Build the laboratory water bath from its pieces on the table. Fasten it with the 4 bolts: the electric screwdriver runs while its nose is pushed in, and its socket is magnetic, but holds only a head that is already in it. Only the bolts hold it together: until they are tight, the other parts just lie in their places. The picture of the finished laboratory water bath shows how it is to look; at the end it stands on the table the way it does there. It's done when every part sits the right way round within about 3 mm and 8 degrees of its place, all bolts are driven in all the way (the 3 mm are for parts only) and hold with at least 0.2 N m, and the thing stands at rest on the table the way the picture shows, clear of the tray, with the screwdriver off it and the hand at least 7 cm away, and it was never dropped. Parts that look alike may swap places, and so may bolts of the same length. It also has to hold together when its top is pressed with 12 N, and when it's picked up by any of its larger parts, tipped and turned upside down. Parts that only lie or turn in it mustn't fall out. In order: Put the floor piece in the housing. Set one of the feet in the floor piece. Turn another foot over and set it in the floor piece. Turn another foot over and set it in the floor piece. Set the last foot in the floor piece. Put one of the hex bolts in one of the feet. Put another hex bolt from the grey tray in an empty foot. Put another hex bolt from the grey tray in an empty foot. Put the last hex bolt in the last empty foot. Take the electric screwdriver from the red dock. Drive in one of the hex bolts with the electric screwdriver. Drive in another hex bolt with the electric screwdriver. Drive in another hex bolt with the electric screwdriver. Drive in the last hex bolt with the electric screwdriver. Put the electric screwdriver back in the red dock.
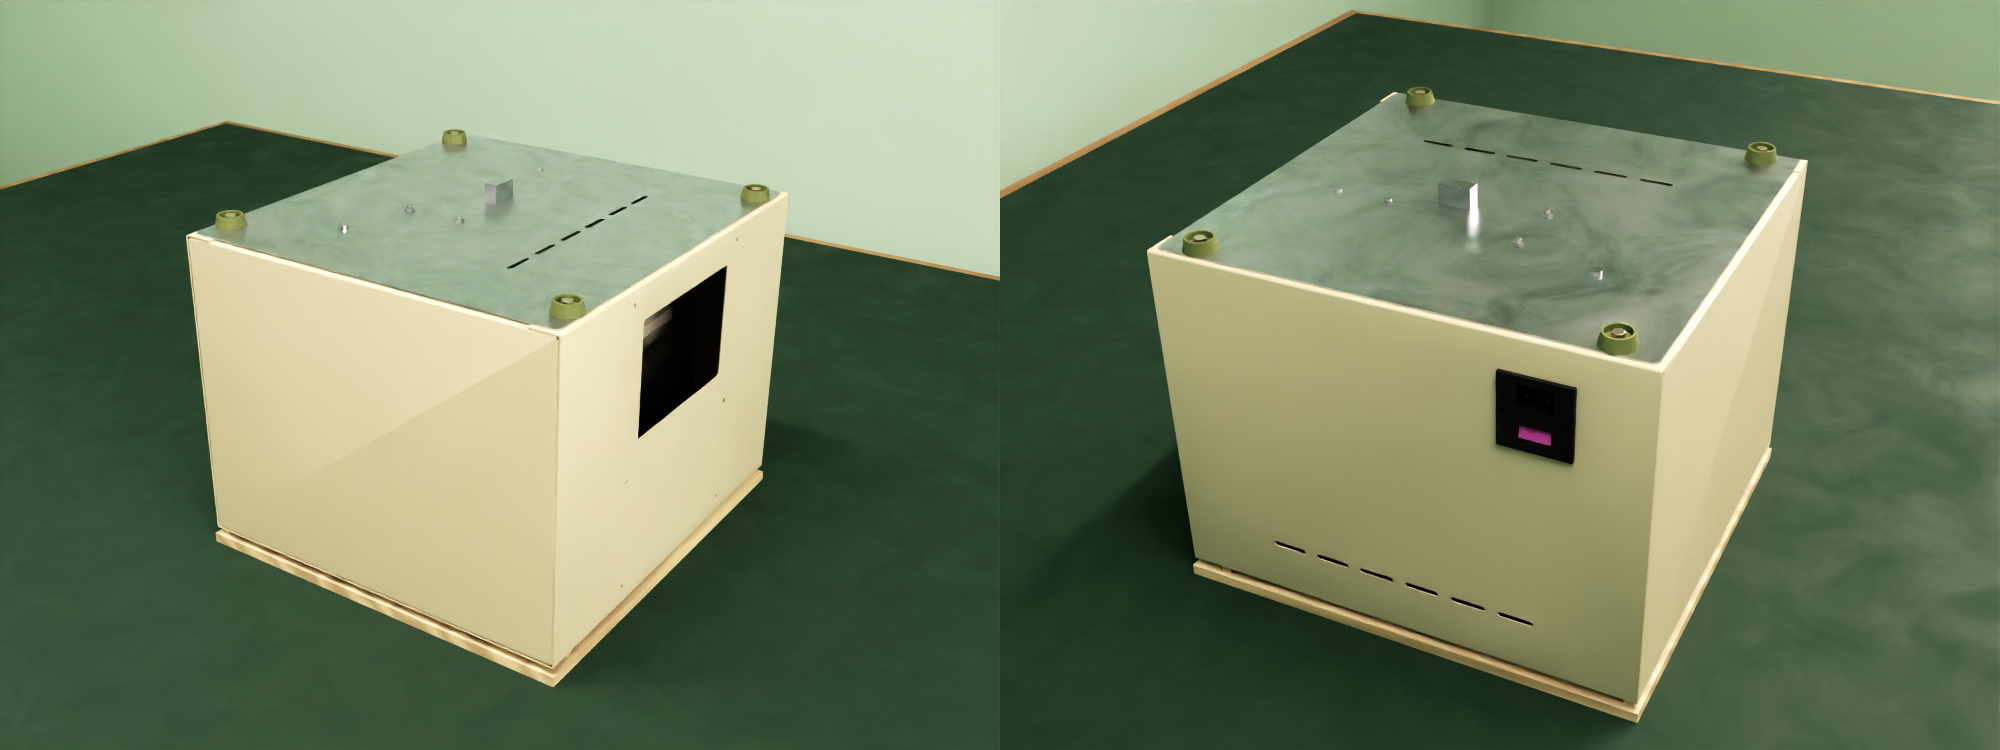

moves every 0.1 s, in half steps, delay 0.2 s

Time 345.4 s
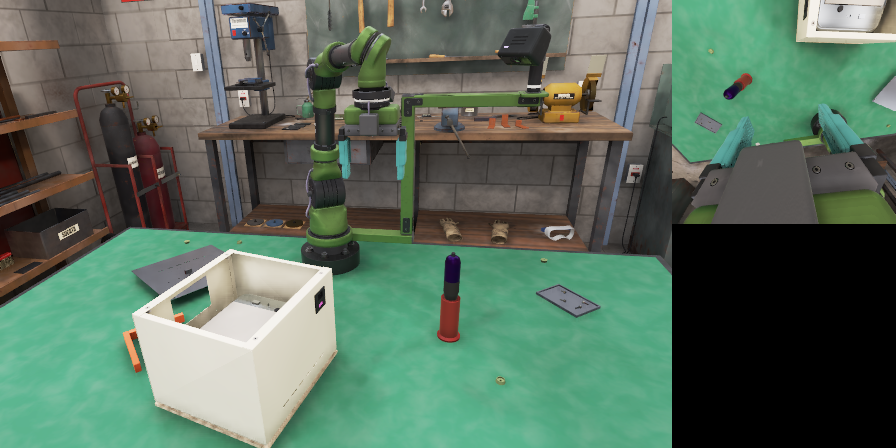C523 R515562455500600501403500522094e492519527

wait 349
R500498500
R500496500
R494496503
R477500512
R456508521500502500500
R434520527500504500500
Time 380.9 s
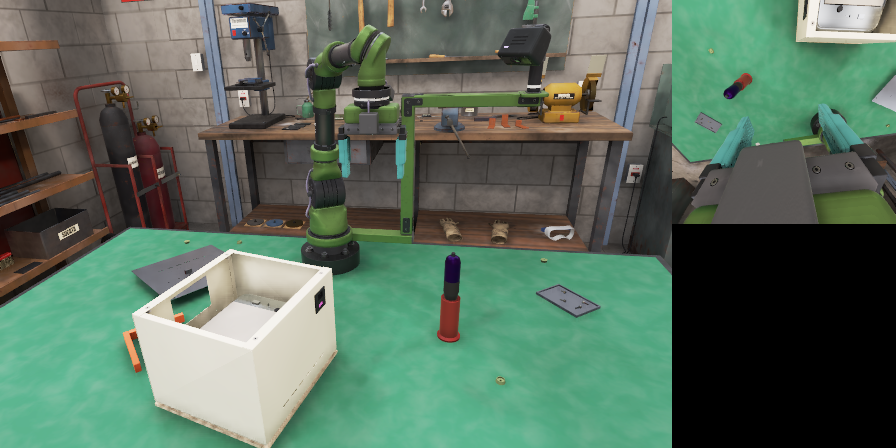C523 R514562455500600501402500522094e491519529

R421532534500508500494
R417542538500512500500
R417548538499512502485
R419548537499512502500
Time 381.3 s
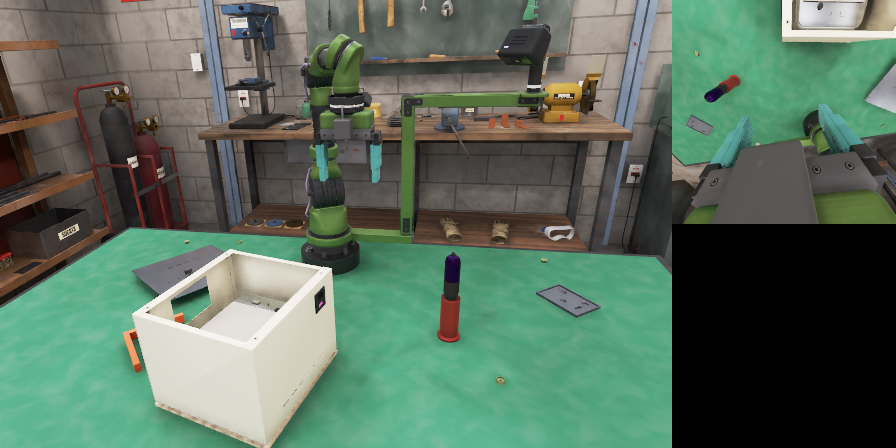C523 R500567462501600500404500527094e488518540

R421546538499512502484
R423544539499512502500
R425542540499510502492
R425540540499510502500
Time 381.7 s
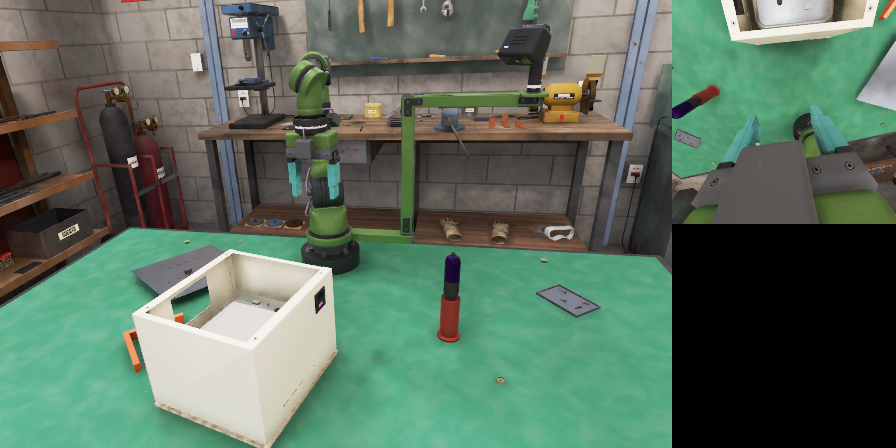C523 R480579471500600499407500536070e486519550

R423542539500510500491
R423548539502510501500
R422550541501510503492
R422548541499510502500
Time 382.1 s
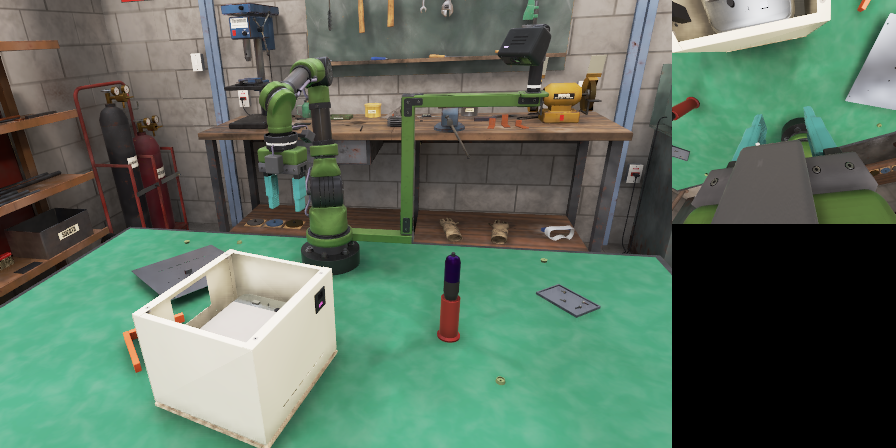C523 R465587479500600499409501542053e486520554

R421548543499512502491
R418548543499512502500
R415548544499510502494
R415546541499510502500
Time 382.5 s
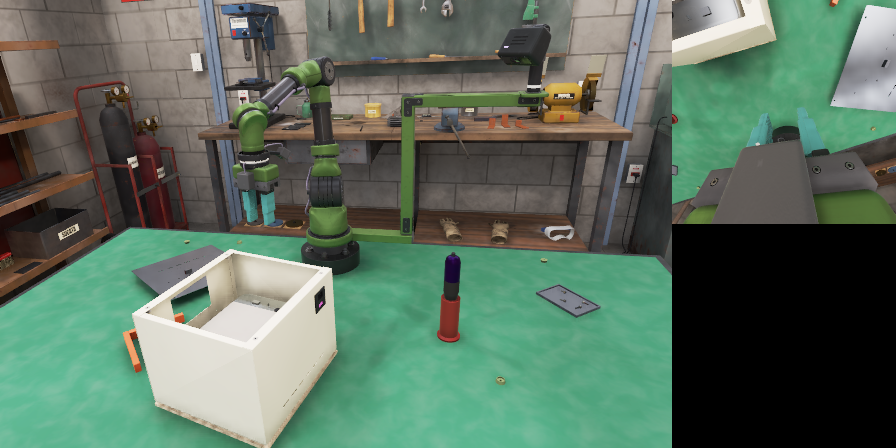C523 R448598488499600498413500550036e487520553

R417544541502510501500
R421544543502512501500
R423544544499512502500
R421542543499512502500
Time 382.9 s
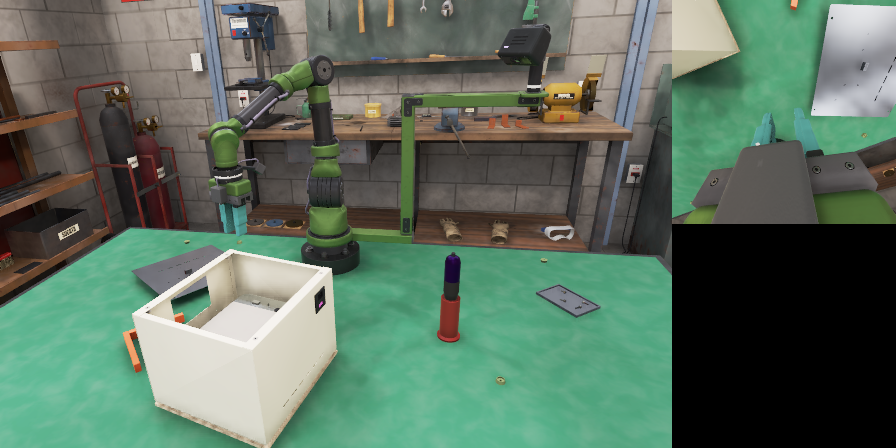C523 R430608497499600498417500556030e485519541

R418542543499512502500
R418544543499512502500
R421546543499512502500
R424552542499512502500
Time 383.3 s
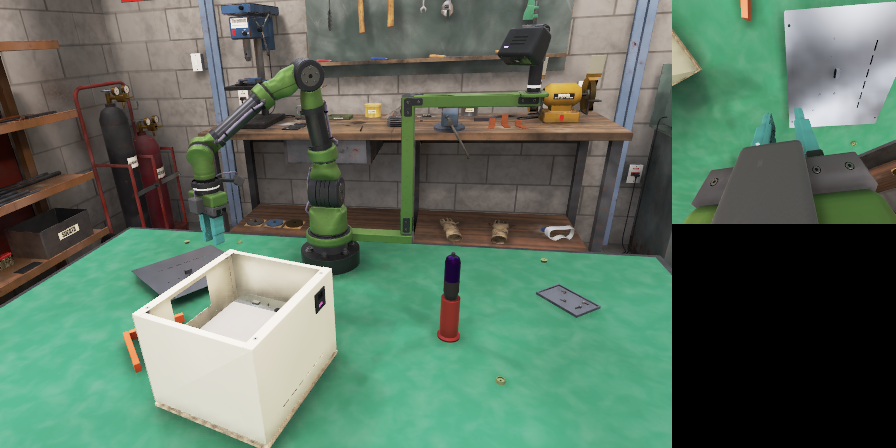C523 R412618507499600497423501564030e476521521

R429558540501510503500
R437560534501508503500e422544458
R450556523
R469546510
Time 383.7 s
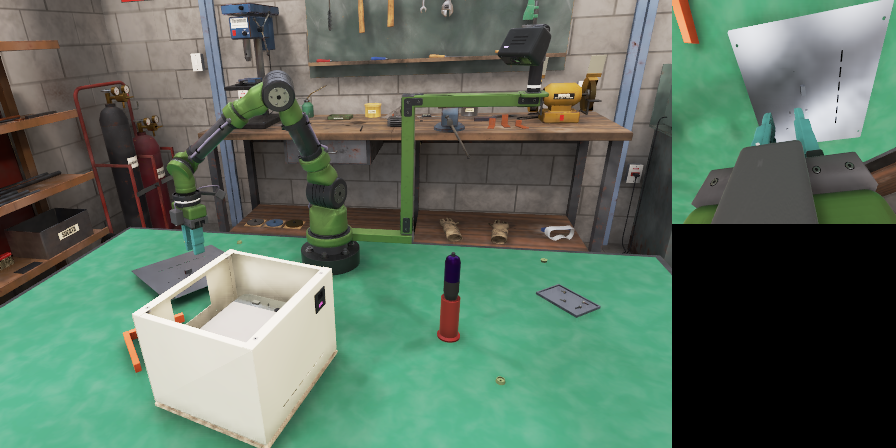C523 R396630516498600498429500570030e460530509

R487534499
R495522497
R499512497
R502506497
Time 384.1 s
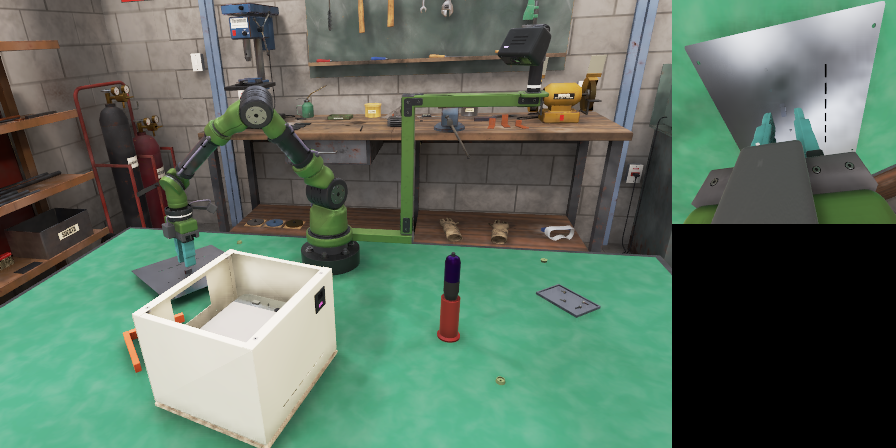C523 R391639519497600498429500571030e452535506

hold
hold
hold
hold
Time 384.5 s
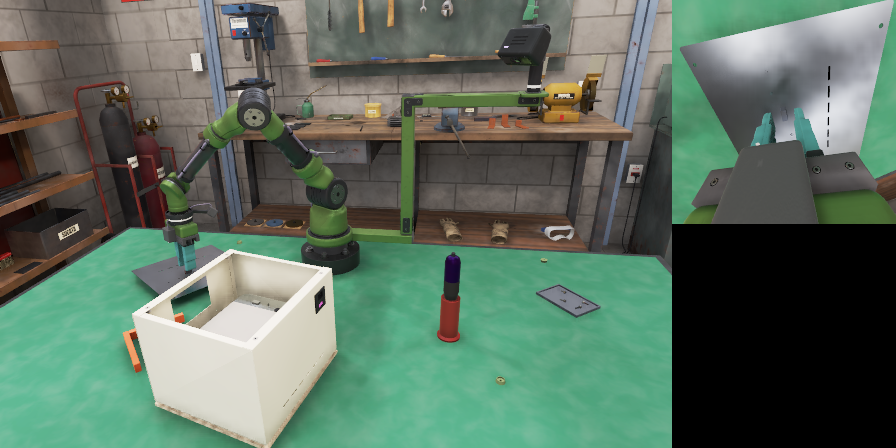C523 R391640518497600497429500571030e452535506

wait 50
R500502500
R499508502
R499514502
R500516500
R500514500
R500512500
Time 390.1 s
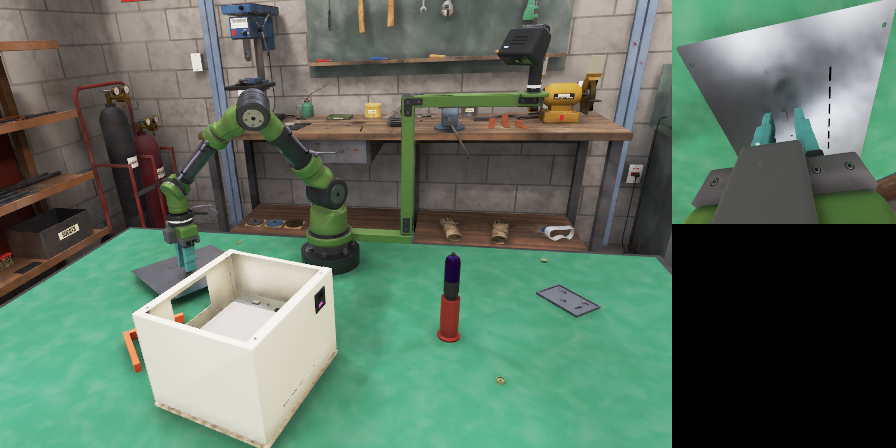C523 R391642518497600497429500571030e451536506

R500508500
hold
hold
R500500500500500500470
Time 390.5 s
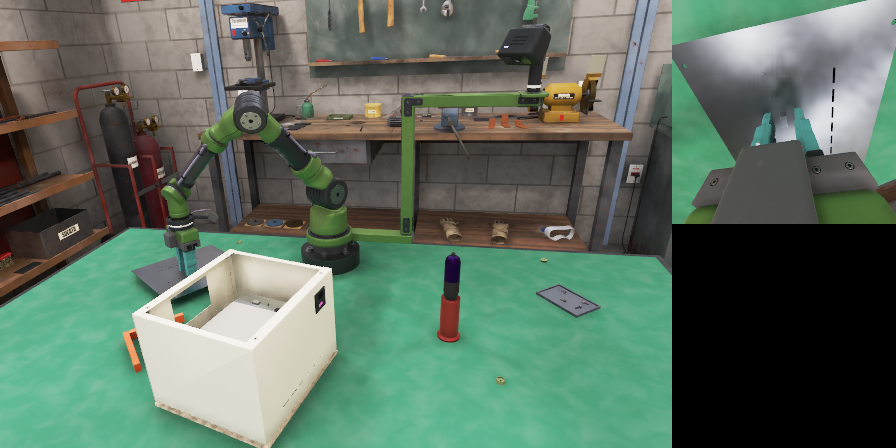C523 R391644519497600497429500571030e450537506

hold
hold
hold
hold
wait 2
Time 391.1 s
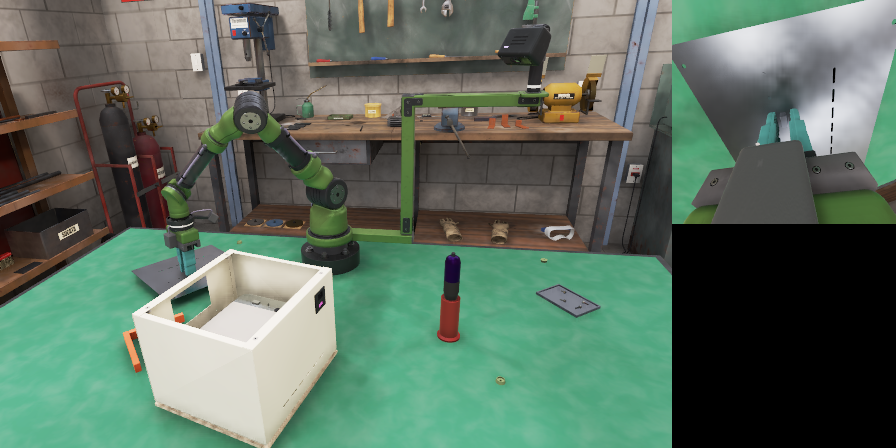C523 R391644518497600497429500571008e450537506

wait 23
R500500500500500500500
hold
hold
hold
hold
hold
hold
hold
hold
hold
hold
hold
hold
hold
hold
hold
hold
hold
hold
hold
hold
hold
hold
R500496500
R500490500
R501478498
R503456495
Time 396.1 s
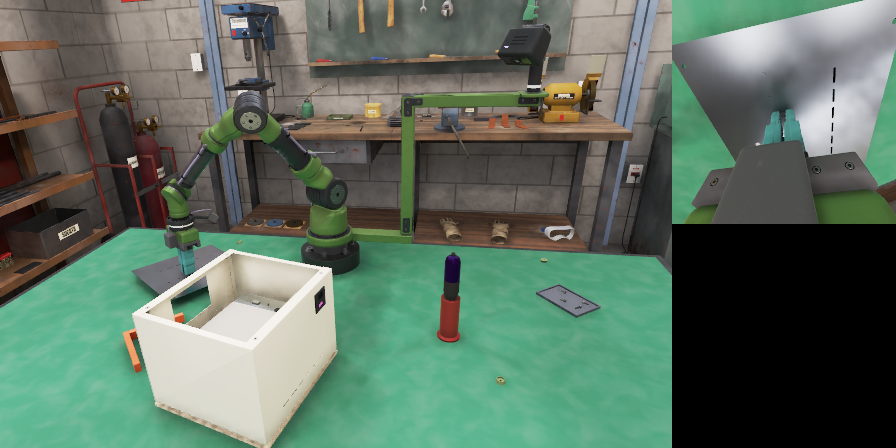C523 R391644519497600497429500571007e450536506

R507436488
R511428476
R515426465
R519426458500498500500
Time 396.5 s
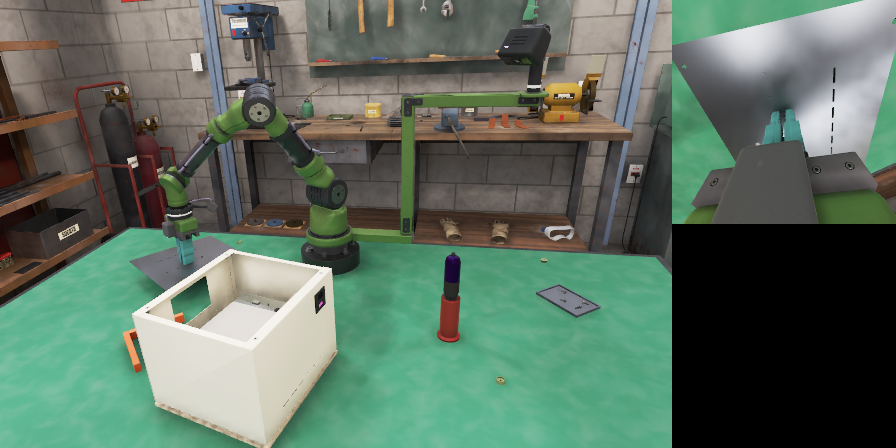C523 R392632516497600498429500571007e458531508

R521428455500496500500
R523432451498494499500e546480512
R524434449498492499500
R527436444500492500500
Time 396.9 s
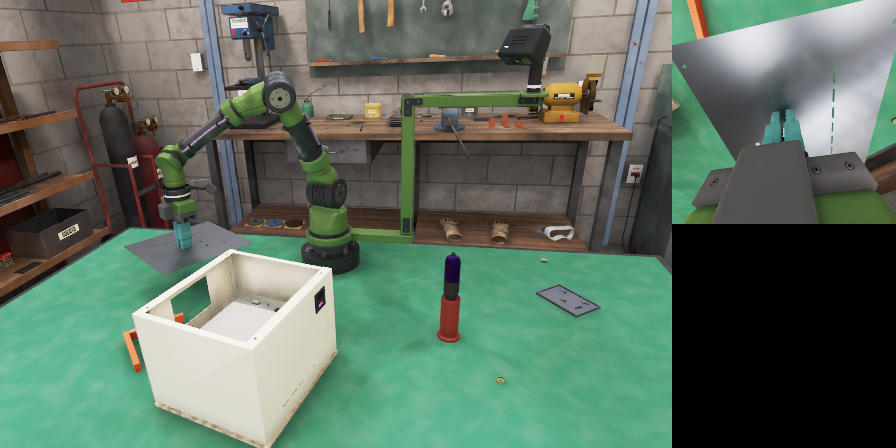C523 R397617506497600497428500569007e469526511

R528438442500494500500
R531442442501494498500
R532448443501494498500
R535454437500492500500
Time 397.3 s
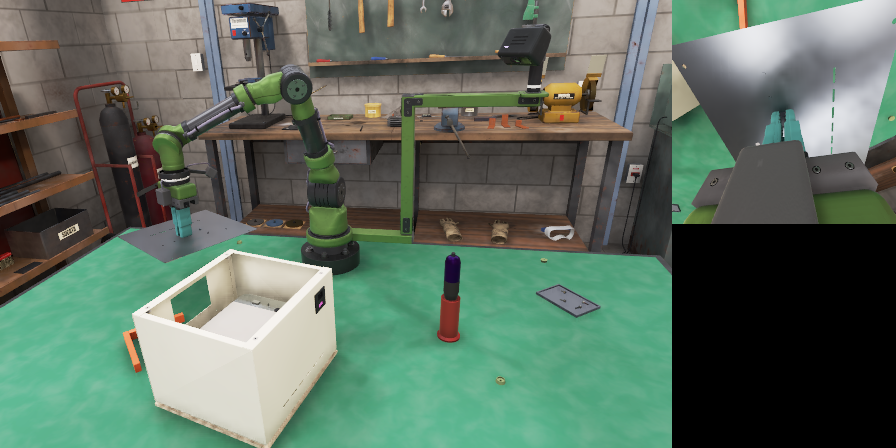C523 R403604494498600498424500565007e476523514

R537458434500492500500
R541460431500494500500
R544464431500494500500
R544466431498492499500
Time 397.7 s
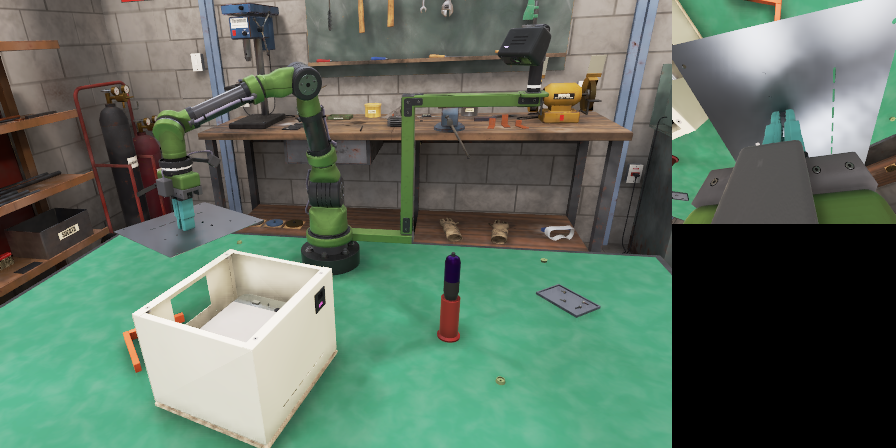C523 R412595480498600499421499561007e480522516

R541468431499492497500
R540472433501494498500
R543476432500494500500
R544480431500492500500
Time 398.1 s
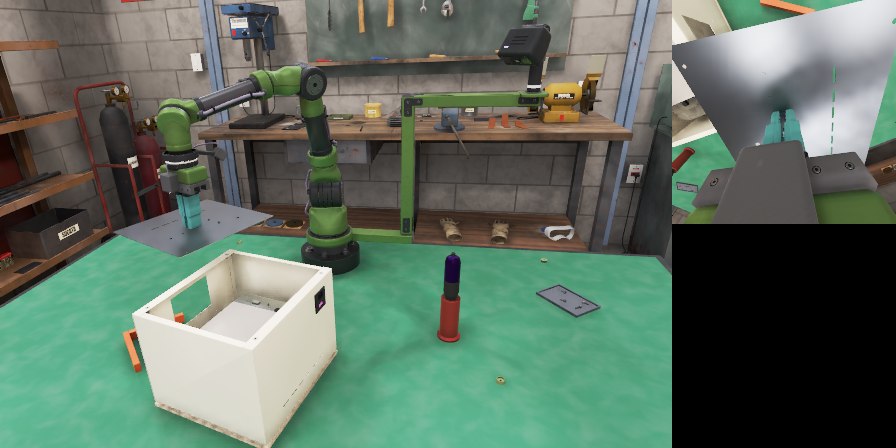C523 R422588463499600499418500557007e482522513

R542484430500492500500
R542488430500492500500
R545490429500492500500
R548490428500492500500
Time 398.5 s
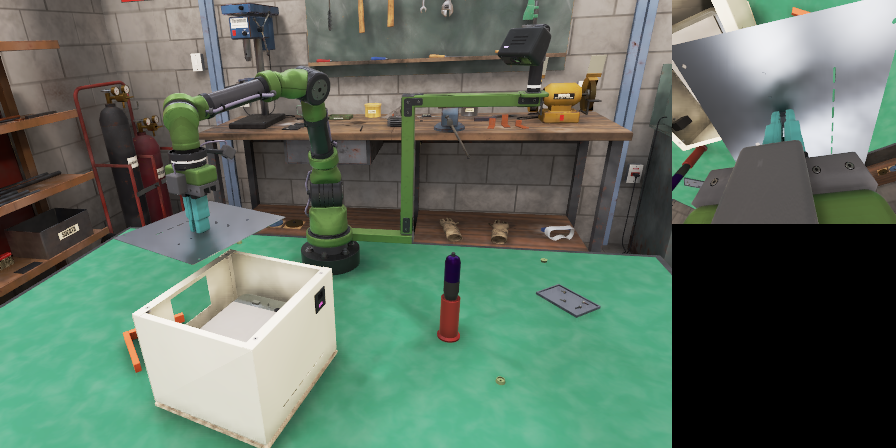C523 R430585449499600499415500552007e484525507

R551492426501492498500
R552500424501492498500
R548506424500492500500e512532447
R547510425500492500500
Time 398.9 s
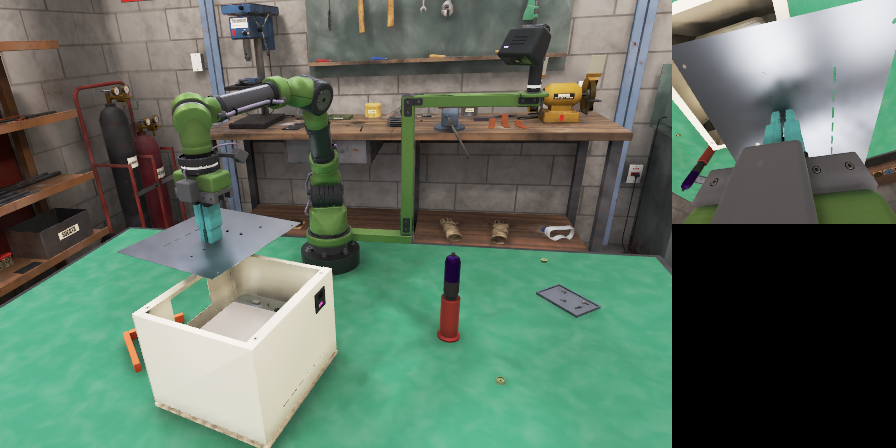C523 R443585431500600500411500547007e486529497

R545514429500492500500
R542518434
R534522448
R519524470
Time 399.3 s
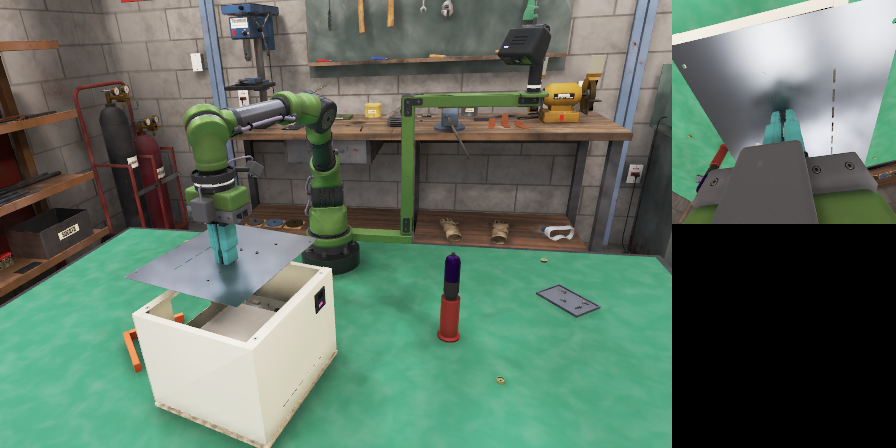C523 R452589416500600501410499543007e487537486

R506520490
R500512500
R499506502500498500500
hold
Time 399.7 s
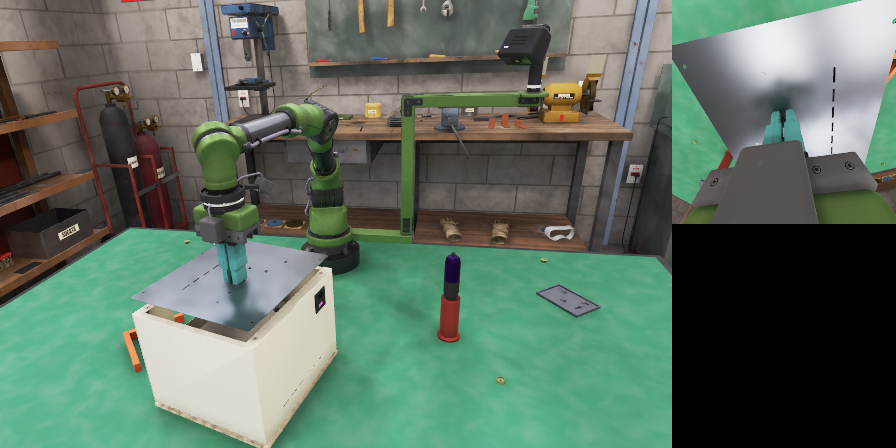C523 R454593413500600500410500543007e488540483

R500498500
hold
R500498500
hold
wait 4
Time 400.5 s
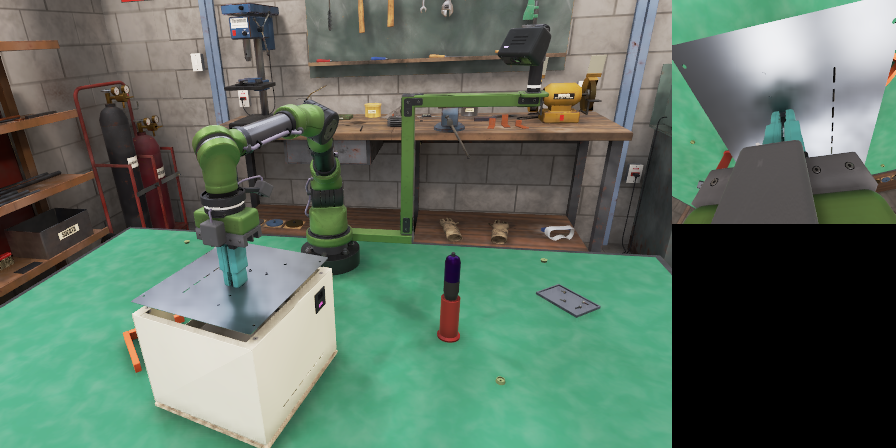C523 R454594413500600500409500542007e488540483

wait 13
R500500500
R499508502
R499514502
R500516500
R500514500
R500510500
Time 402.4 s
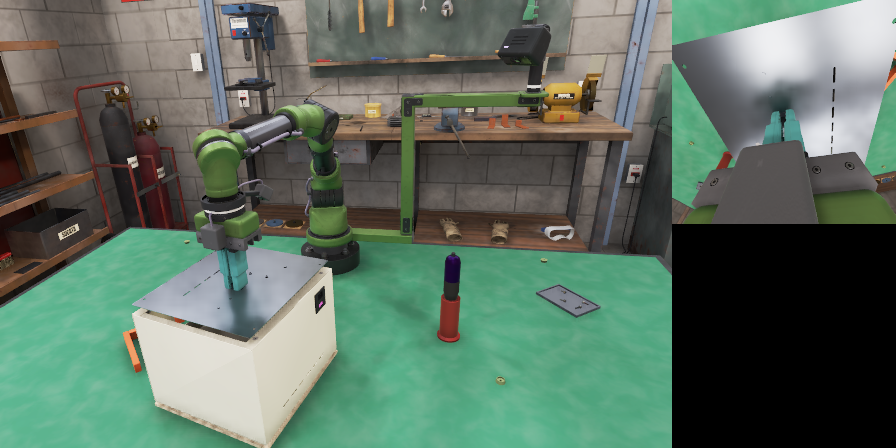C523 R454596413500600500409500542007e489540483

R500506500
hold
R501498498500502500500
hold
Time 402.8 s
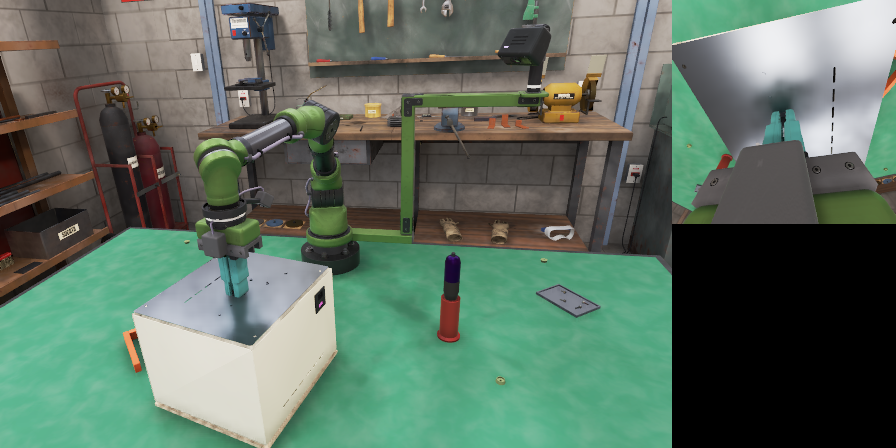C523 R453599413500600500409500542007e489540483

R500498500500500500500
hold
hold
hold
hold
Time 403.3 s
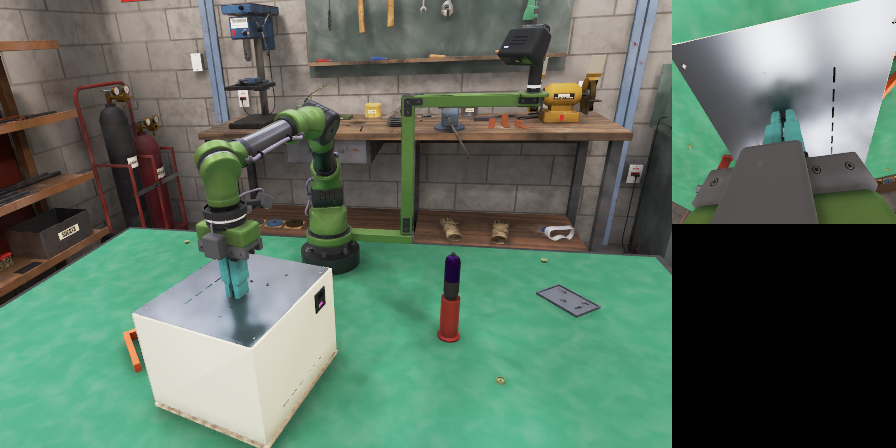C523 R454599413500600500409500542007e489540483

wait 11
R501496503
R501498503
R501500503
hold
R500498500
hold
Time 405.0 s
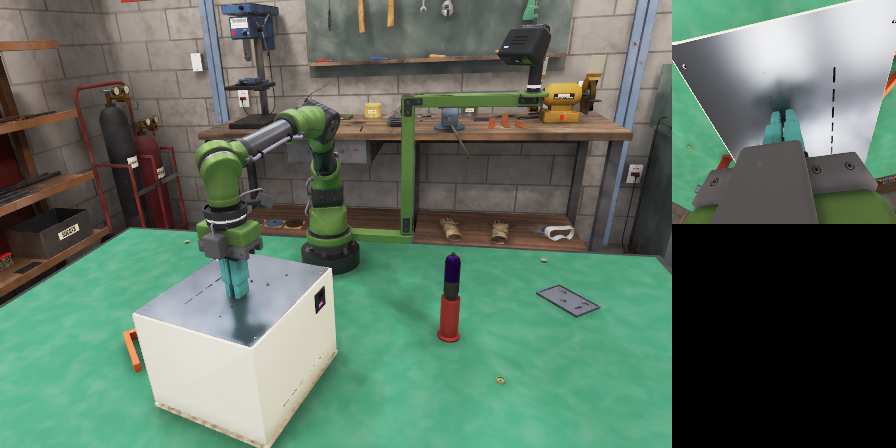C523 R454600414500600500409500542007e489540483

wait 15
R500500500500500500518
hold
hold
hold
hold
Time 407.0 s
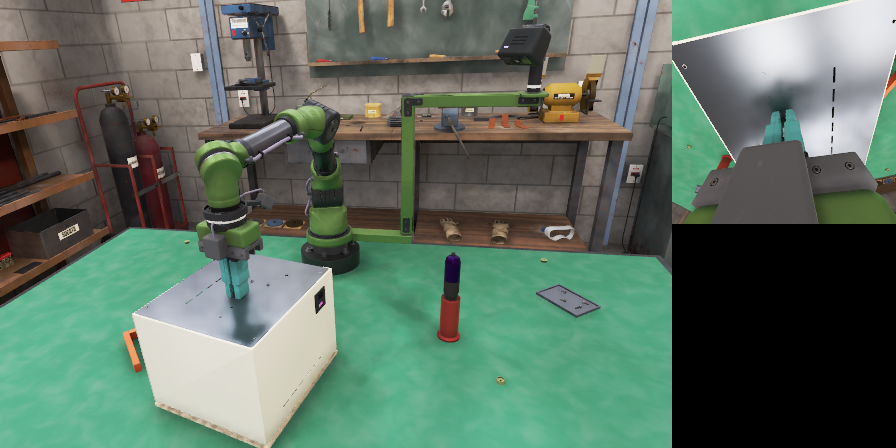C523 R454600414500600500409500542020e489540483

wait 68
R500498500
R499490502
R502478501
R507464499
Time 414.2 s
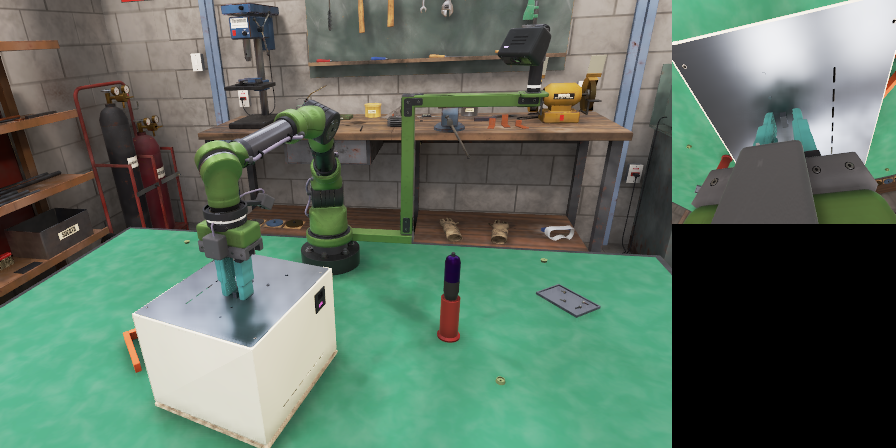C523 R454599414500600500409500542025e489540483

R525456500
R552452502497500501500
R577462502494500503500
R592482504491498504500
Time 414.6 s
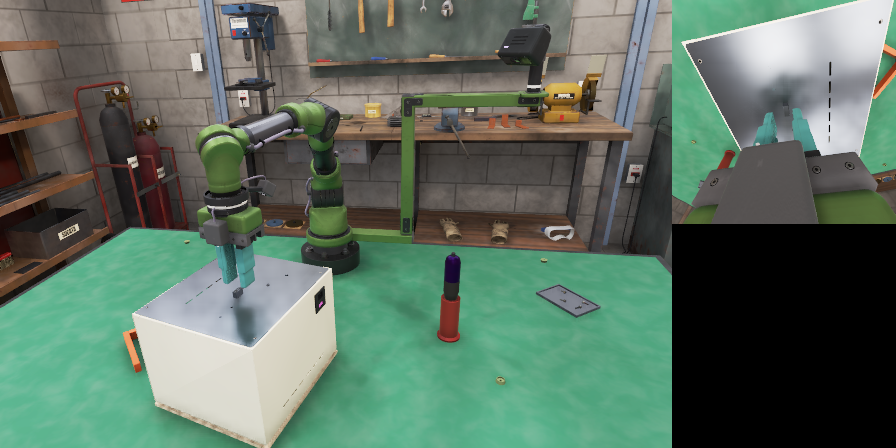C523 R458591414500600500409500542025e491538486

R600502502492496502500e552478538
R599516499492494502500
R597526500494494503500
R596532501494494503500
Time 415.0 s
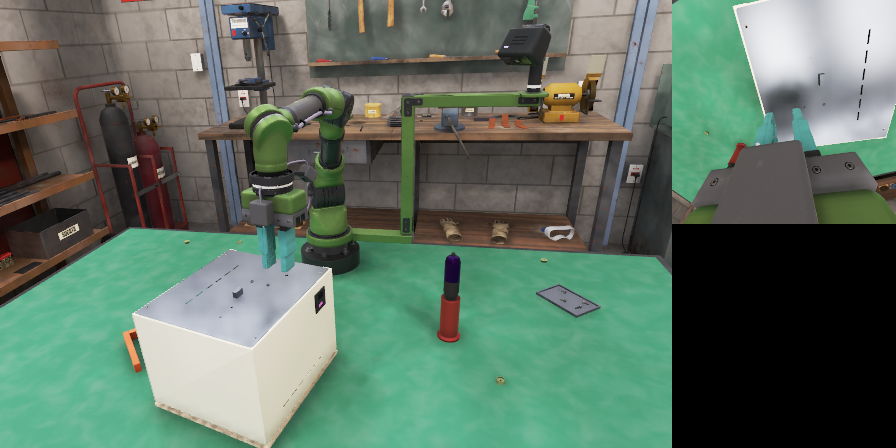C523 R480589414497600493408500540025e501532494

R596534501494494503504
R597534500495494502500
R595536499493494501500
R591540498493494501500
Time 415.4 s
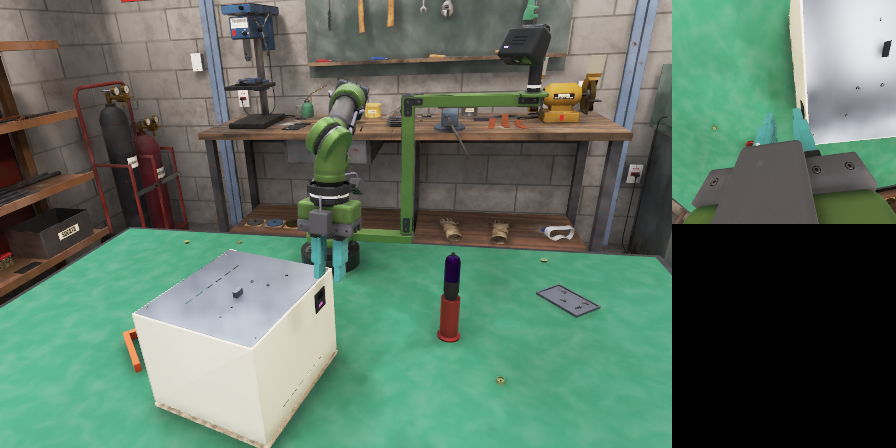C523 R499595414495599488407499536025e509531499

R589542497495494502497
R592538497495494502500e529512498
R593536495492494502500e520512493
R590536491492494502500e519516488
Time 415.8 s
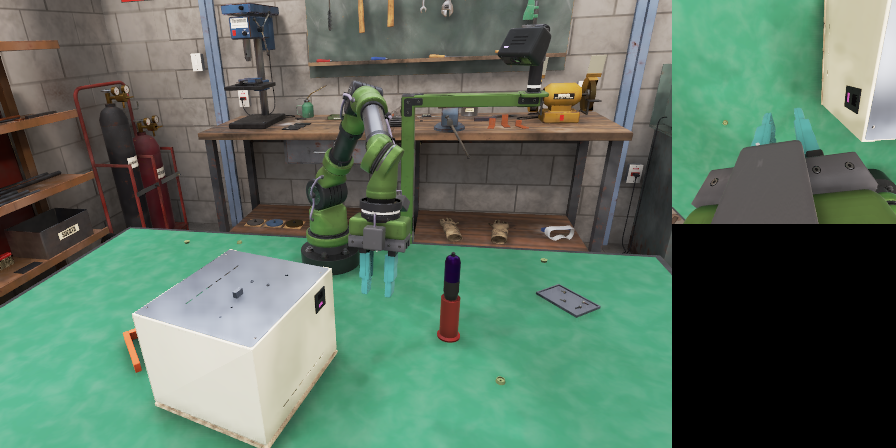C523 R522605414494598483405500532029e516534499

R591540489493494501500e522524481
R591546489496494500500e524528477
R590550491496494500500
R589554493497494501500e529540473
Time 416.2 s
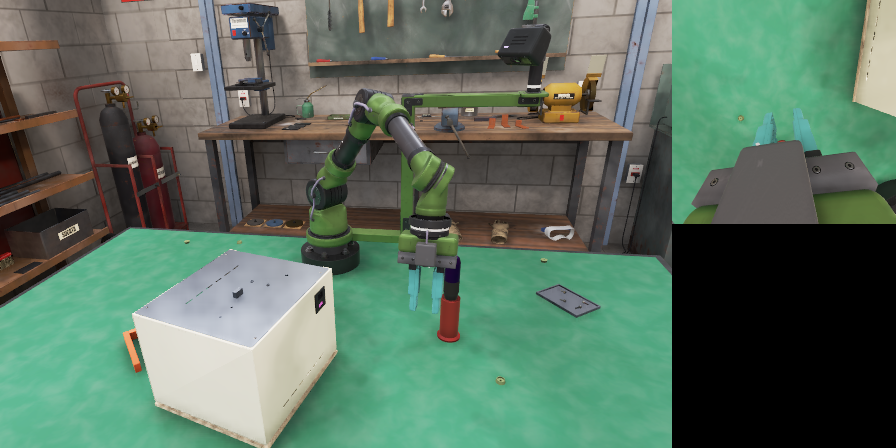C523 R542614412494597478404500527027e521538496

R585560495498494499500
R573568493498494499500
R565572495
R553572496500498500500e523552472
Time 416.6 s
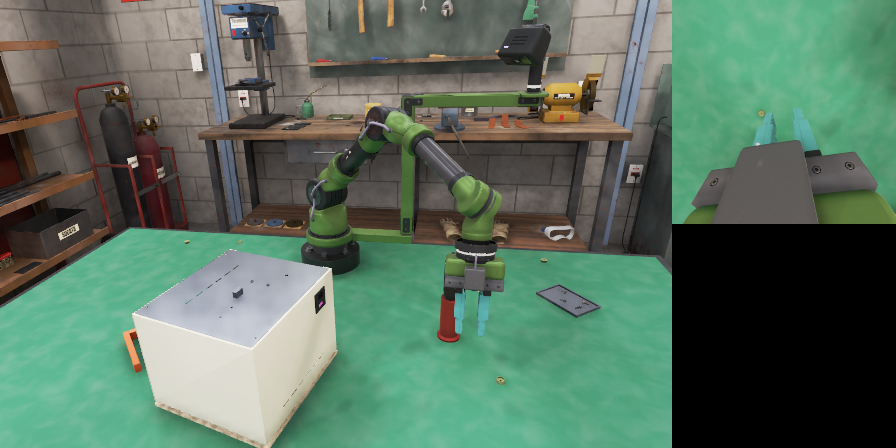C523 R558625410494597477403500524027e529549490

R539568497
R524558498
R516542500
R505524498
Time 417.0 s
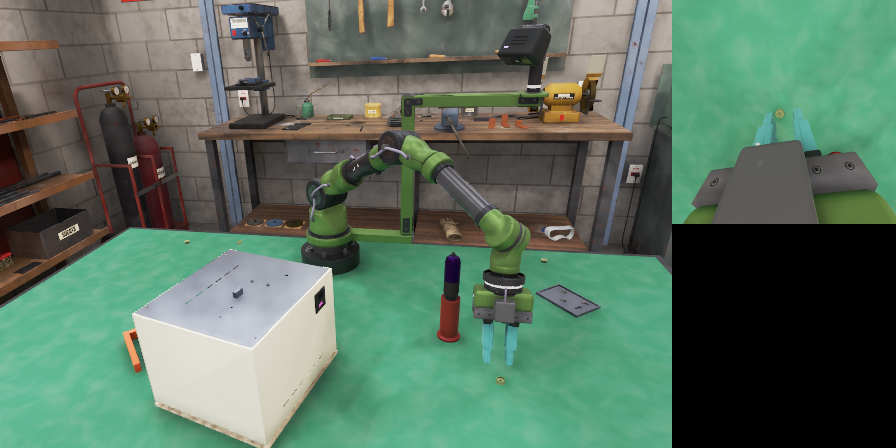C523 R568641410494597477403499522027e534559485

R499512497
R498506496
hold
hold
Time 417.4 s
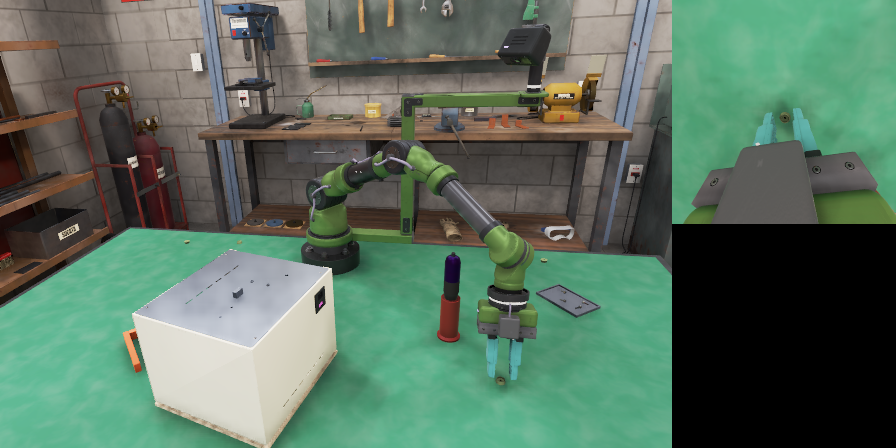C523 R569646409494597476403500522027e534561484

hold
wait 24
R500504500
R501508498
R499512497
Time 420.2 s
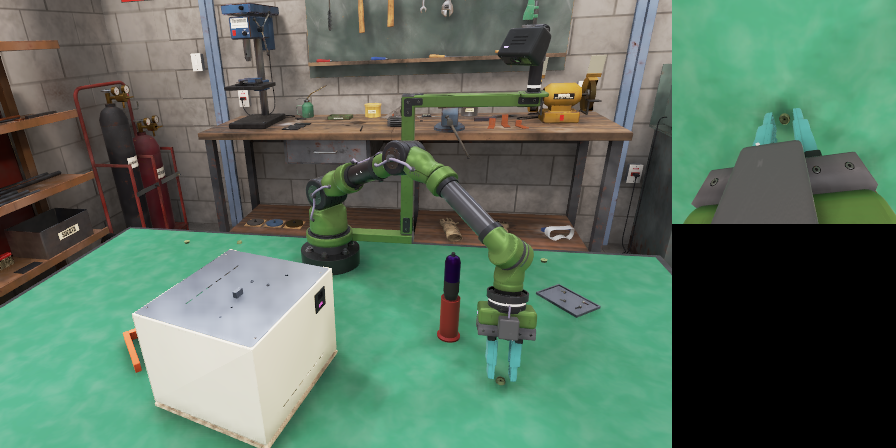C523 R569646409494597476403500522027e534561484

R499510497
R501506498
R501504498
hold
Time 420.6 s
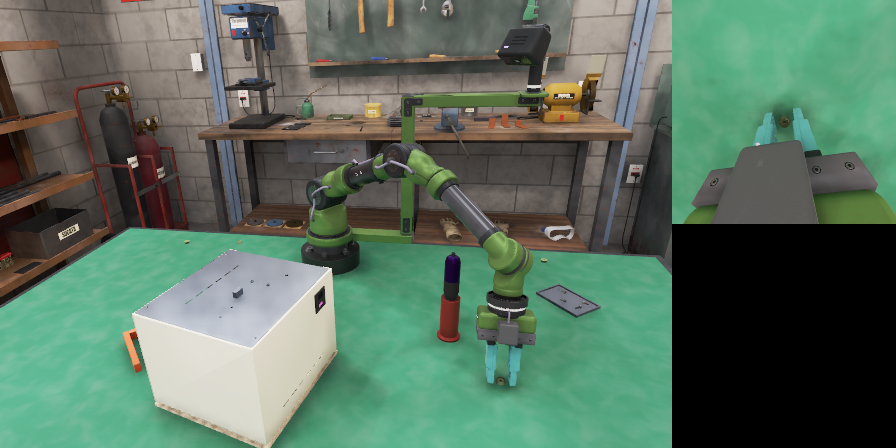C523 R569648409494597477403500522027e535563483

hold
R500500500500500500497
hold
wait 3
R500500500500500500497
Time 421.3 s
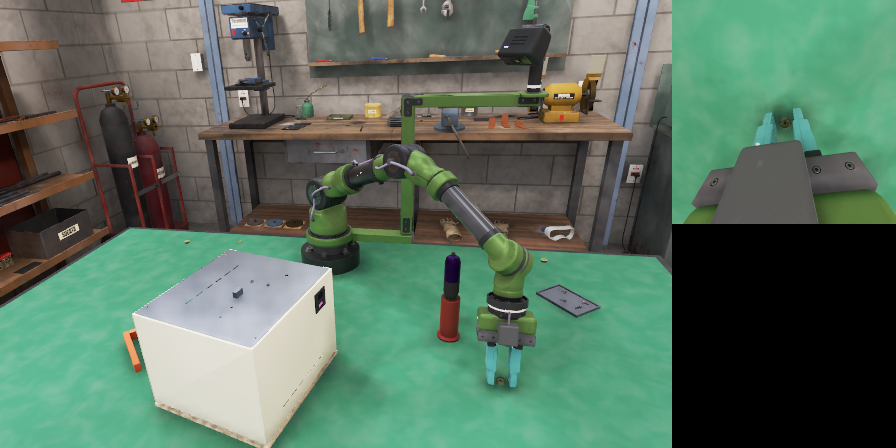C523 R569648409494597477403500522024e535563483

hold
R500500500500500500497
hold
R500500500500500500497
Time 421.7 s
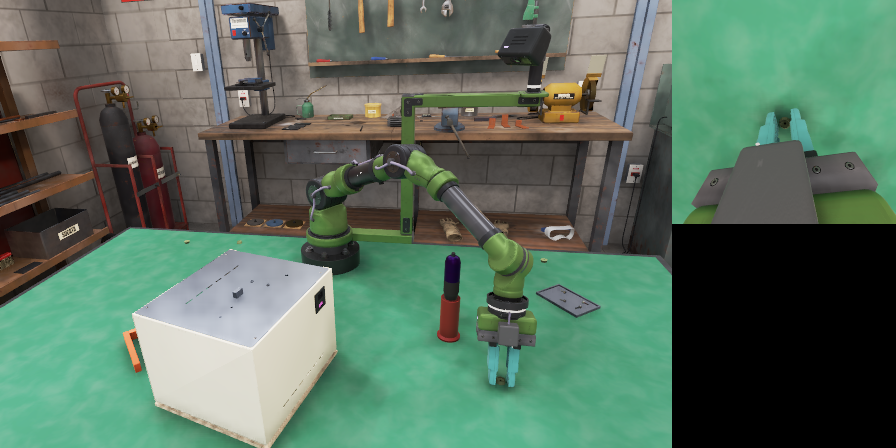C523 R569648409494597477403500522018e535563483

hold
R500500500500500500497
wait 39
R500496500
R501490498
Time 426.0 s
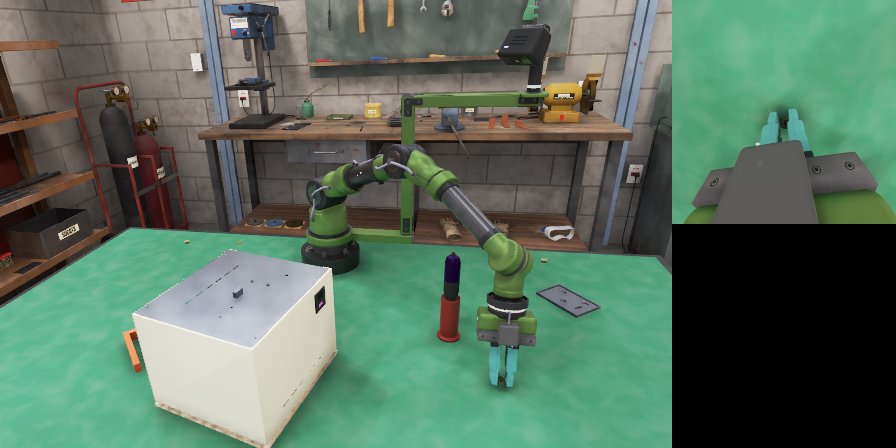C523 R569648409494597477403500522015e535563483

R496478495
R484464491
R466450488
R444440485
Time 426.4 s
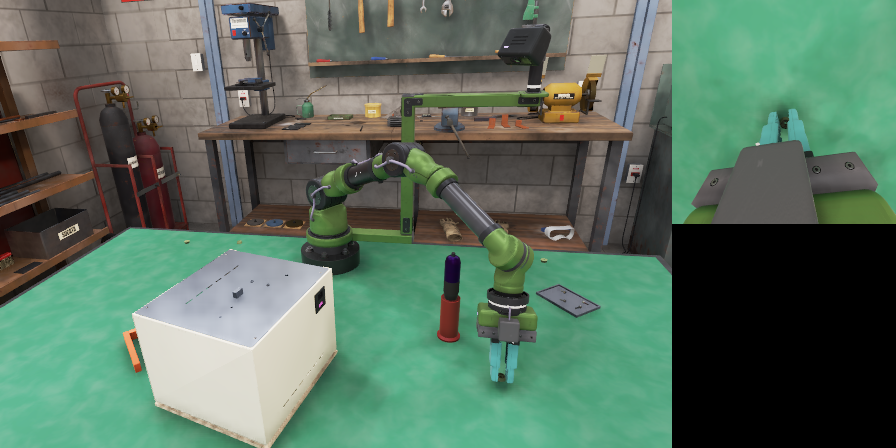C523 R568644408494597476403500522015e533561484

R426438481
R415444480
R406450479
R403456477
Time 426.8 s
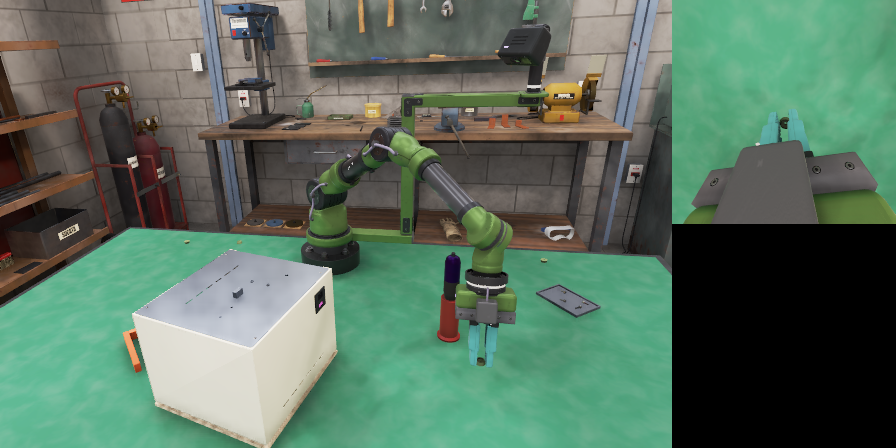C523 R553631404495597476402500522015e525551484

R404458475
R405456476
R407454477
R406456479
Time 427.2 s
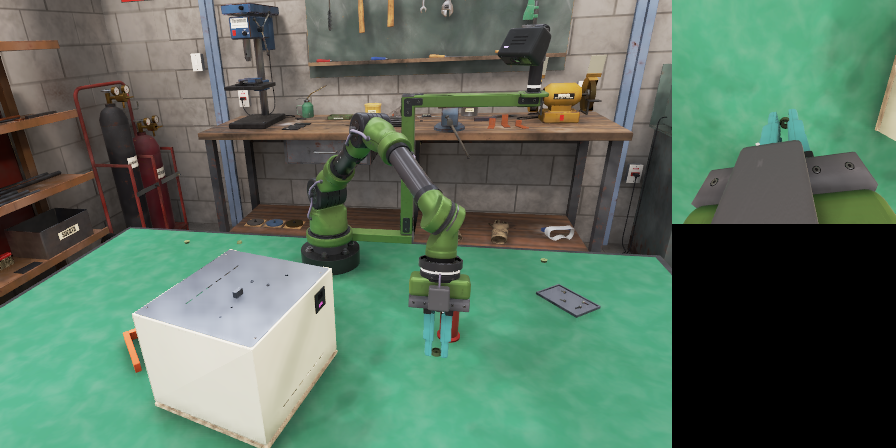C523 R532621398495597476402500522015e514545484

R407456477
R409456474
R410454472
R408454476
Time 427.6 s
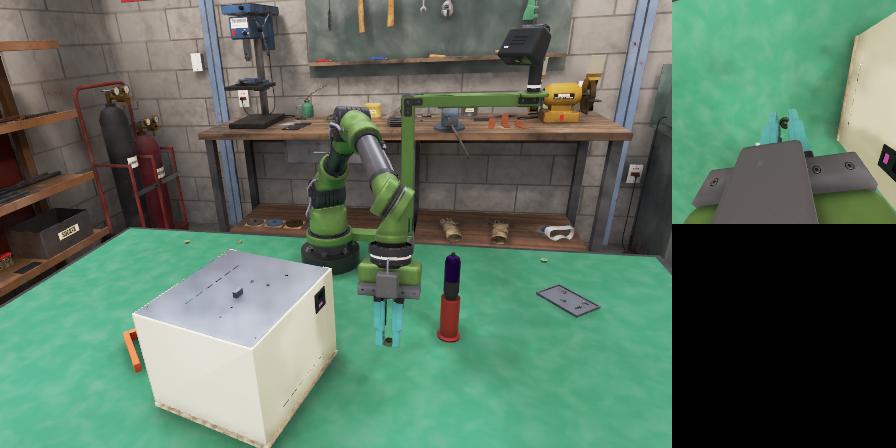C523 R512611393495597476402500522015e504542483

R407452477
R408448476
R407450473
R405456474
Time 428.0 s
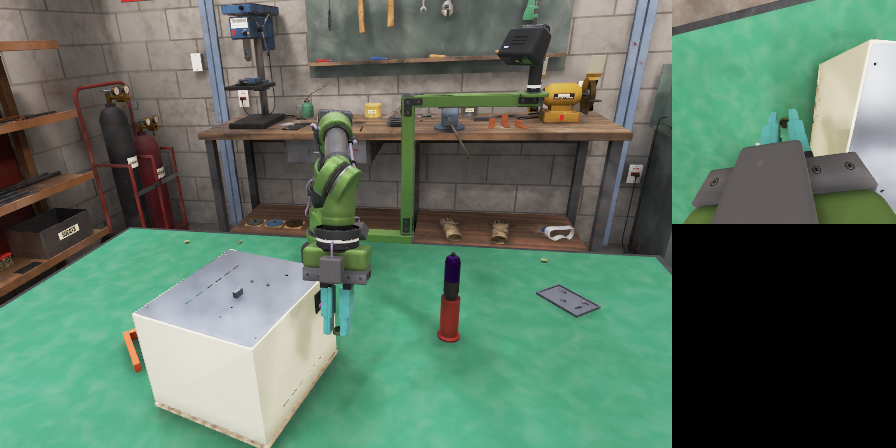C523 R491600388495597477402500522015e495544479

R408466476
R416480478
R430496481
R454512488
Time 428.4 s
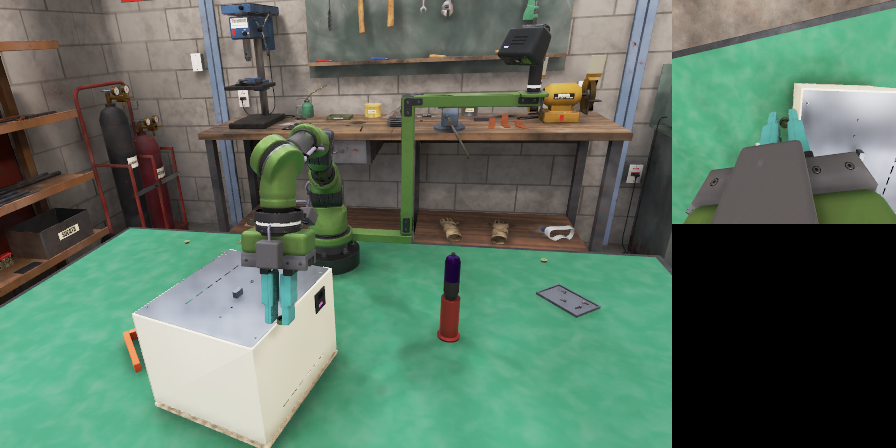C523 R472593383495597477402500522015e485554472

R479520493
R495518497
R500512500
R502506501
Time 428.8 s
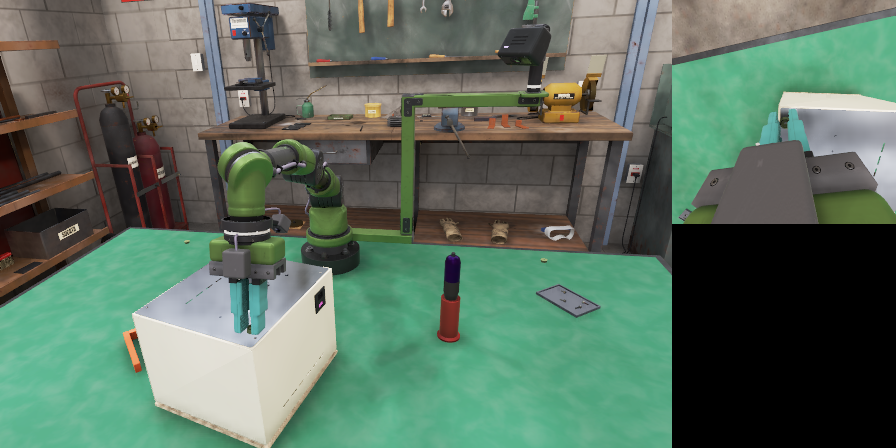C523 R465596381495597477402500522015e481558469

hold
R501502498
hold
hold
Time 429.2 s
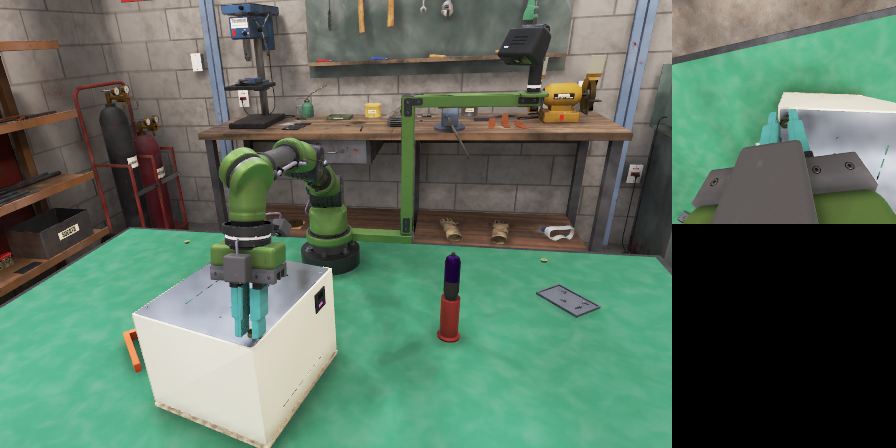C523 R466597381495597476402500522015e481557470

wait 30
R502502501
R503504502
R503506502
R502506501
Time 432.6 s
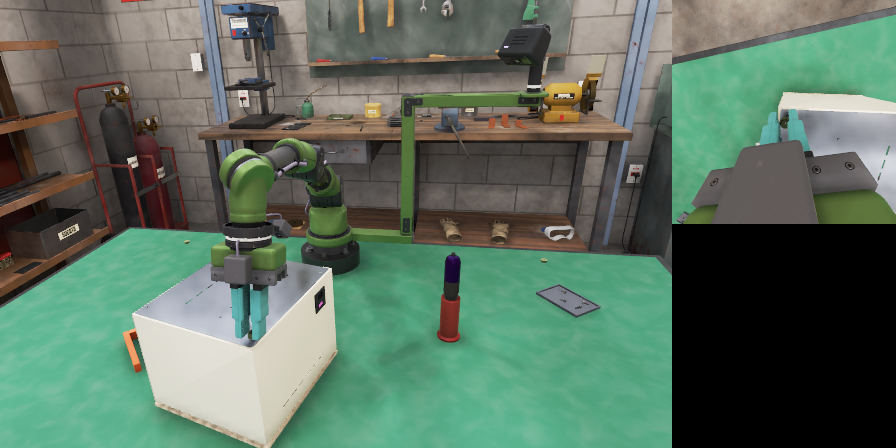C523 R466598381495597476402500522015e482557470

R500506500
R500504500
R500502500
hold
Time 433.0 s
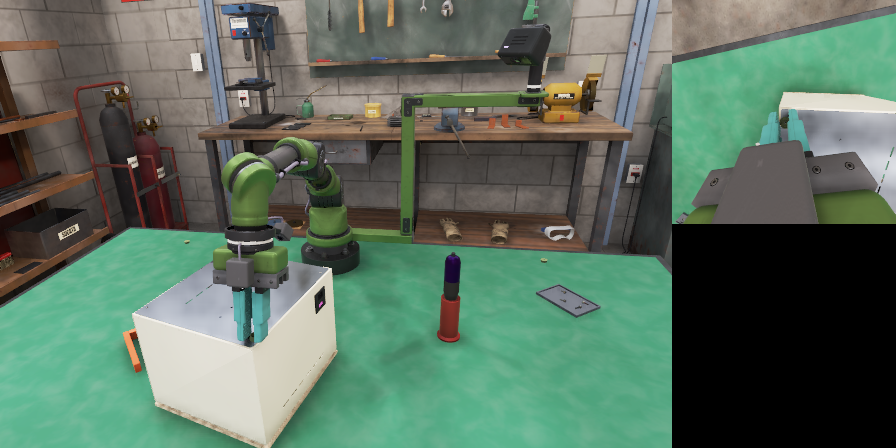C523 R466599381495597476402500522015e482556471

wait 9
R500502500500500500510
hold
hold
hold
hold
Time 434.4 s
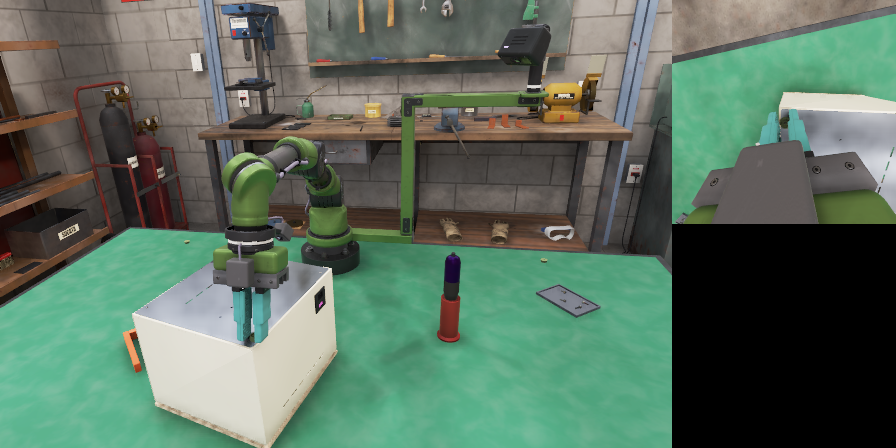C523 R466599381495597476402500522025e482556471

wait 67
R500498500
R500492500
R498484503
R495472509
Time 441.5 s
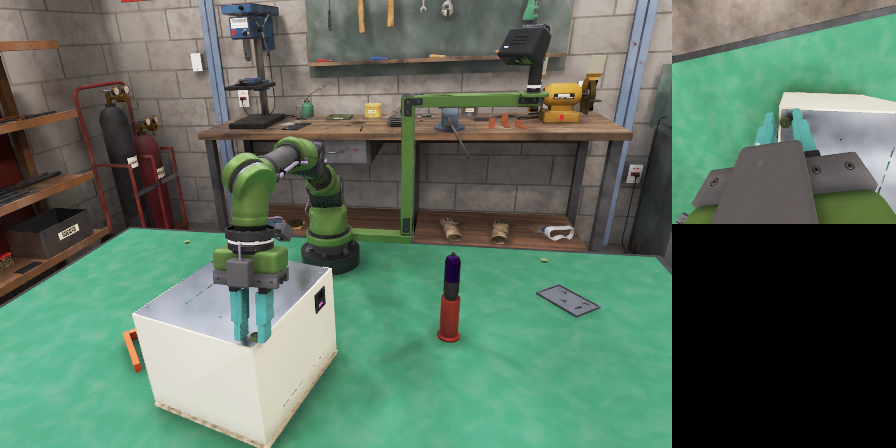C523 R466598381495597476402500522025e482556471

R487460523500502500500
R472456549499510502500
R459458569501520503500
R453470575502530501500
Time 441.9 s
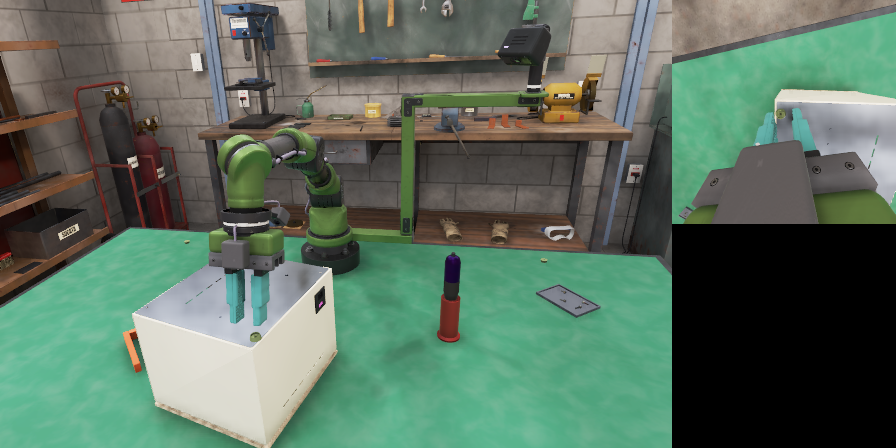C523 R463591387493597476403500525025e482548476

R451482574501534503500
R457490572500536504500
R461496570500538504500
R457500568498538503500
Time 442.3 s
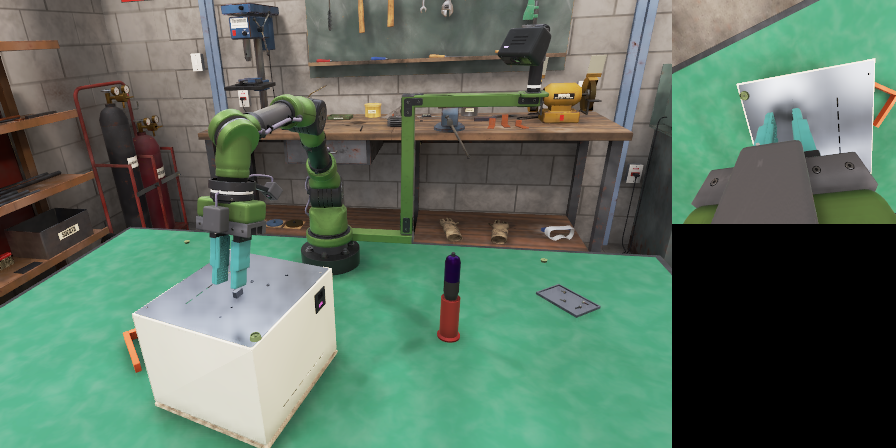C523 R453586403486597478412498548025e484534490

R454502568497536505500
R451506574498536508500
R452510576497536510500
R453512579497536510500
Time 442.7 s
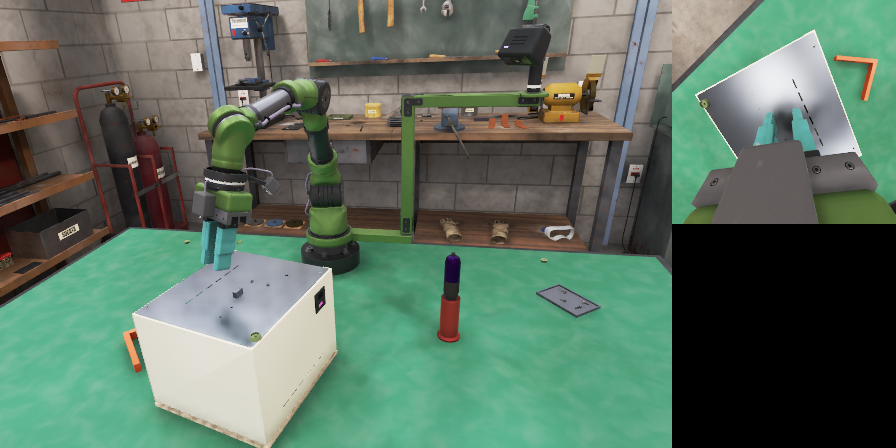C523 R442587421475595482432496573025e485527501

R451512583498536508500
R452514585498536508500
R452516590500536509504
R452522597500536509500
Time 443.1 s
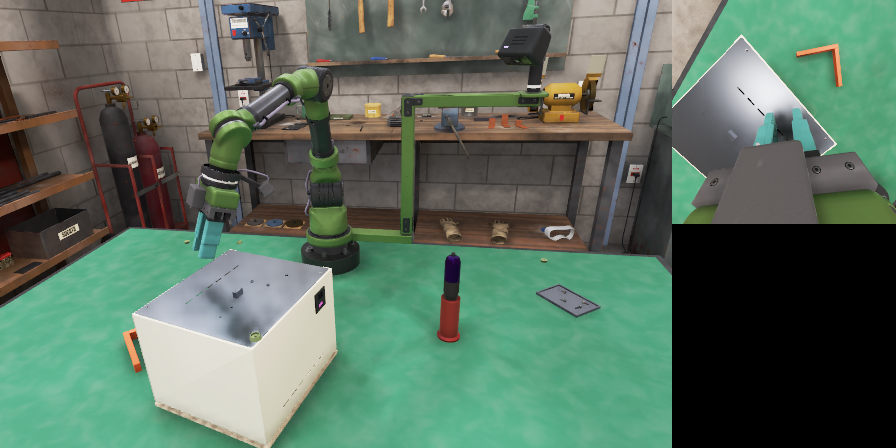C523 R432589437466593487451494587025e486522513

R452526601499534511500
R451524599499534511497
R449524595500536509500
R449524591501536507500
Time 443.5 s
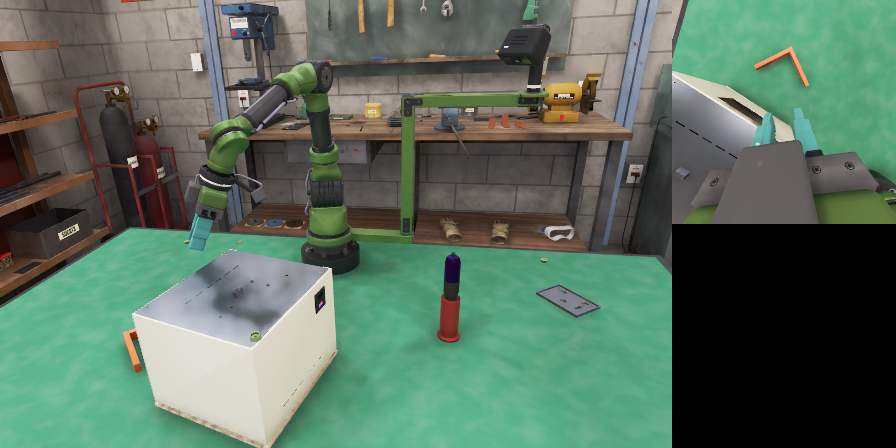C523 R420595461456590497480493598029e486519524

R450526589501534510500
R452526590501534510500
R453526591500532509500
R456526594501532510500
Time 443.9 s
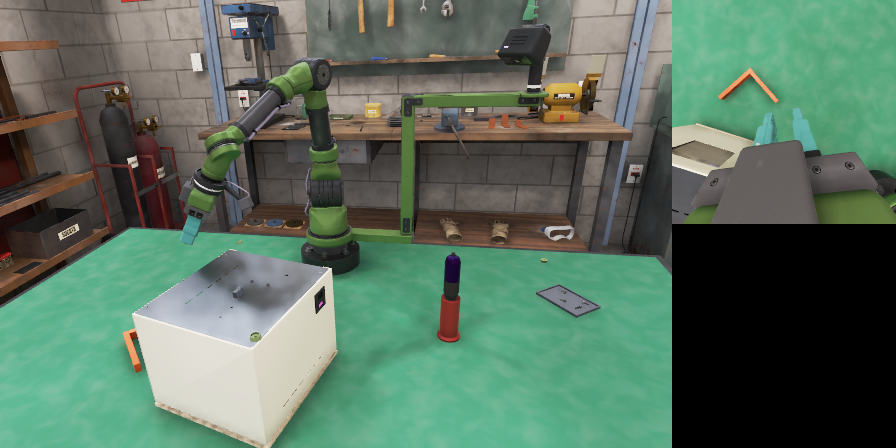C523 R409601480451586510506492599026e484519528

R457528597501534510500
R459530596501534510500
R462534596502534508500
R460536595504534509500
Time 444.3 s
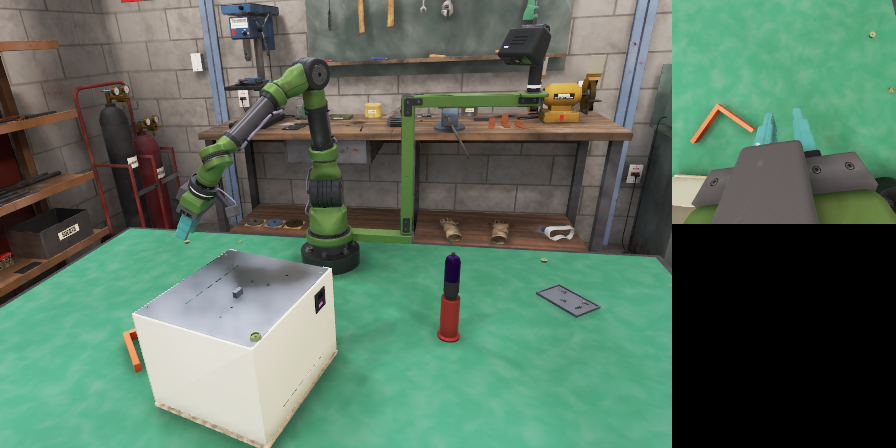C523 R401606499449583522529493596026e483519528

R459536596503534511500
R458534595503536511500
R458532594504536509500
R459530589504536509500
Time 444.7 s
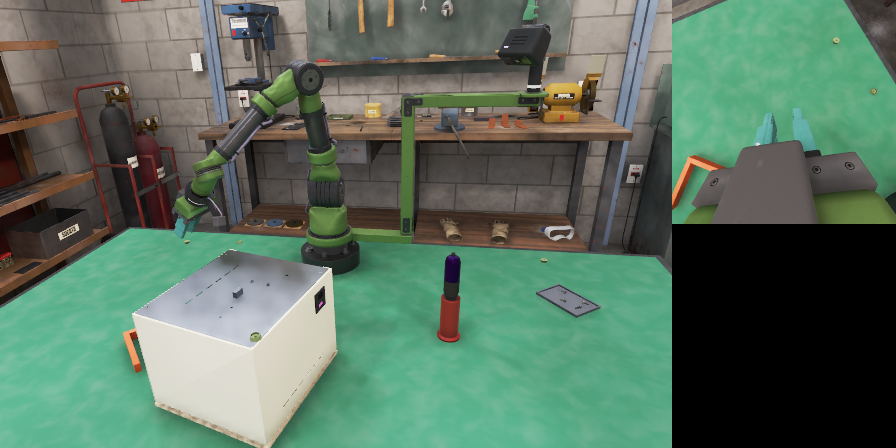C523 R392614520451579537553494584026e478521519

R460528588506534510500
R463528585506534510500
R467530583506536510500
R473532581507536508500
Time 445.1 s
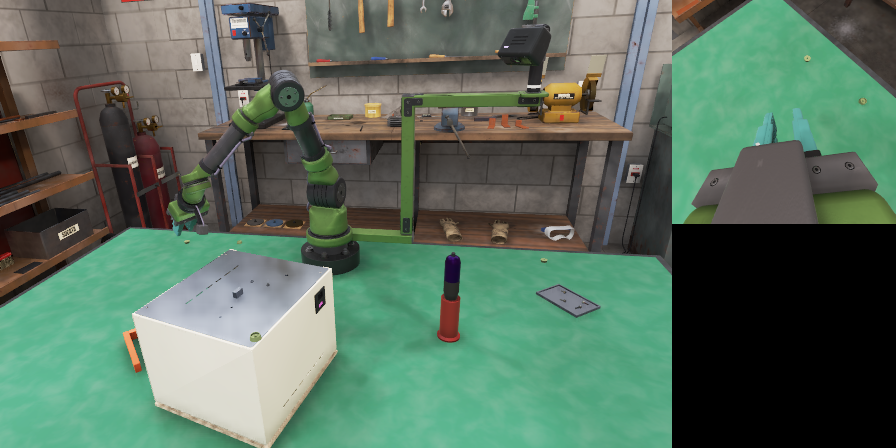C523 R384621540457574552574495567026e467528506

R475532578507534508500
R477532574507534508500
R477534574508534507500
R473542577508534507500
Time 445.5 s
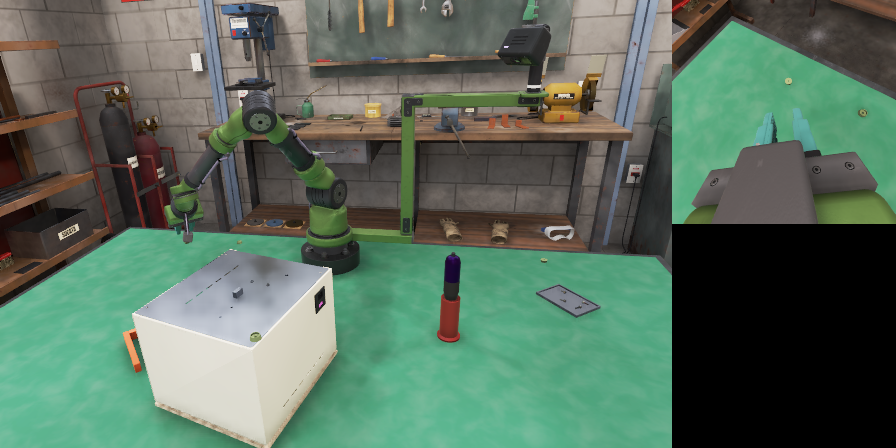C523 R378629559471568568591498541026e452539499

R472546578508532507500
R472546574505524503500
R473542565503514502500
R478534547
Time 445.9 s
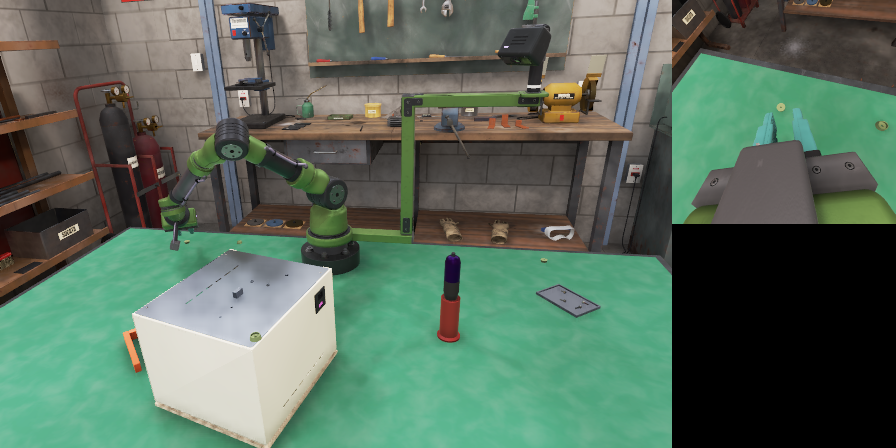C523 R372638574483564575598499522026e435553501

R485526531
R492518514
R497510501
R501506498
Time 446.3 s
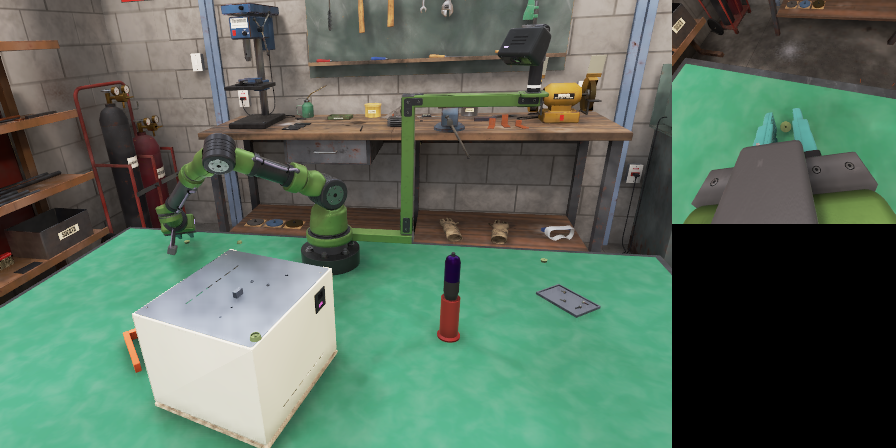C523 R369644582485563576598500520026e428560504

R501504498
hold
hold
hold
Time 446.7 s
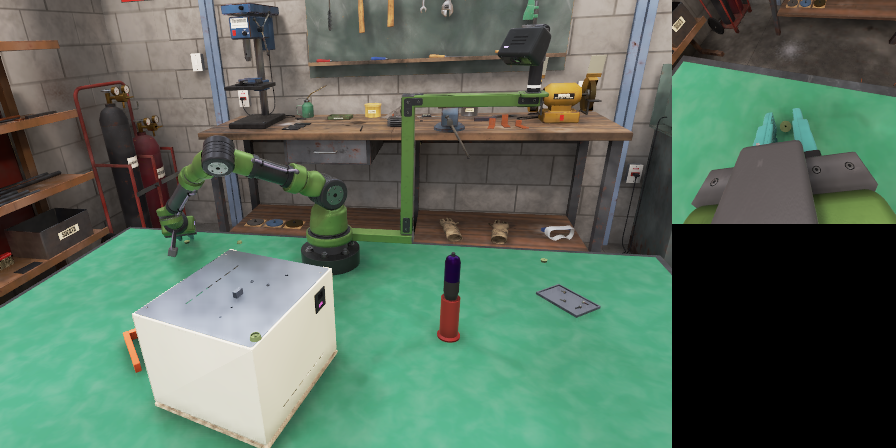C523 R369645581485563576598500520026e428560504

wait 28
R500502500
R500506500
R500510500
R499510502
R499508502
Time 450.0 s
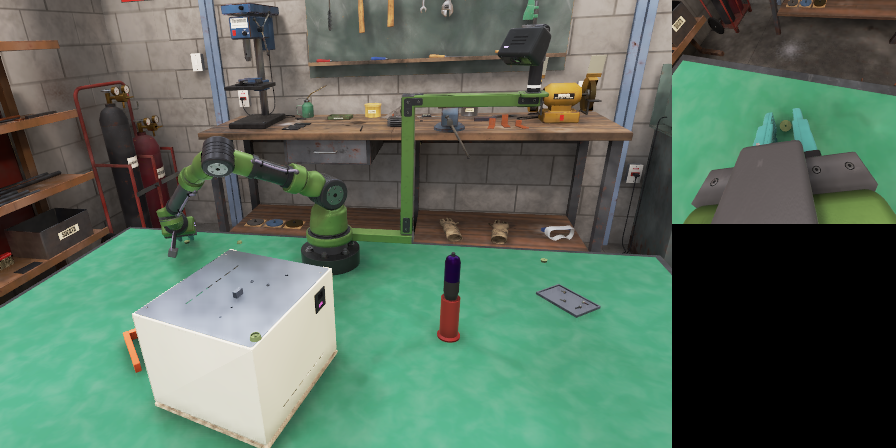C523 R369646581485563576598500520026e428561504

R500506500
hold
hold
R500500500500500500497
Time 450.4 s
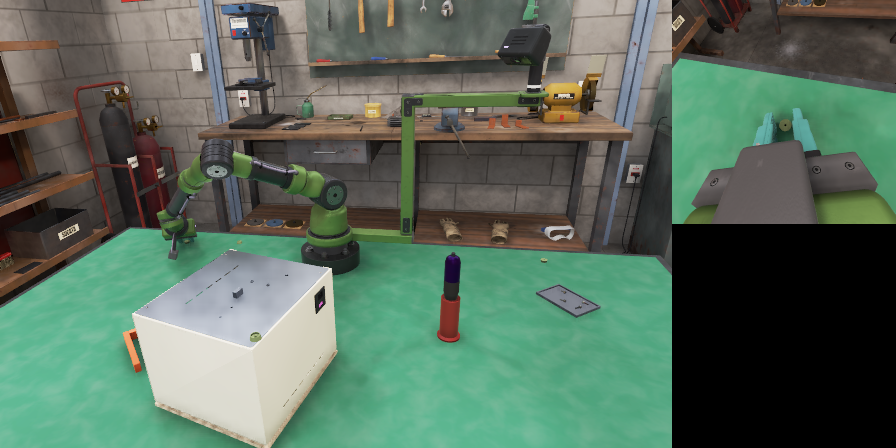C523 R369647582485563576598500520026e427562504

hold
hold
R500500500500500500497
hold
R500500500500500500497
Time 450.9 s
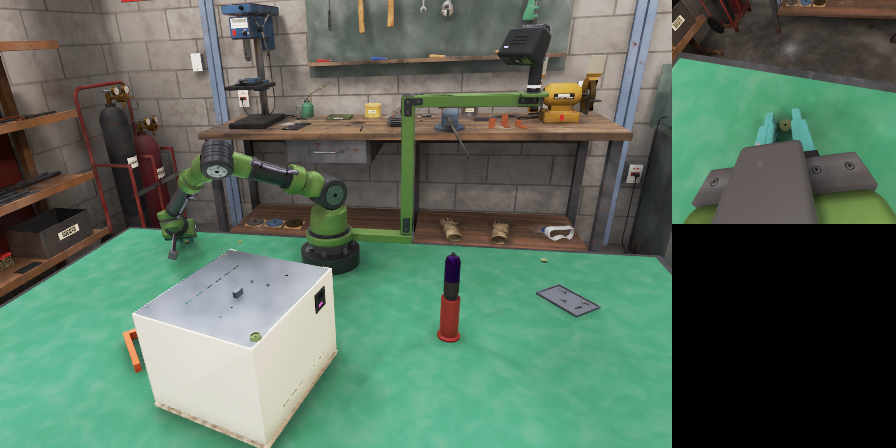C523 R369647582485563576598500520020e427562504

hold
R500500500500502500497
hold
hold
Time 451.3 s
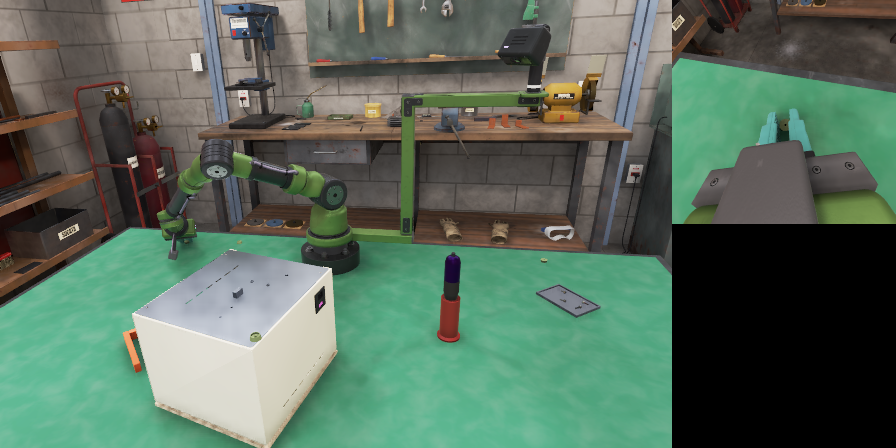C523 R369647582485563576598500519017e427562504

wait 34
R500498500
R500492500
R502484497
R507476488497498501500
R515470474489500499500
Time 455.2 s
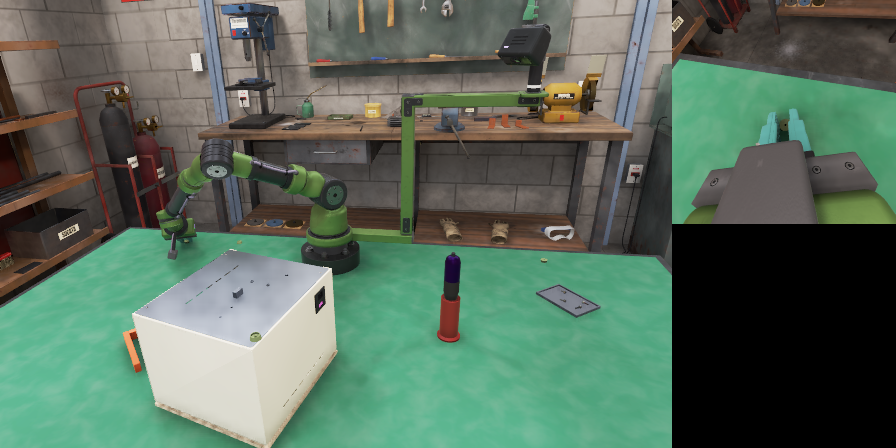C523 R369645581485563576598500519017e428561504

R523466455478502494500
R532470444470502492500
R533478441467502493500
R534482439464502494500
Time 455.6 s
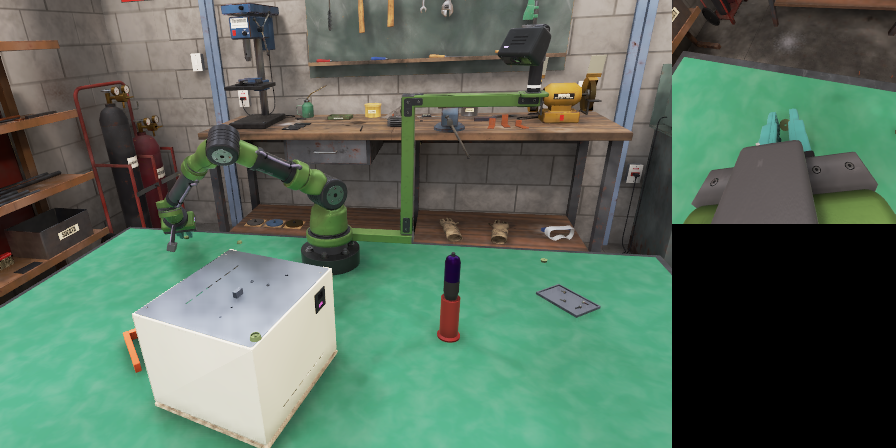C523 R373639574487572569598500519017e435548508

R538482437463504493500
R540482433464504491500
R542488430465502492500
R544496426464502494500
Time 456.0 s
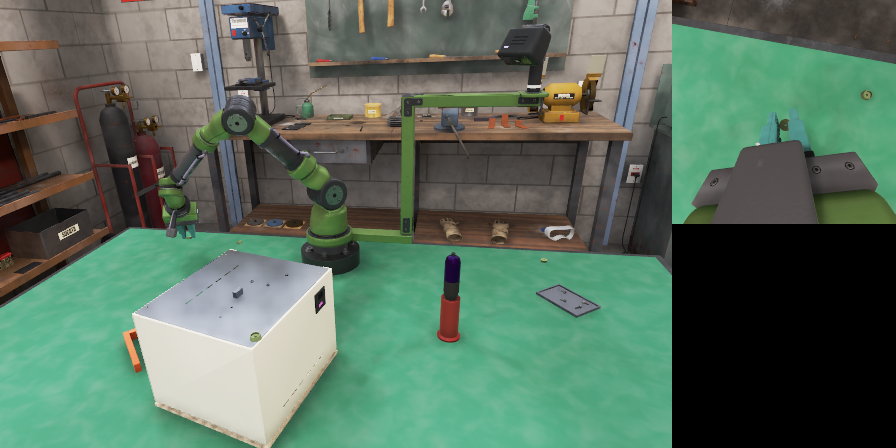C523 R382634558492589545599500517017e445535517

R545500424464504494500
R545502424464504494500
R542508425464502494500
R540512429464502494500e516488512
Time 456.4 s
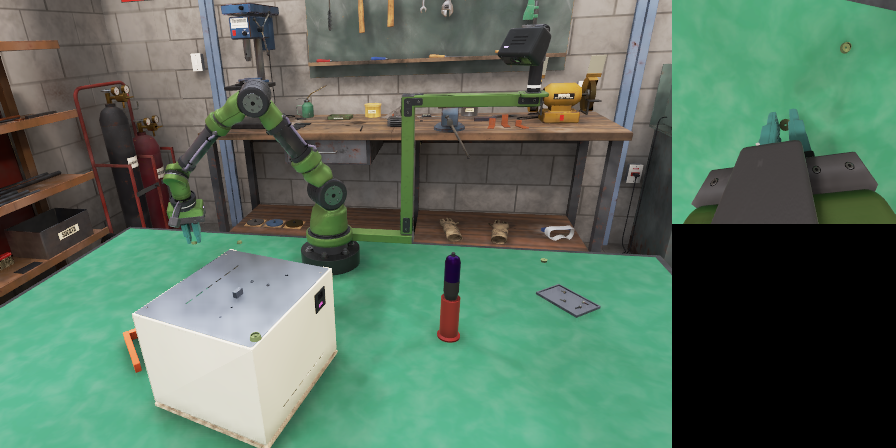C523 R390634544497597523599500516017e453529523

R538516432464502494500e512494502
R535518435464504495500e504498500
R533522438464504495500e497502498
R532528443466502495500
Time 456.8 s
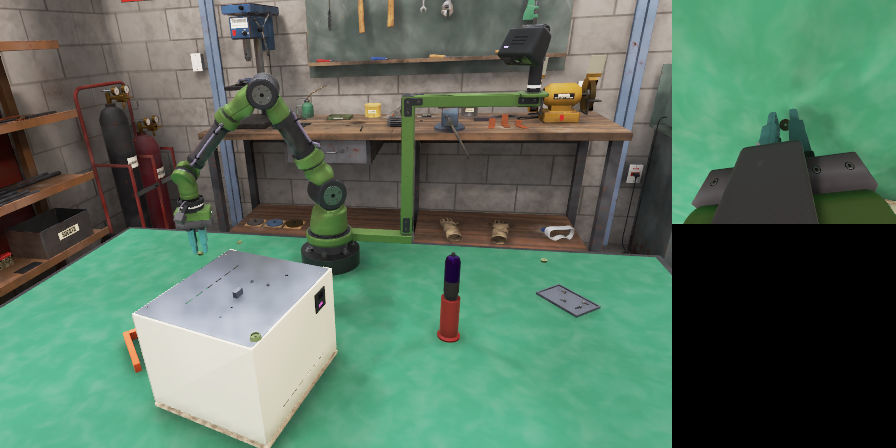C523 R399637529501600497599500514017e456527525

R536534445470500497500e484508496
R532536456476500498500
R519532474
R509526489
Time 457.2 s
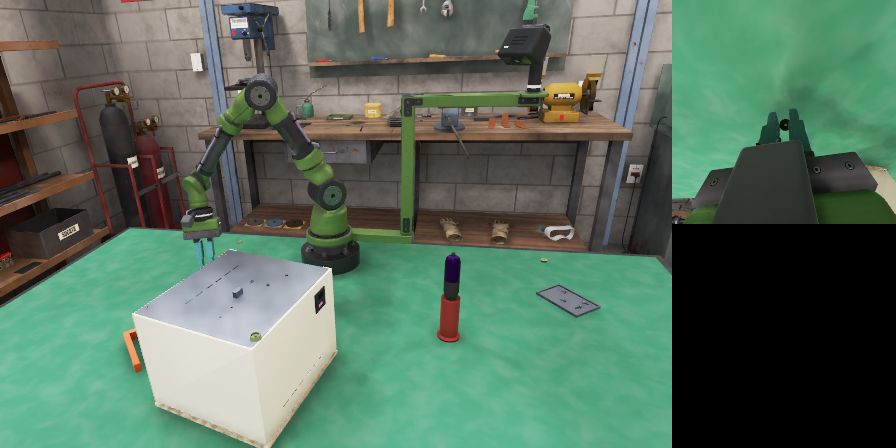C523 R406643516503596473599500513017e453528524

R502516497
R500510500
hold
R500502500
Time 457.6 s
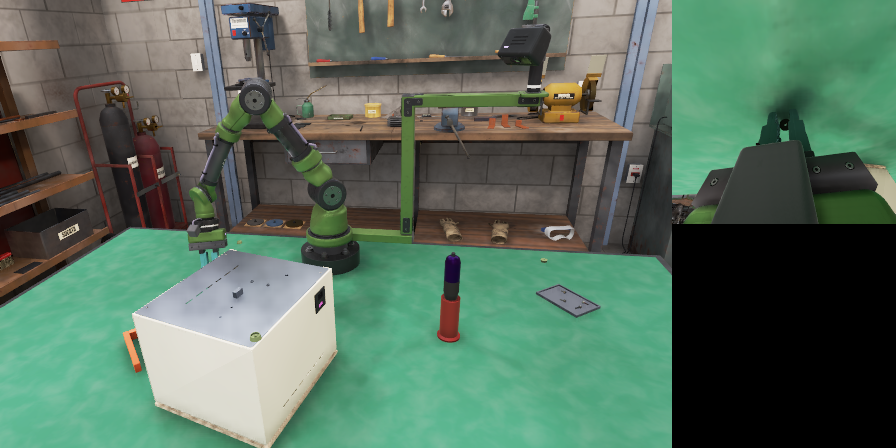C523 R408648514504595470599500513017e450530523

R498502499
hold
hold
hold
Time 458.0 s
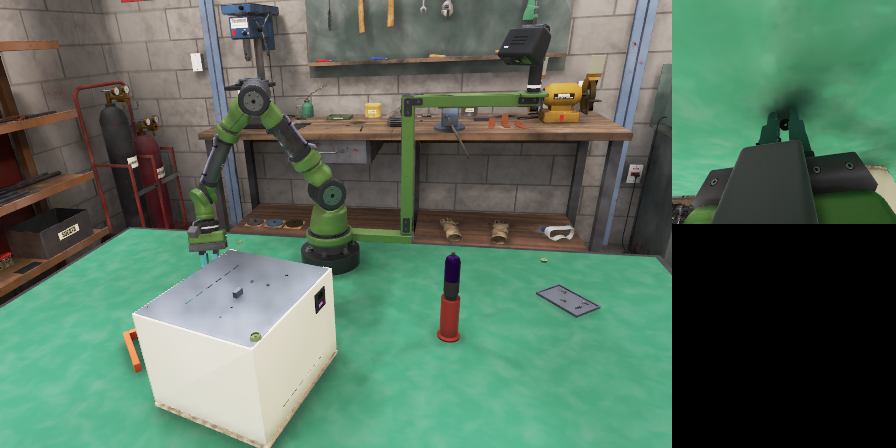C523 R408649514504595470599500513017e450530523

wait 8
R500500500500500500508
hold
hold
hold
hold
hold
hold
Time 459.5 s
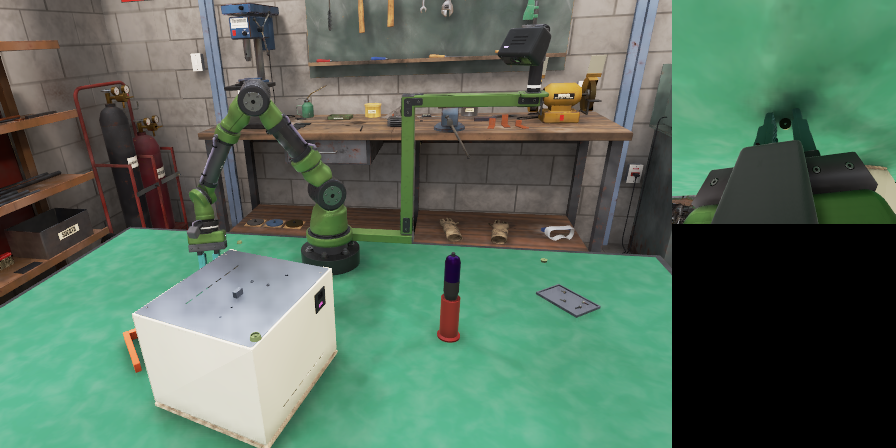C523 R408649514504595470599500513025e450530523

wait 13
R501502498509500500500
R501502494520500502500
R501500489526500503500
R500500488530502503500
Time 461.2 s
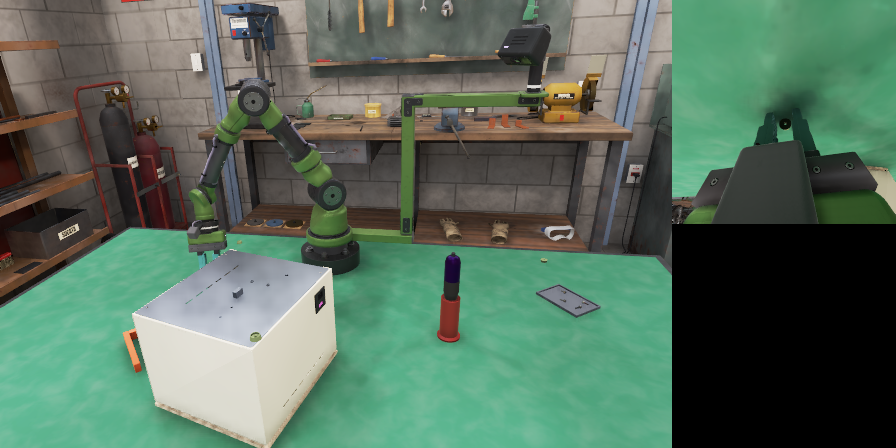C523 R408649513503597475599500513025e451530520

R500500488532502504500
R501502489534500505500
R501502489532500504500
R501500487528500504500
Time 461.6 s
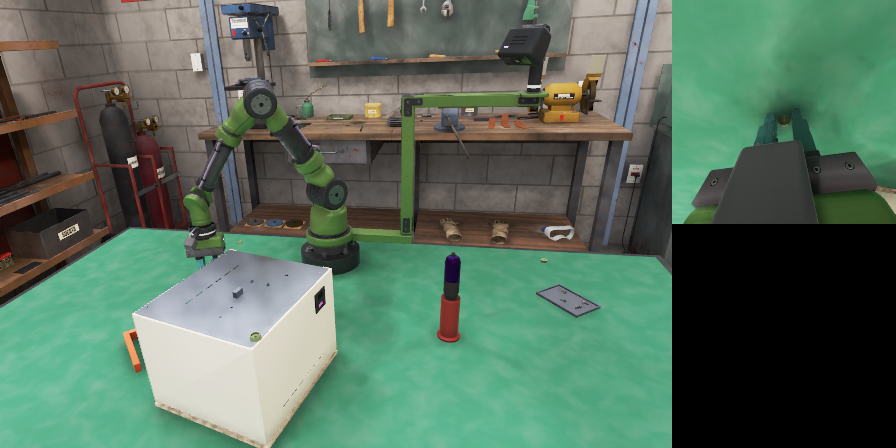C523 R408649511500600497599500512025e457531508

R500500491520500502500
R500500496512500502500
R499500497506500501500
hold
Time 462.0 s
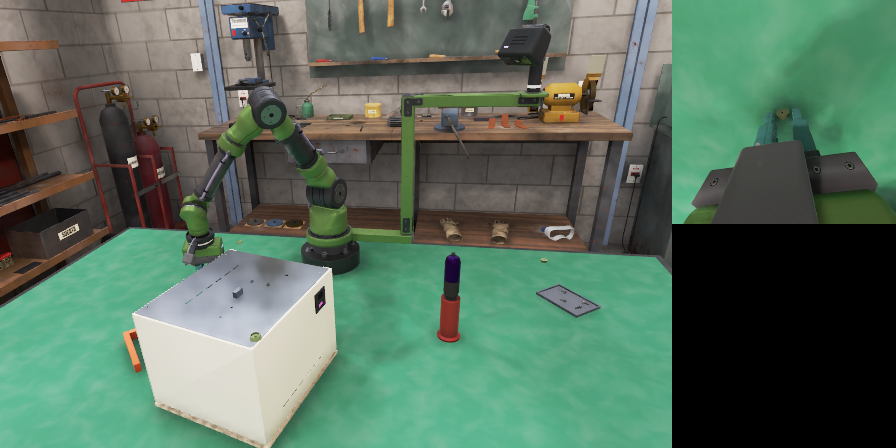C523 R408649509498599516599500512025e461534499

hold
R502500501500500500497
hold
hold
hold
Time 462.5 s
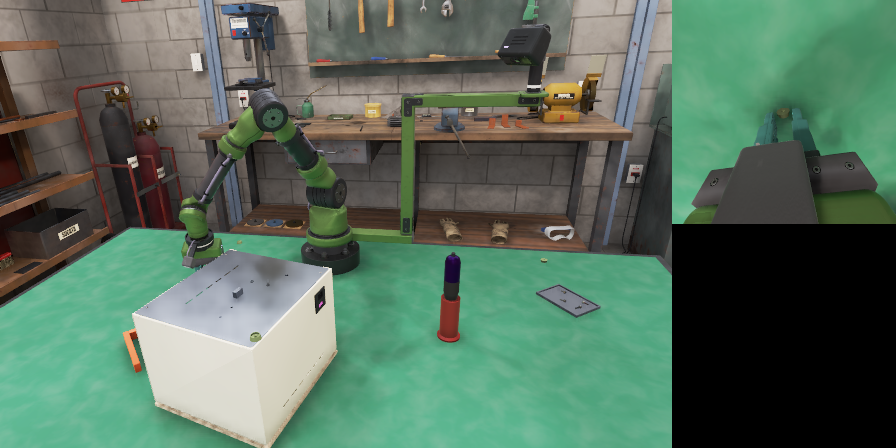C523 R408649509498598518599500512025e461535498

hold
hold
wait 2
R500500500500500500497
hold
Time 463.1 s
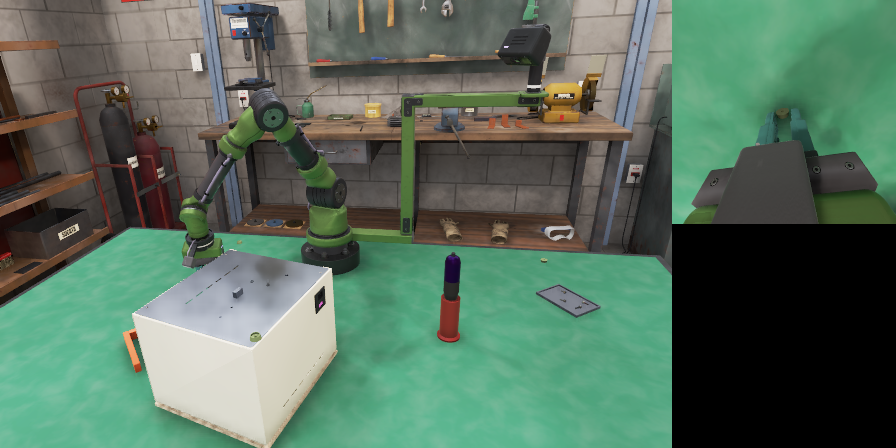C523 R408649509498598518599500512022e461535498

R500500500500500500497
hold
R500500500500500500497
hold
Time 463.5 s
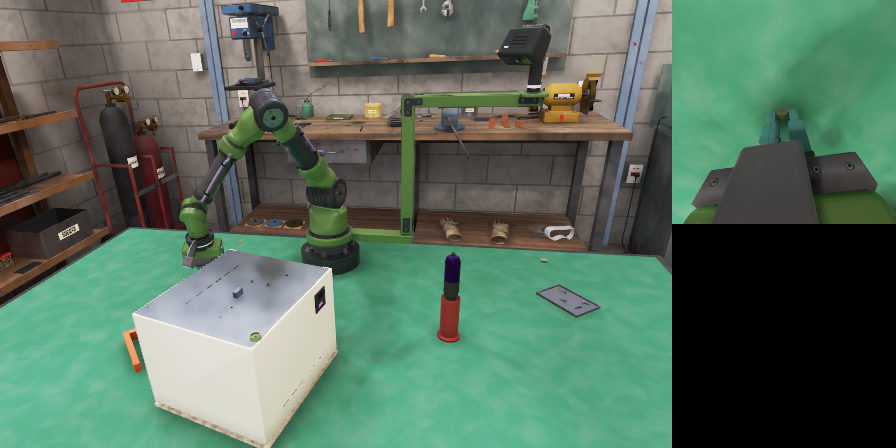C523 R408649509498598518599500512017e461535498

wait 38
R498496499
R499490497
R503474490496500500500
R511458481491500500500
R516448472483498497500
R519446470471494495500
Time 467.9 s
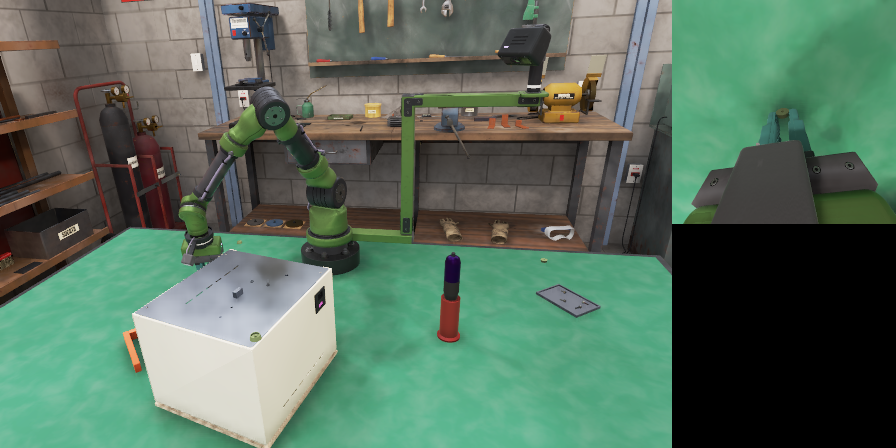C523 R409644507498599514599501512017e465531501

R519448467464492494500
R517452466463492493500
R518454464464492491500
R521454463464492491500
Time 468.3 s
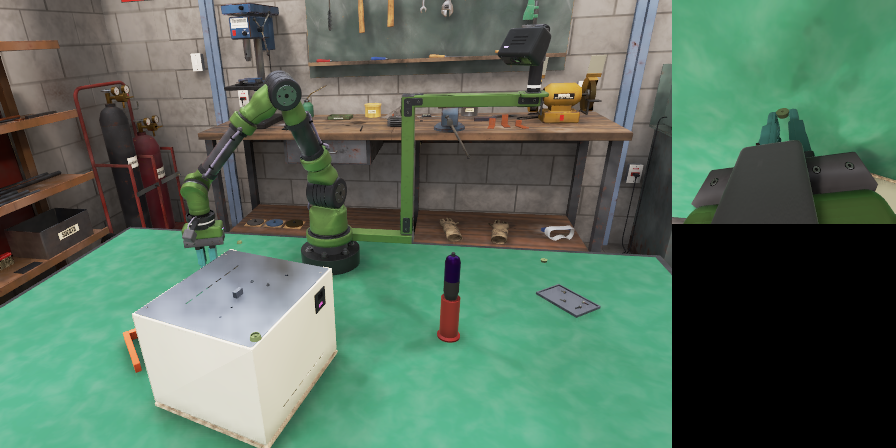C523 R413633500501600493599500517017e470524515

R522452462463492493500
R520450461464492491500
R521450459465492489500
R522448457464494491500
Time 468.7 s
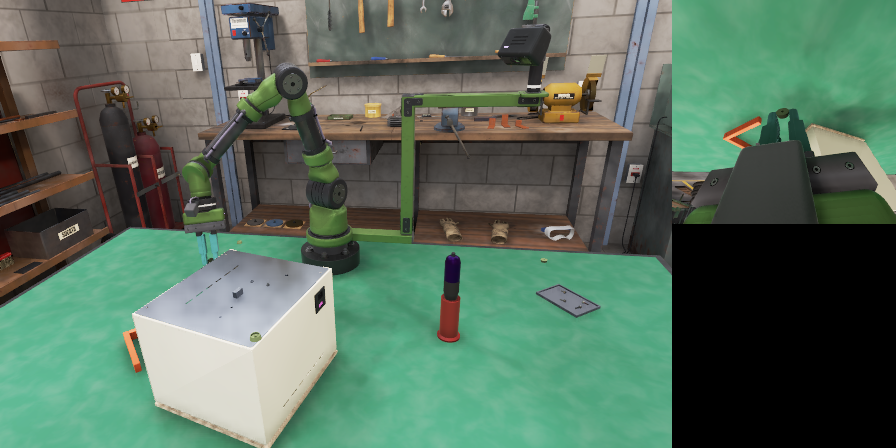C523 R418622491509593463597500523017e473521524

R523448455464494491500
R523452455465492489500
R523452455466492488500
R524452458464492487500
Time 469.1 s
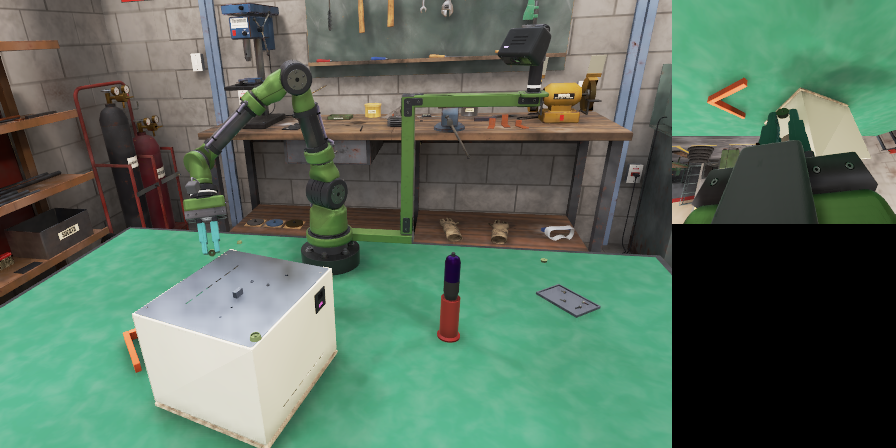C523 R422612483517581443596500528017e474520527

R525456459463492488500
R527460460463492488500
R527462460466492488500
R525464459467490486500
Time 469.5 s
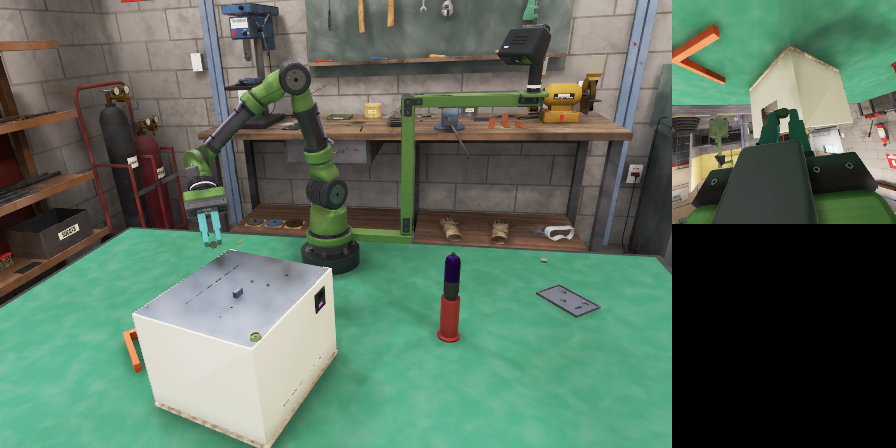C523 R427602474527561425594500534017e473521527

R523468463465490485500
R521470466465492485500
R520474468465492485500
R519478470465492485500
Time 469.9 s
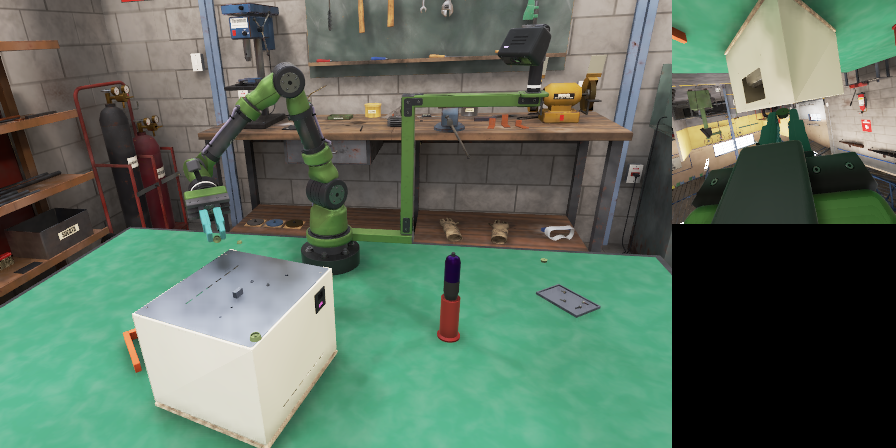C523 R432594465537536415592500540017e468522523

R520484468468494484500
R520492465468494484500
R518506469475496488500
R513524477486498492500
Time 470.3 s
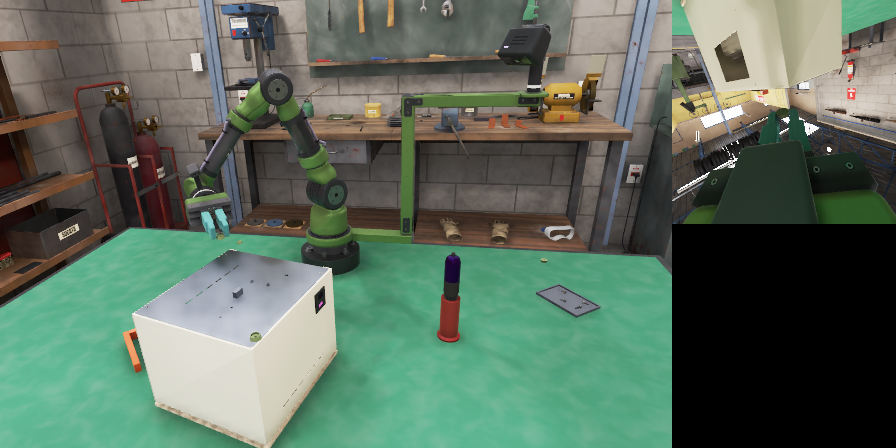C523 R437590458544509411589500545017e460526518

R508528486
R504518493
R501508498
R502504501
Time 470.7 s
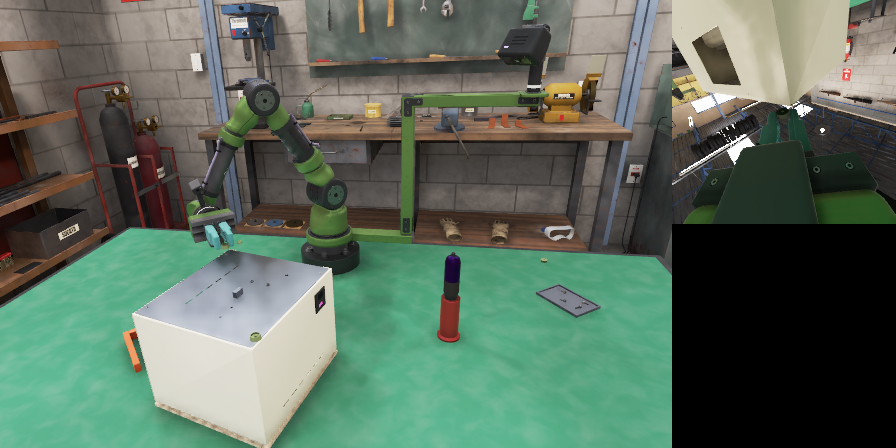C523 R439594454546498411589500546017e454530514

R500504500
hold
hold
hold
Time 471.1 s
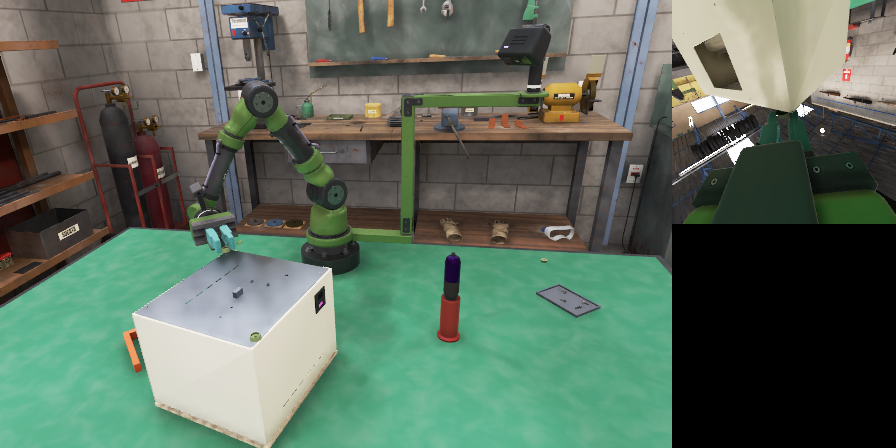C523 R439595454546499411589500546017e454531514

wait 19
R500502500
R500504500
R500506500
R500508500
R499508502
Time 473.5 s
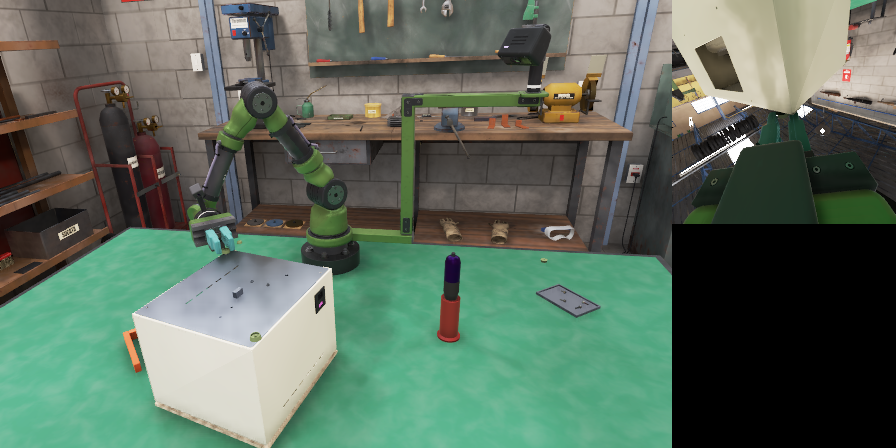C523 R439596454546499411589500546017e453531514

R501506503
hold
hold
hold
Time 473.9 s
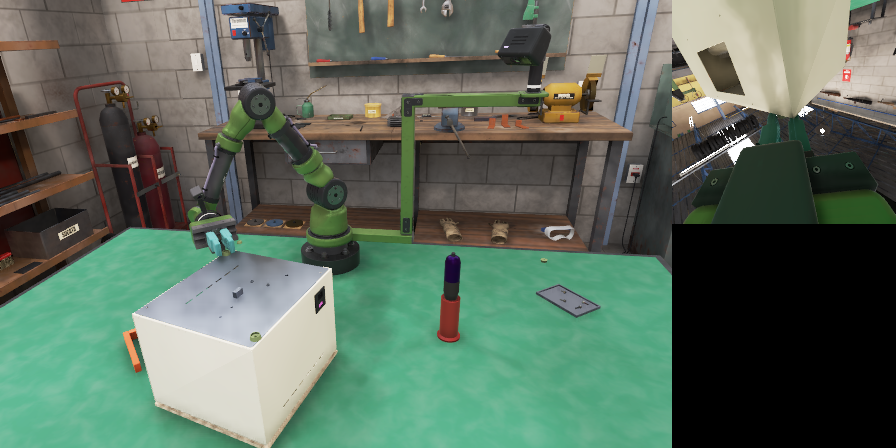C523 R439597454546498411589500546016e453531513

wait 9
R502500501
R502498501500500500508
hold
hold
hold
hold
hold
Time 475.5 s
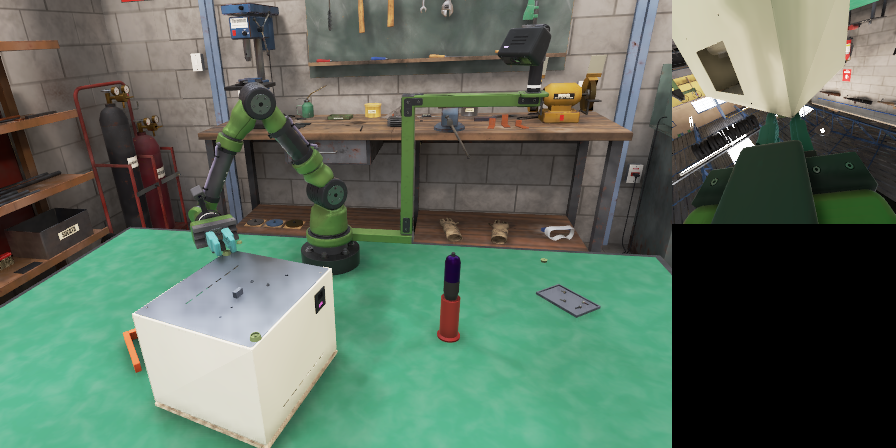C523 R439597454546498411589500546024e453531514

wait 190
R500494500
R502486501
R509472500
R521460500
R546448501503494502500
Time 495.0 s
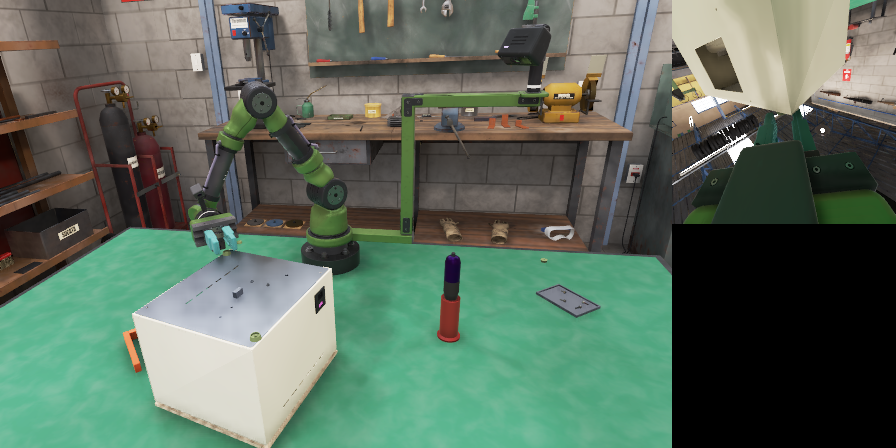C523 R440594454546498411589500546024e456529515

R571442501505486503500
R588450504509478505500
R594464509512472507500
R594476509514468508500
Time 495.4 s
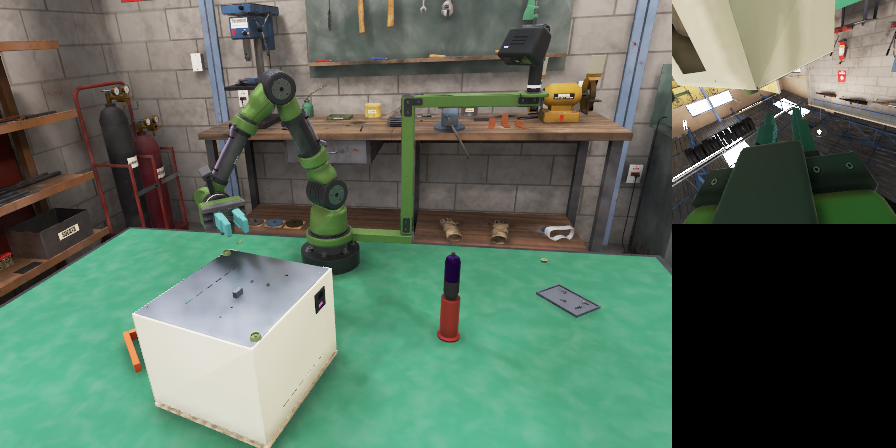C523 R451583454552502415585500552024e471522523

R593486507513466510500
R594496509513466510500
R596502513512466511504
R600504515511466513500
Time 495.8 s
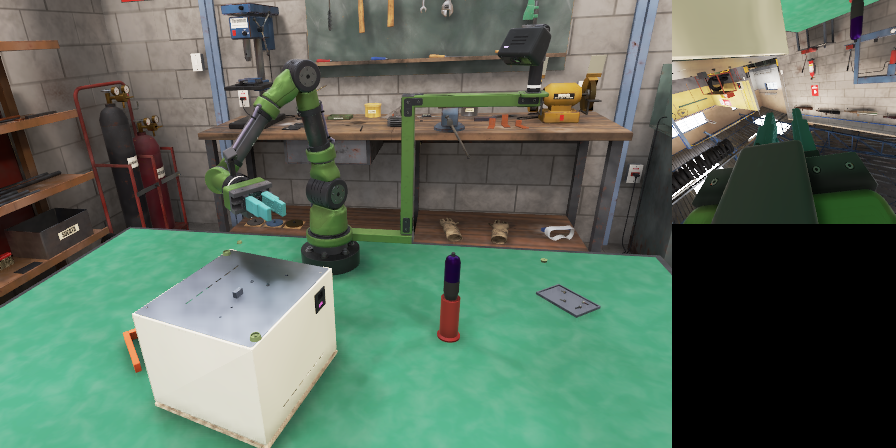C523 R475579456572515433568498573024e481519530

R605506518511468513500
R604512520509468512500
R601516520509468512504
R603518521507468513497
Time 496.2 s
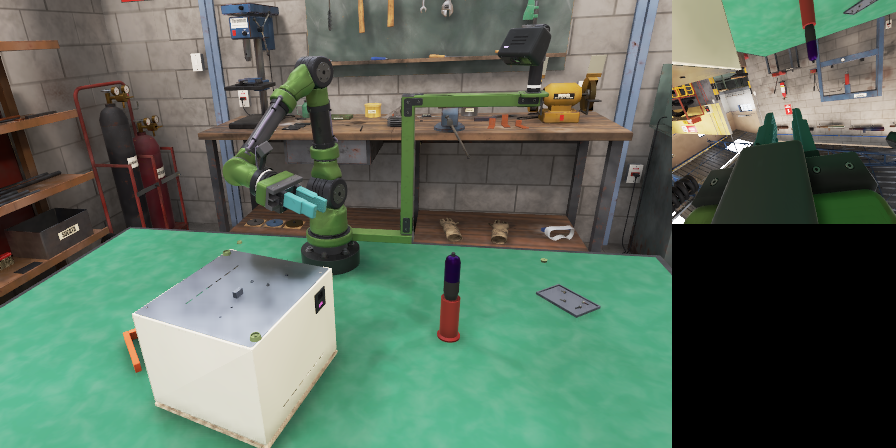C523 R495580459583526451551498586029e488518536

R604518524507468513500
R599518524505470512500
R595518526504470514500
R596520529502470513500
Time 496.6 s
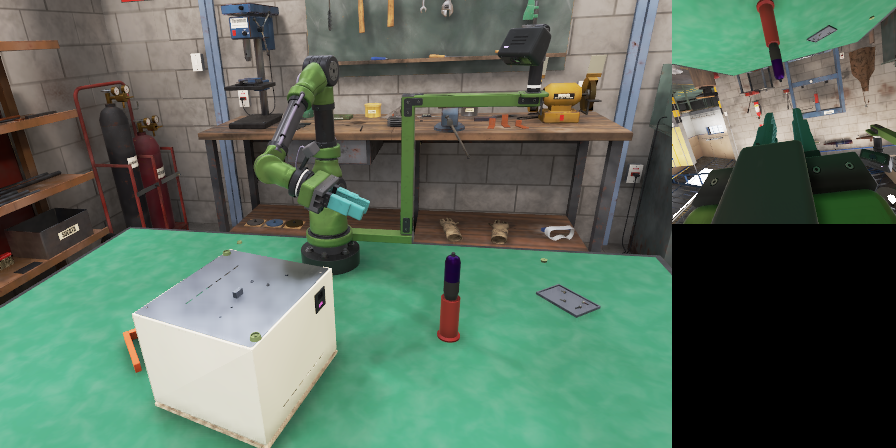C523 R517584464589537474529497596025e491518539

R597522527501472510500
R598524530501472510500
R597524532501472510504
R594526533500472509500
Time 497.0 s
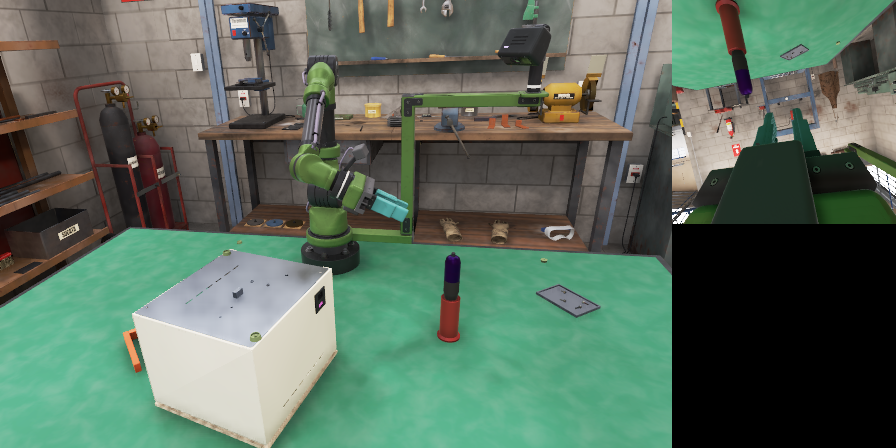C523 R539589471589546495507497600025e491518537

R593528534500472509500
R593528539498472508500
R592528541498472508497
R588532539498472508500
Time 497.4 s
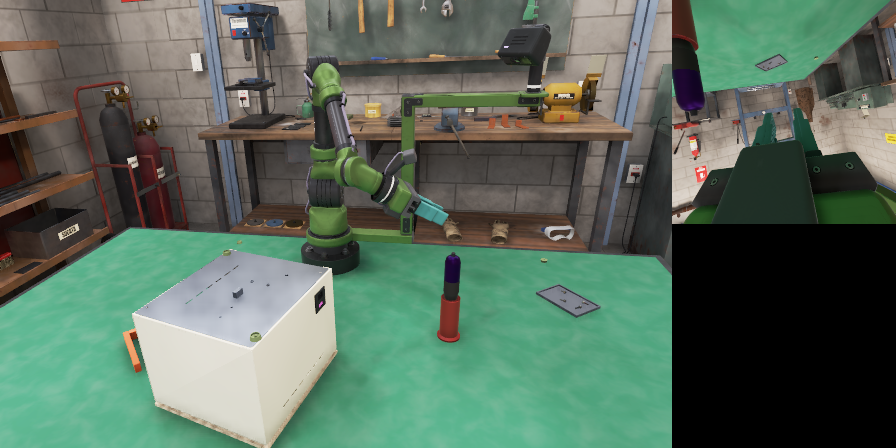C523 R560595478584552514486496599029e491519529

R588538539496472507500
R588538540497472505500
R587534545498472503500
R584536547497472501500
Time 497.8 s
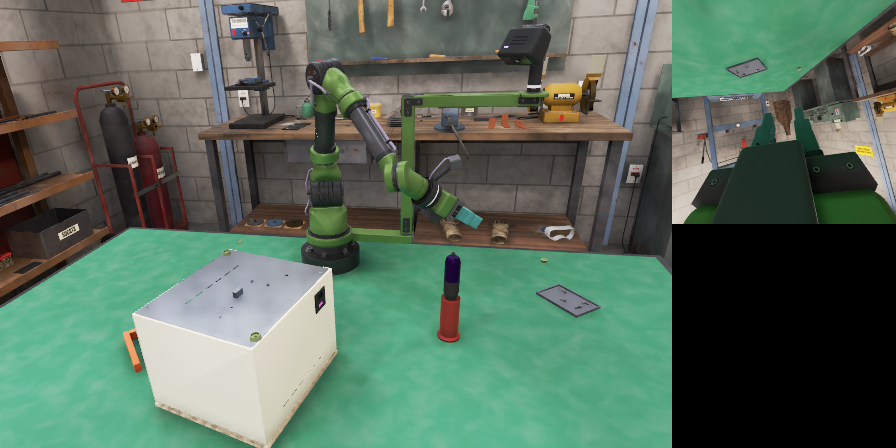C523 R579602488576558531465497593029e495522513

R581538548498472499500
R580538550499470497500
R579540551499470497500
R579542551500470496500
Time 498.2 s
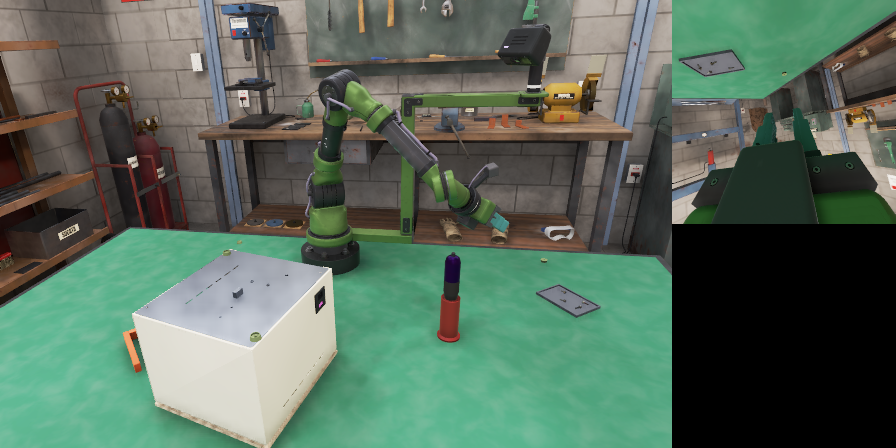C523 R598610498567559546445498583026e506530499

R577544551503470495500
R576548548503474495500
R574552544502478497500
R572558543502484497500
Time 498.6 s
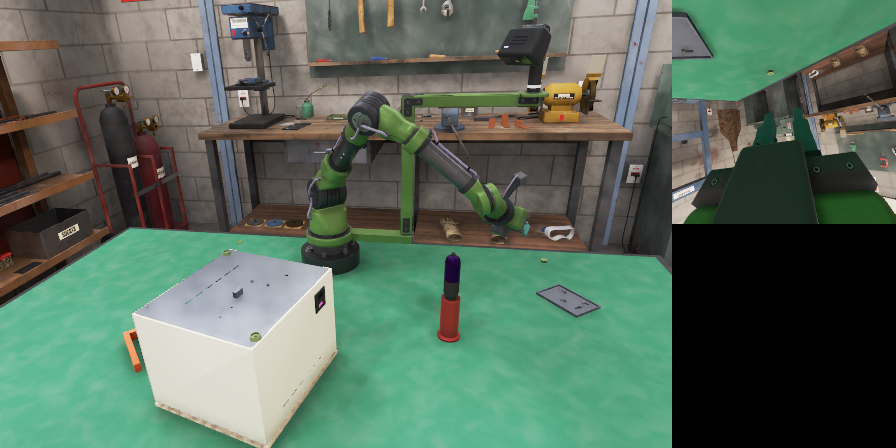C523 R617620511555556562426499567026e523544490

R569566541502490497500
R561570539502496497500e557576493
R551568531e543574490
R539556520
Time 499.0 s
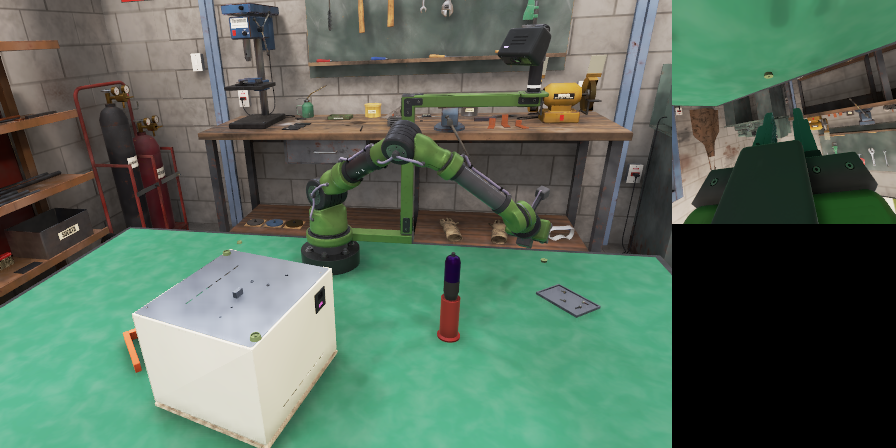C523 R632633521550553568419500559026e538560489

R527544513e518550492
R513530505
R504518500
hold
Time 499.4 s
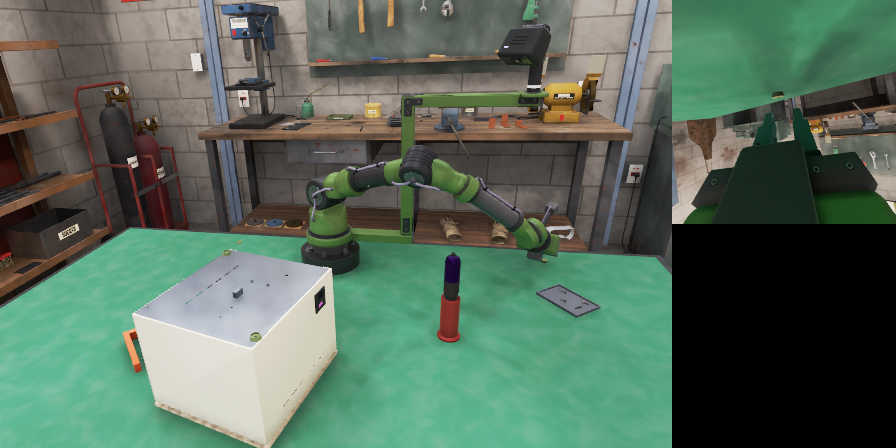C523 R638642525550553568420500559026e543571487

R500504500
hold
hold
hold
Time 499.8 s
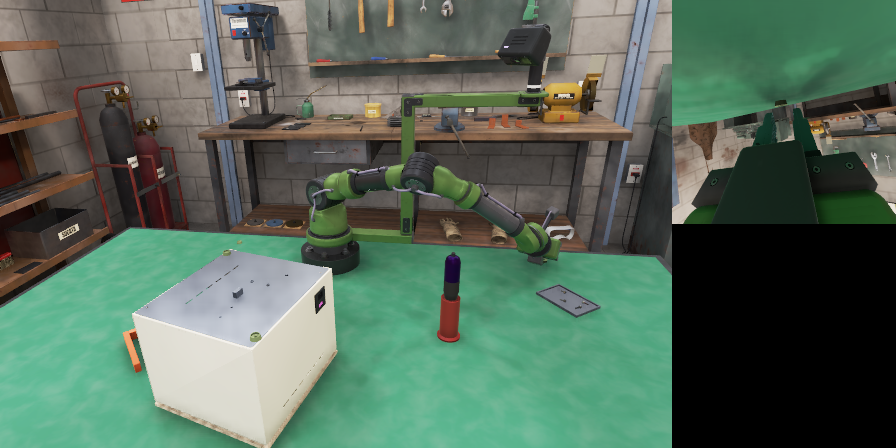C523 R638644525551553568420500560026e544572487

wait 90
R500502500
R500506500
R500510500
R502512501
R502512501
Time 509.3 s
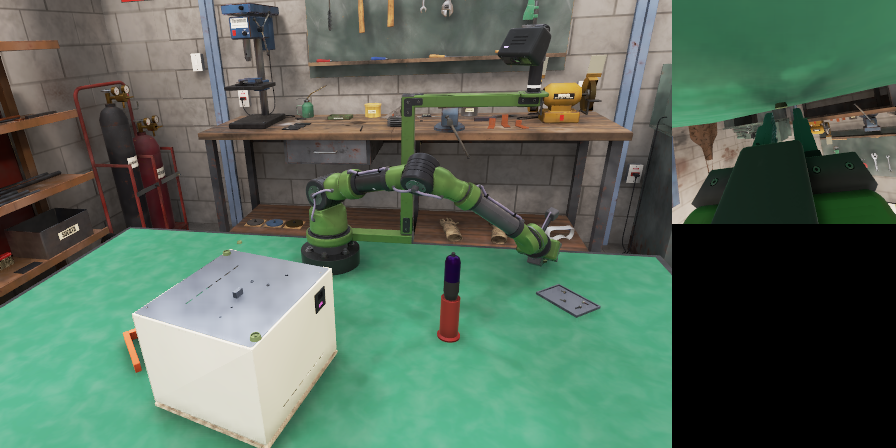C523 R638645525551553568420500560026e544572487

R500508500
R500504500
hold
R500500500501500498497
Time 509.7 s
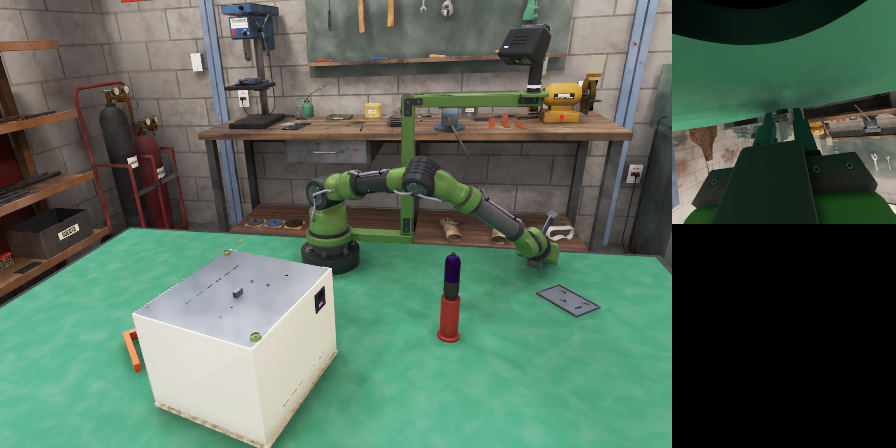C523 R638647525551553568420500560026e544574487

hold
hold
hold
hold
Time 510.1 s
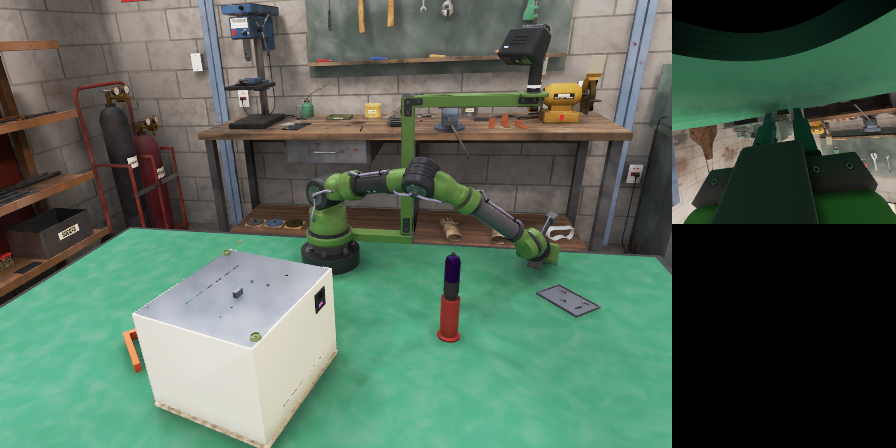C523 R638647525551553568420500560026e544574487

R500500500500500500497
hold
R500500500500500500497
hold
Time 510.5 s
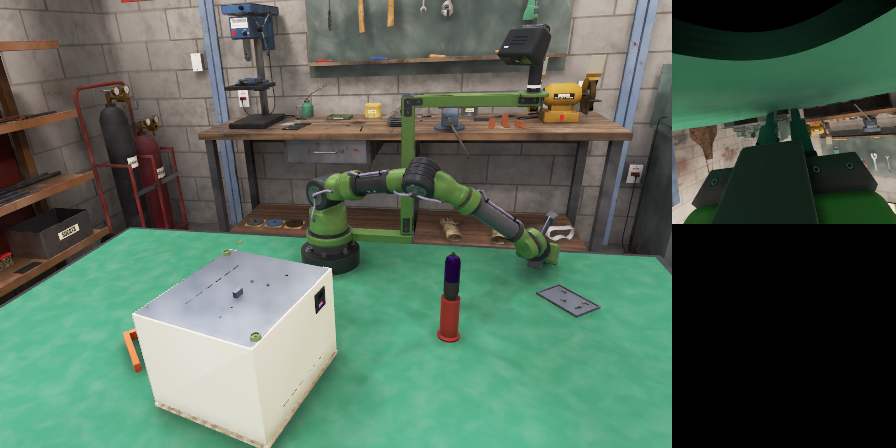C523 R638647525551553568420500560020e544574487

R500500500500500500497
hold
hold
hold
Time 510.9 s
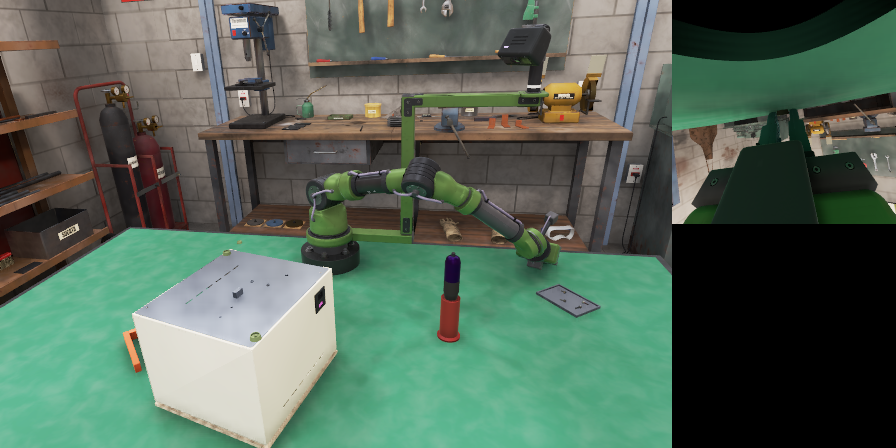C523 R638647525551553568420500560017e544574487

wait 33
R500496500
R500490500
R494484499
R485476494
R464464487499504502500
R440454480497506505500
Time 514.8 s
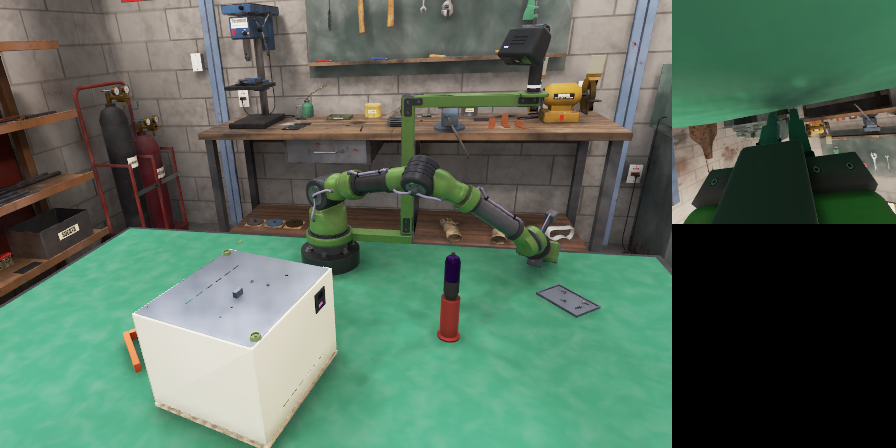C523 R637644525551553568420500560017e542571486

R426452472489508512500
R419456468479508520500
R414462465475508525500
R411468463475506525500
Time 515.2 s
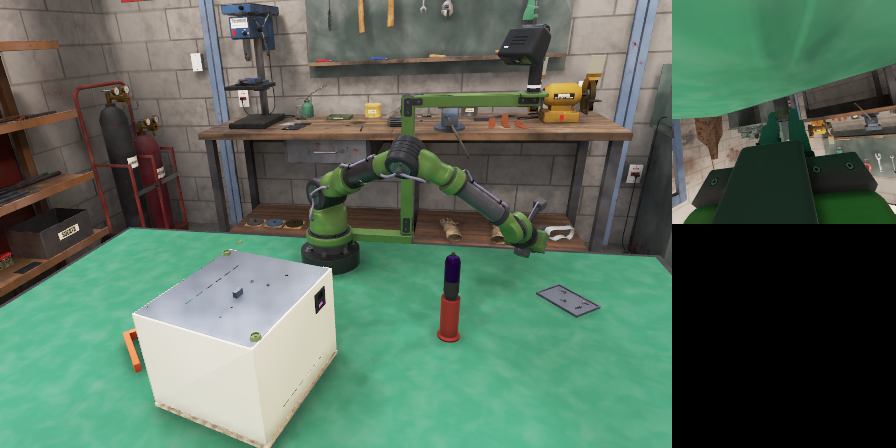C523 R622634519550562560424499565017e530552488

R411476459474506526500
R413480455474506526500
R415484454474506526500
R415492452474508526500
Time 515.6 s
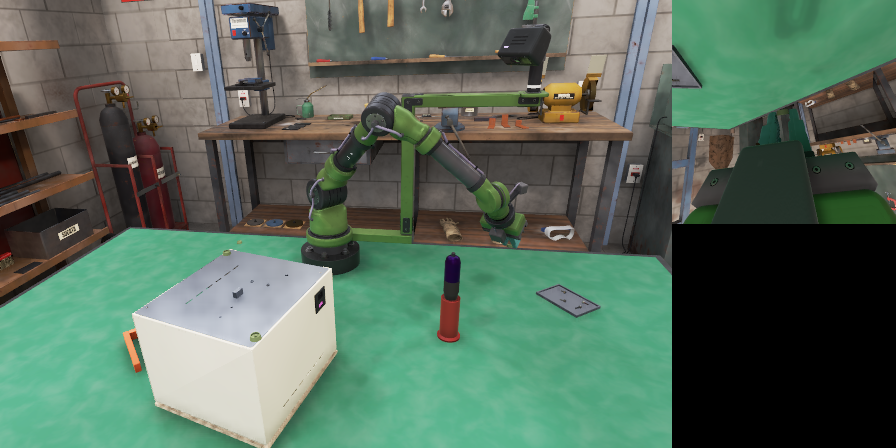C523 R603628510540581543428499569017e520534501

R416502453474506526500
R418510454474506529500
R422516456474506529500e484486521
R427520459474506529500
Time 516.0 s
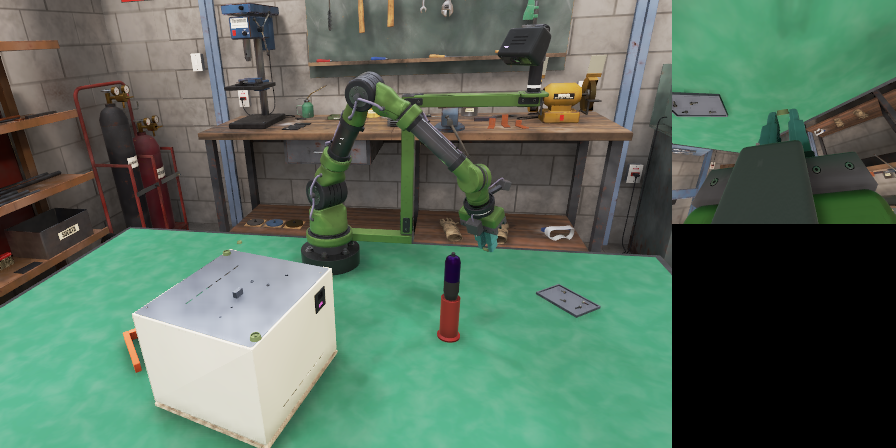C523 R587627502527593527431499573017e514527512

R431524459474506526500e493496508
R434526458475506527500
R439530458474506529500e507504495
R444534461474506529500e515510486
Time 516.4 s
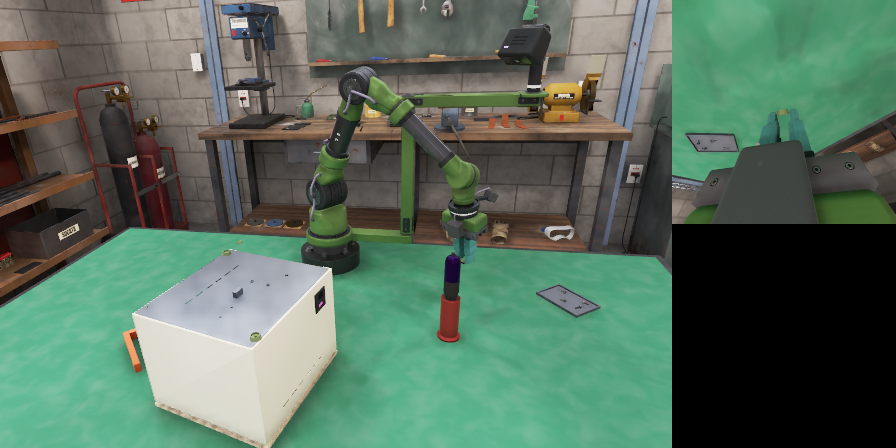C523 R571632493508599508435499576017e512526514

R446538461478506527500e517514478
R446544462480504523500e519518474
R458548469487502515500
R476544482
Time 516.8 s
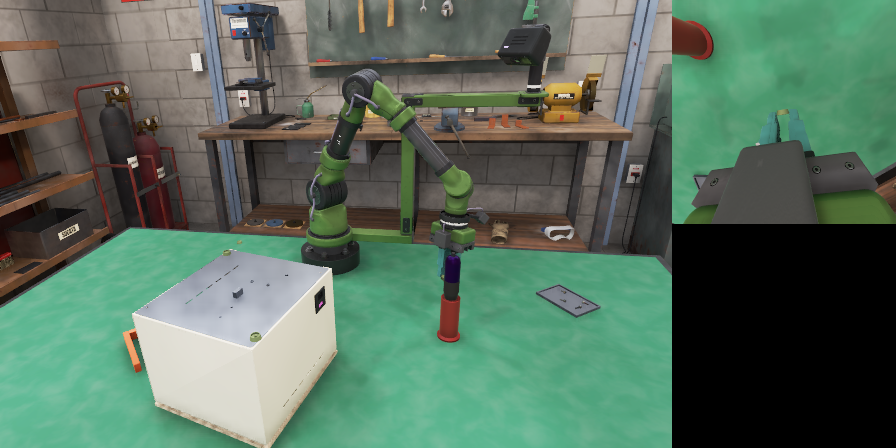C523 R558640484487599491439500579017e515528509

R490532494
R498516499
R502508501
hold
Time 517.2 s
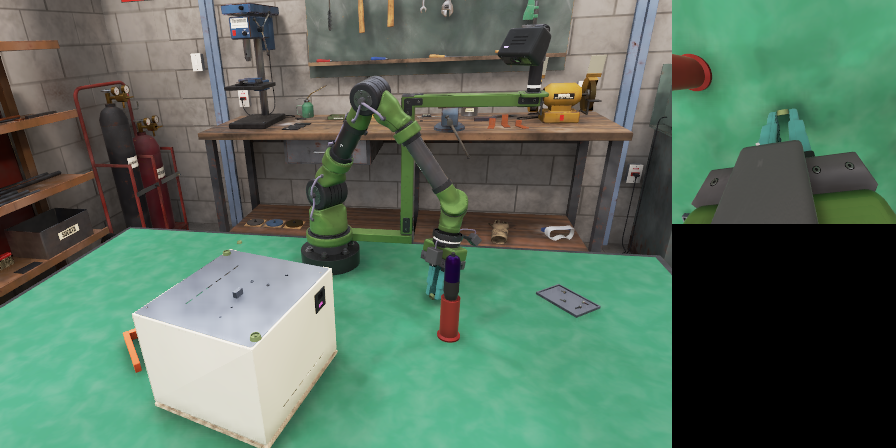C523 R553648480482598487439500579017e519531506

R502502501
hold
hold
hold
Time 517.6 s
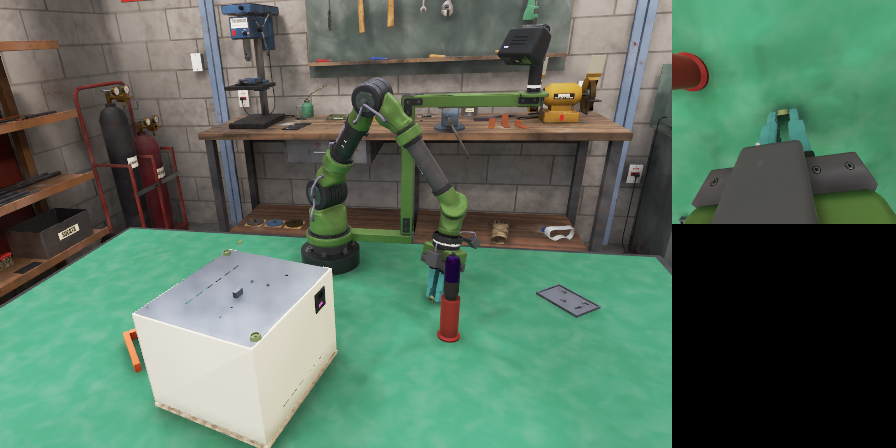C523 R554649481482598487439500579017e519532506

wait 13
R500500500500500500508
hold
hold
hold
hold
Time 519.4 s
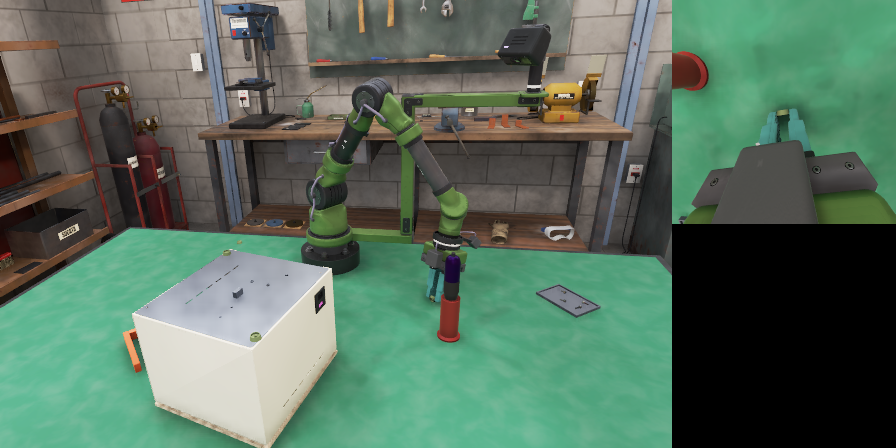C523 R554649481483598487439500579025e519532506

hold
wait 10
R498500499502500497500
R496498495508500491500
R494498494512500484500
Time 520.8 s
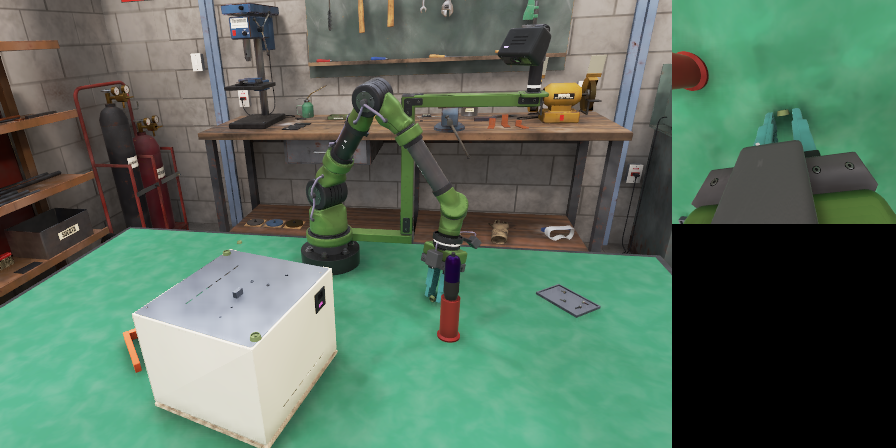C523 R553649480484598488439500579025e519531506

R490498494516500479500
R490500494517500478500
R491502492517500478500
R491502492516498479500
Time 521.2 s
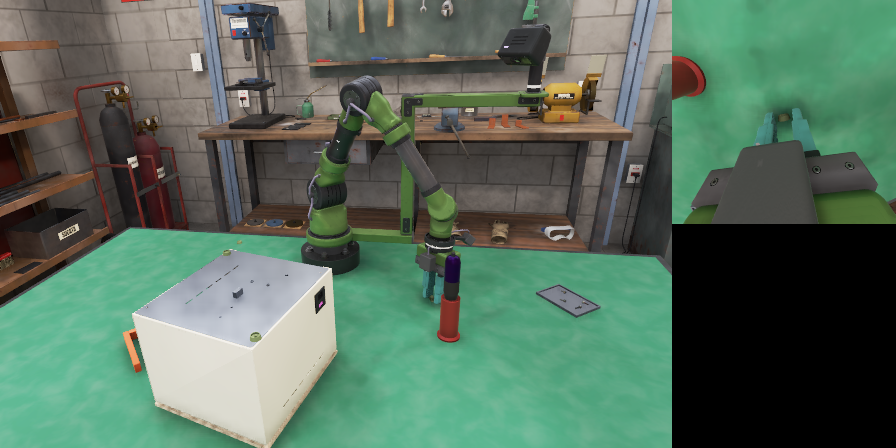C523 R552648479498600498439500579025e510530502

R491502492515498481500
R492502493512500484500
R495502497508500491500
R498502499505500496500
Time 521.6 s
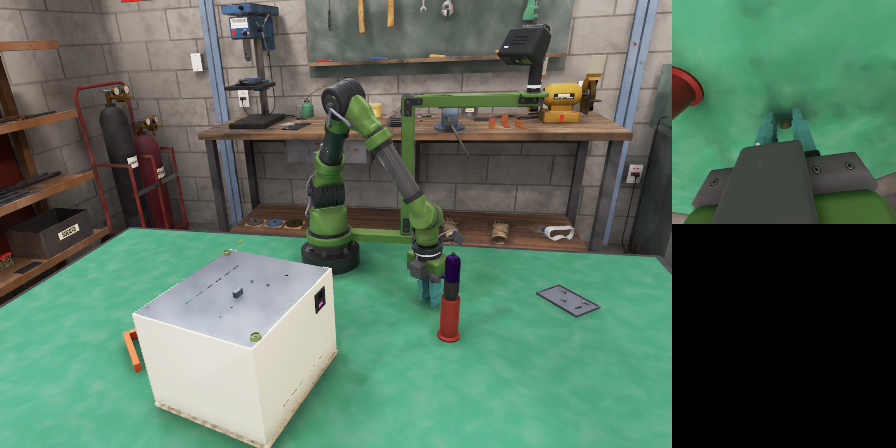C523 R550649478512599509439500579025e501531496

hold
hold
R500500500500500500497
hold
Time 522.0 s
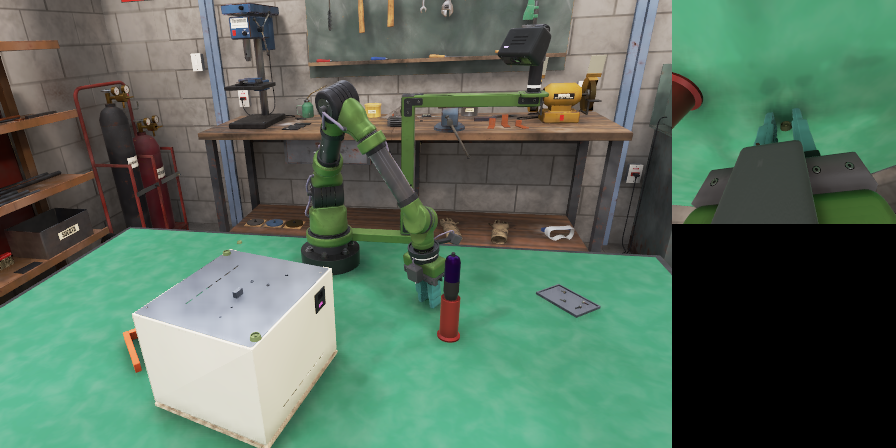C523 R550649477514598511439500579025e499532495

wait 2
R500500500500500500497
hold
R500500500500500500497
hold
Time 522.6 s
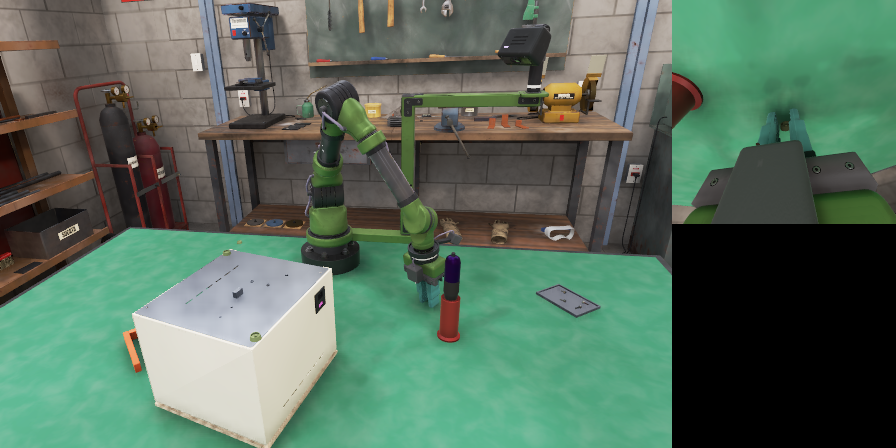C523 R550649477514598511439500579017e499532495

R500500500500500500497
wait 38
R500498500
R502492501
R498480496499500502500
R486464488496500507500
R475454479490500513500
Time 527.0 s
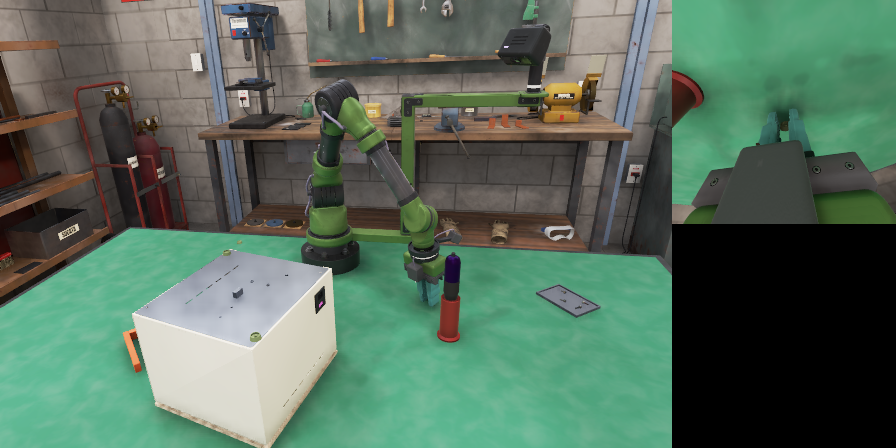C523 R549647477514598511439500579017e499531496

R467454472484500521500
R463456468480500528500
R460458466478500531500
R457458466478500531500
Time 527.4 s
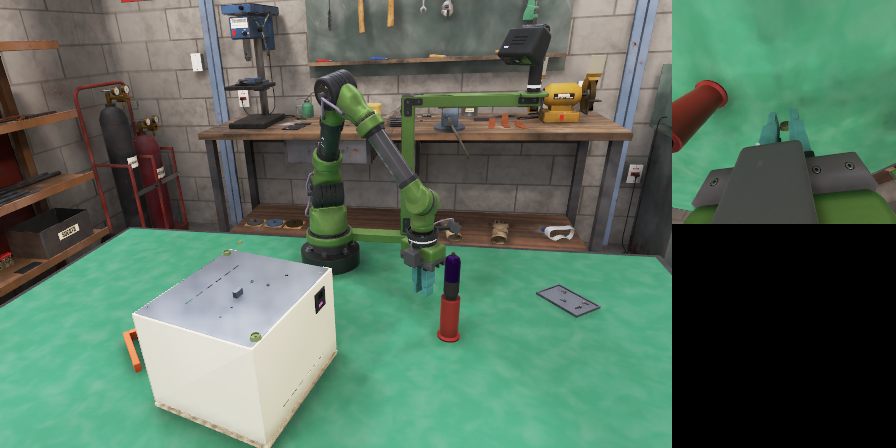C523 R543637472499600500439500579017e500525506

R455458465478500531500
R453456464478500531500
R453456464478500531500
R453456464478500531500
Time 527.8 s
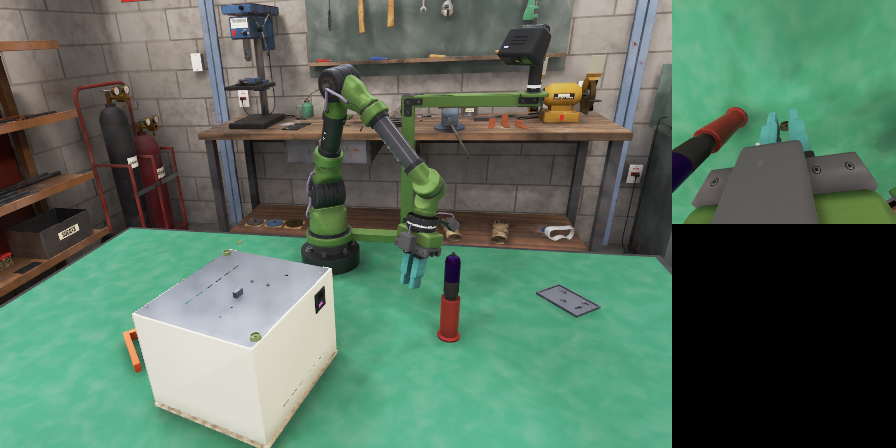C523 R533628464476596483439499579017e501523513

R454456463478500531500
R454456460478500531500
R455454458478498531500
R455450461478498531500
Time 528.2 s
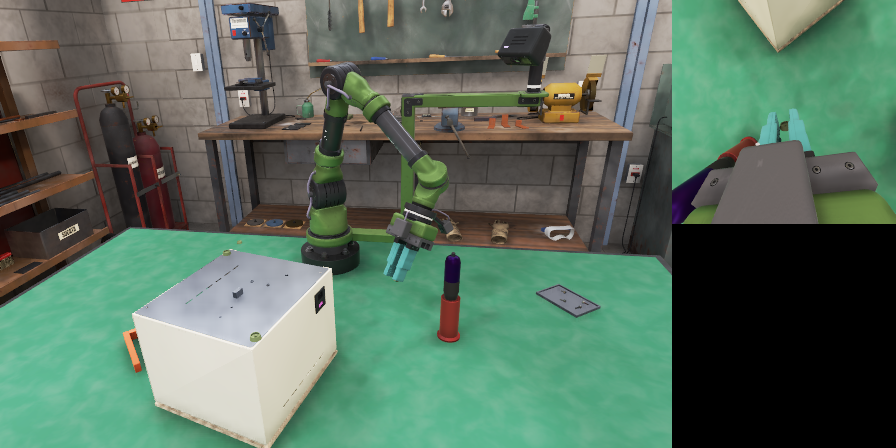C523 R523618456455584468439498580017e502523515

R453448464478500531500
R452448466476500530500
R452450466476500530500
R454452467476500530500
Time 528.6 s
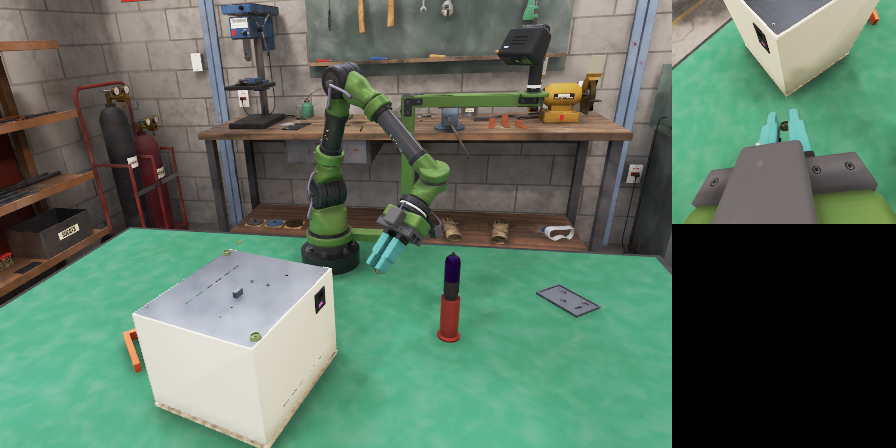C523 R513607448438565455439497579017e503522516

R455456470476500530500
R457458471476498530500
R458460472476498530500
R462466474476500530500
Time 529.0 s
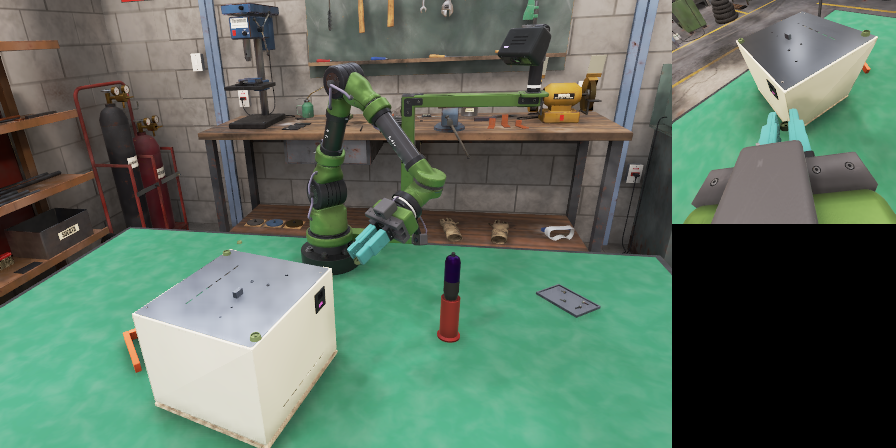C523 R502595440426537444439498579017e504523515

R464470475476500530500
R462476474474500529500
R457486474477500528500
R461502476483500522500
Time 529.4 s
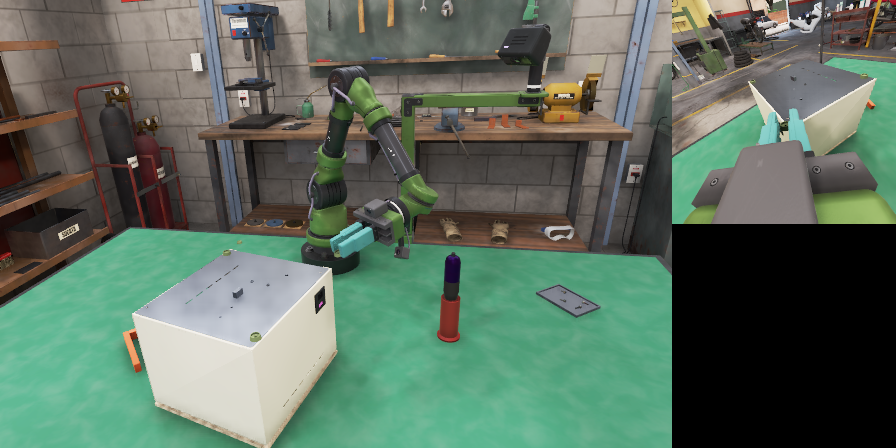C523 R494590435421512440440499580017e507525510

R476520482
R487528490496500502500
R496522495
R498514499
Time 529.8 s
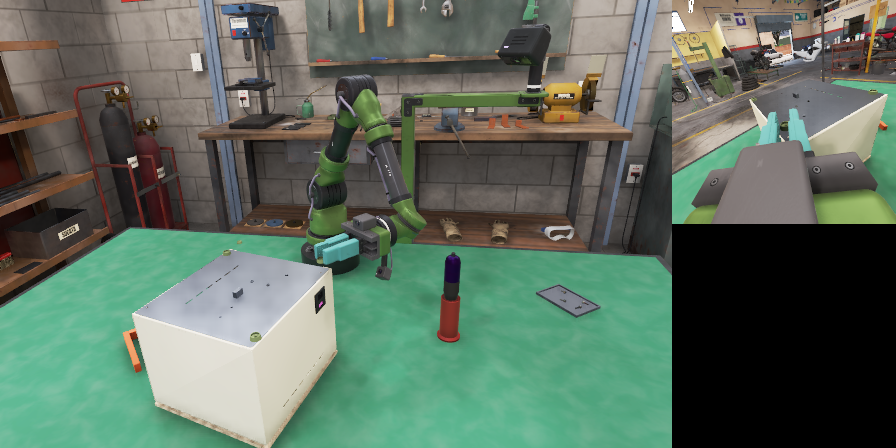C523 R488593431420499440440500580017e511529503

R502506501
R502502501
R500502500
hold
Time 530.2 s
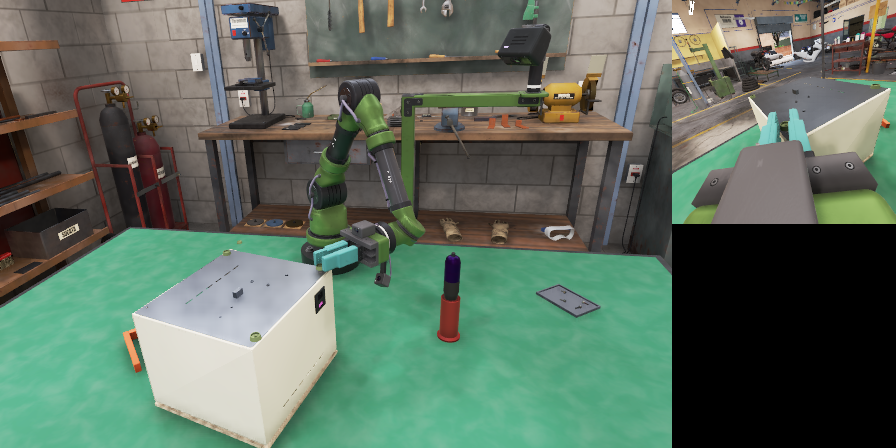C523 R488595431420499440440500580017e511530502

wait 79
R500502500
R501504498
R501506498
R500506500
R500506500
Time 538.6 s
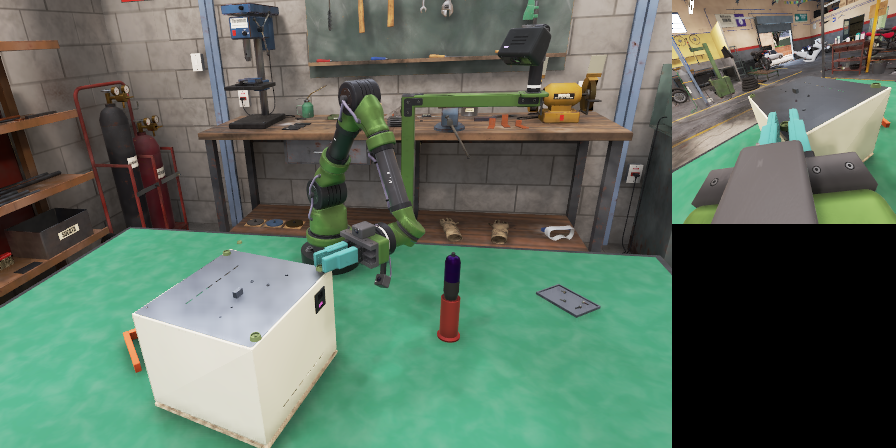C523 R488595431420499440440500580017e512531501

R502504501
R503504499
R501502498
hold
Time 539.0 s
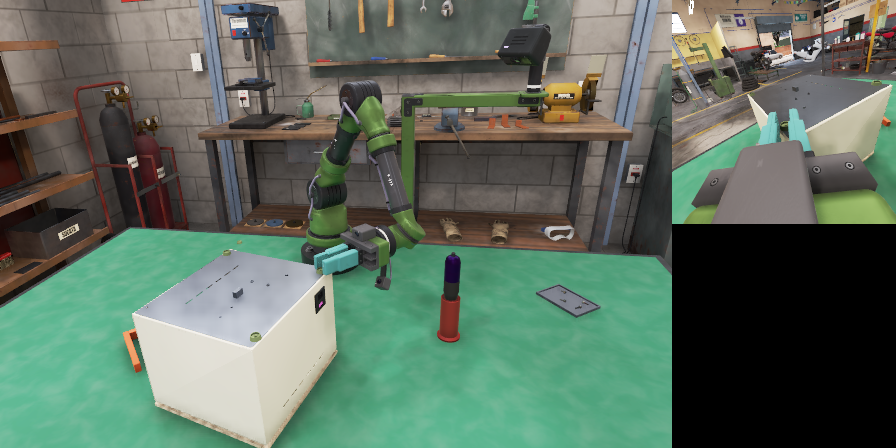C523 R489597431420499440440500580017e512531500

R498500499
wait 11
R500498500
R500498500500500500508
hold
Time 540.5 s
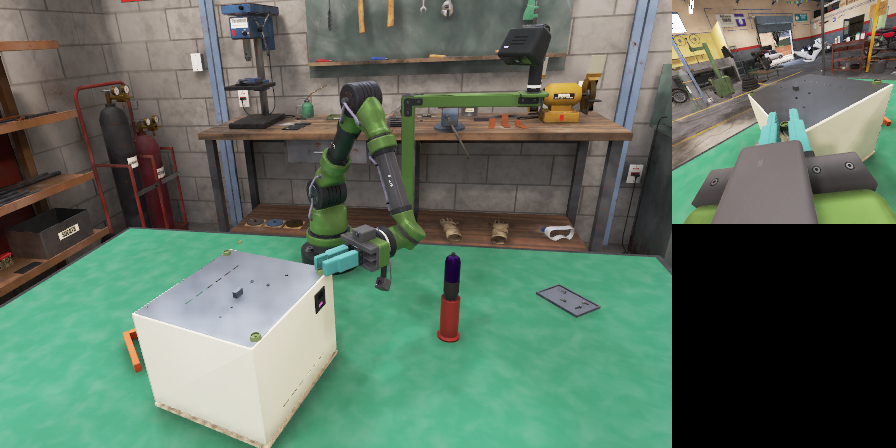C523 R489597430420499440440500580017e512531500

hold
hold
hold
hold
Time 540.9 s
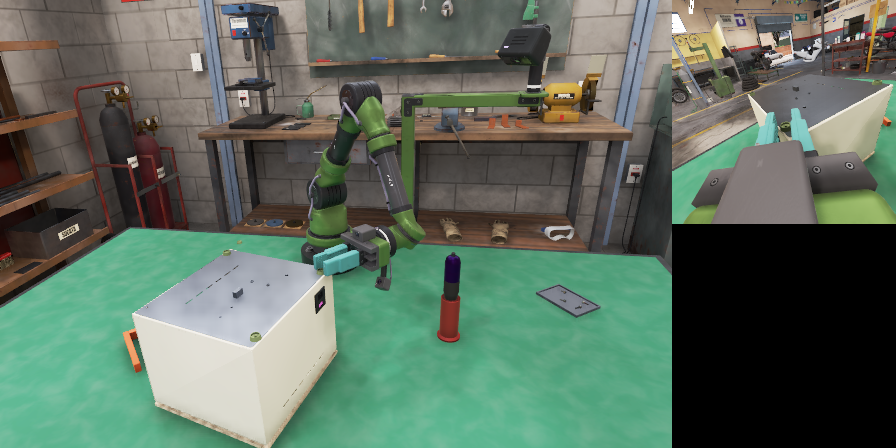C523 R489597430420499440440500580025e512531500

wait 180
R500496500
R501488503
R494476506
R486464513
R467454522500506496500
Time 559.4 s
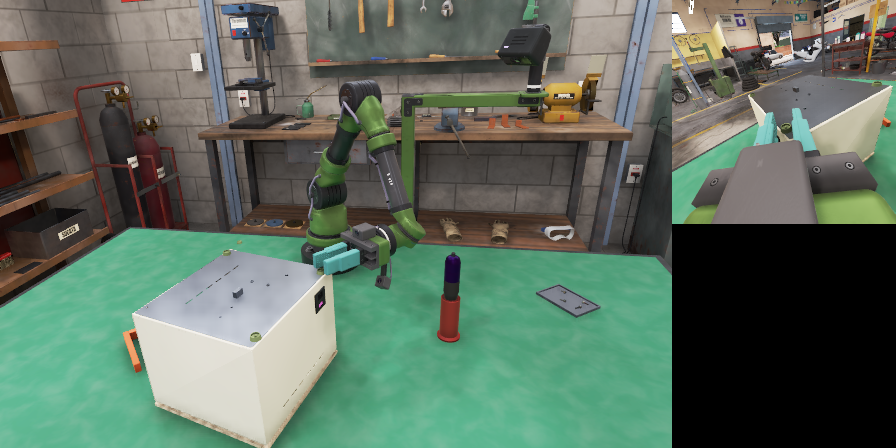C523 R489595431420499440440500580025e511530503

R445452533501516489500
R435464537502526485500
R438478536501530482500
R445490533500532479500
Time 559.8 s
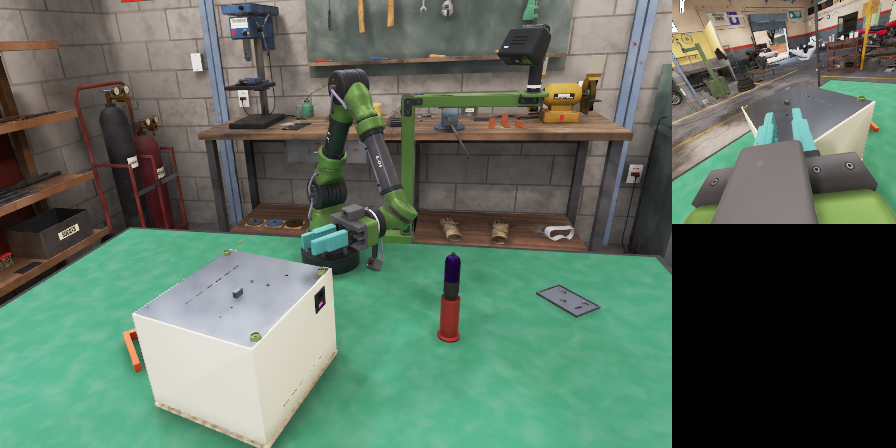C523 R479585436416504446446503584025e503523513

R446498534498532478500
R444502537497532480500
R443500539496532482500
R439504543495532481500
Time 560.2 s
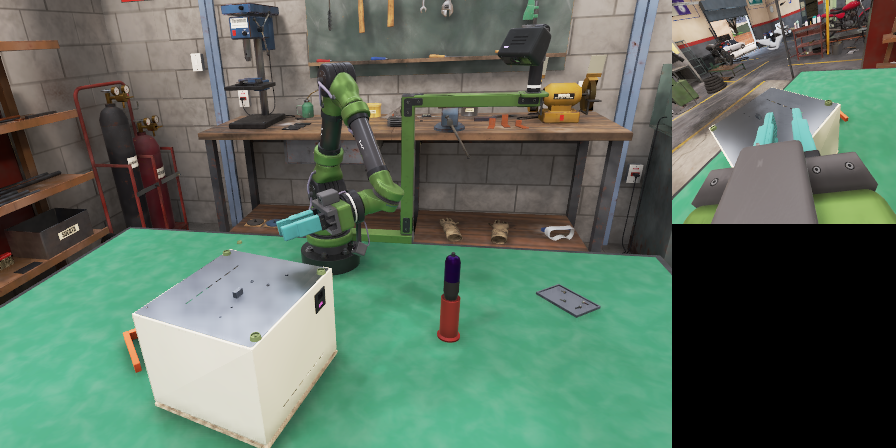C523 R467583444407518467469510594025e498521517

R437508550493530480500
R436512551493530480500
R438514548492532482500
R435514550492532482500
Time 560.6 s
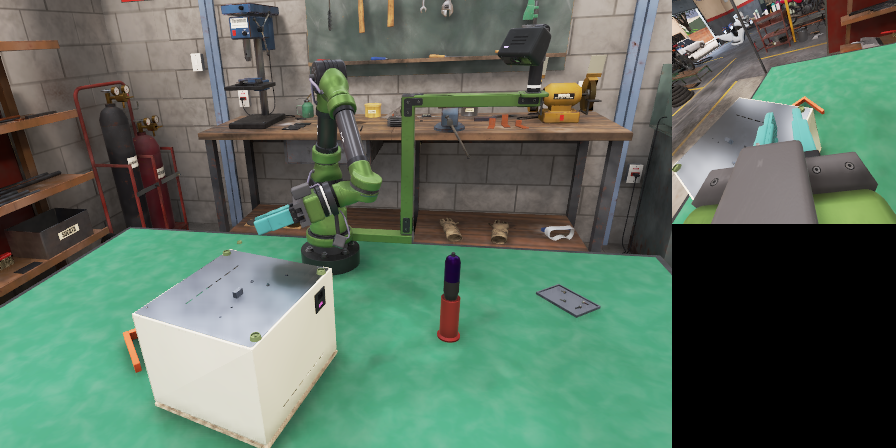C523 R454585454406531488493517598025e493520522

R433516554492532482500
R433518558491532483500
R435518562491532483500
R436518565491532483500
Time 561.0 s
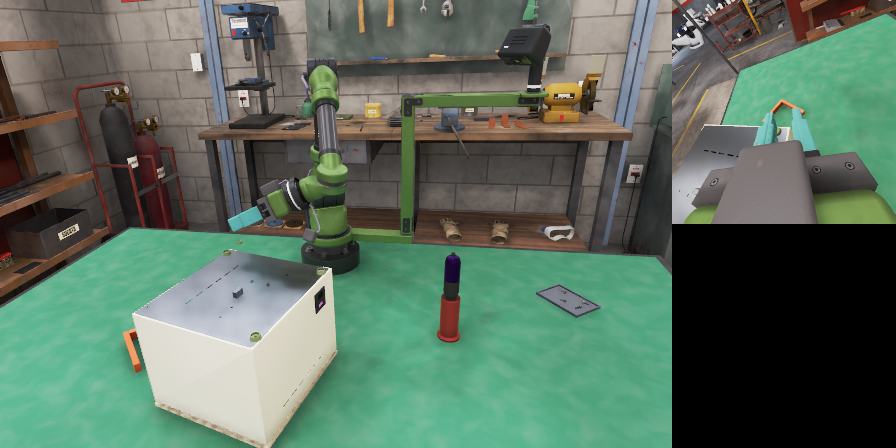C523 R439588466410544509520522596025e490519525

R438518566491530483500
R437516568493530484500
R437512568494532483500
R439510567494532483500
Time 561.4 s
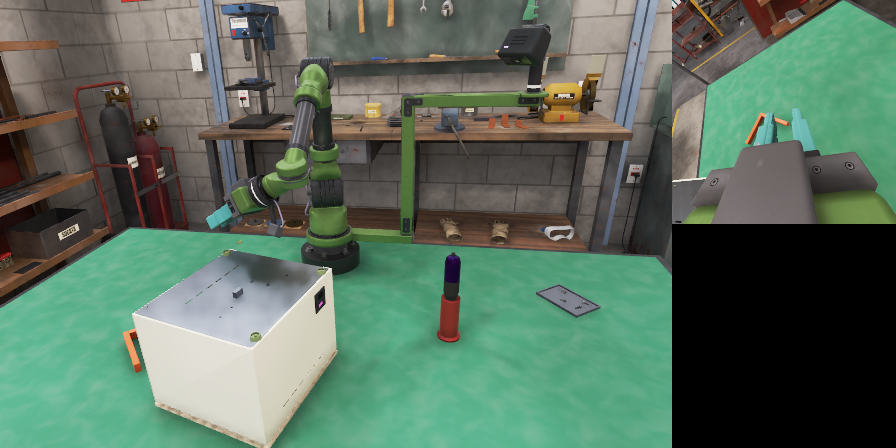C523 R425592480421556525545524586025e487519529

R444512567493532484500
R446512566491532483500
R447510564491532483500
R451510562494532483500
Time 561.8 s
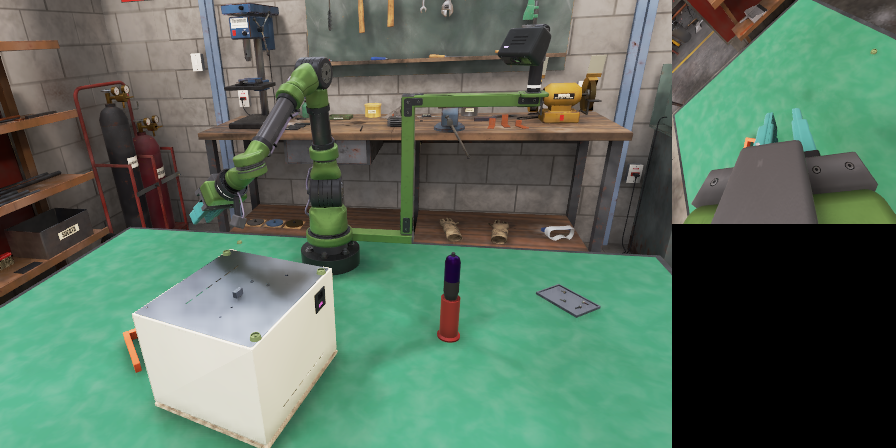C523 R411595497440568541570520569025e485519529

R456512558492532482500
R460512558491532483500
R462512559490530485500
R466512556489530487500
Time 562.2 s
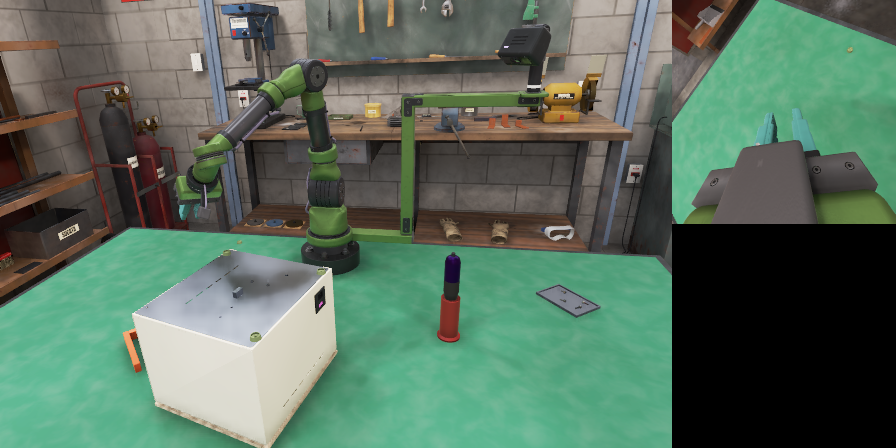C523 R402597508458577548585514551025e480520523

R467512555487532486500
R469512551487532486500
R472512549486532488500
R470514552487530490500
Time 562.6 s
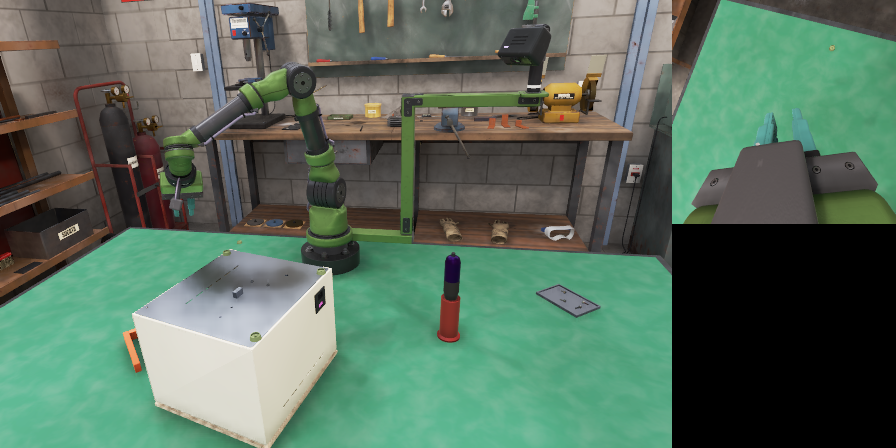C523 R393600522482586548597507525025e472523517

R464516560487526490500
R467520555491518492500
R473522540496508495500
R484518521
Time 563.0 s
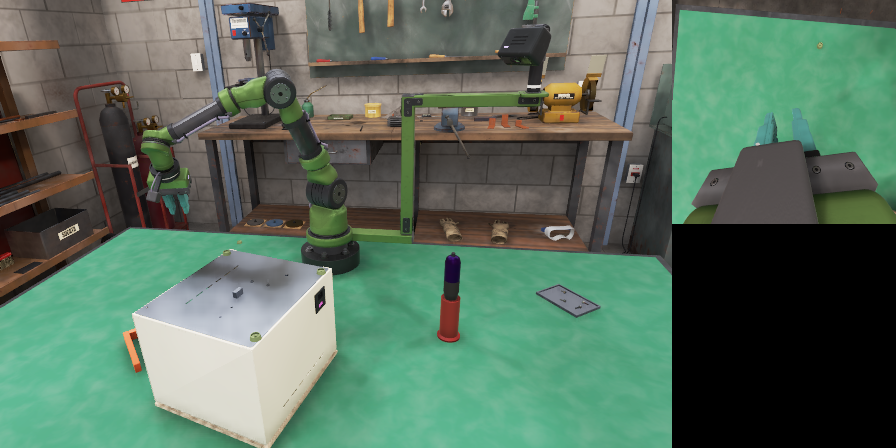C523 R387603532496590543600501506025e461527514

R493510508
R497504501
R500502500
hold
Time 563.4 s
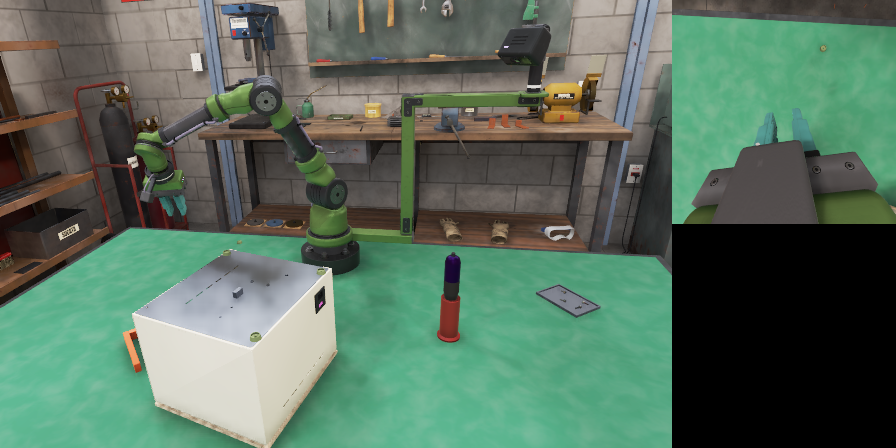C523 R384607536498591542600500504025e458529513

hold
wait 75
R500502500
R498506499
R502516504500502500500
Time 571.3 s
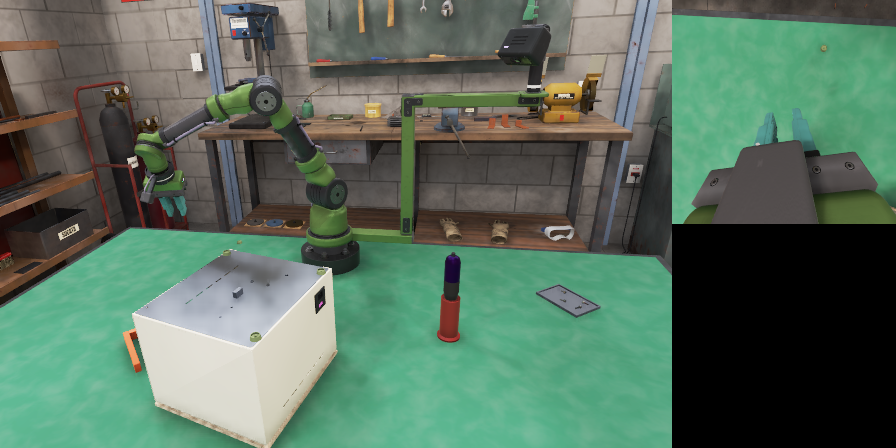C523 R384607536498591542600500504025e458529513

R512532516497504501500
R523546532496510500504
R538554547491518500500
R549554560488526500500
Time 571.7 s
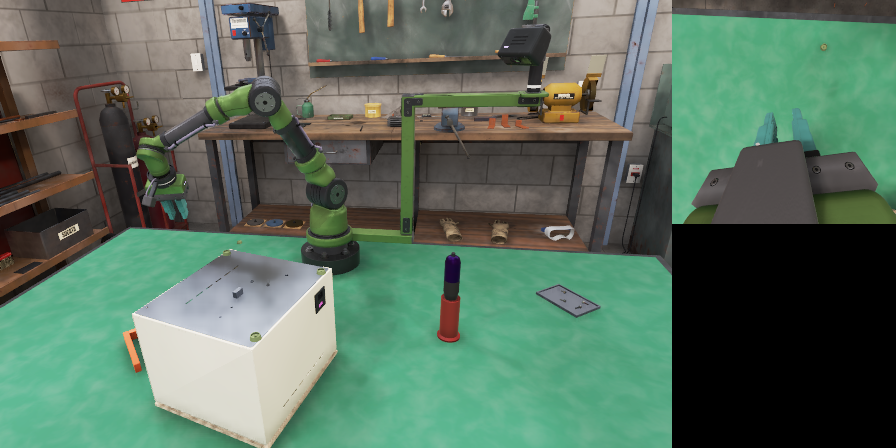C523 R386612539499591541600500502025e457529514

R555548570487528502500
R555546573487526502500
R555544573487526502500
R553546569489526503500
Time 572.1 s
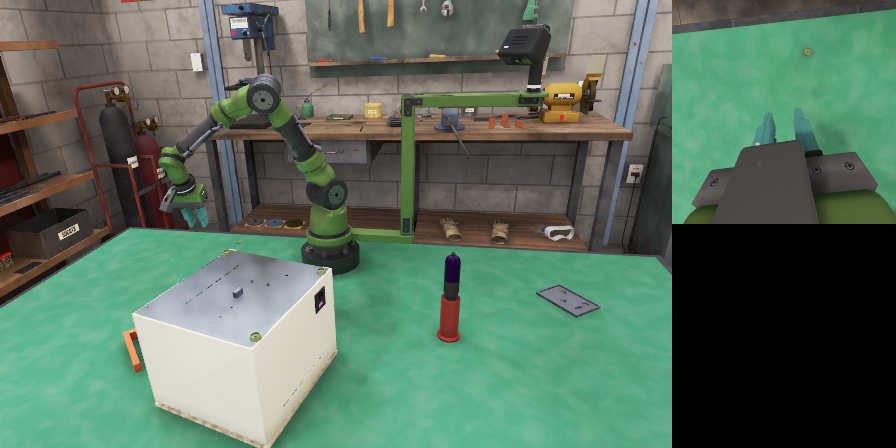C523 R397623552505594533599500484029e457527520

R549550567491526504500
R546552565492526502503
R541554558497524501500e458522506
R533550546500518500500e455528491
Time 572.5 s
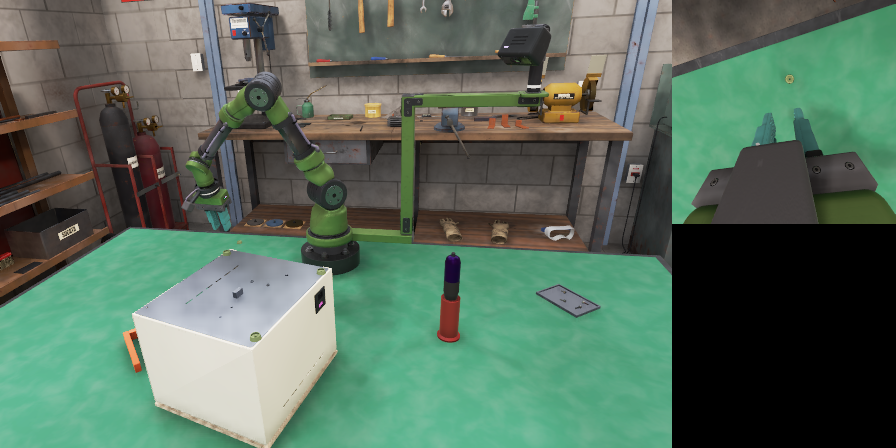C523 R408634567509597523593500464029e453528526

R523542532500510500497e462526490
R513532517
R504518505e484514491
R500508500
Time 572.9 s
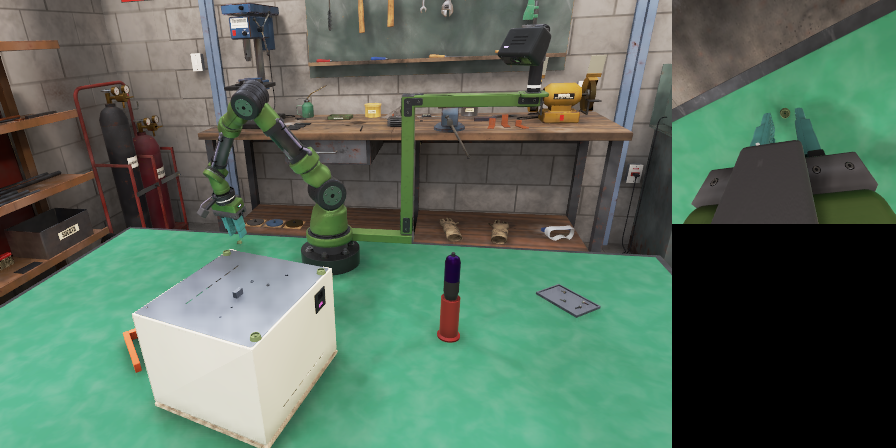C523 R414644576511597521589500454032e444533525

Re495506488
hold
hold
hold
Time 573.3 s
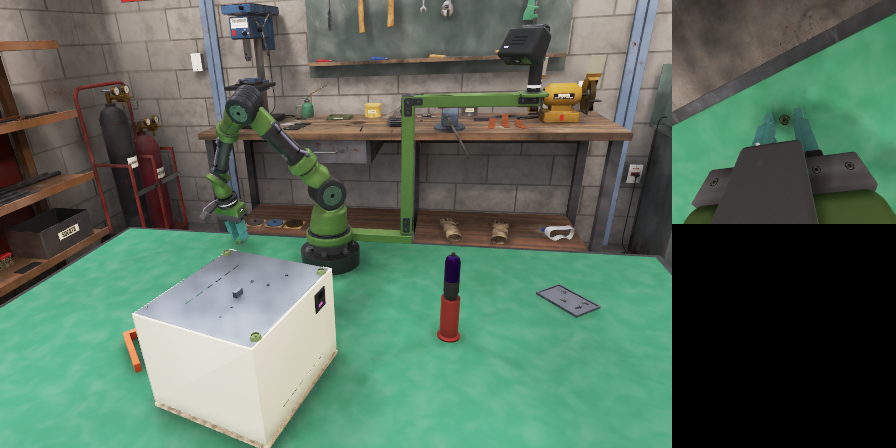C523 R415646577511597521589500454029e443535523

R498500499500500500503
hold
R500500500
hold
R500500500500500500497
R500500500
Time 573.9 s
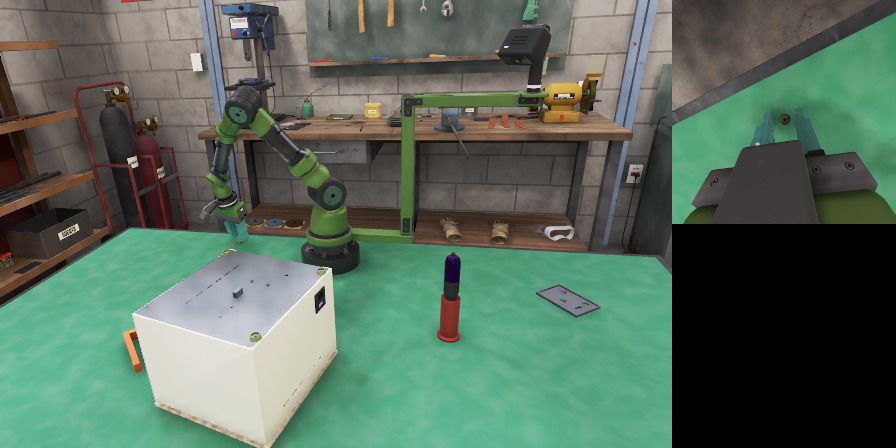C523 R414646576511597521589500454032e443535523

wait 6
R500500500500500500503
hold
hold
hold
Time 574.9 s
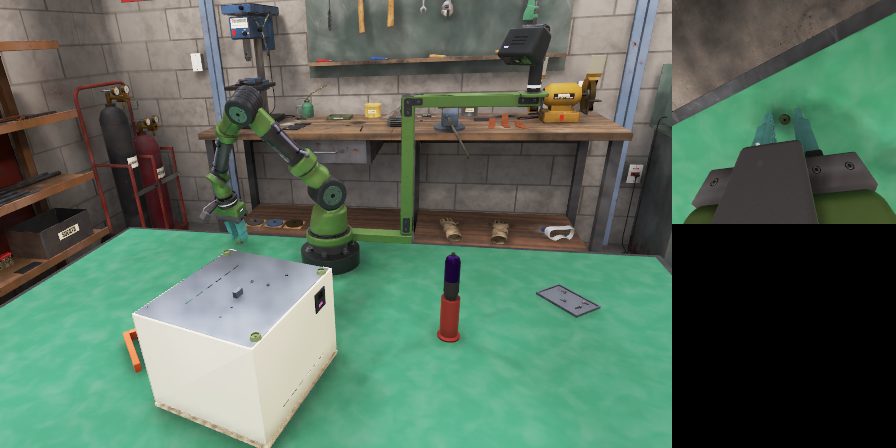C523 R414646576511597521589500454029e443535523

R500502500500500500497
R501506503
R502508504
R502510504
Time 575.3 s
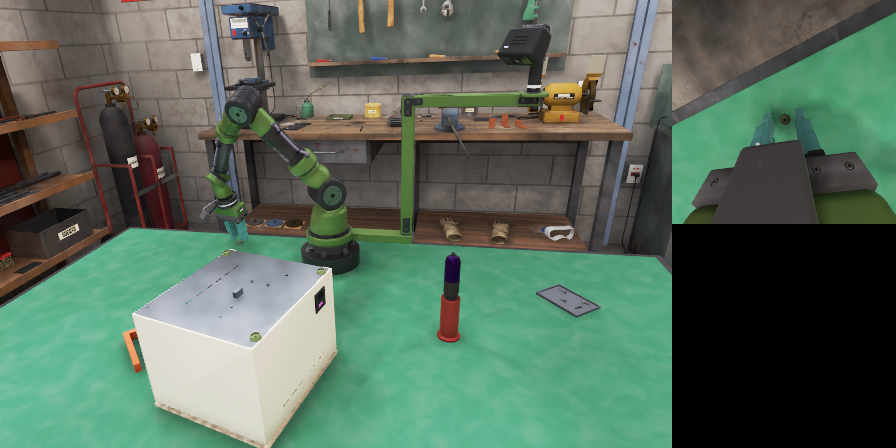C523 R414646577511597521589500454031e442535523

R502510501
R500506500
hold
R497500501500500500503
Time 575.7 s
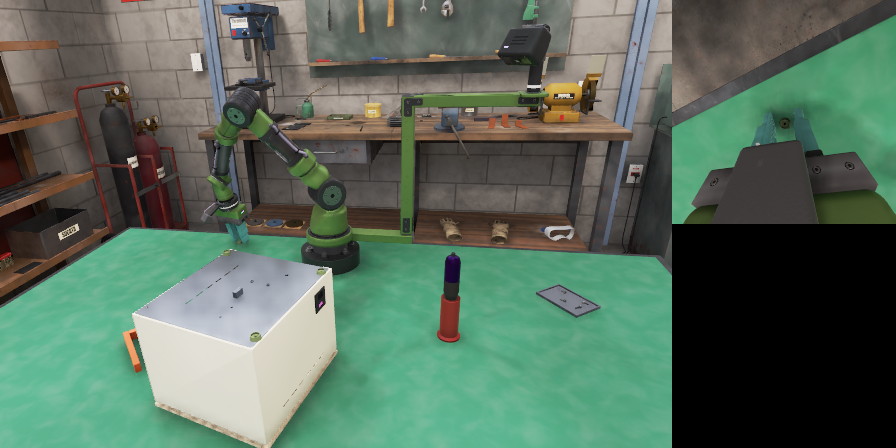C523 R415649577511597521589500454029e441536523

R497500501500500500497
R500500500
R500500500500500500497
R500500500
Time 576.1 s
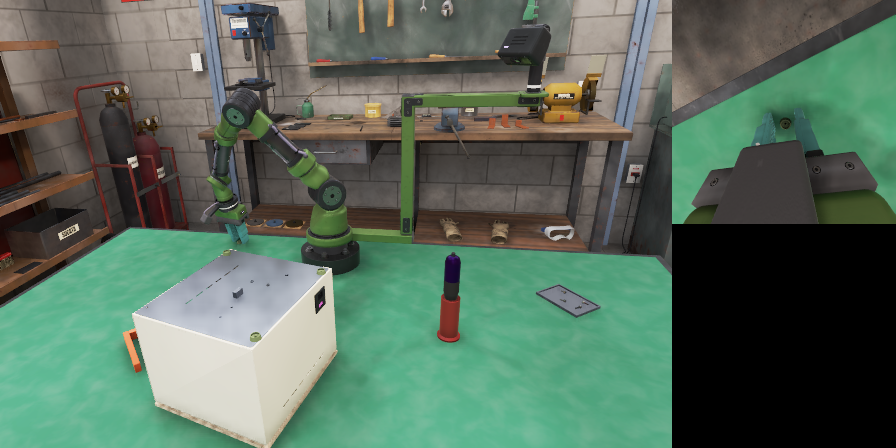C523 R415649577511597521589500454032e441536523

hold
R500500500500500500497
R500500500500500500497
hold
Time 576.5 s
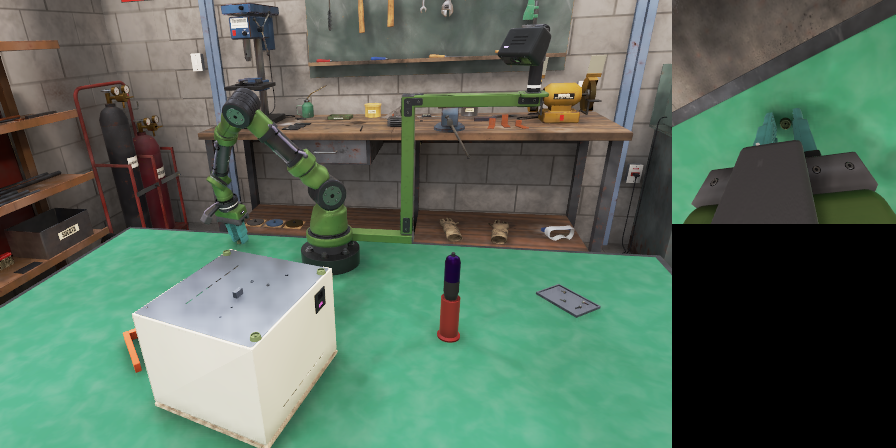C523 R415649577511597521589500454029e441536523

hold
R500500500500500500497
R500500500500500500497
hold
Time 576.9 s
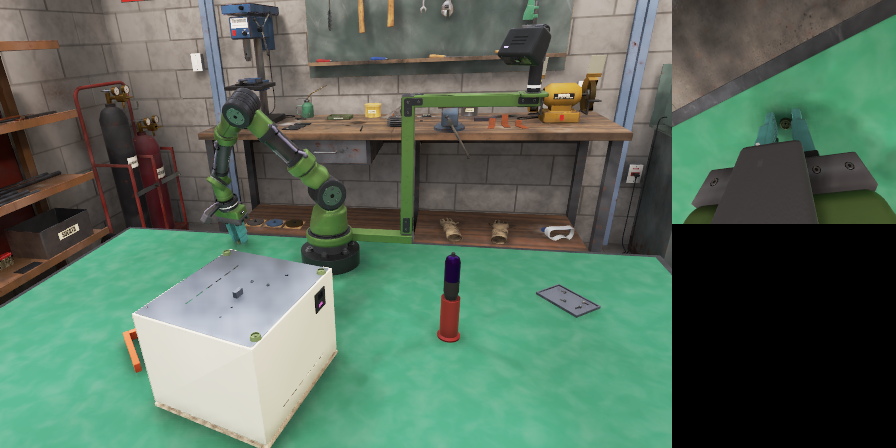C523 R415649577511597521589500454026e441536523

R500500500500500500497
R500500500500500500497
hold
R500500500500500500497
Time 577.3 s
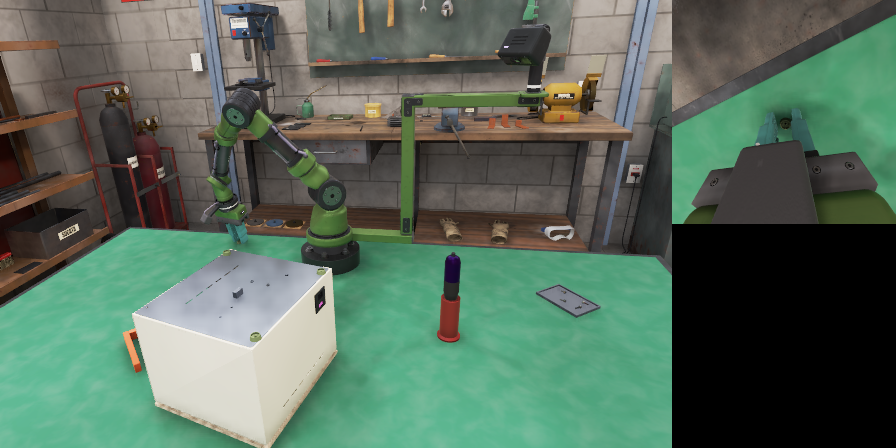C523 R415649577511597521589500454023e441536523

R500500500500500500497
R500500500500500500497
hold
hold
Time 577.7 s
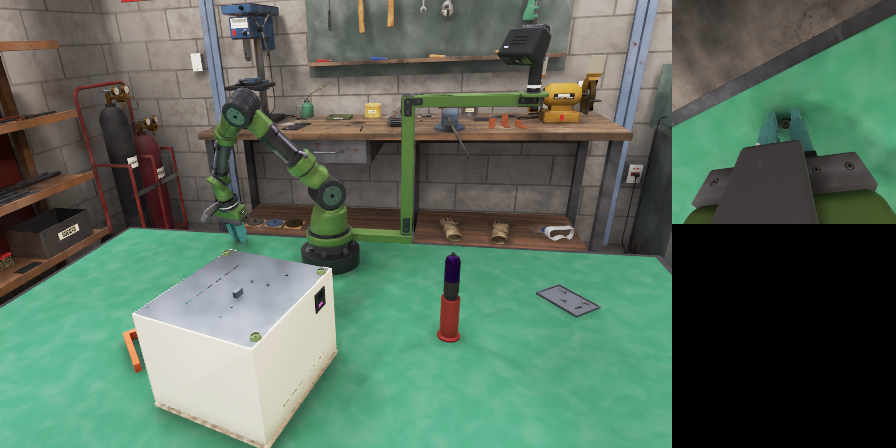C523 R415649577511597521589500454020e441536523

R500500500500500500497
hold
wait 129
R500494500
R502484497
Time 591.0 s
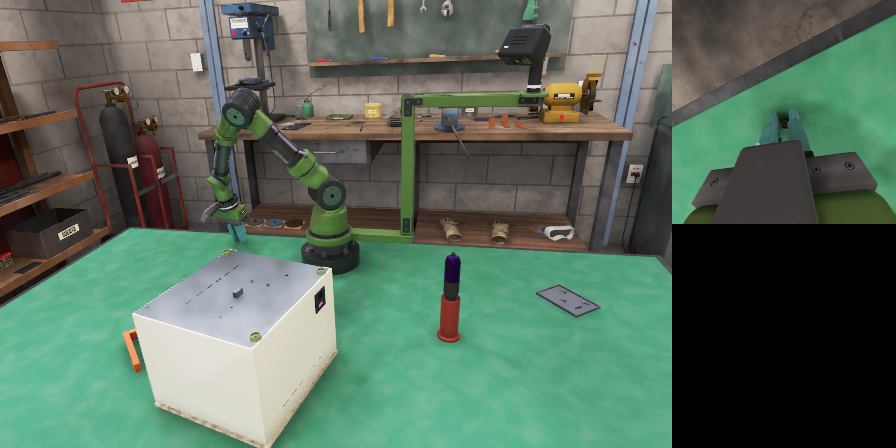C523 R415649577511597521589500454016e441536523

R501472487
R500464472500498500500
R498454446500488500500
R497448425500478500500
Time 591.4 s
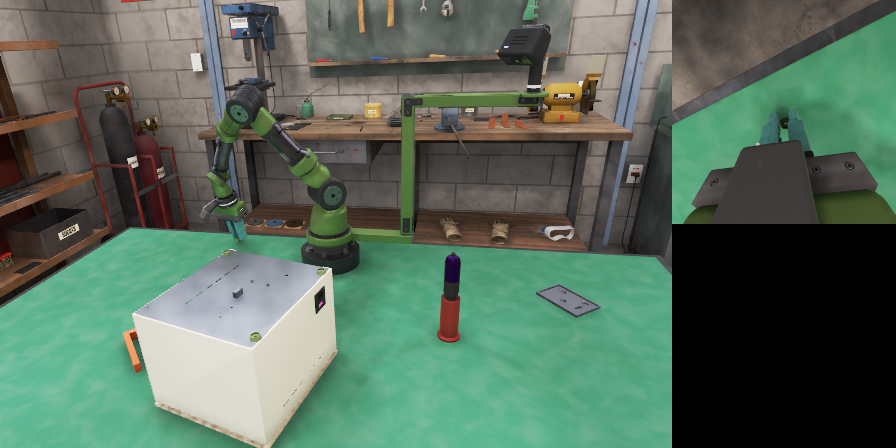C523 R415643574511597521589500454016e446533521

R493450418500470500500
R491454419500466500500
R491458414501464498500
R492462408499462497500
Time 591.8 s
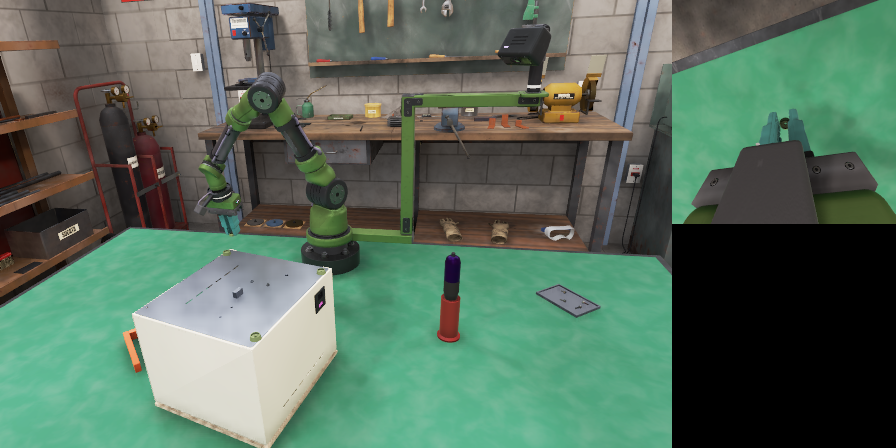C523 R413632557506597523597501474016e462526516

R494466405498462499500
R497468404500464500500
R498468402500464500500
R496468401500464500500
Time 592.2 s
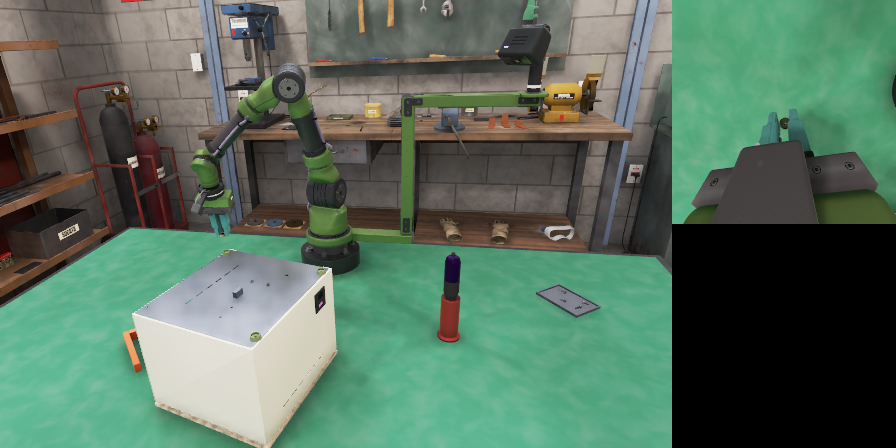C523 R412624537499597524600500502016e474522518

R494466398498466499500
R493464395498468499500
R495466399500468500500
R498468402500466500500
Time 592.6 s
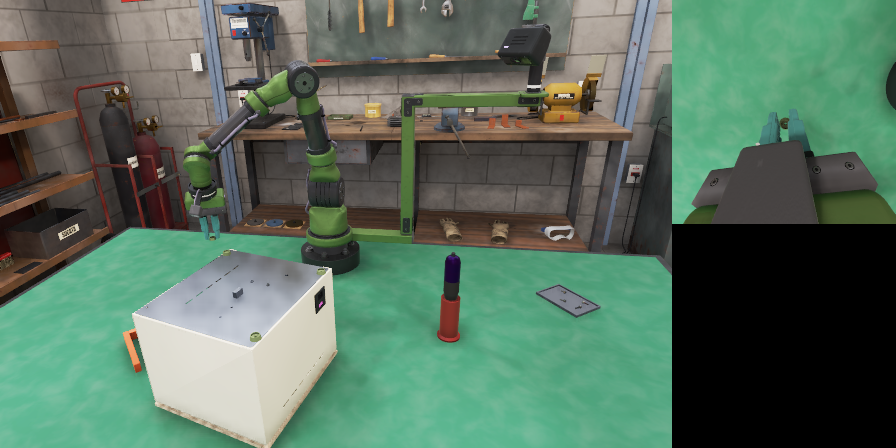C523 R411616514493597523596500528016e479521519

R497470400500466500500
R496470397500468500500
R496470397498468499500
R497470400498468499500
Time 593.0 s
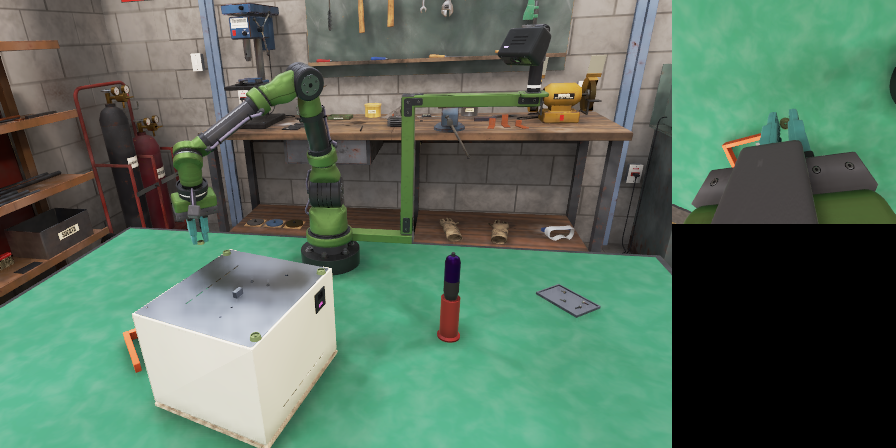C523 R410609492487597521586500551016e480523513

R502470400500468500500
R505468397500468500500
R503470398500466500500
R500472399500466500500
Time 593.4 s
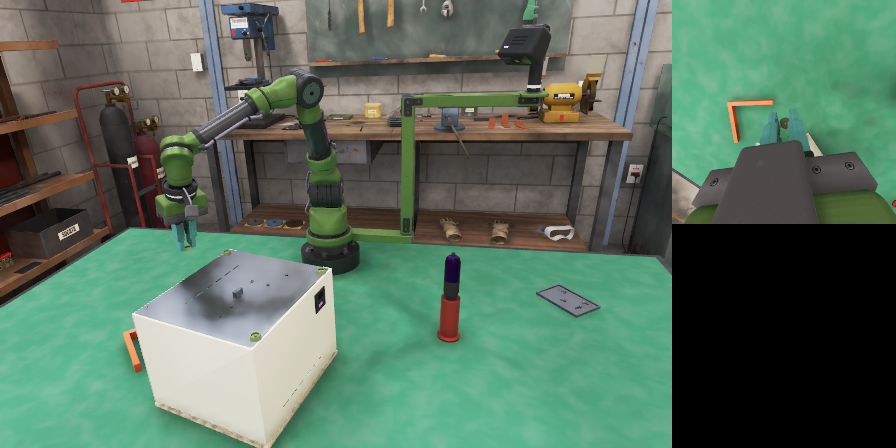C523 R410603470483597518571500571016e480526504

R500470399498466499500
R503468398497464501500
R504470399499462502500
R508474401500462500500
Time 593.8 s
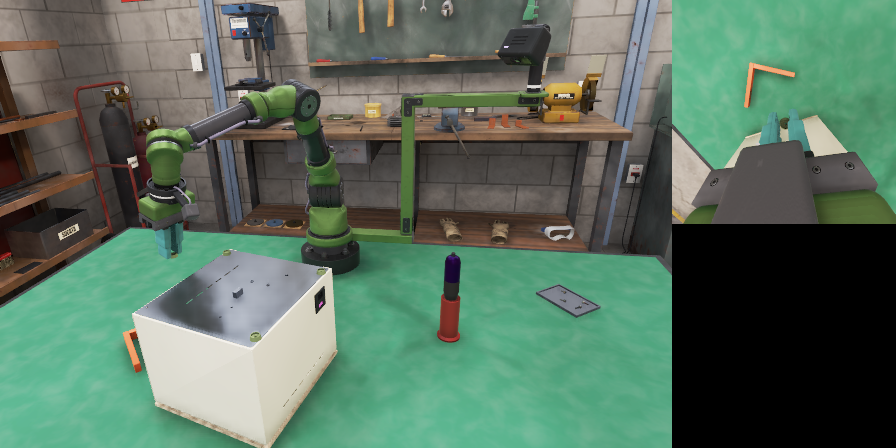C523 R411596447479597512549500587016e478532495

R508480408500464500500
R508484413499464502500
R511488412497464501500
R511492412498468499500
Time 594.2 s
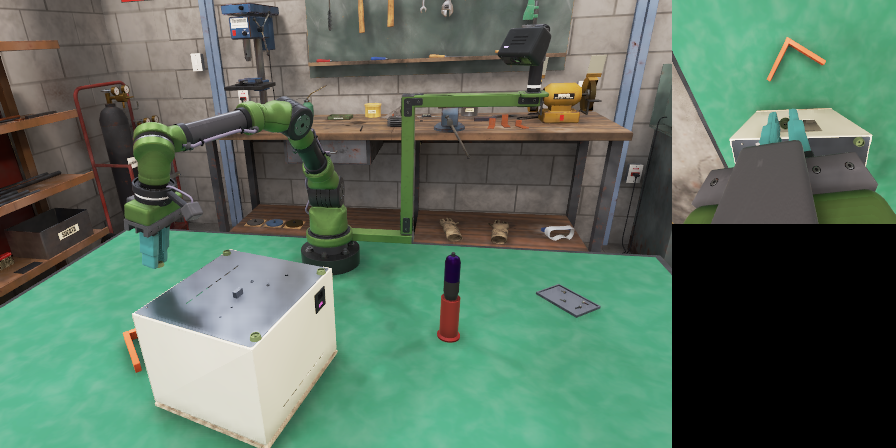C523 R413591424476597505520500598016e473540485

R506504421500478500500
R504516436499486502500
R501524457
R499526477
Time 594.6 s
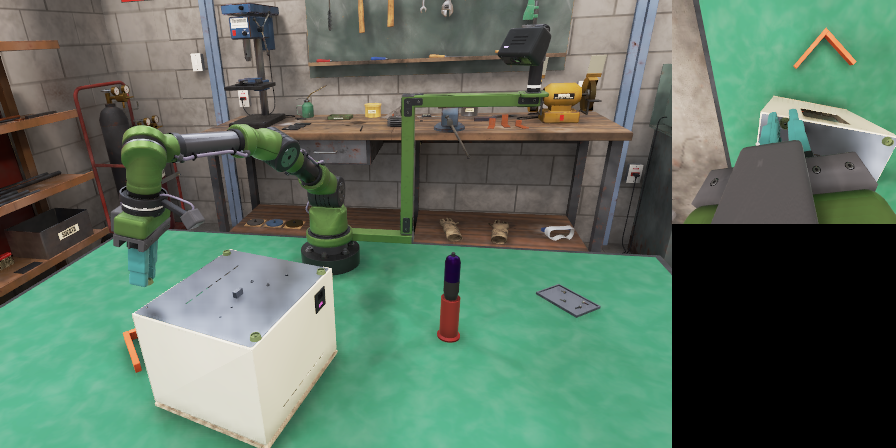C523 R414592410476597502505499600016e465556475

R500522491
R502514497
R501506498
R500504500
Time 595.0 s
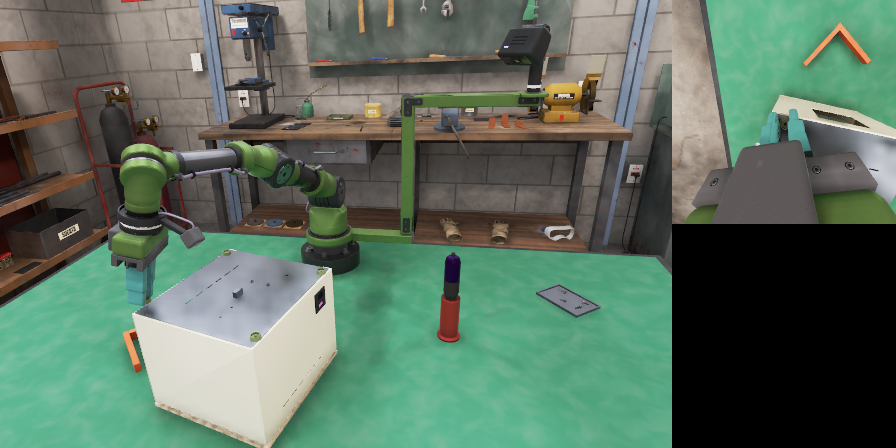C523 R414597407475597501505500600016e465559473

R500502500
hold
hold
hold
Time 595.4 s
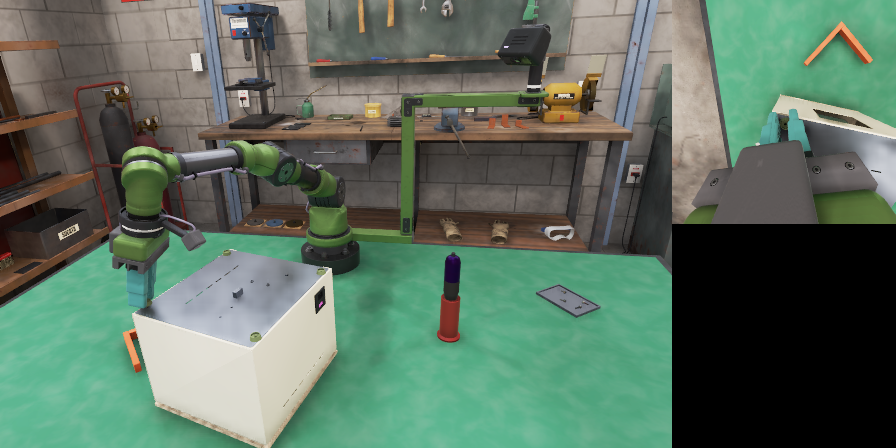C523 R414597407475597501505500600016e465559473

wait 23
R500504500
R500506500
R500506500
R497504501
R497504501
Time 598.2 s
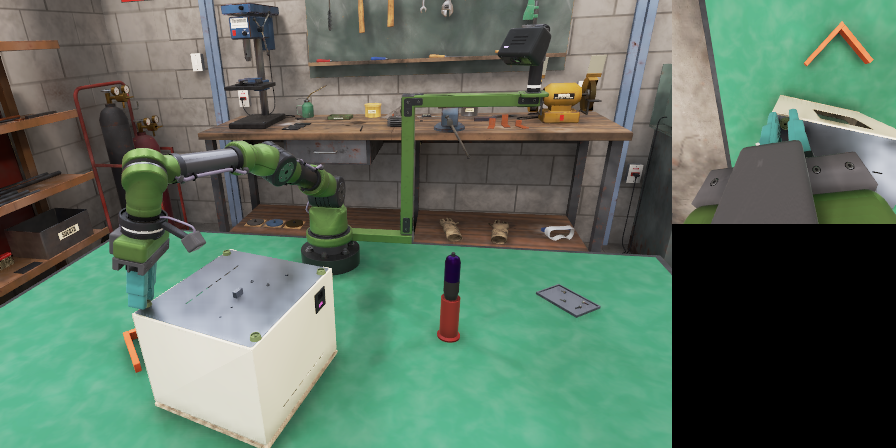C523 R414598407475597501505500600016e465558473

R499504502
R500502500
hold
hold
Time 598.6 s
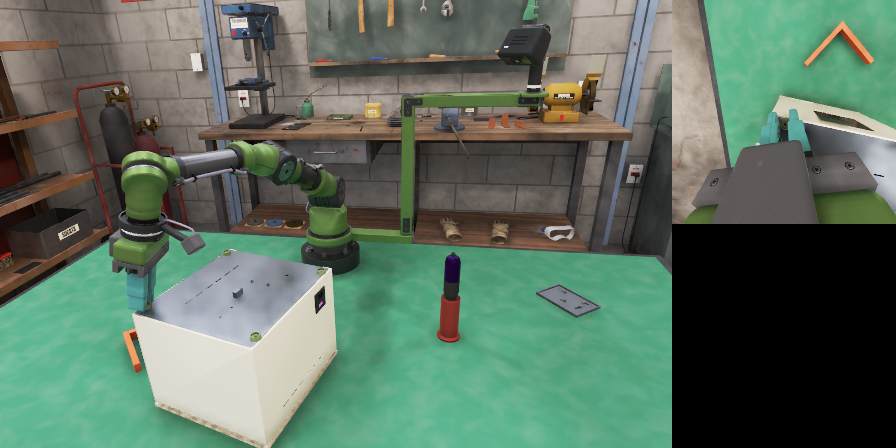C523 R414599407475597501505500600016e466558473

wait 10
R500498500500500500509
hold
R500500500
hold
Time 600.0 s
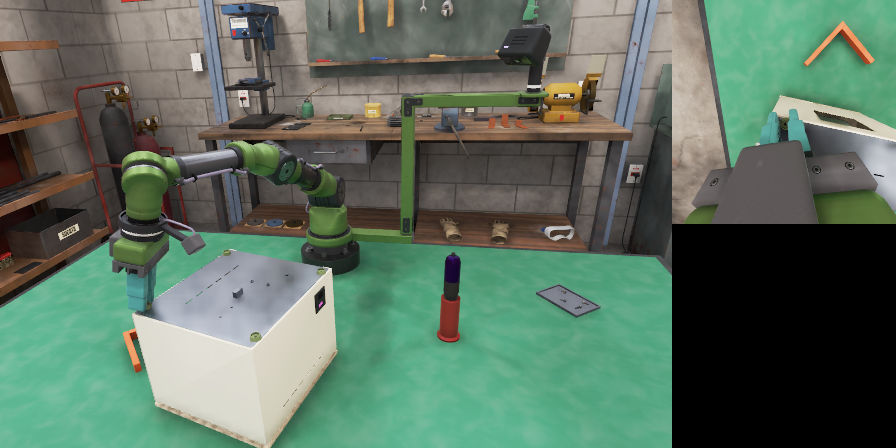C523 R414599407476597501505500600016e465558473

hold
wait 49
R500498500
R501492498
R503486499
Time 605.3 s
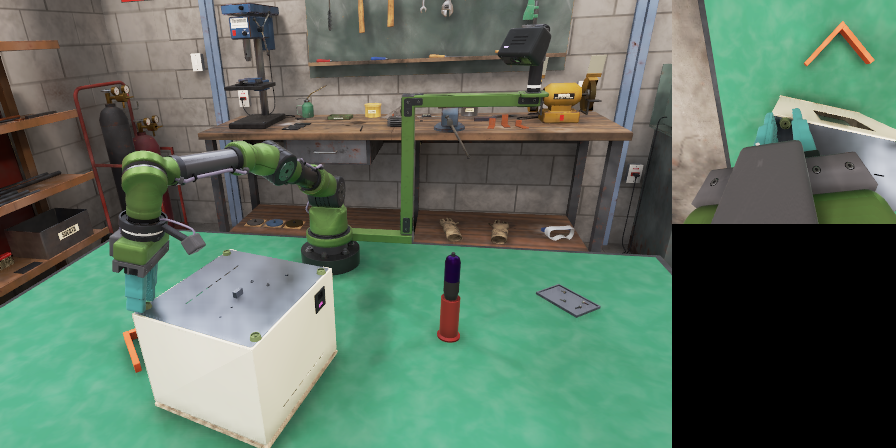C523 R414599407476597501505500600025e465558473

R508480502
R518476505500498500500
R537474512500490500500
R554474519500480500500
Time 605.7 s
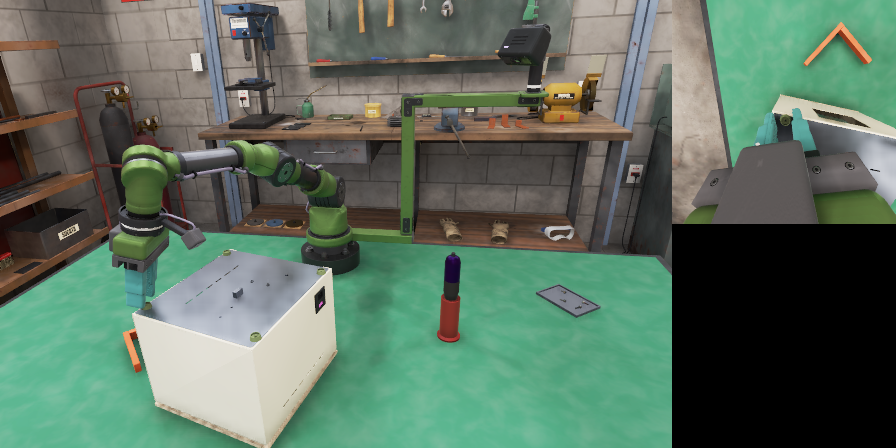C523 R416594407475597501504500600025e466557474

R562480521501472498500
R559484517501466498500
R554488514501462498500
R552492513501462498500
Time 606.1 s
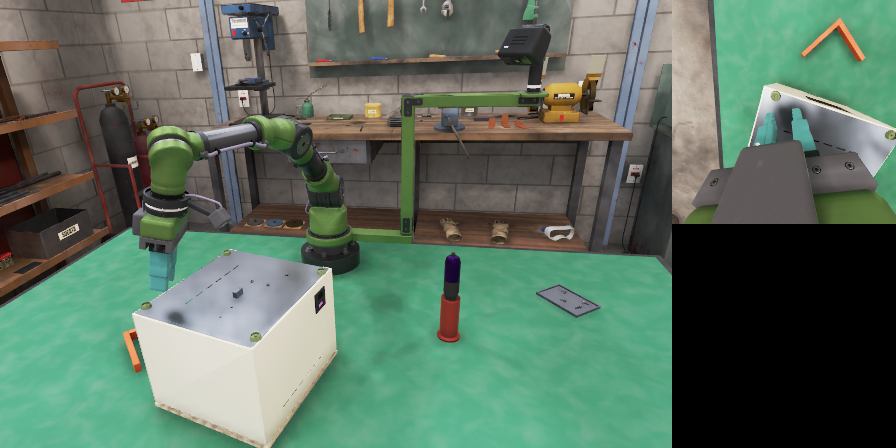C523 R427590411476597497488500599025e478542482

R548496513501462498500
R544496511501462498500
R542494510502462497500
R543492508502462497500
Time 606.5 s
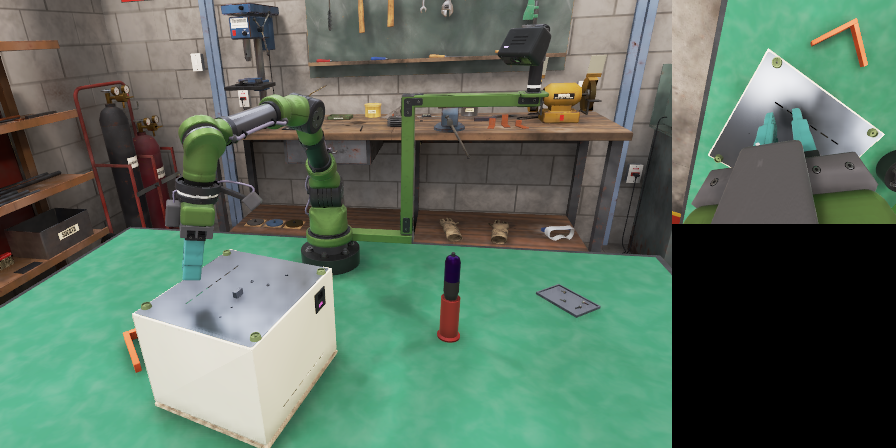C523 R438589414479597491460500591025e483533491

R544492511501464498500
R548492513502464497503
R548494513502462497500
R547494515504462498500
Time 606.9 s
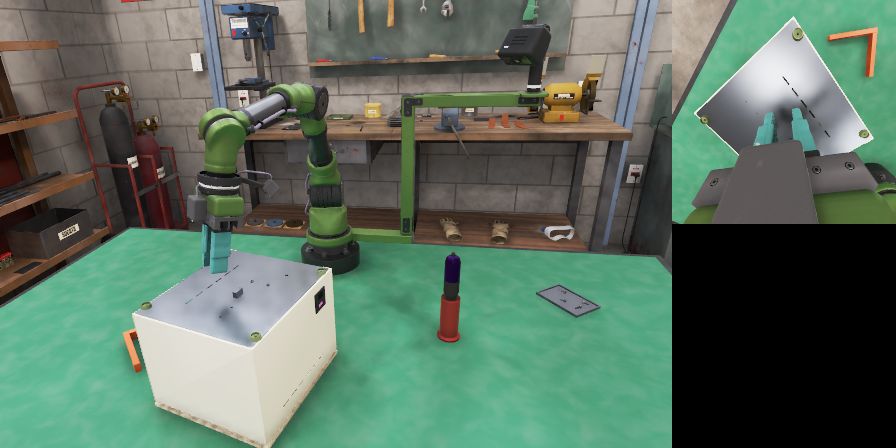C523 R447587416484598486435500576025e484529498

R550494517503462499497
R552494518503462499500
R555496517504462498500
R557496516504464498500
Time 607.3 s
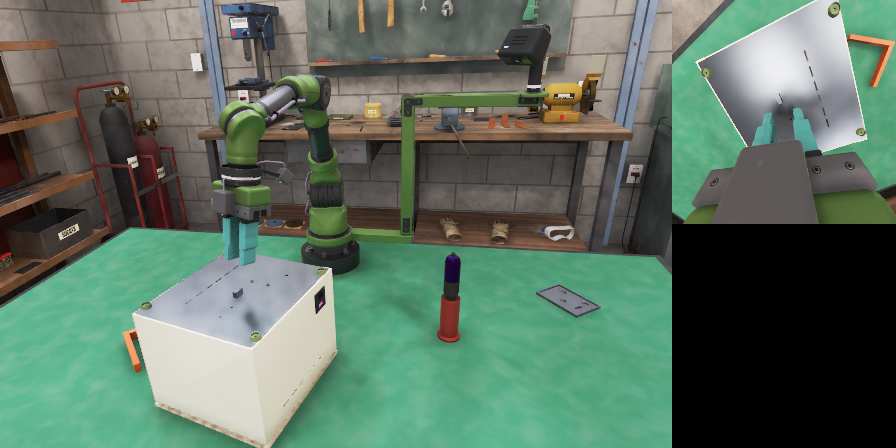C523 R458586420490598484416500554028e486525504

R557496516503464499497
R555496517503462499500
R553498516503462499500
R556500518503462499500
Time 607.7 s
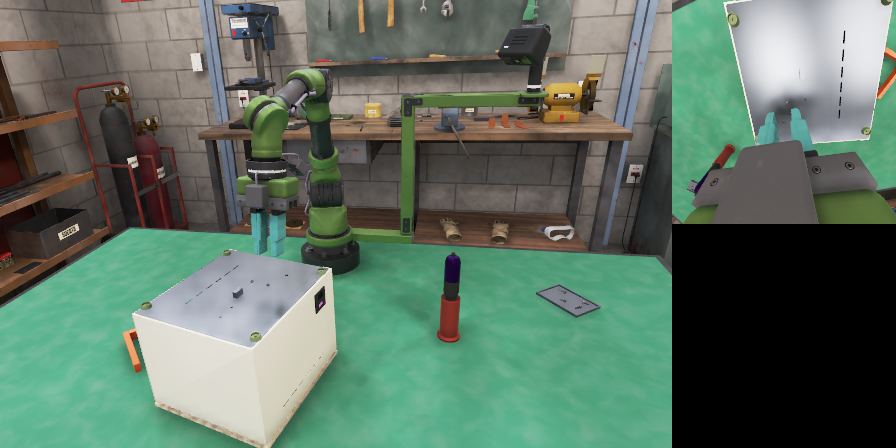C523 R470585423495599484404500529022e488523510

R556500518503462499500
R556500518503464499500
R558502519504464500503
R561500518504462500497
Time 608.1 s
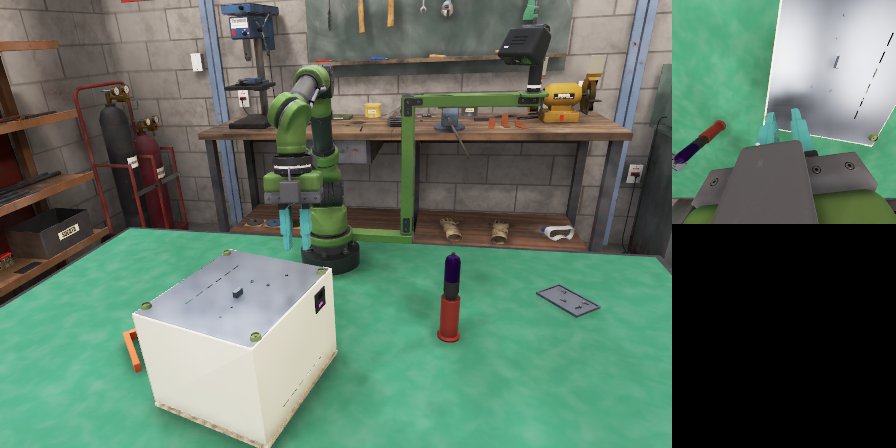C523 R482585427500599485400500500022e489522514

R563500519503462499500
R562500521503462499500
R562500521502462501500
R560500520503464502500
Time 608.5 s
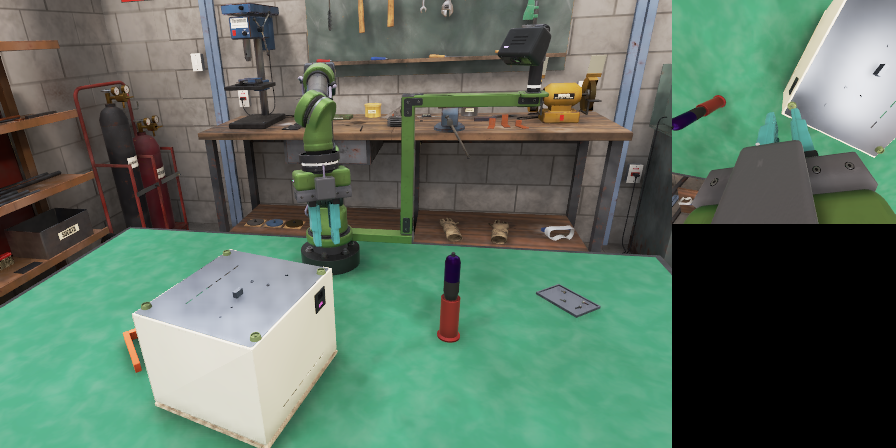C523 R496585431504599488404501471024e490521516

R558502519503464502500
R560502520502462501500
R562504524502462501500
R562504524503462502497
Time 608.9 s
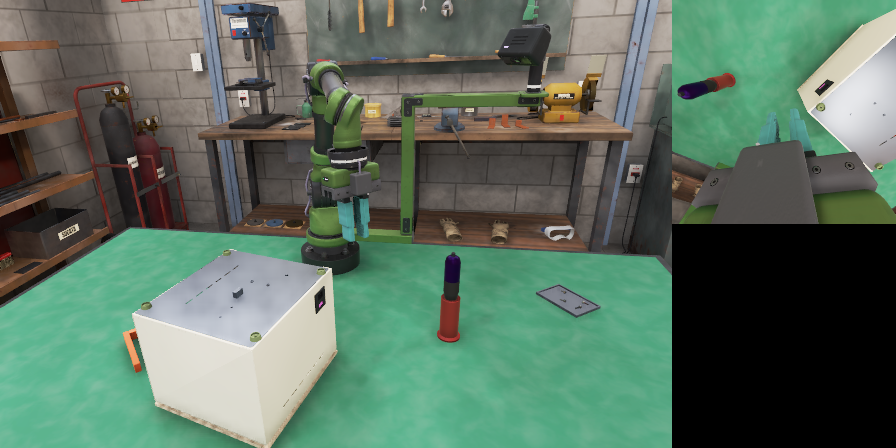C523 R509585436506599491416500446019e492521518

R560504520503462502500
R556504518502462501500
R558508519502462501500
R560510520502464501500
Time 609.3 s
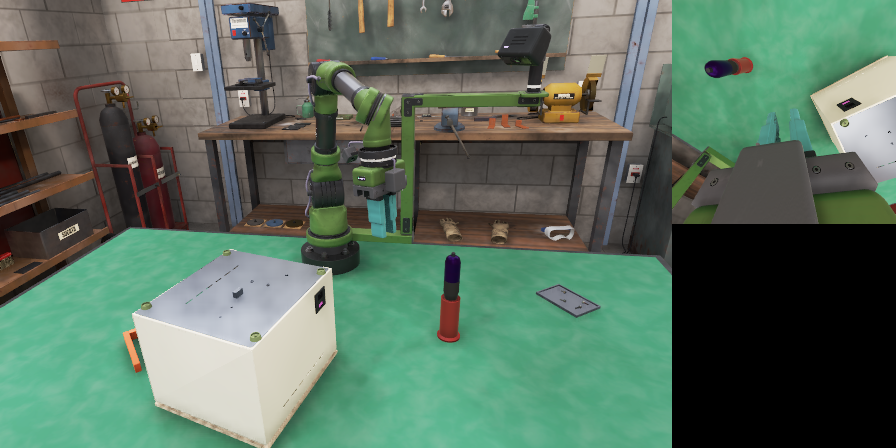C523 R522586441506600495435500424017e494521517

R560510520501464503500
R559510522501462503500
R558512524501462503500
R558510524501462503503
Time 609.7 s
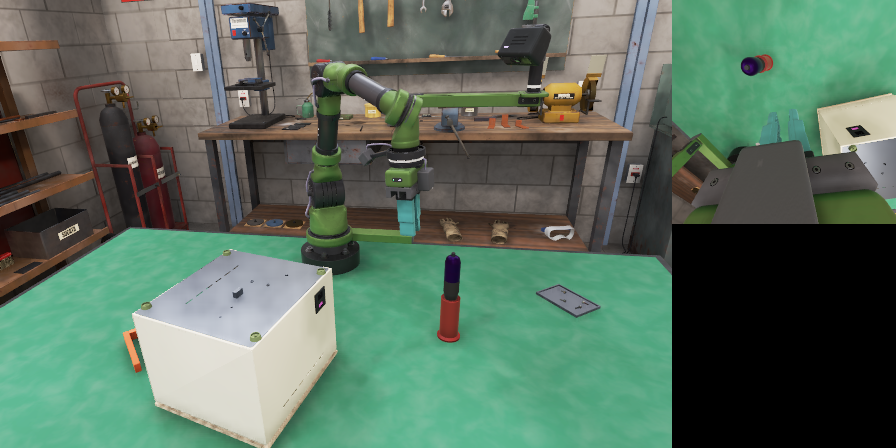C523 R535588445506600498459500409016e497522515

R557510521501462503500
R558512519501462503500
R559512517501464503497
R559514517499464502500
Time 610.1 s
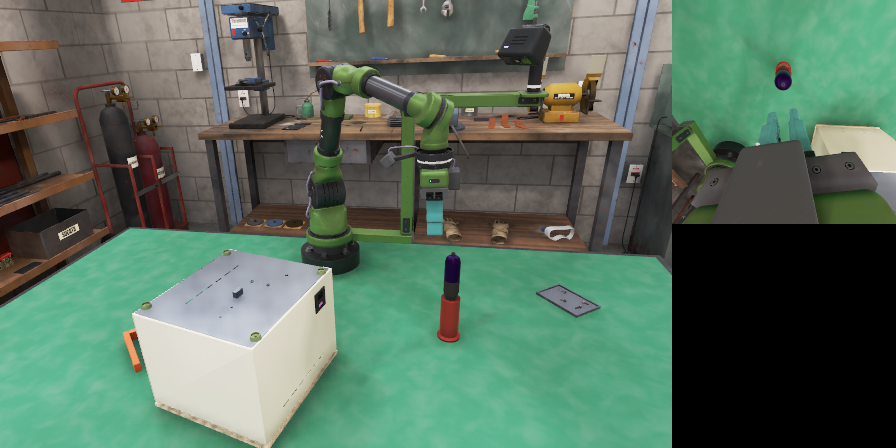C523 R548590450504600500487500401019e501523512

R557516521499462502500
R557518521499462502500
R557518521501462503497
R555516520499462502500
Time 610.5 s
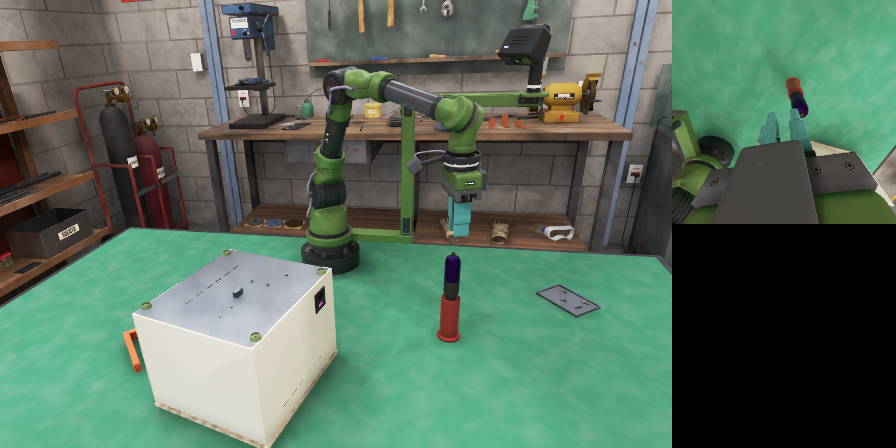C523 R561594454502600500516500401016e506526508

R554516522499462502500
R553516521499464502500
R553518521499464502500
R552520518499462502500
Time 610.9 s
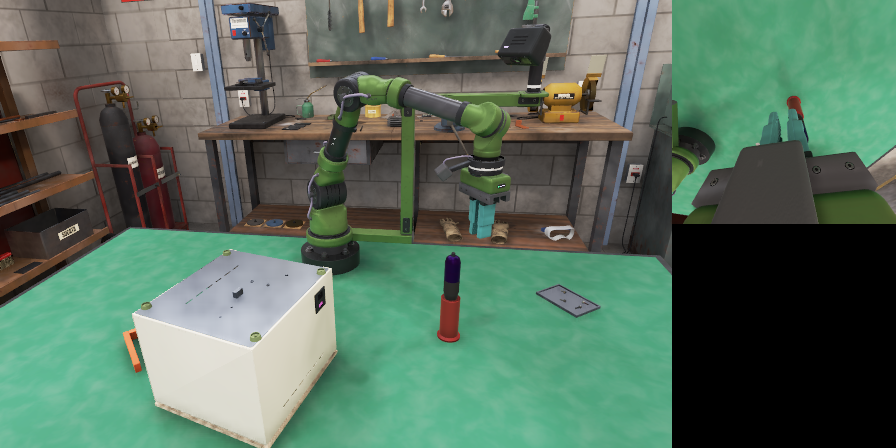C523 R574598459499600500547500412014e512529504

R552522513497462501500
R550524512497462501500
R550522512496462502500
R549520514496462502500
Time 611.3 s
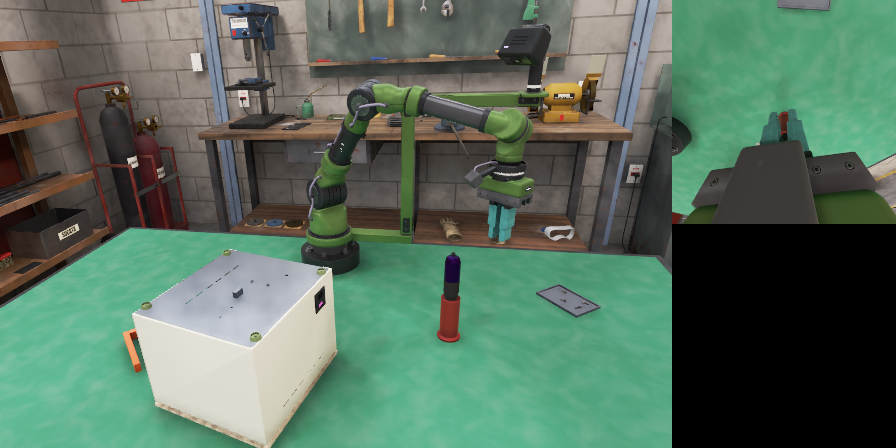C523 R584602462498600499567500426014e519534501

R548522516497464501500
R547524518497464501500
R546526517497462501500e527528488
R543526517497462501500
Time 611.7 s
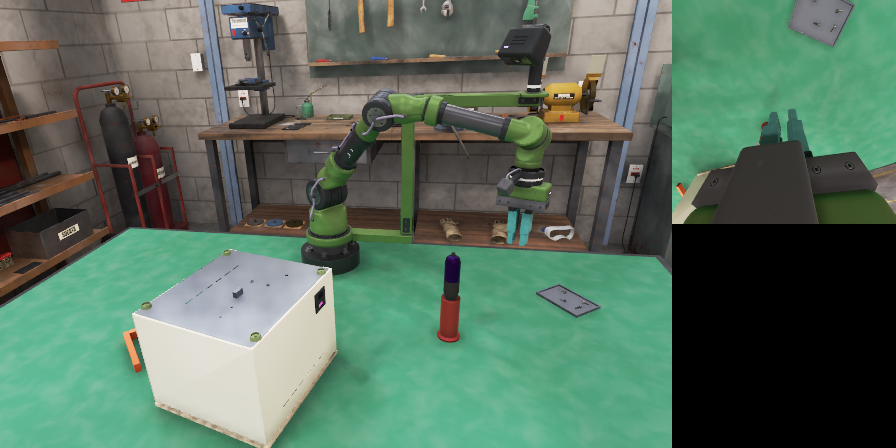C523 R595607466497600496585500448014e527540499

R541528516497462501500e523532483
R543530517497462501500
R544532516498464499500e528538484
R547532515498462499500
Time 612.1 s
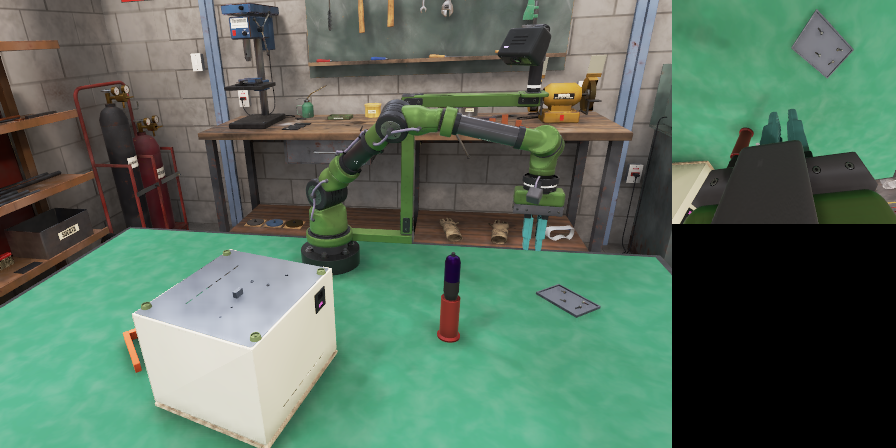C523 R606614470498600493598501478014e533547496

R548536516498462499500e532546488
R552544522498462499500e535554487
R558556524498466499500e542568491
R561566523498470499500e548578497
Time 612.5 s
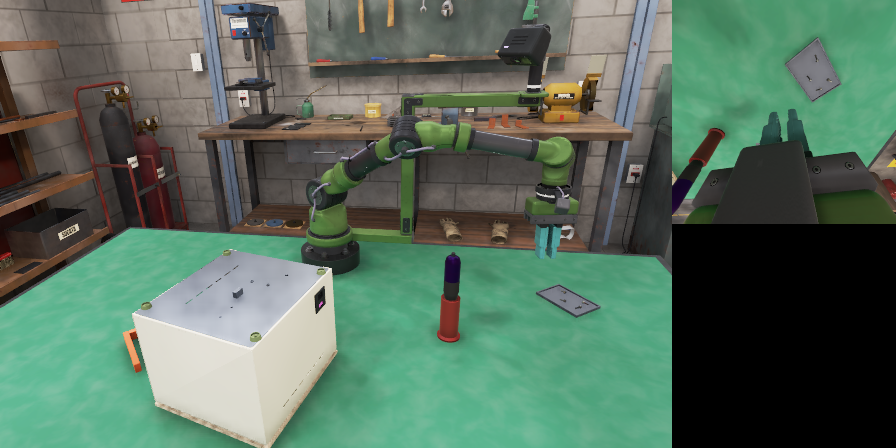C523 R615621473500600492600500504014e540557493

R552568518498478499500e542576503
R540562514498488499500e534570505
R533550512498494499500e526568503
R527540509e521574500
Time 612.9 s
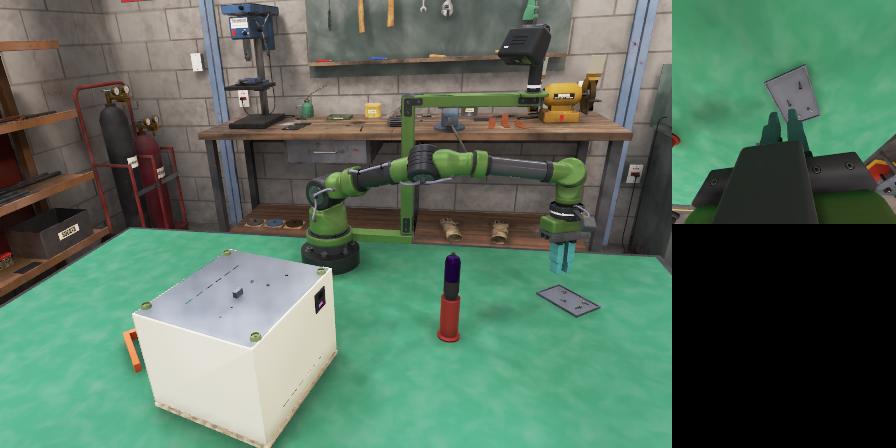C523 R627635478501600491597501524014e550574494

R518532505e514576496
R509526500e506566494
R503514495
hold
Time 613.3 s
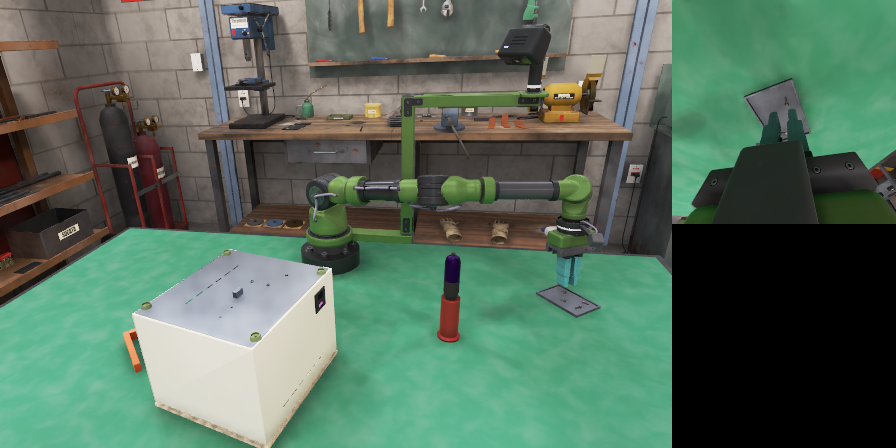C523 R632643480502600491597500525014e553589494

hold
R502500501501500498500
hold
R500500500
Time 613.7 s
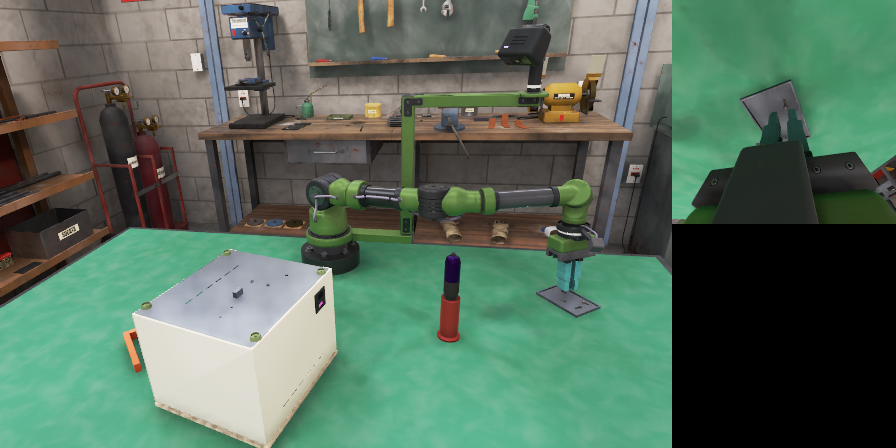C523 R632644479502600491597500525014e553591493

R500502500
R499506497
R498508499
R500506500
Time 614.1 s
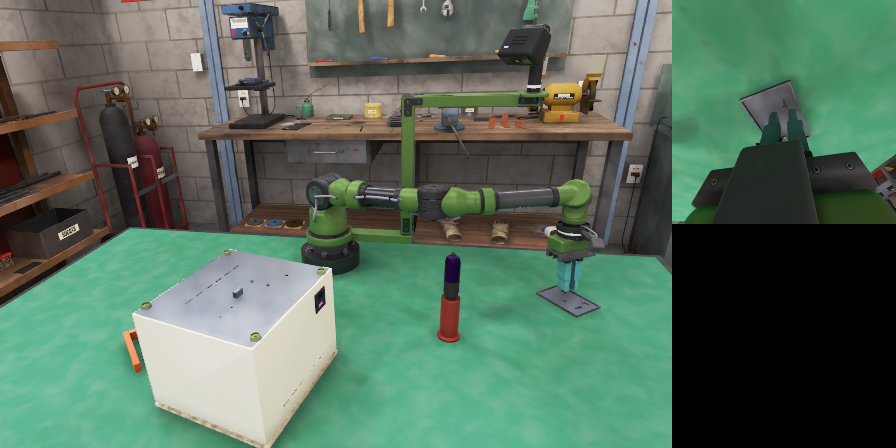C523 R632644479503600491597500525014e553591493

hold
hold
hold
hold
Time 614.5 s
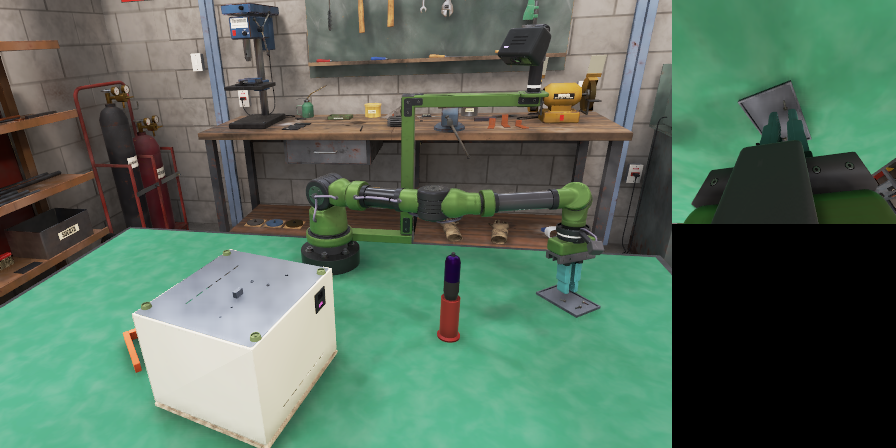C523 R632645479503600491597500525014e553591493

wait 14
R500502500
R500502500500502500500
R500502500
hold
hold
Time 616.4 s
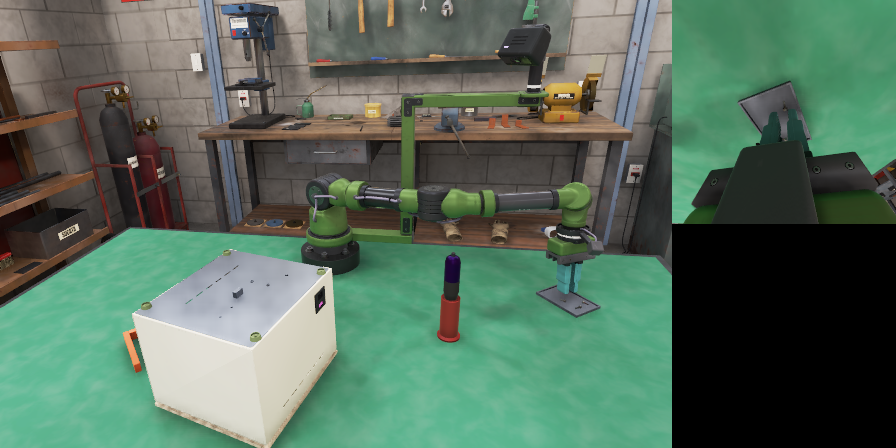C523 R632646479503600491597500524014e553591493

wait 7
R501500498
hold
R502500501
hold
hold
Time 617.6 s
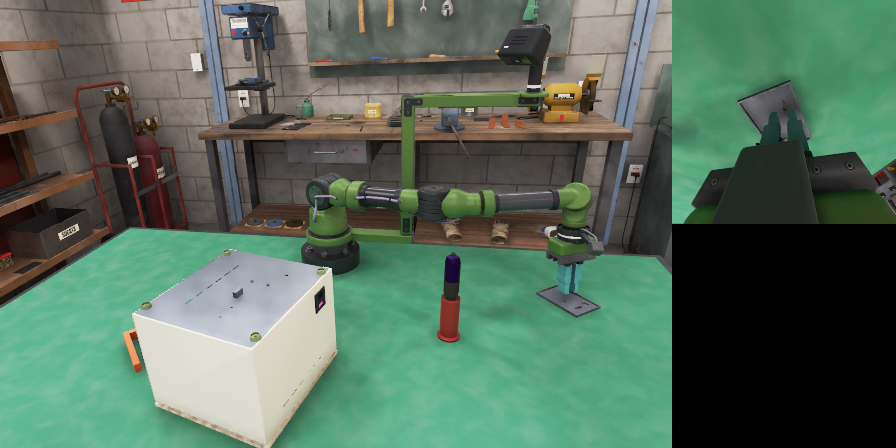C523 R632646479503600491597500524014e553591494

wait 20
R501498498498500499496
hold
R500500500500500500496
R500500500500500500505
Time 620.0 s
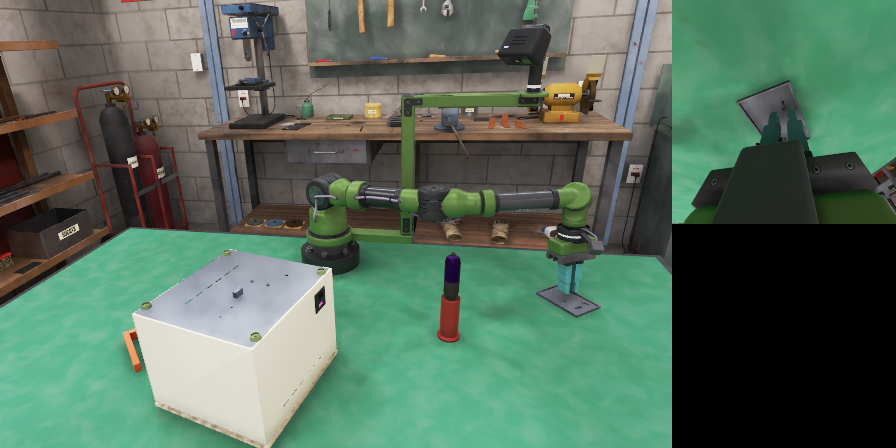C523 R632646479503600491597499524014e553591493

R500500500500500500505
R500500500500500500505
hold
R500500500500500500497
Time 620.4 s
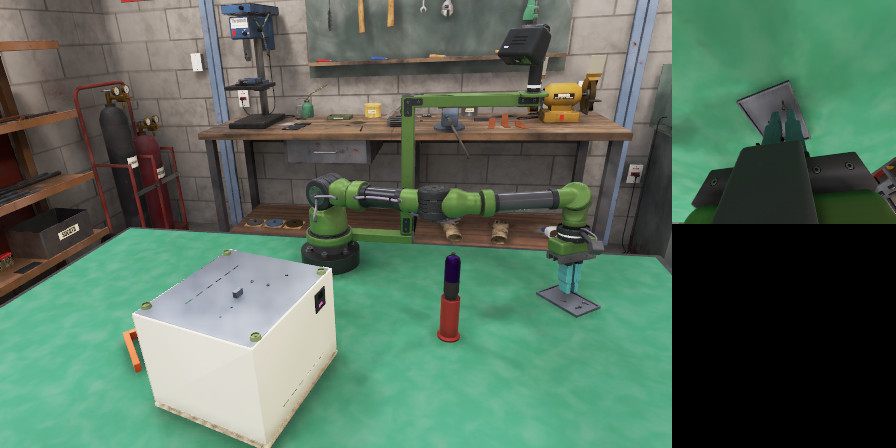C523 R632646479503600491597499524004e553591493

hold
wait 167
R499494497
R496488495498500499510
R498484496489500496500e483496477
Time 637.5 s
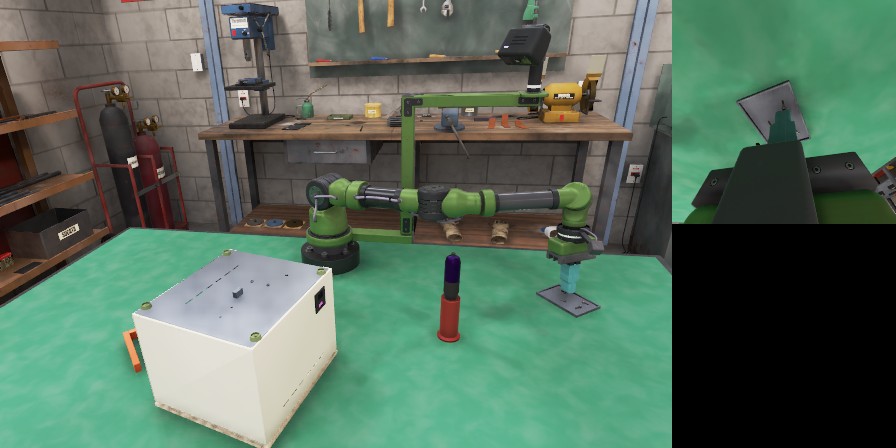C523 R632646479503600491597499524000e553591493

R498488499479500493513
R497498501476500493500
R497506501479500497500
R497510501488500500500
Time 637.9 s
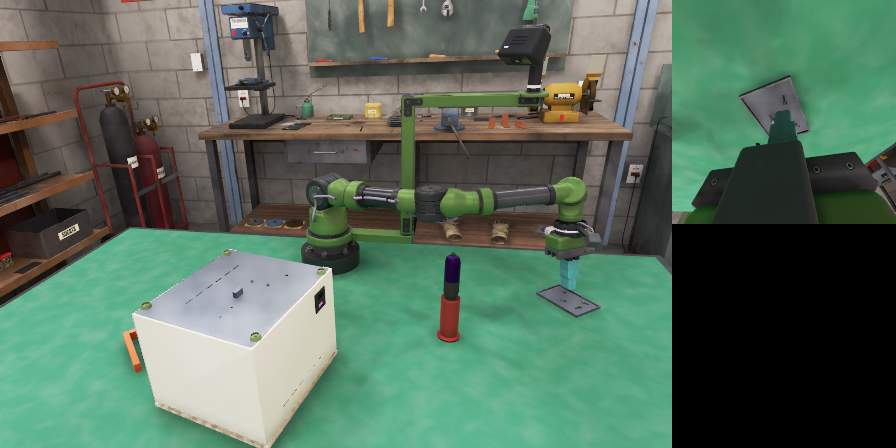C523 R632643478507598480597498524010e550590489

R497510501
hold
hold
hold
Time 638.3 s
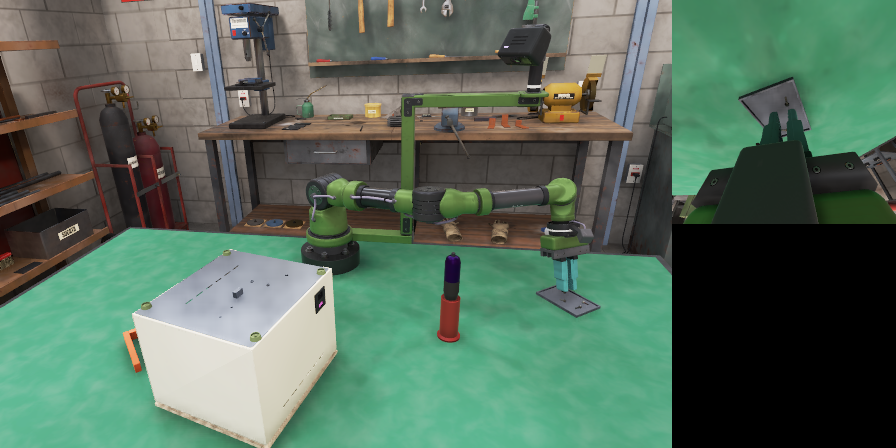C523 R631645478507596473597500525013e549590488

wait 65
R504502500
R511506501500502500500
R511512501
R506514501
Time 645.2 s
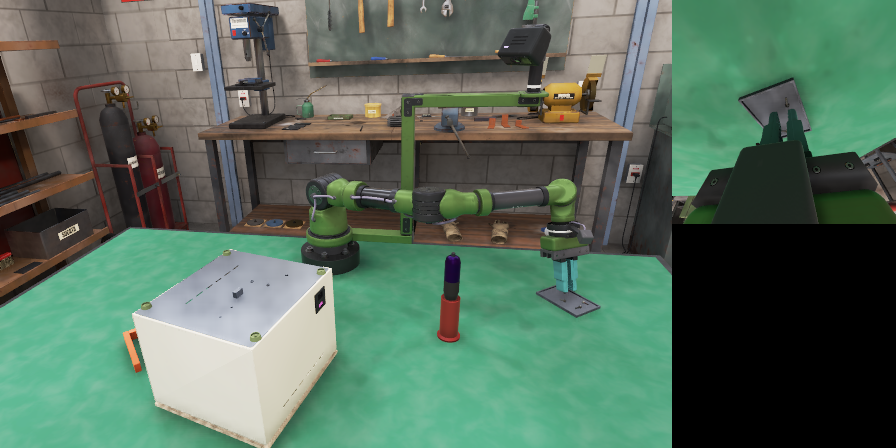C523 R632645478507596473597500524013e550591489

R503512499
R500508500
R500506500
hold
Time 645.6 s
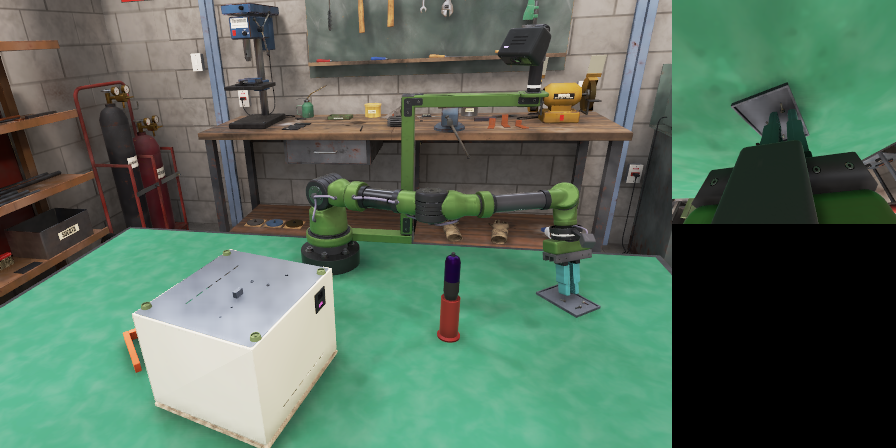C523 R633648478507596473597500524013e551592490

hold
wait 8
R499500502
R501500503
R501500503
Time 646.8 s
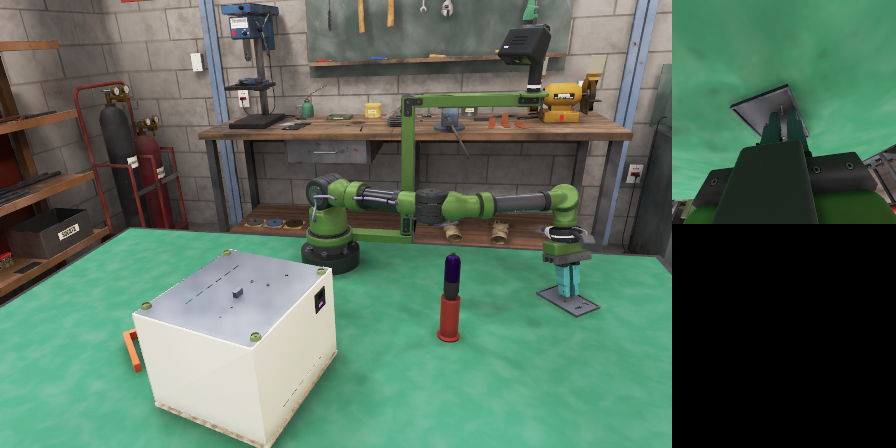C523 R633648479507596473597500524013e551592490

hold
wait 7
R500500500500502500496
hold
hold
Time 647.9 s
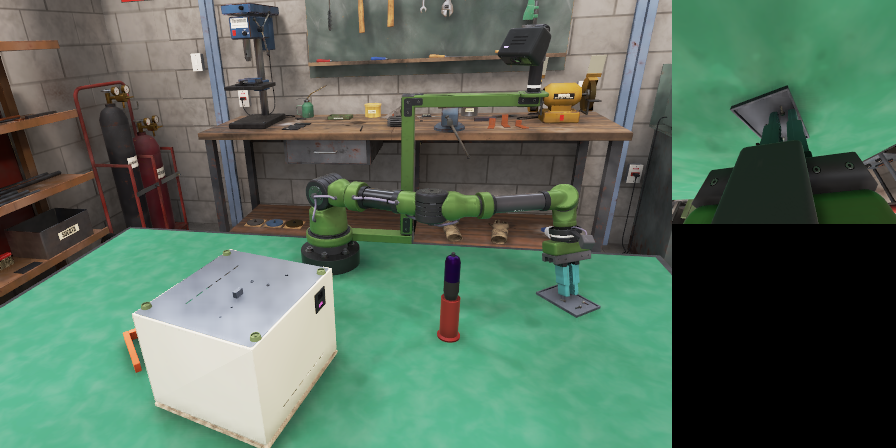C523 R633648479507596473597500524013e551592491

hold
R500500500500500500497
hold
hold
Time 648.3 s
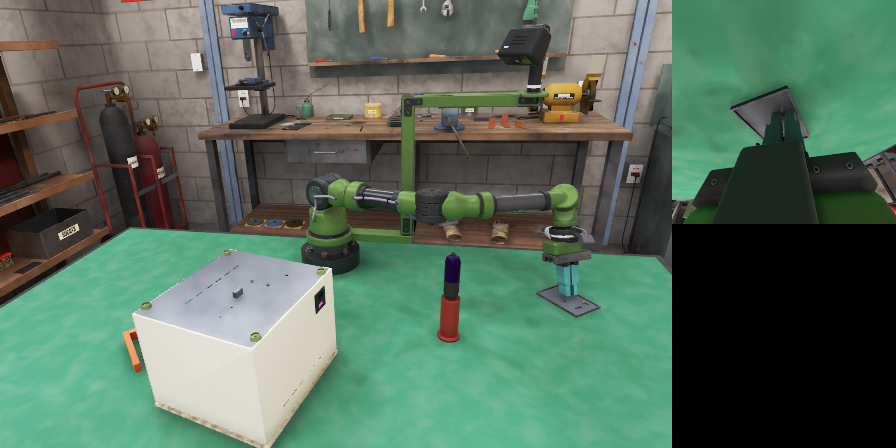C523 R633648479507596473597500523006e551592491

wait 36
R500494500
R500488500
R494478499
R485470498497500501500e488486484
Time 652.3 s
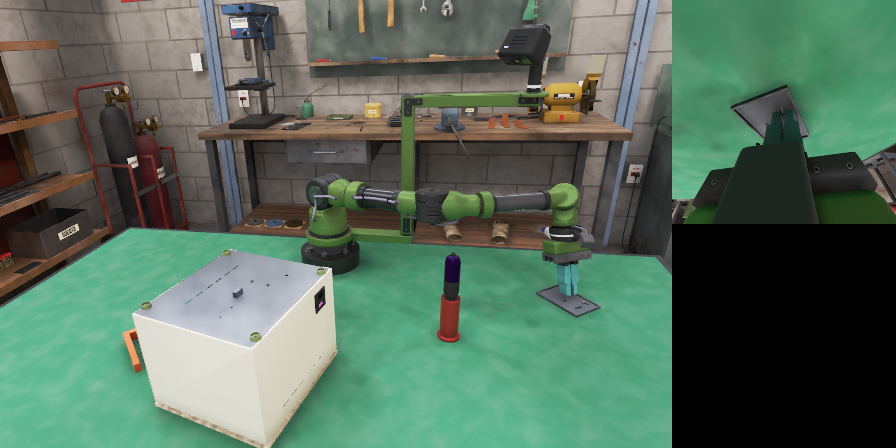C523 R633647479507596473597500523006e551591491

R464458494495504502500
R442446488487512502500
R432446489482520504500
R435456493481526505500e473458483
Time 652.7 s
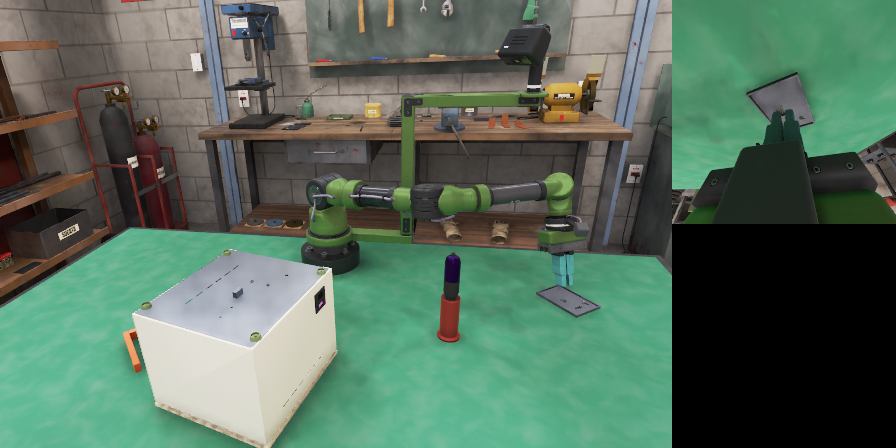C523 R625638478505595468598501519006e546585485

R436464491480528507500
R435470489479530509500
R433468488478530511500
R430466486478530511500
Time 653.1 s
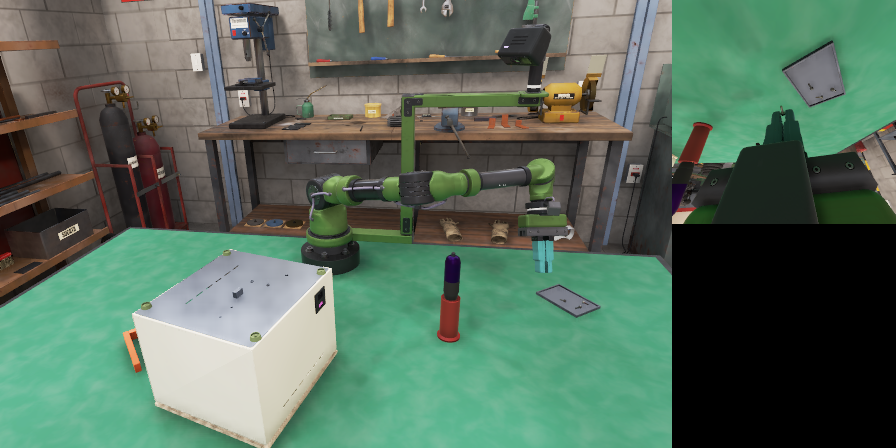C523 R610629475491587452600508495006e540576482

R426462484480530512500
R424462484480530514500
R422462483480528514500e481438521
R421462481482528515500
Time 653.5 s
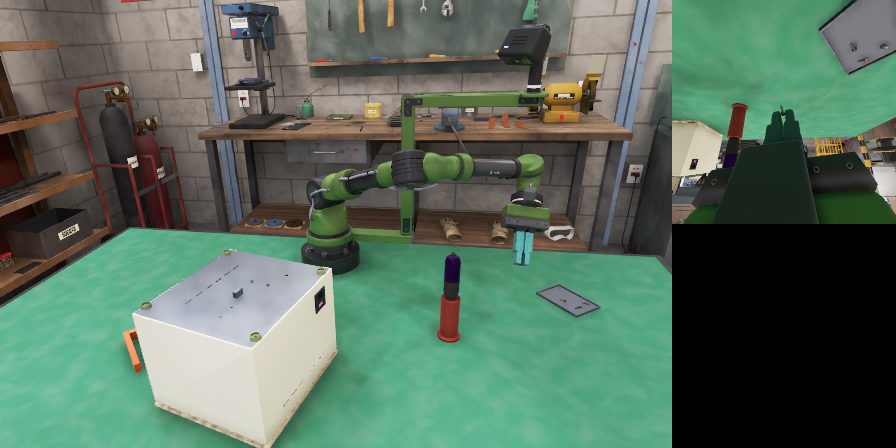C523 R596622472475579444596513476006e536564484

R418460479482530515500
R412460478482530515500e475446525
R411458475483530518500
R411456470483530518500
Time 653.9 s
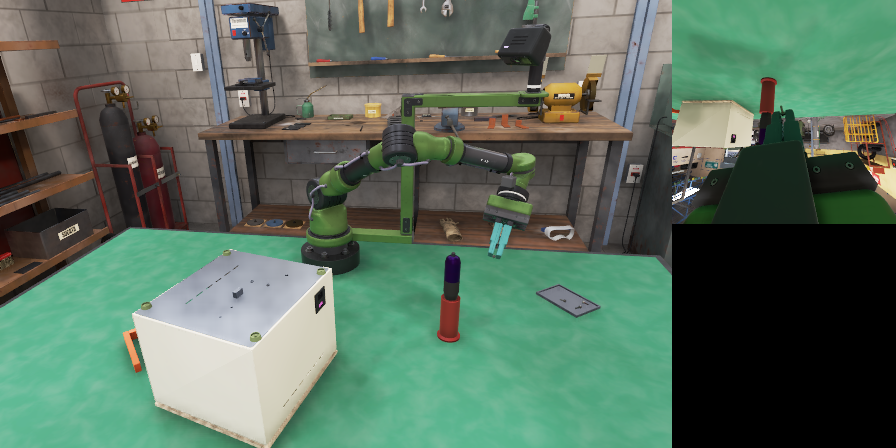C523 R575612467453566441586518451006e530552488

R413456467484528516500
R412458464484530516500
R415460463484530516500e482464531
R417460464484530516500
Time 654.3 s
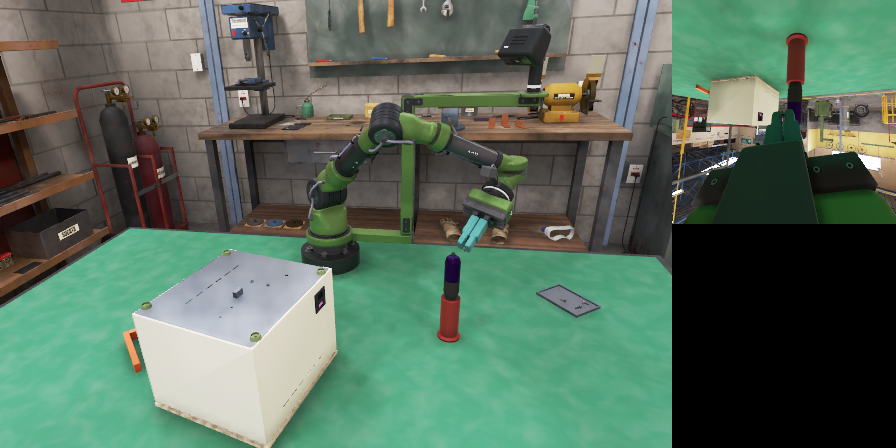C523 R559604461435554446572521434006e524543492

R418458463484528516500
R415458459483526518500e485478522
R414458454481520517500
R416460450481510517500
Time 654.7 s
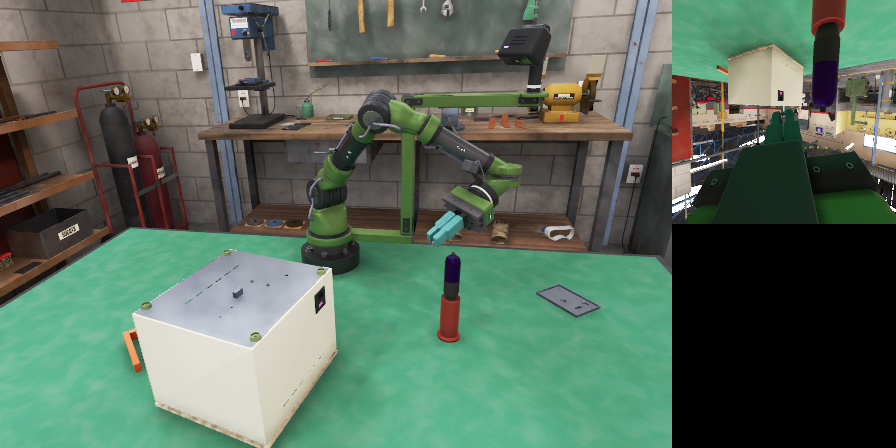C523 R538594451418536456552519417006e521537498

R416460446480504519500
R420460443478500518500
R420462443476496518500
R419468445475496520500
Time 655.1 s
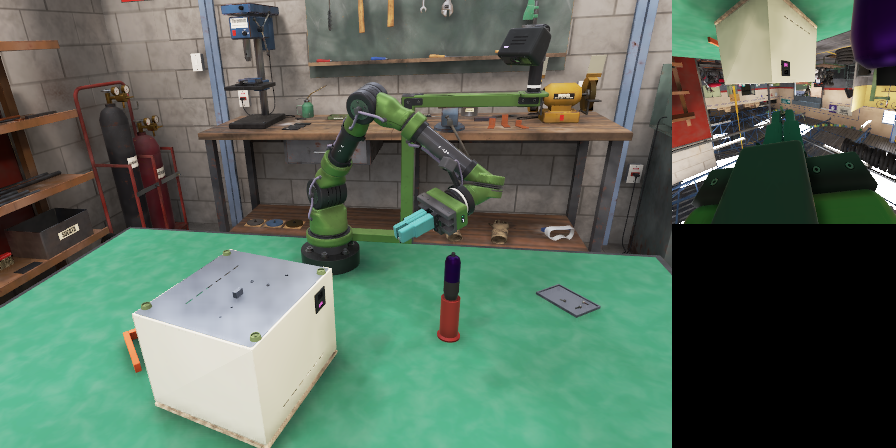C523 R522586441413521455548513413006e514533499

R419478445478498519500e472500484
R418492447478498518500
R422514458482498511500
R433534472488498505500
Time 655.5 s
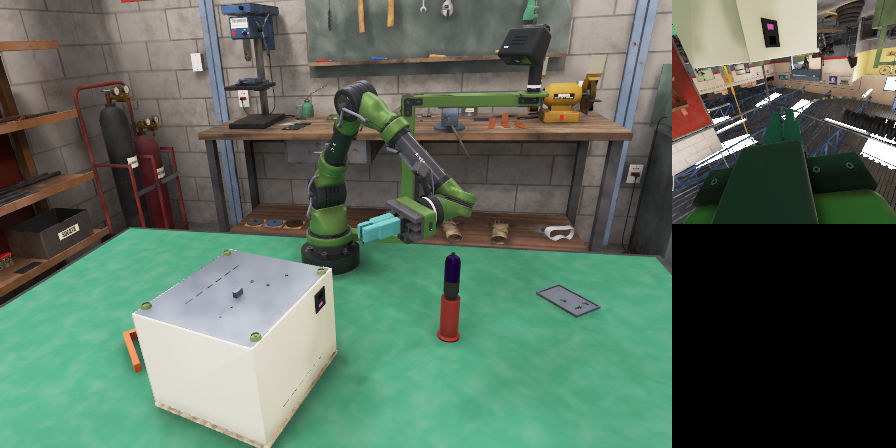C523 R501582427413498451549503413006e508533496

R451542489495500502500
R469540501
R485528506
R493516505
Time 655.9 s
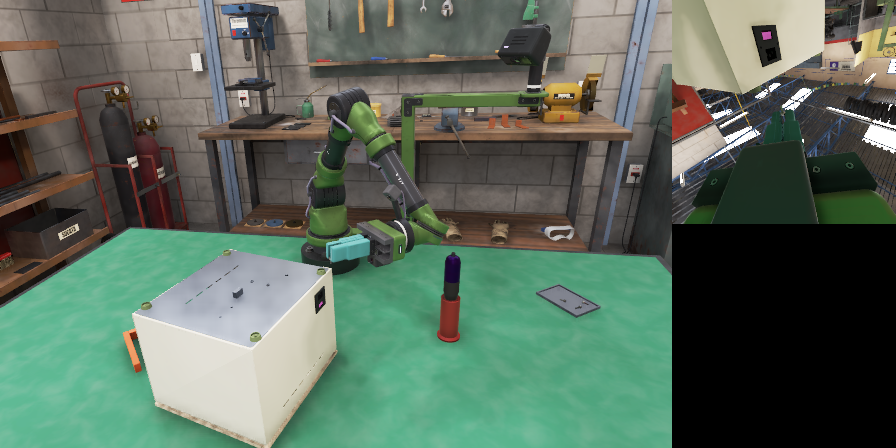C523 R492590425413495451549501413006e505535491

R495506504
R498502503
R499502502
R500502500
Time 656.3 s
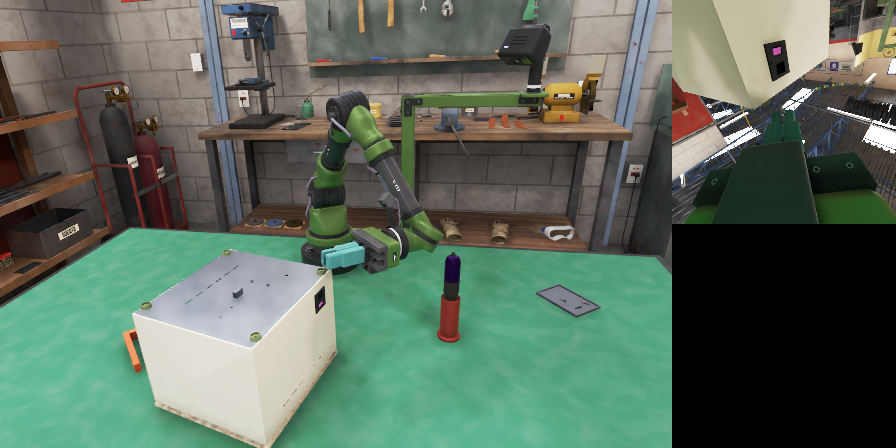C523 R491592426413495451549501413006e505536491

hold
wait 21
R499500502
R497500505
R494502510
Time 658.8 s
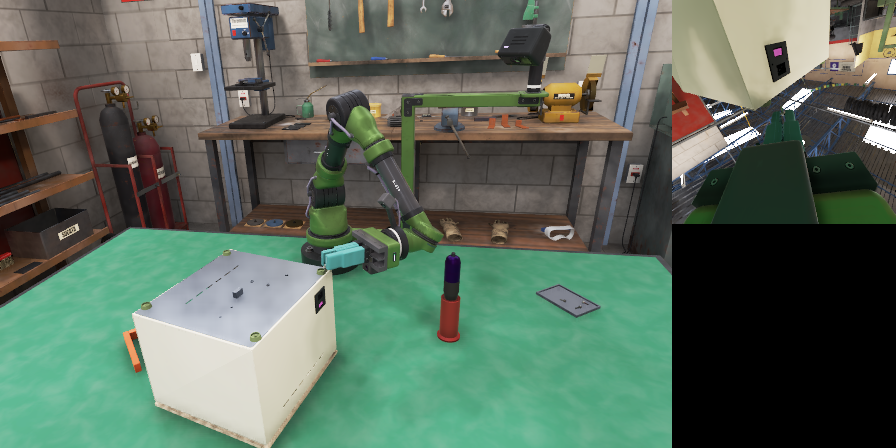C523 R491592426413495451549501413006e505536490

R492502514e489496503
R492500514
R492500509
R493504508
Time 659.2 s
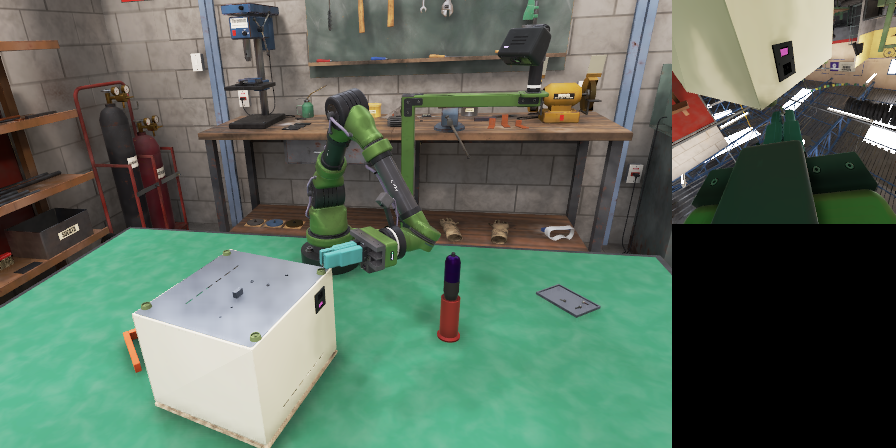C523 R490592429413495451549501413006e503535491

R495506504
R498506503
R499506502
R499506502
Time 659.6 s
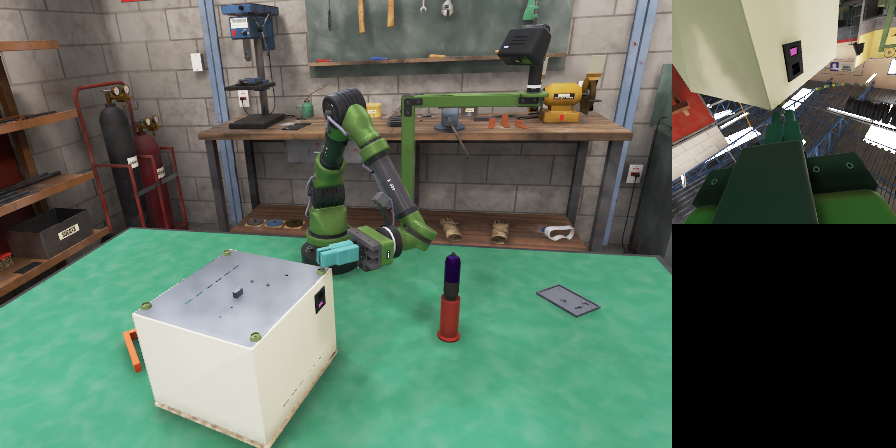C523 R489593430413495451549501413006e503535491

R500504500
hold
R501502498
hold
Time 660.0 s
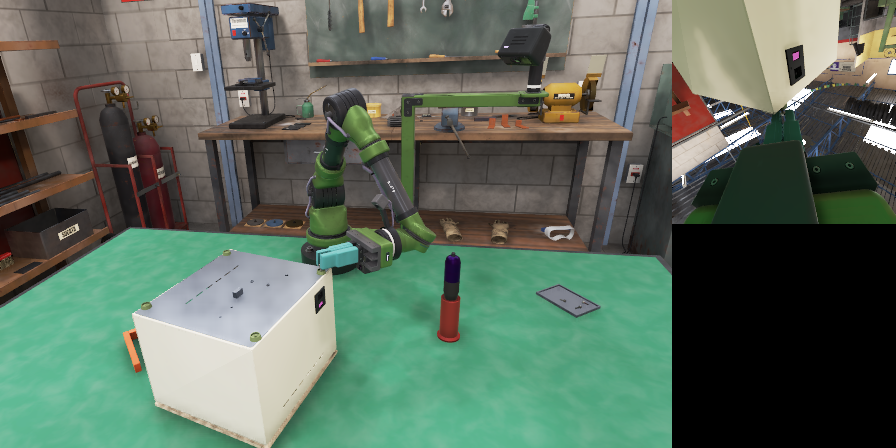C523 R489594430413495451549501413006e503535491

hold
R500502500
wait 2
R499502502
hold
R498502499
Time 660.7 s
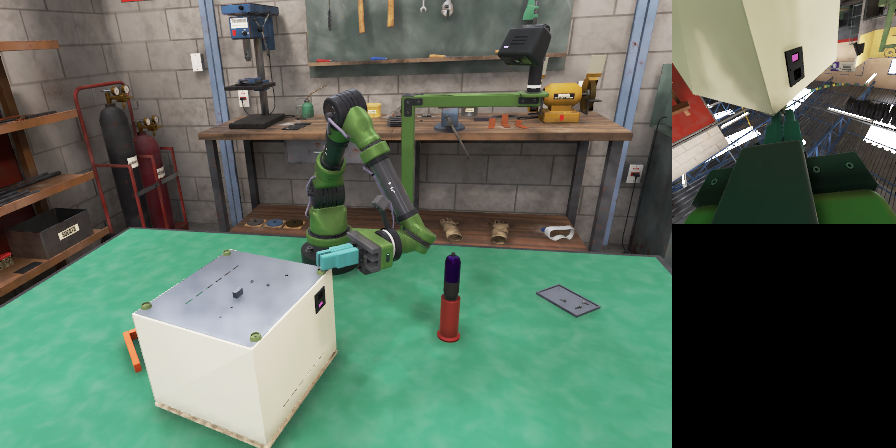C523 R489594430413495451549501413006e503535490

hold
hold
hold
R503500499
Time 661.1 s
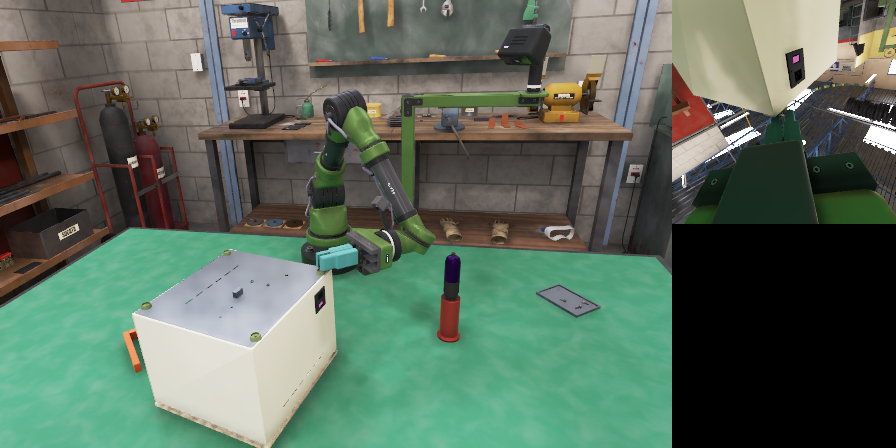C523 R488594430413495451549501413006e503536490

hold
R500502500
hold
hold
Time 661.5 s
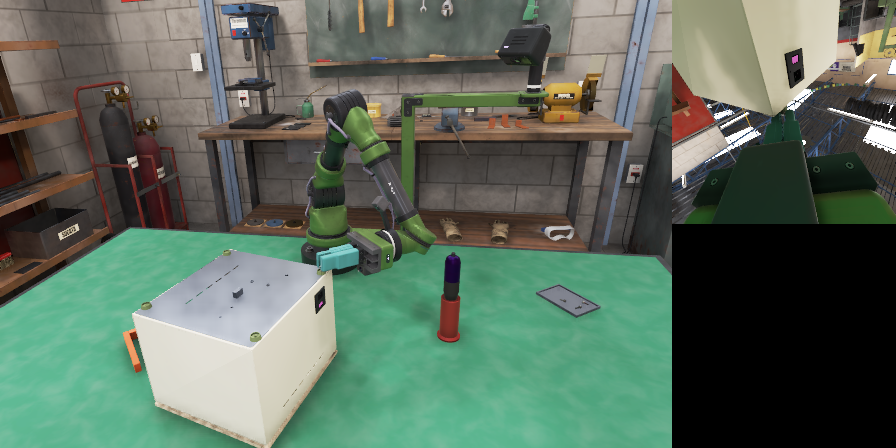C523 R489595430413495451549501413006e504536490

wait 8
R499500502
R498500503
hold
R502500501
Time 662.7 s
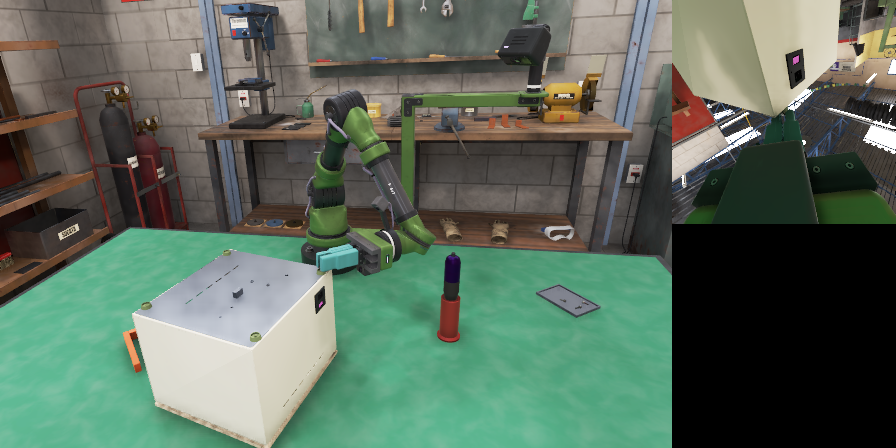C523 R488595430413495451549501413006e503536490

R502502501
hold
R500502500
hold
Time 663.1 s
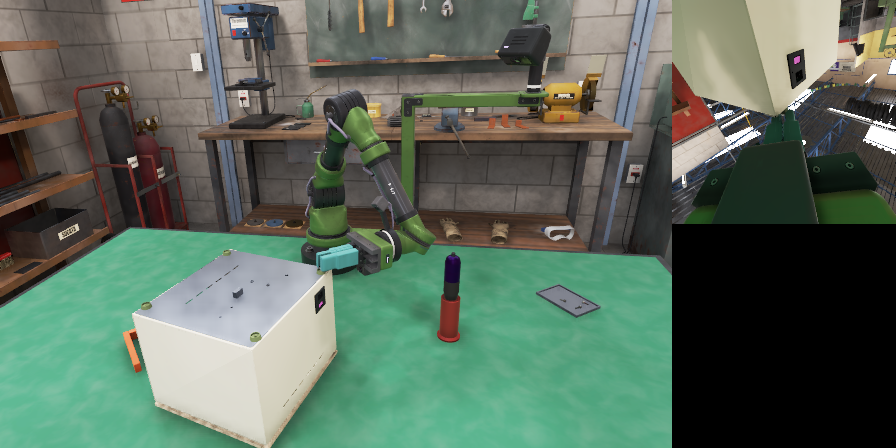C523 R488595431413495451549501413006e504536490

R498502499
R499502497
hold
R500502500
hold
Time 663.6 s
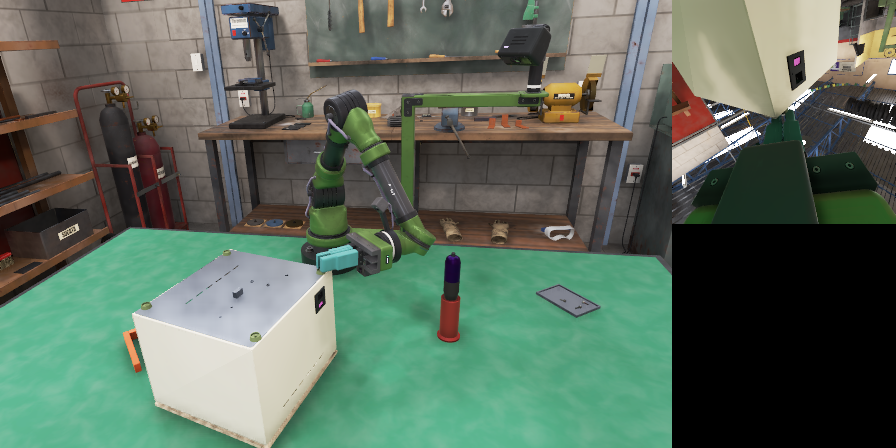C523 R488595430413495451549501413006e504536490

hold
hold
hold
hold
hold
hold
hold
hold
hold
hold
R500502500
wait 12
R502498501500500500505
R502498501500500500504
hold
R500498500
R499496502500500500511
R499496502
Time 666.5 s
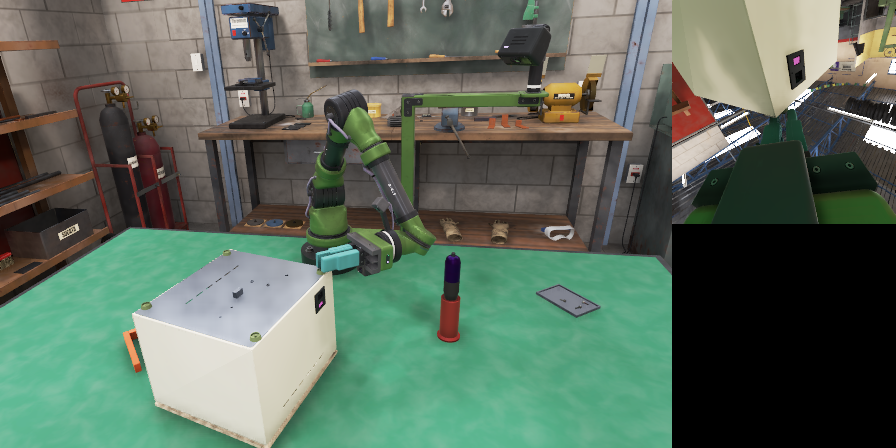C523 R489595430413495451549501413010e504536490

R500498500
hold
hold
hold
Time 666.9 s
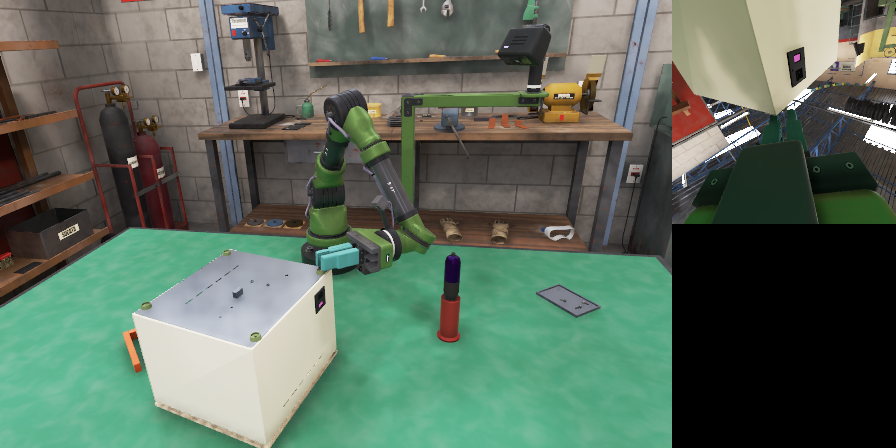C523 R489594431413495451549501413022e504535491

hold
hold
hold
hold
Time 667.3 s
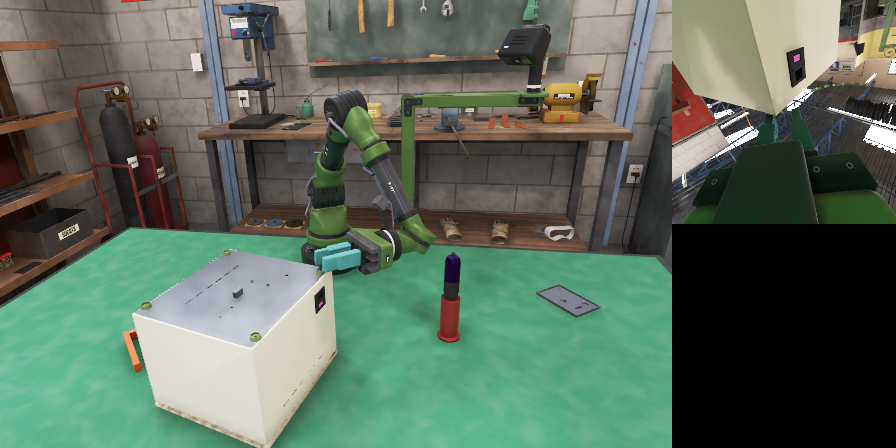C523 R489594431413495451549501413022e504535491

hold
hold
hold
hold
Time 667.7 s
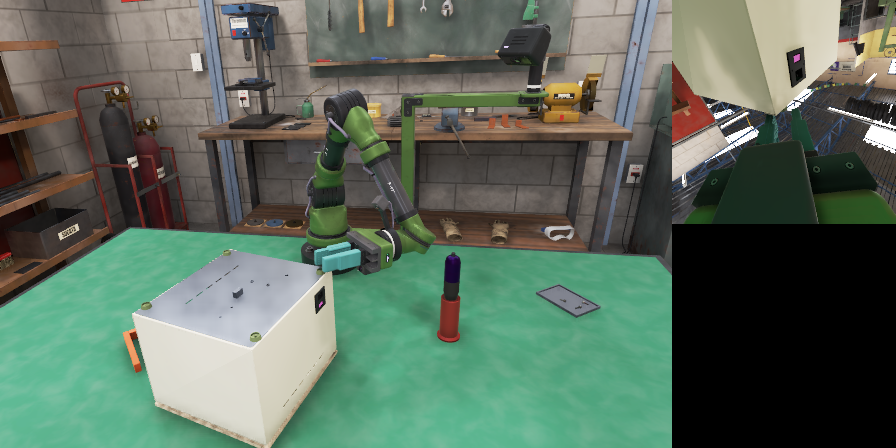C523 R488594431413495451549501413022e504535491

hold
hold
hold
hold
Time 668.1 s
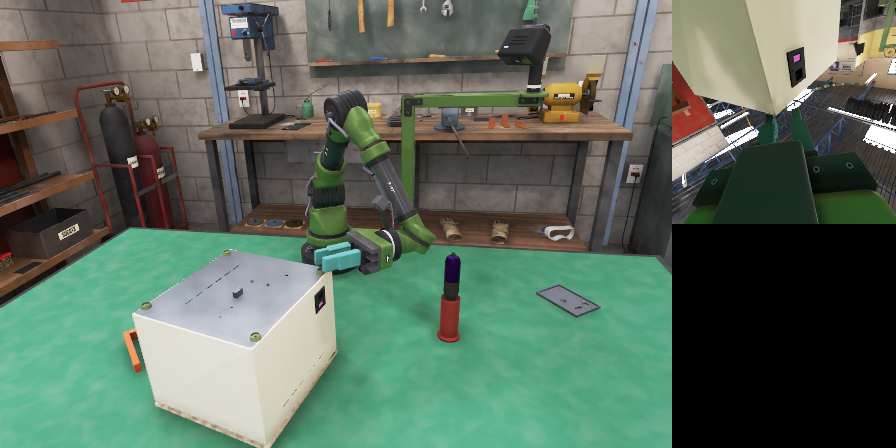C523 R488594431413495451549501413022e504535491

hold
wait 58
R500494500
R500488500
R506482506501500498500
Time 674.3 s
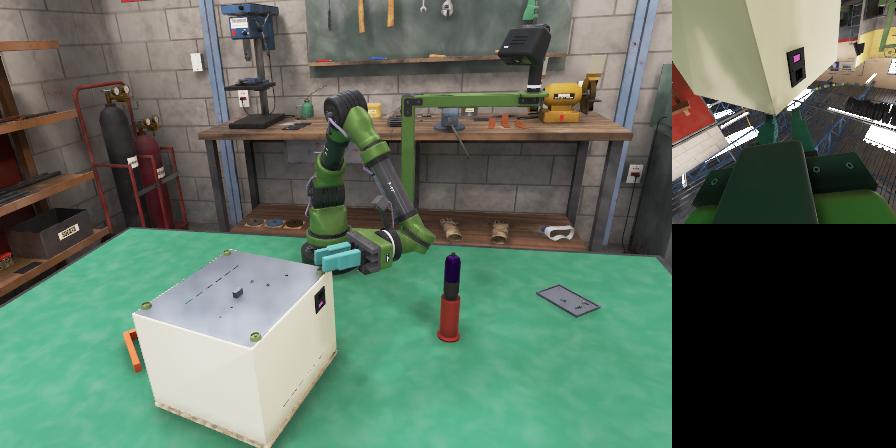C523 R488594431413495451549501413022e504535491

R516476512
R539478524503502490500
R562486540510504478503
R571494545516506472500e499484527
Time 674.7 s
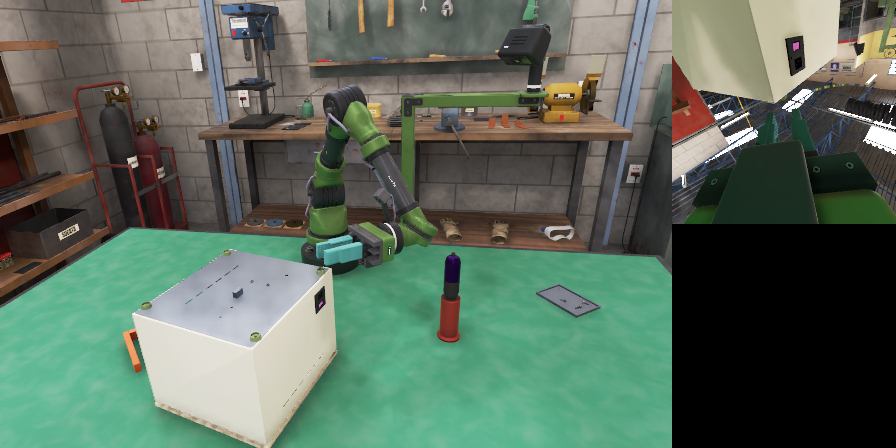C523 R491590432413497452548501413022e504532495

R569504544518506469497
R568514543517508466500
R570518542515508465500
R576522541514508467500
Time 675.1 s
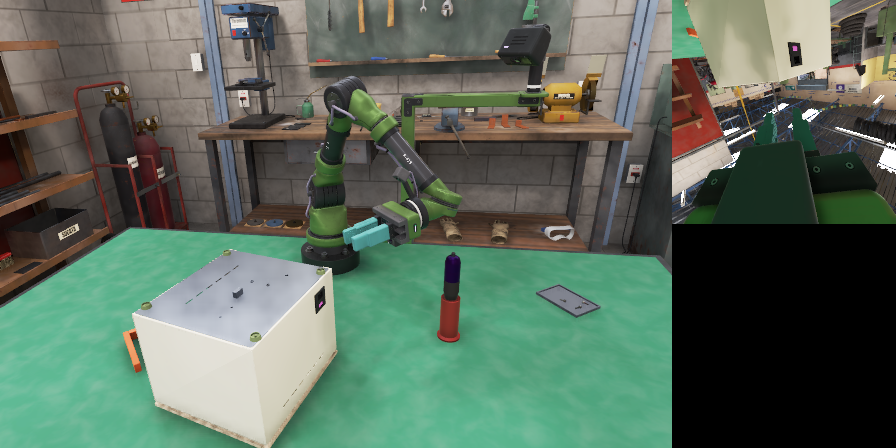C523 R506589442413521456545500411025e504529500

R580526541516508468497
R587528542517510466500e514516480
R589528541515510465500
R593528539512508466500
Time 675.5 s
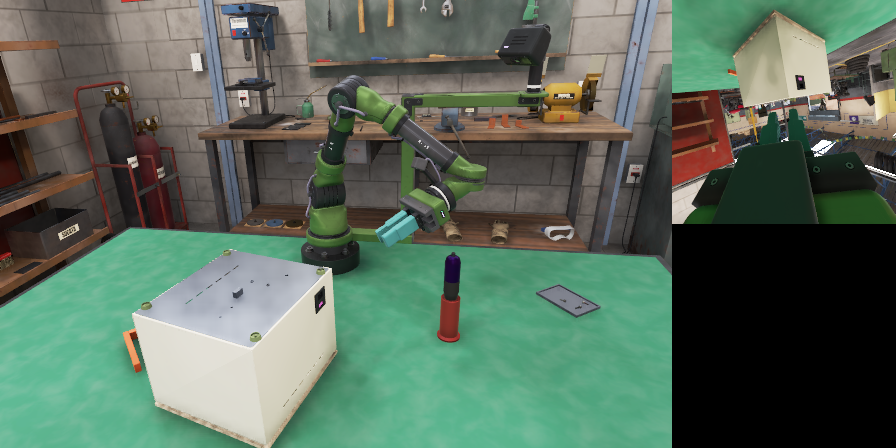C523 R523594451419547465539500408016e507531498

R598532537512508466497
R600538534513508464500e525534464
R602540528512508463500
R605542522511508465500
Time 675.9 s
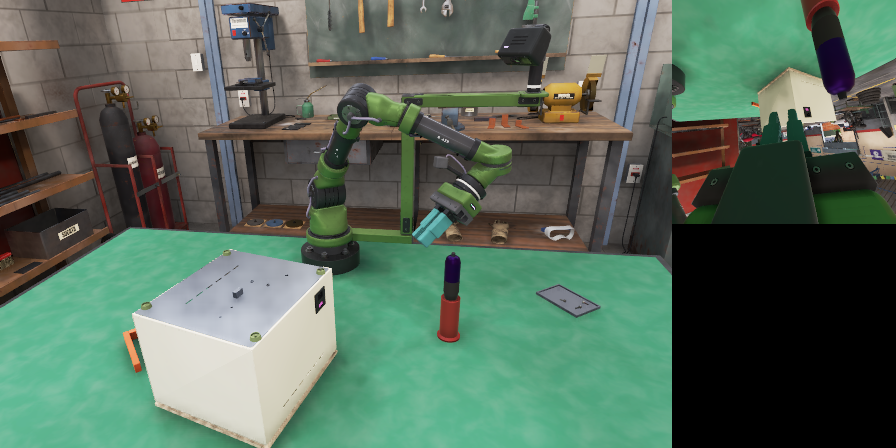C523 R545601460433570477533500406013e513537492

R606544523511508465497e532550463
R606546521509508464500
R605548513509508464500
R608548513507508463500e531560469
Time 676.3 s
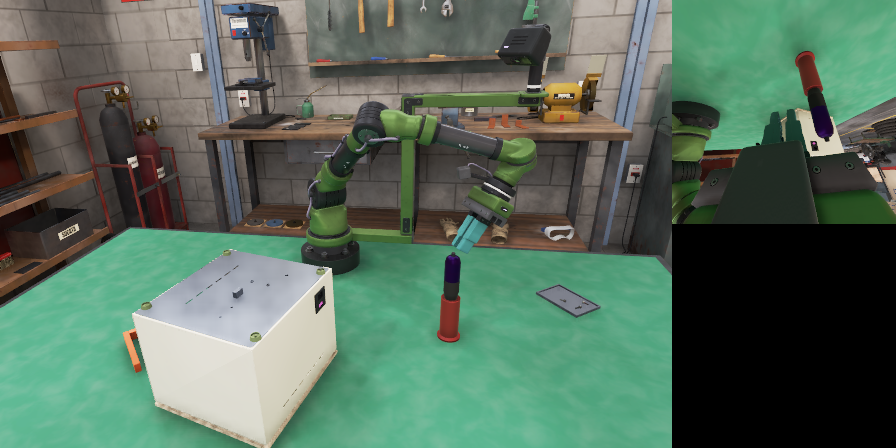C523 R567610466452587487527501404010e520548485

R609548511508508461500
R607548505508508461500
R603550501506508462500
R600548497506506462500
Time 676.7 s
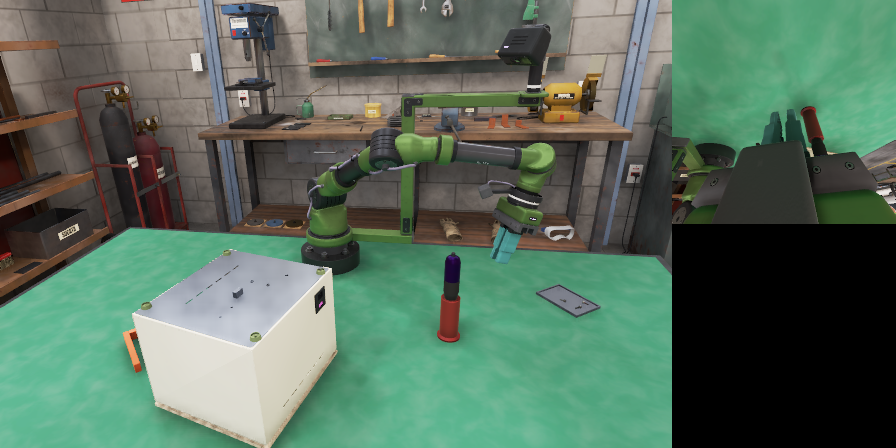C523 R591620469477597496522501402010e528560480

R597544495506506462500e519562483
R594542491506506462500
R595546487504504461500
R593546486504502465500
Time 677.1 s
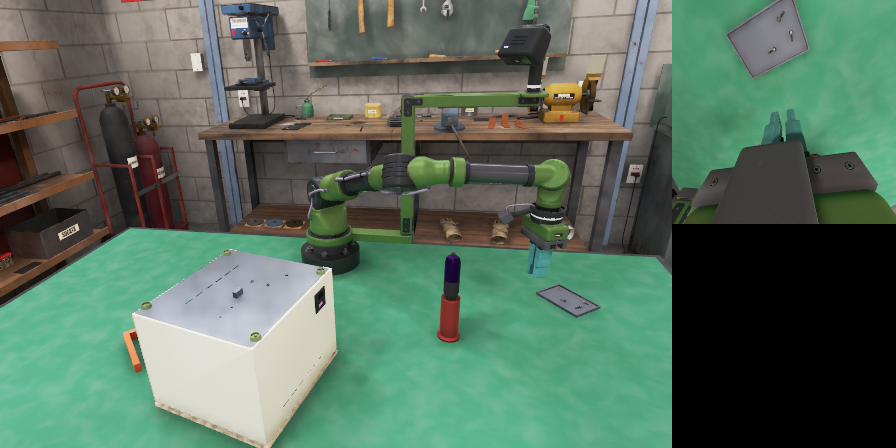C523 R612630469504600501517501401010e533573477

R588546490503500474500
R570540494500500484500
R546532496
R525524496
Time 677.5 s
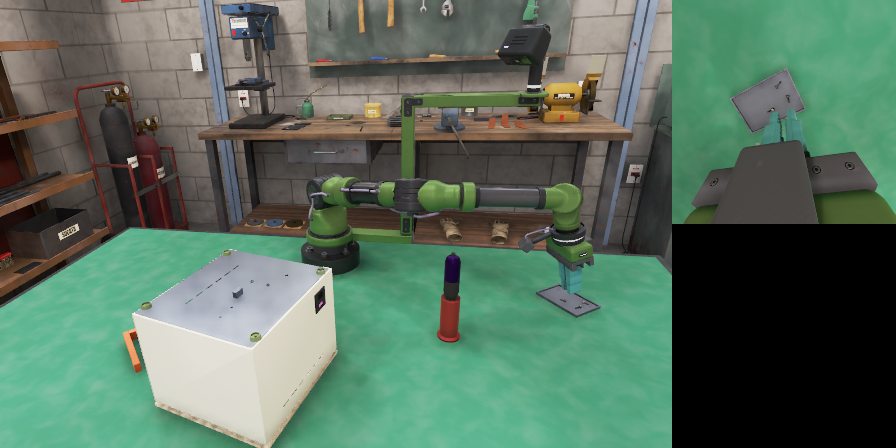C523 R633641467526596505515501401010e542584481

R509516496
R502510497
hold
hold
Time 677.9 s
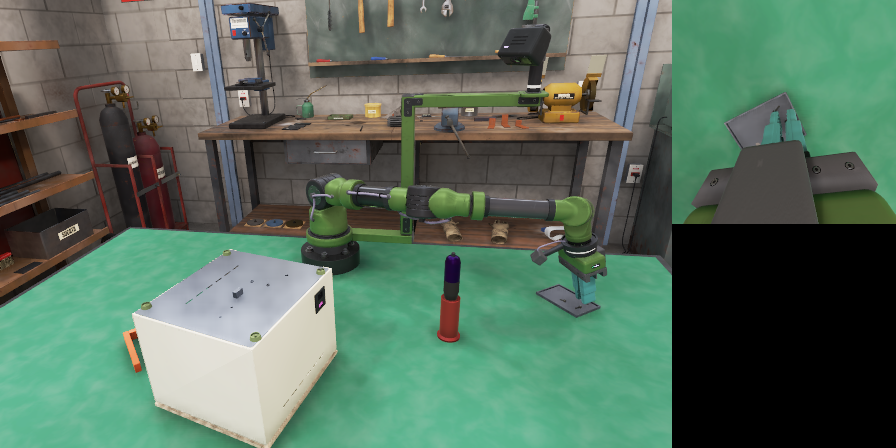C523 R636644466527596504515500401010e545587484

R500500500
hold
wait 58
R500504500
R500508500500498500500
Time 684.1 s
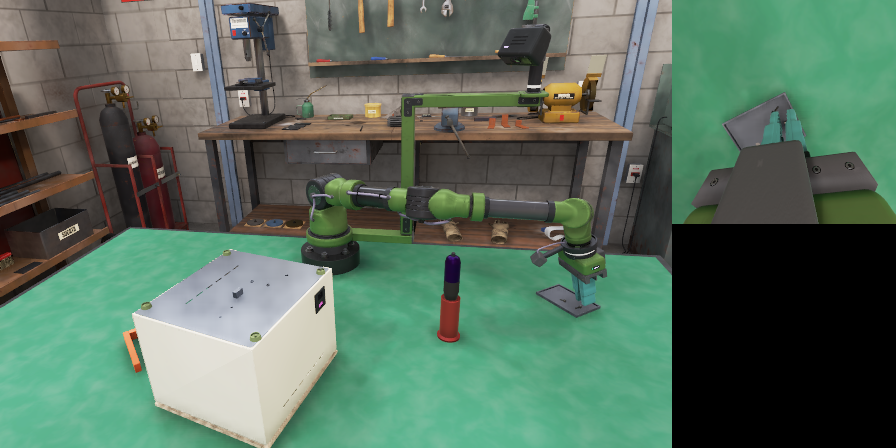C523 R636645466527596504515500401010e545587484

R500512500
R500514500
R500512500
R500508500
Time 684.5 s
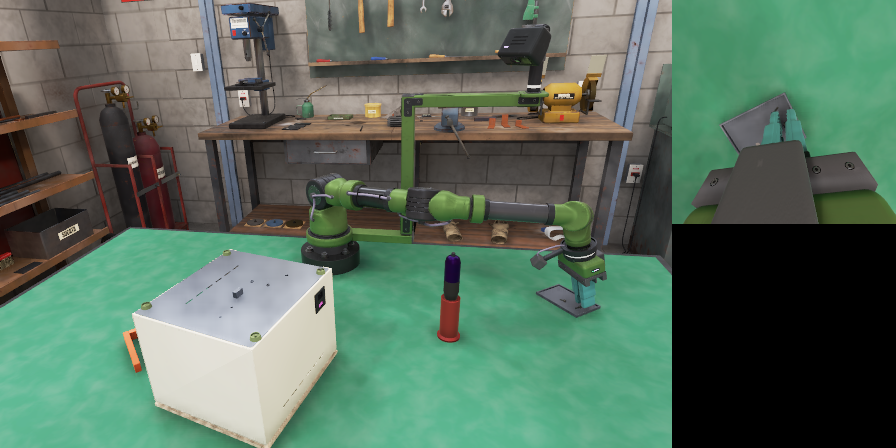C523 R636647466527596504516499401010e545589484

R502504501
hold
hold
hold
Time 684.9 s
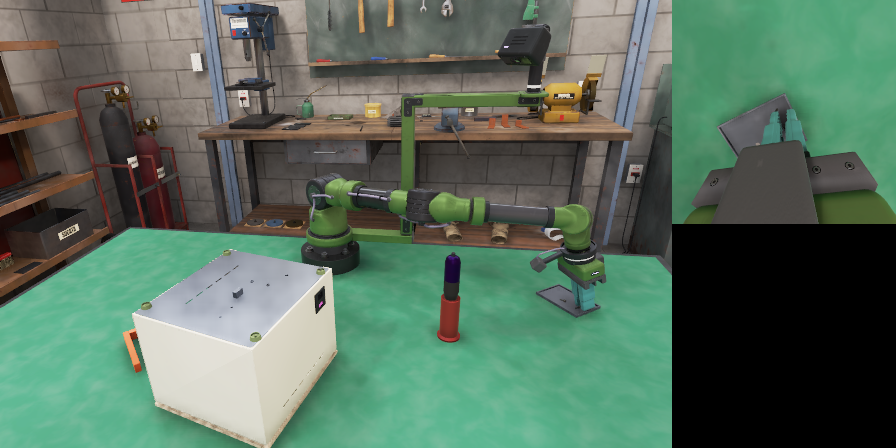C523 R636648466527596504516500401010e546589484

hold
hold
hold
hold
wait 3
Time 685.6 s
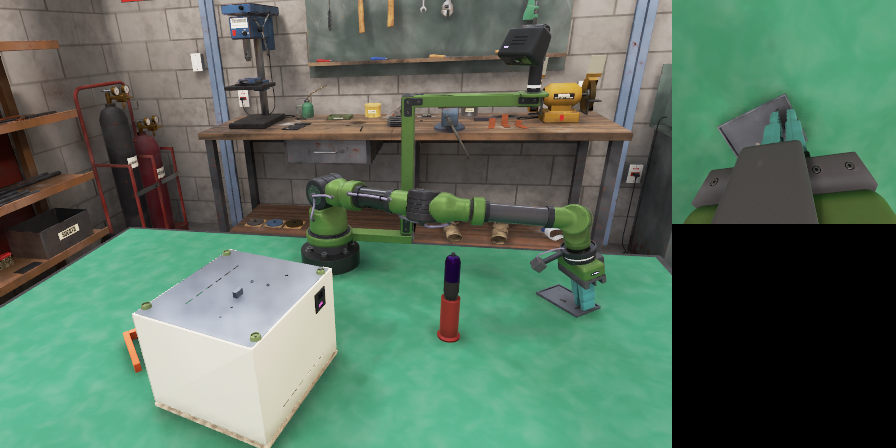C523 R636648466527596504516500401010e546589484

hold
hold
R501500498
hold
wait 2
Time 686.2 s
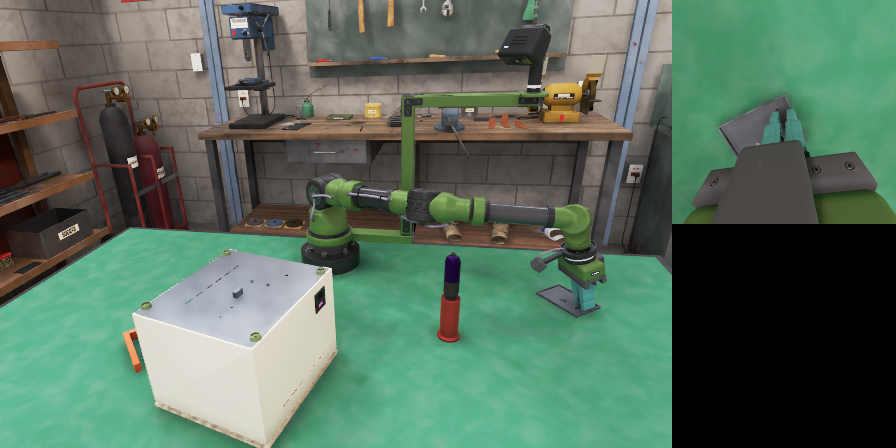C523 R636648466527596504516500401010e546589484

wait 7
R498502499
hold
hold
hold
hold
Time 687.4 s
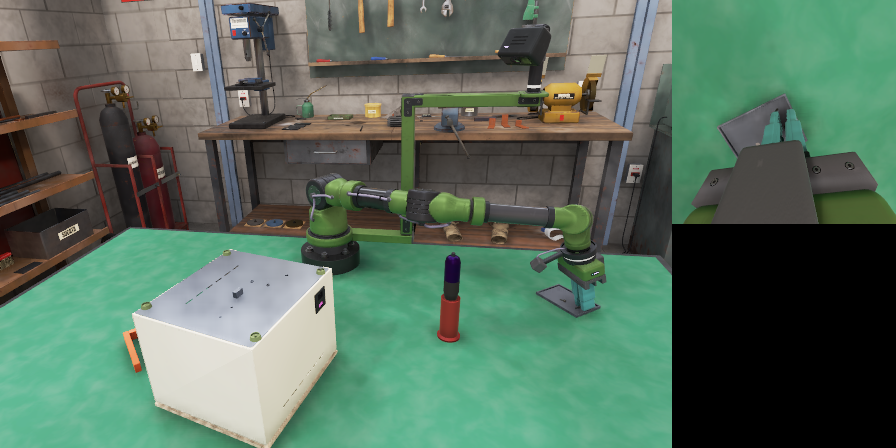C523 R636648466527596504516500401010e545589484

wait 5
R499502497500500500497
hold
hold
hold
R500500500501500503497
hold
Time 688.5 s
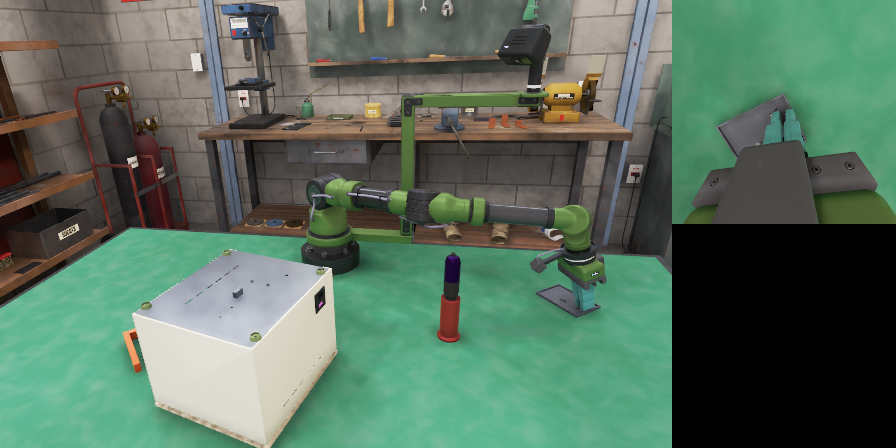C523 R636648466528596504516500401006e545589484

R501500503500500500500
hold
hold
R500500500
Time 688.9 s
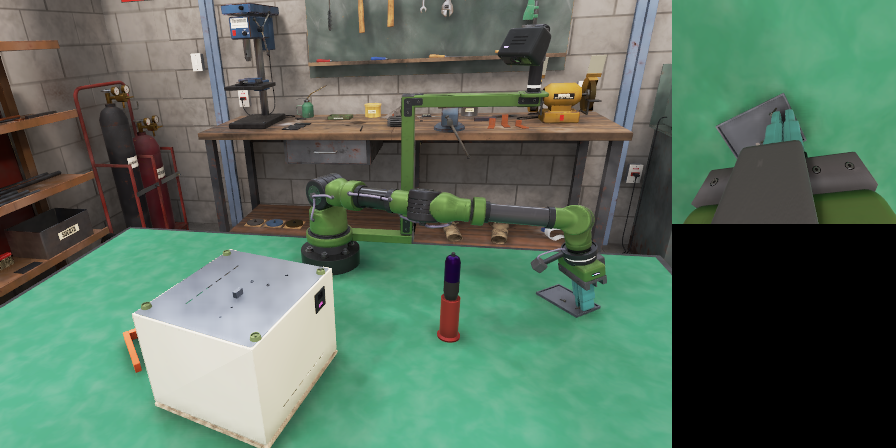C523 R636648466527596504516500401006e546589484

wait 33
R500496500
R500488500
R494472499e491490492
R485456494
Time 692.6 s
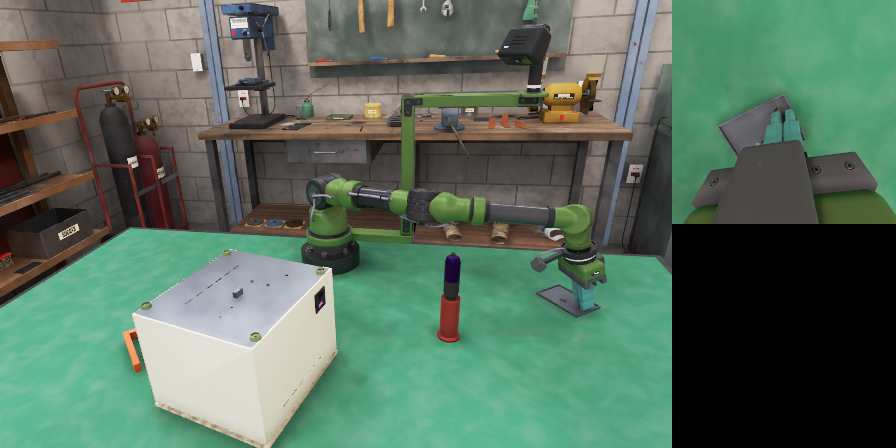C523 R636646466527596504516500401006e546589484

R468436487
R453422482501500498500
R440420475500500496500
R434426470501500494500e420458455
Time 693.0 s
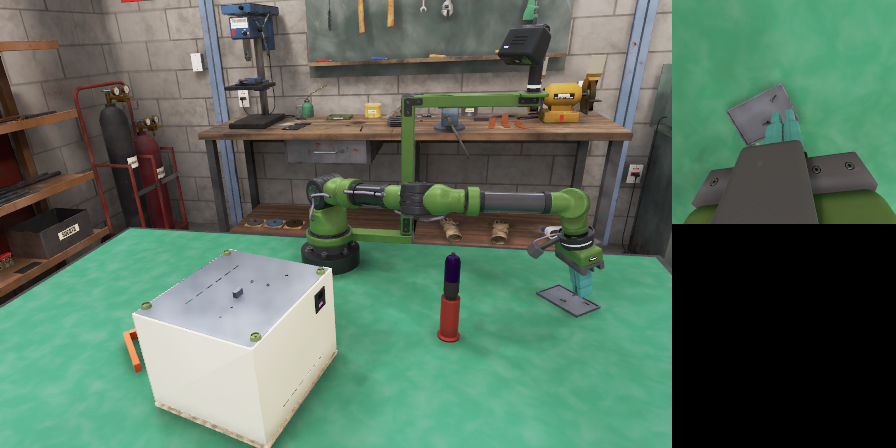C523 R630634463528596504516500401006e538581478

R429434467503502490500
R427440466502504488500
R421444465502506485500
R414450461503508483500e389486469
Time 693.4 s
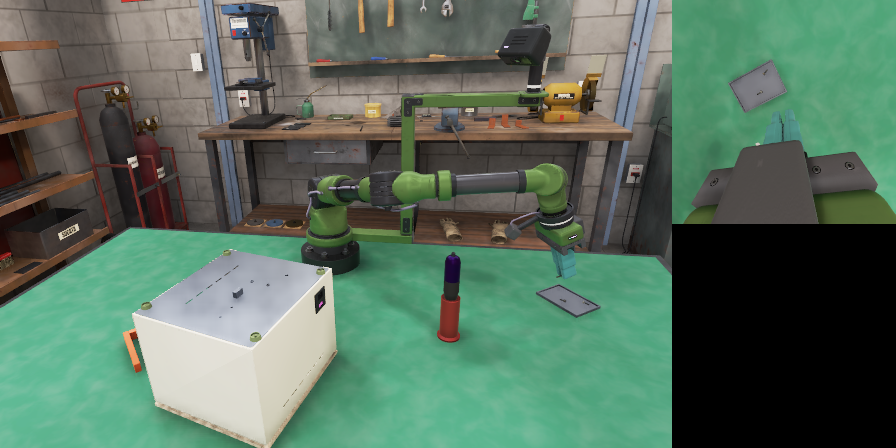C523 R612617455536593504514499401006e518572469

R412458460503510486500
R417464460503510486500
R417468460502510485500e401504492
R413470462501512487500
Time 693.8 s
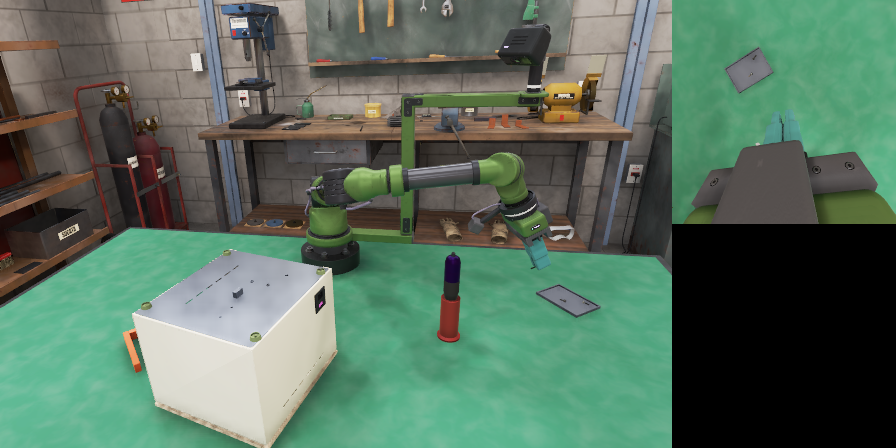C523 R596609448546589503507499400006e494569464

R412468464501512487500e403510505
R412468464501512487500
R412470464501510487500
R413470467501510487500
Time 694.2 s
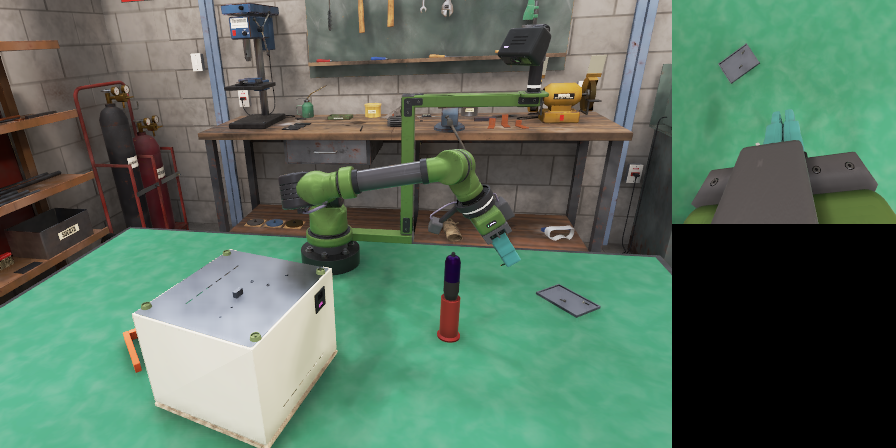C523 R577602440556583498498499400006e473571465

R412470469499510486500e417520524
R409470469498510487500
R407472470498510487500
R404474471499510486500e426528537
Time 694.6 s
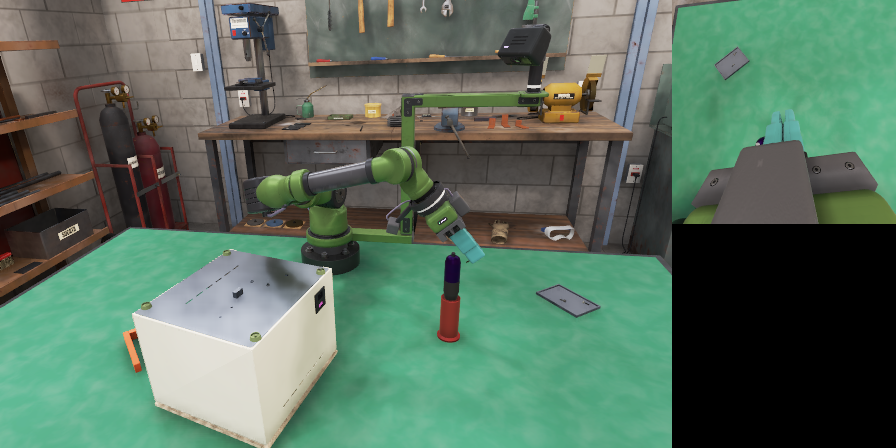C523 R557595433564576493490499400006e454575471

R402478470499510486500
R401480472497510485500
R403478473497510485500e441532543
R406476472497510485500
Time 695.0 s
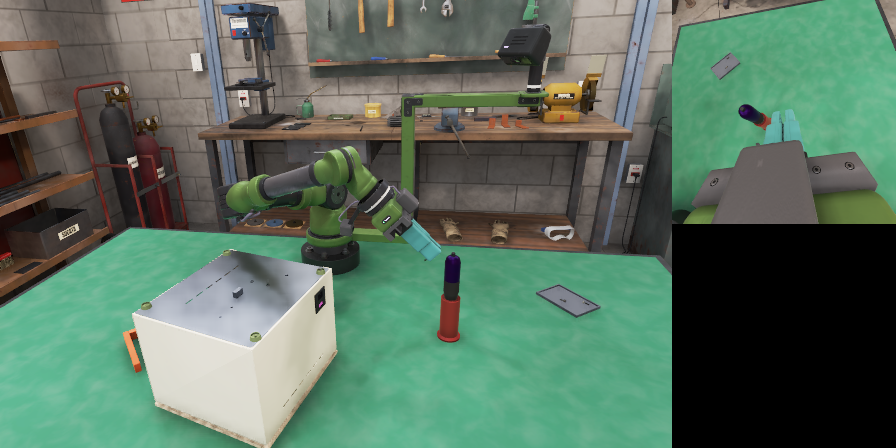C523 R535590426572568486482499402006e439581480

R406476472497510485500
R405478474495512484500e462532538
R404476475496512482500
R402474474496510482500
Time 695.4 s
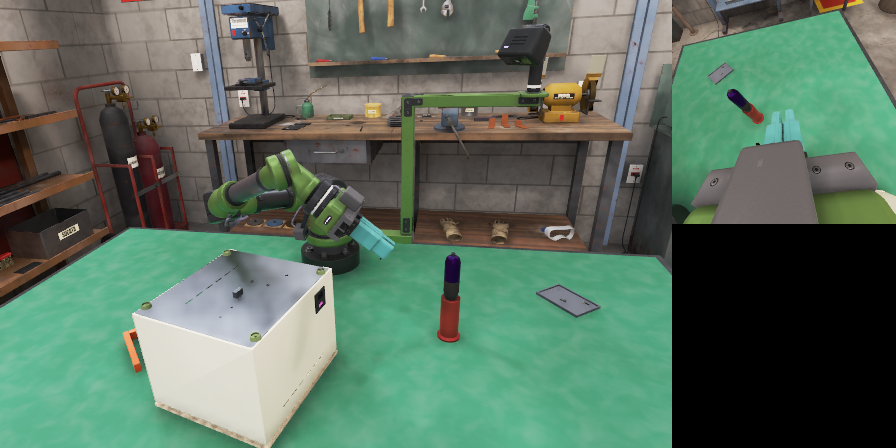C523 R512584420579557477473499404006e429587488

R398474477494510483500
R399474484492510482500e476528535
R398474486493512480500
R398474486493512480500
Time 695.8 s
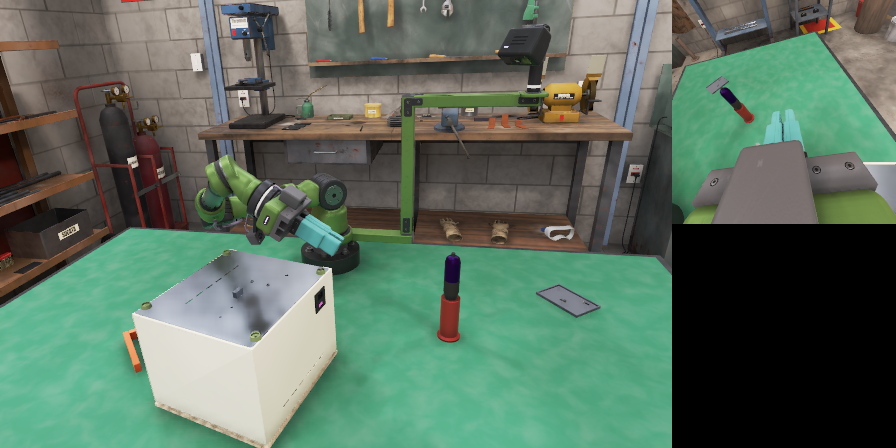C523 R492579416584546470467499406006e423593496

R399476484492512482500e487522523
R403478484490512481500
R403484484489512478500
R401488483489512478500
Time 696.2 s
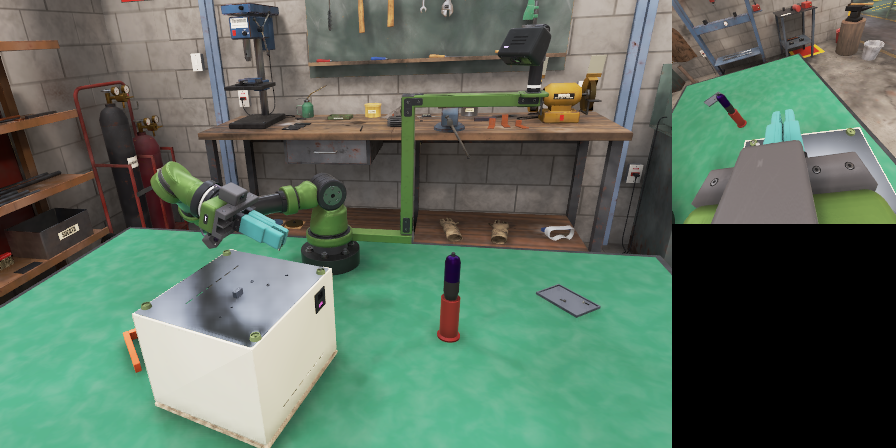C523 R468573412586528458457499410006e420598502

R401494483488514477500e499528506
R402498486486514476500
R398510489487514479500
R397518492488514480500
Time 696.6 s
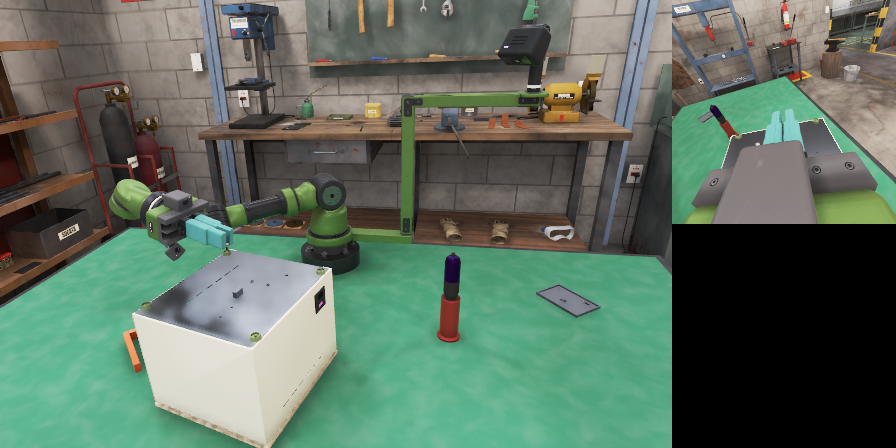C523 R449572409586511449449499414006e419603504

R401530492489512482500
R406542491491510488500
R420556491495508493500
R438564492498504496500
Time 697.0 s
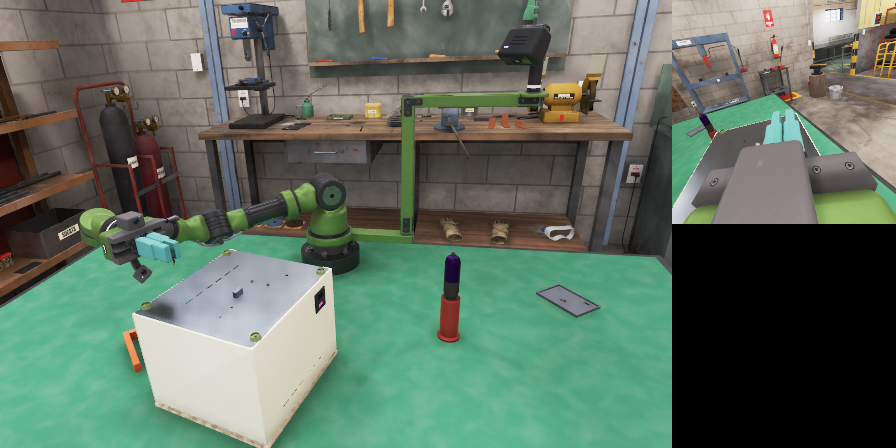C523 R426578407581496442441499419006e419606504

R460562493
R481550496
R492534498
R498518499
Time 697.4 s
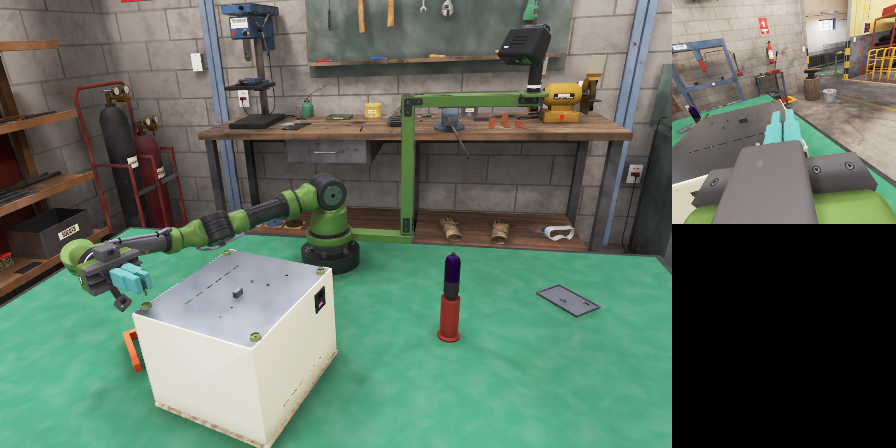C523 R417591406580493440440499420006e421605499

R500508500
hold
hold
hold
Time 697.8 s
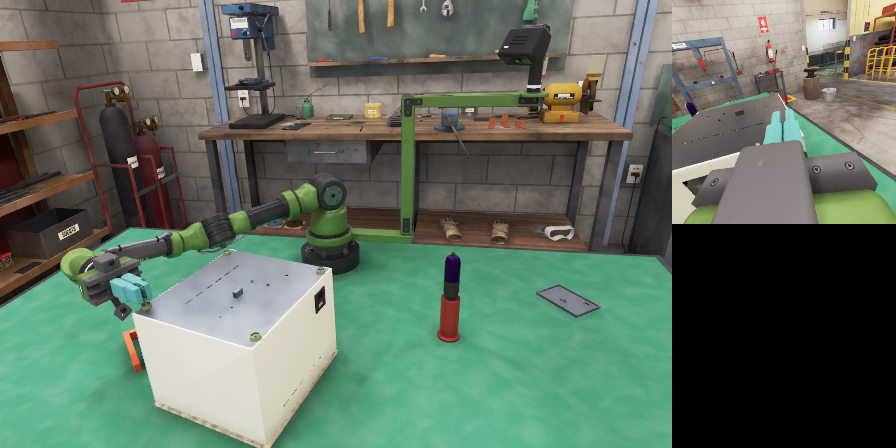C523 R416594406580494440440499420006e422606499

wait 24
R499502502
hold
R499502502
R500502500
hold
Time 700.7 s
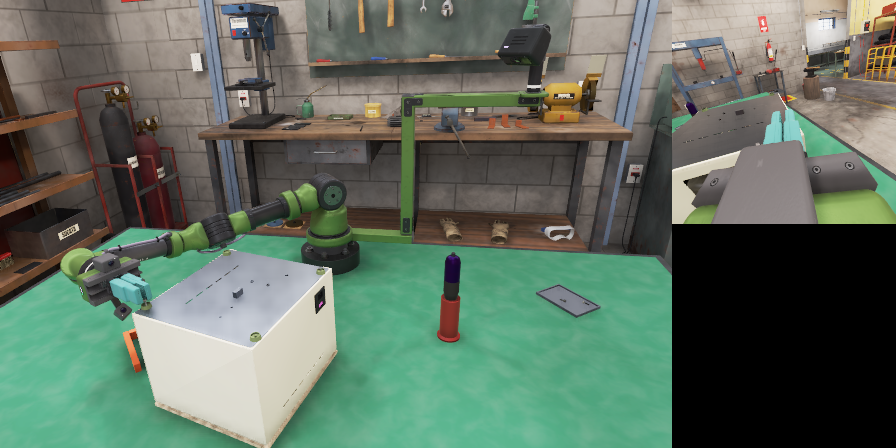C523 R416594407580494440440499420006e422606499

hold
hold
R501500503
hold
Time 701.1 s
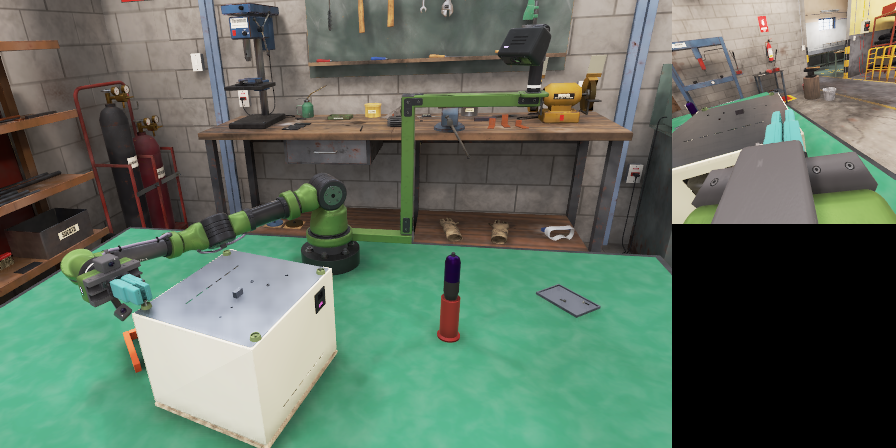C523 R416594407580494440440499420006e422606499

hold
R498502499
hold
hold
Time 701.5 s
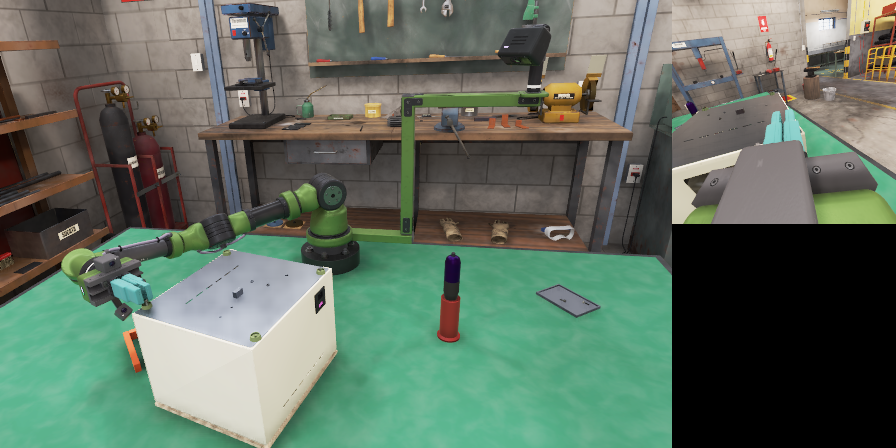C523 R416594407580494440440499420006e421607500

R501500498
hold
hold
hold
hold
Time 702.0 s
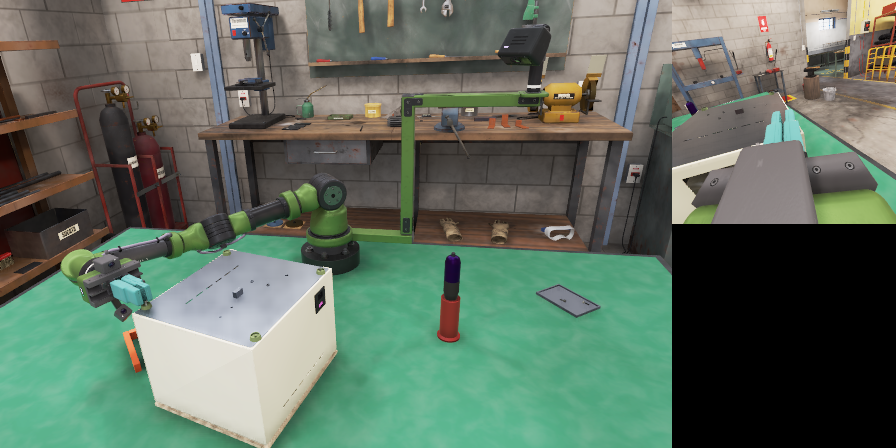C523 R416594407580494440440499420006e422606499

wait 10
R502500501
hold
hold
hold
R500502500
hold
hold
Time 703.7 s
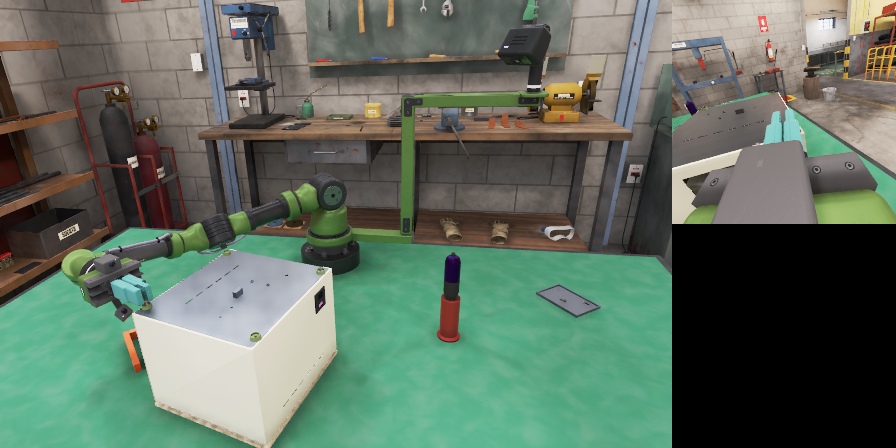C523 R417594407580494440440499420006e421607500

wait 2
R500502500
hold
R500502500
hold
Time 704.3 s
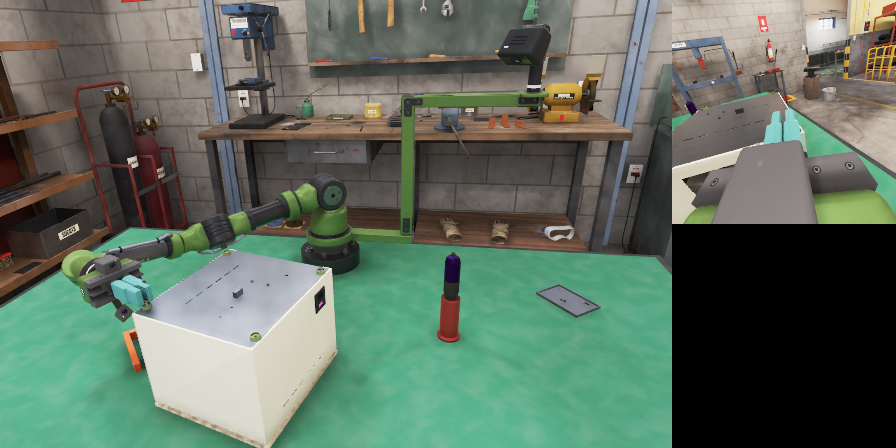C523 R417595407580494440440499420006e421607500

hold
hold
hold
hold
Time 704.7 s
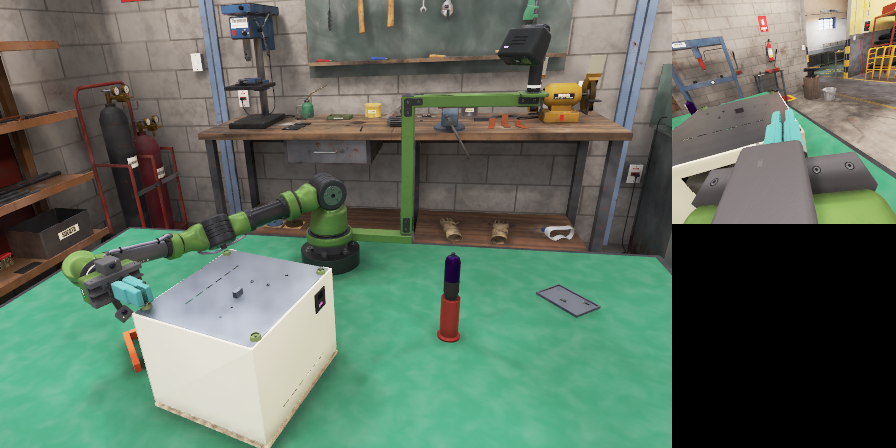C523 R417595407580494440440499420006e421607500

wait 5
R501498498
R501498498500500500504
R500498500
hold
R499496502
R500496500500500500512
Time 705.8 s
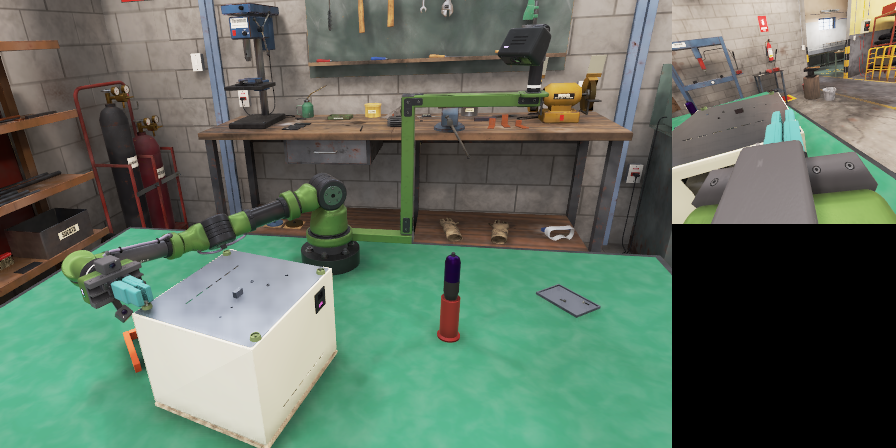C523 R417595407580494440440499420010e422607500

R500498500
hold
hold
hold
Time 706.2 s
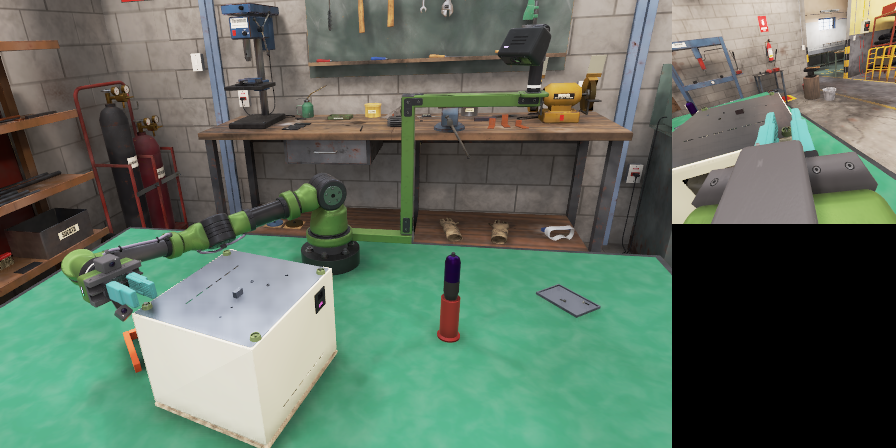C523 R417594407580494440440499420022e421607500

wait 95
R500498500
R500492500
R502482501
R512466502
R527450506500498500500
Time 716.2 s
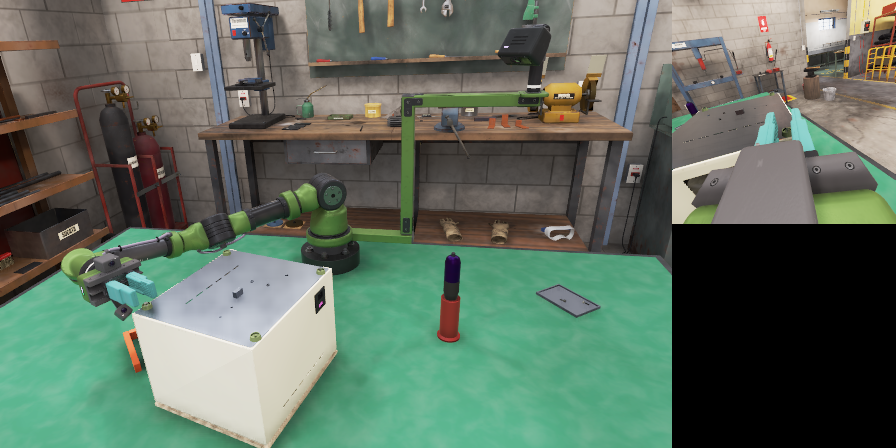C523 R417592407580494440440499420022e421606500

R548442513500492504500
R566438521501484507500
R577442527503476511500e497478501
R583452528505470516500
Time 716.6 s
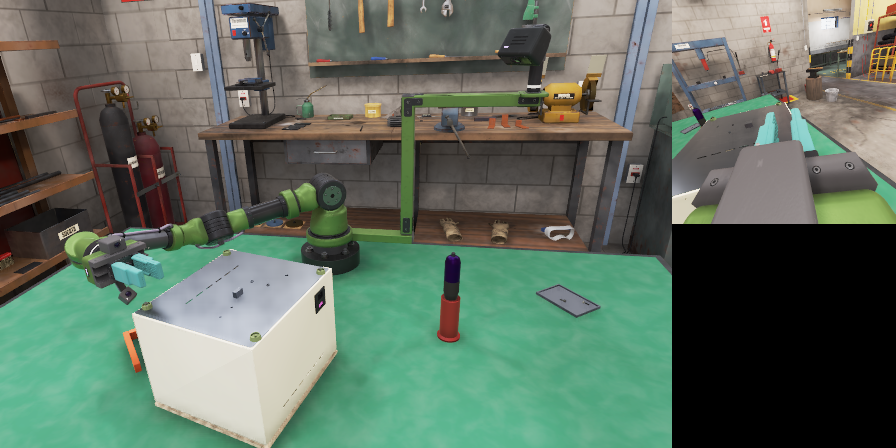C523 R425582409583496444444498417022e419604504

R580466529504468518500
R576478529503468520503
R570484530501466519500
R570484530501466519500
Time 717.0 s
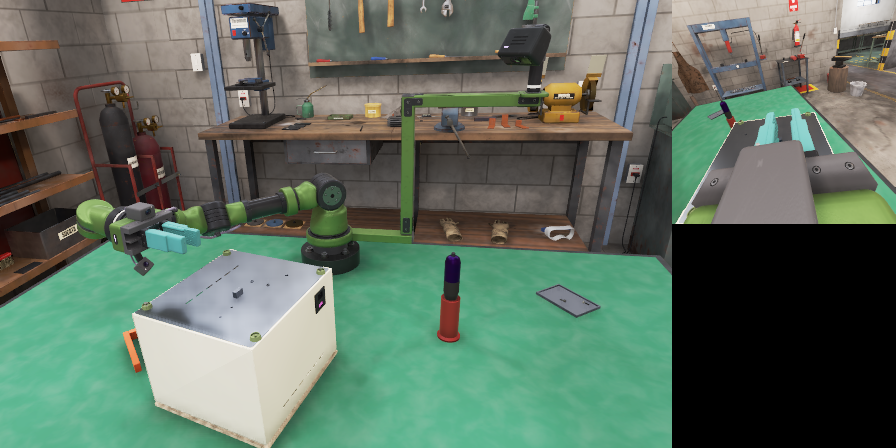C523 R444572416593510466466494406022e420596502

R575486531498468520495e516468477
R580488529497468521494
R586492530496468519500
R590496532496468519500
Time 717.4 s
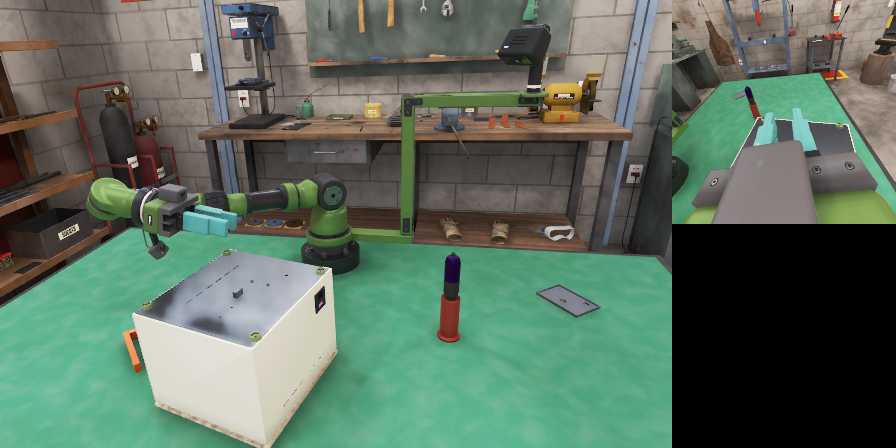C523 R458570422597522486488490401025e423589497

R591498531494468519500e522478473
R590500528492468518500
R590504532492468518500
R590508535492468518500
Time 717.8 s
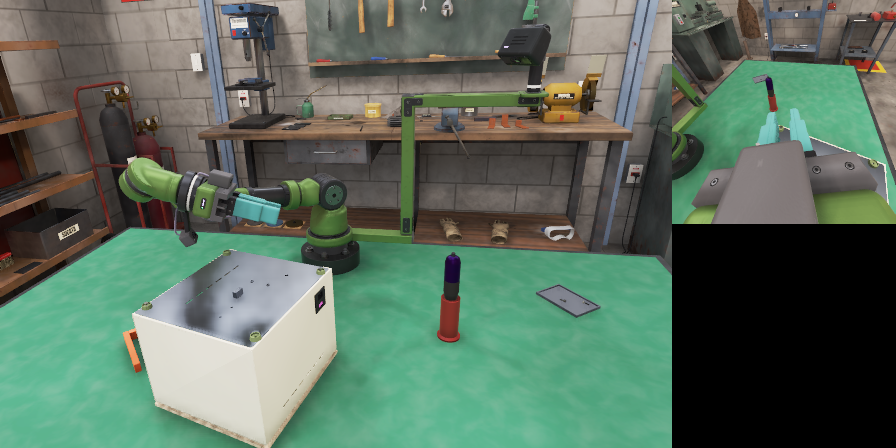C523 R478569428593536509514487402019e427583492

R593510534490468517503e531482469
R592514532488468516497
R591520531487468518500
R591526531487470518496e541484464
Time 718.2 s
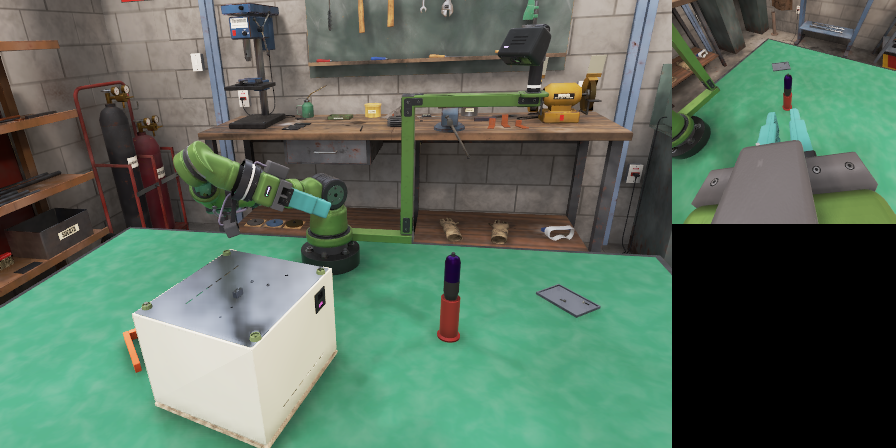C523 R498571436583549527540484410019e433579485

R592528532487470518495
R595530531487470515500
R597530532485470514500e558486462
R594530533484472516500
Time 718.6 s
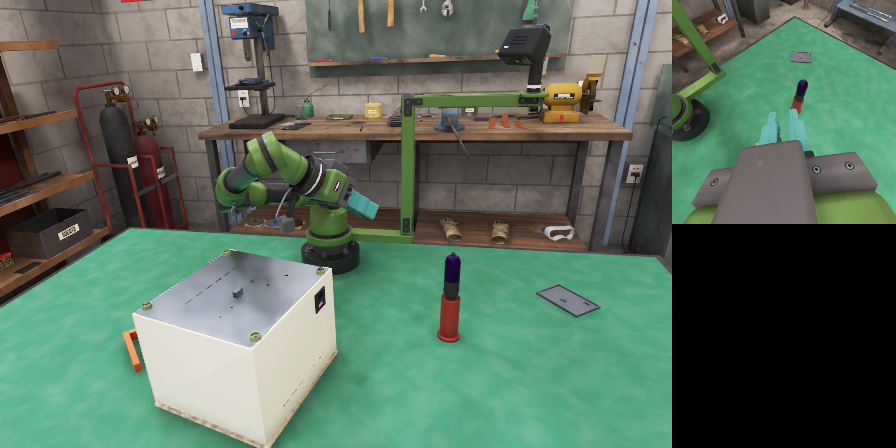C523 R518576442567563540562483423015e444575477

R589534530484472516500
R586538526482472515496e571484469
R587540524482472515500
R590542523481470512500
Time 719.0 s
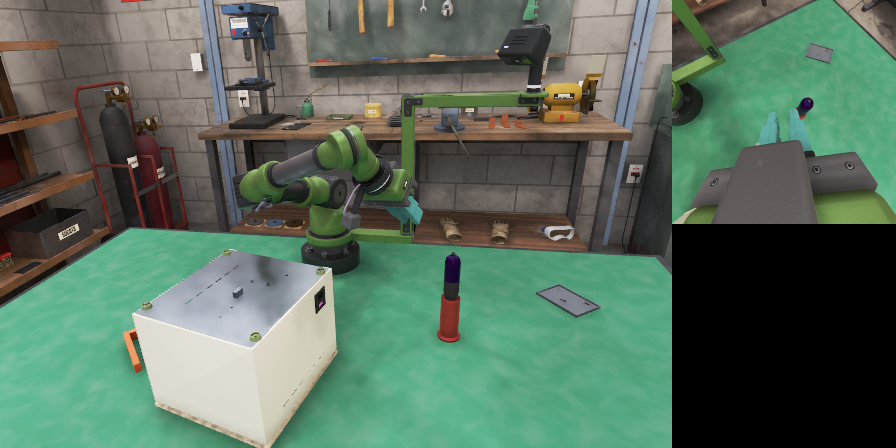C523 R538584449549575544579483441017e459571470

R590544523480472512506
R587546521480472512500e589492484
R586550519480472512500
R586552519478472511500
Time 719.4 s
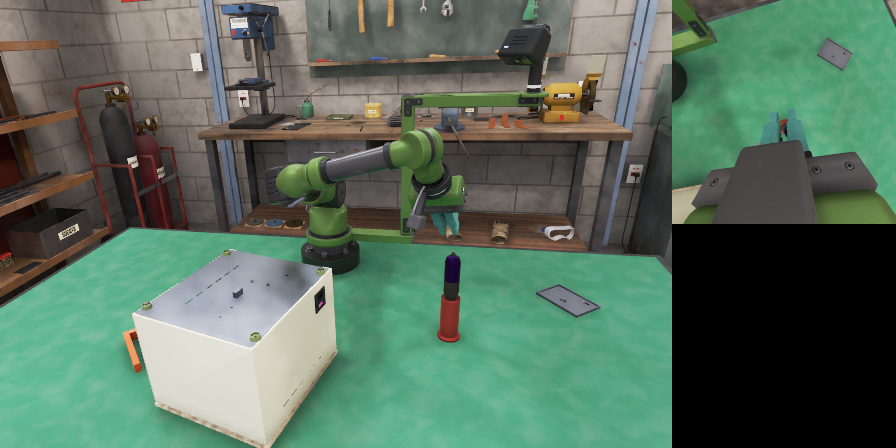C523 R558593455530586542592485463013e478568465

R580550520476472510500e588500499
R576548520475472507500
R574550516476472505500
R573548514476472505500
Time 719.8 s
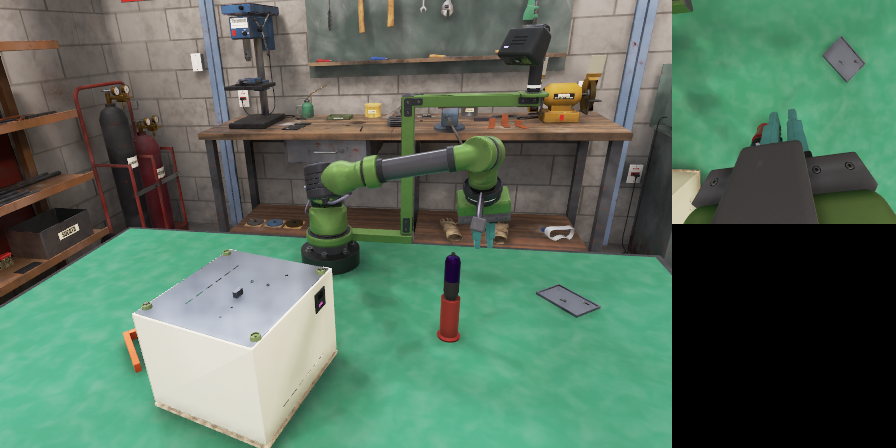C523 R576604459515594532598489487013e498567465

R573546514475472504500
R570544514476472502500e573512518
R567546512477472501500
R563548510475472500500
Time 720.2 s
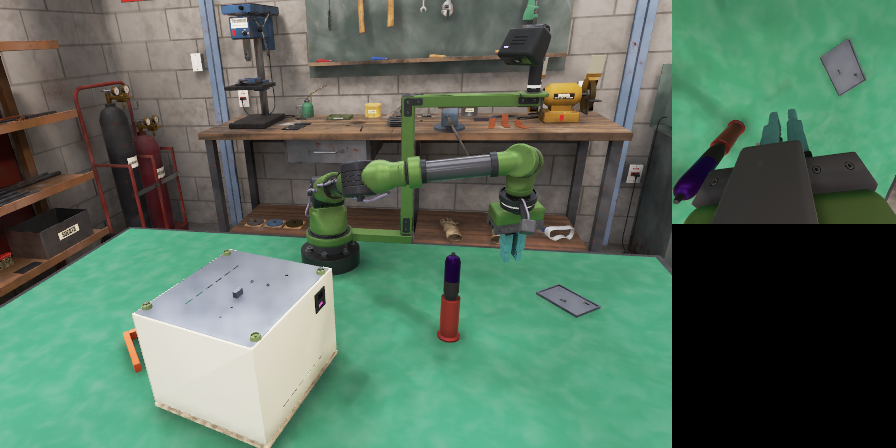C523 R594616463505599514599493513013e515568469

R564548513474470497500
R567550515477470496500
R574554515477472496500e560534525
R579558515478474494500
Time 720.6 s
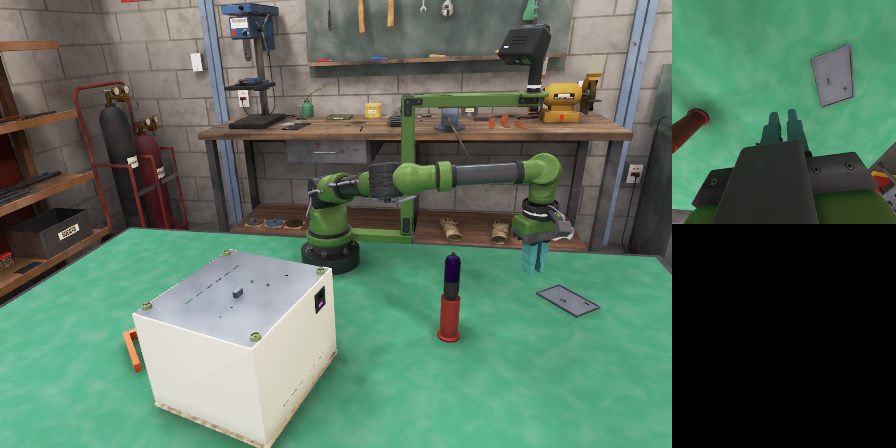C523 R606625465504600499594496533013e528572474

R576560516484480496500
R568558513489488496500
R548546509
R527530506
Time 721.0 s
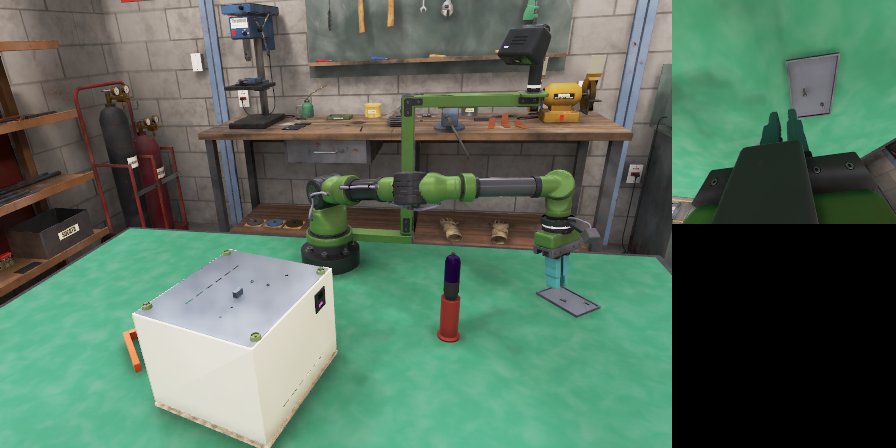C523 R625640469508599485587500550013e542580482

R511520501500500500500
R502512501
R500506500
R501504498
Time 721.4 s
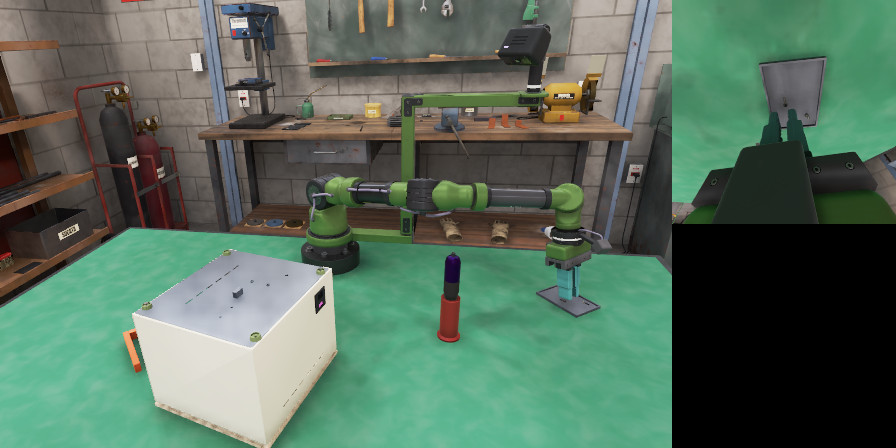C523 R628644469508598485586500551013e546584485

hold
hold
hold
hold
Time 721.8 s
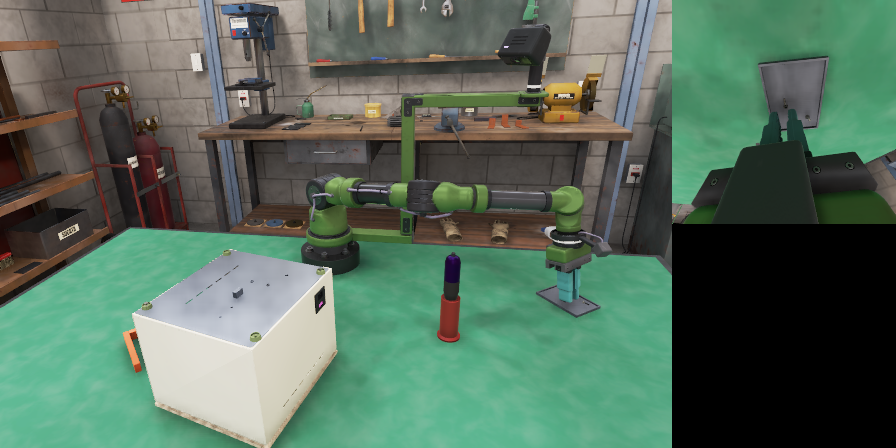C523 R628645469509598485586500551013e546584485

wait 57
R503504502500502500500
R507508504
R505512503
R501512498
R500510500
R500508500
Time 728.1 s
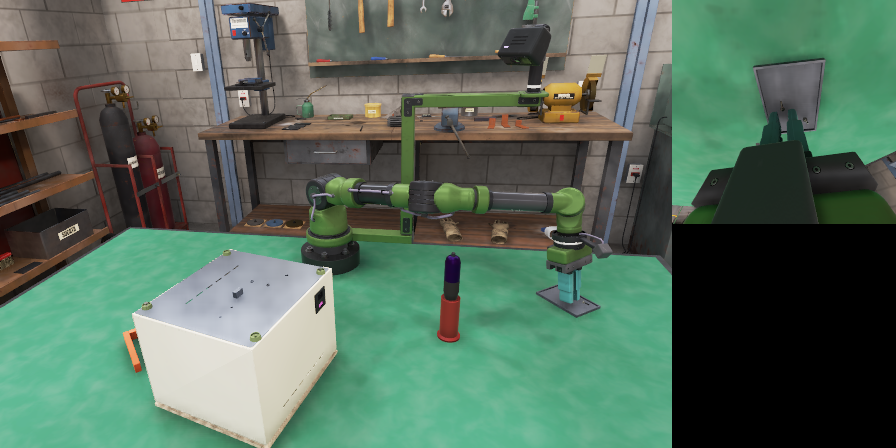C523 R629647470509598485587500550013e547586486

hold
hold
R500500500
hold
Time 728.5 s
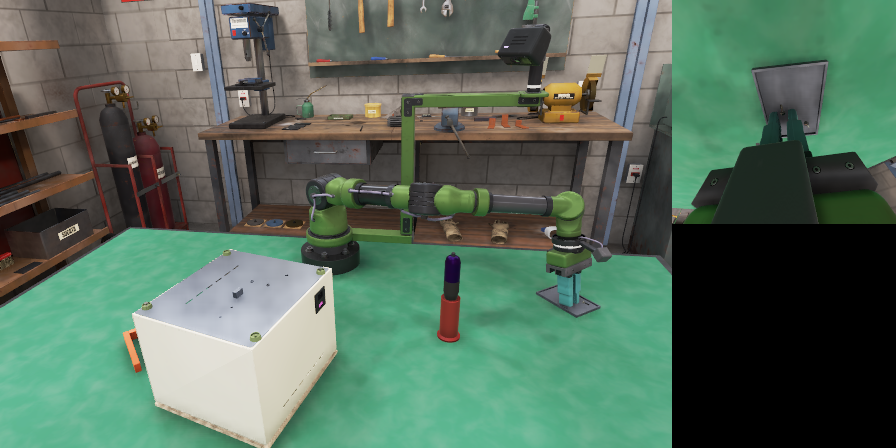C523 R629648470509598485587500550013e547586486

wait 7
R500500500500500500496
hold
hold
hold
R500500500500500500497
hold
hold
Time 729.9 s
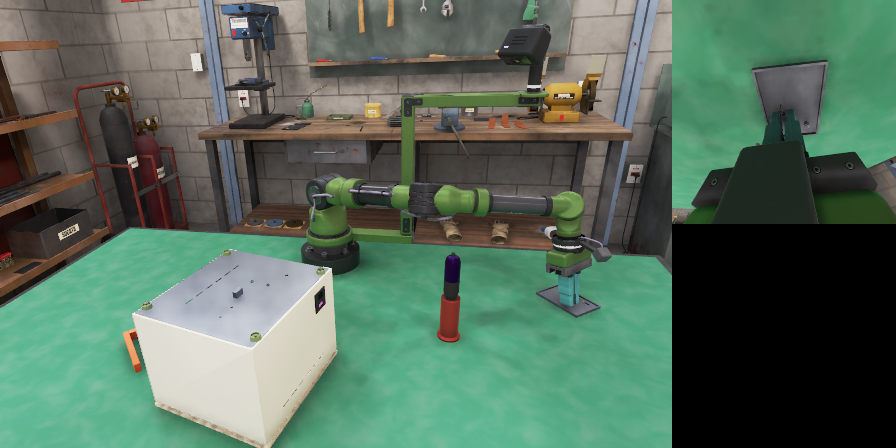C523 R629648470509598485587500550006e547586486

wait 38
R500496500
R500490500
R496478495
R489466491e488486489
R473454478497506501500
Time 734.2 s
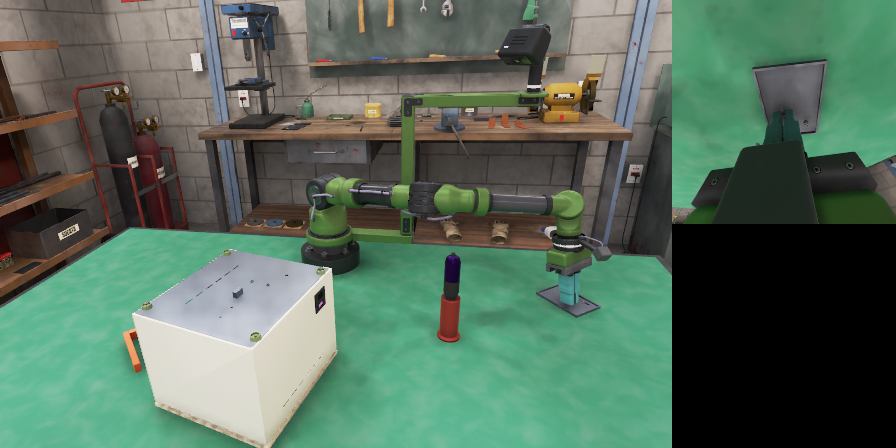C523 R629646470509598485587500550006e547585486

R455442465492512502500
R443440454487520502500
R441450453483526502500
R442460451482530504500e463464484
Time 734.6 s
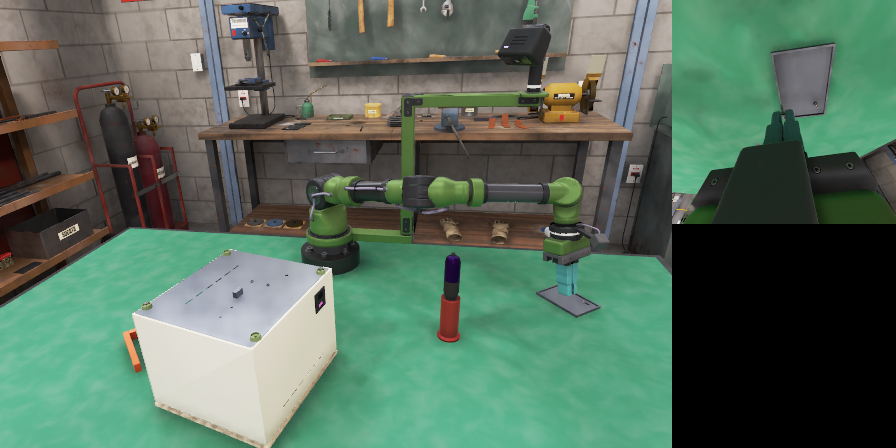C523 R620634463506597479591503542006e539576481

R441464453482530504500
R441468453481530505500
R440470452480530507500
R436472450481530510500
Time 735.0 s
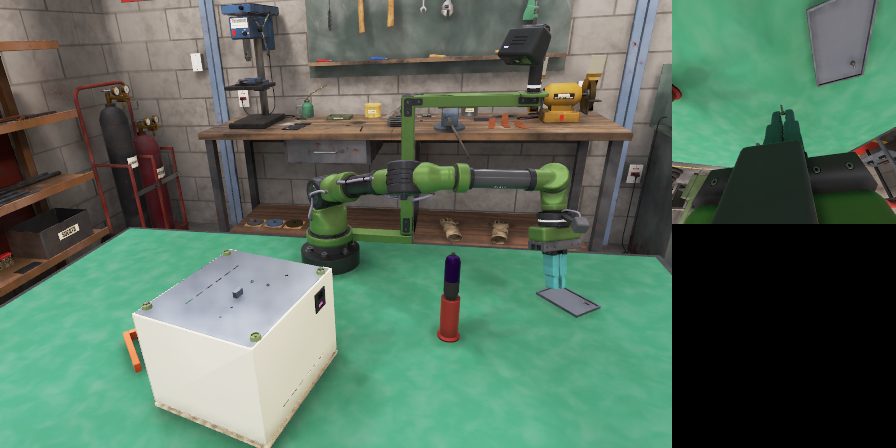C523 R609627453499594466597509523006e531568478

R432472445481530510500e480476498
R426470444482530511500
R420470446482530511500
R416470446481530512500
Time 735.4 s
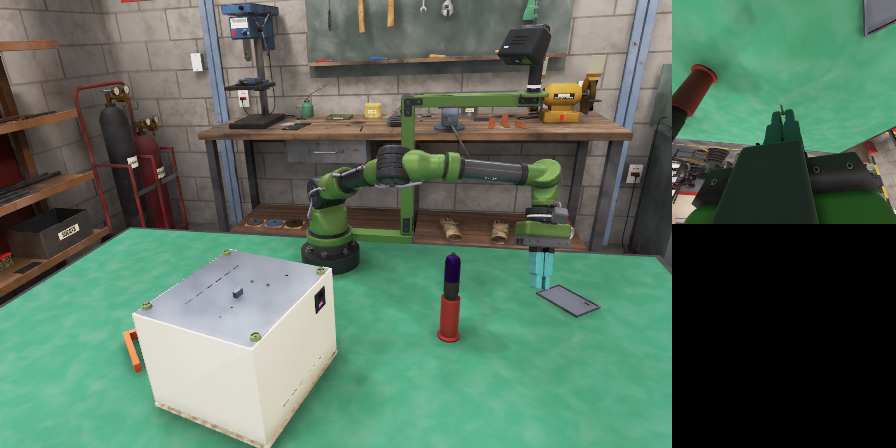C523 R595621442484588454599517498006e526562478

R414470445483530513500e478480499
R411468445483530513500
R410466447483530513500
R412468448484530512500
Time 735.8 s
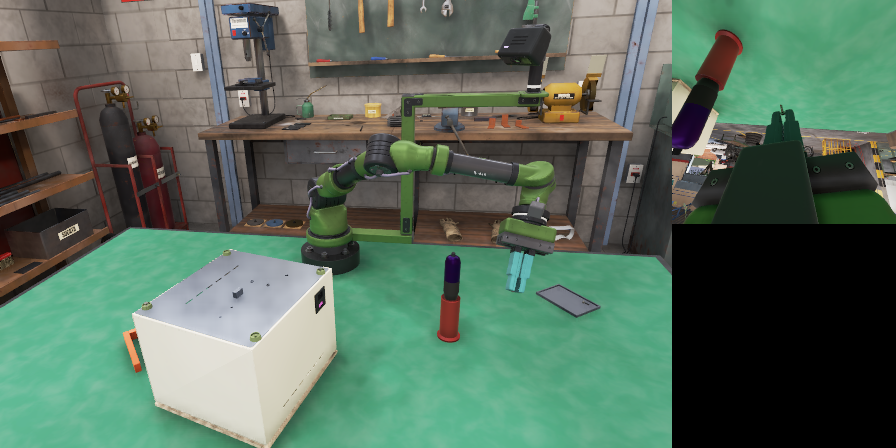C523 R576614430466579449593524473006e520557478

R413472446486528513500e481492496
R411474445486528513500
R406472442484528512500
R405472444481528512500
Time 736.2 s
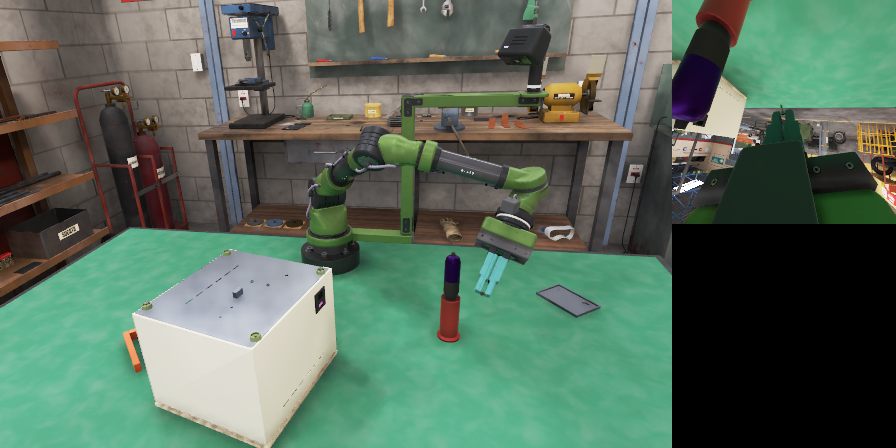C523 R557607418447569450583528451006e516554477

R408474448481528512500
R411476450484528512500e486510488
R409476449483528513500
R408478451481528512500
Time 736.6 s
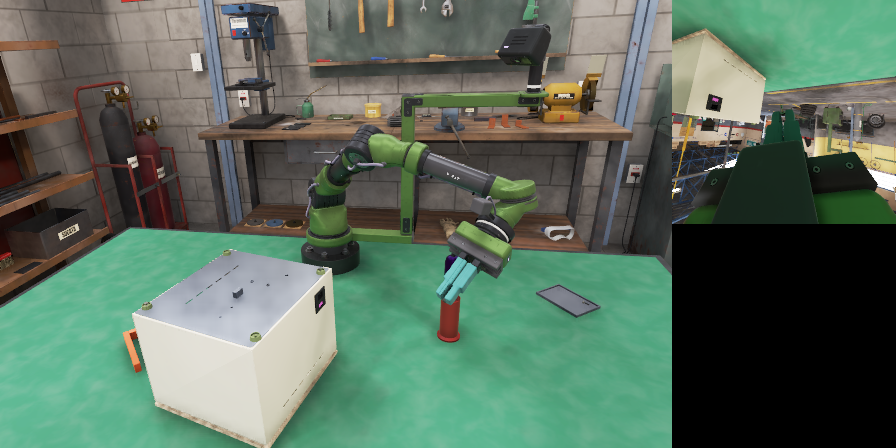C523 R536601406432557455568526431006e513554476

R411474454480528514500
R412472460482528515500
R417472464482528515500
R417474467482528515500
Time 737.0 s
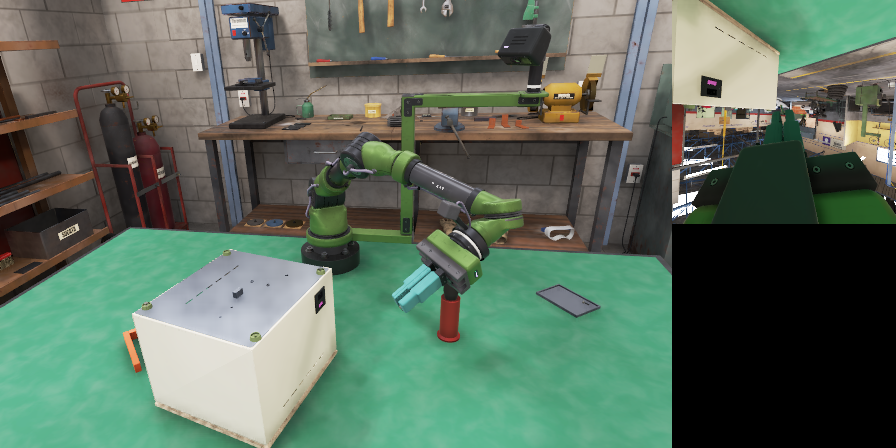C523 R516596396418544464548522415006e512558473

R420476466481526517500
R418476465481522521500
R415476463480516523500
R409480462479510525500
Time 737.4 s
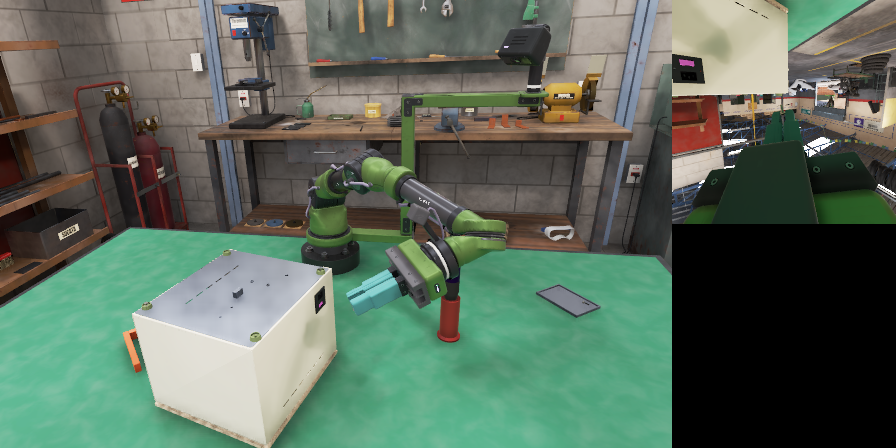C523 R498591388407529478527514405006e514569468

R406488463481504526500
R410498468484500523500
R420506471487498515500
R442512481
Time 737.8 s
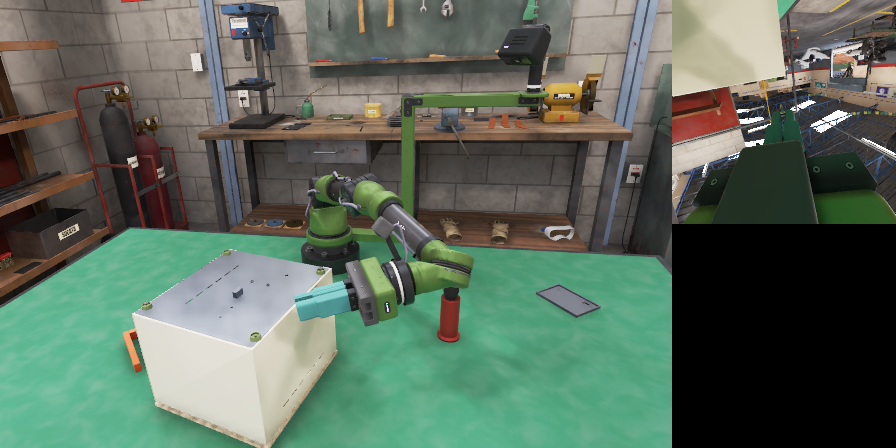C523 R478587380402509481519504402006e507576464

R469518494496500502500
R489518503
R494512506
R498506503
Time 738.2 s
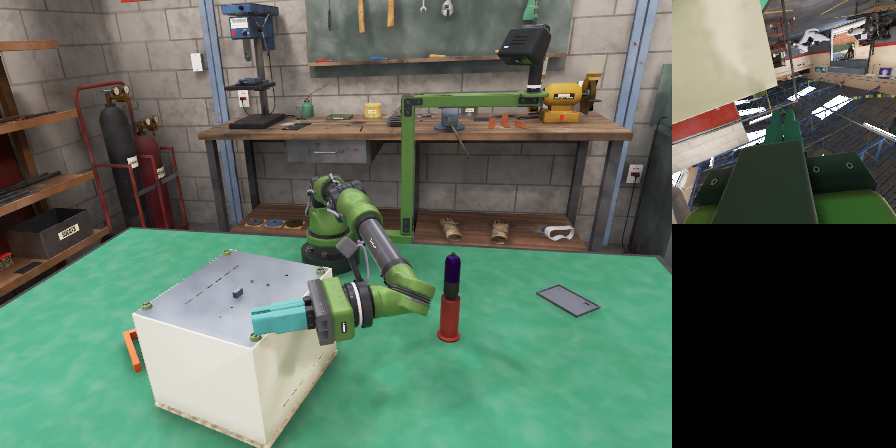C523 R467590377402502481519500402006e503577463

hold
R502502501
R501502503
hold
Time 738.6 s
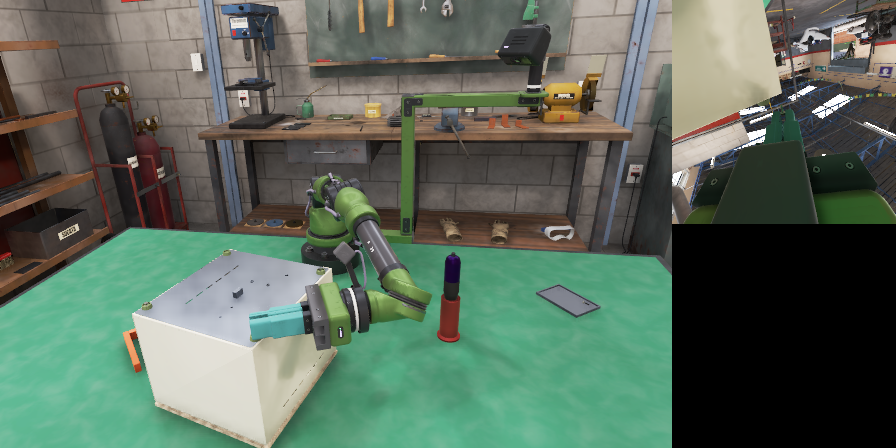C523 R467591378402502481519500402006e502576463

hold
hold
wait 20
R498500503
R497502510
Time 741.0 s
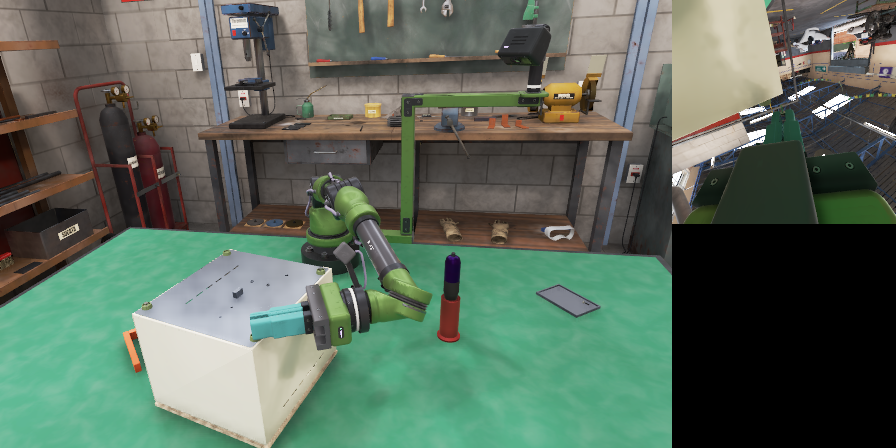C523 R467592378402502481519500402006e502576463

R497502514
R497500514
R497500514
R498502512
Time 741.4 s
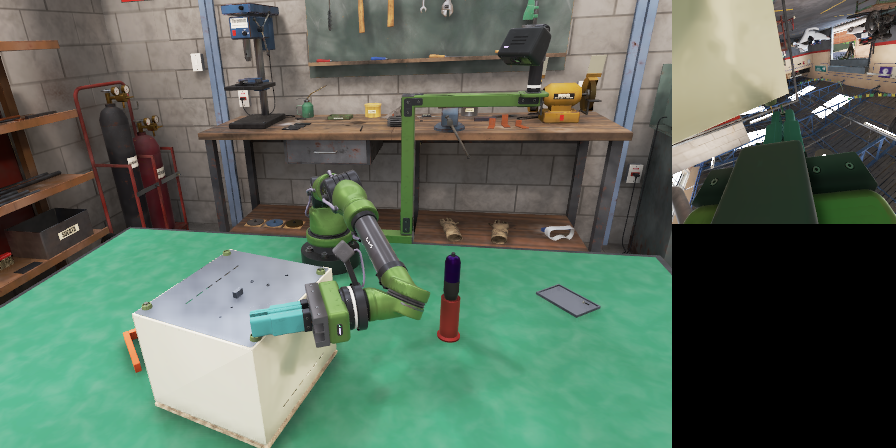C523 R466592381402502481519500402006e501571464

R498506508
R498506503
R498506503
R500506504
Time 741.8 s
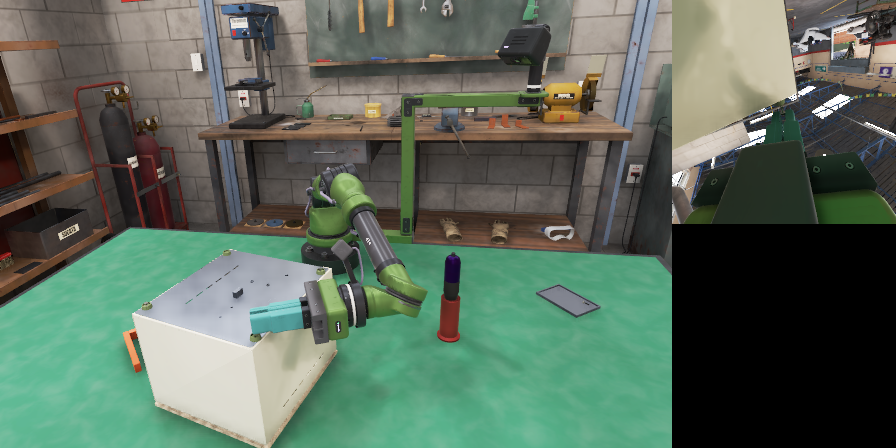C523 R466593383402502481519500402006e500569465

R501504503
hold
R501504498
hold
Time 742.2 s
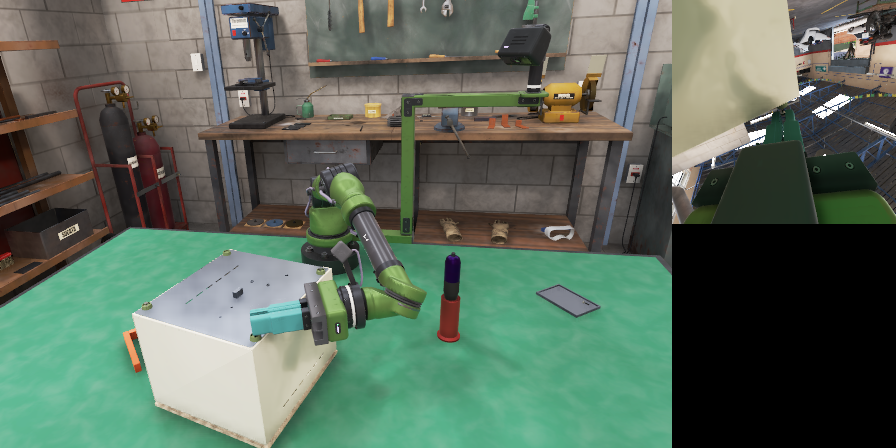C523 R466594383402502481519500402006e500568465

R501502498
R503500499
hold
R502500501
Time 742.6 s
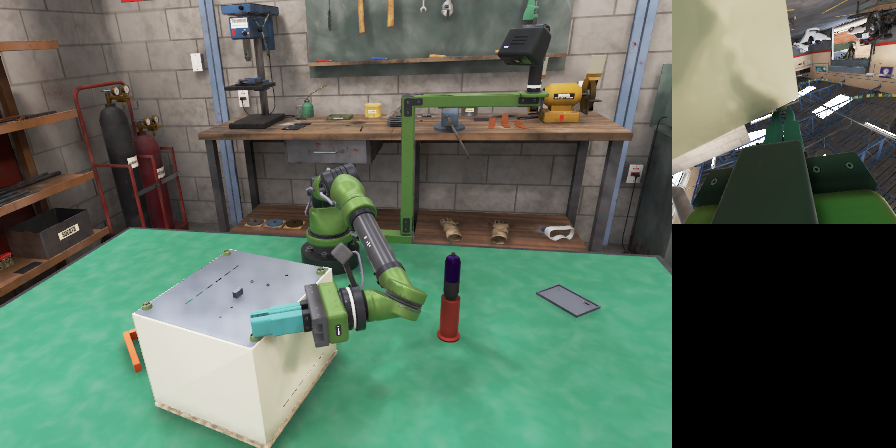C523 R466594383402502481519500402006e500569465

hold
R499502502
hold
R498500499
R499500497
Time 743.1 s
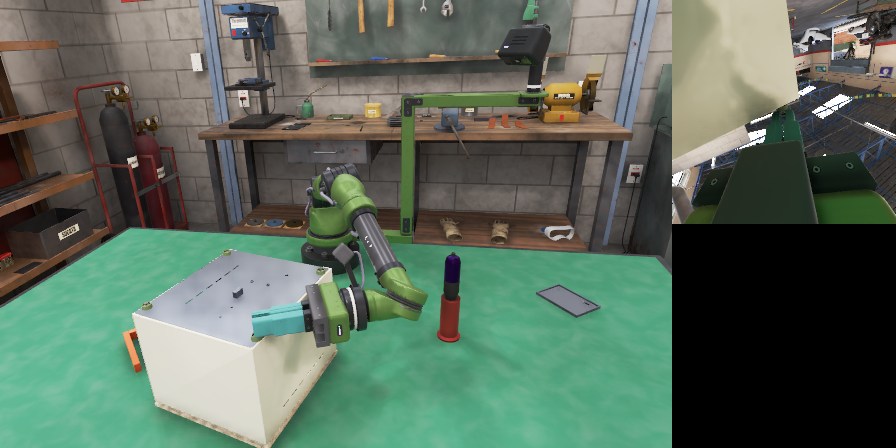C523 R466594383402502481519500402006e500569465

R499502497
R500502500
hold
hold
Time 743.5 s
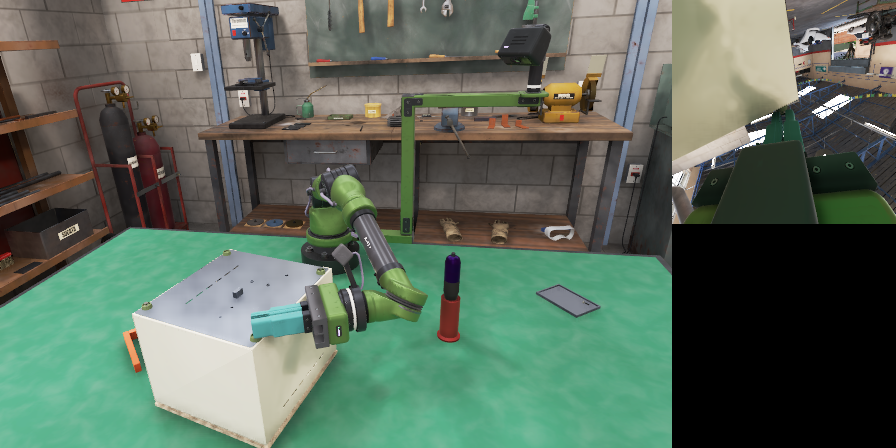C523 R466595383402502481519500402006e500569465

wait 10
R498500499
hold
R497500501
hold
R500502500
hold
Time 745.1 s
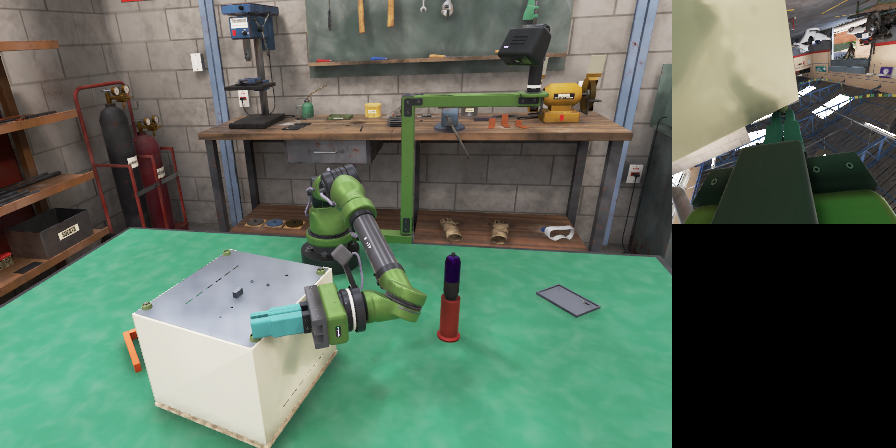C523 R466595383402502481519500402006e500569465

hold
hold
R502504501
hold
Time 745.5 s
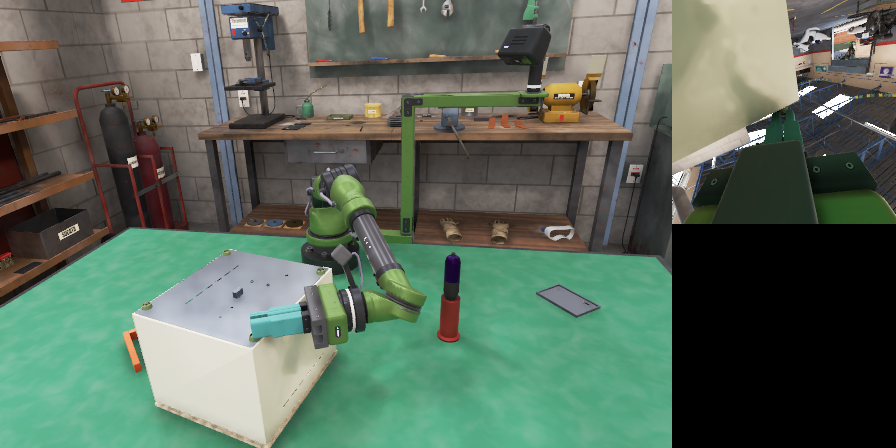C523 R466595383402502481519500402006e500569465

hold
R500500500
hold
R500502500
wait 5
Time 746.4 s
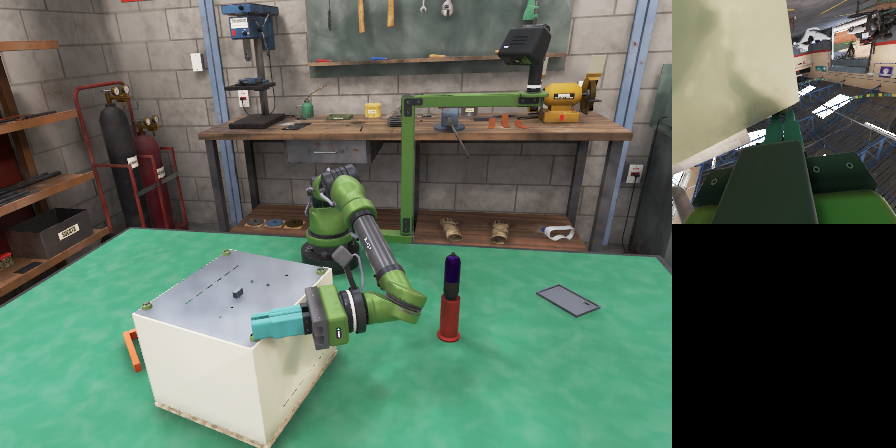C523 R466595383402502481519500402006e500569465

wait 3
R498500499
R498500499501500498503
hold
R500498500
hold
R500496500500500500513
R500494500
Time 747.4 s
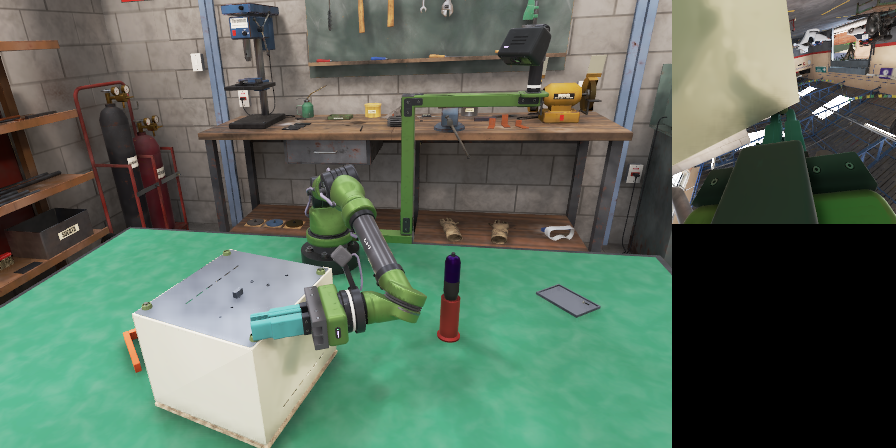C523 R466595383402503481519500402008e500569465

hold
hold
hold
hold
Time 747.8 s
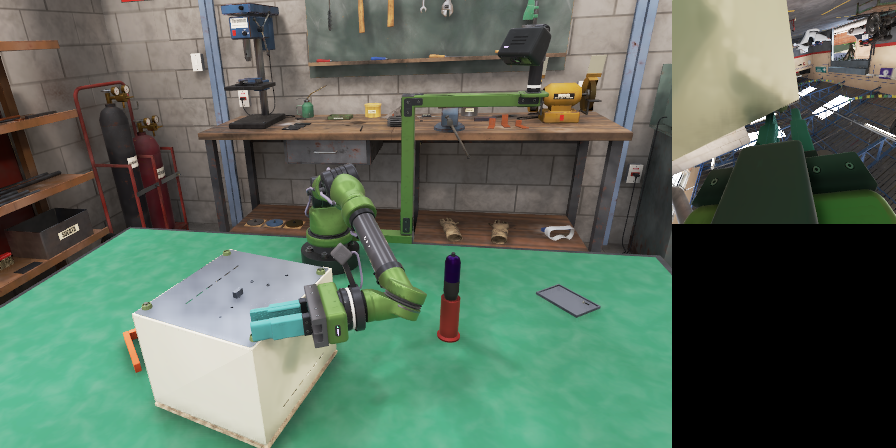C523 R466594383402503481519500402021e500569465

hold
hold
hold
hold
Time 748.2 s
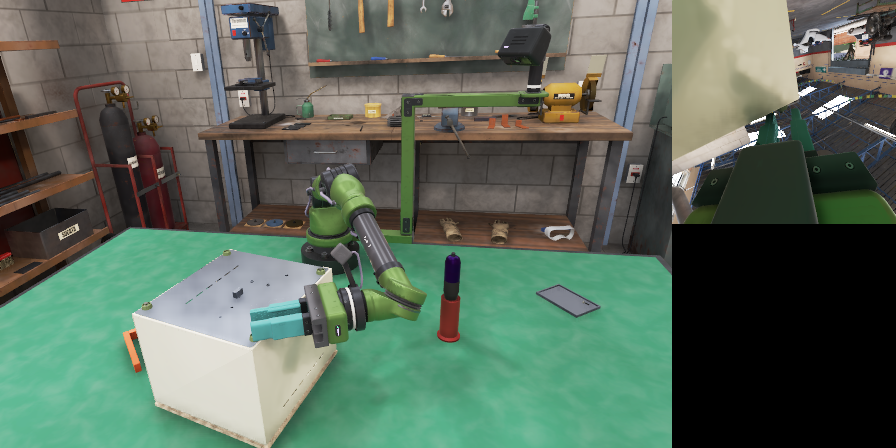C523 R466594383402503481519500402021e500569465

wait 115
R500498500
R500492500
R503484502
R512476507
R528470511500496500500
R557462514500486500500
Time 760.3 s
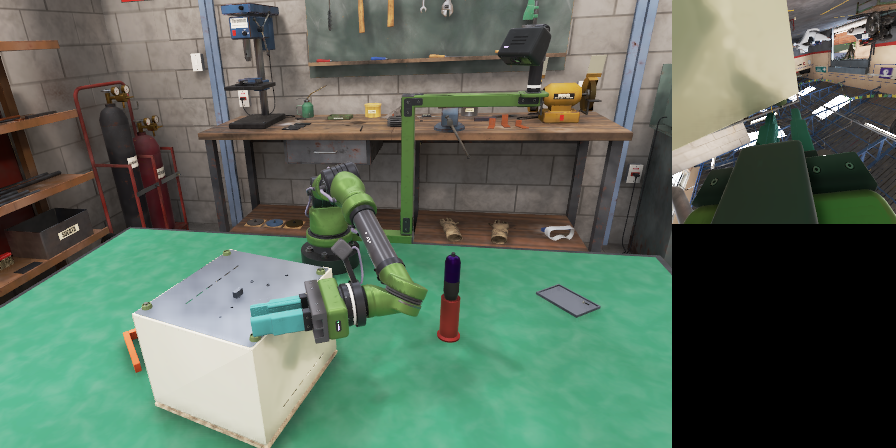C523 R467591384402503481519500402021e501567466

R578462517500478500500
R582472517501470498500e507438536
R581482518501466498500
R580488520502464497500
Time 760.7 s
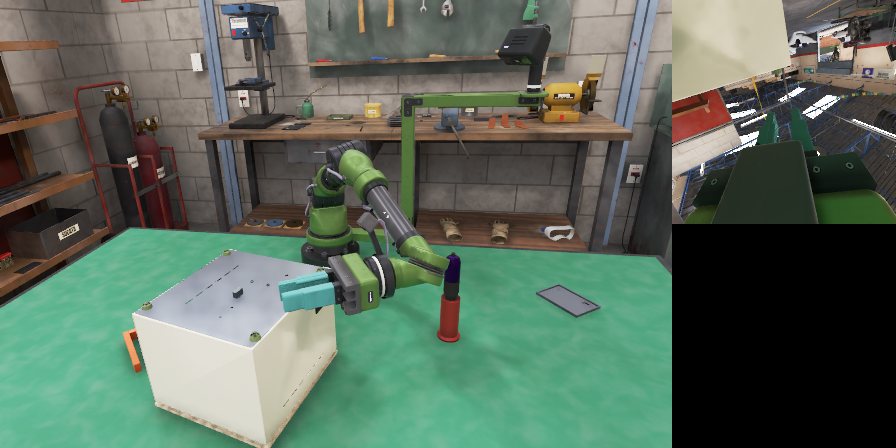C523 R484583387407503462538500407021e504555473

R586494523503464495503
R586496526504466493500e495460534
R589498530505466491497
R592500532507466492500
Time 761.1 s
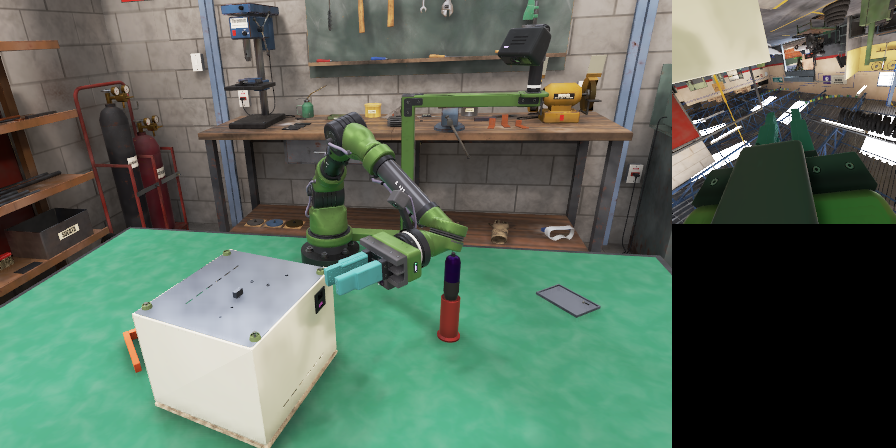C523 R500582392419507441559500419021e503544481

R597502532508464493500
R598506530508464493500e500482521
R598510530508466493500
R598510535507466495500
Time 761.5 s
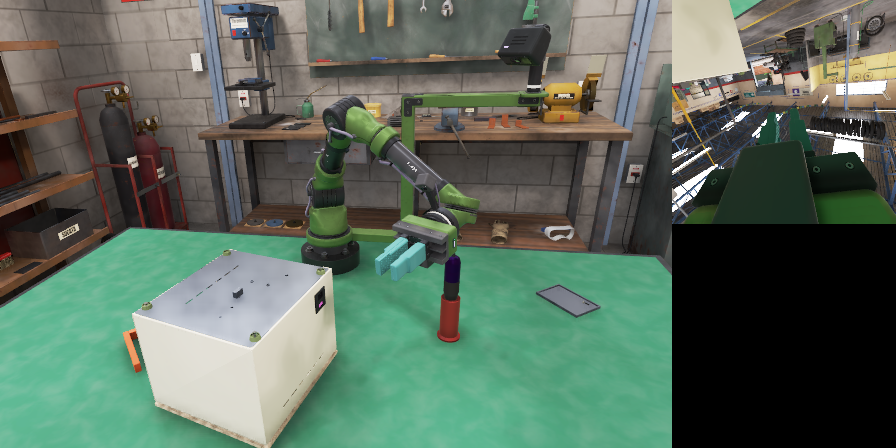C523 R521582399438515423578500438018e503538487

R599512540507466495500
R600512543509466496503e506494510
R599516544509466496497
R595520547509468496500
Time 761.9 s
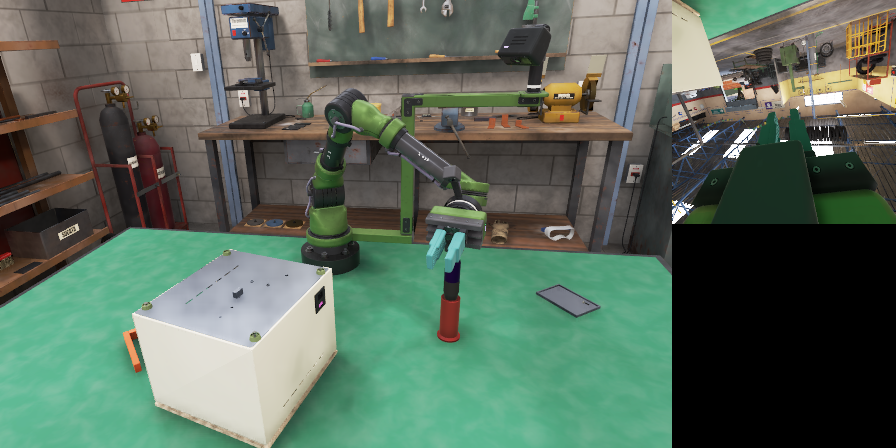C523 R543585408461522411592500460018e505536490

R594524549508468498500
R594528549508466498500e512508495
R593532550510466499500
R592532549510468499500
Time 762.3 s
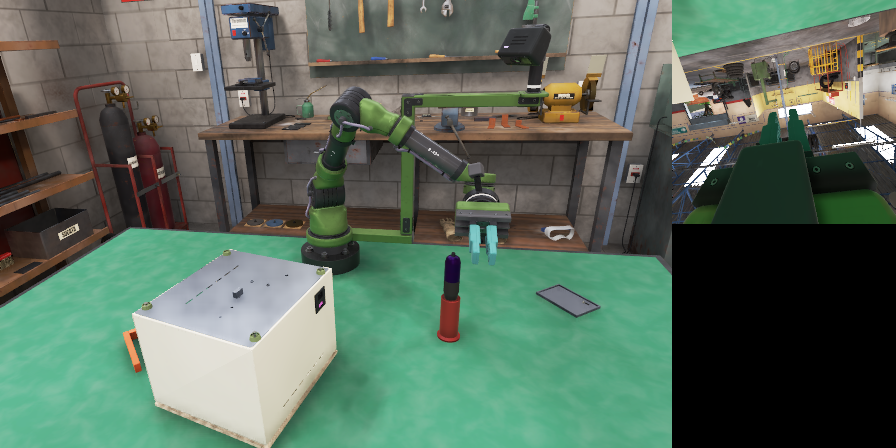C523 R564590418484528405599500484015e507536491

R591534551510468499500
R590536553509466500503e520518486
R589540555509466500500
R587542558509466500500
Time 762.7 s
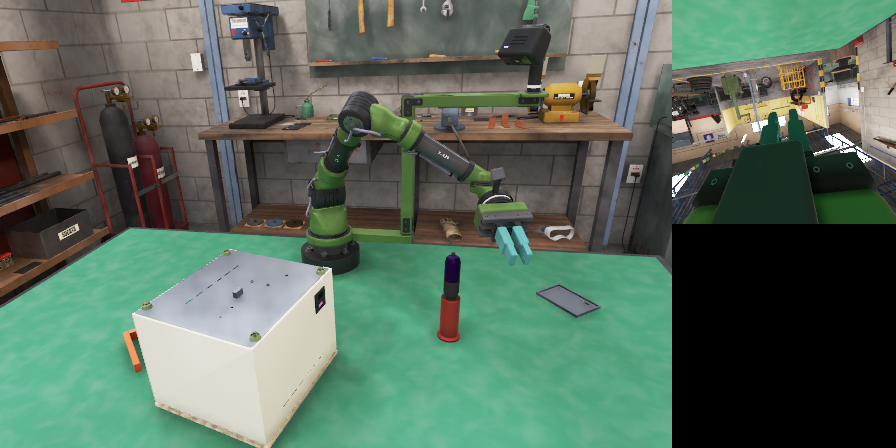C523 R586599431511536407599500512015e512539489

R584542559510466503500
R584544559510464503495e524530482
R581546555508464502500
R578548553508464502500
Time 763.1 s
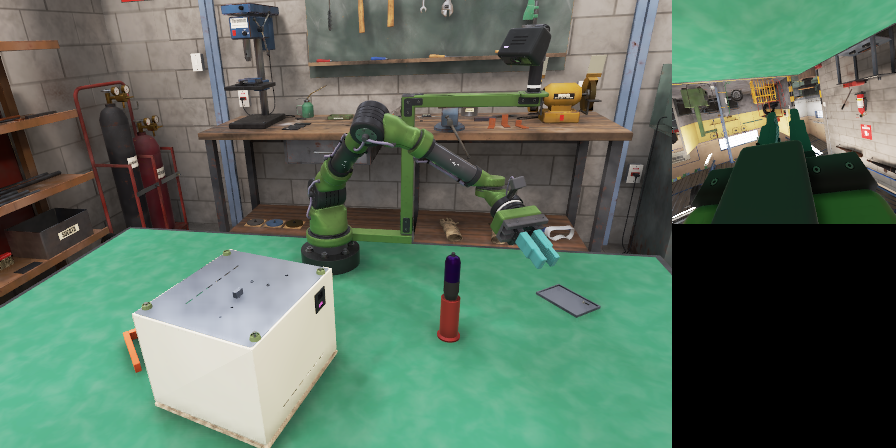C523 R603607442531542415594500534018e518545486

R575550554507464504505
R572554555505464503500e527544481
R570560556502464501500
R568568555500468500500
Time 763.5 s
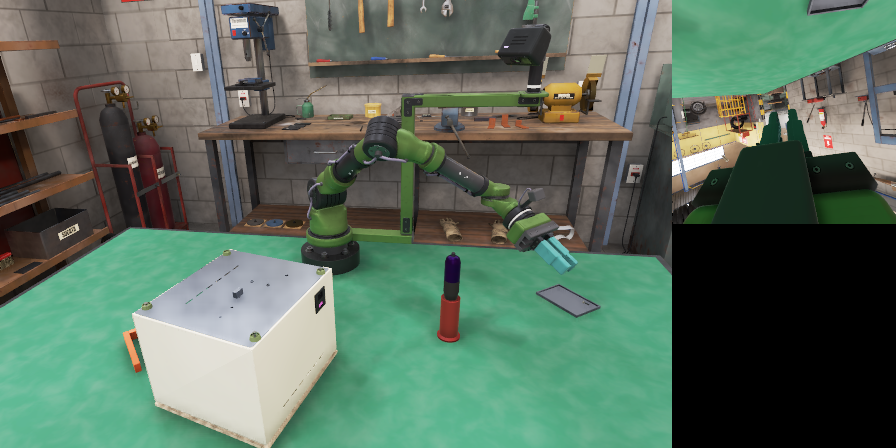C523 R620618454551547428582500558013e524553482

R564572550500474500500
R554572542500482500500
R544566532500490500500
R529552521e540534515
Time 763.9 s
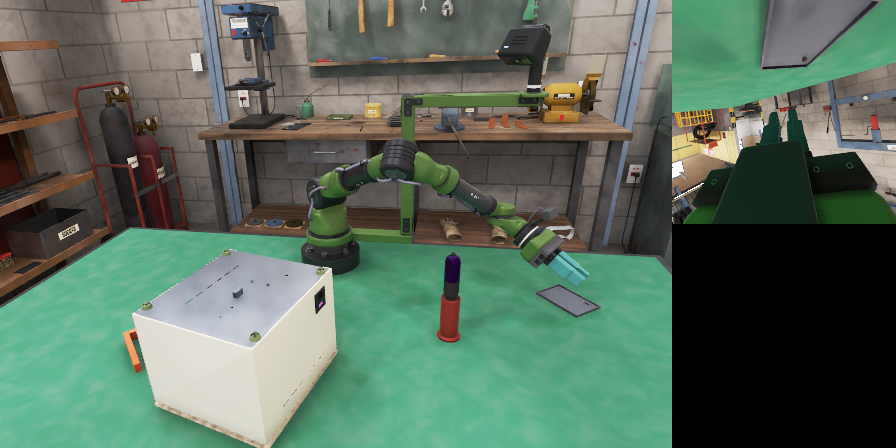C523 R635635466564547440568501573013e534565482

R518536513
R507524504
R500514500
R500504500
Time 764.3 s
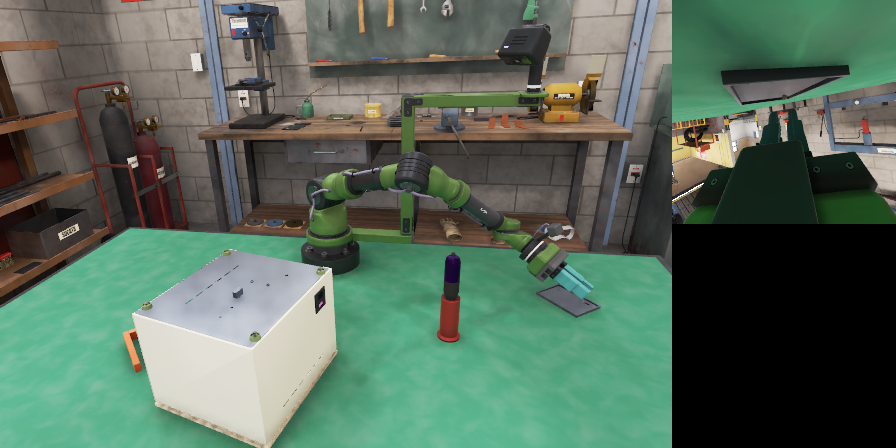C523 R638643468565547440568501574013e540571484

hold
R500500500
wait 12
R503504502
R507508504501502498500
R504512505
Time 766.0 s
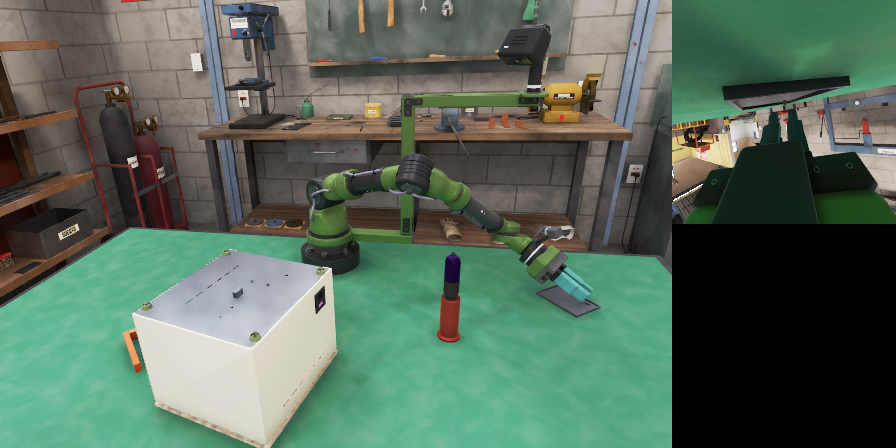C523 R638643468565547440568500574013e540571484

R501512503
R500510500
R499508497
hold
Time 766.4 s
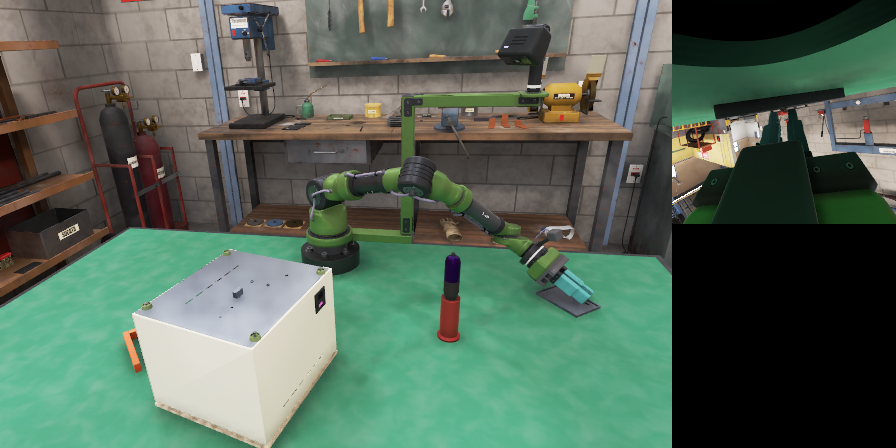C523 R639645469565547440568500573013e542573484

R501502498
hold
hold
hold
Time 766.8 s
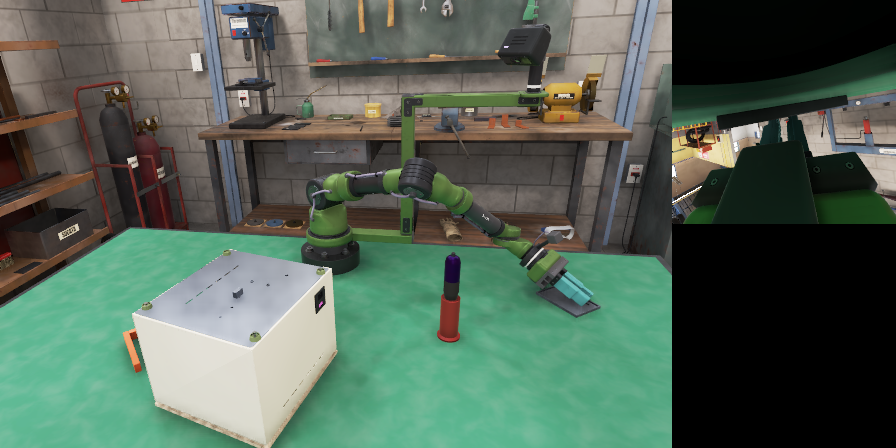C523 R639646469565547440568500573013e542574484

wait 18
R501500503
hold
hold
hold
hold
hold
hold
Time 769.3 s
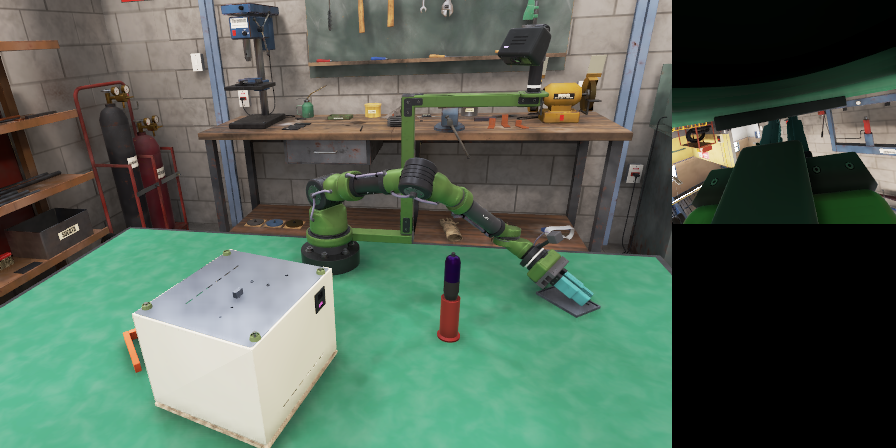C523 R639646469564547439569500573013e542574485

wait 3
R502500501500500500496
hold
R502500501500500500496
hold
R500500500500500500505
R498500499500500500505
R498500499500500500505
R500500500500500500505
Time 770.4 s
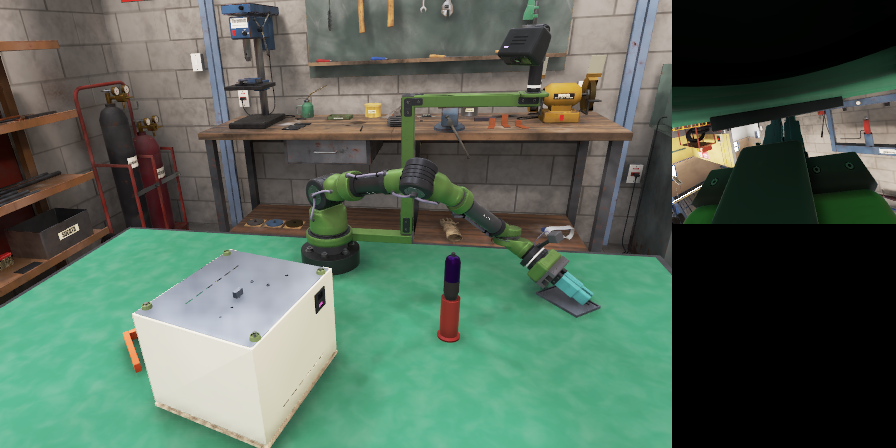C523 R639646469564547439568500573006e542574485

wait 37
R498496499
R499490497
R497480498
R489468499
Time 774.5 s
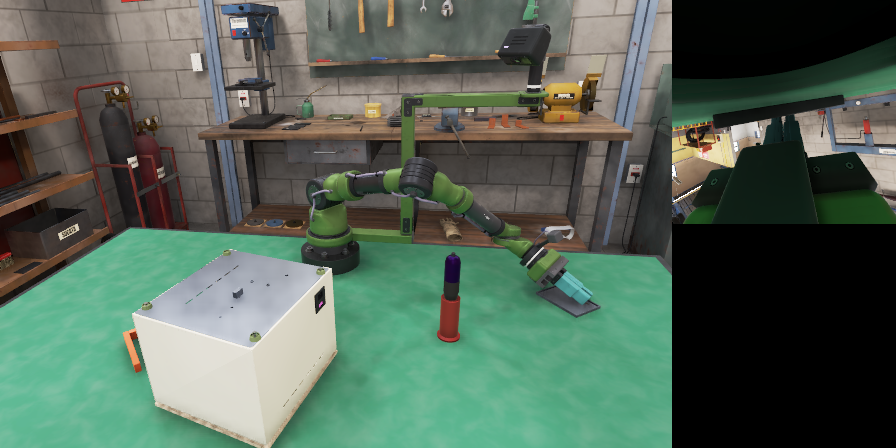C523 R639645469565547440568500573006e542573485

R473454494501502503500
R449440485502508504500e457442494
R430432477504518505500
R422434475507526508500
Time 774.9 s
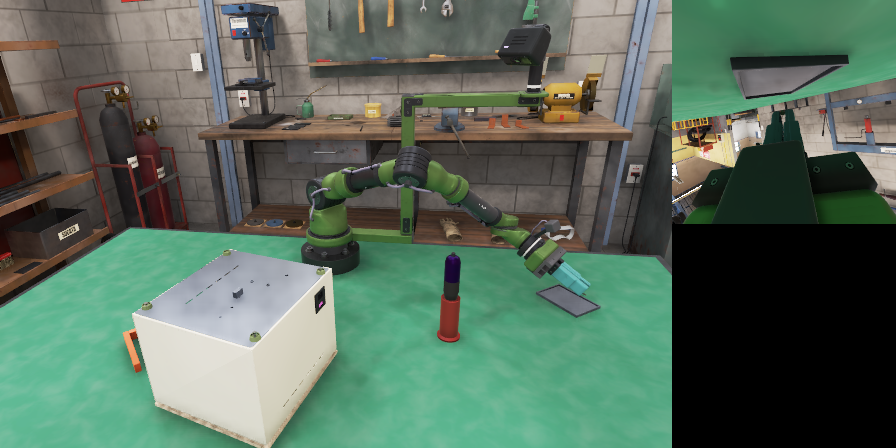C523 R633635467562548438570500571006e536564484

R423440477510532510500e457438515
R428444478512534511500
R430446477512534511500
R429446478511536509500
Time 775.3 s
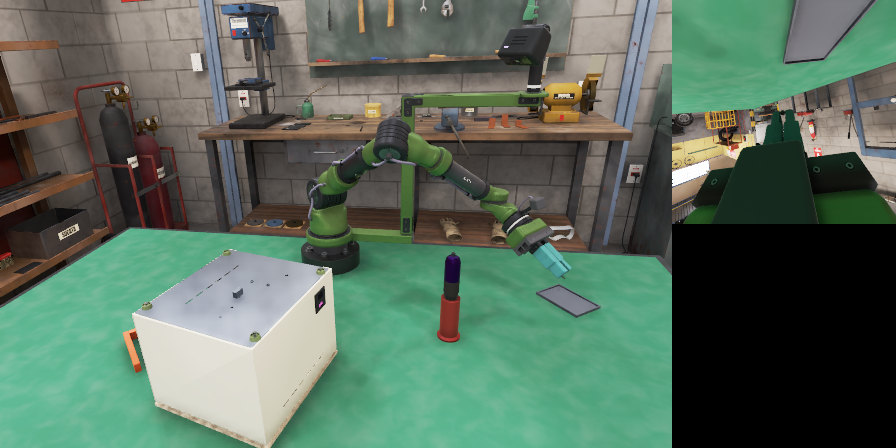C523 R614620462542557430585501552006e526550487

R424448480512536507500e463460516
R420450480514536508500
R420450480514536508500
R420448480513536505500
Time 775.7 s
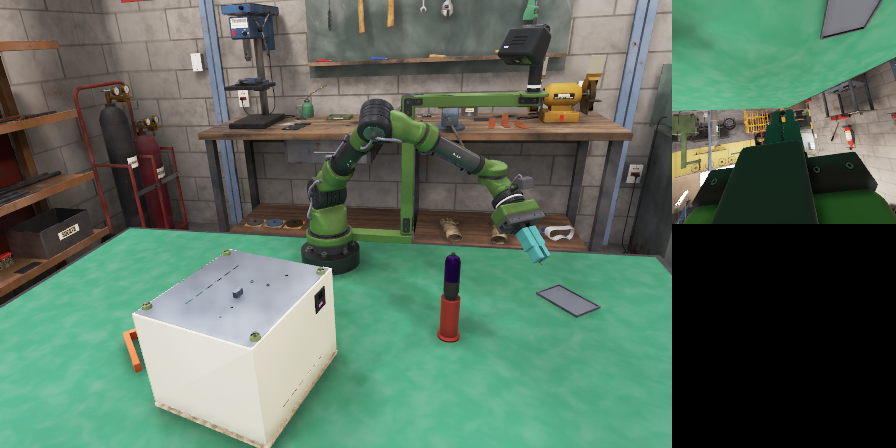C523 R600610458522565427595502531006e517540491

R417448481514536503500e455470518
R416452482514536503500
R413454483514536503500
R408452487515536502500
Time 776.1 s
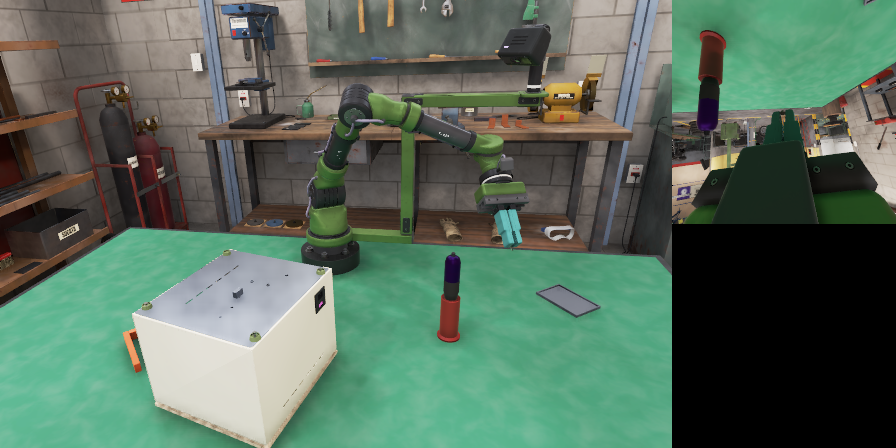C523 R580598453499573432600504502006e508533495

R404452492516536500500e449472533
R405456490514536499500
R407460489514536499500
R409462490515534497500
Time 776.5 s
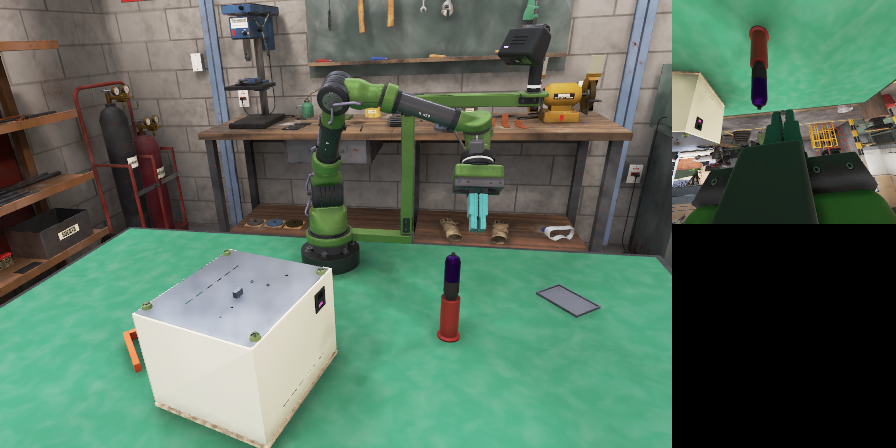C523 R562589451484580442598504480006e497526503

R411464491515534494500e463484537
R410466493515534494500
R409470494515534494500
R408476496514534492500
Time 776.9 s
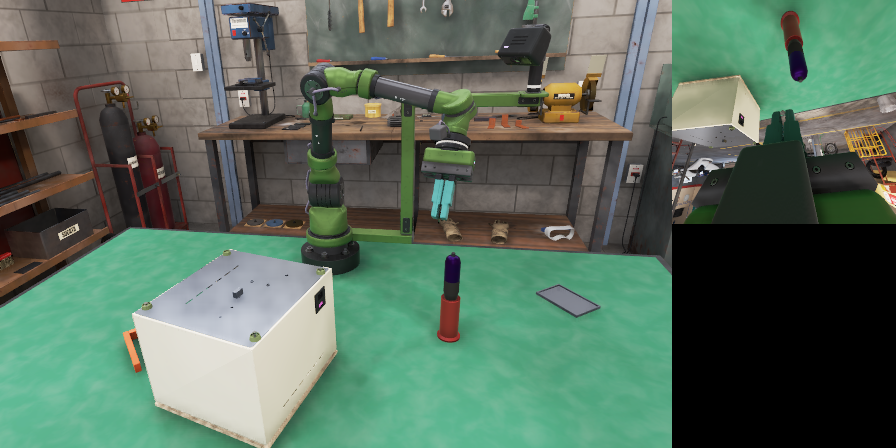C523 R542581450474586456590504456006e489522512

R409480499512534491500e488488550
R410482500512534491500
R416484503512532491500
R422490504510528490500
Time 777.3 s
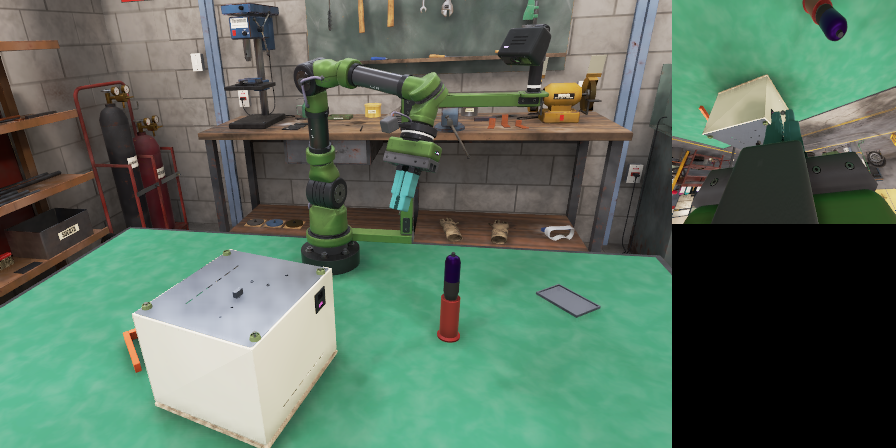C523 R522577449472592472576504435006e486520523

R425492506509528489500e555496554
R419494505508532486500
R418494502509532484500
R418498502509532484500
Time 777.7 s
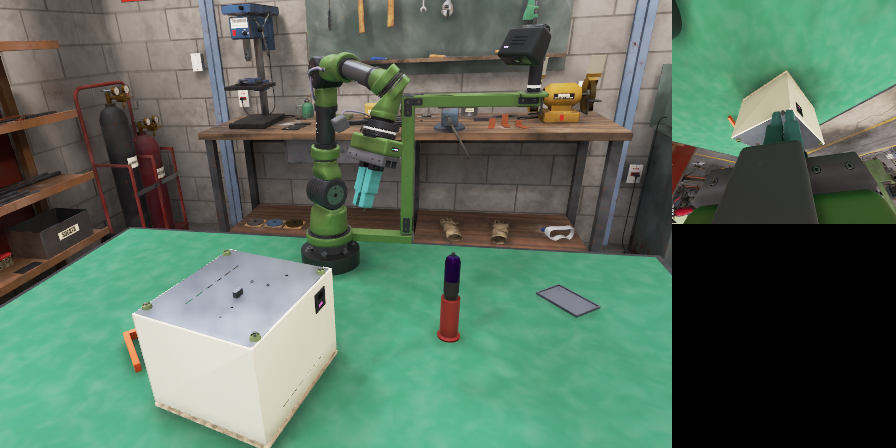C523 R505575450476596485560502420006e495519533

R421500506506532485500
R423504507504532484500
R425506506505534482500
R427508503504532481500
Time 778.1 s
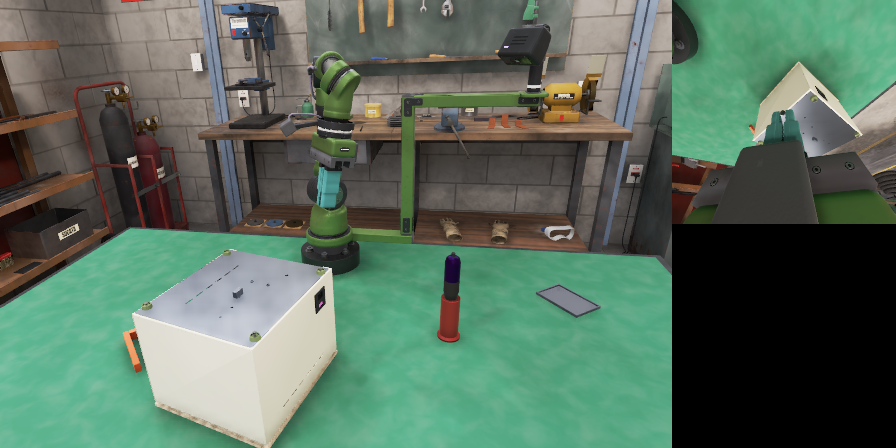C523 R488575451486599494539500408006e493519532

R428510501501532482500
R430512502501532482500
R435514502501532482500
R437514501499532481500
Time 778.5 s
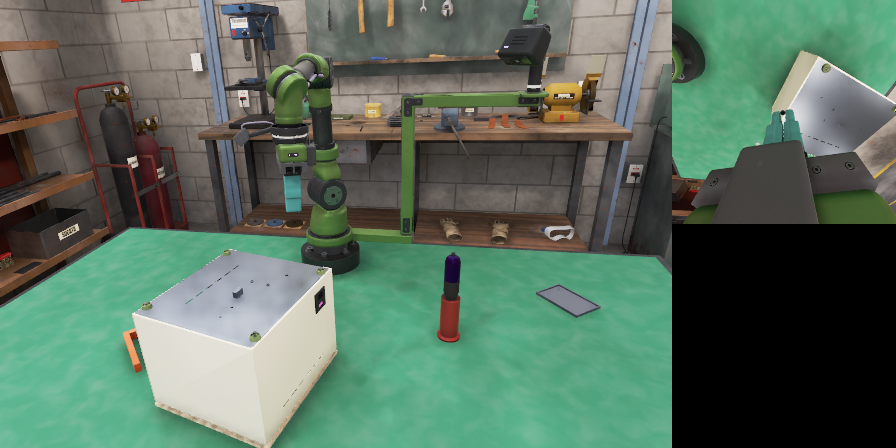C523 R472577451499600498514498401006e486519529

R436516503496532482500
R436518507495532484500e484502496
R432526510494532485500
R424536508495532488500
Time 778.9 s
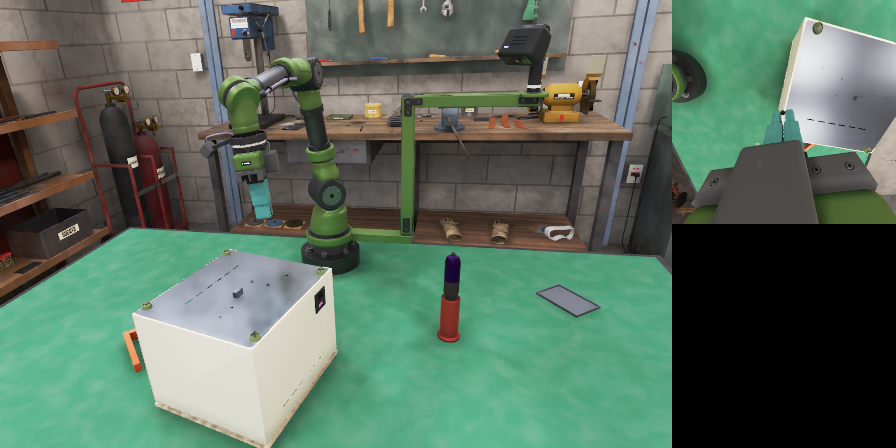C523 R456581453514599494486496401006e480519528

R418544507496528491500
R421548506496518495500e463510484
R439548507497510498500
R469542503
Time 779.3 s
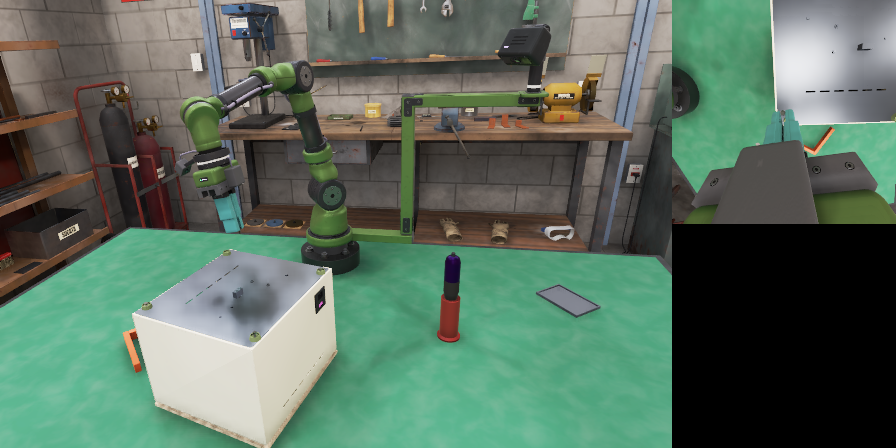C523 R441589454518598488470494405006e472521525

R487532502
R497520501
R500510500
R502504501
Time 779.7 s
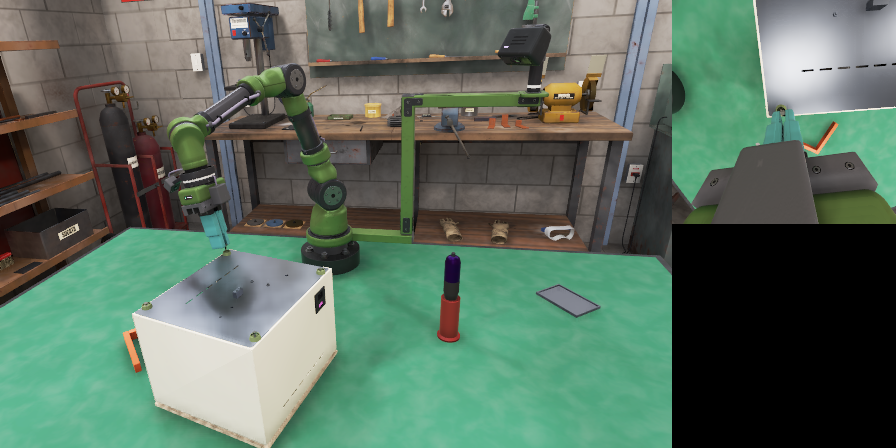C523 R437597454518597487468494405006e469522524

R502502501
R500502500
R500502500
hold
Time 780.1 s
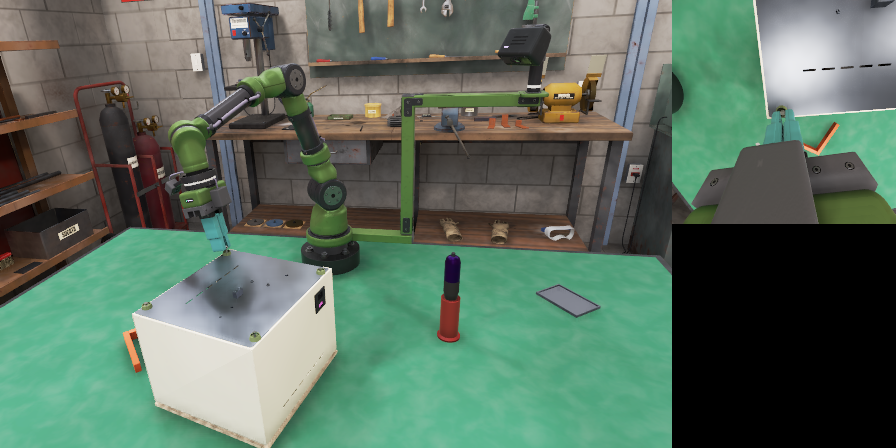C523 R437597455518597487468494405006e469522524

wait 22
R499500502
hold
R501502503
R502504501
hold
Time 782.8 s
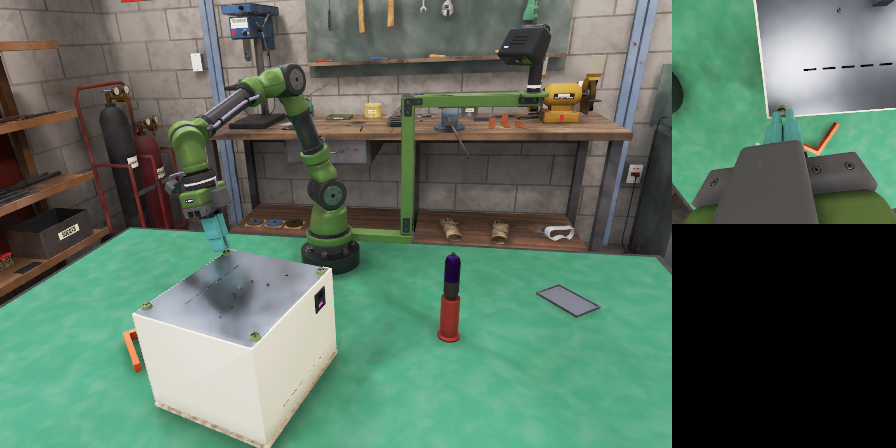C523 R437598455518597487468494405006e469522524

hold
hold
R502504501
hold
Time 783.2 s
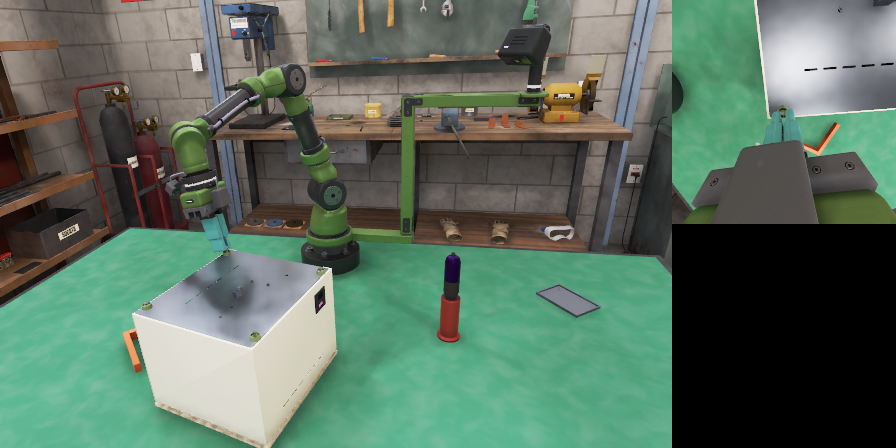C523 R437598455518597487468494405006e469522524

R501504503
R499504502
hold
R497504501
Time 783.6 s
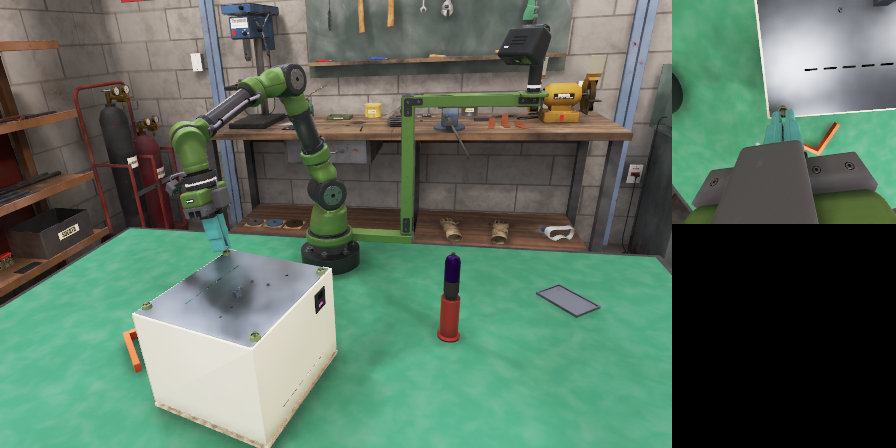C523 R437598455519597487468493405006e469522524

hold
hold
R498504499
hold
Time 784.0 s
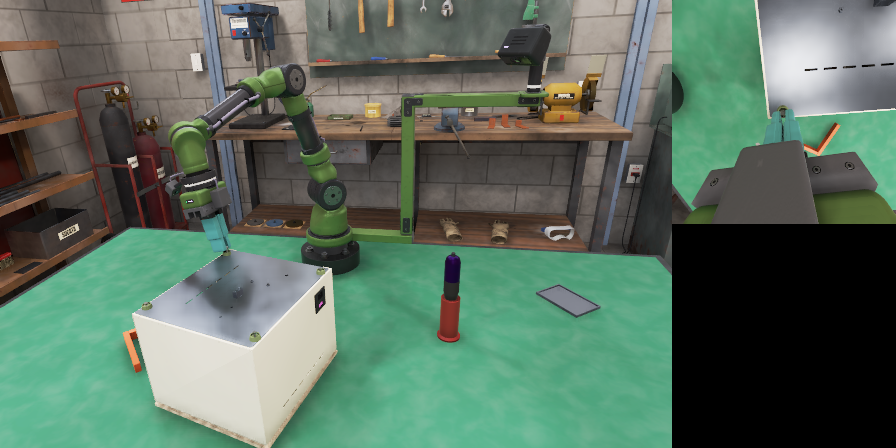C523 R437598455519597487468494405006e469522524

hold
hold
hold
hold
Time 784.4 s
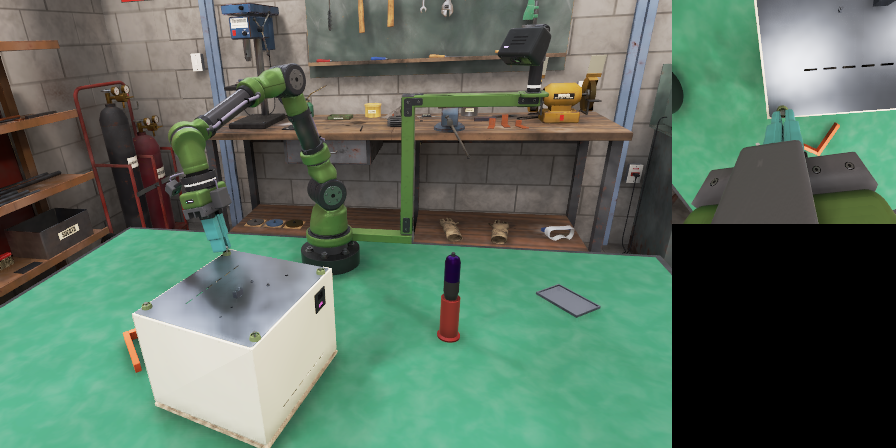C523 R437598455519597487468494405006e469522524

hold
hold
hold
hold
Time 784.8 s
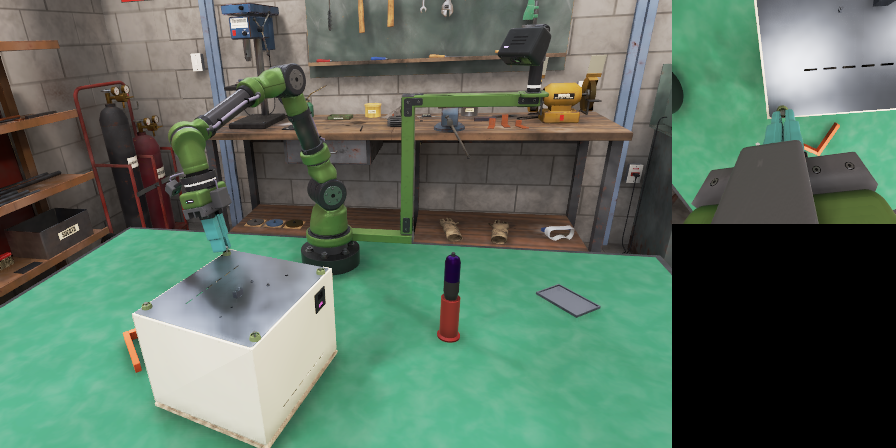C523 R437598455519597487468494405006e469522524

hold
hold
hold
hold
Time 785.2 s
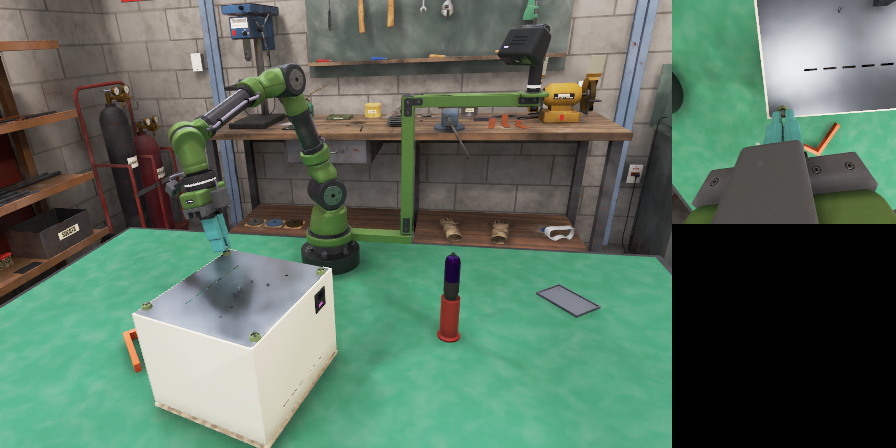C523 R437598455519597487468494405006e469522524

R499502502
R499500502
R499498502
hold
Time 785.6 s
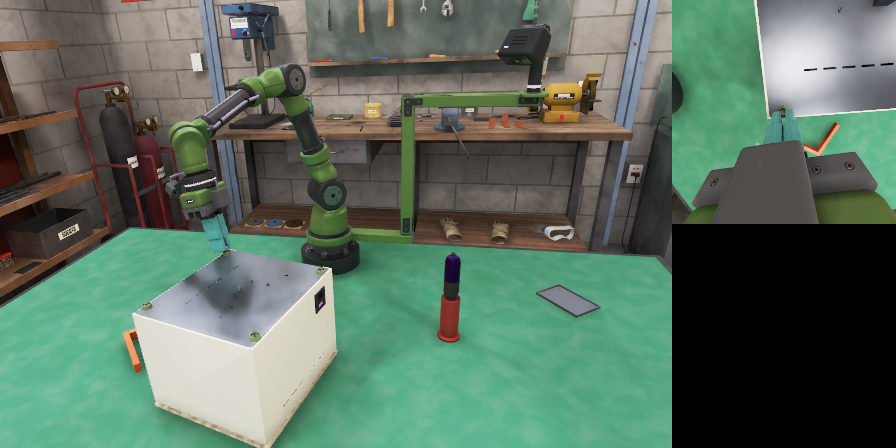C523 R437598455518597487468494405006e469522524

hold
hold
R501500498
R503502499
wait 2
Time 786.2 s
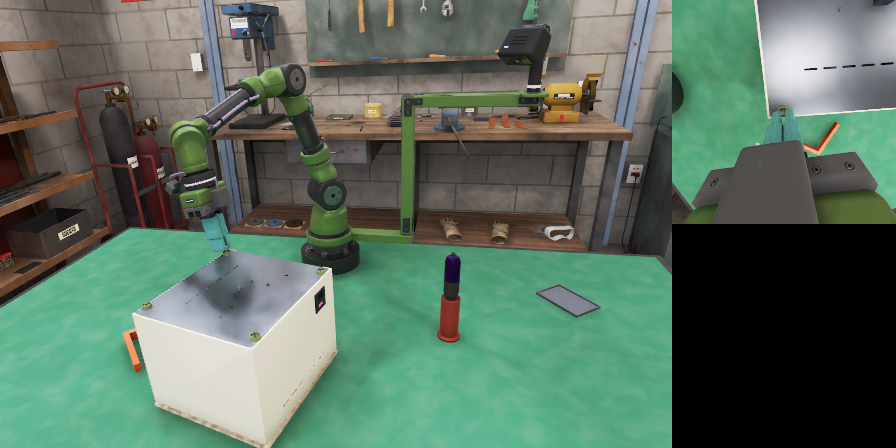C523 R437598455518597487468494405006e469522524

R500500500
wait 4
R498502499
hold
R500502500
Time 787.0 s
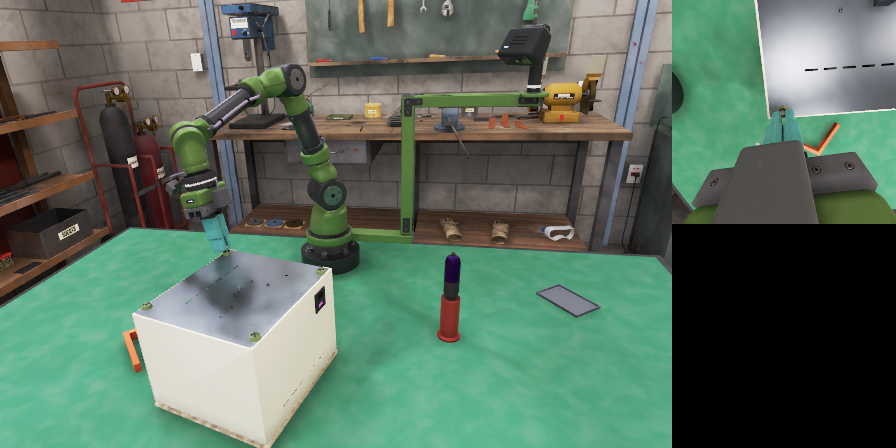C523 R437598455518597487468494405006e469522524

hold
hold
R501504503
R499504502
hold
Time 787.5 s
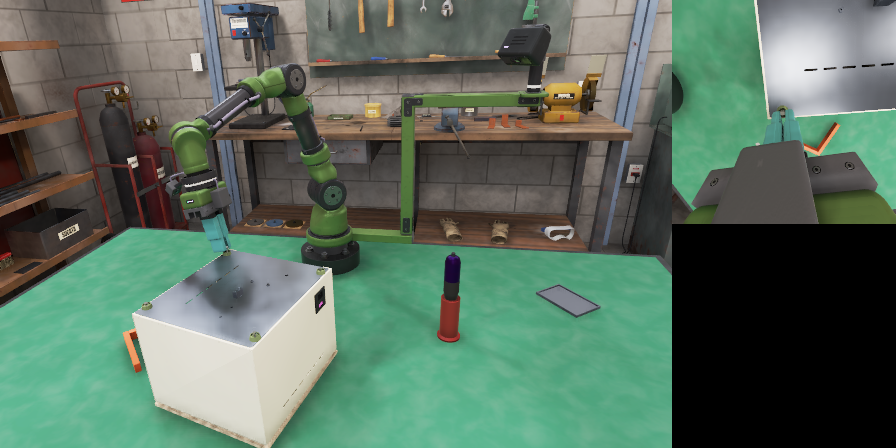C523 R437598455518597487468494405006e469522524

hold
hold
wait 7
R497502501
R498500499
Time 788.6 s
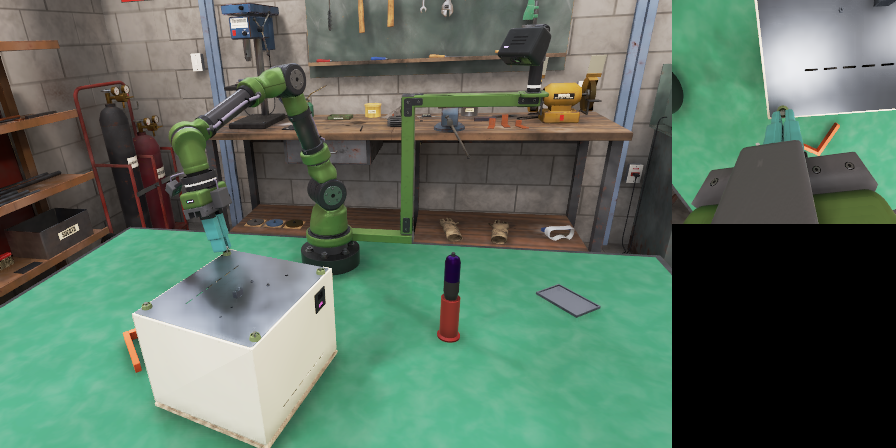C523 R437598455519597487468494405006e469522524

R498500499
R498500499
hold
hold
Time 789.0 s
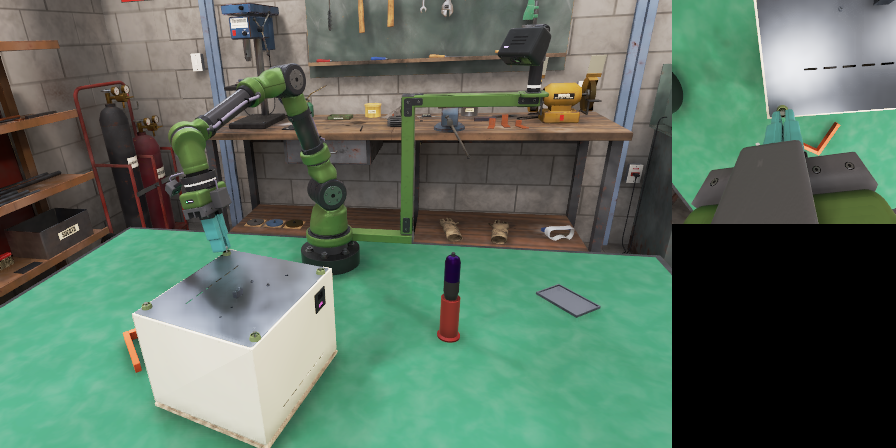C523 R436598455518597487468494405006e469522524

R501500498
hold
hold
R502502501
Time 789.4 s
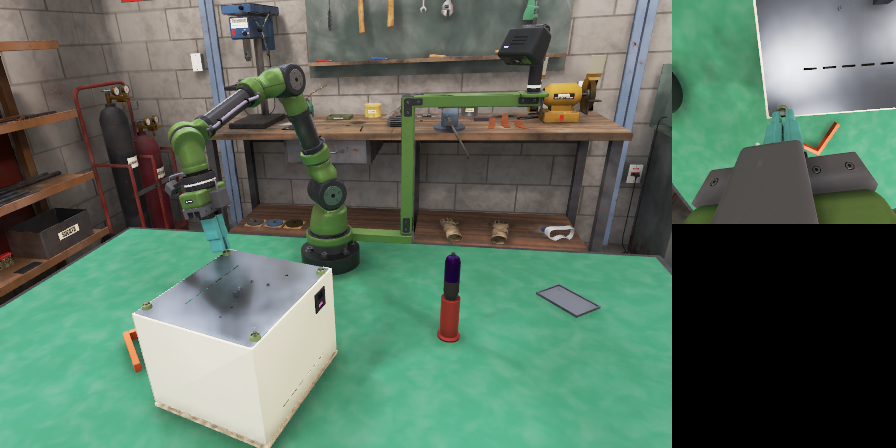C523 R437598455518597487468494405006e469522524

hold
hold
hold
R501500503
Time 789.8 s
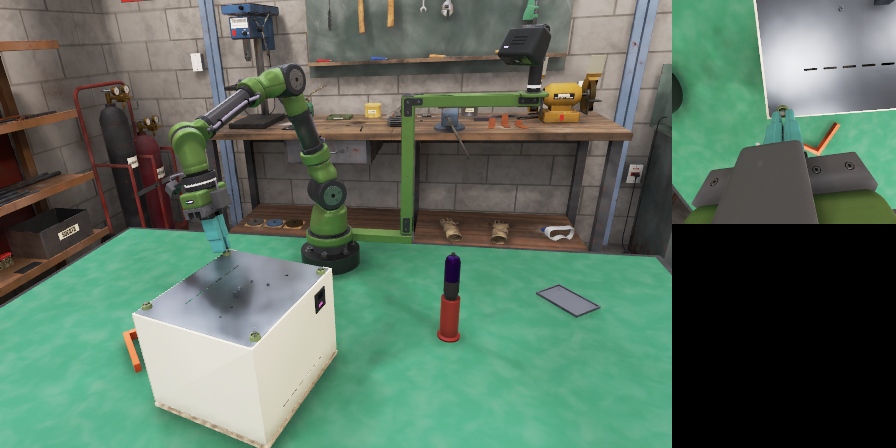C523 R437598455518597487468494405006e469522524

hold
R499498502
hold
R497500501
hold
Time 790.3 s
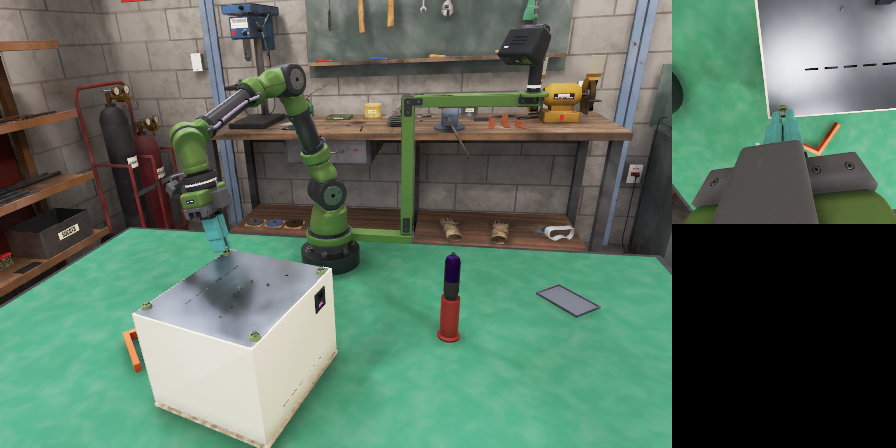C523 R437598455518597487468494405006e469522524

hold
hold
R498500499
R499500497
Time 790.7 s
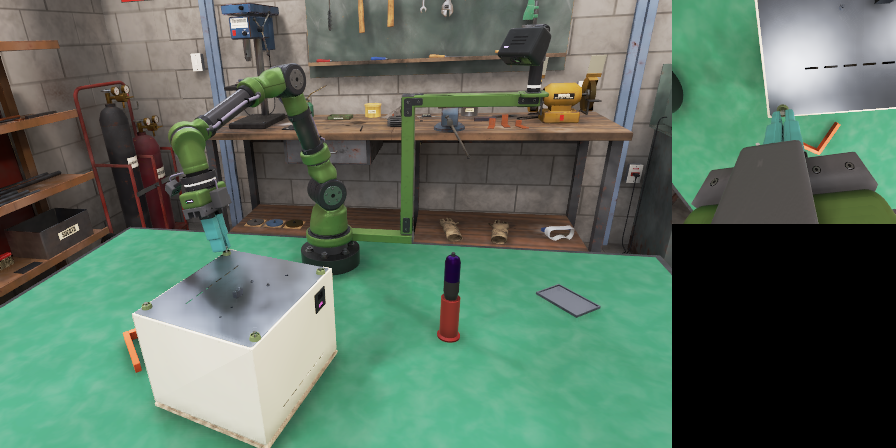C523 R436598455518597487468494405006e469522524

hold
hold
R501500498
hold
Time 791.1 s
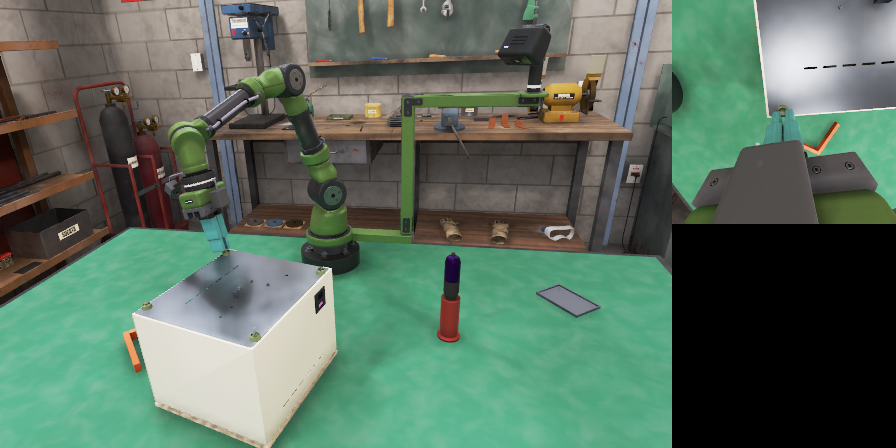C523 R436598455518597487468494405006e469522524

R502500501
R502502501
hold
R502504501
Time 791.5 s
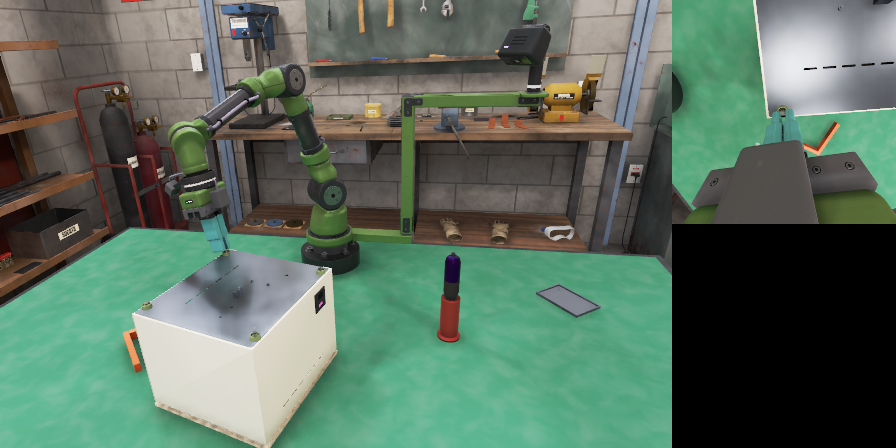C523 R437598455518597487468494405006e469522524

hold
R500500500
hold
hold
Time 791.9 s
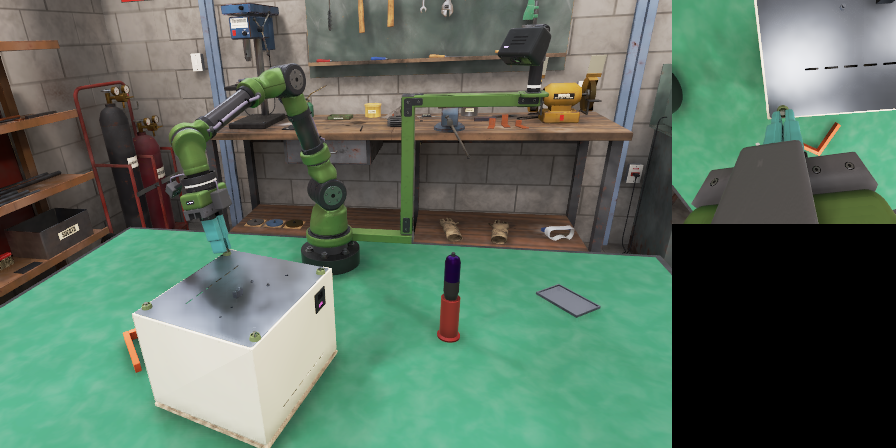C523 R437599455518597487468494405006e469522524

hold
hold
hold
hold
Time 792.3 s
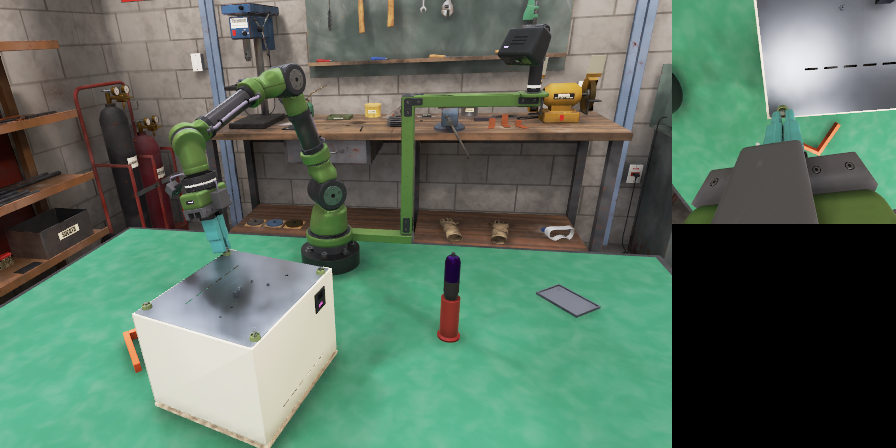C523 R437598455518597487468494405006e469522524

hold
hold
R497500501
hold
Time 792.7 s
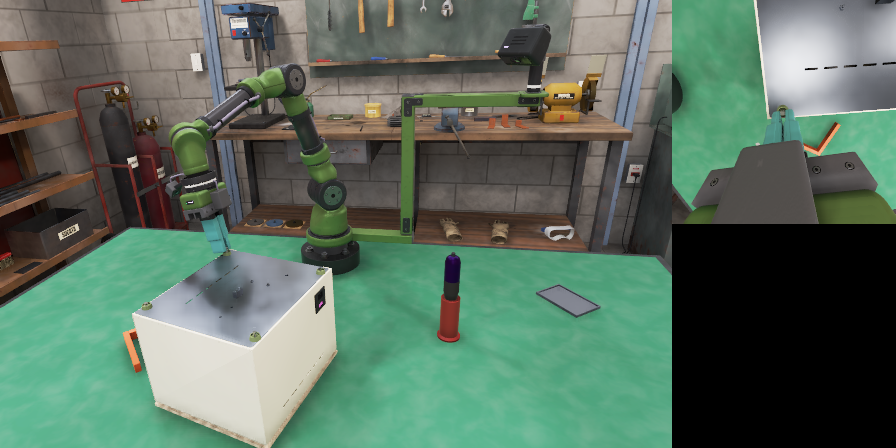C523 R437598455518597487468494405006e469522524

hold
R500502500
hold
hold
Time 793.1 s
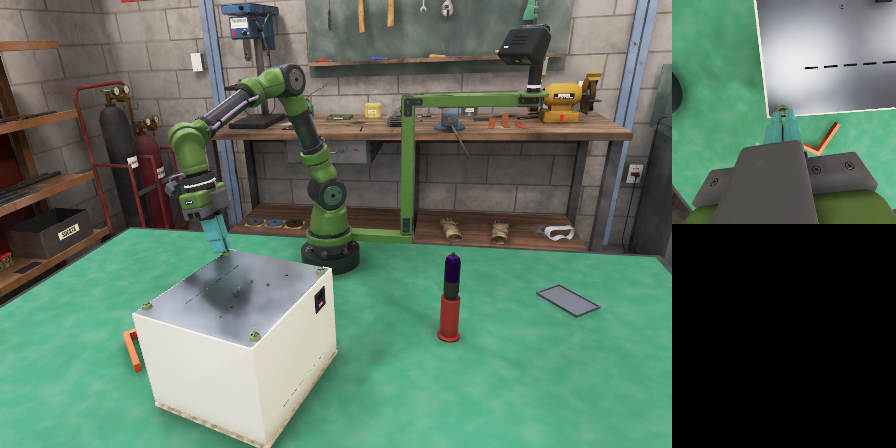C523 R436599455518597487468494405006e469522524

hold
hold
hold
hold
hold
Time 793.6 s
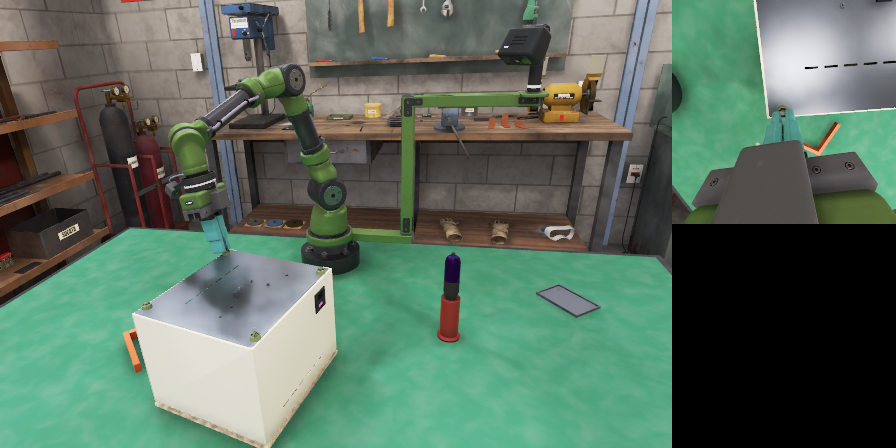C523 R436599455518597487468494405006e469522524

hold
hold
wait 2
R501498498
hold
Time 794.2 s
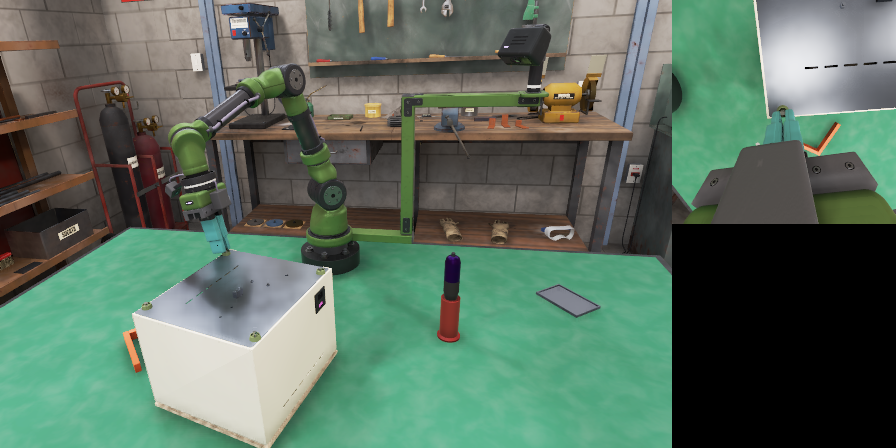C523 R436599455518597487468494405006e469522524

hold
hold
hold
hold
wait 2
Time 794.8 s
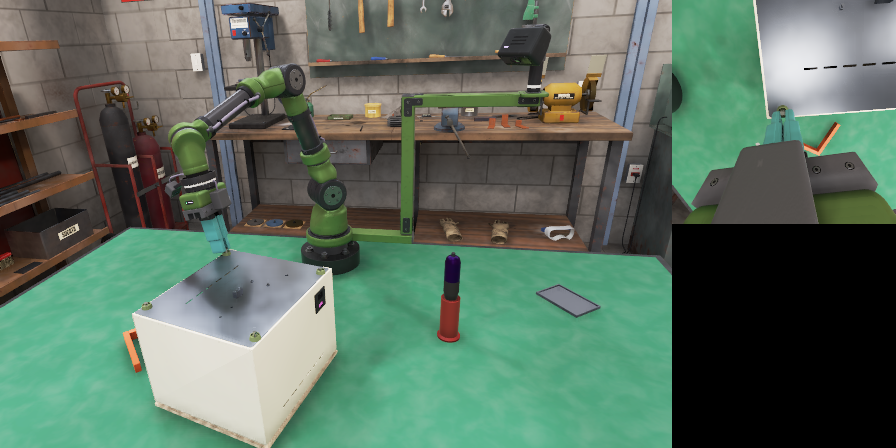C523 R436598455518597487468494405006e469522524

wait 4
R500500500500500500514
R500500500500500500503
hold
R501498498
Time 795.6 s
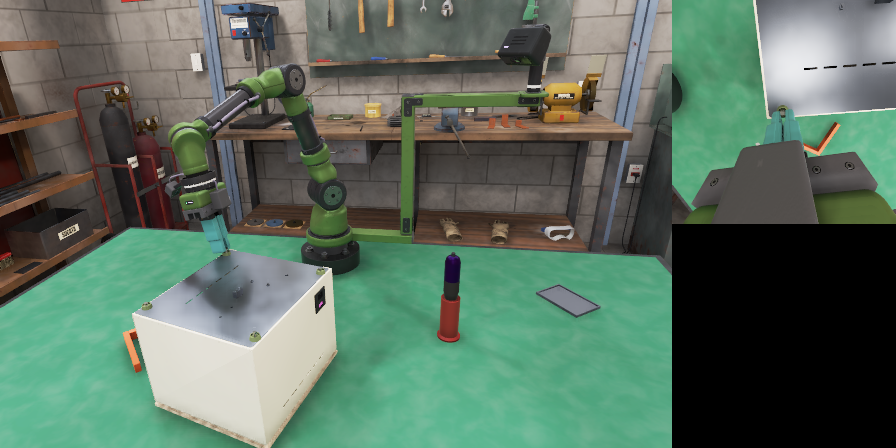C523 R436598455518597487468494405008e469522524

R501496498
R500498500500500500513
hold
hold
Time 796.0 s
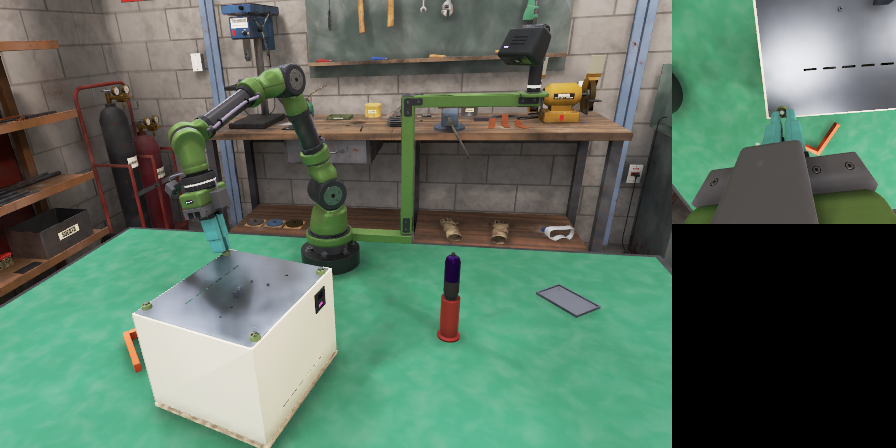C523 R437598455518597487468494405009e469522524

R500498500
hold
hold
hold
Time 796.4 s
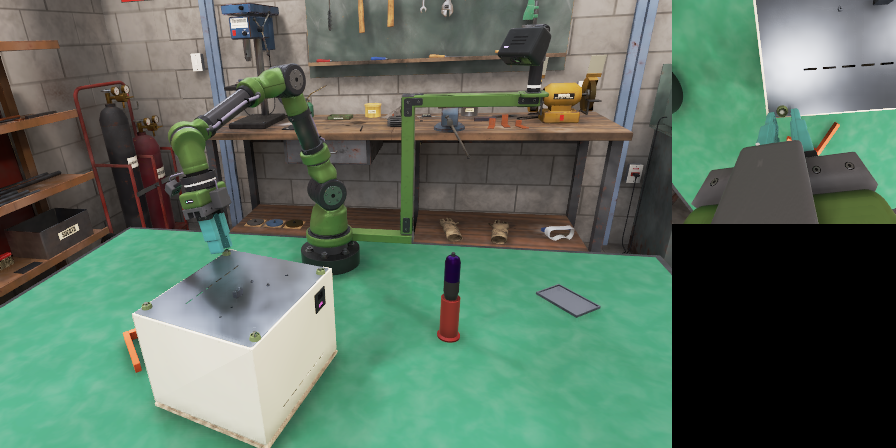C523 R437598455518597487468494405021e469522524

hold
hold
hold
hold
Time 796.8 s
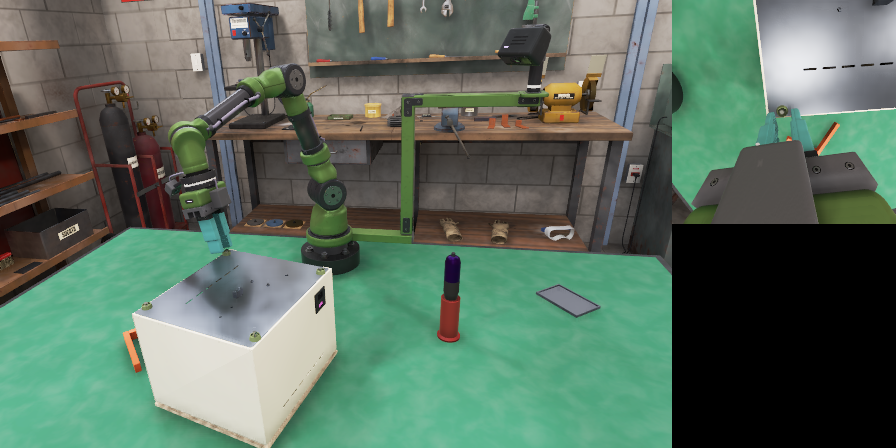C523 R437598455518597487468494405021e469522524

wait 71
R500494500
R503488499
R513480498
R527474497500498500503
R558478496500492500500
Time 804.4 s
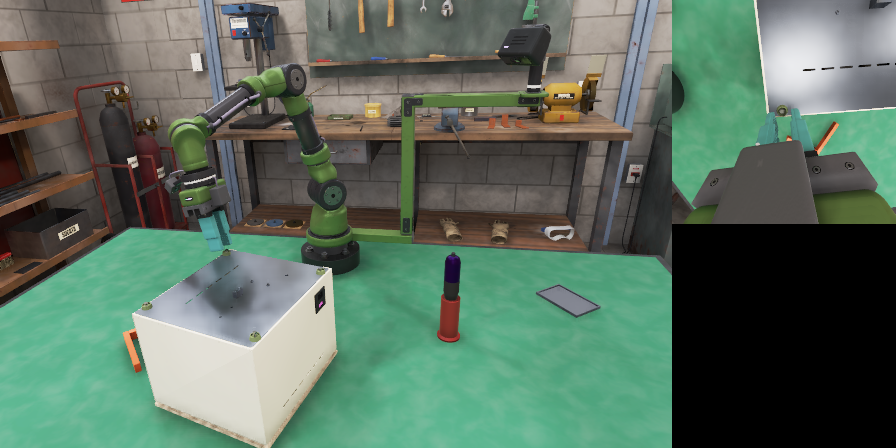C523 R438595455518597487468494405021e470522524

R589486493501488498509
R603492489500486496500
R605498488499484490507
R608502488499484486500
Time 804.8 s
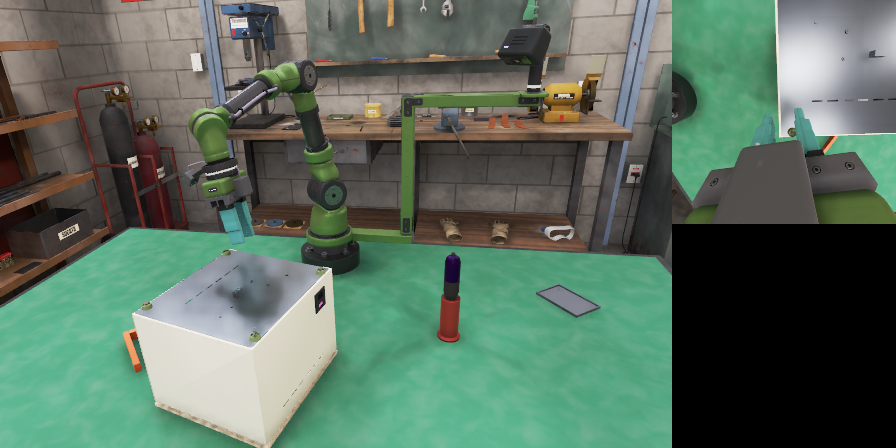C523 R455592453520597489476494403030e479520527

R611506487499486481506
R613506488498488478500
R613506488498488478506
R613506491500488479500
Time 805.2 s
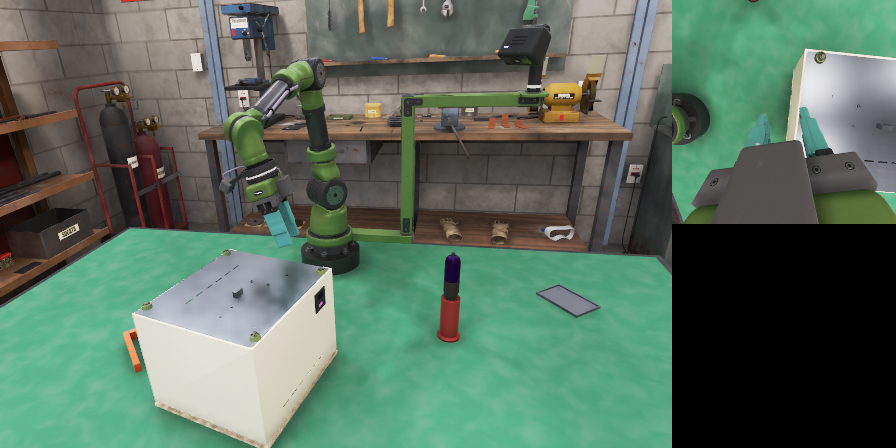C523 R479593450534594491485495401043e483519527

R612508492500488479507
R609510495500488479500
R605510493502488480500
R604510490502488480500
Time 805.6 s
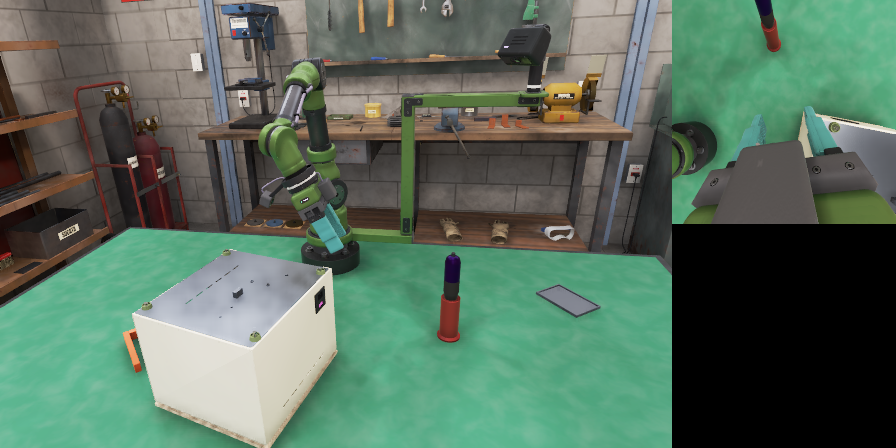C523 R506595448550587496495498400056e483519525

R608510488502488480500
R611510491503490479500e476514457
R610514496502494480505
R605526497500498484500
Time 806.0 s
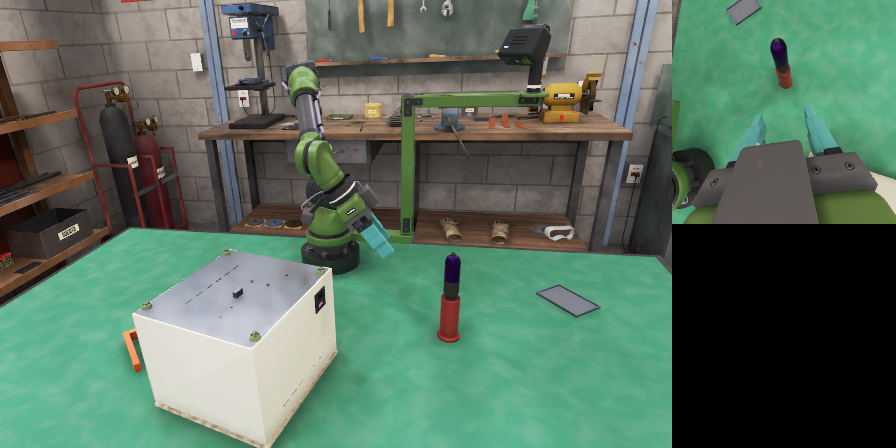C523 R527597447561579502503500400056e478522517

R599540496500500491500
R577556493500502496500
R557568493
R534568496498500499497
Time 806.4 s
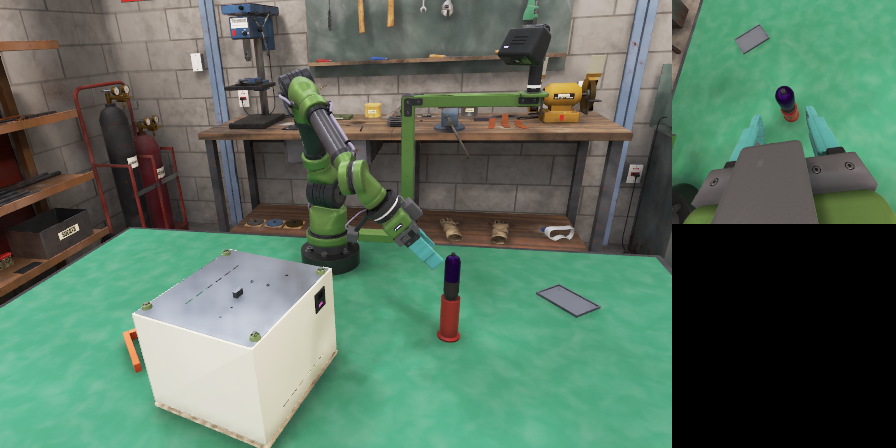C523 R548605446567575503504501400061e478526505

R521558500
R510540499
R504524498499502502500
R501512498
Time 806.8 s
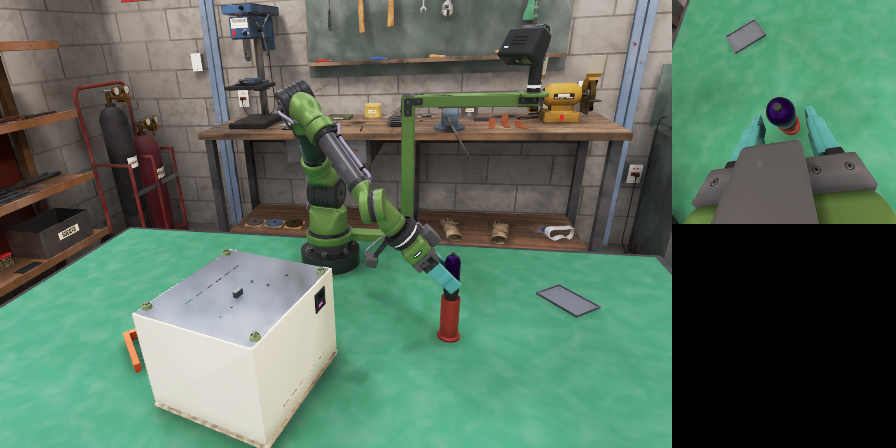C523 R554618446567574503505500400058e477531496

R500506500
R500502500
hold
hold
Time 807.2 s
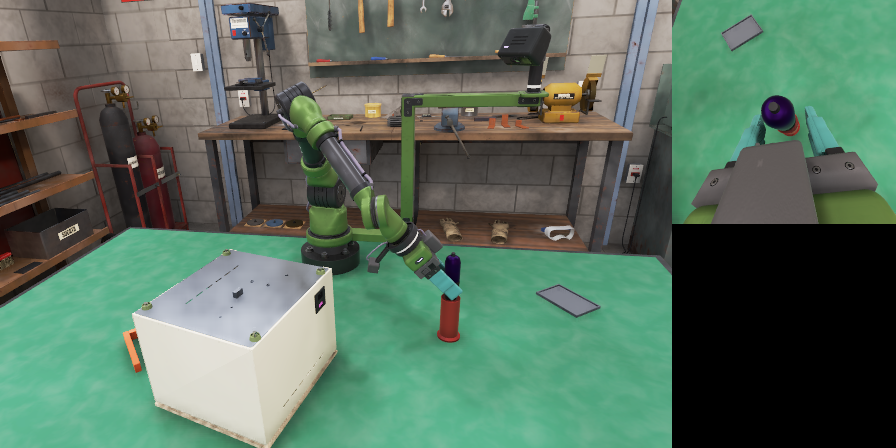C523 R554619446566575502504500400058e477532495

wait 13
R500500500500500500460
R500500500500500500460
R500500500500500500460
hold
hold
R500500500500500500460
R500500500500500500467
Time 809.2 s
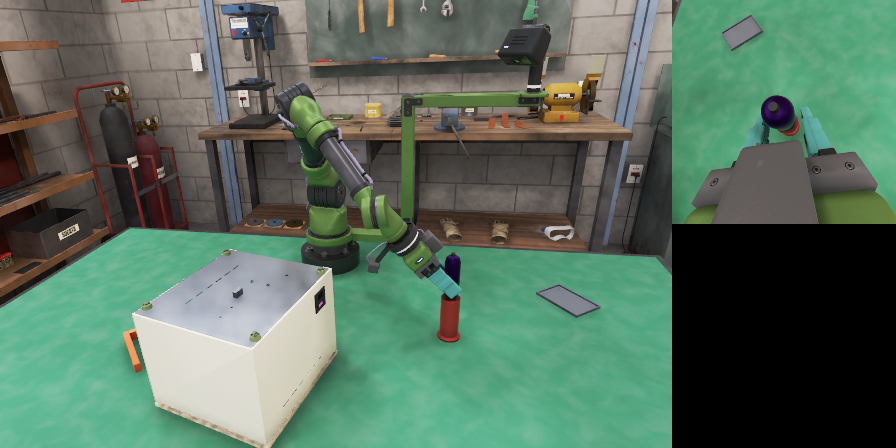C523 R554619446566575503504500400031e477532495

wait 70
R500494500
R502486501
R503466499
R502442497
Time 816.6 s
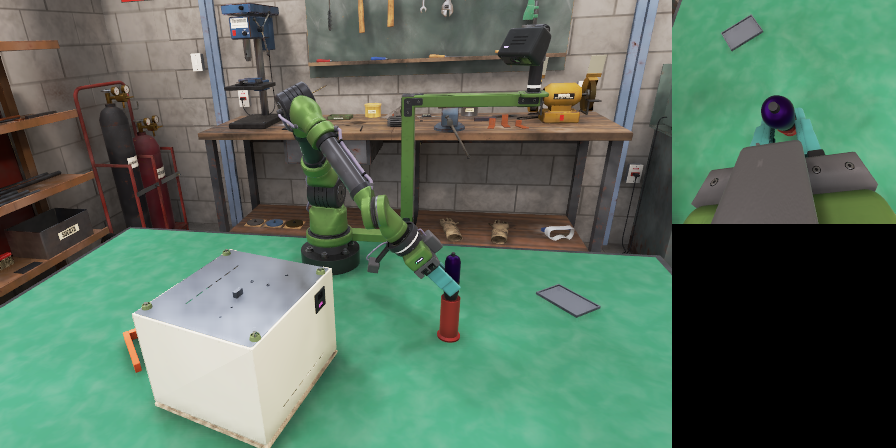C523 R554619446566575503504500400031e478531496

R502422497
R503412499
R489410499
R470412497500504500500
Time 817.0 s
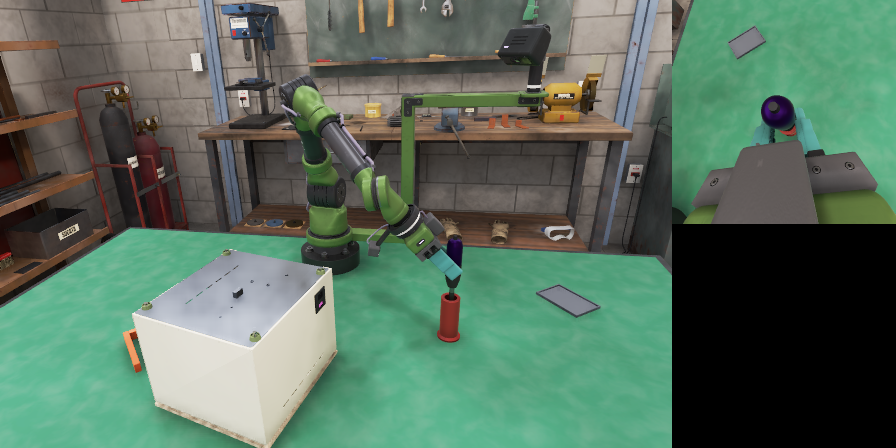C523 R555605445566575502504500400031e480526504

R448424491500514500500
R431442484500526500500
R420456480500534500500
R412464480500536500500
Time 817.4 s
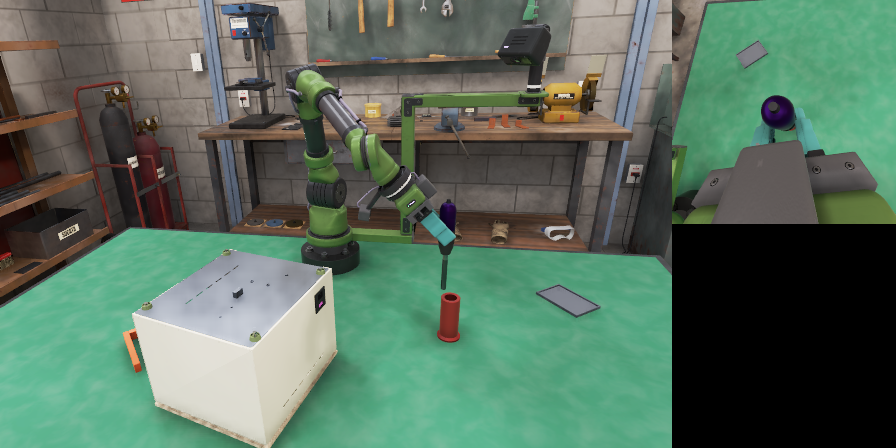C523 R544586444566575495493500400031e483521517

R409464478500534500500
R407460473500532500500
R405458474500530500500
R401456476500530500500
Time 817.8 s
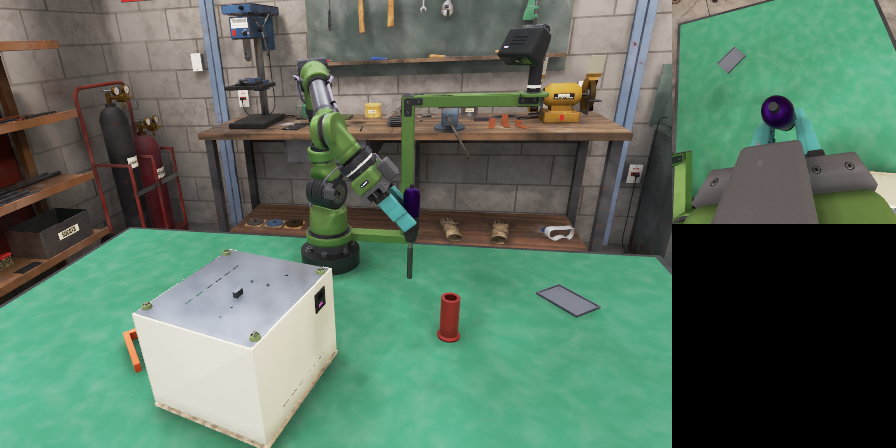C523 R527579439563575480470500405031e487519527

R403456480500532500500
R410456481500534500500
R415460480500532500500
R420466480500530500500
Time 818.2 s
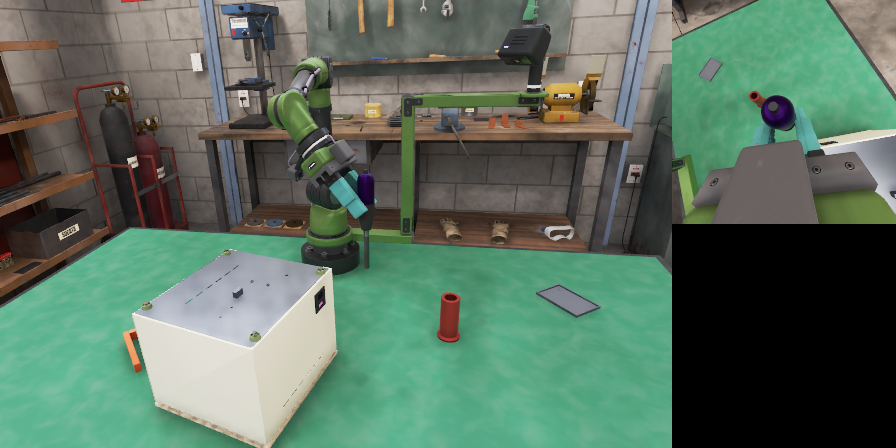C523 R504568434555575464446500416031e488519531

R435480484498522499500
R458494490498512499500
R479504493
R493506496500502500500
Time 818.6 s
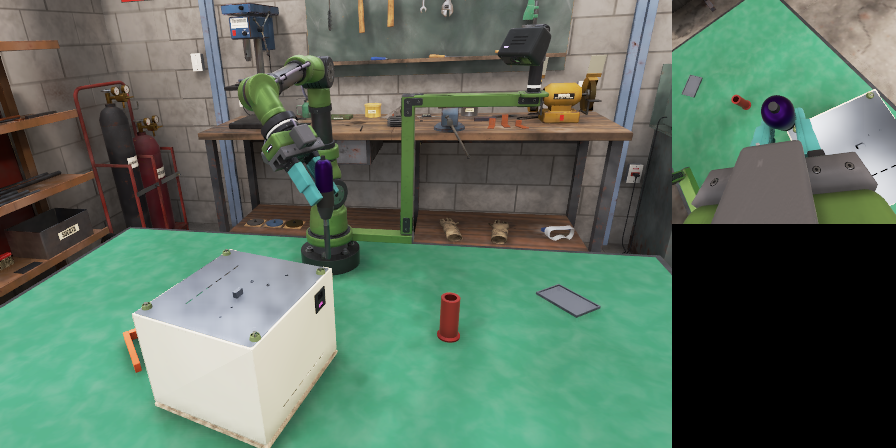C523 R490564431549575455433500426031e487519530

R501504498
hold
hold
R500500500
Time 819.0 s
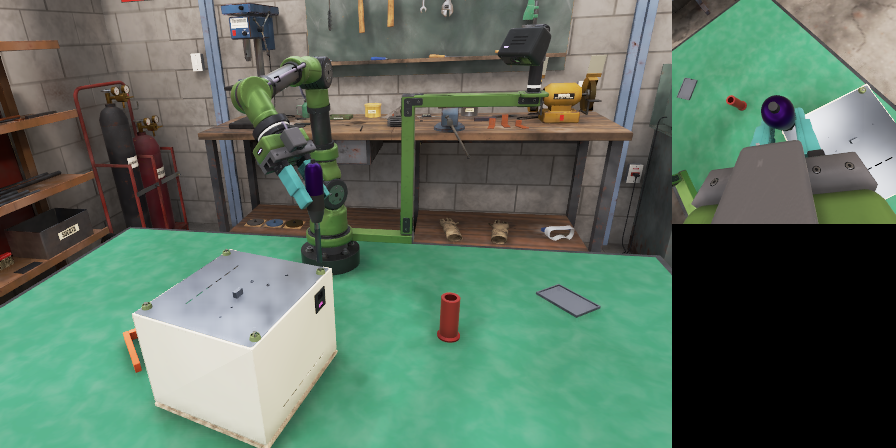C523 R489565430548575455432500427031e486519530

hold
R499500502
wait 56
R500500500
R498506499
R498510499
R498510499
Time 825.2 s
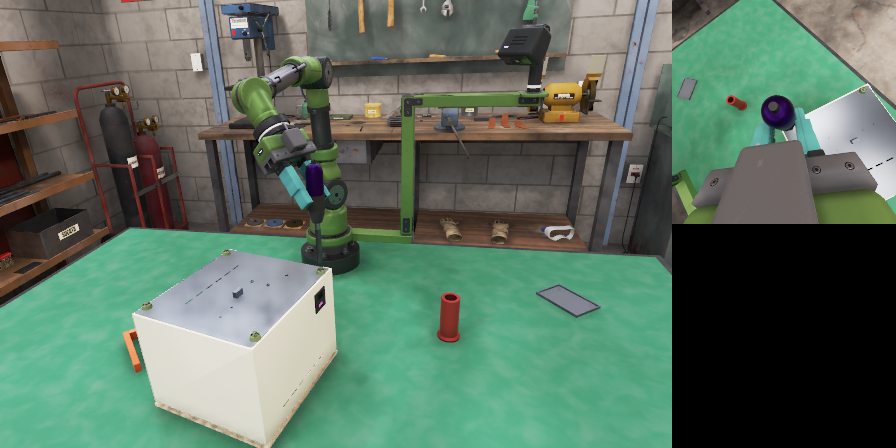C523 R489565430549575455432500427031e486519530

R500508500
R500506500
R501504498
hold
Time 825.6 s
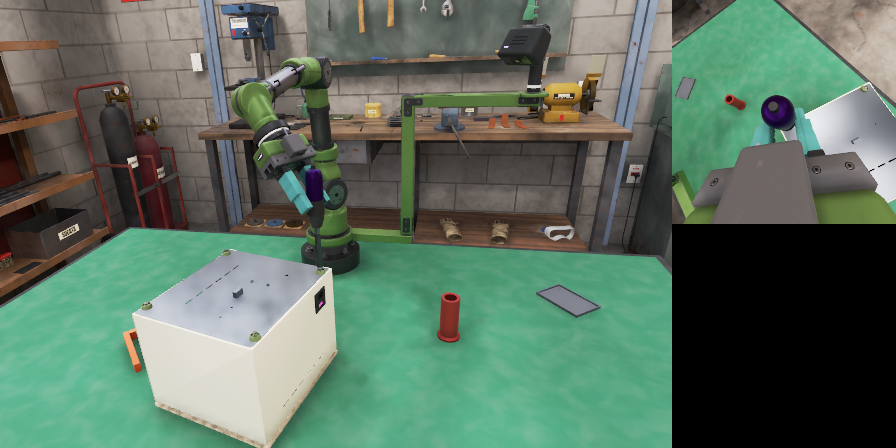C523 R489568430549575455432500427031e486519530

R500502500
hold
R498502499
hold
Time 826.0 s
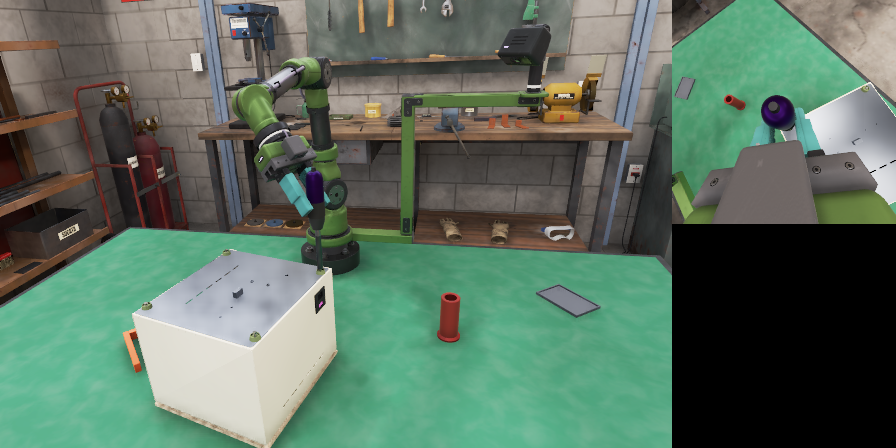C523 R489568430549575455432500427031e486519530

R500504500
hold
hold
R500504500
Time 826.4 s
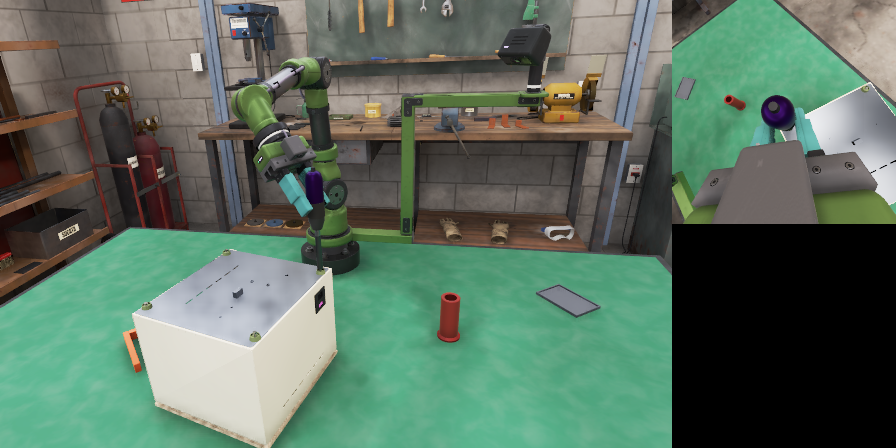C523 R489568430549575455432500427031e486519529

hold
hold
R501504503
hold
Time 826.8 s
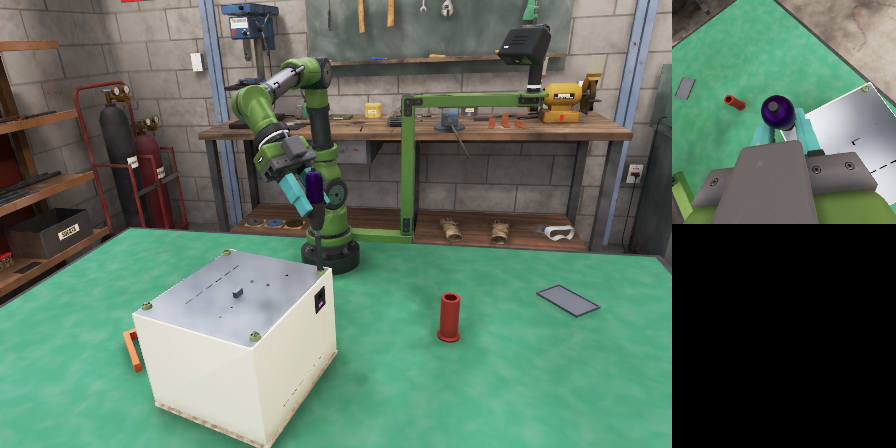C523 R489568430549575455432500427031e486519529

R501504503
R501506503
hold
hold
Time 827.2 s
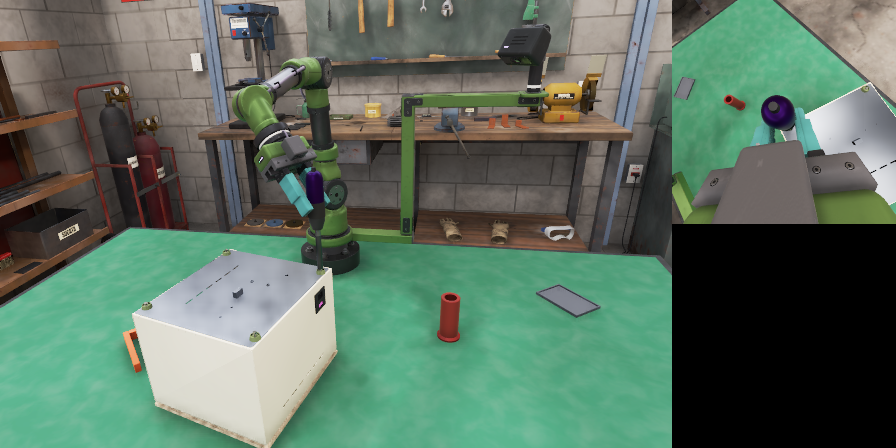C523 R489568430549574454432499427031e486519530

hold
hold
hold
hold
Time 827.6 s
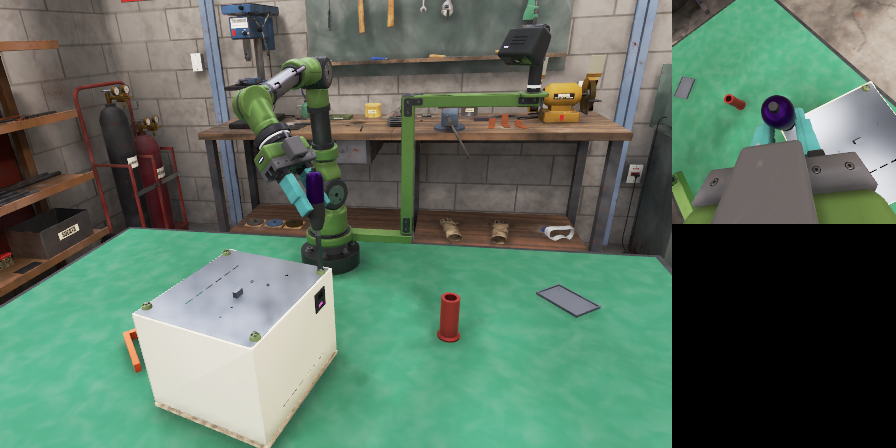C523 R489569430548575455432500427031e486519530

hold
hold
hold
hold
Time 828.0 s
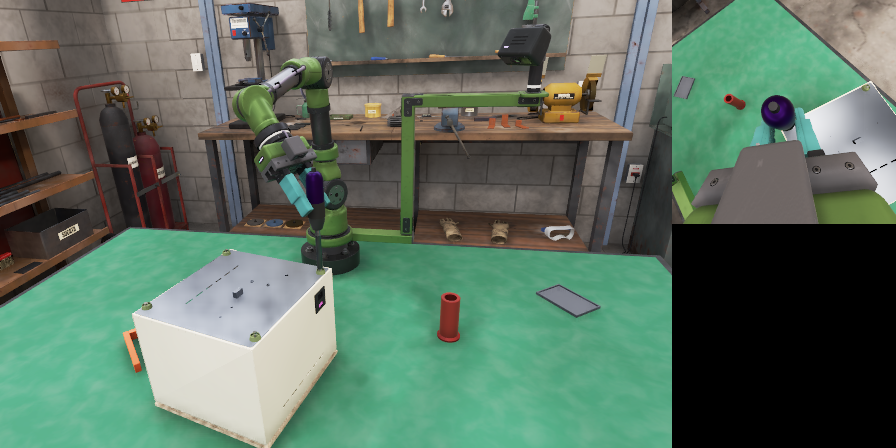C523 R489569430548575455432500427031e486519530

R502504501
R503504502
hold
hold
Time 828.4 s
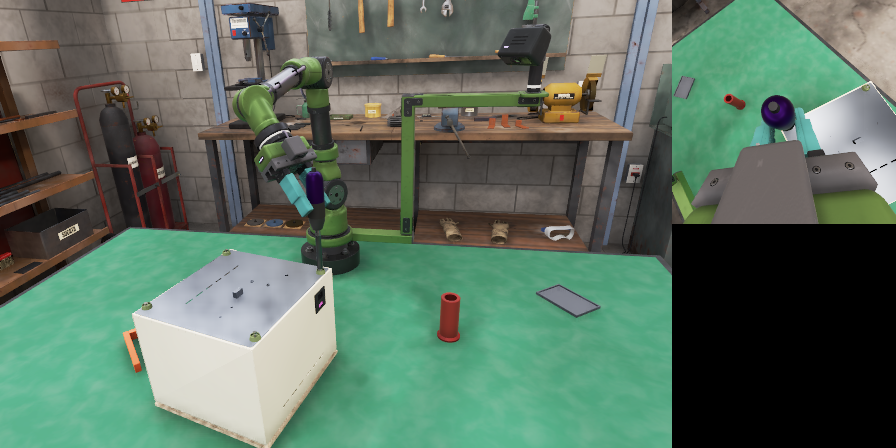C523 R489569431548575455432500427031e487519530

R503504499
hold
hold
hold
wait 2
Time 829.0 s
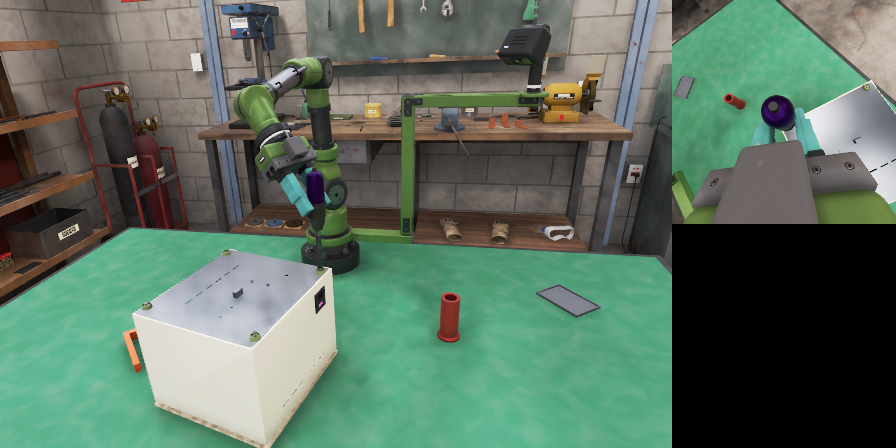C523 R489569431548575455432500427031e487519530

hold
hold
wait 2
R503506499
R502508501
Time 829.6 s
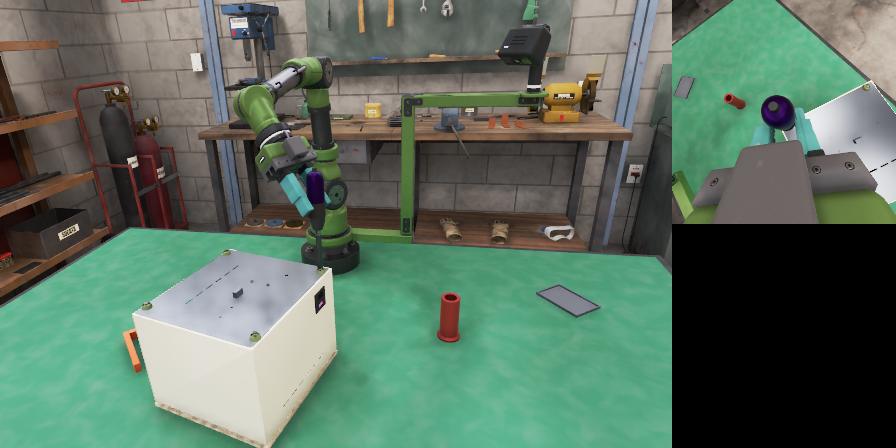C523 R489569431548575455432500427031e487519530

hold
hold
R500508500
R502508501
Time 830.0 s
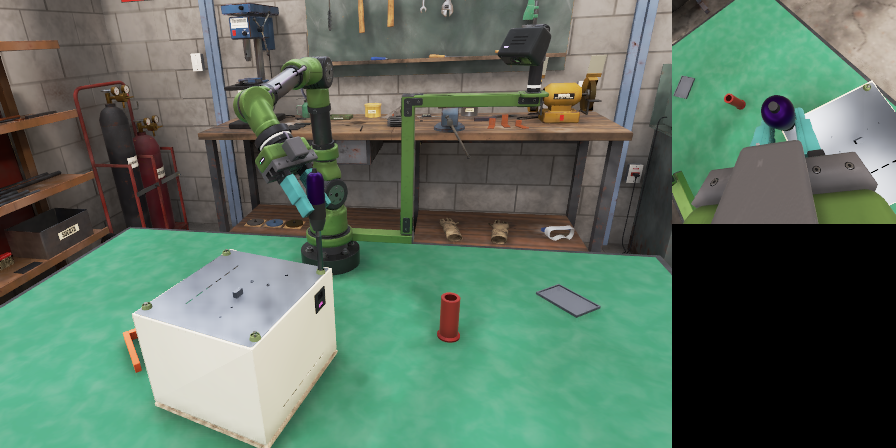C523 R489569431549575454432500427031e487519530

hold
R502508501
hold
hold
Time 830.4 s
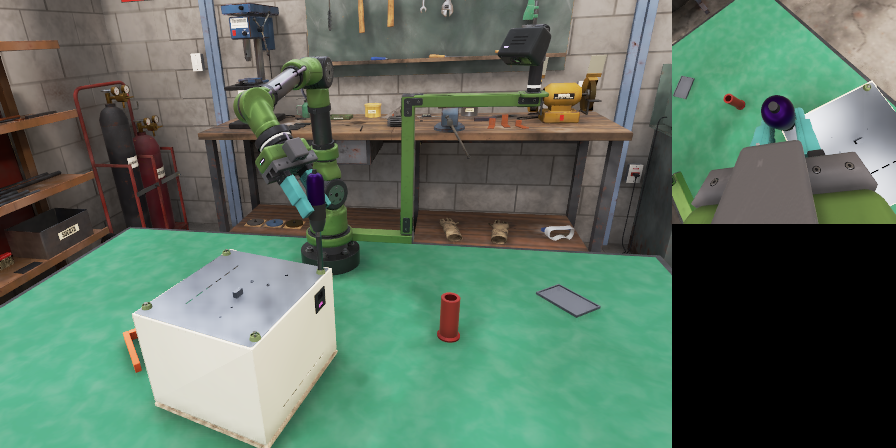C523 R489570431548575454432499427031e487519530

hold
hold
hold
hold
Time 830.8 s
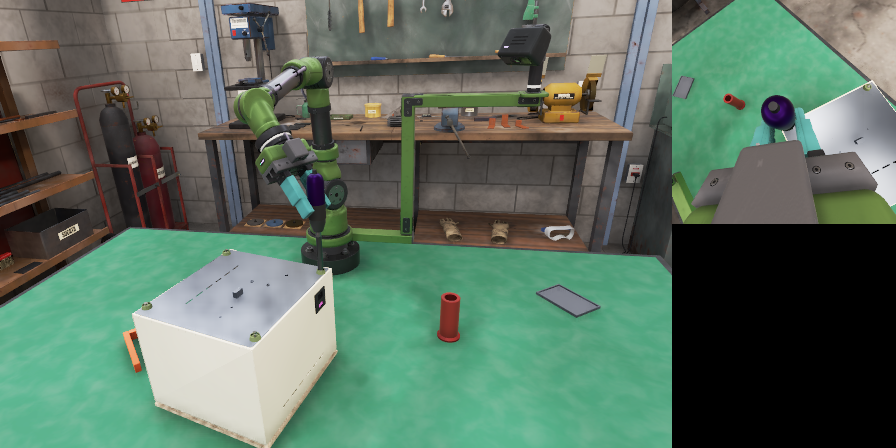C523 R489570431548575454432499427031e487519530

hold
hold
hold
hold
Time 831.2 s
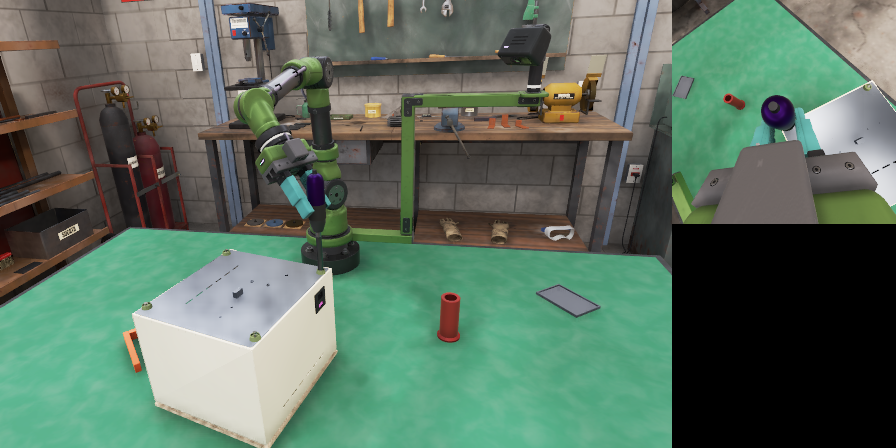C523 R489570431549575454432499427031e487519530

hold
hold
hold
hold
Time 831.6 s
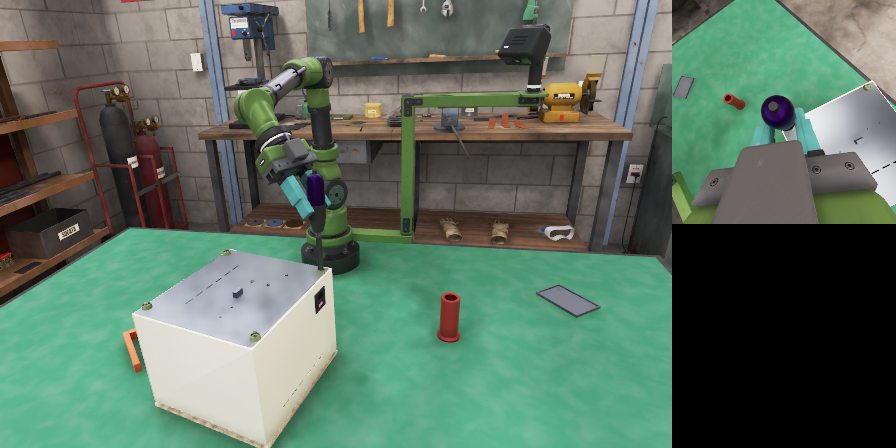C523 R489570431549575454432499427031e487519530

hold
R502506501
hold
hold
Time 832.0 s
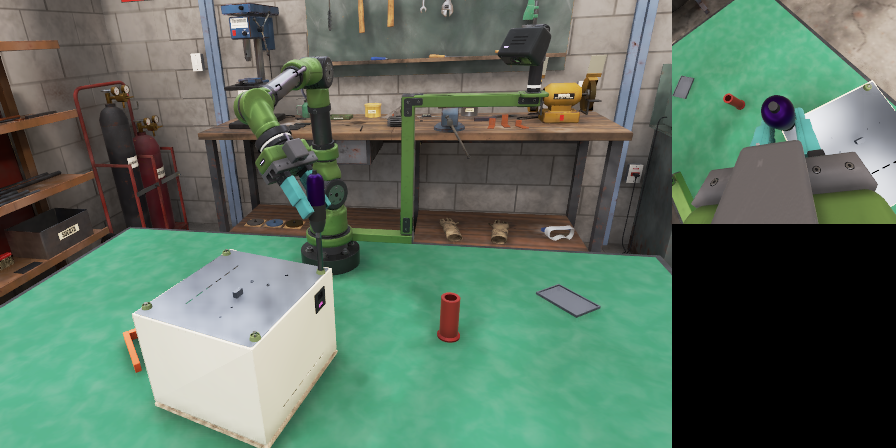C523 R489570431549575454432499427031e487519530

hold
R500506500
R500508500
hold
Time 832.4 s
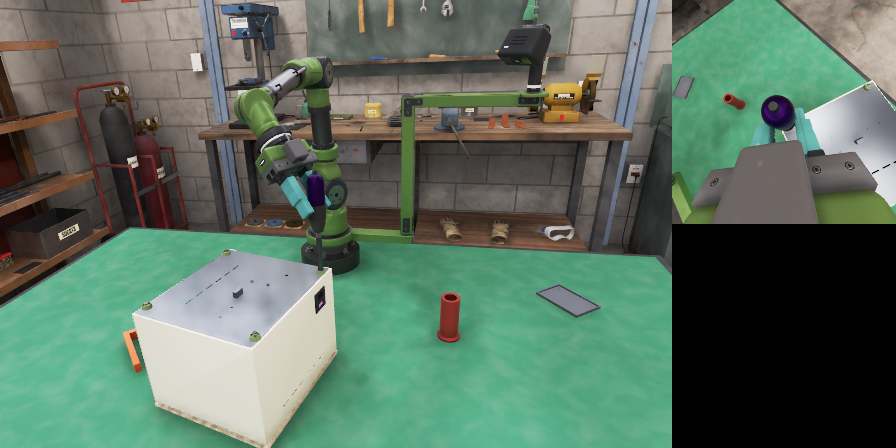C523 R489570431549575454432499427031e487519530

hold
hold
hold
hold
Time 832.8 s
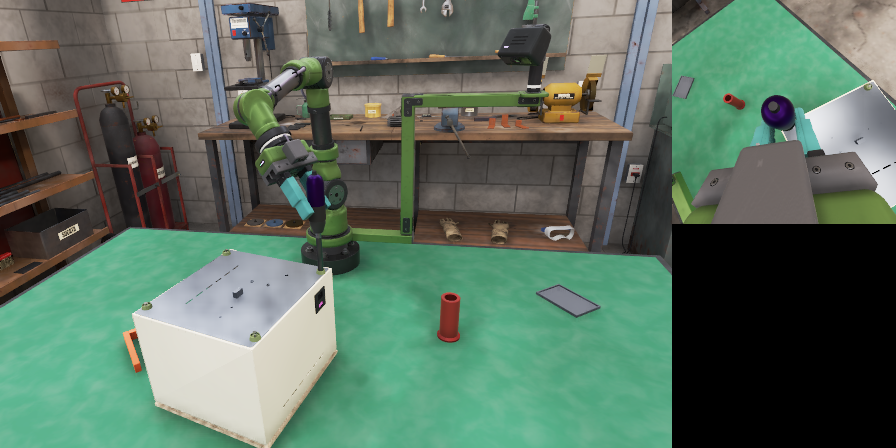C523 R489570431549574454432500427031e487519530

R502506501
hold
R500506500
hold
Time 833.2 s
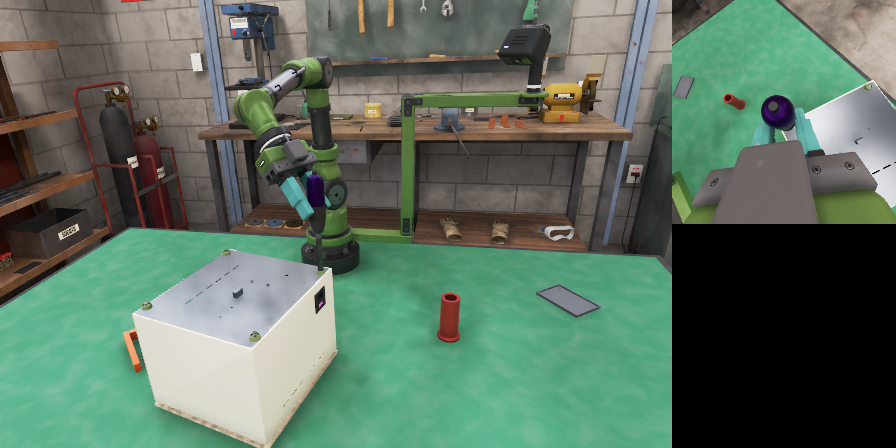C523 R489570431549574454432499427031e487519530

hold
hold
hold
hold
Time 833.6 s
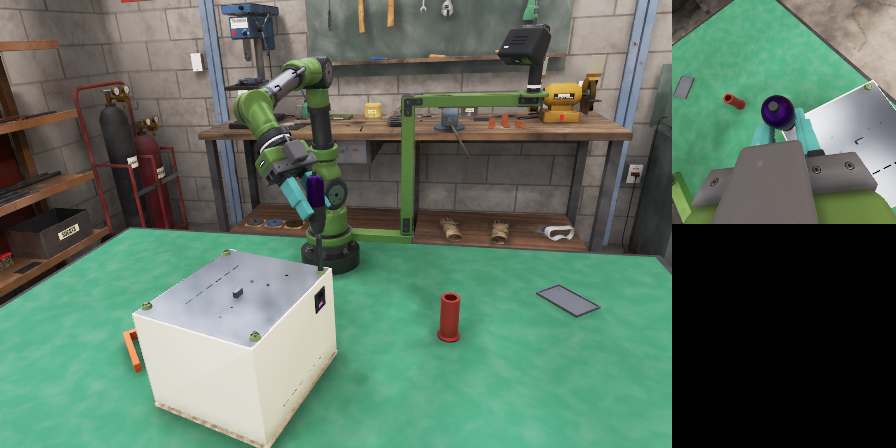C523 R489570431549574454432500427031e486519530

hold
hold
hold
hold
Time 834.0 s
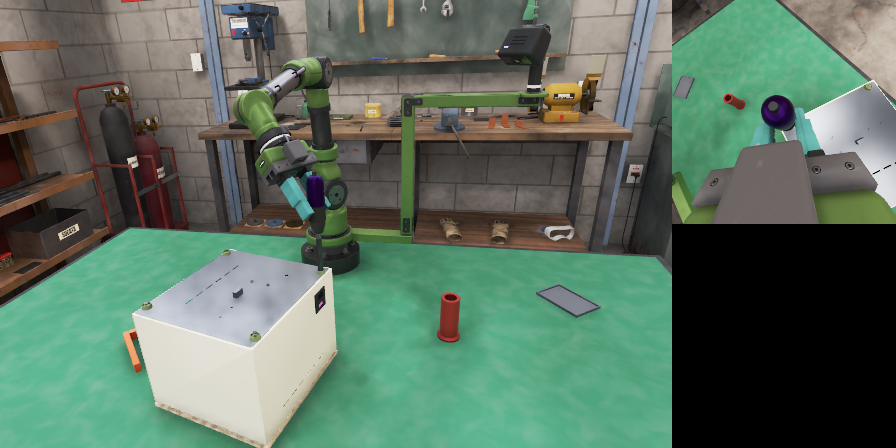C523 R489570431549574454432500427031e486519530

hold
R502506501
hold
hold
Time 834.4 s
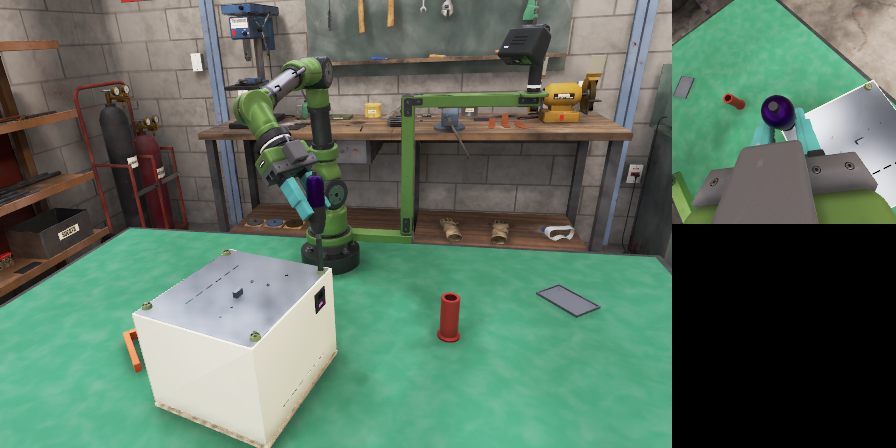C523 R489571431549574454432500427031e486519530

R500506500
hold
hold
hold
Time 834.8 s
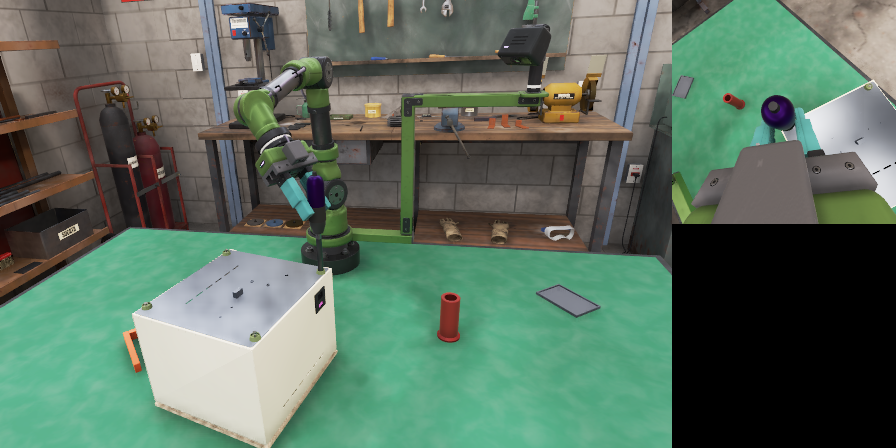C523 R489571431549575455432500426031e486519530

hold
hold
hold
hold
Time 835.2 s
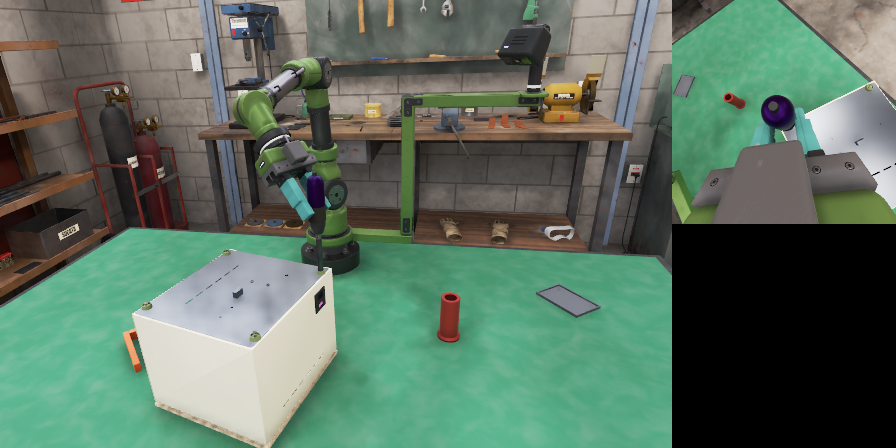C523 R489571431549575455433500426031e486519530

hold
hold
hold
hold
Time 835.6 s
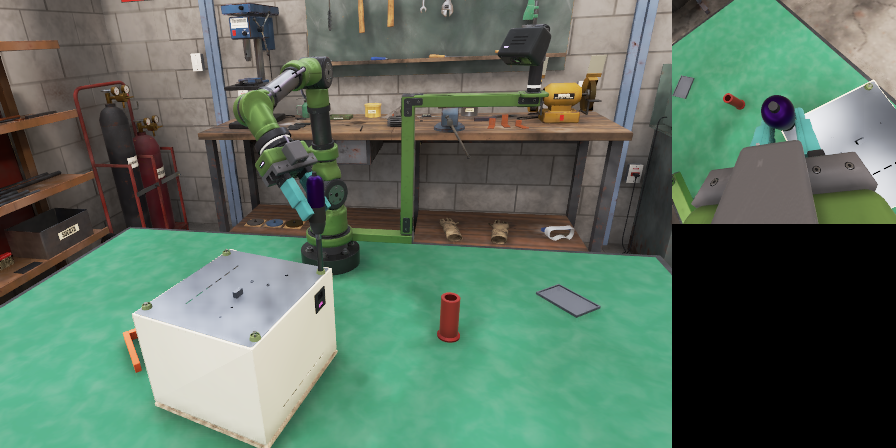C523 R489571431549574454432500427031e486519530

hold
hold
hold
hold
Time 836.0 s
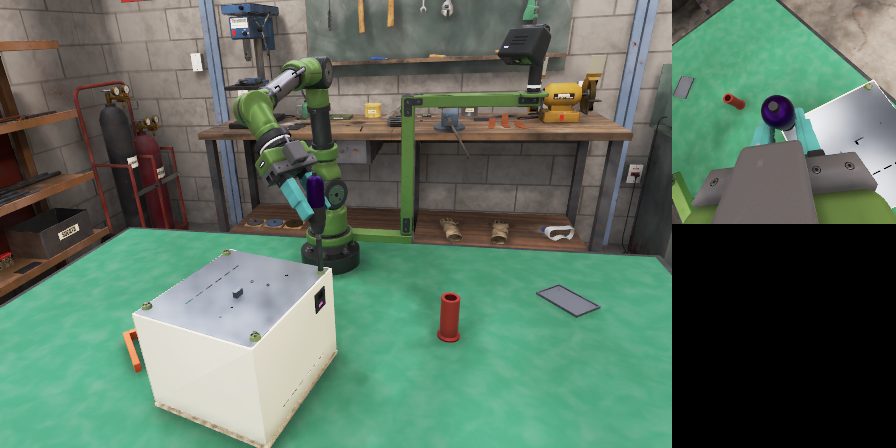C523 R489571431549574454432500427031e486519530

hold
hold
hold
hold
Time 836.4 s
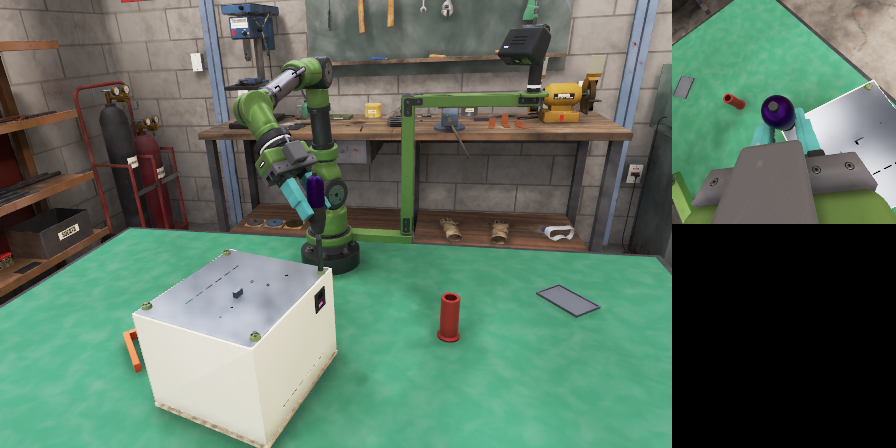C523 R489571431549574454432500427031e486519530

hold
hold
hold
hold
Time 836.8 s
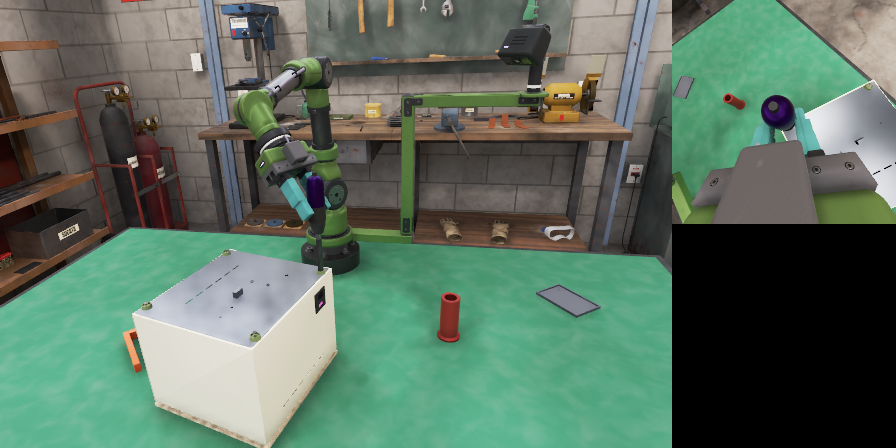C523 R489571431549574454432500427031e486519530

hold
hold
hold
hold
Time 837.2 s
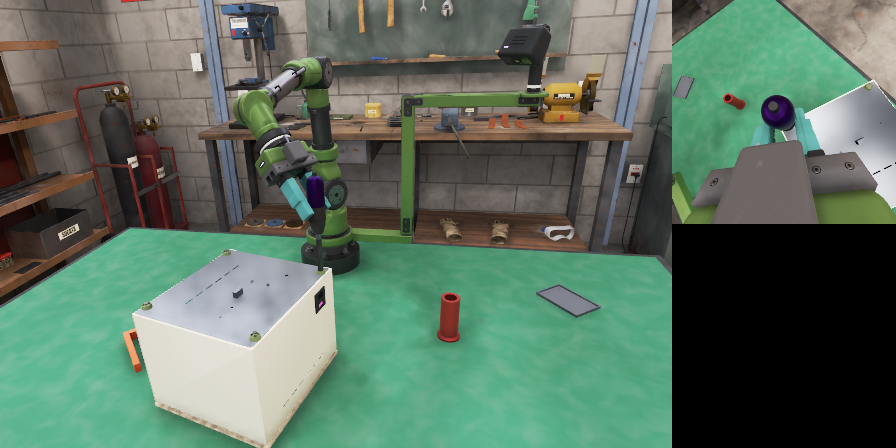C523 R489571431549574454432500427031e486519530

hold
hold
hold
hold
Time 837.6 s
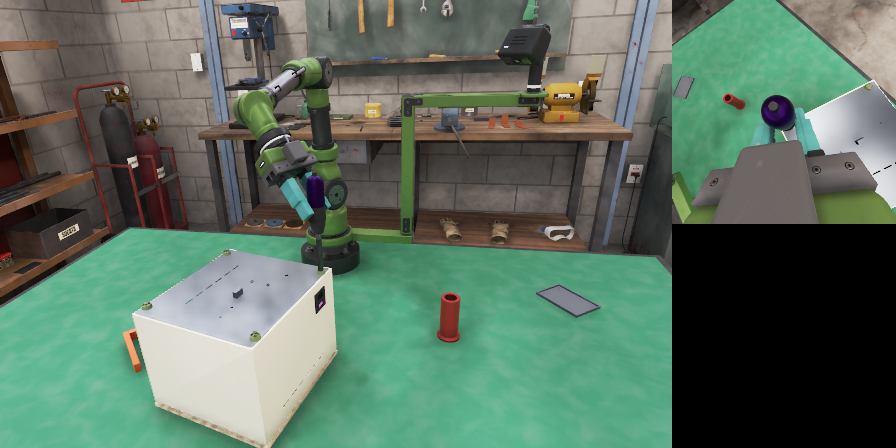C523 R489571431549574454432500427031e486519530

hold
hold
hold
hold
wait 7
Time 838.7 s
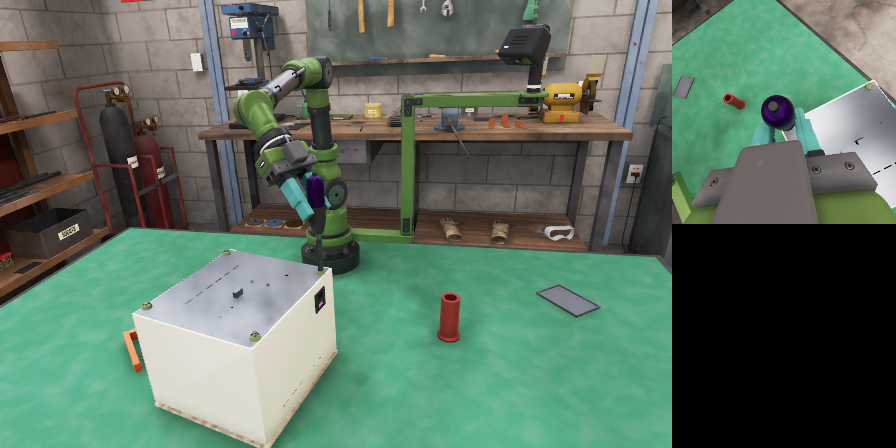C523 R489571431549574454432500427031e486519530

hold
hold
hold
hold
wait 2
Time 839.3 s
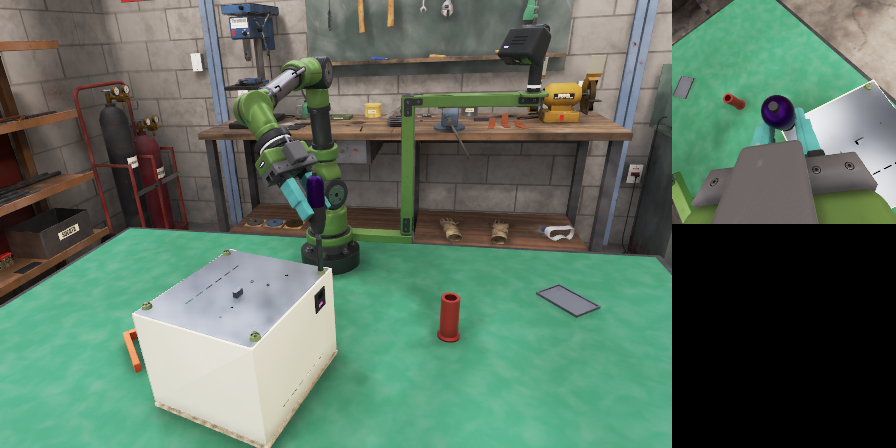C523 R489571431549574454432500427031e486519530

hold
hold
hold
hold
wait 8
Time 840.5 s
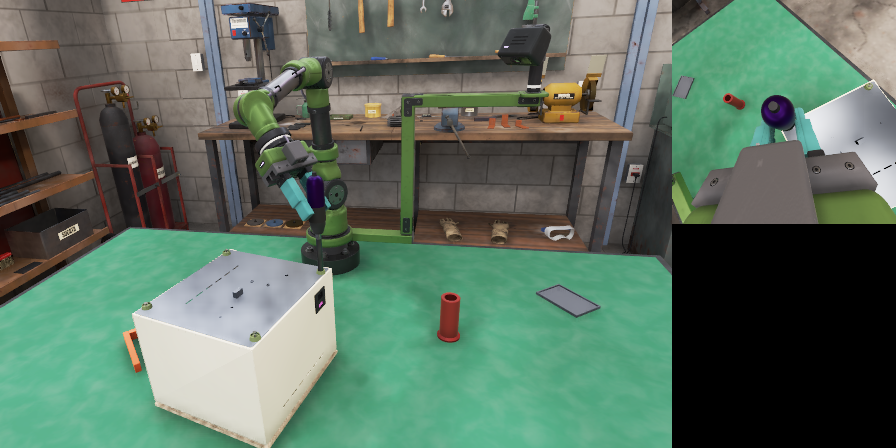C523 R489571431549574454432500427031e486519530

hold
hold
hold
hold
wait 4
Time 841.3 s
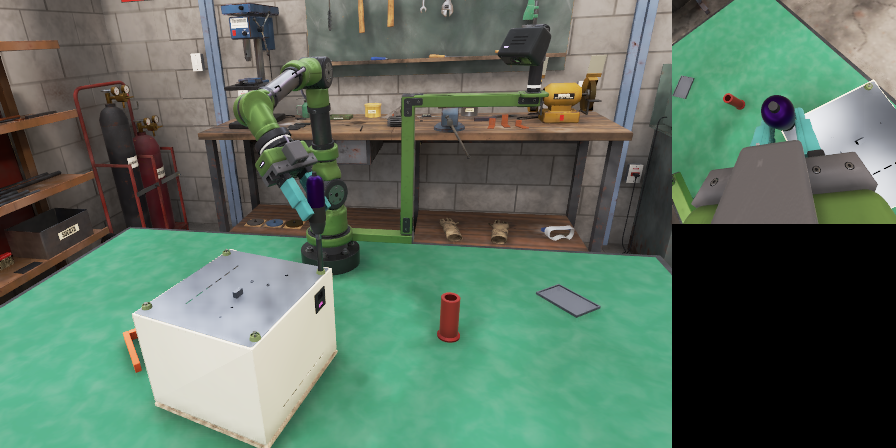C523 R489571431549574454432500427031e486519530

hold
hold
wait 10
R502504501
R502498501
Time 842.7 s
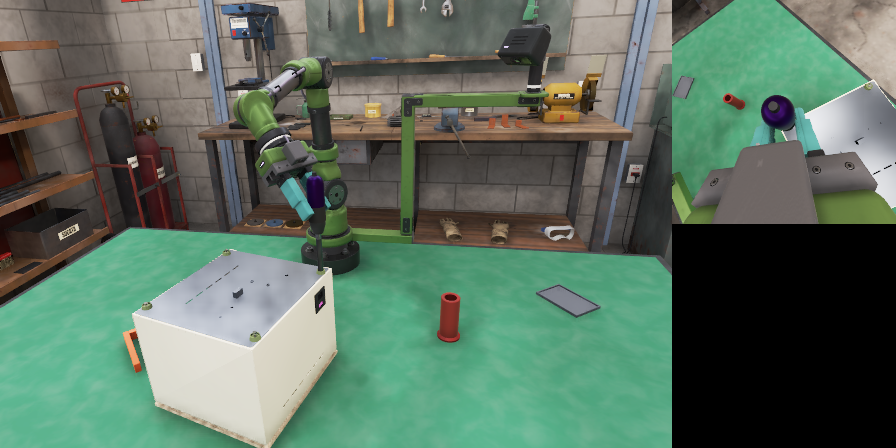C523 R489571431549574454432500427031e486519530

R501490503
R498480503
R489468507502502501500
R461464520500510500500
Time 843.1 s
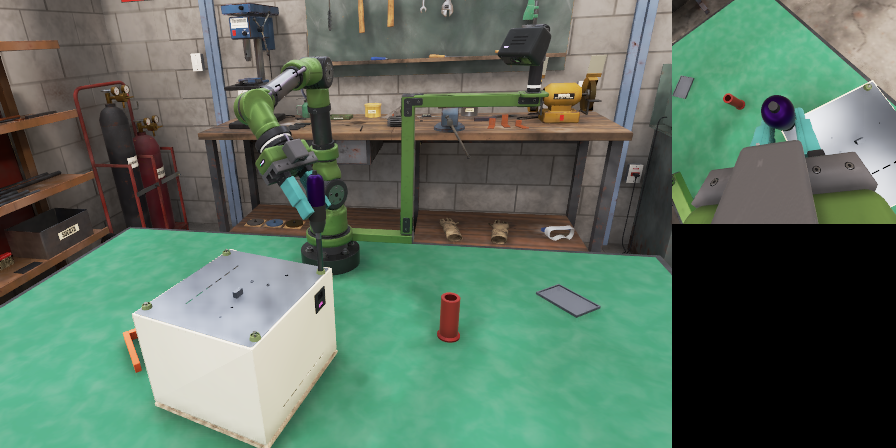C523 R489569431549575455432500427031e487519530

R434468532498518499500
R417474538500526500500
R410480541500530500500
R408484540500530500500
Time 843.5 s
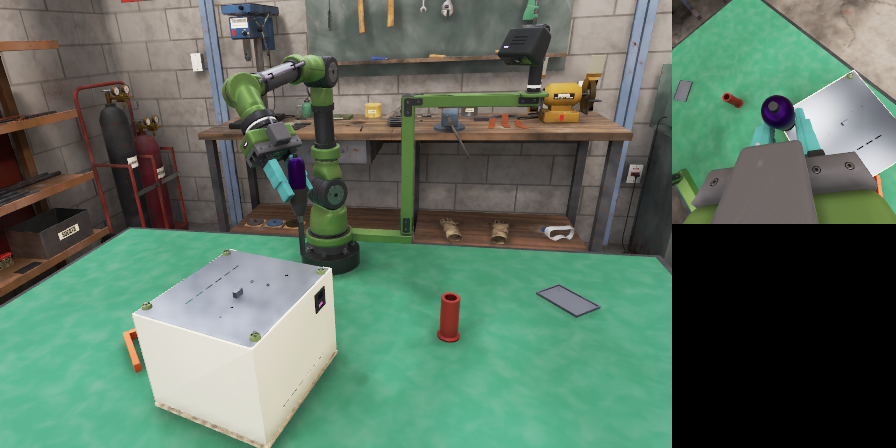C523 R476562437542575449423500436031e491518534

R408488537500528500500
R406494536500528500500
R408500537500530500500
R417508538500528500500
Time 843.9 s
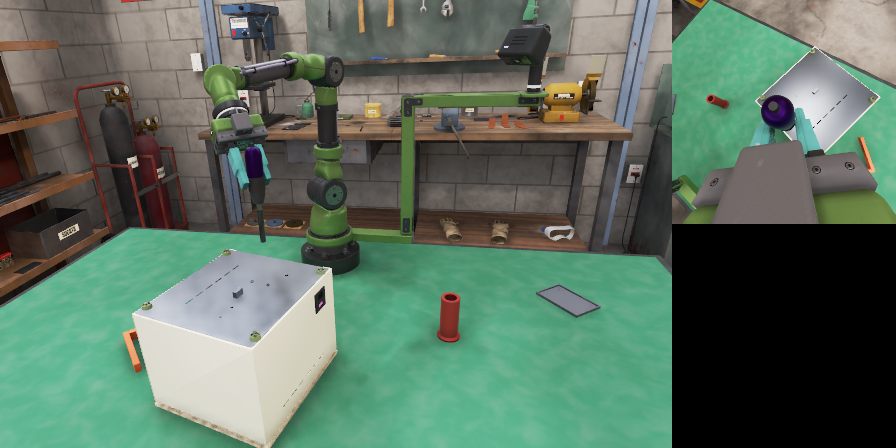C523 R456560446530575441411500454031e492518536

R432512535500524500500
R453516526500514500500
R474516517
R488514509
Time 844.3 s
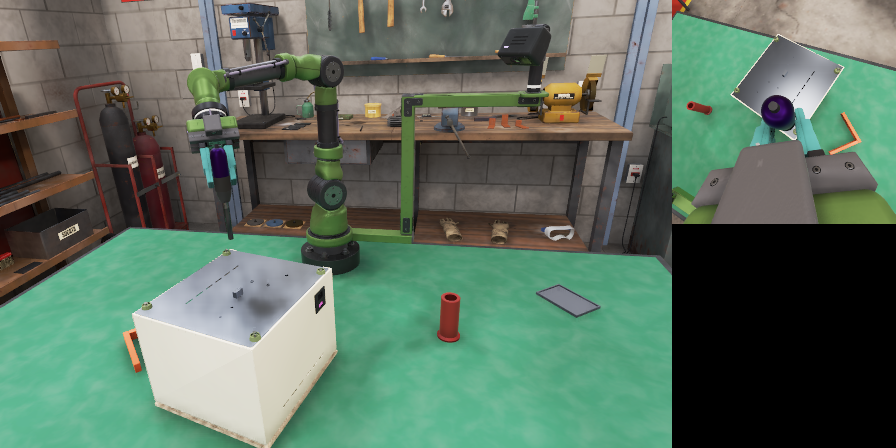C523 R440563453520575437405500470031e492518537

R496510502
hold
R501500498
R500500500
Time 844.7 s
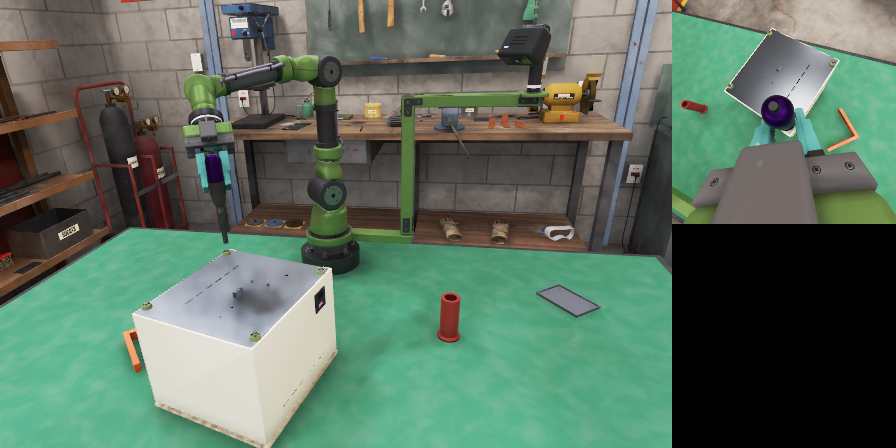C523 R440565454520575437405500470031e491518536

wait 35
R500502500
R501508498
R503510499
R502510501
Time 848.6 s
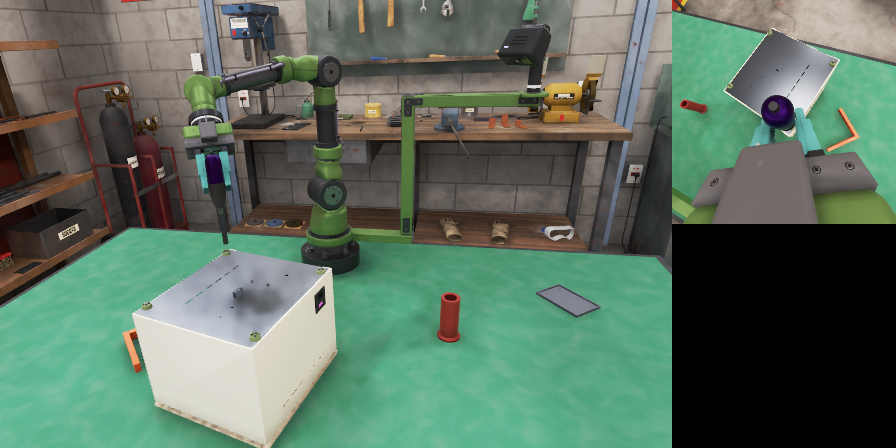C523 R439566454520575437405500470031e491518536

R500508500
R498506499
hold
hold
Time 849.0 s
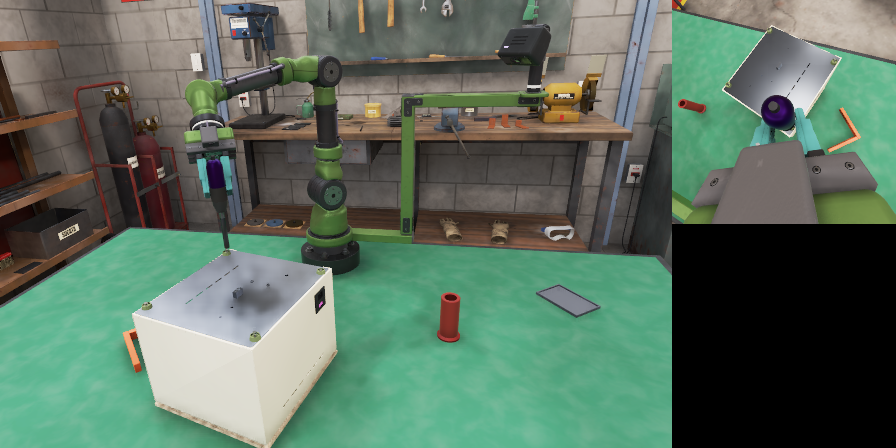C523 R440568454520575437405500470031e491518536

R500500500
R500502500
hold
hold
R499502502
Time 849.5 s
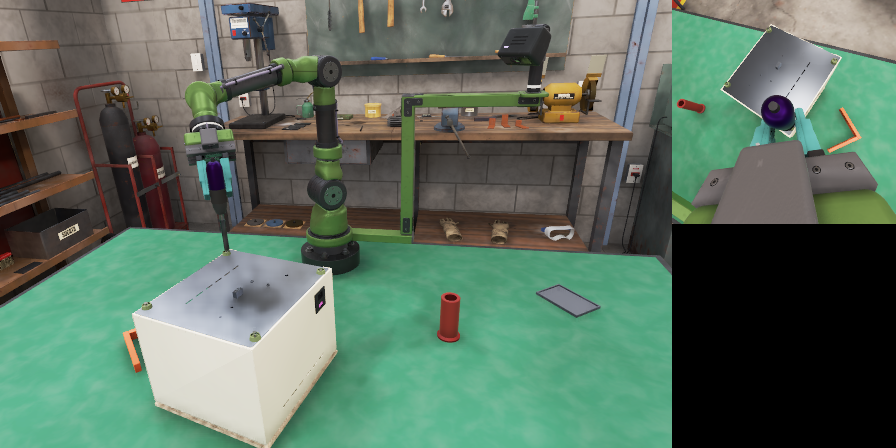C523 R440568454520575437405500470031e491518536

R499504502
hold
hold
R497504501
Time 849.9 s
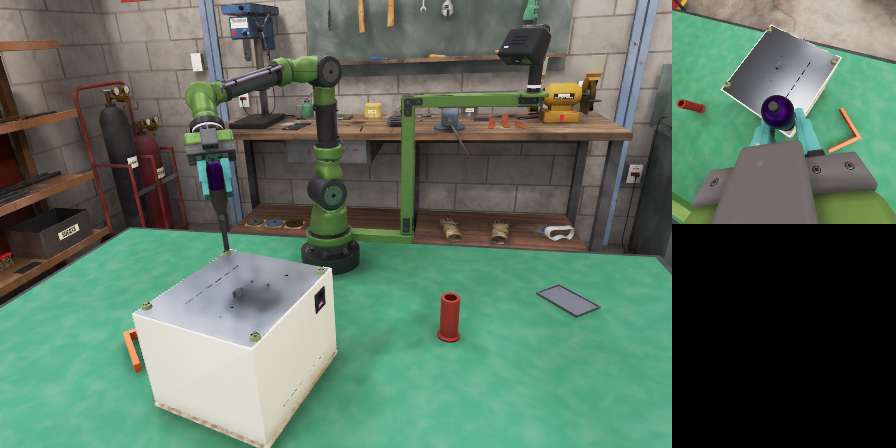C523 R440568454520574436405500470031e491518536

hold
R497504501
R497504501
hold
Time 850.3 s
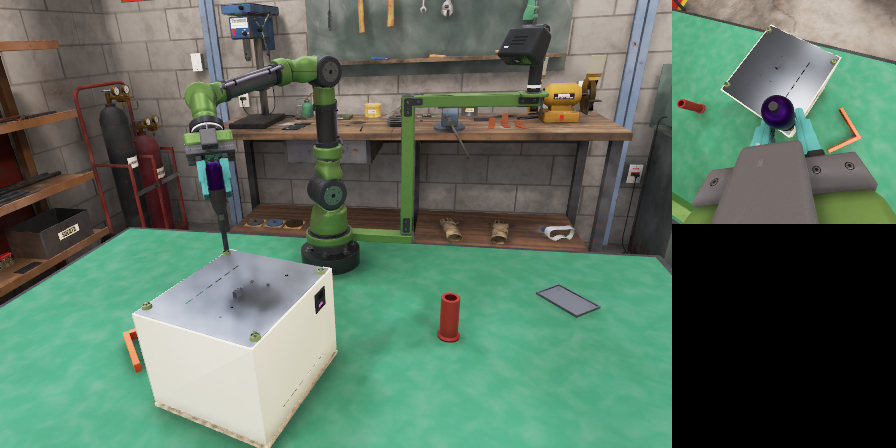C523 R439568454520574436405500470031e491518536

R500506500
hold
R501506498
hold
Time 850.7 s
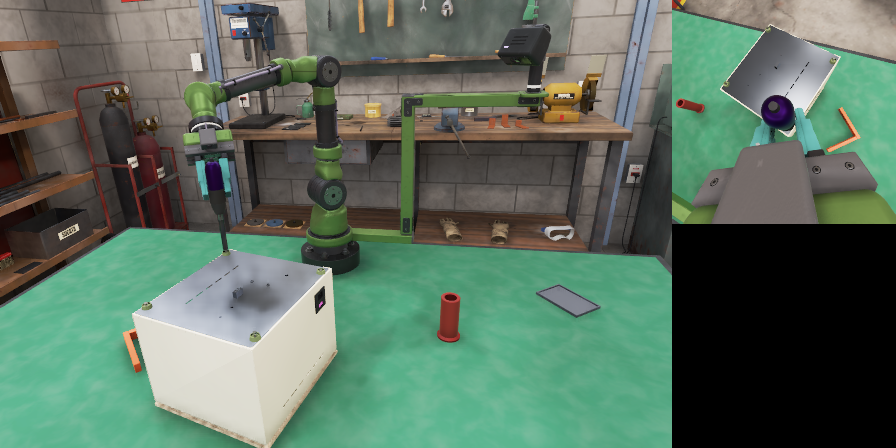C523 R439568454520575436405500470031e491518536

hold
hold
hold
hold
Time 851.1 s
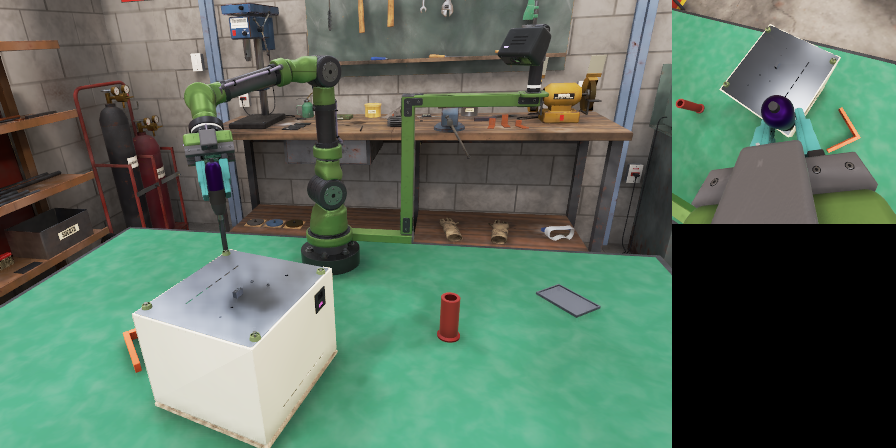C523 R439568454520575436405500470031e490518536

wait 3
R499502497
R500500496
R503500495
R505502496
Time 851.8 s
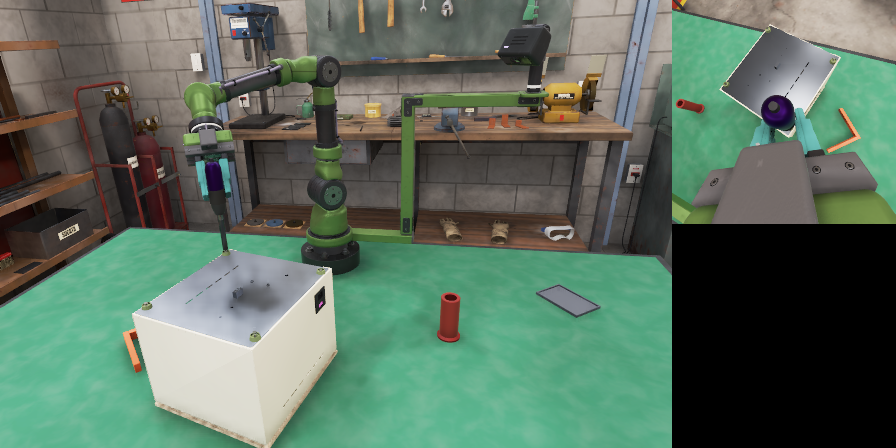C523 R439568454520575436405500470031e490518536

R504502500
R504502505
R502502505
R499504506
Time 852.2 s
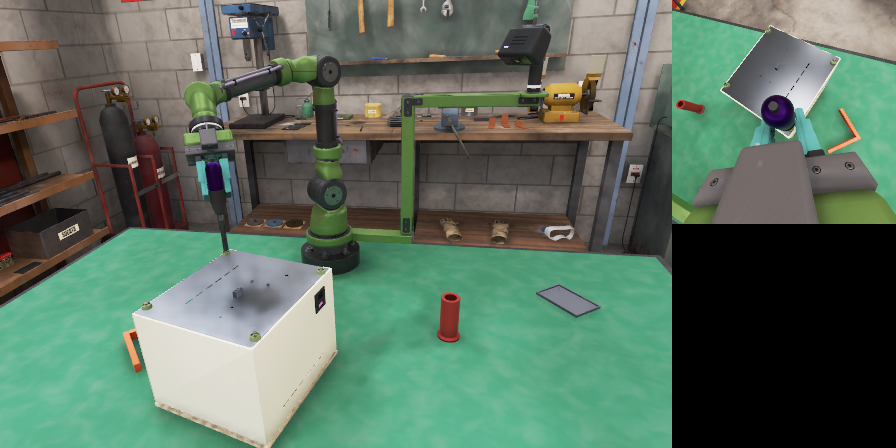C523 R440568453520575436405500470031e491518536

R497504505
R495504504
R496504502
R496502500
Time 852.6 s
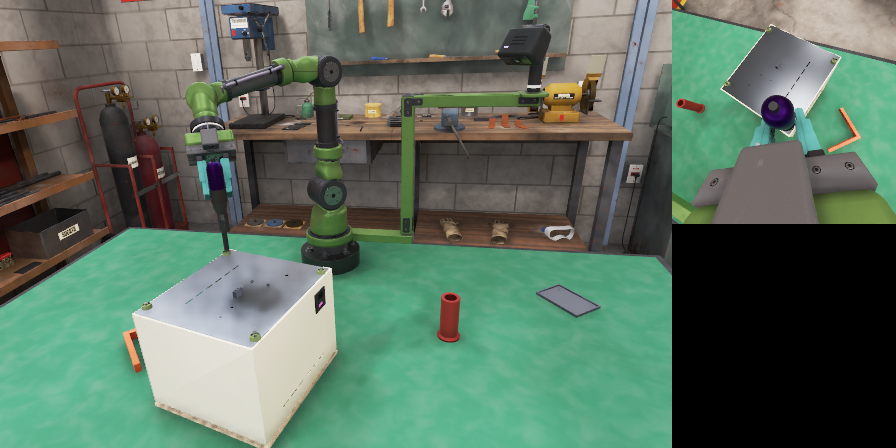C523 R439568454519575436405499470031e491518537

R498502496
R497502494
hold
R498500495
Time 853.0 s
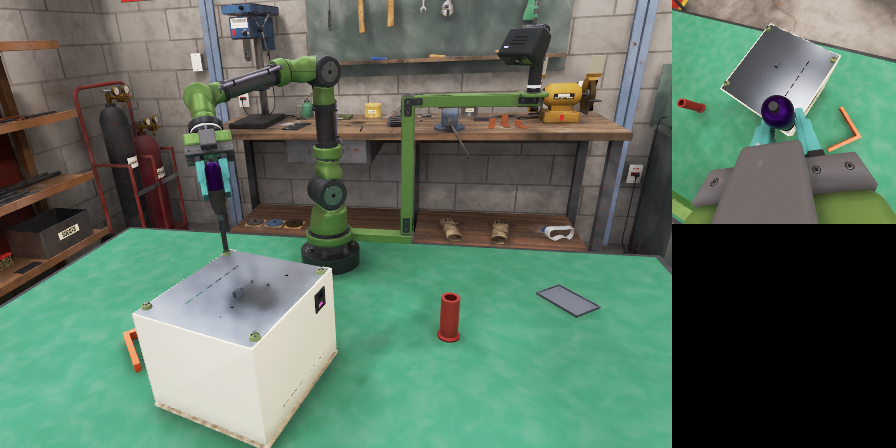C523 R439569454520575437405501470031e490518536

R500500496
R503500495
R505500496
hold
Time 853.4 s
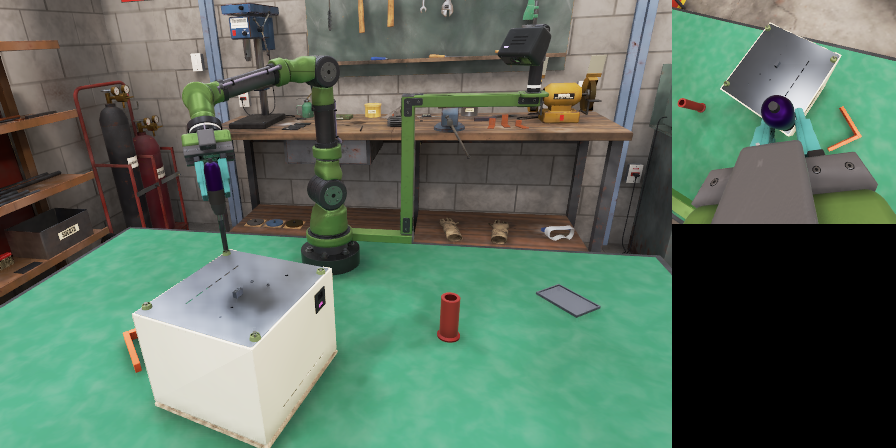C523 R439569454520575437405501470031e490518536

R504502500
R503502502
hold
R500502500
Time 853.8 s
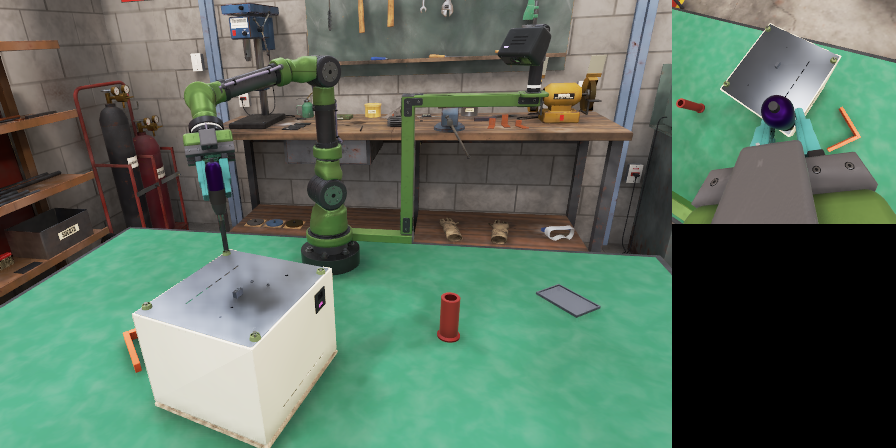C523 R439568454519575436405499470031e491518536

R498502499
hold
hold
hold
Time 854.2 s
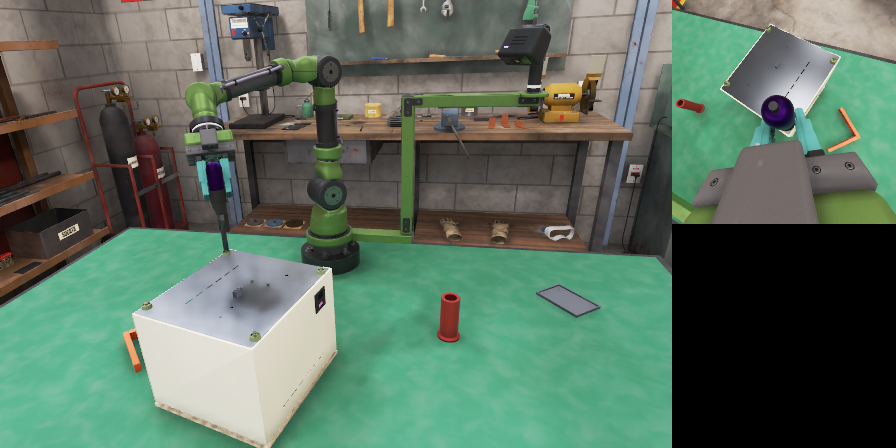C523 R439568454520575437405500470031e491518536

hold
R501504498
hold
R501504498
R500504500
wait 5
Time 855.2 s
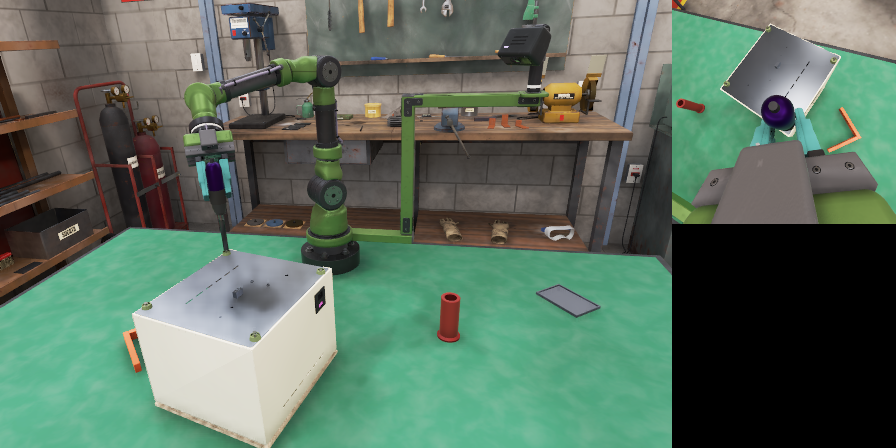C523 R439569454520575436405500470031e491518536

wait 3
R501502498
R504500498
R504500500
R503500502
R500500504
R497502505
R496502502
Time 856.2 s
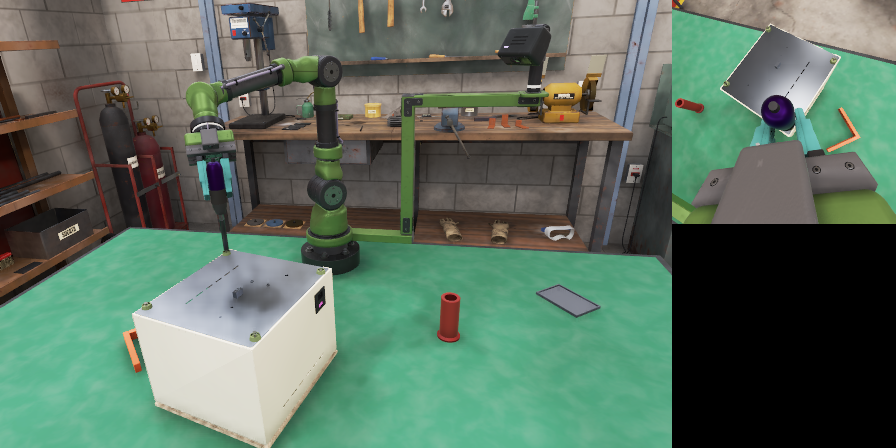C523 R439568454519575436405499470031e491518537

R497500498
R498500496
R498500496
R498500495
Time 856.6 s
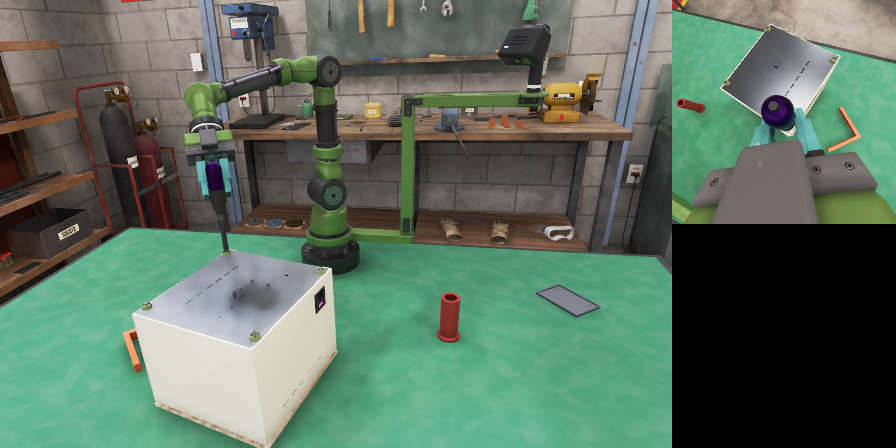C523 R439569454520575437405500470031e490518536

R498500495
R499500493
R501500494
R505500496
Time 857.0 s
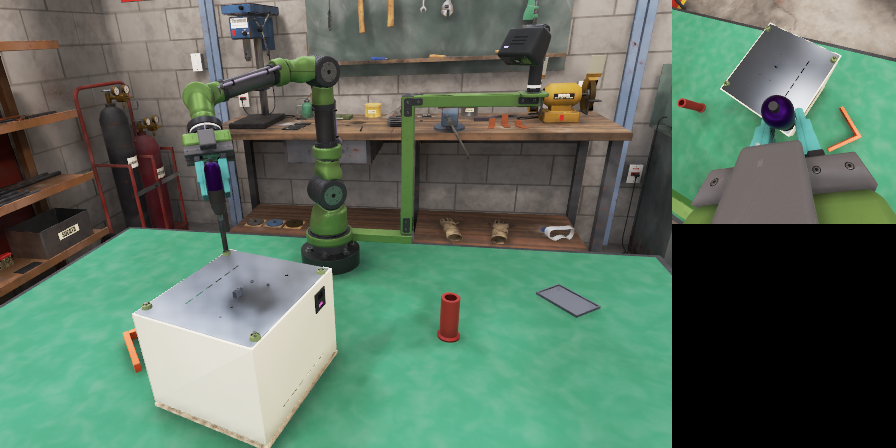C523 R439568454520575437405501470031e490518536

R505502498
R506500501
R505500503
R502502504
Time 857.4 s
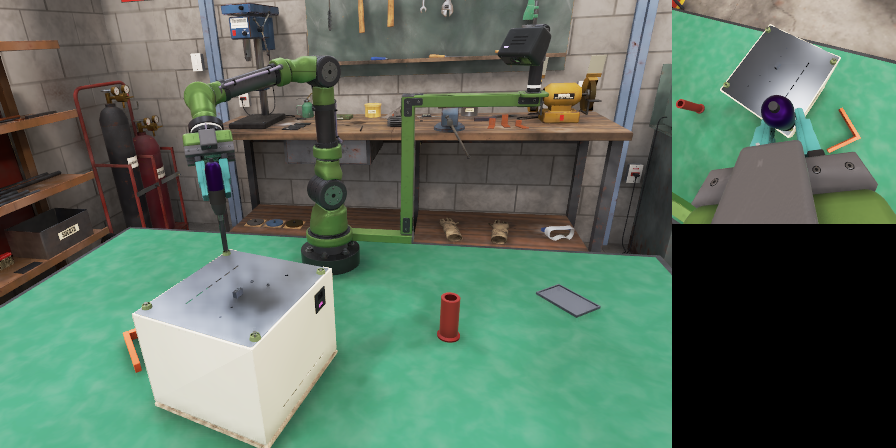C523 R439568453519575437405500470031e491518536

R500504504
R495504504
R495502502
R496502500
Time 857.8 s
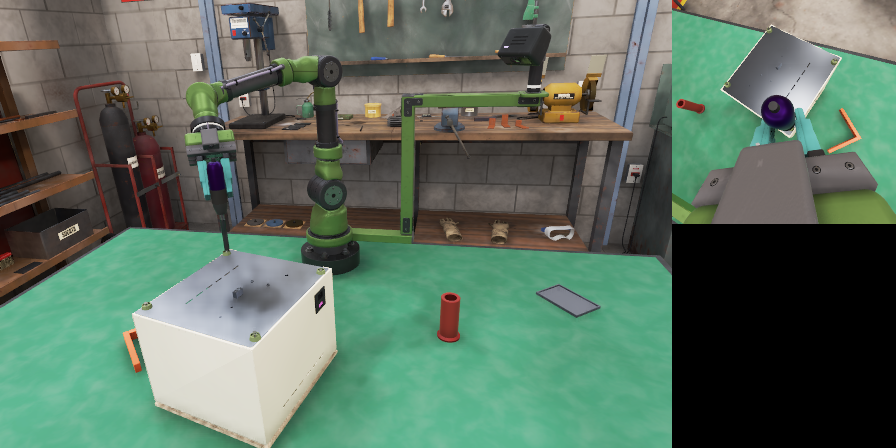C523 R439568454519574436405499470031e491518537

R498502496
hold
R500502496
R502502497
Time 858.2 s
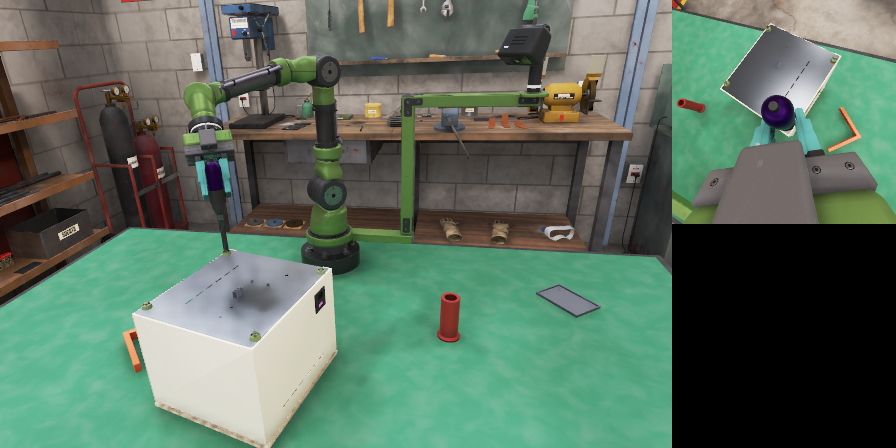C523 R439569454520575437405501470031e490518536

hold
hold
R501502498
R500504500
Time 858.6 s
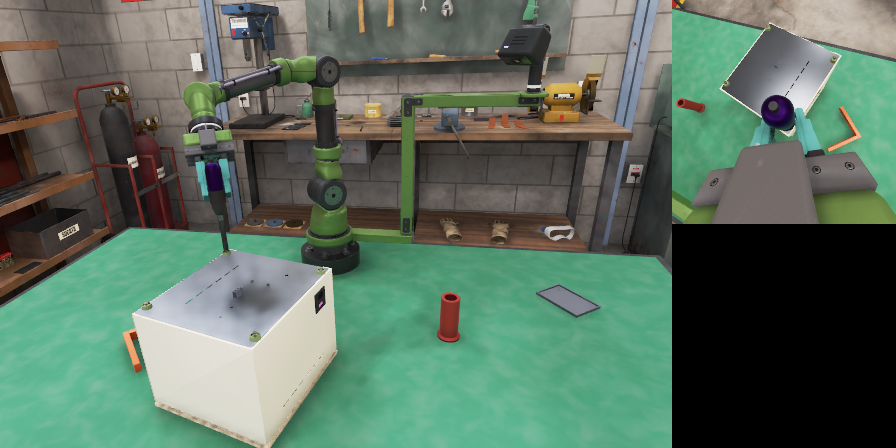C523 R439569454520575437405500470031e490518536

R500506500
hold
hold
hold
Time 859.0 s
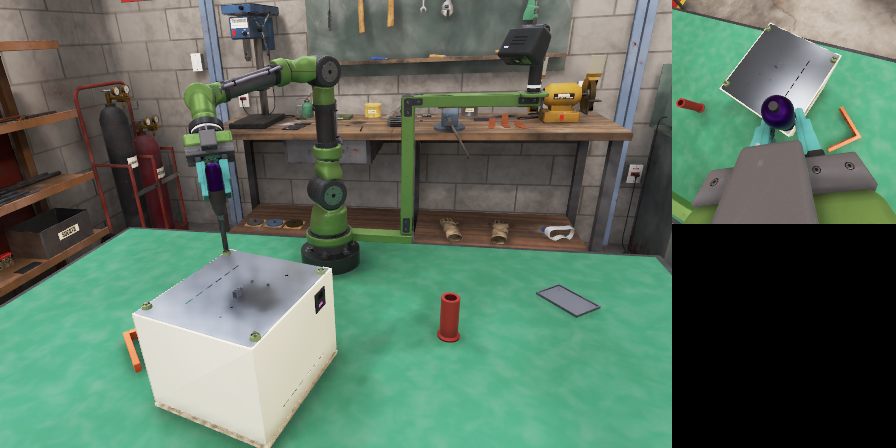C523 R439569454520575437405500470031e490518536

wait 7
R499504497
hold
hold
R501504498
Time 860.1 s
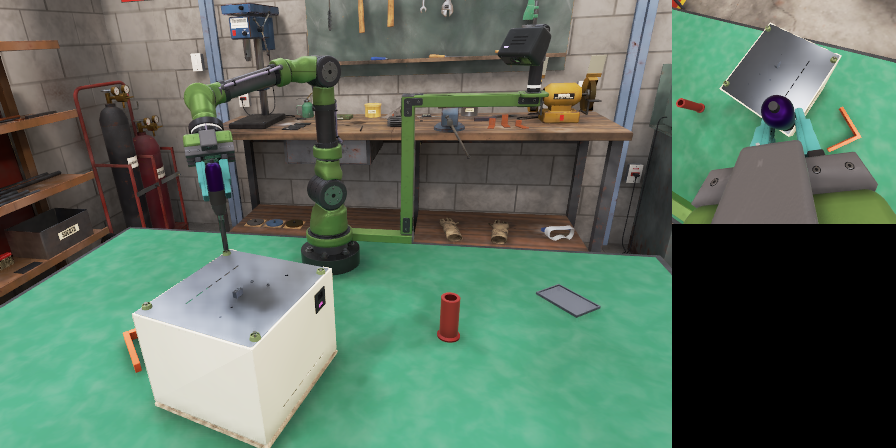C523 R439569454520575437405500470031e490518536

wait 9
R500504496
hold
hold
R502502497
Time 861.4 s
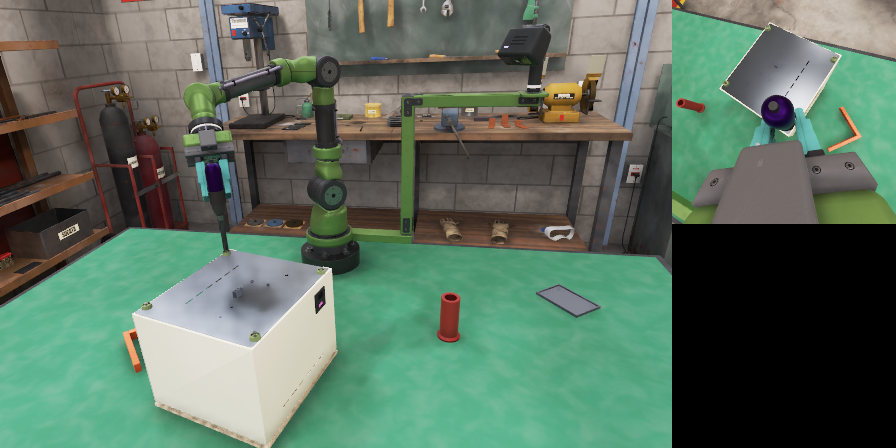C523 R439569454520575437405501470031e490518536

R503502499
hold
R500504500
R498504499
R497504498
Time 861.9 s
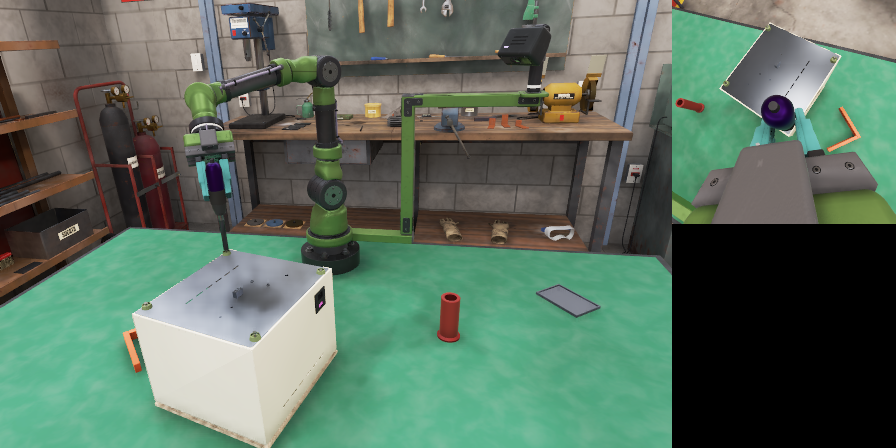C523 R439569454520575437405500470031e490518536

R498502496
hold
R500504496
hold
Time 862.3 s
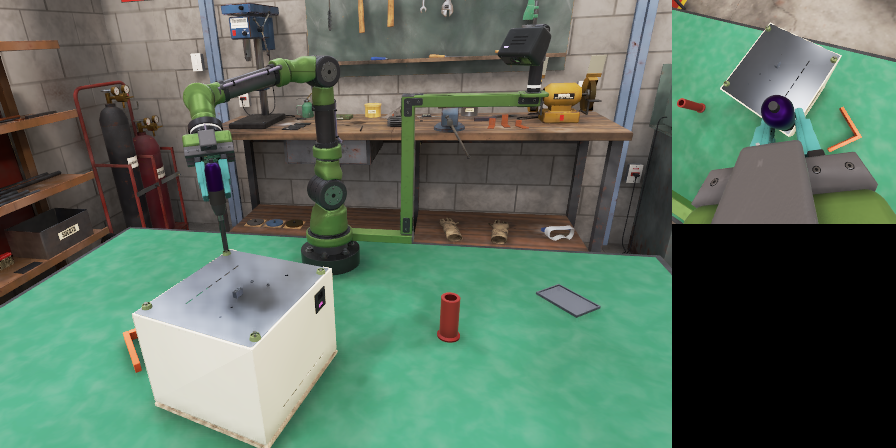C523 R439569454520575437405501470031e490518536

R502502497
hold
R501504498
hold
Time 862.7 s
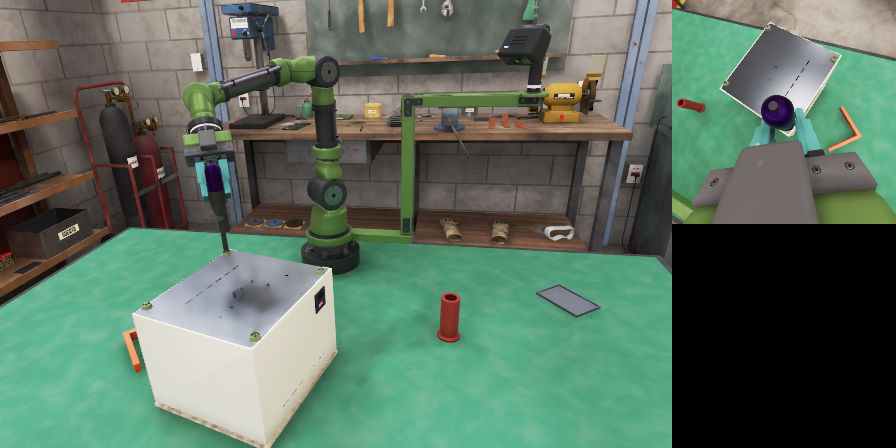C523 R439569454520575437405501470031e490518536

hold
hold
hold
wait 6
R500504496
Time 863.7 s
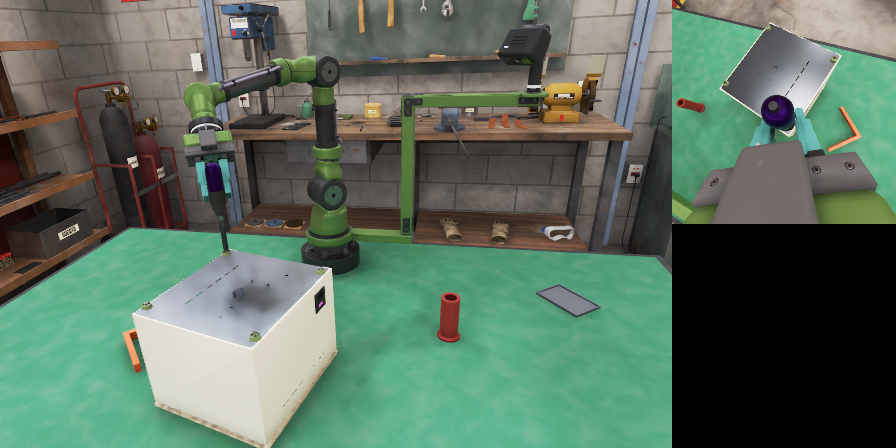C523 R439569454520575437405500470031e490518536

hold
hold
hold
hold
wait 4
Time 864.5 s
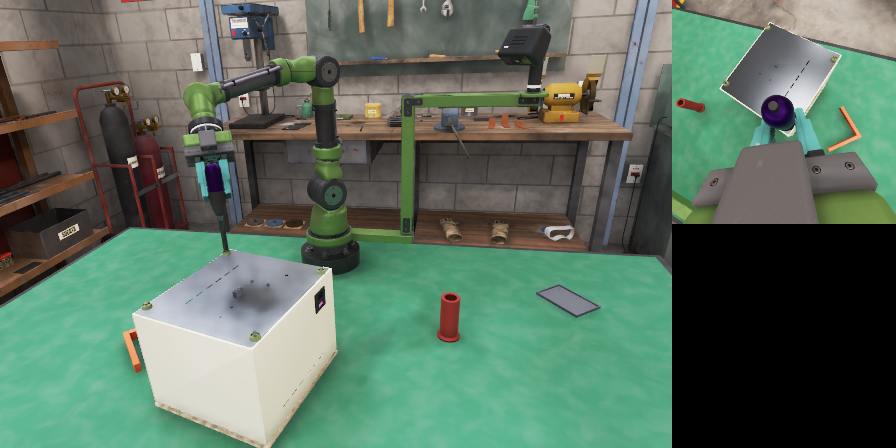C523 R439569454520575437405501470031e490518536

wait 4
R499504497
R499506497
R499508497
R499508497
R501508498
R501508498
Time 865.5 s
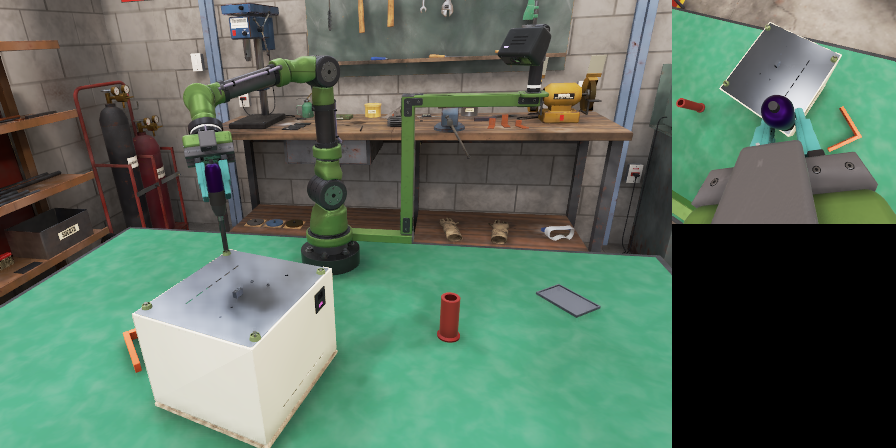C523 R439569454520575437405501470031e490518536

hold
hold
R500508496
hold
hold
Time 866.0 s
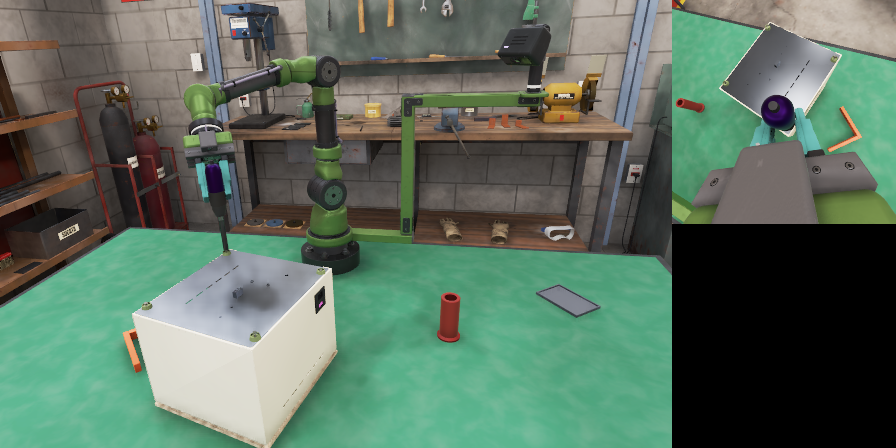C523 R439570454520575437405500470031e490518536

hold
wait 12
R501510498
hold
hold
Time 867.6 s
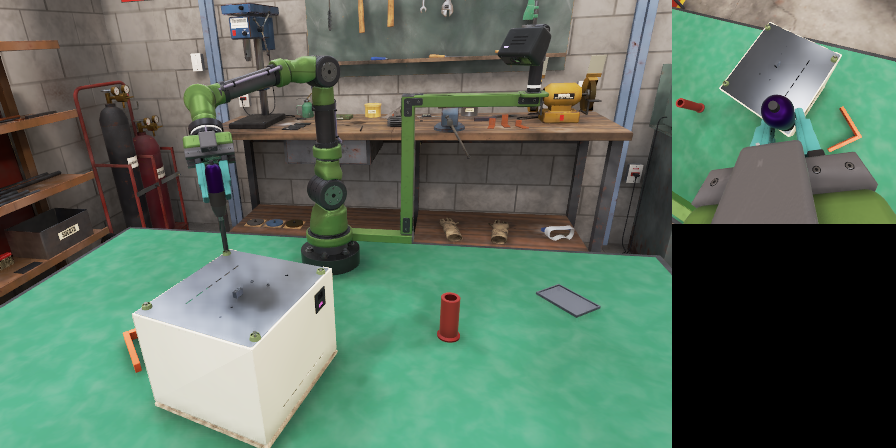C523 R439570454520575437405500470031e490518536

hold
R499512497
hold
hold
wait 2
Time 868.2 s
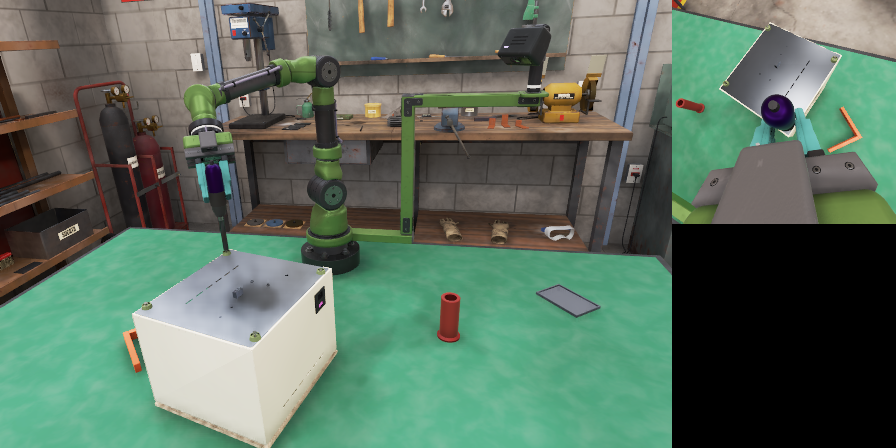C523 R439570454520575437405501470031e490518536

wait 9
R501514498
hold
hold
hold
hold
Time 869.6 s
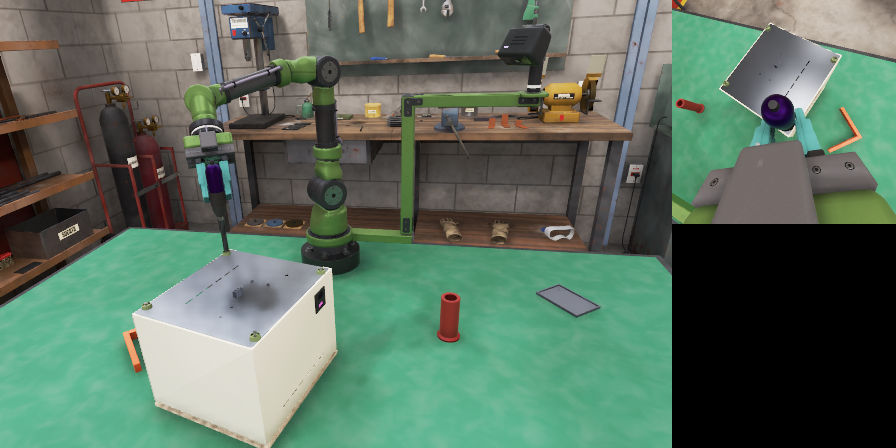C523 R439570454520575436405500470031e490518536

hold
R499516497
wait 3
R501516498
hold
R500516496
hold
hold
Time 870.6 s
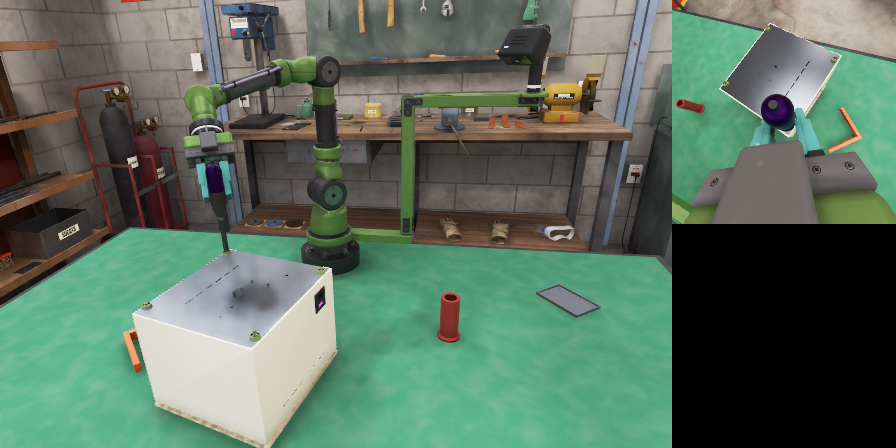C523 R439570454520575436404500470031e490518536

hold
R501516498
hold
hold
hold
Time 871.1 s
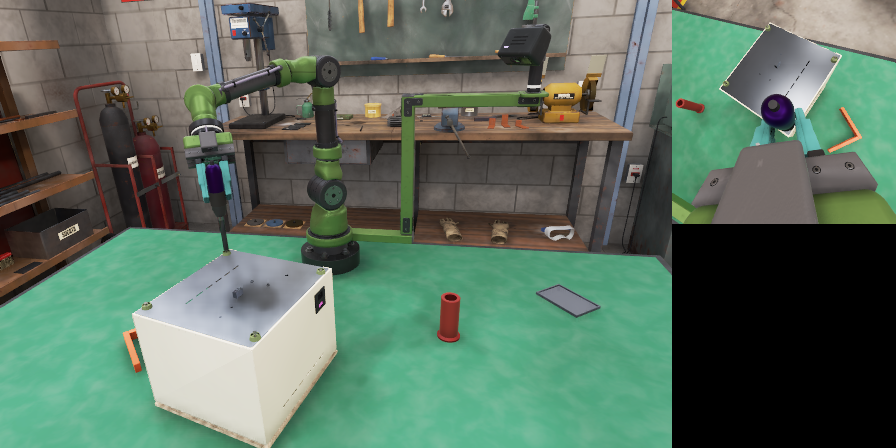C523 R439570454520575436405500470031e490518536

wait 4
R501518498
hold
hold
hold
R499520497
hold
hold
R501522498
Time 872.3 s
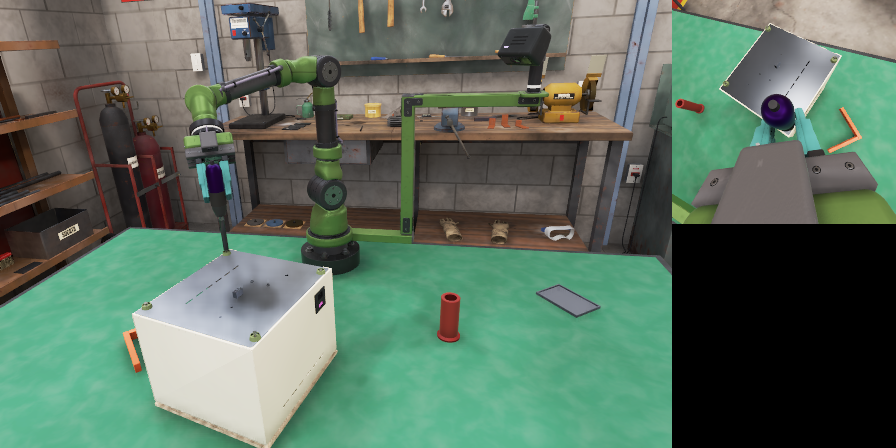C523 R439570454520574436405500470031e490518536

hold
R500522496
R500522496
hold
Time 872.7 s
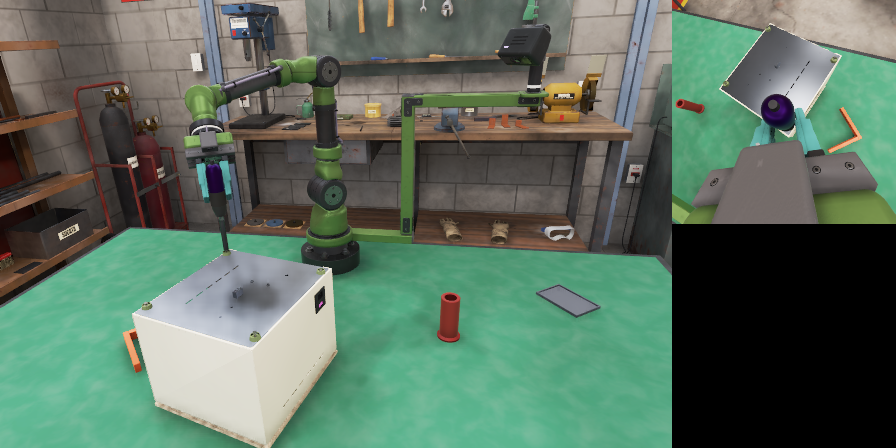C523 R439570454520574436404500470031e490518536

hold
hold
R500524496
hold
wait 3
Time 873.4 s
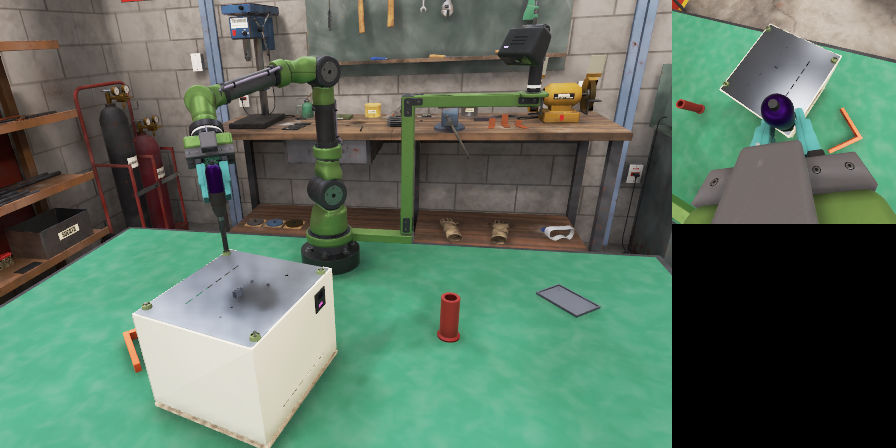C523 R439570454520574436405500470031e490518536

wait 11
R499522497
R499520497
R499516497
R501512498
R501510498
R501508498
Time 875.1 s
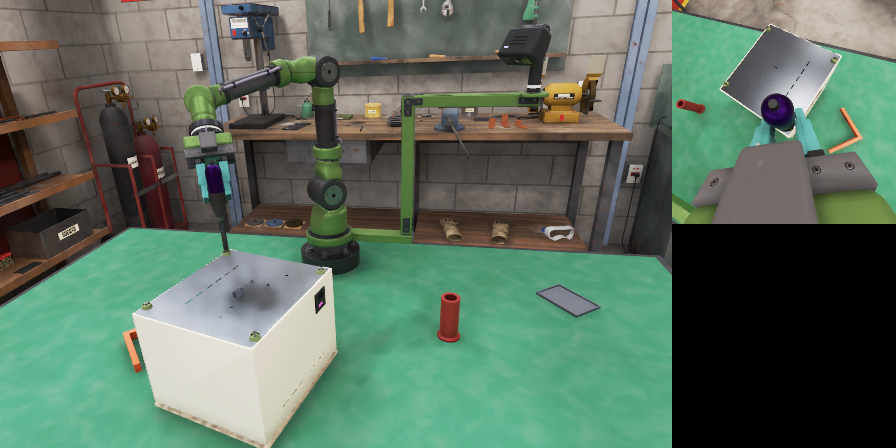C523 R439570454520574436405500470031e490518536

R500504500
R500502500
R500502500
R500500500
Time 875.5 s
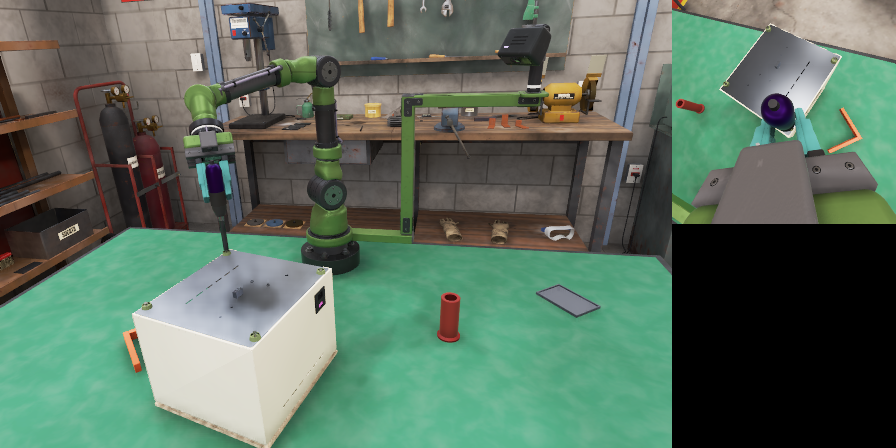C523 R439569454520574436405500470031e490518536

hold
R500502500
hold
hold
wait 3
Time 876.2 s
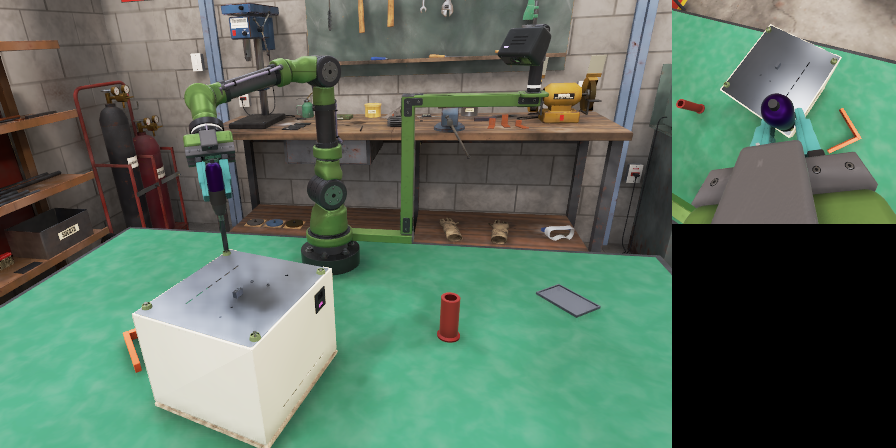C523 R439569454520574436405500470031e490518536

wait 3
R498500499
R498494499
R498488499
R500484500
R500486500
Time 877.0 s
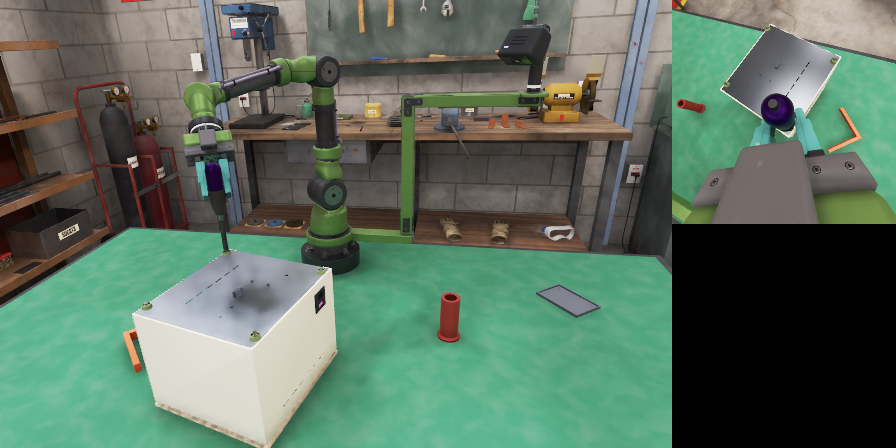C523 R439568453520575437405500470031e490518536

R499490502
R499492502
R500494500
hold
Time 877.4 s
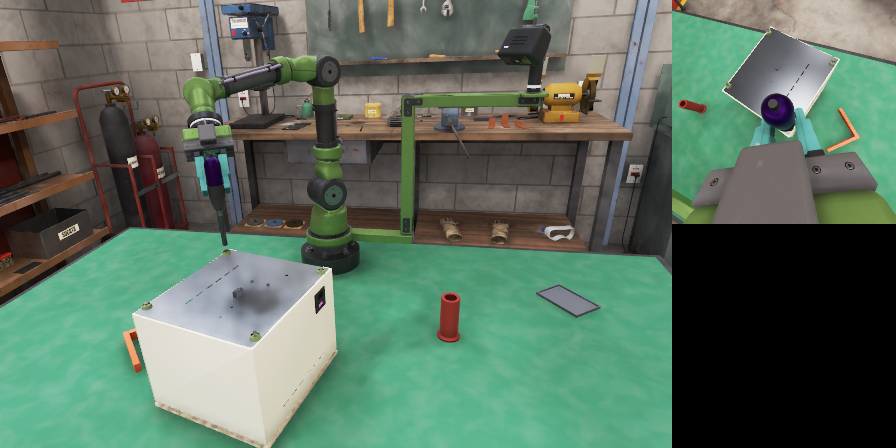C523 R439566454520575437405500470031e490518536

hold
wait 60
R500502500
R500508500
R500510500
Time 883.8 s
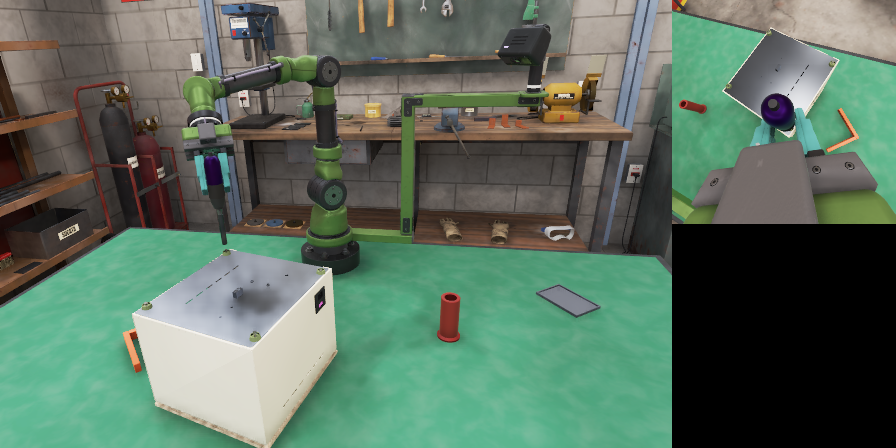C523 R439566454520575437405500470031e490518536

R500510500
R500506500
R502502501
R502502501
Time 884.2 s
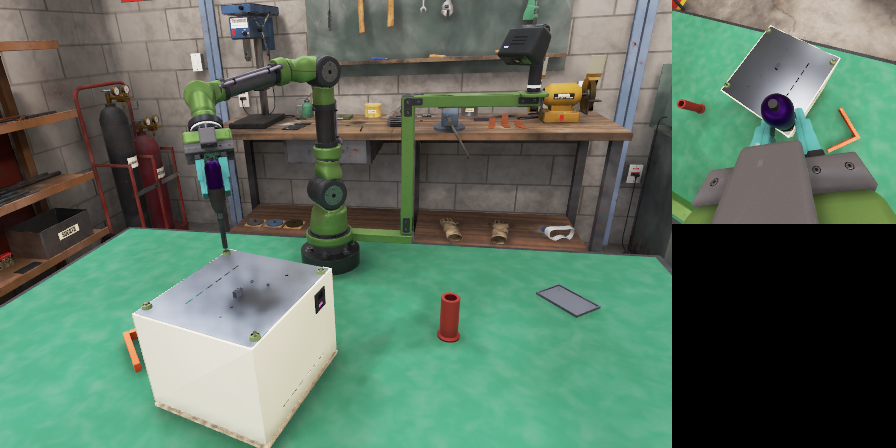C523 R439568453520575437405500470031e490518536

hold
hold
R500500500
R499502502
hold
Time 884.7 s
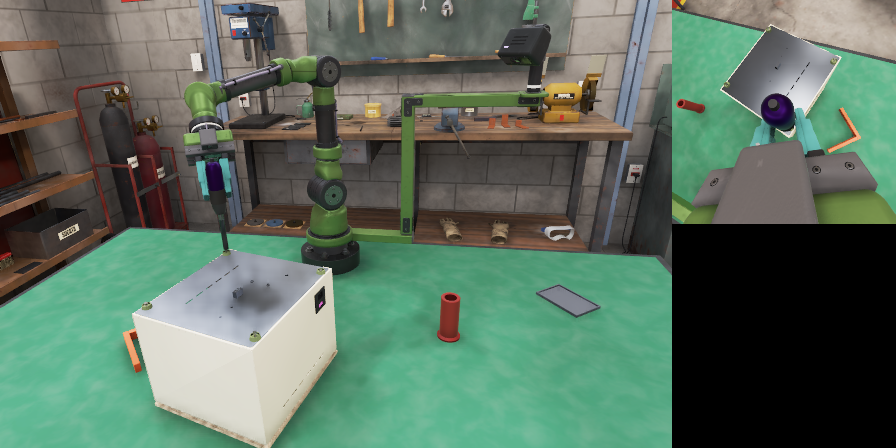C523 R439568454520575437405500470031e490518536

hold
R500500500
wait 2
R500502500
R501502498
R500502496
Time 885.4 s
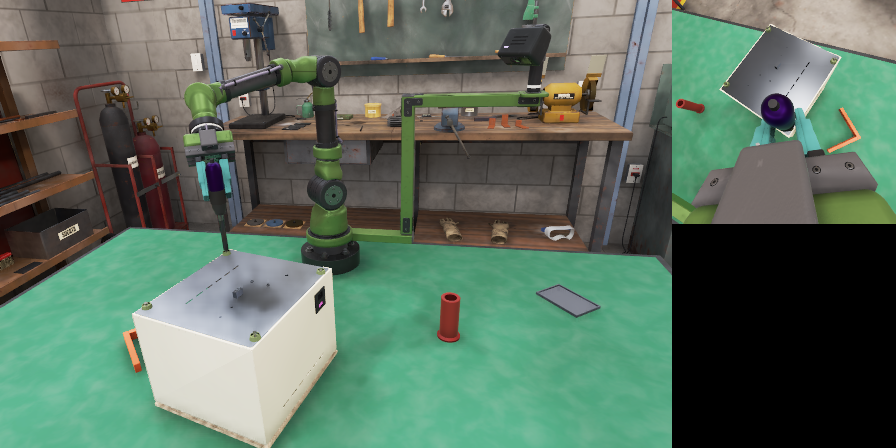C523 R439569454520575437405500470031e490518536

R501500494
R502502497
R501504498
hold
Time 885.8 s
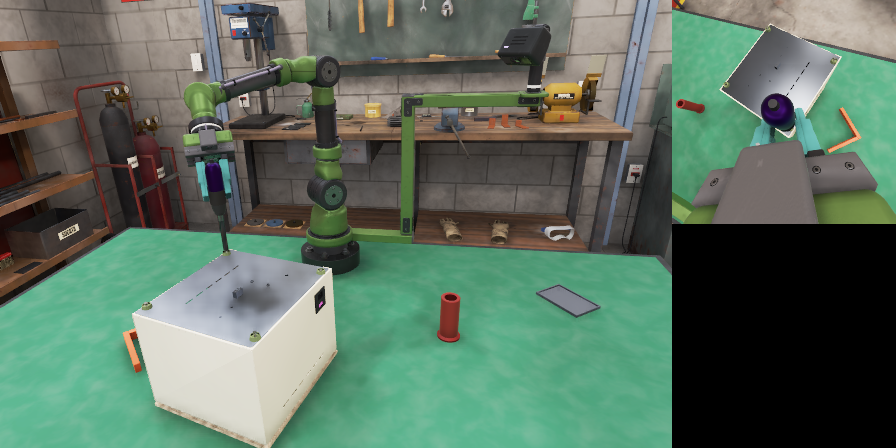C523 R439569453520575437405500470031e490518536

hold
hold
hold
hold
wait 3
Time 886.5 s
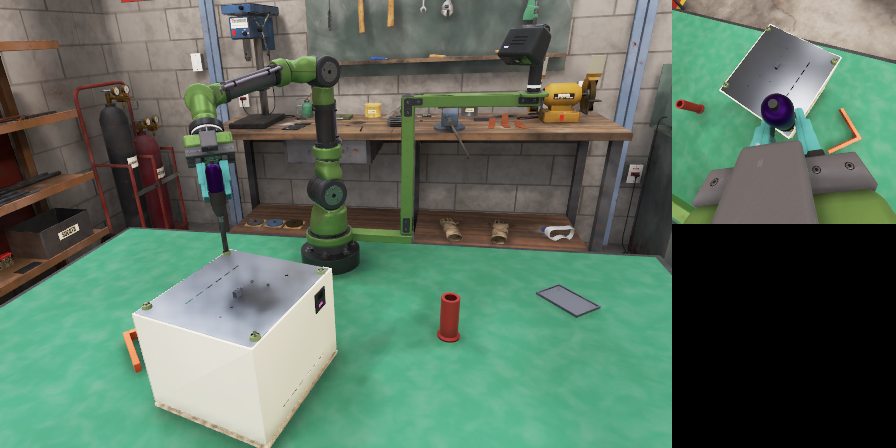C523 R439569453520575437405500470031e490518536

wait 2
R500502500
R500504500
R499506502
hold
R497506501
R497508501
R498508499
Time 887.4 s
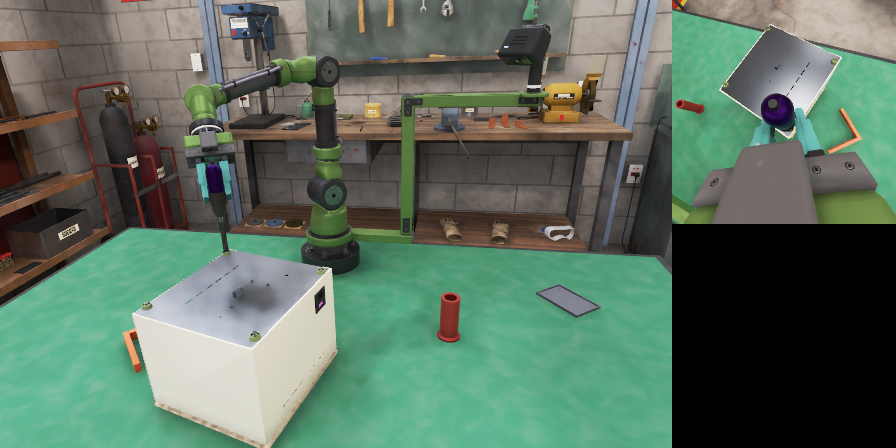C523 R439569453520574436405500470031e490518536

R498508499
hold
hold
R499508497
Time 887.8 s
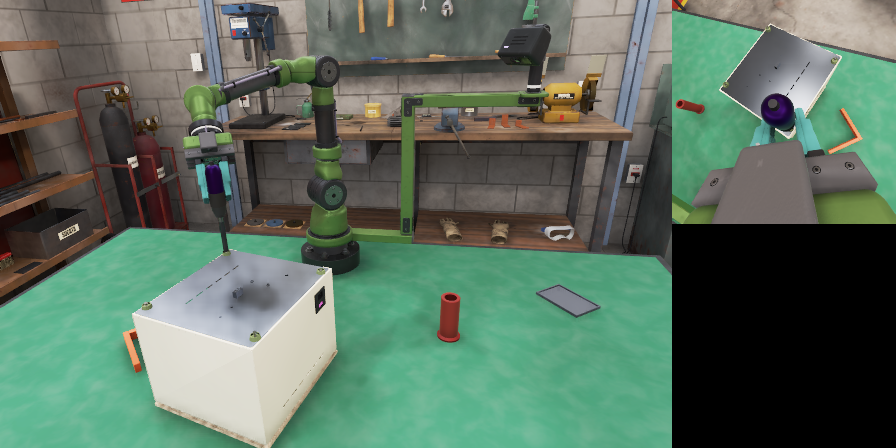C523 R439570453520575436405500470031e490518536

hold
hold
R500506500
hold
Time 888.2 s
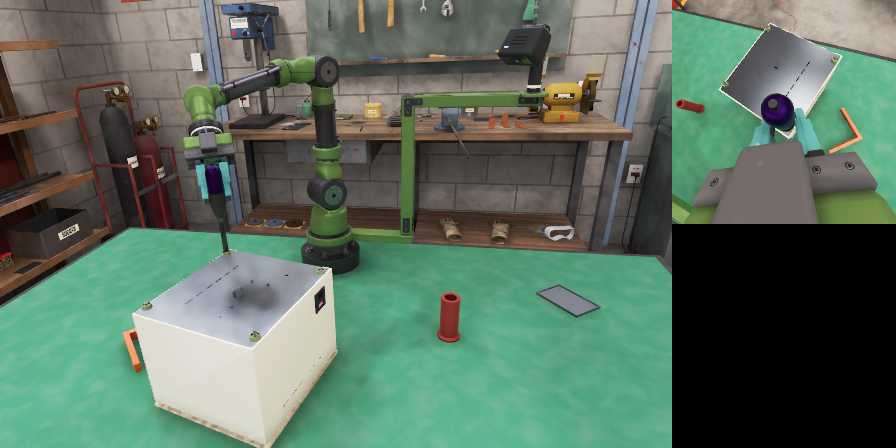C523 R439570453520575437405501470031e489518536

hold
hold
hold
hold
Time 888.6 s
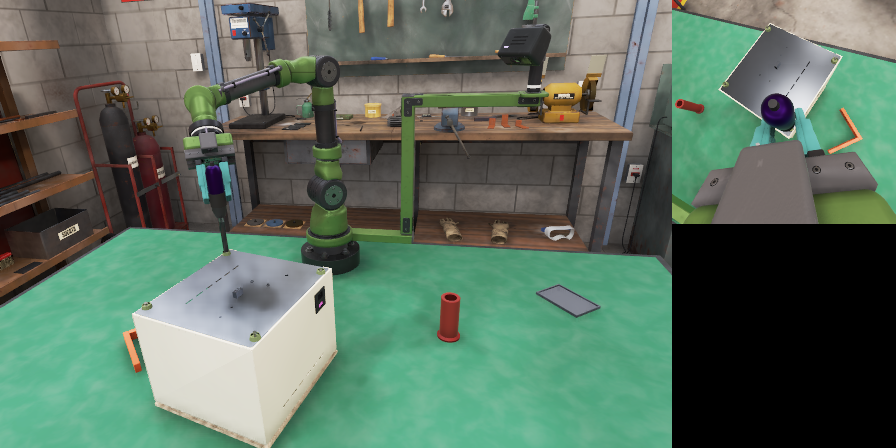C523 R439570453520575437405500470031e490518536

hold
hold
hold
hold
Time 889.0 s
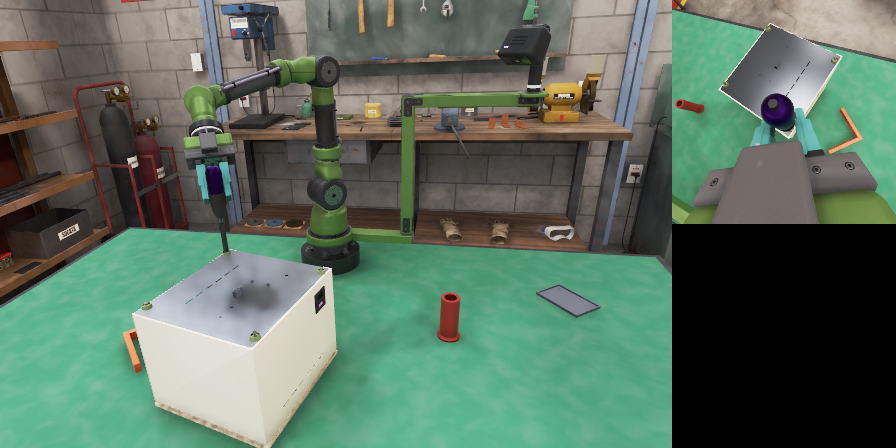C523 R439570453520575437405500470031e490518536

hold
hold
hold
R500506500
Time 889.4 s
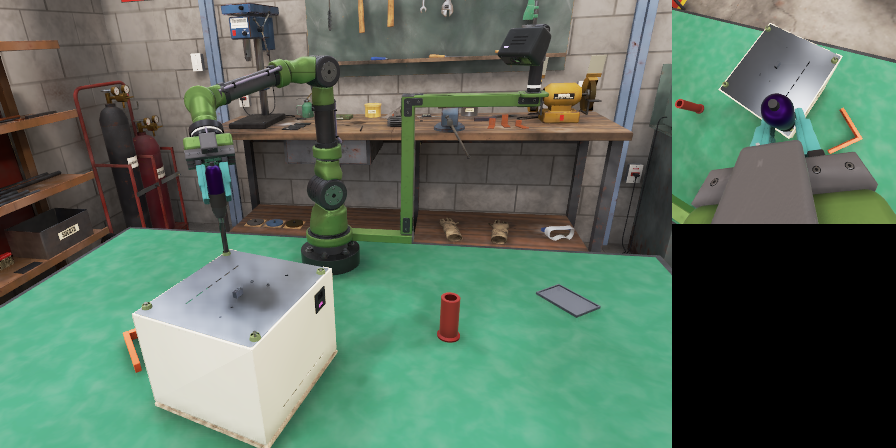C523 R439570453520575437405500470031e490518536

hold
R500508500
hold
hold
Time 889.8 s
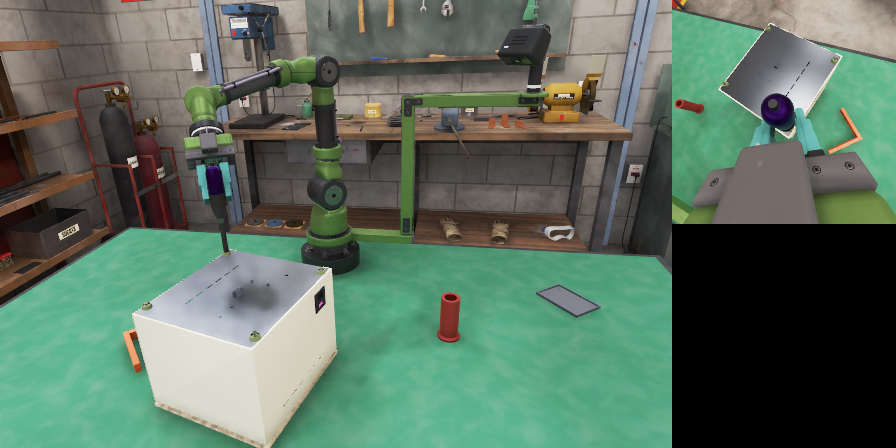C523 R439570453520575436405500470031e490518536

hold
R499506497
hold
hold
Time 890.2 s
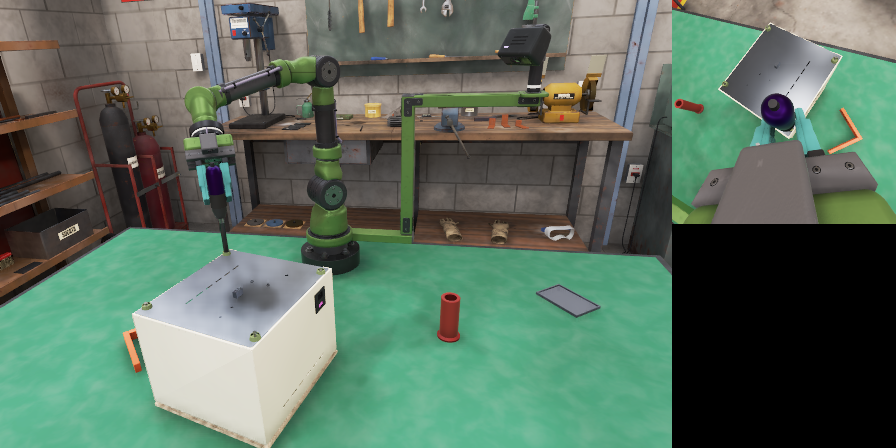C523 R439570453520575437405500470031e490518536

hold
R501506498
hold
hold
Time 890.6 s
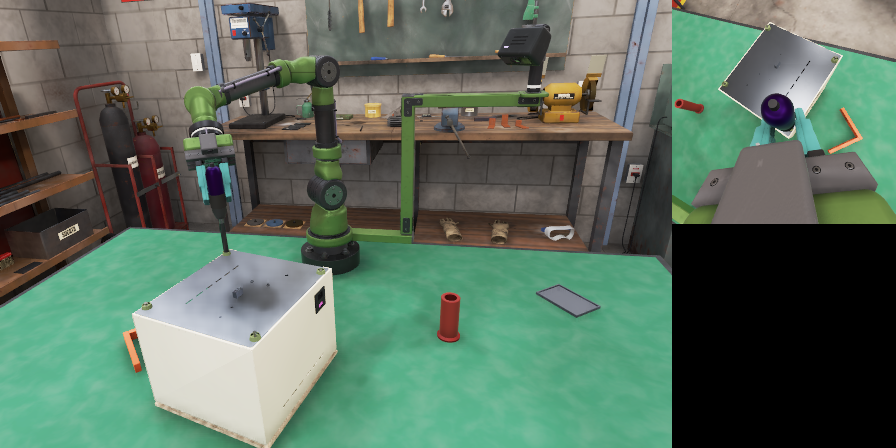C523 R439570453520575437405500470031e490518536

hold
hold
R501506498
hold
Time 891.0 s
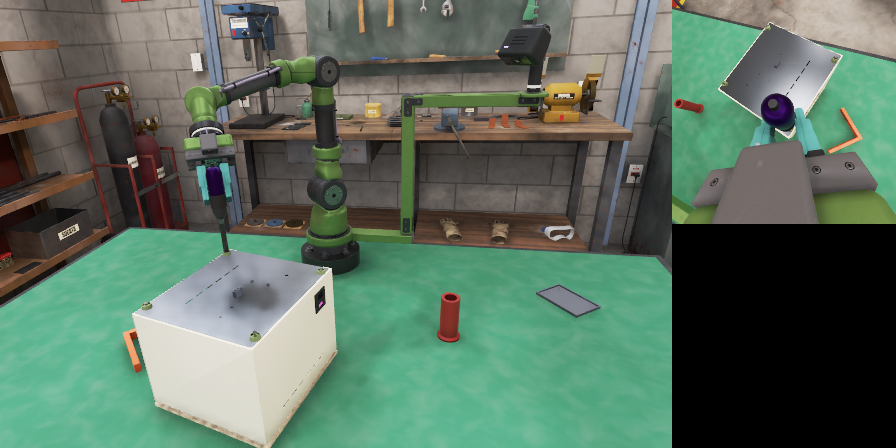C523 R439571453520575437405500470031e490518536

R501508498
hold
hold
hold
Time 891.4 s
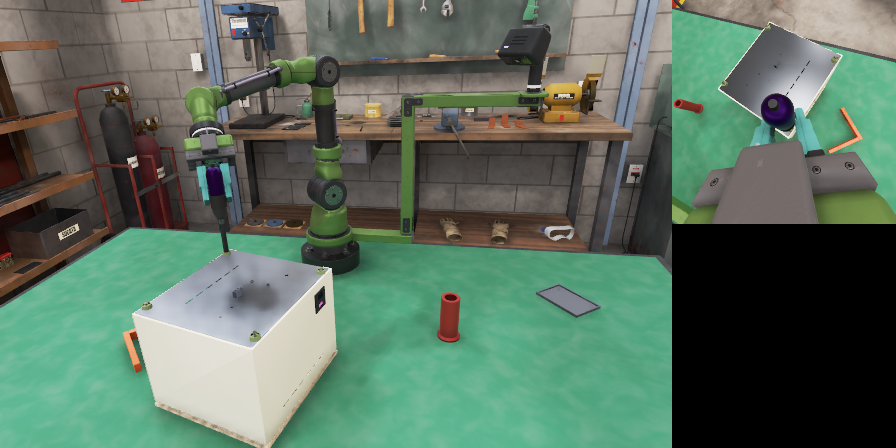C523 R439571453520575437405500470031e490518536

hold
hold
hold
R500506500
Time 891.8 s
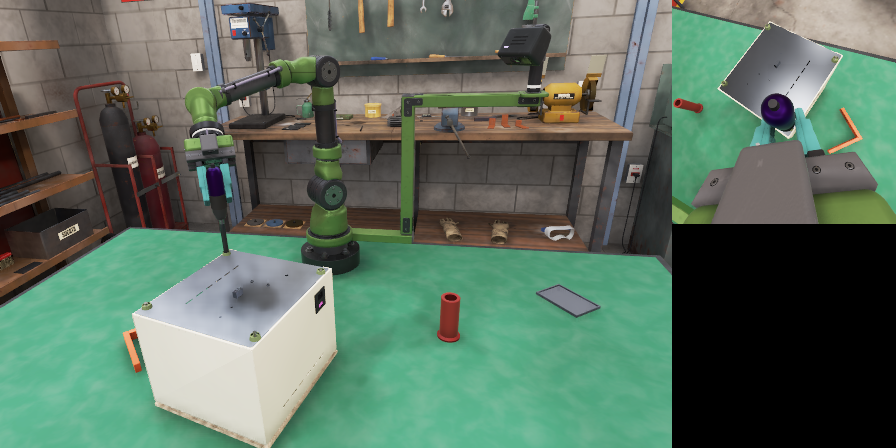C523 R439571453520575437405500470031e490518536

hold
R498506499
hold
hold
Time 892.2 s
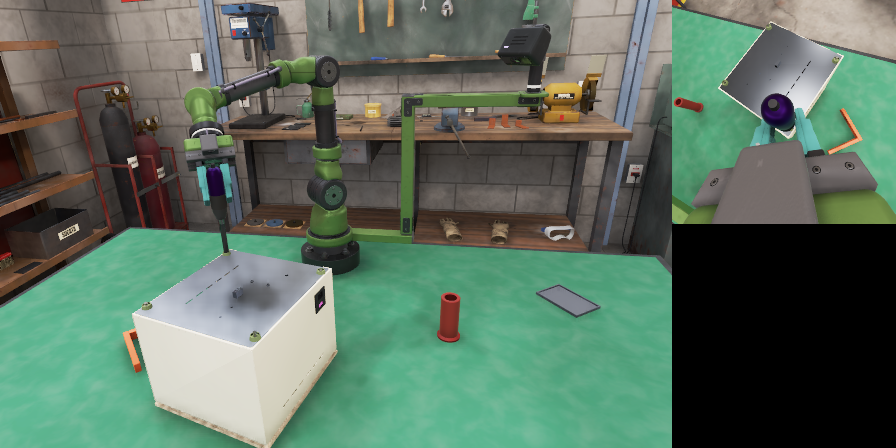C523 R439571453520575436405500470031e490518536

hold
hold
hold
hold
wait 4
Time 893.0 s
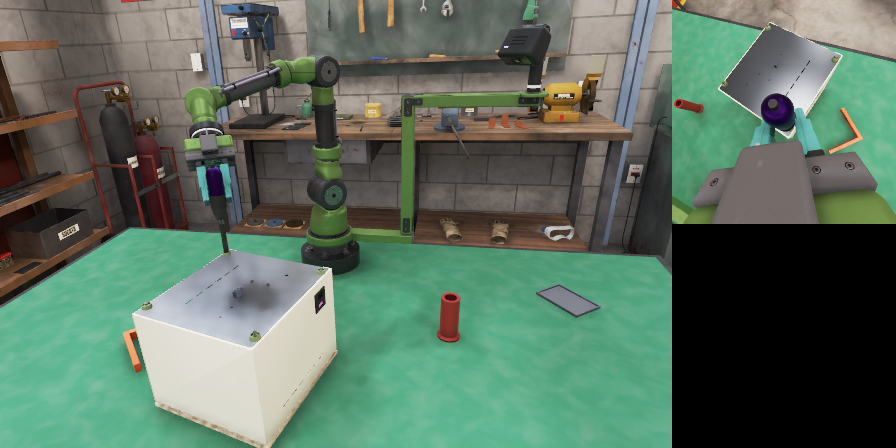C523 R439571453520575437405500470031e490518536

hold
hold
hold
hold
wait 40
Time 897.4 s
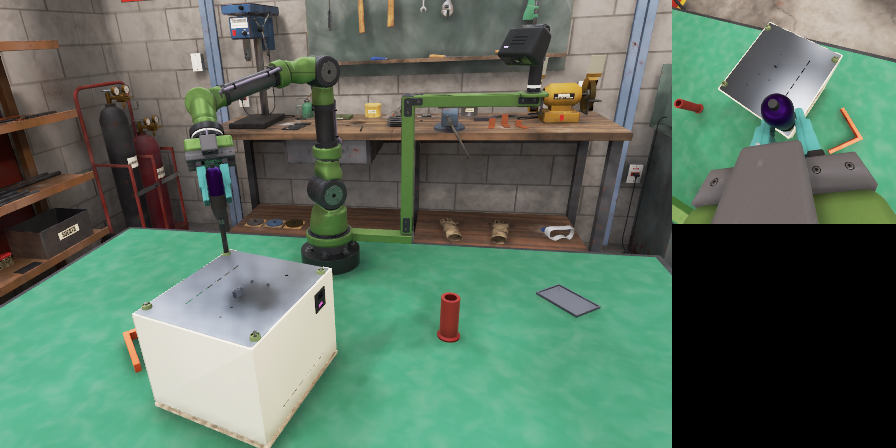C523 R439571453520575436405500470031e490518536

hold
hold
hold
hold
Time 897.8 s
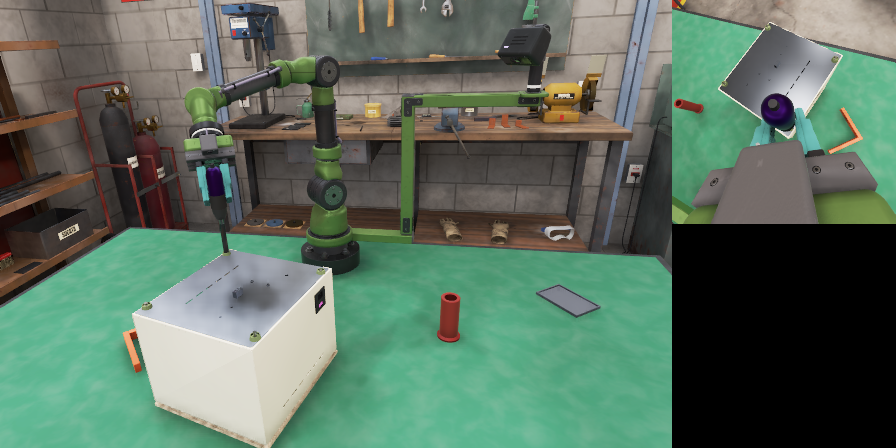C523 R439571453520575436405500470031e490518536

hold
hold
hold
hold
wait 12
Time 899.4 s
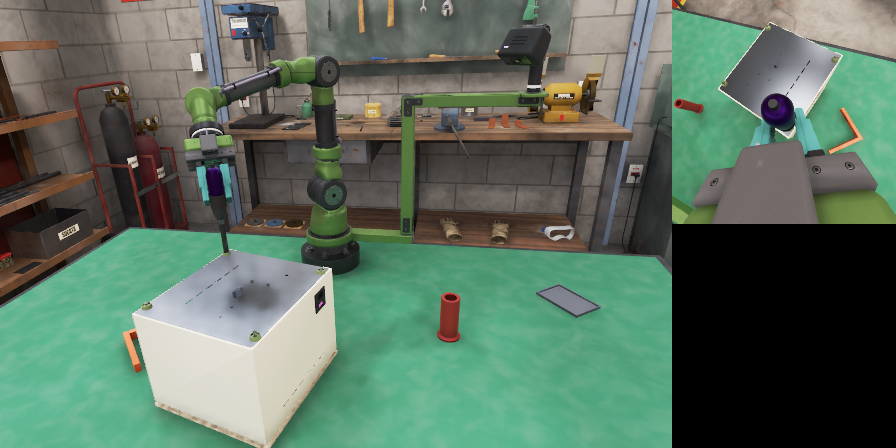C523 R439571453520575436405500470031e490518536

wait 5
R501500498
R499490497
R499480497
R496468491
R485464466497506501500
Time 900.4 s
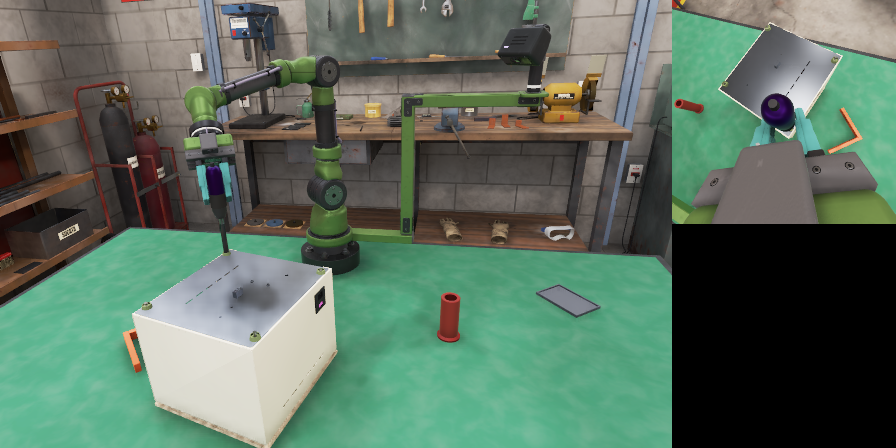C523 R439569453520575437405500470031e490518536

R474468437498510499500
R465478420498514499500
R456488415496516500500
R452492413496516500500
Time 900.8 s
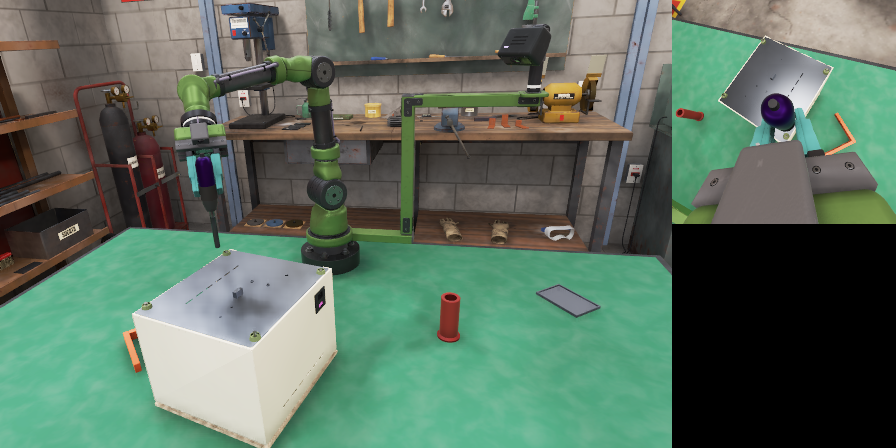C523 R435563443517575436403500475031e482519531

R453492412497516501500
R459494410497516501500
R463496410496516500500
R464500418496514500500e452528450
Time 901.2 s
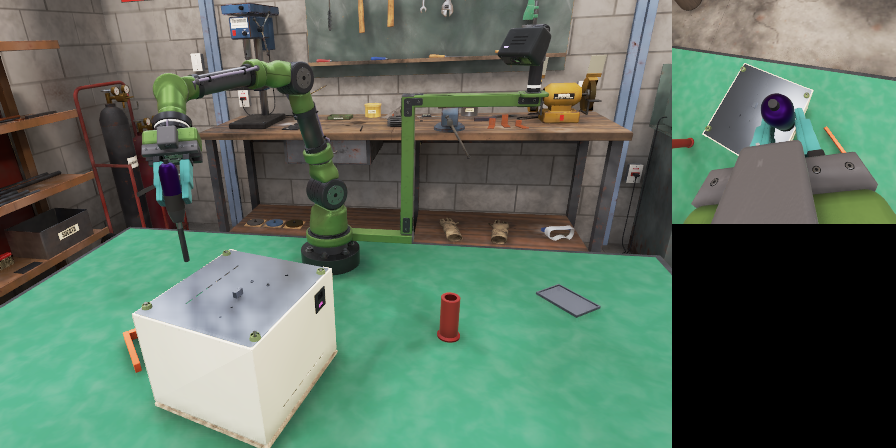C523 R424562422508574433401500488031e470523520

R466504430496512500500
R473510455497508501500
R486516476
R493512492
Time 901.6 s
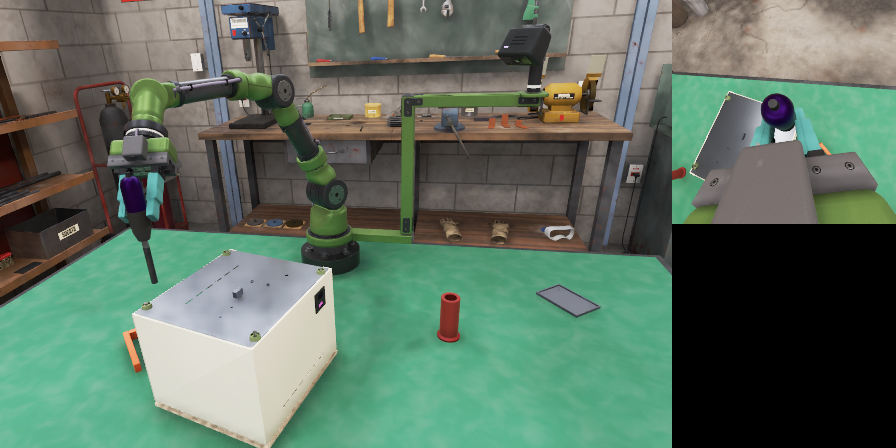C523 R418563407503573431400500496031e461529510

R498506499
R499502502
hold
hold
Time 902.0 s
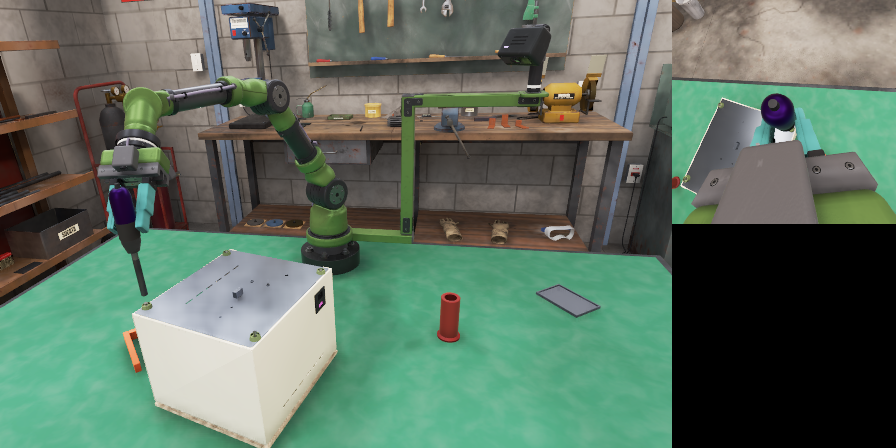C523 R417565406503572431400500496031e460529509

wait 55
R500502500
R498506499
R498510499
R498510499
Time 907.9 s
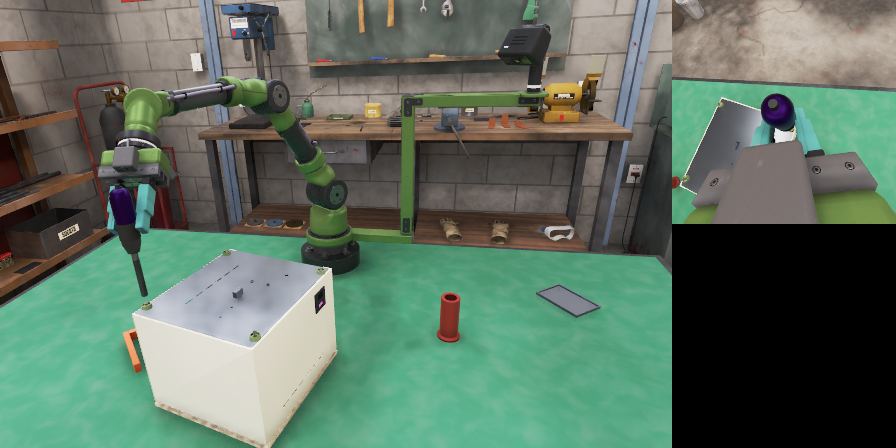C523 R417566406502572431400500496031e460529509

R499510497
hold
R500502500
R500502500
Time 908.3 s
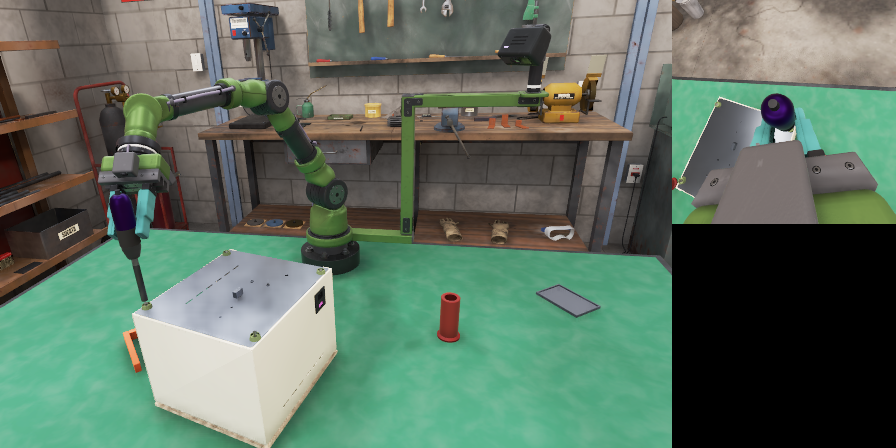C523 R416568406502572431400500496031e460530509

hold
hold
R500500500
hold
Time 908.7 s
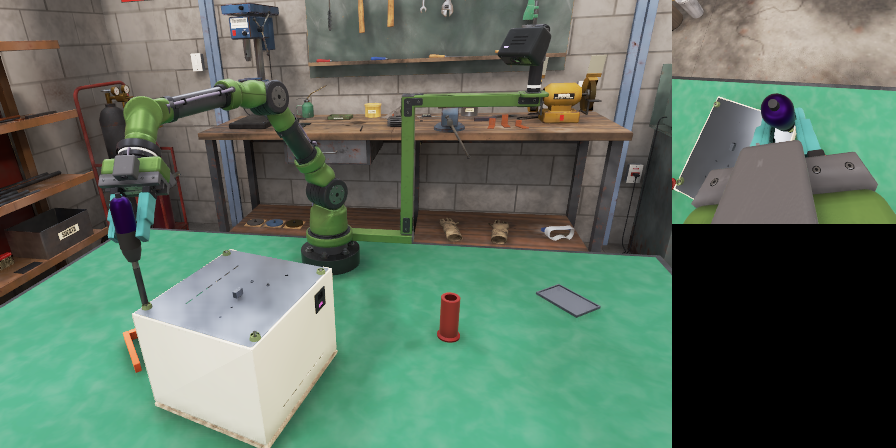C523 R416568406502572431400500496031e460530509

R500502500
hold
hold
hold
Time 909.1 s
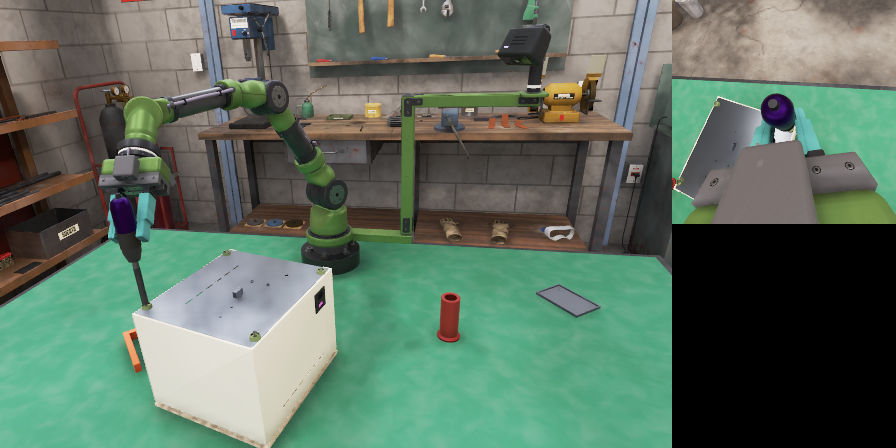C523 R416569406502573431400500496031e460530509

hold
R499500502
R500500504
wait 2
R500500500
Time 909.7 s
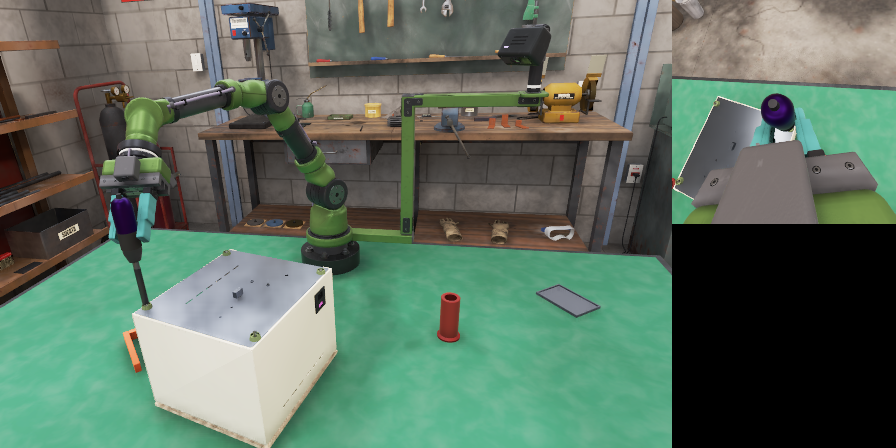C523 R416569406503573431400500496031e460529509

hold
hold
R500502500
hold
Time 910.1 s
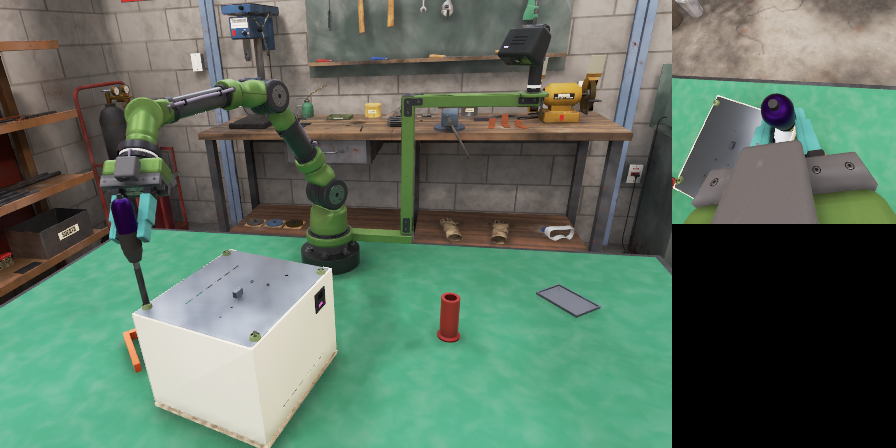C523 R416569406502572431400500496031e460529510

hold
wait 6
R500504500
R498506499
R498508499
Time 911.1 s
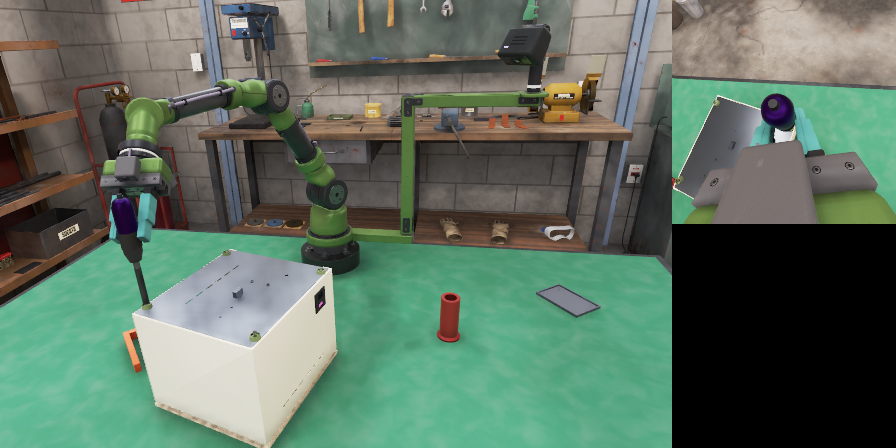C523 R416569406502572431400500496031e460529510

R498508499
R498508499
R498508499
hold
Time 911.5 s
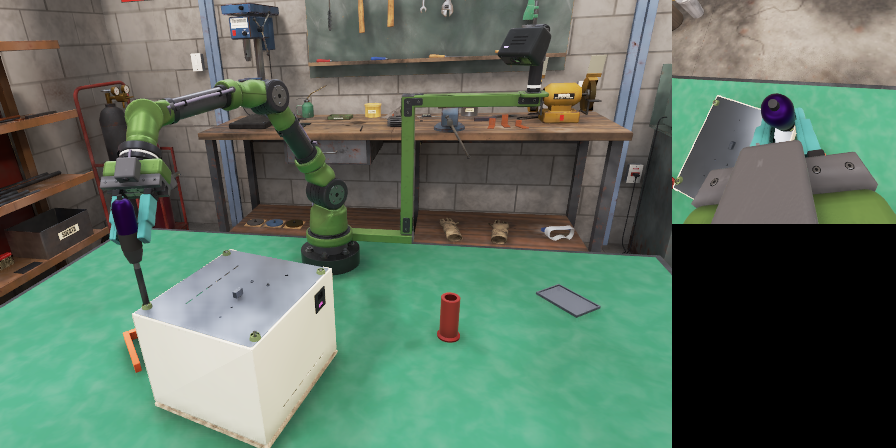C523 R416570406503572431400500496031e460529510

hold
R499508497
hold
hold
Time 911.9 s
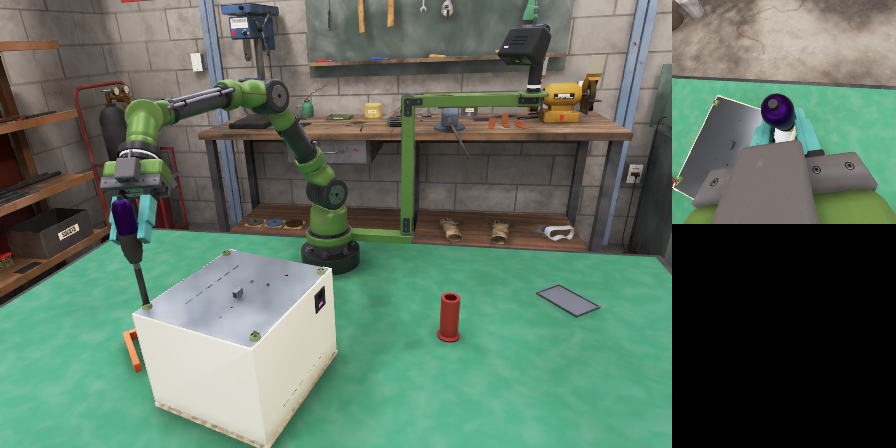C523 R416570406503572431400500496031e460529510

hold
hold
R501508498
hold
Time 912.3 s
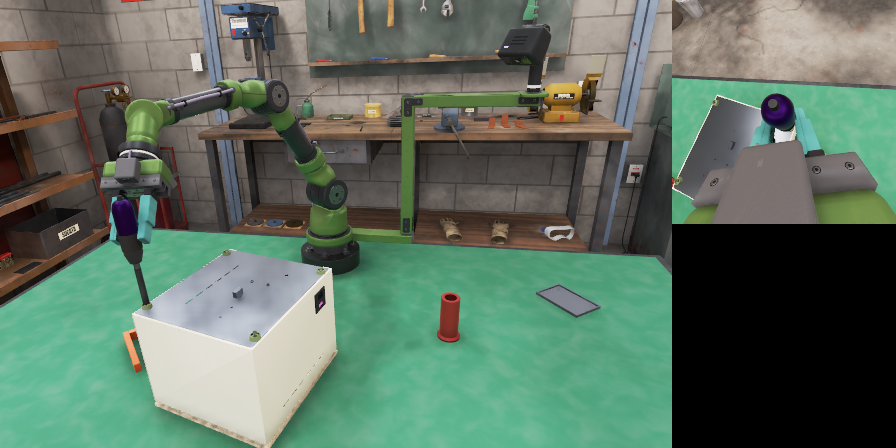C523 R416570406503572431400500496031e460529510

hold
hold
hold
hold
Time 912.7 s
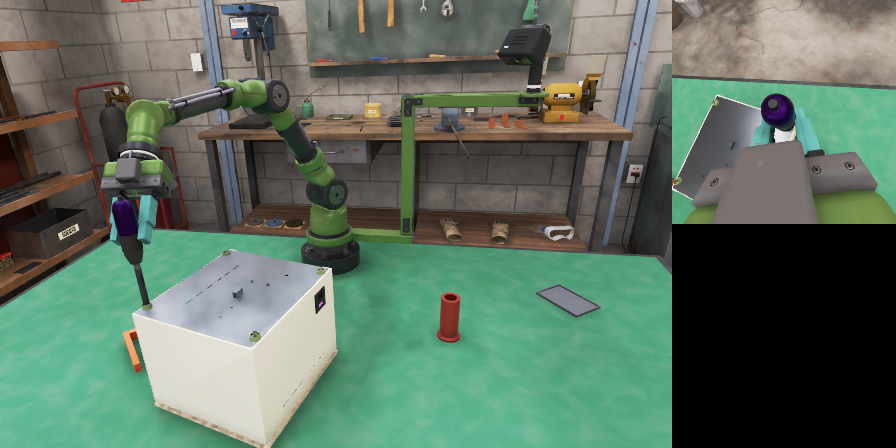C523 R417570406502572431400500496031e460529510

hold
hold
hold
hold
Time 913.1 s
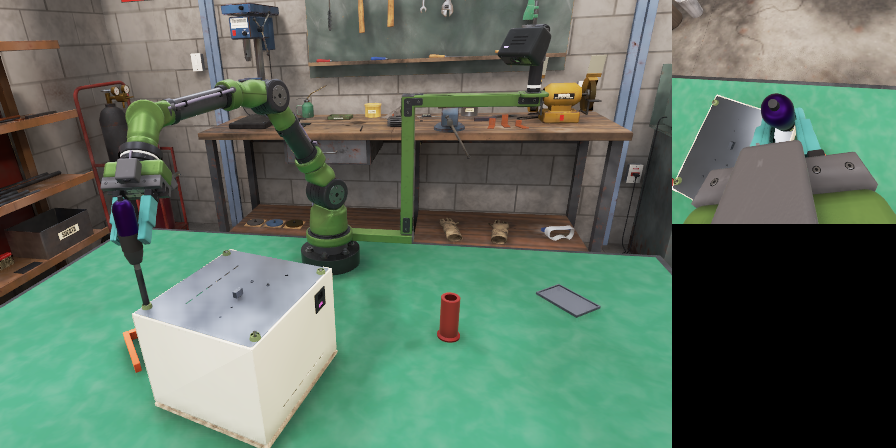C523 R417570406502572431400500496031e460529510

R498508499
hold
hold
hold
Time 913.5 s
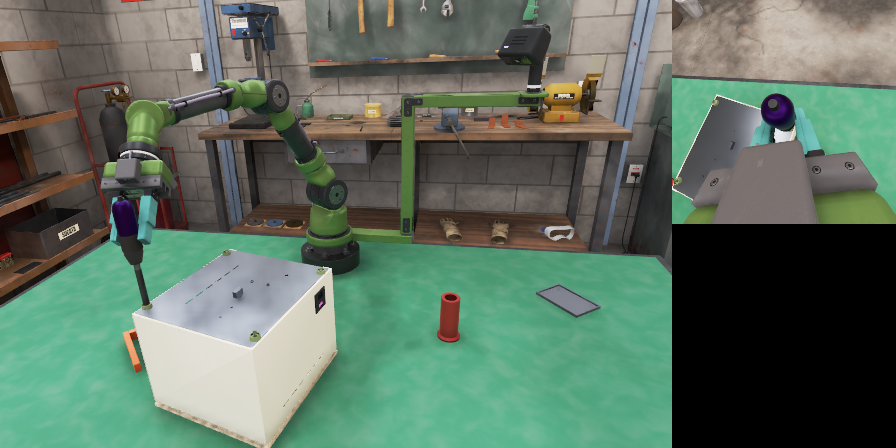C523 R416570406503572431400500496031e460529510

hold
hold
hold
hold
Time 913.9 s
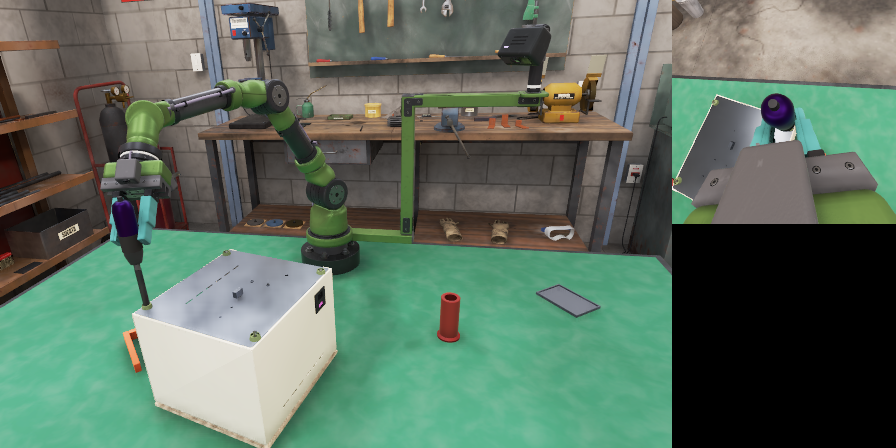C523 R416570406503572431400500496031e460529510

hold
hold
hold
R499508497
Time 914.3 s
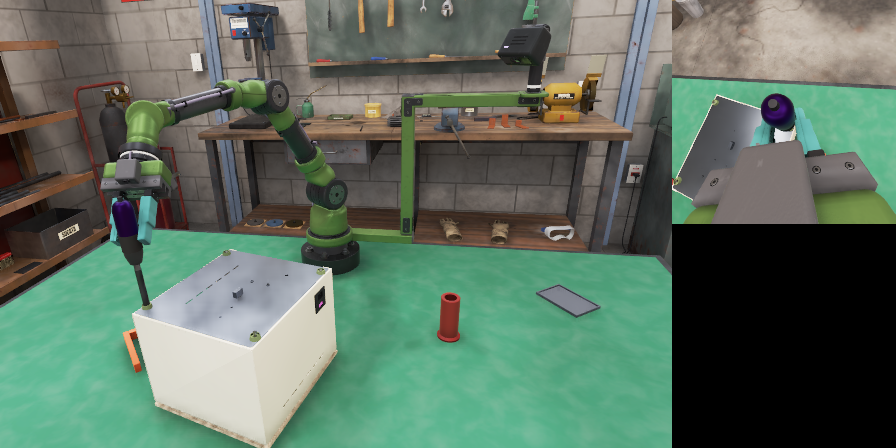C523 R416570406503572431400500496031e460529510

hold
hold
hold
hold
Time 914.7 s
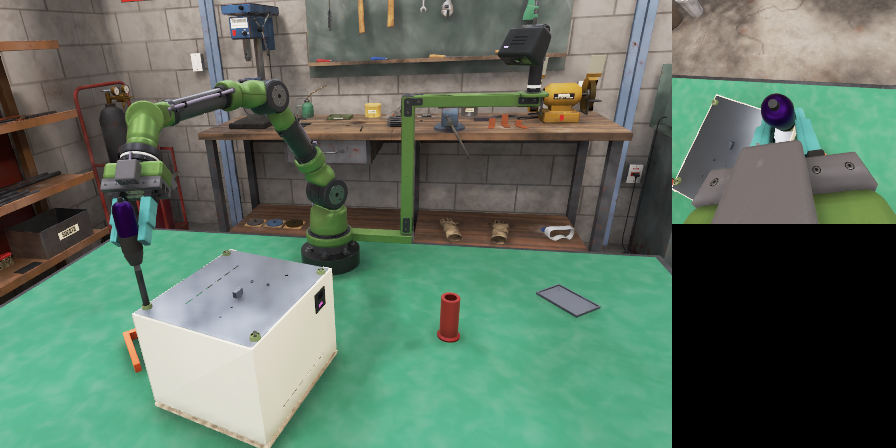C523 R416570406503573431400500496031e460529510

hold
hold
hold
R501506498
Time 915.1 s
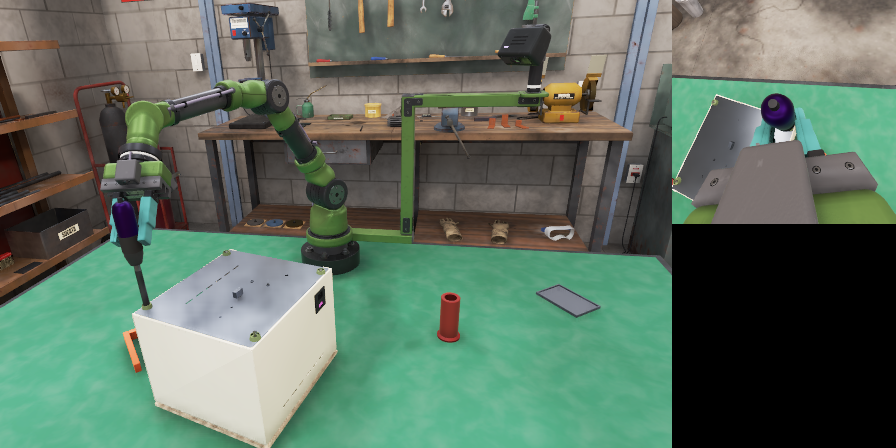C523 R416570406503573431400500496031e460529510

hold
R500506500
hold
hold
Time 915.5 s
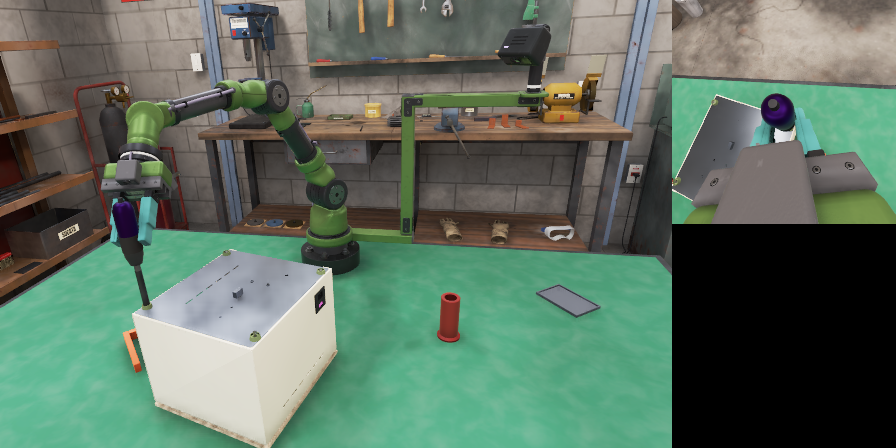C523 R417571406502572431400500496031e460529510

hold
R500508500
hold
hold
hold
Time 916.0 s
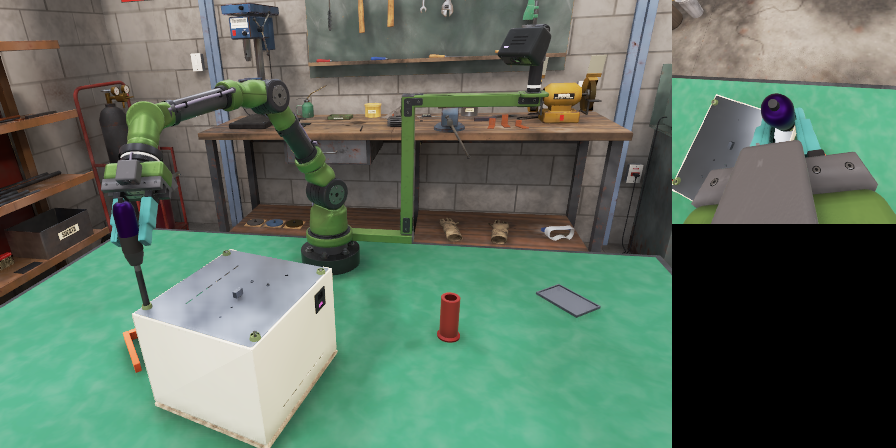C523 R417571407502572431400500496031e460529510

hold
hold
hold
R498508499
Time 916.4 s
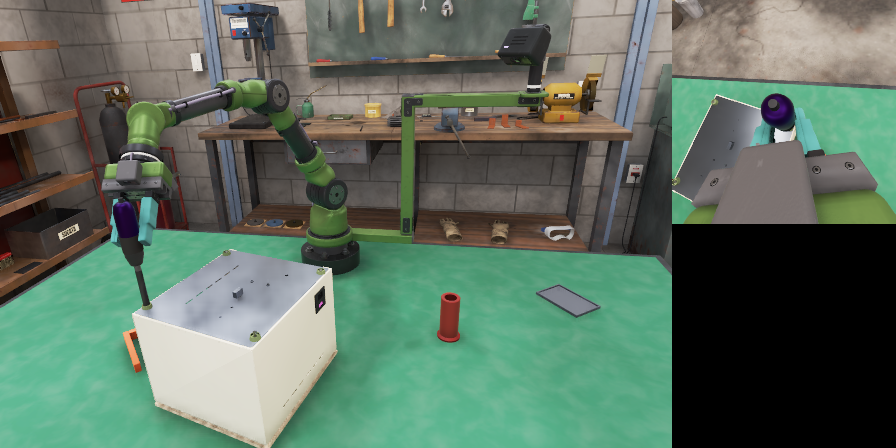C523 R417571407502572431400500496031e460529510

hold
hold
hold
hold
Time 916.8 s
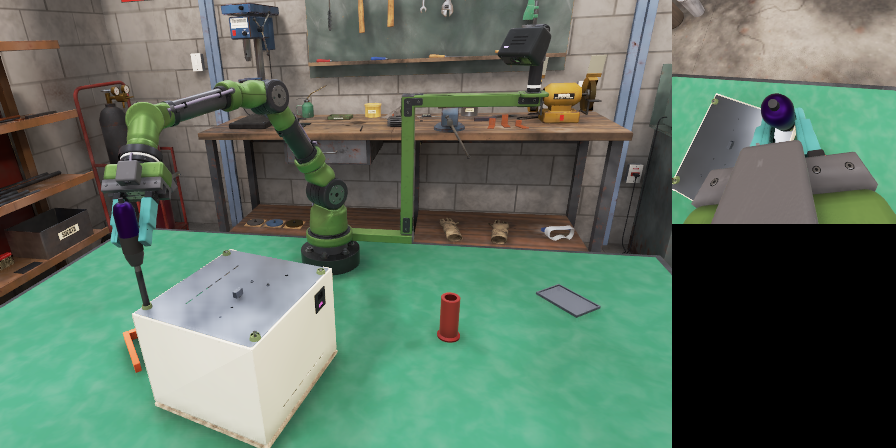C523 R417571406503572431400500495031e460529510

hold
hold
hold
hold
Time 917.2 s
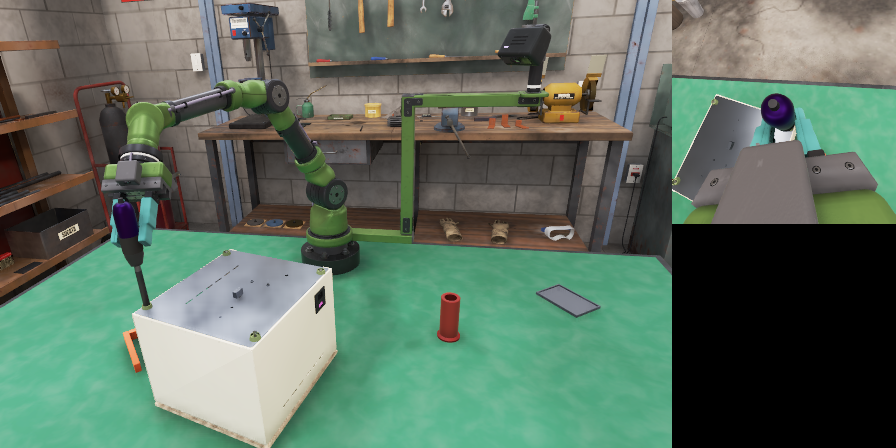C523 R416571407503572431400500496031e460529510

hold
hold
hold
hold
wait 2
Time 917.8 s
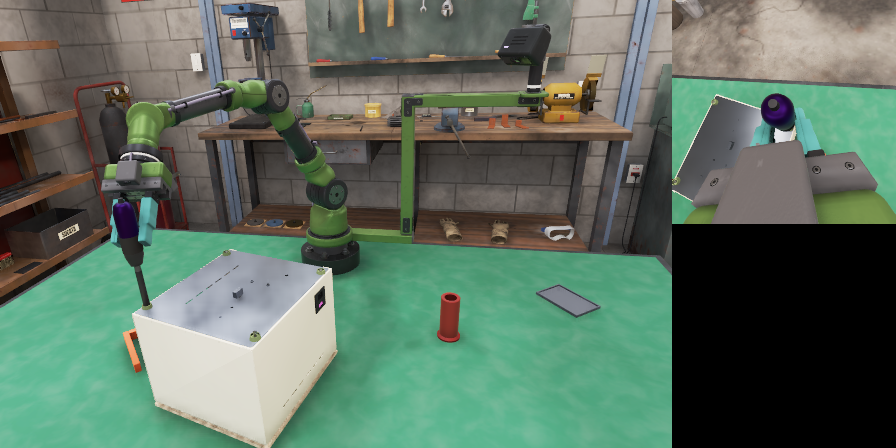C523 R416571407503572431400500496031e460529510

hold
hold
hold
hold
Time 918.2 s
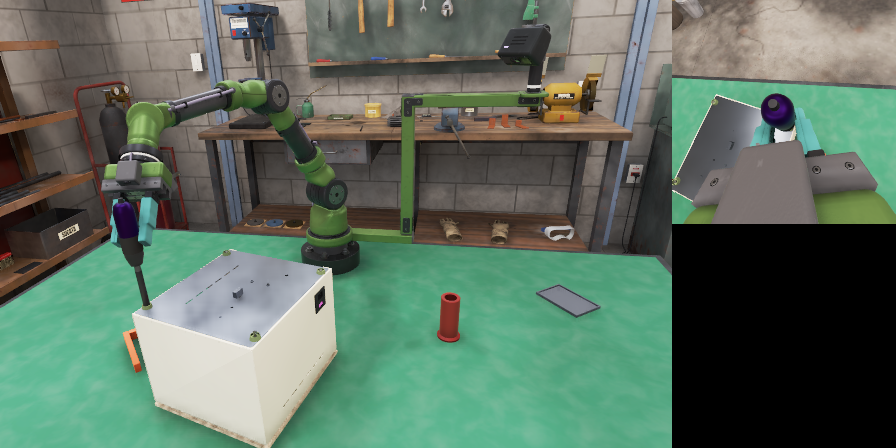C523 R416571407503572431400500496031e460529510

hold
hold
hold
hold
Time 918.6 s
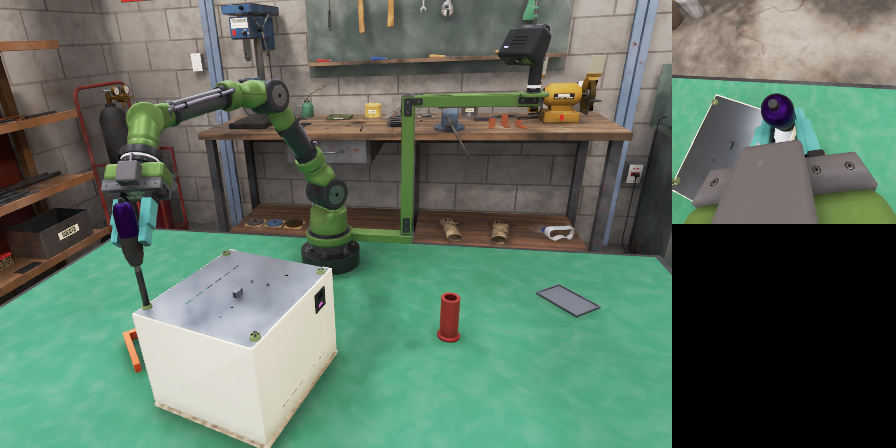C523 R416571407503572431400500496031e460529510

hold
hold
hold
hold
hold
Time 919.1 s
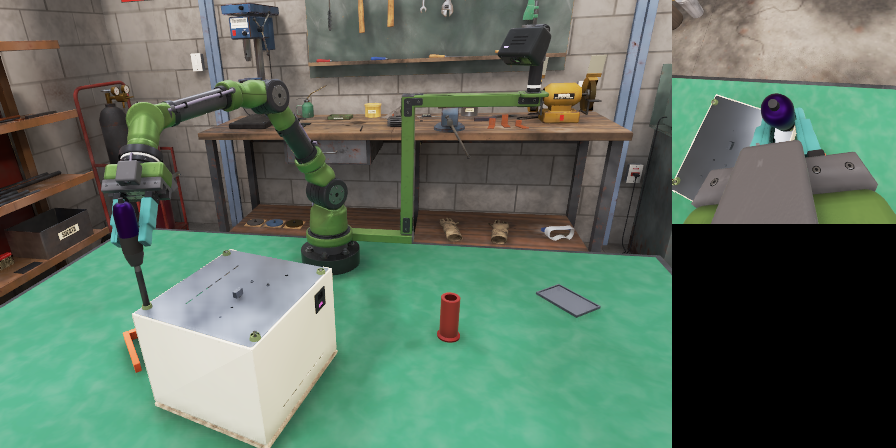C523 R416571407503572431400500496031e460529510

hold
hold
hold
hold
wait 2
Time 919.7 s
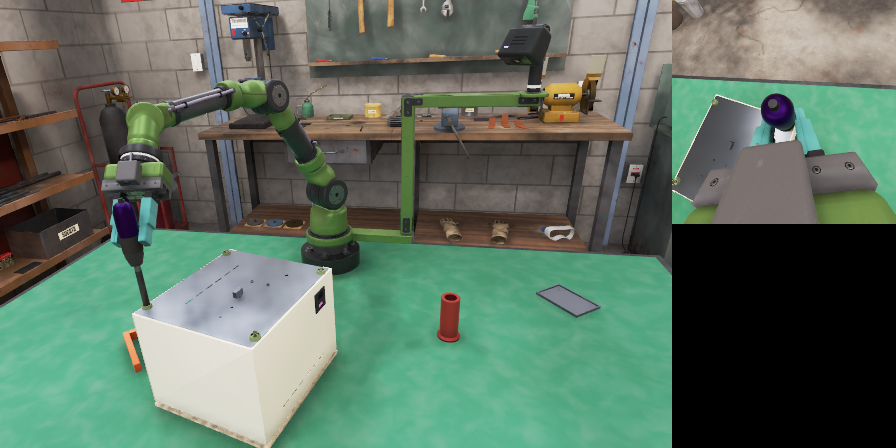C523 R416571406503572431400500496031e460529510

hold
hold
hold
hold
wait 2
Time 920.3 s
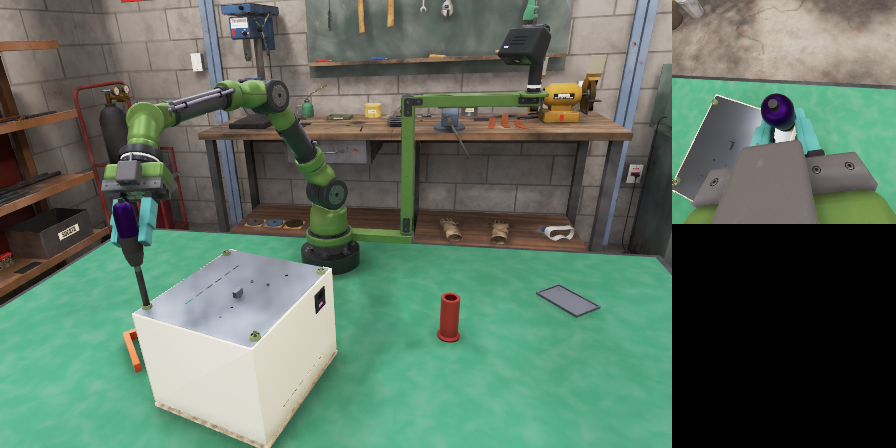C523 R416571406503572431400500496031e460529510

hold
hold
hold
hold
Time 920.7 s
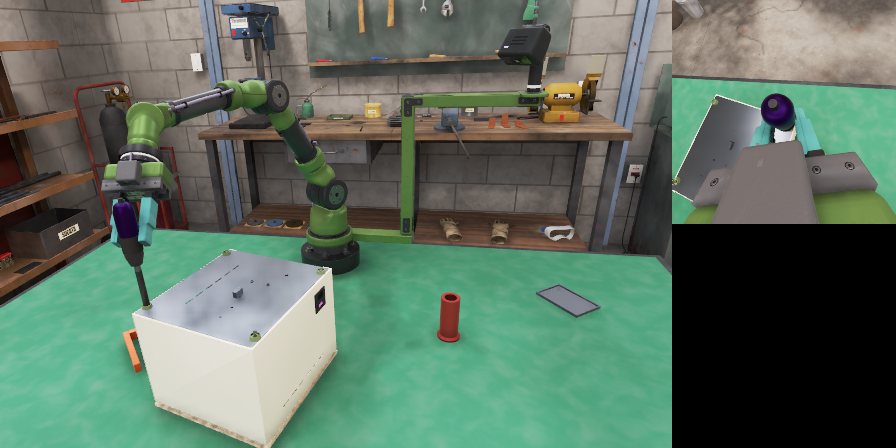C523 R416571406503572431400500496031e460529510

hold
hold
hold
hold
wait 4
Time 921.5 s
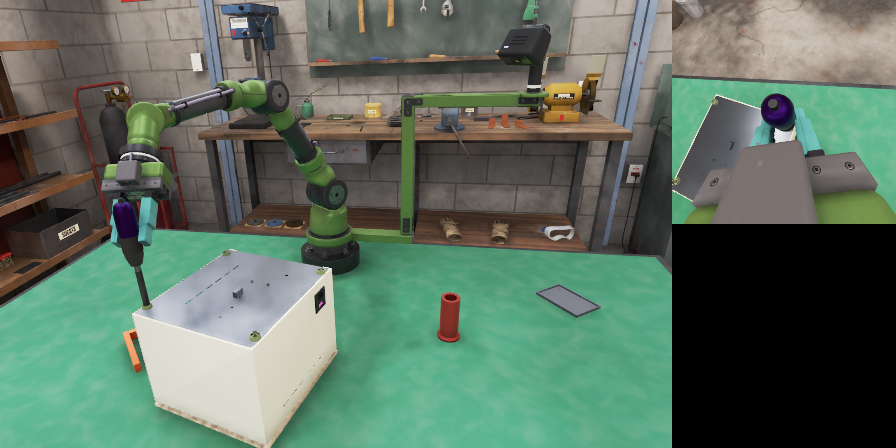C523 R416571406503572431400500496031e460529510

hold
hold
hold
hold
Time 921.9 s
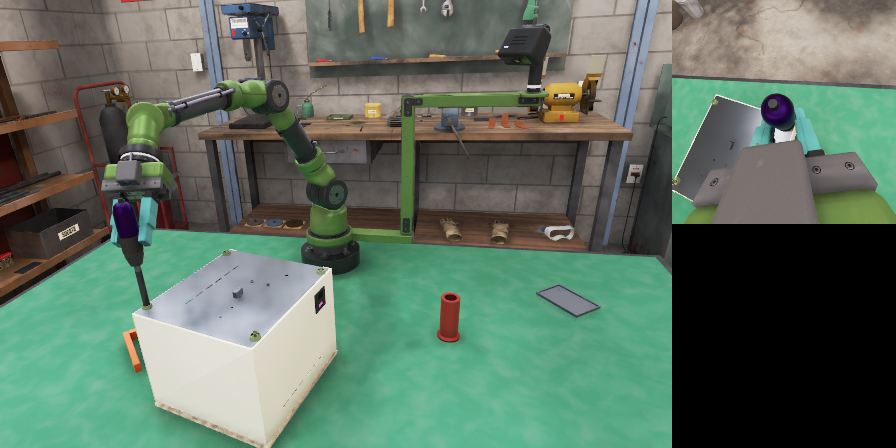C523 R416571406503572431400500496031e460529510

hold
hold
hold
hold
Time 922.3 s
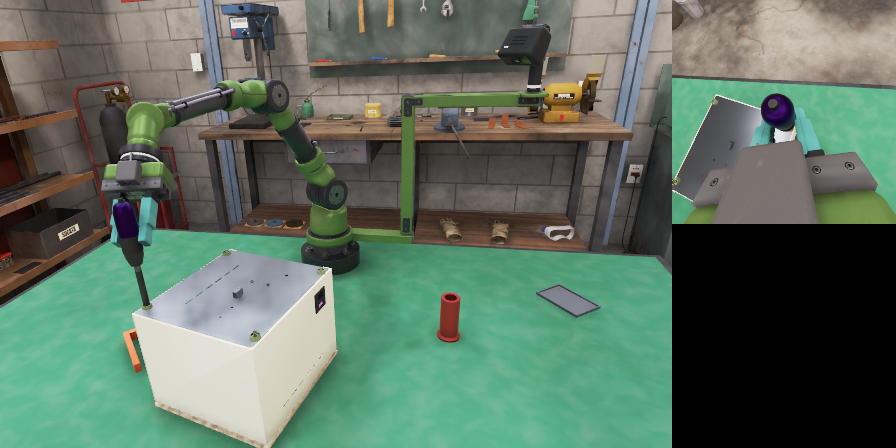C523 R416571406503572431400500496031e460529510

hold
hold
hold
hold
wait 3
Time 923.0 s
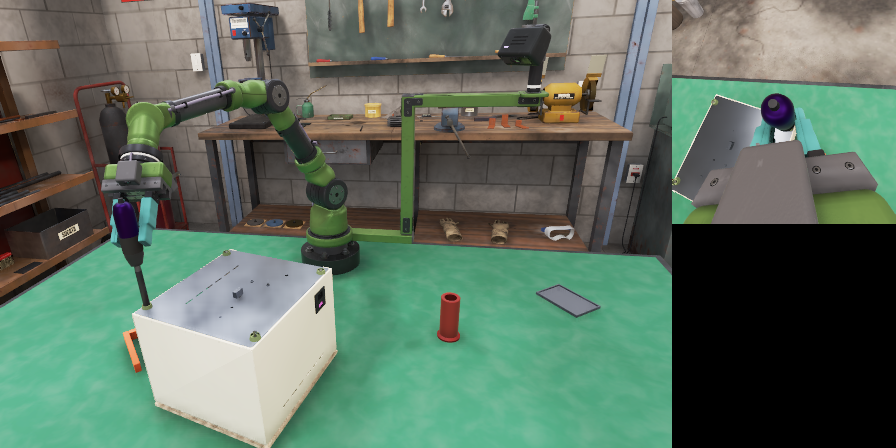C523 R416571406503572431400500496031e460529510

hold
hold
hold
hold
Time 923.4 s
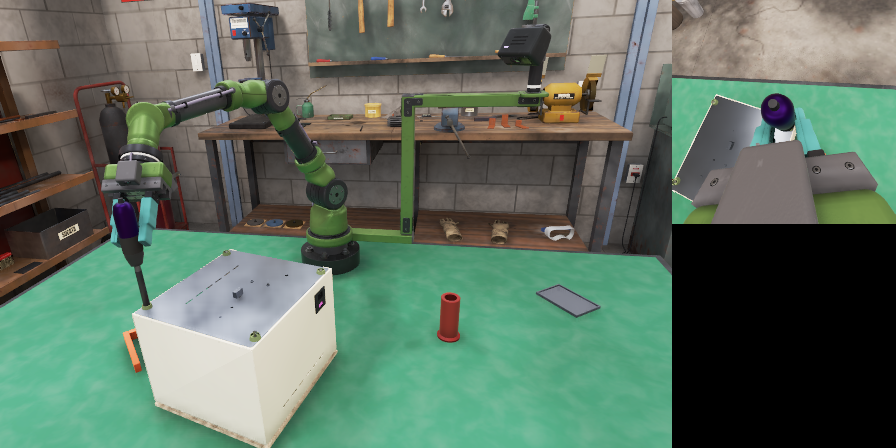C523 R416571406503572431400500496031e460529510

hold
hold
hold
hold
hold
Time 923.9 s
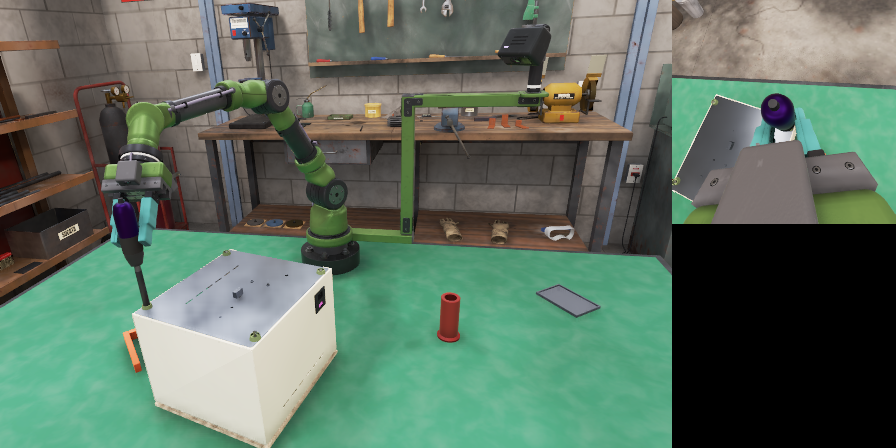C523 R416571406503572431400500496031e460529510

hold
hold
hold
hold
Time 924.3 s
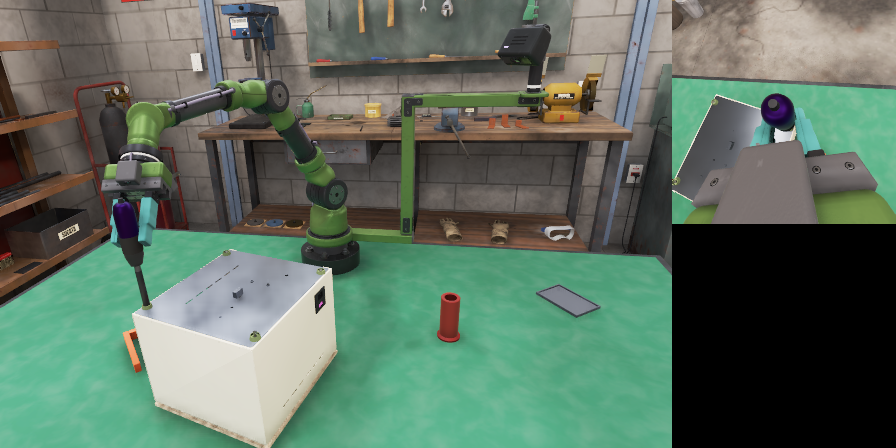C523 R416571406503572431400500496031e460529510

R500502500
R498496499500500500500
R498486499
R501474498
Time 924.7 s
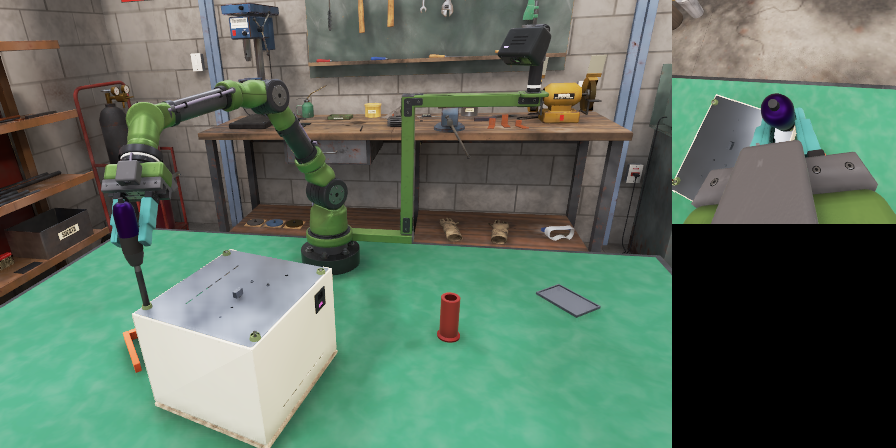C523 R416570406503572431400500496031e460529510

R523462488499498502500
R554466473499494502500
R578472464498488499500
R588480458498484499500
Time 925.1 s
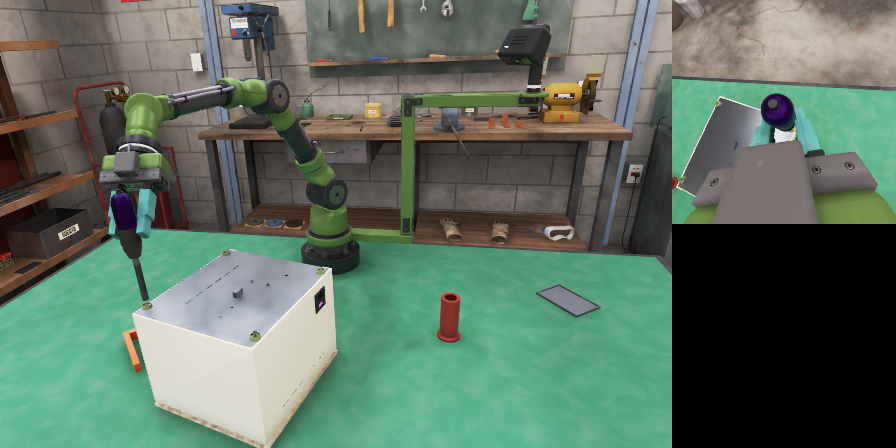C523 R420565404503572431400500495031e462529509

R593486454500484500500
R596488453500484500500
R596490453498484499500
R594492456498484499500
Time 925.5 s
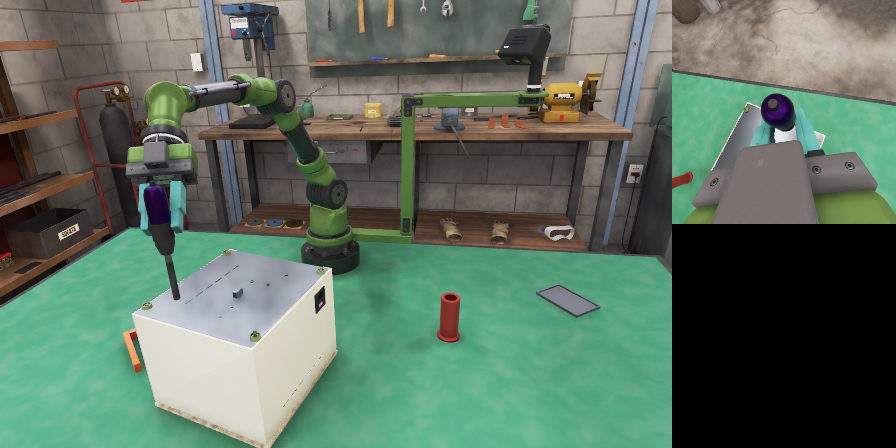C523 R439562395511572432401500484031e466530504

R587496460500486500500
R581502463500488500500
R561510473500492500500
R539516483
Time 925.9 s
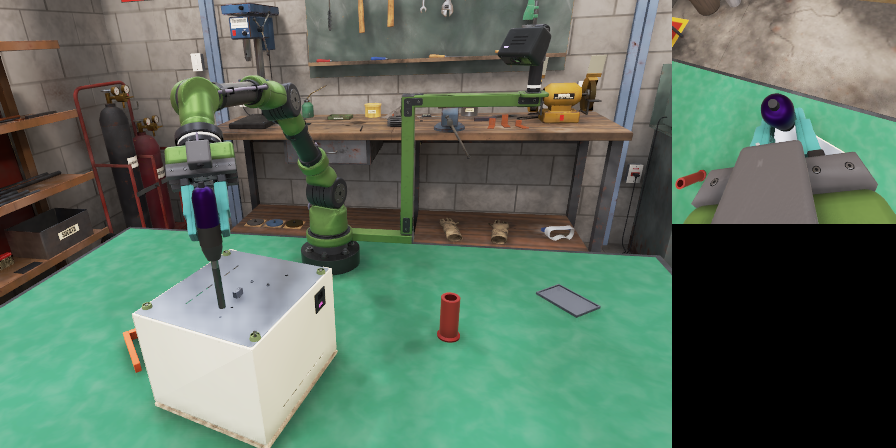C523 R459561386519573434404500473031e470532497

R518516492
R506512497
R502508501
R499504502
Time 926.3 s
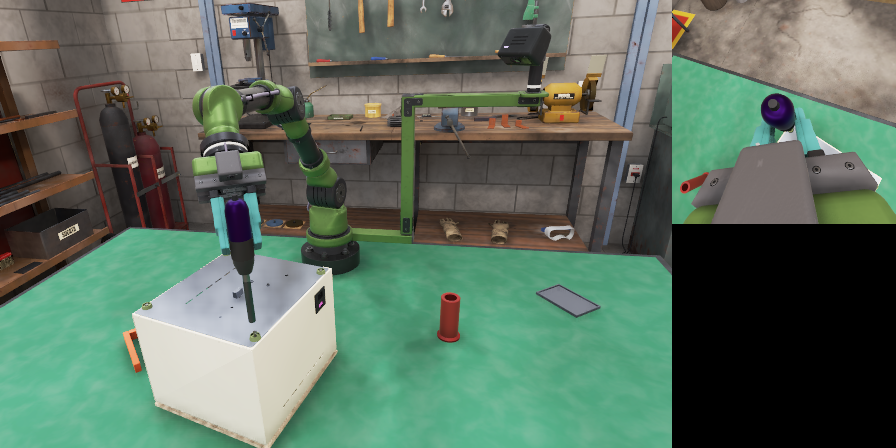C523 R467564382520573434404500471031e471532496

hold
hold
hold
hold
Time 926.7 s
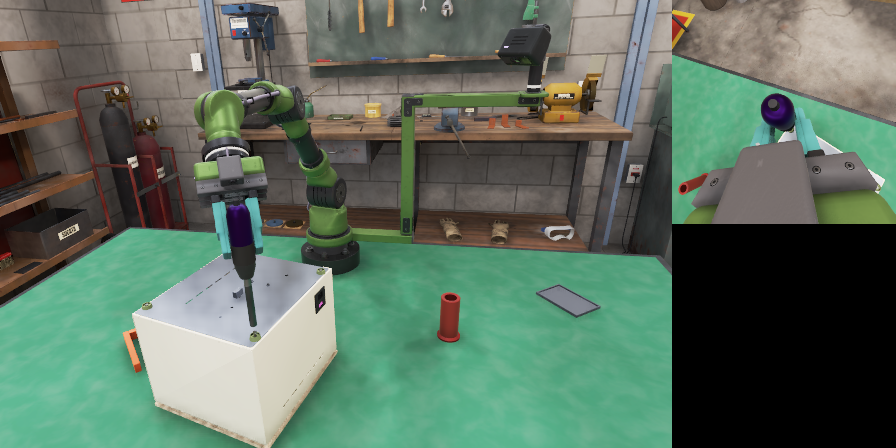C523 R467565382520572434404500471031e471532496

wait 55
R499500502
R501506503
R500510504
R500510504
R501508503
R500504500
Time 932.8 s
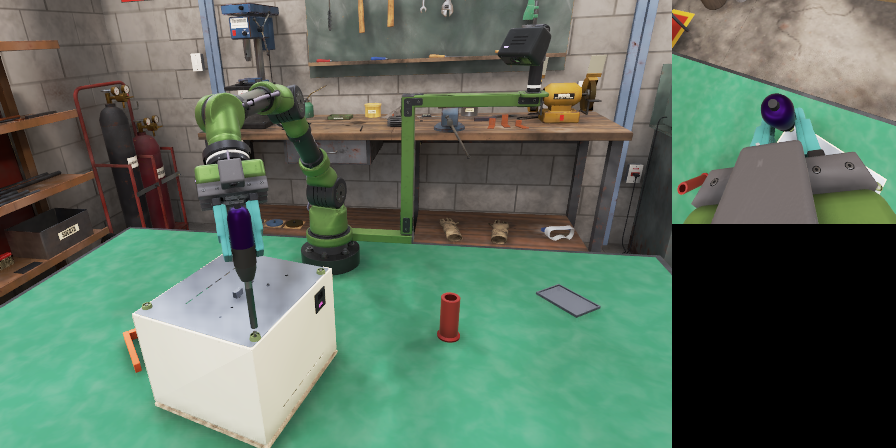C523 R466567383520572434404500471031e471532497

R499502502
R499502502
R500502500
hold
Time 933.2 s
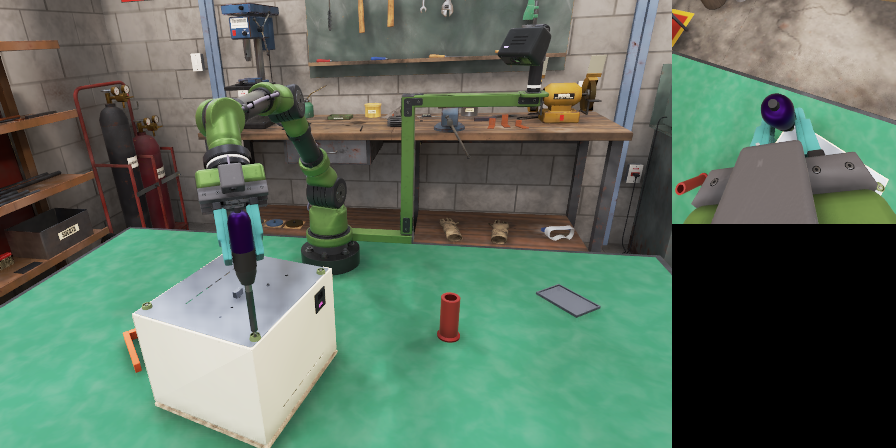C523 R466568383520572434404500471031e471531498

R501502498
hold
hold
hold
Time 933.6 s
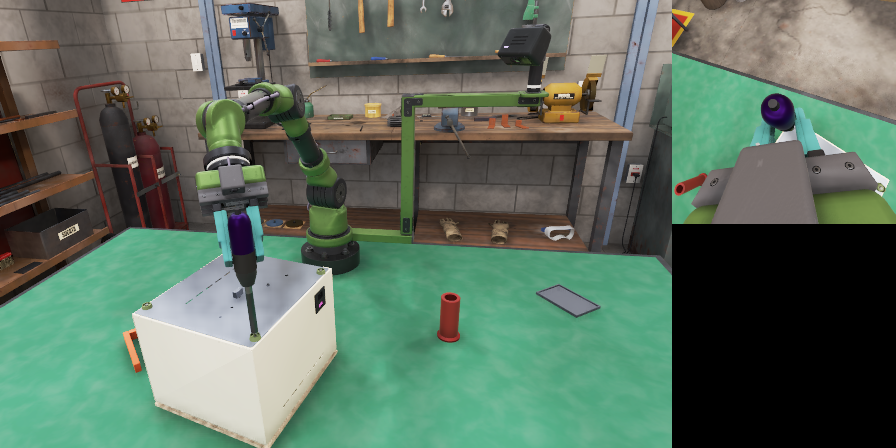C523 R467569383520572434404500471031e471532497

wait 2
R500500500
hold
R501500498
R499500497
hold
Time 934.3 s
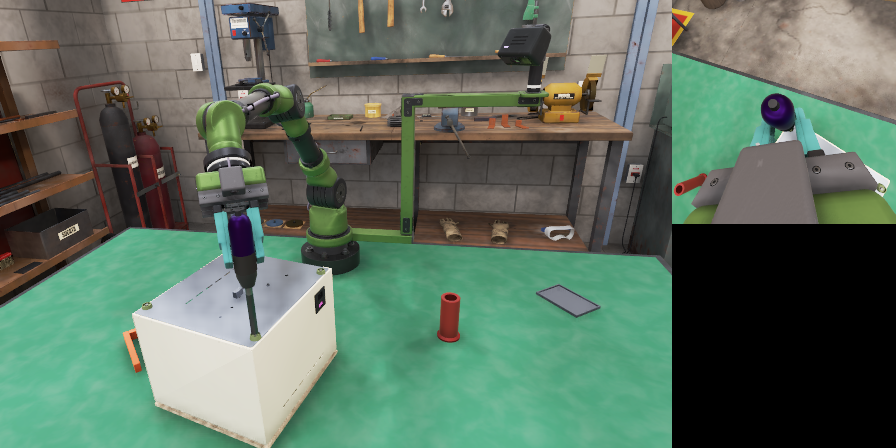C523 R467569383520572434404500471031e471532497

R500500500
R500502500
hold
hold
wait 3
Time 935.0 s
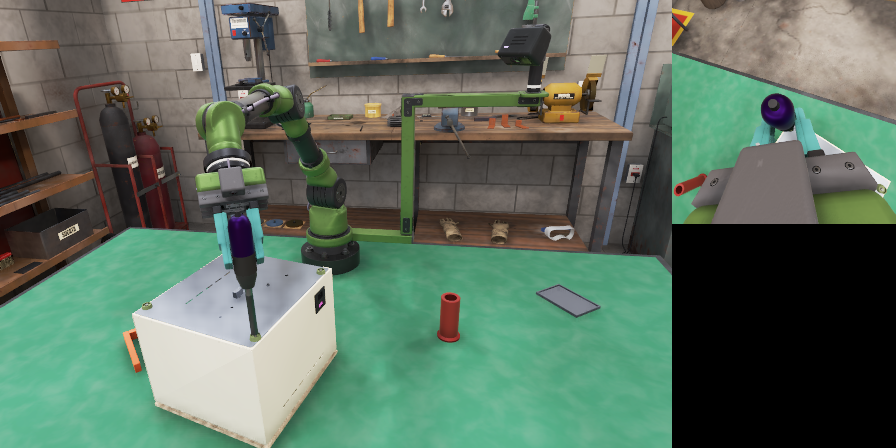C523 R467569383520572434404500471031e471532497

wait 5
R500504500
hold
R500506500
R501508498
R500510500
hold
hold
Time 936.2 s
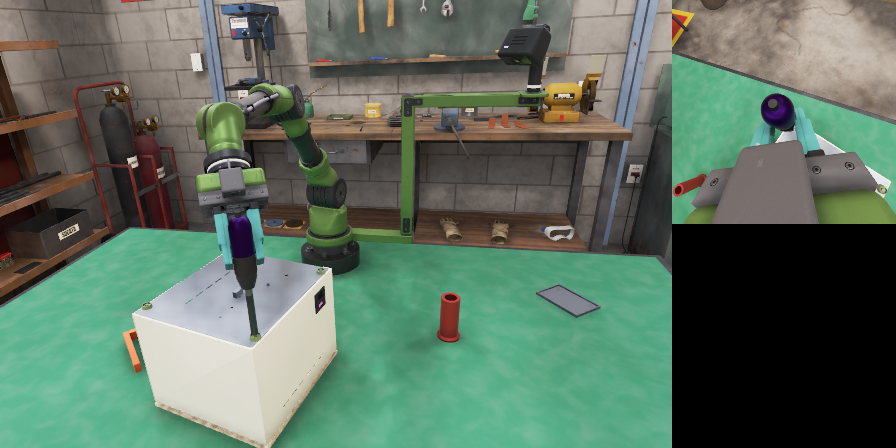C523 R467569383520572434404500471031e471532497

hold
hold
hold
R500508500
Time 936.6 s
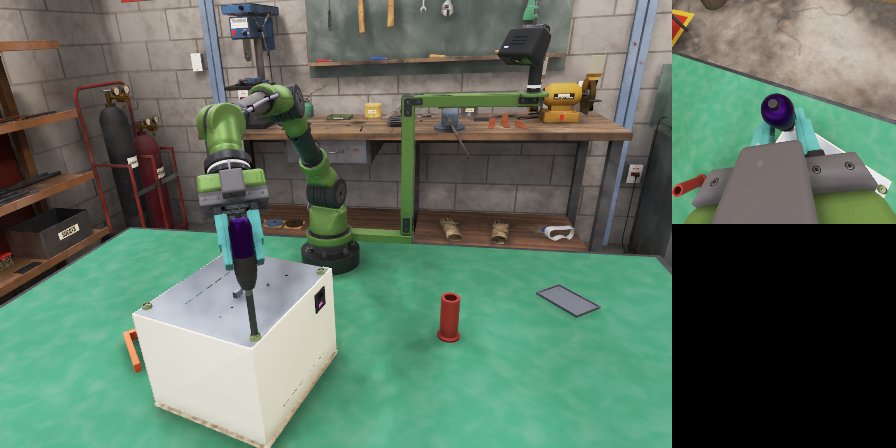C523 R467570383520572434404500471031e471531498

hold
hold
R500508500
hold
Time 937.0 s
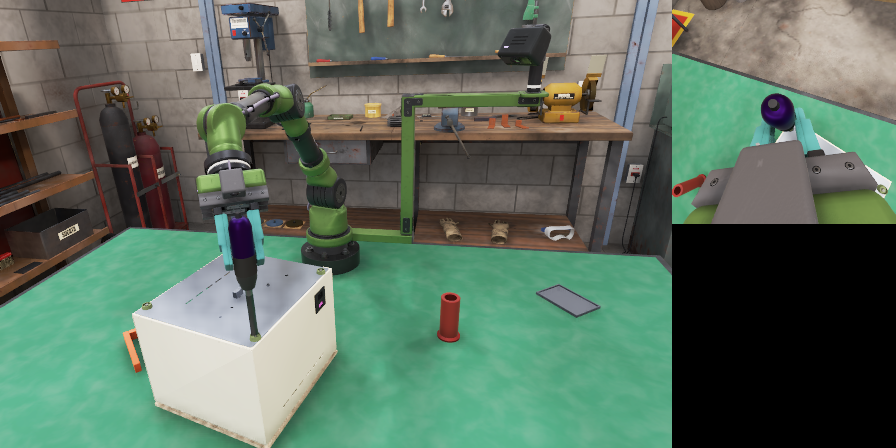C523 R467570383520572434404499471031e471531498

hold
hold
hold
hold
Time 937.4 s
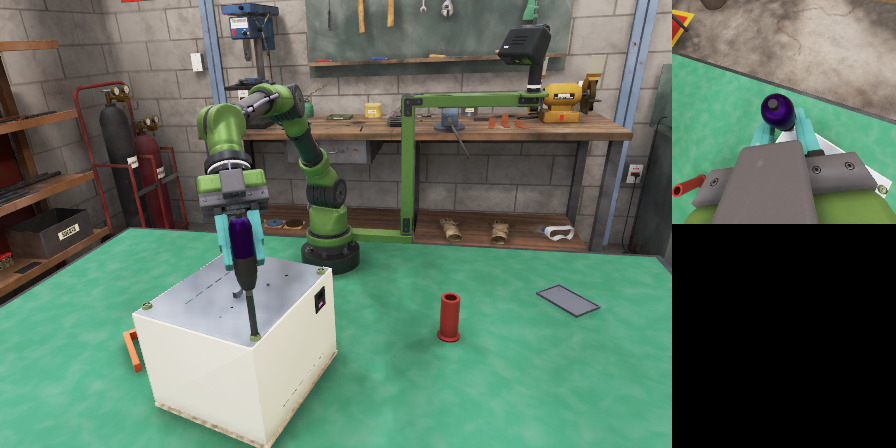C523 R467570383520572434404499471031e471531498

hold
hold
hold
hold
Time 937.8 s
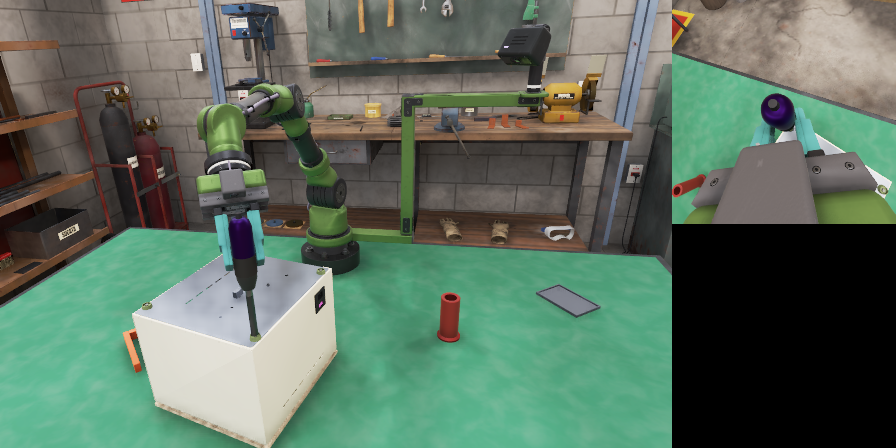C523 R467570383520572434404499471031e471531498

hold
hold
hold
hold
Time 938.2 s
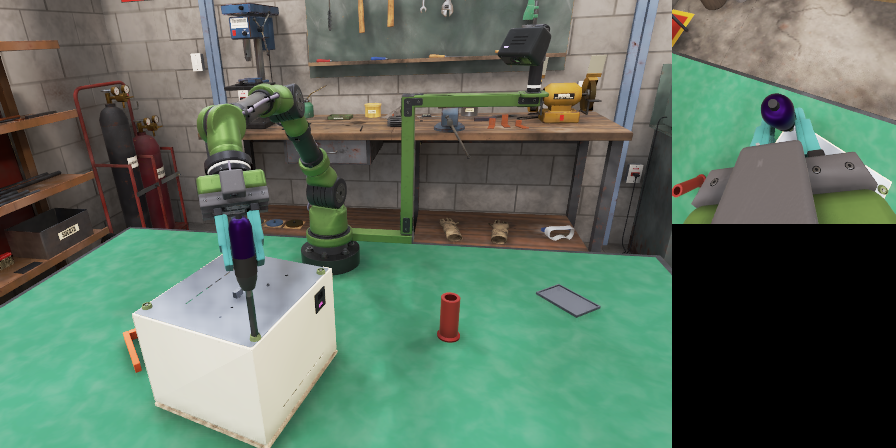C523 R467570383520572434404499471031e471531498

hold
R500508500
hold
hold
hold
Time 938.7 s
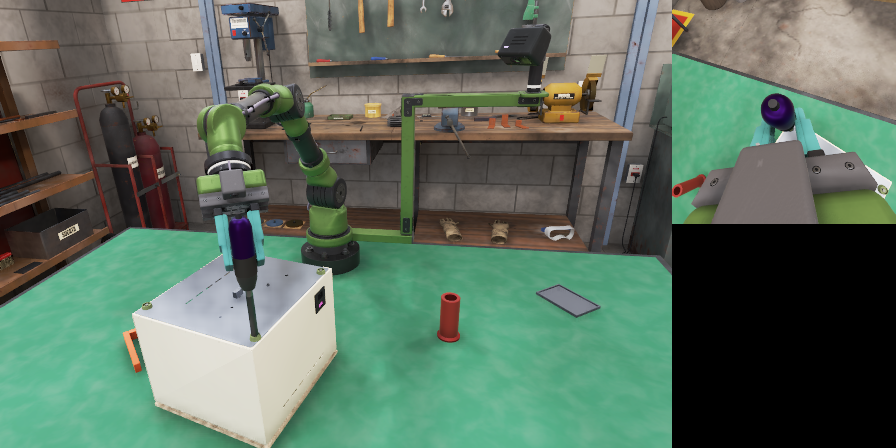C523 R467570383520572434404499471031e471531498

hold
R500508500
R498508499
R498508499
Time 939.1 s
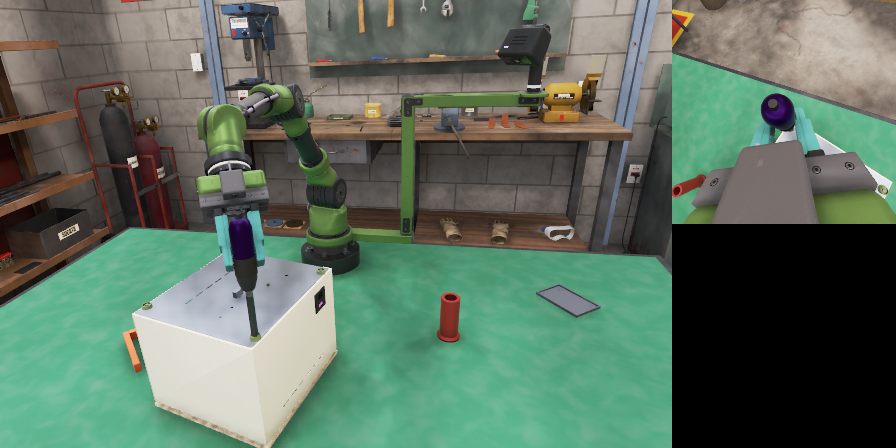C523 R467570383520572434404499471031e471531498

hold
hold
R500510500
hold
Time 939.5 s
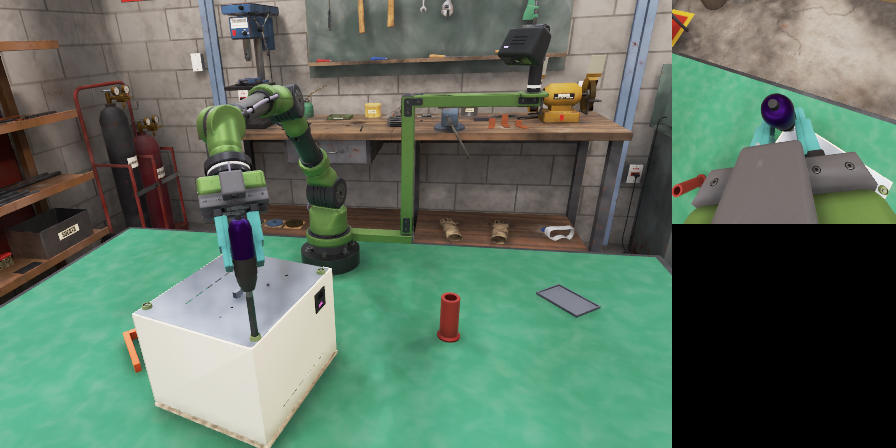C523 R466570383520572434404500471031e471532498

R498508499
hold
hold
R500508500
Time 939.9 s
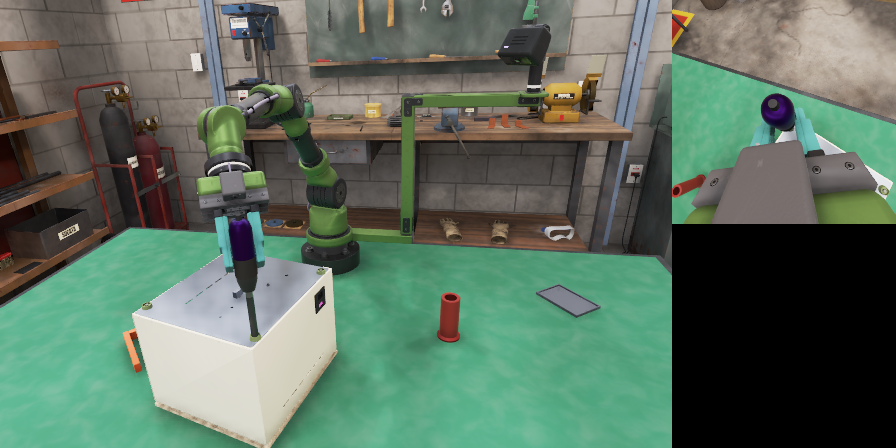C523 R466570383520572434404500471031e471532498

hold
R500510500
hold
hold
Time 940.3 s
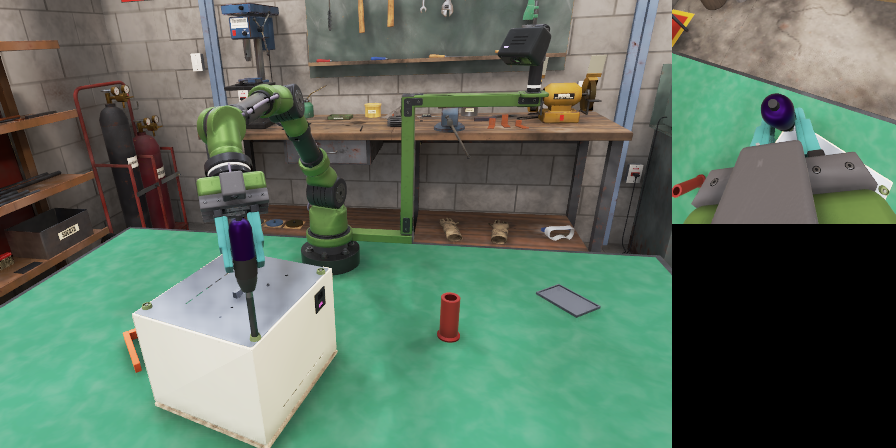C523 R467571383520572434404500471031e471531498

hold
hold
hold
hold
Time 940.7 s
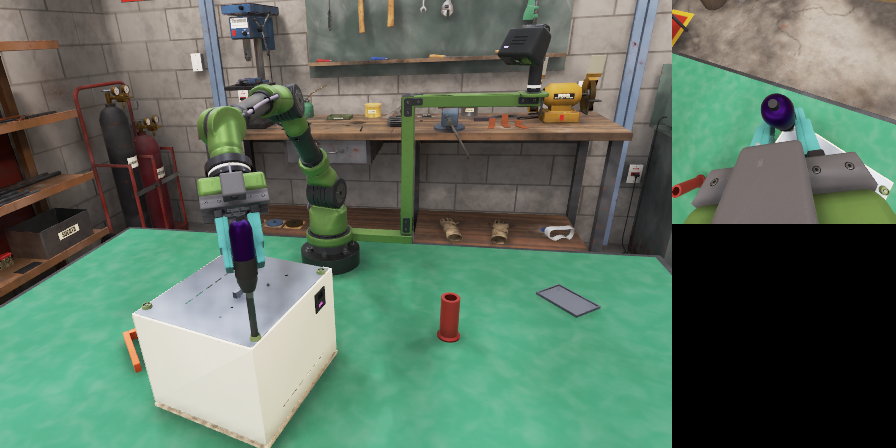C523 R467571383520572434404499471031e471531498

hold
hold
hold
hold
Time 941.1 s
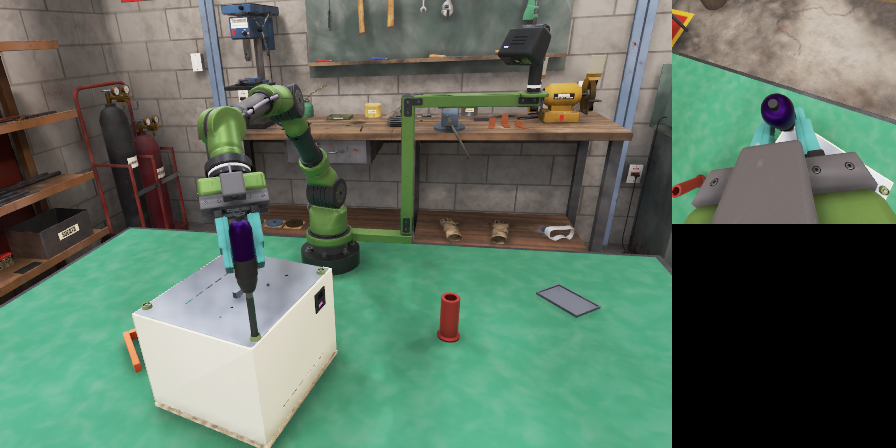C523 R467571383520572434404499470031e471531498

hold
hold
hold
hold
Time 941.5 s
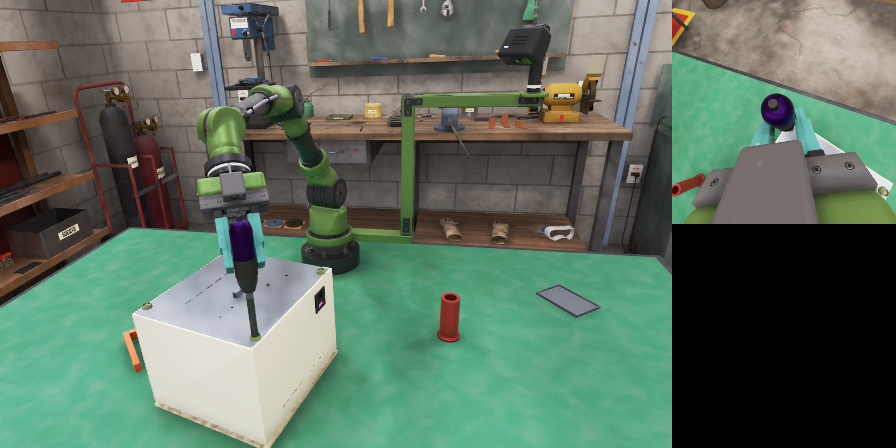C523 R467571383521572434405499469031e470532498

hold
hold
hold
hold
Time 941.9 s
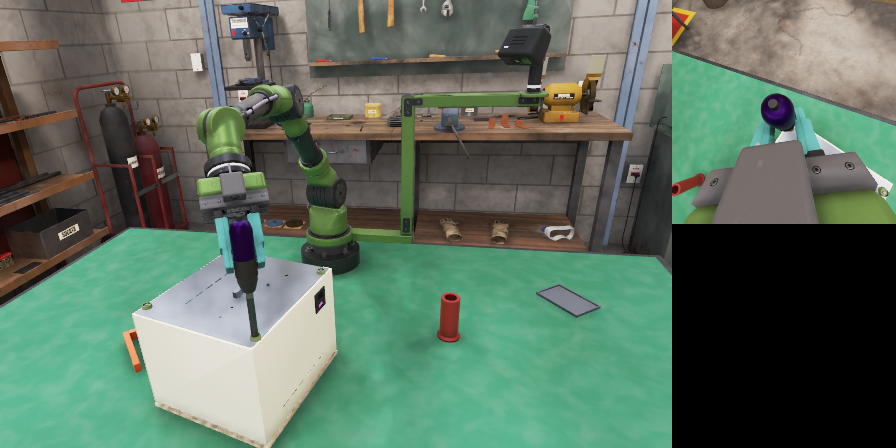C523 R467571383521572434405500470031e470532498

hold
hold
hold
hold
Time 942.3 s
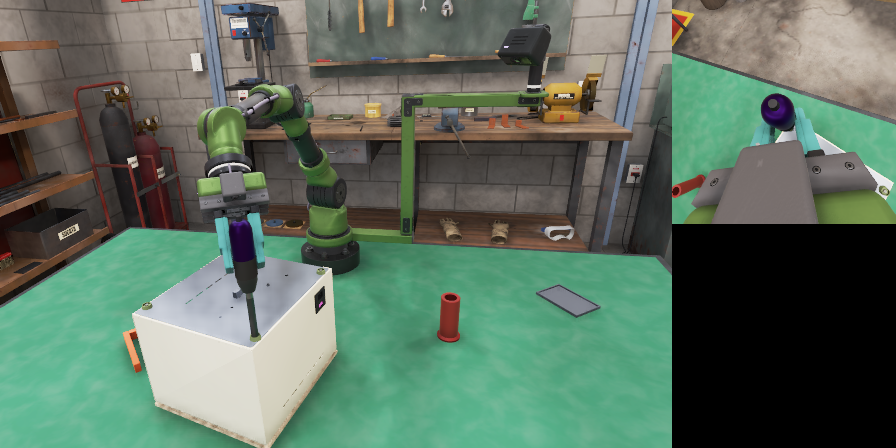C523 R467571383520572434404499471031e471531498

hold
hold
hold
hold
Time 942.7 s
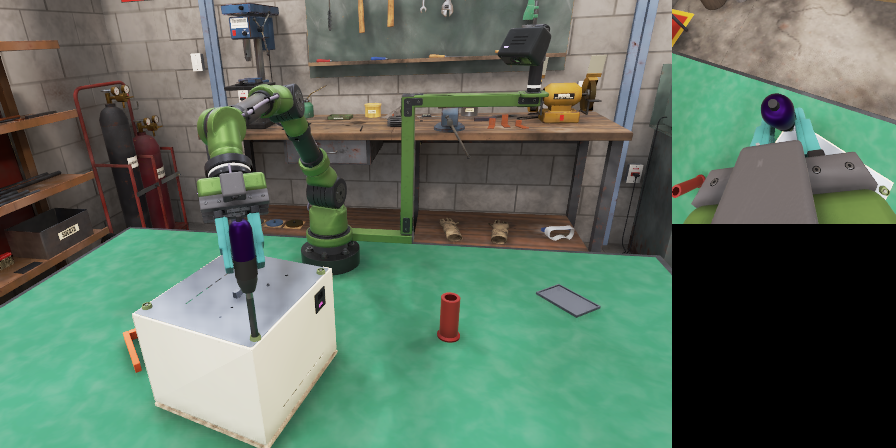C523 R467571383520572434404499471031e471531498

hold
hold
hold
hold
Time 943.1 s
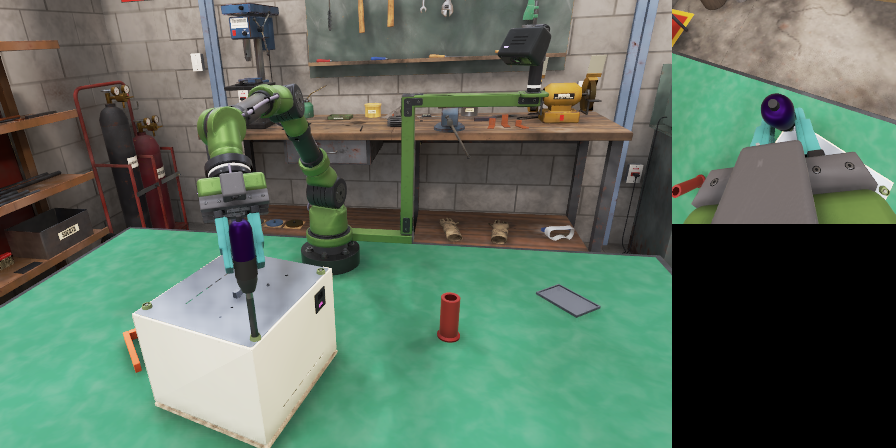C523 R467571383520572434404499471031e471531498

hold
hold
hold
hold
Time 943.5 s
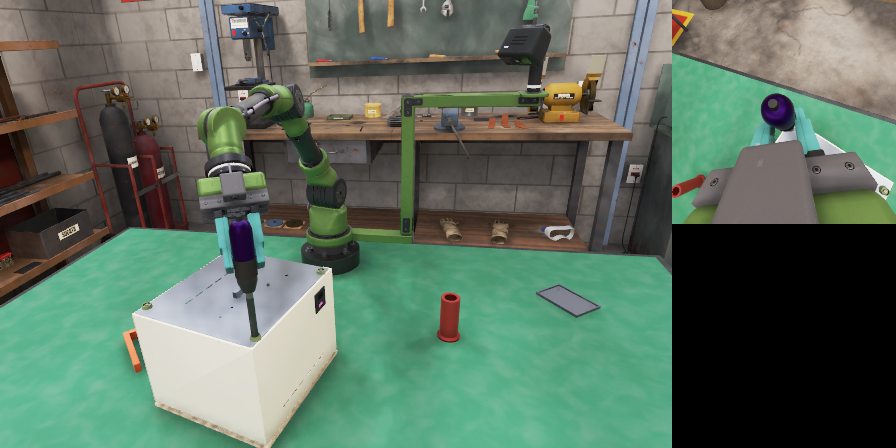C523 R467571383520572434404499471031e471531498

hold
hold
hold
hold
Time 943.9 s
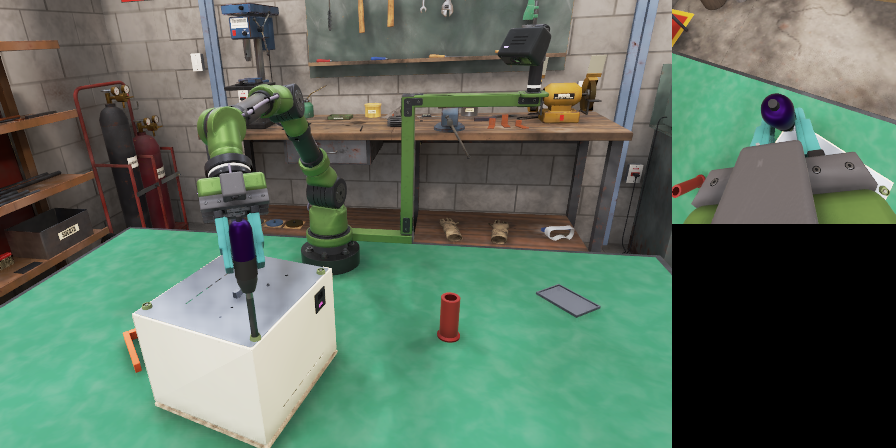C523 R467571383520572434404499471031e471531498

hold
hold
hold
hold
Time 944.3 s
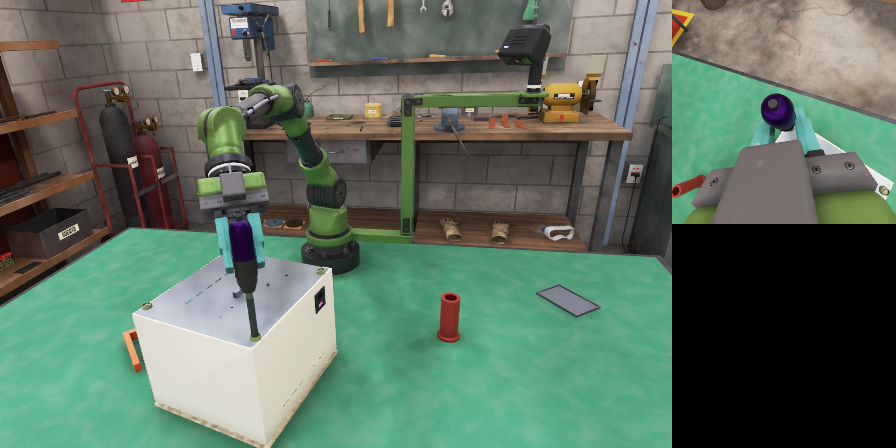C523 R467571383520572434404499471031e471531498

hold
hold
hold
hold
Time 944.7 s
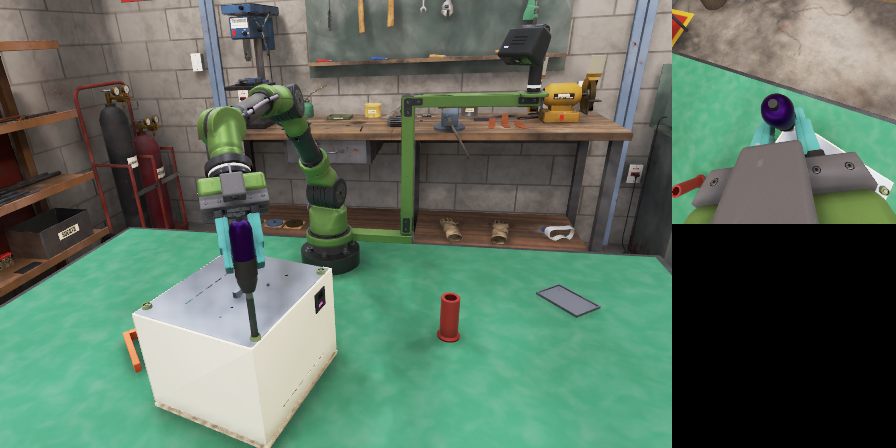C523 R467571383520572434404499471031e471531498

hold
hold
hold
hold
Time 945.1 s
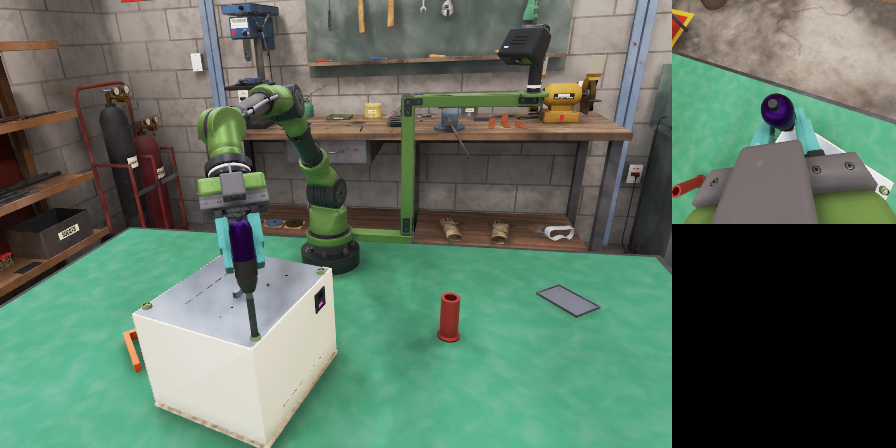C523 R467571383520572434404499471031e471531498

hold
hold
hold
hold
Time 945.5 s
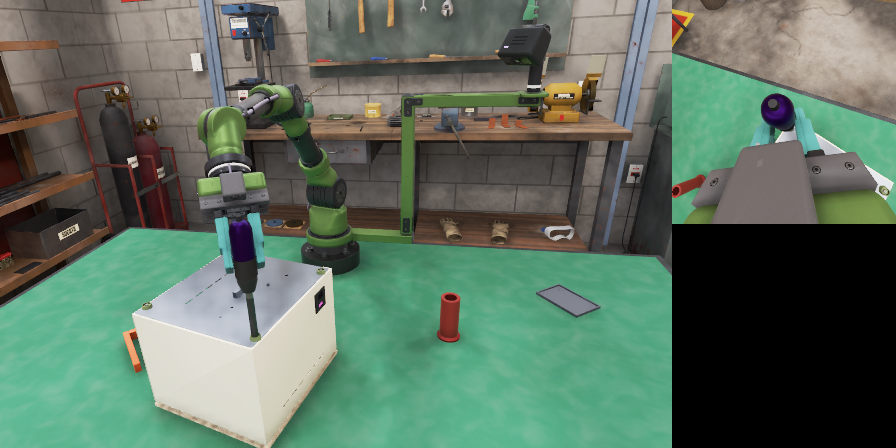C523 R467571383520572434404499471031e471531498

hold
hold
hold
hold
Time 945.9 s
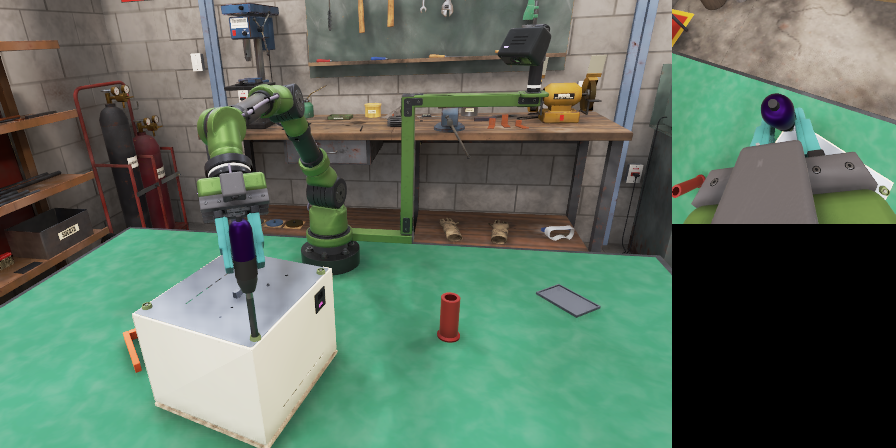C523 R467571383520572434404499471031e471531498

hold
hold
hold
R500506500
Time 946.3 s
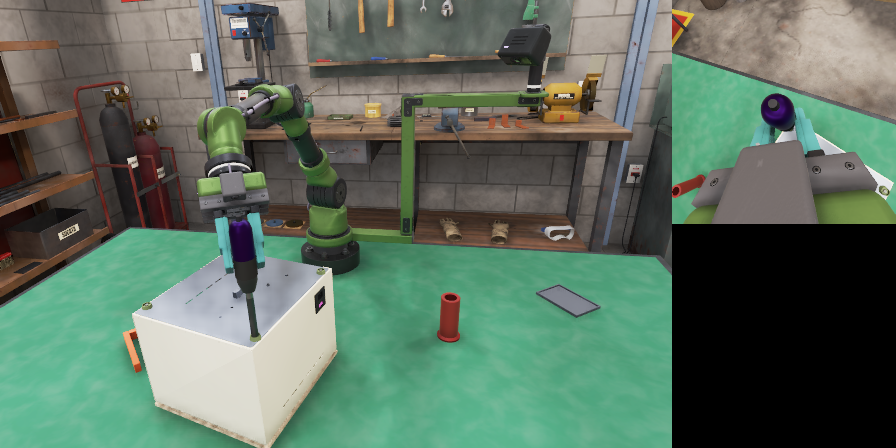C523 R467571383520572434404499471031e471531498

R500500500
R501494498
R501484498
R505474503500498500500
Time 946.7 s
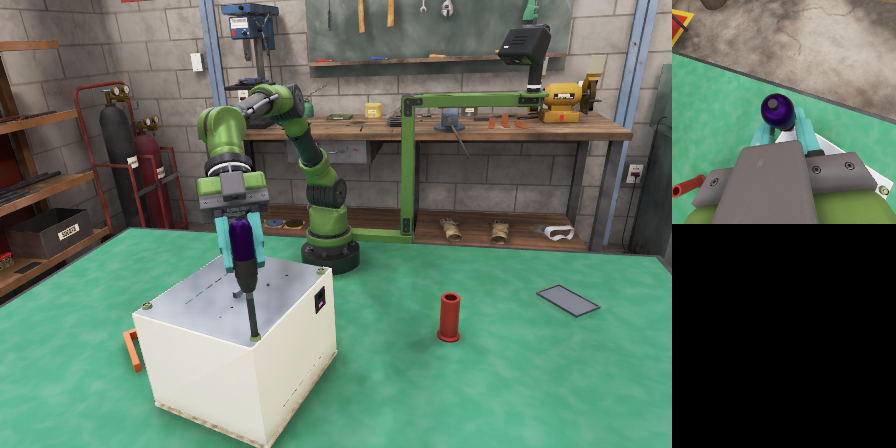C523 R467570383520572434404499471031e471532497

R530474519498494499500
R557490537498486499500
R575506547500476500500
R582518553500468500500
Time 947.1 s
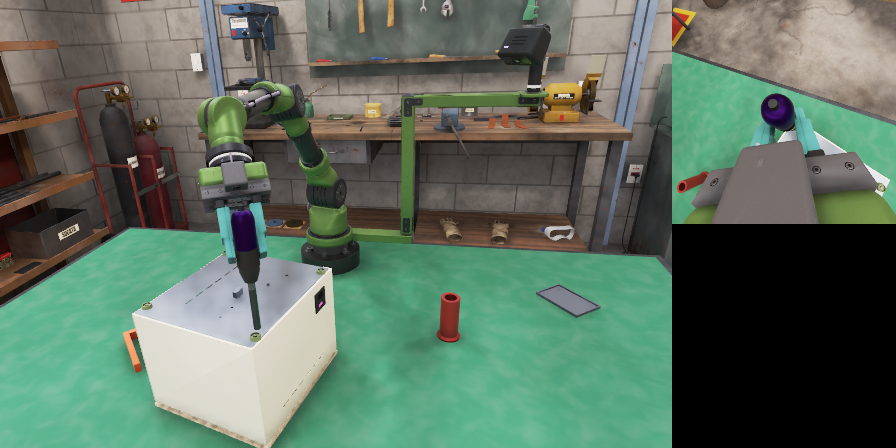C523 R471567386523572434405500467031e473529501

R585526557500466500500
R587530558500468500500
R585530557500470500500
R580528557500472500500
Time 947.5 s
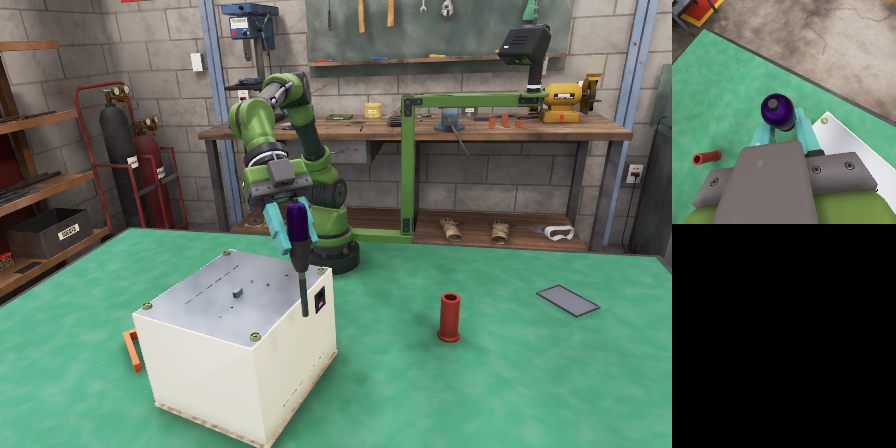C523 R492572399538572442417499444031e476524510

R578524560502472501500
R579520563502472501500
R583516565501472498500
R583514565501472498500
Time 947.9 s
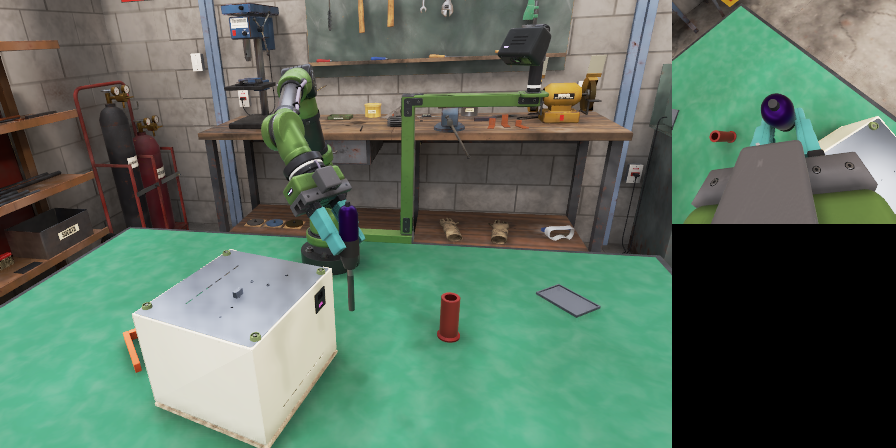C523 R507577410548572450429499430031e480522517

R583512565500472500500
R585510562500472500500
R585510557500470500500
R586510555500468500500
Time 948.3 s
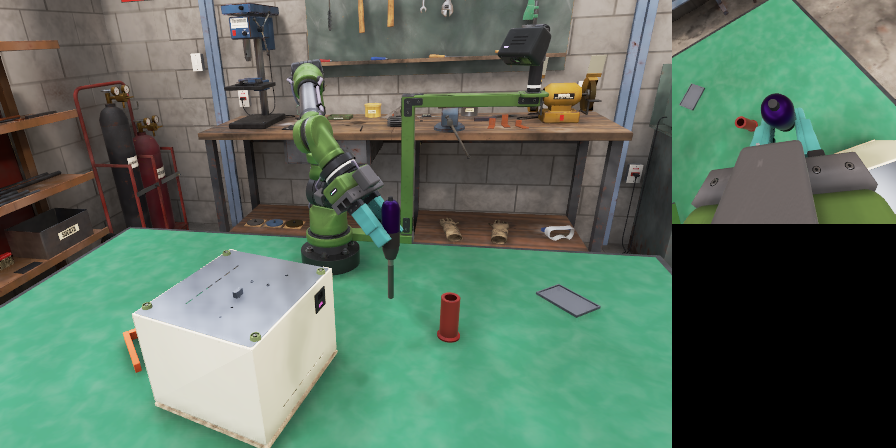C523 R528581426559572463447500415031e485520522

R582516558500466500500
R575524558500466500500
R566534554500474500500
R556538543500484500500
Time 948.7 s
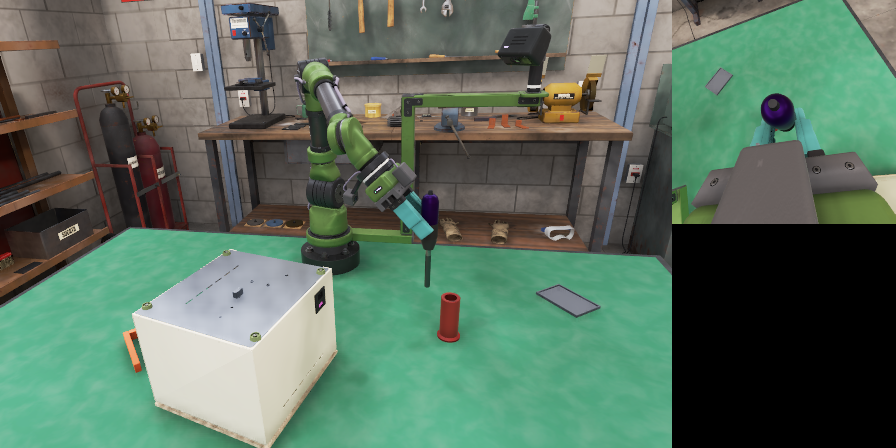C523 R543584437565572477467499406031e486520522

R535536527500492500500
R515528513
R504520505
R502510501
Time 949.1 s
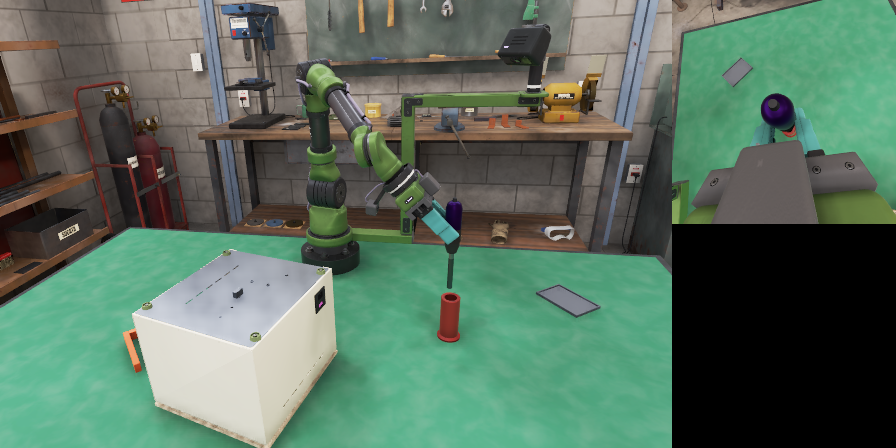C523 R554592445567572484477499403031e486520520

R500504500
hold
hold
R499498502
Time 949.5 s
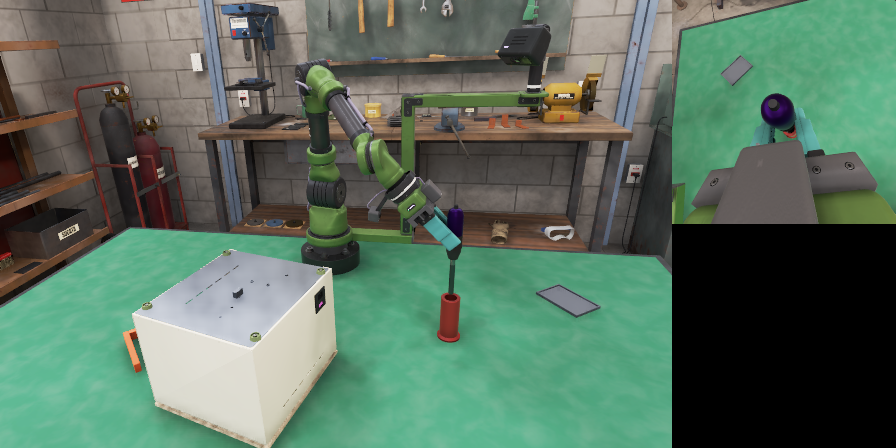C523 R554594446567572484477499403031e486520519

hold
hold
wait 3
R500498500501498498500
hold
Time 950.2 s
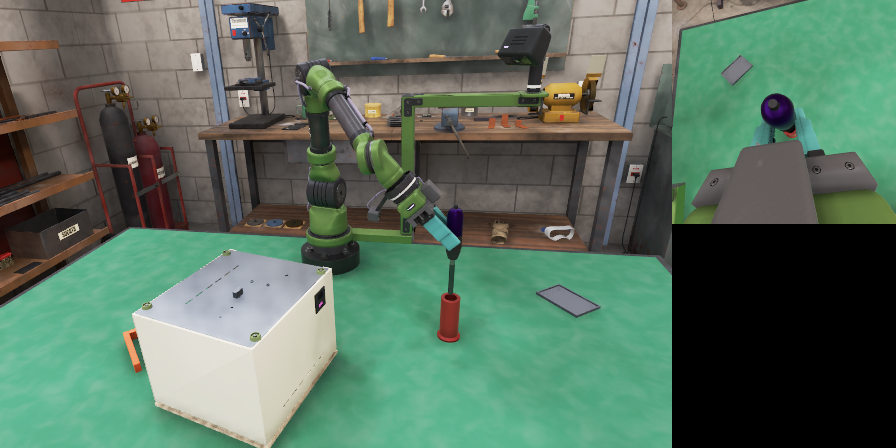C523 R554594446567572484477499403031e486520520

R500500500500500500500
hold
hold
hold
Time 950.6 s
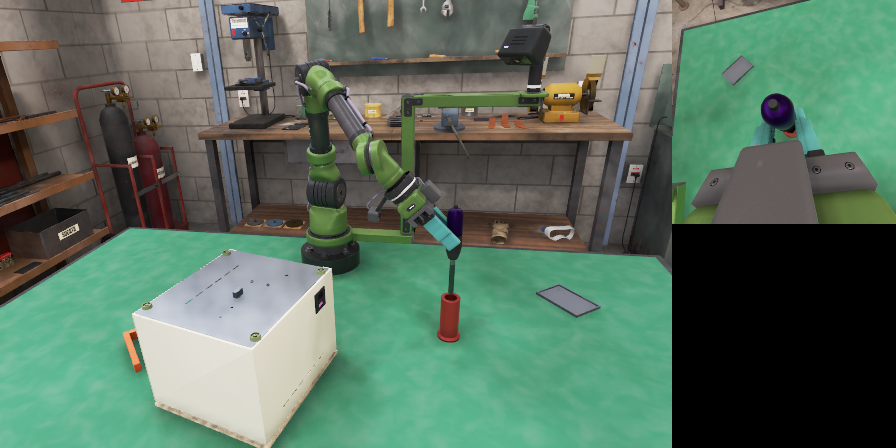C523 R554594446567572485478500402031e486520519

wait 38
R500500500
R500508500
R500516500
R500520500
R500526500
R498542499
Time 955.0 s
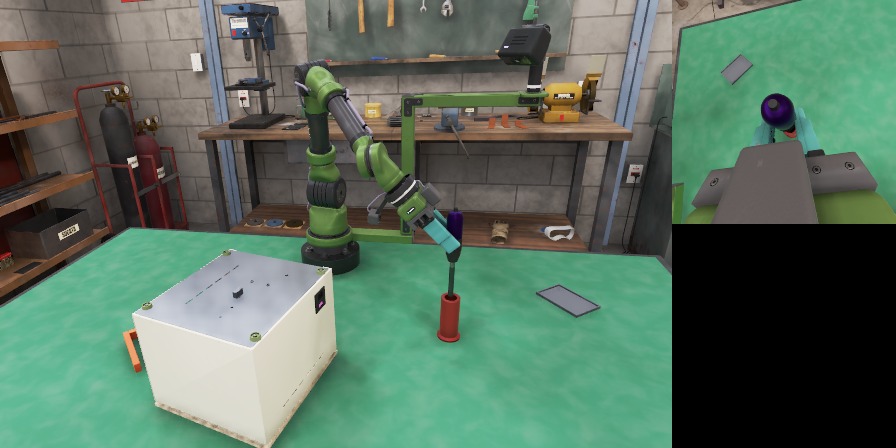C523 R554597446567572485478500402031e485521517

R497558501
R500562500
R502558501
R502550501
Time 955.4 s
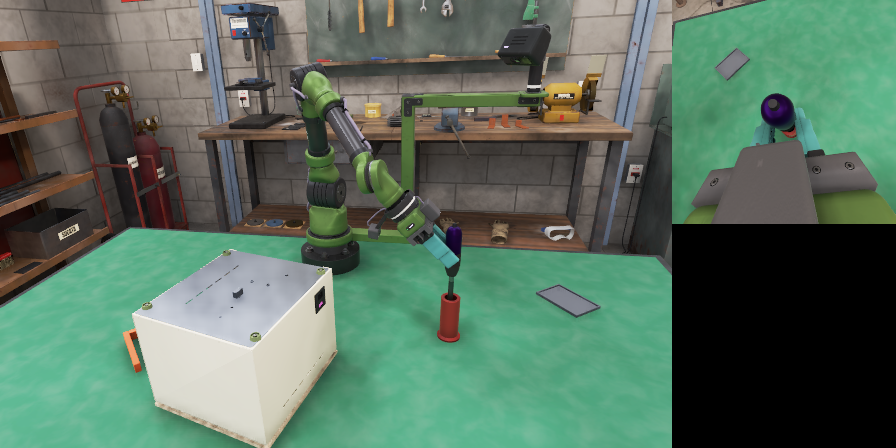C523 R554609446568572485478500402031e482524510

R502540501
R500524500
R498512499
R498508499
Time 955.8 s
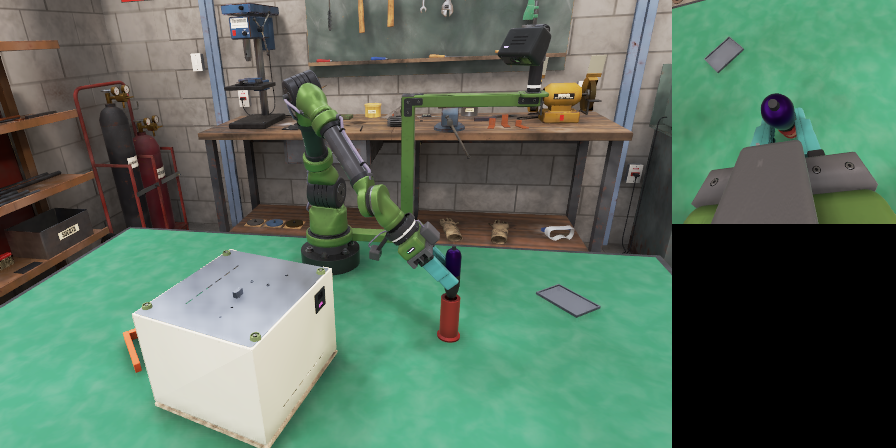C523 R555618446567572485478500402031e480527503

R500506500
hold
R500500500
hold
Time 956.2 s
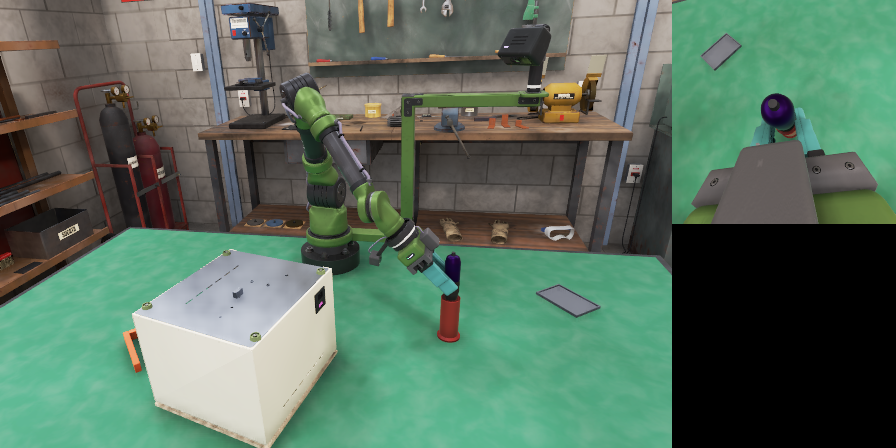C523 R554619446567572484478499402031e479527502

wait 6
R502500501500500500524
hold
hold
hold
hold
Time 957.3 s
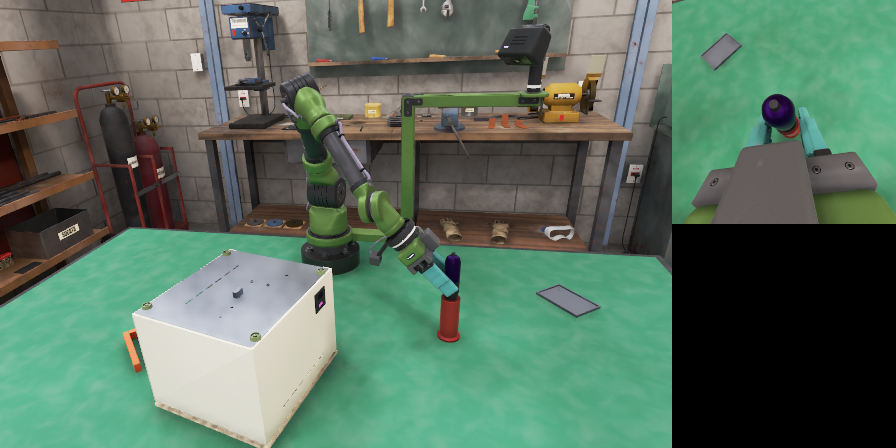C523 R554619446567572484478500402055e479527502

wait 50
R498498499
R487474502
R474444506
R470430508
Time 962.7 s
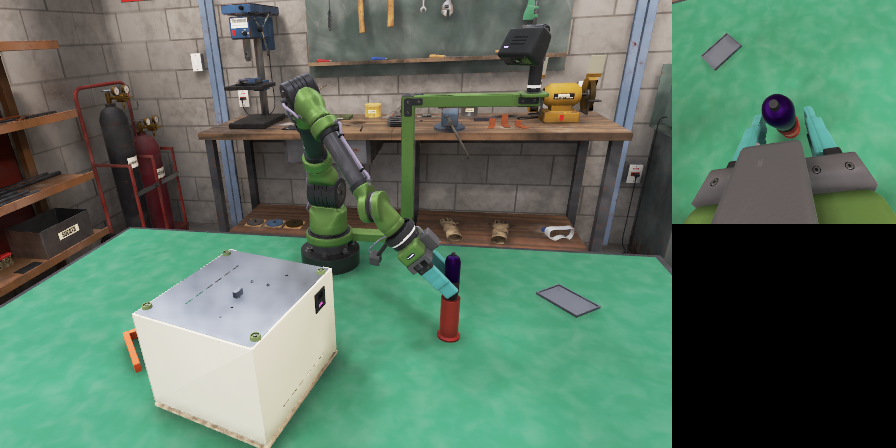C523 R553617446567572484478500402055e480526504

R472430509
R473434508
R473438508
R473442508
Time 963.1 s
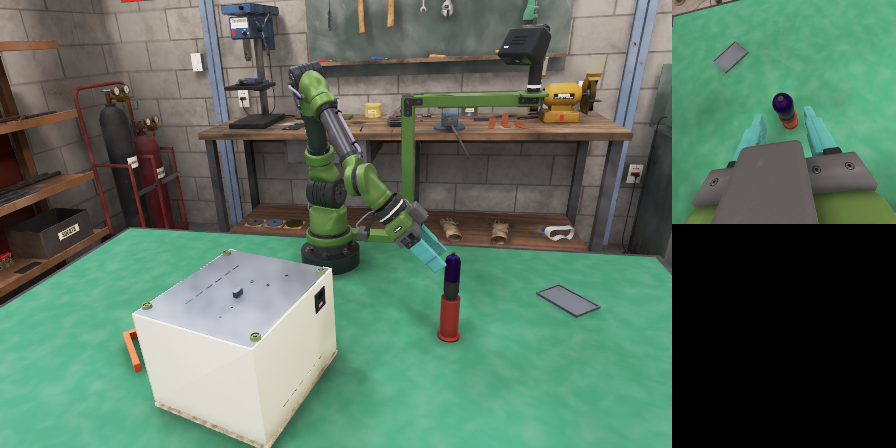C523 R546600448567572484478499403055e484520519

R475446507
R485464506
R496486502
hold
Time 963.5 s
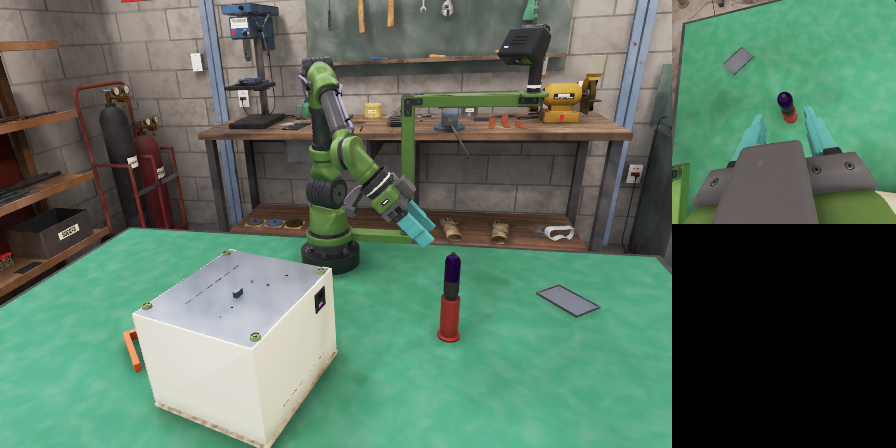C523 R542591449567572484478499402055e489519529

hold
hold
hold
hold
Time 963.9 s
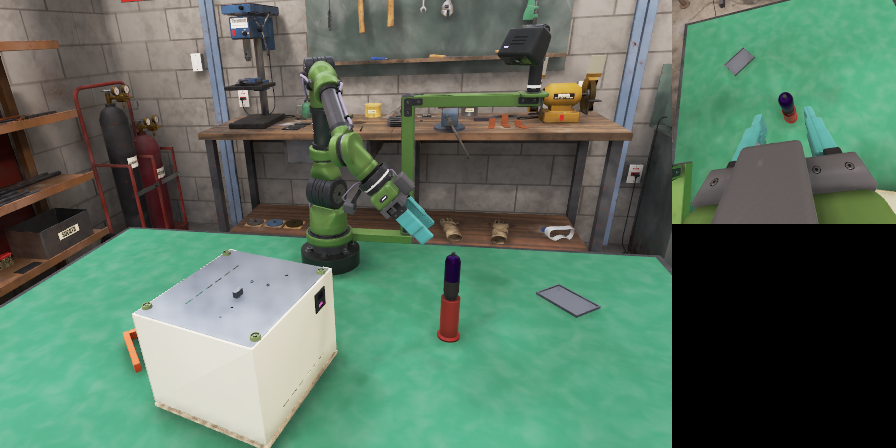C523 R542591449567572484478500402055e489519529

hold
hold
hold
hold
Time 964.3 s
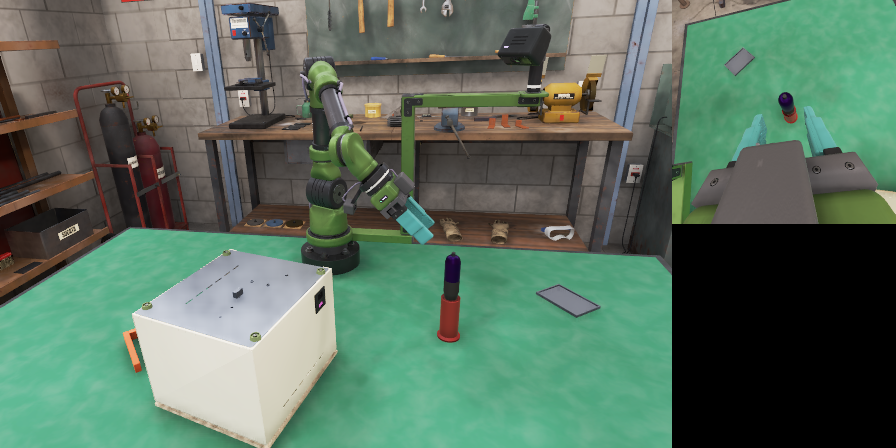C523 R542591449567572484478500402055e489519529

done
